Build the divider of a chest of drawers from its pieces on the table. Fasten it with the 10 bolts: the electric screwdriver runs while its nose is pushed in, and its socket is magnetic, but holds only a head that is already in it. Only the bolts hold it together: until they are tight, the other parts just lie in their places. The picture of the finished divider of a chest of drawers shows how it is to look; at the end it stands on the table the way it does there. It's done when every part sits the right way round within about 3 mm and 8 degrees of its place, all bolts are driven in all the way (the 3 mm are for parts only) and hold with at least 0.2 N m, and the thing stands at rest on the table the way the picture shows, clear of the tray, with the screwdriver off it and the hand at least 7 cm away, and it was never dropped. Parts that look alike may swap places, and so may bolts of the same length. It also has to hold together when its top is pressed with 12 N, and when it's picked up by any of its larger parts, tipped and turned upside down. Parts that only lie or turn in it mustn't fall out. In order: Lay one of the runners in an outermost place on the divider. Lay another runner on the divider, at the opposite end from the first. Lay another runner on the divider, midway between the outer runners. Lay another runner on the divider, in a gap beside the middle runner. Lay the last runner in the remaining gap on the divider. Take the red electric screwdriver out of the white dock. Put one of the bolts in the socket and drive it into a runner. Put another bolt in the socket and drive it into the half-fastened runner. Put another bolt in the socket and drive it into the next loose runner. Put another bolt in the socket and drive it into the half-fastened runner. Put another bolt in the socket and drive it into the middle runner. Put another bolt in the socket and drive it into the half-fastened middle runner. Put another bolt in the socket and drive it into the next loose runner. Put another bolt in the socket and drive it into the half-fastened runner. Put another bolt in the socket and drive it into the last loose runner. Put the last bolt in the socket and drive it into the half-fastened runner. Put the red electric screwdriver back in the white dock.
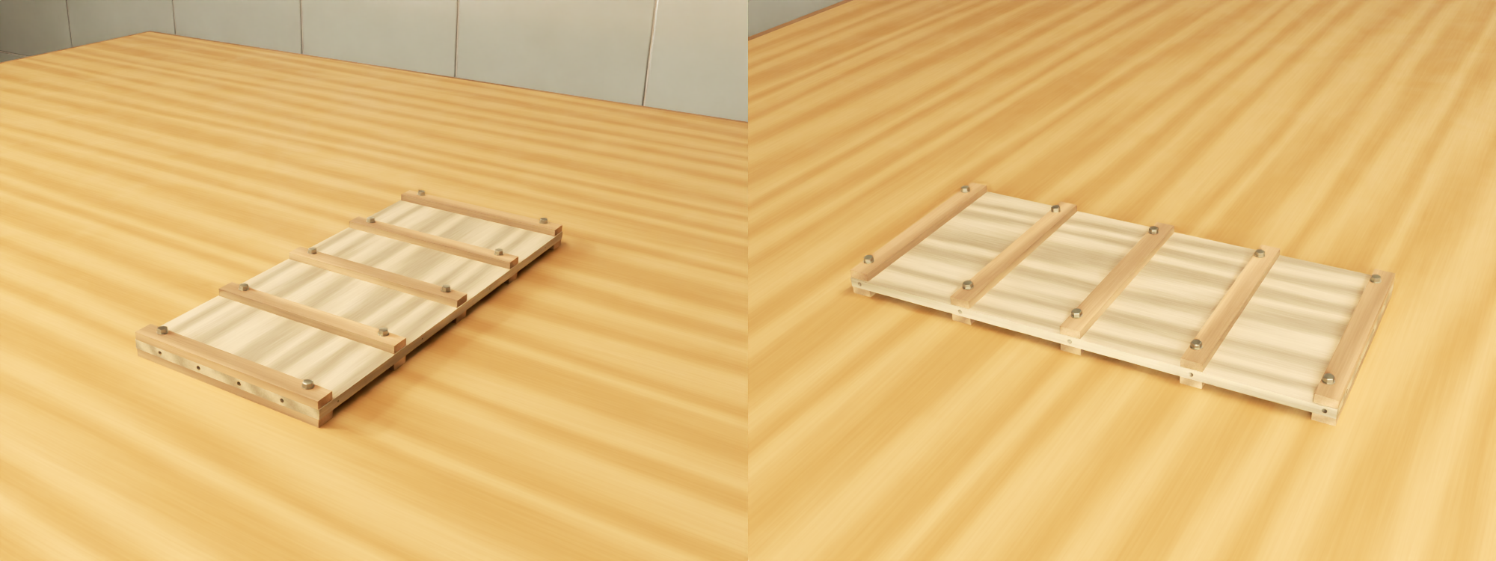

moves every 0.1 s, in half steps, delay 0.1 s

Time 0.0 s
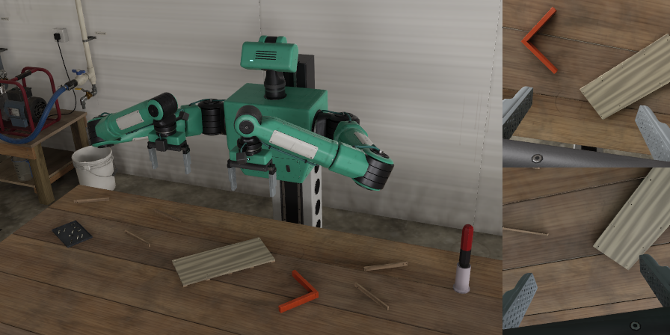C528 R424727682500600501592500461110e360712735 L490720629500600500408500540110e574705628

R502498501 L502498501
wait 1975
R502492501 L503494503
R502482501e501486498 L503482503e498486499
R503470503e500472500 L502468501e498470499
R502460504e500460500 L500460503e498460499
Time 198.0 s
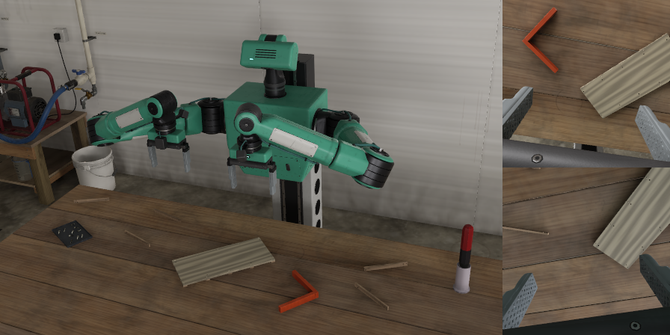C528 R424722682500600501592500461110e360708735 L490715629500600500408500540110e574701628

R502452504e500454500 L502452504e498454499
R502442501e501446498 L502442501e498446499
R502436501e500440497 L502436501e498440499
R502434501e500436497 L503434503e498436499
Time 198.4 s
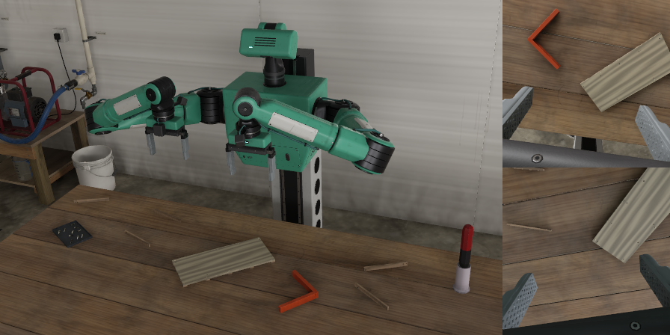C528 R424710682500600501592500461110e360696735 L490704629500600500408500540110e574689628

R502430501e500432497 L503430503e498434496
R503432503e498434496 L502432501e497434495
R503436503e497438495 L502436501e498436493
R502442501e497444495 L502442501e499442492
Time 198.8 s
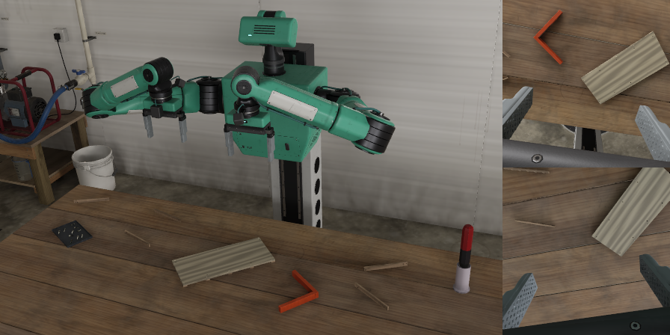C528 R424696682500600501592500461110e361681736 L490689629500600500408500540110e574674629

R502448501e495450493 L502450501e499450489
R502460501e495460493 L500460503e498460487
R502470501e495472493 L502470504e498472487
R500482503 L502482501e499484489
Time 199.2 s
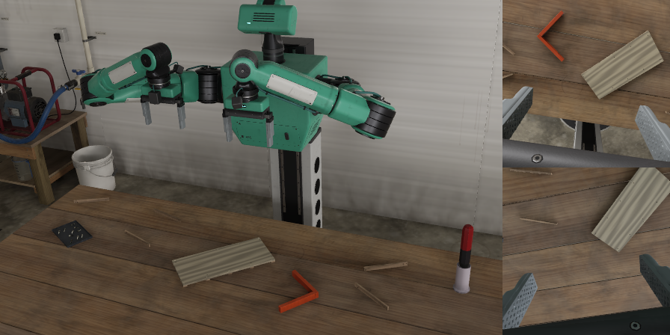C528 R424686681500600501592500461110e361672736 L490680629500600500408500540110e574665629

Re495496496
L503498503e498500493
hold
hold
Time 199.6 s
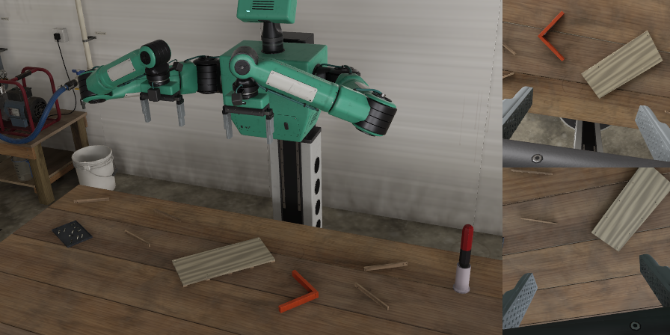C528 R424686682500600501592500461110e360670736 L490680629500600500408500540110e574664628

hold
hold
hold
hold
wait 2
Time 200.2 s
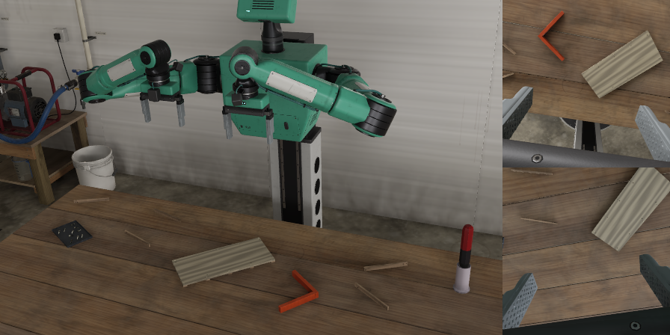C528 R424686682500600501592500461110e360670736 L490680629500600500408500540110e574664628

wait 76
B499498500
B496490500
B490477500
B484465500
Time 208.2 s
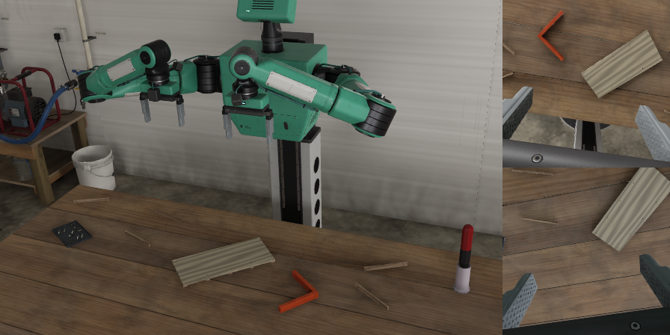C528 R423686683500600501592501461110e356670740 L489680630500600501408499540110e570664632

B480455500
B478449500
B478448500
B478451500
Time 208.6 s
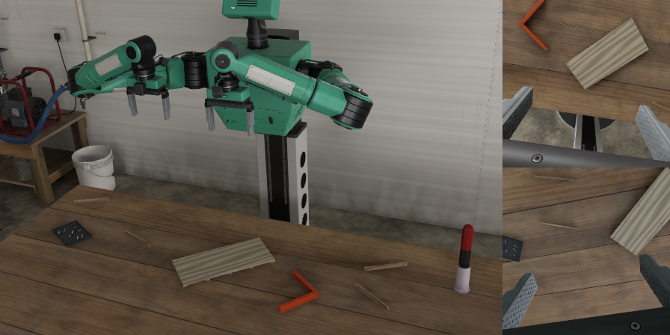C528 R404686704500600500592500461110e340670757 L470679651500600500408500540110e554664649

B481456500
B485465500
R507498498 B490476499
B495490499
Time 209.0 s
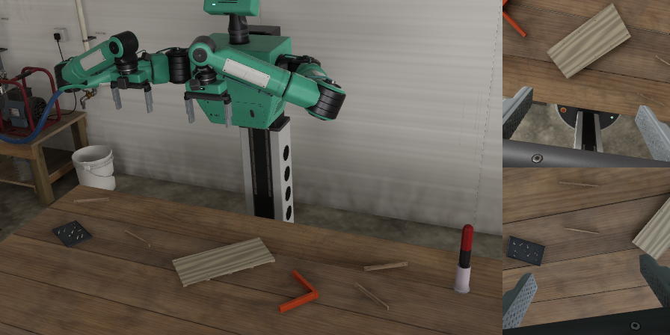C528 R392686715501600500592500461110e329670769 L459679662501600500408500540110e543664661

hold
hold
hold
L495496509
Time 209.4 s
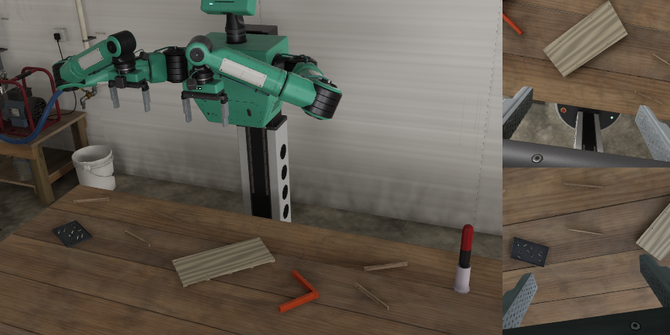C528 R393686715500600501592500461110e328670770 L459680662500600501408500540110e542664662

hold
hold
hold
hold
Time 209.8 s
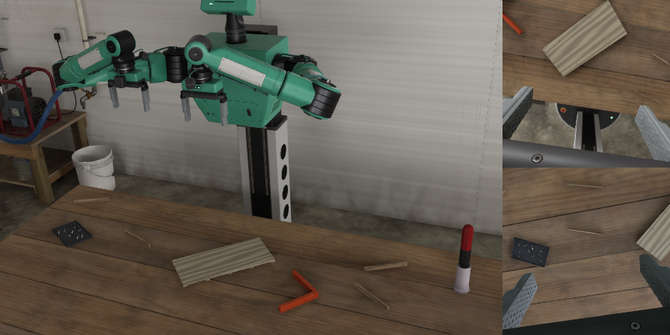C528 R392686716500600500592500461110e328670770 L458679663500600500408500540110e542664662

hold
hold
hold
hold
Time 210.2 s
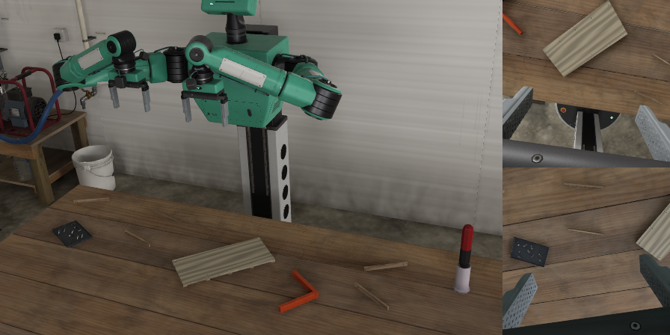C528 R392686716500600501592500461110e328670770 L458680663500600500408500540110e542664662

hold
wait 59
R502498501500500500497
R496510507500504500500e494498513
R487524515500508500490e485494535
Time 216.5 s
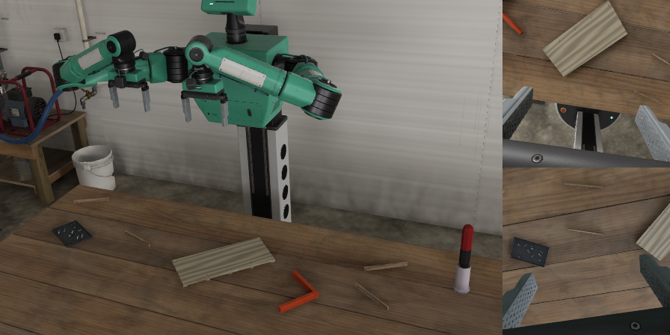C528 R392687716500600501591500459107e328670771 L458680663500600500408500540110e542664662

R475542526500514500500e478488561
R465558533500518500493e477484581
R457568537498522499500e477502584
R454574540498524499493
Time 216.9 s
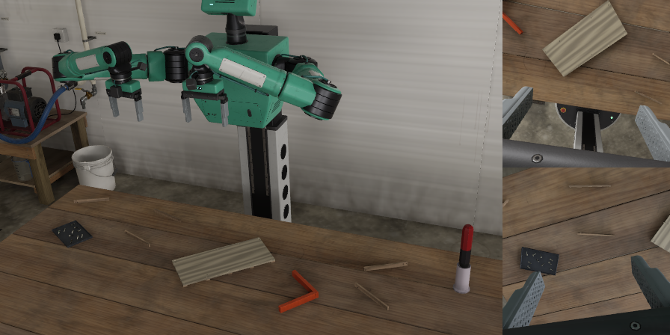C528 R384700722500600501585500447093e323669788 L458679663500600500408500540110e542664662

R456578541500524500500
R455580543500524500492
R456578544499526502500
R458576548499526502493
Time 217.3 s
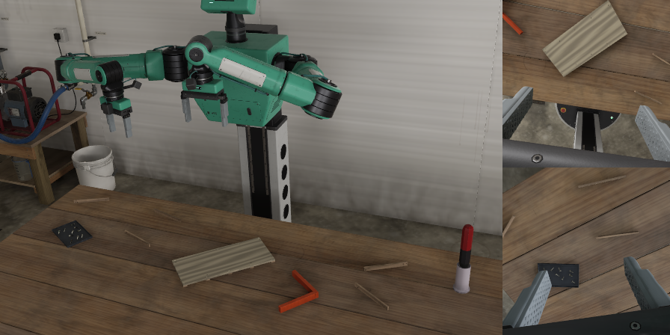C528 R373718731501600500573500432078e320677806 L458680663500600500408500540110e542664662

R458574545500524500500
R453576541502524501493
R454576540502524501500
R456574541500526500493
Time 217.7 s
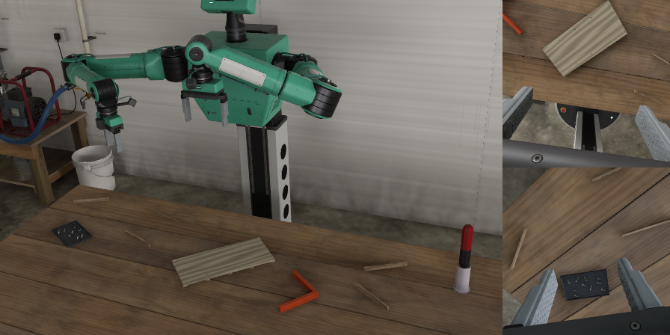C528 R363735741500600501559500419064e320681824 L458679663500600500408500540110e542664662

R457574542499526502500
R457574542499524502492
R457574540500524500500
R457576540500524500493
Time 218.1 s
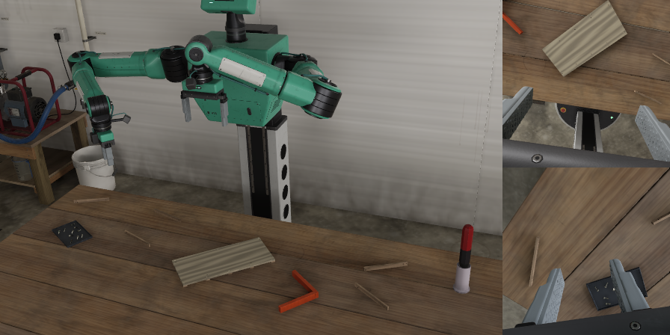C528 R353753750501600501542500409049e323682837 L458679663500600500408500540110e542664662

R456578541500524500500
R452576543499526502493
R455574545499526502500
R459576547500524500494
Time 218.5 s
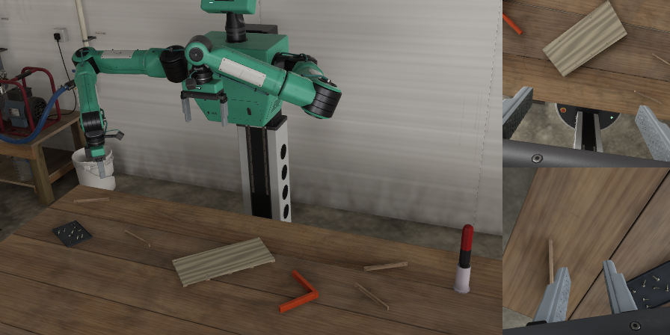C528 R341773761501600500521500402029e326681845 L458680663500600500408500540110e542664662

R460572542500522500500
R463564536499522502497
R471550530499518502500
R481534521500512500500
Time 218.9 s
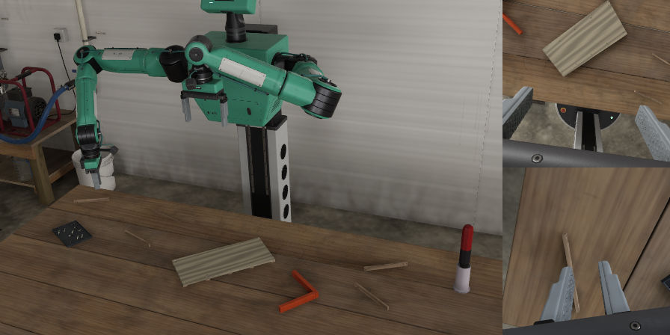C528 R333787768501600500506500400026e326681847 L458680663500600500408500540110e542664662

R489518512502506501500
hold
R502498501
hold
hold
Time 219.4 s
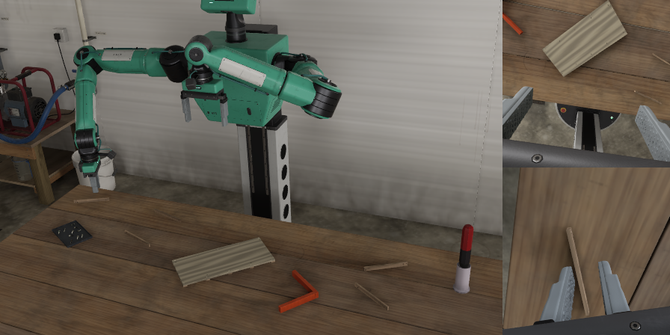C528 R332788769500600501505501400026e326681846 L458680663500600500408500540110e542664662

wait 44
R499504502
R493516505
R486530509
R478542513
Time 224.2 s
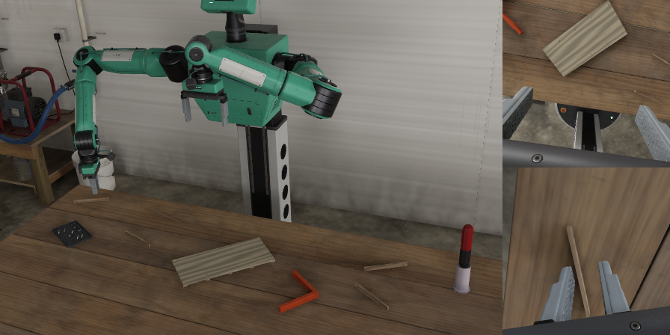C528 R330792770500600501505501400026e326682845 L458680663500600500408500540110e542664662

R478544513
R489536506
R498522499499502502500
R502508491
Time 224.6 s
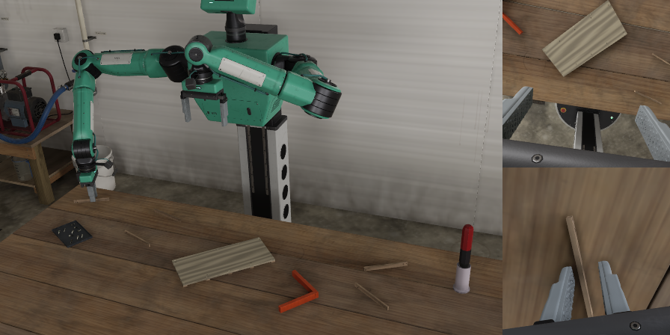C528 R327801771500600500504500400026e325685842 L458680663500600500408500540110e542664662

R502498489
R502496489
R502496491
R504496493
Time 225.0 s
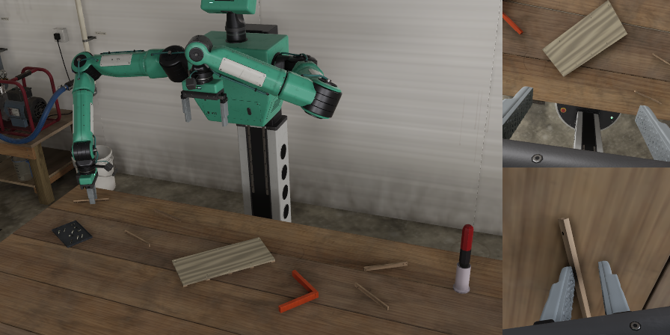C528 R326801769500600500504500400026e325686841 L458680663500600500408500540110e542664662

R504498498
R502500510
R501504514
R501508511
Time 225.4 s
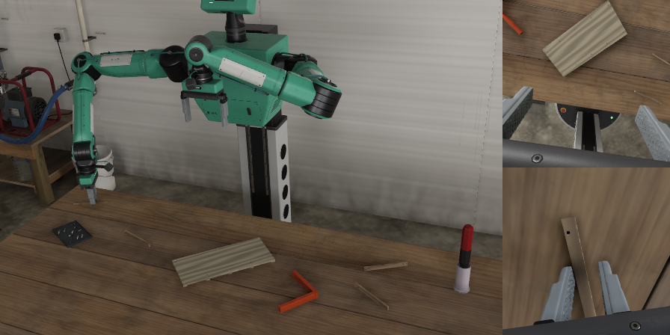C528 R327801770500600500504500400026e325686841 L458680663500600500408500540110e542664662

R502510507
R503508503
hold
R502502501500500500474
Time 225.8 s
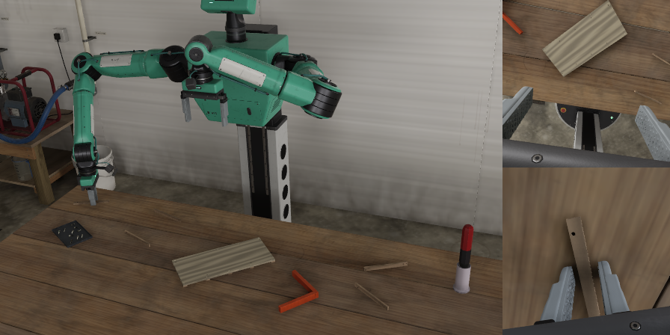C528 R327803770500600500504500400026e325686841 L458680663500600500408500540110e542664662

hold
hold
hold
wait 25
R503492503
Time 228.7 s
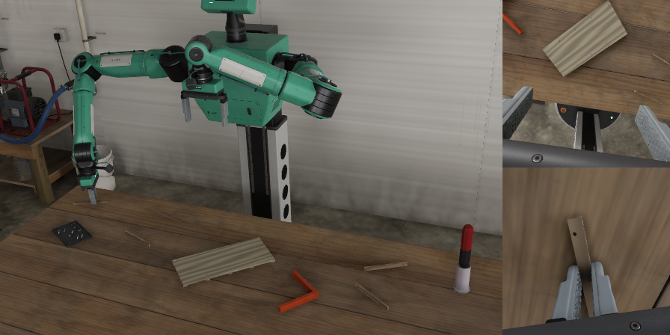C528 R327803770500600500504500400012e325686840 L458680663500600500408500540110e542664662

R503474503
R511456491500502500500
R528448471500508500500
R545458452500514500500
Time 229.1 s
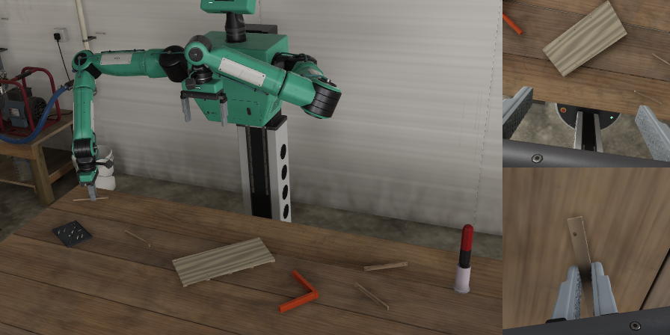C528 R329795768500600500501500400012e325684842 L458679663500600500408500540110e542664662

R558480434500518500500
R565496426500522500500
R567498423500522500500
R572496425500520500500e488536420
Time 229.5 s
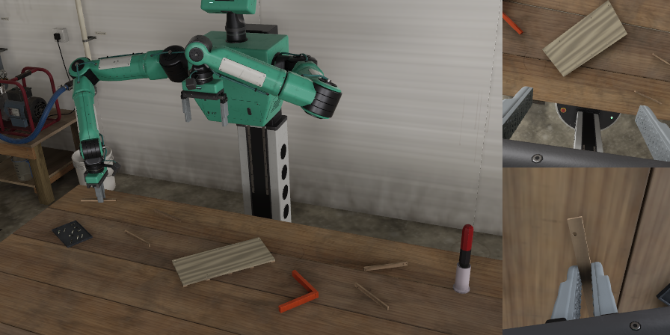C528 R343793752500600500486500401012e322692830 L458680663500600500408500540110e542664662

R572496427500520500500
R570498426500522500500
R570498426500522500500
R570498423497522500500
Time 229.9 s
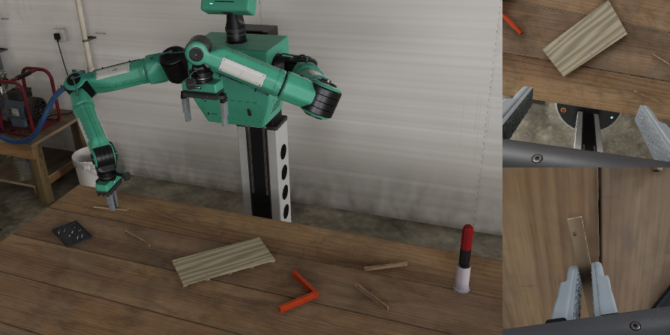C528 R358793735500600501470501405012e322700812 L458679663500600500408500540110e542664662

R570498420497522500500
R570498423500520500500
R570498426500520500500
R569498428500522500500
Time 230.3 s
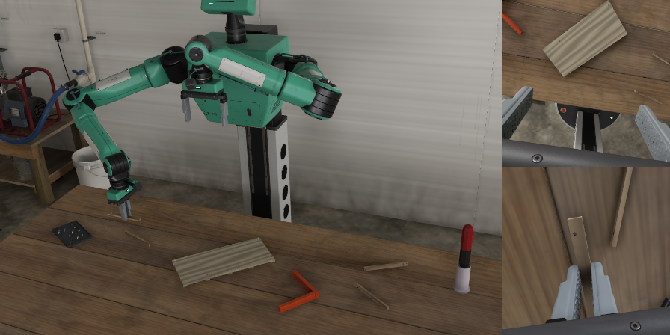C528 R373793718500600501454501411012e326709792 L458680663500600500408500540110e542664662

R571496429499522502500e535526408
R572496427499520502500
R572500425498520499500
R572500425498522499500
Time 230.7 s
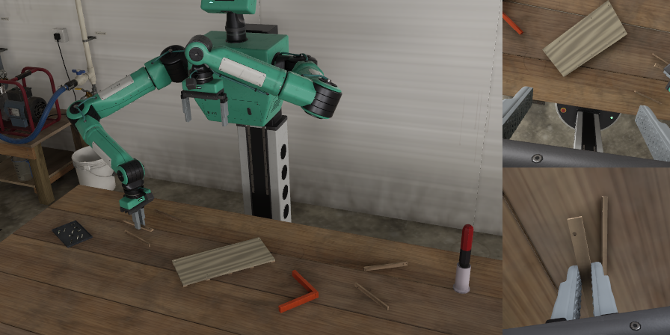C528 R389793701500600500440501420012e334715772 L458680663500600500408500540110e542664662

R569494428499522502500
R568494426499522502500
R566496428500522500500
R566498428498520499500
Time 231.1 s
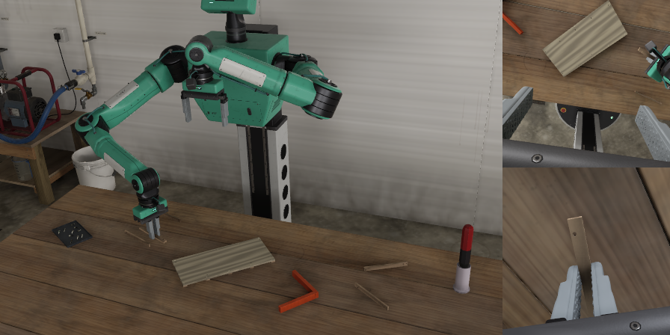C528 R406793682500600501426501433012e347719755 L458680663500600500408500540110e542664662

R568500426497520500500
R568500426499522502500
R569500428499522502500
R569500428497520500500
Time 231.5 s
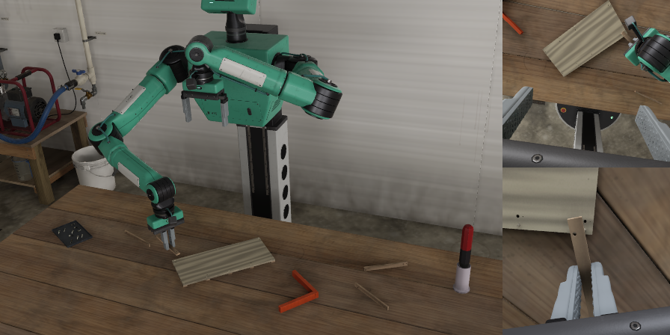C528 R421793665500600501416500446012e363722739 L459680663500600500408500540110e542664662

R572500427498520499500
R566498431498520499500
R558498437497518500500
R548498449499516502500
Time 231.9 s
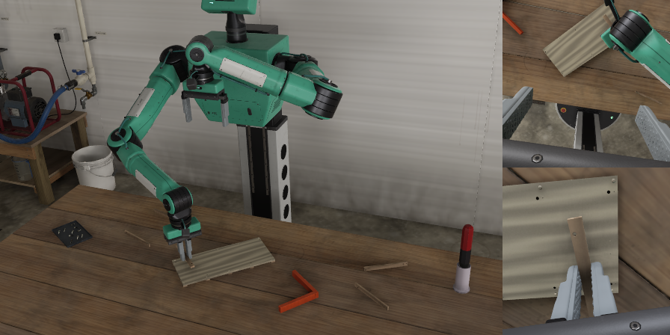C528 R436793650500600501409501459012e383722727 L459680663500600500408500540110e542664662

R536498459499512502500
R521498473497508500500
R508498491
hold
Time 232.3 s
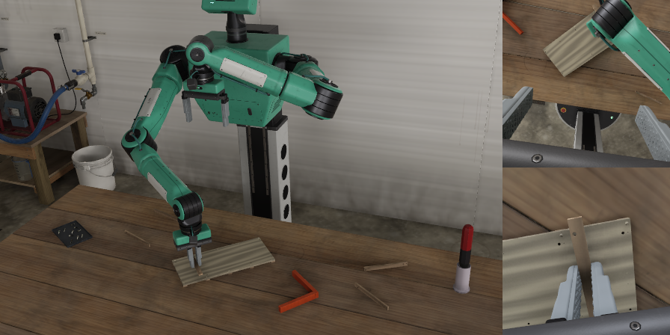C528 R440793645500600500407500464012e392721723 L459680663500600500408500540110e542664662

hold
hold
hold
hold
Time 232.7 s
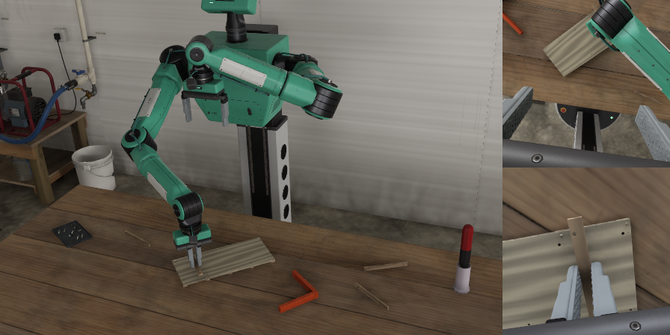C528 R440793645500600500407500464012e392721723 L459680663500600500408500540110e542664662

hold
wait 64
R495498503
R480502501
R465508501
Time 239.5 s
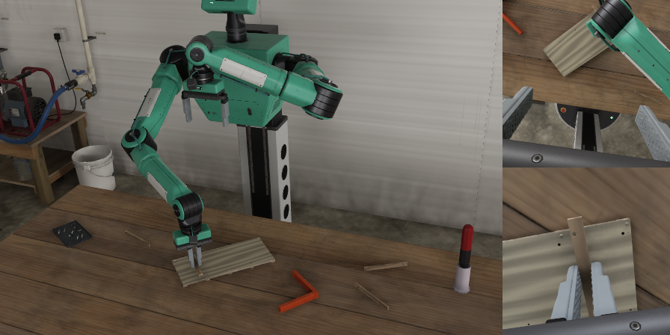C528 R439794645500600500407500464012e391721724 L459680663500600500408500540110e542664662

R448514502
R442516502
R459518501
R479516503
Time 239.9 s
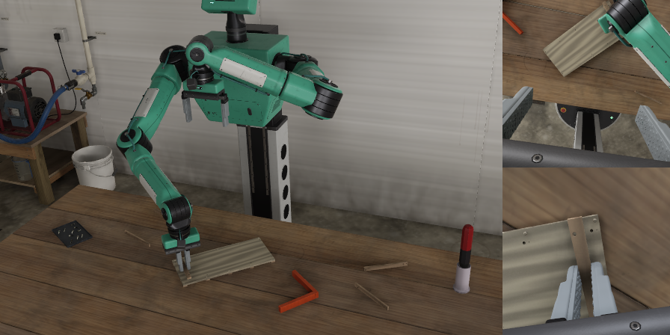C528 R428797645500600500407500464012e387722726 L459680663500600500408500540110e542664662

R493508502
R497502500
hold
R499498502
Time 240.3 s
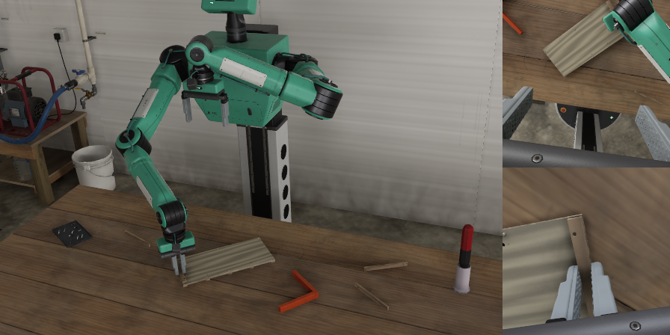C528 R427799644500600500407500464012e387722726 L459680663500600500408500540110e542664662

R502498501
hold
R500498506
R499498507
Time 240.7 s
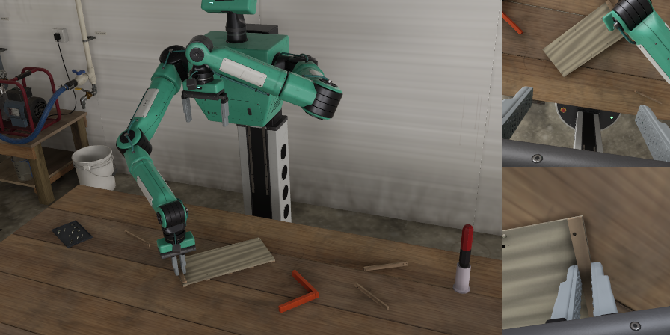C528 R427799644500600500407500464012e387722726 L459680663500600500408500540110e542664662

R495498506
R495498503
R497498500
R501500498
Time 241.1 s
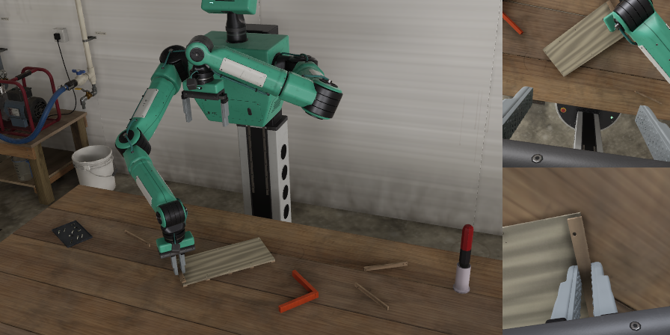C528 R426800645500600500407500464012e386722726 L459680663500600500408500540110e542664662

hold
R502500504
hold
R499500504
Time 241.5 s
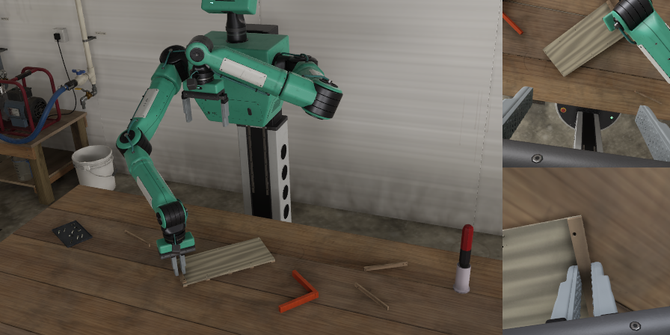C528 R427800645500600500407500464012e387723726 L459680663500600500408500540110e542664662

hold
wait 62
R500496503
R502494501
hold
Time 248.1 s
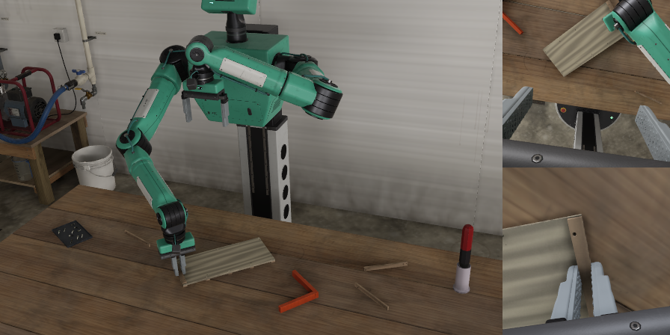C528 R427800645500600500407500464012e387723726 L459680663500600500408500540110e542664662

R502498501
hold
hold
R500500503500500500500
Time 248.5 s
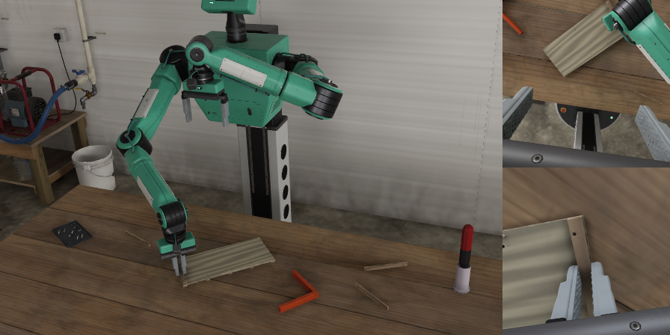C528 R427800644500600500407500464012e387723726 L459680663500600500408500540110e542664662

R499500504
hold
R496500502
R497498500
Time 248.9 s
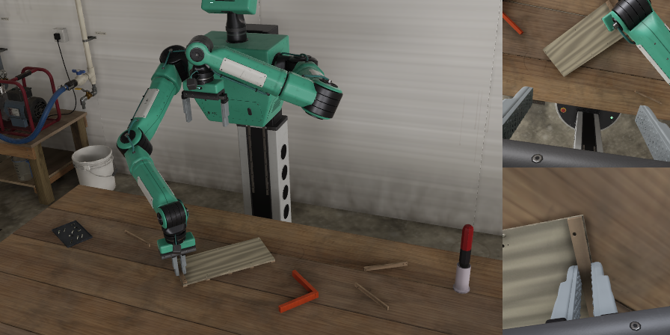C528 R427800645500600501407500464012e388722726 L459680663500600500408500540110e542664662

R500498500
hold
hold
R500500503
hold
R500502503
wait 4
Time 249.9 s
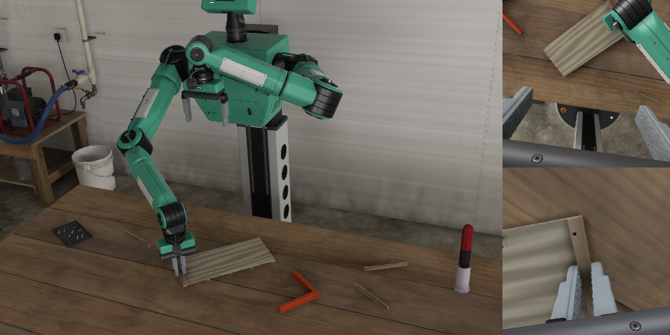C528 R427800644500600500407500464012e388722726 L459680663500600500408500540110e542664662

hold
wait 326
R500500503 L506504502500498500497
R500498503 L520516502500490500507e529494504
R500498503500500500514 L537530498500482500495e553486509
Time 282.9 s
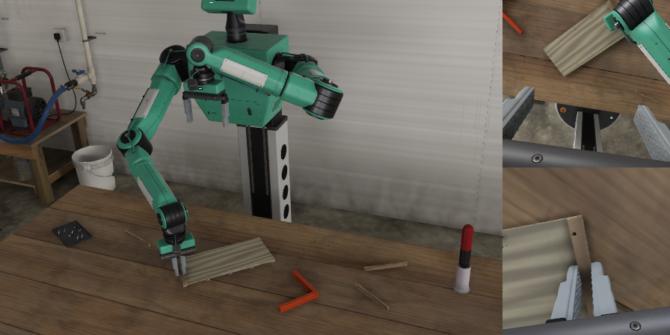C528 R427800644500600501407500464012e387723726 L462682662500600500406500535107e546663662

R500498503500500500512 L553540494500476500500e572484515
R500492503 L563552492500470500492e583482520
R496476505 L570560490500466500500e588488524
R486464519 L575564491500464500494
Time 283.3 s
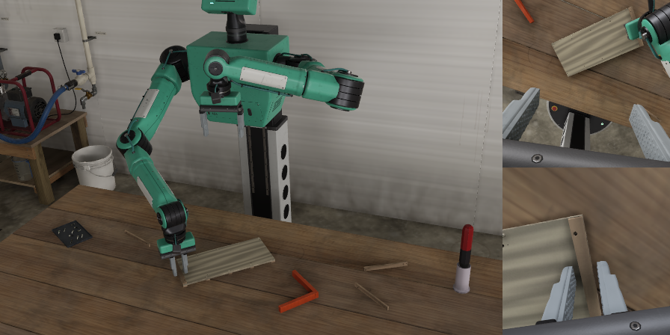C528 R426797645500600500407500464024e386722726 L476695660500600500401500512090e564660667

R465464546 L575564491500462500500
R448468568 L573562490500462500495
R438470579 L573562490500462500500
R437470580 L574562488500464500494e569528534
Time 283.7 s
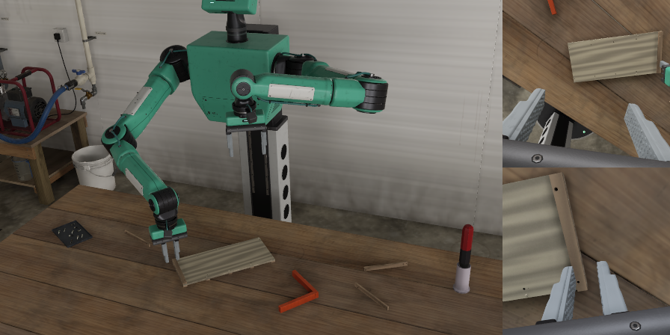C528 R416791657500600500407500464024e367720735 L491708657500600500401500486085e582668673

R440470580 L576564487498464499500
R440472580 L573564487498462499494
R440474580 L572562488500462500500
R437474580 L573564487500464500494
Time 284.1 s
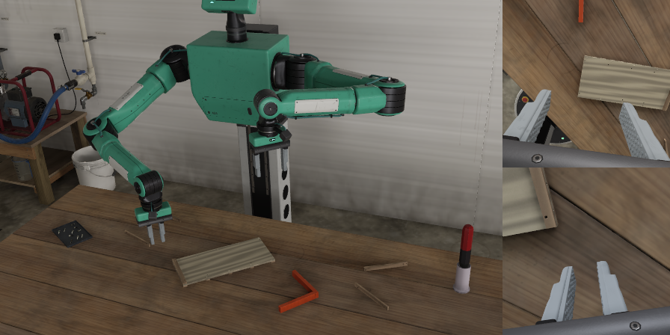C528 R403785675500600500407500464024e350718750 L508723654500600500409500458073e596674682

R437474583 L574566488500464500500
R436472582 L575568491500462500494
R436472579 L573568490498462499500
R436472579 L573566487498464499495
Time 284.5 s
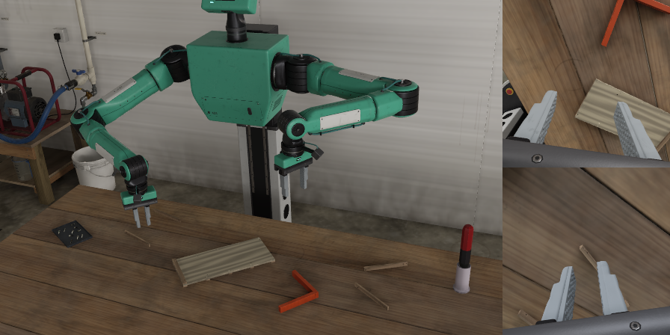C528 R389779692500600500407500464024e336713768 L524738651500600500425500434062e608679692

R436472582 L576566487500464500500
R439472582 L577566488500462500494
R445474577 L575564491498464499500
R453478568 L574564488498464499494
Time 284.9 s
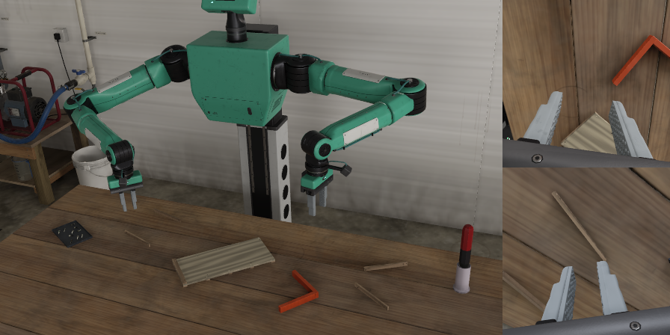C528 R376773709500600500407500464024e326707787 L541753647500600500447500415051e615682702

R466484550 L574562485500462500500
R479490532 L573560484500462500494
R491494513 L573562487498464499500
L573564490498464499494
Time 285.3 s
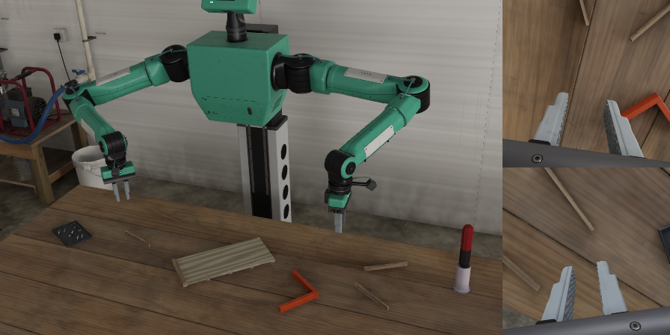C528 R371770717500600500407500464024e324704796 L558768644500600501473501404039e619683707

L574564488500464500500
L572560488499464502496
L565552490497468500500
L556544491498474499497
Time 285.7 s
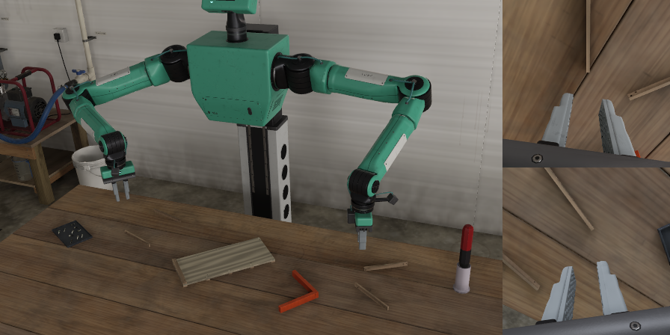C528 R371770717500600501407500464024e324704796 L574782641500600500500500400029e620684710

L543536493500478500500
L530526497500484500500
L514512499
hold
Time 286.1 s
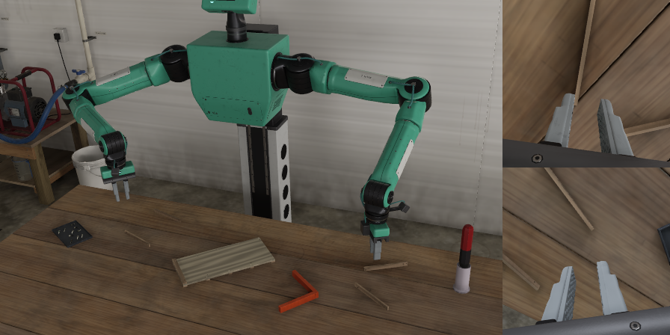C528 R371770717500600501407500464024e324704796 L581788640500600501512501401026e620685709

L499496502498500499500
hold
L500498503
hold
hold
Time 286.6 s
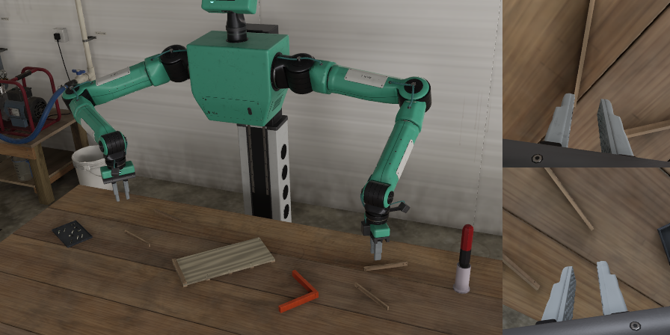C528 R371770717500600501407500464024e324704796 L581788640500600500512500401026e620685709

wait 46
L503502503
L510514506
L520530510
L529542512
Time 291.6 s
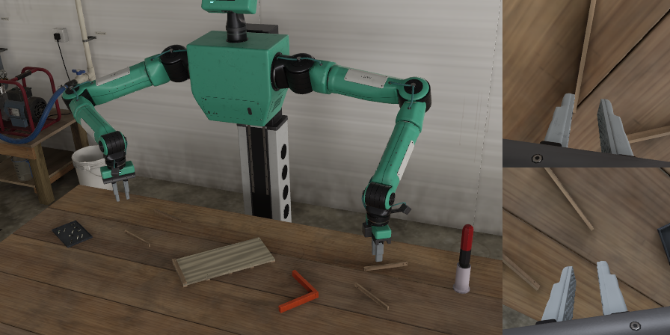C528 R371770717500600501407500464024e324704796 L583792641500600500512500401026e620685709

L528544511
L515536508e490504484
L504524501
L498508493
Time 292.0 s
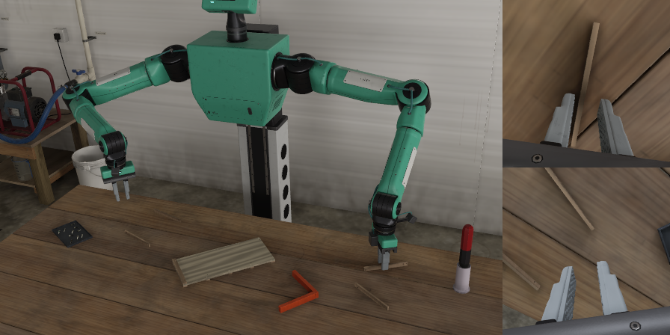C528 R371770717500600501407500464024e324704796 L587801641500600500512500401026e618686707

L499500492
L499496492
L501496493
L500496494
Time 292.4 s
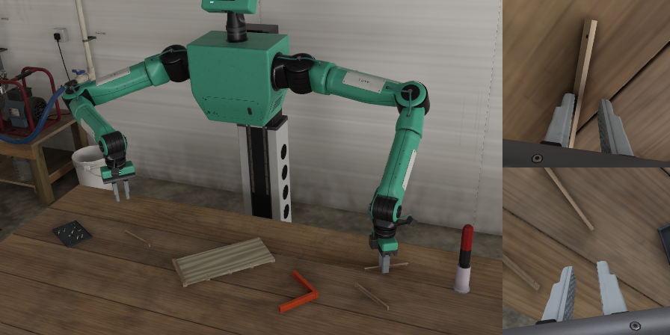C528 R371770717500600501407500464024e324704796 L587801639500600500512500401026e618687705

L498496499
L498498509
L498502514
L498508514
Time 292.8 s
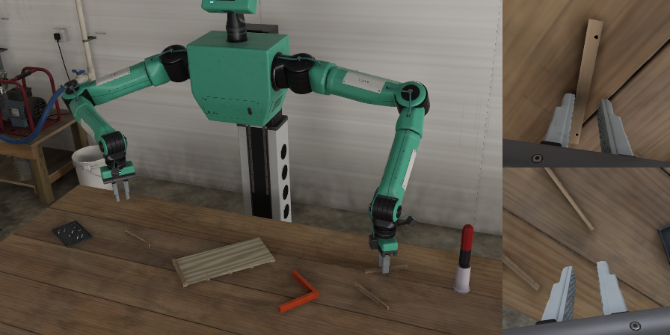C528 R371770717500600501407500464024e324704796 L587801640500600500512500401026e618687706

L498510509
L497508503
L499504502
hold
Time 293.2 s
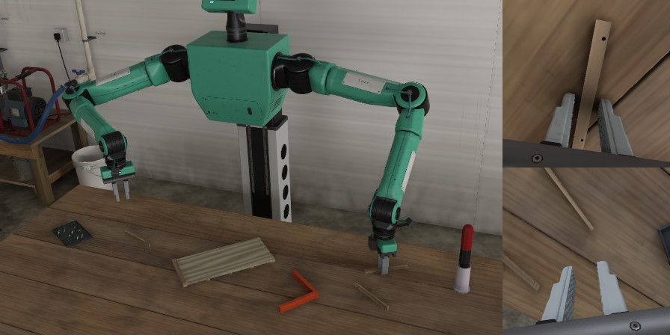C528 R371770717500600501407500464024e324704796 L587803641500600500512500401026e617687705

L499502502500500500474
hold
hold
L500502503
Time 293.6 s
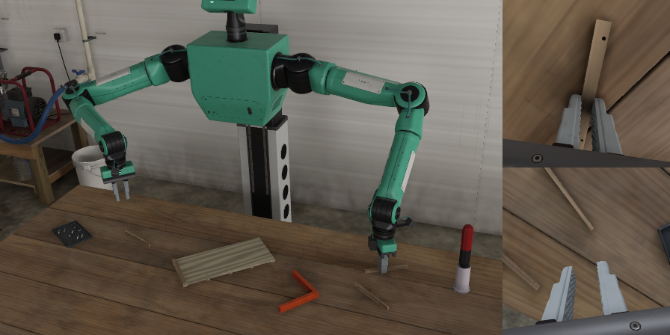C528 R371770717500600501407500464024e324704796 L587803641500600500512500401012e617688705

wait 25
L500494503
L500476503
L490458505500494500500
R499498504 L468446515500482500500
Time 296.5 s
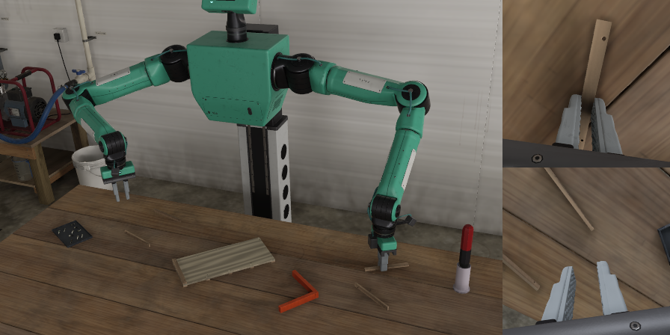C528 R371770717500600501407500464024e324704796 L585797642500600500516500401012e619686707

L443450525500468500500
L421472532500456500500
L409490534500450500500
L404496533500448500500
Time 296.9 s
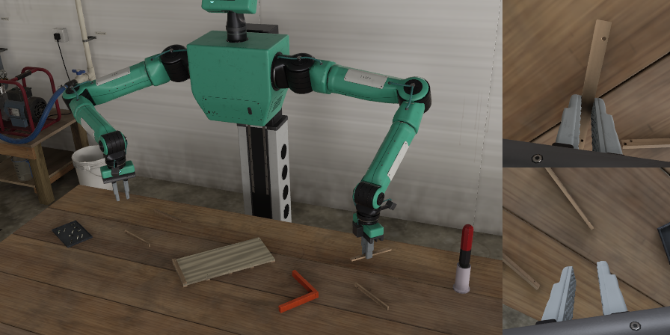C528 R371770717500600501407500464024e324703796 L567792648500600500548500413012e619685708

L407498533500446500500
L407498536500446500500
L404496536499446502500e471512461
L403496537499446502500
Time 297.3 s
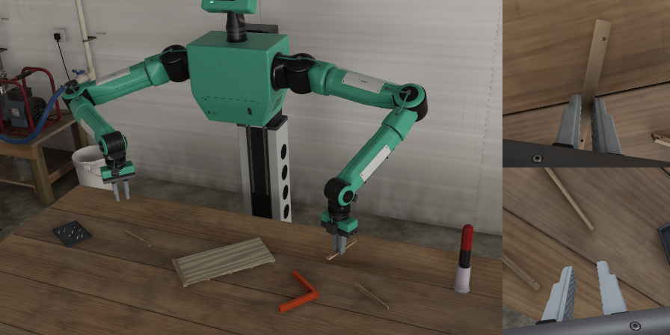C528 R371770717500600501407500464024e324704796 L546792656500600500580500440012e614688701

L404496536502446501500
L406498537502446501500
L407498536500446500500
L406496531500448500500e446524450
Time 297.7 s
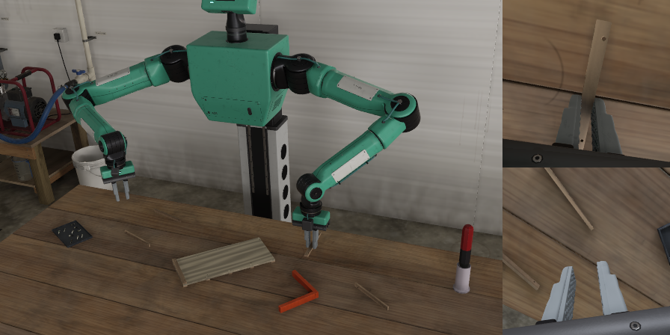C528 R371770717500600501407500464024e324704796 L528791662500600500596500472012e605693691

L406494531500448500500
L408492531500446500500
L410494535500446500500
L414496531500450500500e434528460
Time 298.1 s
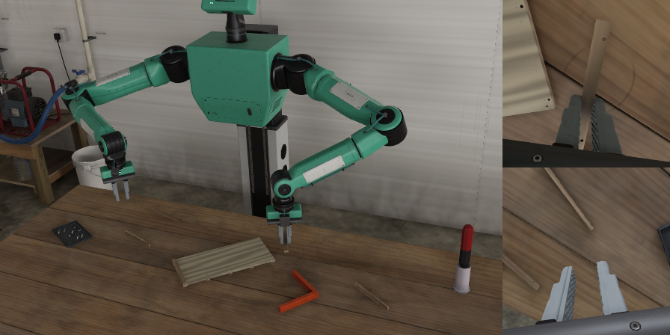C528 R371770717500600501407500464024e324704796 L507790669500600500599500512012e592700681

L427496526500458500500
L450498517500472500500
L472500510499484502500
L490498505499492502500
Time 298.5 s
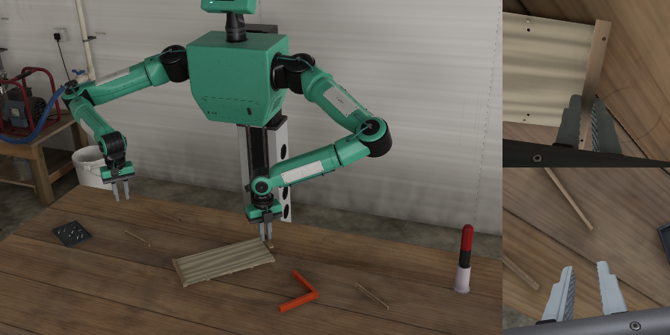C528 R370771717500600501407500464024e324704796 L495790673500600500594500535012e583704676

hold
hold
hold
hold
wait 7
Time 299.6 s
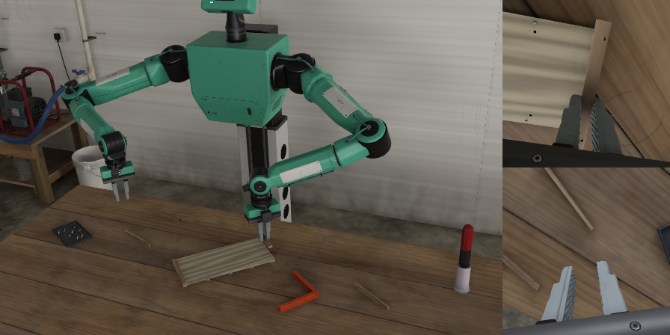C528 R371770717500600501407500464024e324704796 L494790673500600500593500536012e582704676

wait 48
L500504500
L504520495
L507536492
L507538492
L504532495
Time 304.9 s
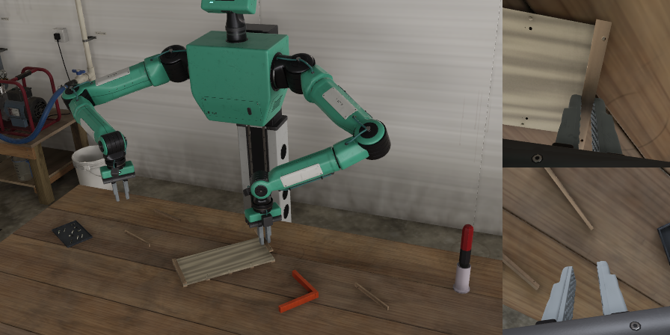C528 R371770717500600501407500464024e324704796 L495796672500600500593500536012e582707677

L501518498
L500506500500500500500
hold
L501500498
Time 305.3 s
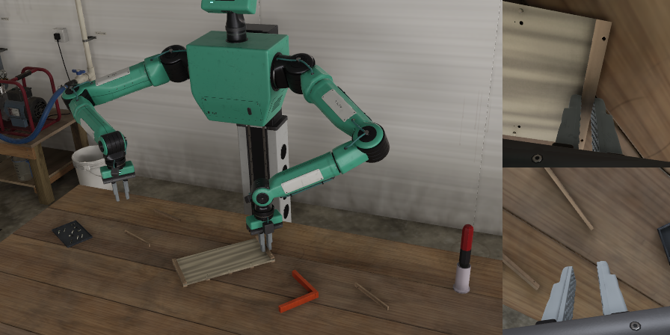C528 R371770717500600501407500464024e324704796 L495800671500600500593500536012e581708677

L503500500
L506500502
L505498504
L500498506
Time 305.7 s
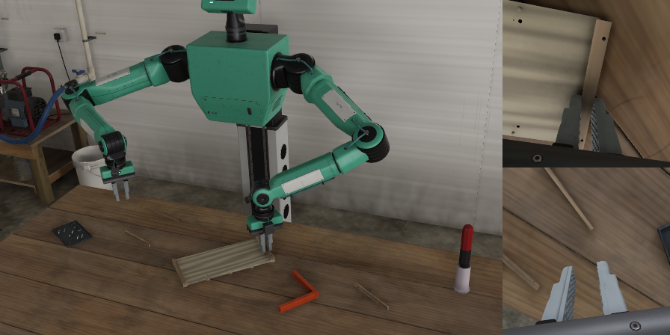C528 R371770717500600501407500464024e324704796 L496800671500600500593500536012e582708677

L496500505
hold
L498500499
L501500498
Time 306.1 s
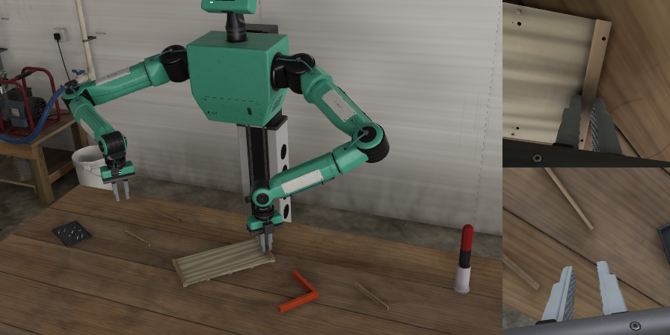C528 R371770717500600501407500464024e324704796 L496800671500600500593500536012e581708677

L502502501
hold
hold
hold
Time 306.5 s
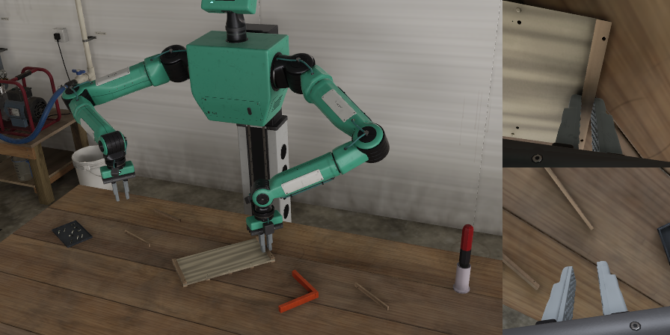C528 R371770717500600501407500464024e324704796 L496800671500600500593500536012e581709677

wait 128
R503500503
R516506506500494500500
R532516512500484500500 L500498500500500500515
R554528518500476500500 L500498500500500500512
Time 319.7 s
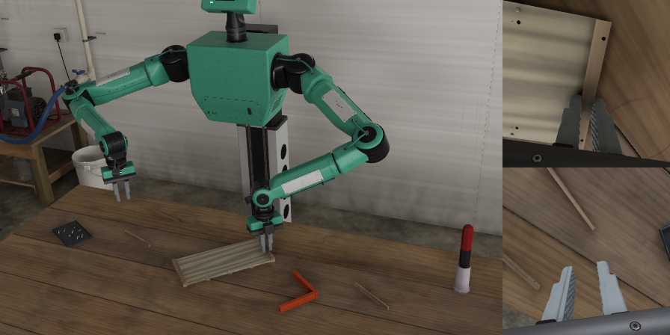C528 R373772718500600501408500461024e324705795 L496800671500600500593500536012e581709677

R572536521500468500504 L500496500e497494495
R581540520500464500500 L502484501
R583542520498462499497 L504468501
R581538523498464499500 L520454496
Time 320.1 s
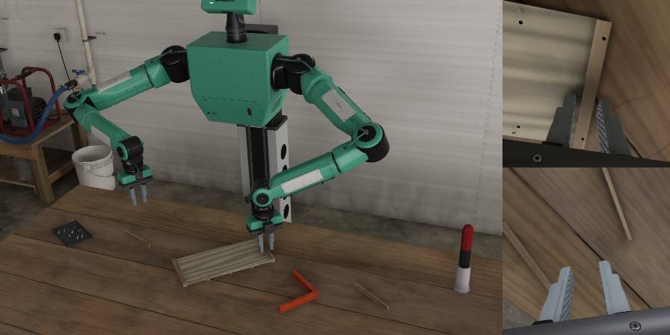C528 R391781722500600500423500436025e328712789 L496797671500600500593500536024e582706677

R575534524500466500500e522528460 L535446491
R555526519500476500500 L547440486
R535518515500484500500 L554442484
R516508509 L553446488
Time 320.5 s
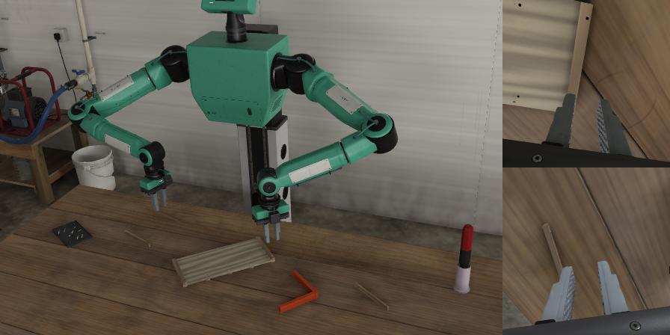C528 R403787726500600500436500423025e331717782 L504786668500600500593500536024e593698681

R505500504500498500504 L548450491
L536462492
L522476496
R499500502500500500497 L510490498
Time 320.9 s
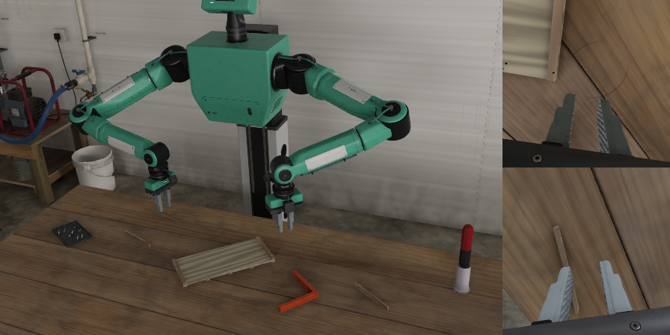C528 R404788726500600500438500421029e332718782 L514777666500600500593500536024e600693687

L503496500
hold
hold
hold
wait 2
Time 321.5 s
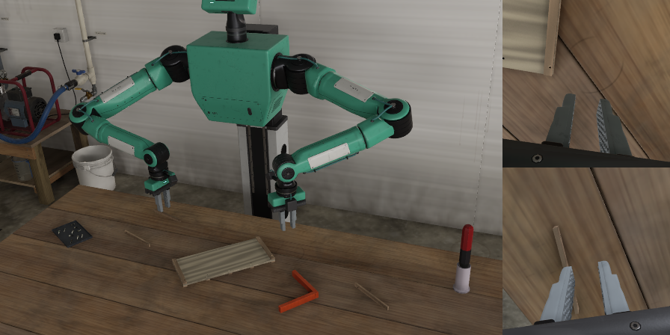C528 R404788726500600500438500421026e332718782 L514776666500600500593500536024e601693687

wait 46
R500500503
R504510514
R509522529
R511538545
R513548549
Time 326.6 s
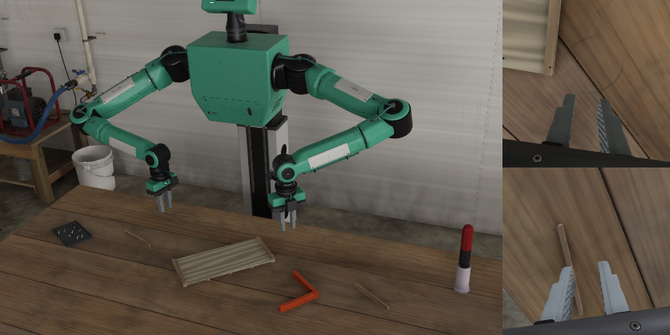C528 R405792730500600501438500421026e332720785 L514776666500600500593500536024e601693687

R508544534
R504532514
R505516510
R506502508
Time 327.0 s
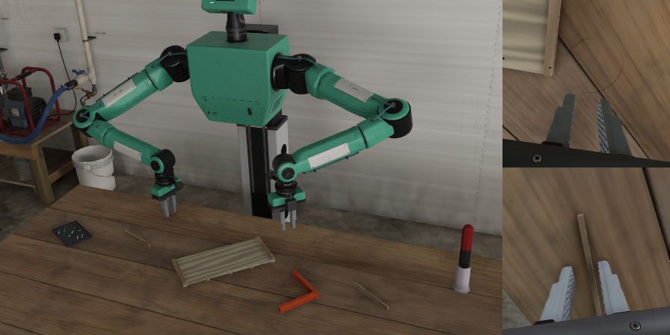C528 R407801736500600500438500421026e333724788 L514776666500600500593500536024e601693687

R506498511
R506498511
R503498508
R502498504
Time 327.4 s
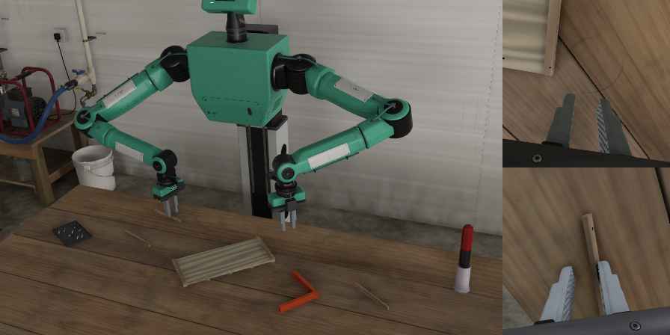C528 R408801738500600500438500422026e333724788 L514776666500600500593500536024e601693687

R497500497
R492502493
R492506493
R497510497
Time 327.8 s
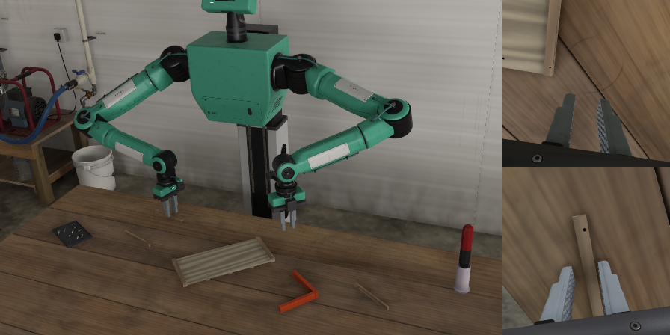C528 R407801737500600500438500421026e333724788 L514776666500600500593500536024e601693687

R498510499
R498506499
R500502500
hold
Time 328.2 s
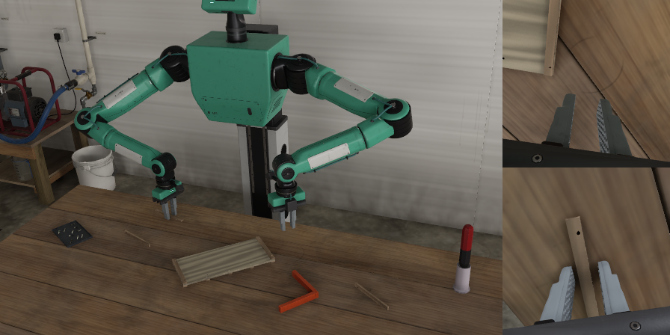C528 R407803737500600501438500422026e334725788 L514776666500600500593500536024e601693687

R500498503500500500474
hold
hold
hold
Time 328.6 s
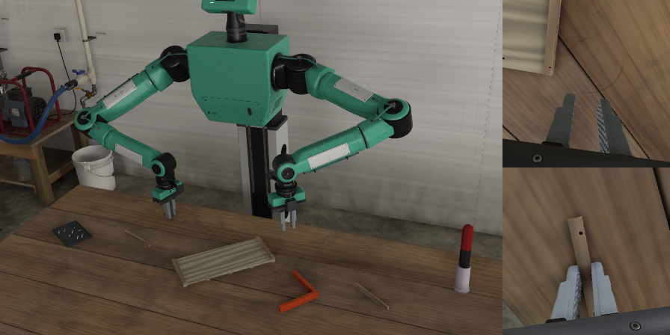C528 R407803737500600501438500421012e334725788 L514776666500600500593500536024e601693687

hold
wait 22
R502496501
R502480501
R503464497498496499500
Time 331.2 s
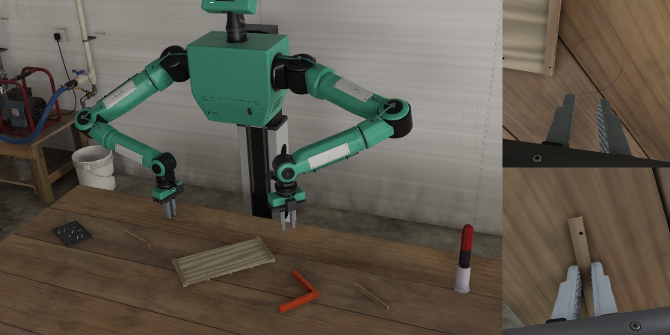C528 R407800736500600500438500421012e333724788 L514776666500600500593500536024e601693687

R512454481500478500500e499478467
R526454464500458500500
R540474445500442500500
R548494436500430500500
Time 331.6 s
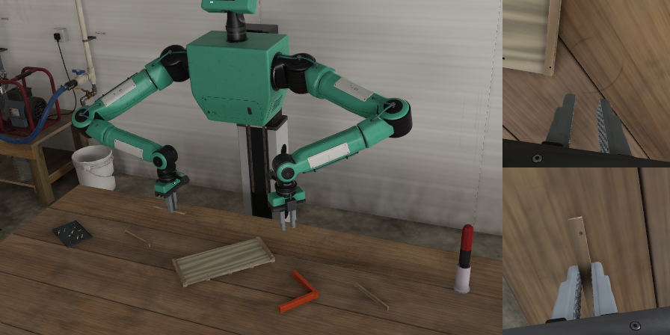C528 R413793729500600500464500407012e335721777 L514776666500600500593500536024e601693687

R551498433500424500500
R551498433500424500500
R552498432500424500500
R553498434500424500500
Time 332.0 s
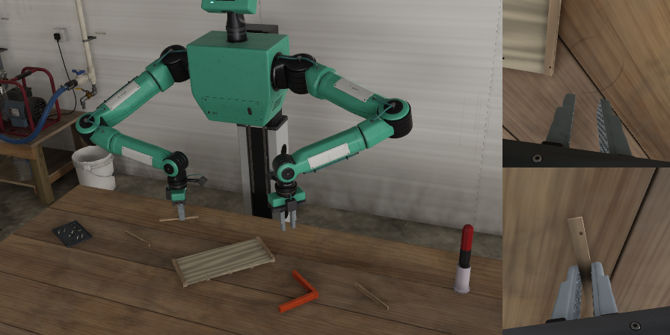C528 R424793713500600501522501402012e345719757 L514776666500600500593500536024e601693687

R551498433498424499500
R550498432498424499500
R550498432500424500500
R549498429498424499500
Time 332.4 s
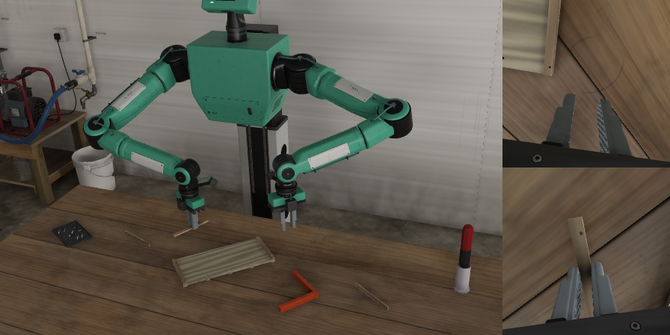C528 R436793697500600501572501431012e357715741 L514776666500600500593500536024e601693687

R548498430498424499500
R551498433500424500500
R552496432500424500500
R550496432498424499500
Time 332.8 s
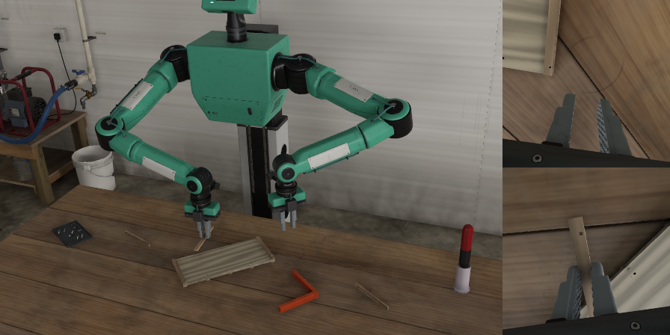C528 R448793681500600502599500483012e372711728 L514776666500600500593500536024e601693687

R546496436498430499500
R540496445497436500500
R530496460497452500500
R518496476498470499500
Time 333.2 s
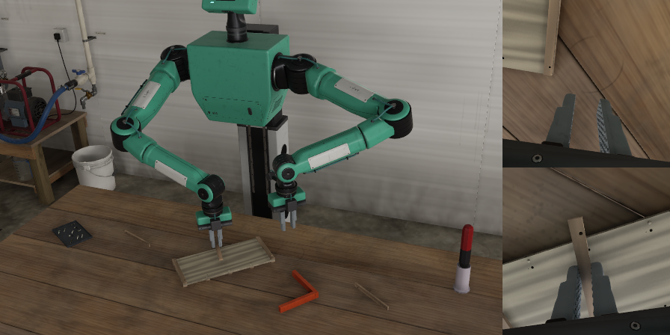C528 R457793668500600501595500530012e385709721 L515776665500600500593500536024e601693687

R508496491498486499500
hold
R499498502
R499498502500500500500
hold
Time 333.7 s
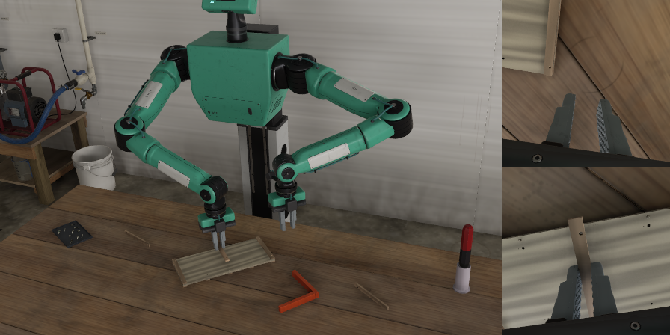C528 R458793667500600500593500536012e387709720 L514776666500600500593500536024e601693687

hold
hold
hold
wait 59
R500506497
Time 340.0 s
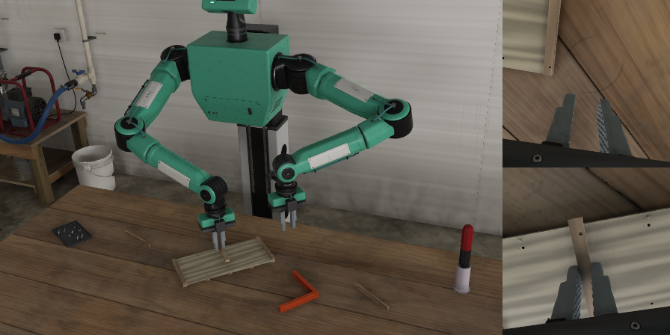C528 R458793667500600500593500536012e387709720 L514776666500600500593500536024e601693687

R505518488
R506526484
R505528488
R501520496
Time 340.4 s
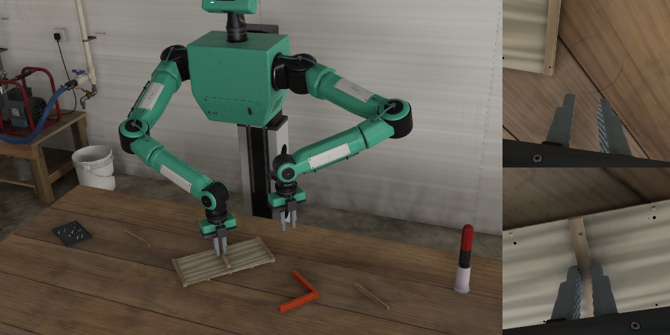C528 R459798664500600501593499536012e391712720 L514776666500600500593500536024e601693687

R500508500
R499502502
hold
R500500503
R503500503
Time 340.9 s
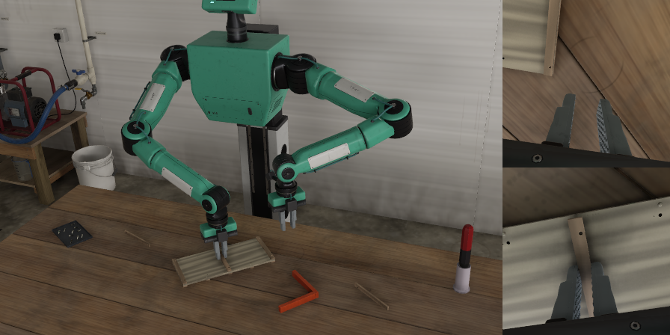C528 R459800663500600500593500536012e392713720 L514776666500600500593500536024e601693687

R503500505
R501500508
R496500507
R493498505
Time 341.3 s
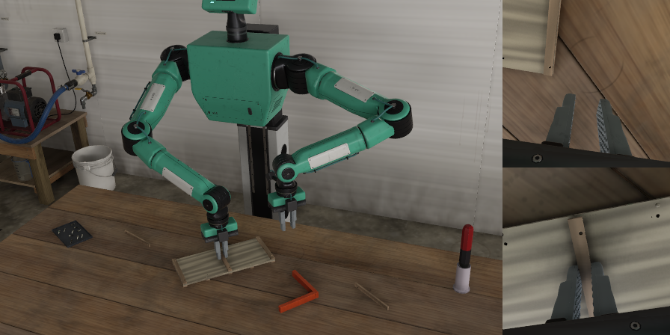C528 R459800664500600500593500536012e392713720 L514776666500600500593500536024e601693687

R493498502
R496498499
R498500499
R500502500
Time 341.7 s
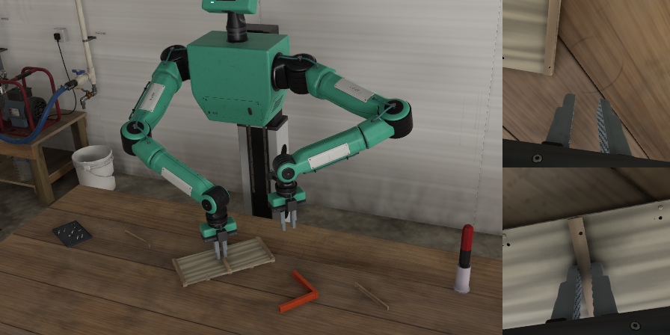C528 R459800663500600500593500536012e392713720 L514776666500600500593500536024e601693687

hold
R500502503
hold
hold
hold
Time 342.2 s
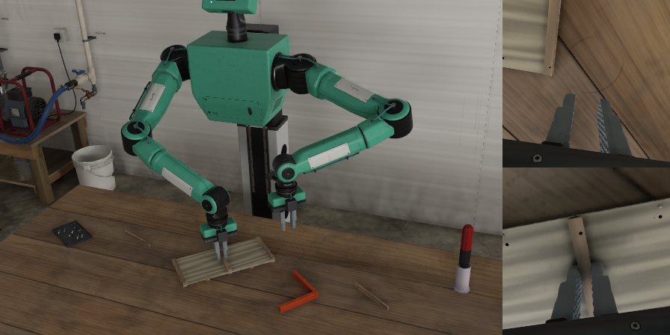C528 R459800663500600500593500536012e392713720 L514776666500600500593500536024e601693687

hold
hold
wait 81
R499498502 L511500491500498500500
R499496502500500500514 L525504477
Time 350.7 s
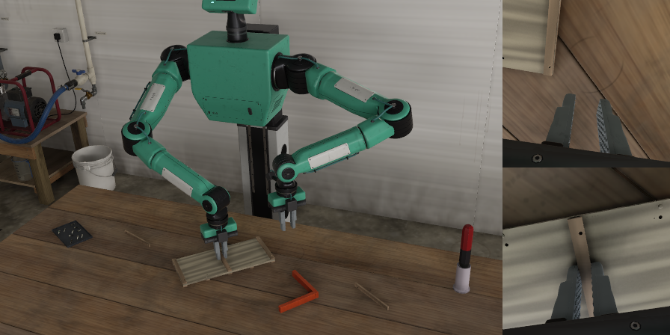C528 R459800663500600500593500536012e392713720 L515776665500600500593500537024e601693687

R499496502500500500512 L546506460500496500500
L562506445500494500500
R497484503 L569508433500494500500e520486517
R492466506 L573512429500494500500
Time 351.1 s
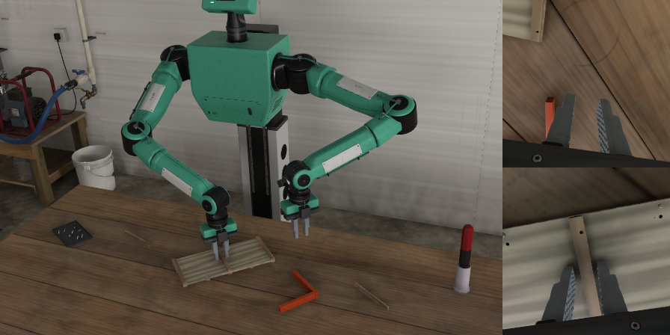C528 R459798664500600501593500536024e391712720 L530779650500600501591500541024e606691692

R467462522500506500500 L575512427500492500500
R439468539500514500500 L575512430498492499504
R421474548500518500500 L575512430497492500500
R414474552500520500500 L576514429497492500497
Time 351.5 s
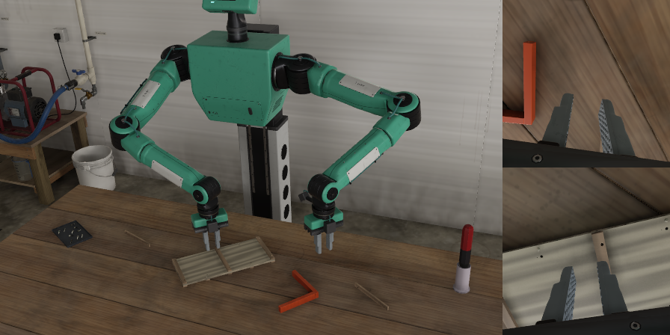C528 R447792670500600500596500528024e377707724 L545782636500600501589500545028e608690694

R414476555500520500500 L575514430498494499500
R416478556500520500500 L572512433498494499500
R414476555502518501500 L571512432498492499500e482504481
R413474557503518500500 L569512430500492500500
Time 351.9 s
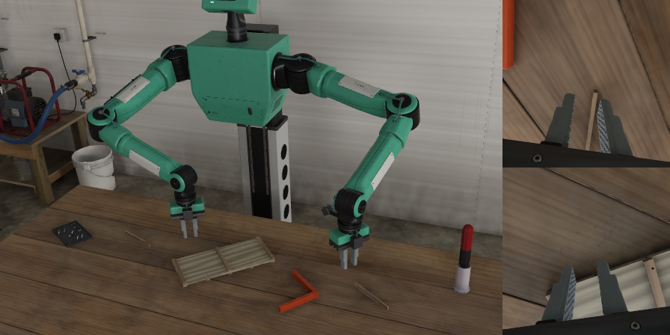C528 R426786683500600500599500512024e357702735 L564786618500600501586500551025e606691692

R411476555501520498500 L566510431500494500500
R410474557500520500500 L566512438498494499500
R413474557502520501500 L549508453
R416476556502520501500 L532502470497496500500
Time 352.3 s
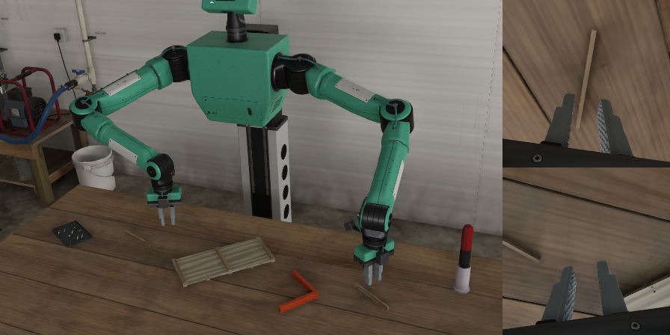C528 R409781694500600500600500498024e341697751 L576788606499600501584500554025e601694687

R416476554500520500500 L519500485
R414474552501518498500
R414474552501518498500
R414474552502520501500
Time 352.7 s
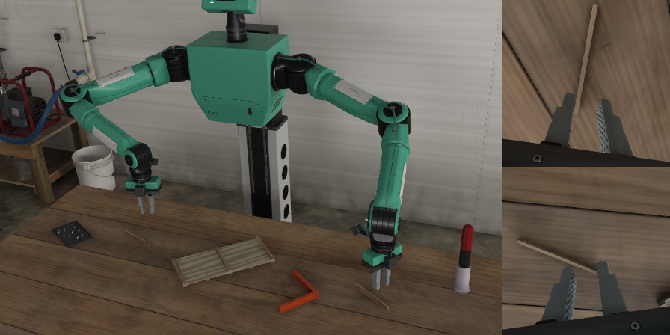C528 R387775707501600500598499481024e328693771 L578789603499600500584501555025e600695687

R417476549502518501500
R421478548500516500500 L499498502
R436482539500514500500
R456490528500510500500
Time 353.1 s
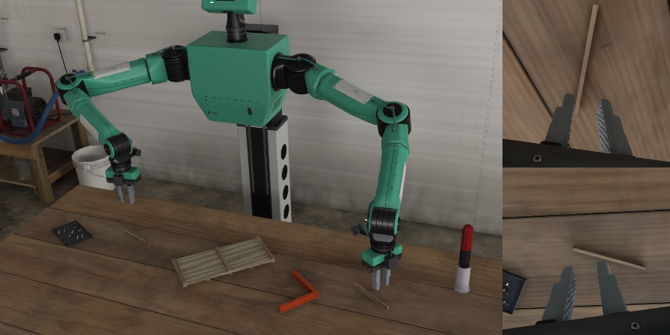C528 R372771716501600500595499470024e322689789 L578789603499600500584500555025e600695686

R477496514
hold
hold
R500498503
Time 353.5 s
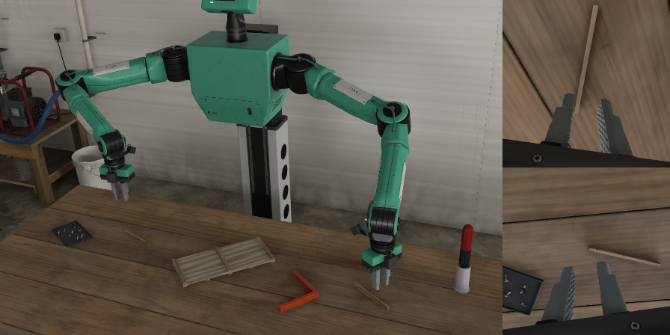C528 R370771717500600500595500469024e322688792 L578789603499600500584500555025e600695686

hold
hold
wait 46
L499498504
L496508507
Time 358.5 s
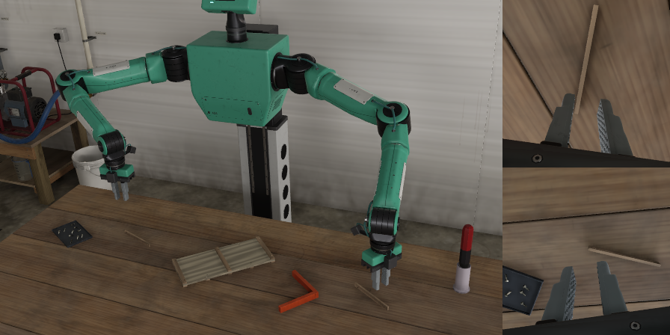C528 R370771717500600500595500469024e322688792 L578789603499600500584500555025e600695687

L492522512
L488536516
L490544518
L494540513
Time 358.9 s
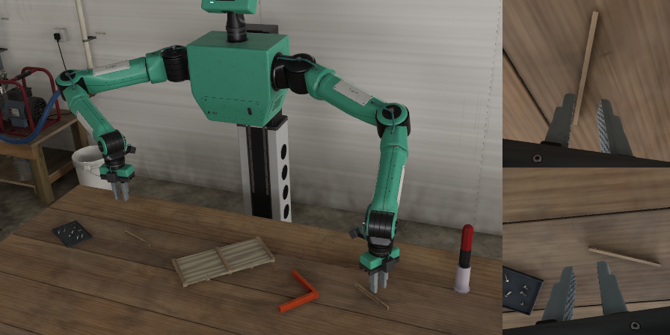C528 R370771717500600500595500469024e322688792 L576795606499600500584500555025e599698686

L499528507
L505512507
L508500507
L509496508
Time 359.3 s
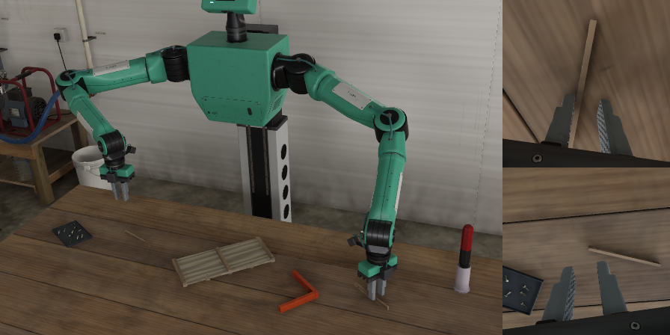C528 R370771717500600500595500469024e322688792 L577801607499600500584500555025e598700687

L508496509
L505496507
L502498504
L497500500
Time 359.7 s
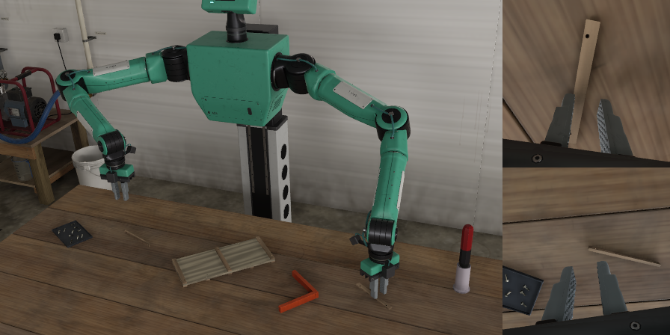C528 R370770717500600500595500469024e322688792 L578801608499600500584501555025e599699687

L491502498
L490506496
L491508498
L496508499
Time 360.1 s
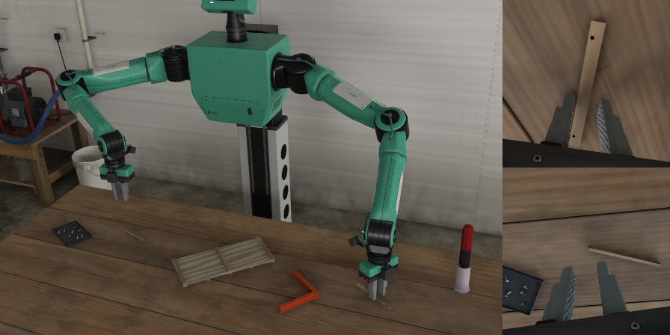C528 R370771717500600500595500469024e322688792 L576802607499600500584500555025e598701686

L499504502
L500500503
L500500503501500498475
hold
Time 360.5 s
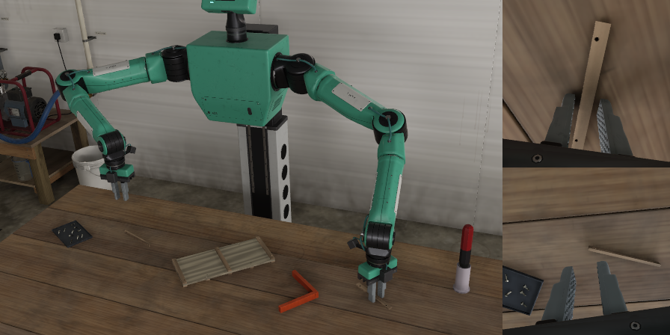C528 R370770717500600500595500469024e322688792 L576803607500600500584500555022e597701686

hold
hold
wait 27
L499496502
L499478502
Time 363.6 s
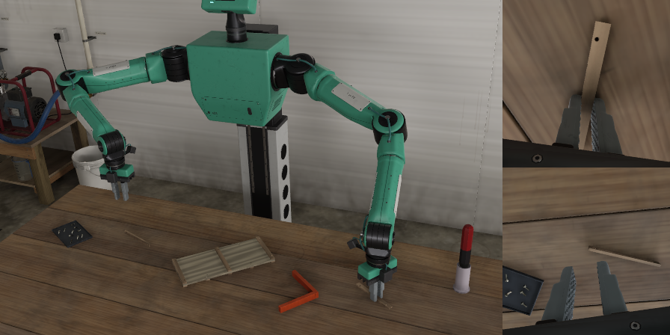C528 R370771717500600500595500469024e322688792 L576803607500600501584500555012e597701686

L492460506499506502500
L472448520499526502500
L451450534500548500500
L434472548500564500500e512480505
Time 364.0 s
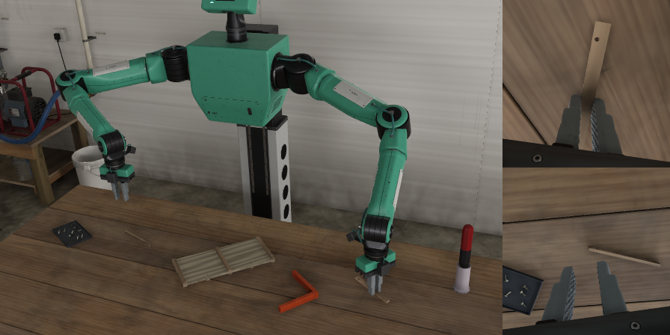C528 R370770717500600500595500469024e322688792 L570794611500600500593500537012e602696689

L420492555500574500500
L417500555500578500500
L414500552502580501500
L414498552502578501500
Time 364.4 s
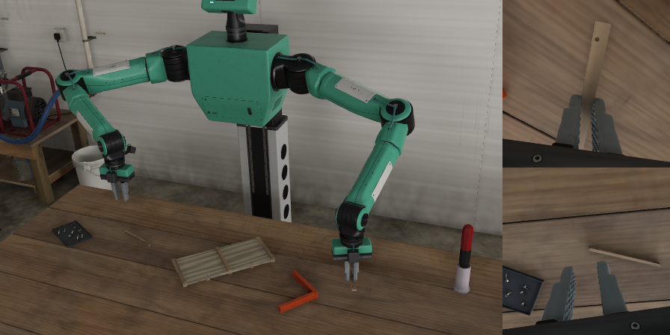C528 R370771717500600500595500469024e322688792 L554793621500600500599500486012e602695689

L414498552500578500500
L413498551500578500500e476502479
L413498551500578500500
L416498554500578500500
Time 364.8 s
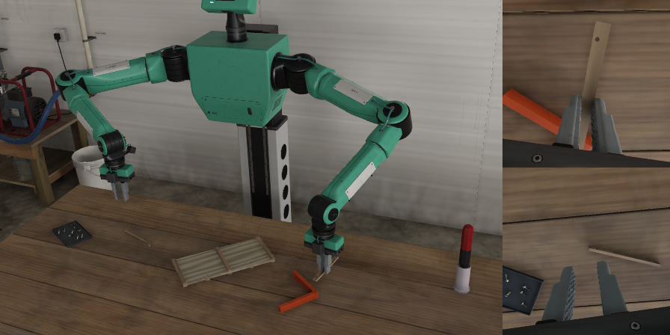C528 R370771717500600500595500469024e322688792 L532793634500600500567500426012e598695685

L419498556502578501500
L419498556502578501500
L420498555500578500500e457506470
L420496555500578500500
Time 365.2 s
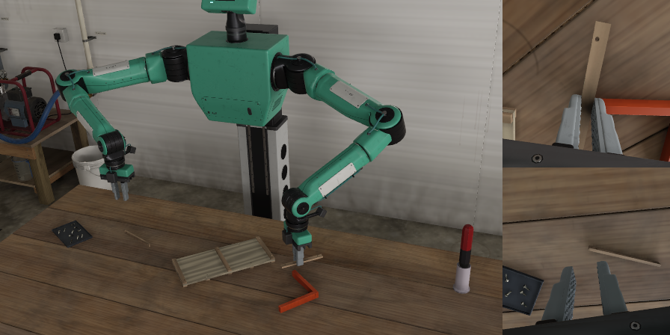C528 R370771717500600500595500469024e322688792 L517793645500600500520500402012e591697680

L419494556500578500500
L417496558500580500500
L417498555502578501500
L418498551502578501500e431506466
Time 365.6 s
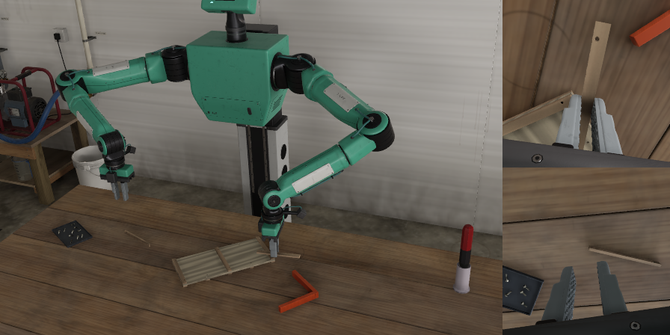C528 R370771717500600500595500469024e322688792 L498793657500600500459500409012e580699674

Re501496493 L421500550500578500500
L425500549500572500500
R502498501 L435500544500562500500
L448498534500548500500
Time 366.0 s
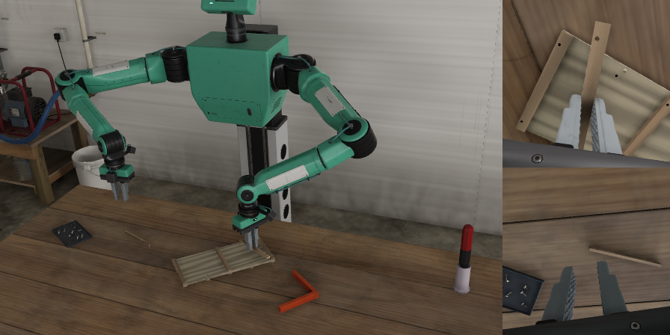C528 R370771717500600500595500469024e321688792 L481793667500600500416500445012e564700667

L466498523500532500500
L485498511502514501500
hold
L502498501499500502500
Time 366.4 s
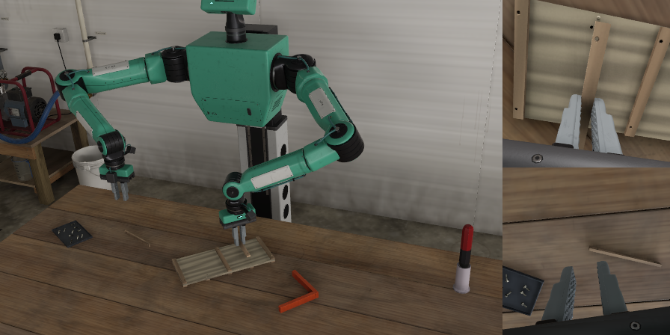C528 R370771717501600500595500469024e321688792 L474793671500600501407500463012e560701666

hold
hold
hold
hold
hold
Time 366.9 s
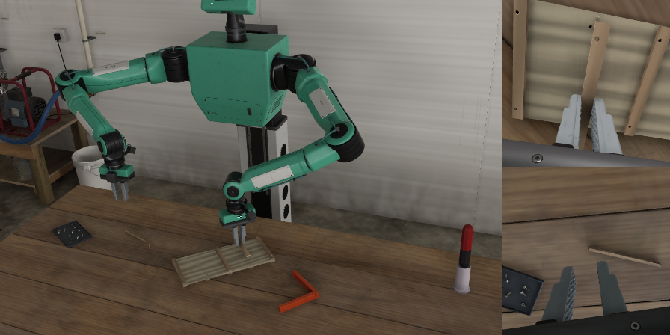C528 R370771717500600500595500469024e321688792 L474793671500600500407500463012e560701666

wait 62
L503500500
L507510498
L514524496
L514528496
L510526498500502500500
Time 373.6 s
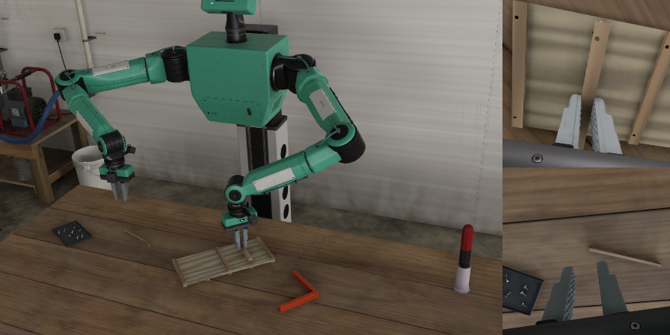C528 R370771717500600500595500469024e321688792 L476797671500600500407500463012e561703667

L504516498
L500506500
hold
L500500500
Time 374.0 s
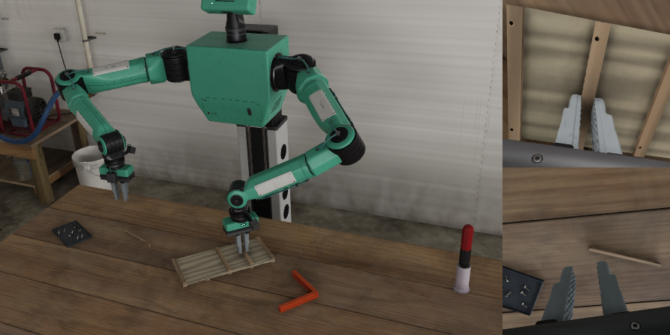C528 R370771717500600500595500469024e321688792 L476800670500600500407500464012e560704667

hold
L503498503
L503498505
L500498506
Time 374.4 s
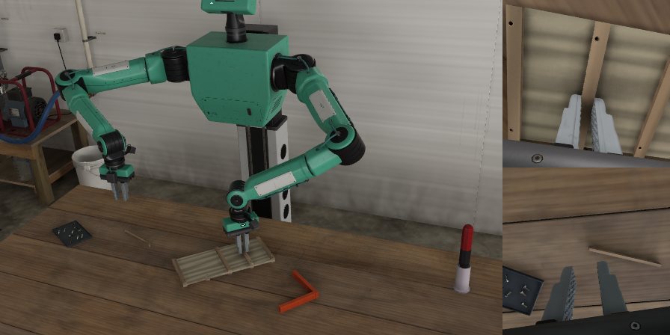C528 R370771717500600500595500469024e321688792 L477800670500600500407500464012e561704667

L499500504
L496500502
hold
L500498497
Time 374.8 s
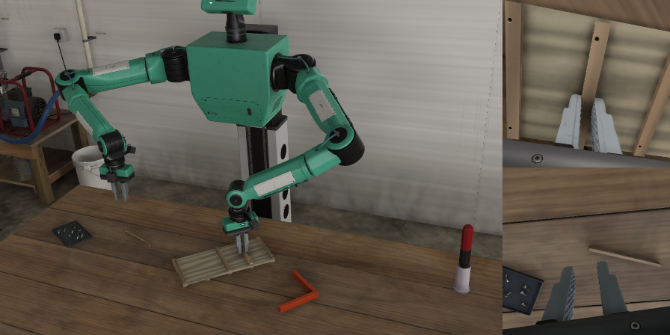C528 R370771717500600500595500469024e321688792 L476800671500600500407500464012e560704667

L501500498
L503502503
hold
L503502503
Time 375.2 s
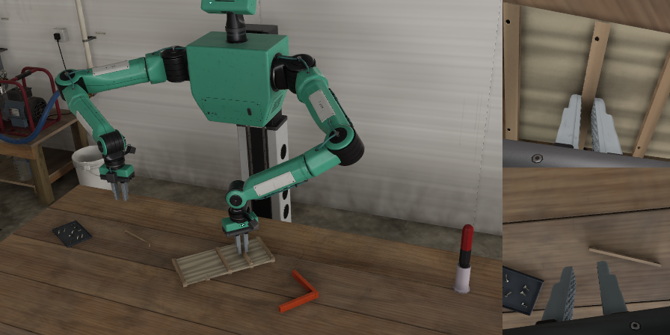C528 R370771717500600500595500469024e321688792 L476800670500600500407500464012e560704667

hold
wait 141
R503498500500504500500
R505502494500516500500
R511508488500532500500 L500500503500500500515
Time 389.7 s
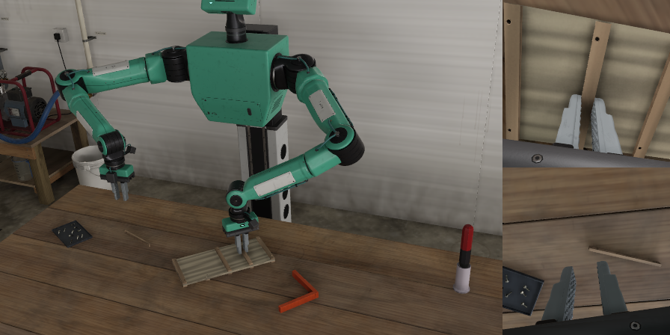C528 R370771716501600500593500463024e322688791 L476800670500600500407500464012e560704667

R516514479500550500500 L500500503500500500512
R521520473500564500500 L502496501
R522522472500574500500 L504480501
R525522471500578500500 L513466501e513476498
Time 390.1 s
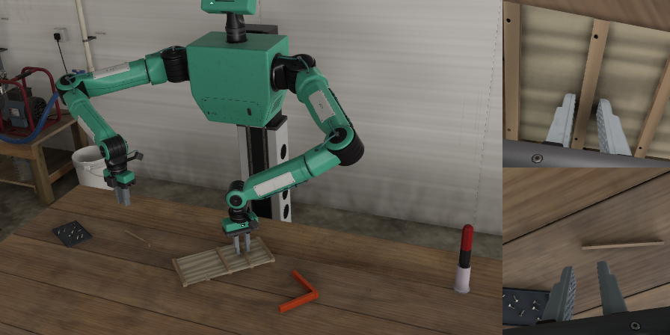C528 R373775711501600500572500431024e324692784 L476800670500600500407500464024e561704667

R525522471500578500500 L538458496
R524522470499578502504e519522458 L563454492
R522520469499578502500 L579454489
R522520472500578500500 L584454489
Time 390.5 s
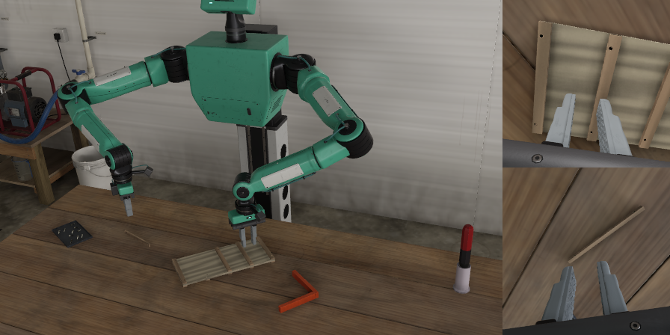C528 R378780704500600500519500402028e327697776 L486790669500600499407499464024e574696670

R522522472500578500500 L586454493
R522522472499576502500 L585456495
R522520472497574500500 L579460495
R518516476498566499500e518520473 L569464494
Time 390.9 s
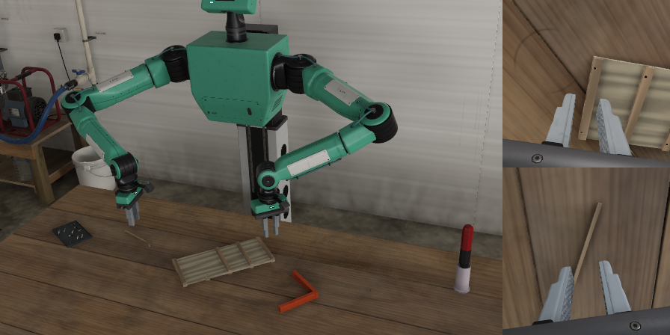C528 R384786697500600501454501411028e332704769 L507779667499600500407499464024e593689680

R513512482500550500503 L552474495
R506508490500532500500 L531484498
R504504495500514500495 L513492501
hold
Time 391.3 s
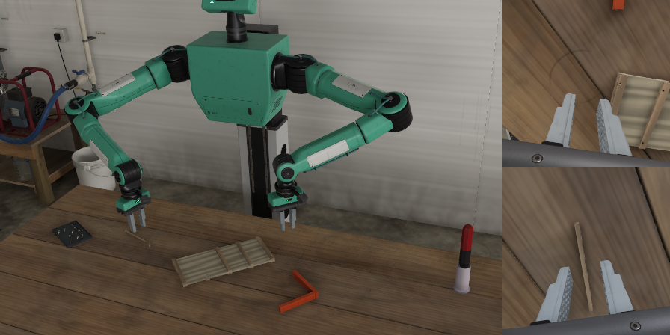C528 R386788694500600501432501426029e334706766 L515776666499600500407499464024e600686685

hold
hold
hold
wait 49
R499502504
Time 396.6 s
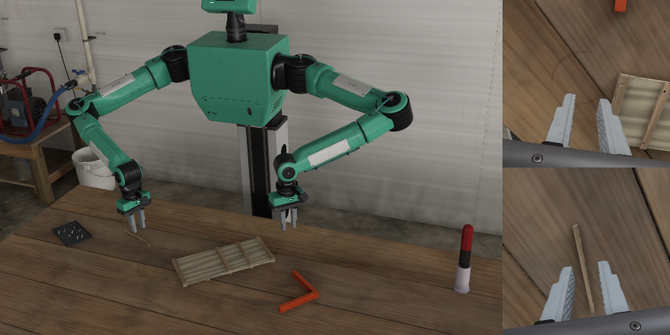C528 R386788694500600501432501426026e334706766 L515776666500600500407500464024e600686685

R495512509
R490524515
R485540517
R487548518497500500500
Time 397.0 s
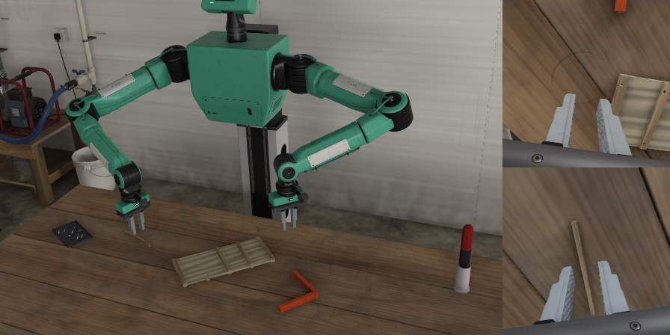C528 R384794696500600501432501426026e334708768 L515776666500600500407500464024e600686685

R492542512
R496528505
R497512497
R494500492
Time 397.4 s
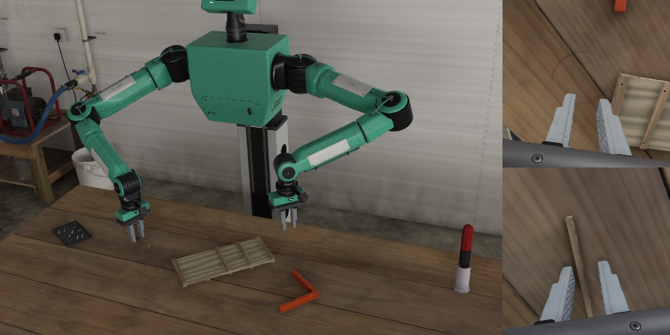C528 R383801697500600500432500426026e334712769 L515776666500600500407500464024e600686685

R491498492
R492498493
R495498496
hold
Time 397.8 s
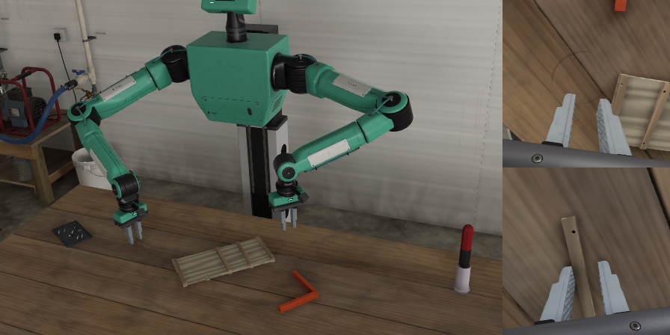C528 R381801695500600500432500426026e335711769 L515776666500600500407500464024e600686685

R503500505
R508502512
R508508512
R505512507
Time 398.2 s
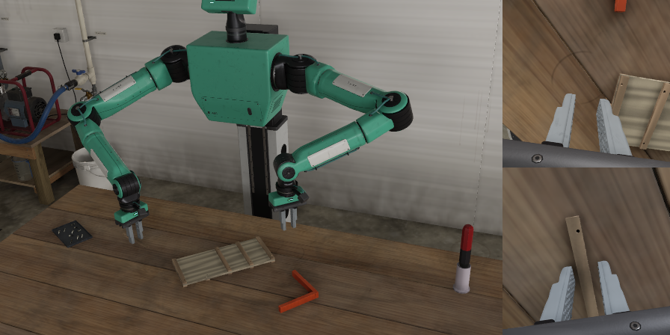C528 R382802697500600500432500426026e334712769 L515776666500600500407500464024e600686685

R502510504
R500506503
R500504503
hold
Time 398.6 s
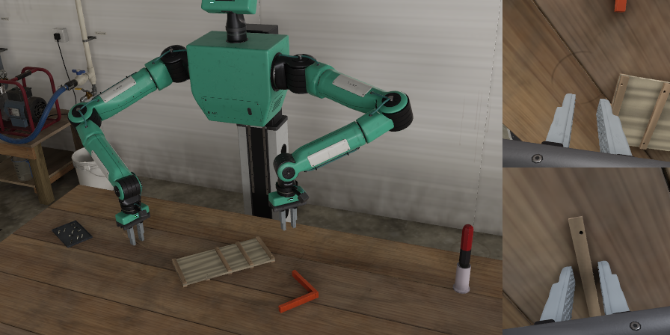C528 R382803697500600500432500426026e335713769 L515776666500600500407500464024e600686685

R500502503500500500474
hold
hold
hold
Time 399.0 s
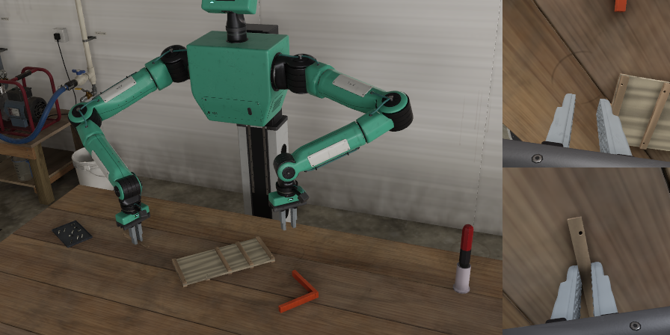C528 R382803697500600500432500426012e335713769 L515776666500600500407500464024e600686685

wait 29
R500498503
R500482503
R503462500500496500500
R521450489500476500500 L500496503
R538450478500452500500e512474460
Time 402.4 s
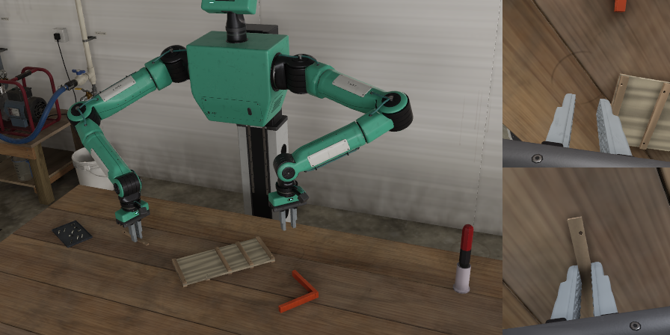C528 R384796696500600500439500421012e334710768 L515775666500600500407500464024e600686685

R552470468500436500500
R559490464500428500500
R563496465500424500500
R563496468500422500500
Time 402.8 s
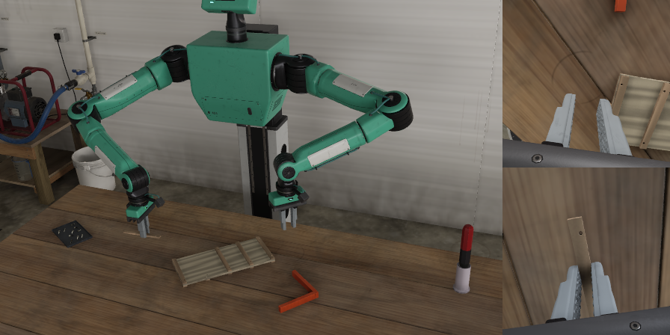C528 R397793688500600500488500401012e341707756 L515776666500600500407500464024e600686685

R560498468500422500500
R562496466500422500500
R563498465500424500500
R563502465498424499500
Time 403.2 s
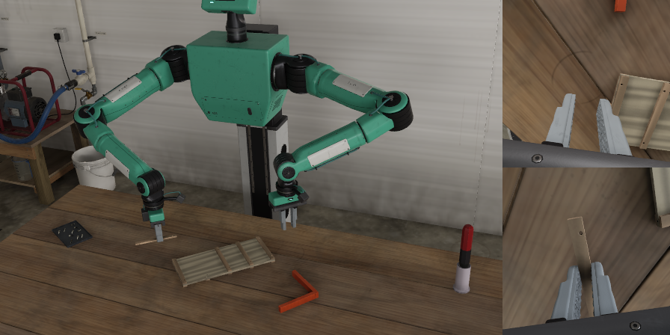C528 R409792681500600501540501408012e350707743 L515775666500600500407500464024e600686685

R563498465498422499500
R563496465500422500500
R563496465500424500500
R562498466498424499500
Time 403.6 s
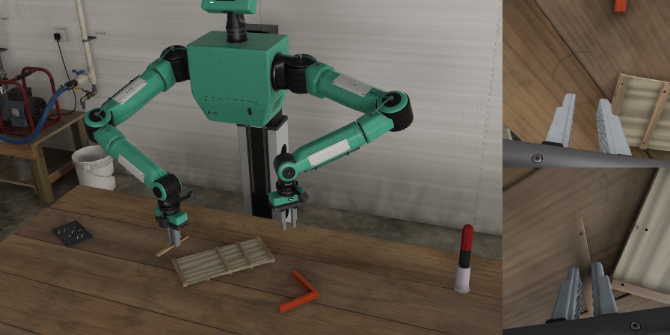C528 R425793671500600501588500453012e363706732 L515776666500600500407500464024e600686685

R562498466498422499500
R560498465500424500500
R559498467499428502500
R552498468497434500500
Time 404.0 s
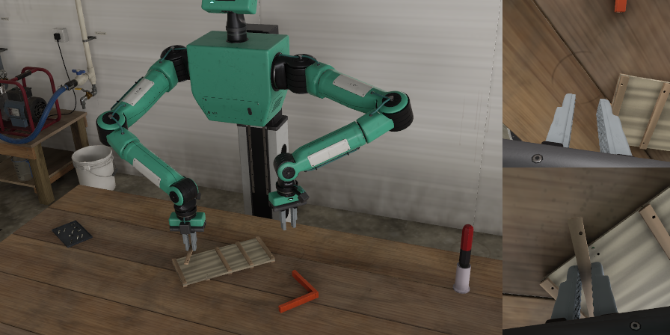C528 R438793664500600501600500503012e376706724 L515776666500600500407500464024e600686685

R538496478498450499500
R522496487498470499500
R510498495500486500500
R502500501500496500500
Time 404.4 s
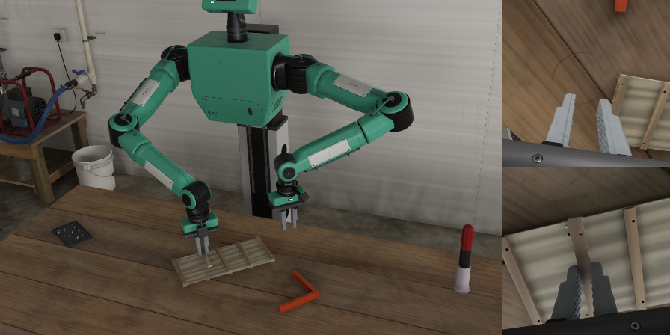C528 R445793659500600501593500536012e383706721 L515776666500600500407500464024e600686685

R500498503
hold
hold
hold
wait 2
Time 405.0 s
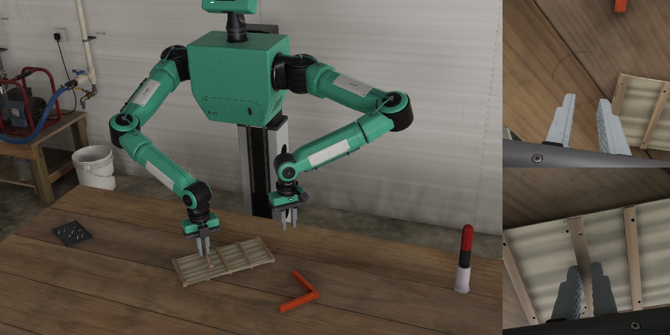C528 R445793659500600501593500536012e383706721 L515776666500600500407500464024e600686685

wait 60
R497500503
R490510496
R482522490500498500500
R482528490
R487528494
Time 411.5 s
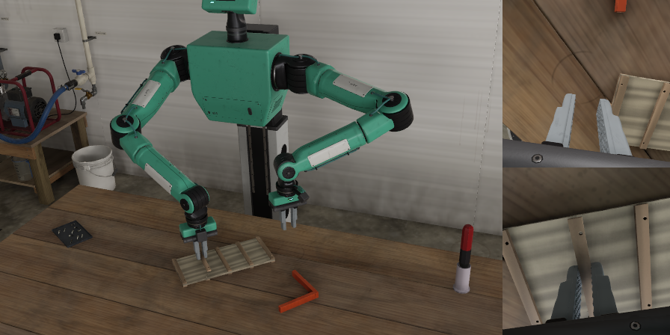C528 R443797657500600501593499537012e384708721 L515776666500600500407500464024e600686685

R493518499
R497506500
R497500500
hold
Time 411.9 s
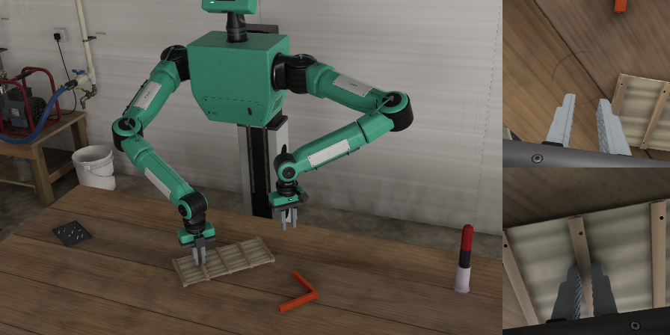C528 R442800657500600501593500537012e384710722 L515776666500600500407500464024e600686685

hold
R502498501
R502498504
R501498508
R496498507
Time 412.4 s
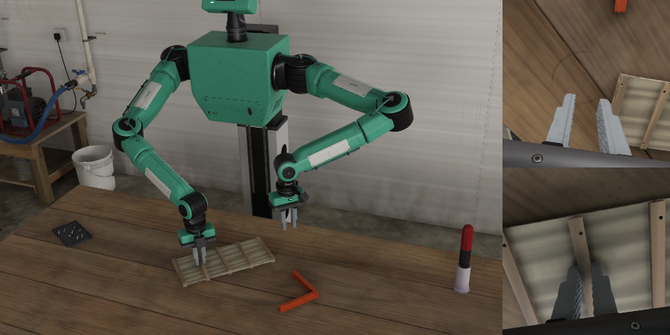C528 R442800657500600501593500536012e384710722 L515776666500600500407500464024e600686685

R493498505
R494500500
R500500497
R503500500
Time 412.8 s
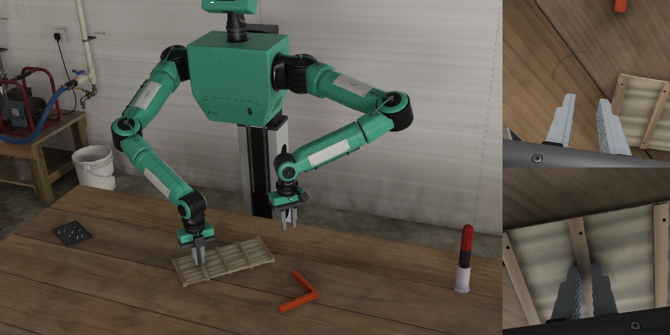C528 R441800657500600501593499536012e384710722 L515775666500600500407500464024e600686685

R502502504
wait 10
R497502503
hold
hold
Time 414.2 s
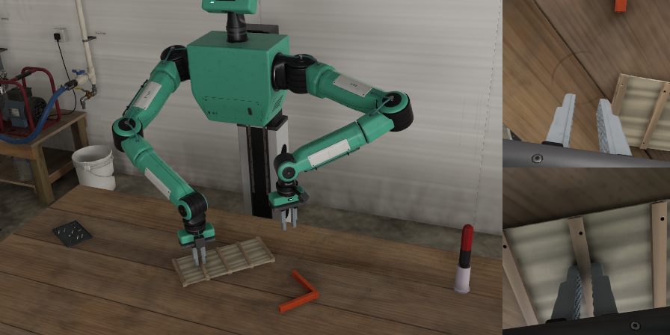C528 R442800657500600501593499536012e384710722 L515776666500600500407500464024e600686685

hold
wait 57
R497500503 L502498501500498500504
L515494495
R497498503499500502514 L533490489500496500500
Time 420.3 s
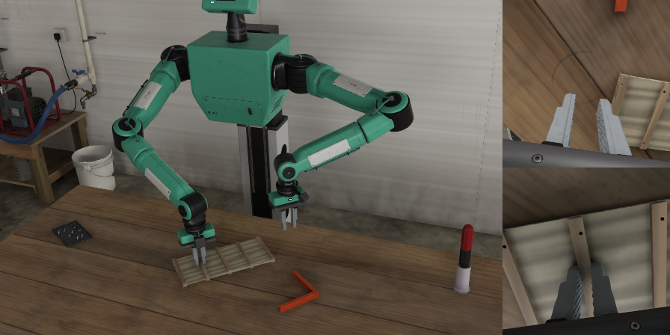C528 R442800657500600501593499536012e384710722 L516775665500600500407500464028e601686686

R497498503499500502512 L554484481500492500500
R497496503 L571478474500490500500
R498482506 L583476469500488500500
R492464509500502500500 L589474466500488500503
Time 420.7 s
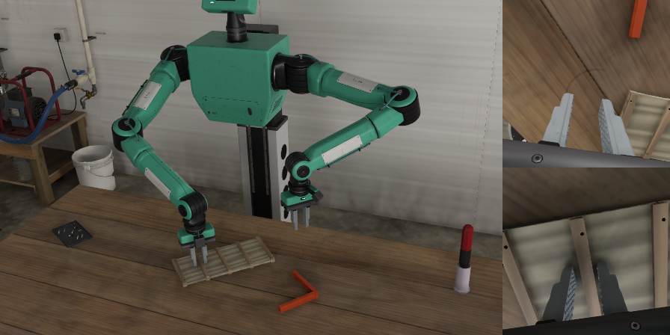C528 R441799657500600500593500536024e383709722 L532771659499600500410499457028e611683696

R469460526500508500500 L589474466501488498500
R442466548500516500500 L587474468500486497500
R426472563500520497500 L586470466498486499500
R423472566501522498500 L587470468500488500504
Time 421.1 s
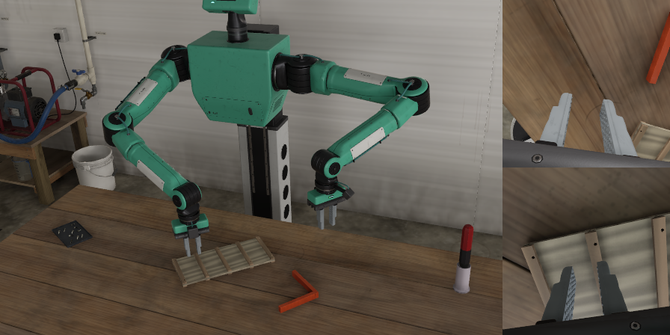C528 R433792664500600500596500528024e368703728 L549766652500600500414500449031e620681708

R421472566500522500500 L587472468500488500500
R419470565500522500500 L589474466498486499500
R421472566503522500500 L587474465498486499500
R423474566503522500500 L587476465500488500504
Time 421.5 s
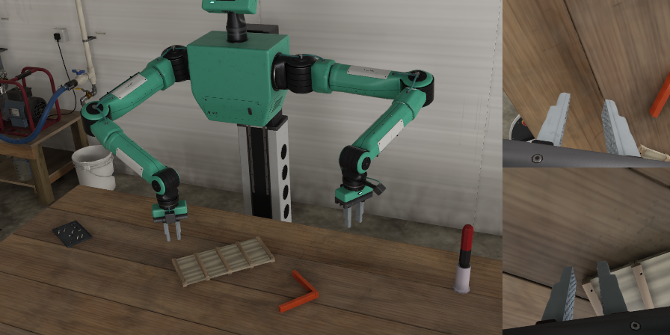C528 R415786678500600500599500512024e350698741 L569761644499600500420500440035e624680716

R424474569500522500500 L588474463498488499500
R422472570500522500500e437472575 L589474466498488499500
R422472570500522500500 L589472469498488499500e502504504
R422472567503522500500 L589474466500486500504
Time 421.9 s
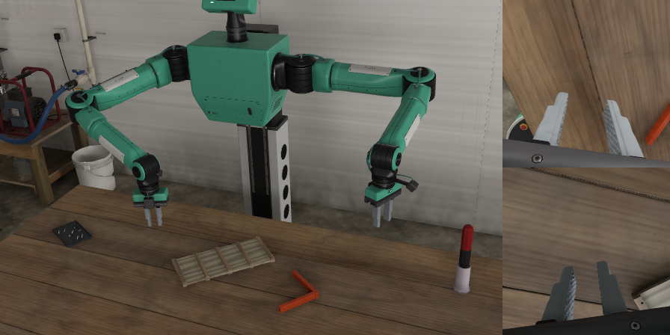C528 R398780693500600500600500495024e335692759 L589755635499600500426499433039e626679720

R422472567503520500500 L589474466501486498500
R421470566500520500500e456472589 L590474465500488497500
R425472564500522500500 L587476468498488499500e492498482
R433474561500520500500 L587474468498486499505
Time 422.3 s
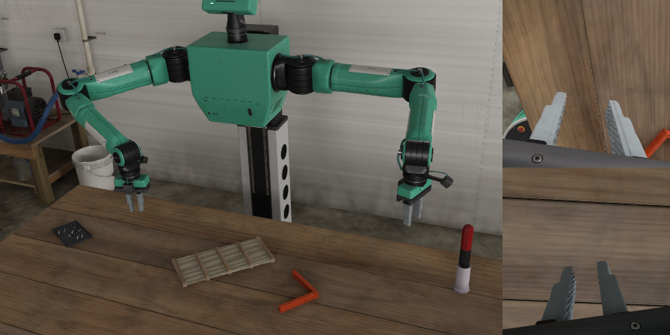C528 R379773709500600500597500476024e325687779 L612749626499600500434500425043e625680718

R448482547502514501500 L589474469498488499500
R464490532503510500500 L589476469498488499500
R483494517 L582476468500488497500
L572476470500490497500e475492456
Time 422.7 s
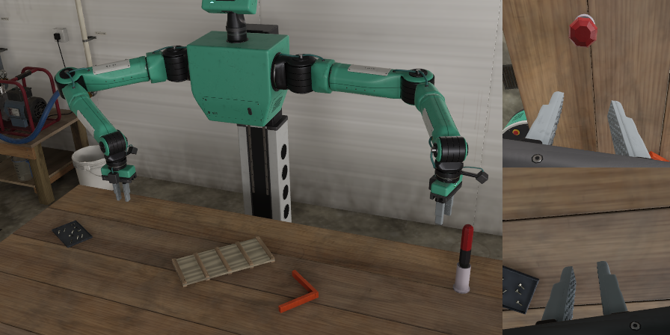C528 R371770717500600500595500468024e322685790 L629745620499600500440499420048e622680712

Re501504498 L557480478500492497500
L540486485498494499505
L519492493498496499500
L506494500
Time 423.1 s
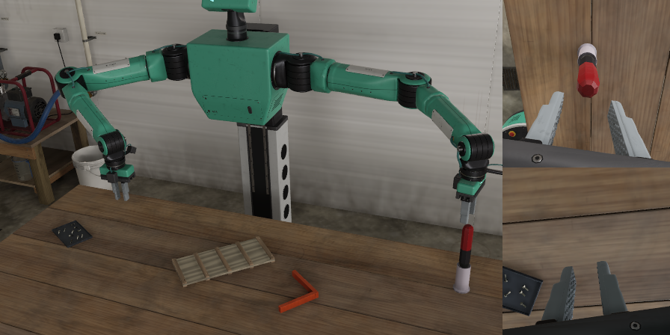C528 R370770717500600501595500469024e322685790 L641742615499600500445499416053e618679706

L499496502498500499497
hold
hold
hold
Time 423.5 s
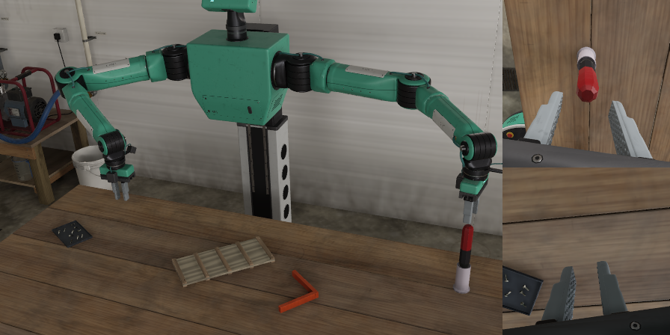C528 R370770717500600501595500469024e322685790 L641741615500600499445499416050e618679706

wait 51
L500498503
L499510502
L496526502
L496538502
L497546500
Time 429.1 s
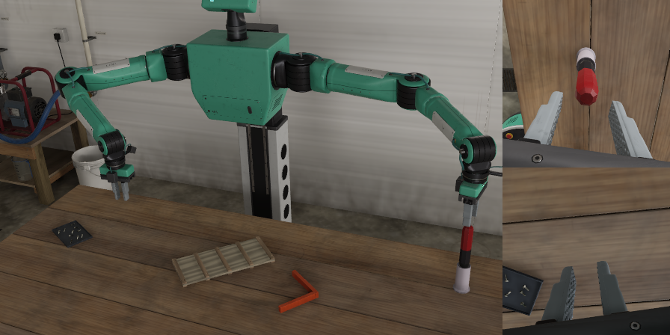C528 R370770717500600501595500469024e322685790 L640747614500600500445499416050e617680705

L500548500
L502548501501500498500
L500546503
L497546503
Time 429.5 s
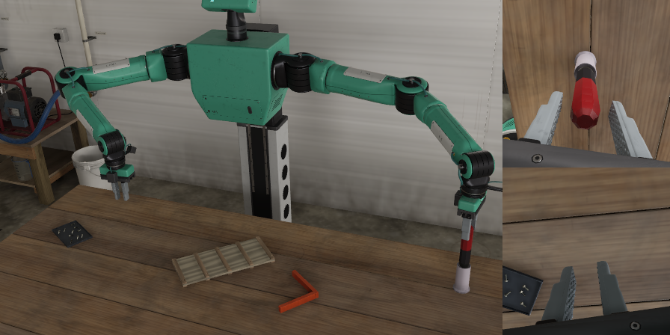C528 R370770717500600501595500469024e322685790 L641757614500600500445500416050e615683702

L500538503
L500530503
L500516503
L499504504
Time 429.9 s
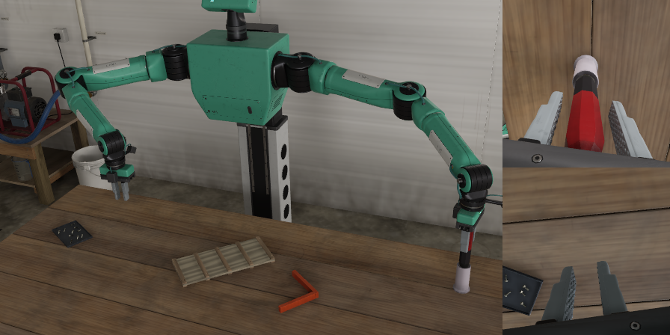C528 R370770717500600501595500469024e322685790 L641766614500600500445500416050e614685700

hold
L499496504500500500460
L500496503500500500460
L499496502499500502460
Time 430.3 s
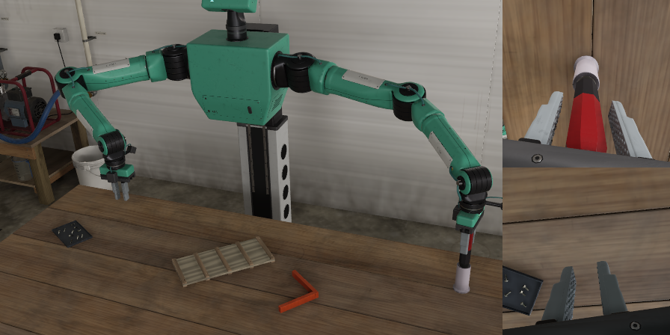C528 R370770717500600501595500469024e322685790 L641766614500600500445500416030e614685700

hold
L499496502500500500500
hold
hold
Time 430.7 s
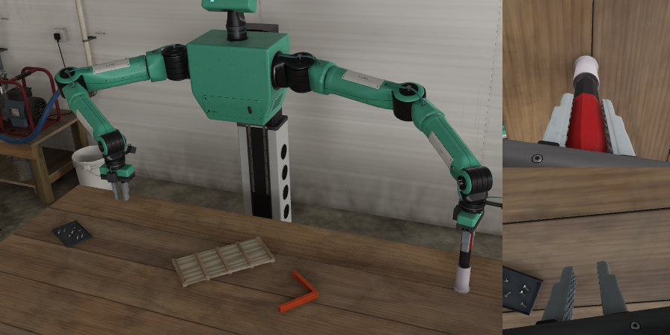C528 R370770717500600501595500469024e322685790 L641766614499600500445500416028e614685700

hold
hold
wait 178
R496500502500508500500 L497488503
R489504501500524500500 L497470503
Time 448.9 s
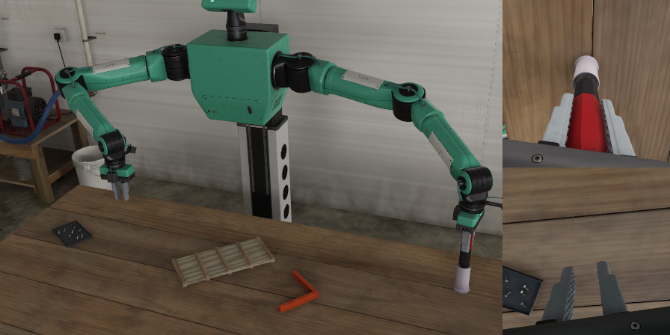C528 R370770717500600501594500466024e322685790 L641766614500600500445500416028e614685700

R483506501500540500503 L499446504
R479508500497552500500 L499424504
R474510499497562500494 L497414503
R470514498500572500500 L499412502
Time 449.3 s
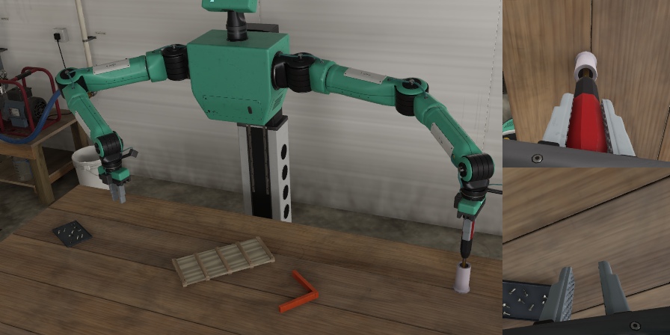C528 R366772716500600500574500433026e321687793 L641752614500600500445500416028e617681703

R470514498500576500494 L493414505
R471512496500576500500e500504503 L484418512499500502500
R472512499500574500500 L463436526499498504500
R472514502500574500500 L434466538499498507500
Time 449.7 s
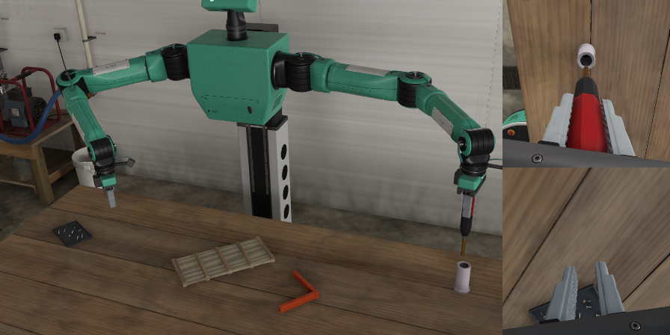C528 R359776715500600501525501403020e321689794 L637735616498600500446499416028e620677709

R470514500499576502500 L416490546499500510500
R470512498499576502500 L410502551499498513500
R469512496500576500497e500504500 L410506554499498513500e523504547
R470514498498576499500 L411504552501498511500
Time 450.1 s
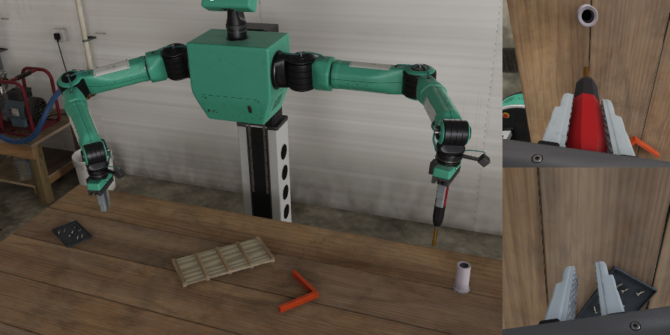C528 R353779714500600501466501406017e321691795 L618735627491600499447494415028e627677721

R469512499499576502500 L411504552501498511500
R470512500500576500500 L411504552498498511500
R472516499500576500500 L411508555498498511500
R473516497499576502500 L411510555501498511500e509504526
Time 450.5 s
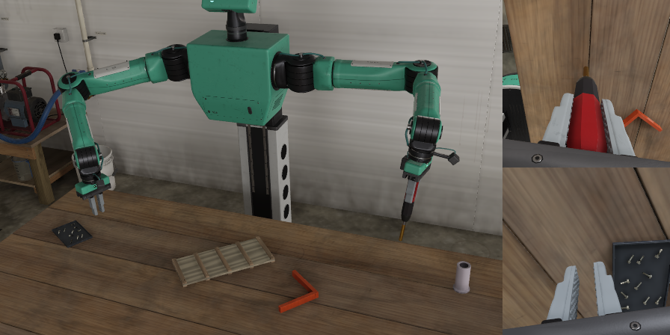C528 R346782714500600501419501441017e322693796 L599737638484599497449489415028e630676730

R473514497499574502497e501504496 L408508553501498511500
R470512498500574500500 L407506551499500513500e505502518
R469510496500576500496 L408506553499500513500
R470512500500576500500 L411508552501498511500
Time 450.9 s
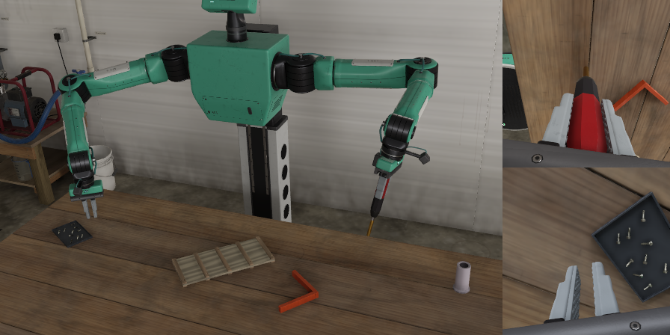C528 R339786712500600501400500503013e322695796 L576740651475597497451485414028e631677736

R469510499499576502500e503502497 L411508552501498511500
R470512498499576502500 L408510553499498513500e500502503
R471514496500576500500e504508493 L408510553499498513500
R470514498500576500500 L411510552501498511500e498508493
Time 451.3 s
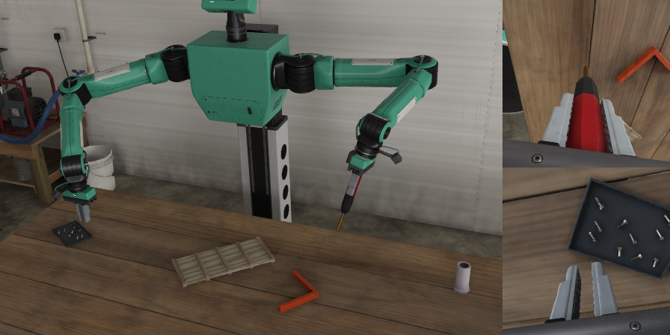C528 R333788711500600501418500558013e322696796 L557742662467594496454480413028e632675737

R469510496499576502497e504504493 L411508552501498511500
R472514499500576500506 L411510555501498511500e496510483
R473508497499572502500e502504491 L416504554501500511500
R477512501500562500500 L421506550499500510500
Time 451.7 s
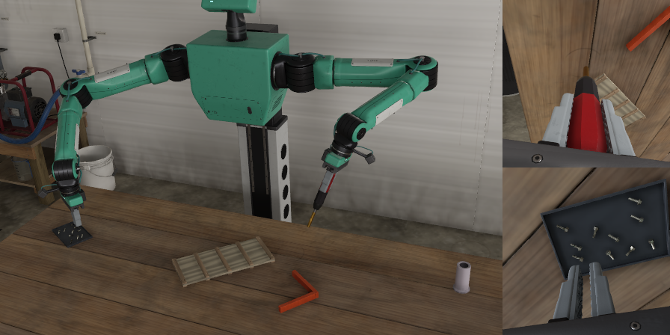C528 R327792711500600501457499590009e323698795 L540744672461592496456477413028e631676734

R480506496500552500500 L435504541499498510500
R484508500500542500500 L452502530
R490502499499528502500 L471498517502500504500
R496500502 L489498509500500503500
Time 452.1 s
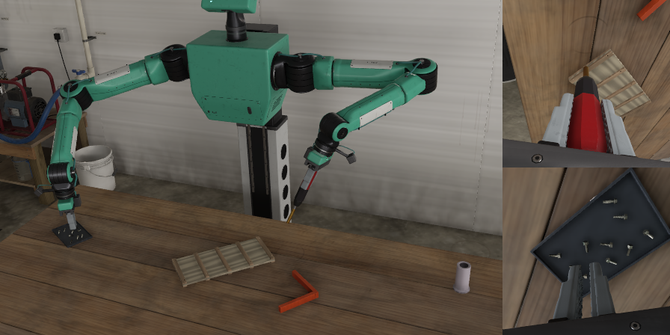C528 R323793710500600500488500599009e323699795 L529745678457590495458476413028e630676730

hold
hold
hold
hold
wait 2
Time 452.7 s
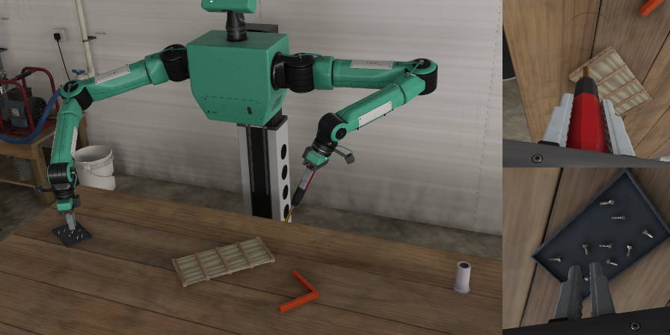C528 R324793710500600500488500599009e323699795 L529746678457590495458475413028e630676730

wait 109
R500500503
R497510503500498500500
R495522503500496500500
R495530503500496500500
R494534500
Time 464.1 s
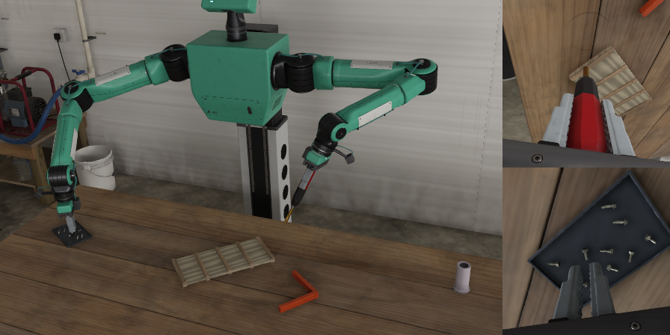C528 R322798710500600500486500599009e324701794 L529746678457590495458475413028e630676730

R497528500500498500500
R499516502
R499506504 L500496503
hold
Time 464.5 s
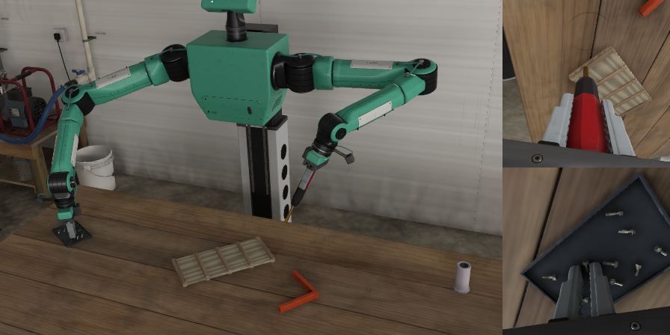C528 R322802710500600501485499599009e324703792 L529745678457590495458475413028e630676730

hold
R502500501500500500491
hold
hold
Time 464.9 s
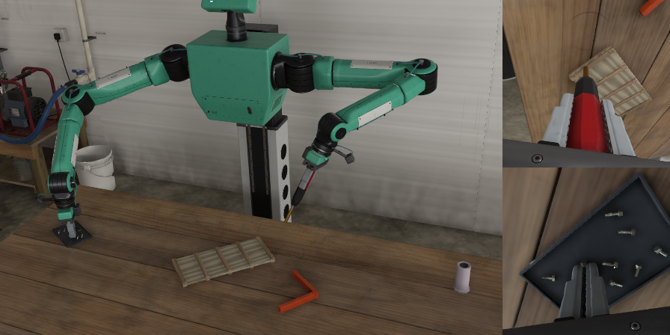C528 R322802710500600501485499599002e324703792 L529745678457590495458475413028e630676730

R500498503
hold
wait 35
R502490501
R502472501
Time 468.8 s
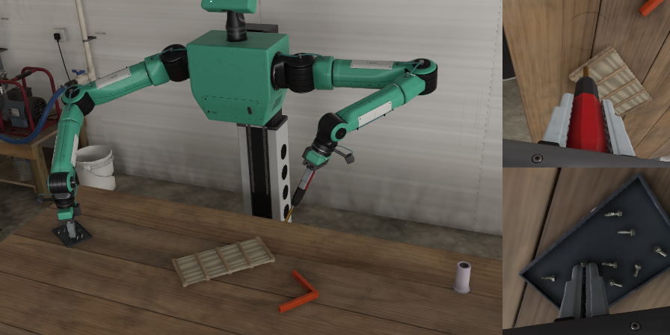C528 R322802710500600501485499599002e324703792 L529745678457590495458475413028e630676730

R510456501498494499500
R531444495500482494500
R557450489501468490500
R585474482499456486500e504494477
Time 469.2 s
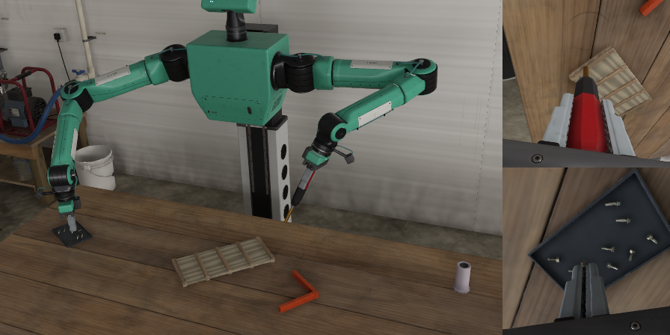C528 R327792709503600500476500597002e323699794 L529745678457590495458475413028e630676730

R602490475497448482500 Le500506497
R606494476496446480500e510510464
R607496482495446482500 Le498506499
R605494483492446482500
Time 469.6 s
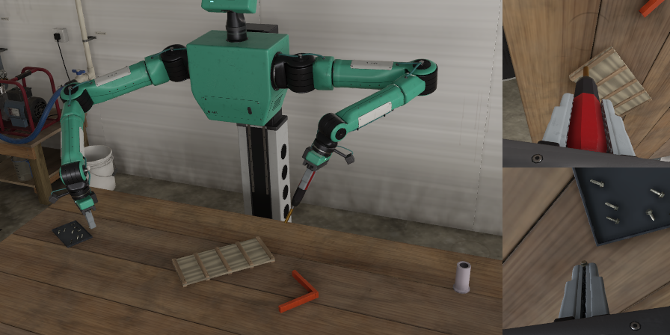C528 R352790703517599502436509577002e325701787 L529745678457590495458475413028e630676730

R604496485490446481500
R602492481487446481500e517512459
R604496479487448481500 Le498502496
R602496478486448480500
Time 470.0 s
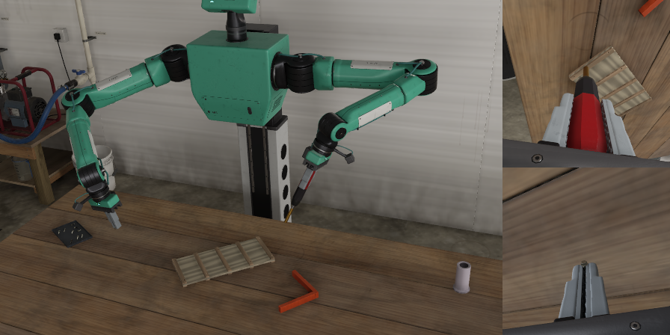C528 R372789700528596503415523547002e328705779 L529745678457590495458475413028e630677730

R602496478483448480500
R599494478482450481500
R599494481480450480500
R601492482477450480500e531522458
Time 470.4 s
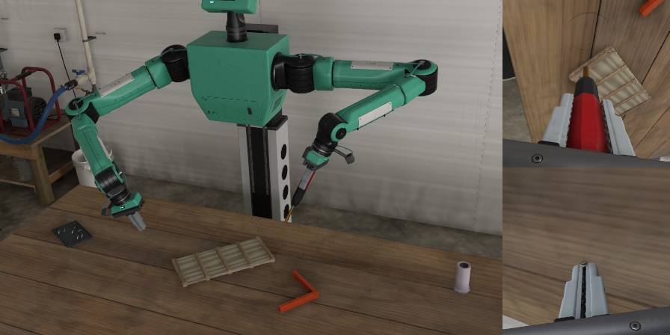C528 R395788694540591505409540507002e334711770 L529745678456590495458475413028e630677730

R604494482476452479500
R604494479476452479500
R604496479473454479500
R604494479470456479500
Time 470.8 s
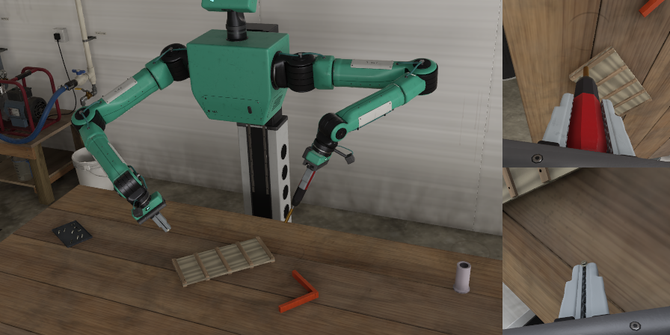C528 R421787689554584507424552461002e342718761 L529746678457590495458475412028e630676730

R602494478470456479500
R602494478469456478500
R601496479466456478500
R601494479465458480500
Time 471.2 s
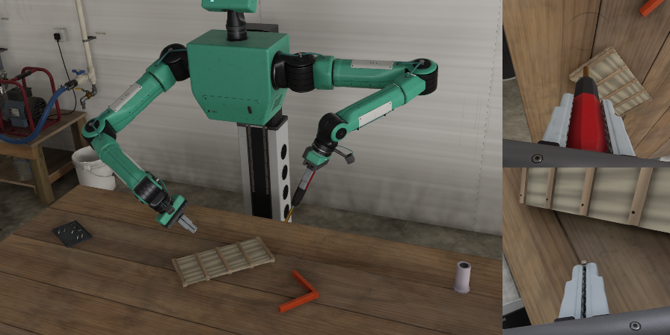C528 R444787683564576508452548427002e354726752 L529746678457590495458475412028e630676730

R601490479465460480500
R601490482463462478500
R599492481462462477500
R599494481460464478500
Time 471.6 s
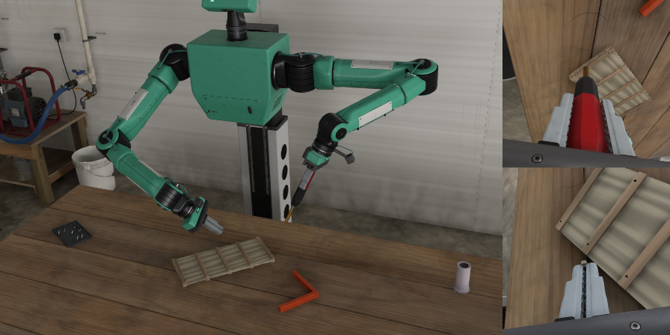C528 R467785678574567510485530406002e369734745 L529746678456590495458475413028e630676730

R595496483462468480500 L494498500
R591500484465472482500 L483504498
R584506489472480486500 L473512497
R576516495482488490500 L467518495
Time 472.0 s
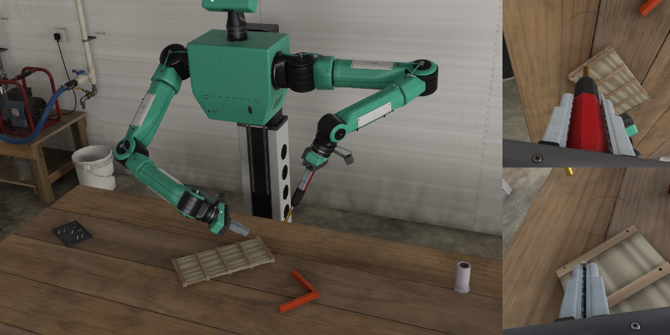C528 R486785675580559510507507401002e385740740 L526747677456590495458475413028e628677725

R562518502491494495500 L469518496
R546516506496498499500 L473514497
R527510505 L482506500
L492500503
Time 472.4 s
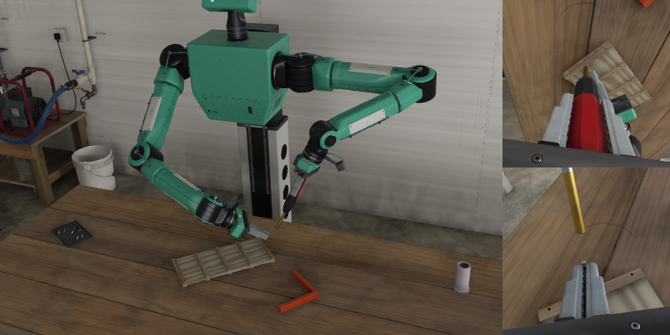C528 R499790674581557510512501401002e394742739 L520751676456590495458475413028e625679718

R500498503
hold
hold
hold
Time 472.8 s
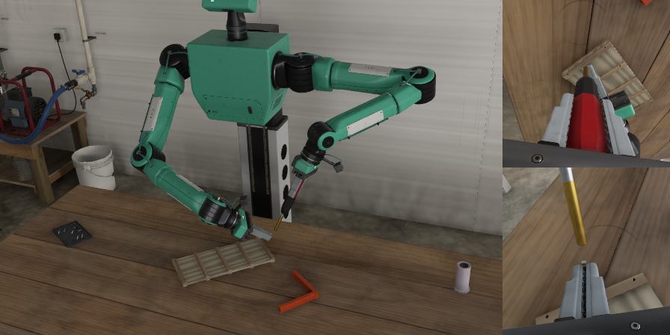C528 R499790674581557510511501401002e394742738 L520751676456590495458475413028e625679718

hold
hold
hold
hold
hold
hold
hold
hold
hold
hold
hold
hold
R500498503
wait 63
L497498503
L487504502
L479512503
L482514503
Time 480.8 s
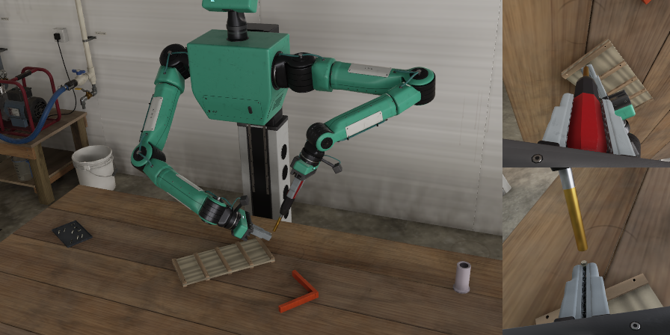C528 R499790675581557510511501401002e394742738 L517753676456590495458475413028e623679715

R499496502 L489510504
L495502503
hold
L496498502
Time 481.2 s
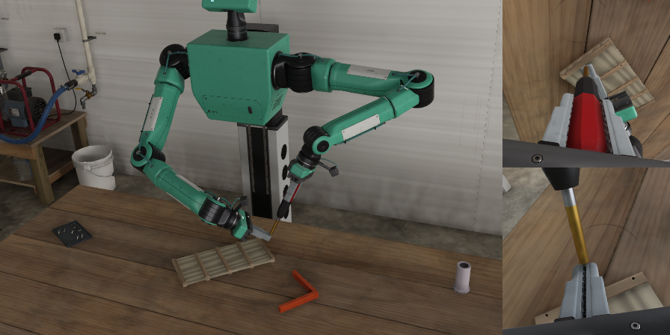C528 R499790674581558510511501401002e394742738 L516755676457590495458475412028e623680713

L497498500
L500500500
L502500504
L501500508
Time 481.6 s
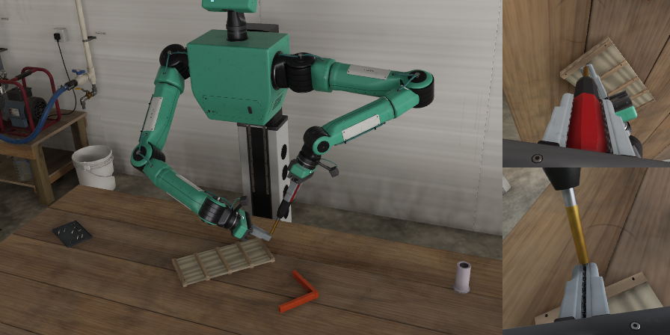C528 R499790674581558510511501401002e394742738 L517755676456590495459475413028e623680714

L498500509
L493498505
L490496502
R499496502 L493498499
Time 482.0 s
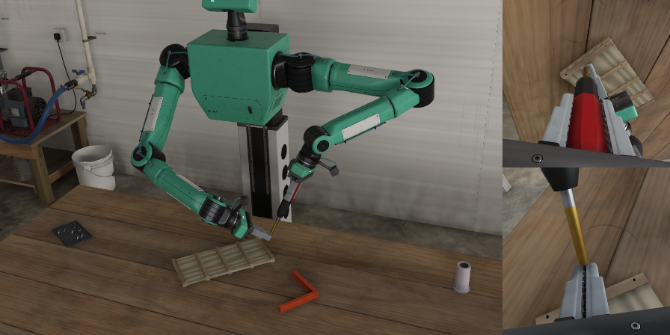C528 R499790674581558510512501401002e394742738 L516755676457590495458475412028e623680713

L496498499
L499500502
L500500503496506502500
L497500503486528501500
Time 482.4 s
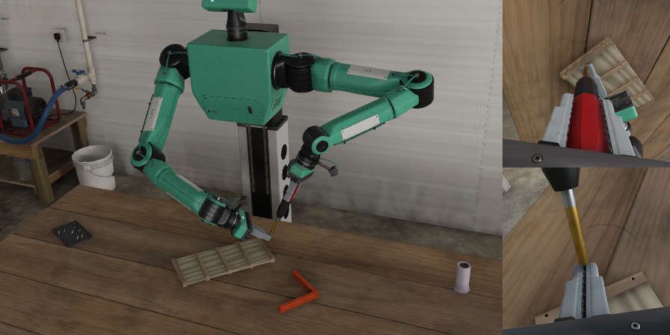C528 R499790674581558510511501401002e394742738 L516755676456590495457474414028e623680713

L495500503473554497500
L495500503464572495500
L495500503460582497500
L496500502460586497500
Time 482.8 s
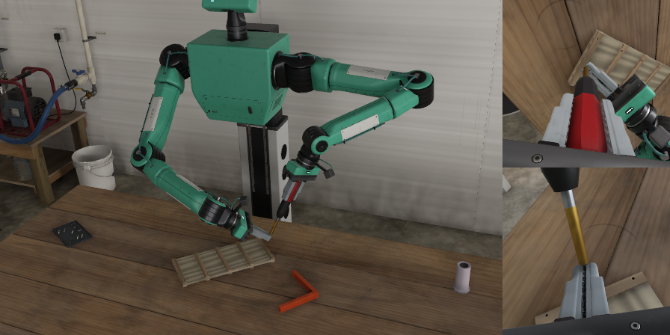C528 R499790674581558510511501401002e394742738 L516755676457590495421459454028e622680713

L496498502459586496500
L496496505459586496500
L496498505459586496500
L496498505459586496500
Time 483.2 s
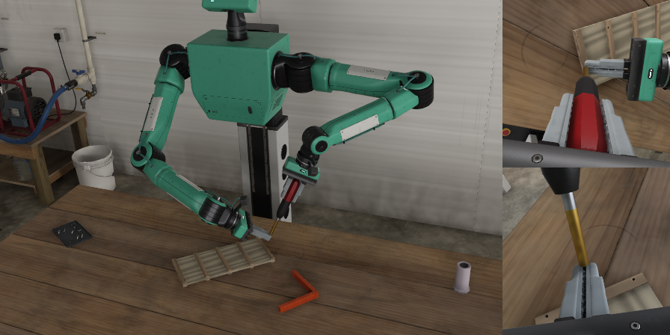C528 R499790674581558510512501401001e394742738 L515755676457590495414461534028e622680712

L497498503462580498500
L497498503477550499500
hold
hold
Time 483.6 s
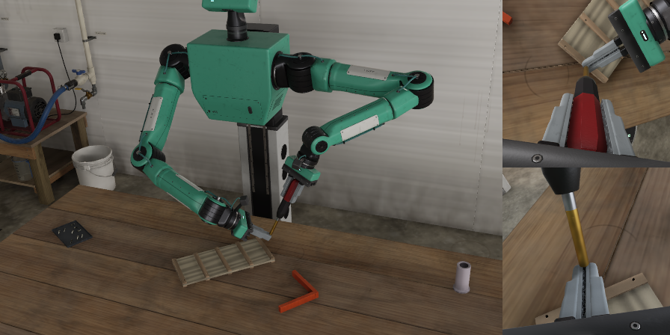C528 R499790674581558510512501401001e394742738 L515755676457590495429469563028e622680712

hold
hold
hold
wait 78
R500498503498500499514
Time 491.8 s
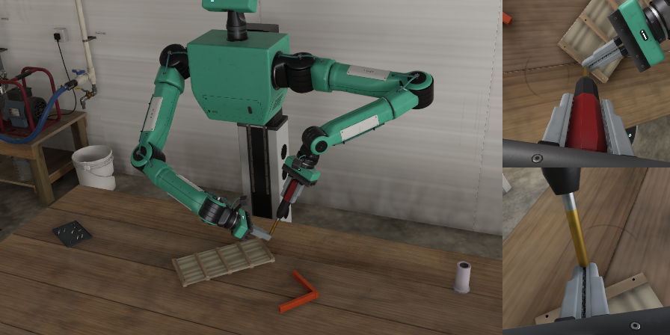C528 R499790674581557510512501401001e394742738 L515755676457590495429469563028e622680712

R500498503498500499508
hold
hold
hold
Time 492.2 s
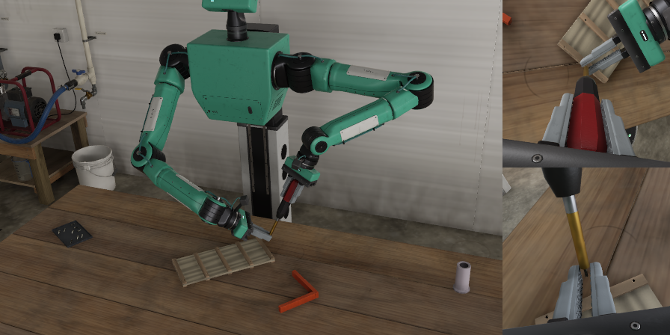C528 R499790674582557510512500401010e394743739 L515755676456590495429469563028e622681712

R497500503
R496502502 L502494504
R493506502 L503490503
R492510503 L503486503
R489516504 L497490497498500496500
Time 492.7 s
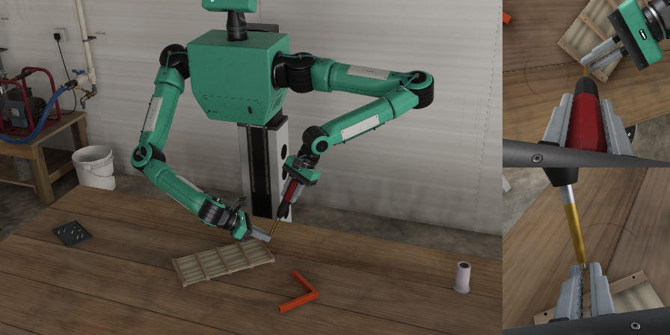C528 R498792674582557510512500401008e394743739 L516754676456590496429468563028e623680713

R485522502 L488496489499500492500
R486524501 L475500480502500483500
R490522502 L463502473503500476500
R496514502 L457504464502500470500
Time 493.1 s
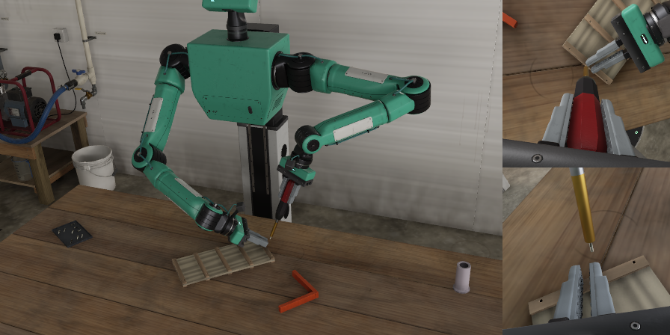C528 R496797674582557510512500401008e394745741 L511755671469595497425477562028e615683701

L456506462504500469500
L461504463504500469500
L464504465502500470500
L470500474501500477500
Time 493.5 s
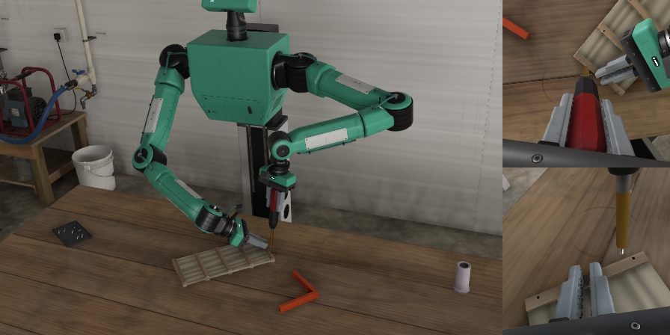C528 R496797674582557510512500401008e395745741 L502757663493600500422495562028e596687682

L479498484502500486500
L490498494499500492500e473496482
Re504500498
Le497498497
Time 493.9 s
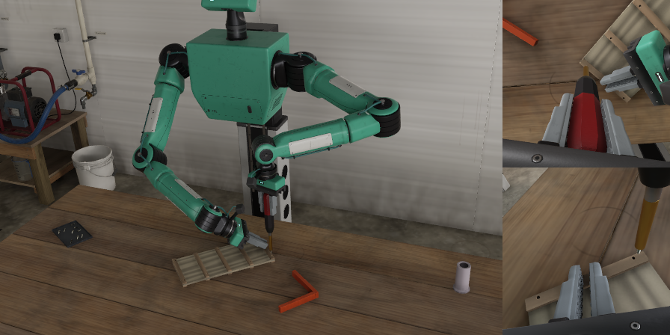C528 R496797674582557509512500401008e395745741 L500757660500600500422500562028e589688678

L500496503
hold
hold
hold
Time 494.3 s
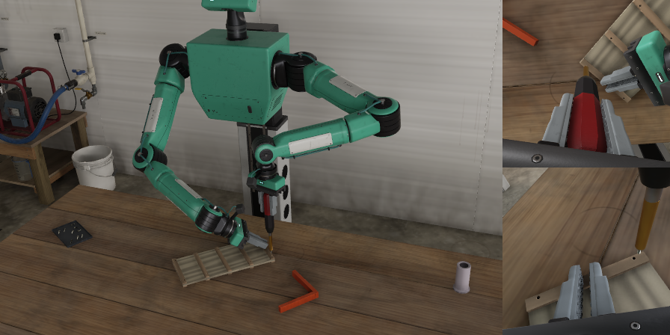C528 R496797674582557509512500401008e395745741 L500757660500600500422500562028e590687678

hold
hold
hold
hold
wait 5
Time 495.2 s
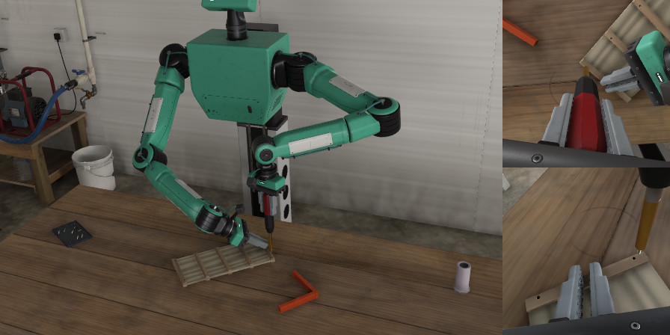C528 R496797674582557510512500401008e395745741 L500757660500600500422500562028e590687678

hold
hold
hold
hold
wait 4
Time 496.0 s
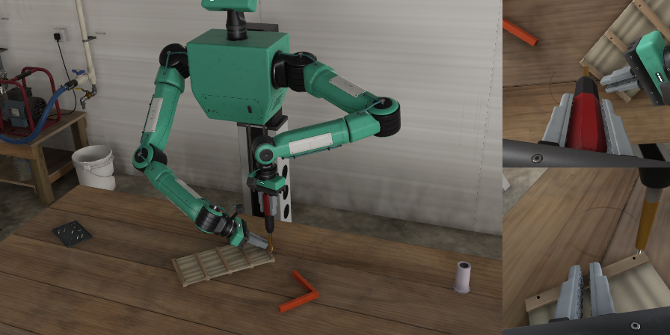C528 R496797674582557509512500401008e395745741 L500757660500600500422500562028e590687678

hold
hold
hold
hold
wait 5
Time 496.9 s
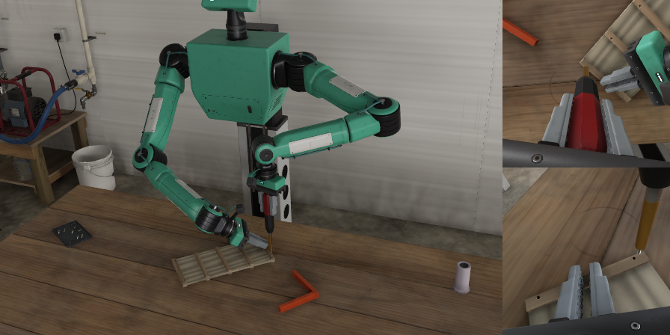C528 R496797674582557509512500401008e395745741 L500757660500600500422500562028e590687678

hold
hold
hold
hold
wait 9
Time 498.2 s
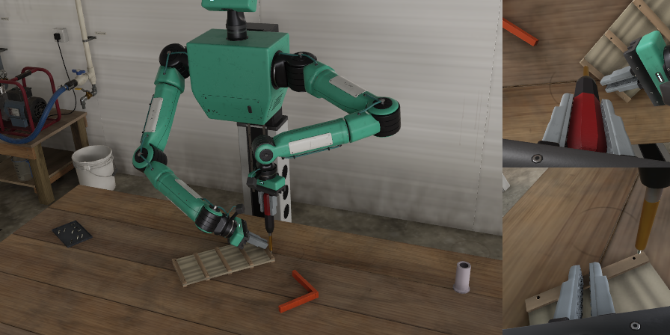C528 R496797674582557509512500401008e395745741 L500757660500600500422500562028e590687678

hold
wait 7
L499500504
L500506506
L501508508
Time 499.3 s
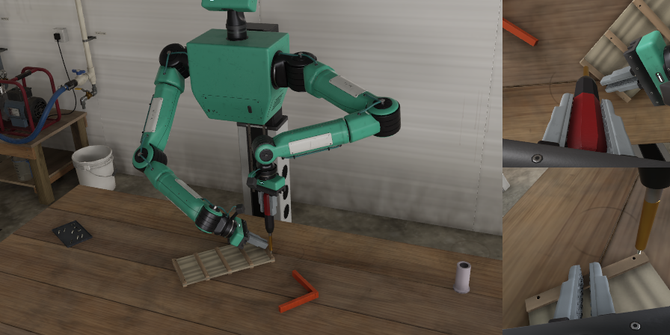C528 R496797674582557509512500401008e395745741 L500758660500600500422500562028e590688678

L502508507
L500508506
L500508506
L500504503
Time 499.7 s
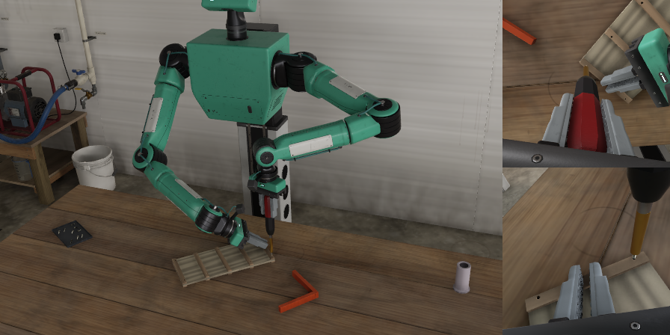C528 R496797674582557509512500401008e395745741 L500760661500600500422500562028e590689678

L500502500
hold
L502502501500500500500
L503502503
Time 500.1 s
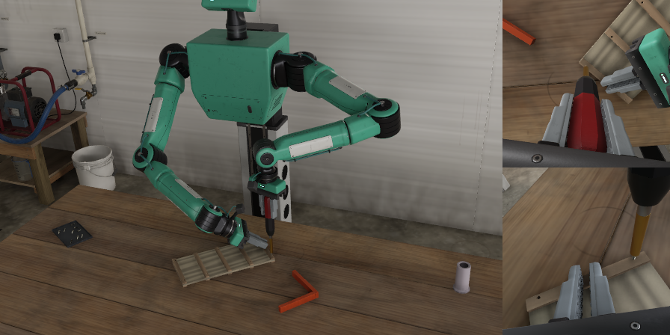C528 R496797674582557509512500401008e395745741 L500760661500600501422500562028e590689678

L503502505
L502502507
L499502507
L496502505
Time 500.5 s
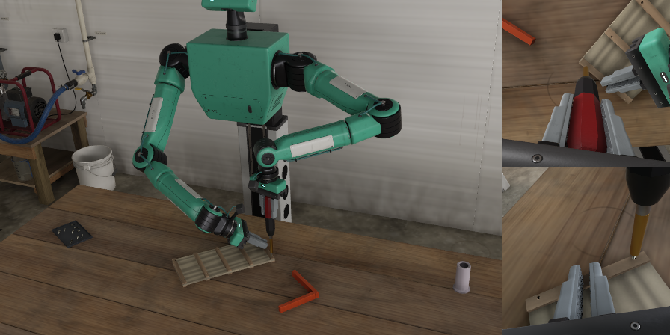C528 R496797674582557509512500401008e395745741 L500760661499600500422500562028e590689678

L495502503
L496502502
L496502499
L498502499
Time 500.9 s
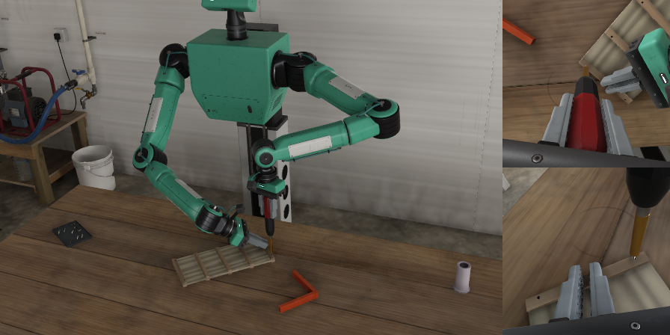C528 R496797674582557509512500401008e395745741 L500761661501600501422500562028e589689677

L501500498
L503502500
L503502503
L502504504
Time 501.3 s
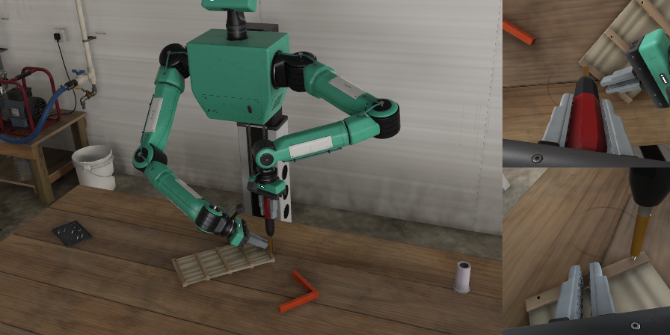C528 R496797674582557509512500401008e395745741 L500761661500600501422499562028e590689678

L500504506
hold
hold
hold
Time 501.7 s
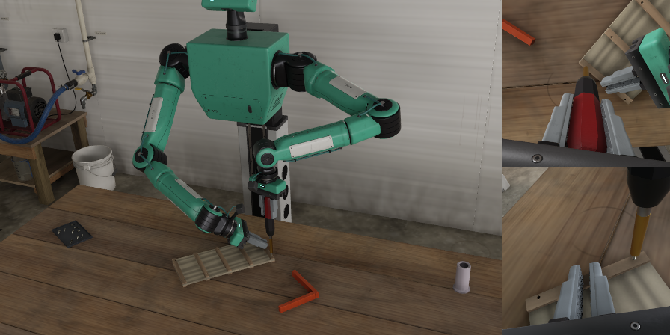C528 R496797674582557509511500401008e395745741 L500761661500600500422500562028e590689678

hold
hold
hold
hold
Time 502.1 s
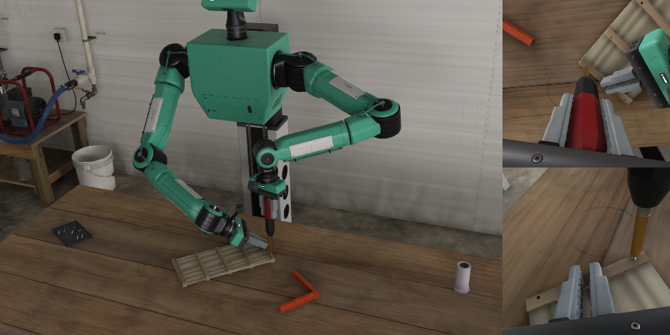C528 R496797674582557509512500401008e395745741 L500761661499600500422500562028e590689678

hold
hold
hold
hold
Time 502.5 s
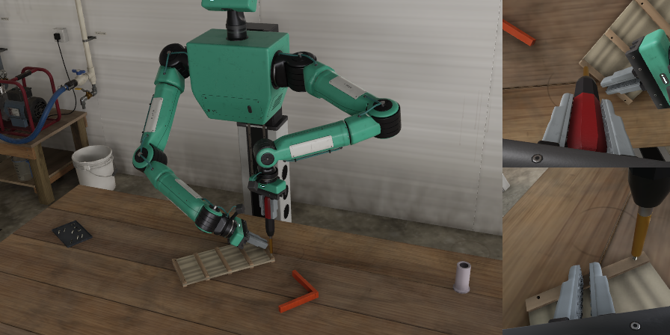C528 R496797674582557509512500401008e395745741 L500761661500600499422500562028e590689678

L499504504
hold
hold
hold
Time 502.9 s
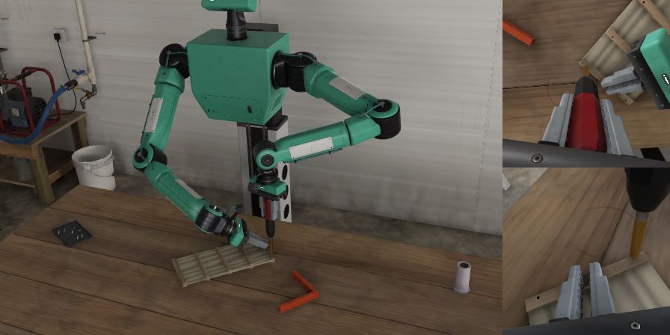C528 R496797674582557510512500401008e395745741 L500762661500600500422500562028e590689678

hold
hold
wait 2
L500492503
L500486503
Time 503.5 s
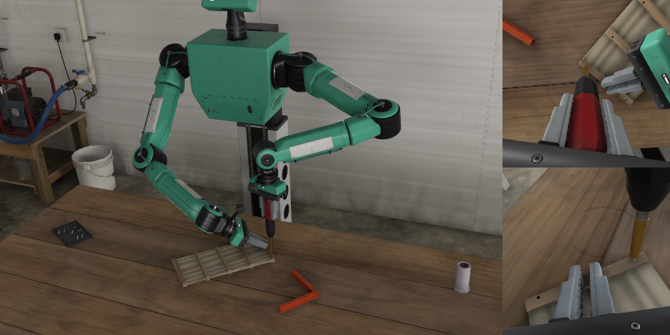C528 R496797674582557510512500401008e395745741 L500761661500600500422500562028e590689678

L500486503
L499490502
L499496502
L499502502
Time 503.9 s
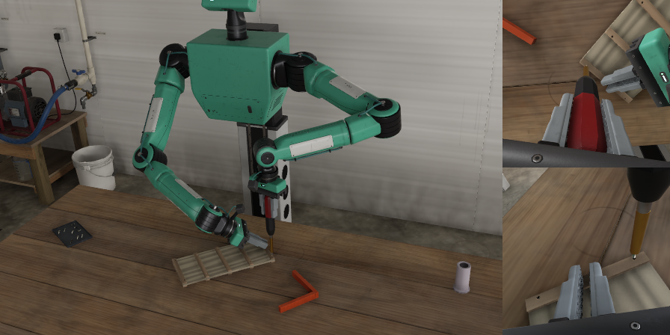C528 R496797674582557509512500401008e395745741 L500760661500600500422500562028e590689678

L500504503
hold
L502498504
L500496506
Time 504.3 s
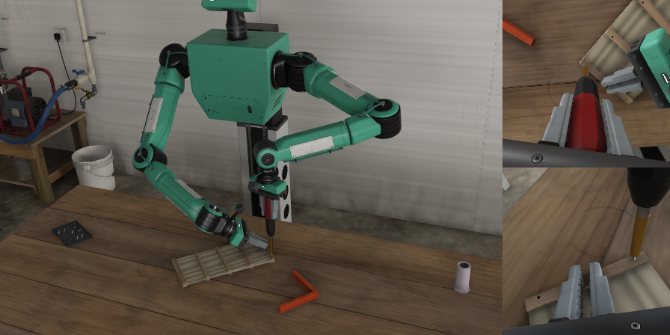C528 R496797674582557510512500401008e395745741 L500761661500600500422500562028e590689678

L498496506
L495496503
L494498500
L496498499
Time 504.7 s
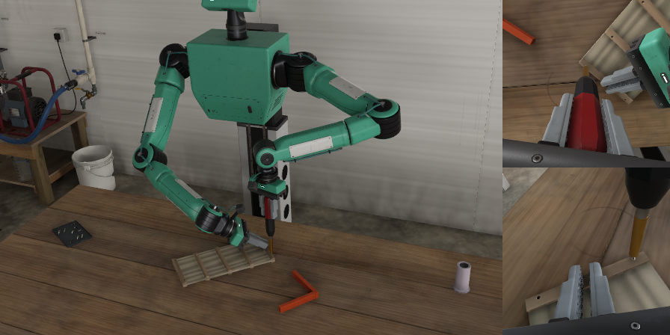C528 R496797674582557510512500401008e395745741 L500761661500600500422500562028e589689678

L498496499
L501496498
L503498500
L504498501
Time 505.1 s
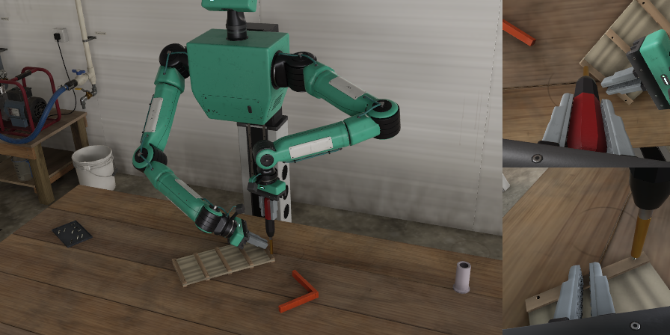C528 R496797674582557509512500401008e395745741 L500761660500600501422499562028e590689678

L505496504
L502496507
L498498506
L496498505
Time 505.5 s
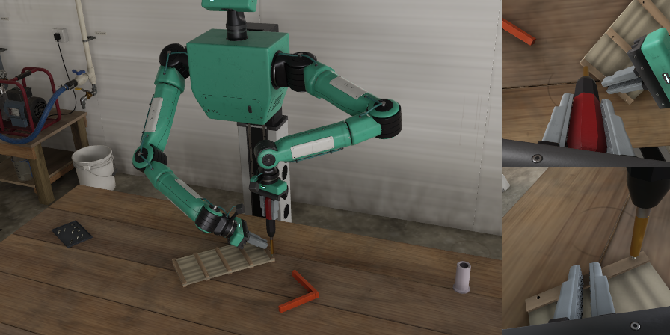C528 R496797674582557509512500401008e395745741 L501761661499600500422499562028e590689678

L496496502
L497498503
L499498502
hold
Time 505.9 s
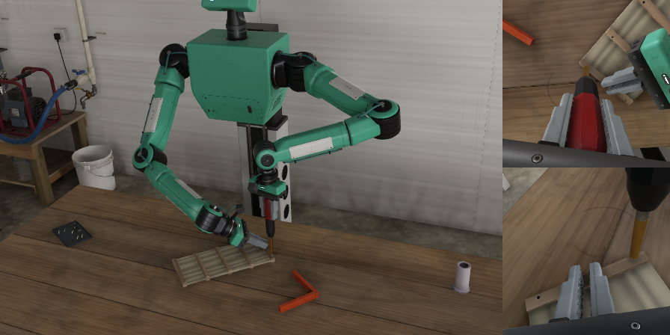C528 R496797674582557509512500401008e395745741 L500762661500600500422500562028e590689678

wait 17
L499500504
L499504504
L499506504
L499510504
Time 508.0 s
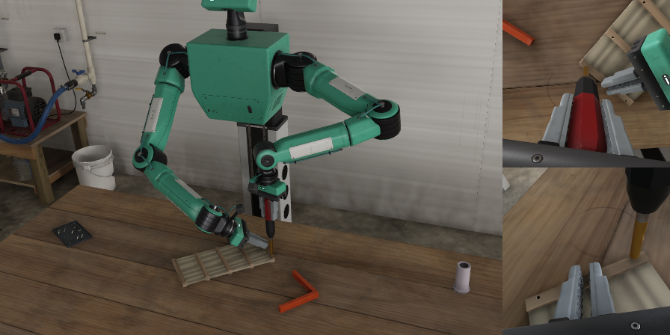C528 R496797674582557509511500401008e395745741 L500762661500600500422500562028e590690678

L499510502
L499508502
hold
hold
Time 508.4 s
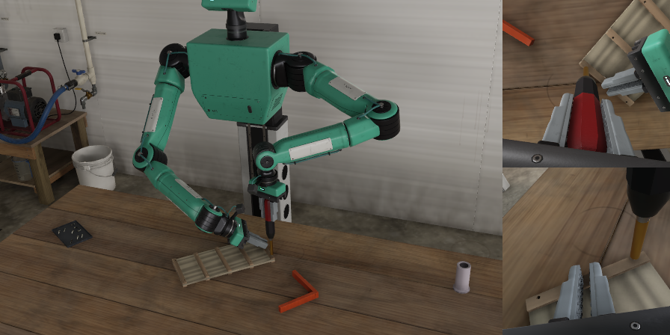C528 R496797674582557509512500401008e395745741 L500763661500600500422500562028e589690678

L500508503
hold
hold
hold
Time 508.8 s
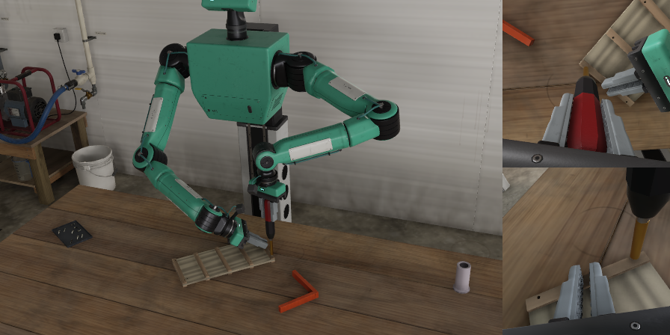C528 R496797674582557509512500401008e395745741 L500763661500600500422500562028e589690678

hold
hold
hold
hold
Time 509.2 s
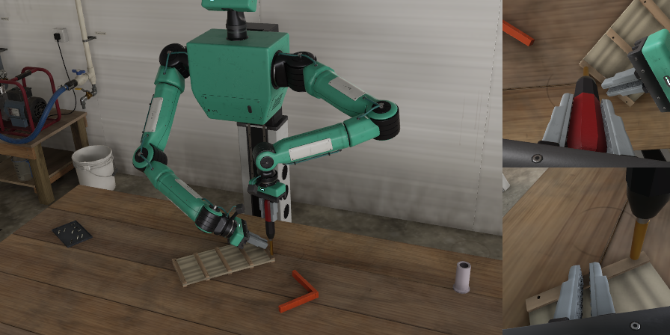C528 R496797674582557509512500401008e395745741 L500763661500600500422500562028e589690678

hold
hold
hold
hold
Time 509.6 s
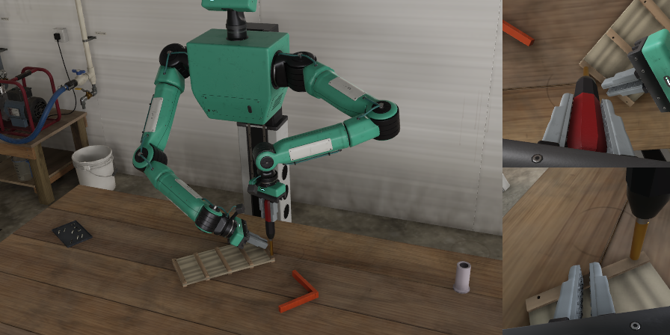C528 R496797674582557509512500401008e395745741 L500763661500600500422500562028e589690678

L500506503
L500508503
hold
hold
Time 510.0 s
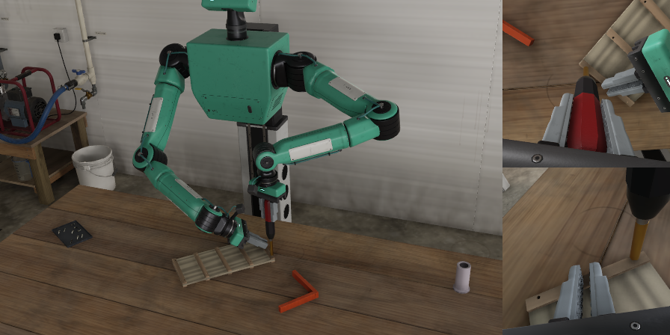C528 R496797674582557509512500401008e395745741 L500764661500600500422500562028e589690678

hold
hold
hold
hold
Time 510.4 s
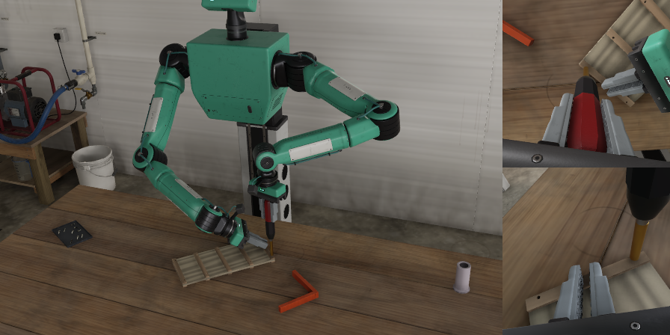C528 R496797674582557509512500401008e395745741 L500764661500600500422500562028e589690678

hold
hold
L500508503
hold
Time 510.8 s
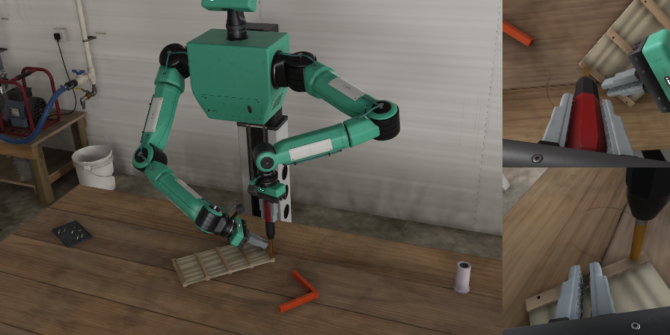C528 R496797674582557509512500401008e395745741 L500764661500600500422500562028e589690678

hold
hold
hold
L502506504
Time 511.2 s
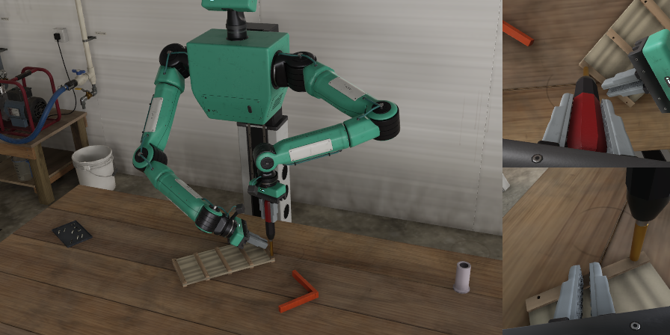C528 R496797674582557509512500401008e395745741 L500764661500600500422500562028e589690678

hold
L500506503
hold
hold
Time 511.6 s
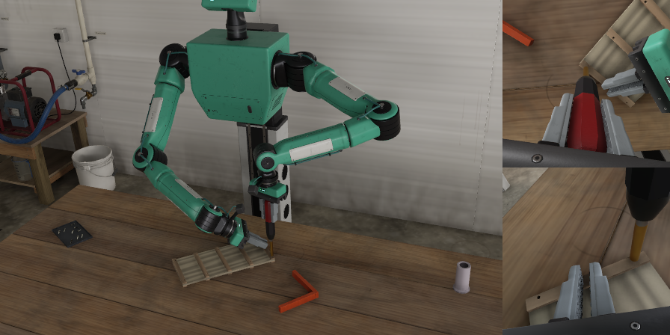C528 R496797674582557509512500401008e395745741 L500764661500600500422500562028e589690678

L500506503
hold
hold
hold
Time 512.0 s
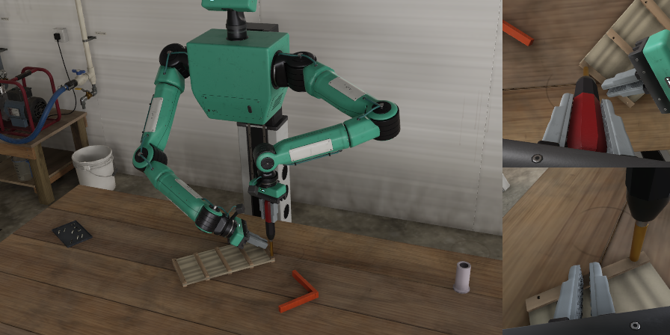C528 R496797674582557509512500401008e395745741 L500764661500600500421500562028e589690678

hold
hold
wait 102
L500498503
L500492503
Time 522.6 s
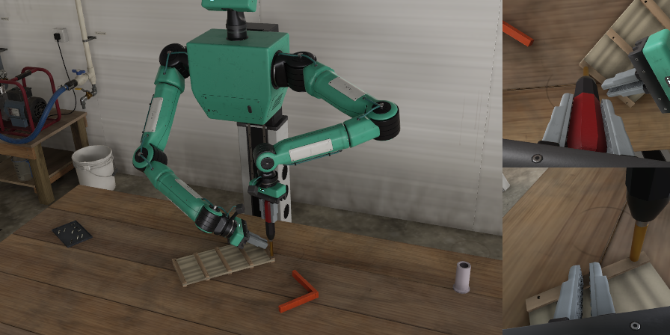C528 R496797674582557509512500401008e395745741 L500763661500600500422500562028e589690678

L500488503
R495498503 L499480504
R485484502 L497468503
R473466500 L499460504
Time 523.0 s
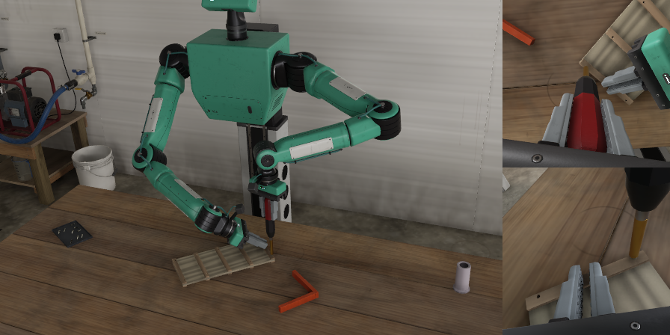C528 R494795674582557510512500401008e393744741 L500759661500600500422500562028e590689678

R453452502499498502500 L508450512499500502500e515476508
R434450506496496505500e439478502 L519444524499500504500
R416466514491494508500 L534446540499500507500e550478534
R404488524487490512500e425480522 L544452552499500510500
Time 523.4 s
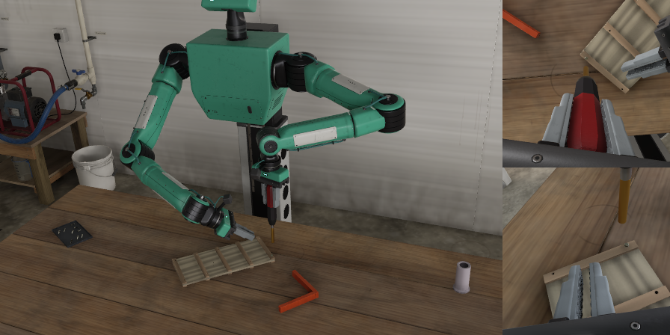C528 R478787676578562509515496401008e379740743 L506748667495600499422497562028e597684683

R394498527485488514500 L543454551499500510500
R394504527484488515500 L534462546499500507500
R395512528485488517500 L523476534500500506500
R397510526487486515500 L514484520
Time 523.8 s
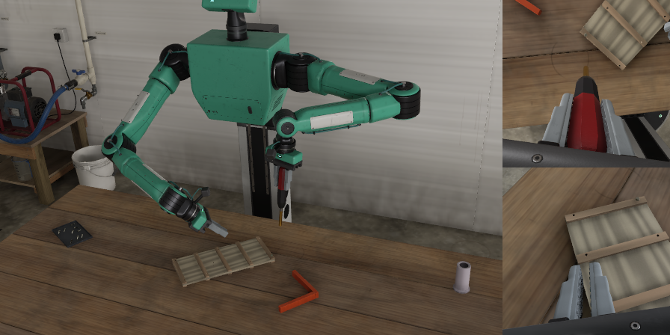C528 R457788681571570508524487404008e363734750 L512742675490599499422493562028e609680694

R395510525487486515500
R395506525487486515500 L502496504
R394504527487486515500
R394504527488486516500
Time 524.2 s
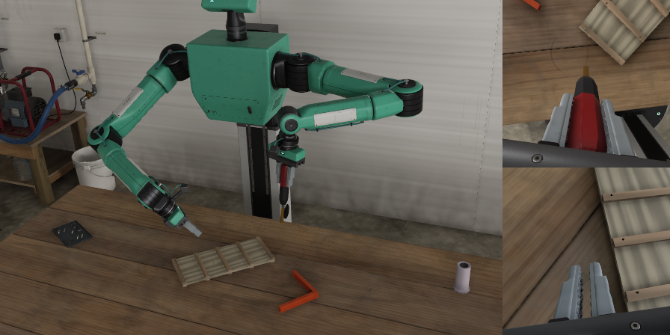C528 R431790687560580507537480409008e350729759 L513741676490599499422492562028e610680695

R395506528488484516500
R395506528488484516500
R395506528488484516500
R395506528490484515505
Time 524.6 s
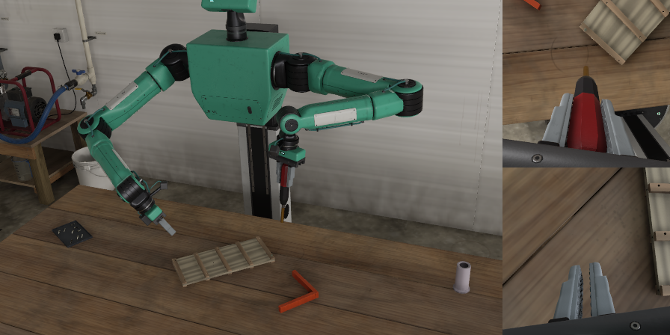C528 R407792692549587506550477417008e340722769 L513741676490599499422492562028e610680695

R394506527491484516500
R394506527490484518500
R394506527490484518497
R394504527491484516500
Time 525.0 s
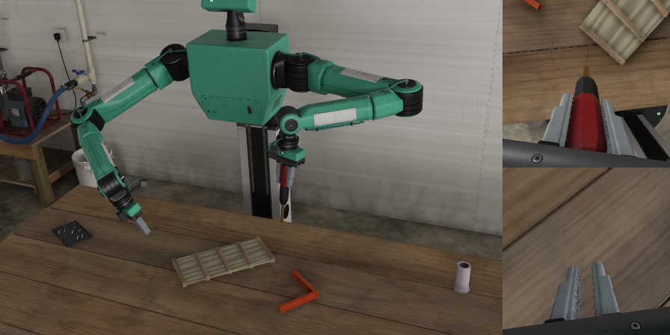C528 R387793697538592504562478424013e333717779 L513741676490599499422492562028e610680695

R395504528493482517500
R397504529494482516500
R395504528494484516500e482472529 L500496503
R395506525493484517500
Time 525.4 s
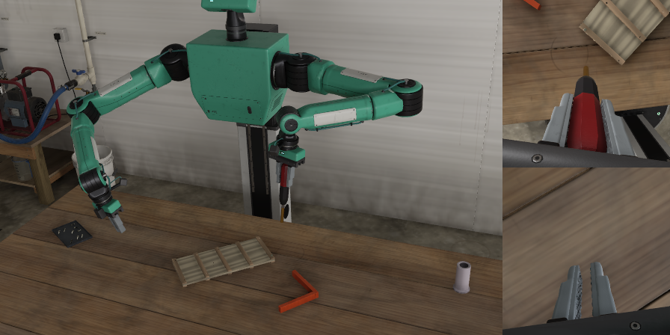C528 R363794703526596503573482434010e328711787 L513741676490599499422492562028e610680695

R395506522494482519500
R395506522495482517505
R395504525495482517500
R397504526495484517500
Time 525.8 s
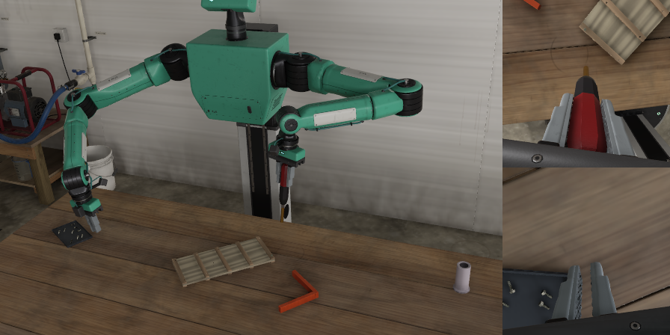C528 R336796709511599502585491448015e325707794 L513741676490599499422492562028e610680695

R405502523497484516497
R419502519498486514500
R437502517498490511500
R456500514498492509500
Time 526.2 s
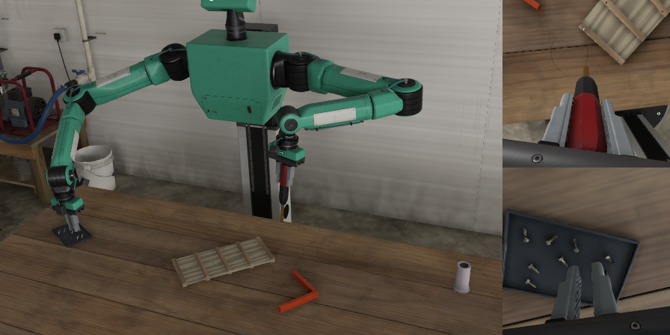C528 R321797712503600501589498455012e324705798 L513741676490599499422493562028e610680695

R476498509
hold
hold
hold
hold
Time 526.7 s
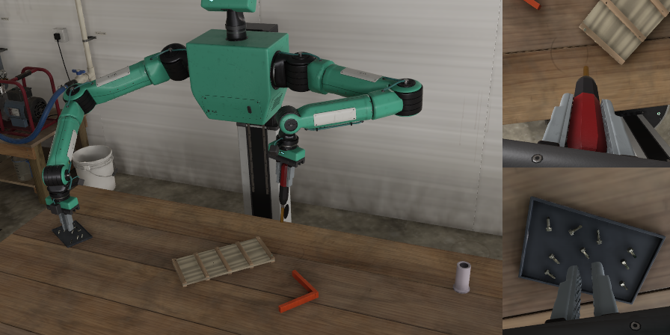C528 R318797713500600500590500457012e324704799 L513741676490599499422493562028e610680695

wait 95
R500500503
R503512505500498500500
R506522508500496500500
R506524505500496500500
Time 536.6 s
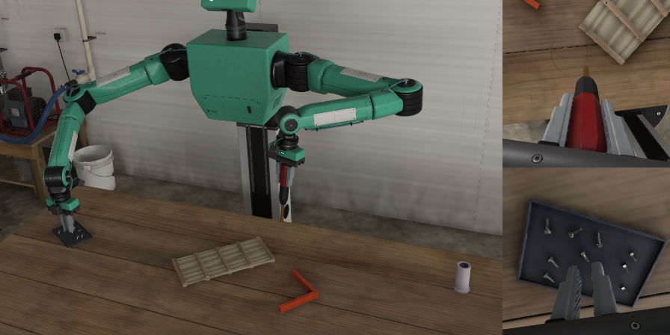C528 R318800714501600500591500458012e324705799 L513741676490599499422493562028e610680695

R503518503
hold
R500500503
R500498503500500500487
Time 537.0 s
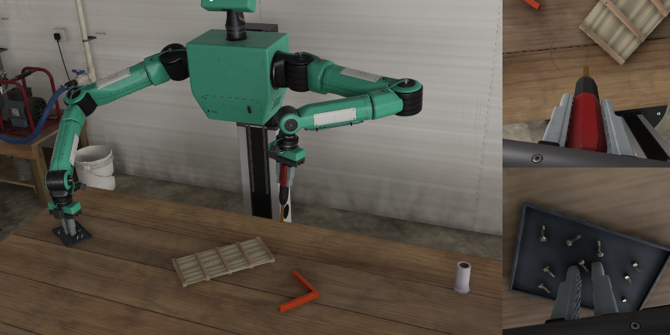C528 R319802714501600500591500459012e325706798 L513741676490599499422493562028e610680695

hold
hold
hold
hold
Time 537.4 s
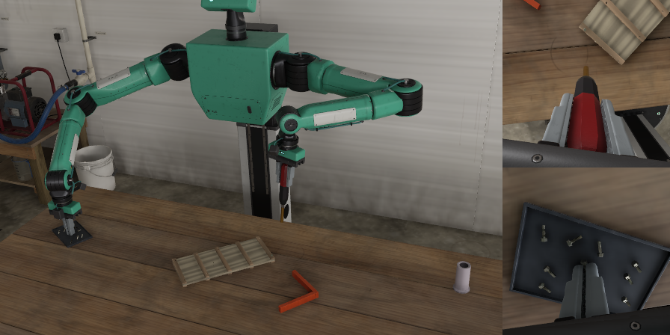C528 R319802714501600500591500459001e325706798 L513741676490599499422493562028e610680695

hold
hold
hold
hold
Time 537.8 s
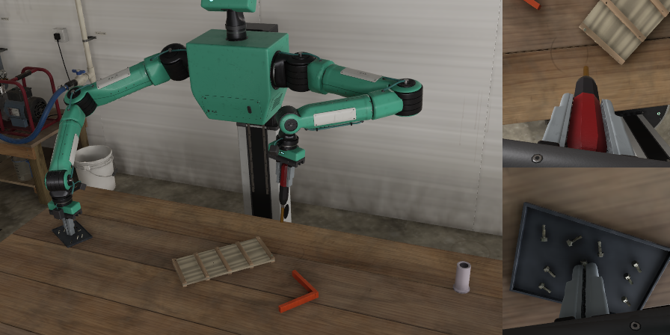C528 R319802714501600500591500459001e325706798 L513741676490599499422493562028e610680695

hold
hold
hold
hold
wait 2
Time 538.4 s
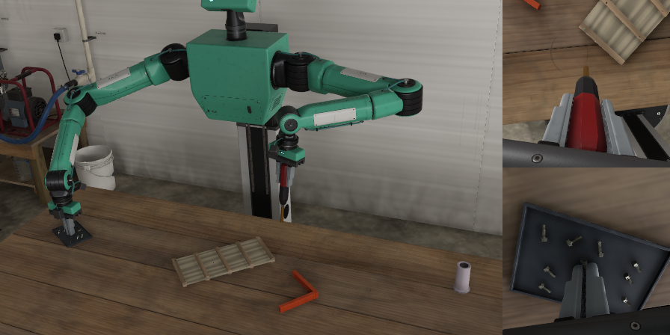C528 R319802714501600500591500459002e325706798 L513741676490599499422493562028e610680695

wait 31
R502488501
R502470501
R515454498500502497500
R539444489500506494500
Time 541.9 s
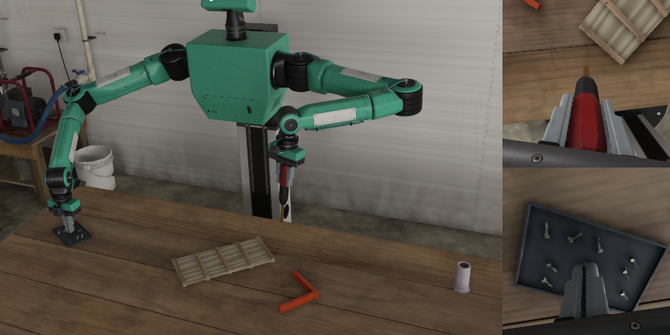C528 R320797714501600500591499459002e324704800 L513741676490599499422493562028e610680695

R567454484502512491500
R589476480505516486500
R603492476505518483500e507510468
R608496478505518483500
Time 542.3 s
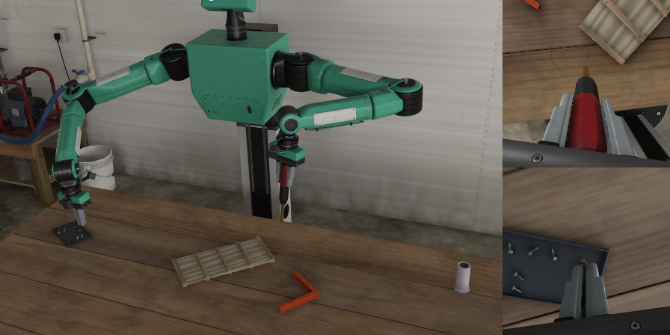C528 R338791709511599502585492448002e324704796 L513741676490599499422493562028e610680695

R606492479505518483500
R606492479505518483500
R608494478505518483500
R606496476505516483500
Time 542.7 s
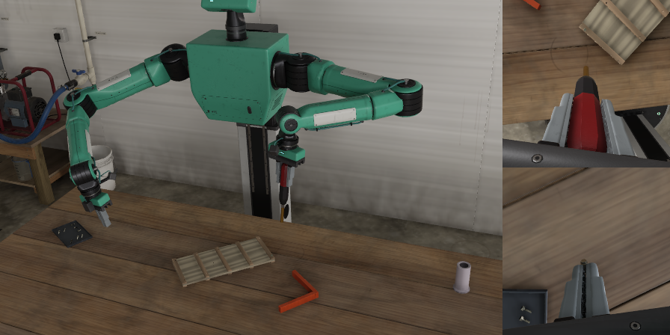C528 R365789703525597504574483435002e327709789 L513741676490599499422493562028e610680695

R608496475506516484500
R606496476507518483500
R606496476507518483500e525522453
R606496476507516483500
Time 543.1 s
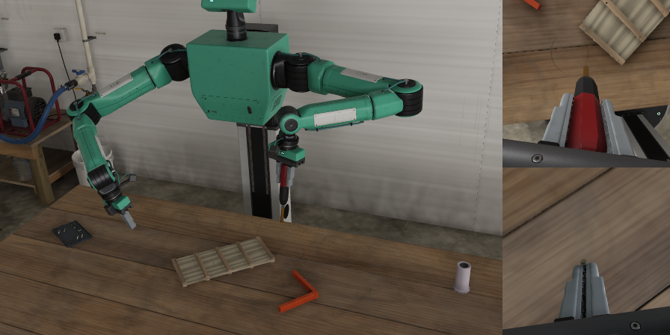C528 R389789697538592505562478425002e332714779 L513741676490599499422493562028e610680695

R606494476509516484500
R605496481509516484500
R604494479509516484500
R604494479509516484500
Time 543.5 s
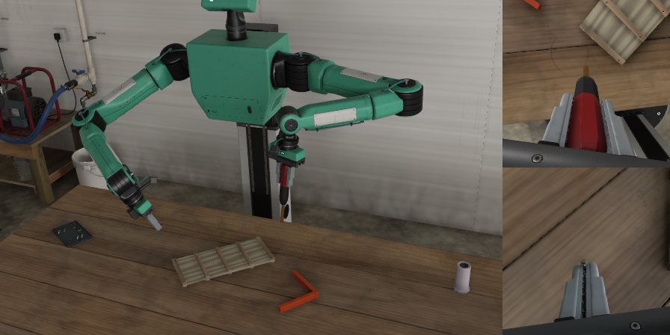C528 R413788692550587507550478416002e339720769 L513741676490599499422492562028e610680695

R602492478512516484500
R599492478512516484500
R601492477512516484500
R602492475512516484500
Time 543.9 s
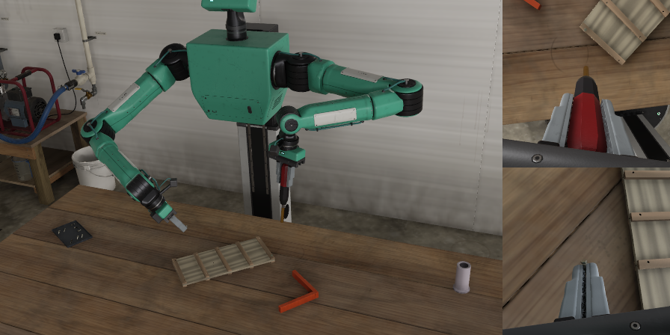C528 R433787687560580508538481410002e349727760 L513741676490599499422492562028e610680695

R601492477510514485500
R601492477512514484500
R603494476515514483500
R603494476513514485500
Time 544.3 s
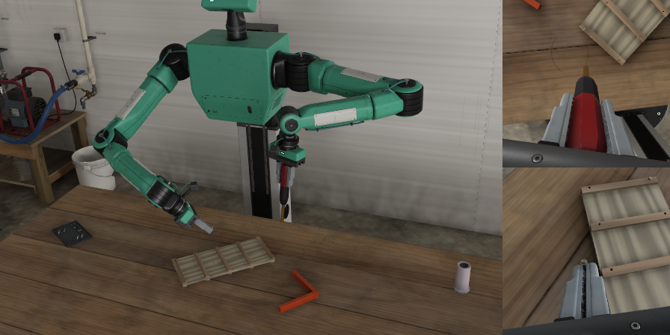C528 R456786681570571509526487404002e362734750 L513741676490599499422492562028e610680695

R605492478513514485500
R604490479513512485500
R601494479513510485500 L500502503499500507500
R595498480513510488500 L506514502497500519500
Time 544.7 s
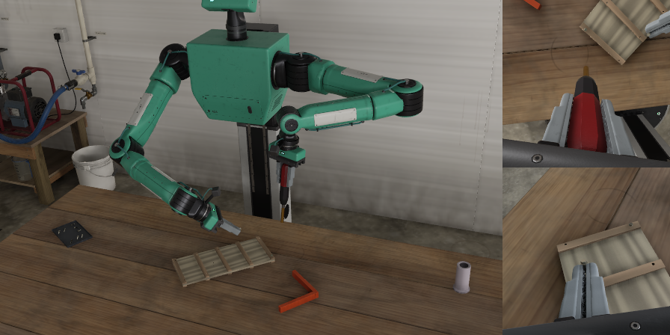C528 R479785676578562510516496401002e379739743 L513742676488599499422491562028e611680696

R588506487511508491500 L513524501496500529500
R579514498505506494500 L514528499496500534500
R560518505 L514528496496500534500
R540516506 L513524498496500529500
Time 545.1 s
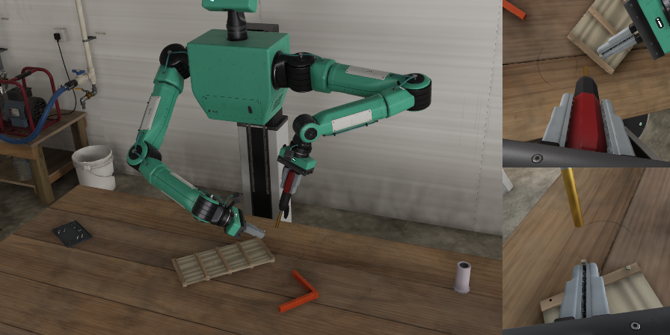C528 R497788674581557510512500401002e392742739 L516748675464593497426474563028e621680710

R523512504 L508516499497500519500
R509504502 L503504500
R500498503 L499498502499500502500
hold
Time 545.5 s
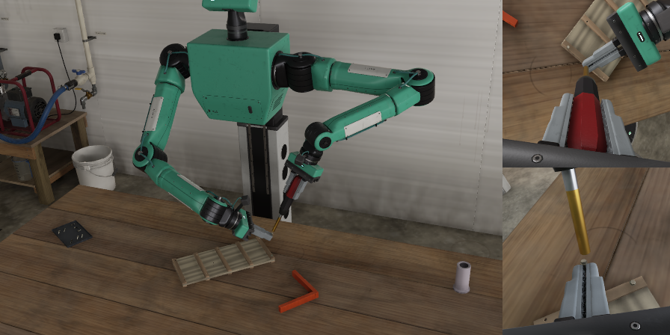C528 R500790674581557510512500401002e395743739 L517751674457590495429469563028e623679715

hold
hold
hold
hold
hold
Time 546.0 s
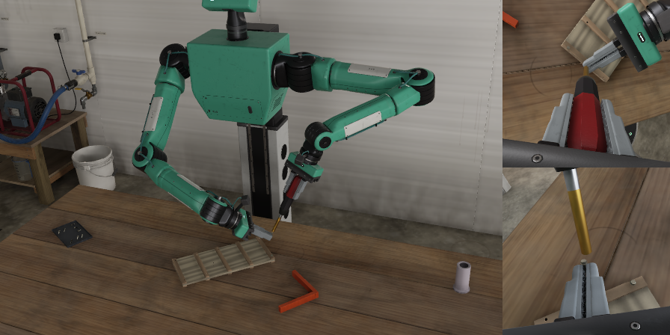C528 R500790674581558510512500401002e395743739 L518751675457590495429469563028e624679715

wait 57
L499498504
L498504509
L497508513
L495508509
L495506503
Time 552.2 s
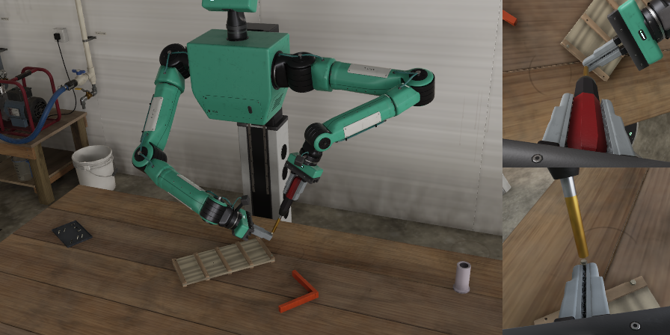C528 R500790674581558510512500401002e395743739 L517753676457590495429469563028e623679714

L496502502
L496498502
hold
L499498502
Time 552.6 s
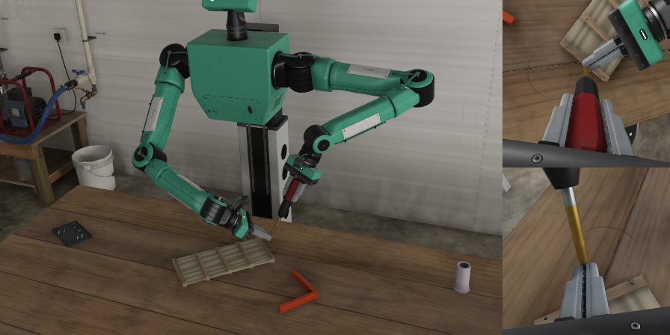C528 R500790674581558510512500401002e395743739 L517754676457590495429469563028e623680714

hold
R500496503501500498500 L502500504
L501498508
L498498509
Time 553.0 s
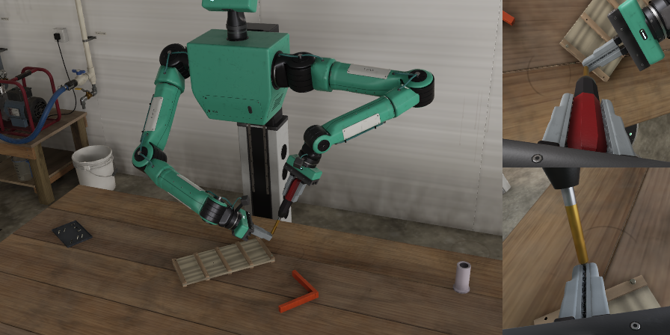C528 R500790674581557510512501401002e395743739 L517754676456590495429469563028e623679714

L495496506
L493496502
L494498500
L496498499
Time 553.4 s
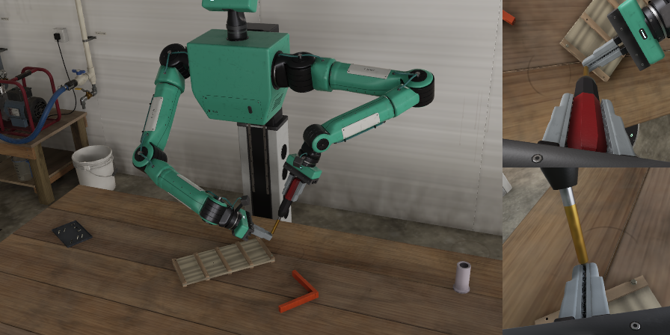C528 R500790674581557510512501401002e395743739 L516754676457590495428470563028e623680713

L499500502
L500500503503494503500
L499500504514470505500
L498500506526444504500
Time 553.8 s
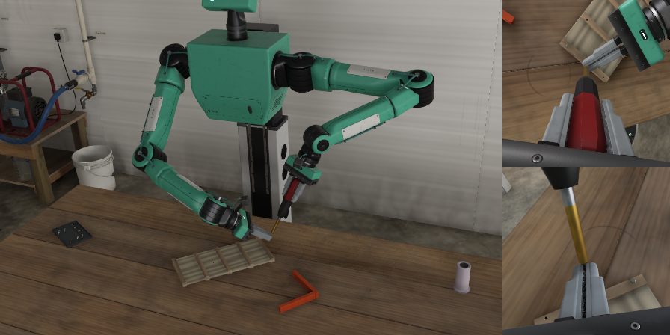C528 R500790674581558510512501401002e395743739 L517754676456590495426467558028e623680714

L496498505536426505500
L497498503540418506500
L499498502542416507500
L499498502542416507500
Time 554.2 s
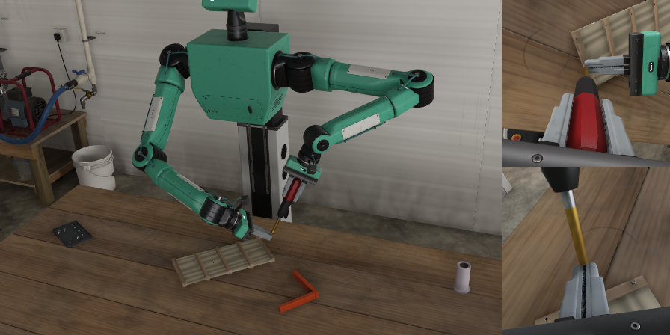C528 R500790674581557510512501401001e395743739 L517754676457590495411456489028e623680714

L499498504540416506500
L499498504540416506500
L499498504542414507500
L499498504537422506500
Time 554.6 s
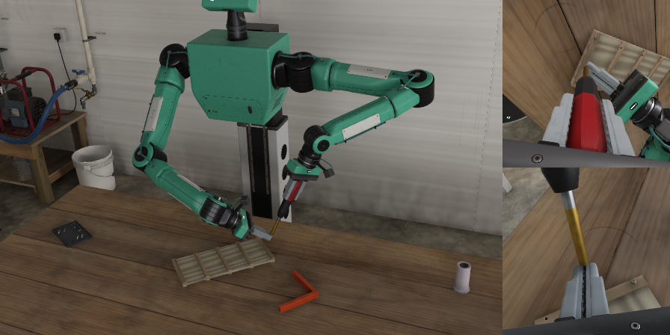C528 R500790674581557510512501401001e395743739 L517754676456590495435465432028e623680714

L499498504521456503500
L497498503507486501500
hold
hold
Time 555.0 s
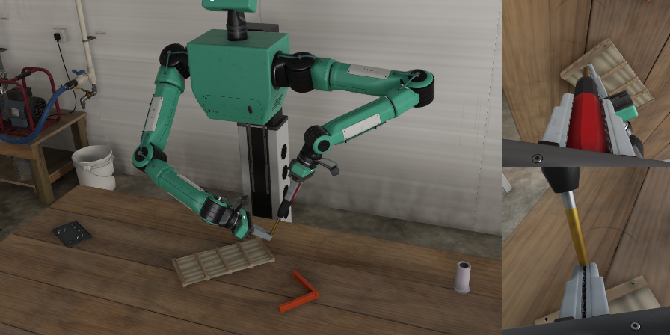C528 R500790674581557510512501401002e395743739 L517754676457590495459475412028e623680714

hold
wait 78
R500498503498500499514
R500498503498500499507
hold
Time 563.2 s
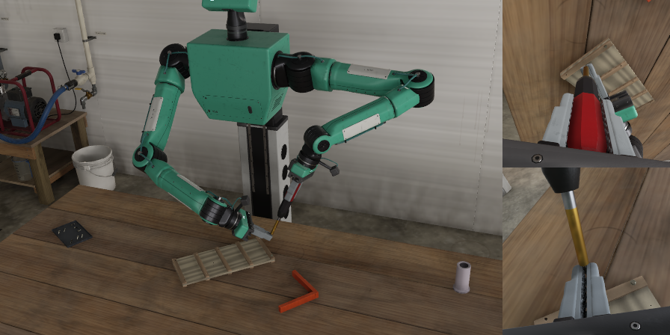C528 R500790674582557510512500401007e395743739 L517755676457590495458475412028e623680714

L500496503
L500494503
R496502502 L500492503
R495504503 L500490503
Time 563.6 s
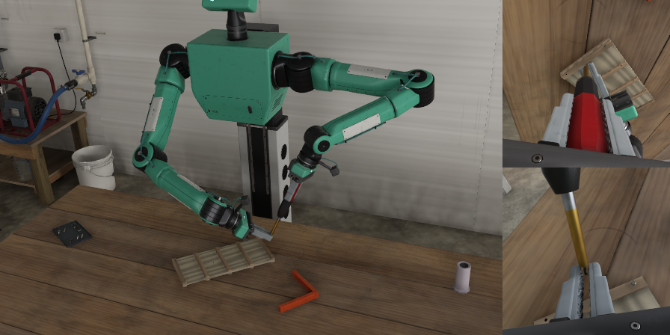C528 R500790674582557510512500401008e395743739 L517754676456590495459475412028e623680714

R493508505 L502490504
R490512505 L499490504
R486516504 L488494508500500494500
R482522503 L474500514501500487500
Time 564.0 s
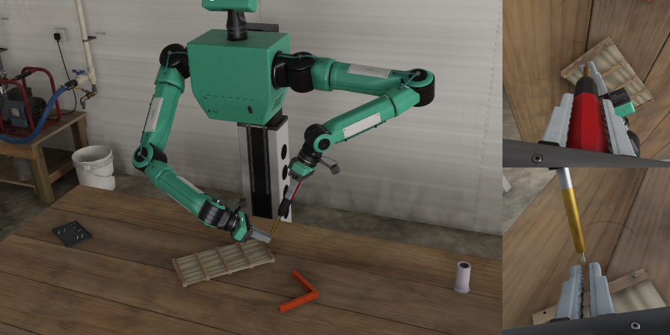C528 R498793675582557510512500401008e395744740 L516753677458591495458476412028e623680713

R485524502 L456504520503500479500
R489520504 L443508522504500474500e431526402
R495510503e503500497 L439508527503500473500
L441506528502502470500e404524400
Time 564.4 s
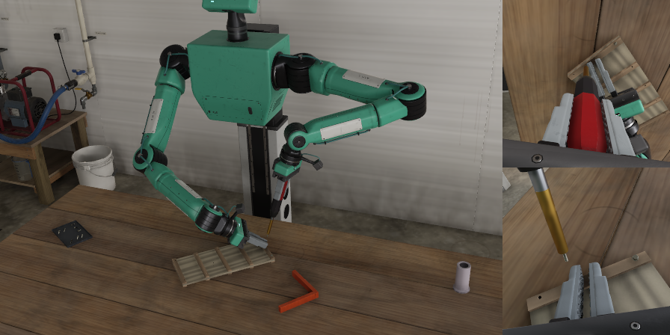C528 R496797675582557510512500401008e394746741 L505755681476597497455486412028e609685694

L441508531504502471500
L445508529504500474500
L457502521502500480500
L468500515501500487500
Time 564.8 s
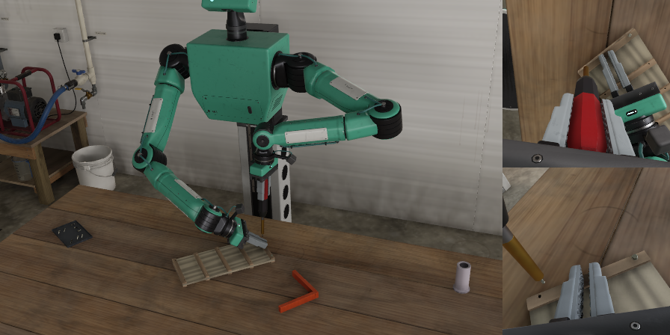C528 R496797675582557510512500401008e395745741 L493758687498600500452499412028e587690676

L485498508501500493500
L496496505
hold
hold
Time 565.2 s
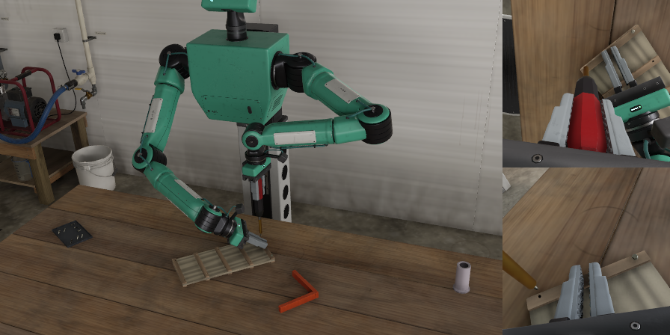C528 R496797675582557510512500401008e395745741 L492758687500600500452500412028e583691674

hold
hold
hold
hold
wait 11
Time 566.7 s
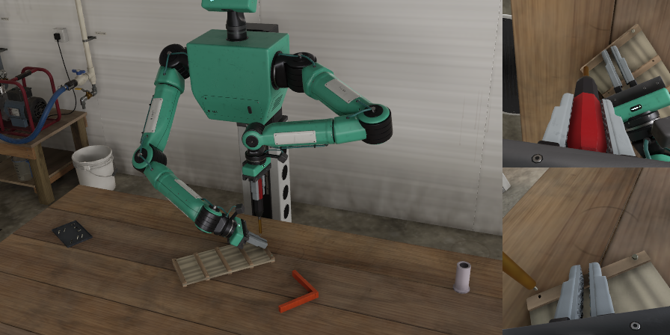C528 R496797675582557510512500401008e395745741 L492758687500600500452500412028e583691674

hold
hold
hold
hold
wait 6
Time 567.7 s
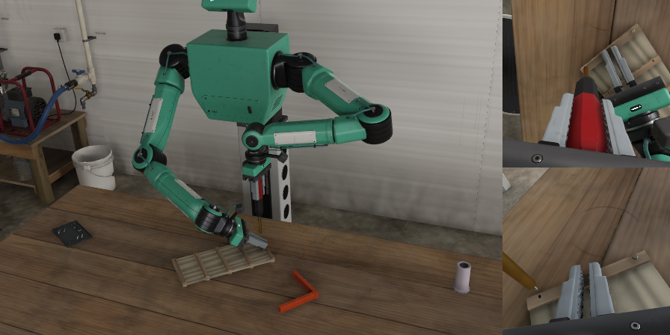C528 R496797675582557510512500401008e395745741 L492758687500600500452500412028e583691674

hold
hold
hold
hold
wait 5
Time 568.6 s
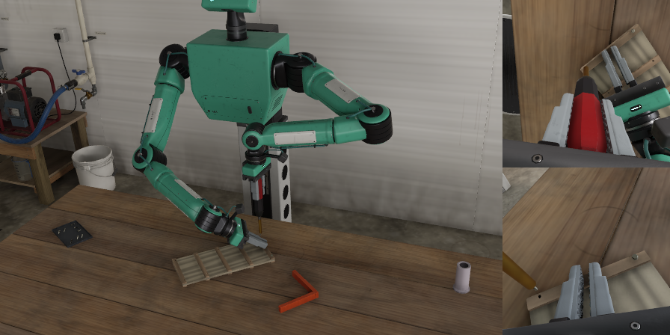C528 R496797675582557510512500401008e395745741 L492758687500600500452500412028e583691674

hold
hold
hold
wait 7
R499502502 L497502503
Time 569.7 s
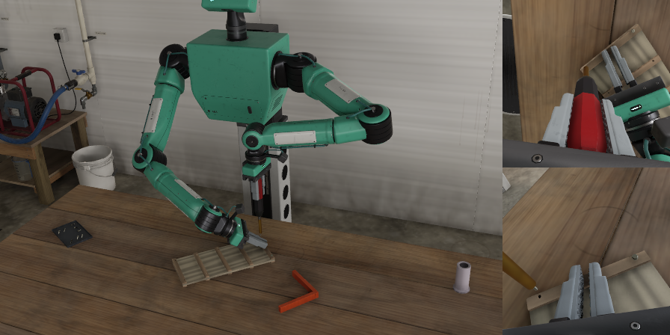C528 R496797675582557510512500401008e395745741 L492758687500600500452500412028e583691674

R499504502 L493508505
L493510505
L496508502
L497504500
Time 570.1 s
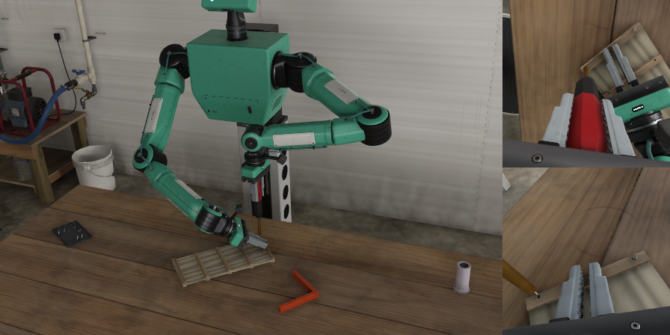C528 R496797674582556510512500401008e395745741 L491760688500600500452500412028e582692674

hold
L500500500
hold
L502502501
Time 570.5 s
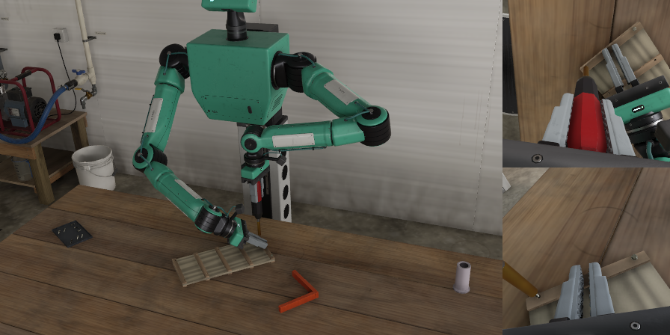C528 R496797674582556510512500401008e395745741 L491760687500600501452500412028e582693674

L502500507
L499496507
L496496507
L496498505
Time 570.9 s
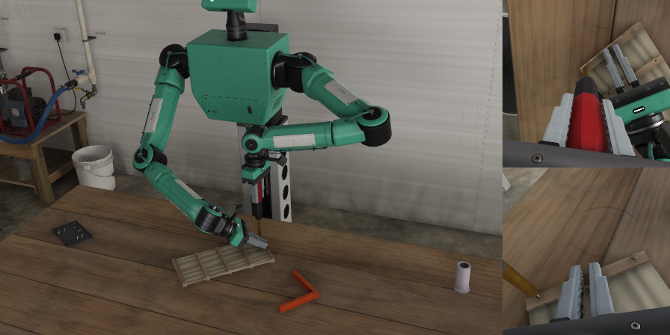C528 R496797674582556510512500401008e395745741 L491761688500600500452500412028e581693674

L495498503
L496498502
L497496497
L500496497
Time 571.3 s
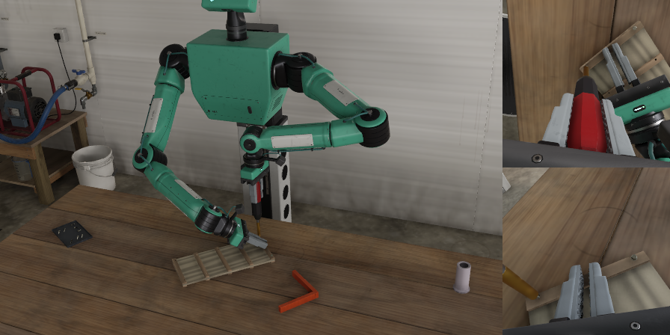C528 R496797674582556510512500401008e395745741 L490761688500600500452500412028e581693673

L503496500
hold
L502498504
hold
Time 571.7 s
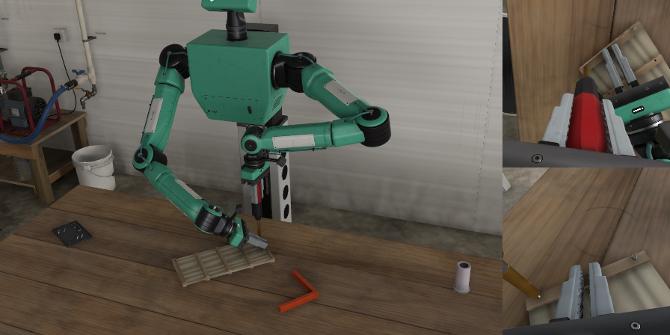C528 R496797674582556510512500401008e395745741 L491761687500600500452500412028e582693674

L499500504
hold
hold
hold
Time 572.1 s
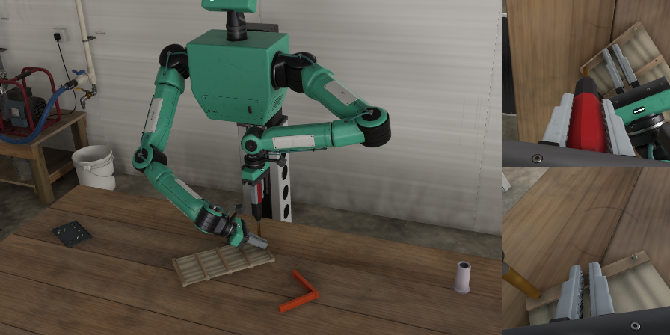C528 R496797674582556510512500401008e395745741 L491762687500600500452500412028e582693674

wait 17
L499498502
L499502502e495496496
L499506504
L499508504
L499512502
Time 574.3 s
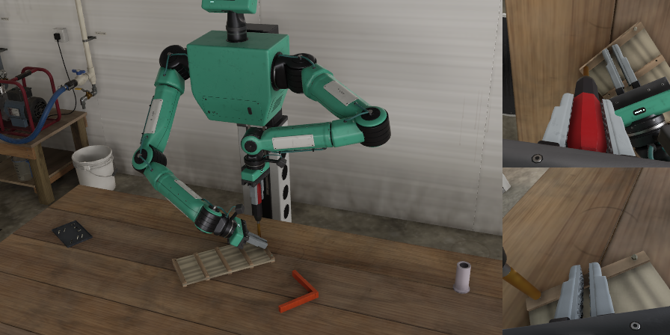C528 R496797674582556510512500401008e394746741 L491763687500600500452500412028e581693673

hold
L500506503
hold
hold
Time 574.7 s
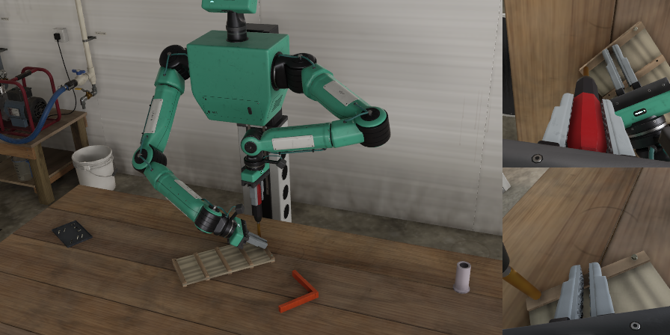C528 R496797674582556510512500401008e394746741 L491763687500600500452500412028e581693673

hold
hold
L500508503
hold
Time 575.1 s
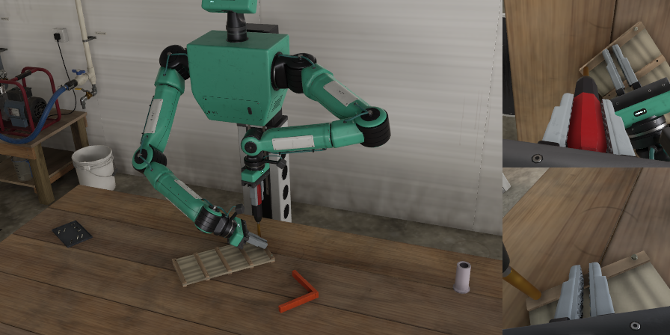C528 R496797674582556510512500401008e394746741 L491763687500600500452500412028e581693673

hold
hold
hold
hold
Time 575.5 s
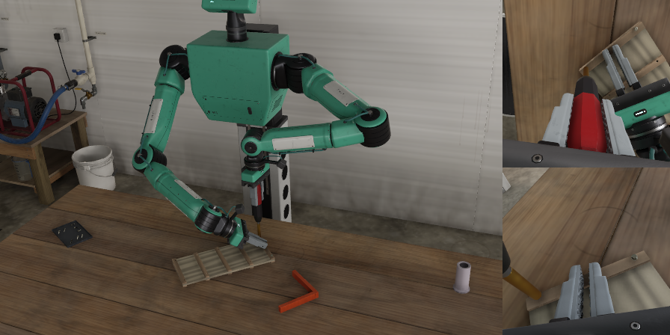C528 R496797674582556510512500401008e394746741 L491763687500600500452500412028e581693673

hold
hold
hold
hold
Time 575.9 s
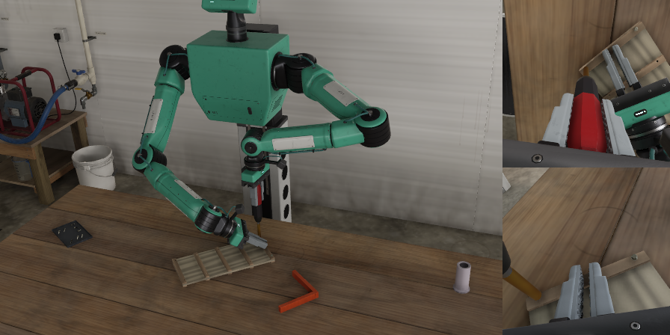C528 R496797674582556510512500401008e394746741 L491763687500600500452500412028e581693673

hold
L500506503
hold
hold
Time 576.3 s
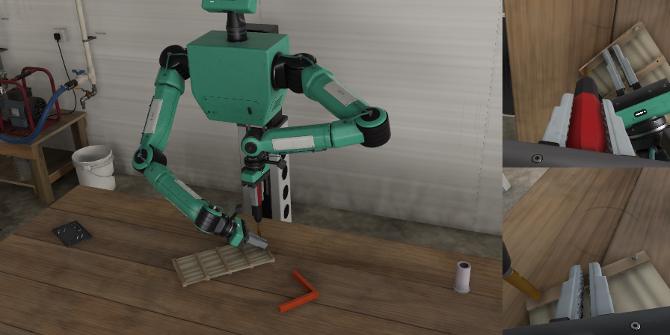C528 R496797674582556510512500401008e394746741 L491763687500600500452500412028e581693673

hold
L500508503
hold
hold
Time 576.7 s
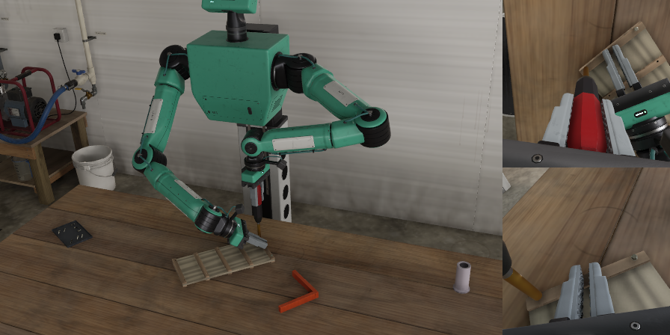C528 R496797674582556510512500401008e394746741 L491764687500600500452500412028e581694673

hold
hold
hold
hold
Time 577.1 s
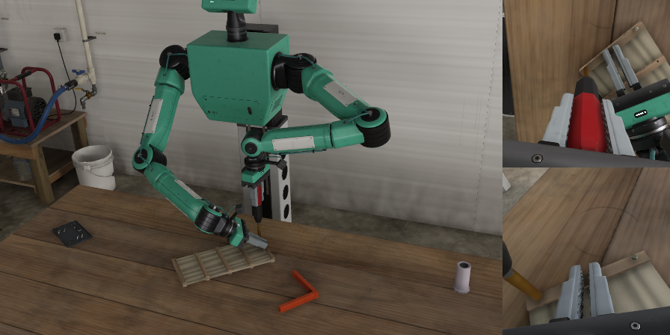C528 R496797674582556510512500401008e394746741 L491764687500600500452500412028e581694673

hold
L500508503
hold
hold
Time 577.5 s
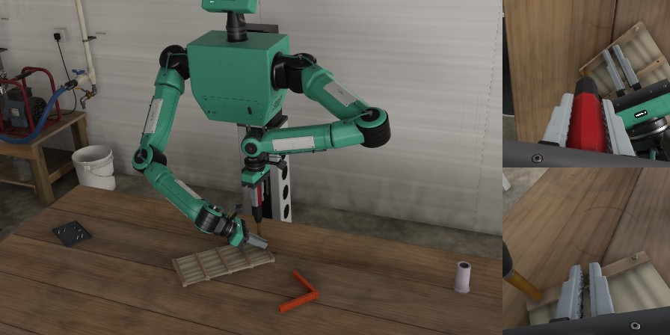C528 R496797674582556510512500401008e394746741 L491764687500600500452500412028e581694673

hold
hold
hold
hold
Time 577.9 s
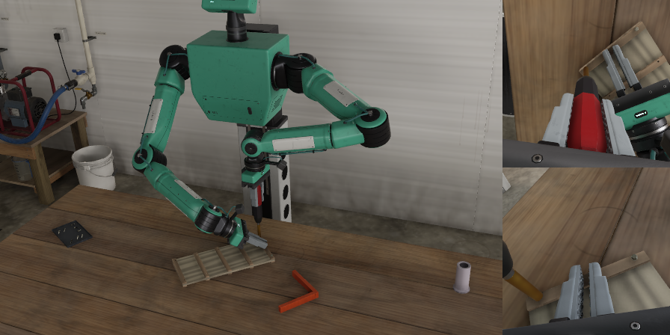C528 R496797674582556510512500401008e394746741 L491764687500600500452500412028e581694673

hold
hold
hold
hold
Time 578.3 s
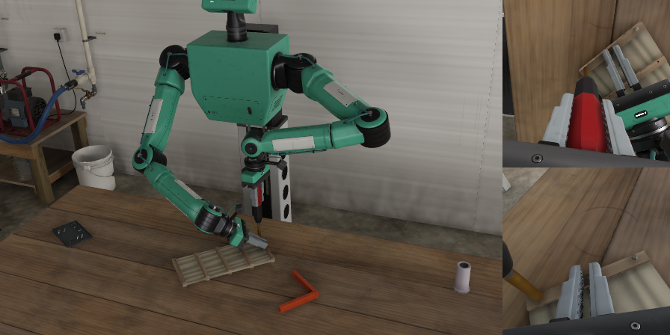C528 R496797674582556510512500401008e394746741 L491764687500600500452500412028e581694673

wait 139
L500500503
L500492503
L502486504
R497502503 L502482504
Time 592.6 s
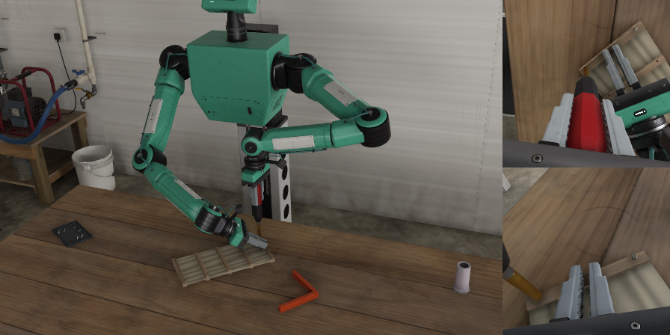C528 R496797674582556510512500401008e394746741 L491762687499600500452500412028e582693674

R487490502 L500466503
R476474500 L500458500500500500500
R459454498499500502500 L515452489499504510500
R442450502496498505500 L534450474496510523500
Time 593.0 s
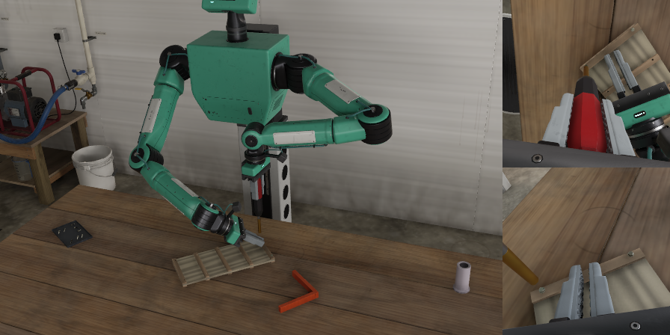C528 R488791674581558509512500401008e389744741 L493753685494600500450497413028e586690675

R424466510491494508500 L554458460493512532500
R412486518488490511500 L565468453492514536500e623470606
R402498520485488514500 L562476454491516537500
R398506522484486515500 L554478457491514535500
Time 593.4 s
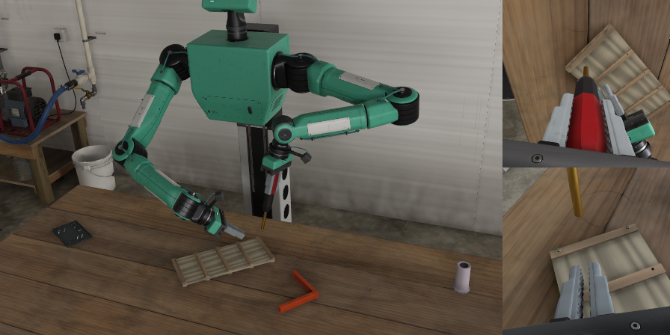C528 R469788677575566509520491402008e374738745 L507747675466594497444477420028e612683697

R396510521484486515500 L541484469492510525500
R398508519484484515500 L526486480494506516500
R398508522484484515500 L512492492
R399506523484484515500 L503496500499502502500
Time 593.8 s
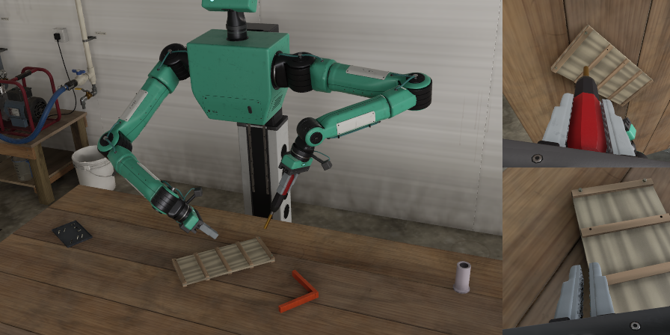C528 R449790681566574508531482406008e360732752 L512745670457590495444469423028e620680709

R397504524485484517500
R397502524487484515500
R398502522487484515500
R401502519488484516500
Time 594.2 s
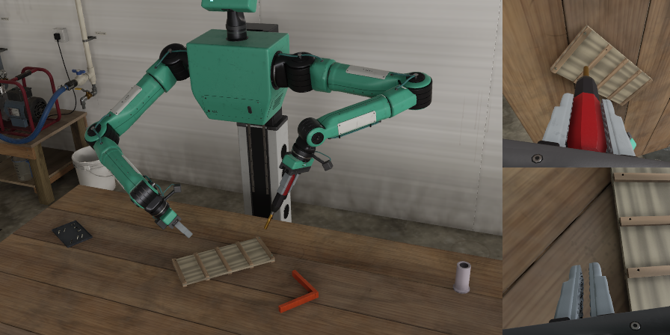C528 R426791685556582507544477413008e348726761 L512745671457590495444469424028e620680709

R399504518488482516500
R399508518488482516500
R398508519488482516500
R399506521488482516505
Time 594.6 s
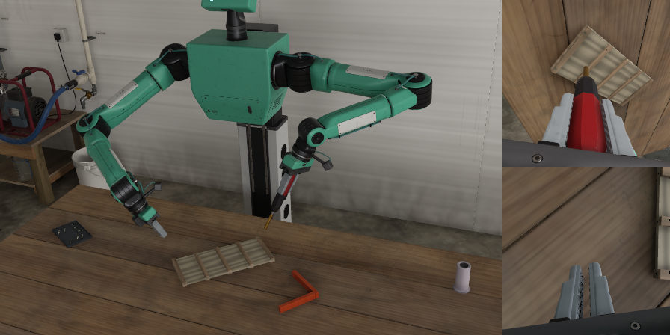C528 R403792689545589506559475423008e340721768 L512745671457590495444469424028e620680709

R399506521490482518500
R401506519491482516497
R401504519491482516500
R399502521493482517500
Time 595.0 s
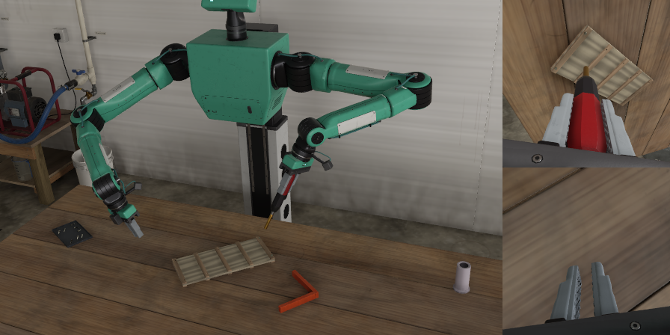C528 R381794693533594504572478434010e334716776 L512745671457590495444469424028e620680709

R396502521493480517500
R395504522493480517500
R397506524494480516500
R401506522495480517500
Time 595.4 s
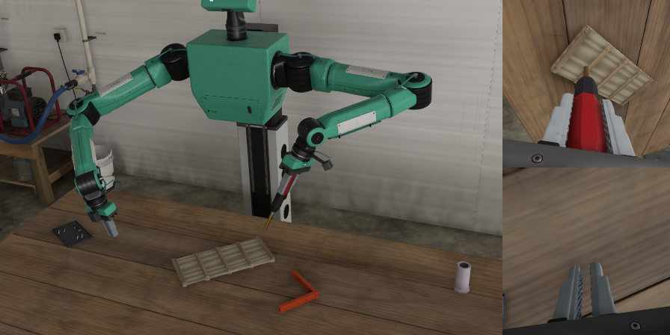C528 R358795698520598503583485447010e329711783 L512745671457590495444469424028e620680709

R399506521495482517500
R399504521495482517500e487480518
R409504518495482517500
R420502515497484516500
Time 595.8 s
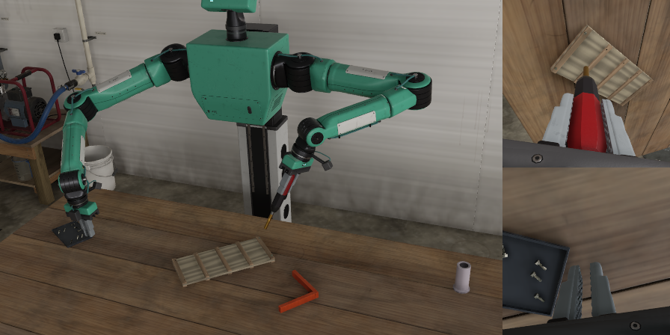C528 R336797702507600501591494460010e327707788 L512745671457590495444469424028e620681709

R436500513498488511500
R453500511499490507500
R475500507
hold
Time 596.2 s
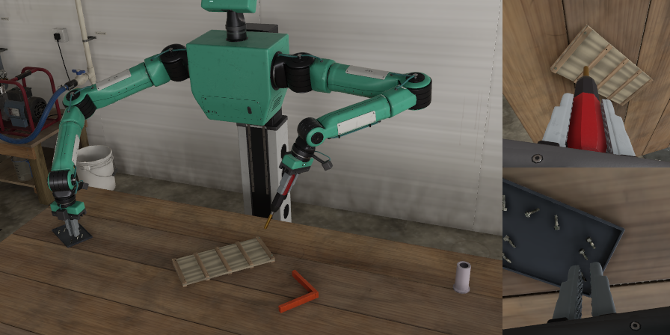C528 R325797704501600501594499467010e326706790 L512745671457590495444469424028e620681709

hold
hold
hold
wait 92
R502508504
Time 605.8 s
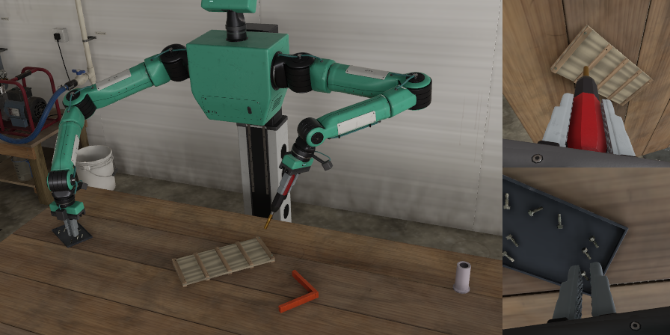C528 R325797703501600501594499467010e326706790 L512745671457590495444469424028e620681709

R505522507499502502500
R506526508
R506520505
R502510504
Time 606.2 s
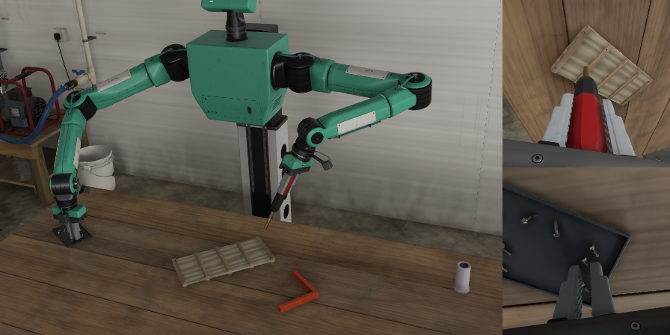C528 R326802704500600500594500466010e326708790 L512745671457590495444469424028e620681709

R500502503
hold
R499500502500500500490
hold
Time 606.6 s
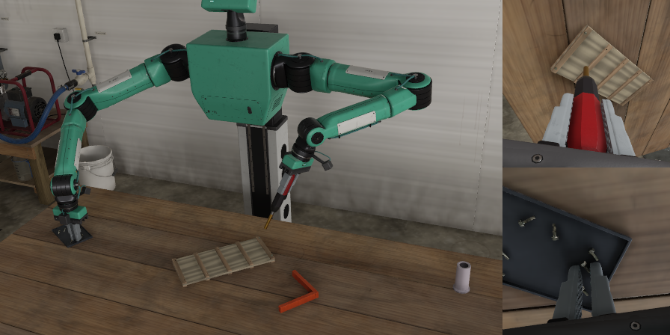C528 R326802705500600500594500466002e326708790 L512745671457590495444469424028e620681709

hold
hold
hold
hold
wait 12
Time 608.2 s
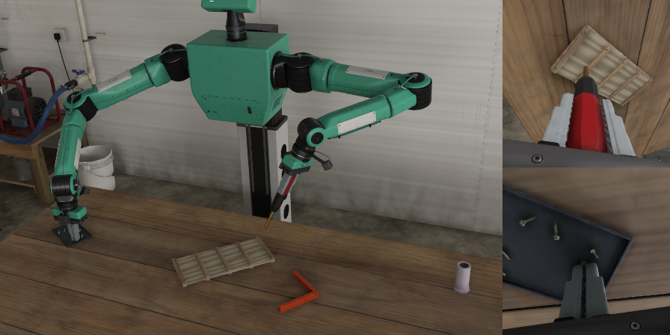C528 R326802705500600500594500466002e327708790 L512745671457590495444469424028e620681709

hold
hold
hold
hold
hold
R502500501
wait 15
R502496501
R503482503
R507462501500502500500
R525448496501506496500
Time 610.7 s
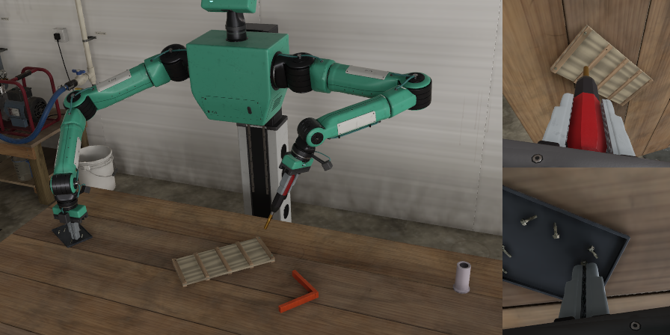C528 R327798704500600500594500465002e326707791 L512745671457590495444469424028e620681709

R549446490501510490500
R575464481502516486500
R595484477505520483500
R605494475506522478500
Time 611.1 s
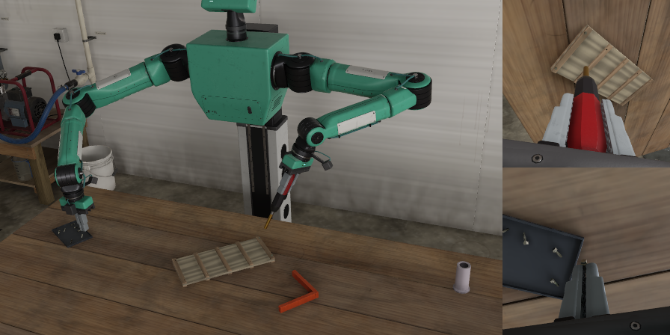C528 R342791700510599502589492455002e326706788 L512745671457590495444469424028e620681709

R608494475506522478500
R605494475506522481500
R601494477506522481500e520516459
R603494476507522480500
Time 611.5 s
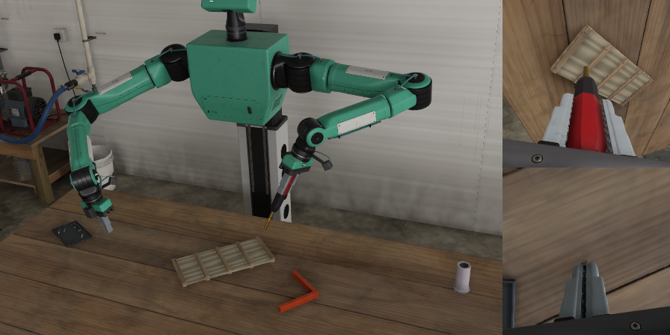C528 R366790694525597504577482439002e330710780 L512745671457590495444469424028e620680709

R605492475509522481500
R605494478509522481500
R605492478510522480500
R606492473512520481500
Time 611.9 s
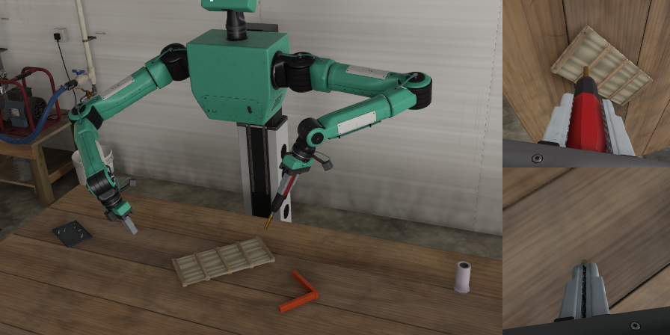C528 R389789689540591505563477426002e336716771 L512745671457590495444469424028e620680709

R603494471512520481500 L500496503
R603494471512520481500
R603492474513520482500
R602490475513518482500
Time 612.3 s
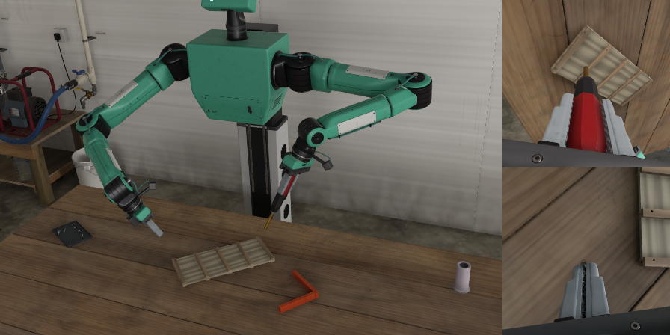C528 R413787682554584507547477415002e345722761 L512745671457590495444469424028e620680709

R601490477513518482500
R601492477516518482500
R599492475516518482500e551522457
R602490475516518482500
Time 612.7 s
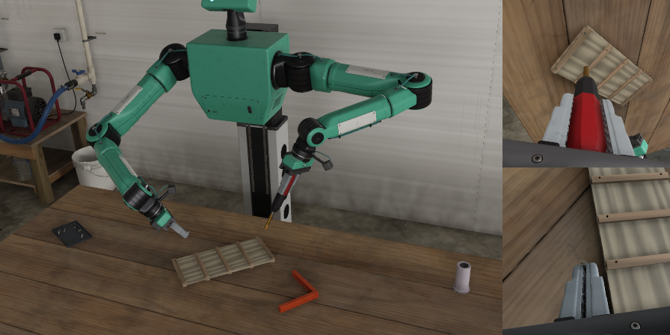C528 R436786676566575509532483407002e356728752 L512746671457590495444469424028e620680709

R601490477516518482500
R602490478517516480500
R602492478519514482500 L497498503
R598494480516514485500 L487504502
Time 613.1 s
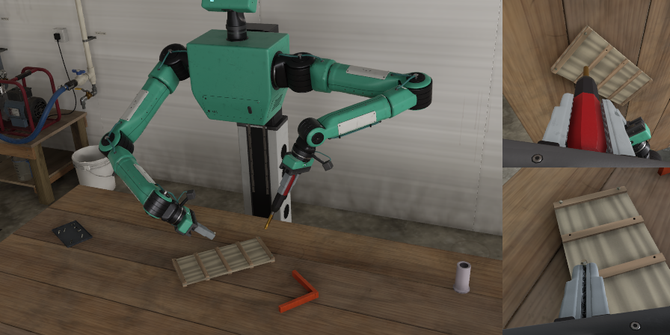C528 R459784670576564510519494402002e370733744 L512746671457590495444469424028e620680709

R591500484513512488500 L477510499
R582510492508508491500 L467514498
R571518498504504495500 L464518498
R554518505503502497500 L470516498
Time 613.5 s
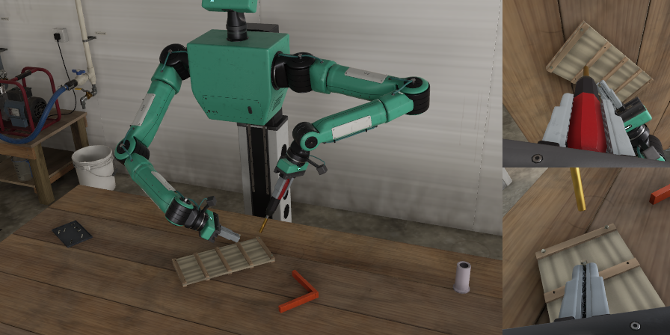C528 R477787667581558510512500401002e383738739 L506750670457590495444469423028e616683702

R537514506 L477510499
R517506505 L486502501
hold
hold
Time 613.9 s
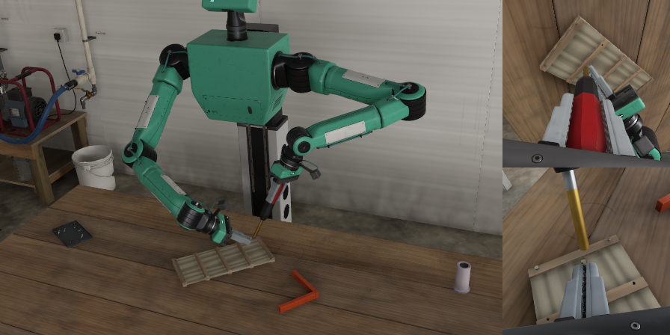C528 R483789668582557510512501401002e387739739 L503752669457590495444469423028e613684699

hold
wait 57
L496496505
L489498506
L483500507
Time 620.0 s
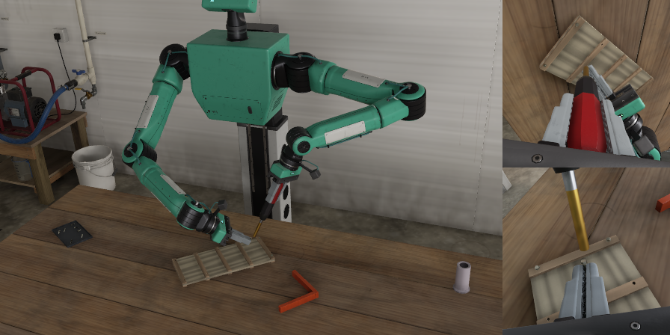C528 R483789668582557510512501401002e387739739 L501752669457590495444469423028e613685699

L486502504
L492504501
L496502502
L497498503
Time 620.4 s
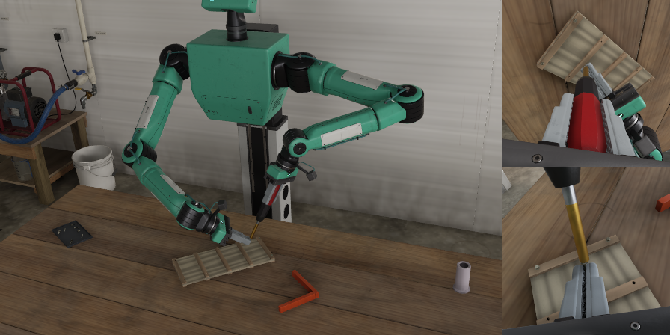C528 R483789668581557510512501401002e387739739 L500753669457590495444469423028e611686697

hold
L499498502
L502498501
L502500504
L501500508
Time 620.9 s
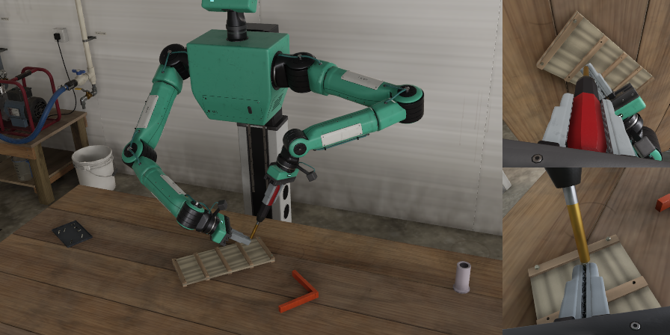C528 R482789668581557510512501401002e387739739 L500753669456590495444469424028e612686697

L496498510
L495496506
L493496502
L496496499
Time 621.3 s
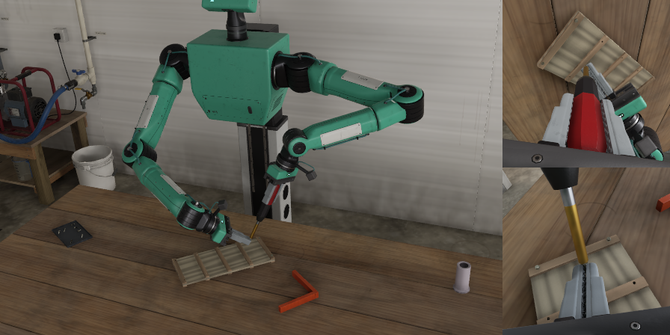C528 R482789668581557510512501401002e387739739 L499753670457590495444469423028e611686697

L498496499500500503500
L500498500
L500498503496506502500e498494499
L499498504484530500500
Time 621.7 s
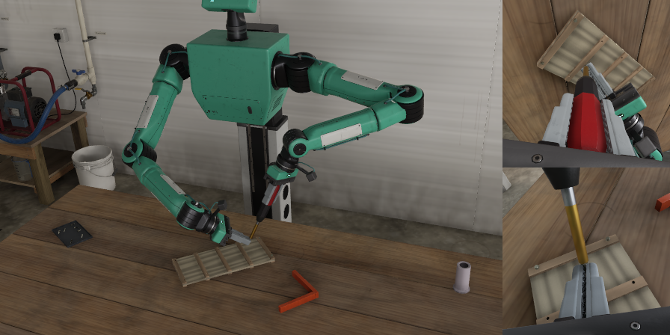C528 R482789668581557510512501401002e387739739 L500753669456590496442468425028e611685697

R500496503 L496498505472556499500
L495498503463572497500
L495496503460582497500
L495496503459584496500
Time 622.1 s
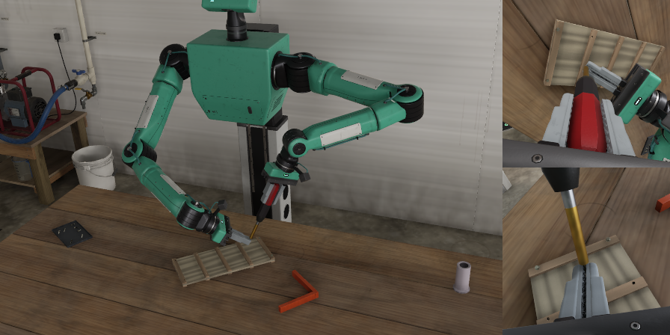C528 R483789668582557510512501401001e387739739 L499753669457590495412457482028e611685696

L496496505459584496500
L497496503460586497500e497494495
Re504498495 L497496503460586497500
L497496503459586496500e497498497
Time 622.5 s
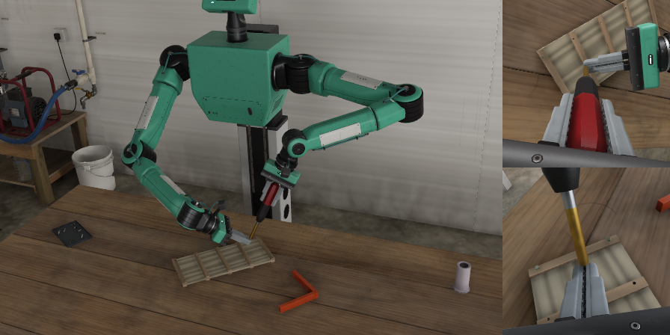C528 R483789668582557510512501401001e386740738 L499753669457590495419463545028e610684696

L499496504463576497500
L500500506479544500500
L500496503493514499500
L497496503
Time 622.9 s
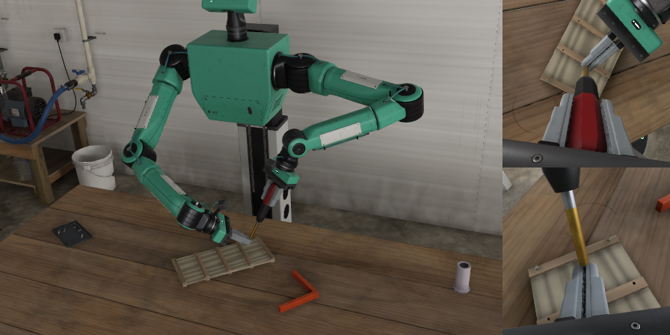C528 R483789668582557510512501401001e386739738 L499753669456590495441475576028e611684696

hold
hold
hold
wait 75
R500498503500500500514
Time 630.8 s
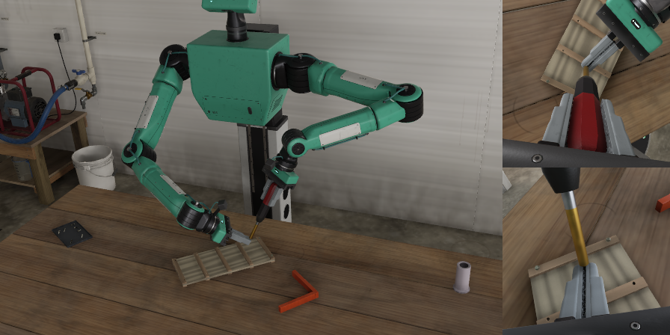C528 R483789668582557510512501401001e386739738 L499753669457590495440475576028e611684696

R500498503500500500508
hold
hold
hold
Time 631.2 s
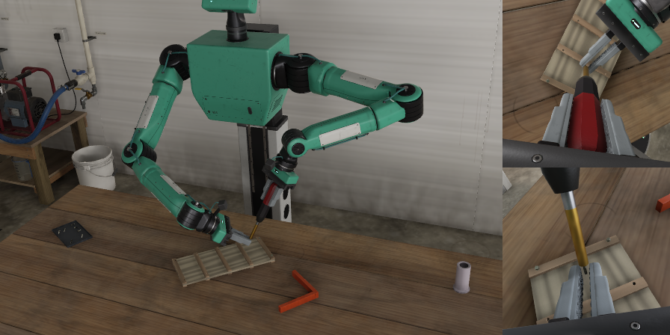C528 R483789668582557510512501401008e386739738 L499753669457590495440475576028e610684696

R496502502 L500494503
R496506502 L502490504
R495508503 L503488503
R493512502 L503488503
R487520502 L495494496500500497500
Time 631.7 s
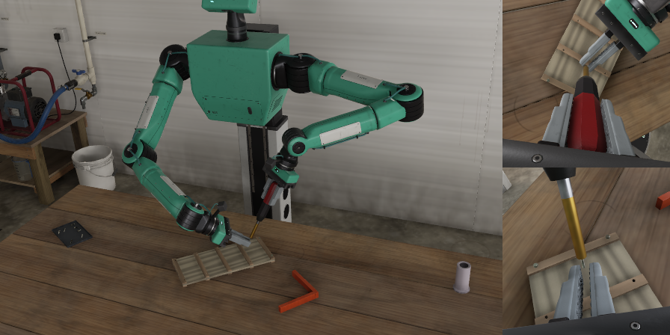C528 R482791668582557510512501401008e387740739 L499752669457590495440475576028e611684697

R486524504 L485500490501500490500
R487526502 L472506478502500480500
R490524502 L464510468503500473500
R495514503 L459514464504500471500
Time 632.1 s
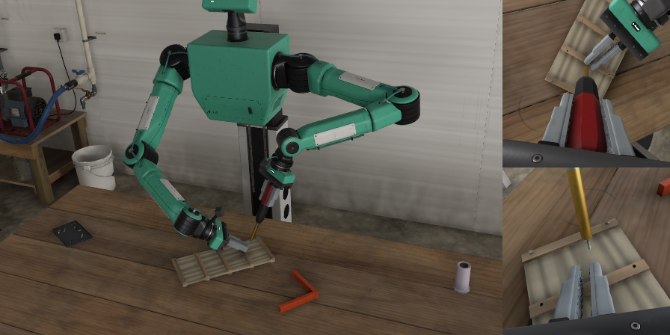C528 R479796668582557510512501401008e388742740 L495753665467594496438481576028e600685686

L458512463502500470500
L457510464502500470500e401496434
L458510466504500471500
L467504474501500477500
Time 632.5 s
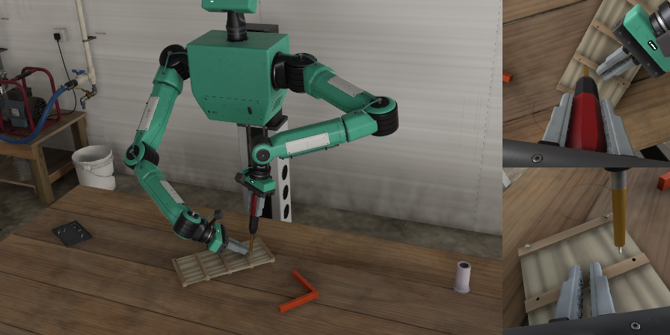C528 R479797668582557510512501401008e388742740 L486757657490599499435494576028e579685671

L479502484500500484500
L491498492
hold
hold
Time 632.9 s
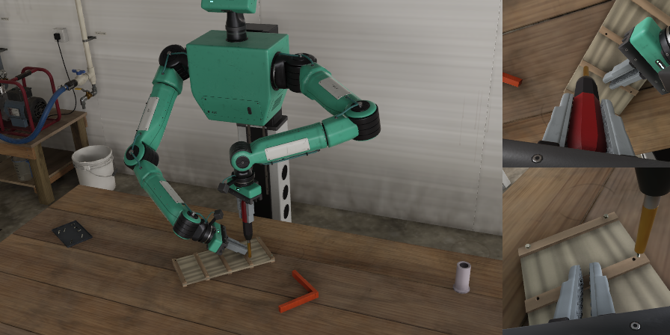C528 R479797668582557510512501401008e388742740 L482758653500600501435499576028e573685668

L497496503
hold
hold
hold
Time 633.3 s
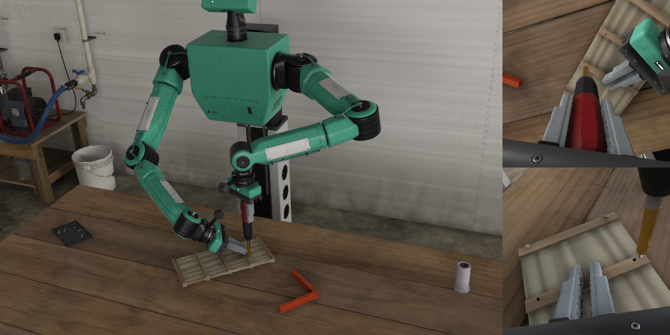C528 R479797668582557510512501401008e388742740 L482758653499600500435499576028e573685668

hold
hold
hold
hold
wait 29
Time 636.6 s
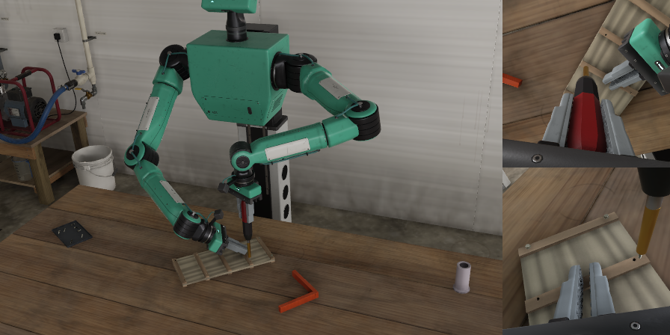C528 R479797668582557510512501401008e388742740 L482758653499600500435499576028e573685668

hold
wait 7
L500500506
L502504510
L502506510
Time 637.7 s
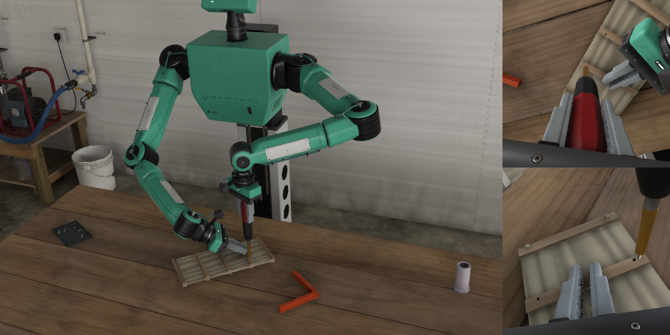C528 R479797668582557510512501401008e388742740 L483759654499600500435499576028e573686668

L499508504
L499504502
L499500502
hold
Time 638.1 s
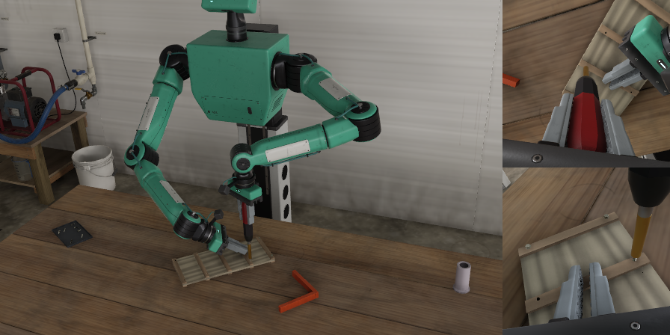C528 R479797668582557510512501401008e388742740 L483760654500600501435499576028e573686668

L502500501
L503500503
L503502505498500499500
L502502507
L499502507
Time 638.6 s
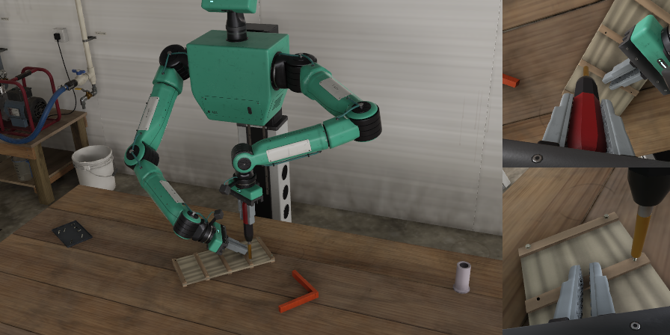C528 R479797668582557510512501401008e388742740 L483760654499600500435499576028e574686669

L498502506
L495502503
L494502500
L496502499
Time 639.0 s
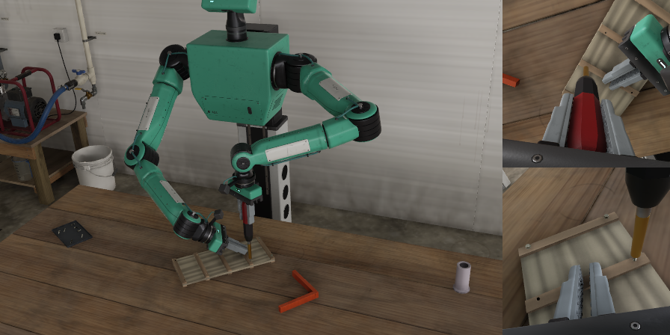C528 R479797668582557510512501401008e388742740 L482760654500600499435500576028e572686668

L500502500
L503502500
hold
L503502503
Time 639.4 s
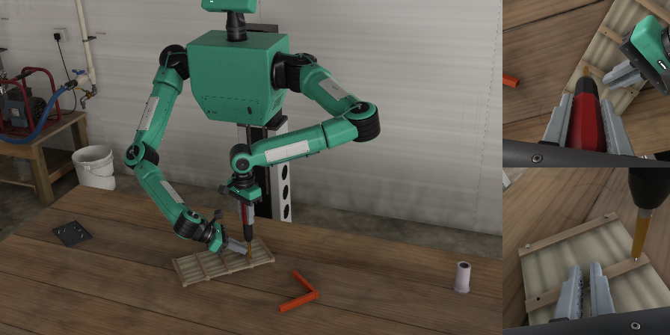C528 R479797668582557510512501401008e388742740 L483760654500600501435499576028e573686668

hold
L499504504
hold
hold
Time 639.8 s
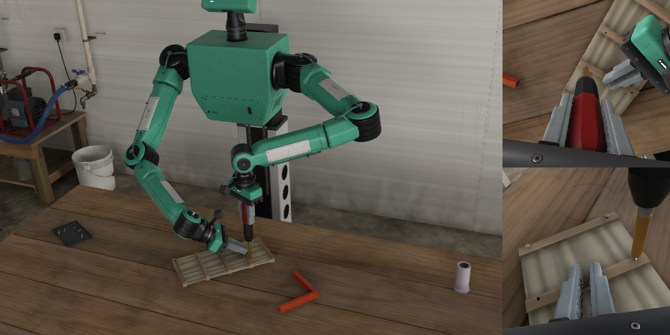C528 R479797668582557510512501401008e388742740 L483761654500600500435500576028e573686668

hold
hold
hold
hold
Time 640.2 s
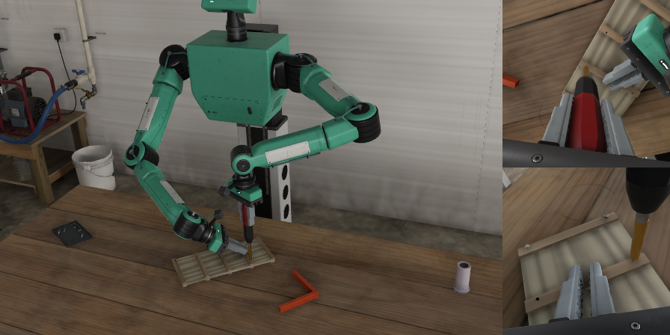C528 R479797668582557510512501401008e388742740 L483761654500600500435500576028e573687668

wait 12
L500500503
L500506503
L500508503
L500510503
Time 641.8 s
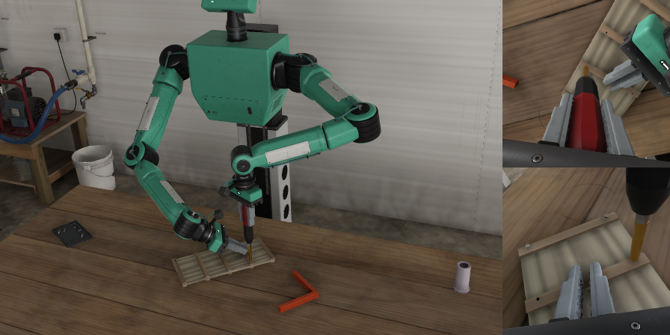C528 R479797668582557510512501401008e388742740 L483762654500600500435500576028e573687668

L499512502
hold
L500506503
hold
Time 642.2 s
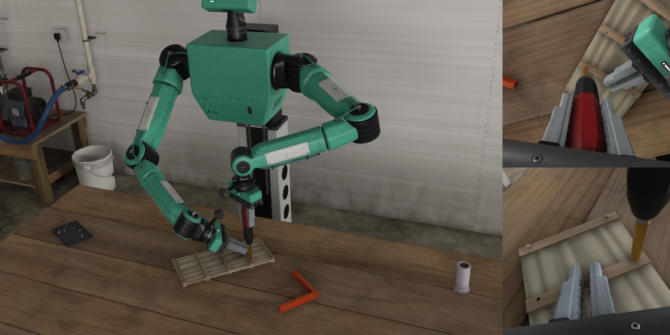C528 R479797668582557510512501401008e388742740 L483763654500600500435500576028e572688668

L502506501
hold
L500506503
hold
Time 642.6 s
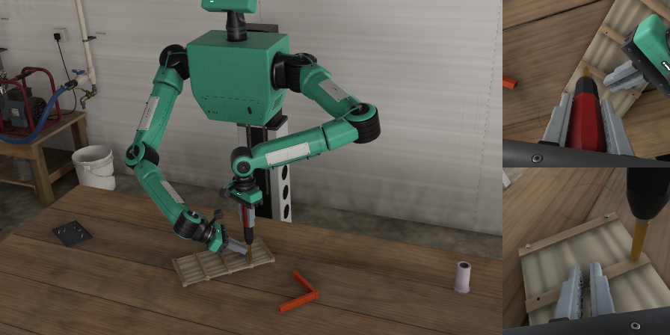C528 R479797668582557510512501401008e388742740 L483763654500600500435500576028e573688668

hold
hold
L500506503
hold
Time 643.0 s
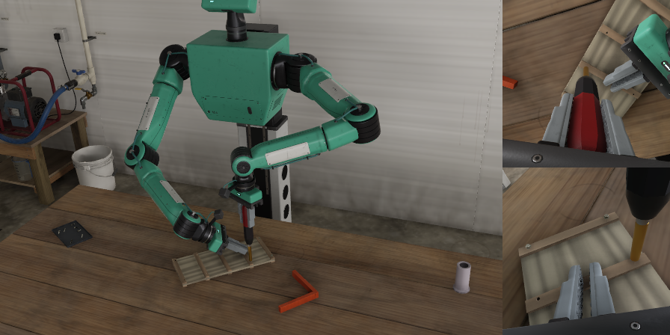C528 R479797668582557510512501401008e388742740 L483763654500600500435500576028e572688668

hold
L499506502
hold
hold
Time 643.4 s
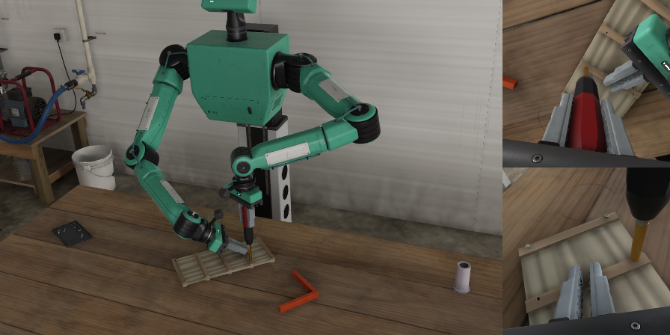C528 R479797668582557510512501401008e388742740 L483763654500600500435500576028e572688668

L500506503
hold
hold
hold
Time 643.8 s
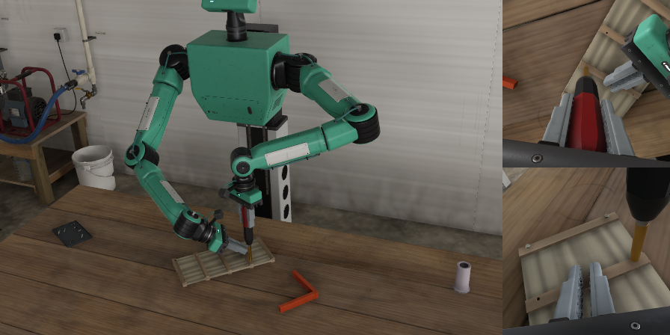C528 R479797668582557510512501401008e388742740 L483763654500600500435500576028e572688668

hold
L500506503
hold
hold
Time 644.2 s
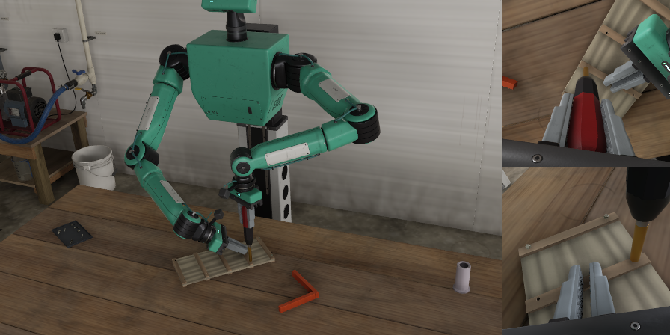C528 R479797668582557510512501401008e388742740 L483763654500600500435500576028e572688668

hold
hold
hold
L499506502
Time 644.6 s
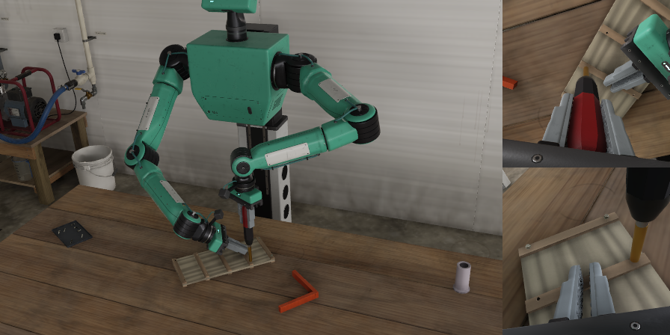C528 R479797668582557510512501401008e388742740 L483763654500600500435500576028e572688668

hold
L500506503
hold
hold
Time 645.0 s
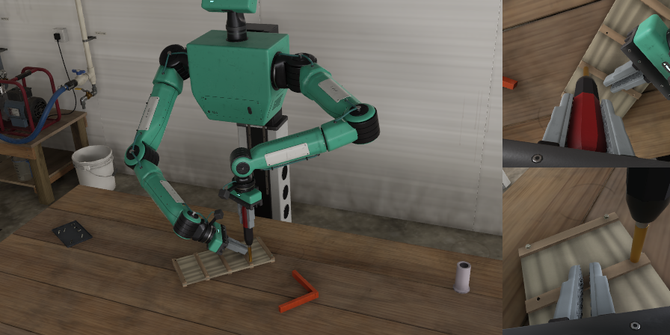C528 R479797668582557510512501401008e388742740 L483764654500600500435500576028e572688668

L500506503
hold
hold
L500506503
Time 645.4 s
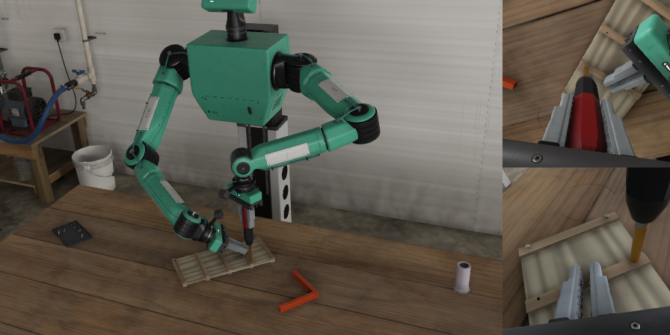C528 R479797668582557510512501401008e388742740 L483764654500600500434500575028e572688668

L500506503
hold
hold
hold
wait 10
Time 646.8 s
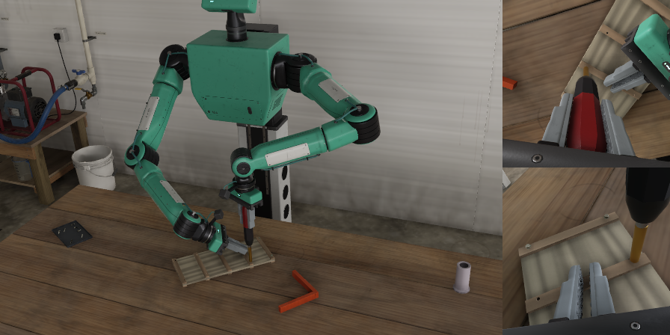C528 R479797668582557510512501401008e388742740 L483764654500600500435500576028e572688668

hold
hold
hold
hold
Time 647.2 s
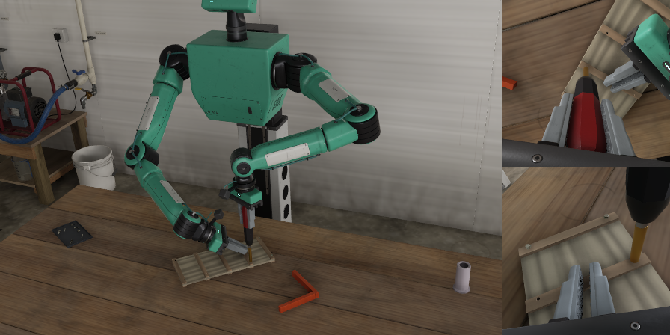C528 R479797668582557510512501401008e388742740 L483764654500600500435500576028e572688668

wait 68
L500502503
L500496503
L500490503
L499484504
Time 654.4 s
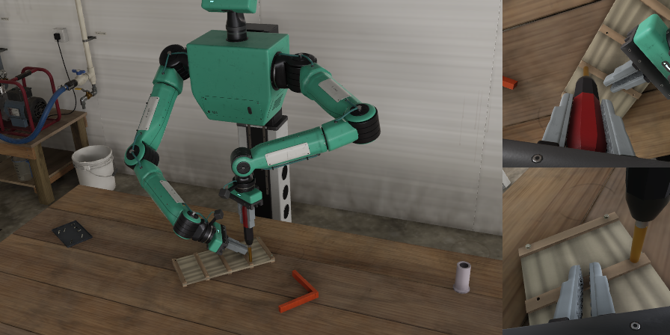C528 R479797668582557510512501401008e388742740 L483763654500600500435500576028e573688669

R493494502 L497476503
R482480503 L497466503
R466462502502502501500 L503456508
R448450505503504503500 L514444518500500503500
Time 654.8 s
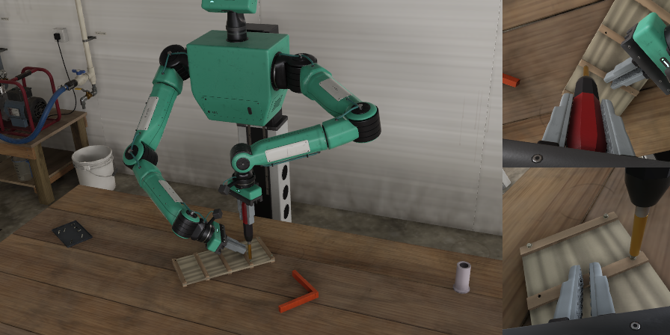C528 R476794667582557510512501401008e384740740 L483758654500600500435500576028e574685669

R433456513512508505500 L526440531500500506500
R419476525525514511500 L538444544499500507500e556476528
R410492535532520515500e435474525 L543454551498500509500
R407500538534526516500 L540462548499500510500e557486535
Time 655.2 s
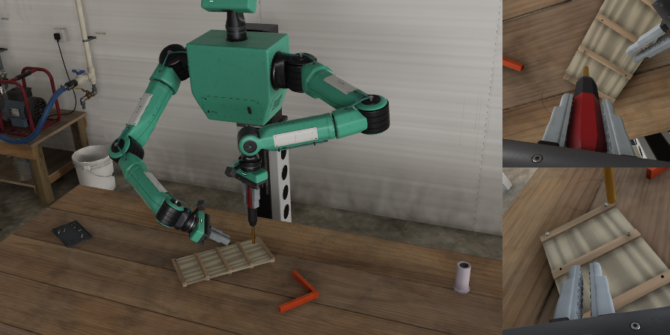C528 R460787671578561511502515401008e369734745 L489746661495600499435497576028e586681675

R403506540536528516500e434482533 L532470539500500506500
R403504540535526518500 L521474524499500504500e530488521
R404510546535526518500e441480536 L512488516
R404502543532528518500 Le505494504
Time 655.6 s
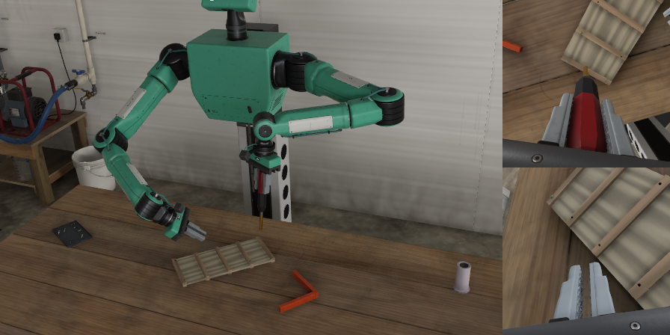C528 R439788680572568512478539411008e355728754 L496740669490599499435494576028e594679680

R404508546534530519500e446478540
R404502543532530518500 Le497494497
R405510547532530518500e454478540
R408504541529530518500 Le498494499
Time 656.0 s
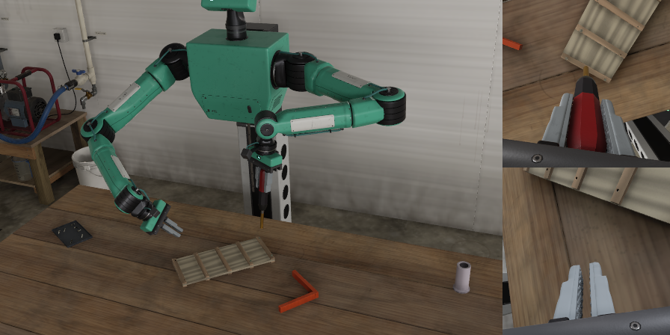C528 R418790689565574514453555431008e343721764 L496740669490599499435494576028e594679680

R408508544531532519500e461478538
R403502540528532519500 Le498494499
R402506542527532521500e465476536
R402500539527534521500 Le498492499
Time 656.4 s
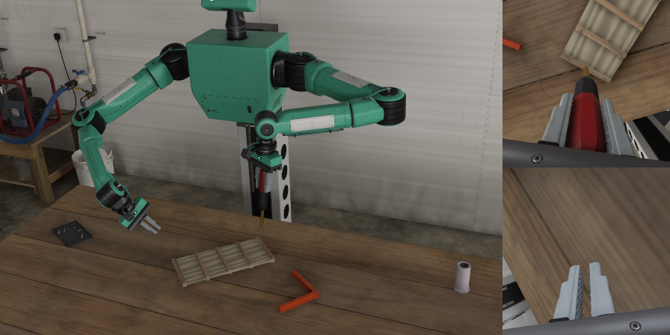C528 R396791698558580517430559459008e335714773 L496740669490599499435494576028e594680680

R405506541527534521500e472480534
R402500539524534521500 Le498494499
R406506543525536520500e477482535
R406498540524536521500 Le498492499
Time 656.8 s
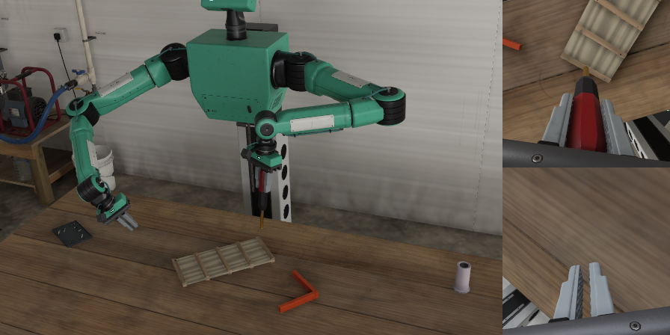C528 R375792707549585518415551491008e329708782 L496740669490599499435494576028e594680680

R408504544523536523500e482484532
R406500537520536523500 Le498494499
R408508541521538521505e487490526
R405502539520538523500 Le498494499
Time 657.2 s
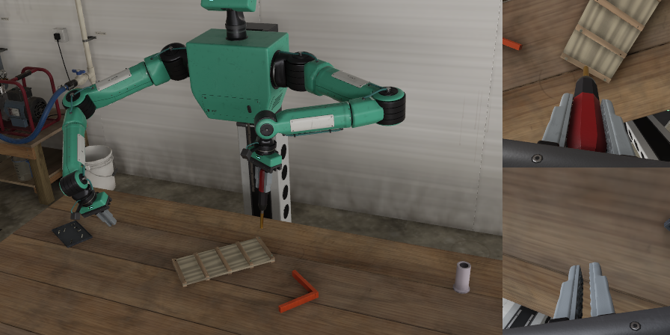C528 R354793715541589521410535525008e326703789 L496740669490599499435494576028e594680680

R408508541518538522500e490492523
R405502539517538523497 Le498492499
R412508542516536522500e493496520
R419500535511532521500 Le498494499
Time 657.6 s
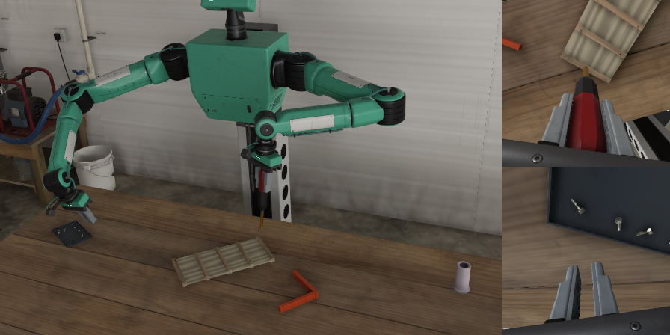C528 R332794724532592523418515555010e324700795 L496740669490599499435494576028e594679680

R435504531511526518500e496502510
R446498522508522515500 Le498492499
R470502516506514508500e497506503
R488496505 Le498494499
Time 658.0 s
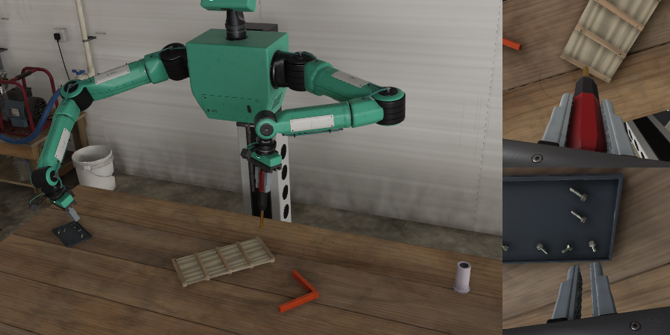C528 R318795730525594524430501571010e323699797 L496740669490599499435494576028e594679680

Re498508499
R501496498499500502500 Le498492499
R503500503e498508499
Le498494499
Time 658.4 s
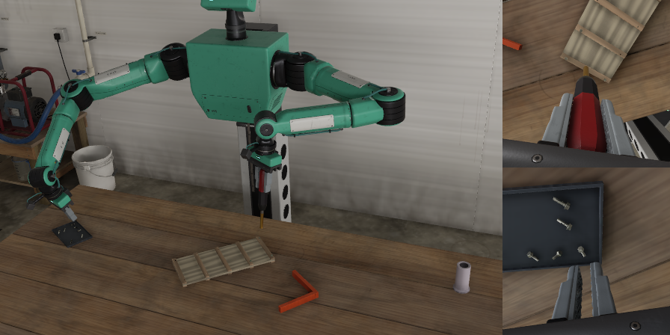C528 R318795730525594524430500571010e323698797 L496740669490599499435494576028e594679680

Re498508499
Le498492499
Re500508497
Le498494499
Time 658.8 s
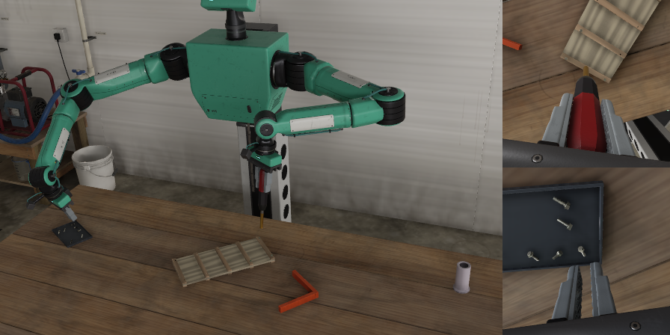C528 R318795730525594524430500571010e323698797 L496740669490599499435494576028e594679680

Re498508499
Le498492499
Re498508499
Le498494499
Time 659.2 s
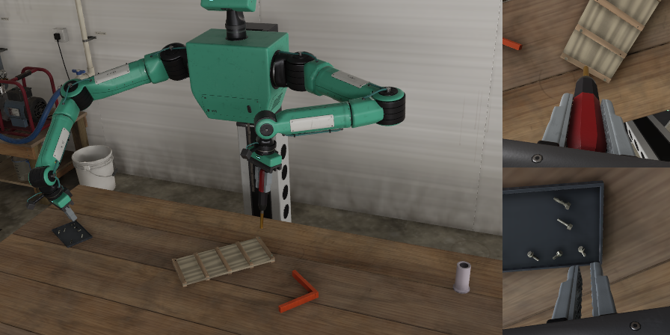C528 R318795730525594524430500571010e323698797 L496740669490599499435494576028e594679680

Re498510499
Le498492499
Re500508497
Le498494499
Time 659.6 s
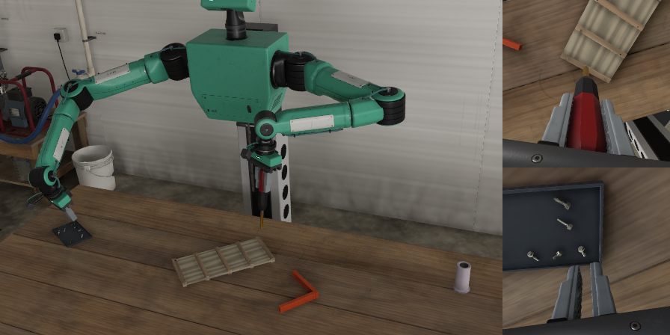C528 R318795730525594524430500571010e323698797 L496740669490599499435494576028e594679680

Re498508499
Le498494499
Re498508499
Le498492499
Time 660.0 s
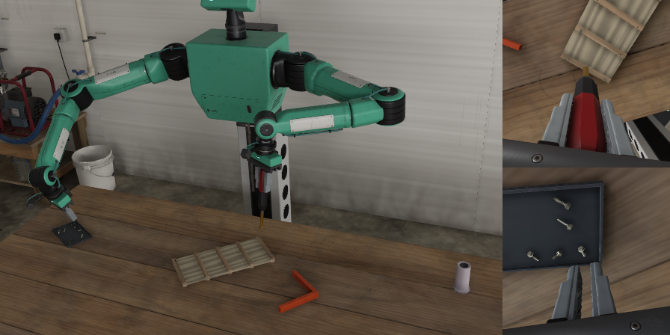C528 R318795730525594524430500571010e323698797 L496740669490599499435494576028e594680680

Re500508497
Le498492499
Re498510499
Le498494499
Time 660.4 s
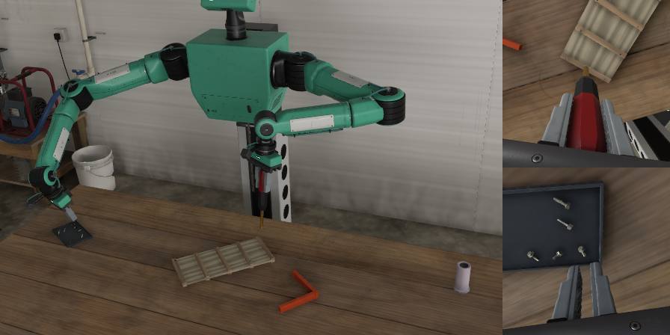C528 R318795730525594524430500571010e323698797 L496740669490599499435494576028e594679680

Re498508499
Le498494499
hold
hold
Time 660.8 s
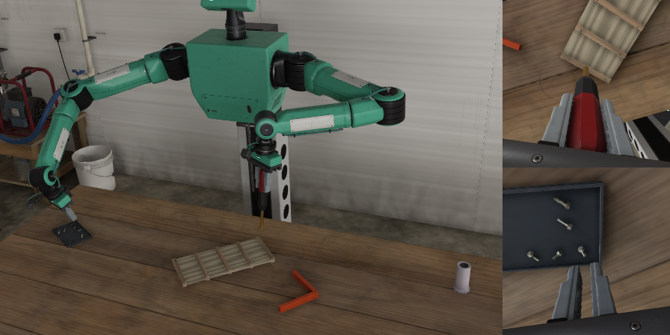C528 R318795730525594524430500571010e323697796 L496740669490599499435494576028e594679680

hold
hold
hold
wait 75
R503506503
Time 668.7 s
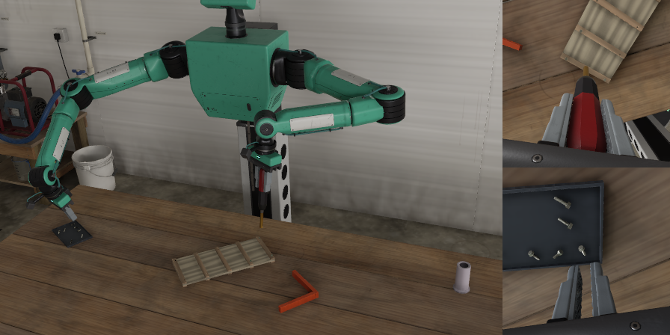C528 R318796730525594524430500571010e323698796 L496740669490600499435494576028e594679680

R503520503500502500500
R503526503
R503522503
R502512504
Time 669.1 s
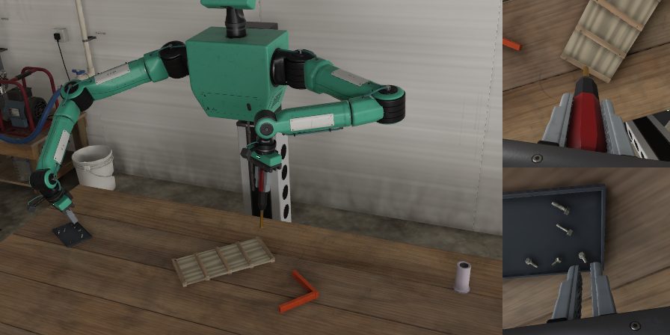C528 R318801731525594524430500572010e324700795 L496740669490600499435494576028e594679680

hold
hold
R502498501500500500489
hold
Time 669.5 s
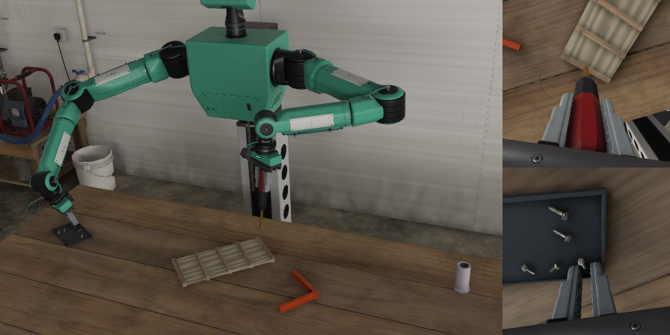C528 R318801731525594524430500572010e324701795 L496740669490600499435494576028e594679680

hold
hold
hold
hold
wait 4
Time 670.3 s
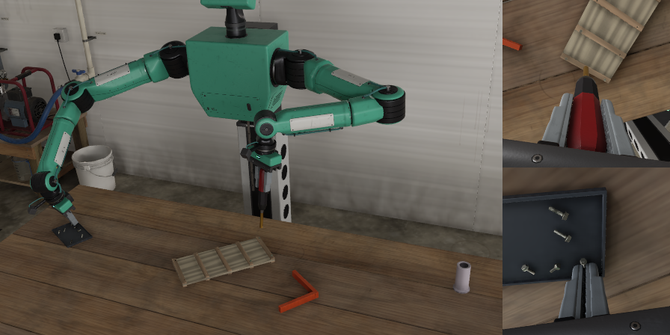C528 R318801731525594524430500572002e324701795 L496740669490600499435494576028e594679680

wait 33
R502496501
R503482500
R506464500
R522448493495492496500
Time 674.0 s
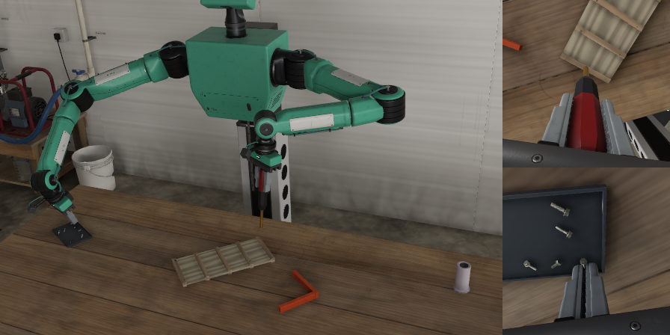C528 R319796730525594524430501571002e323699796 L496740669490600499435494576028e594679680

R544444486494482489500
R569462476490472484500
R587482465486464480500
R597492460486462477500
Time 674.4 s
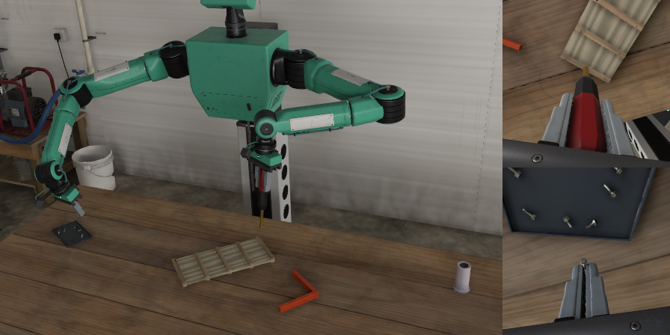C528 R333790725531593522418514555002e323697796 L496740669490600499435494576028e594679680

R597492460483462477500
R597492463480462477500e511514467
R597494466480462477500
R596496464480462477500
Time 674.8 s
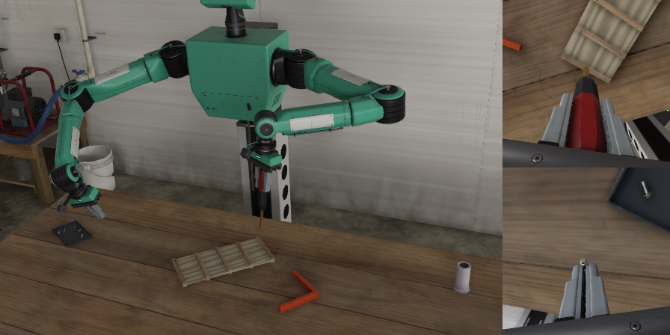C528 R357788715541589521410537522002e325700790 L496740669490600499435494576028e594678680

R596496464479464479500
R597494460477464480500
R595494461477464480500
R595496461476464479500
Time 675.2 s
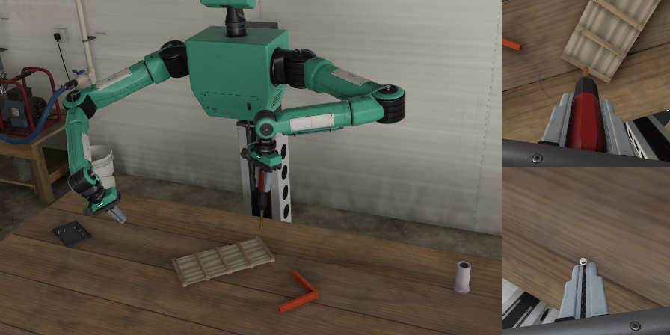C528 R376788707548585519414550493002e329706781 L496741669490600499435494576028e594679680

R594498463476466479500e524526455
R594496463473466479500
R594492460473466479500
R594492463472466481500
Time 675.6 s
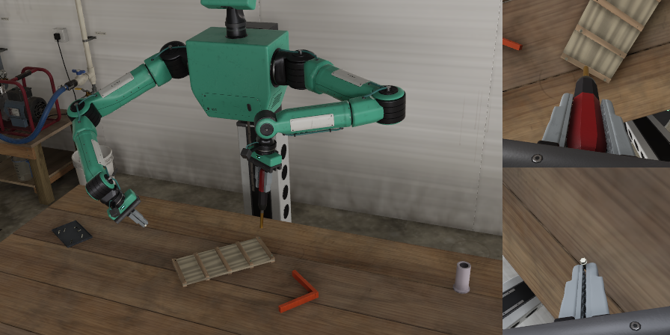C528 R397787698557580517430559460002e335712772 L496740669490600499435494576028e594679680

R594492466472468481500
R594492466472468481500
R596494464469468481500
R594494463469470481500
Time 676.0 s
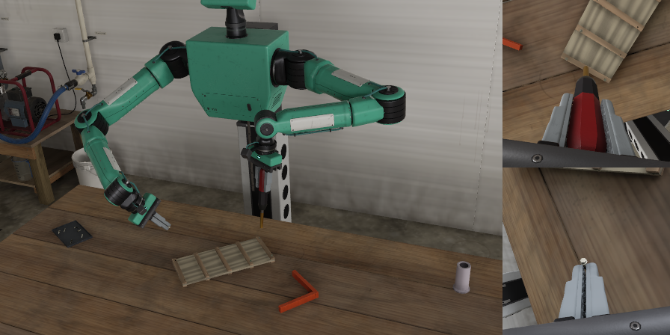C528 R418786690565575515452555432002e344720762 L496741669490600499435494576028e594679680

R593494462469472481500
R593496464466470481500 L500496503
R591494466465472482500
R593494464465474482500
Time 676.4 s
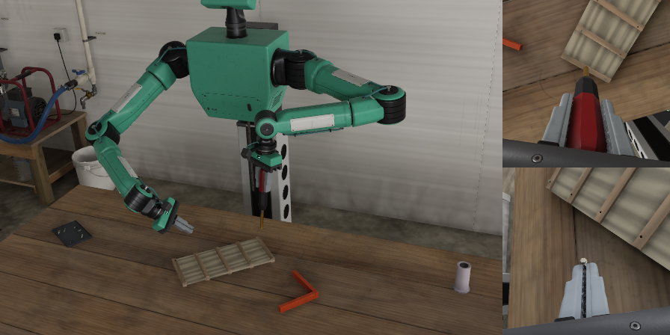C528 R439785681572568513477541411002e355727754 L496741669490600499435494576028e594679680

R594492463465472482500
R593492462465474482500
R591494463465476482500 L497498503
R589498466468478485500 L489502501
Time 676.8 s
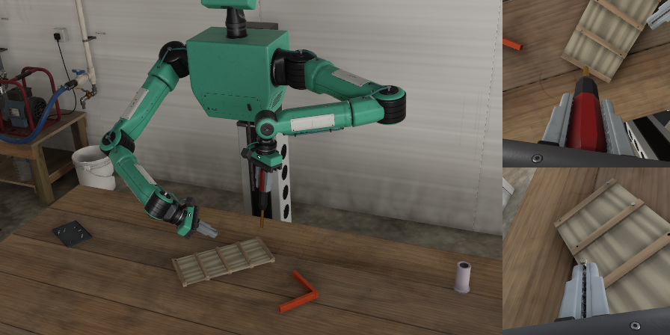C528 R460784672579561511501516401002e371733745 L496741669490599499435494576028e594679680

R583504475472482489500 L479508497
R577510488481490491500 L471516493
R569516497488496495500 L465518491
R552516501 L470514492
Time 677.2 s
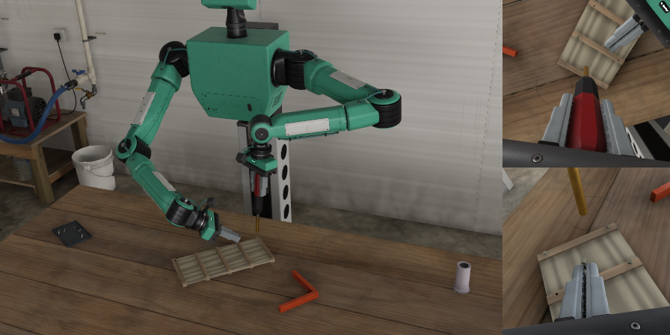C528 R478787668581557510511501401002e384737740 L491745667490600499435494576028e588681676

R534514504 L477508496499500502500
R516506503500500500500 L487502499
R503500503 L496498502
hold
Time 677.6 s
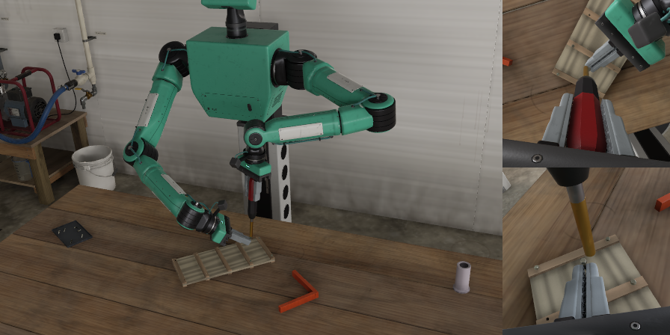C528 R483789668581557510511501401002e388738739 L488746666490599499435494576028e585682675

R499498504
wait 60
L499496504
L498502511
L498506517
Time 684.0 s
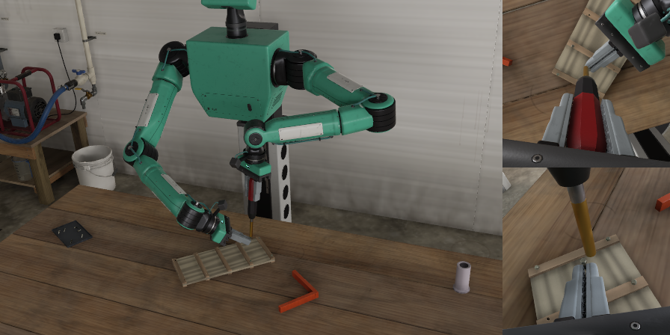C528 R483789668581557510511501401002e388738739 L487746666490599499435494576028e585682675

L498508514
R499496502 L498506506
L495502503
hold
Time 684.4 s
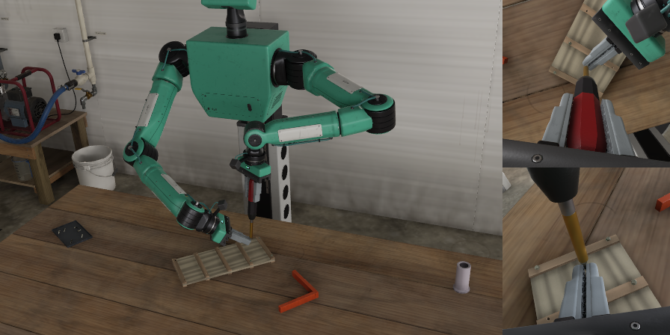C528 R482789668581557510511501401002e388738739 L487749668490599499435494576028e585683674

L499498502
L502498501
L503498503
L503500505
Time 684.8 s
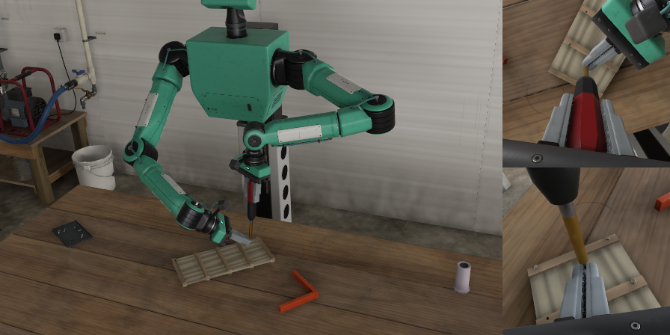C528 R482789668581557510511501401002e388738739 L487749668489599499435494576028e585683675

L502500507
L498498509
L495498506
L495498503
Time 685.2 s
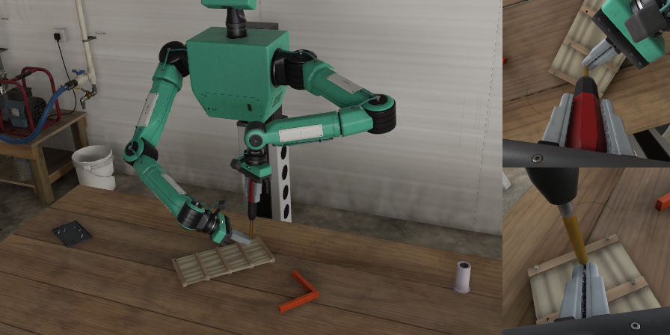C528 R483789668581557510512501401002e388738739 L487749668489599498435495576028e585683674

L496498499
L498498499
L502500501
L502500504502494501500
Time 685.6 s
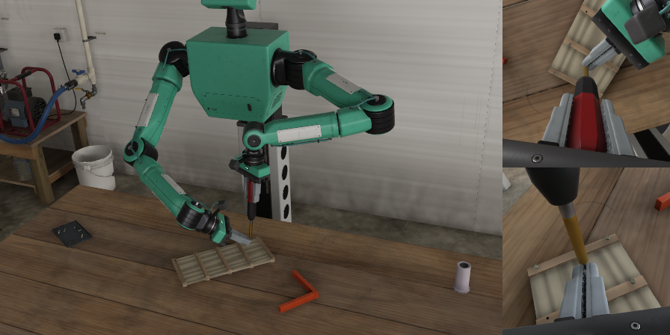C528 R482789668581558510511501401002e388738739 L487749668490599499435494576028e585683674

L500500506503466500500
L498500506506438500500
L497502503510420501500e496504499
L499502502511410502500
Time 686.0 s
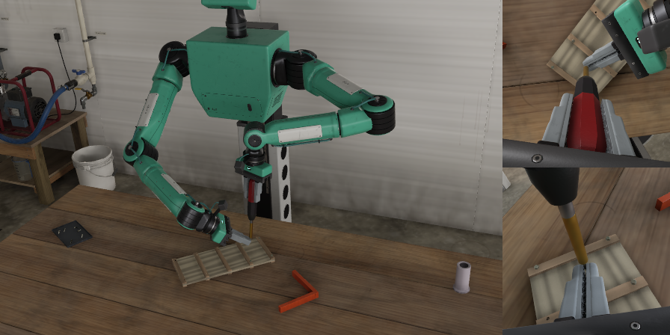C528 R482789668581557510512501401002e388737739 L487749668490599499410491543028e585684675

L500500503511406502500
L502500504510406501500
L499498504509406502500e500506500
L499498504510406504500
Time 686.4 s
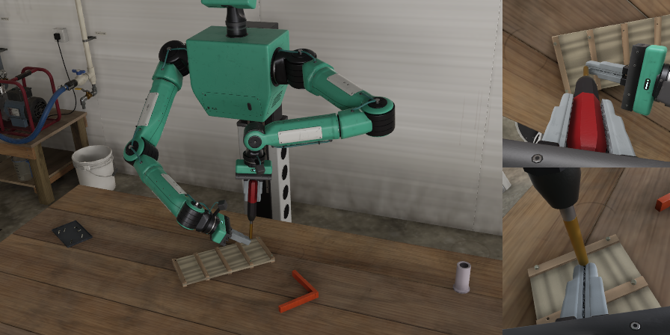C528 R483789668581557510512501401000e388738739 L487750668490599498403490480028e585686675

L499496504511406502500
L499498504509416502500
L499498504506450502500
L500498503502484501500
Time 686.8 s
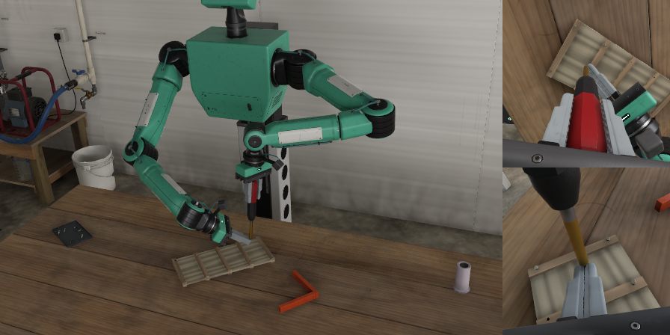C528 R482789668581557510511501401001e388738739 L488750668490599499436492423028e586688675

hold
hold
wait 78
R500498503498500499514
R500498503498500499507
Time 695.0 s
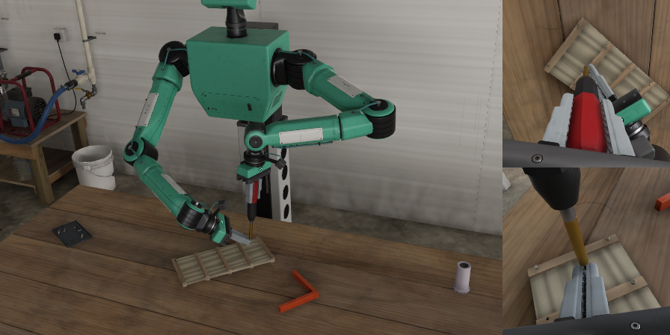C528 R483789668581557510511500401003e388738739 L488750668490599499437493423028e586688675

hold
hold
R497500503 L499494504
R499504504 L499492504
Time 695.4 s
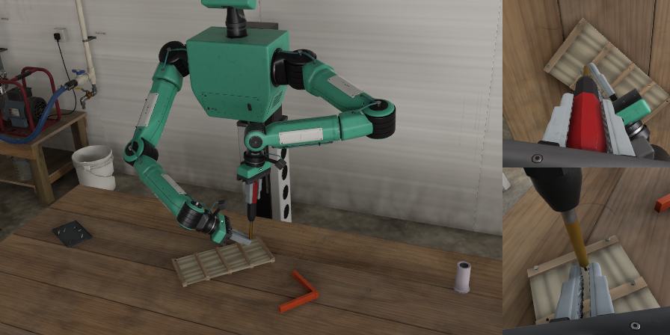C528 R483789668582557509511500401008e388738739 L488750668489599499437492423028e586688675

R499506504 L499490502
R497510503 L499488502
R493516502 L496490505
R486522504 L487500512500500497500
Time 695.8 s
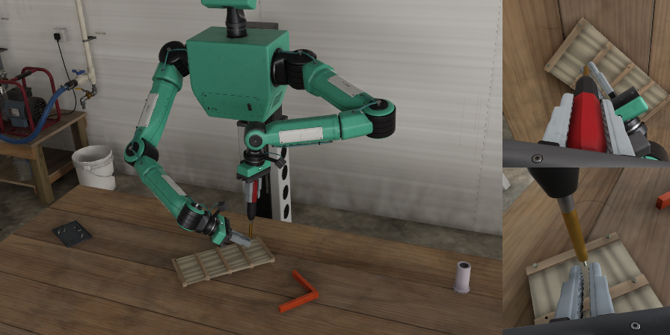C528 R482792668582557510511500401008e389739740 L487748668489599499437492423028e585687675

R480524504 L476512521500500494500e465504480
R485524502e507502498 L467520532501500493500
R490518502 L461522538502500491500
R496506502 L461524538502500491500
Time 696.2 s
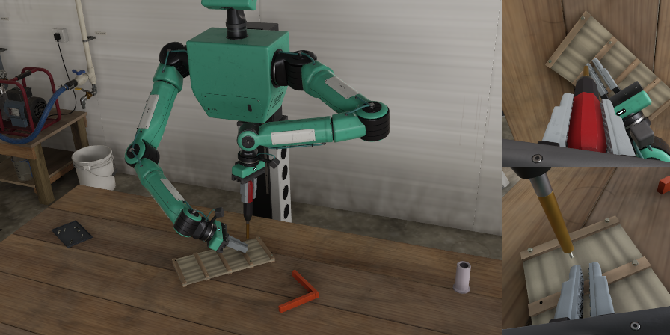C528 R479797668582557509511500401008e389740741 L482752673494600499437496423028e576689670

L465524533501500493500
L472516526500500494500
L481508518
hold
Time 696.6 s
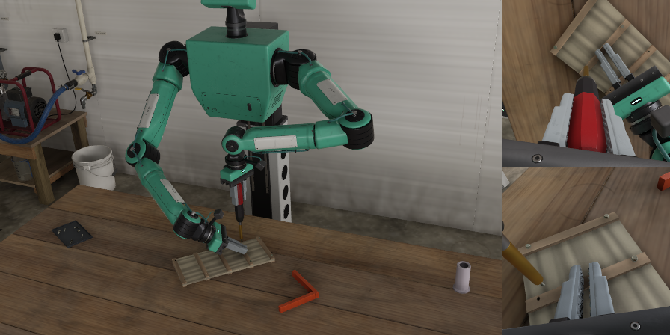C528 R479797668582557509511500401008e389740741 L475757679499600500437500423028e566692667

L499496504
hold
hold
hold
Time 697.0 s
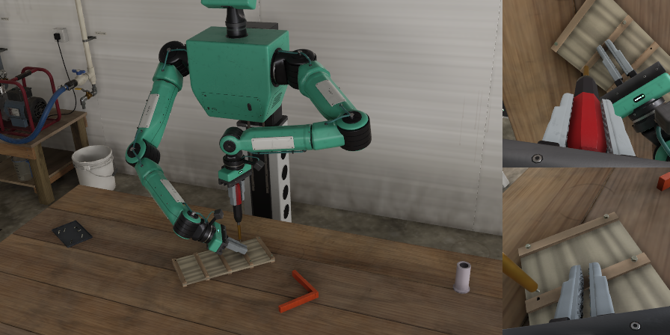C528 R479797668582557509511500401008e389740741 L475758680499600500437500423028e566692667

hold
hold
hold
hold
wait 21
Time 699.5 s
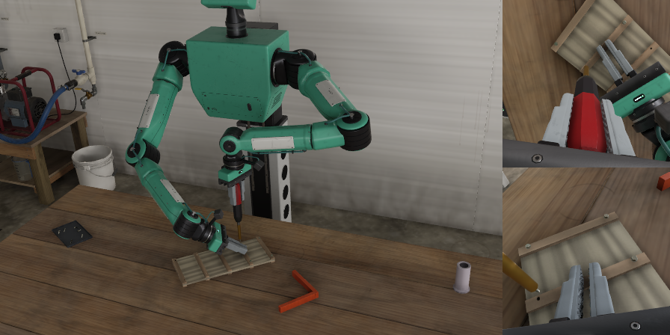C528 R479797668582557509511500401008e389740741 L475758680499600500437500423028e566692667

hold
hold
hold
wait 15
R499502504 L495502506
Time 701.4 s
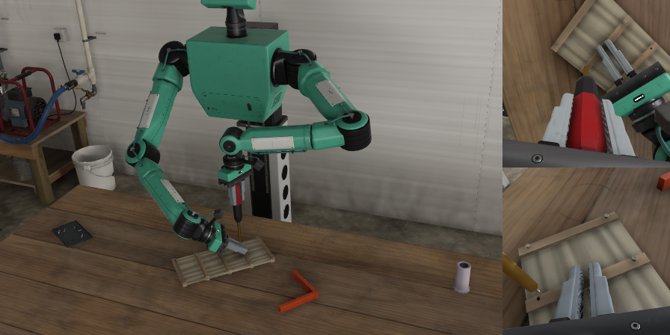C528 R479797668582557509511500401008e389740741 L475758680499600500437500423028e566692667

L491508508501500498500
L493510508
R497504503 L496510505
L497506503
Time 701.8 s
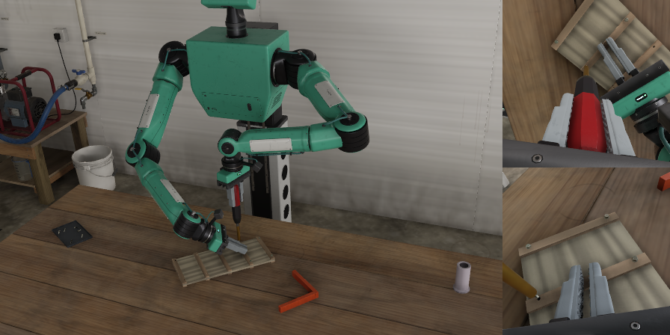C528 R479797668582556509511500401008e389740741 L473760681500600501437501423028e564694667

L499502502
hold
L502496501
L502496504
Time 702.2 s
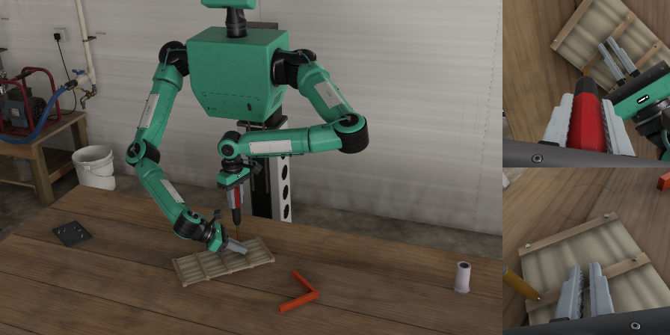C528 R479797668582556509511500401008e389740741 L473761680500600501437500423028e564694667

L502496507
L499496507
L498496506
L496496505
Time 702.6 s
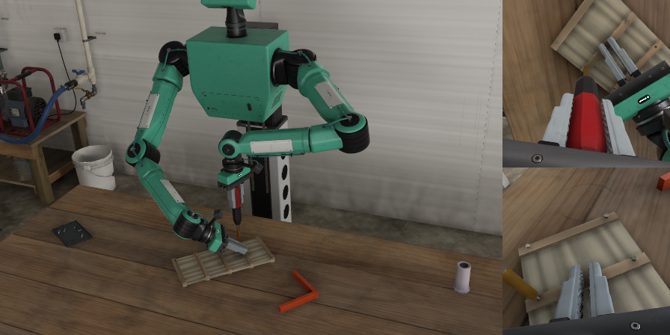C528 R479797668582556509511500401008e389740741 L473761681500600500437500423028e564694667

L495498503501500498500
L494498500
L497496497
L500496497
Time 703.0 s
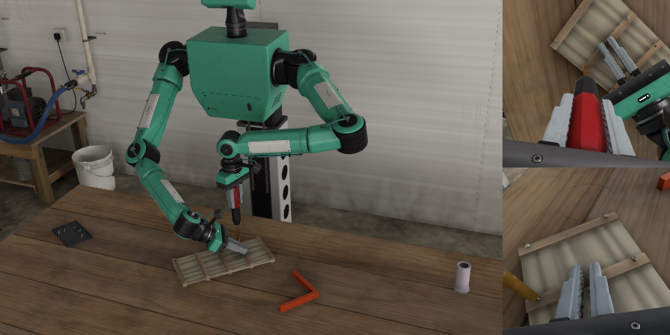C528 R479797668582556509511500401008e389740741 L473761681501600500437501423028e563694667

L503496500
L503498503499500502500
L502498504
L500498506
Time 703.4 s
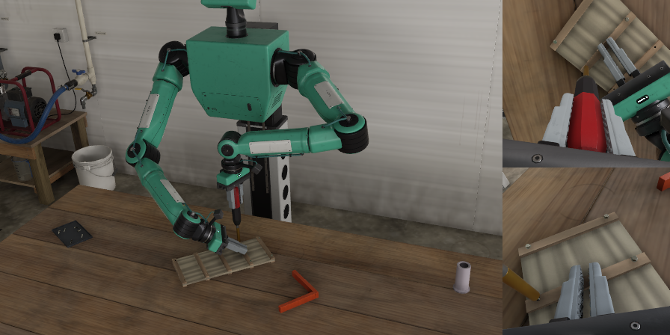C528 R479797668582556509511500401008e389740741 L473761681500600500437500423028e564694667

L499500504
hold
hold
hold
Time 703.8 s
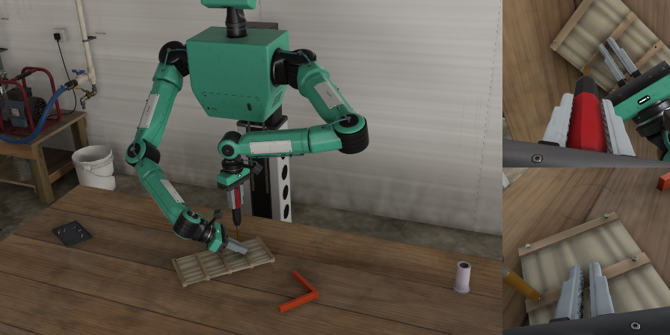C528 R479797668582556509511500401008e389740741 L473762681500600500437500423028e564695667

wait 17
L499498502
L497504503
L499508504
L500510503
L502510501
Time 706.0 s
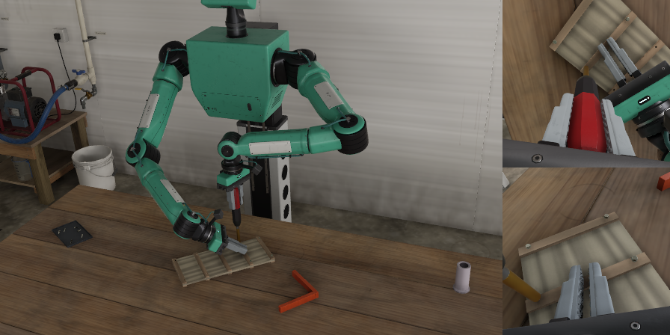C528 R479797668582556509511500401008e389740741 L473762681500600500437500423028e564695667

hold
L500508503
hold
hold
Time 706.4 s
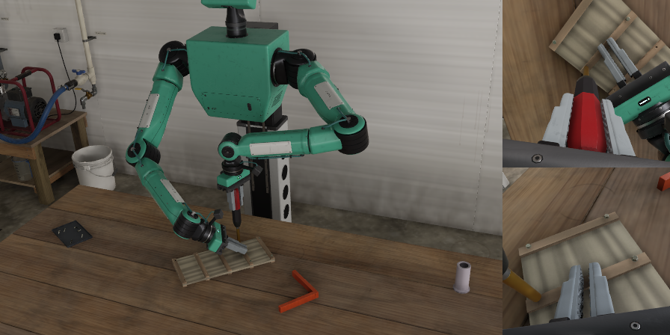C528 R479797668582556509511500401008e390740741 L473763681500600500437500423028e564695667

hold
hold
L502508501
hold
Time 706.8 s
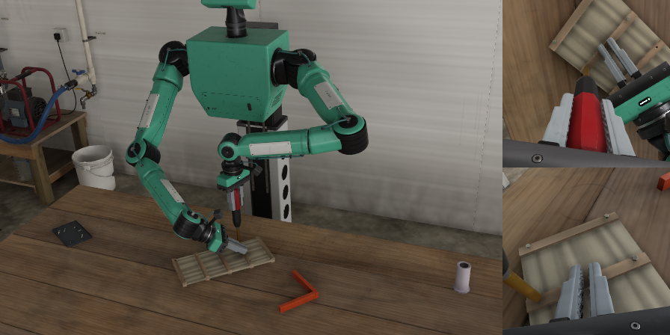C528 R479797668582556509511500401008e389740741 L473763681500600500436500423028e564696667

hold
L500506503
hold
hold
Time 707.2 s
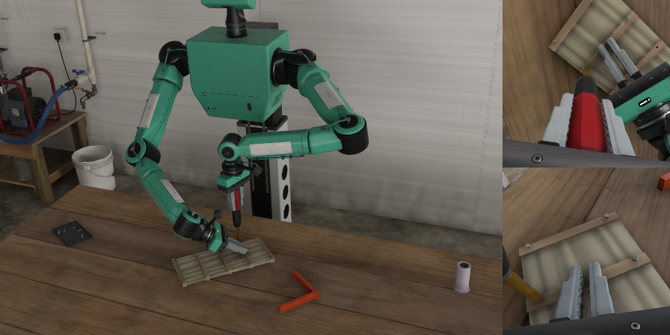C528 R479797668582556509511500401008e389740741 L473763681500600500437500423028e564696667

hold
L500508503
hold
hold
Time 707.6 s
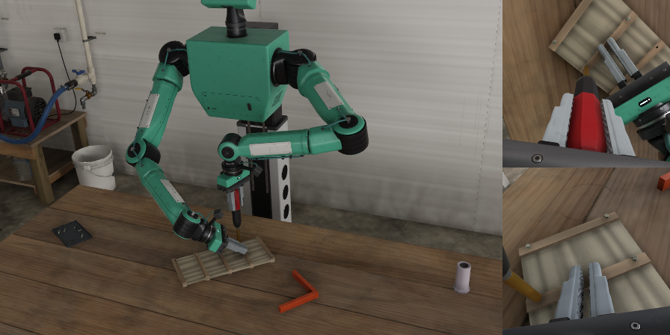C528 R479797668582556509511500401008e389740741 L473763681500600500437500423028e564696667

hold
L500508503
hold
hold
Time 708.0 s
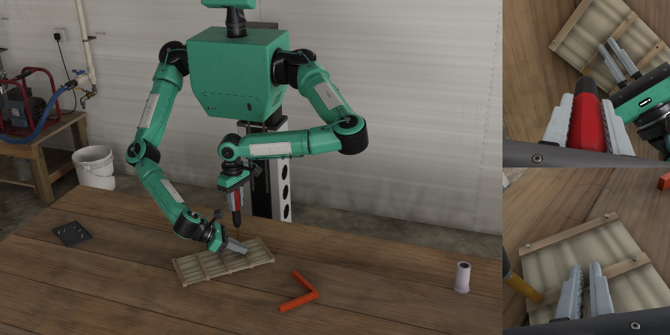C528 R479797668582556509511500401008e389740741 L473763681500600500437500423028e564696667

hold
hold
hold
hold
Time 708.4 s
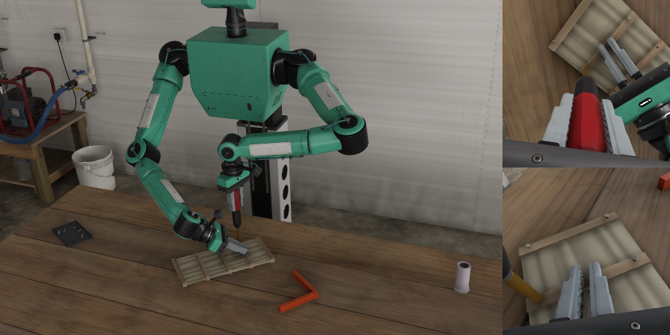C528 R479797668582556509511500401008e389740741 L473764681500600500437500423028e564696667

L499506502
hold
hold
L500508503
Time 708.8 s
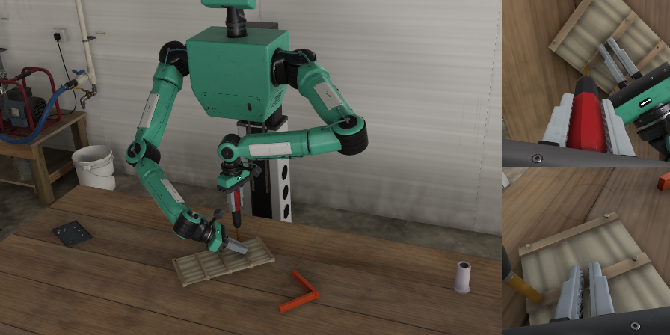C528 R479797668582556509511500401008e389740741 L473764681500600500437501423028e564696667

hold
hold
hold
hold
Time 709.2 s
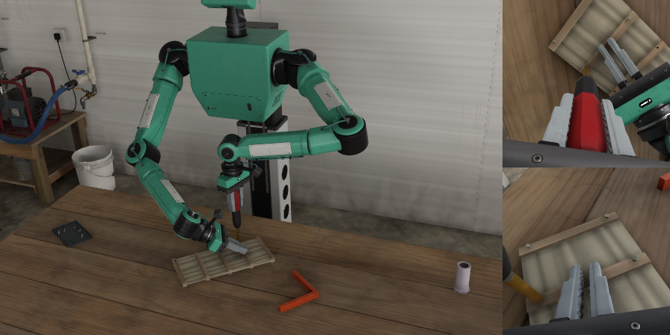C528 R479797668582556509511500401008e389740741 L473764681500600500437500423028e564696667

hold
L502506504
hold
hold
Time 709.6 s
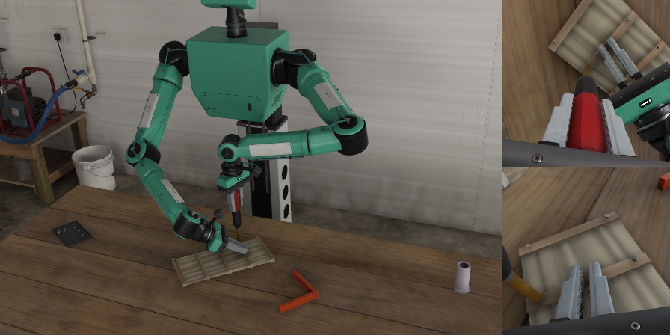C528 R479797668582556509511500401008e389740741 L473764681500600500437500422028e564696667

hold
L500508503
hold
L500506503
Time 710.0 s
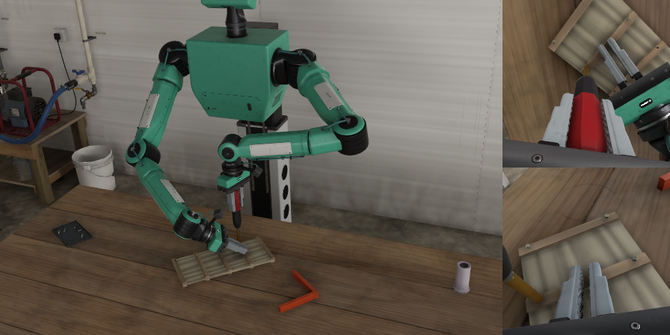C528 R479797668582556509511500401008e389740741 L473764681500600500437500423028e564696667

hold
hold
hold
hold
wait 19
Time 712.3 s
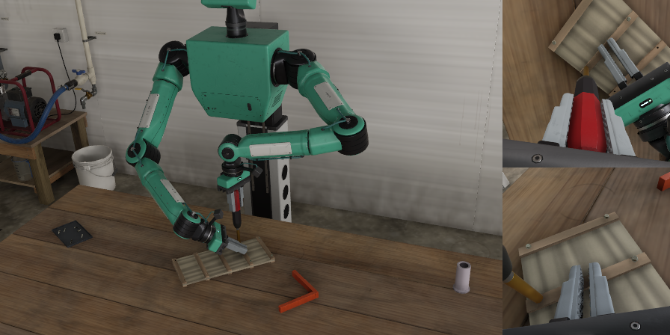C528 R479797668582556509511500401008e389740741 L473764681500600500437500423028e564696667

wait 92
L500504503
L500498503
L500492503
L500486503
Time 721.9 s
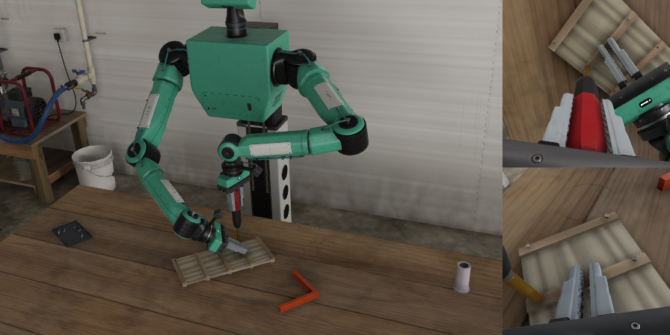C528 R479797668582556509511500401008e389740741 L473763681500600500437500423028e564696667

R495498503 L500476503
R485484502 L499462502
R472466502503500503500 L499450492
R453452502507504504500 L500436470
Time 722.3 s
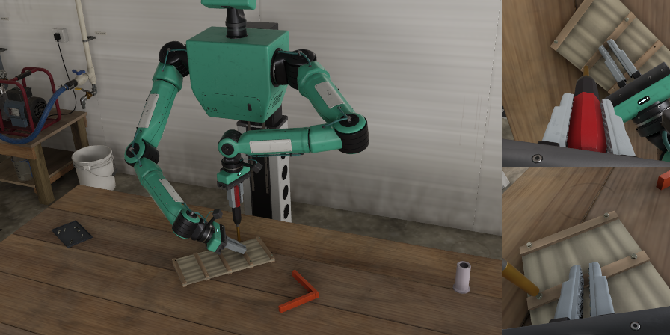C528 R477795668582557510511501401008e386738741 L473758680500600500437500423028e565692667

R437452505516516506500 L500432449500500497500
R423470515535532512500 L500436433
R415490524546542517500 L502450435
R412500527551550518500 L504464450
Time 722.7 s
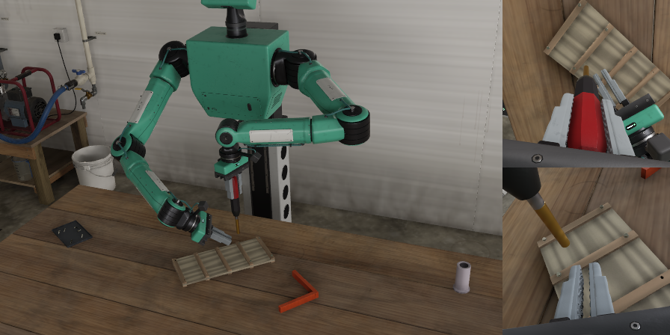C528 R459787670578563507488525404008e370732745 L474743666501600501437501423028e566685666

R414506525552552517500 L503478473500500497500
R415508524552556517500 L501488490
R417508525549556517500
R414508525548558515500 L500498503499500502500
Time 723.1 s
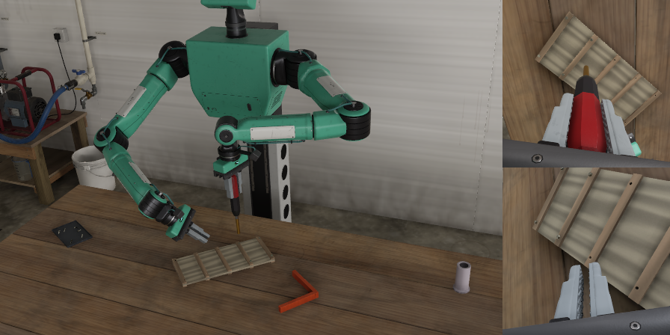C528 R440789675570571501448553434008e356726753 L474741662502600501437502423028e566684666

R412508527548560513500
R414504528545560513500 L500496503
R414504528545562513505
R415504527542564510500
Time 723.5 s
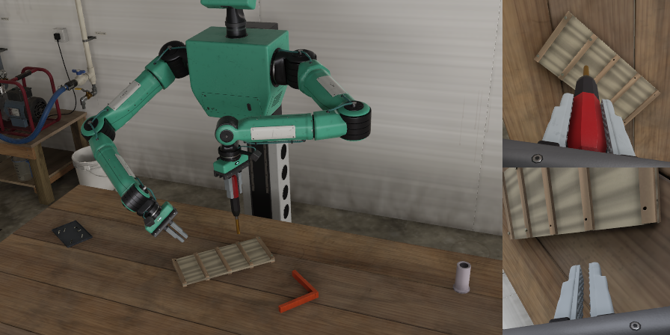C528 R421791681562578496422561487012e344719761 L474741662502600500437501423028e566684666

R415504527539564510500
R412504527537566509500
R412504527536568508500
R411502525534568506500
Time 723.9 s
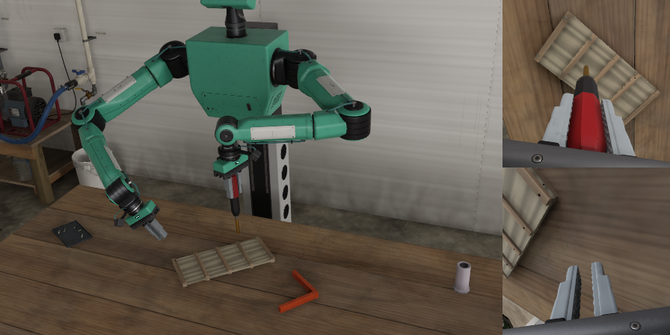C528 R401792687553584490427551544013e335712771 L474741662502600500437501423028e566684666

R415502527533568505503e471468536
R415504527530570505500
R414504525529572504496
R415504527527574503500
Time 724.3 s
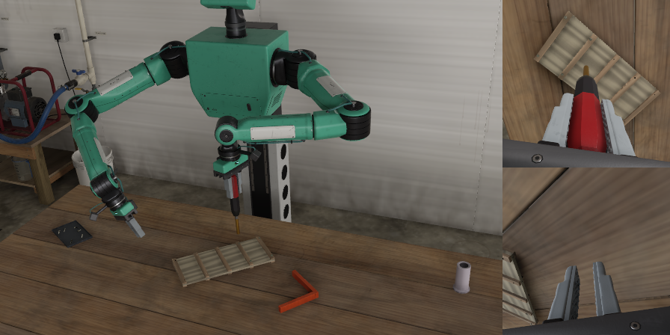C528 R382793692543589484462534586016e329706781 L474741662502600500437501423028e566684666

R415504527526572501500
R412504527523574499500
R414502525520574499500
R414502525518574497500
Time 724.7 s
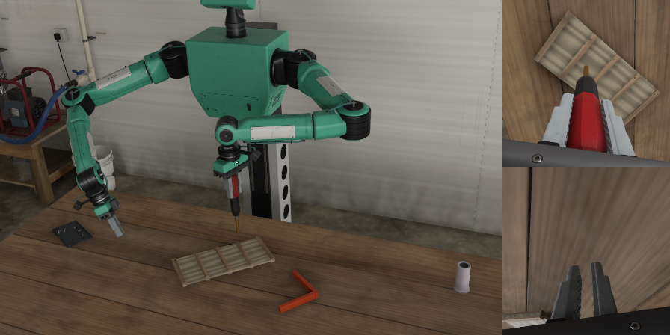C528 R365794697534592479509518598012e325702791 L474741662502600500437501423028e566684666

R412500524517576496500
R416502522514576496500e490482529
R422502522512572495504
R426500523508566494500
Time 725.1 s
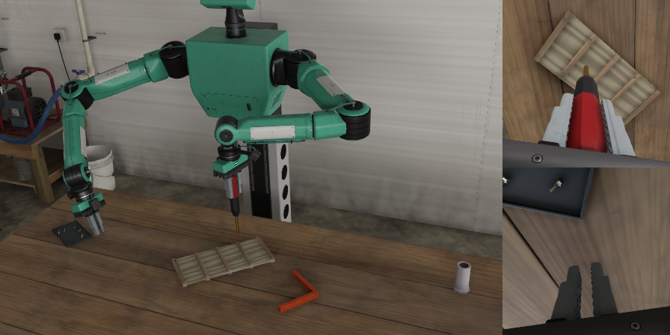C528 R345795702524594474562506578012e323698799 L474741662502600500437501423028e566684666

R436502524505556494497
R452502519504544495500
R468500509503530497500
R486498504501514498500
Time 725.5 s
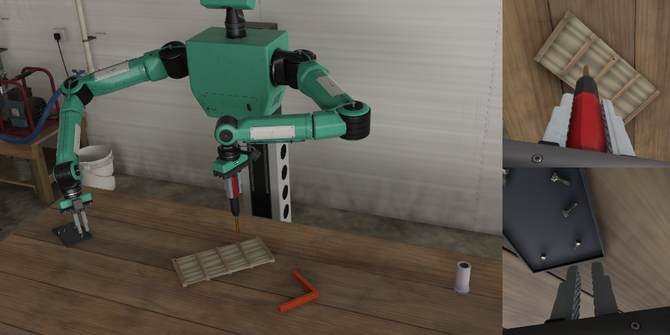C528 R332796706517594470588500548013e322697804 L474740662502600500437501423028e566684666

R499498502
hold
hold
hold
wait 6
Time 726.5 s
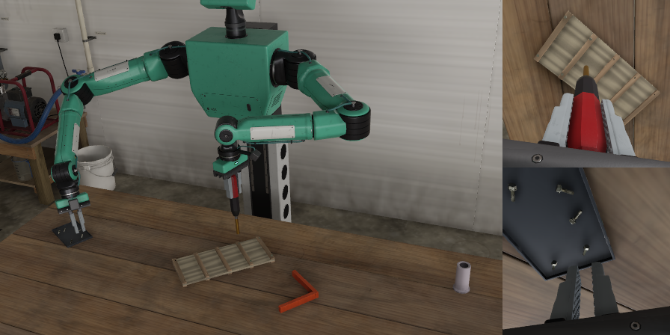C528 R331796706516594470589499545013e322697804 L474741662502600500437501423028e566684666

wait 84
R503504503500504500500
R503510503500508500500
R504516501499510502500
R504520501499510502500
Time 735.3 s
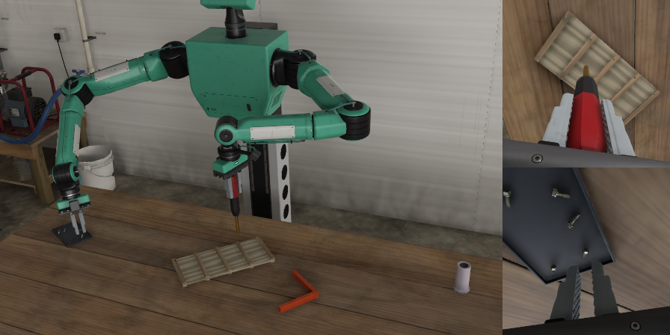C528 R331798706514594469591500540013e322698804 L474741662502600500437501423028e566684666

R504518501500506500500
R500512500
hold
hold
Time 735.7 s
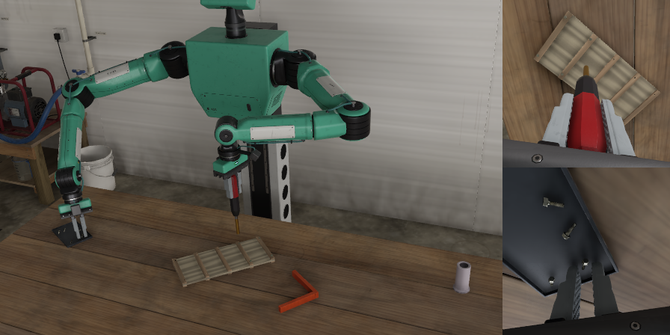C528 R331802706514594468592499538013e323700802 L474741662502600500437501423028e566684666

R500498503500500500487
hold
hold
hold
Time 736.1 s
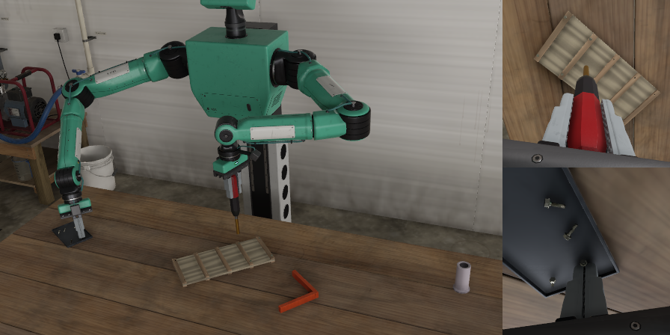C528 R331802706514594469592499538001e323700803 L474741662502600500437501423028e566684666

hold
hold
hold
hold
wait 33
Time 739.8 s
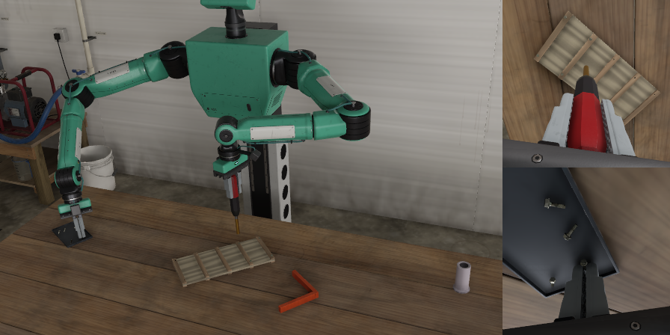C528 R331802706514594468592499538002e323700803 L474741662502600500437501423028e566684666

R503494500
R503478500
R507460498500496503500
R524444494499478504500
R543446487498458506500e498480487
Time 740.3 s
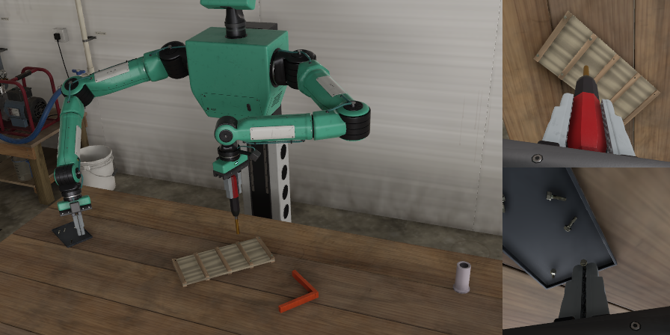C528 R332796705513594469591501541002e322697804 L474741662502600500437501423028e566684666

R561468479495440506500
R575488473493428508500
R575496473492426506500
R575494473488426505500
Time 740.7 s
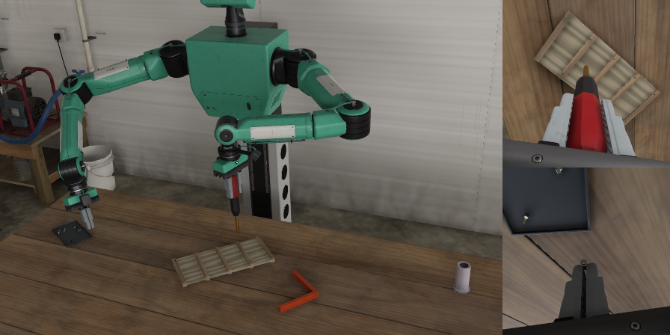C528 R348790700524594475555508583002e323697797 L474741662502600500437501423028e566684666

R576494474486426504500
R578492475483424504500
R576492474482426503500e514514451 L502496501
R576494474480426501500
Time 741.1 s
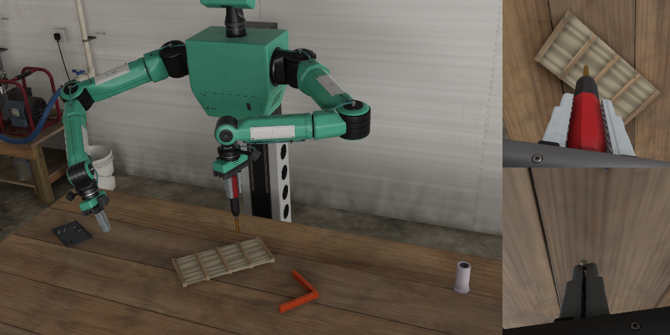C528 R363789694534592480508519598002e326700788 L474741662502600500437501423028e566684666

R575494475476426500500
R576494477474428499500
R578494475473428497500
R576496474471428496500
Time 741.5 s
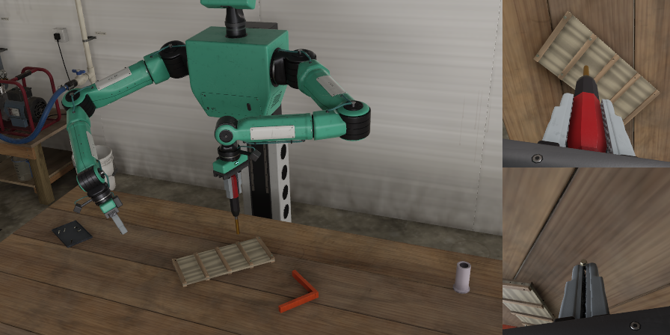C528 R382788688545588486450538578002e330705778 L474741662502600500437501423028e566684666

R575496473469430496500
R573494471467432495500
R575494475466432494500
R575494475464434492500
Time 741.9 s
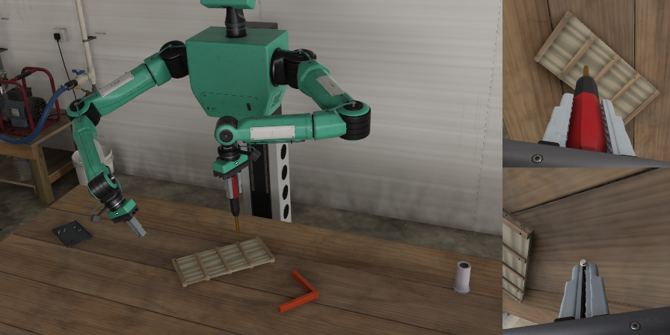C528 R398787681555583492422555530002e336712768 L474741662502600500437501423028e566684666

R576494474461434490500
R578494472458436490500
R576492474458436490500
R573492474457438489500
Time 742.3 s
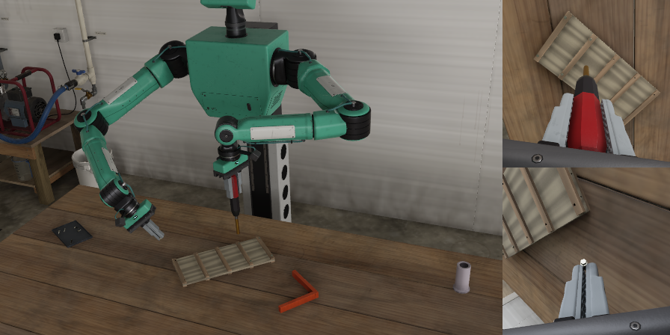C528 R415786675564577498426561472002e346718759 L474741662502600500437501423028e566684666

R573492474454440486500
R576494474452440485500
R575494475452442485500
R572492476451444483500
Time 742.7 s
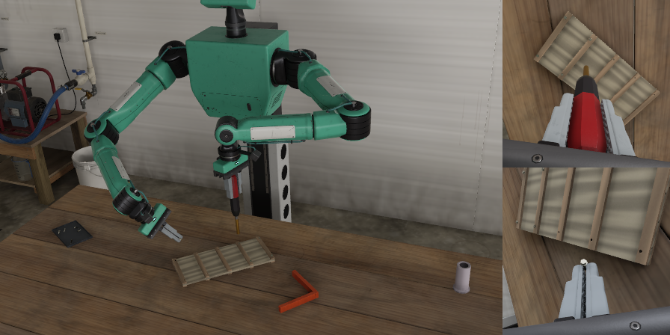C528 R432785669572569503457549424002e357725751 L474741662502600500437501423028e566684666

R574490477448446483500
R576492477446450482500
R579496479449454482500
R578502484458460484500 L497500503500500503500
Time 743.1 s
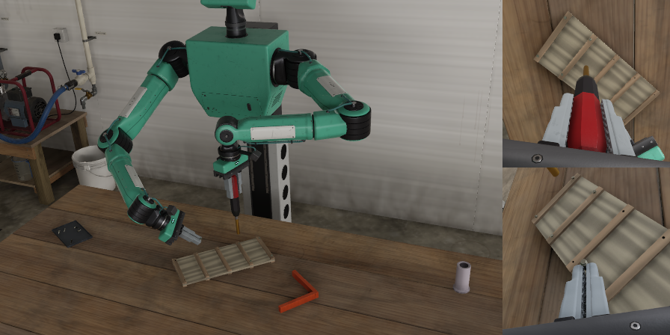C528 R447784663579561507493521402002e371731743 L474741662502600500437501423028e566684666

R575512491470474489500 L493512499499500510500
R565518499481486494500 L490522496498500514500
R547516504491494498500 L491524498498500514500
R529512507 L491518498498500511500
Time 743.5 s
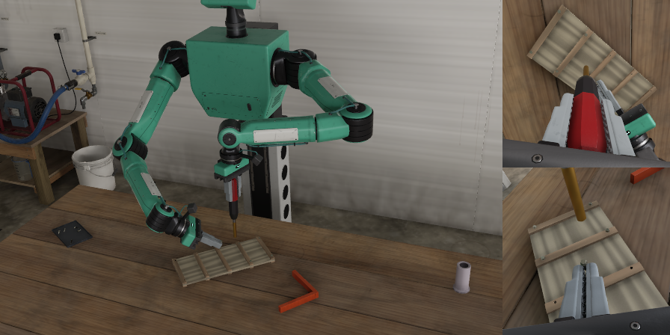C528 R463787661581557510511501401002e382734740 L473745661494600500437496423028e569687667

R512506505 L494508500499500507500
hold
hold
hold
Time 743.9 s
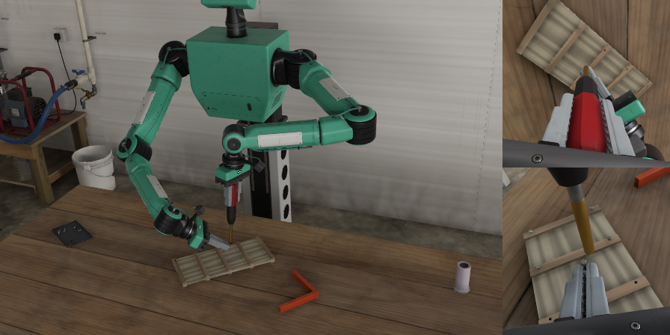C528 R465789662581557510511501401002e383735739 L472747660489599499437493423028e570688668

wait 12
R500498503498498499500
hold
R500498503500500500500
hold
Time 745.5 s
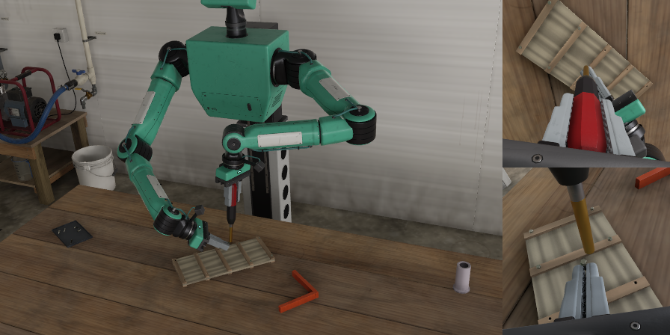C528 R465789662582557510512500401002e383735739 L472747660489599499437493423028e570688668

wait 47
L499498504
L494500510
L488502516
L491504513
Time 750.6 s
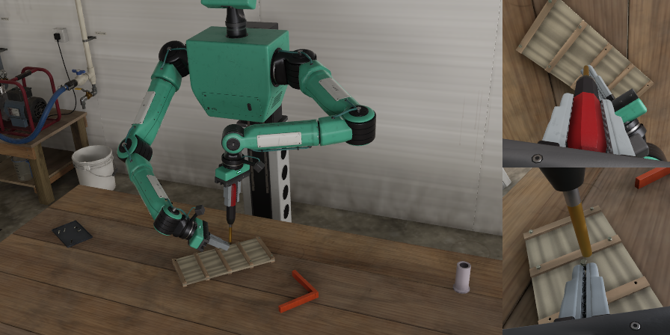C528 R465789662582557510512500401002e383735739 L470748662489599499437493423028e569689668

R497496503 L496506507
L497504503
R500496503 L496500502
L497498500
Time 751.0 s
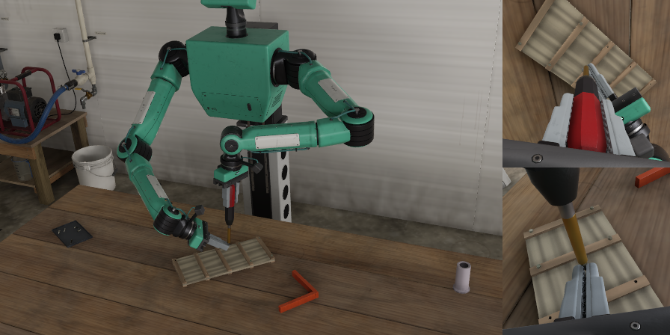C528 R465789662581557510512501401002e383735739 L470749662490599499437493423028e568690668

L500498500
L502500501
L505500504
L502498507
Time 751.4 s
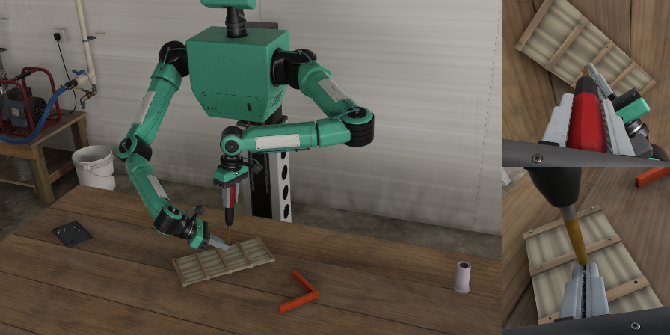C528 R465789662581557510512500401002e383735739 L470749662489599499437492423028e569690668

L498498509
L493498508e488494495
L492498503
L494498500
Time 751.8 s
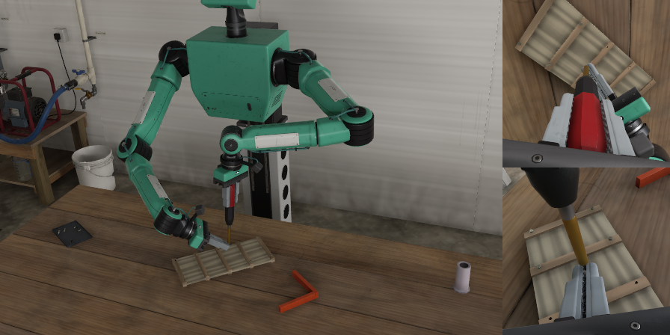C528 R465789662581557510512500401002e383735739 L470749662490600499437493423028e568689667

L498500499
L502500501
L503500503499504502500
L500500506497530500500
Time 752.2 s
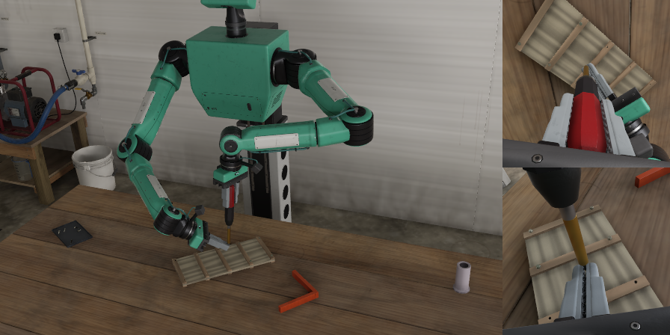C528 R465789662581557510512500401002e383735739 L470749662490599499436493424028e568689667

L496500505493560499500
L496500505490580499500
L497502503491590498500
L497500503491594498500
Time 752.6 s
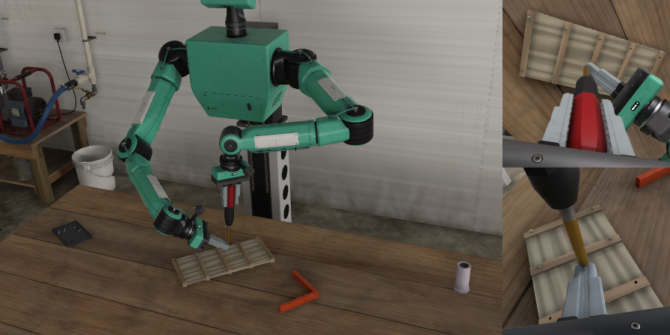C528 R465789662581557510512501401000e383735739 L470749662490599499403490479028e568688667

L497498503490594499500
L496498505492594501500e495488496
Re500498494 L496498505492594501500
L496498505490594499500
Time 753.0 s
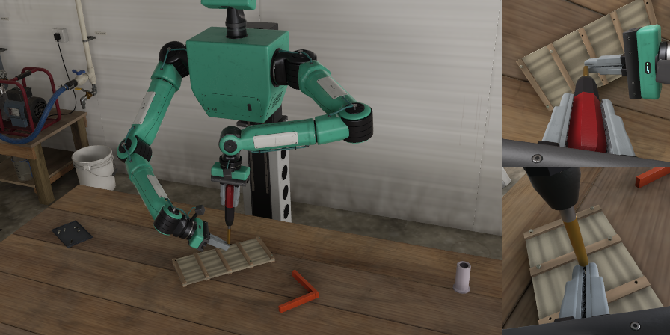C528 R465789662581557510512500401000e382735739 L469749662490599499414492550028e567685666

L496496505492588501500
L497498503496554499500
L497498503499518502500
hold
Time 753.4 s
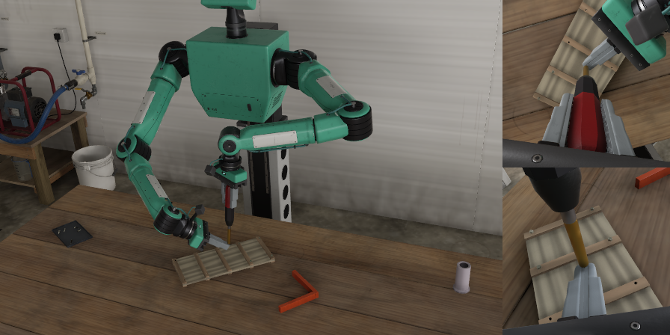C528 R465789662581557510512500401000e382734739 L469750662490600498435495576028e567684666

hold
hold
hold
hold
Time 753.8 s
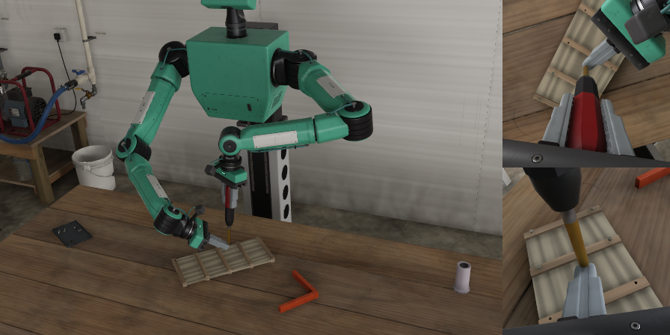C528 R465789662581557510512500401000e382735739 L469749662490599499435494576028e567684666

hold
hold
hold
hold
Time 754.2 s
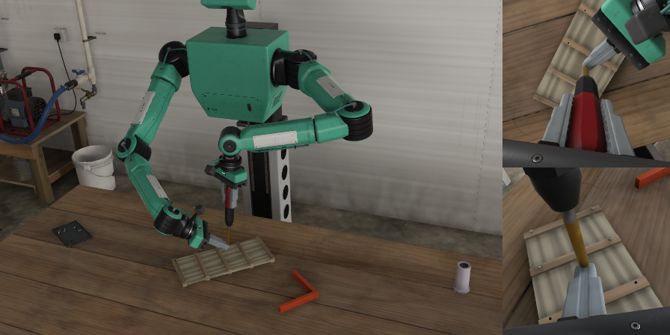C528 R465789662581557510512500401000e382735739 L469749662490599498435495576028e567684666

hold
hold
hold
hold
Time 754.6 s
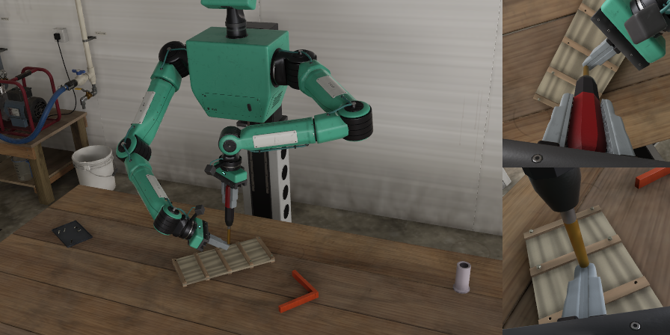C528 R465789662581557510512500401000e382735739 L469749662490599499435494576028e567684666

hold
hold
hold
hold
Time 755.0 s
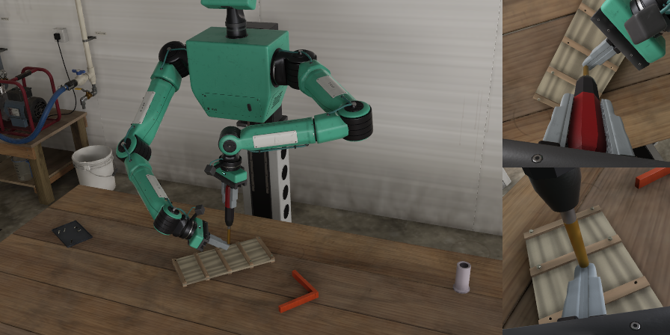C528 R465789662581557510512500401000e382735739 L469749662490599499435495576028e567684666

hold
hold
hold
hold
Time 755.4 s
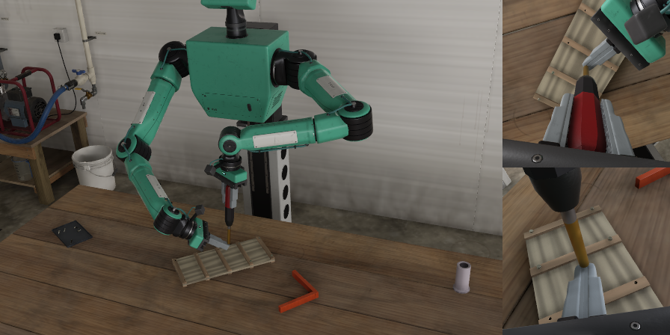C528 R465789662581557510512500401000e382735739 L469749662490599498435495576028e567684666

hold
hold
hold
hold
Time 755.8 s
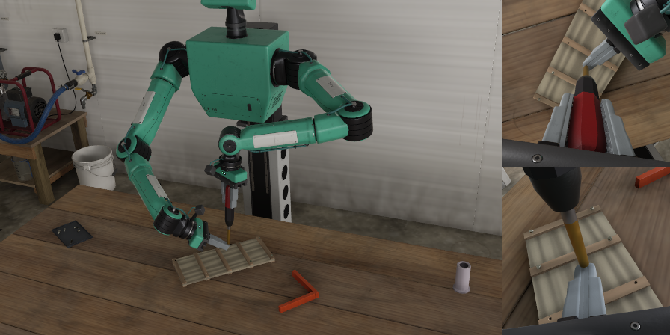C528 R465789662581557510512500401000e382735739 L469749662490599498435495576028e567684666

hold
hold
hold
hold
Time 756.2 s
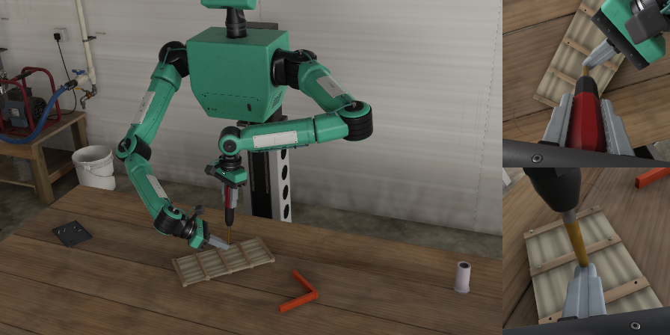C528 R465789662581557510512500401000e382735739 L469749662490599498435495576027e567684666

hold
hold
hold
hold
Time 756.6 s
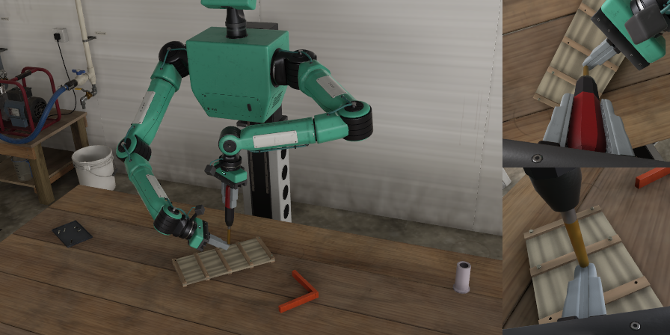C528 R465789662581557510512500401000e382735739 L469749662490599498435495576028e567684666

hold
hold
hold
hold
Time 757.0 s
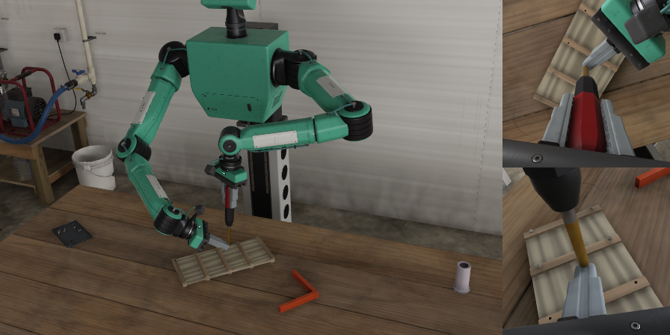C528 R465789662581557510512500401000e382735739 L469749662490599498435495576028e567684666

hold
hold
hold
hold
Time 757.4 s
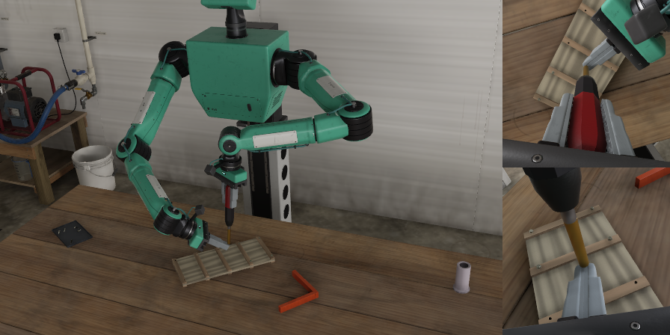C528 R465789662581557510512500401000e382735739 L469749662490599498435495576028e567684666

hold
hold
hold
hold
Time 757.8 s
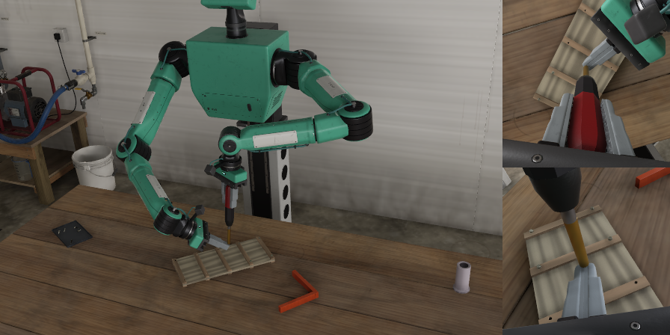C528 R465789662581557510512500401000e382735739 L469749662490599498435495576028e567684666

hold
hold
hold
hold
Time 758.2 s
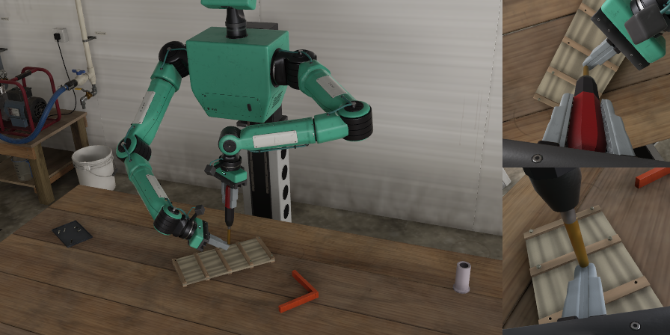C528 R465789662581557510512500401000e382735739 L469749662490599498435495576028e567684666

hold
hold
hold
hold
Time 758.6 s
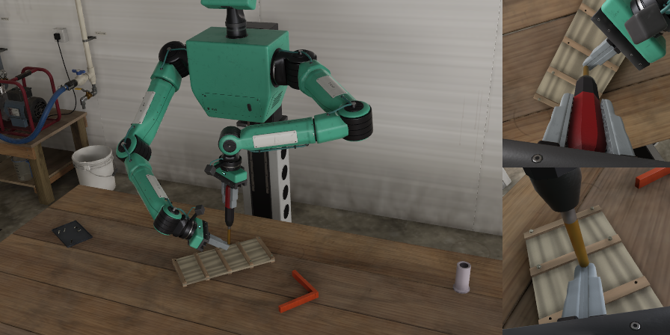C528 R465789662581557510512500401000e382735739 L469749662490600498435495576028e567684666

hold
hold
hold
hold
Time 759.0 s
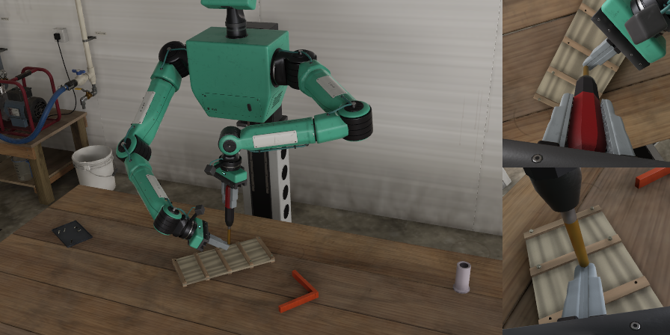C528 R465789662581557510512500401000e382735739 L469749662490599498435495576028e567684666

hold
hold
L497500503
L497498503
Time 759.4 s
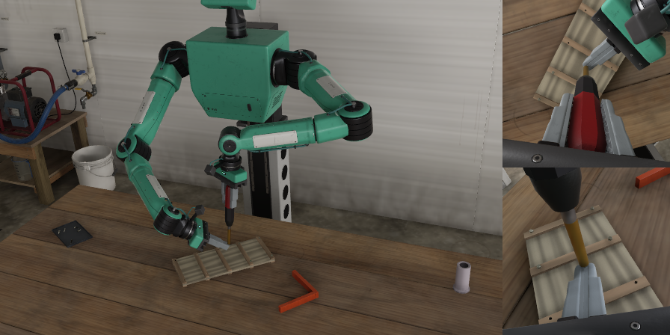C528 R465789662581557510512500401000e382735739 L469750662490600498435495576028e567684666

hold
hold
hold
hold
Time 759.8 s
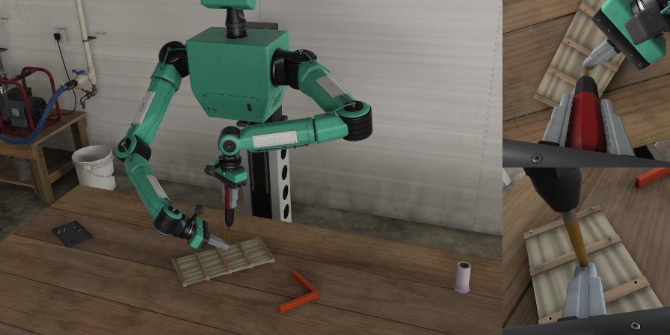C528 R465789662581557510512500401000e382735739 L469749662490600498435495576028e567684666

hold
hold
hold
L499500504
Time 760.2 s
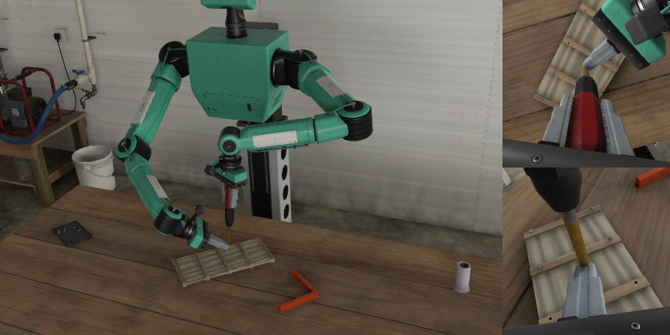C528 R465789662581557510512500401000e382735739 L469749662490600498435495576028e567684666

L499498504
hold
hold
hold
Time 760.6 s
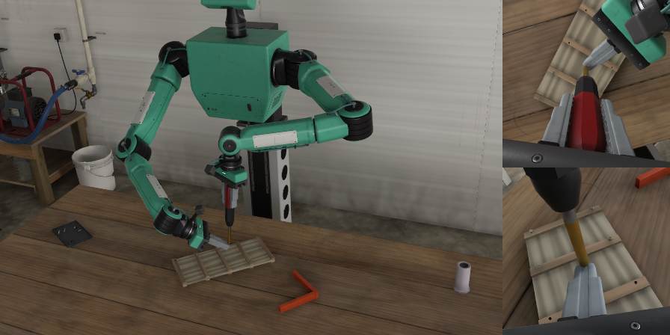C528 R465789662581557510512500401000e382734739 L469749662490600498435495576028e567684666

hold
hold
hold
L497498503
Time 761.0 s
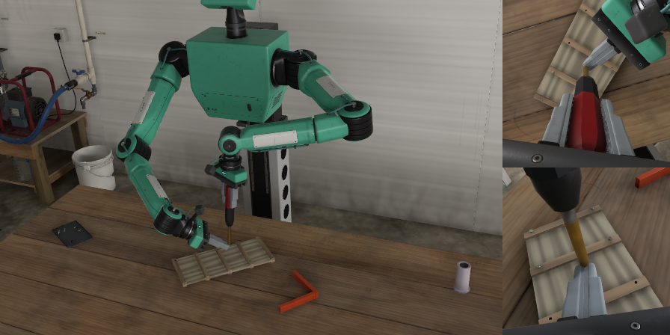C528 R465789662581557510512500401000e382735739 L469749662490600498435495576028e567684666

hold
L497500503
R500498503500500500514 L497498503
R500496503500500500509
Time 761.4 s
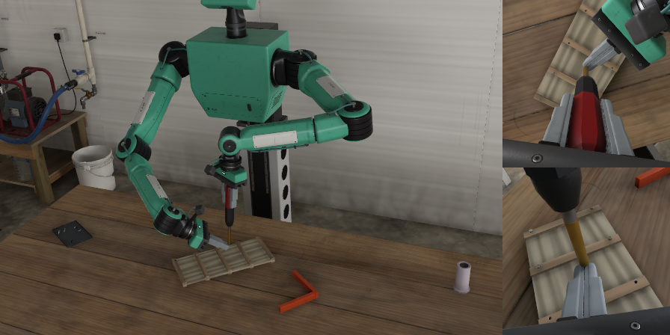C528 R465789662581557510512500401014e383734739 L469750662490599499435494576028e567684666

hold
hold
R497500503 L499496504
R497504503 L499494504
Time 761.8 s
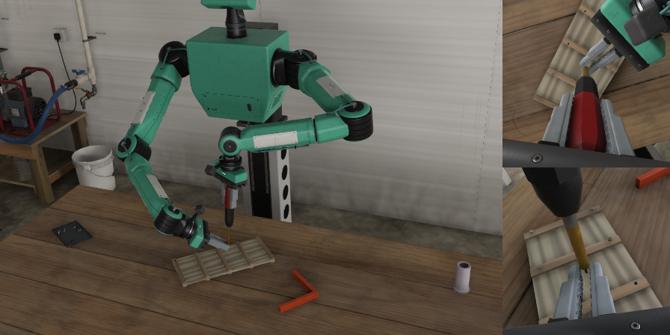C528 R465789662581557510512501401009e382734739 L469750662490599498435495576028e567684666

R499508502 L499490504
R499512502 L500486503
R496514502 L500488500
R487520502 L497500492500500497500
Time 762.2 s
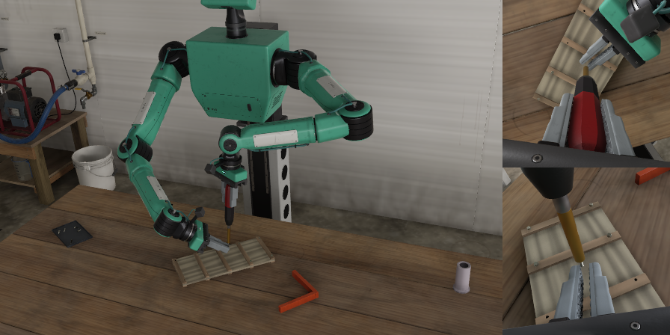C528 R465792661581557510512501401008e384735739 L469748662489599499435494576028e567684666

R480524501 L493510481501500496500
R483526501 L488520468501500493500
R492522501 L488526460499500492500
L487528457499500492500
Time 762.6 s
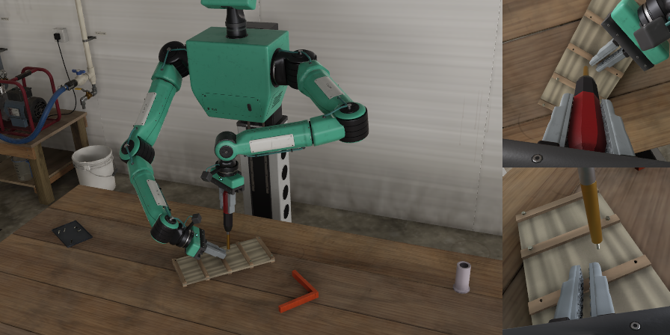C528 R462797661582557510512500401008e386737739 L467754654495600500435497576028e562685665

L488524460499500492500
L488518468501500493500
L492510479
L497502492
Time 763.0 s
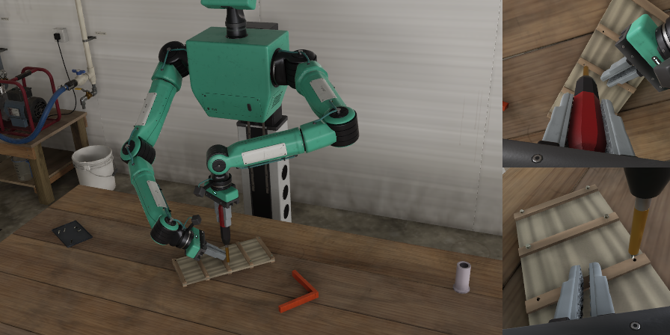C528 R462797661582557510512500401008e386737739 L465758647499600500435499576028e556687663

L499496502498500499500
hold
hold
L499496502
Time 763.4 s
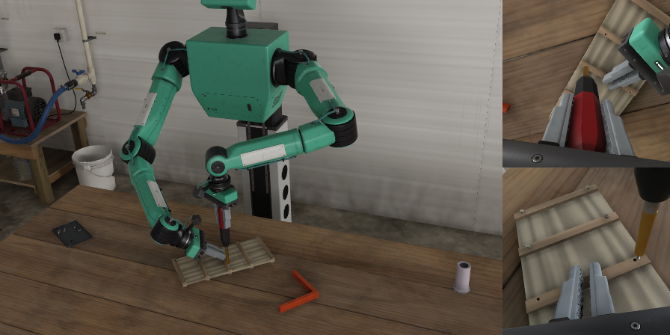C528 R462797661582557510512500401008e386737739 L465758647500600500435500576028e555687663

hold
hold
hold
hold
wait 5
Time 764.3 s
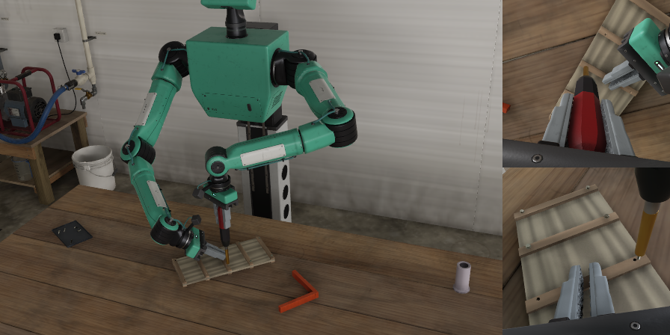C528 R462797661582557510512500401008e386737739 L465758647500600500435500576028e555687663

hold
hold
hold
hold
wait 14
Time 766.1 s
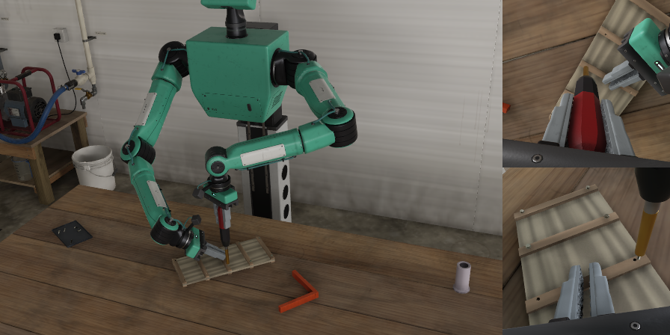C528 R462797661582557510512500401008e386737739 L465758647500600500435500576028e555687663

hold
hold
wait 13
L502498504
L503498505
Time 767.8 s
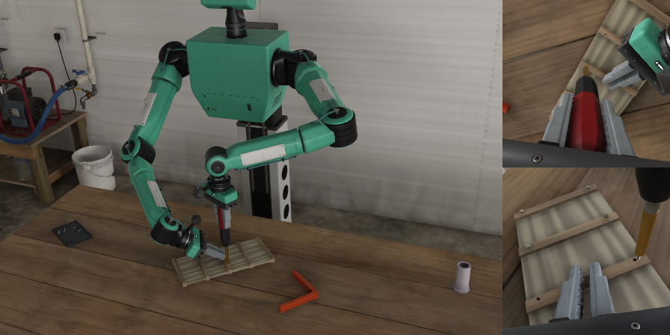C528 R462797661582557510512500401008e386737739 L465758647500600500435500576028e555687663

L502502507
L500506506
L500504503
hold
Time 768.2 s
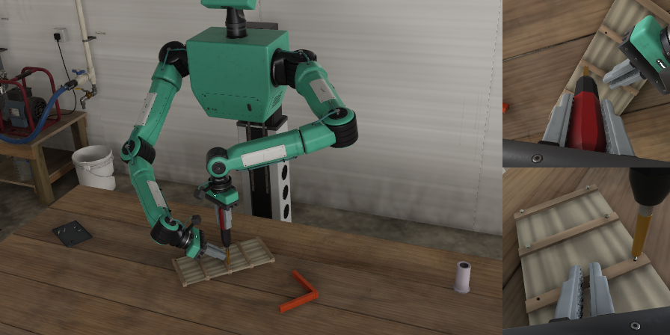C528 R462797661582557510512500401008e386737739 L465760648500600500435500576028e556688664

L500496500
L500496500
L502496501
L502498504
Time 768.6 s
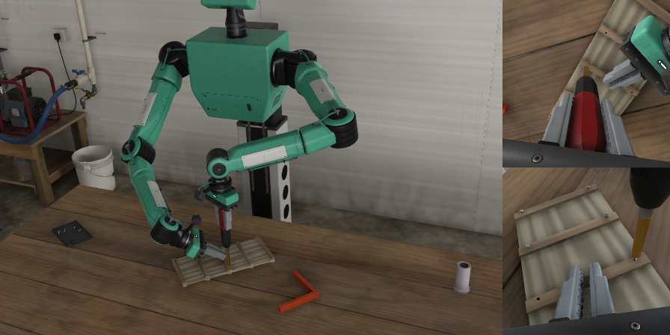C528 R462797661582557510512500401008e386737739 L465760647500600500435499576028e556688664

L501498508
L498498509
hold
L496496502501500498500
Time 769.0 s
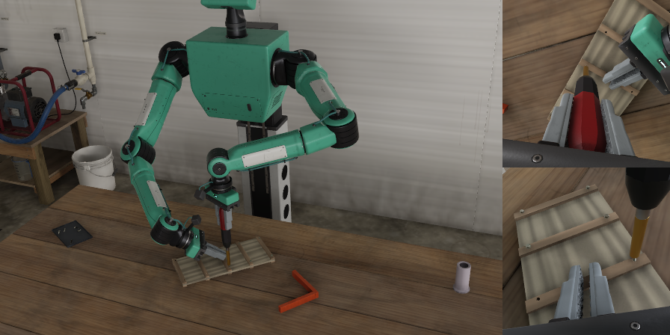C528 R462797661582557510512500401008e386737739 L465760648500600499435500576028e556688664

L496496499
L497496497
hold
L503496500
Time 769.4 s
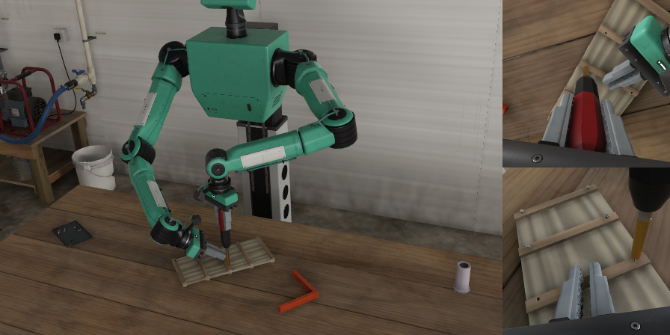C528 R462797661582557510512500401008e386737739 L465760647500600500435500576028e555688663

hold
L502496504
L500498506
L499500504
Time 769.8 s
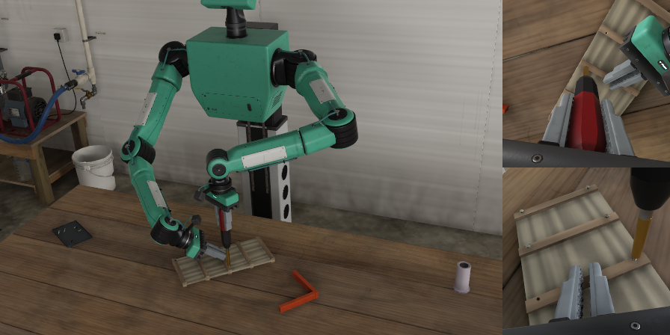C528 R462797661582557510512500401008e386737739 L465760647500600500435500576028e556688664

hold
hold
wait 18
L499500502
L500506500
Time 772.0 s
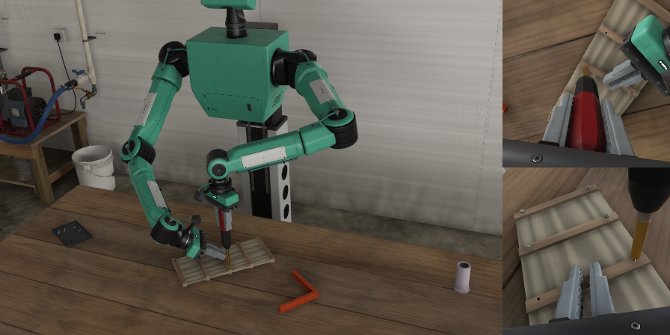C528 R462797661582557510512500401008e386737739 L465761647500600500435500576028e555689664

L500508503
L500510503
R497504503500500500500 L500510503
L500508503
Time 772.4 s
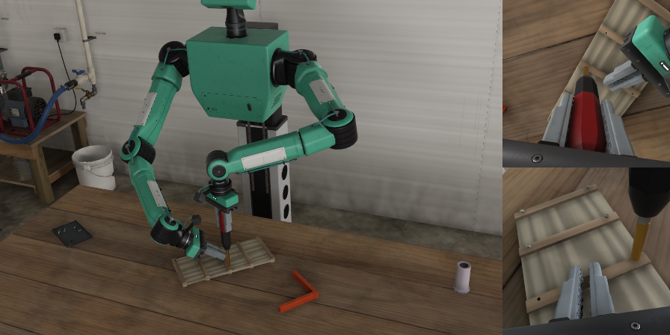C528 R462797661582557510512500401008e386737739 L465762647500600500435500576028e555689664

hold
hold
hold
hold
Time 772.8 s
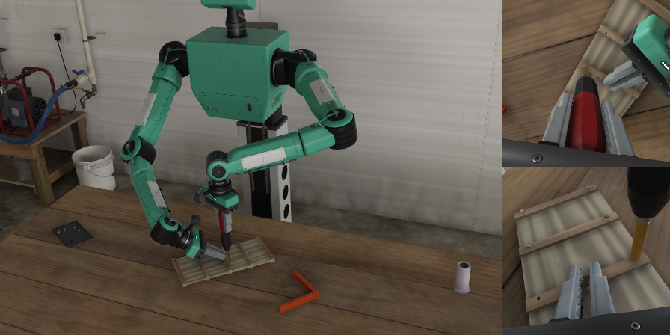C528 R461797661582556510512500401008e386737739 L465762648500600500435500576028e555689664

hold
hold
hold
hold
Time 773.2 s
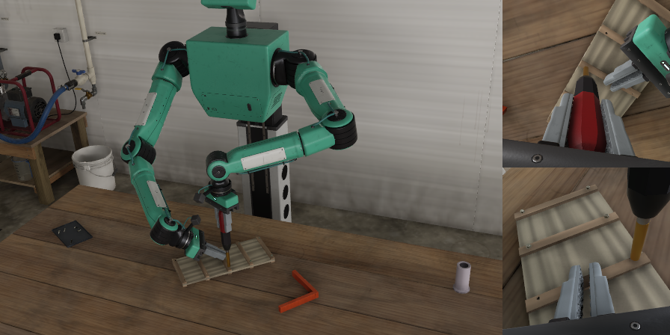C528 R461797661582556510512500401008e386737739 L465762647500600500435500576028e555689664

hold
L502508504
hold
hold
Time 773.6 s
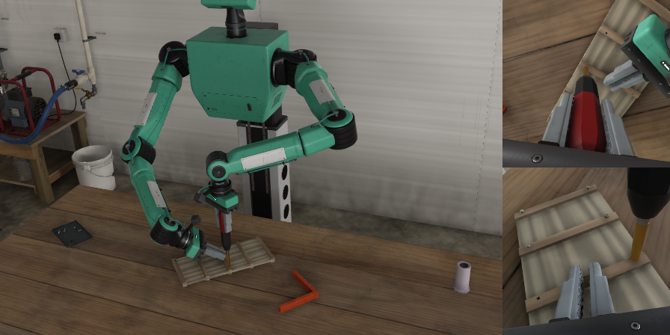C528 R461797661582556510512500401008e386737739 L465762648500600500435500576028e555689664

L502506501
hold
hold
hold
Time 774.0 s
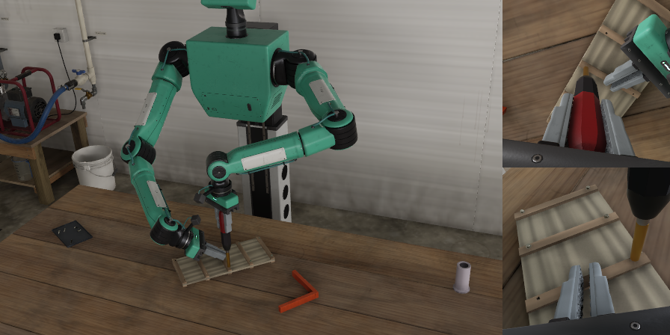C528 R461797661582556510512500401008e386737739 L465762647500600500435500576028e555689664

hold
hold
hold
hold
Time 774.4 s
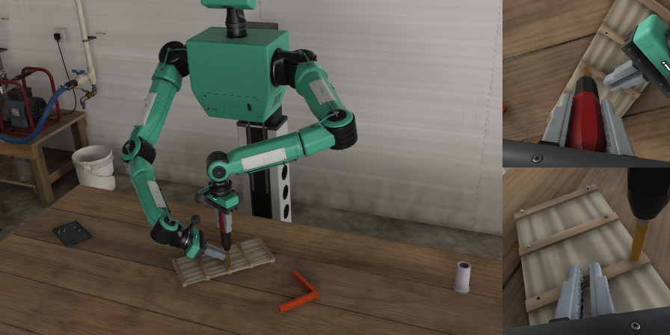C528 R461797661582556510512500401008e386737739 L465762647500600500435500576028e555689664

hold
hold
hold
L502506504
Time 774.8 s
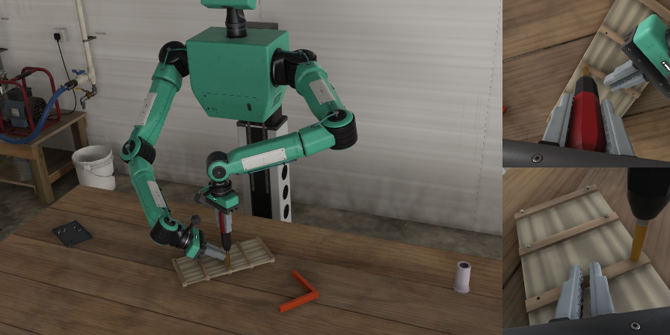C528 R461797661582556510512500401008e386737739 L465763647500600500435500576028e555689664

L500508503
hold
hold
hold
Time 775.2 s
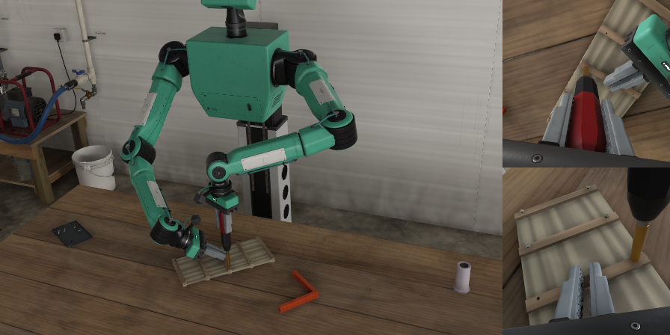C528 R461797661582556510512500401008e386737739 L465763647500600500435500576028e555690664

hold
hold
hold
hold
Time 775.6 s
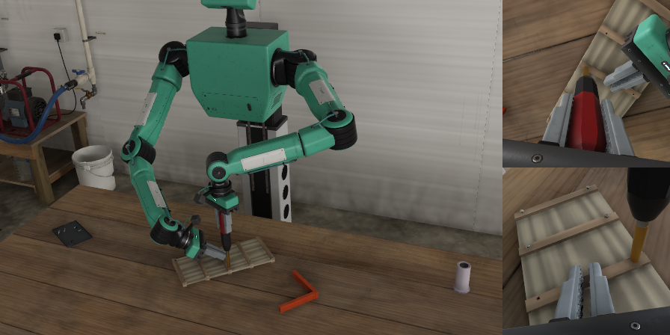C528 R461797661582556510512500401008e386737739 L465763647500600500435500576028e555690664

hold
hold
L500506503
hold
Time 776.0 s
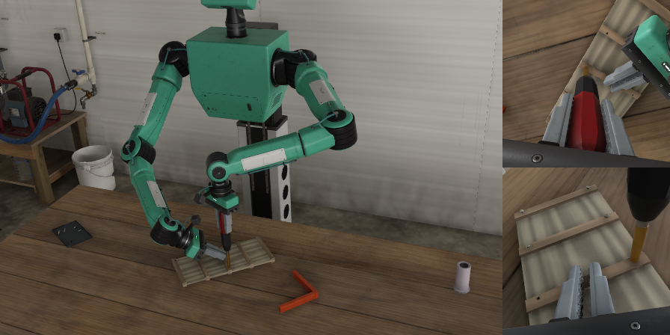C528 R461797661582556510512500401008e386737739 L465763647500600500434500576028e555690664

hold
hold
hold
hold
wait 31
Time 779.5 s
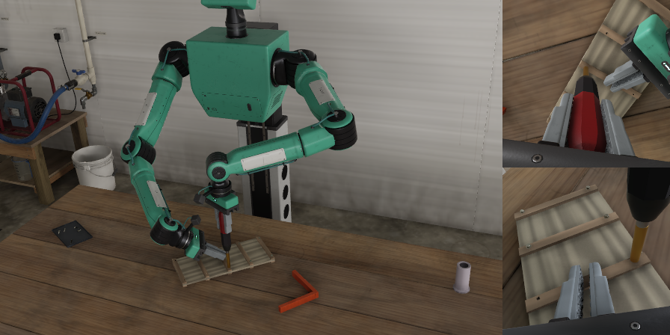C528 R461797661582556510512500401008e386737739 L465763647500600500435500576028e555690664

hold
hold
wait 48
L502498504
L503492503
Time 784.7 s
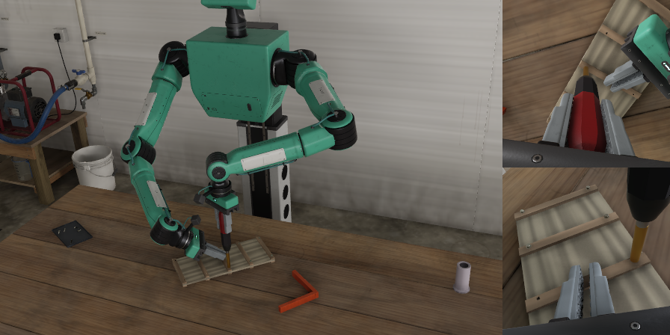C528 R461797661582556510512500401008e386737739 L465763648500600500435500576028e555689664

L503488503
R496500505 L502476504
R489486504 L500462503
R476470503 L499454507
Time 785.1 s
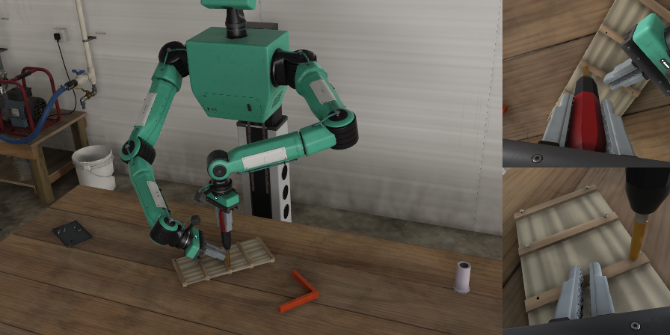C528 R461797661582557510512500401008e385736739 L466760648500600500435500576028e556688664

R456456501503502503500 L507440525
R441452507509506505500 L517430541e520464502
R426466523523514510500 L525432557500500497500
R416486538535520515500 L527442563
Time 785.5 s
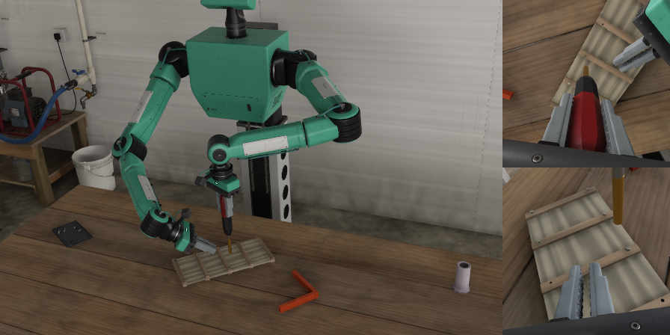C528 R450788662580559510508506401008e373732742 L468747653500600500435500576028e561680664

R408498544539526516500 L522458551
R407504546541528517500 L513474530501500498500
R405506544541528520500 L507488514
R405506544541530520500
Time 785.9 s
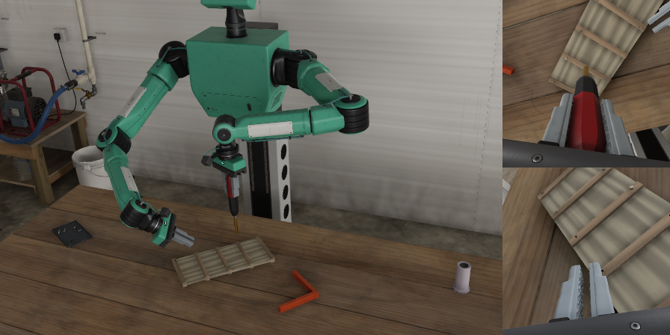C528 R430788671574566514485536408008e359727750 L473739662502600500435501576028e565678665

R408506547540530522500 L500496503
R410504548540530522500
R411502547538532523500
R411502547537532522500
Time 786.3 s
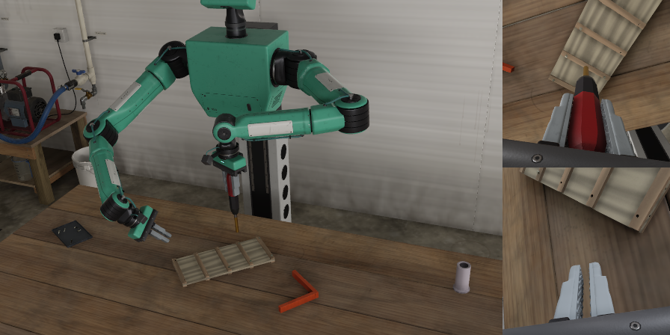C528 R409790681567572518457557430008e347721758 L473739663502600500435501576028e565678665

R411504547535534523500
R411504544534534525500
R411506544534534525500
R413506544533536523500
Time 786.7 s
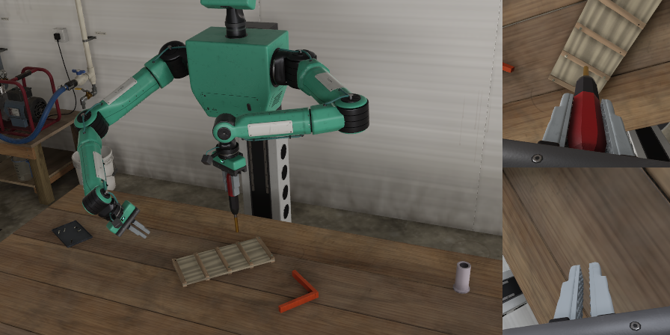C528 R389791691558578522432562461008e339715766 L473739663502600500435501576028e565678665

R411506547531536525500e475472523
R408508547530536526500
R408508544529538528500
R411506544529538528500
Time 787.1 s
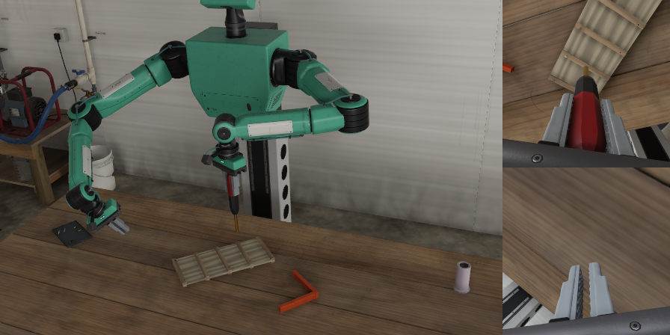C528 R369793701549583526414551498008e333709772 L473739663502600500435501576028e565678665

R411504544527538527500
R409504545526538528500
R411504547525538530500
R411506547523538528500
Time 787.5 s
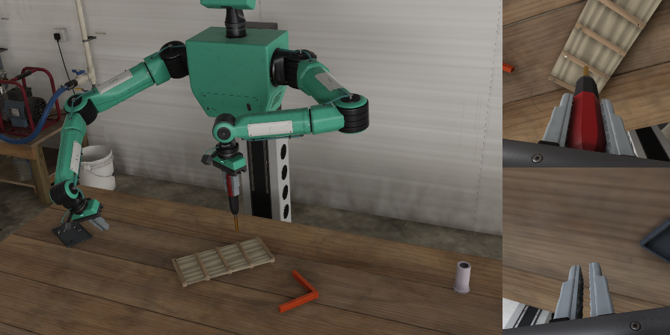C528 R348794710540587531410529533008e330705778 L472739663502600500435501576028e565678665

R417504539520536526500
R426502533517532526500
R445500526513524519500
R463498518509516514500
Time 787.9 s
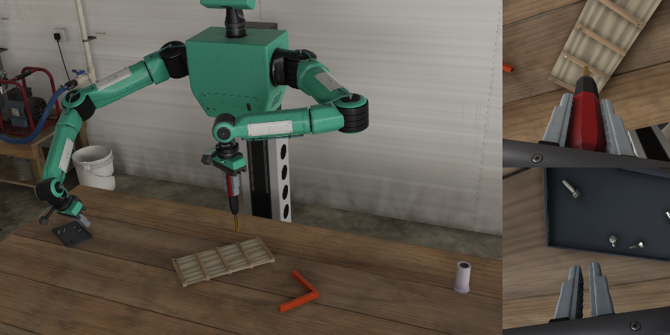C528 R331796718531589534419506559008e328703781 L472739663502600500435501576028e565678665

R482498511503508508500
R497496503500502503500
hold
hold
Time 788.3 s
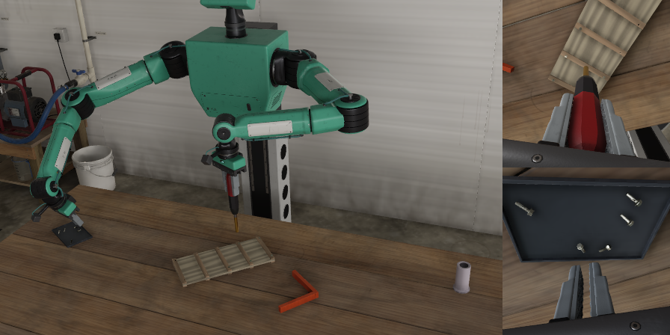C528 R327795720529589535423500563008e328702782 L472739663502600500435501576028e564678665

hold
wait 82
R500502503
R500516503500498500500
R500526503500496500500
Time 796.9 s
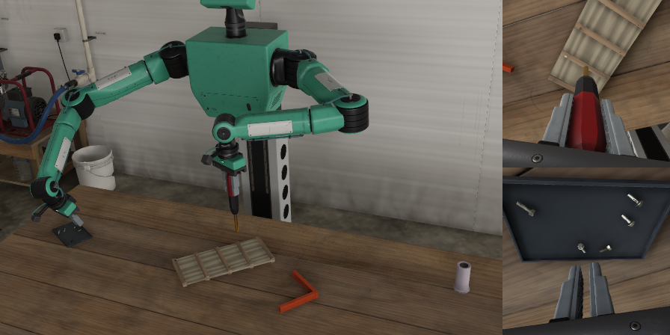C528 R327796720529589535422500563008e328703781 L472739663502600500435501576028e564678665

R502524501
R503518503
R503508503
R500500503499500502492
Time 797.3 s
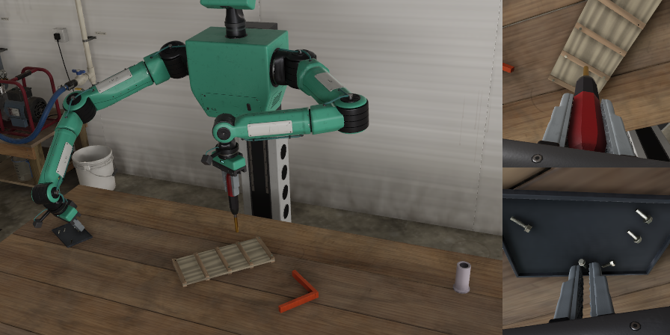C528 R327801720529589536421501562008e329705780 L472739663502600500435501576028e564678665

hold
R502500501500500500500
hold
hold
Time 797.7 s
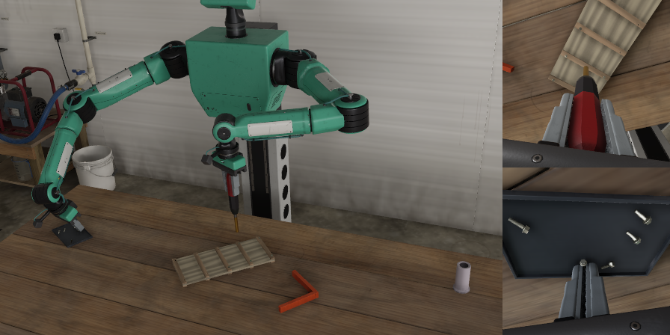C528 R327801720528589536421500562002e329705780 L472739663502600500435501576028e564678665

hold
hold
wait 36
R503488503
R504470501
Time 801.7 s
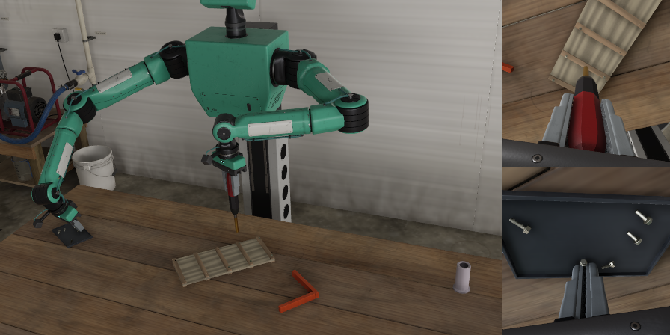C528 R327801720528589536421500562002e329705780 L472739663502600500435501576028e564678665

R515450495498494496500e490474502
R535440488494486489500
R558452476487476481500
R580480464483466474500
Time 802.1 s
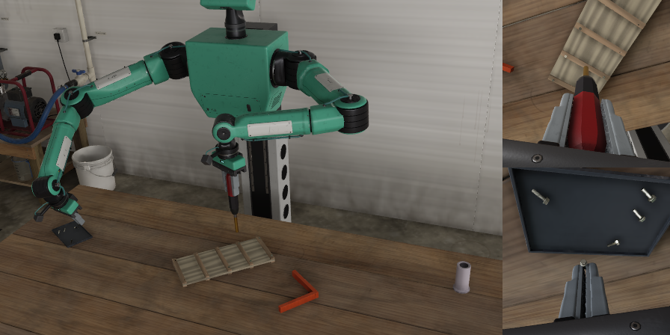C528 R334790717532589534416510553002e327700782 L472739663502600500435501576028e565678665

R591494457480462472500
R594496457477460469500
R594494457475460470500
R594492460474462472500
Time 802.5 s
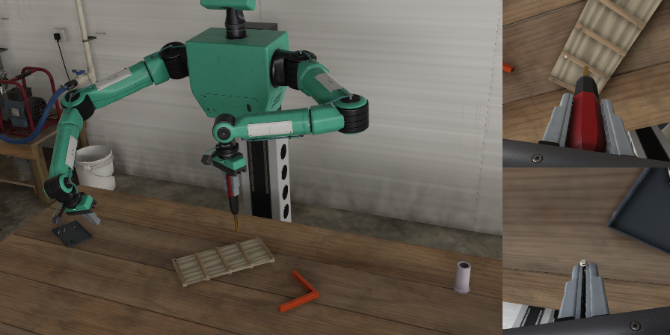C528 R352789708540586531409534525002e330704776 L472739662502600500435501576028e565678665

R595492459473464473500
R595492459473464473500
R595494459471462472500e529522461
R594496460470464474500
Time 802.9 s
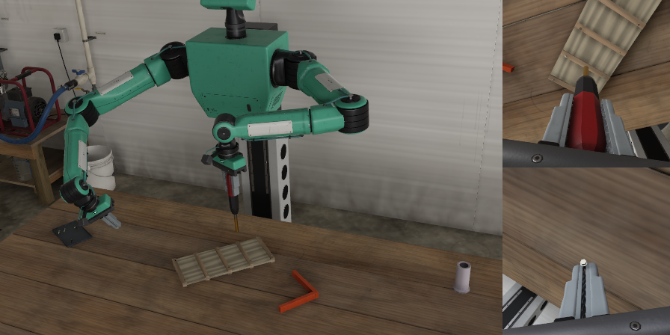C528 R372788699550583527416554490002e335709770 L472739663502600500435501576028e565678665

R591494460469466475500
R591494463467464474500
R590492459466466475500
R589492456467466477500
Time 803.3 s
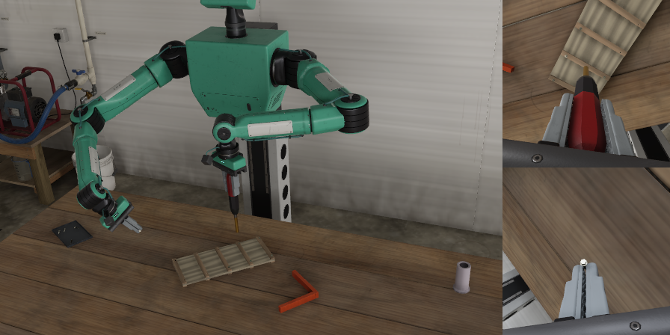C528 R393787689559578522436562454002e341715763 L473739663502600500435501576028e564678665

R591492457465466477500
R594492457462468477500
R594492460463470478500
R592494459463470478500
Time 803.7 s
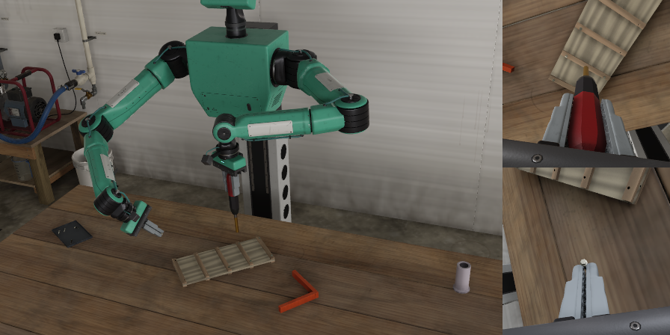C528 R413786679567572518462554425002e351722755 L473739663502600500435501576028e564678665

R592494456460470478500
R593494454459470480500
R592492456459472480500
R590492459459474480500
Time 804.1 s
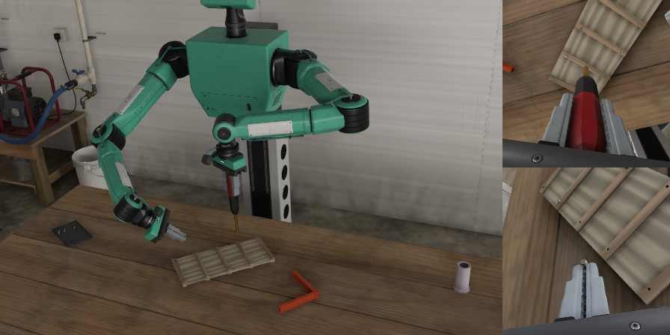C528 R437785668576564514493529404002e364728746 L473739662502600500435501576028e564678665

R587496465461476481500 L494500500
R583500472465480485500 L486508498
R577510485477486490500 L477514493
R572518497486492495500 L471516490
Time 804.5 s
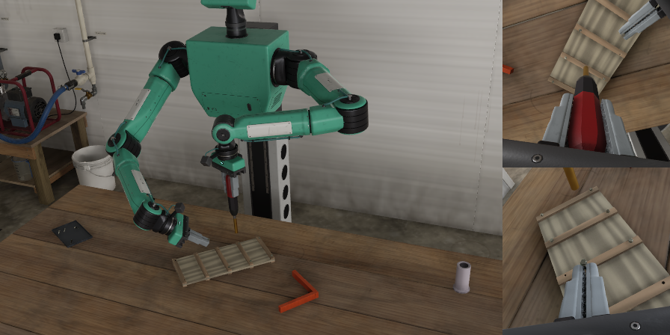C528 R453785661581558511510505401002e378732740 L471741662502600501435501576028e561679664

R558518503491498498500 L473514492
R539514507 L478510494
R520508507 L486504498
hold
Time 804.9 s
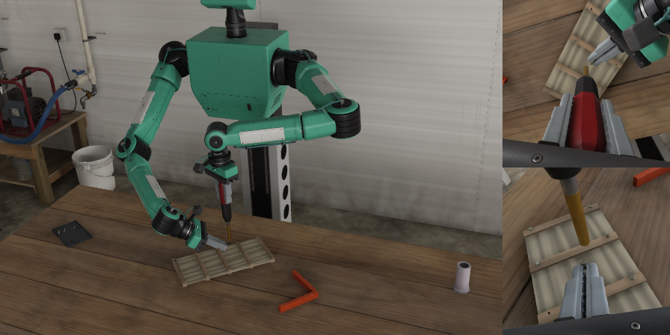C528 R465789661581557510512500401002e383735739 L465744659502600500435501576028e557681663

hold
hold
L500496503
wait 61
L499498504
L498508511
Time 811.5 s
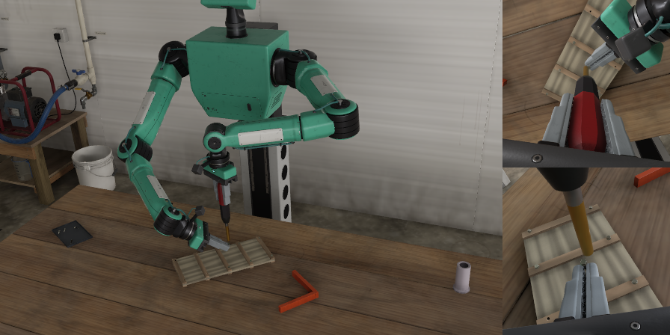C528 R465789661581557510512500401002e383735739 L465745659502600500435501576028e557681663

L497514516
L498514511
R500496503 L498510506
hold
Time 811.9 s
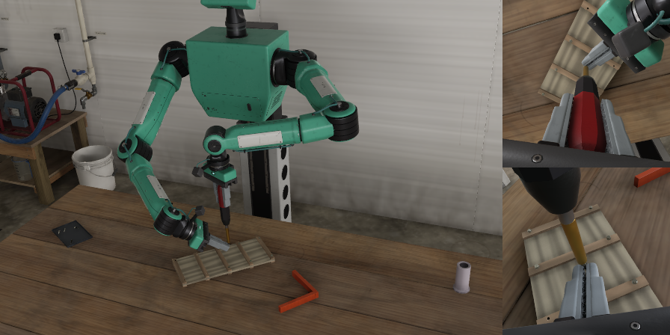C528 R465789661581557510512500401002e383735739 L465748661502600500435501576028e556683663

L497498503
L499498502
L502498501
L504498501
L505498504
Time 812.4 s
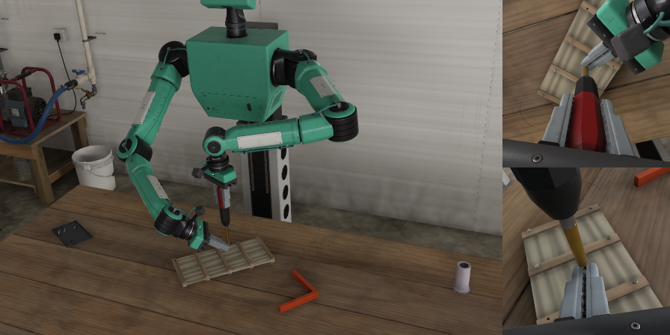C528 R465789661581558510511500401002e383735739 L465748661502600501435501576028e557683663

L501498508
L498498509
R497496503 L495498506
L493500505
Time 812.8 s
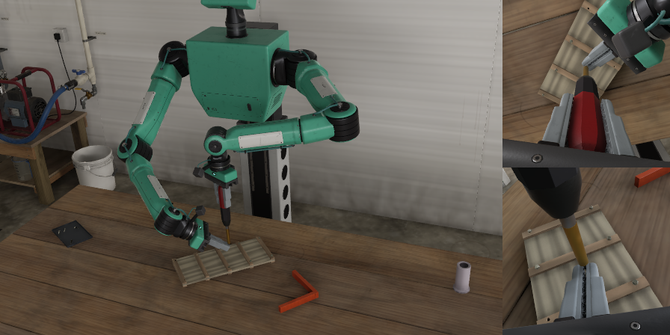C528 R465789662581558510512500401002e383735739 L465749661502600499435502576028e556683663

L494500500
L498500499
L503498500
L503498503499492502500
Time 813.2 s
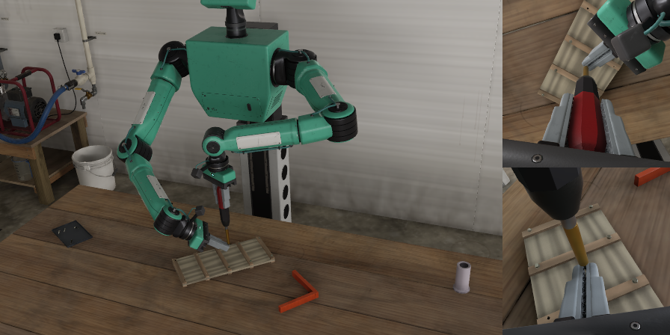C528 R465789661581558510511500401002e383735739 L465749661502600501435501576028e556683663

L502500504499466502500
L499502504500438500500
L497500503500420500500e496504499
R499496502500500497500 L497498503497410500500
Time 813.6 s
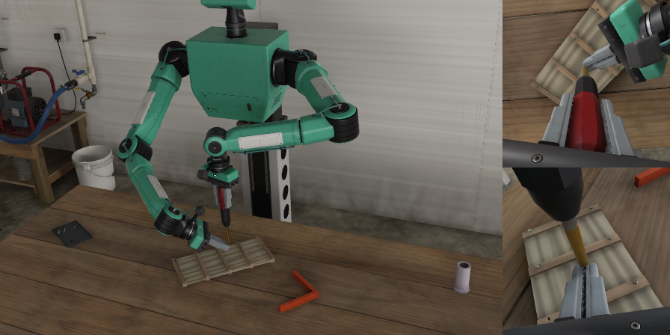C528 R465789662581558510512500401000e383735739 L465749661502600500413502550028e556684663

L499496502499406502500
L500498503499404502500
L502498504499406502500
L502498504499406502500
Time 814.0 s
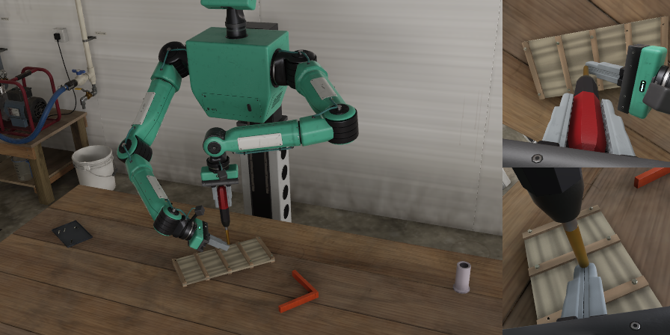C528 R465789661582557510512500401000e383735739 L465749661502600500402502480028e557686663

L500496503499406502500
L500496503499414502500e499504502
L499498504499450502500
L499498504
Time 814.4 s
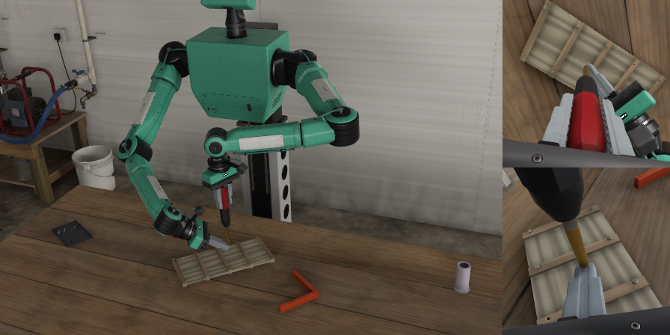C528 R465789661582557510512500401000e384735739 L466749661502600501435502424028e557687664

L499498504500498500500
L499496502
hold
hold
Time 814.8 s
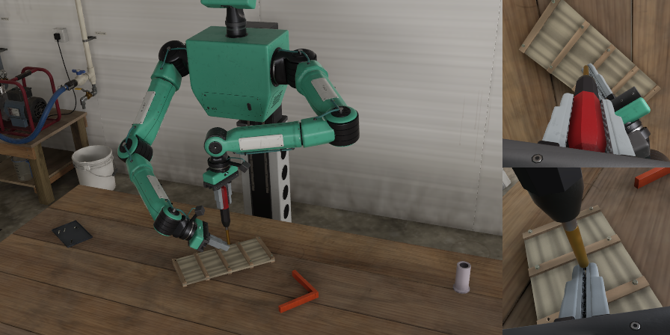C528 R465789661582557510512500401002e384735739 L466749661502600501437502423028e557687664

hold
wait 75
R500498503500500500515
R500498503500500500507
hold
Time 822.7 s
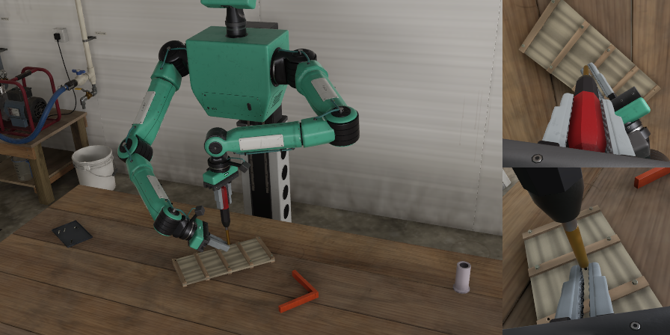C528 R465789661582557510512501401014e384735739 L466749661502600501437502423028e557687664

hold
R499500504
R499504504 L499492504
R500506503 L499488504
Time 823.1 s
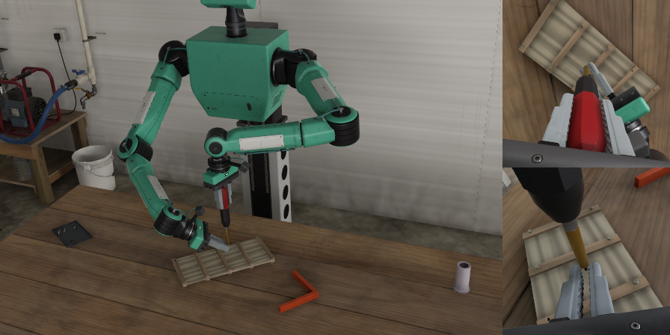C528 R465790662582557510512501401008e384735739 L466749661502600501437502423028e557687664

R499510502 L499486502
R493516502 L495494509
R483520501 L486508519
R479524500 L475522534499500502500
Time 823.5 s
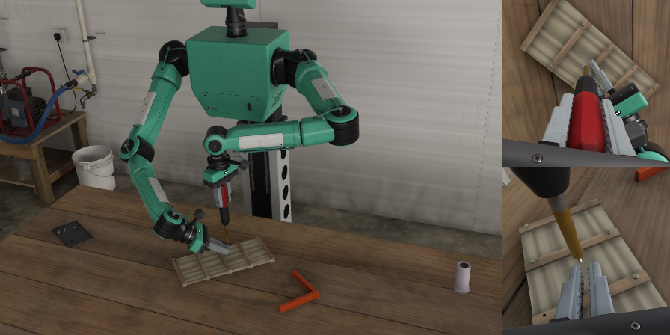C528 R463794661582557510512500401008e385736739 L464750664501600500437501423028e556687664

R483524501 L467530546
R492518503 L469530547
R497508503 L476522540502500501500
L483512525500500503500
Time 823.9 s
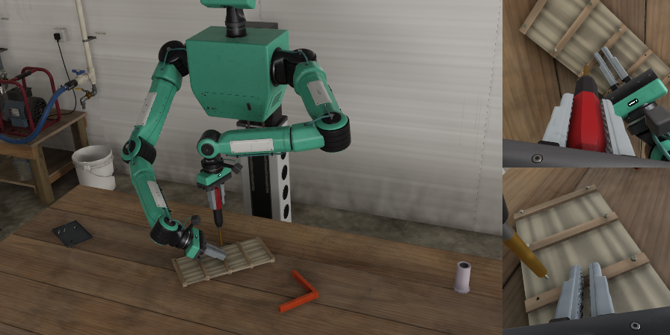C528 R461797661582556510512500401008e387737739 L457756673500600500437500423028e550692663

L492504512
hold
hold
hold
hold
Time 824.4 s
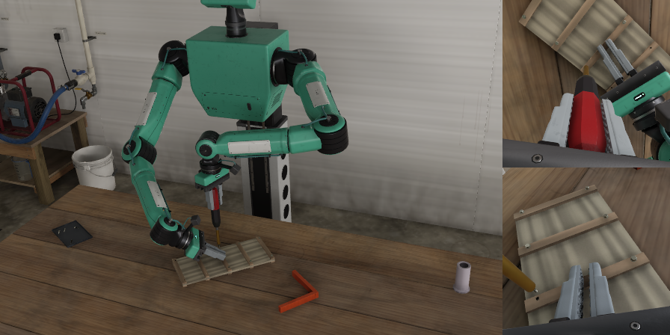C528 R461797661582556510512500401008e387737739 L457757673500600500437500423028e549692663

hold
hold
hold
hold
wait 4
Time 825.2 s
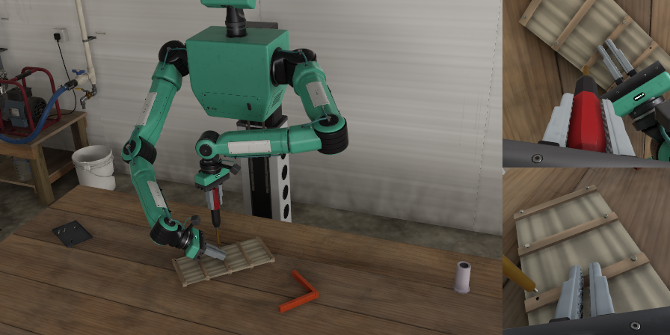C528 R461797661582556510512500401008e387737739 L457757673500600500437500423028e549692663

hold
hold
hold
hold
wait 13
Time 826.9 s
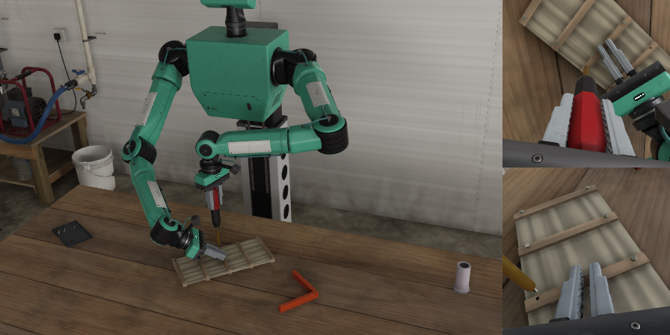C528 R461797661582556510512500401008e387737739 L457757673500600500437500423028e549692663

hold
hold
hold
hold
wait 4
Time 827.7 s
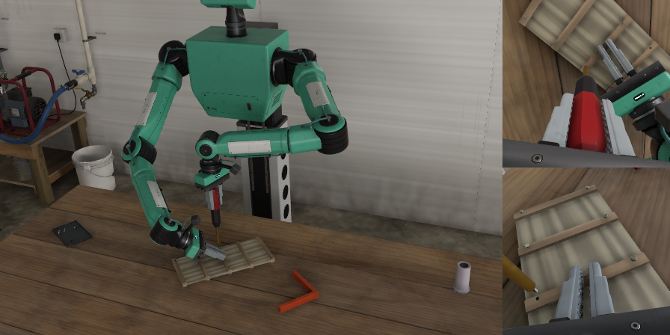C528 R461797661582556510512500401008e387737739 L457757673500600500437500423028e549692663

hold
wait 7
L497500503
L495508506
L492512509
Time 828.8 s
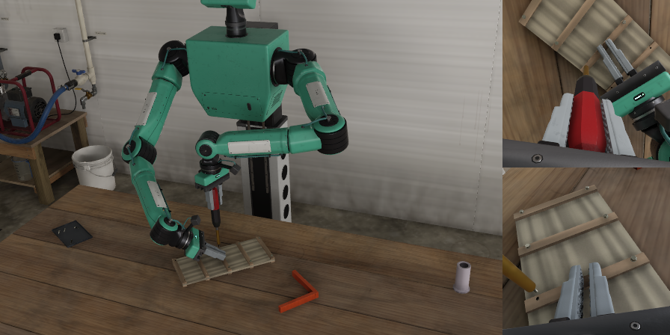C528 R461797661582556510512500401008e387737739 L457757673500600500437500423028e548693663

L495510506
L499506502
L500502500
L503502500
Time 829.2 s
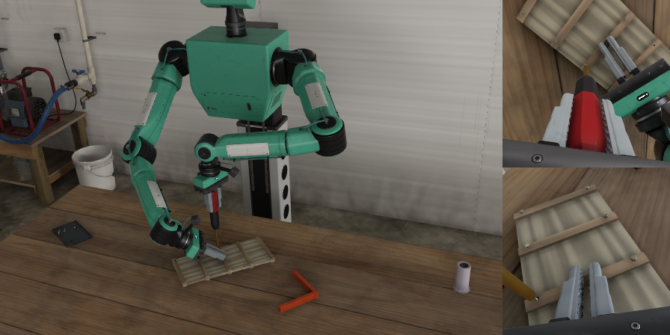C528 R461797661582556510512500401008e387737739 L456759674500600500437500423028e547694663

hold
L504502501
L505504504
L502502507
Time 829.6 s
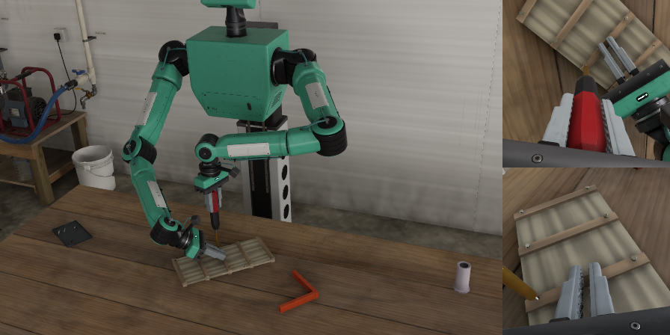C528 R461797661582556510512500401008e387737739 L456760674499600500437500423028e548694663

hold
L496496505
L495496503
L496496502
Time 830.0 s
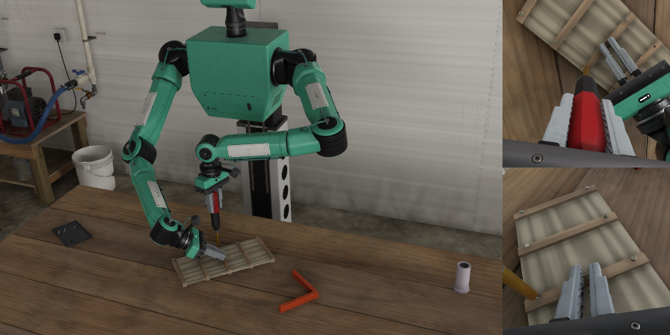C528 R461797661582556510512500401008e387737739 L456760674500600500437500423028e547694663

L497496500
L498496499
L501496498
L503498500
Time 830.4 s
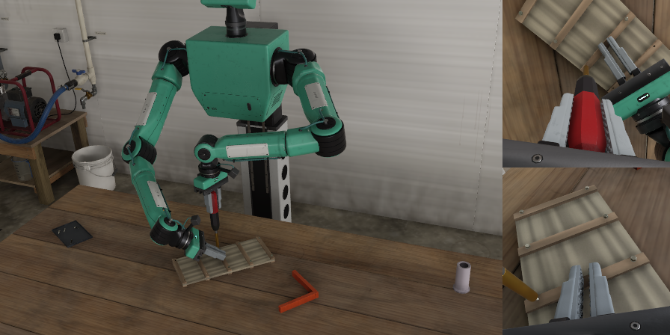C528 R461797661582556510512500401008e387737739 L456760674500600500437500423028e547694663

L503498503
L503498503
L502500504
L499500504
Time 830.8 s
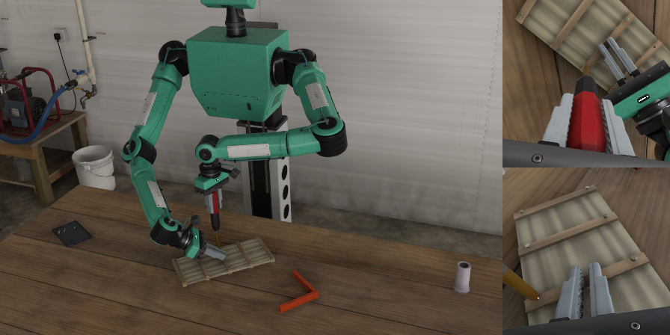C528 R461797661582556510512500401008e387737739 L456761674499600500437500423028e548695663

L499498504500500497500
hold
hold
L502498501
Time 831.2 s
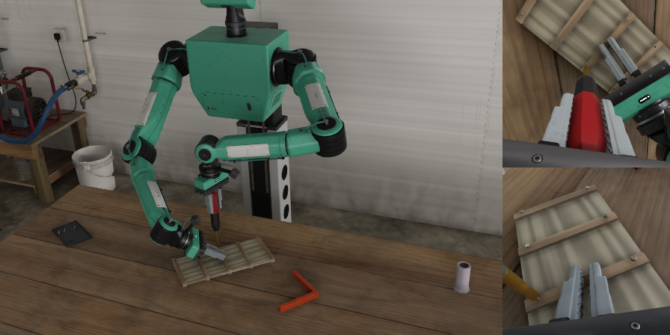C528 R461797661582556510512500401008e387737739 L456761674500600500437500423028e548695663

hold
hold
hold
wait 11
L500500503
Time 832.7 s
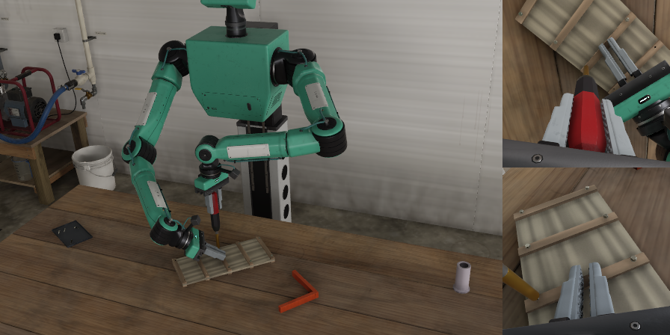C528 R461797661582556510512500401008e387737739 L456761674500600500437500423028e548695663

L500506503
L500508503
L500512503
hold
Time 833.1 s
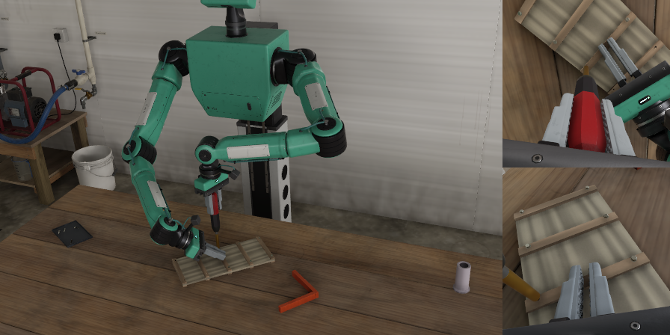C528 R461797661582556510512500401008e387737739 L456762674500600500437500423028e547695664

hold
hold
hold
L500508503
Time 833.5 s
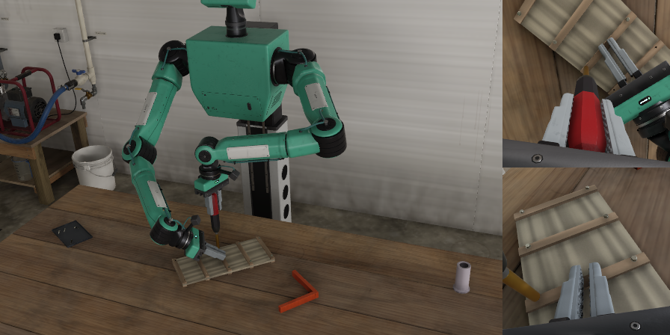C528 R461797661582556510512500401008e387737739 L456762674500600500437500423028e547695664

hold
hold
hold
hold
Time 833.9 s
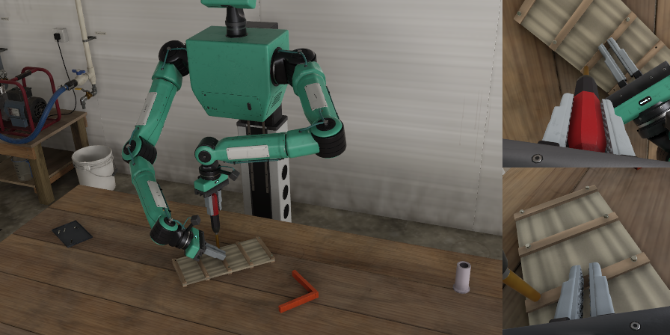C528 R461797661582556510512500401008e387737739 L456762674500600500437500423028e547696664

hold
hold
hold
hold
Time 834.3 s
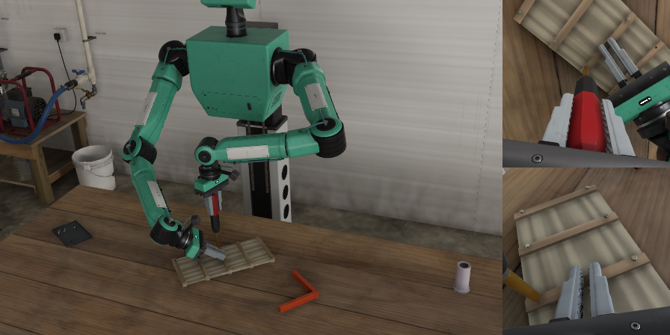C528 R461797661582556510512500401008e387737739 L456762674500600500437500423028e547696664

hold
hold
L502508504
hold
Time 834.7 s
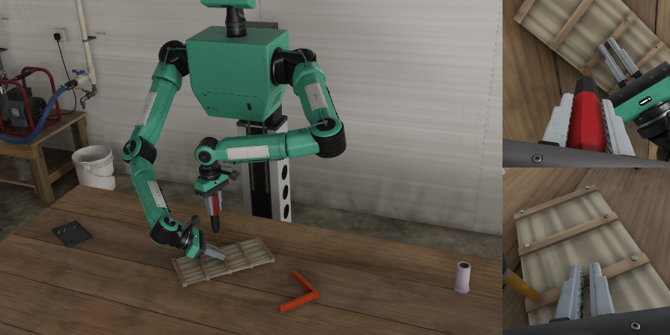C528 R461797661582556510512500401008e387737739 L456763674500600500437500423028e547696664

hold
L502506501
L502508501
hold
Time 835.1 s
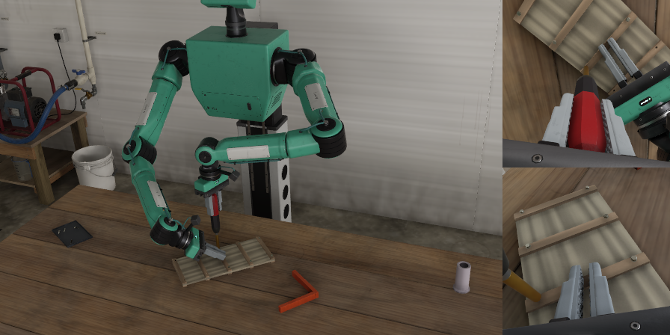C528 R461797661582556510512500401008e387737739 L456763674500600500437500423028e547696664

hold
hold
L500508503
hold
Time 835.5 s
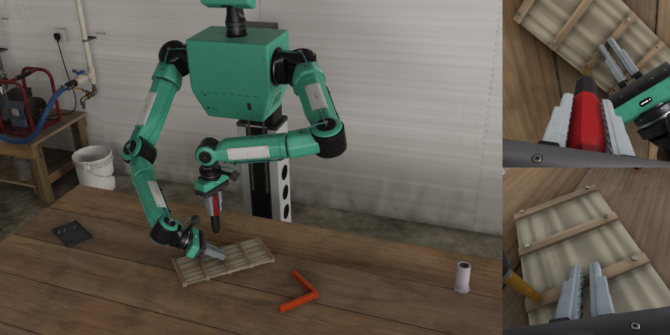C528 R461797661582556510512500401008e387737739 L456763674500600500437500423028e547696664

hold
hold
hold
L500508503
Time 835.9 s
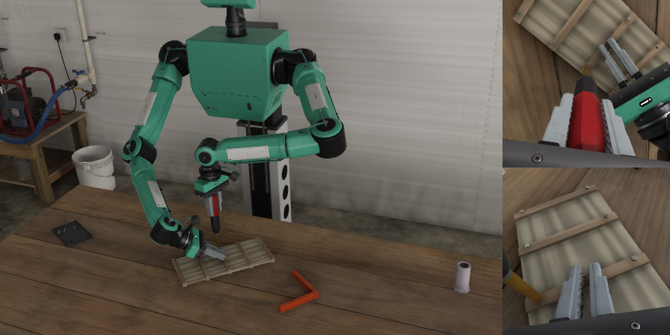C528 R461797661582556510512500401008e387737739 L456763674500600500437500423028e547696664

hold
hold
hold
hold
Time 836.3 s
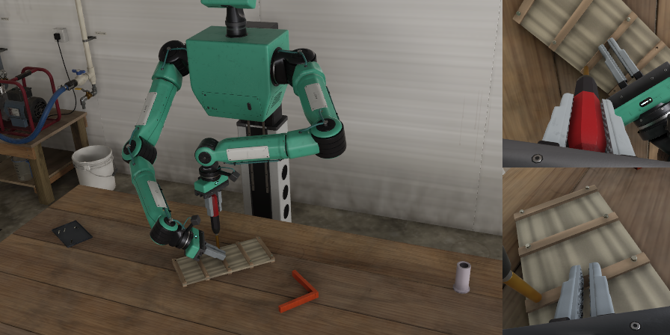C528 R461797661582556510512500401008e387737739 L456763674500600500437500423028e547696664

hold
hold
L502506504
hold
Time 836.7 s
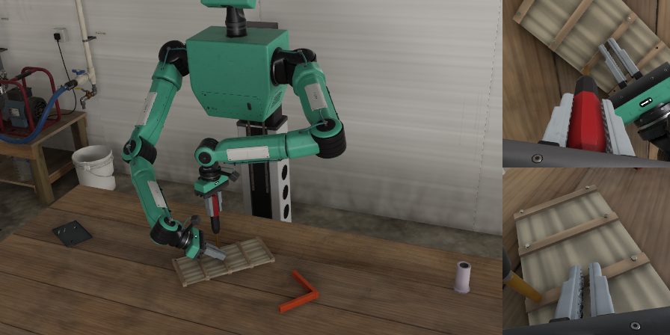C528 R461797661582556510512500401008e387737739 L456763674500600500437500422028e547696664

hold
hold
hold
hold
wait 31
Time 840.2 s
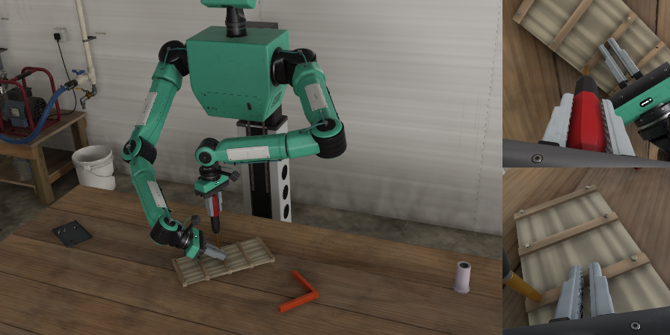C528 R461797661582556510512500401008e387737739 L456763674500600500437500423028e547696664

hold
hold
hold
hold
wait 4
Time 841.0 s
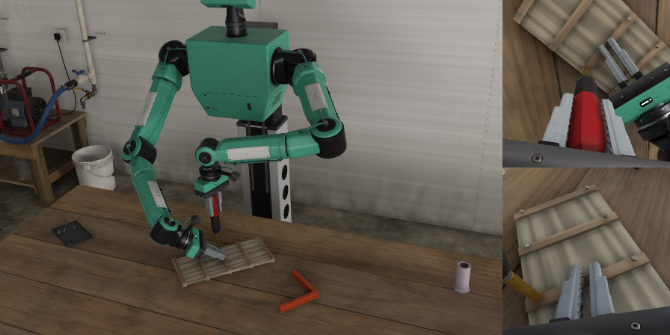C528 R461797661582556510512500401008e387737739 L456763674500600500437500423028e547696664

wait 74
L500504503
L500496503
L502490504
L502486504
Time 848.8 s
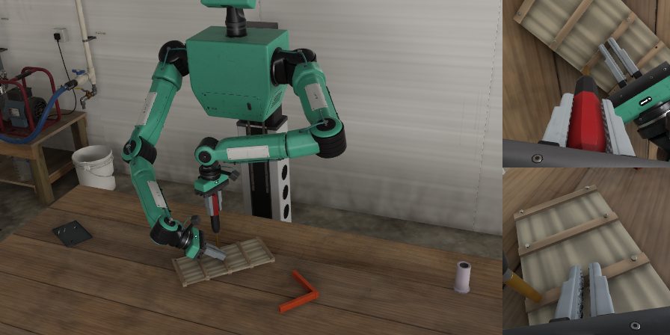C528 R461797661582556510512500401008e387737739 L456762674500600500437500423028e547696664

R495496503 L500472503
R483482504 L500456503
R466464502502502501500 L496446489e495468493
R445448502506504502500 L495436463501500496500
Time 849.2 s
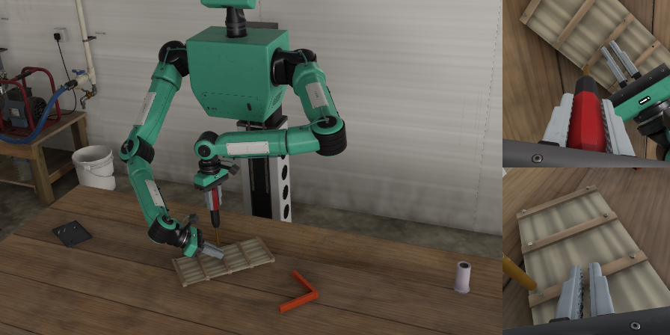C528 R458794661582557510511501401008e382736740 L456754673500600500437500423028e547691663

R428454512519512506500 L492434442502500491500
R415476529533524511500 L488442428501500490500
R408496544545532513500 L489454434499500492500
R407504548548536513500e430478537 L492468455500500494500
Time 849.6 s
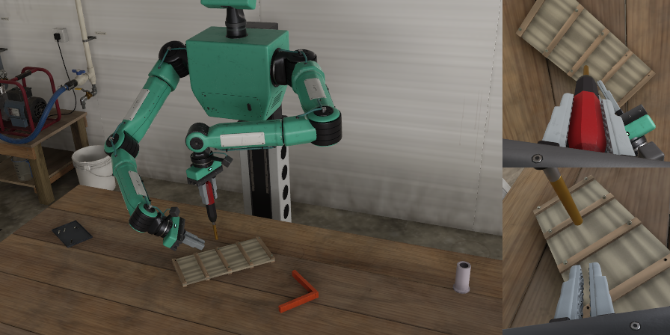C528 R437788667579561510490529405008e367731747 L454742657508600502437507423028e543683661

R410508551548538515500 L497480476
R410506551548538515500 L499490492498500499500
R410506551548538515500
R411504550548540515500
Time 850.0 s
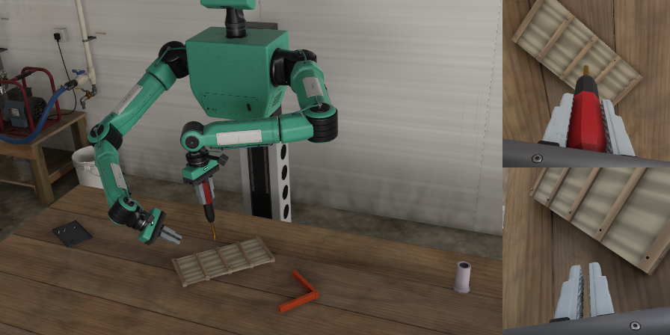C528 R416790678574567510459557429008e352726757 L453740655509600502437507423028e541682661

R410502548546542514500
R408502547545542516500 L502496501
R409502545545542516500
R409504545545542516500
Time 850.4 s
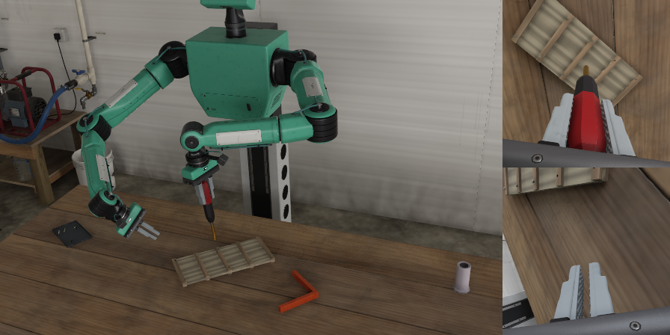C528 R398790687570571511436568464008e341719767 L453740655509600502437507423028e541682661

R409504545542542516500
R408504547542544516500
R410506548542546516505
R411504547541546517500
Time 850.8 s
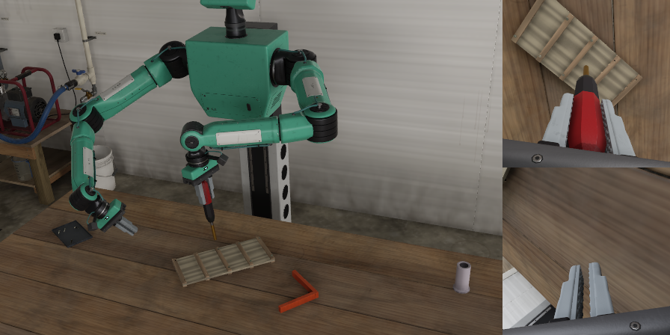C528 R377792697565575511424564512012e334713777 L453740655509600502437507423028e542682661

R411504547538546517500
R407504548538546517497
R407504551538548517500
R407504551536548516500
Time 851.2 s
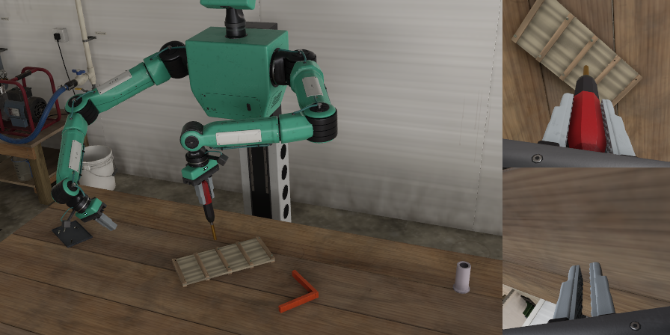C528 R356793708559580512430544556009e328708786 L453740655509600502437507423028e541682661

R410502548536548516500e487476521
R407504546535550518500
R412504542534548516500
R420502539529544515504
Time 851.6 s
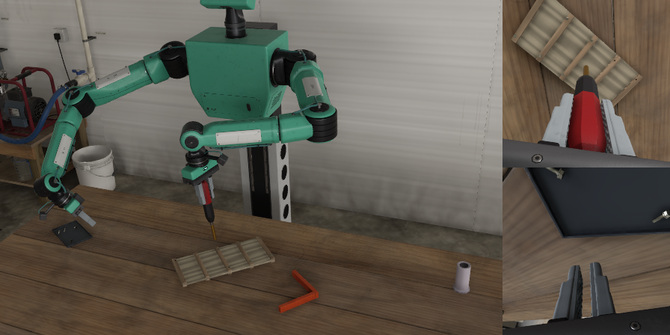C528 R336795718554583513454517587009e326703791 L453740655509600502437507423028e541682661

R434500533523538513500
R452500527518528510497
R471500517512516508500
R491498508505506504500
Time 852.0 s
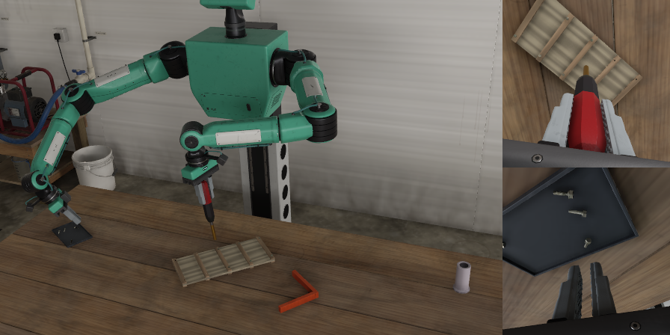C528 R324795724550585513474500597010e325702793 L453740655509600502437507423028e541682661

hold
R502498501500500500500
R502498501
hold
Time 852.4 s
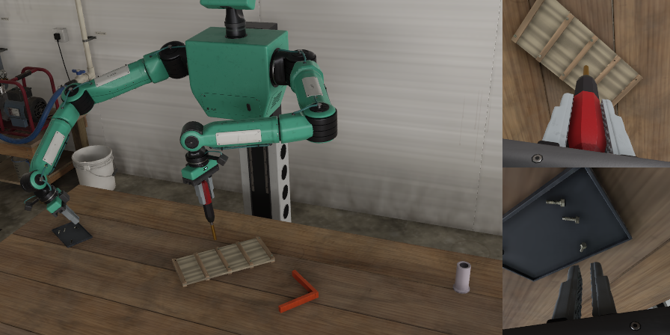C528 R324795724550585513475500597010e325702793 L453740655509600502437507423028e542682661

hold
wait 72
R503502503
R504516501500502500500
R504524501500504500500
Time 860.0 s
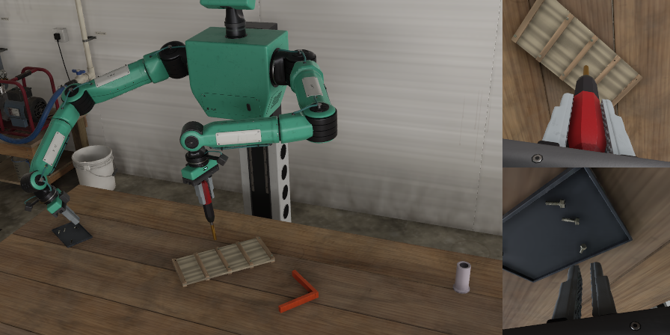C528 R324798724551585513476500597010e325703793 L453740655509600502437507423028e541682661

R503522500
R503516500
hold
hold
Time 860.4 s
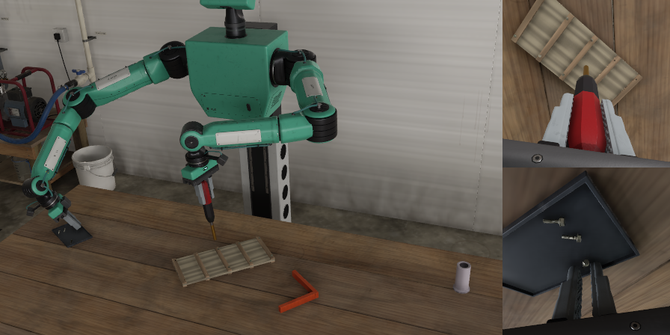C528 R324801724551585512476500597010e326705791 L453740655509600502437507423028e541682661

R502498501499500502490
hold
hold
hold
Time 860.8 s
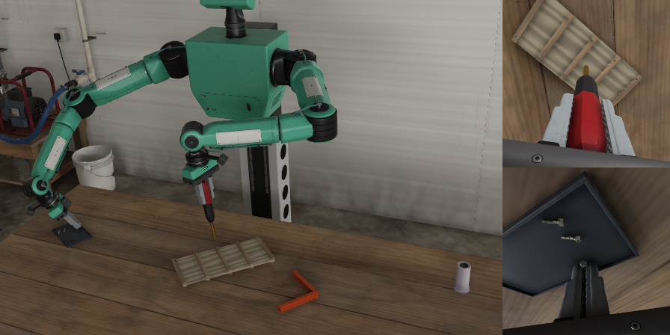C528 R324801724550586512476500597002e326705792 L453740655509600502437507423028e541682661

hold
hold
hold
hold
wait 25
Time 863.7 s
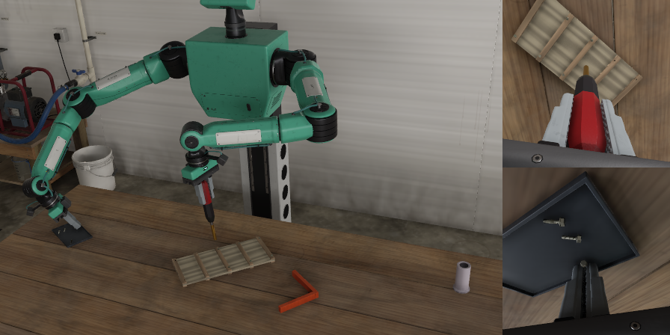C528 R324801724550586512476500597002e326705792 L453740655509600502437507423028e541682661

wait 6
R503490503
R503474503
R508456497498496499500
R528444487491484495500
R551446473481468491500
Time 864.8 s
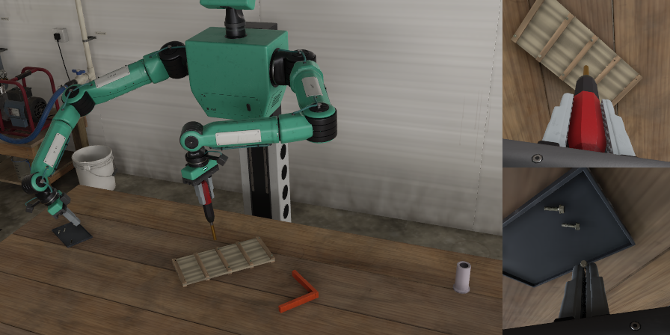C528 R326793722551585512471504596002e324701794 L453740655509600502437507423028e542682661

R571466459472456486500
R587486449466448481500
R592492447463446481500e514518457
R593492446462446483500
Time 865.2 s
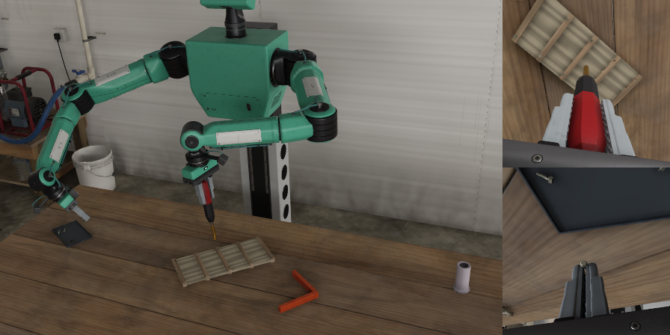C528 R344789712557581512440531574002e326703789 L453740655509600502437507423028e541682661

R592490447459446483500
R589492448459448483500
R587492443459450483500
R588494442456450483500
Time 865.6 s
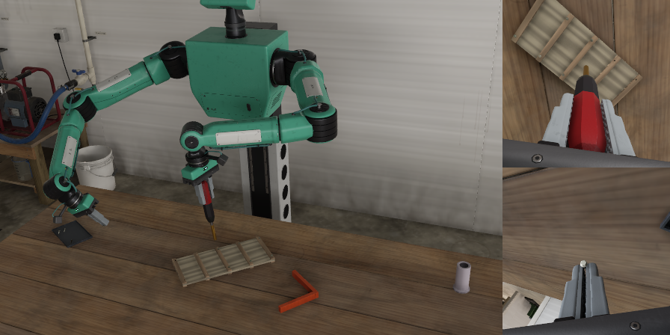C528 R361787701562578512425554537002e330708779 L453740655509600502437507423028e541682661

R589494445455450482500
R590492446456450483500
R592490447455452484500
R592492447452452485500
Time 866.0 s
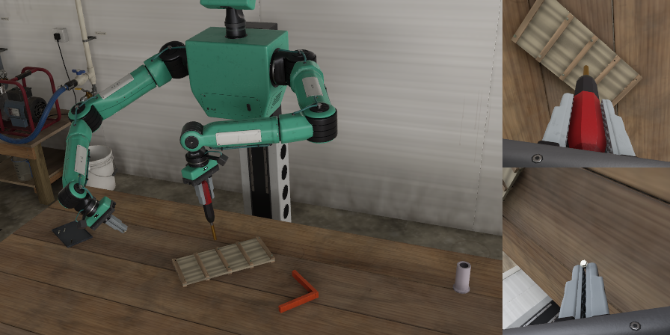C528 R381786688568573512429569486002e338715769 L453740655509600502437507423028e541682661

R590494449451454483500
R589494448452454482500
R587494449451456483500
R590494449451456483500
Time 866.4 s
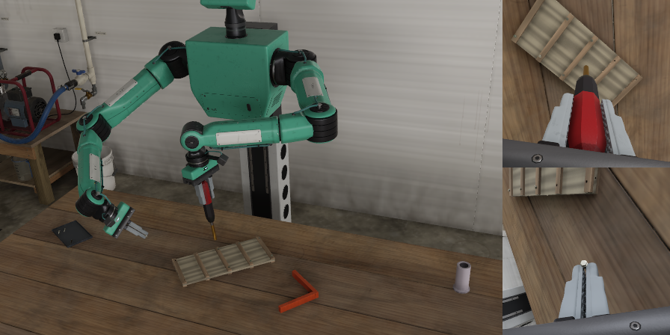C528 R403785675574567511455560434002e348722758 L453740655509600502437507423028e541682661

R590494449448456483500e563518441
R589492448448458483500
R587492446447460485500
R586496451449462485500 L499500502
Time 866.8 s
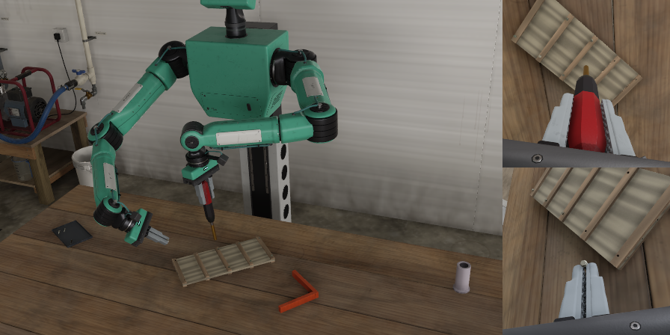C528 R420784664578562511484536408002e363726746 L453740655509600502437507423028e541682661

R582498458454466486500 L490504499
R579506468461474490500 L480510498
R573514481474484493500 L474516499
R563520492486492495500 L476516497
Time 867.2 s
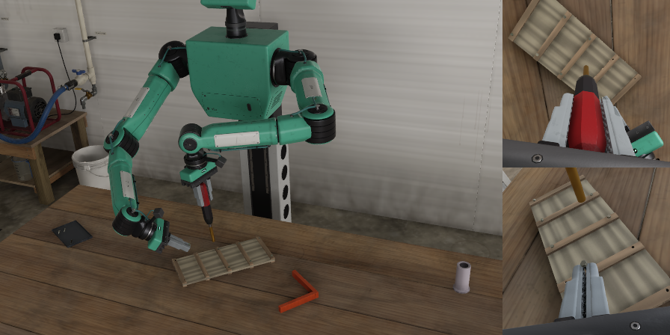C528 R440786654581557510510503401002e377729737 L450743654509600502437507423028e537684661

R548518500493496499500 L480512496
R530512505 L486506498
R513504506 L493502502
hold
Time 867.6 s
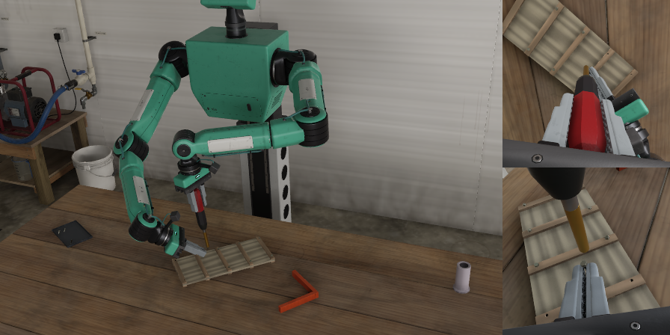C528 R448789654582557510512500401002e382731736 L447746653509600502437507423028e534685661

hold
hold
hold
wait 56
L498498506
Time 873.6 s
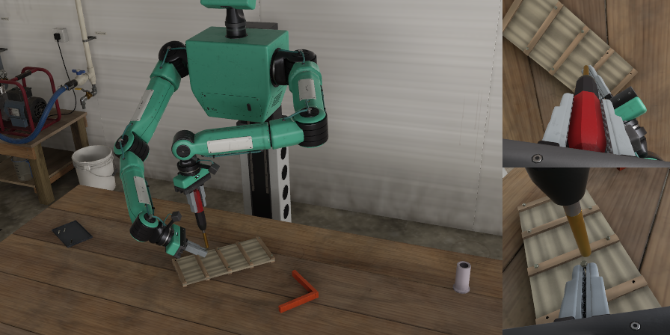C528 R448789654582557510512500401002e382731736 L447746653509600502437507423028e534685661

L494502510
L494506510
L496508507
L499506504
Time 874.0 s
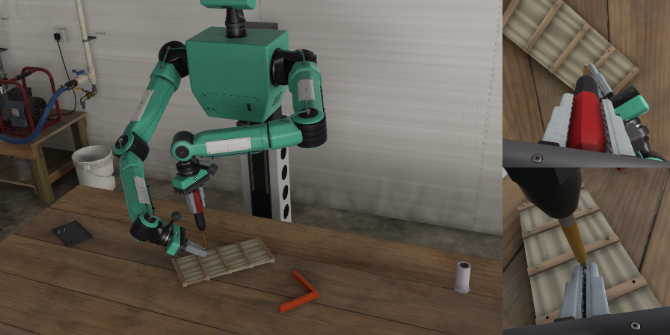C528 R448789654582557510512500401002e382731736 L445748654509600502437507423028e533686661

L499502502
L498498499
L500496500
R500496503 L504496501
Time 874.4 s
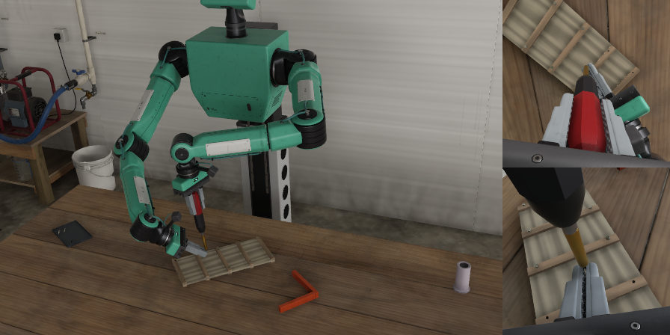C528 R448789654582557510512500401002e382731736 L445749654509600502437507423028e533686661

L506494502
L505496507
L501498508
L496498507
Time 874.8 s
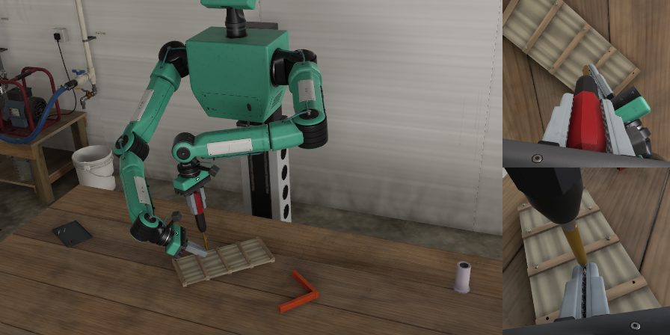C528 R448789654581557510512500401002e382731736 L446748654509600501437507423028e534686661

L495498503
L494498500
L497498497
L501498498
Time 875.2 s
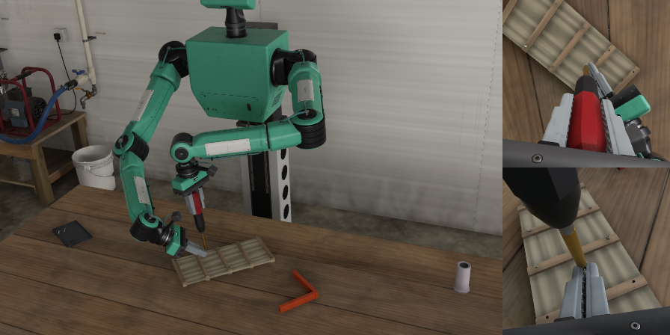C528 R448789654581557510512500401002e382731736 L445749654509600502437507423028e533686661

L504498501
L505500504500520500500
R500496503 L499500504503550500500
L497500503506574500500
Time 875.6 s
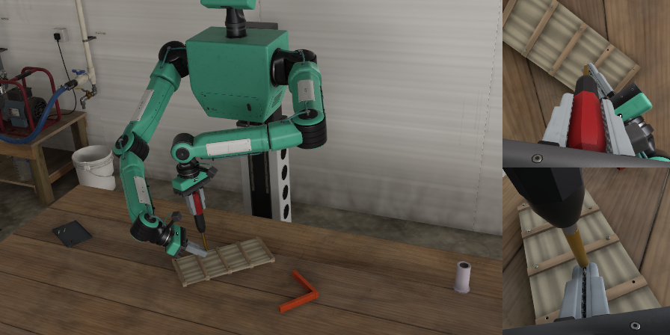C528 R448789654581557510512500401002e382731736 L445749654509600501424508436028e533686661

L497498503507586501500
L500498503509592502500
L502498504509594502500
L500498503509594502500
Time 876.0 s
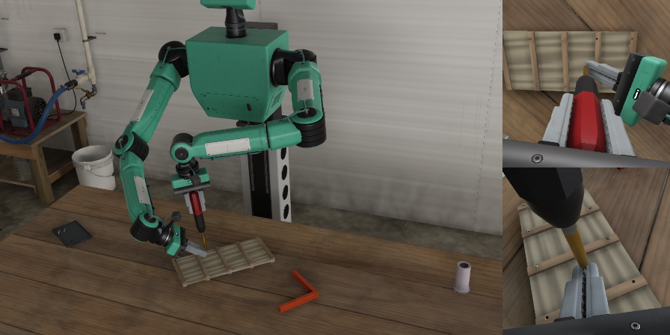C528 R448789654581557510512500401002e382730736 L445749654509600501400509500028e533685661

L499498504510594501500
L497498503508594499500
L497496503507594501500
L499496504507568501500
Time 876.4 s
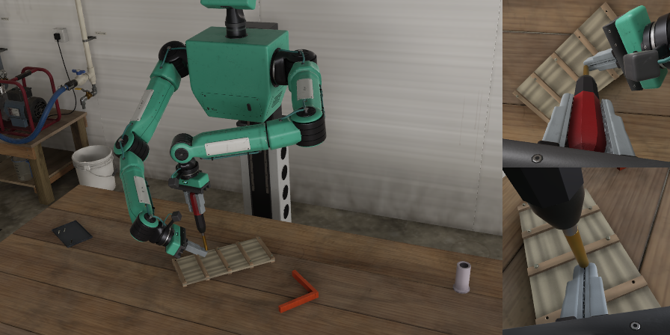C528 R448789654581557510512500401000e382730736 L445749654509600501430506571028e532684661

L499496504504530501500
hold
hold
L500496503
hold
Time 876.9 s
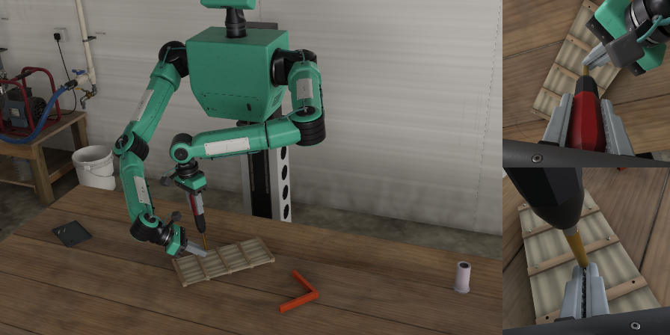C528 R448789654582557510512500401002e382730736 L445749654509600501436505576028e532684661

hold
hold
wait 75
R500498503500500500514
R500498503500500500507
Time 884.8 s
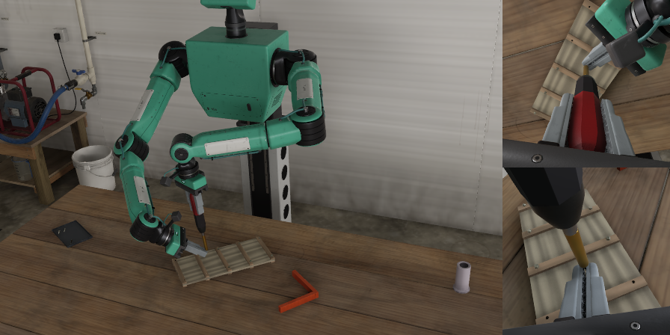C528 R448789654582557510512500401003e382730736 L445749654509600501435505576028e532684661

hold
hold
R500498503
R502502504 L499494502
R503506503 L497490503
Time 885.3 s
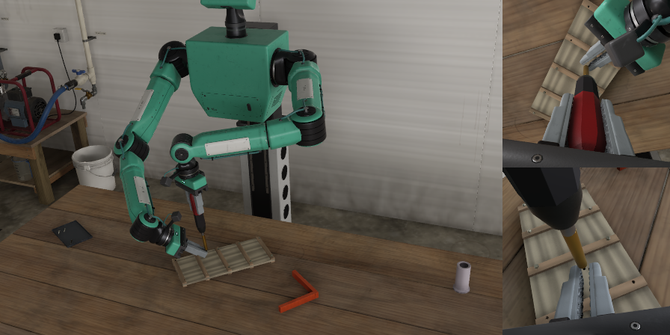C528 R448790654582557510512500401008e382731736 L445749654509600502435504576028e532684661

R503510503 L499488504
R500512503 L500490500
R492518503 L503500487499500502500
R482522503 L508514473498500506500
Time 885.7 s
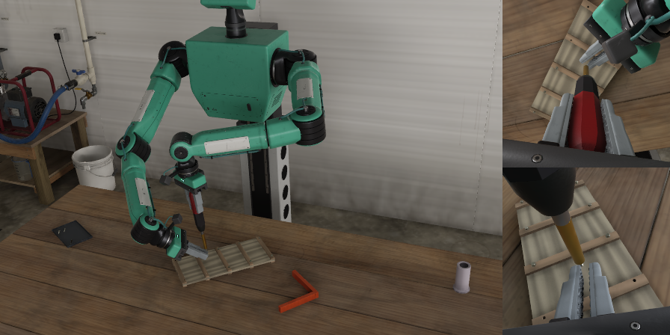C528 R447793654582557510512500401008e384731736 L445748653508600501435504576028e533684661

R482524503 L512530460498500509500
R489522504 L513536452499500510500
R495512503 L513532458501500508500
L511522470499500507500
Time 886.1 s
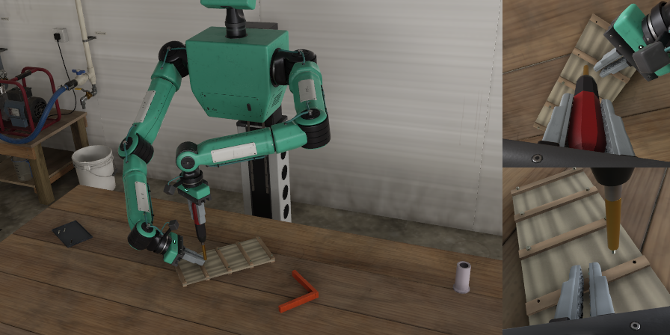C528 R445797654582557510512500401008e386732735 L447755644502600501435501576028e537688661

L506510484
L501500496
hold
hold
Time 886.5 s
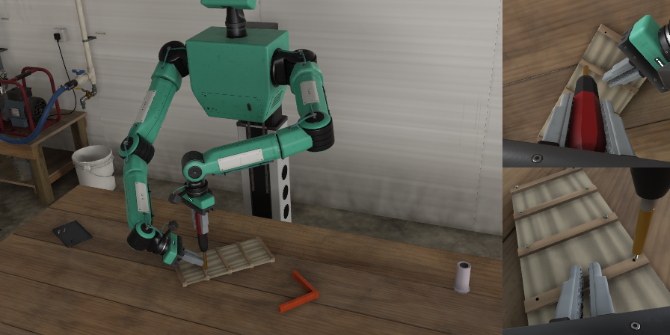C528 R444797654582557510512500401008e386732735 L448758640500600500435499576028e538689661

hold
hold
hold
hold
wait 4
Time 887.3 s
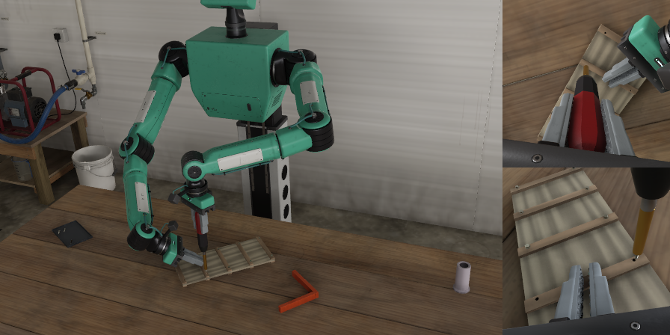C528 R444797654582557510512500401008e386732735 L448758640500600500435500576028e538689661

hold
hold
hold
hold
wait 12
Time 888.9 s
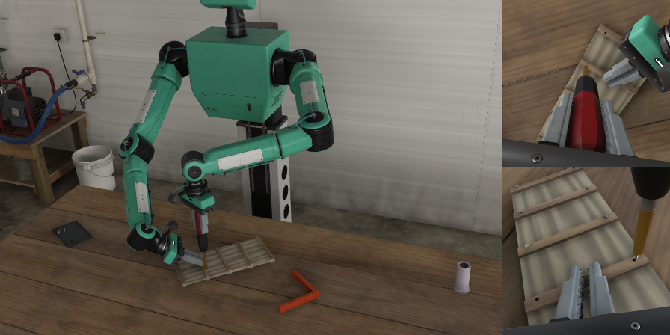C528 R444797654582557510512500401008e386732735 L448758640500600500435500576028e538689661

hold
hold
hold
hold
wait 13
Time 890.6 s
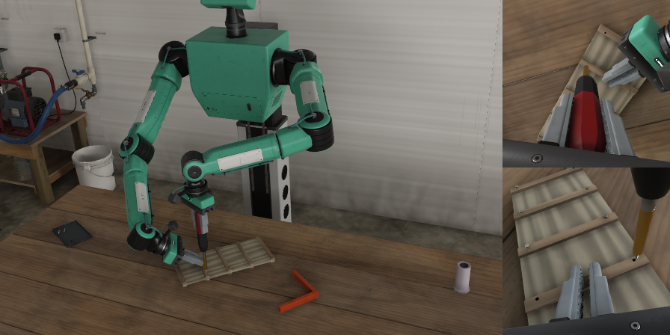C528 R444797654582557510512500401008e386732735 L448758640500600500435500576028e538689661

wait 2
L502500504
L502504507
L502506507
L500506503
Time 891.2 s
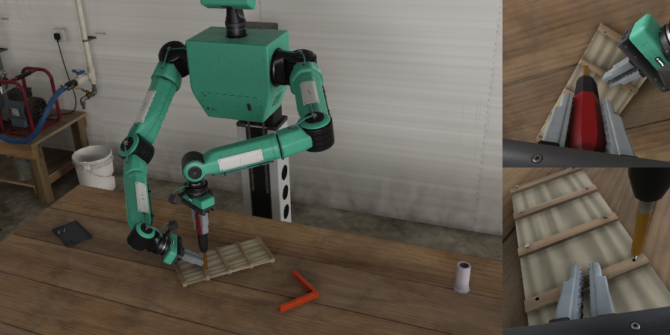C528 R444797654582557510512500401008e386732735 L448759641500600500435500576028e538690662

hold
L498500499
hold
L502502501
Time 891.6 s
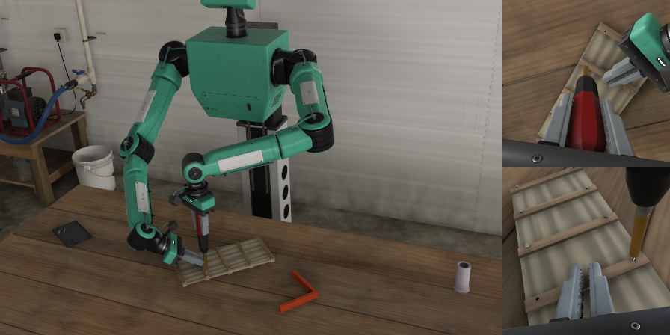C528 R444797654582557510512500401008e386732735 L448759641500600501435499576028e538690662

L503502503
L503502503
L502502504
L499502507
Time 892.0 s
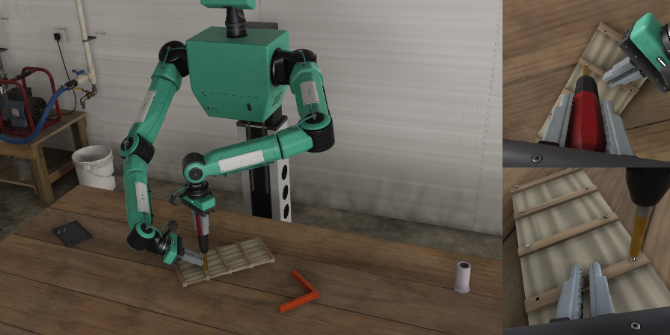C528 R444797654582557510512500401008e386732735 L449759641499600500435499576028e539690662

L496502505
L496502502
L497502500
L498502499
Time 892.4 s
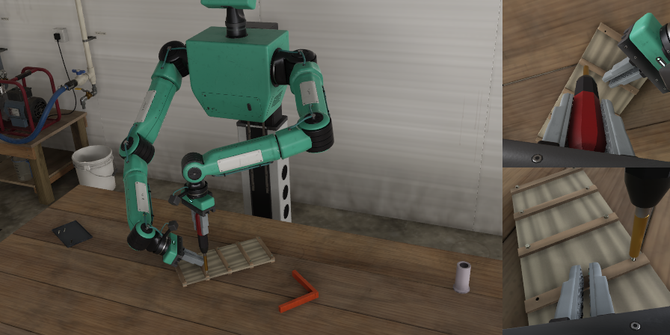C528 R444797654582557510512500401008e386732735 L448759641500600500435500576028e538690662

L500500497
L501500498
L503502500
L503502503
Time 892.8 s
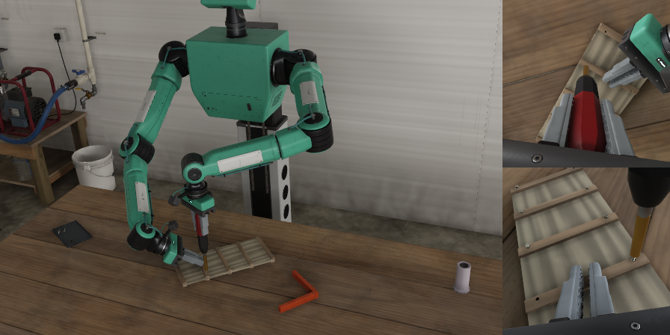C528 R444797654582557510512500401008e386732735 L448759641500600501435499576028e538690662

L502504504
hold
L499504502
L499504502
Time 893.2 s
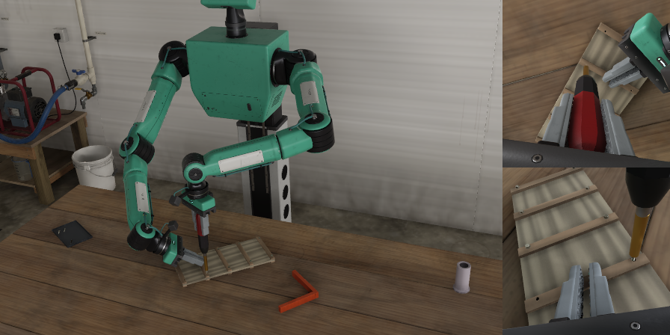C528 R444797654582557510512500401008e386732735 L448760641500600501435499576028e538690662

hold
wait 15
L502500501
L502494501
L502492501
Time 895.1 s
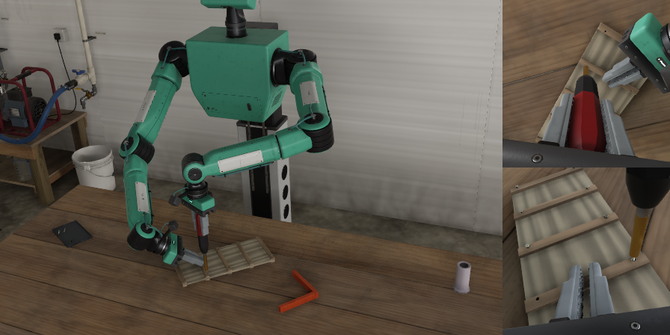C528 R444797654582557510512500401008e386732735 L448759641500600501435499576028e538690662

hold
L499496502
L499500502
L500502503
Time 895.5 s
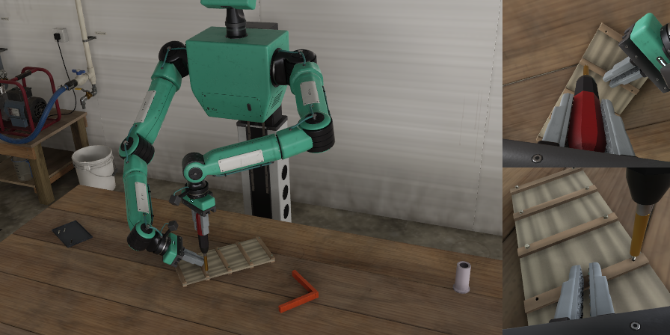C528 R444797654582557510512500401008e386732735 L448759641500600500435499576028e538690662

hold
L502498504
hold
L499498504
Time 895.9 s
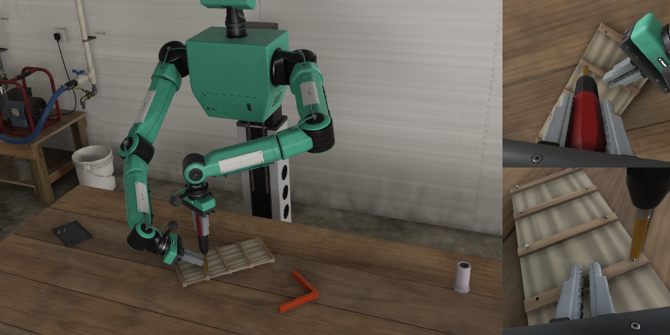C528 R444797654582557510512500401008e386732735 L449760641499600500435499576028e539690662

L496498505
L496496502
L496496499
L500496497
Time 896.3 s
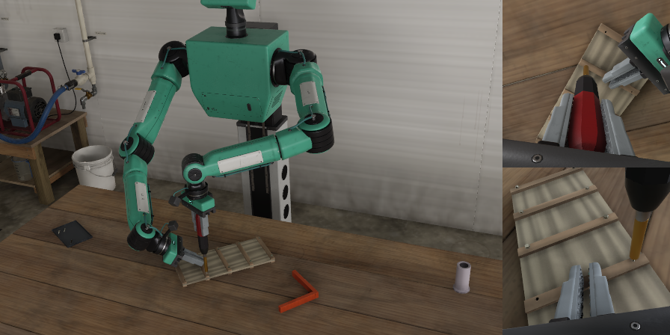C528 R444797654582557510512500401008e386732735 L448760641500600500435500576028e538690662

L503496497
L503496500
L503496503
L503496505
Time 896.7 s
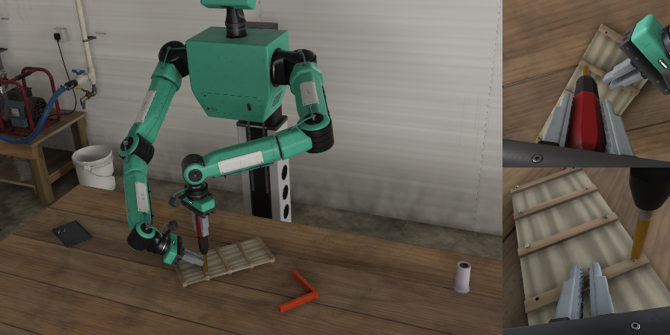C528 R444797654582557510512500401008e386732735 L448760641499600501435499576028e538690662

L502498507
L499498507498500499500
L496498505
hold
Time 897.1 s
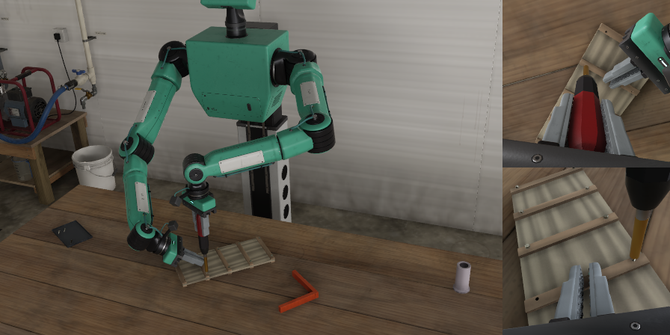C528 R444797654582557510512500401008e386732735 L448760641499600500435500576028e538690662

L499498502
L500498500
hold
hold
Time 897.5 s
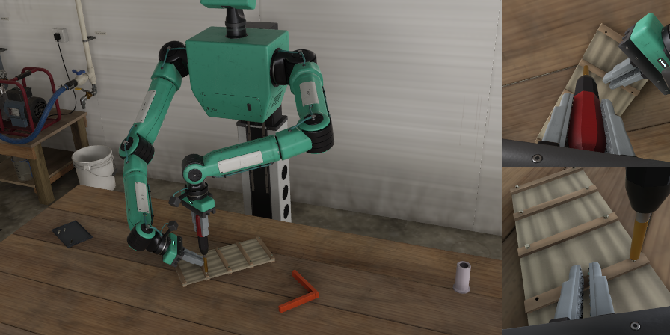C528 R444797654582557510512500401008e386732735 L448761641500600500435500576028e538690662

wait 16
L500500503
L500504503
L500508503
L500510503
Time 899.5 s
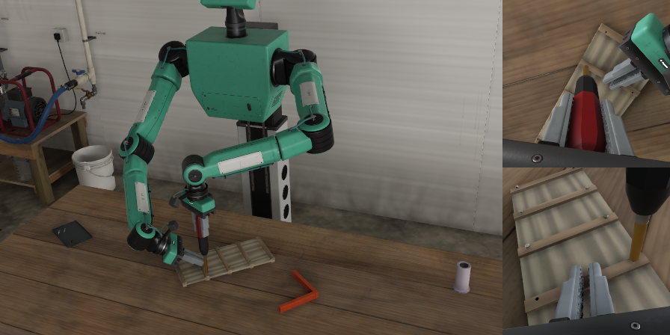C528 R444797654582557510512500401008e386732735 L448761641500600500435500576028e538691662

L499512502
hold
L500508503
hold
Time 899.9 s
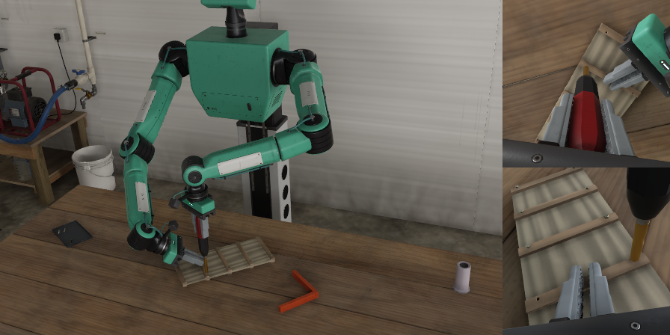C528 R444797654582557510512500401008e386732735 L448762641500600500435500576028e537691662

hold
hold
L500508503
hold
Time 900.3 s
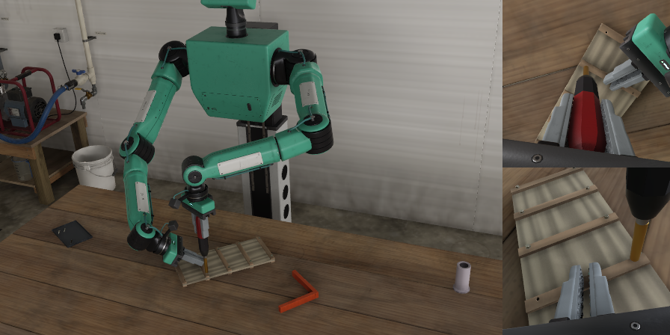C528 R444797654582557510512500401008e386732735 L448762641500600500435500576028e538691662

hold
L500508503
hold
hold
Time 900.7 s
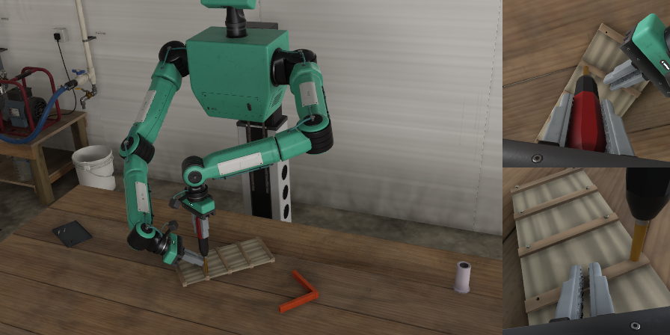C528 R444797654582557510512500401008e386732735 L448762641500600500435500576028e537691662

hold
hold
hold
hold
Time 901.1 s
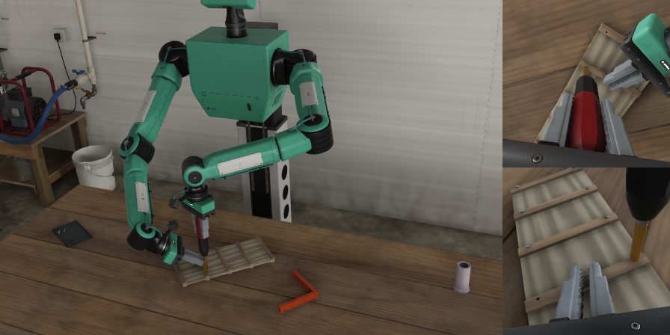C528 R444797654582557510512500401008e386732735 L448762641500600500435500576028e537691662

hold
L500508503
hold
L500508503
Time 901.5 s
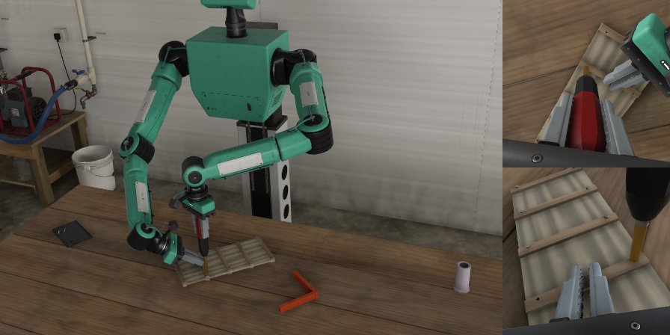C528 R444797654582557510512500401008e386732735 L448763641500600500435500576028e537691662

hold
L500508503
hold
L500508503
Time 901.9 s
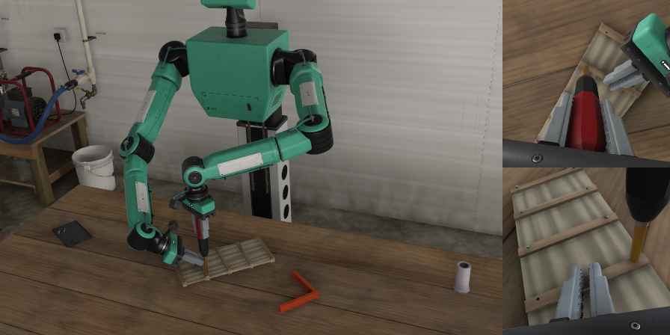C528 R444797654582557510512500401008e386732735 L448763641500600500435500576028e537691662

hold
L500508503
hold
L500508503
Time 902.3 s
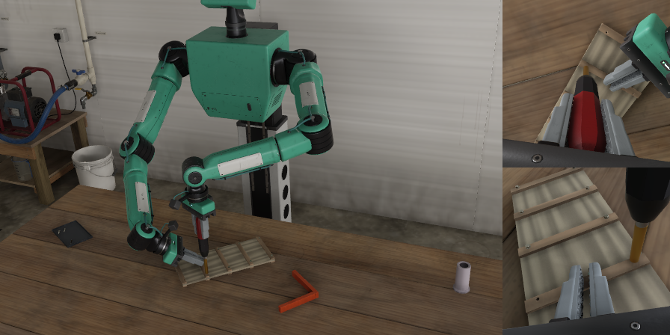C528 R444797654582557510512500401008e386732735 L448763641500600500435500576028e537691662

hold
hold
hold
hold
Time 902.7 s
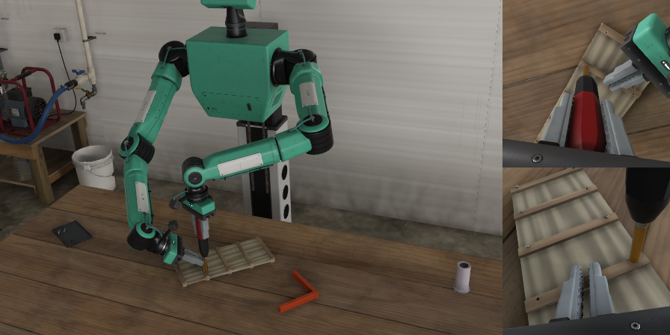C528 R444797654582557510512500401008e386732735 L448763641500600500435500576028e537692662

hold
hold
L500508503
hold
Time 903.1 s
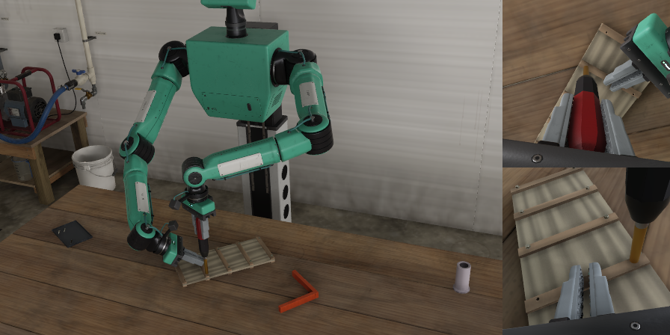C528 R444797654582557510512500401008e386732735 L448763641500600500435500576028e537692662

hold
hold
hold
hold
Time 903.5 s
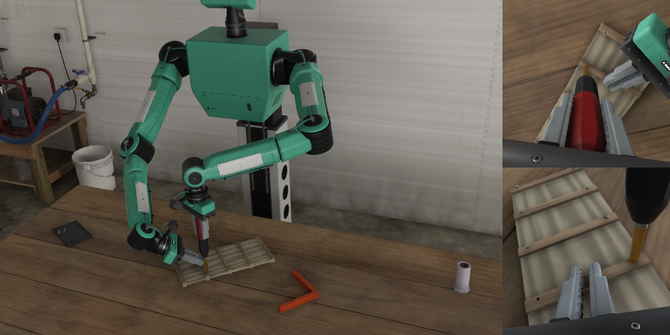C528 R444797654582557510512500401008e386732735 L448763641500600500435500576028e537692662

hold
hold
hold
hold
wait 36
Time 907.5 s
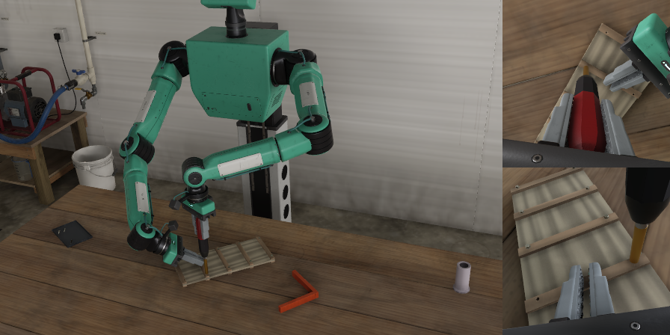C528 R444797654582557510512500401008e386732735 L448763641500600500435500576028e537692662

hold
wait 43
L500502503
L500496503
L502490501
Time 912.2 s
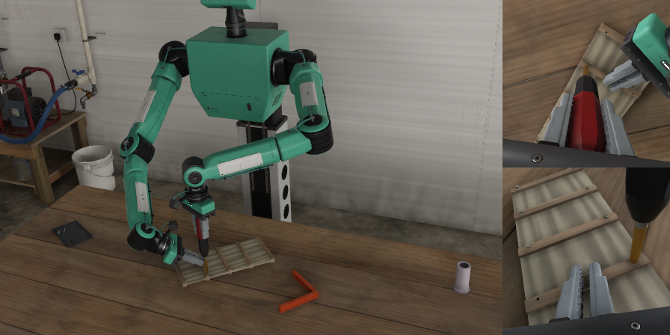C528 R444797654582557510512500401008e386732735 L448762641500600500435500576028e538691662

L502486501
R495494503 L502472501
R483480504 L500456503
R466460502503504503500 L505446515
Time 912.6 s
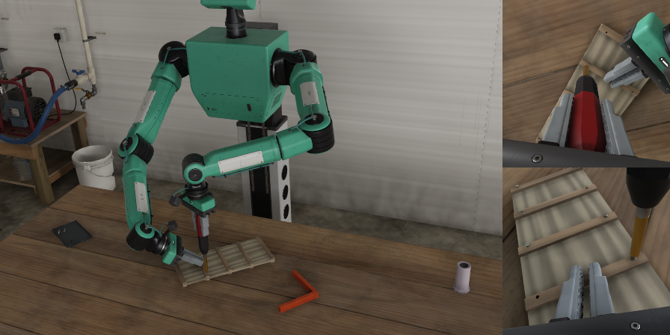C528 R443796654582557510512500401008e384731736 L448758641500600500435500576028e539689661

R448448502510510504500 L515434532e515466498
R434458508525524508500e444478515 L524432548500500497500
R428478522542540516500 L531436559e528470498
R425496530551548518500 L525454554
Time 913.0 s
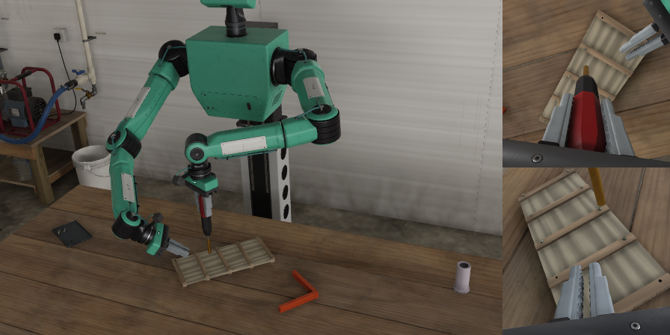C528 R427788657578563506488525404008e370728741 L454743651501600499435501576028e545682661

R425498527552554517500 L518466537501500498500
R430504529551556515500 L511482521
R430508531549558514500 L505492510
R433506531548560513500
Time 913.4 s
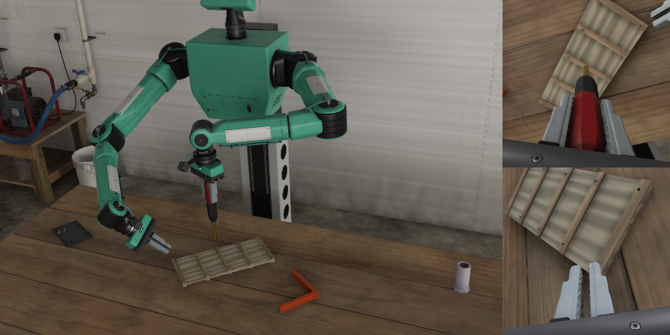C528 R413789662572569500451551429008e355724750 L456740655501600500435501576028e548680661

R434506533548560513500
R434504530546562511500
R432502528542564510500e462470534
R432502528540564509500
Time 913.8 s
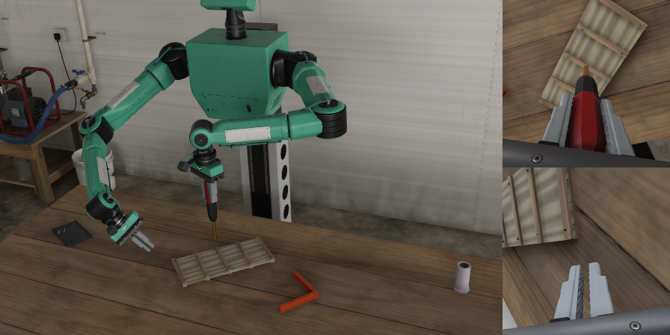C528 R396790669562578492422561488008e345718759 L456740655501600500435501576028e548679661

R432504528540566506500
R435506528539568505500
R434502527536568505500
R432504528533568502500 L502496501
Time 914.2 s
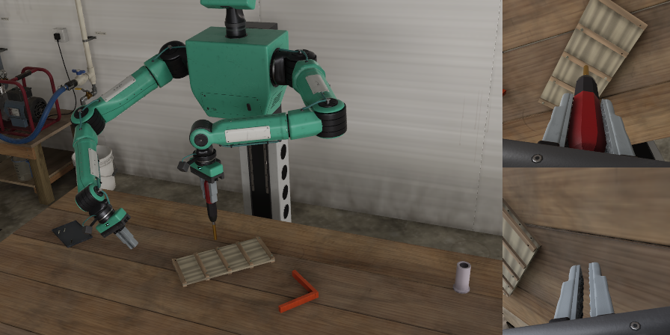C528 R383791674555583486426555539008e337712768 L456740655501600500435501576028e548679661

R431504530533570499500
R431504530531572498500
R430502529528572498500
R430502531527572497500
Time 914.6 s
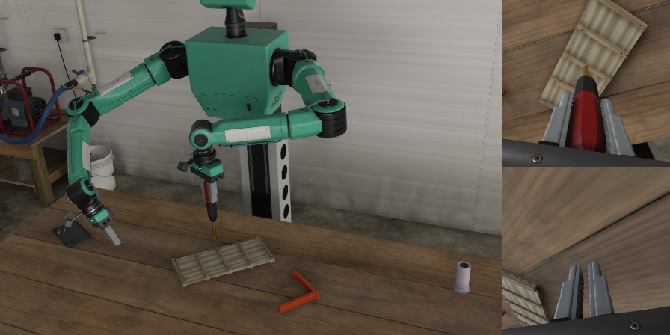C528 R365793681544587477468539586008e331708778 L456740655501600500435501576028e548679661

R431500530524572494500
R434502530522574493500
R434502530521574492500e485478529
R434502530519574490500
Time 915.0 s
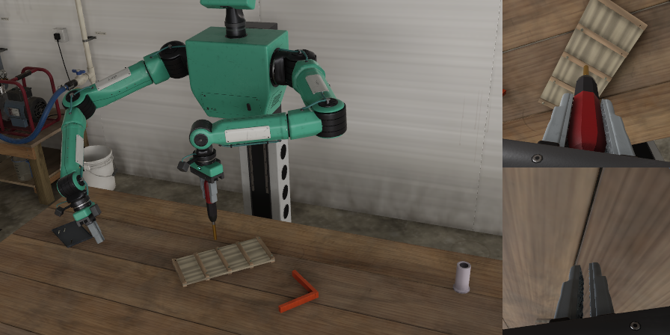C528 R351794687535589471516525595008e326703787 L456740655501600500435501576028e548679661

R434502530518574489500
R435502531513574488500
R434500527512576486500
R438500525510570485500
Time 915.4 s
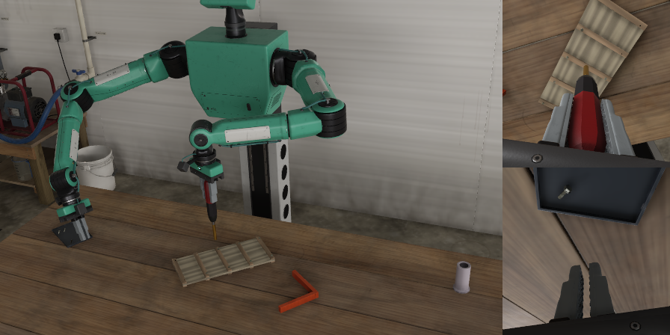C528 R334794693523590463573509568008e324699795 L456740655501600500435501576028e548679661

R443500525506562487500
R453502523505552488500
R464500516502540489500
R478498510500526494500
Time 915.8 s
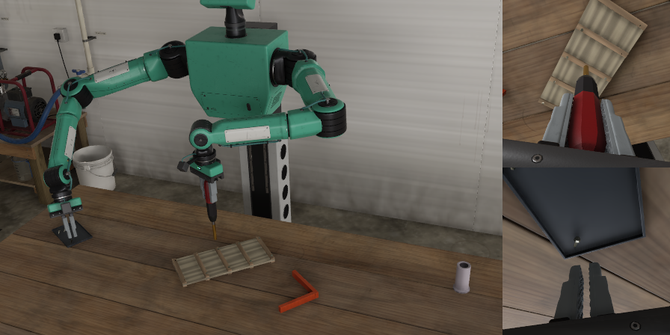C528 R325795697518589458592500540008e323698800 L456740655501600500435501576028e548679661

hold
R502496501500502500500
R503496500
hold
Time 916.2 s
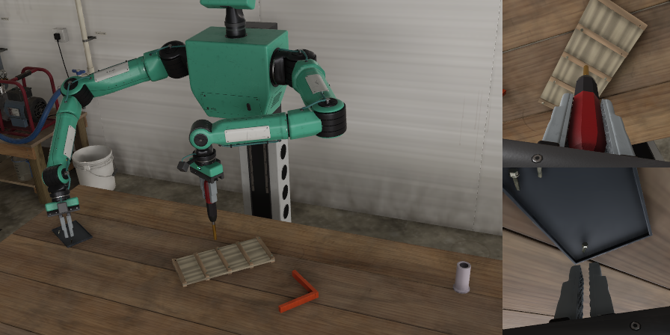C528 R324795698516589458594500535008e323697801 L456740655501600500435501576028e548679661

hold
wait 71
R503504503500498500500
R506518502500496500500
R507526501500494500500
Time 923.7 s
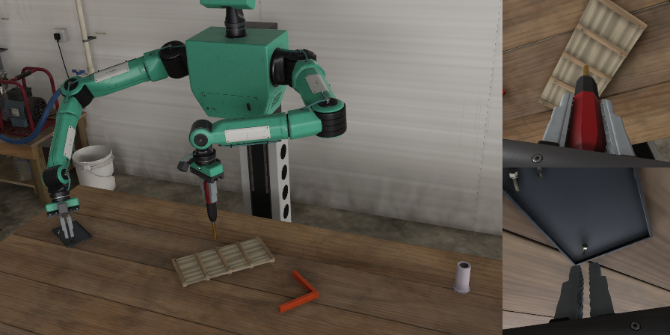C528 R324798698517589458593499537008e323699800 L456740655501600500435501576028e548679661

R504524501
R500514503
hold
R503500503
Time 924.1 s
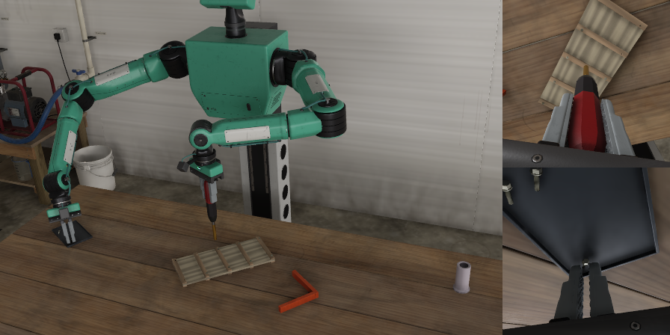C528 R324801698518589458592499538008e324701799 L456740655501600500435501576028e548679661

R503498503500500500492
hold
R502498501
hold
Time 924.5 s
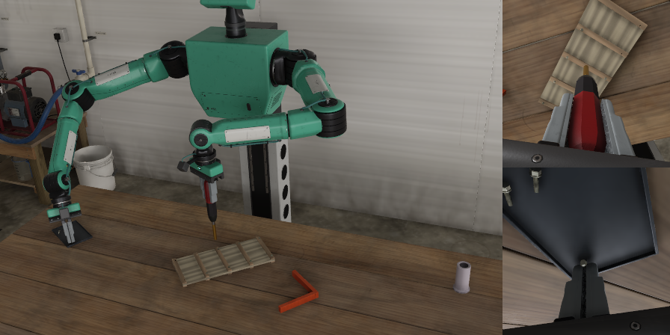C528 R324801698518589458592499538002e324701799 L456740655501600500435501576028e548679661

hold
hold
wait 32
R503486500
R503468500
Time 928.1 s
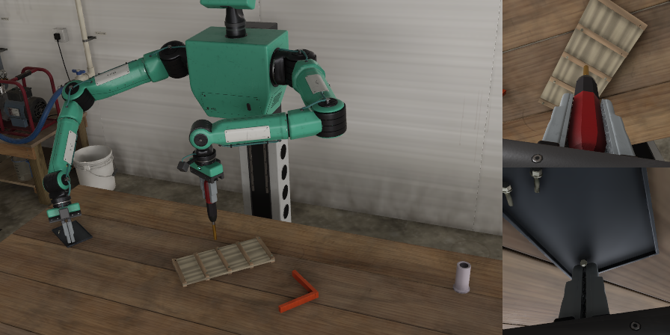C528 R324800698518589458592499538002e324701799 L456740655501600500435501576028e548679661

R514452496499486504500
R533444489496466510500
R554454481495446514500e499486477
R568476474494430516500
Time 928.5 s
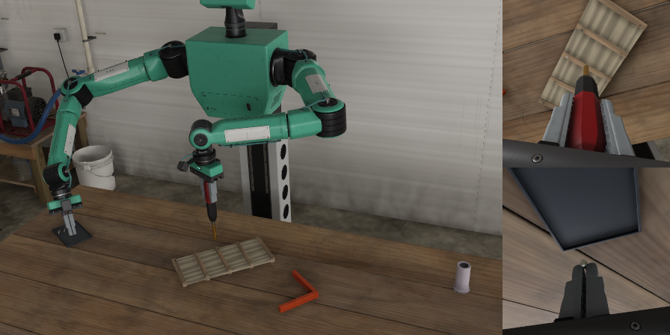C528 R330790696522589461580506559002e322696799 L456740655501600500435501576028e548679661

R575490473491424516500
R576496471487424515500
R576496471484422512500
R575494473482422511500
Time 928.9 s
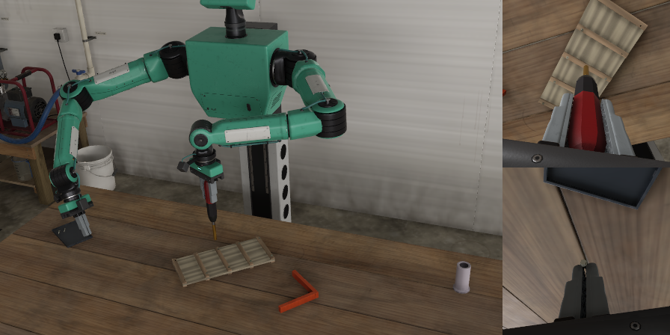C528 R347789689533589469532521592002e325700791 L456740655501600500435501576028e548679661

R575492473479424511500
R578492472476424509500
R576494474475424507500
R573494474473424506500
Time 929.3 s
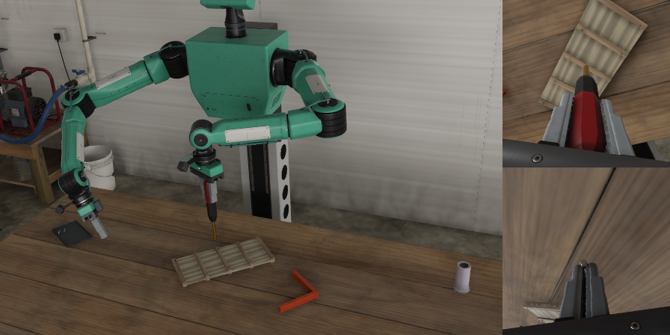C528 R363788683543587476474537589002e328704782 L456740655501600500435501576028e548679661

R572492473472426505500e525520447
R573492471469426502500
R575492473467426501500
R575496473466428499500
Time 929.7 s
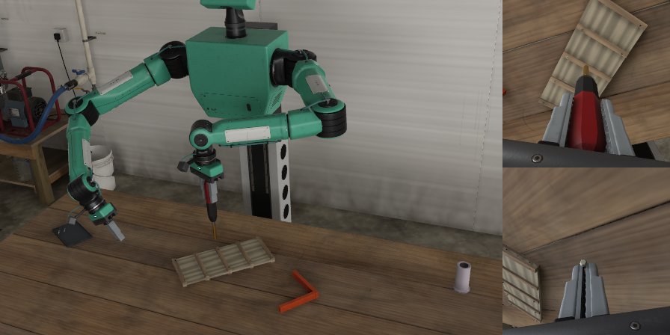C528 R379787676553583484432553550002e334709771 L456740655501600500435501576028e548679661

R575496473463430497500
R573496474461430495500
R572492473459432496500
R573492474456432493500
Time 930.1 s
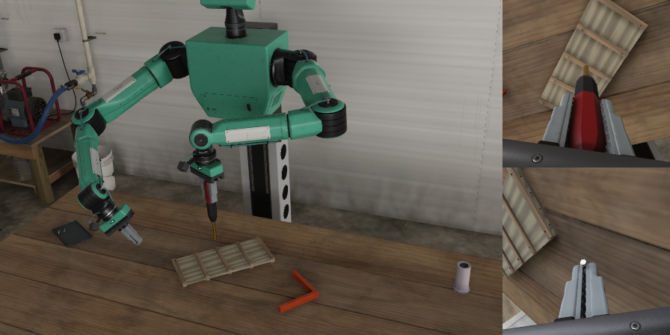C528 R395787670562578492422562492002e342716761 L456740655501600500435501576028e548679661

R575492475455434490500
R575492473454436489500
R573492471451436489500
R572494473450438488500
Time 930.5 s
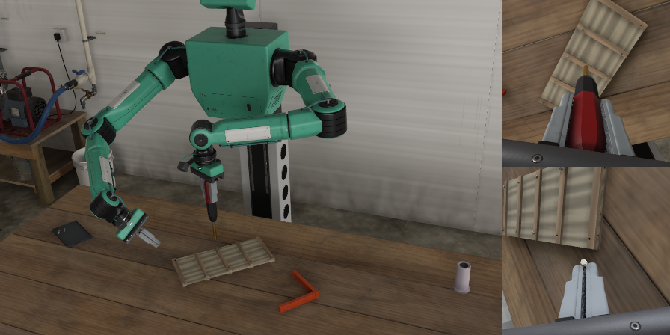C528 R412785663571570499446554435002e353722752 L456740655501600500435501576028e548679661

R572494476448440486500
R572494476448442483500
R575494475446446482500 L494500500
R581498478446450482500 L486506498
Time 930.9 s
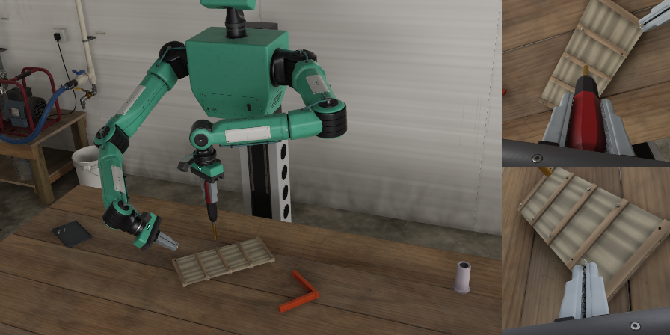C528 R428784657578562506488525404002e367727743 L455740655501600500435501576028e547679661

R580506485457460486500 L477512496
R575514491471474490500 L473514492
R559516499484486494500 L474514493
R544514504 L478510494
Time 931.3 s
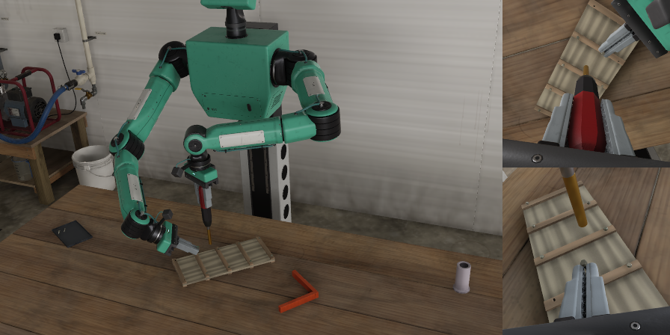C528 R445788654582557510511501401002e380730737 L449744653501600500435501576028e542681661

R524510506 L486504498
R509502505499500502500
R502498504
hold
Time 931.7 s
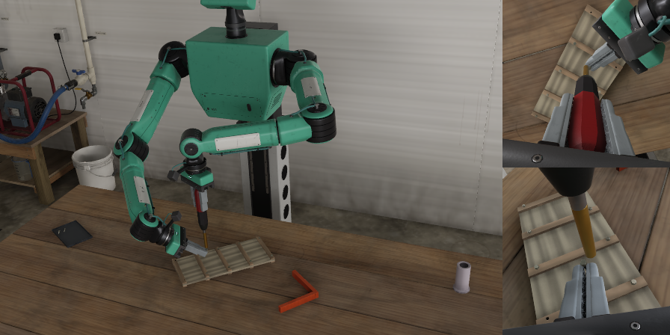C528 R448789654582557509511500401002e381731737 L448745652501600500435501576028e540682661

hold
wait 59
L498500509
L495504517
L497508516
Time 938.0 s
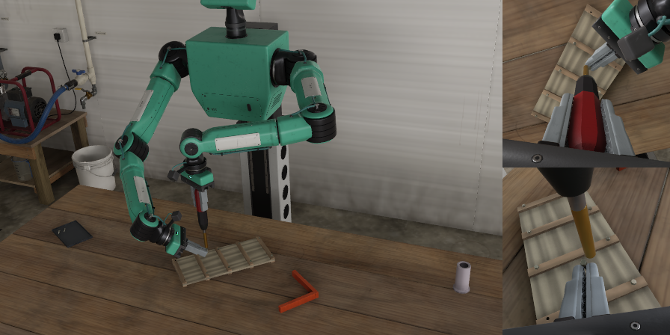C528 R448789654582557509511500401002e381731737 L448746654501600500435501576028e540682661

L498510509
L499506504
hold
L499496502
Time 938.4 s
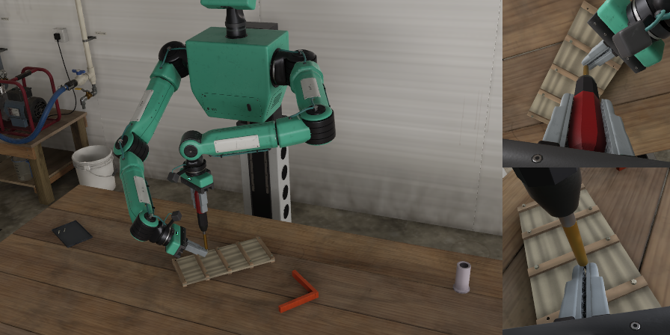C528 R448789654581557509511500401002e381731737 L448748654502600500435501576028e539683661

R500496503 L500496500
L503496500
L506496502
L505498504
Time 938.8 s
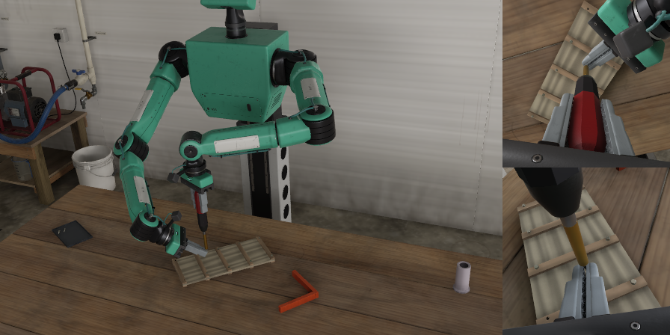C528 R448789654582557509511500401002e381731737 L448748654501600501435500576028e540683661

L502498507
L496498507
L493498505
L494498500
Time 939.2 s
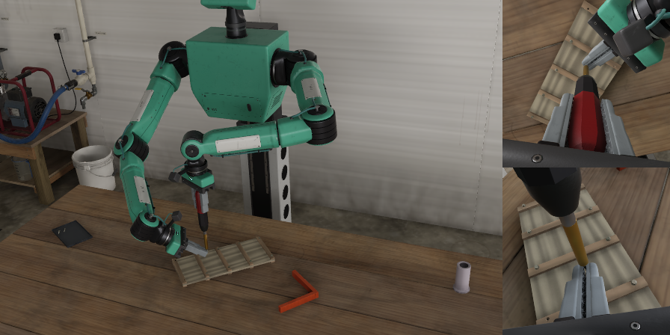C528 R448789655581557510512500401002e381731737 L448748655502600500435501576028e539683661

L498498499
L501498498
L504498501500498500500
L503498503500478500500
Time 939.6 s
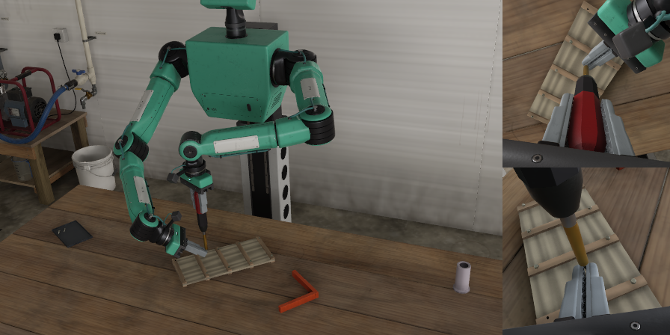C528 R448789654581557509511500401002e381731737 L448748654502600501435500576028e539683661

L500500506497448500500
L499500504497424500500
L500500503500412500500
L500500503500408500500
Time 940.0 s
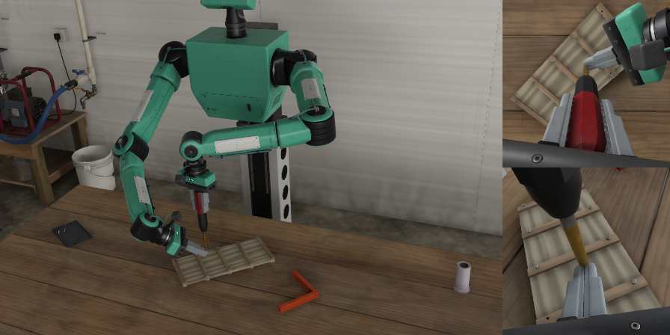C528 R448789654581557509511500401000e381731737 L448748654501600500409501540028e540685661

L502500504498406499500
L502498504498404499500
L500496503499406502500
L500496503499406502500
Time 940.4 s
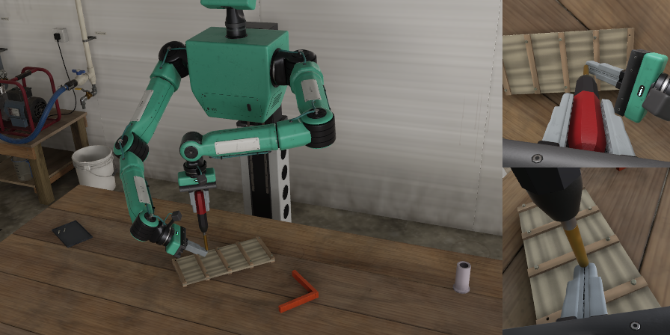C528 R448789654581557509511500401000e381731737 L448749654501600500408501461027e540687661

L500496503498406499500
L500496503500434500500
L500496503500474500500
hold
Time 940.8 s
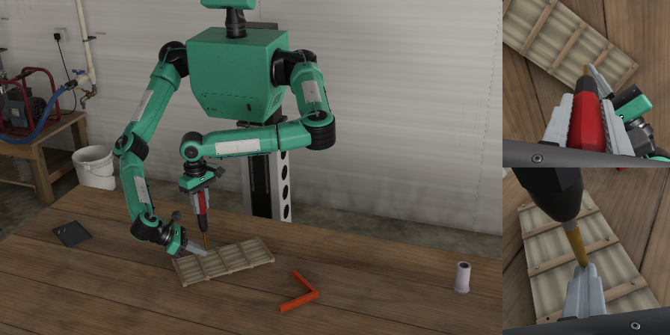C528 R448789654581557509511500401001e381731737 L448748654502600501437502423028e540688661

hold
hold
hold
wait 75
R500498503500500500514
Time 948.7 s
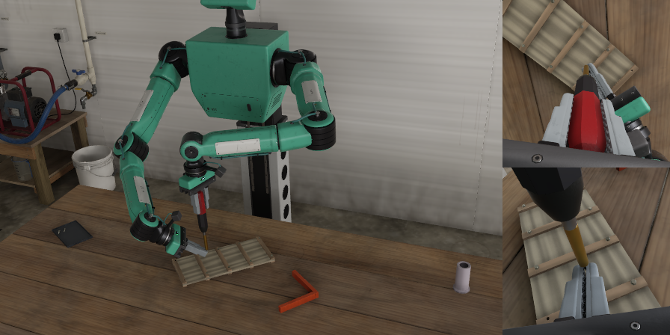C528 R448789654582557509511500401002e381731737 L448748654502600501436502423028e540688661

R500498503500500500507
hold
R500500503
R500504503 L500492503
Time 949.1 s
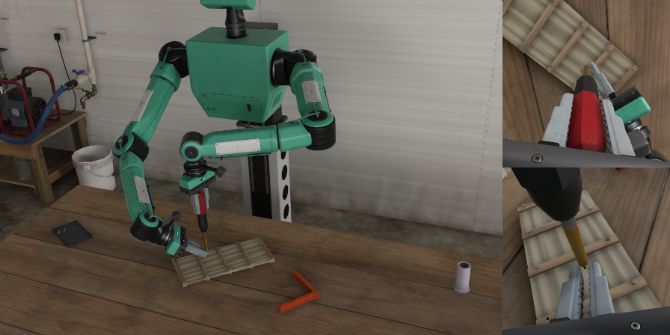C528 R448789654582557510511500401008e381731737 L448748654502600501436502423028e540688661

R500508503 L500488503
R500510503 L500488503
R495516503 L496496507
R485524502 L491506516
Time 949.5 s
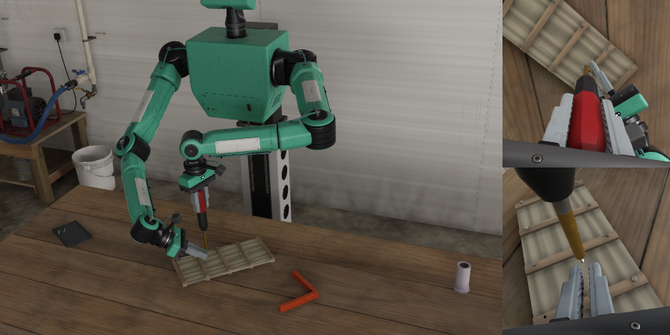C528 R447792654582557510511500401008e383732736 L448747655502600501436502423028e540687661

R482526503 L485516526499500502500
R486524504 L478524537
R492516503 L476526543
L474524541500500503500
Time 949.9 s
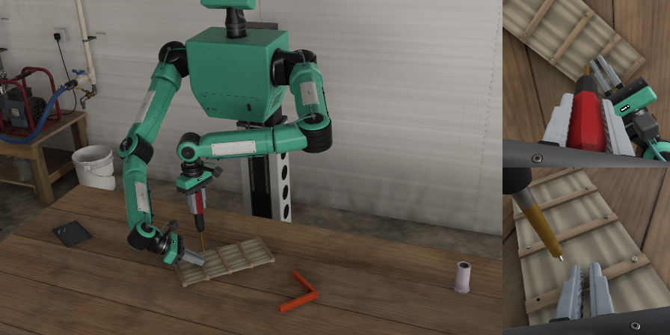C528 R444797654582557510512500401008e386732736 L444753662501600500436501423028e536691662

L478522534
L484518524
L491508513
hold
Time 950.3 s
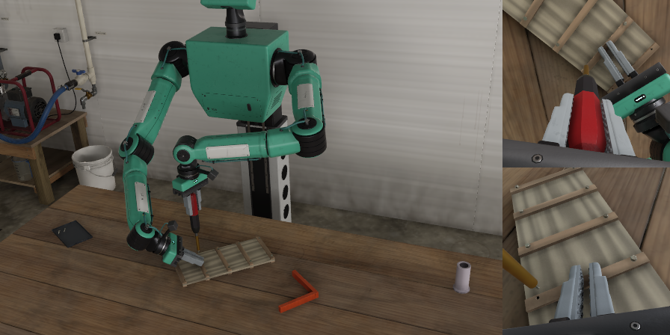C528 R444797654582557509511500401008e386732736 L440757667500600500436500423028e532694662

L500496503
hold
hold
hold
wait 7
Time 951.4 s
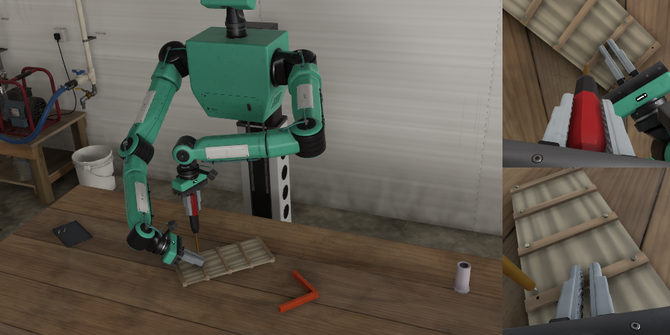C528 R444797654582557509511500401008e386732736 L440757667500600500436500423028e532694662

hold
hold
hold
hold
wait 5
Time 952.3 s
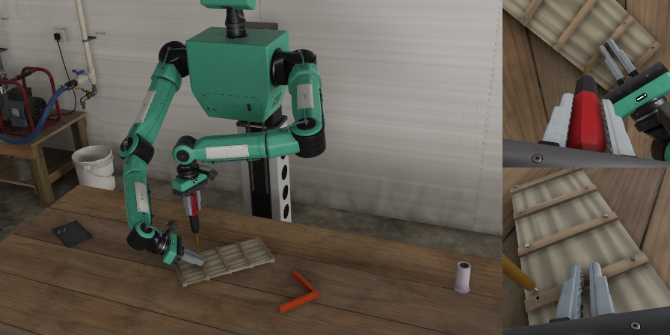C528 R444797654582557509511500401008e386732736 L440757667500600500436500423028e532694662

hold
hold
hold
hold
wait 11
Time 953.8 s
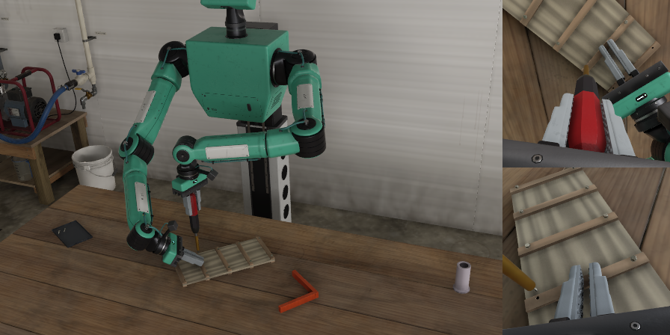C528 R444797654582557509511500401008e386732736 L440757667500600500436500423028e532694662

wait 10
L500498503
L495502506
L492508506
L495510503
L497508503
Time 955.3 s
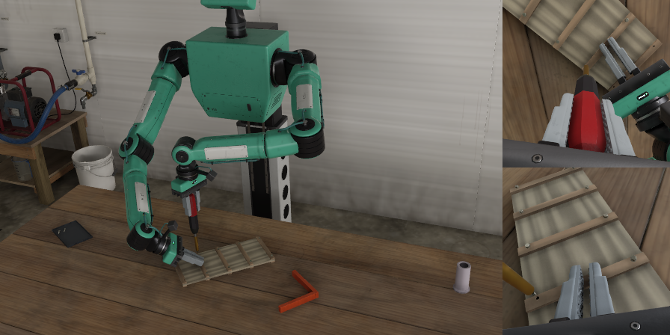C528 R444797654582557509511500401008e386732736 L439759668500600500436500423028e531695662

L499502502
L500502500
hold
L503502500e500496500
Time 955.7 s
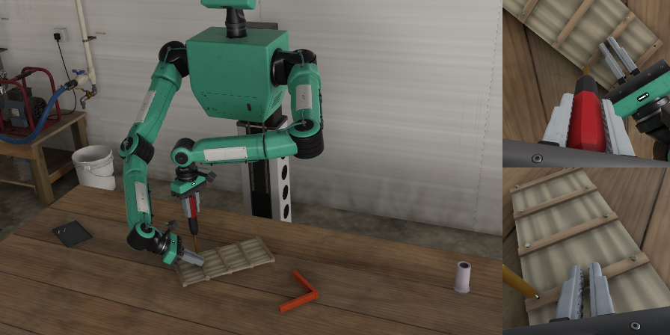C528 R444797654582557509511500401008e386732736 L439759667500600501436501423028e531695663

L503502503
L503502505
L502504507
L499502504
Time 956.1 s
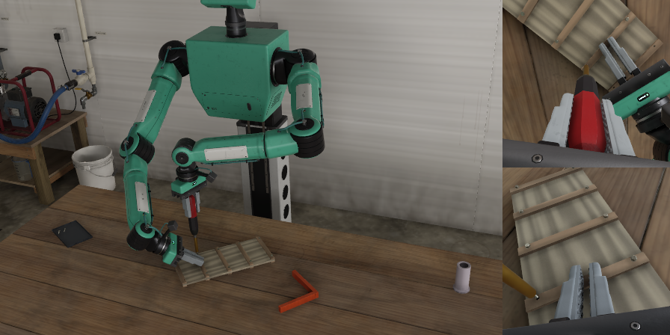C528 R444797654582557509511500401008e386732735 L439759668499600500437500423028e531694662

L497502503
L496502502
L497502500
L500502497
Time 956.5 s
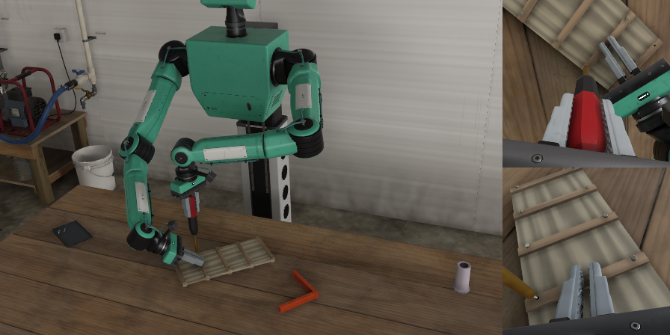C528 R444797654582557509511500401008e386732735 L438759668500600500437500423028e530694662

L503504497
L506504500
hold
L505502504
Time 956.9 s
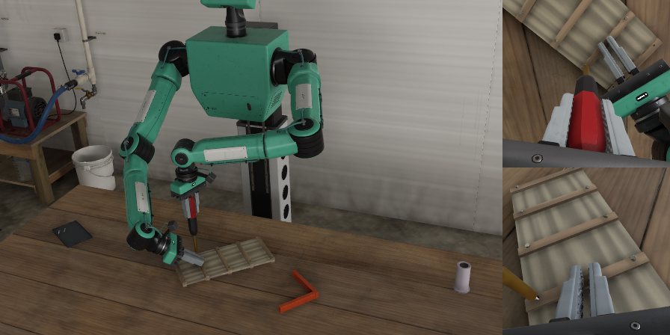C528 R444797654582557509511500401008e386732735 L438759667499600501436500423028e531694662

L502504504
hold
L500504503
hold
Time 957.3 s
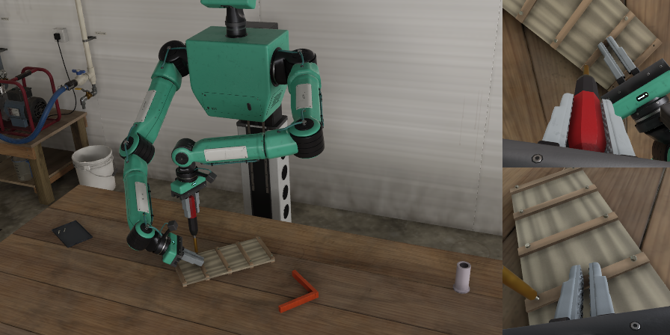C528 R444797654582557509511500401008e386732735 L438760667499600500436500423028e531694662

hold
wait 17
L503498503
L503492503
hold
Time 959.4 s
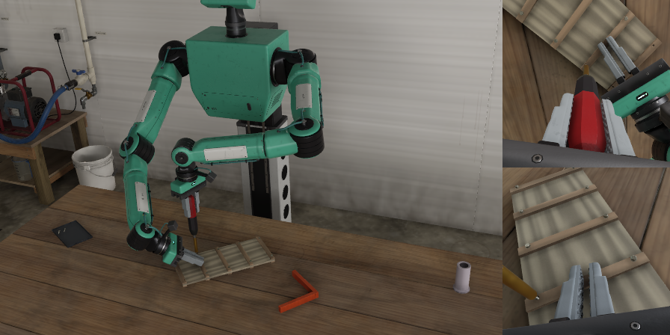C528 R444797654582557509511500401008e386732735 L439759667500600500436500423028e531694662

hold
L499500502
L499502502
L502502501
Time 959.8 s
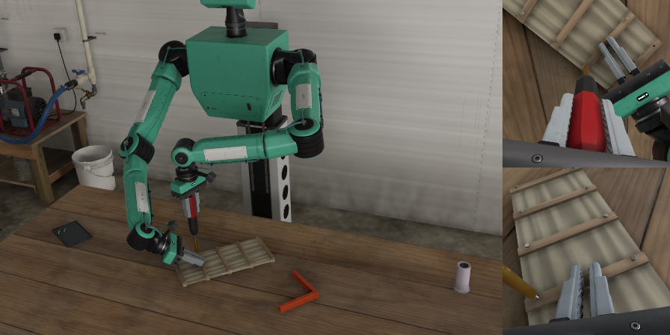C528 R444797654582557509511500401008e386732735 L439760667500600500436500423028e531694662

L503500503
L502498504
L500498506
L496498505
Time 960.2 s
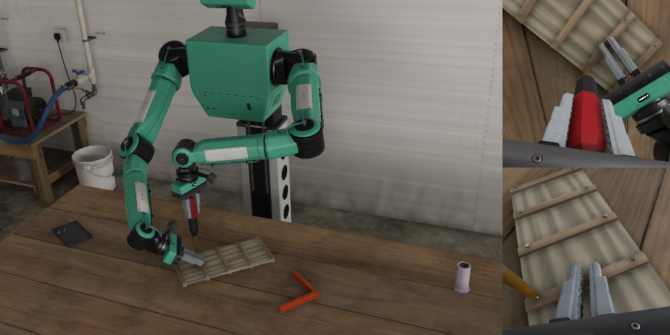C528 R444797654582557509511500401008e386732735 L439760668500600500437500423028e531695663

hold
L497496500
L498496499
L500496497
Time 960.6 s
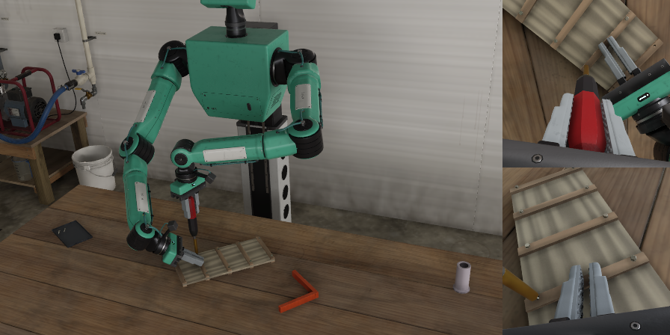C528 R444797654582557509511500401008e386732735 L438760667500600500436501423028e530695663

L504496498
L506496500
L506496502
L503498505
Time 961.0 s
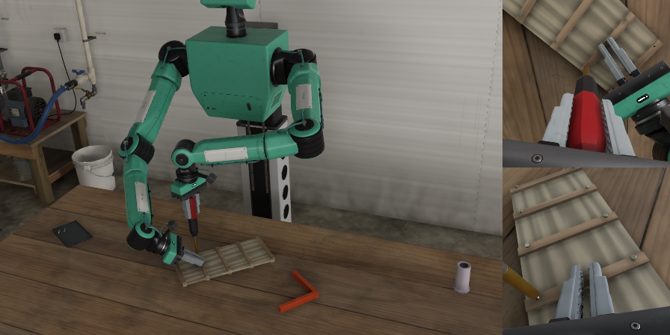C528 R444797654582557509511500401008e386732735 L439760667499600501436500423028e532695663

L500498506
L499498504
L497498503
hold
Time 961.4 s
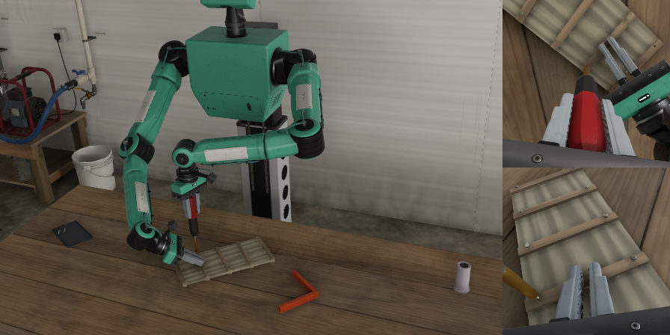C528 R444797654582557509511500401008e386732735 L439760667500600500436500423028e531695663

L499498502
hold
hold
hold
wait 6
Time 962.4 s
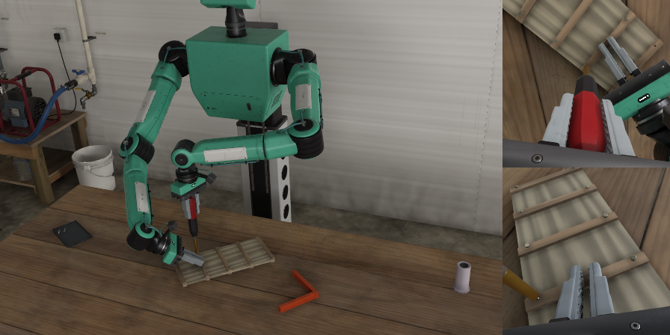C528 R444797654582557509511500401008e386732735 L438760667500600500436500423028e531695663

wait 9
L502498501
L500502503
L502506504
L502508504
L503512503
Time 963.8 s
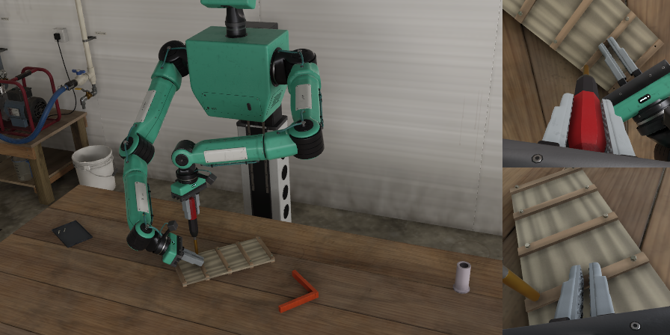C528 R444797654582557509511500401008e386732735 L439762668500600500436499423028e531695663

L502510501
hold
L500508503
hold
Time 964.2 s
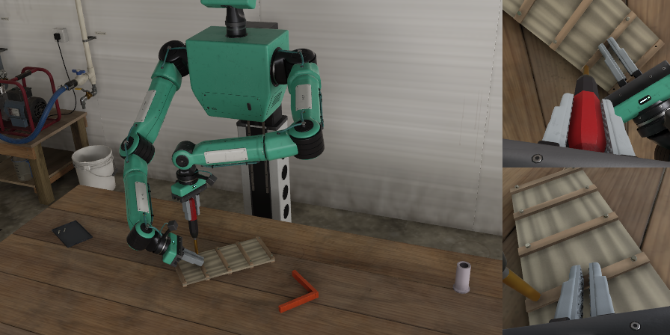C528 R444797654582557509511500401008e386732735 L439762667500600500436500423028e531696663

hold
hold
hold
hold
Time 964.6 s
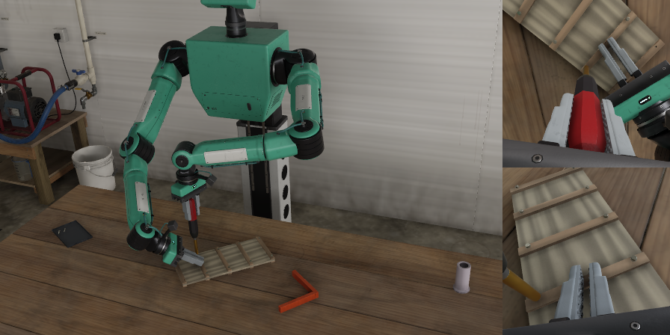C528 R444797654582557509511500401008e386732735 L439762667500600500437500423028e531696663

hold
L500508503
hold
hold
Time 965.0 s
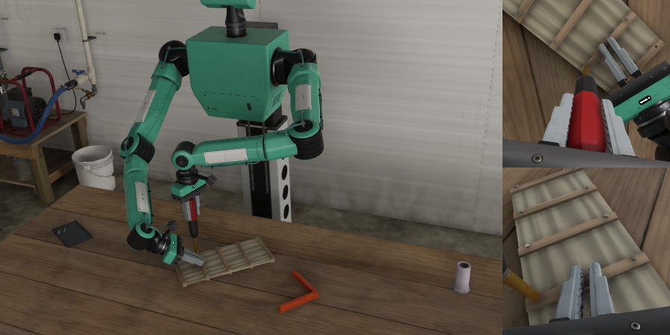C528 R444797654582557509511500401008e386732735 L438762667500600500437500423028e530696663

hold
hold
hold
L502508504
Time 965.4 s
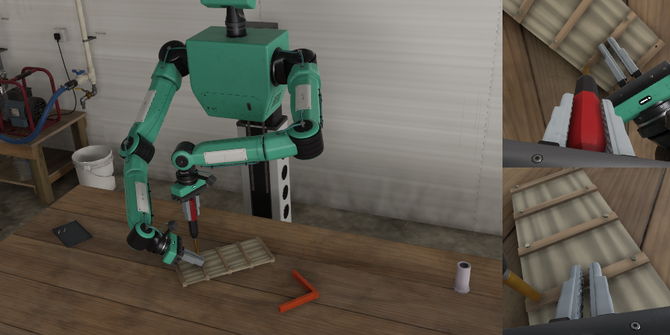C528 R444797654582557509511500401008e386732735 L438762667500600500437500423028e530696663

hold
hold
hold
hold
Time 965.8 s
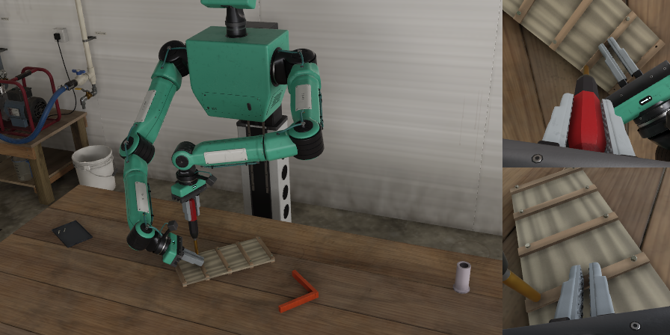C528 R444797654582557509511500401008e386732735 L438762668500600500437500423028e531696663

hold
hold
hold
L502508501
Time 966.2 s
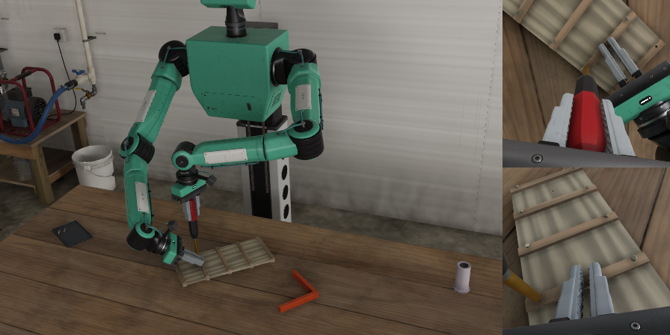C528 R444797654582557509511500401008e386732735 L438762668500600500437500423028e531696663

hold
hold
hold
hold
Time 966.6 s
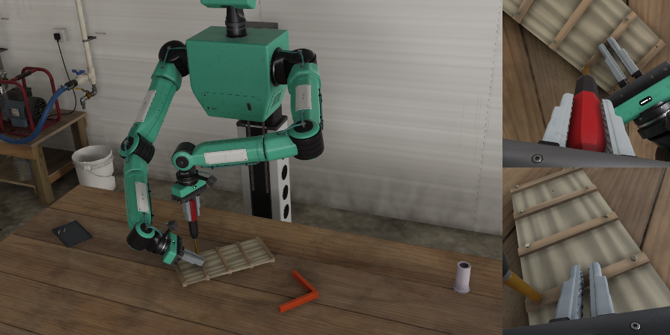C528 R444797654582557509511500401008e386732735 L439763667500600500436500423028e531696663

hold
hold
hold
L500508503
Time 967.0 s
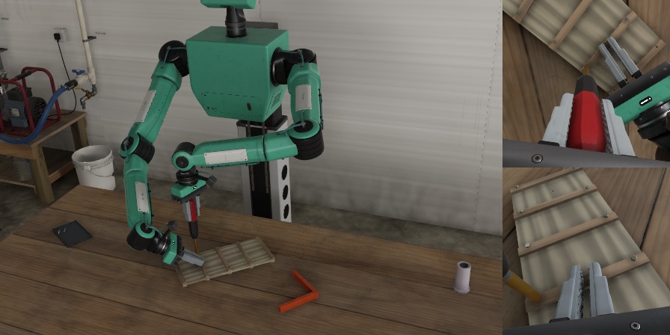C528 R444797654582557509511500401008e386732735 L439763667500600500436500423028e531696663

hold
hold
hold
L502508504
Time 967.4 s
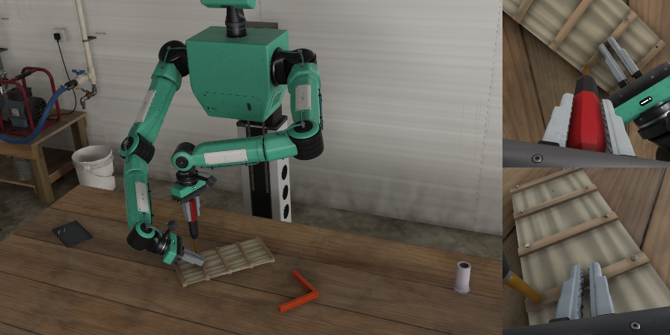C528 R444797654582557509511500401008e386732735 L438763667500600500436500423028e531696663

hold
hold
hold
hold
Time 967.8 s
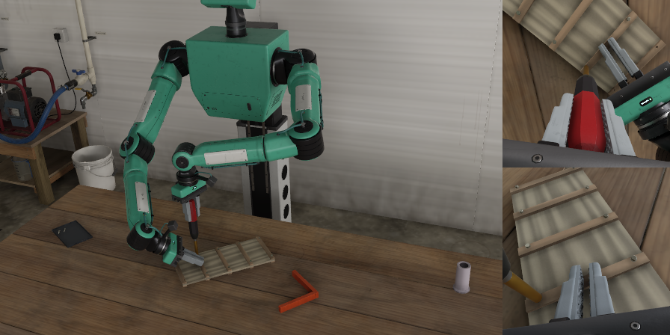C528 R444797654582557509511500401008e386732735 L439763668500600500437500423028e531696663

hold
hold
hold
hold
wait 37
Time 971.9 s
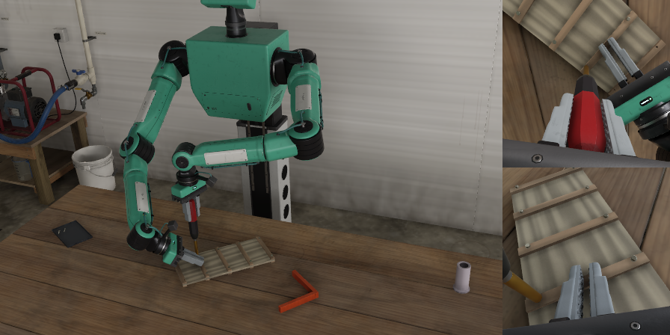C528 R444797654582557509511500401008e386732735 L439763668500600500437500423028e531696663

hold
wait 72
L500502503
L500494503
L500488503
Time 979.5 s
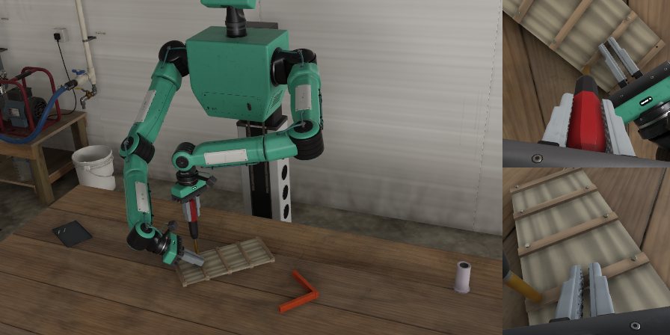C528 R444797654582557509511500401008e386732735 L438762667500600500436500423028e531696663

L500484503
R492492503 L500470503
R483476504 L502462501
R465458504504504501500 L504454490
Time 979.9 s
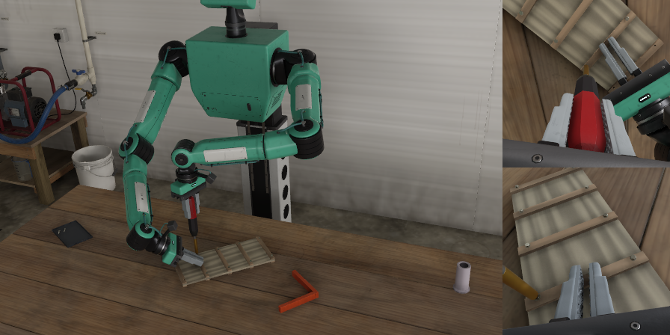C528 R442795654582557510511500401008e384731736 L439757667500600500436500423028e531693662

R447450506512508505500 L507444474500500503500
R434462517526522510500 L514442454501500508500
R428482530542540516500 L523450435499500510500
R426498539551548518500 L524456433499500510500
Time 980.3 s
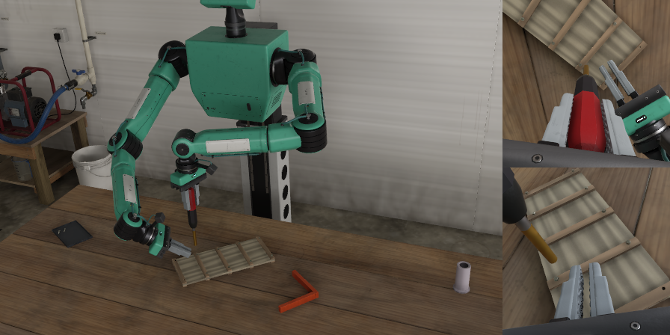C528 R430788656579560508498516401008e369728742 L441747659496600501436498423028e537688661

R429502539552552519500 L520460441501500508500
R429502539551554518500 L516470455500498506500
R429502539549556517500 L510480471499500504500
R427504540548558515500e444472536 L503486487
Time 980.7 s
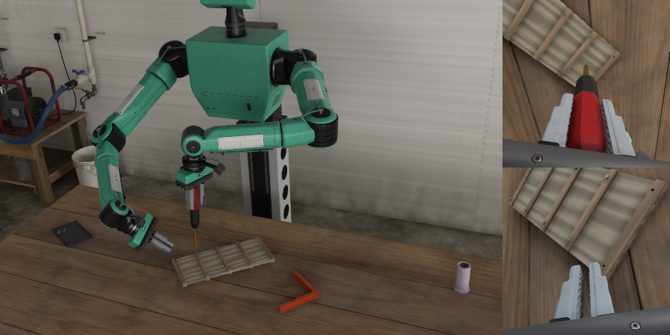C528 R412789666571571502451551429008e354724753 L445740646490599501437494423028e543685661

R427502540546558514500 L501492498
R427504540545560513500
R429504539543562514500
R429504539542564513500
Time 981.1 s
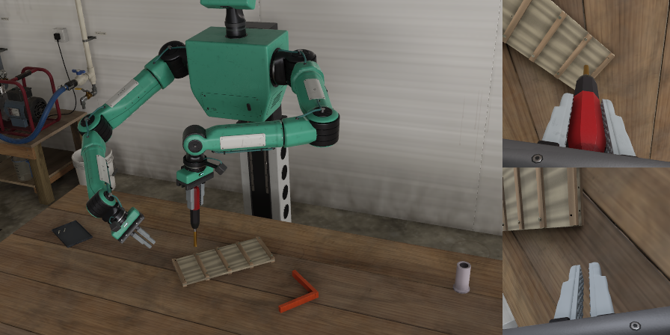C528 R396790674562578497423560480008e342717763 L445739646490599501437494423028e543685661

R427502540539564510500
R429502539537566509500
R432502538535566509500
R432502538533568508500
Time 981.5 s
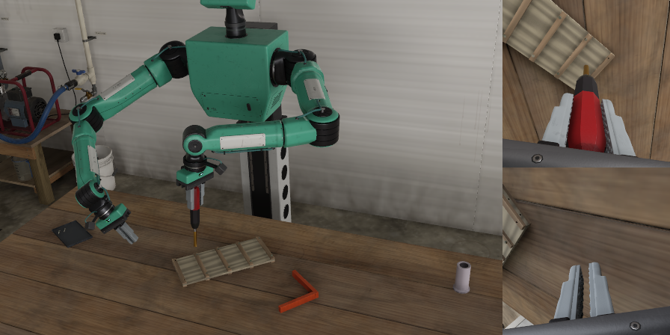C528 R381791682554584491422554531008e334710773 L445739646490599501437494423028e543685661

R430506540532570507500
R430504540530570505500
R430502540529570504500
R430502537526572504500
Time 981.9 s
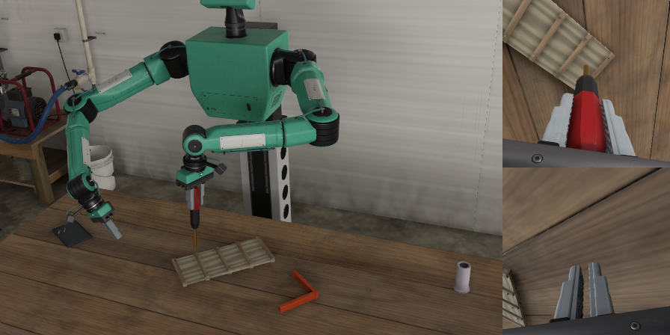C528 R363792691543589485455535582008e328705784 L445739646490599501437494423028e543685661

R432504538524572503500
R432504538521574500500
R429506539518574500500e487478536
R429506539517574499500
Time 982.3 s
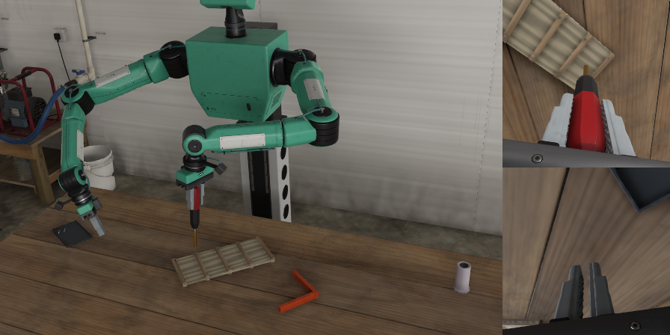C528 R349794698533592480501521598008e324700794 L445739646490599501437494423028e543685661

R430502537515574498500
R430502537512576495500
R429500539510576495500
R430500540508576494500
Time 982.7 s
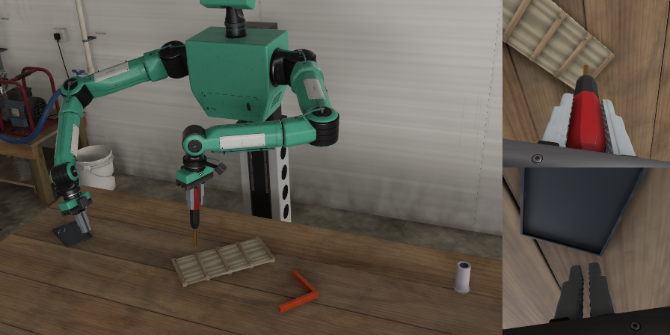C528 R333795706522594474555510583008e322696804 L445739646490599501437494423028e543685661

R433500540507576492500
R437500535504568493500
R444500530502560494500
R455500524501548496500
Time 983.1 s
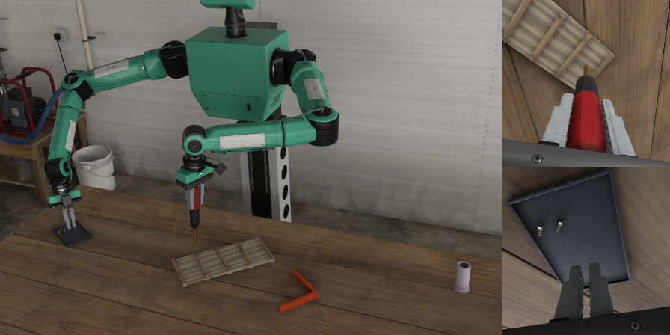C528 R316795715510594468593502537008e321694812 L445739646490599501437494423028e543685661

R466498518500538494500
R481498510498524496500
hold
hold
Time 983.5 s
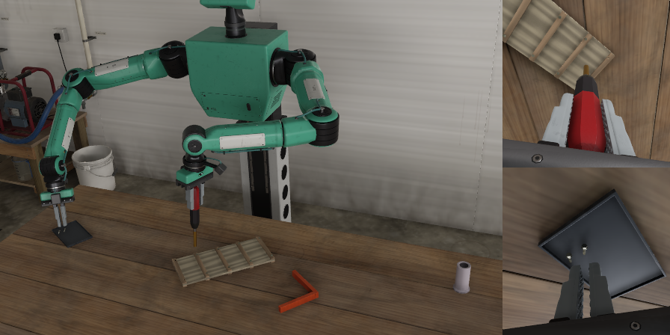C528 R311796717507594466598499518008e321694814 L445739646490599501437494423028e543685661

hold
hold
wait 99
R504504501e498500487
R504518501 Le496498499
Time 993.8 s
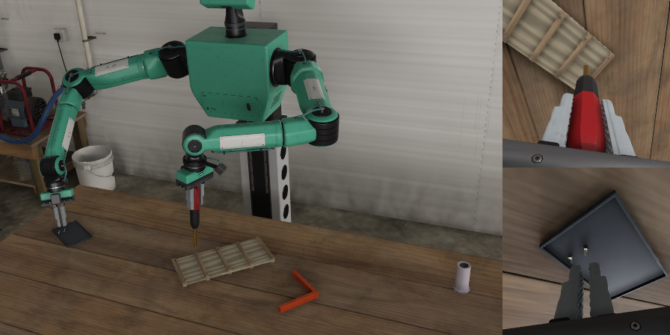C528 R311796717507594466598499519008e321693813 L445739646490599501437494423028e543686661

R504524501500502500500
R506522502
R506514500
hold
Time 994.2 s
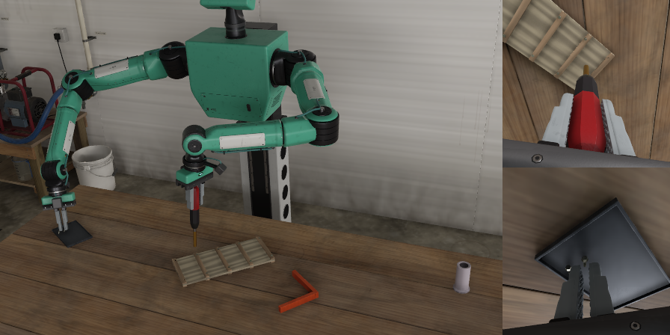C528 R312802717507594466598499518008e322695811 L445739646490599501437494423028e543685661

hold
R503498503502500501492
hold
hold
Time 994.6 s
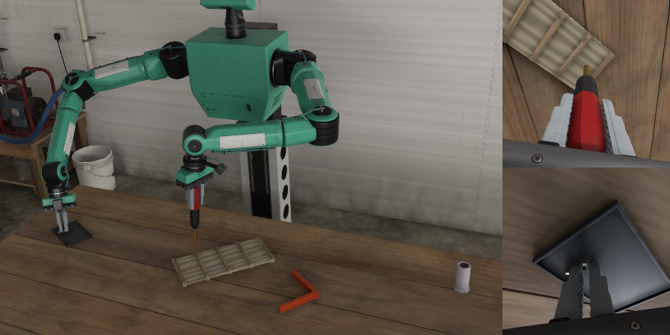C528 R312802717506594467598500518002e322695811 L445739646490599501437494423028e543685661

hold
R502498501
hold
hold
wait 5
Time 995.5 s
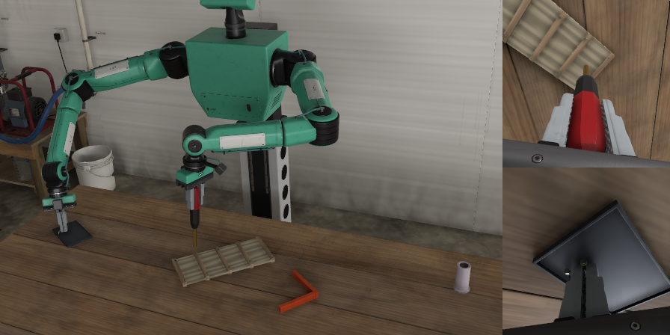C528 R312802717506594467598500518002e322695811 L445739646490599501437494423028e543685661

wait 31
R502494501
R503480503
R506462500499496502500
R519446490497480503500
R535442478499462504500
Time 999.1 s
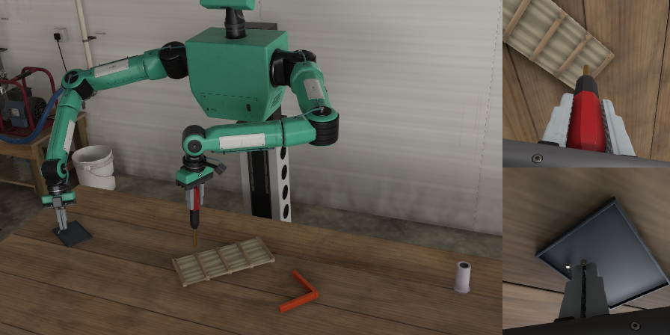C528 R313795717507594467597501524002e321692813 L445739646490599501437494423028e543685661

R552462468499444507500
R564484461495430509500
R569494455492424509500
R569494455491424508500
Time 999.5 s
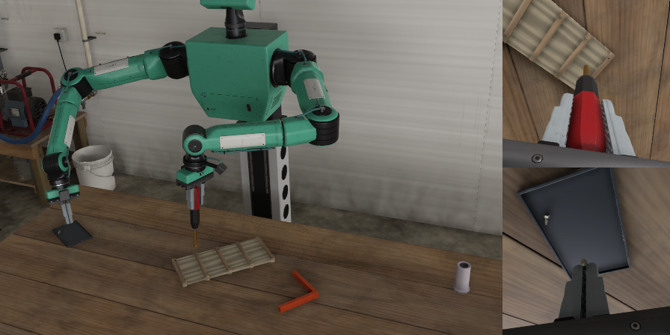C528 R324790709516594470578507562002e321694807 L445740646490599501437494423028e543685661

R568494459488424508500
R570494460486426507500
R570494460483426507500
R568494459482426505500e512516447
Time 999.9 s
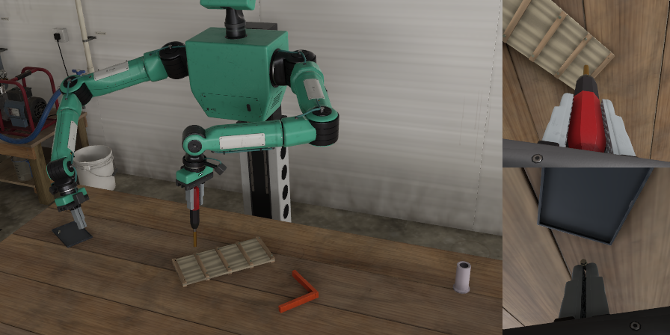C528 R340789700528592474530518594002e323698798 L445739646490599501437494423028e543685661

R565494459478426504500
R565494459476426503500
R564494461473428503500
R567492460472430502500
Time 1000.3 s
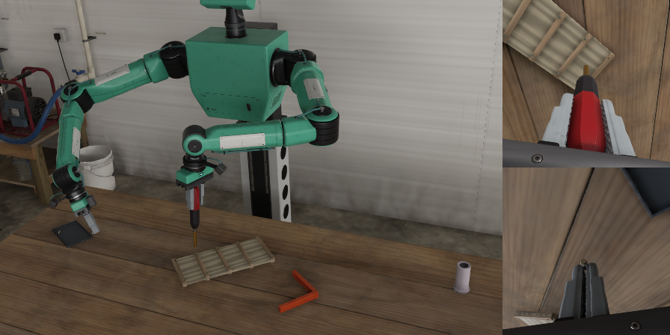C528 R354788690540589478475534590002e326703787 L445740646490599501437494423028e543685661

R568492459469430502500
R570494457467428501500
R568494459466430499500
R570494460463432499500
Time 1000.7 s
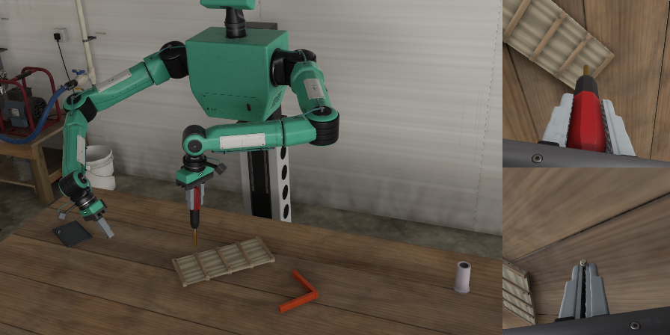C528 R369787681551584482433552554002e332709777 L445739646490599501437494423028e543685661

R568494462462434498500
R566494462460436497500
R564492461457436497500
R565490459456438496500
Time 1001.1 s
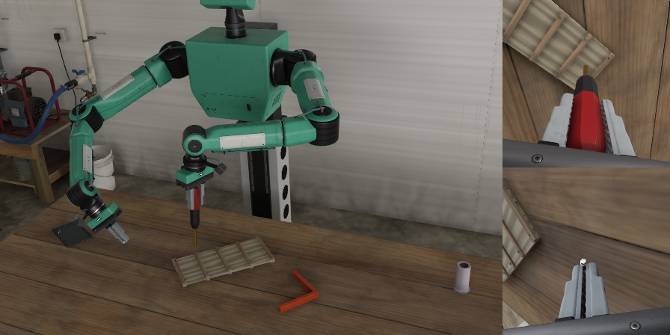C528 R385786670562577486422561490002e339715767 L445739646490599501437494423028e543685661

R565492459453440496500
R564492458451440495500 L502496501
R564492458450442493500
R567492458448444492500
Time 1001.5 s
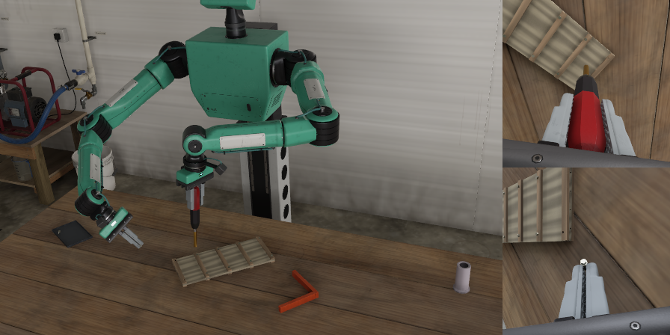C528 R399785660571570490442550436002e350721756 L445739646490599501437494423028e543685661

R568492459446446492500
R568494459444446491500 L500498503
R570498463447450491500 L493504502
R574502467451458492500 L483510501
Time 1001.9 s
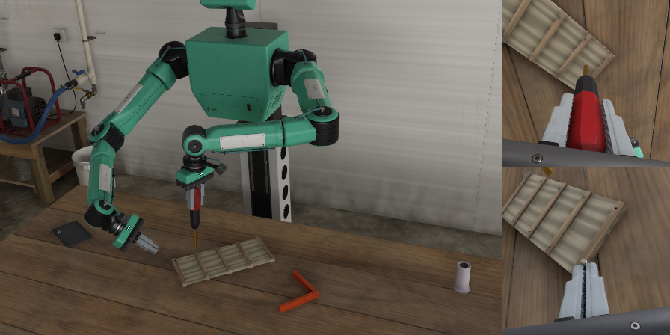C528 R415784651579560494478519404002e364726744 L444740646490599501437494423028e542685661

R572508476463470494500 L476516500
R564514487479484497500 L473518500
R552518495490492499500 L476516503
R533514499 L482510503
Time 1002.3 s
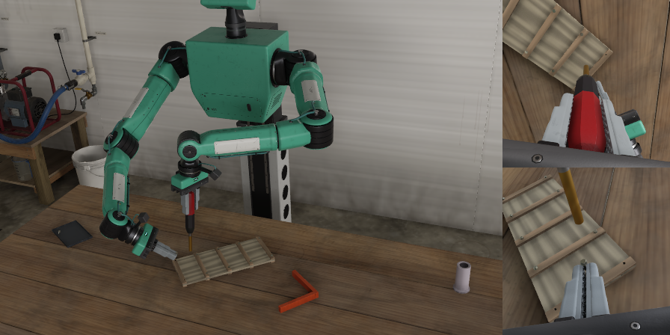C528 R428787647582557496494501400002e375729739 L439744645490599501437494423028e536687661

R517506502497500500500 L490504502
hold
R500496503500500500500
R500496503
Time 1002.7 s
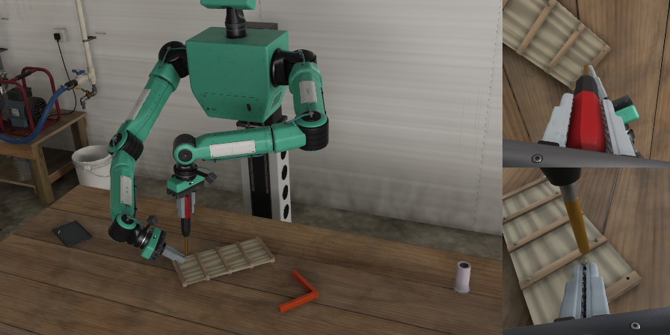C528 R431789646582557495494500400002e376729738 L437746645490599501437494423028e535688661

hold
hold
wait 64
L495500506
L491504508
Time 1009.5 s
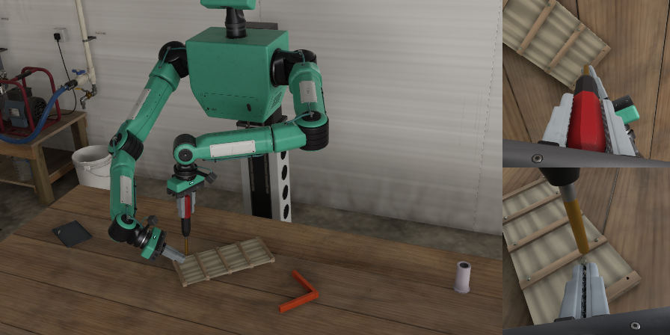C528 R431789646582557496494500400002e376729738 L437746645490599501437494423028e535688661

L493506508
R500496503 L496506505
hold
L499498502
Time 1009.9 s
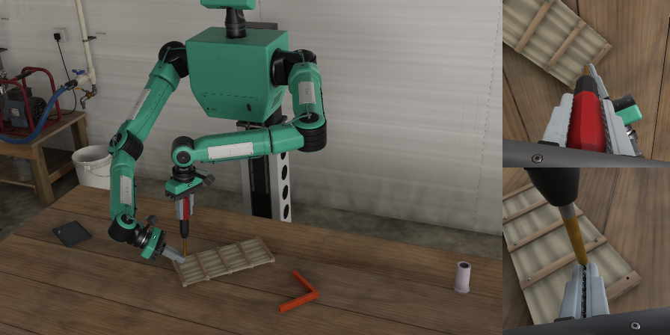C528 R431789646582557496494500400002e376729738 L436748646490599501437494423028e533689661

hold
L500498500
L504498501
L507498504
L505498507
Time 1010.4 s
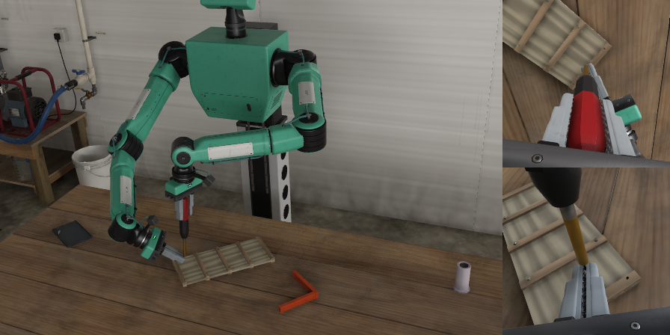C528 R431789646582557496494500400002e377729738 L436748646489599501437494423028e534689661

L502498507
L498498506
L495498503
L496498502
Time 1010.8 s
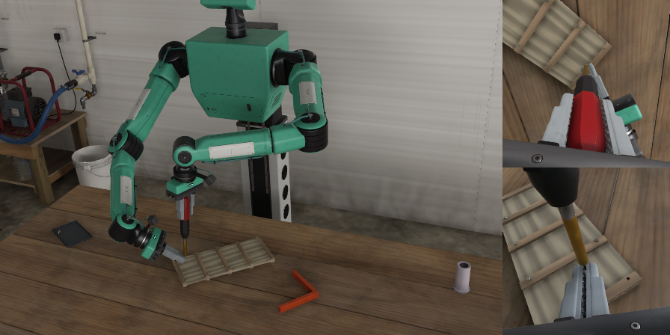C528 R431789646582557496495500400002e376729738 L436748646490599500437494423028e534689661

L500498500
hold
L504498501500506500500
L502498504497532500500
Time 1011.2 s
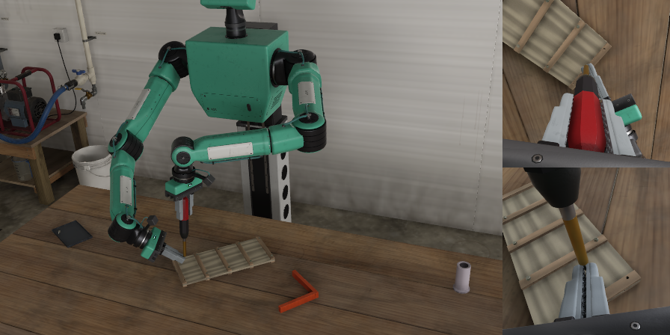C528 R431789646582557496494500400002e376729738 L436748646490599501436494423028e534689661

L499498504494562500500
L499500504492582501500
L497500503492590501500
L497498503492592501500
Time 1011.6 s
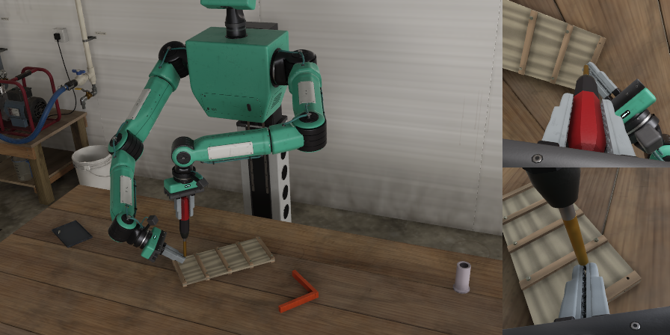C528 R431789646582557496495500400002e376729738 L436748646490599501404490472028e533688661

L499496504492594501500
L500496503490594502500
L500496503490594502500
L500496503490594502500
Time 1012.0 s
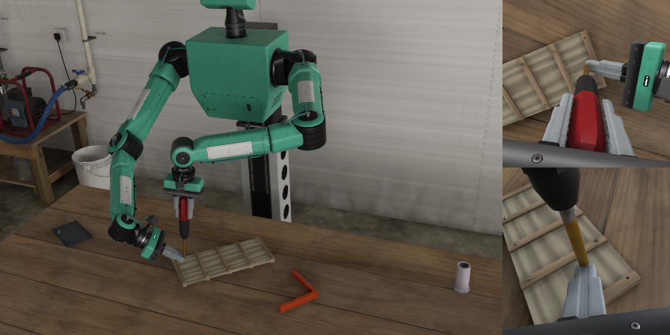C528 R431788646582557496494500400000e376729738 L436748646490599501407490535028e533687661

L499496502492586501500
L499496502496550502500
hold
L500498503500502500500
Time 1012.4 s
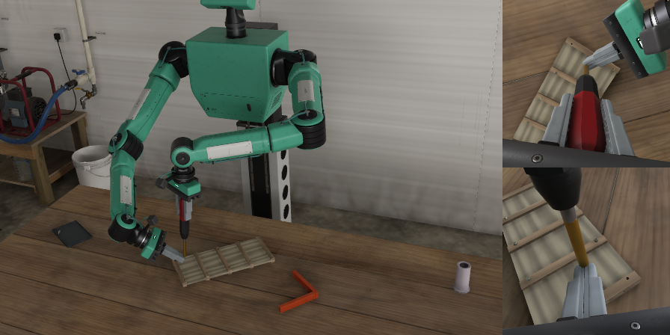C528 R431789646582557496494500400000e376729738 L435748646490599501435492576028e533687661

L500496503
hold
hold
hold
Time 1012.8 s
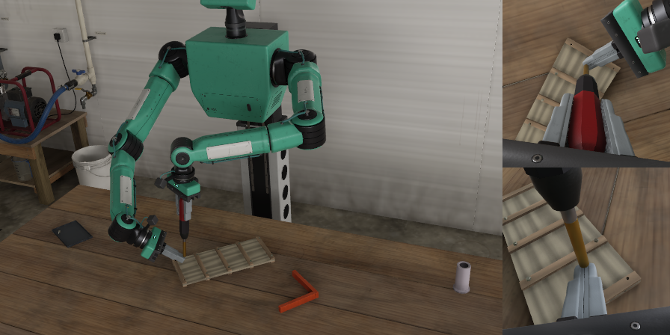C528 R431789646582557496494500400000e376729738 L435748646490599501435493576028e533687661

hold
hold
L500496503
hold
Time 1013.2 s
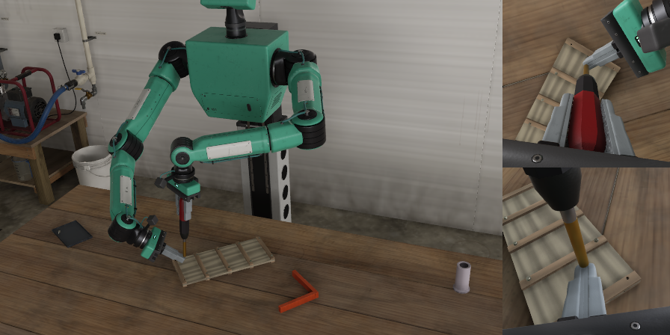C528 R431789646582557496495500400000e376729738 L435748646490599501435493576028e533687661

hold
hold
hold
hold
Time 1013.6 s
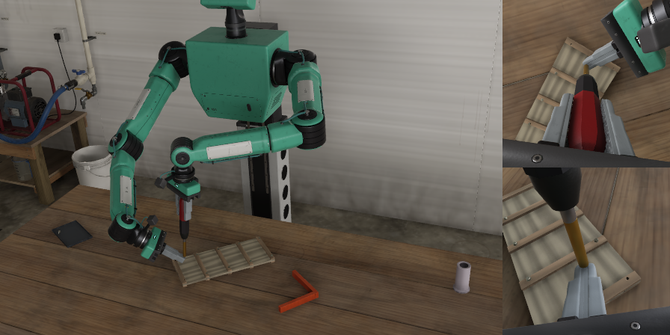C528 R431789646582557496494500400000e376729738 L435748646490599501435493576028e533687661

hold
hold
hold
hold
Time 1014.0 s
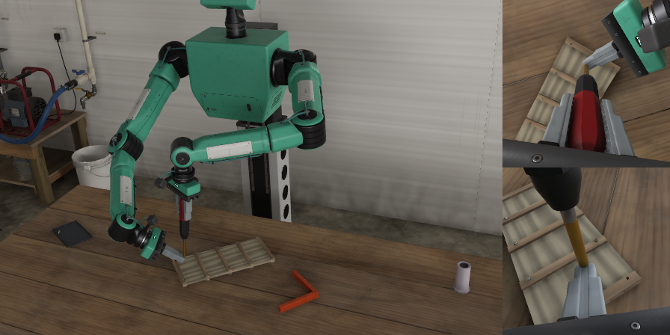C528 R431789646582557496494500400000e376729738 L435748646490599501435493576028e533687661

hold
hold
R500496503
hold
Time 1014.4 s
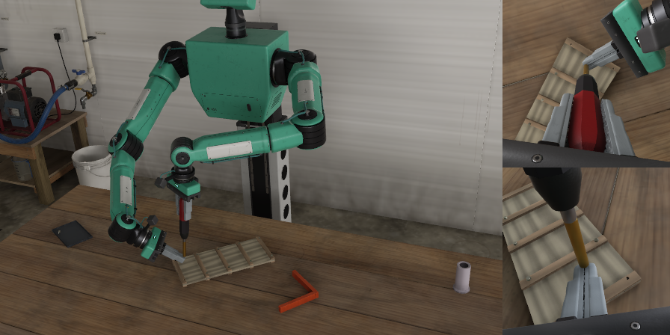C528 R431789646582557496495500400000e376729738 L435748646490599501435493576028e533687661

hold
hold
hold
hold
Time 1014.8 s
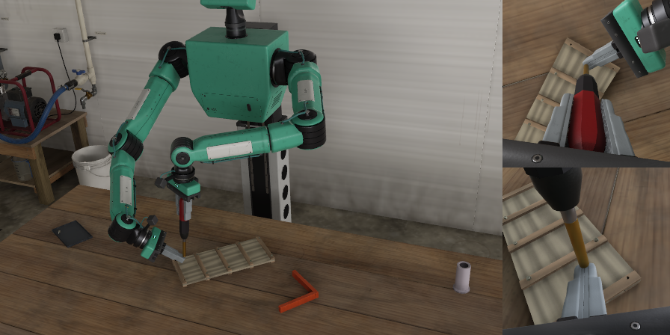C528 R431789646582557496494500400000e376729738 L435748646490599501435492576028e533687661

hold
hold
hold
hold
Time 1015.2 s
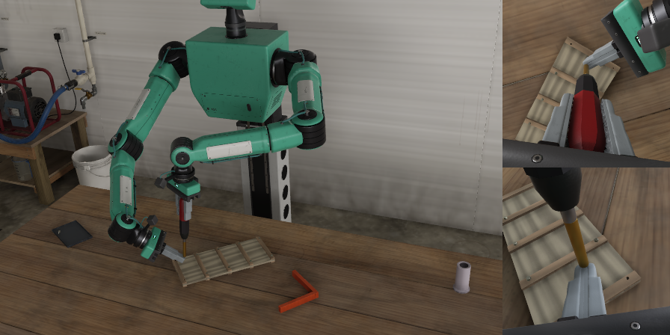C528 R431789646582557495494500400000e376729738 L435748646490600501435493576028e533687661

hold
hold
hold
hold
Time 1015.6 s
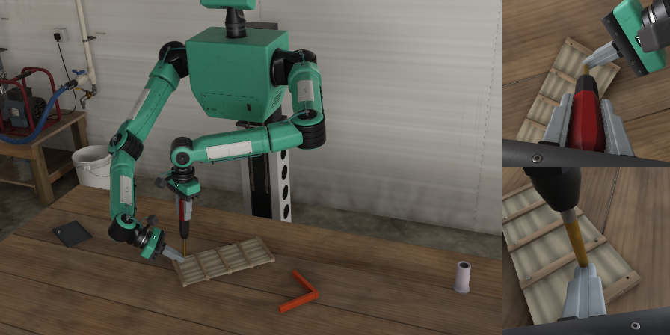C528 R431789646582557495494500400000e376729738 L435748646490600501435493576028e533686661

hold
hold
hold
hold
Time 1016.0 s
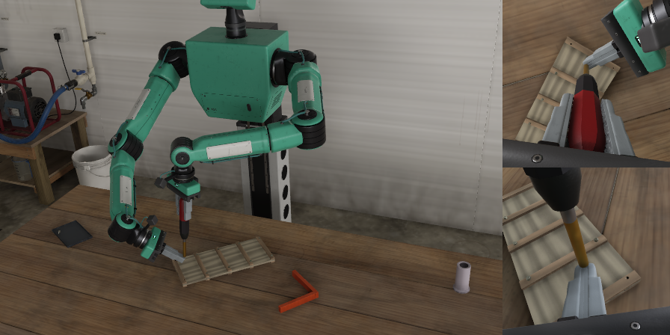C528 R431789646582557496494500400000e376729738 L435748646490600501435493576028e533686661

hold
hold
hold
hold
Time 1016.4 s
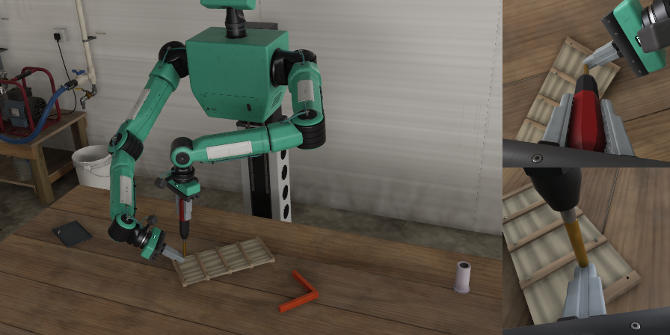C528 R431789646582557496494500400000e376729738 L435748646490600501435493576028e533686661

hold
hold
hold
hold
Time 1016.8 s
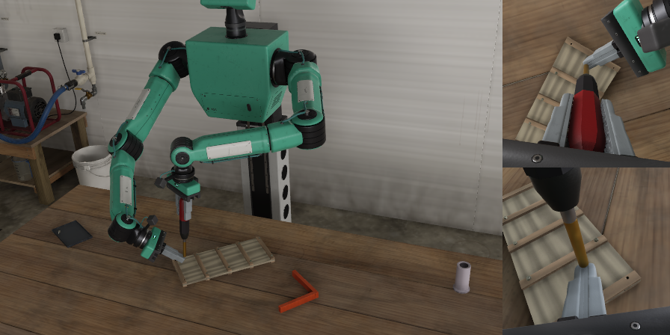C528 R431789646582557496494500400000e376729738 L435748646490600501435493576028e533686661

hold
hold
hold
hold
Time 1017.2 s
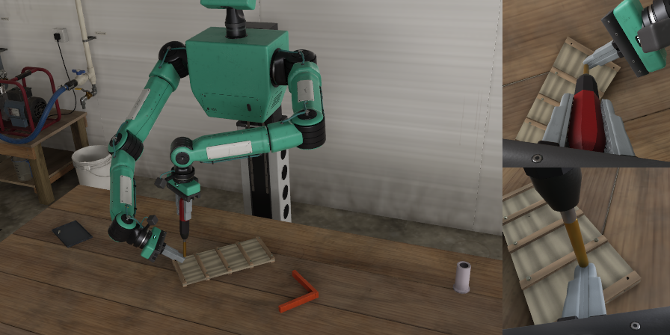C528 R431789646582557495494500400000e376729738 L435748646490600501435493576028e533686661

hold
hold
hold
hold
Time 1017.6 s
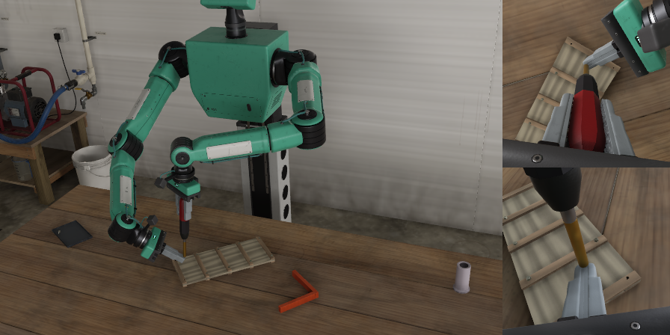C528 R431789646582557496494500400000e376729738 L435748646490600501435493576028e533686661

hold
hold
hold
hold
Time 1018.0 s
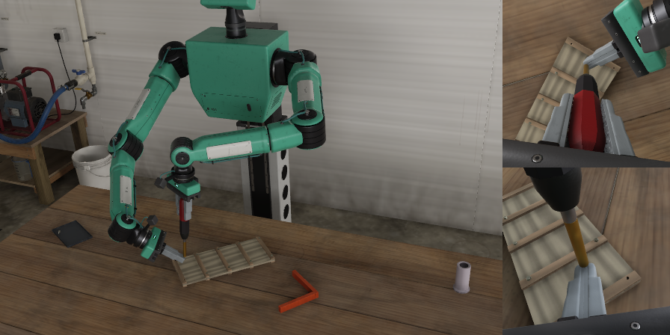C528 R431789646582557496494500400000e376729738 L435748646490600501435493576028e533686661

hold
hold
hold
hold
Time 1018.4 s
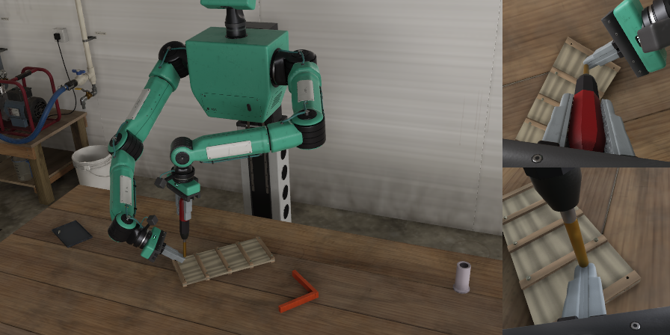C528 R431789646582557496494500400000e376729738 L435748646490600501435493576028e533686661

hold
hold
hold
hold
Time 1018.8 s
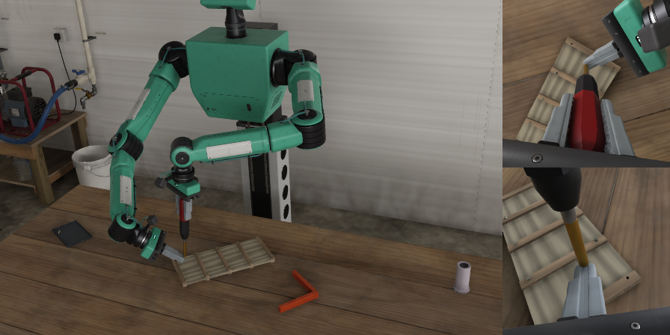C528 R431789646582557496494500400000e376729738 L435748646491600501435493576028e532686661

hold
hold
hold
hold
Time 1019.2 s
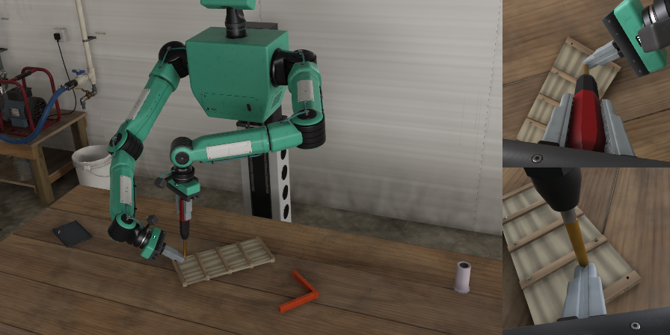C528 R431789646582557496494500400000e376729738 L435748646491600501435493576028e532686661

L500498503500500503500
hold
hold
hold
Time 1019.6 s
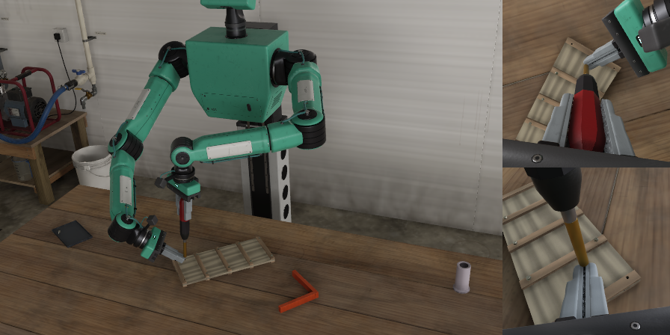C528 R431789646582557496494500400002e376729738 L436748646490600501435493576028e533686661

hold
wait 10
R502498504500500500514
R502498504500500500507
R500498503
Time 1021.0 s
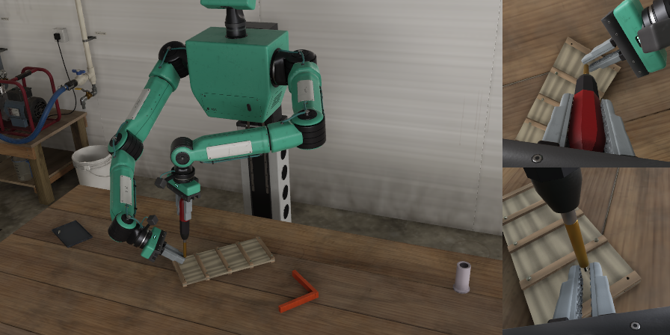C528 R431789646582557496495500400009e376729738 L435749646489599501435492576028e533687661

hold
R500498503 L500494503
R499504504 L499492504
R499508504 L499490504
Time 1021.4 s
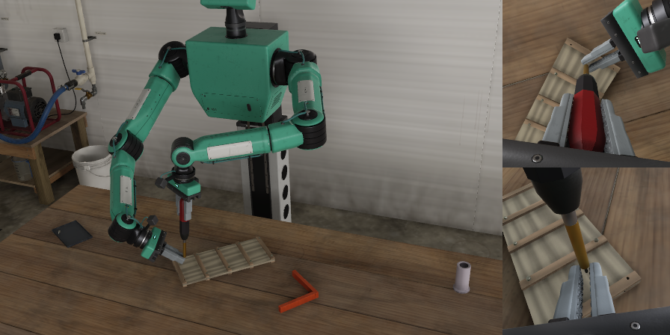C528 R431789646582557496495500400008e377730738 L435748646490599501435492576028e533687661

R499512504 L500486503
R495516503 L500490497
R486522504 L495506485498500496500
R482524505 L488524471499500492500
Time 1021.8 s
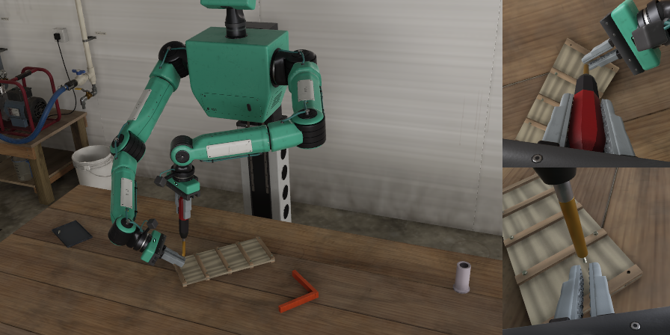C528 R429793647582557496495500400008e379730737 L435748644491600501435494576028e531686661

R485524505 L483534459501500490500
R490520505 L480534456499500489500
L482526466497500492500
R499502507 L489514479497500495500
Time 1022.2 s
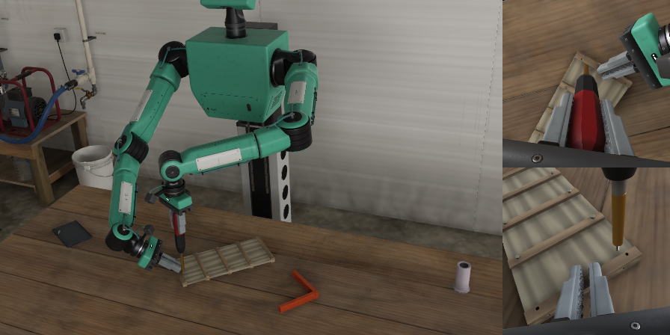C528 R427797647582557496495500400008e381731736 L431756635499600501435499576028e520688662

L495506490
hold
L502496501
hold
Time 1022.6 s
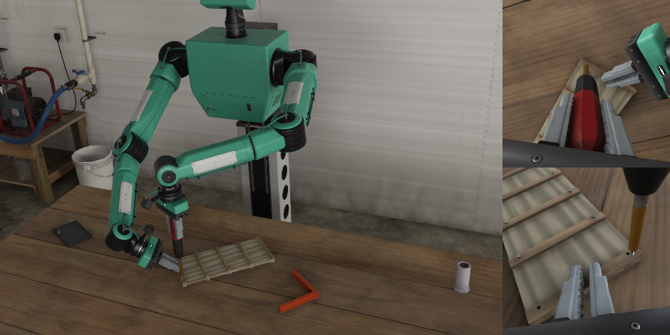C528 R427797647582557496495500400008e381731737 L430757634500600500435500576028e518689663

hold
hold
hold
hold
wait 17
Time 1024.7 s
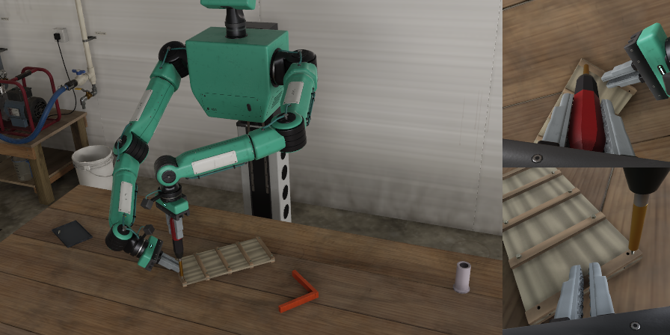C528 R427797647582557496495500400008e381731737 L430757634500600500435500576028e518689663

hold
hold
hold
hold
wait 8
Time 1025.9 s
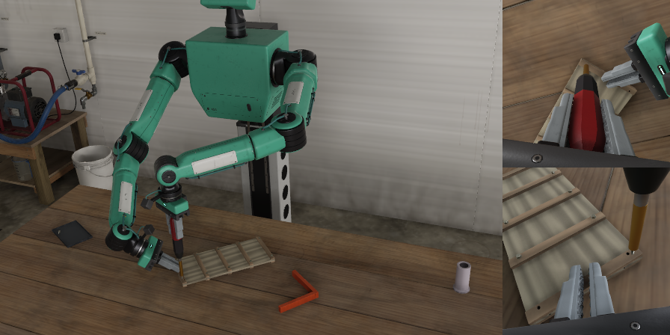C528 R427797647582557496495500400008e381731737 L430757634500600500435500576028e518689663

hold
hold
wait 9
L505498504
L508502507
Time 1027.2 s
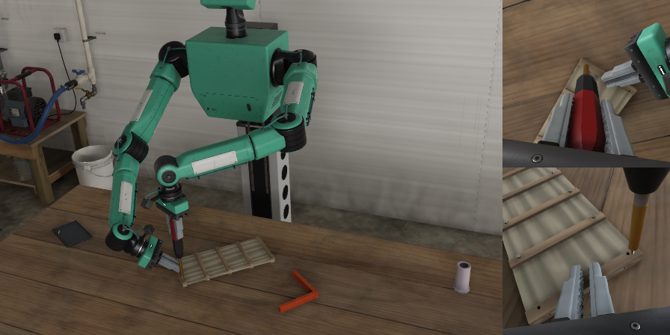C528 R427797647582557496495500400008e381731737 L430757634500600500435500576028e519689663

L509504505
L505506504
L502506501
hold
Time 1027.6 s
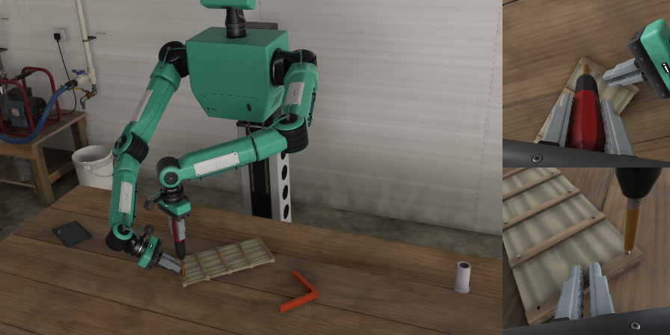C528 R427797647582557496495500400008e381731737 L431759634500600500435500576028e519690663

L500498500
L503496500
L506496502
L506496505
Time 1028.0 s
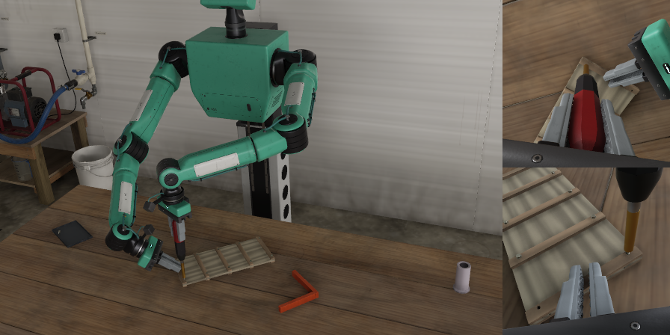C528 R427797647582557496495500400008e381731737 L432759634499600500435499576028e520690663

L503496505
L500498506
L498498506
L495496503
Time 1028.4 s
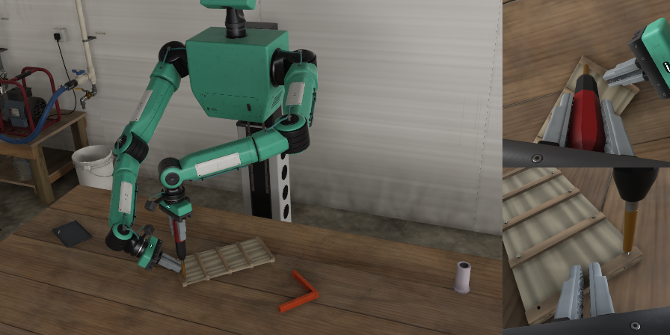C528 R427797647582557496495500400008e381731737 L432760635499600500435500576028e520690663

L494496500
L497496497
L500496497
L504496498
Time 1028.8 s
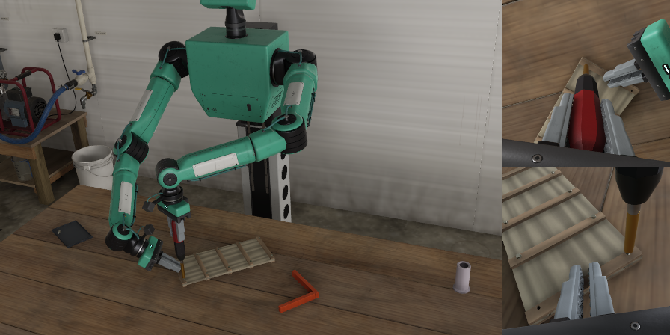C528 R427797647582557496495500400008e381731737 L431760634500600501435500576028e519690663

L506498500
L504498501
L502498504
L500498506
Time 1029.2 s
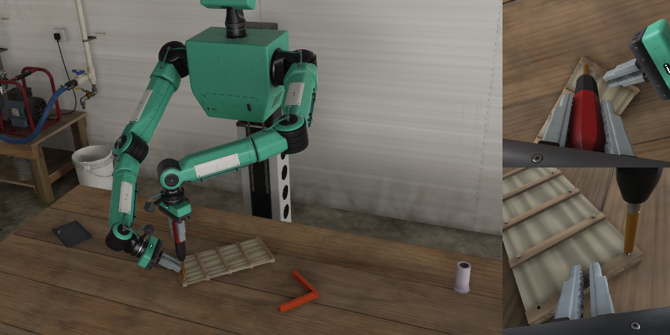C528 R427797647582557496495500400008e381731737 L431760634500600500435499576028e520690663

hold
hold
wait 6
L500496503501500498500
hold
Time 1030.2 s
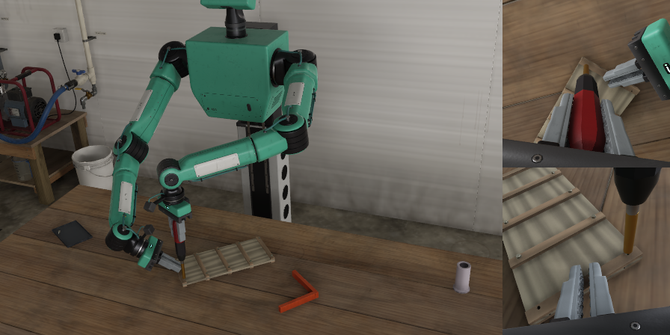C528 R427797647582557496495500400008e381731737 L431760635500600500435500576028e519690663

hold
hold
hold
L502498501
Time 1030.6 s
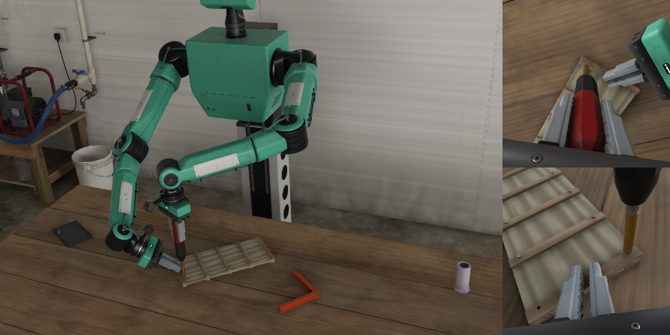C528 R427797647582557496495500400008e381731737 L431760635500600500435500576028e519690663

hold
hold
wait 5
L502502504
L500506503
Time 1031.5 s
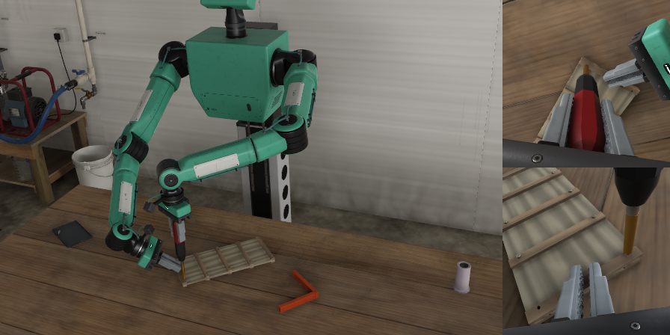C528 R427797647582557496495500400008e381731737 L431760635500600500435500576028e519691663

L502510501
L502512501
R500502503
hold
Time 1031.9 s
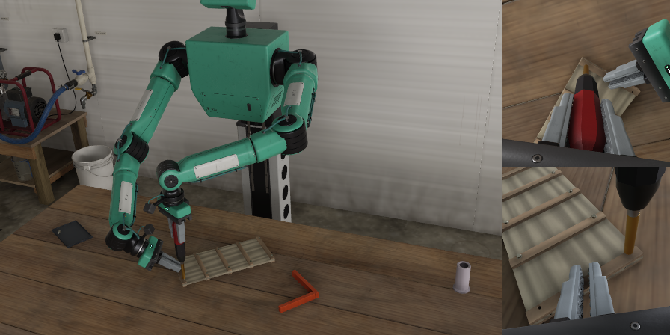C528 R427797647582557495495500400008e381731737 L431761634500600500435500576028e519691663

L503508503
hold
hold
L502508501
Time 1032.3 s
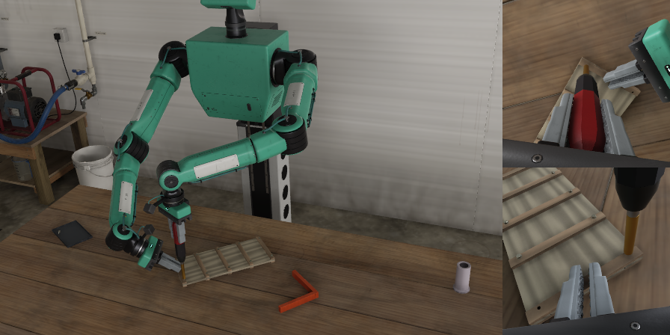C528 R427797647582557495495500400008e381731736 L431761634500600500435500576028e519691663

hold
L503508503
hold
hold
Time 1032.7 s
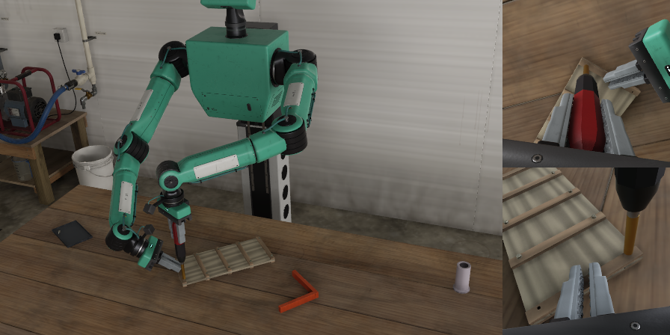C528 R427797647582557495495500400008e381731736 L431761634500600500435500576028e519691663

hold
hold
hold
hold
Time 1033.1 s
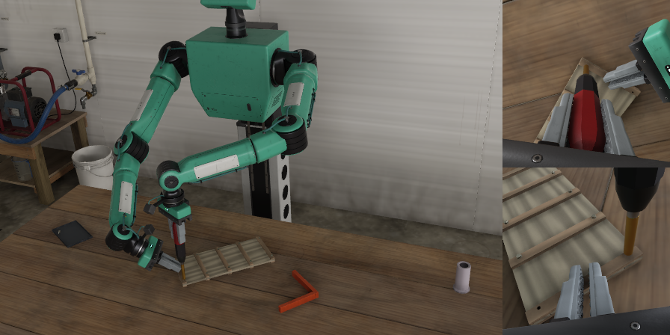C528 R427797647582557496495500400008e381731736 L431761634500600500435500576028e519691663

L503508503
hold
hold
hold
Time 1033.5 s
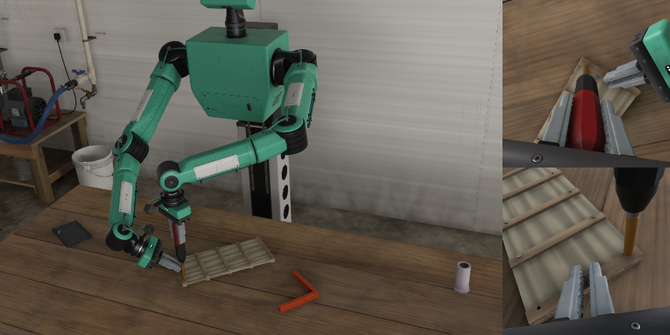C528 R427797647582557496495500400008e381731736 L431762634500600500435500576028e519691663

L500508503
hold
hold
hold
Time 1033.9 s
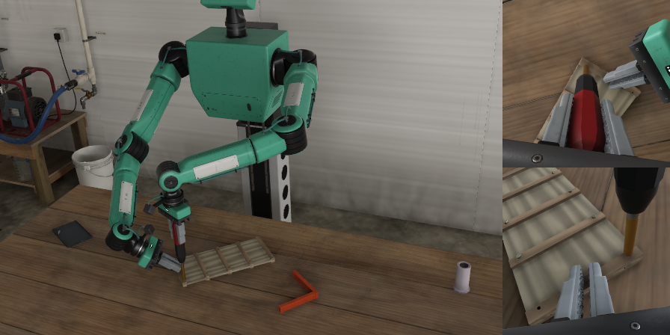C528 R427797647582557496495500400008e381731736 L431762634500600500435500576028e518691663

L503508503
hold
hold
hold
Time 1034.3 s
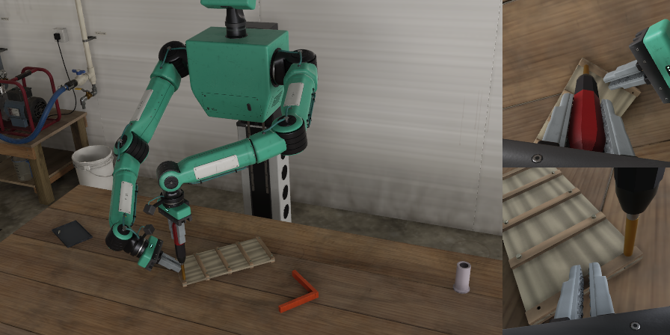C528 R427797647582557495495500400008e381731736 L431762634500600500435500576028e519691663

L503508503
hold
hold
L502508504
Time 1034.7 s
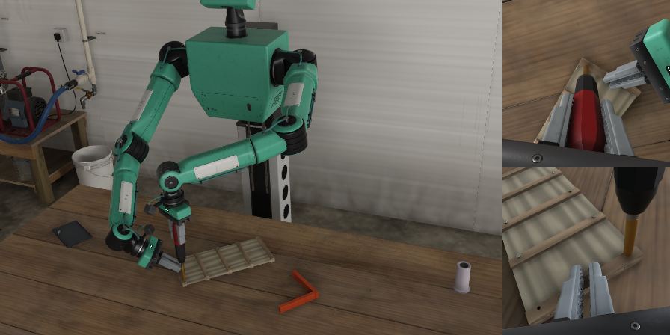C528 R427797647582557495495500400008e381731736 L431762634500600500435500576028e519692663

hold
hold
hold
hold
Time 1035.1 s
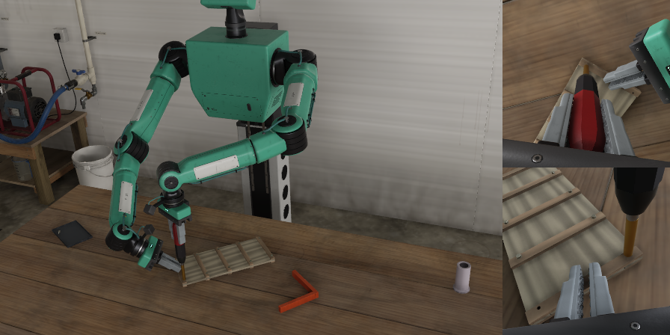C528 R427797647582557496495500400008e381731736 L431762635500600500435500576028e519692663

hold
L503510503
L503508503500502500500
hold
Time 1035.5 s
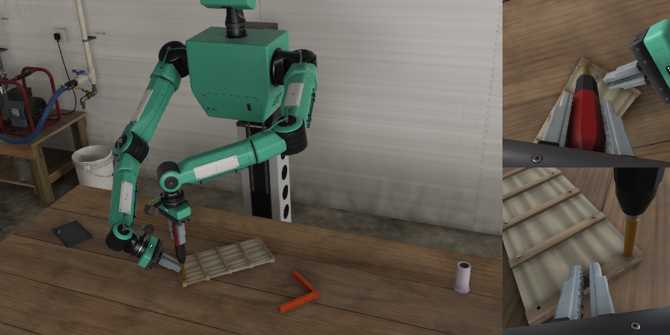C528 R427797647582557495495500400008e381731736 L431762635500600500435500576028e519692663

hold
hold
hold
hold
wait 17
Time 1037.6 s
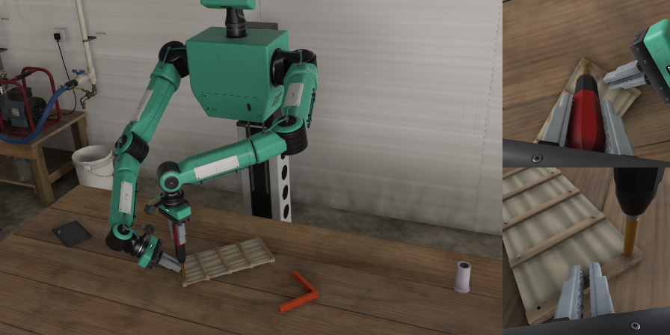C528 R427797647582557495495500400008e381731736 L431762635500600500435500576028e519692663

hold
hold
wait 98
L502506501
L502500501
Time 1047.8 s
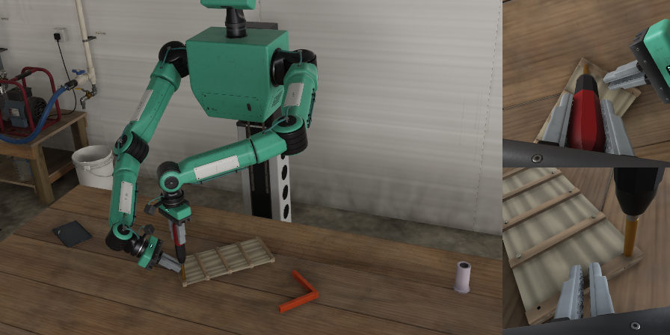C528 R427797647582557495495500400008e381731736 L431762635500600500435500576028e519692663

L503494503
L503488503
R499500504 L502478501
R490488505 L502462501
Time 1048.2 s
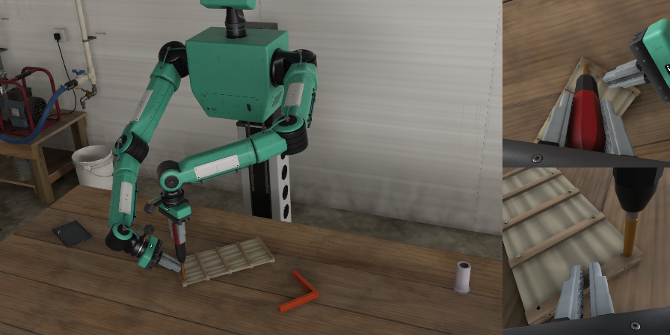C528 R427797647582556496495500400008e381731737 L431761634500600500435500576028e519691663

R478474507 L506452505500500503500
R458456511497498503500 L528450514499500513500
R444448518496496505500 L554452524501500523500
R433462531491492511500 L573460529503500532500
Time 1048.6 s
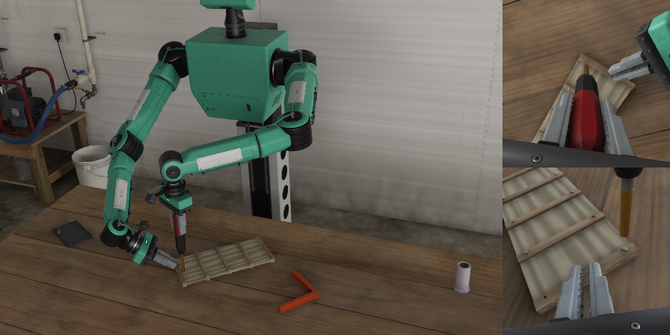C528 R420791648581558496495499400008e371728741 L435751636493600500435495576028e533687661

R423484545484488518500 L580472533502500537500
R414500552481484521500 L583478533502500537500
R410506554481482521500 L577480531504500535500
R410508554483480522500 L559484520503500527500
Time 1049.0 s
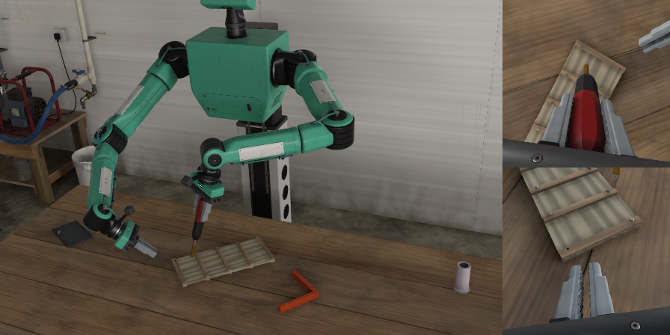C528 R402788658573568496506487401008e356725752 L453745643466594502439477575028e565690666

R413510554483480522500e452478540 L539488513501500517500
R413512554484480521500 L517492507
R411510555486480522500
R410508554487478523500
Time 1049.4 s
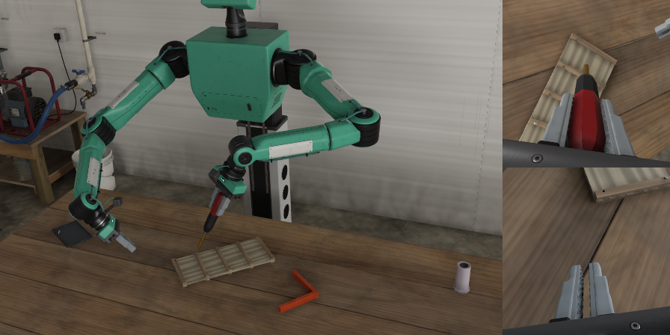C528 R380791671559581497527477406008e344721763 L460744645457590503442470575028e573691670

R410504554487476523500
R411504555489476522500
R411506555489476522505
R411506555489476522500
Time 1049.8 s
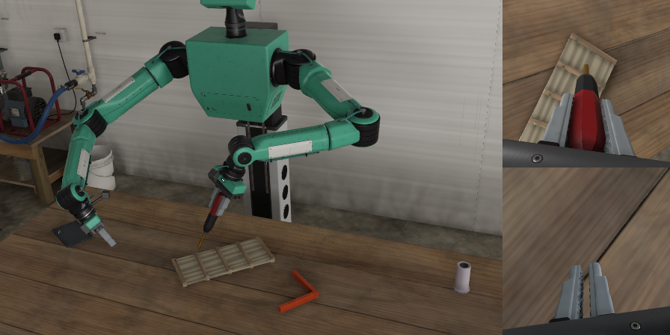C528 R359793683544590498548474416013e336716774 L460744645457590503442470575028e573691670

R411506555491476522497
R414506552493476523500
R415504548493476523500
R417504549494474522500
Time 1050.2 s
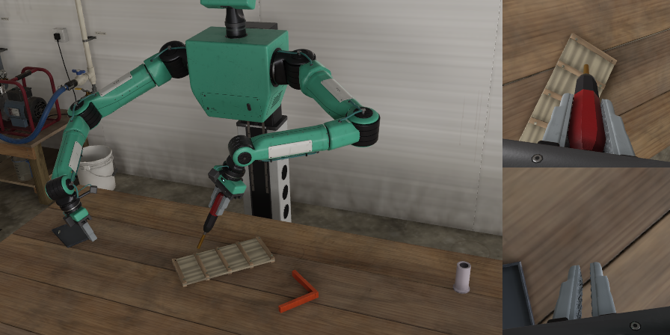C528 R340794694529596499566479428010e330711783 L460744645457590503441470575028e573691670

R414506552496474523500
R413504554496474523500
R413502554497474521500
R418502551498476520500
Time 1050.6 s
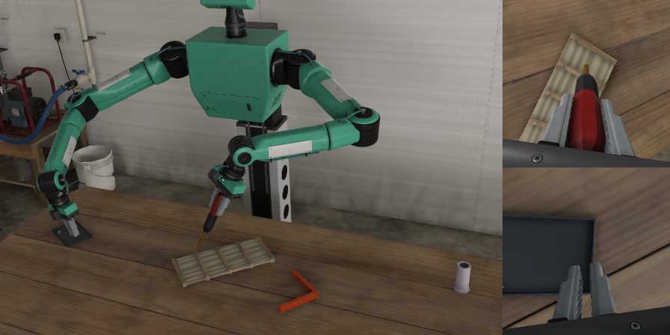C528 R322795704514599499581488442010e327707792 L460744645457590503442470575028e573691670

R426502544500478518504
R443502535500482516500
R462500525501488511497
R482498514
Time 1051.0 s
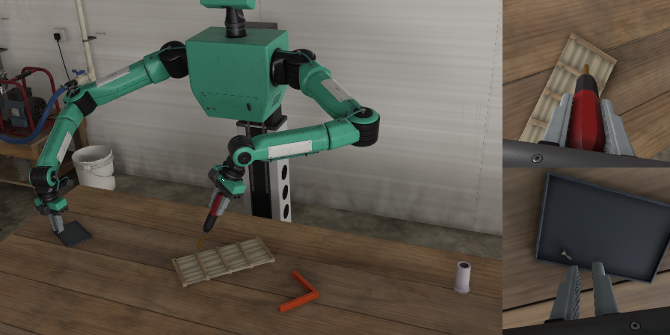C528 R307797713502600500590498455014e325705797 L460744645457590503441470575028e573691670

hold
R503496503499500502500
hold
R502498501
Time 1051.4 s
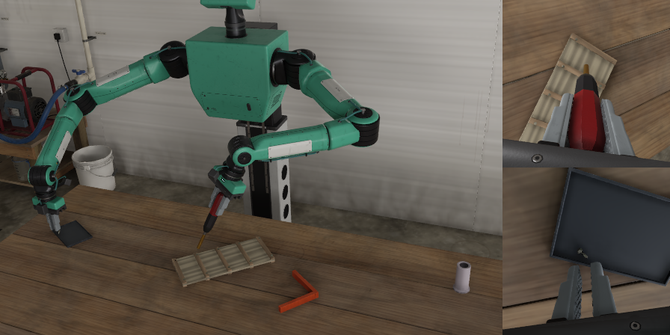C528 R306796714500600500590500457011e325704798 L460744645457590503441470575028e573691670

hold
hold
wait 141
R503498503
R504504514500502500500
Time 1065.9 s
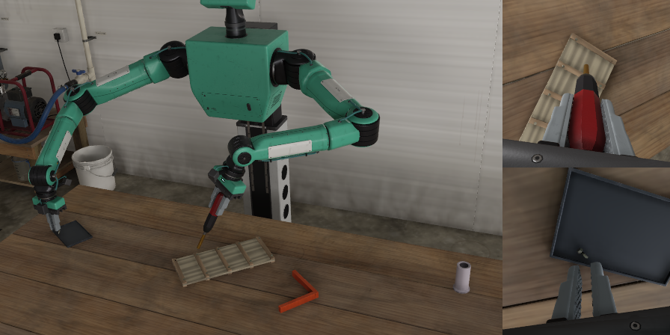C528 R306797714500600500590500456011e325705798 L460744645457590503441470575028e573691670

R507512525
R506516524500502500500
R504518514
R505512504
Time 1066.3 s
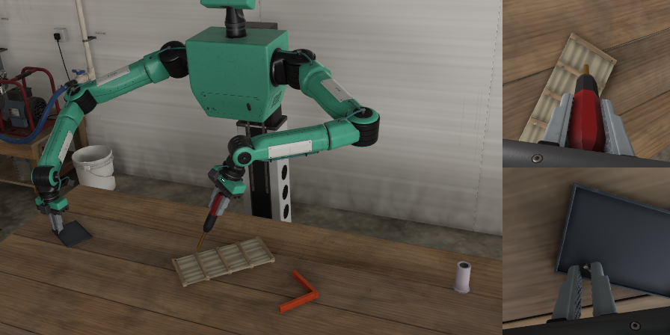C528 R307801718500600500589500455011e325705801 L460744645457590503441470575028e573691670

R510504498
R513498498
R513498498
R510498498
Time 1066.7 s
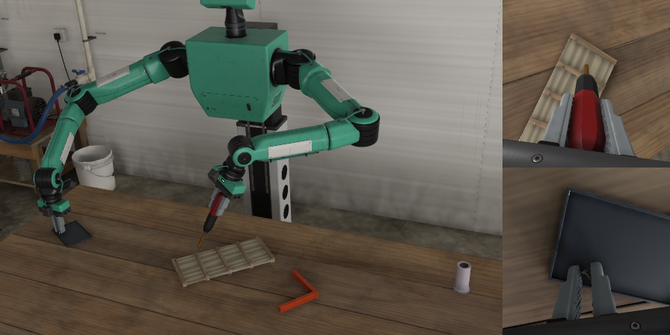C528 R309801717500600500589500455011e325706800 L460744645457590503441470575028e573691670

R511498496
R512498495
R511498496
R511498496
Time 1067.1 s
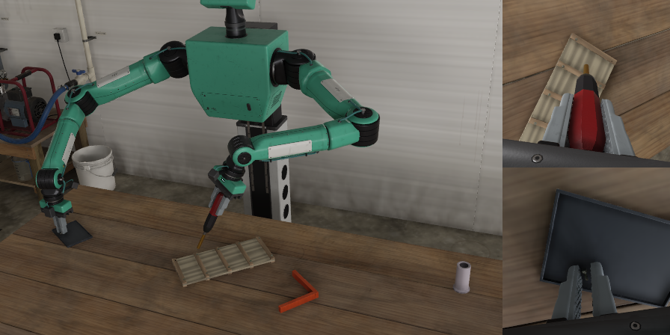C528 R311801716500600500589500455011e325706800 L460744645457590503441470575028e573691670

R513498498
R508496499
hold
hold
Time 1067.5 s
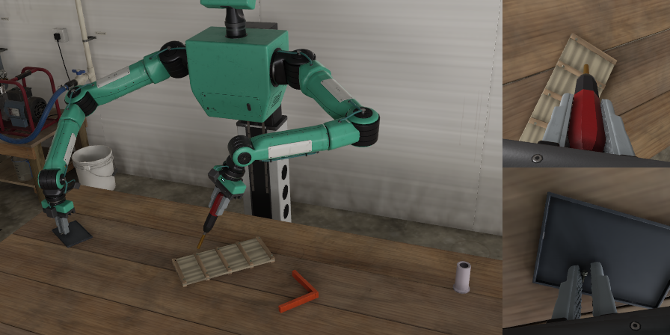C528 R312801715500600500589500455011e325706799 L460744645457590503441470575028e573691670

R502496501
R502482501
R502466501499502502500
R496464499487514512500
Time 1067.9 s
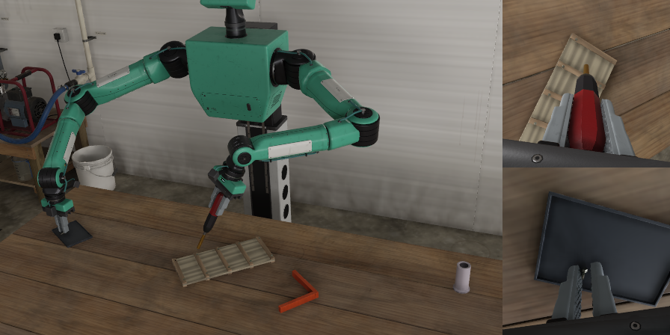C528 R312798715500600500589500455011e325705801 L460744645457590503441470575028e573691670

R491472498475528526500
R490478496465538531500
R488480492459542531500
R491484495463534524500
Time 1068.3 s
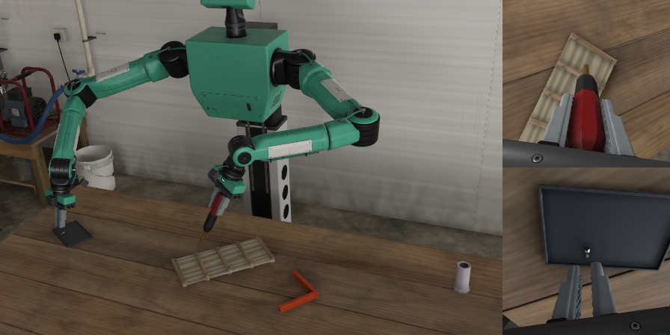C528 R309792714473593477571503430011e323702811 L460744645457590503441470575028e573691670

R495488496473522516500e500498516
R498494499485512508500
hold
R502498501
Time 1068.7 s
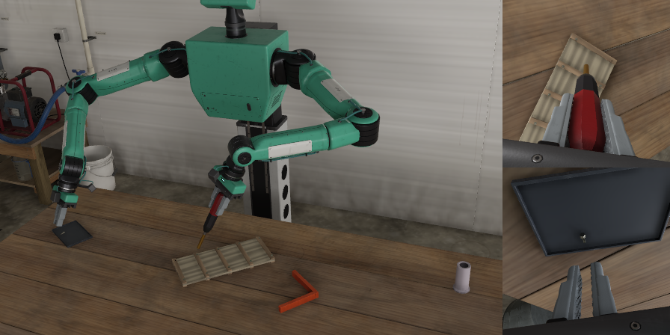C528 R309792713466589470565500424011e323701814 L460744645457590503441470575028e573691670

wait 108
R502502501
R503516500502498501500
R504528501502498501503
R503536500500498500500
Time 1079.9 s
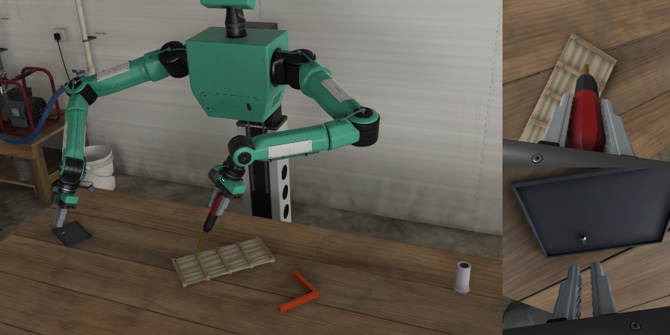C528 R309794713466589471566500425011e324703812 L460744645457590503441470575028e573691670

R503534500500498500496
R502524501
R502514501
hold
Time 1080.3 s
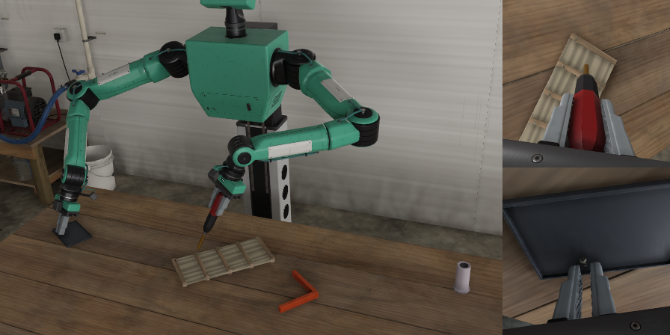C528 R309801713466590471567501425010e324706811 L460744645457590503441470575028e573691670

hold
hold
R502502501500500500490
hold
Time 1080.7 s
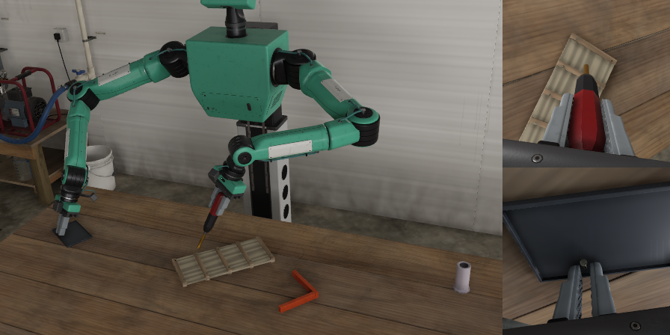C528 R309801713466589470567500426004e325706811 L460744645457590503442470575028e573691670

hold
hold
hold
hold
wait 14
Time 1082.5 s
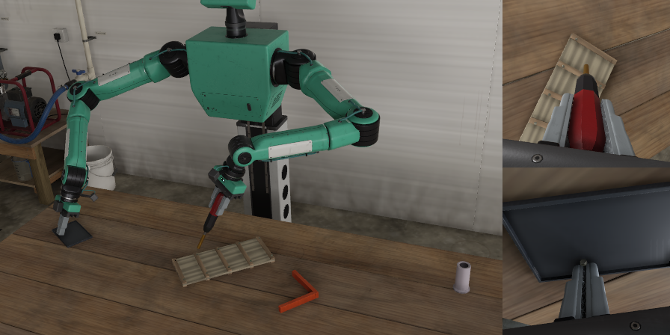C528 R309801713466589470567500426002e325706811 L460744645457590503441470575028e573691670

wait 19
R499500504
R499484504
R503464503
R522448487499502492500
R545446470500506482500
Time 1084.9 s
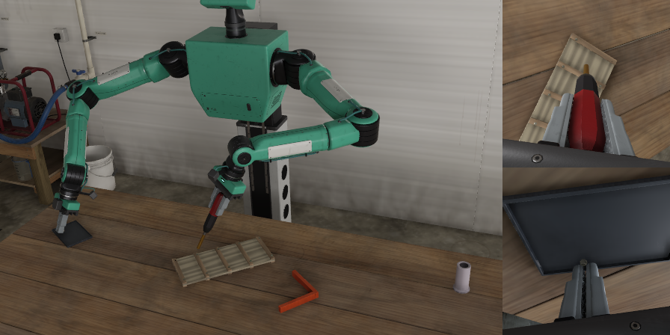C528 R311795712469590470566499425002e324703812 L459744645457590503441470575028e573691670

R568466459501510472500
R588486452501514466500
R597496450503514463500
R600496450506514463500
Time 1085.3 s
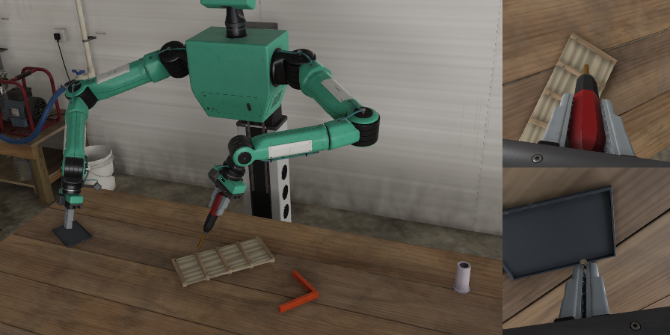C528 R326791703486595473558486420002e325706803 L460744645457590503441470575028e573691670

R599494448506514463500
R597492444505514464500
R596492443508516464500
R596492443509516465500
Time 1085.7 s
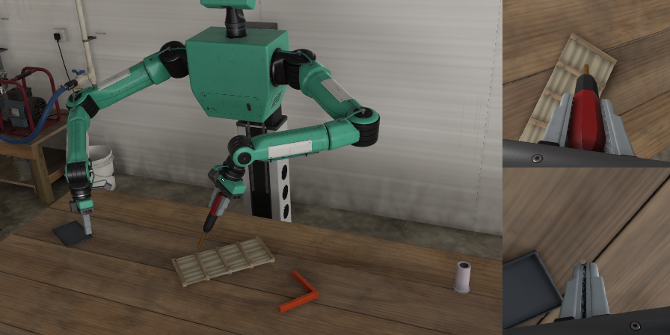C528 R348790691511597478543476413002e329712790 L460744645457590503441470575028e573691670

R594494444509514465500e530524430
R593494446510514464500 L500496503
R592488447510514464500 L489498504500500497500
R590488449512514465500 L476498503499500489500
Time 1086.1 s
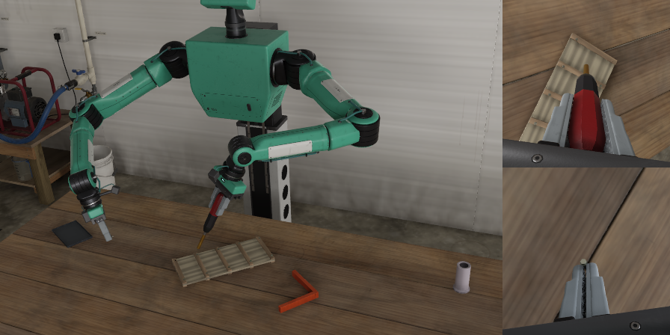C528 R371788676538591484524474406002e336717775 L459744645458591503441470575028e572691669

R590490449513514467500 L465498504499500483500e439486476
R592492447513512467500 L459500504499500483500
R592492447515512465500 L458498503497500482500
R593488446516512466500 L460496502499500480500
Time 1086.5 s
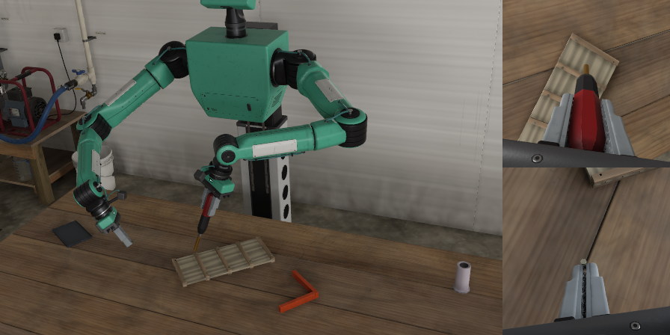C528 R391787664560580490508481402002e347724761 L450745645471596502438480575028e557688664

R594488447518512468500 L462496501500500482500
R596488449518510468500 L460498502499500483500
R592494453515508471500 L460496502497500482500
R591498457513508477500 L459494504497500482500
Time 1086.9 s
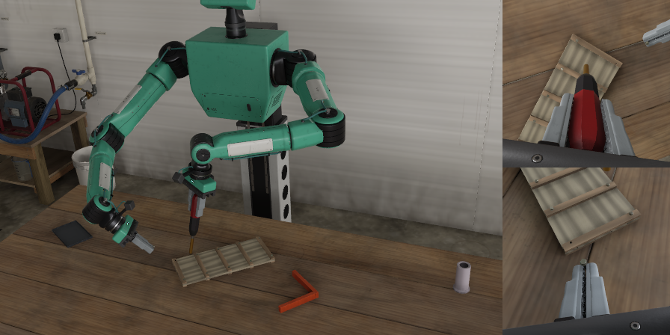C528 R410785653575566494498493400002e364728746 L442745645483599502436488576028e541686661

R583506469509506484500 L459494504497500482500
R571514483505502491500 L460496502497500482500
R555516492 L466496502499500486500
R538514499501502498500 L475498502499500489500
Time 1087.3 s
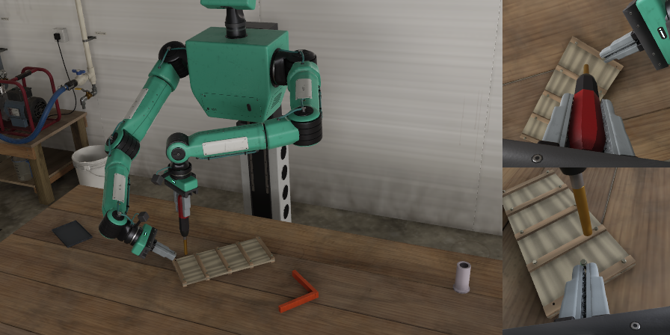C528 R427787647582557496495500400002e376730739 L433745645498600500435498576028e525683661

R520508504 L487498502
hold
hold
hold
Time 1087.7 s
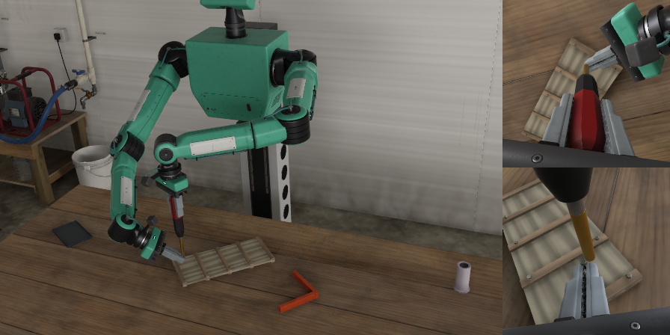C528 R431789647582557496494501400002e377731739 L430745645501600500435501576028e522683661

hold
hold
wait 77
L502498507
L502500515
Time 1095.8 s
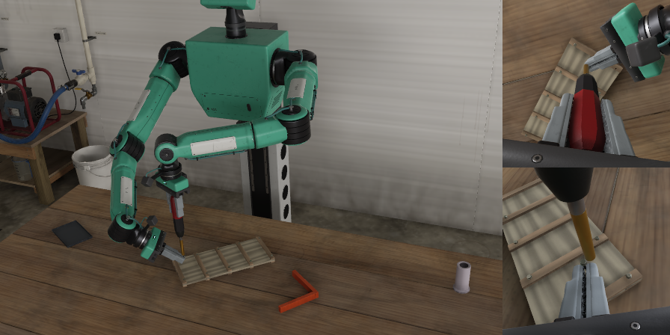C528 R431789647582557496494501400002e377731739 L431745645501600500435501576028e522683661

L504504514
R500496503 L502508507
L500506503
L499502504
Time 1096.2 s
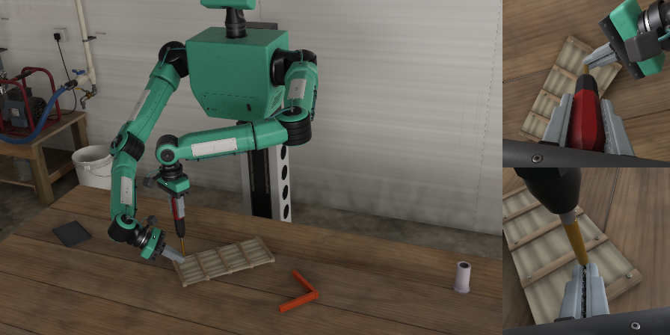C528 R430789647582557496494501400002e377731739 L431747647501600500435501576028e522684662

L500498503
L502498501
L503498500500500500500
L506498502
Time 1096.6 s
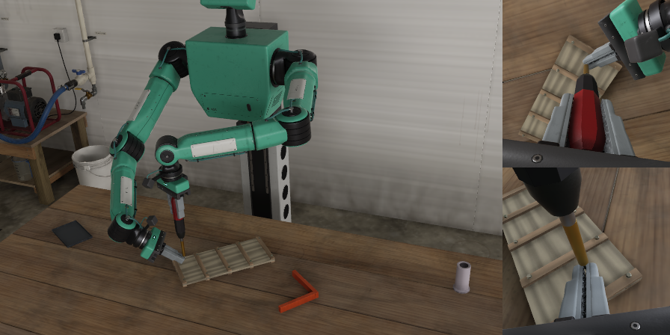C528 R431789647582557496494501400002e377731739 L431747646501600501435500576028e522684662

L505498507
L502498507
L499498507
L495498506
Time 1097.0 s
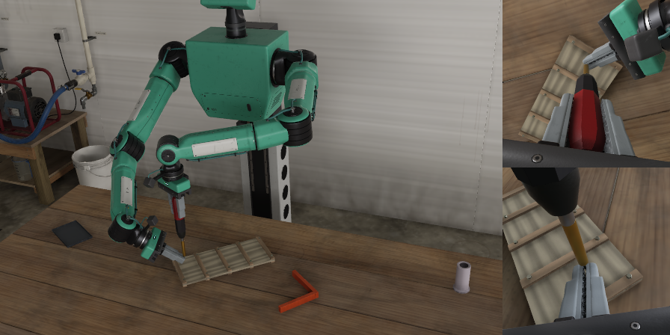C528 R431789647582557496494501400002e377731739 L431747647501600499434501576028e522684661

L496498502
L498498499
L501498498
L504498501
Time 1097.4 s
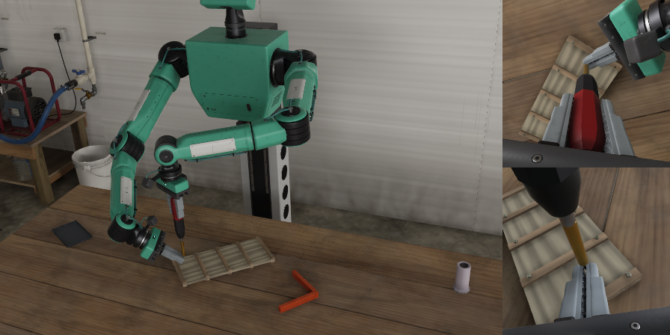C528 R430789647582557496494501400002e377731739 L430747647502600500435501576028e521684662

L505500504500482500500
L502500504498452499500
L500500503498426499500
L500500503499412502500
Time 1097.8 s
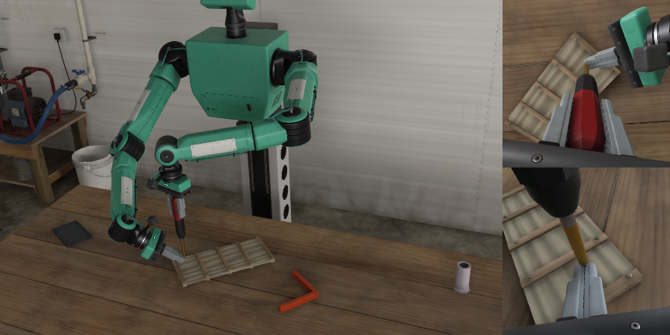C528 R431789647582557496494501400000e377731739 L431747647502600500409502542028e521684662

L502500504499408502500
L503500503499408502500
L503498503499406502500
L502496504498404499500
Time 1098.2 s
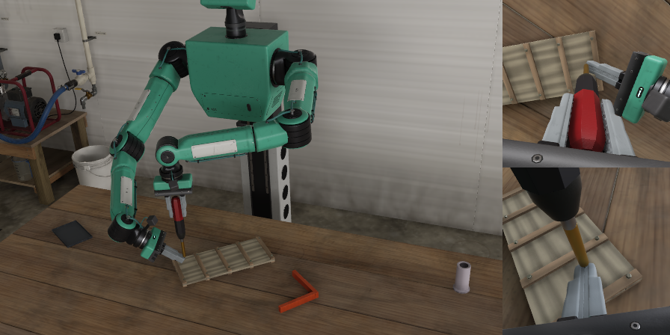C528 R431789647582557496494501400000e377731739 L431748647501600500404501471028e522686662

L502496504498404499500
L502496504500406500500
L503496503500432500500
L503496503500470500500
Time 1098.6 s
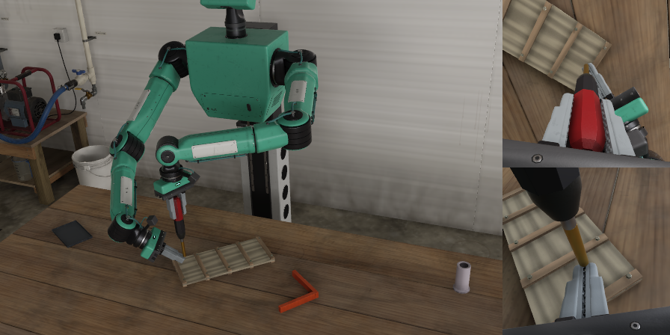C528 R431789647582557496494501400000e377731739 L431748647501600500434501425028e523687662

hold
L500496503
hold
hold
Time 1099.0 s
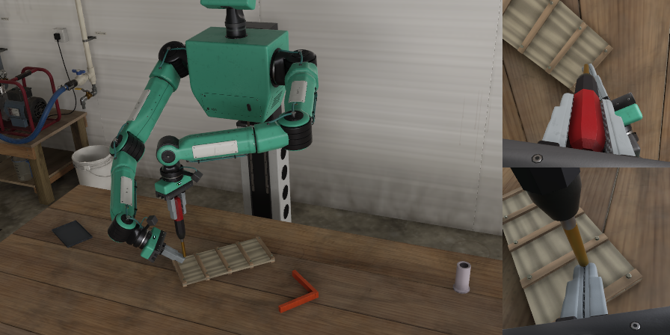C528 R430789647582557496494501400000e377731739 L431748647501600500437500423027e523687662

hold
L502496504501500498500
hold
hold
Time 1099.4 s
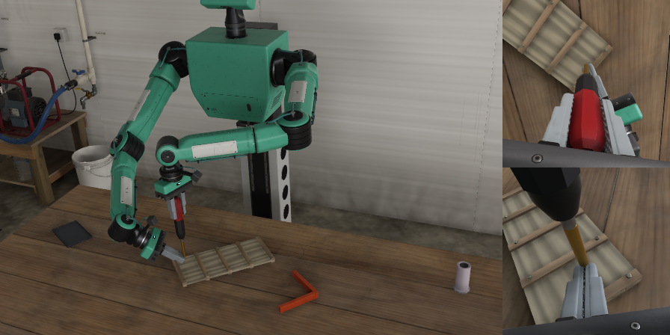C528 R431789647582557496494501400000e377731739 L431748647501600500437501423028e522687662

hold
hold
hold
hold
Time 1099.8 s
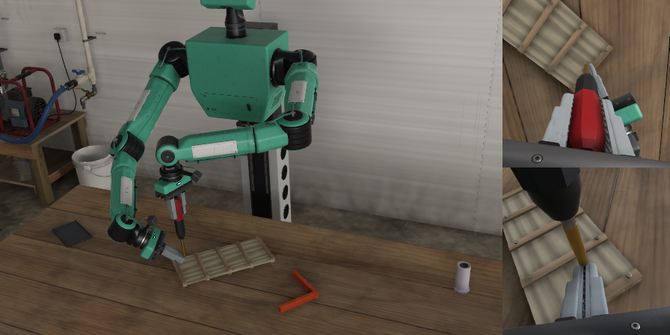C528 R431789647582557496494501400001e377731739 L431748647501600500437501423028e522687662

hold
hold
hold
hold
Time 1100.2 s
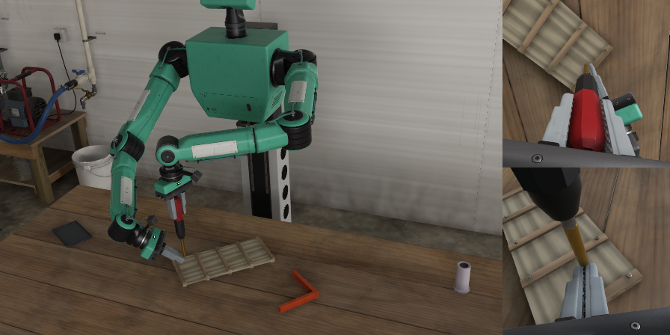C528 R431789647582557496494501400001e377731739 L431748647501600500437501423028e522687662

hold
hold
hold
hold
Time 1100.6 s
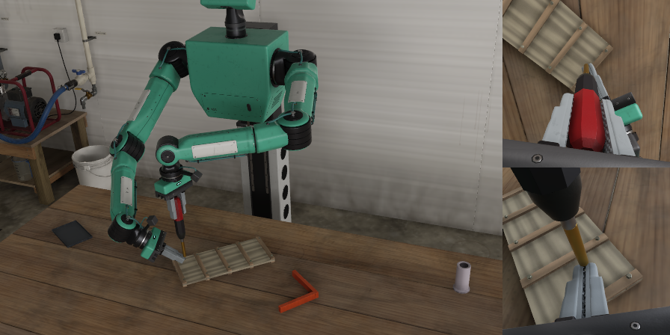C528 R431789647582557496494501400001e377731739 L431748647501600500437501423028e522687662

L503500503
L502498504
hold
hold
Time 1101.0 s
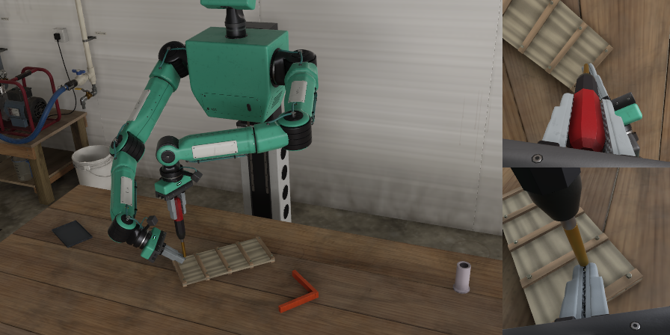C528 R431789647582557496494501400001e377731739 L431748647501600500437501423027e522687662

hold
hold
hold
hold
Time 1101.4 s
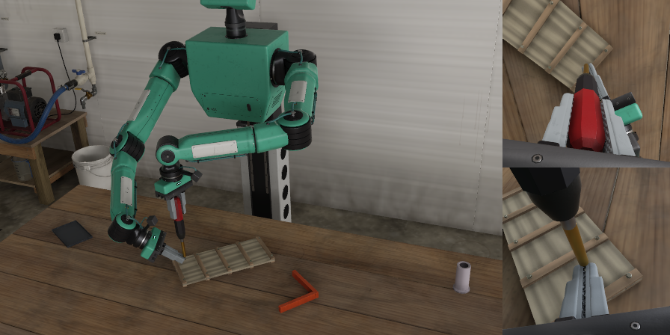C528 R431789647582557496494501400001e377731739 L431748647501600500437501423028e523687662

hold
hold
hold
hold
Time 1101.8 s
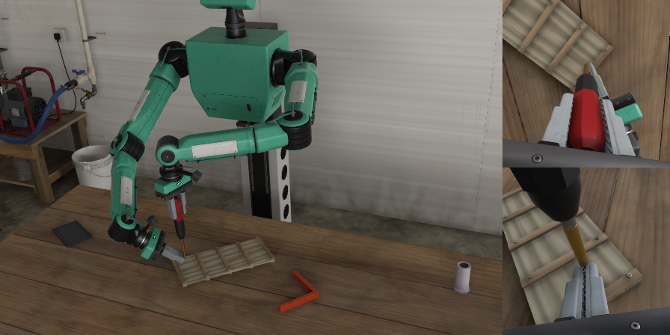C528 R431789647582557496494501400001e377731739 L431748647501600500437501423028e523687662

hold
hold
hold
hold
hold
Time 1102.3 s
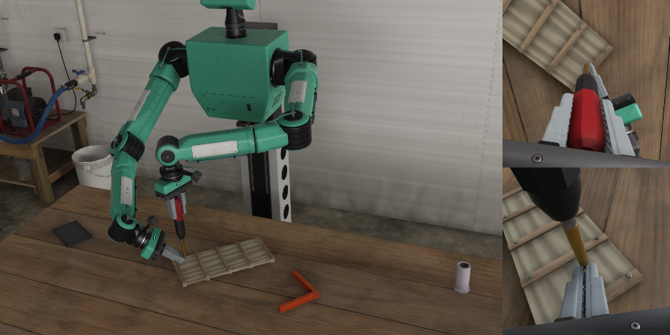C528 R431789647582557496494501400001e377731739 L431748647501600500437501423028e522687662

hold
hold
L502498501
hold
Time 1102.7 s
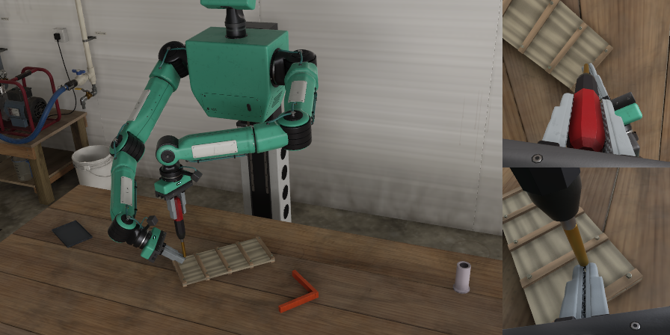C528 R431789647582557496494501400001e377731739 L431748647501600500437501423028e522687662

hold
L502498504
hold
hold
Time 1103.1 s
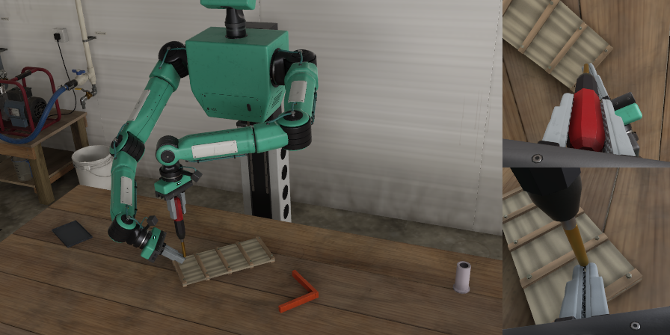C528 R431789647582557496494501400001e377731739 L431748647501600500437501423028e522687662

hold
hold
hold
hold
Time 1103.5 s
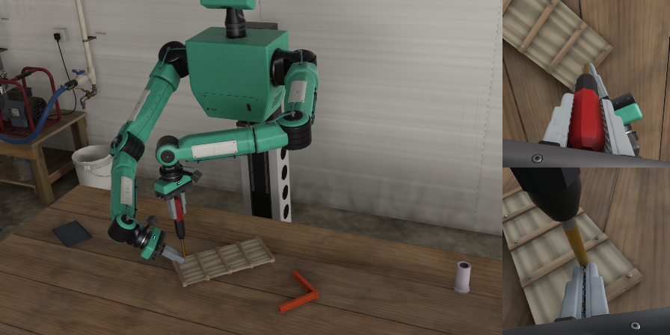C528 R431789647582557496494501400001e377731739 L431748647501600500437501423028e522687662

hold
hold
hold
hold
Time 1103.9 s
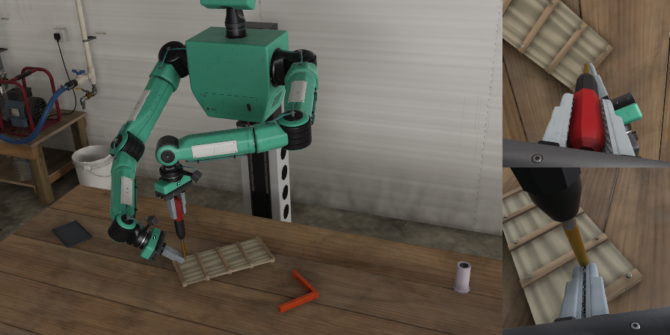C528 R431789647582557496494501400001e377731739 L431748647501600500437501423028e522687662

hold
hold
hold
hold
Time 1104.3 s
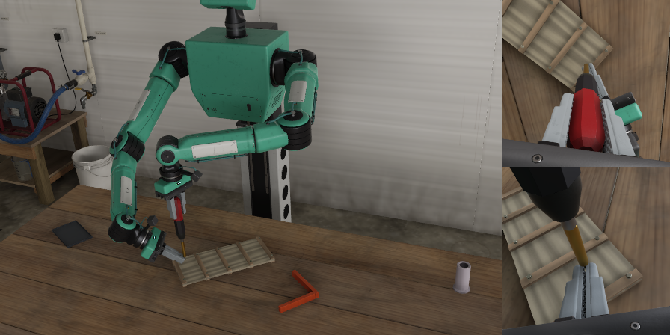C528 R431789647582557496494501400001e377731739 L431748647501600500437501423028e522687662

hold
hold
hold
hold
hold
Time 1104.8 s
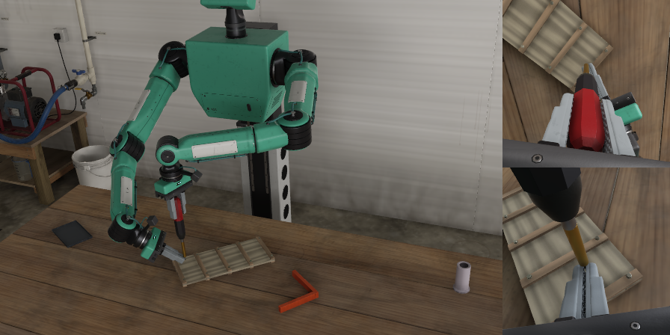C528 R431789647582557496494501400001e377731739 L431748647501600500437501423028e522687662

hold
hold
hold
hold
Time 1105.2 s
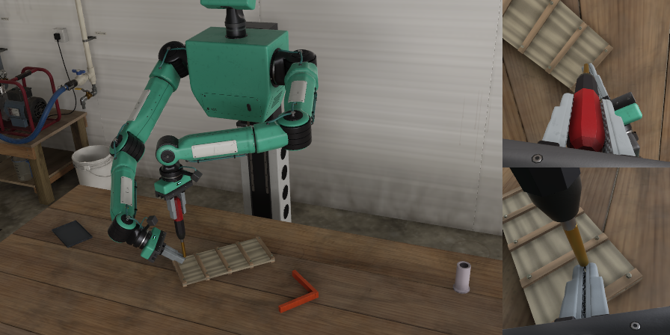C528 R431789647582557496494501400001e377731739 L431748647502600500437501423028e522687662

hold
hold
hold
hold
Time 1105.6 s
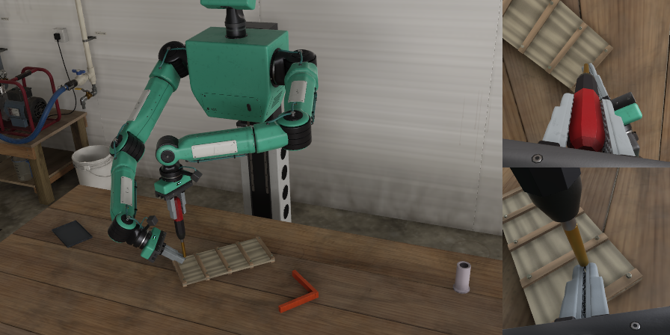C528 R431789647582557496494501400001e377731739 L431748647502600500437501423028e522687662

hold
hold
hold
hold
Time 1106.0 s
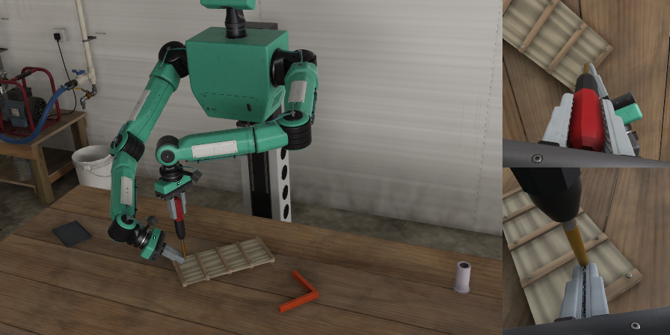C528 R431789647582557496494501400001e377731739 L431748647501600500437501423028e522687662

hold
hold
hold
hold
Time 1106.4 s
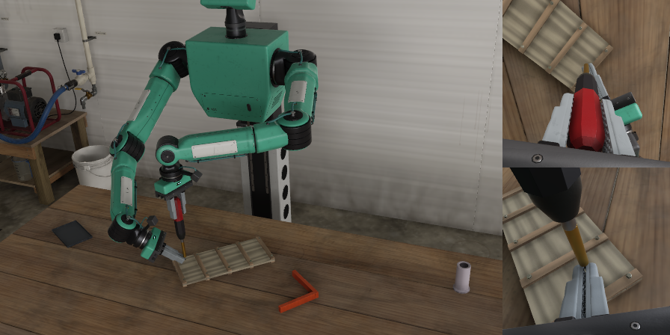C528 R431789647582557496494501400001e377731739 L431748647501600500437501423028e522687662

hold
hold
hold
R500496503500500500515
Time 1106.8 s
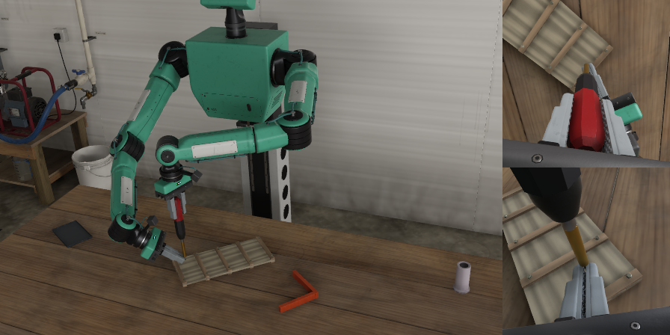C528 R431789647582557496494501400001e377731739 L431748647501600500437501423028e522687662

R502496501500500500508
hold
hold
hold
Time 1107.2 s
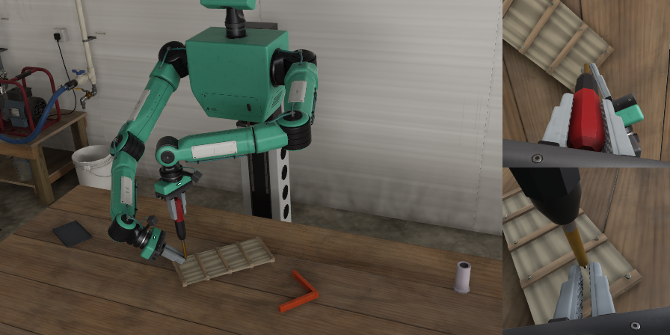C528 R431789647582557496494501400009e378731739 L431748647502600500437501423028e522687662

R500502503 L500492503
R500508503 L500488503
R502512504 L502488501
R499514507 L500490503
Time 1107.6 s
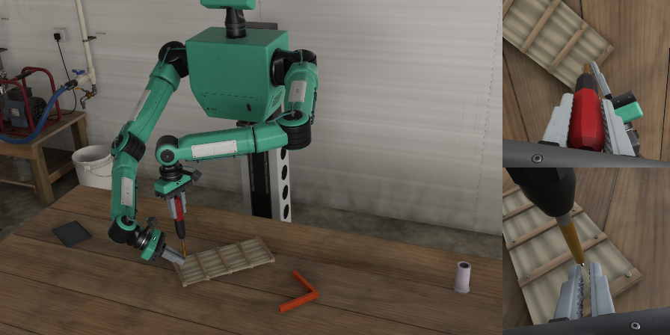C528 R431791647582557496494501400008e379731738 L431747647502600501437502423028e522687662

R491518508 L494498510
R481524507 L487508521499500502500
R482524505 L481520531
R490522505 L476524540
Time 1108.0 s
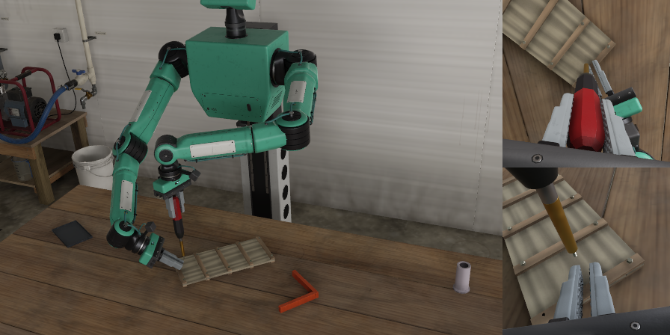C528 R427796647582557496494501400008e381732738 L429749651501600500437501423028e520688662

R497512503 L474526541500500503500
R499506504499500502500 L476526540
L482522532
L489512522
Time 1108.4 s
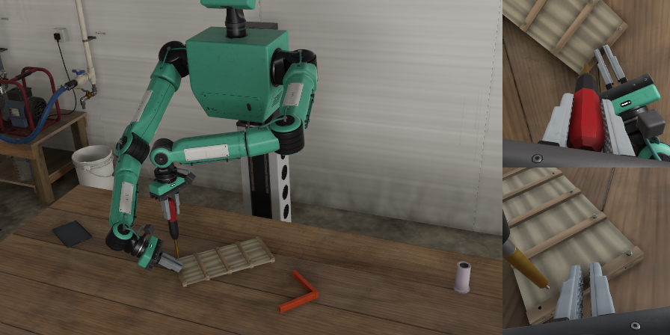C528 R427797647583556495495500400008e382732737 L423755659500600500437500423028e516692664

L495504512
hold
hold
hold
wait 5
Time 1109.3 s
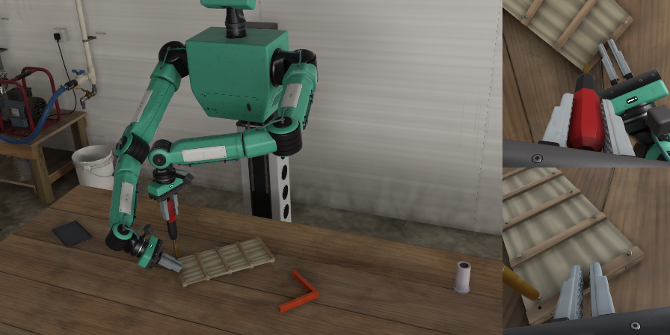C528 R427797647583556495495500400008e382732737 L423756660500600500437500423028e515693664

hold
hold
hold
hold
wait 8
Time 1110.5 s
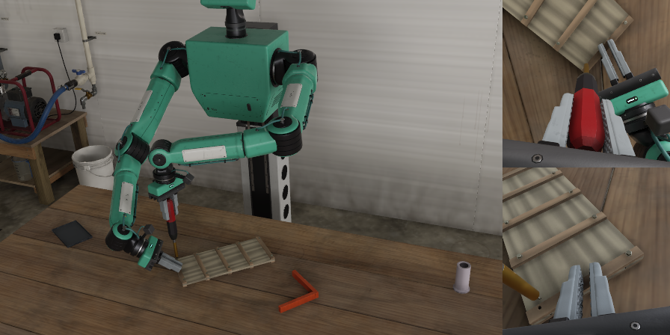C528 R427797647583556495495500400008e382732737 L423756660500600500437500423028e515693664

hold
hold
hold
hold
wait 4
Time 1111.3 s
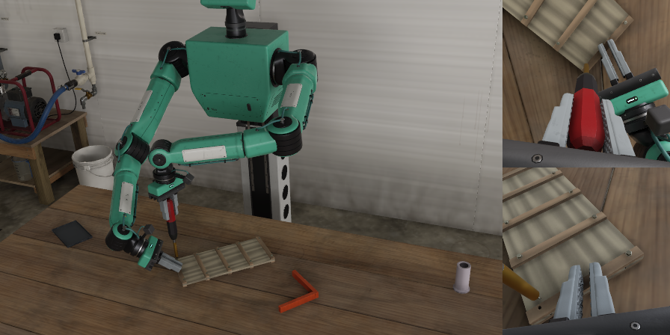C528 R427797647583556495495500400008e382732737 L423756660500600500437500423028e515693664

hold
hold
hold
hold
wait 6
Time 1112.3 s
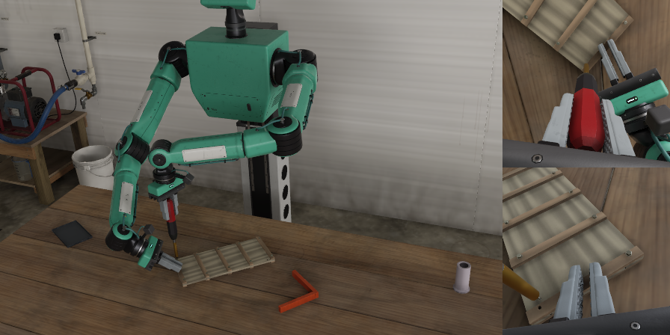C528 R427797647583556495495500400008e382732737 L423756660500600500437500423028e515693664

hold
hold
hold
hold
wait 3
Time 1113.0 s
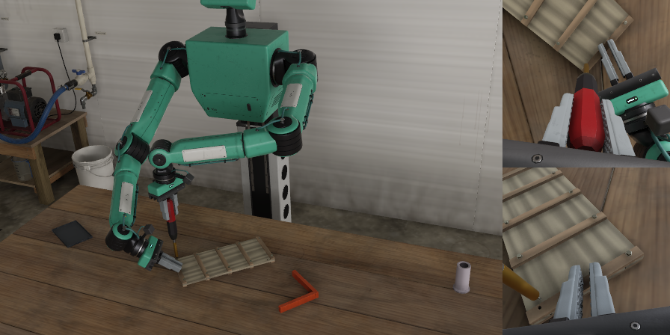C528 R427797647583556495495500400008e382732737 L423756660500600500437500422028e515693664

hold
L499498502
L493500505
L489504506
L493506505
L499506502
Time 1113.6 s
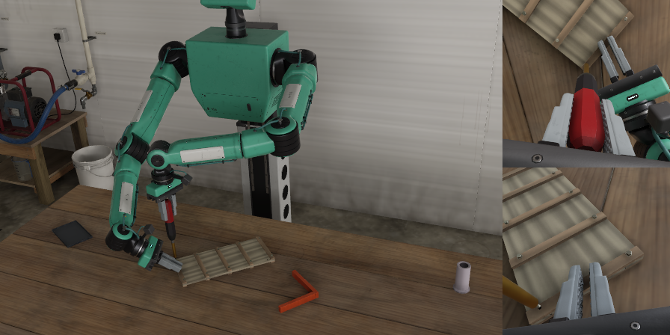C528 R427797647583556495495500400008e382732737 L421758661500600500437500423028e513693664

hold
L503498500
L504496498
L504496501
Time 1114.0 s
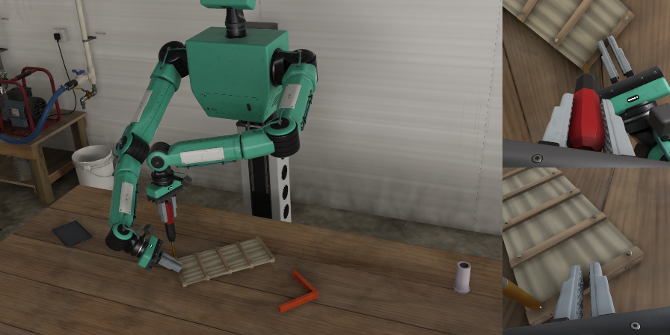C528 R427797647583556495495500400008e382732737 L421758661500600501437500423028e514694664

L505498504
L503498505
L502496507
L499496504
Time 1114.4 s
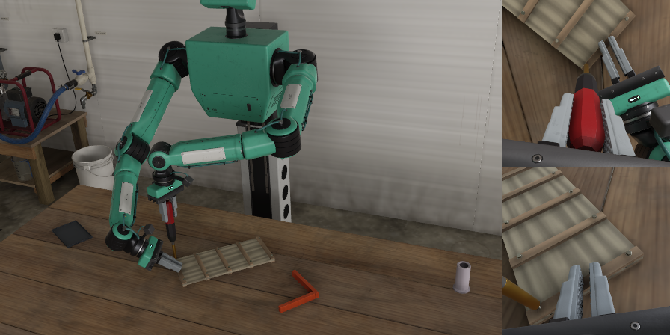C528 R427797647583556495495500400008e382732737 L421758661499600500437499422028e514694664

L496496502
L497496500
L498496499
L500498497
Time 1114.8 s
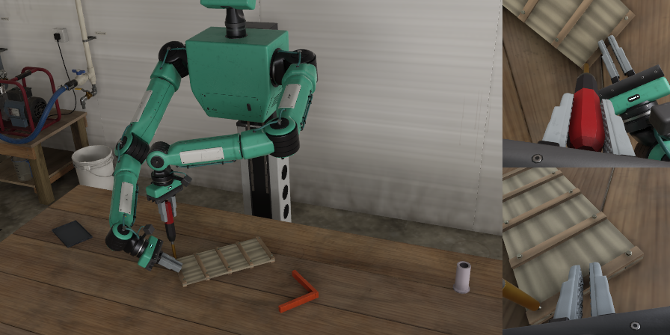C528 R427797647583556495495500400008e382732737 L421758661500600500437500423028e513694664

L503498497
L506498500
hold
L503498503
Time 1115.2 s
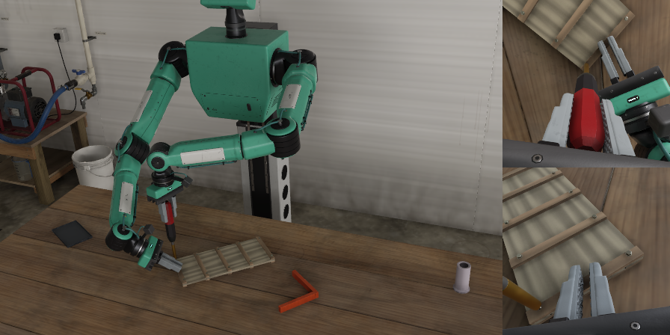C528 R427797647583556495495500400008e382732737 L421759661500600501437500423028e514694664

L502498504
hold
L500498503
hold
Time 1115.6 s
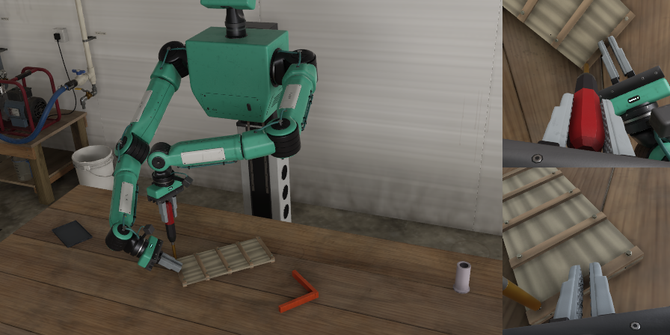C528 R427797647583556495495500400008e382732737 L421759661500600500437500422028e514694664

hold
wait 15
L502500501
L502506501
L502508501
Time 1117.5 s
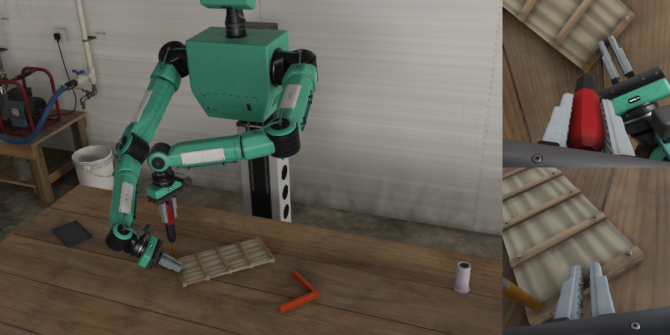C528 R427797647583556495495500400008e382732737 L421759661500600500437500423028e514694665

L503512503
L503512503
L502510501
hold
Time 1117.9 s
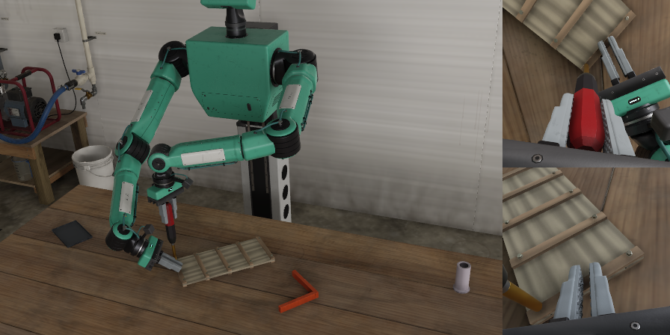C528 R427797647582556495495500400008e382732737 L421760661500600500437500423028e514695665

hold
hold
L502508501
L502510501
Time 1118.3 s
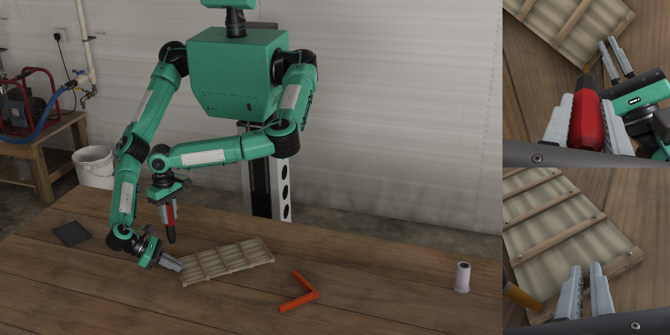C528 R427797647583556495495500400008e382732737 L421760661500600500437500423028e513695665

hold
hold
hold
hold
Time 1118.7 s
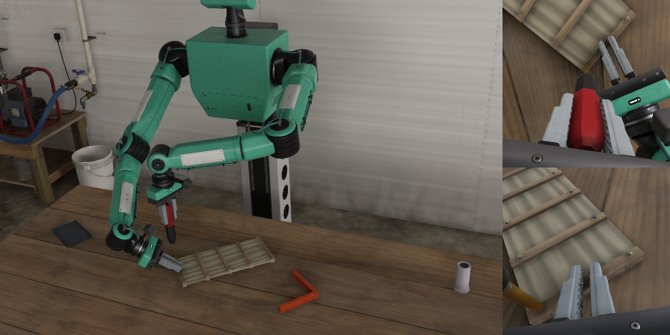C528 R427797647583556495495500400008e382732737 L421761661500600500437500423028e513695665

hold
hold
L503508503
hold
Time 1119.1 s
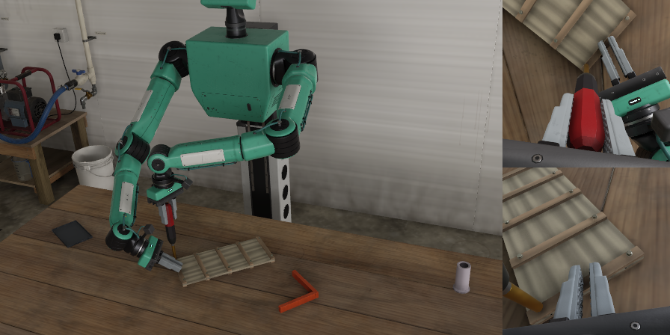C528 R427797647583556495495500400008e382732737 L421761661500600500437500423028e513695665

hold
hold
L502508501
hold
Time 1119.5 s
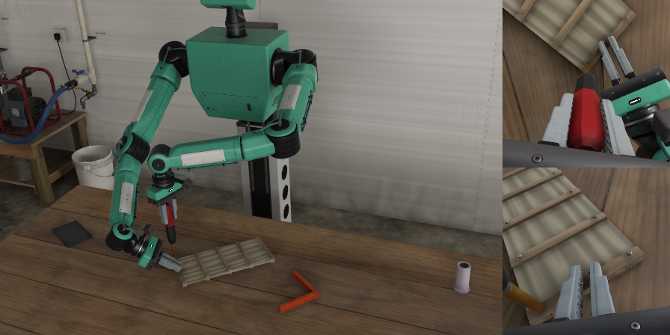C528 R427797647583556495495500400008e382732737 L421761661500600500437500423028e513695665

L502508501
hold
hold
L502508501
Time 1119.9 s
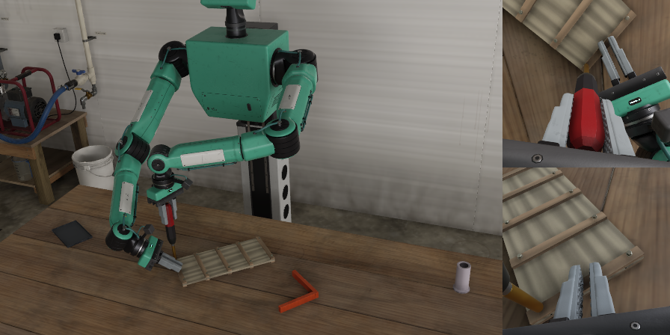C528 R427797647583556495495500400008e382732737 L421761661500600500437500423028e513695665

hold
hold
hold
hold
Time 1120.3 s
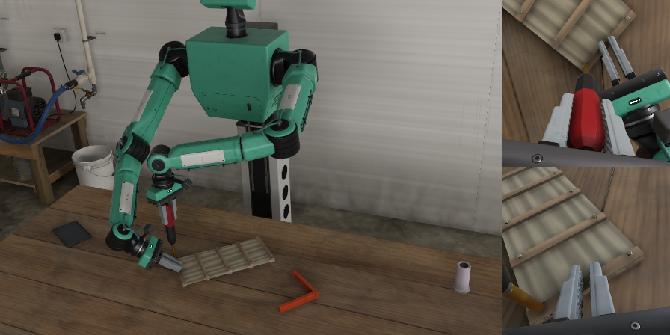C528 R427797647583556495495500400008e382732737 L421761661500600500437500423028e513695665

L502508501
hold
hold
L502508501
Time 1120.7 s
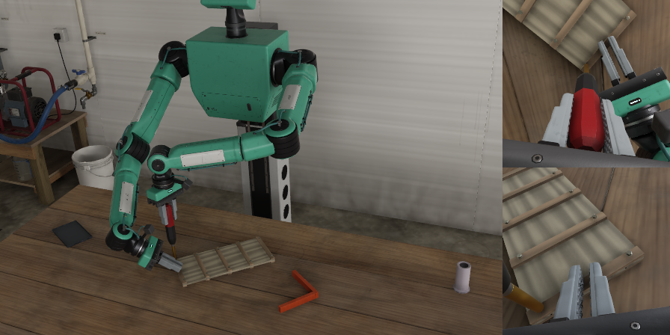C528 R427797647583556495495500400008e382732737 L421761661500600500437500423028e513695665

hold
L503508503
hold
L503510500
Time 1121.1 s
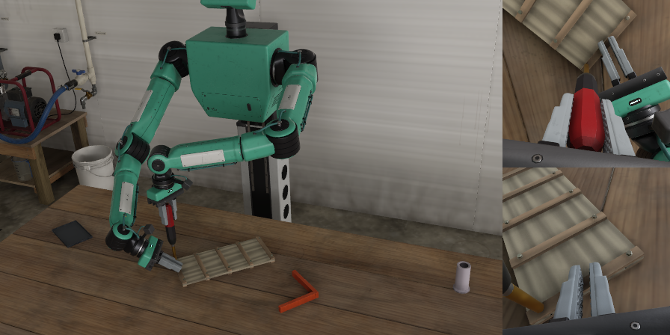C528 R427797647583556495495500400008e382732737 L421761661500600500437500423028e513695665

hold
L502508501
hold
hold
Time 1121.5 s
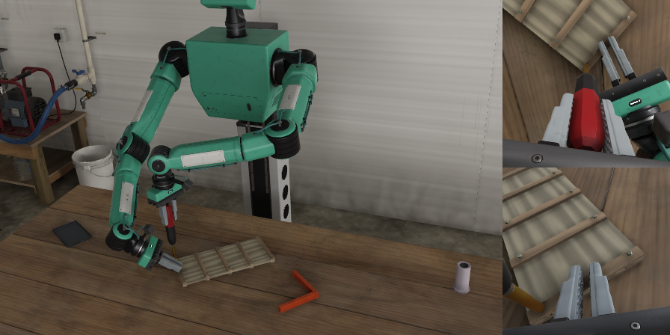C528 R427797647582556495495500400008e382732737 L421761661500600500437500423028e513695665

hold
hold
hold
hold
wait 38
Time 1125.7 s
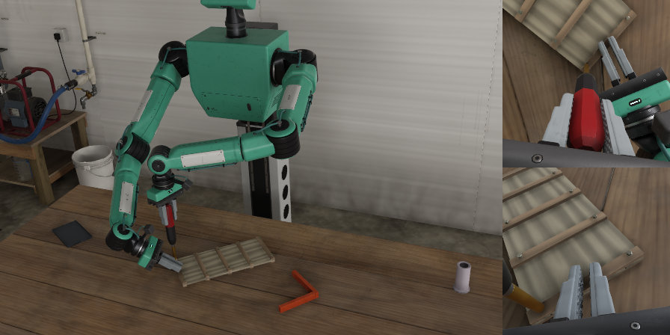C528 R427797647582556495495500400008e382732737 L421761661500600500437500423028e513695665

hold
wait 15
L503506503
L503500503
L503494503
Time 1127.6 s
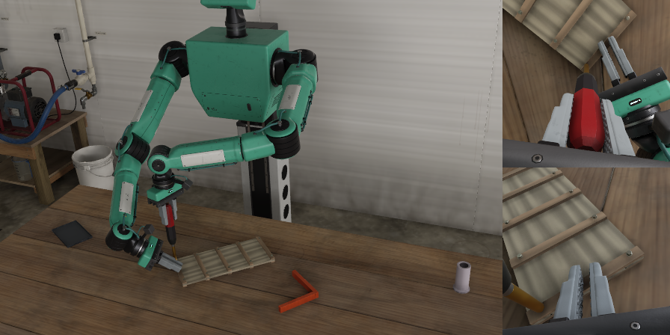C528 R427797647583556495495500400008e382732737 L421761661500600500437500423028e514695665

L503488503
R493502505 L502480501
R478492507 L502464501
R458478505 L511454499
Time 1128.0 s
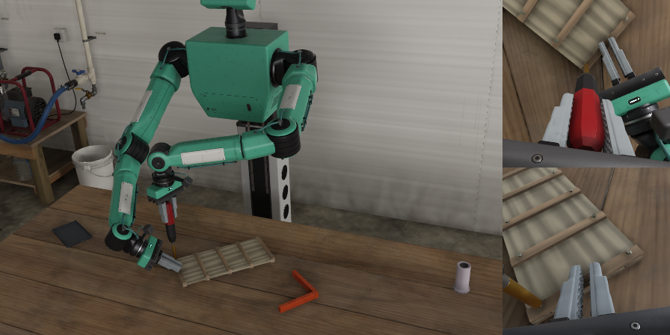C528 R425797648582557496494500400008e380732738 L421757661500600500437500423028e514693664

R441462504 L541452493
R431456511500500503500 L572462488e569476486
R429454526502500507500 L592476483
R432458544501500514506 L598486482
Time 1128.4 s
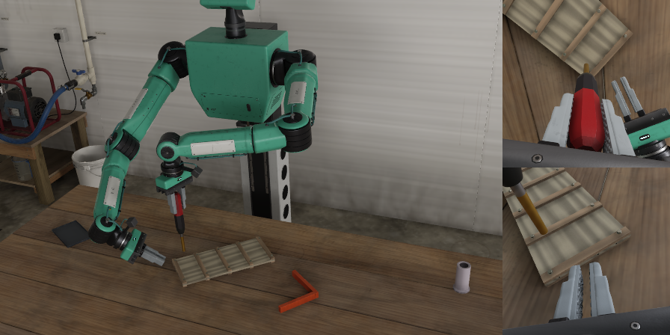C528 R408787651580560496494501400011e369728743 L438749657500600500437500423028e528688661

R439468569502500525500 L598490482
R448476590502500534500 L600490484
R451478598502498537500 L598490485
R452478599502498537500 L598490482
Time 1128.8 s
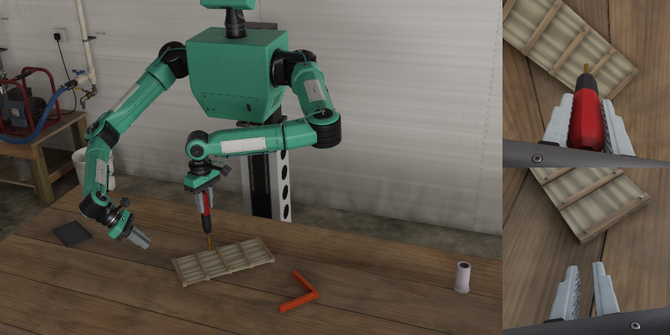C528 R397783668564577497494500400014e347723761 L457748654500600500437500423028e550686662

R452480594502500537500 L598492480
R451484592502500537504 L598492480
R451482592504498538500 L601490482
R449478591504500538504 L602488484e584486532
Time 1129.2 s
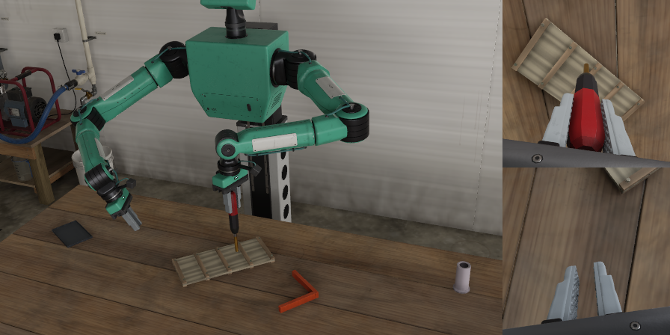C528 R386778688539592498494500400018e334714777 L479746649500600500437500423028e570685667

R449478594504500538500 L601488482
R452476594502498537500 L599488481
R455474588504500535500 L602490478
R459476576505500531503 L601490477
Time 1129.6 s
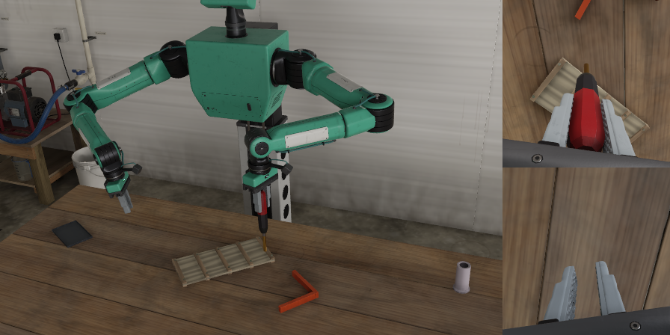C528 R376773709512599499494500400021e326704791 L501744644500600500437500423028e589682677

R470482556503500524500 L599490478
R481488534501500514500 L598492480
R491494516 L598494480
L597494481
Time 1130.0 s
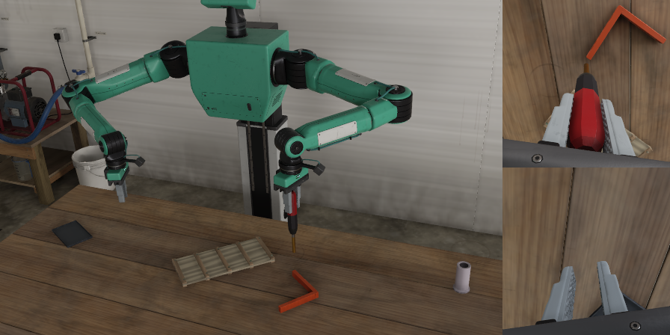C528 R371770717501600500494500400024e324701796 L526743639500600500437500423028e603680688

L595492480
L595490480
R500500503 L594488484
L595488483
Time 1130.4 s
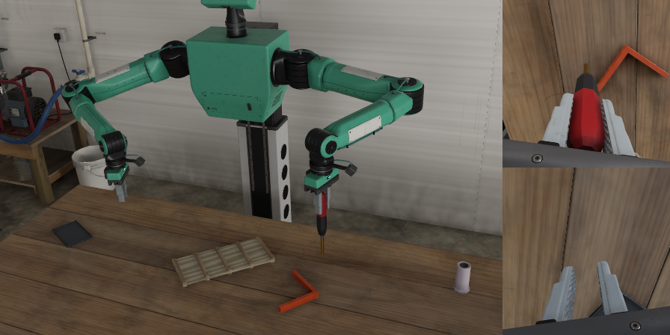C528 R371770717501600500494500400024e324701796 L547742634500600500437500423028e613678698

L595488480
L597488481
L595490483
L595490483
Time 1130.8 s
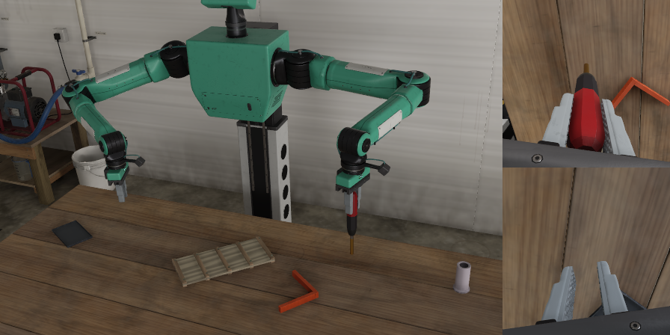C528 R371771717501600500494500400024e324701796 L566740630500600500437500423028e619677707

L598488482
L598488482
L601488482
L601488482
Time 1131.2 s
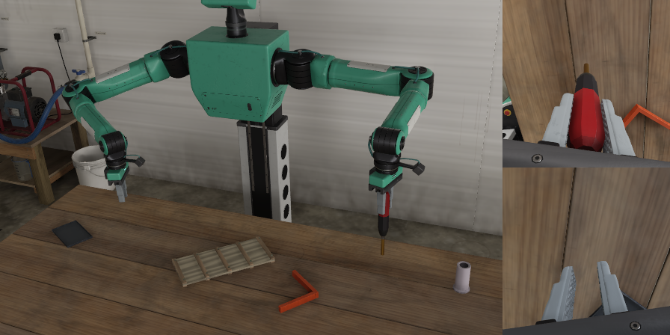C528 R371771717501600500494500400024e324701796 L589739625499600500437500423028e622676712

L601488482
L598488482
L594488481
L594486481
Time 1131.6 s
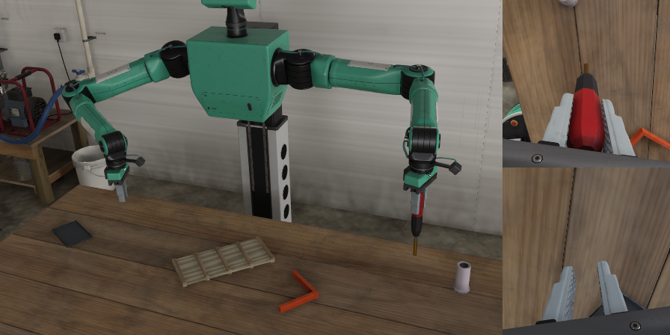C528 R371770717501600500494500400024e324701796 L612737620499600500437500423028e623675713

L595486483
L593488486
L581490486e483498471
L567492487
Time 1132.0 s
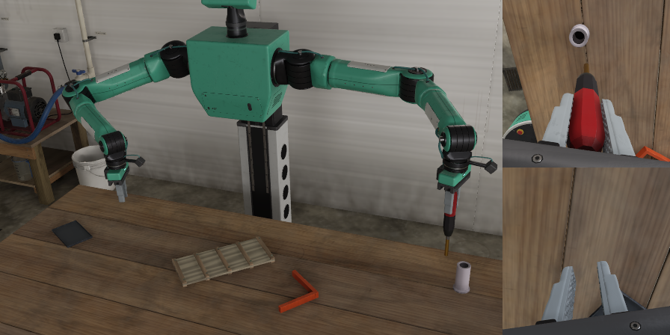C528 R371770717501600500494501400024e324701796 L634735616499600500437500423028e620676709

L556494491
L541494493
L518492497
L502494501
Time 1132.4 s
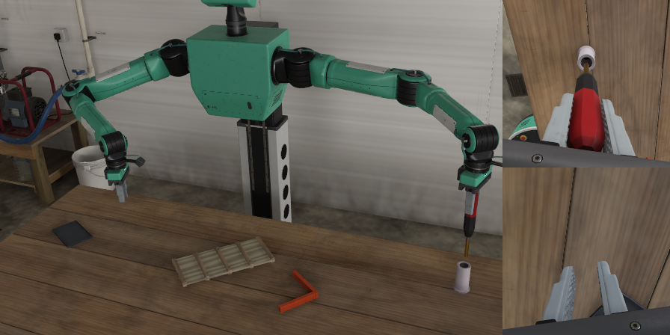C528 R371771717501600501494501400024e324700796 L642735614500600500437500423028e617676705

hold
hold
hold
hold
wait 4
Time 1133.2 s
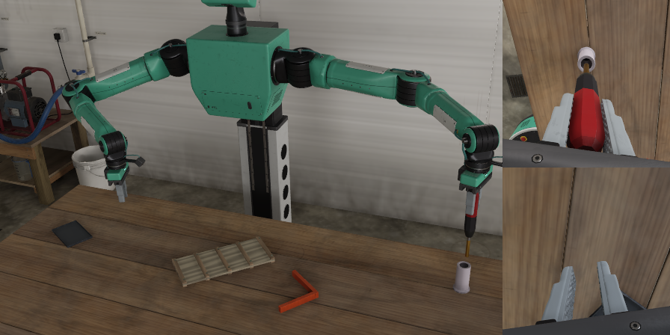C528 R371771717501600500494500400024e324700796 L641735614500600500437500423028e617676705

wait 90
L497504503
L496520505
L495534506
L495544506
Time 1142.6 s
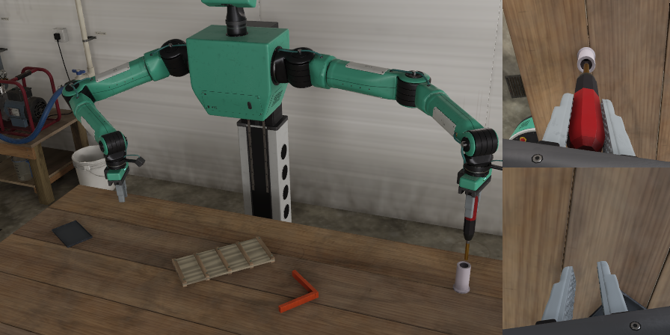C528 R371771717501600500494500400024e324700796 L641740614500600500437500423028e617677705

L496548505
L496548505
L497546503
L497544503
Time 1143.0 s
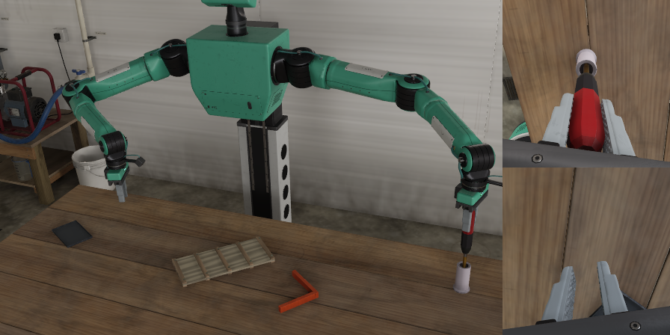C528 R371771717501600500494500400024e324700796 L640752614500600500437500422028e616680703

L497542503
L497538503
L499528504
L500518503
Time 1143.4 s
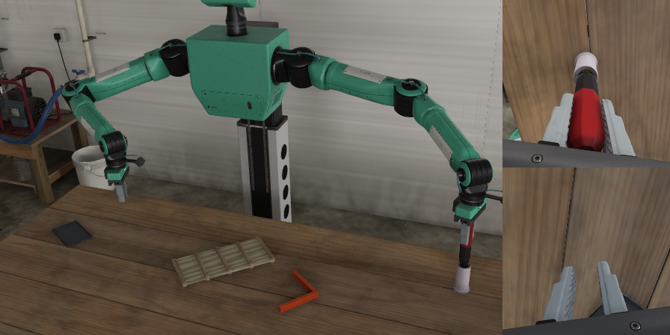C528 R371771717501600500494500400024e324700796 L640762614500600500437500423028e615683702

L500512503
L499510504
L499510504
hold
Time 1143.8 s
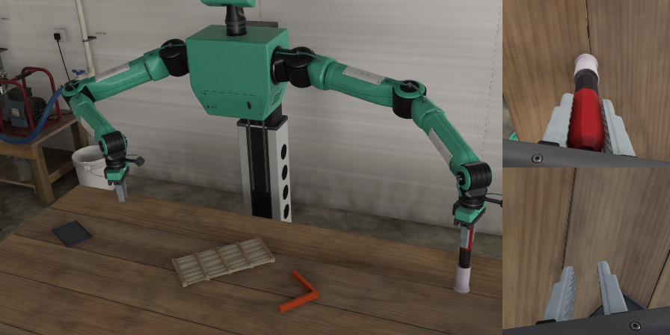C528 R371771717501600500494500400024e324700796 L640763614500600499437499422028e614684701

L499512502
hold
hold
hold
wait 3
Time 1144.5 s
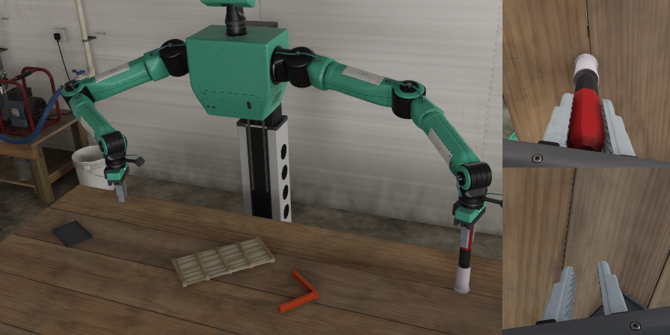C528 R371771717501600500494500400024e324700796 L640763614500600500437500422028e614684701

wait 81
L499510502
L499508502
L499504502
L499502502
L497504503500502500522
hold
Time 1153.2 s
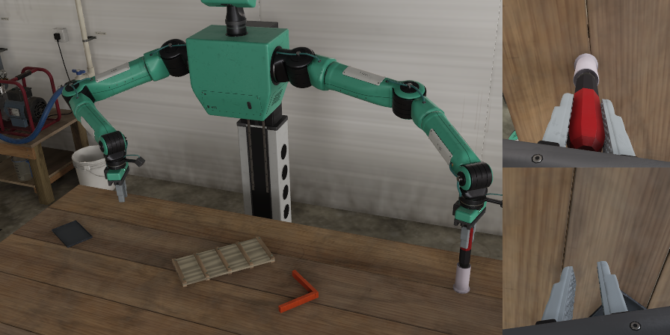C528 R371771717501600500494500400024e324700796 L640764614500600500437500423040e614684701

L499500502500500500500
hold
L499486504
L500474506
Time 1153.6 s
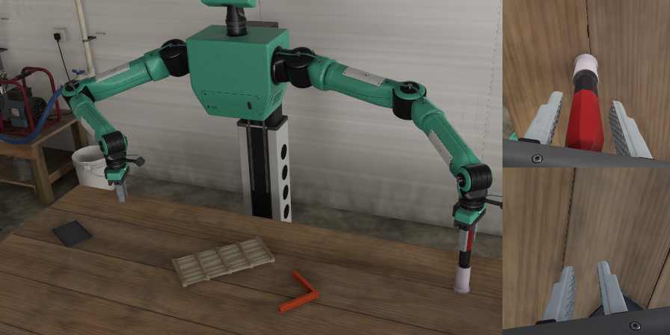C528 R371770717501600500494500400024e324700796 L640763614500600500437500423050e614684701

L500456506
L499436504
L497426503
L499426504
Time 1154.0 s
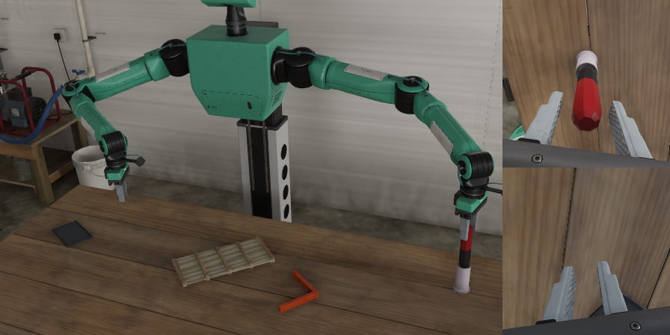C528 R371770717501600500494500400024e324700796 L640751615500600500437500423050e617680704

L499436504
L499454504
L499474504
L499488504
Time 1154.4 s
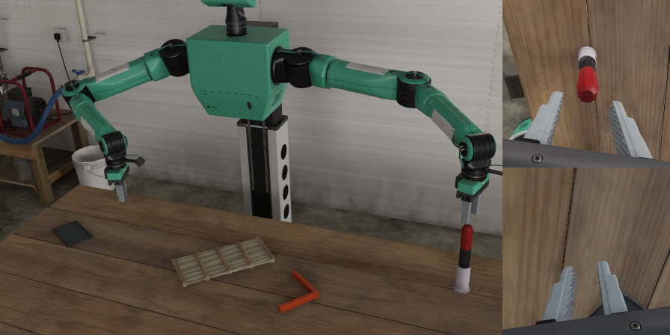C528 R371771717501600500494500400024e324700796 L640741615500600500437500423050e618678706

hold
hold
L499498502
hold
hold
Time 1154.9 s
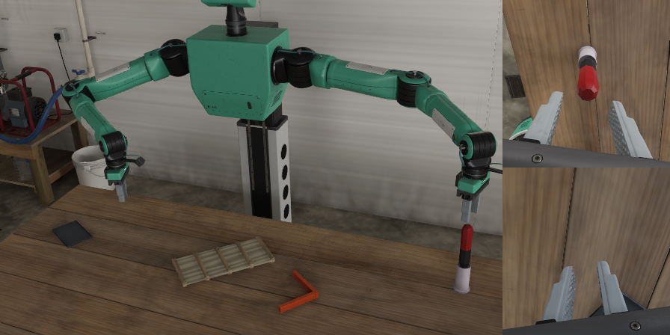C528 R371771717501600500494500400024e324700796 L640741615500600500437500423050e618678706

hold
hold
hold
hold
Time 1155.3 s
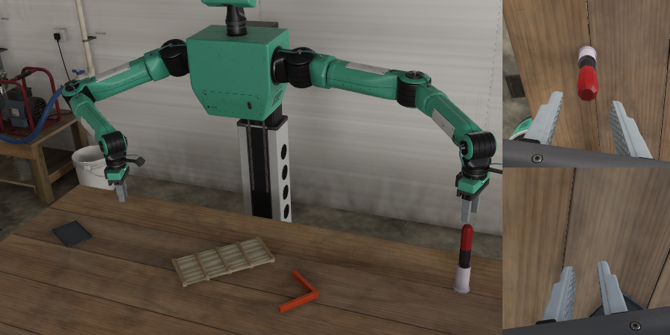C528 R371771717501600500494500400024e324700796 L640741615500600500437500423050e618678706

hold
hold
hold
hold
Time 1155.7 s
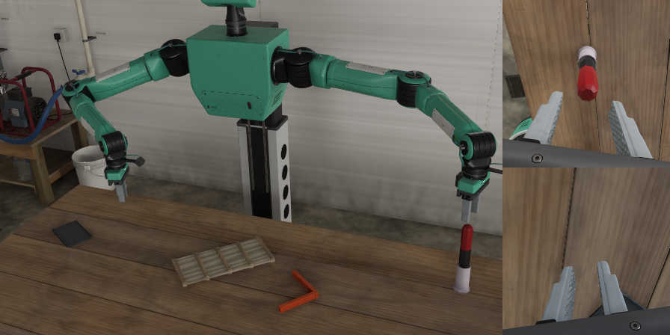C528 R371771717501600500494500400024e324700796 L640741615500600500437500423050e618678706

done
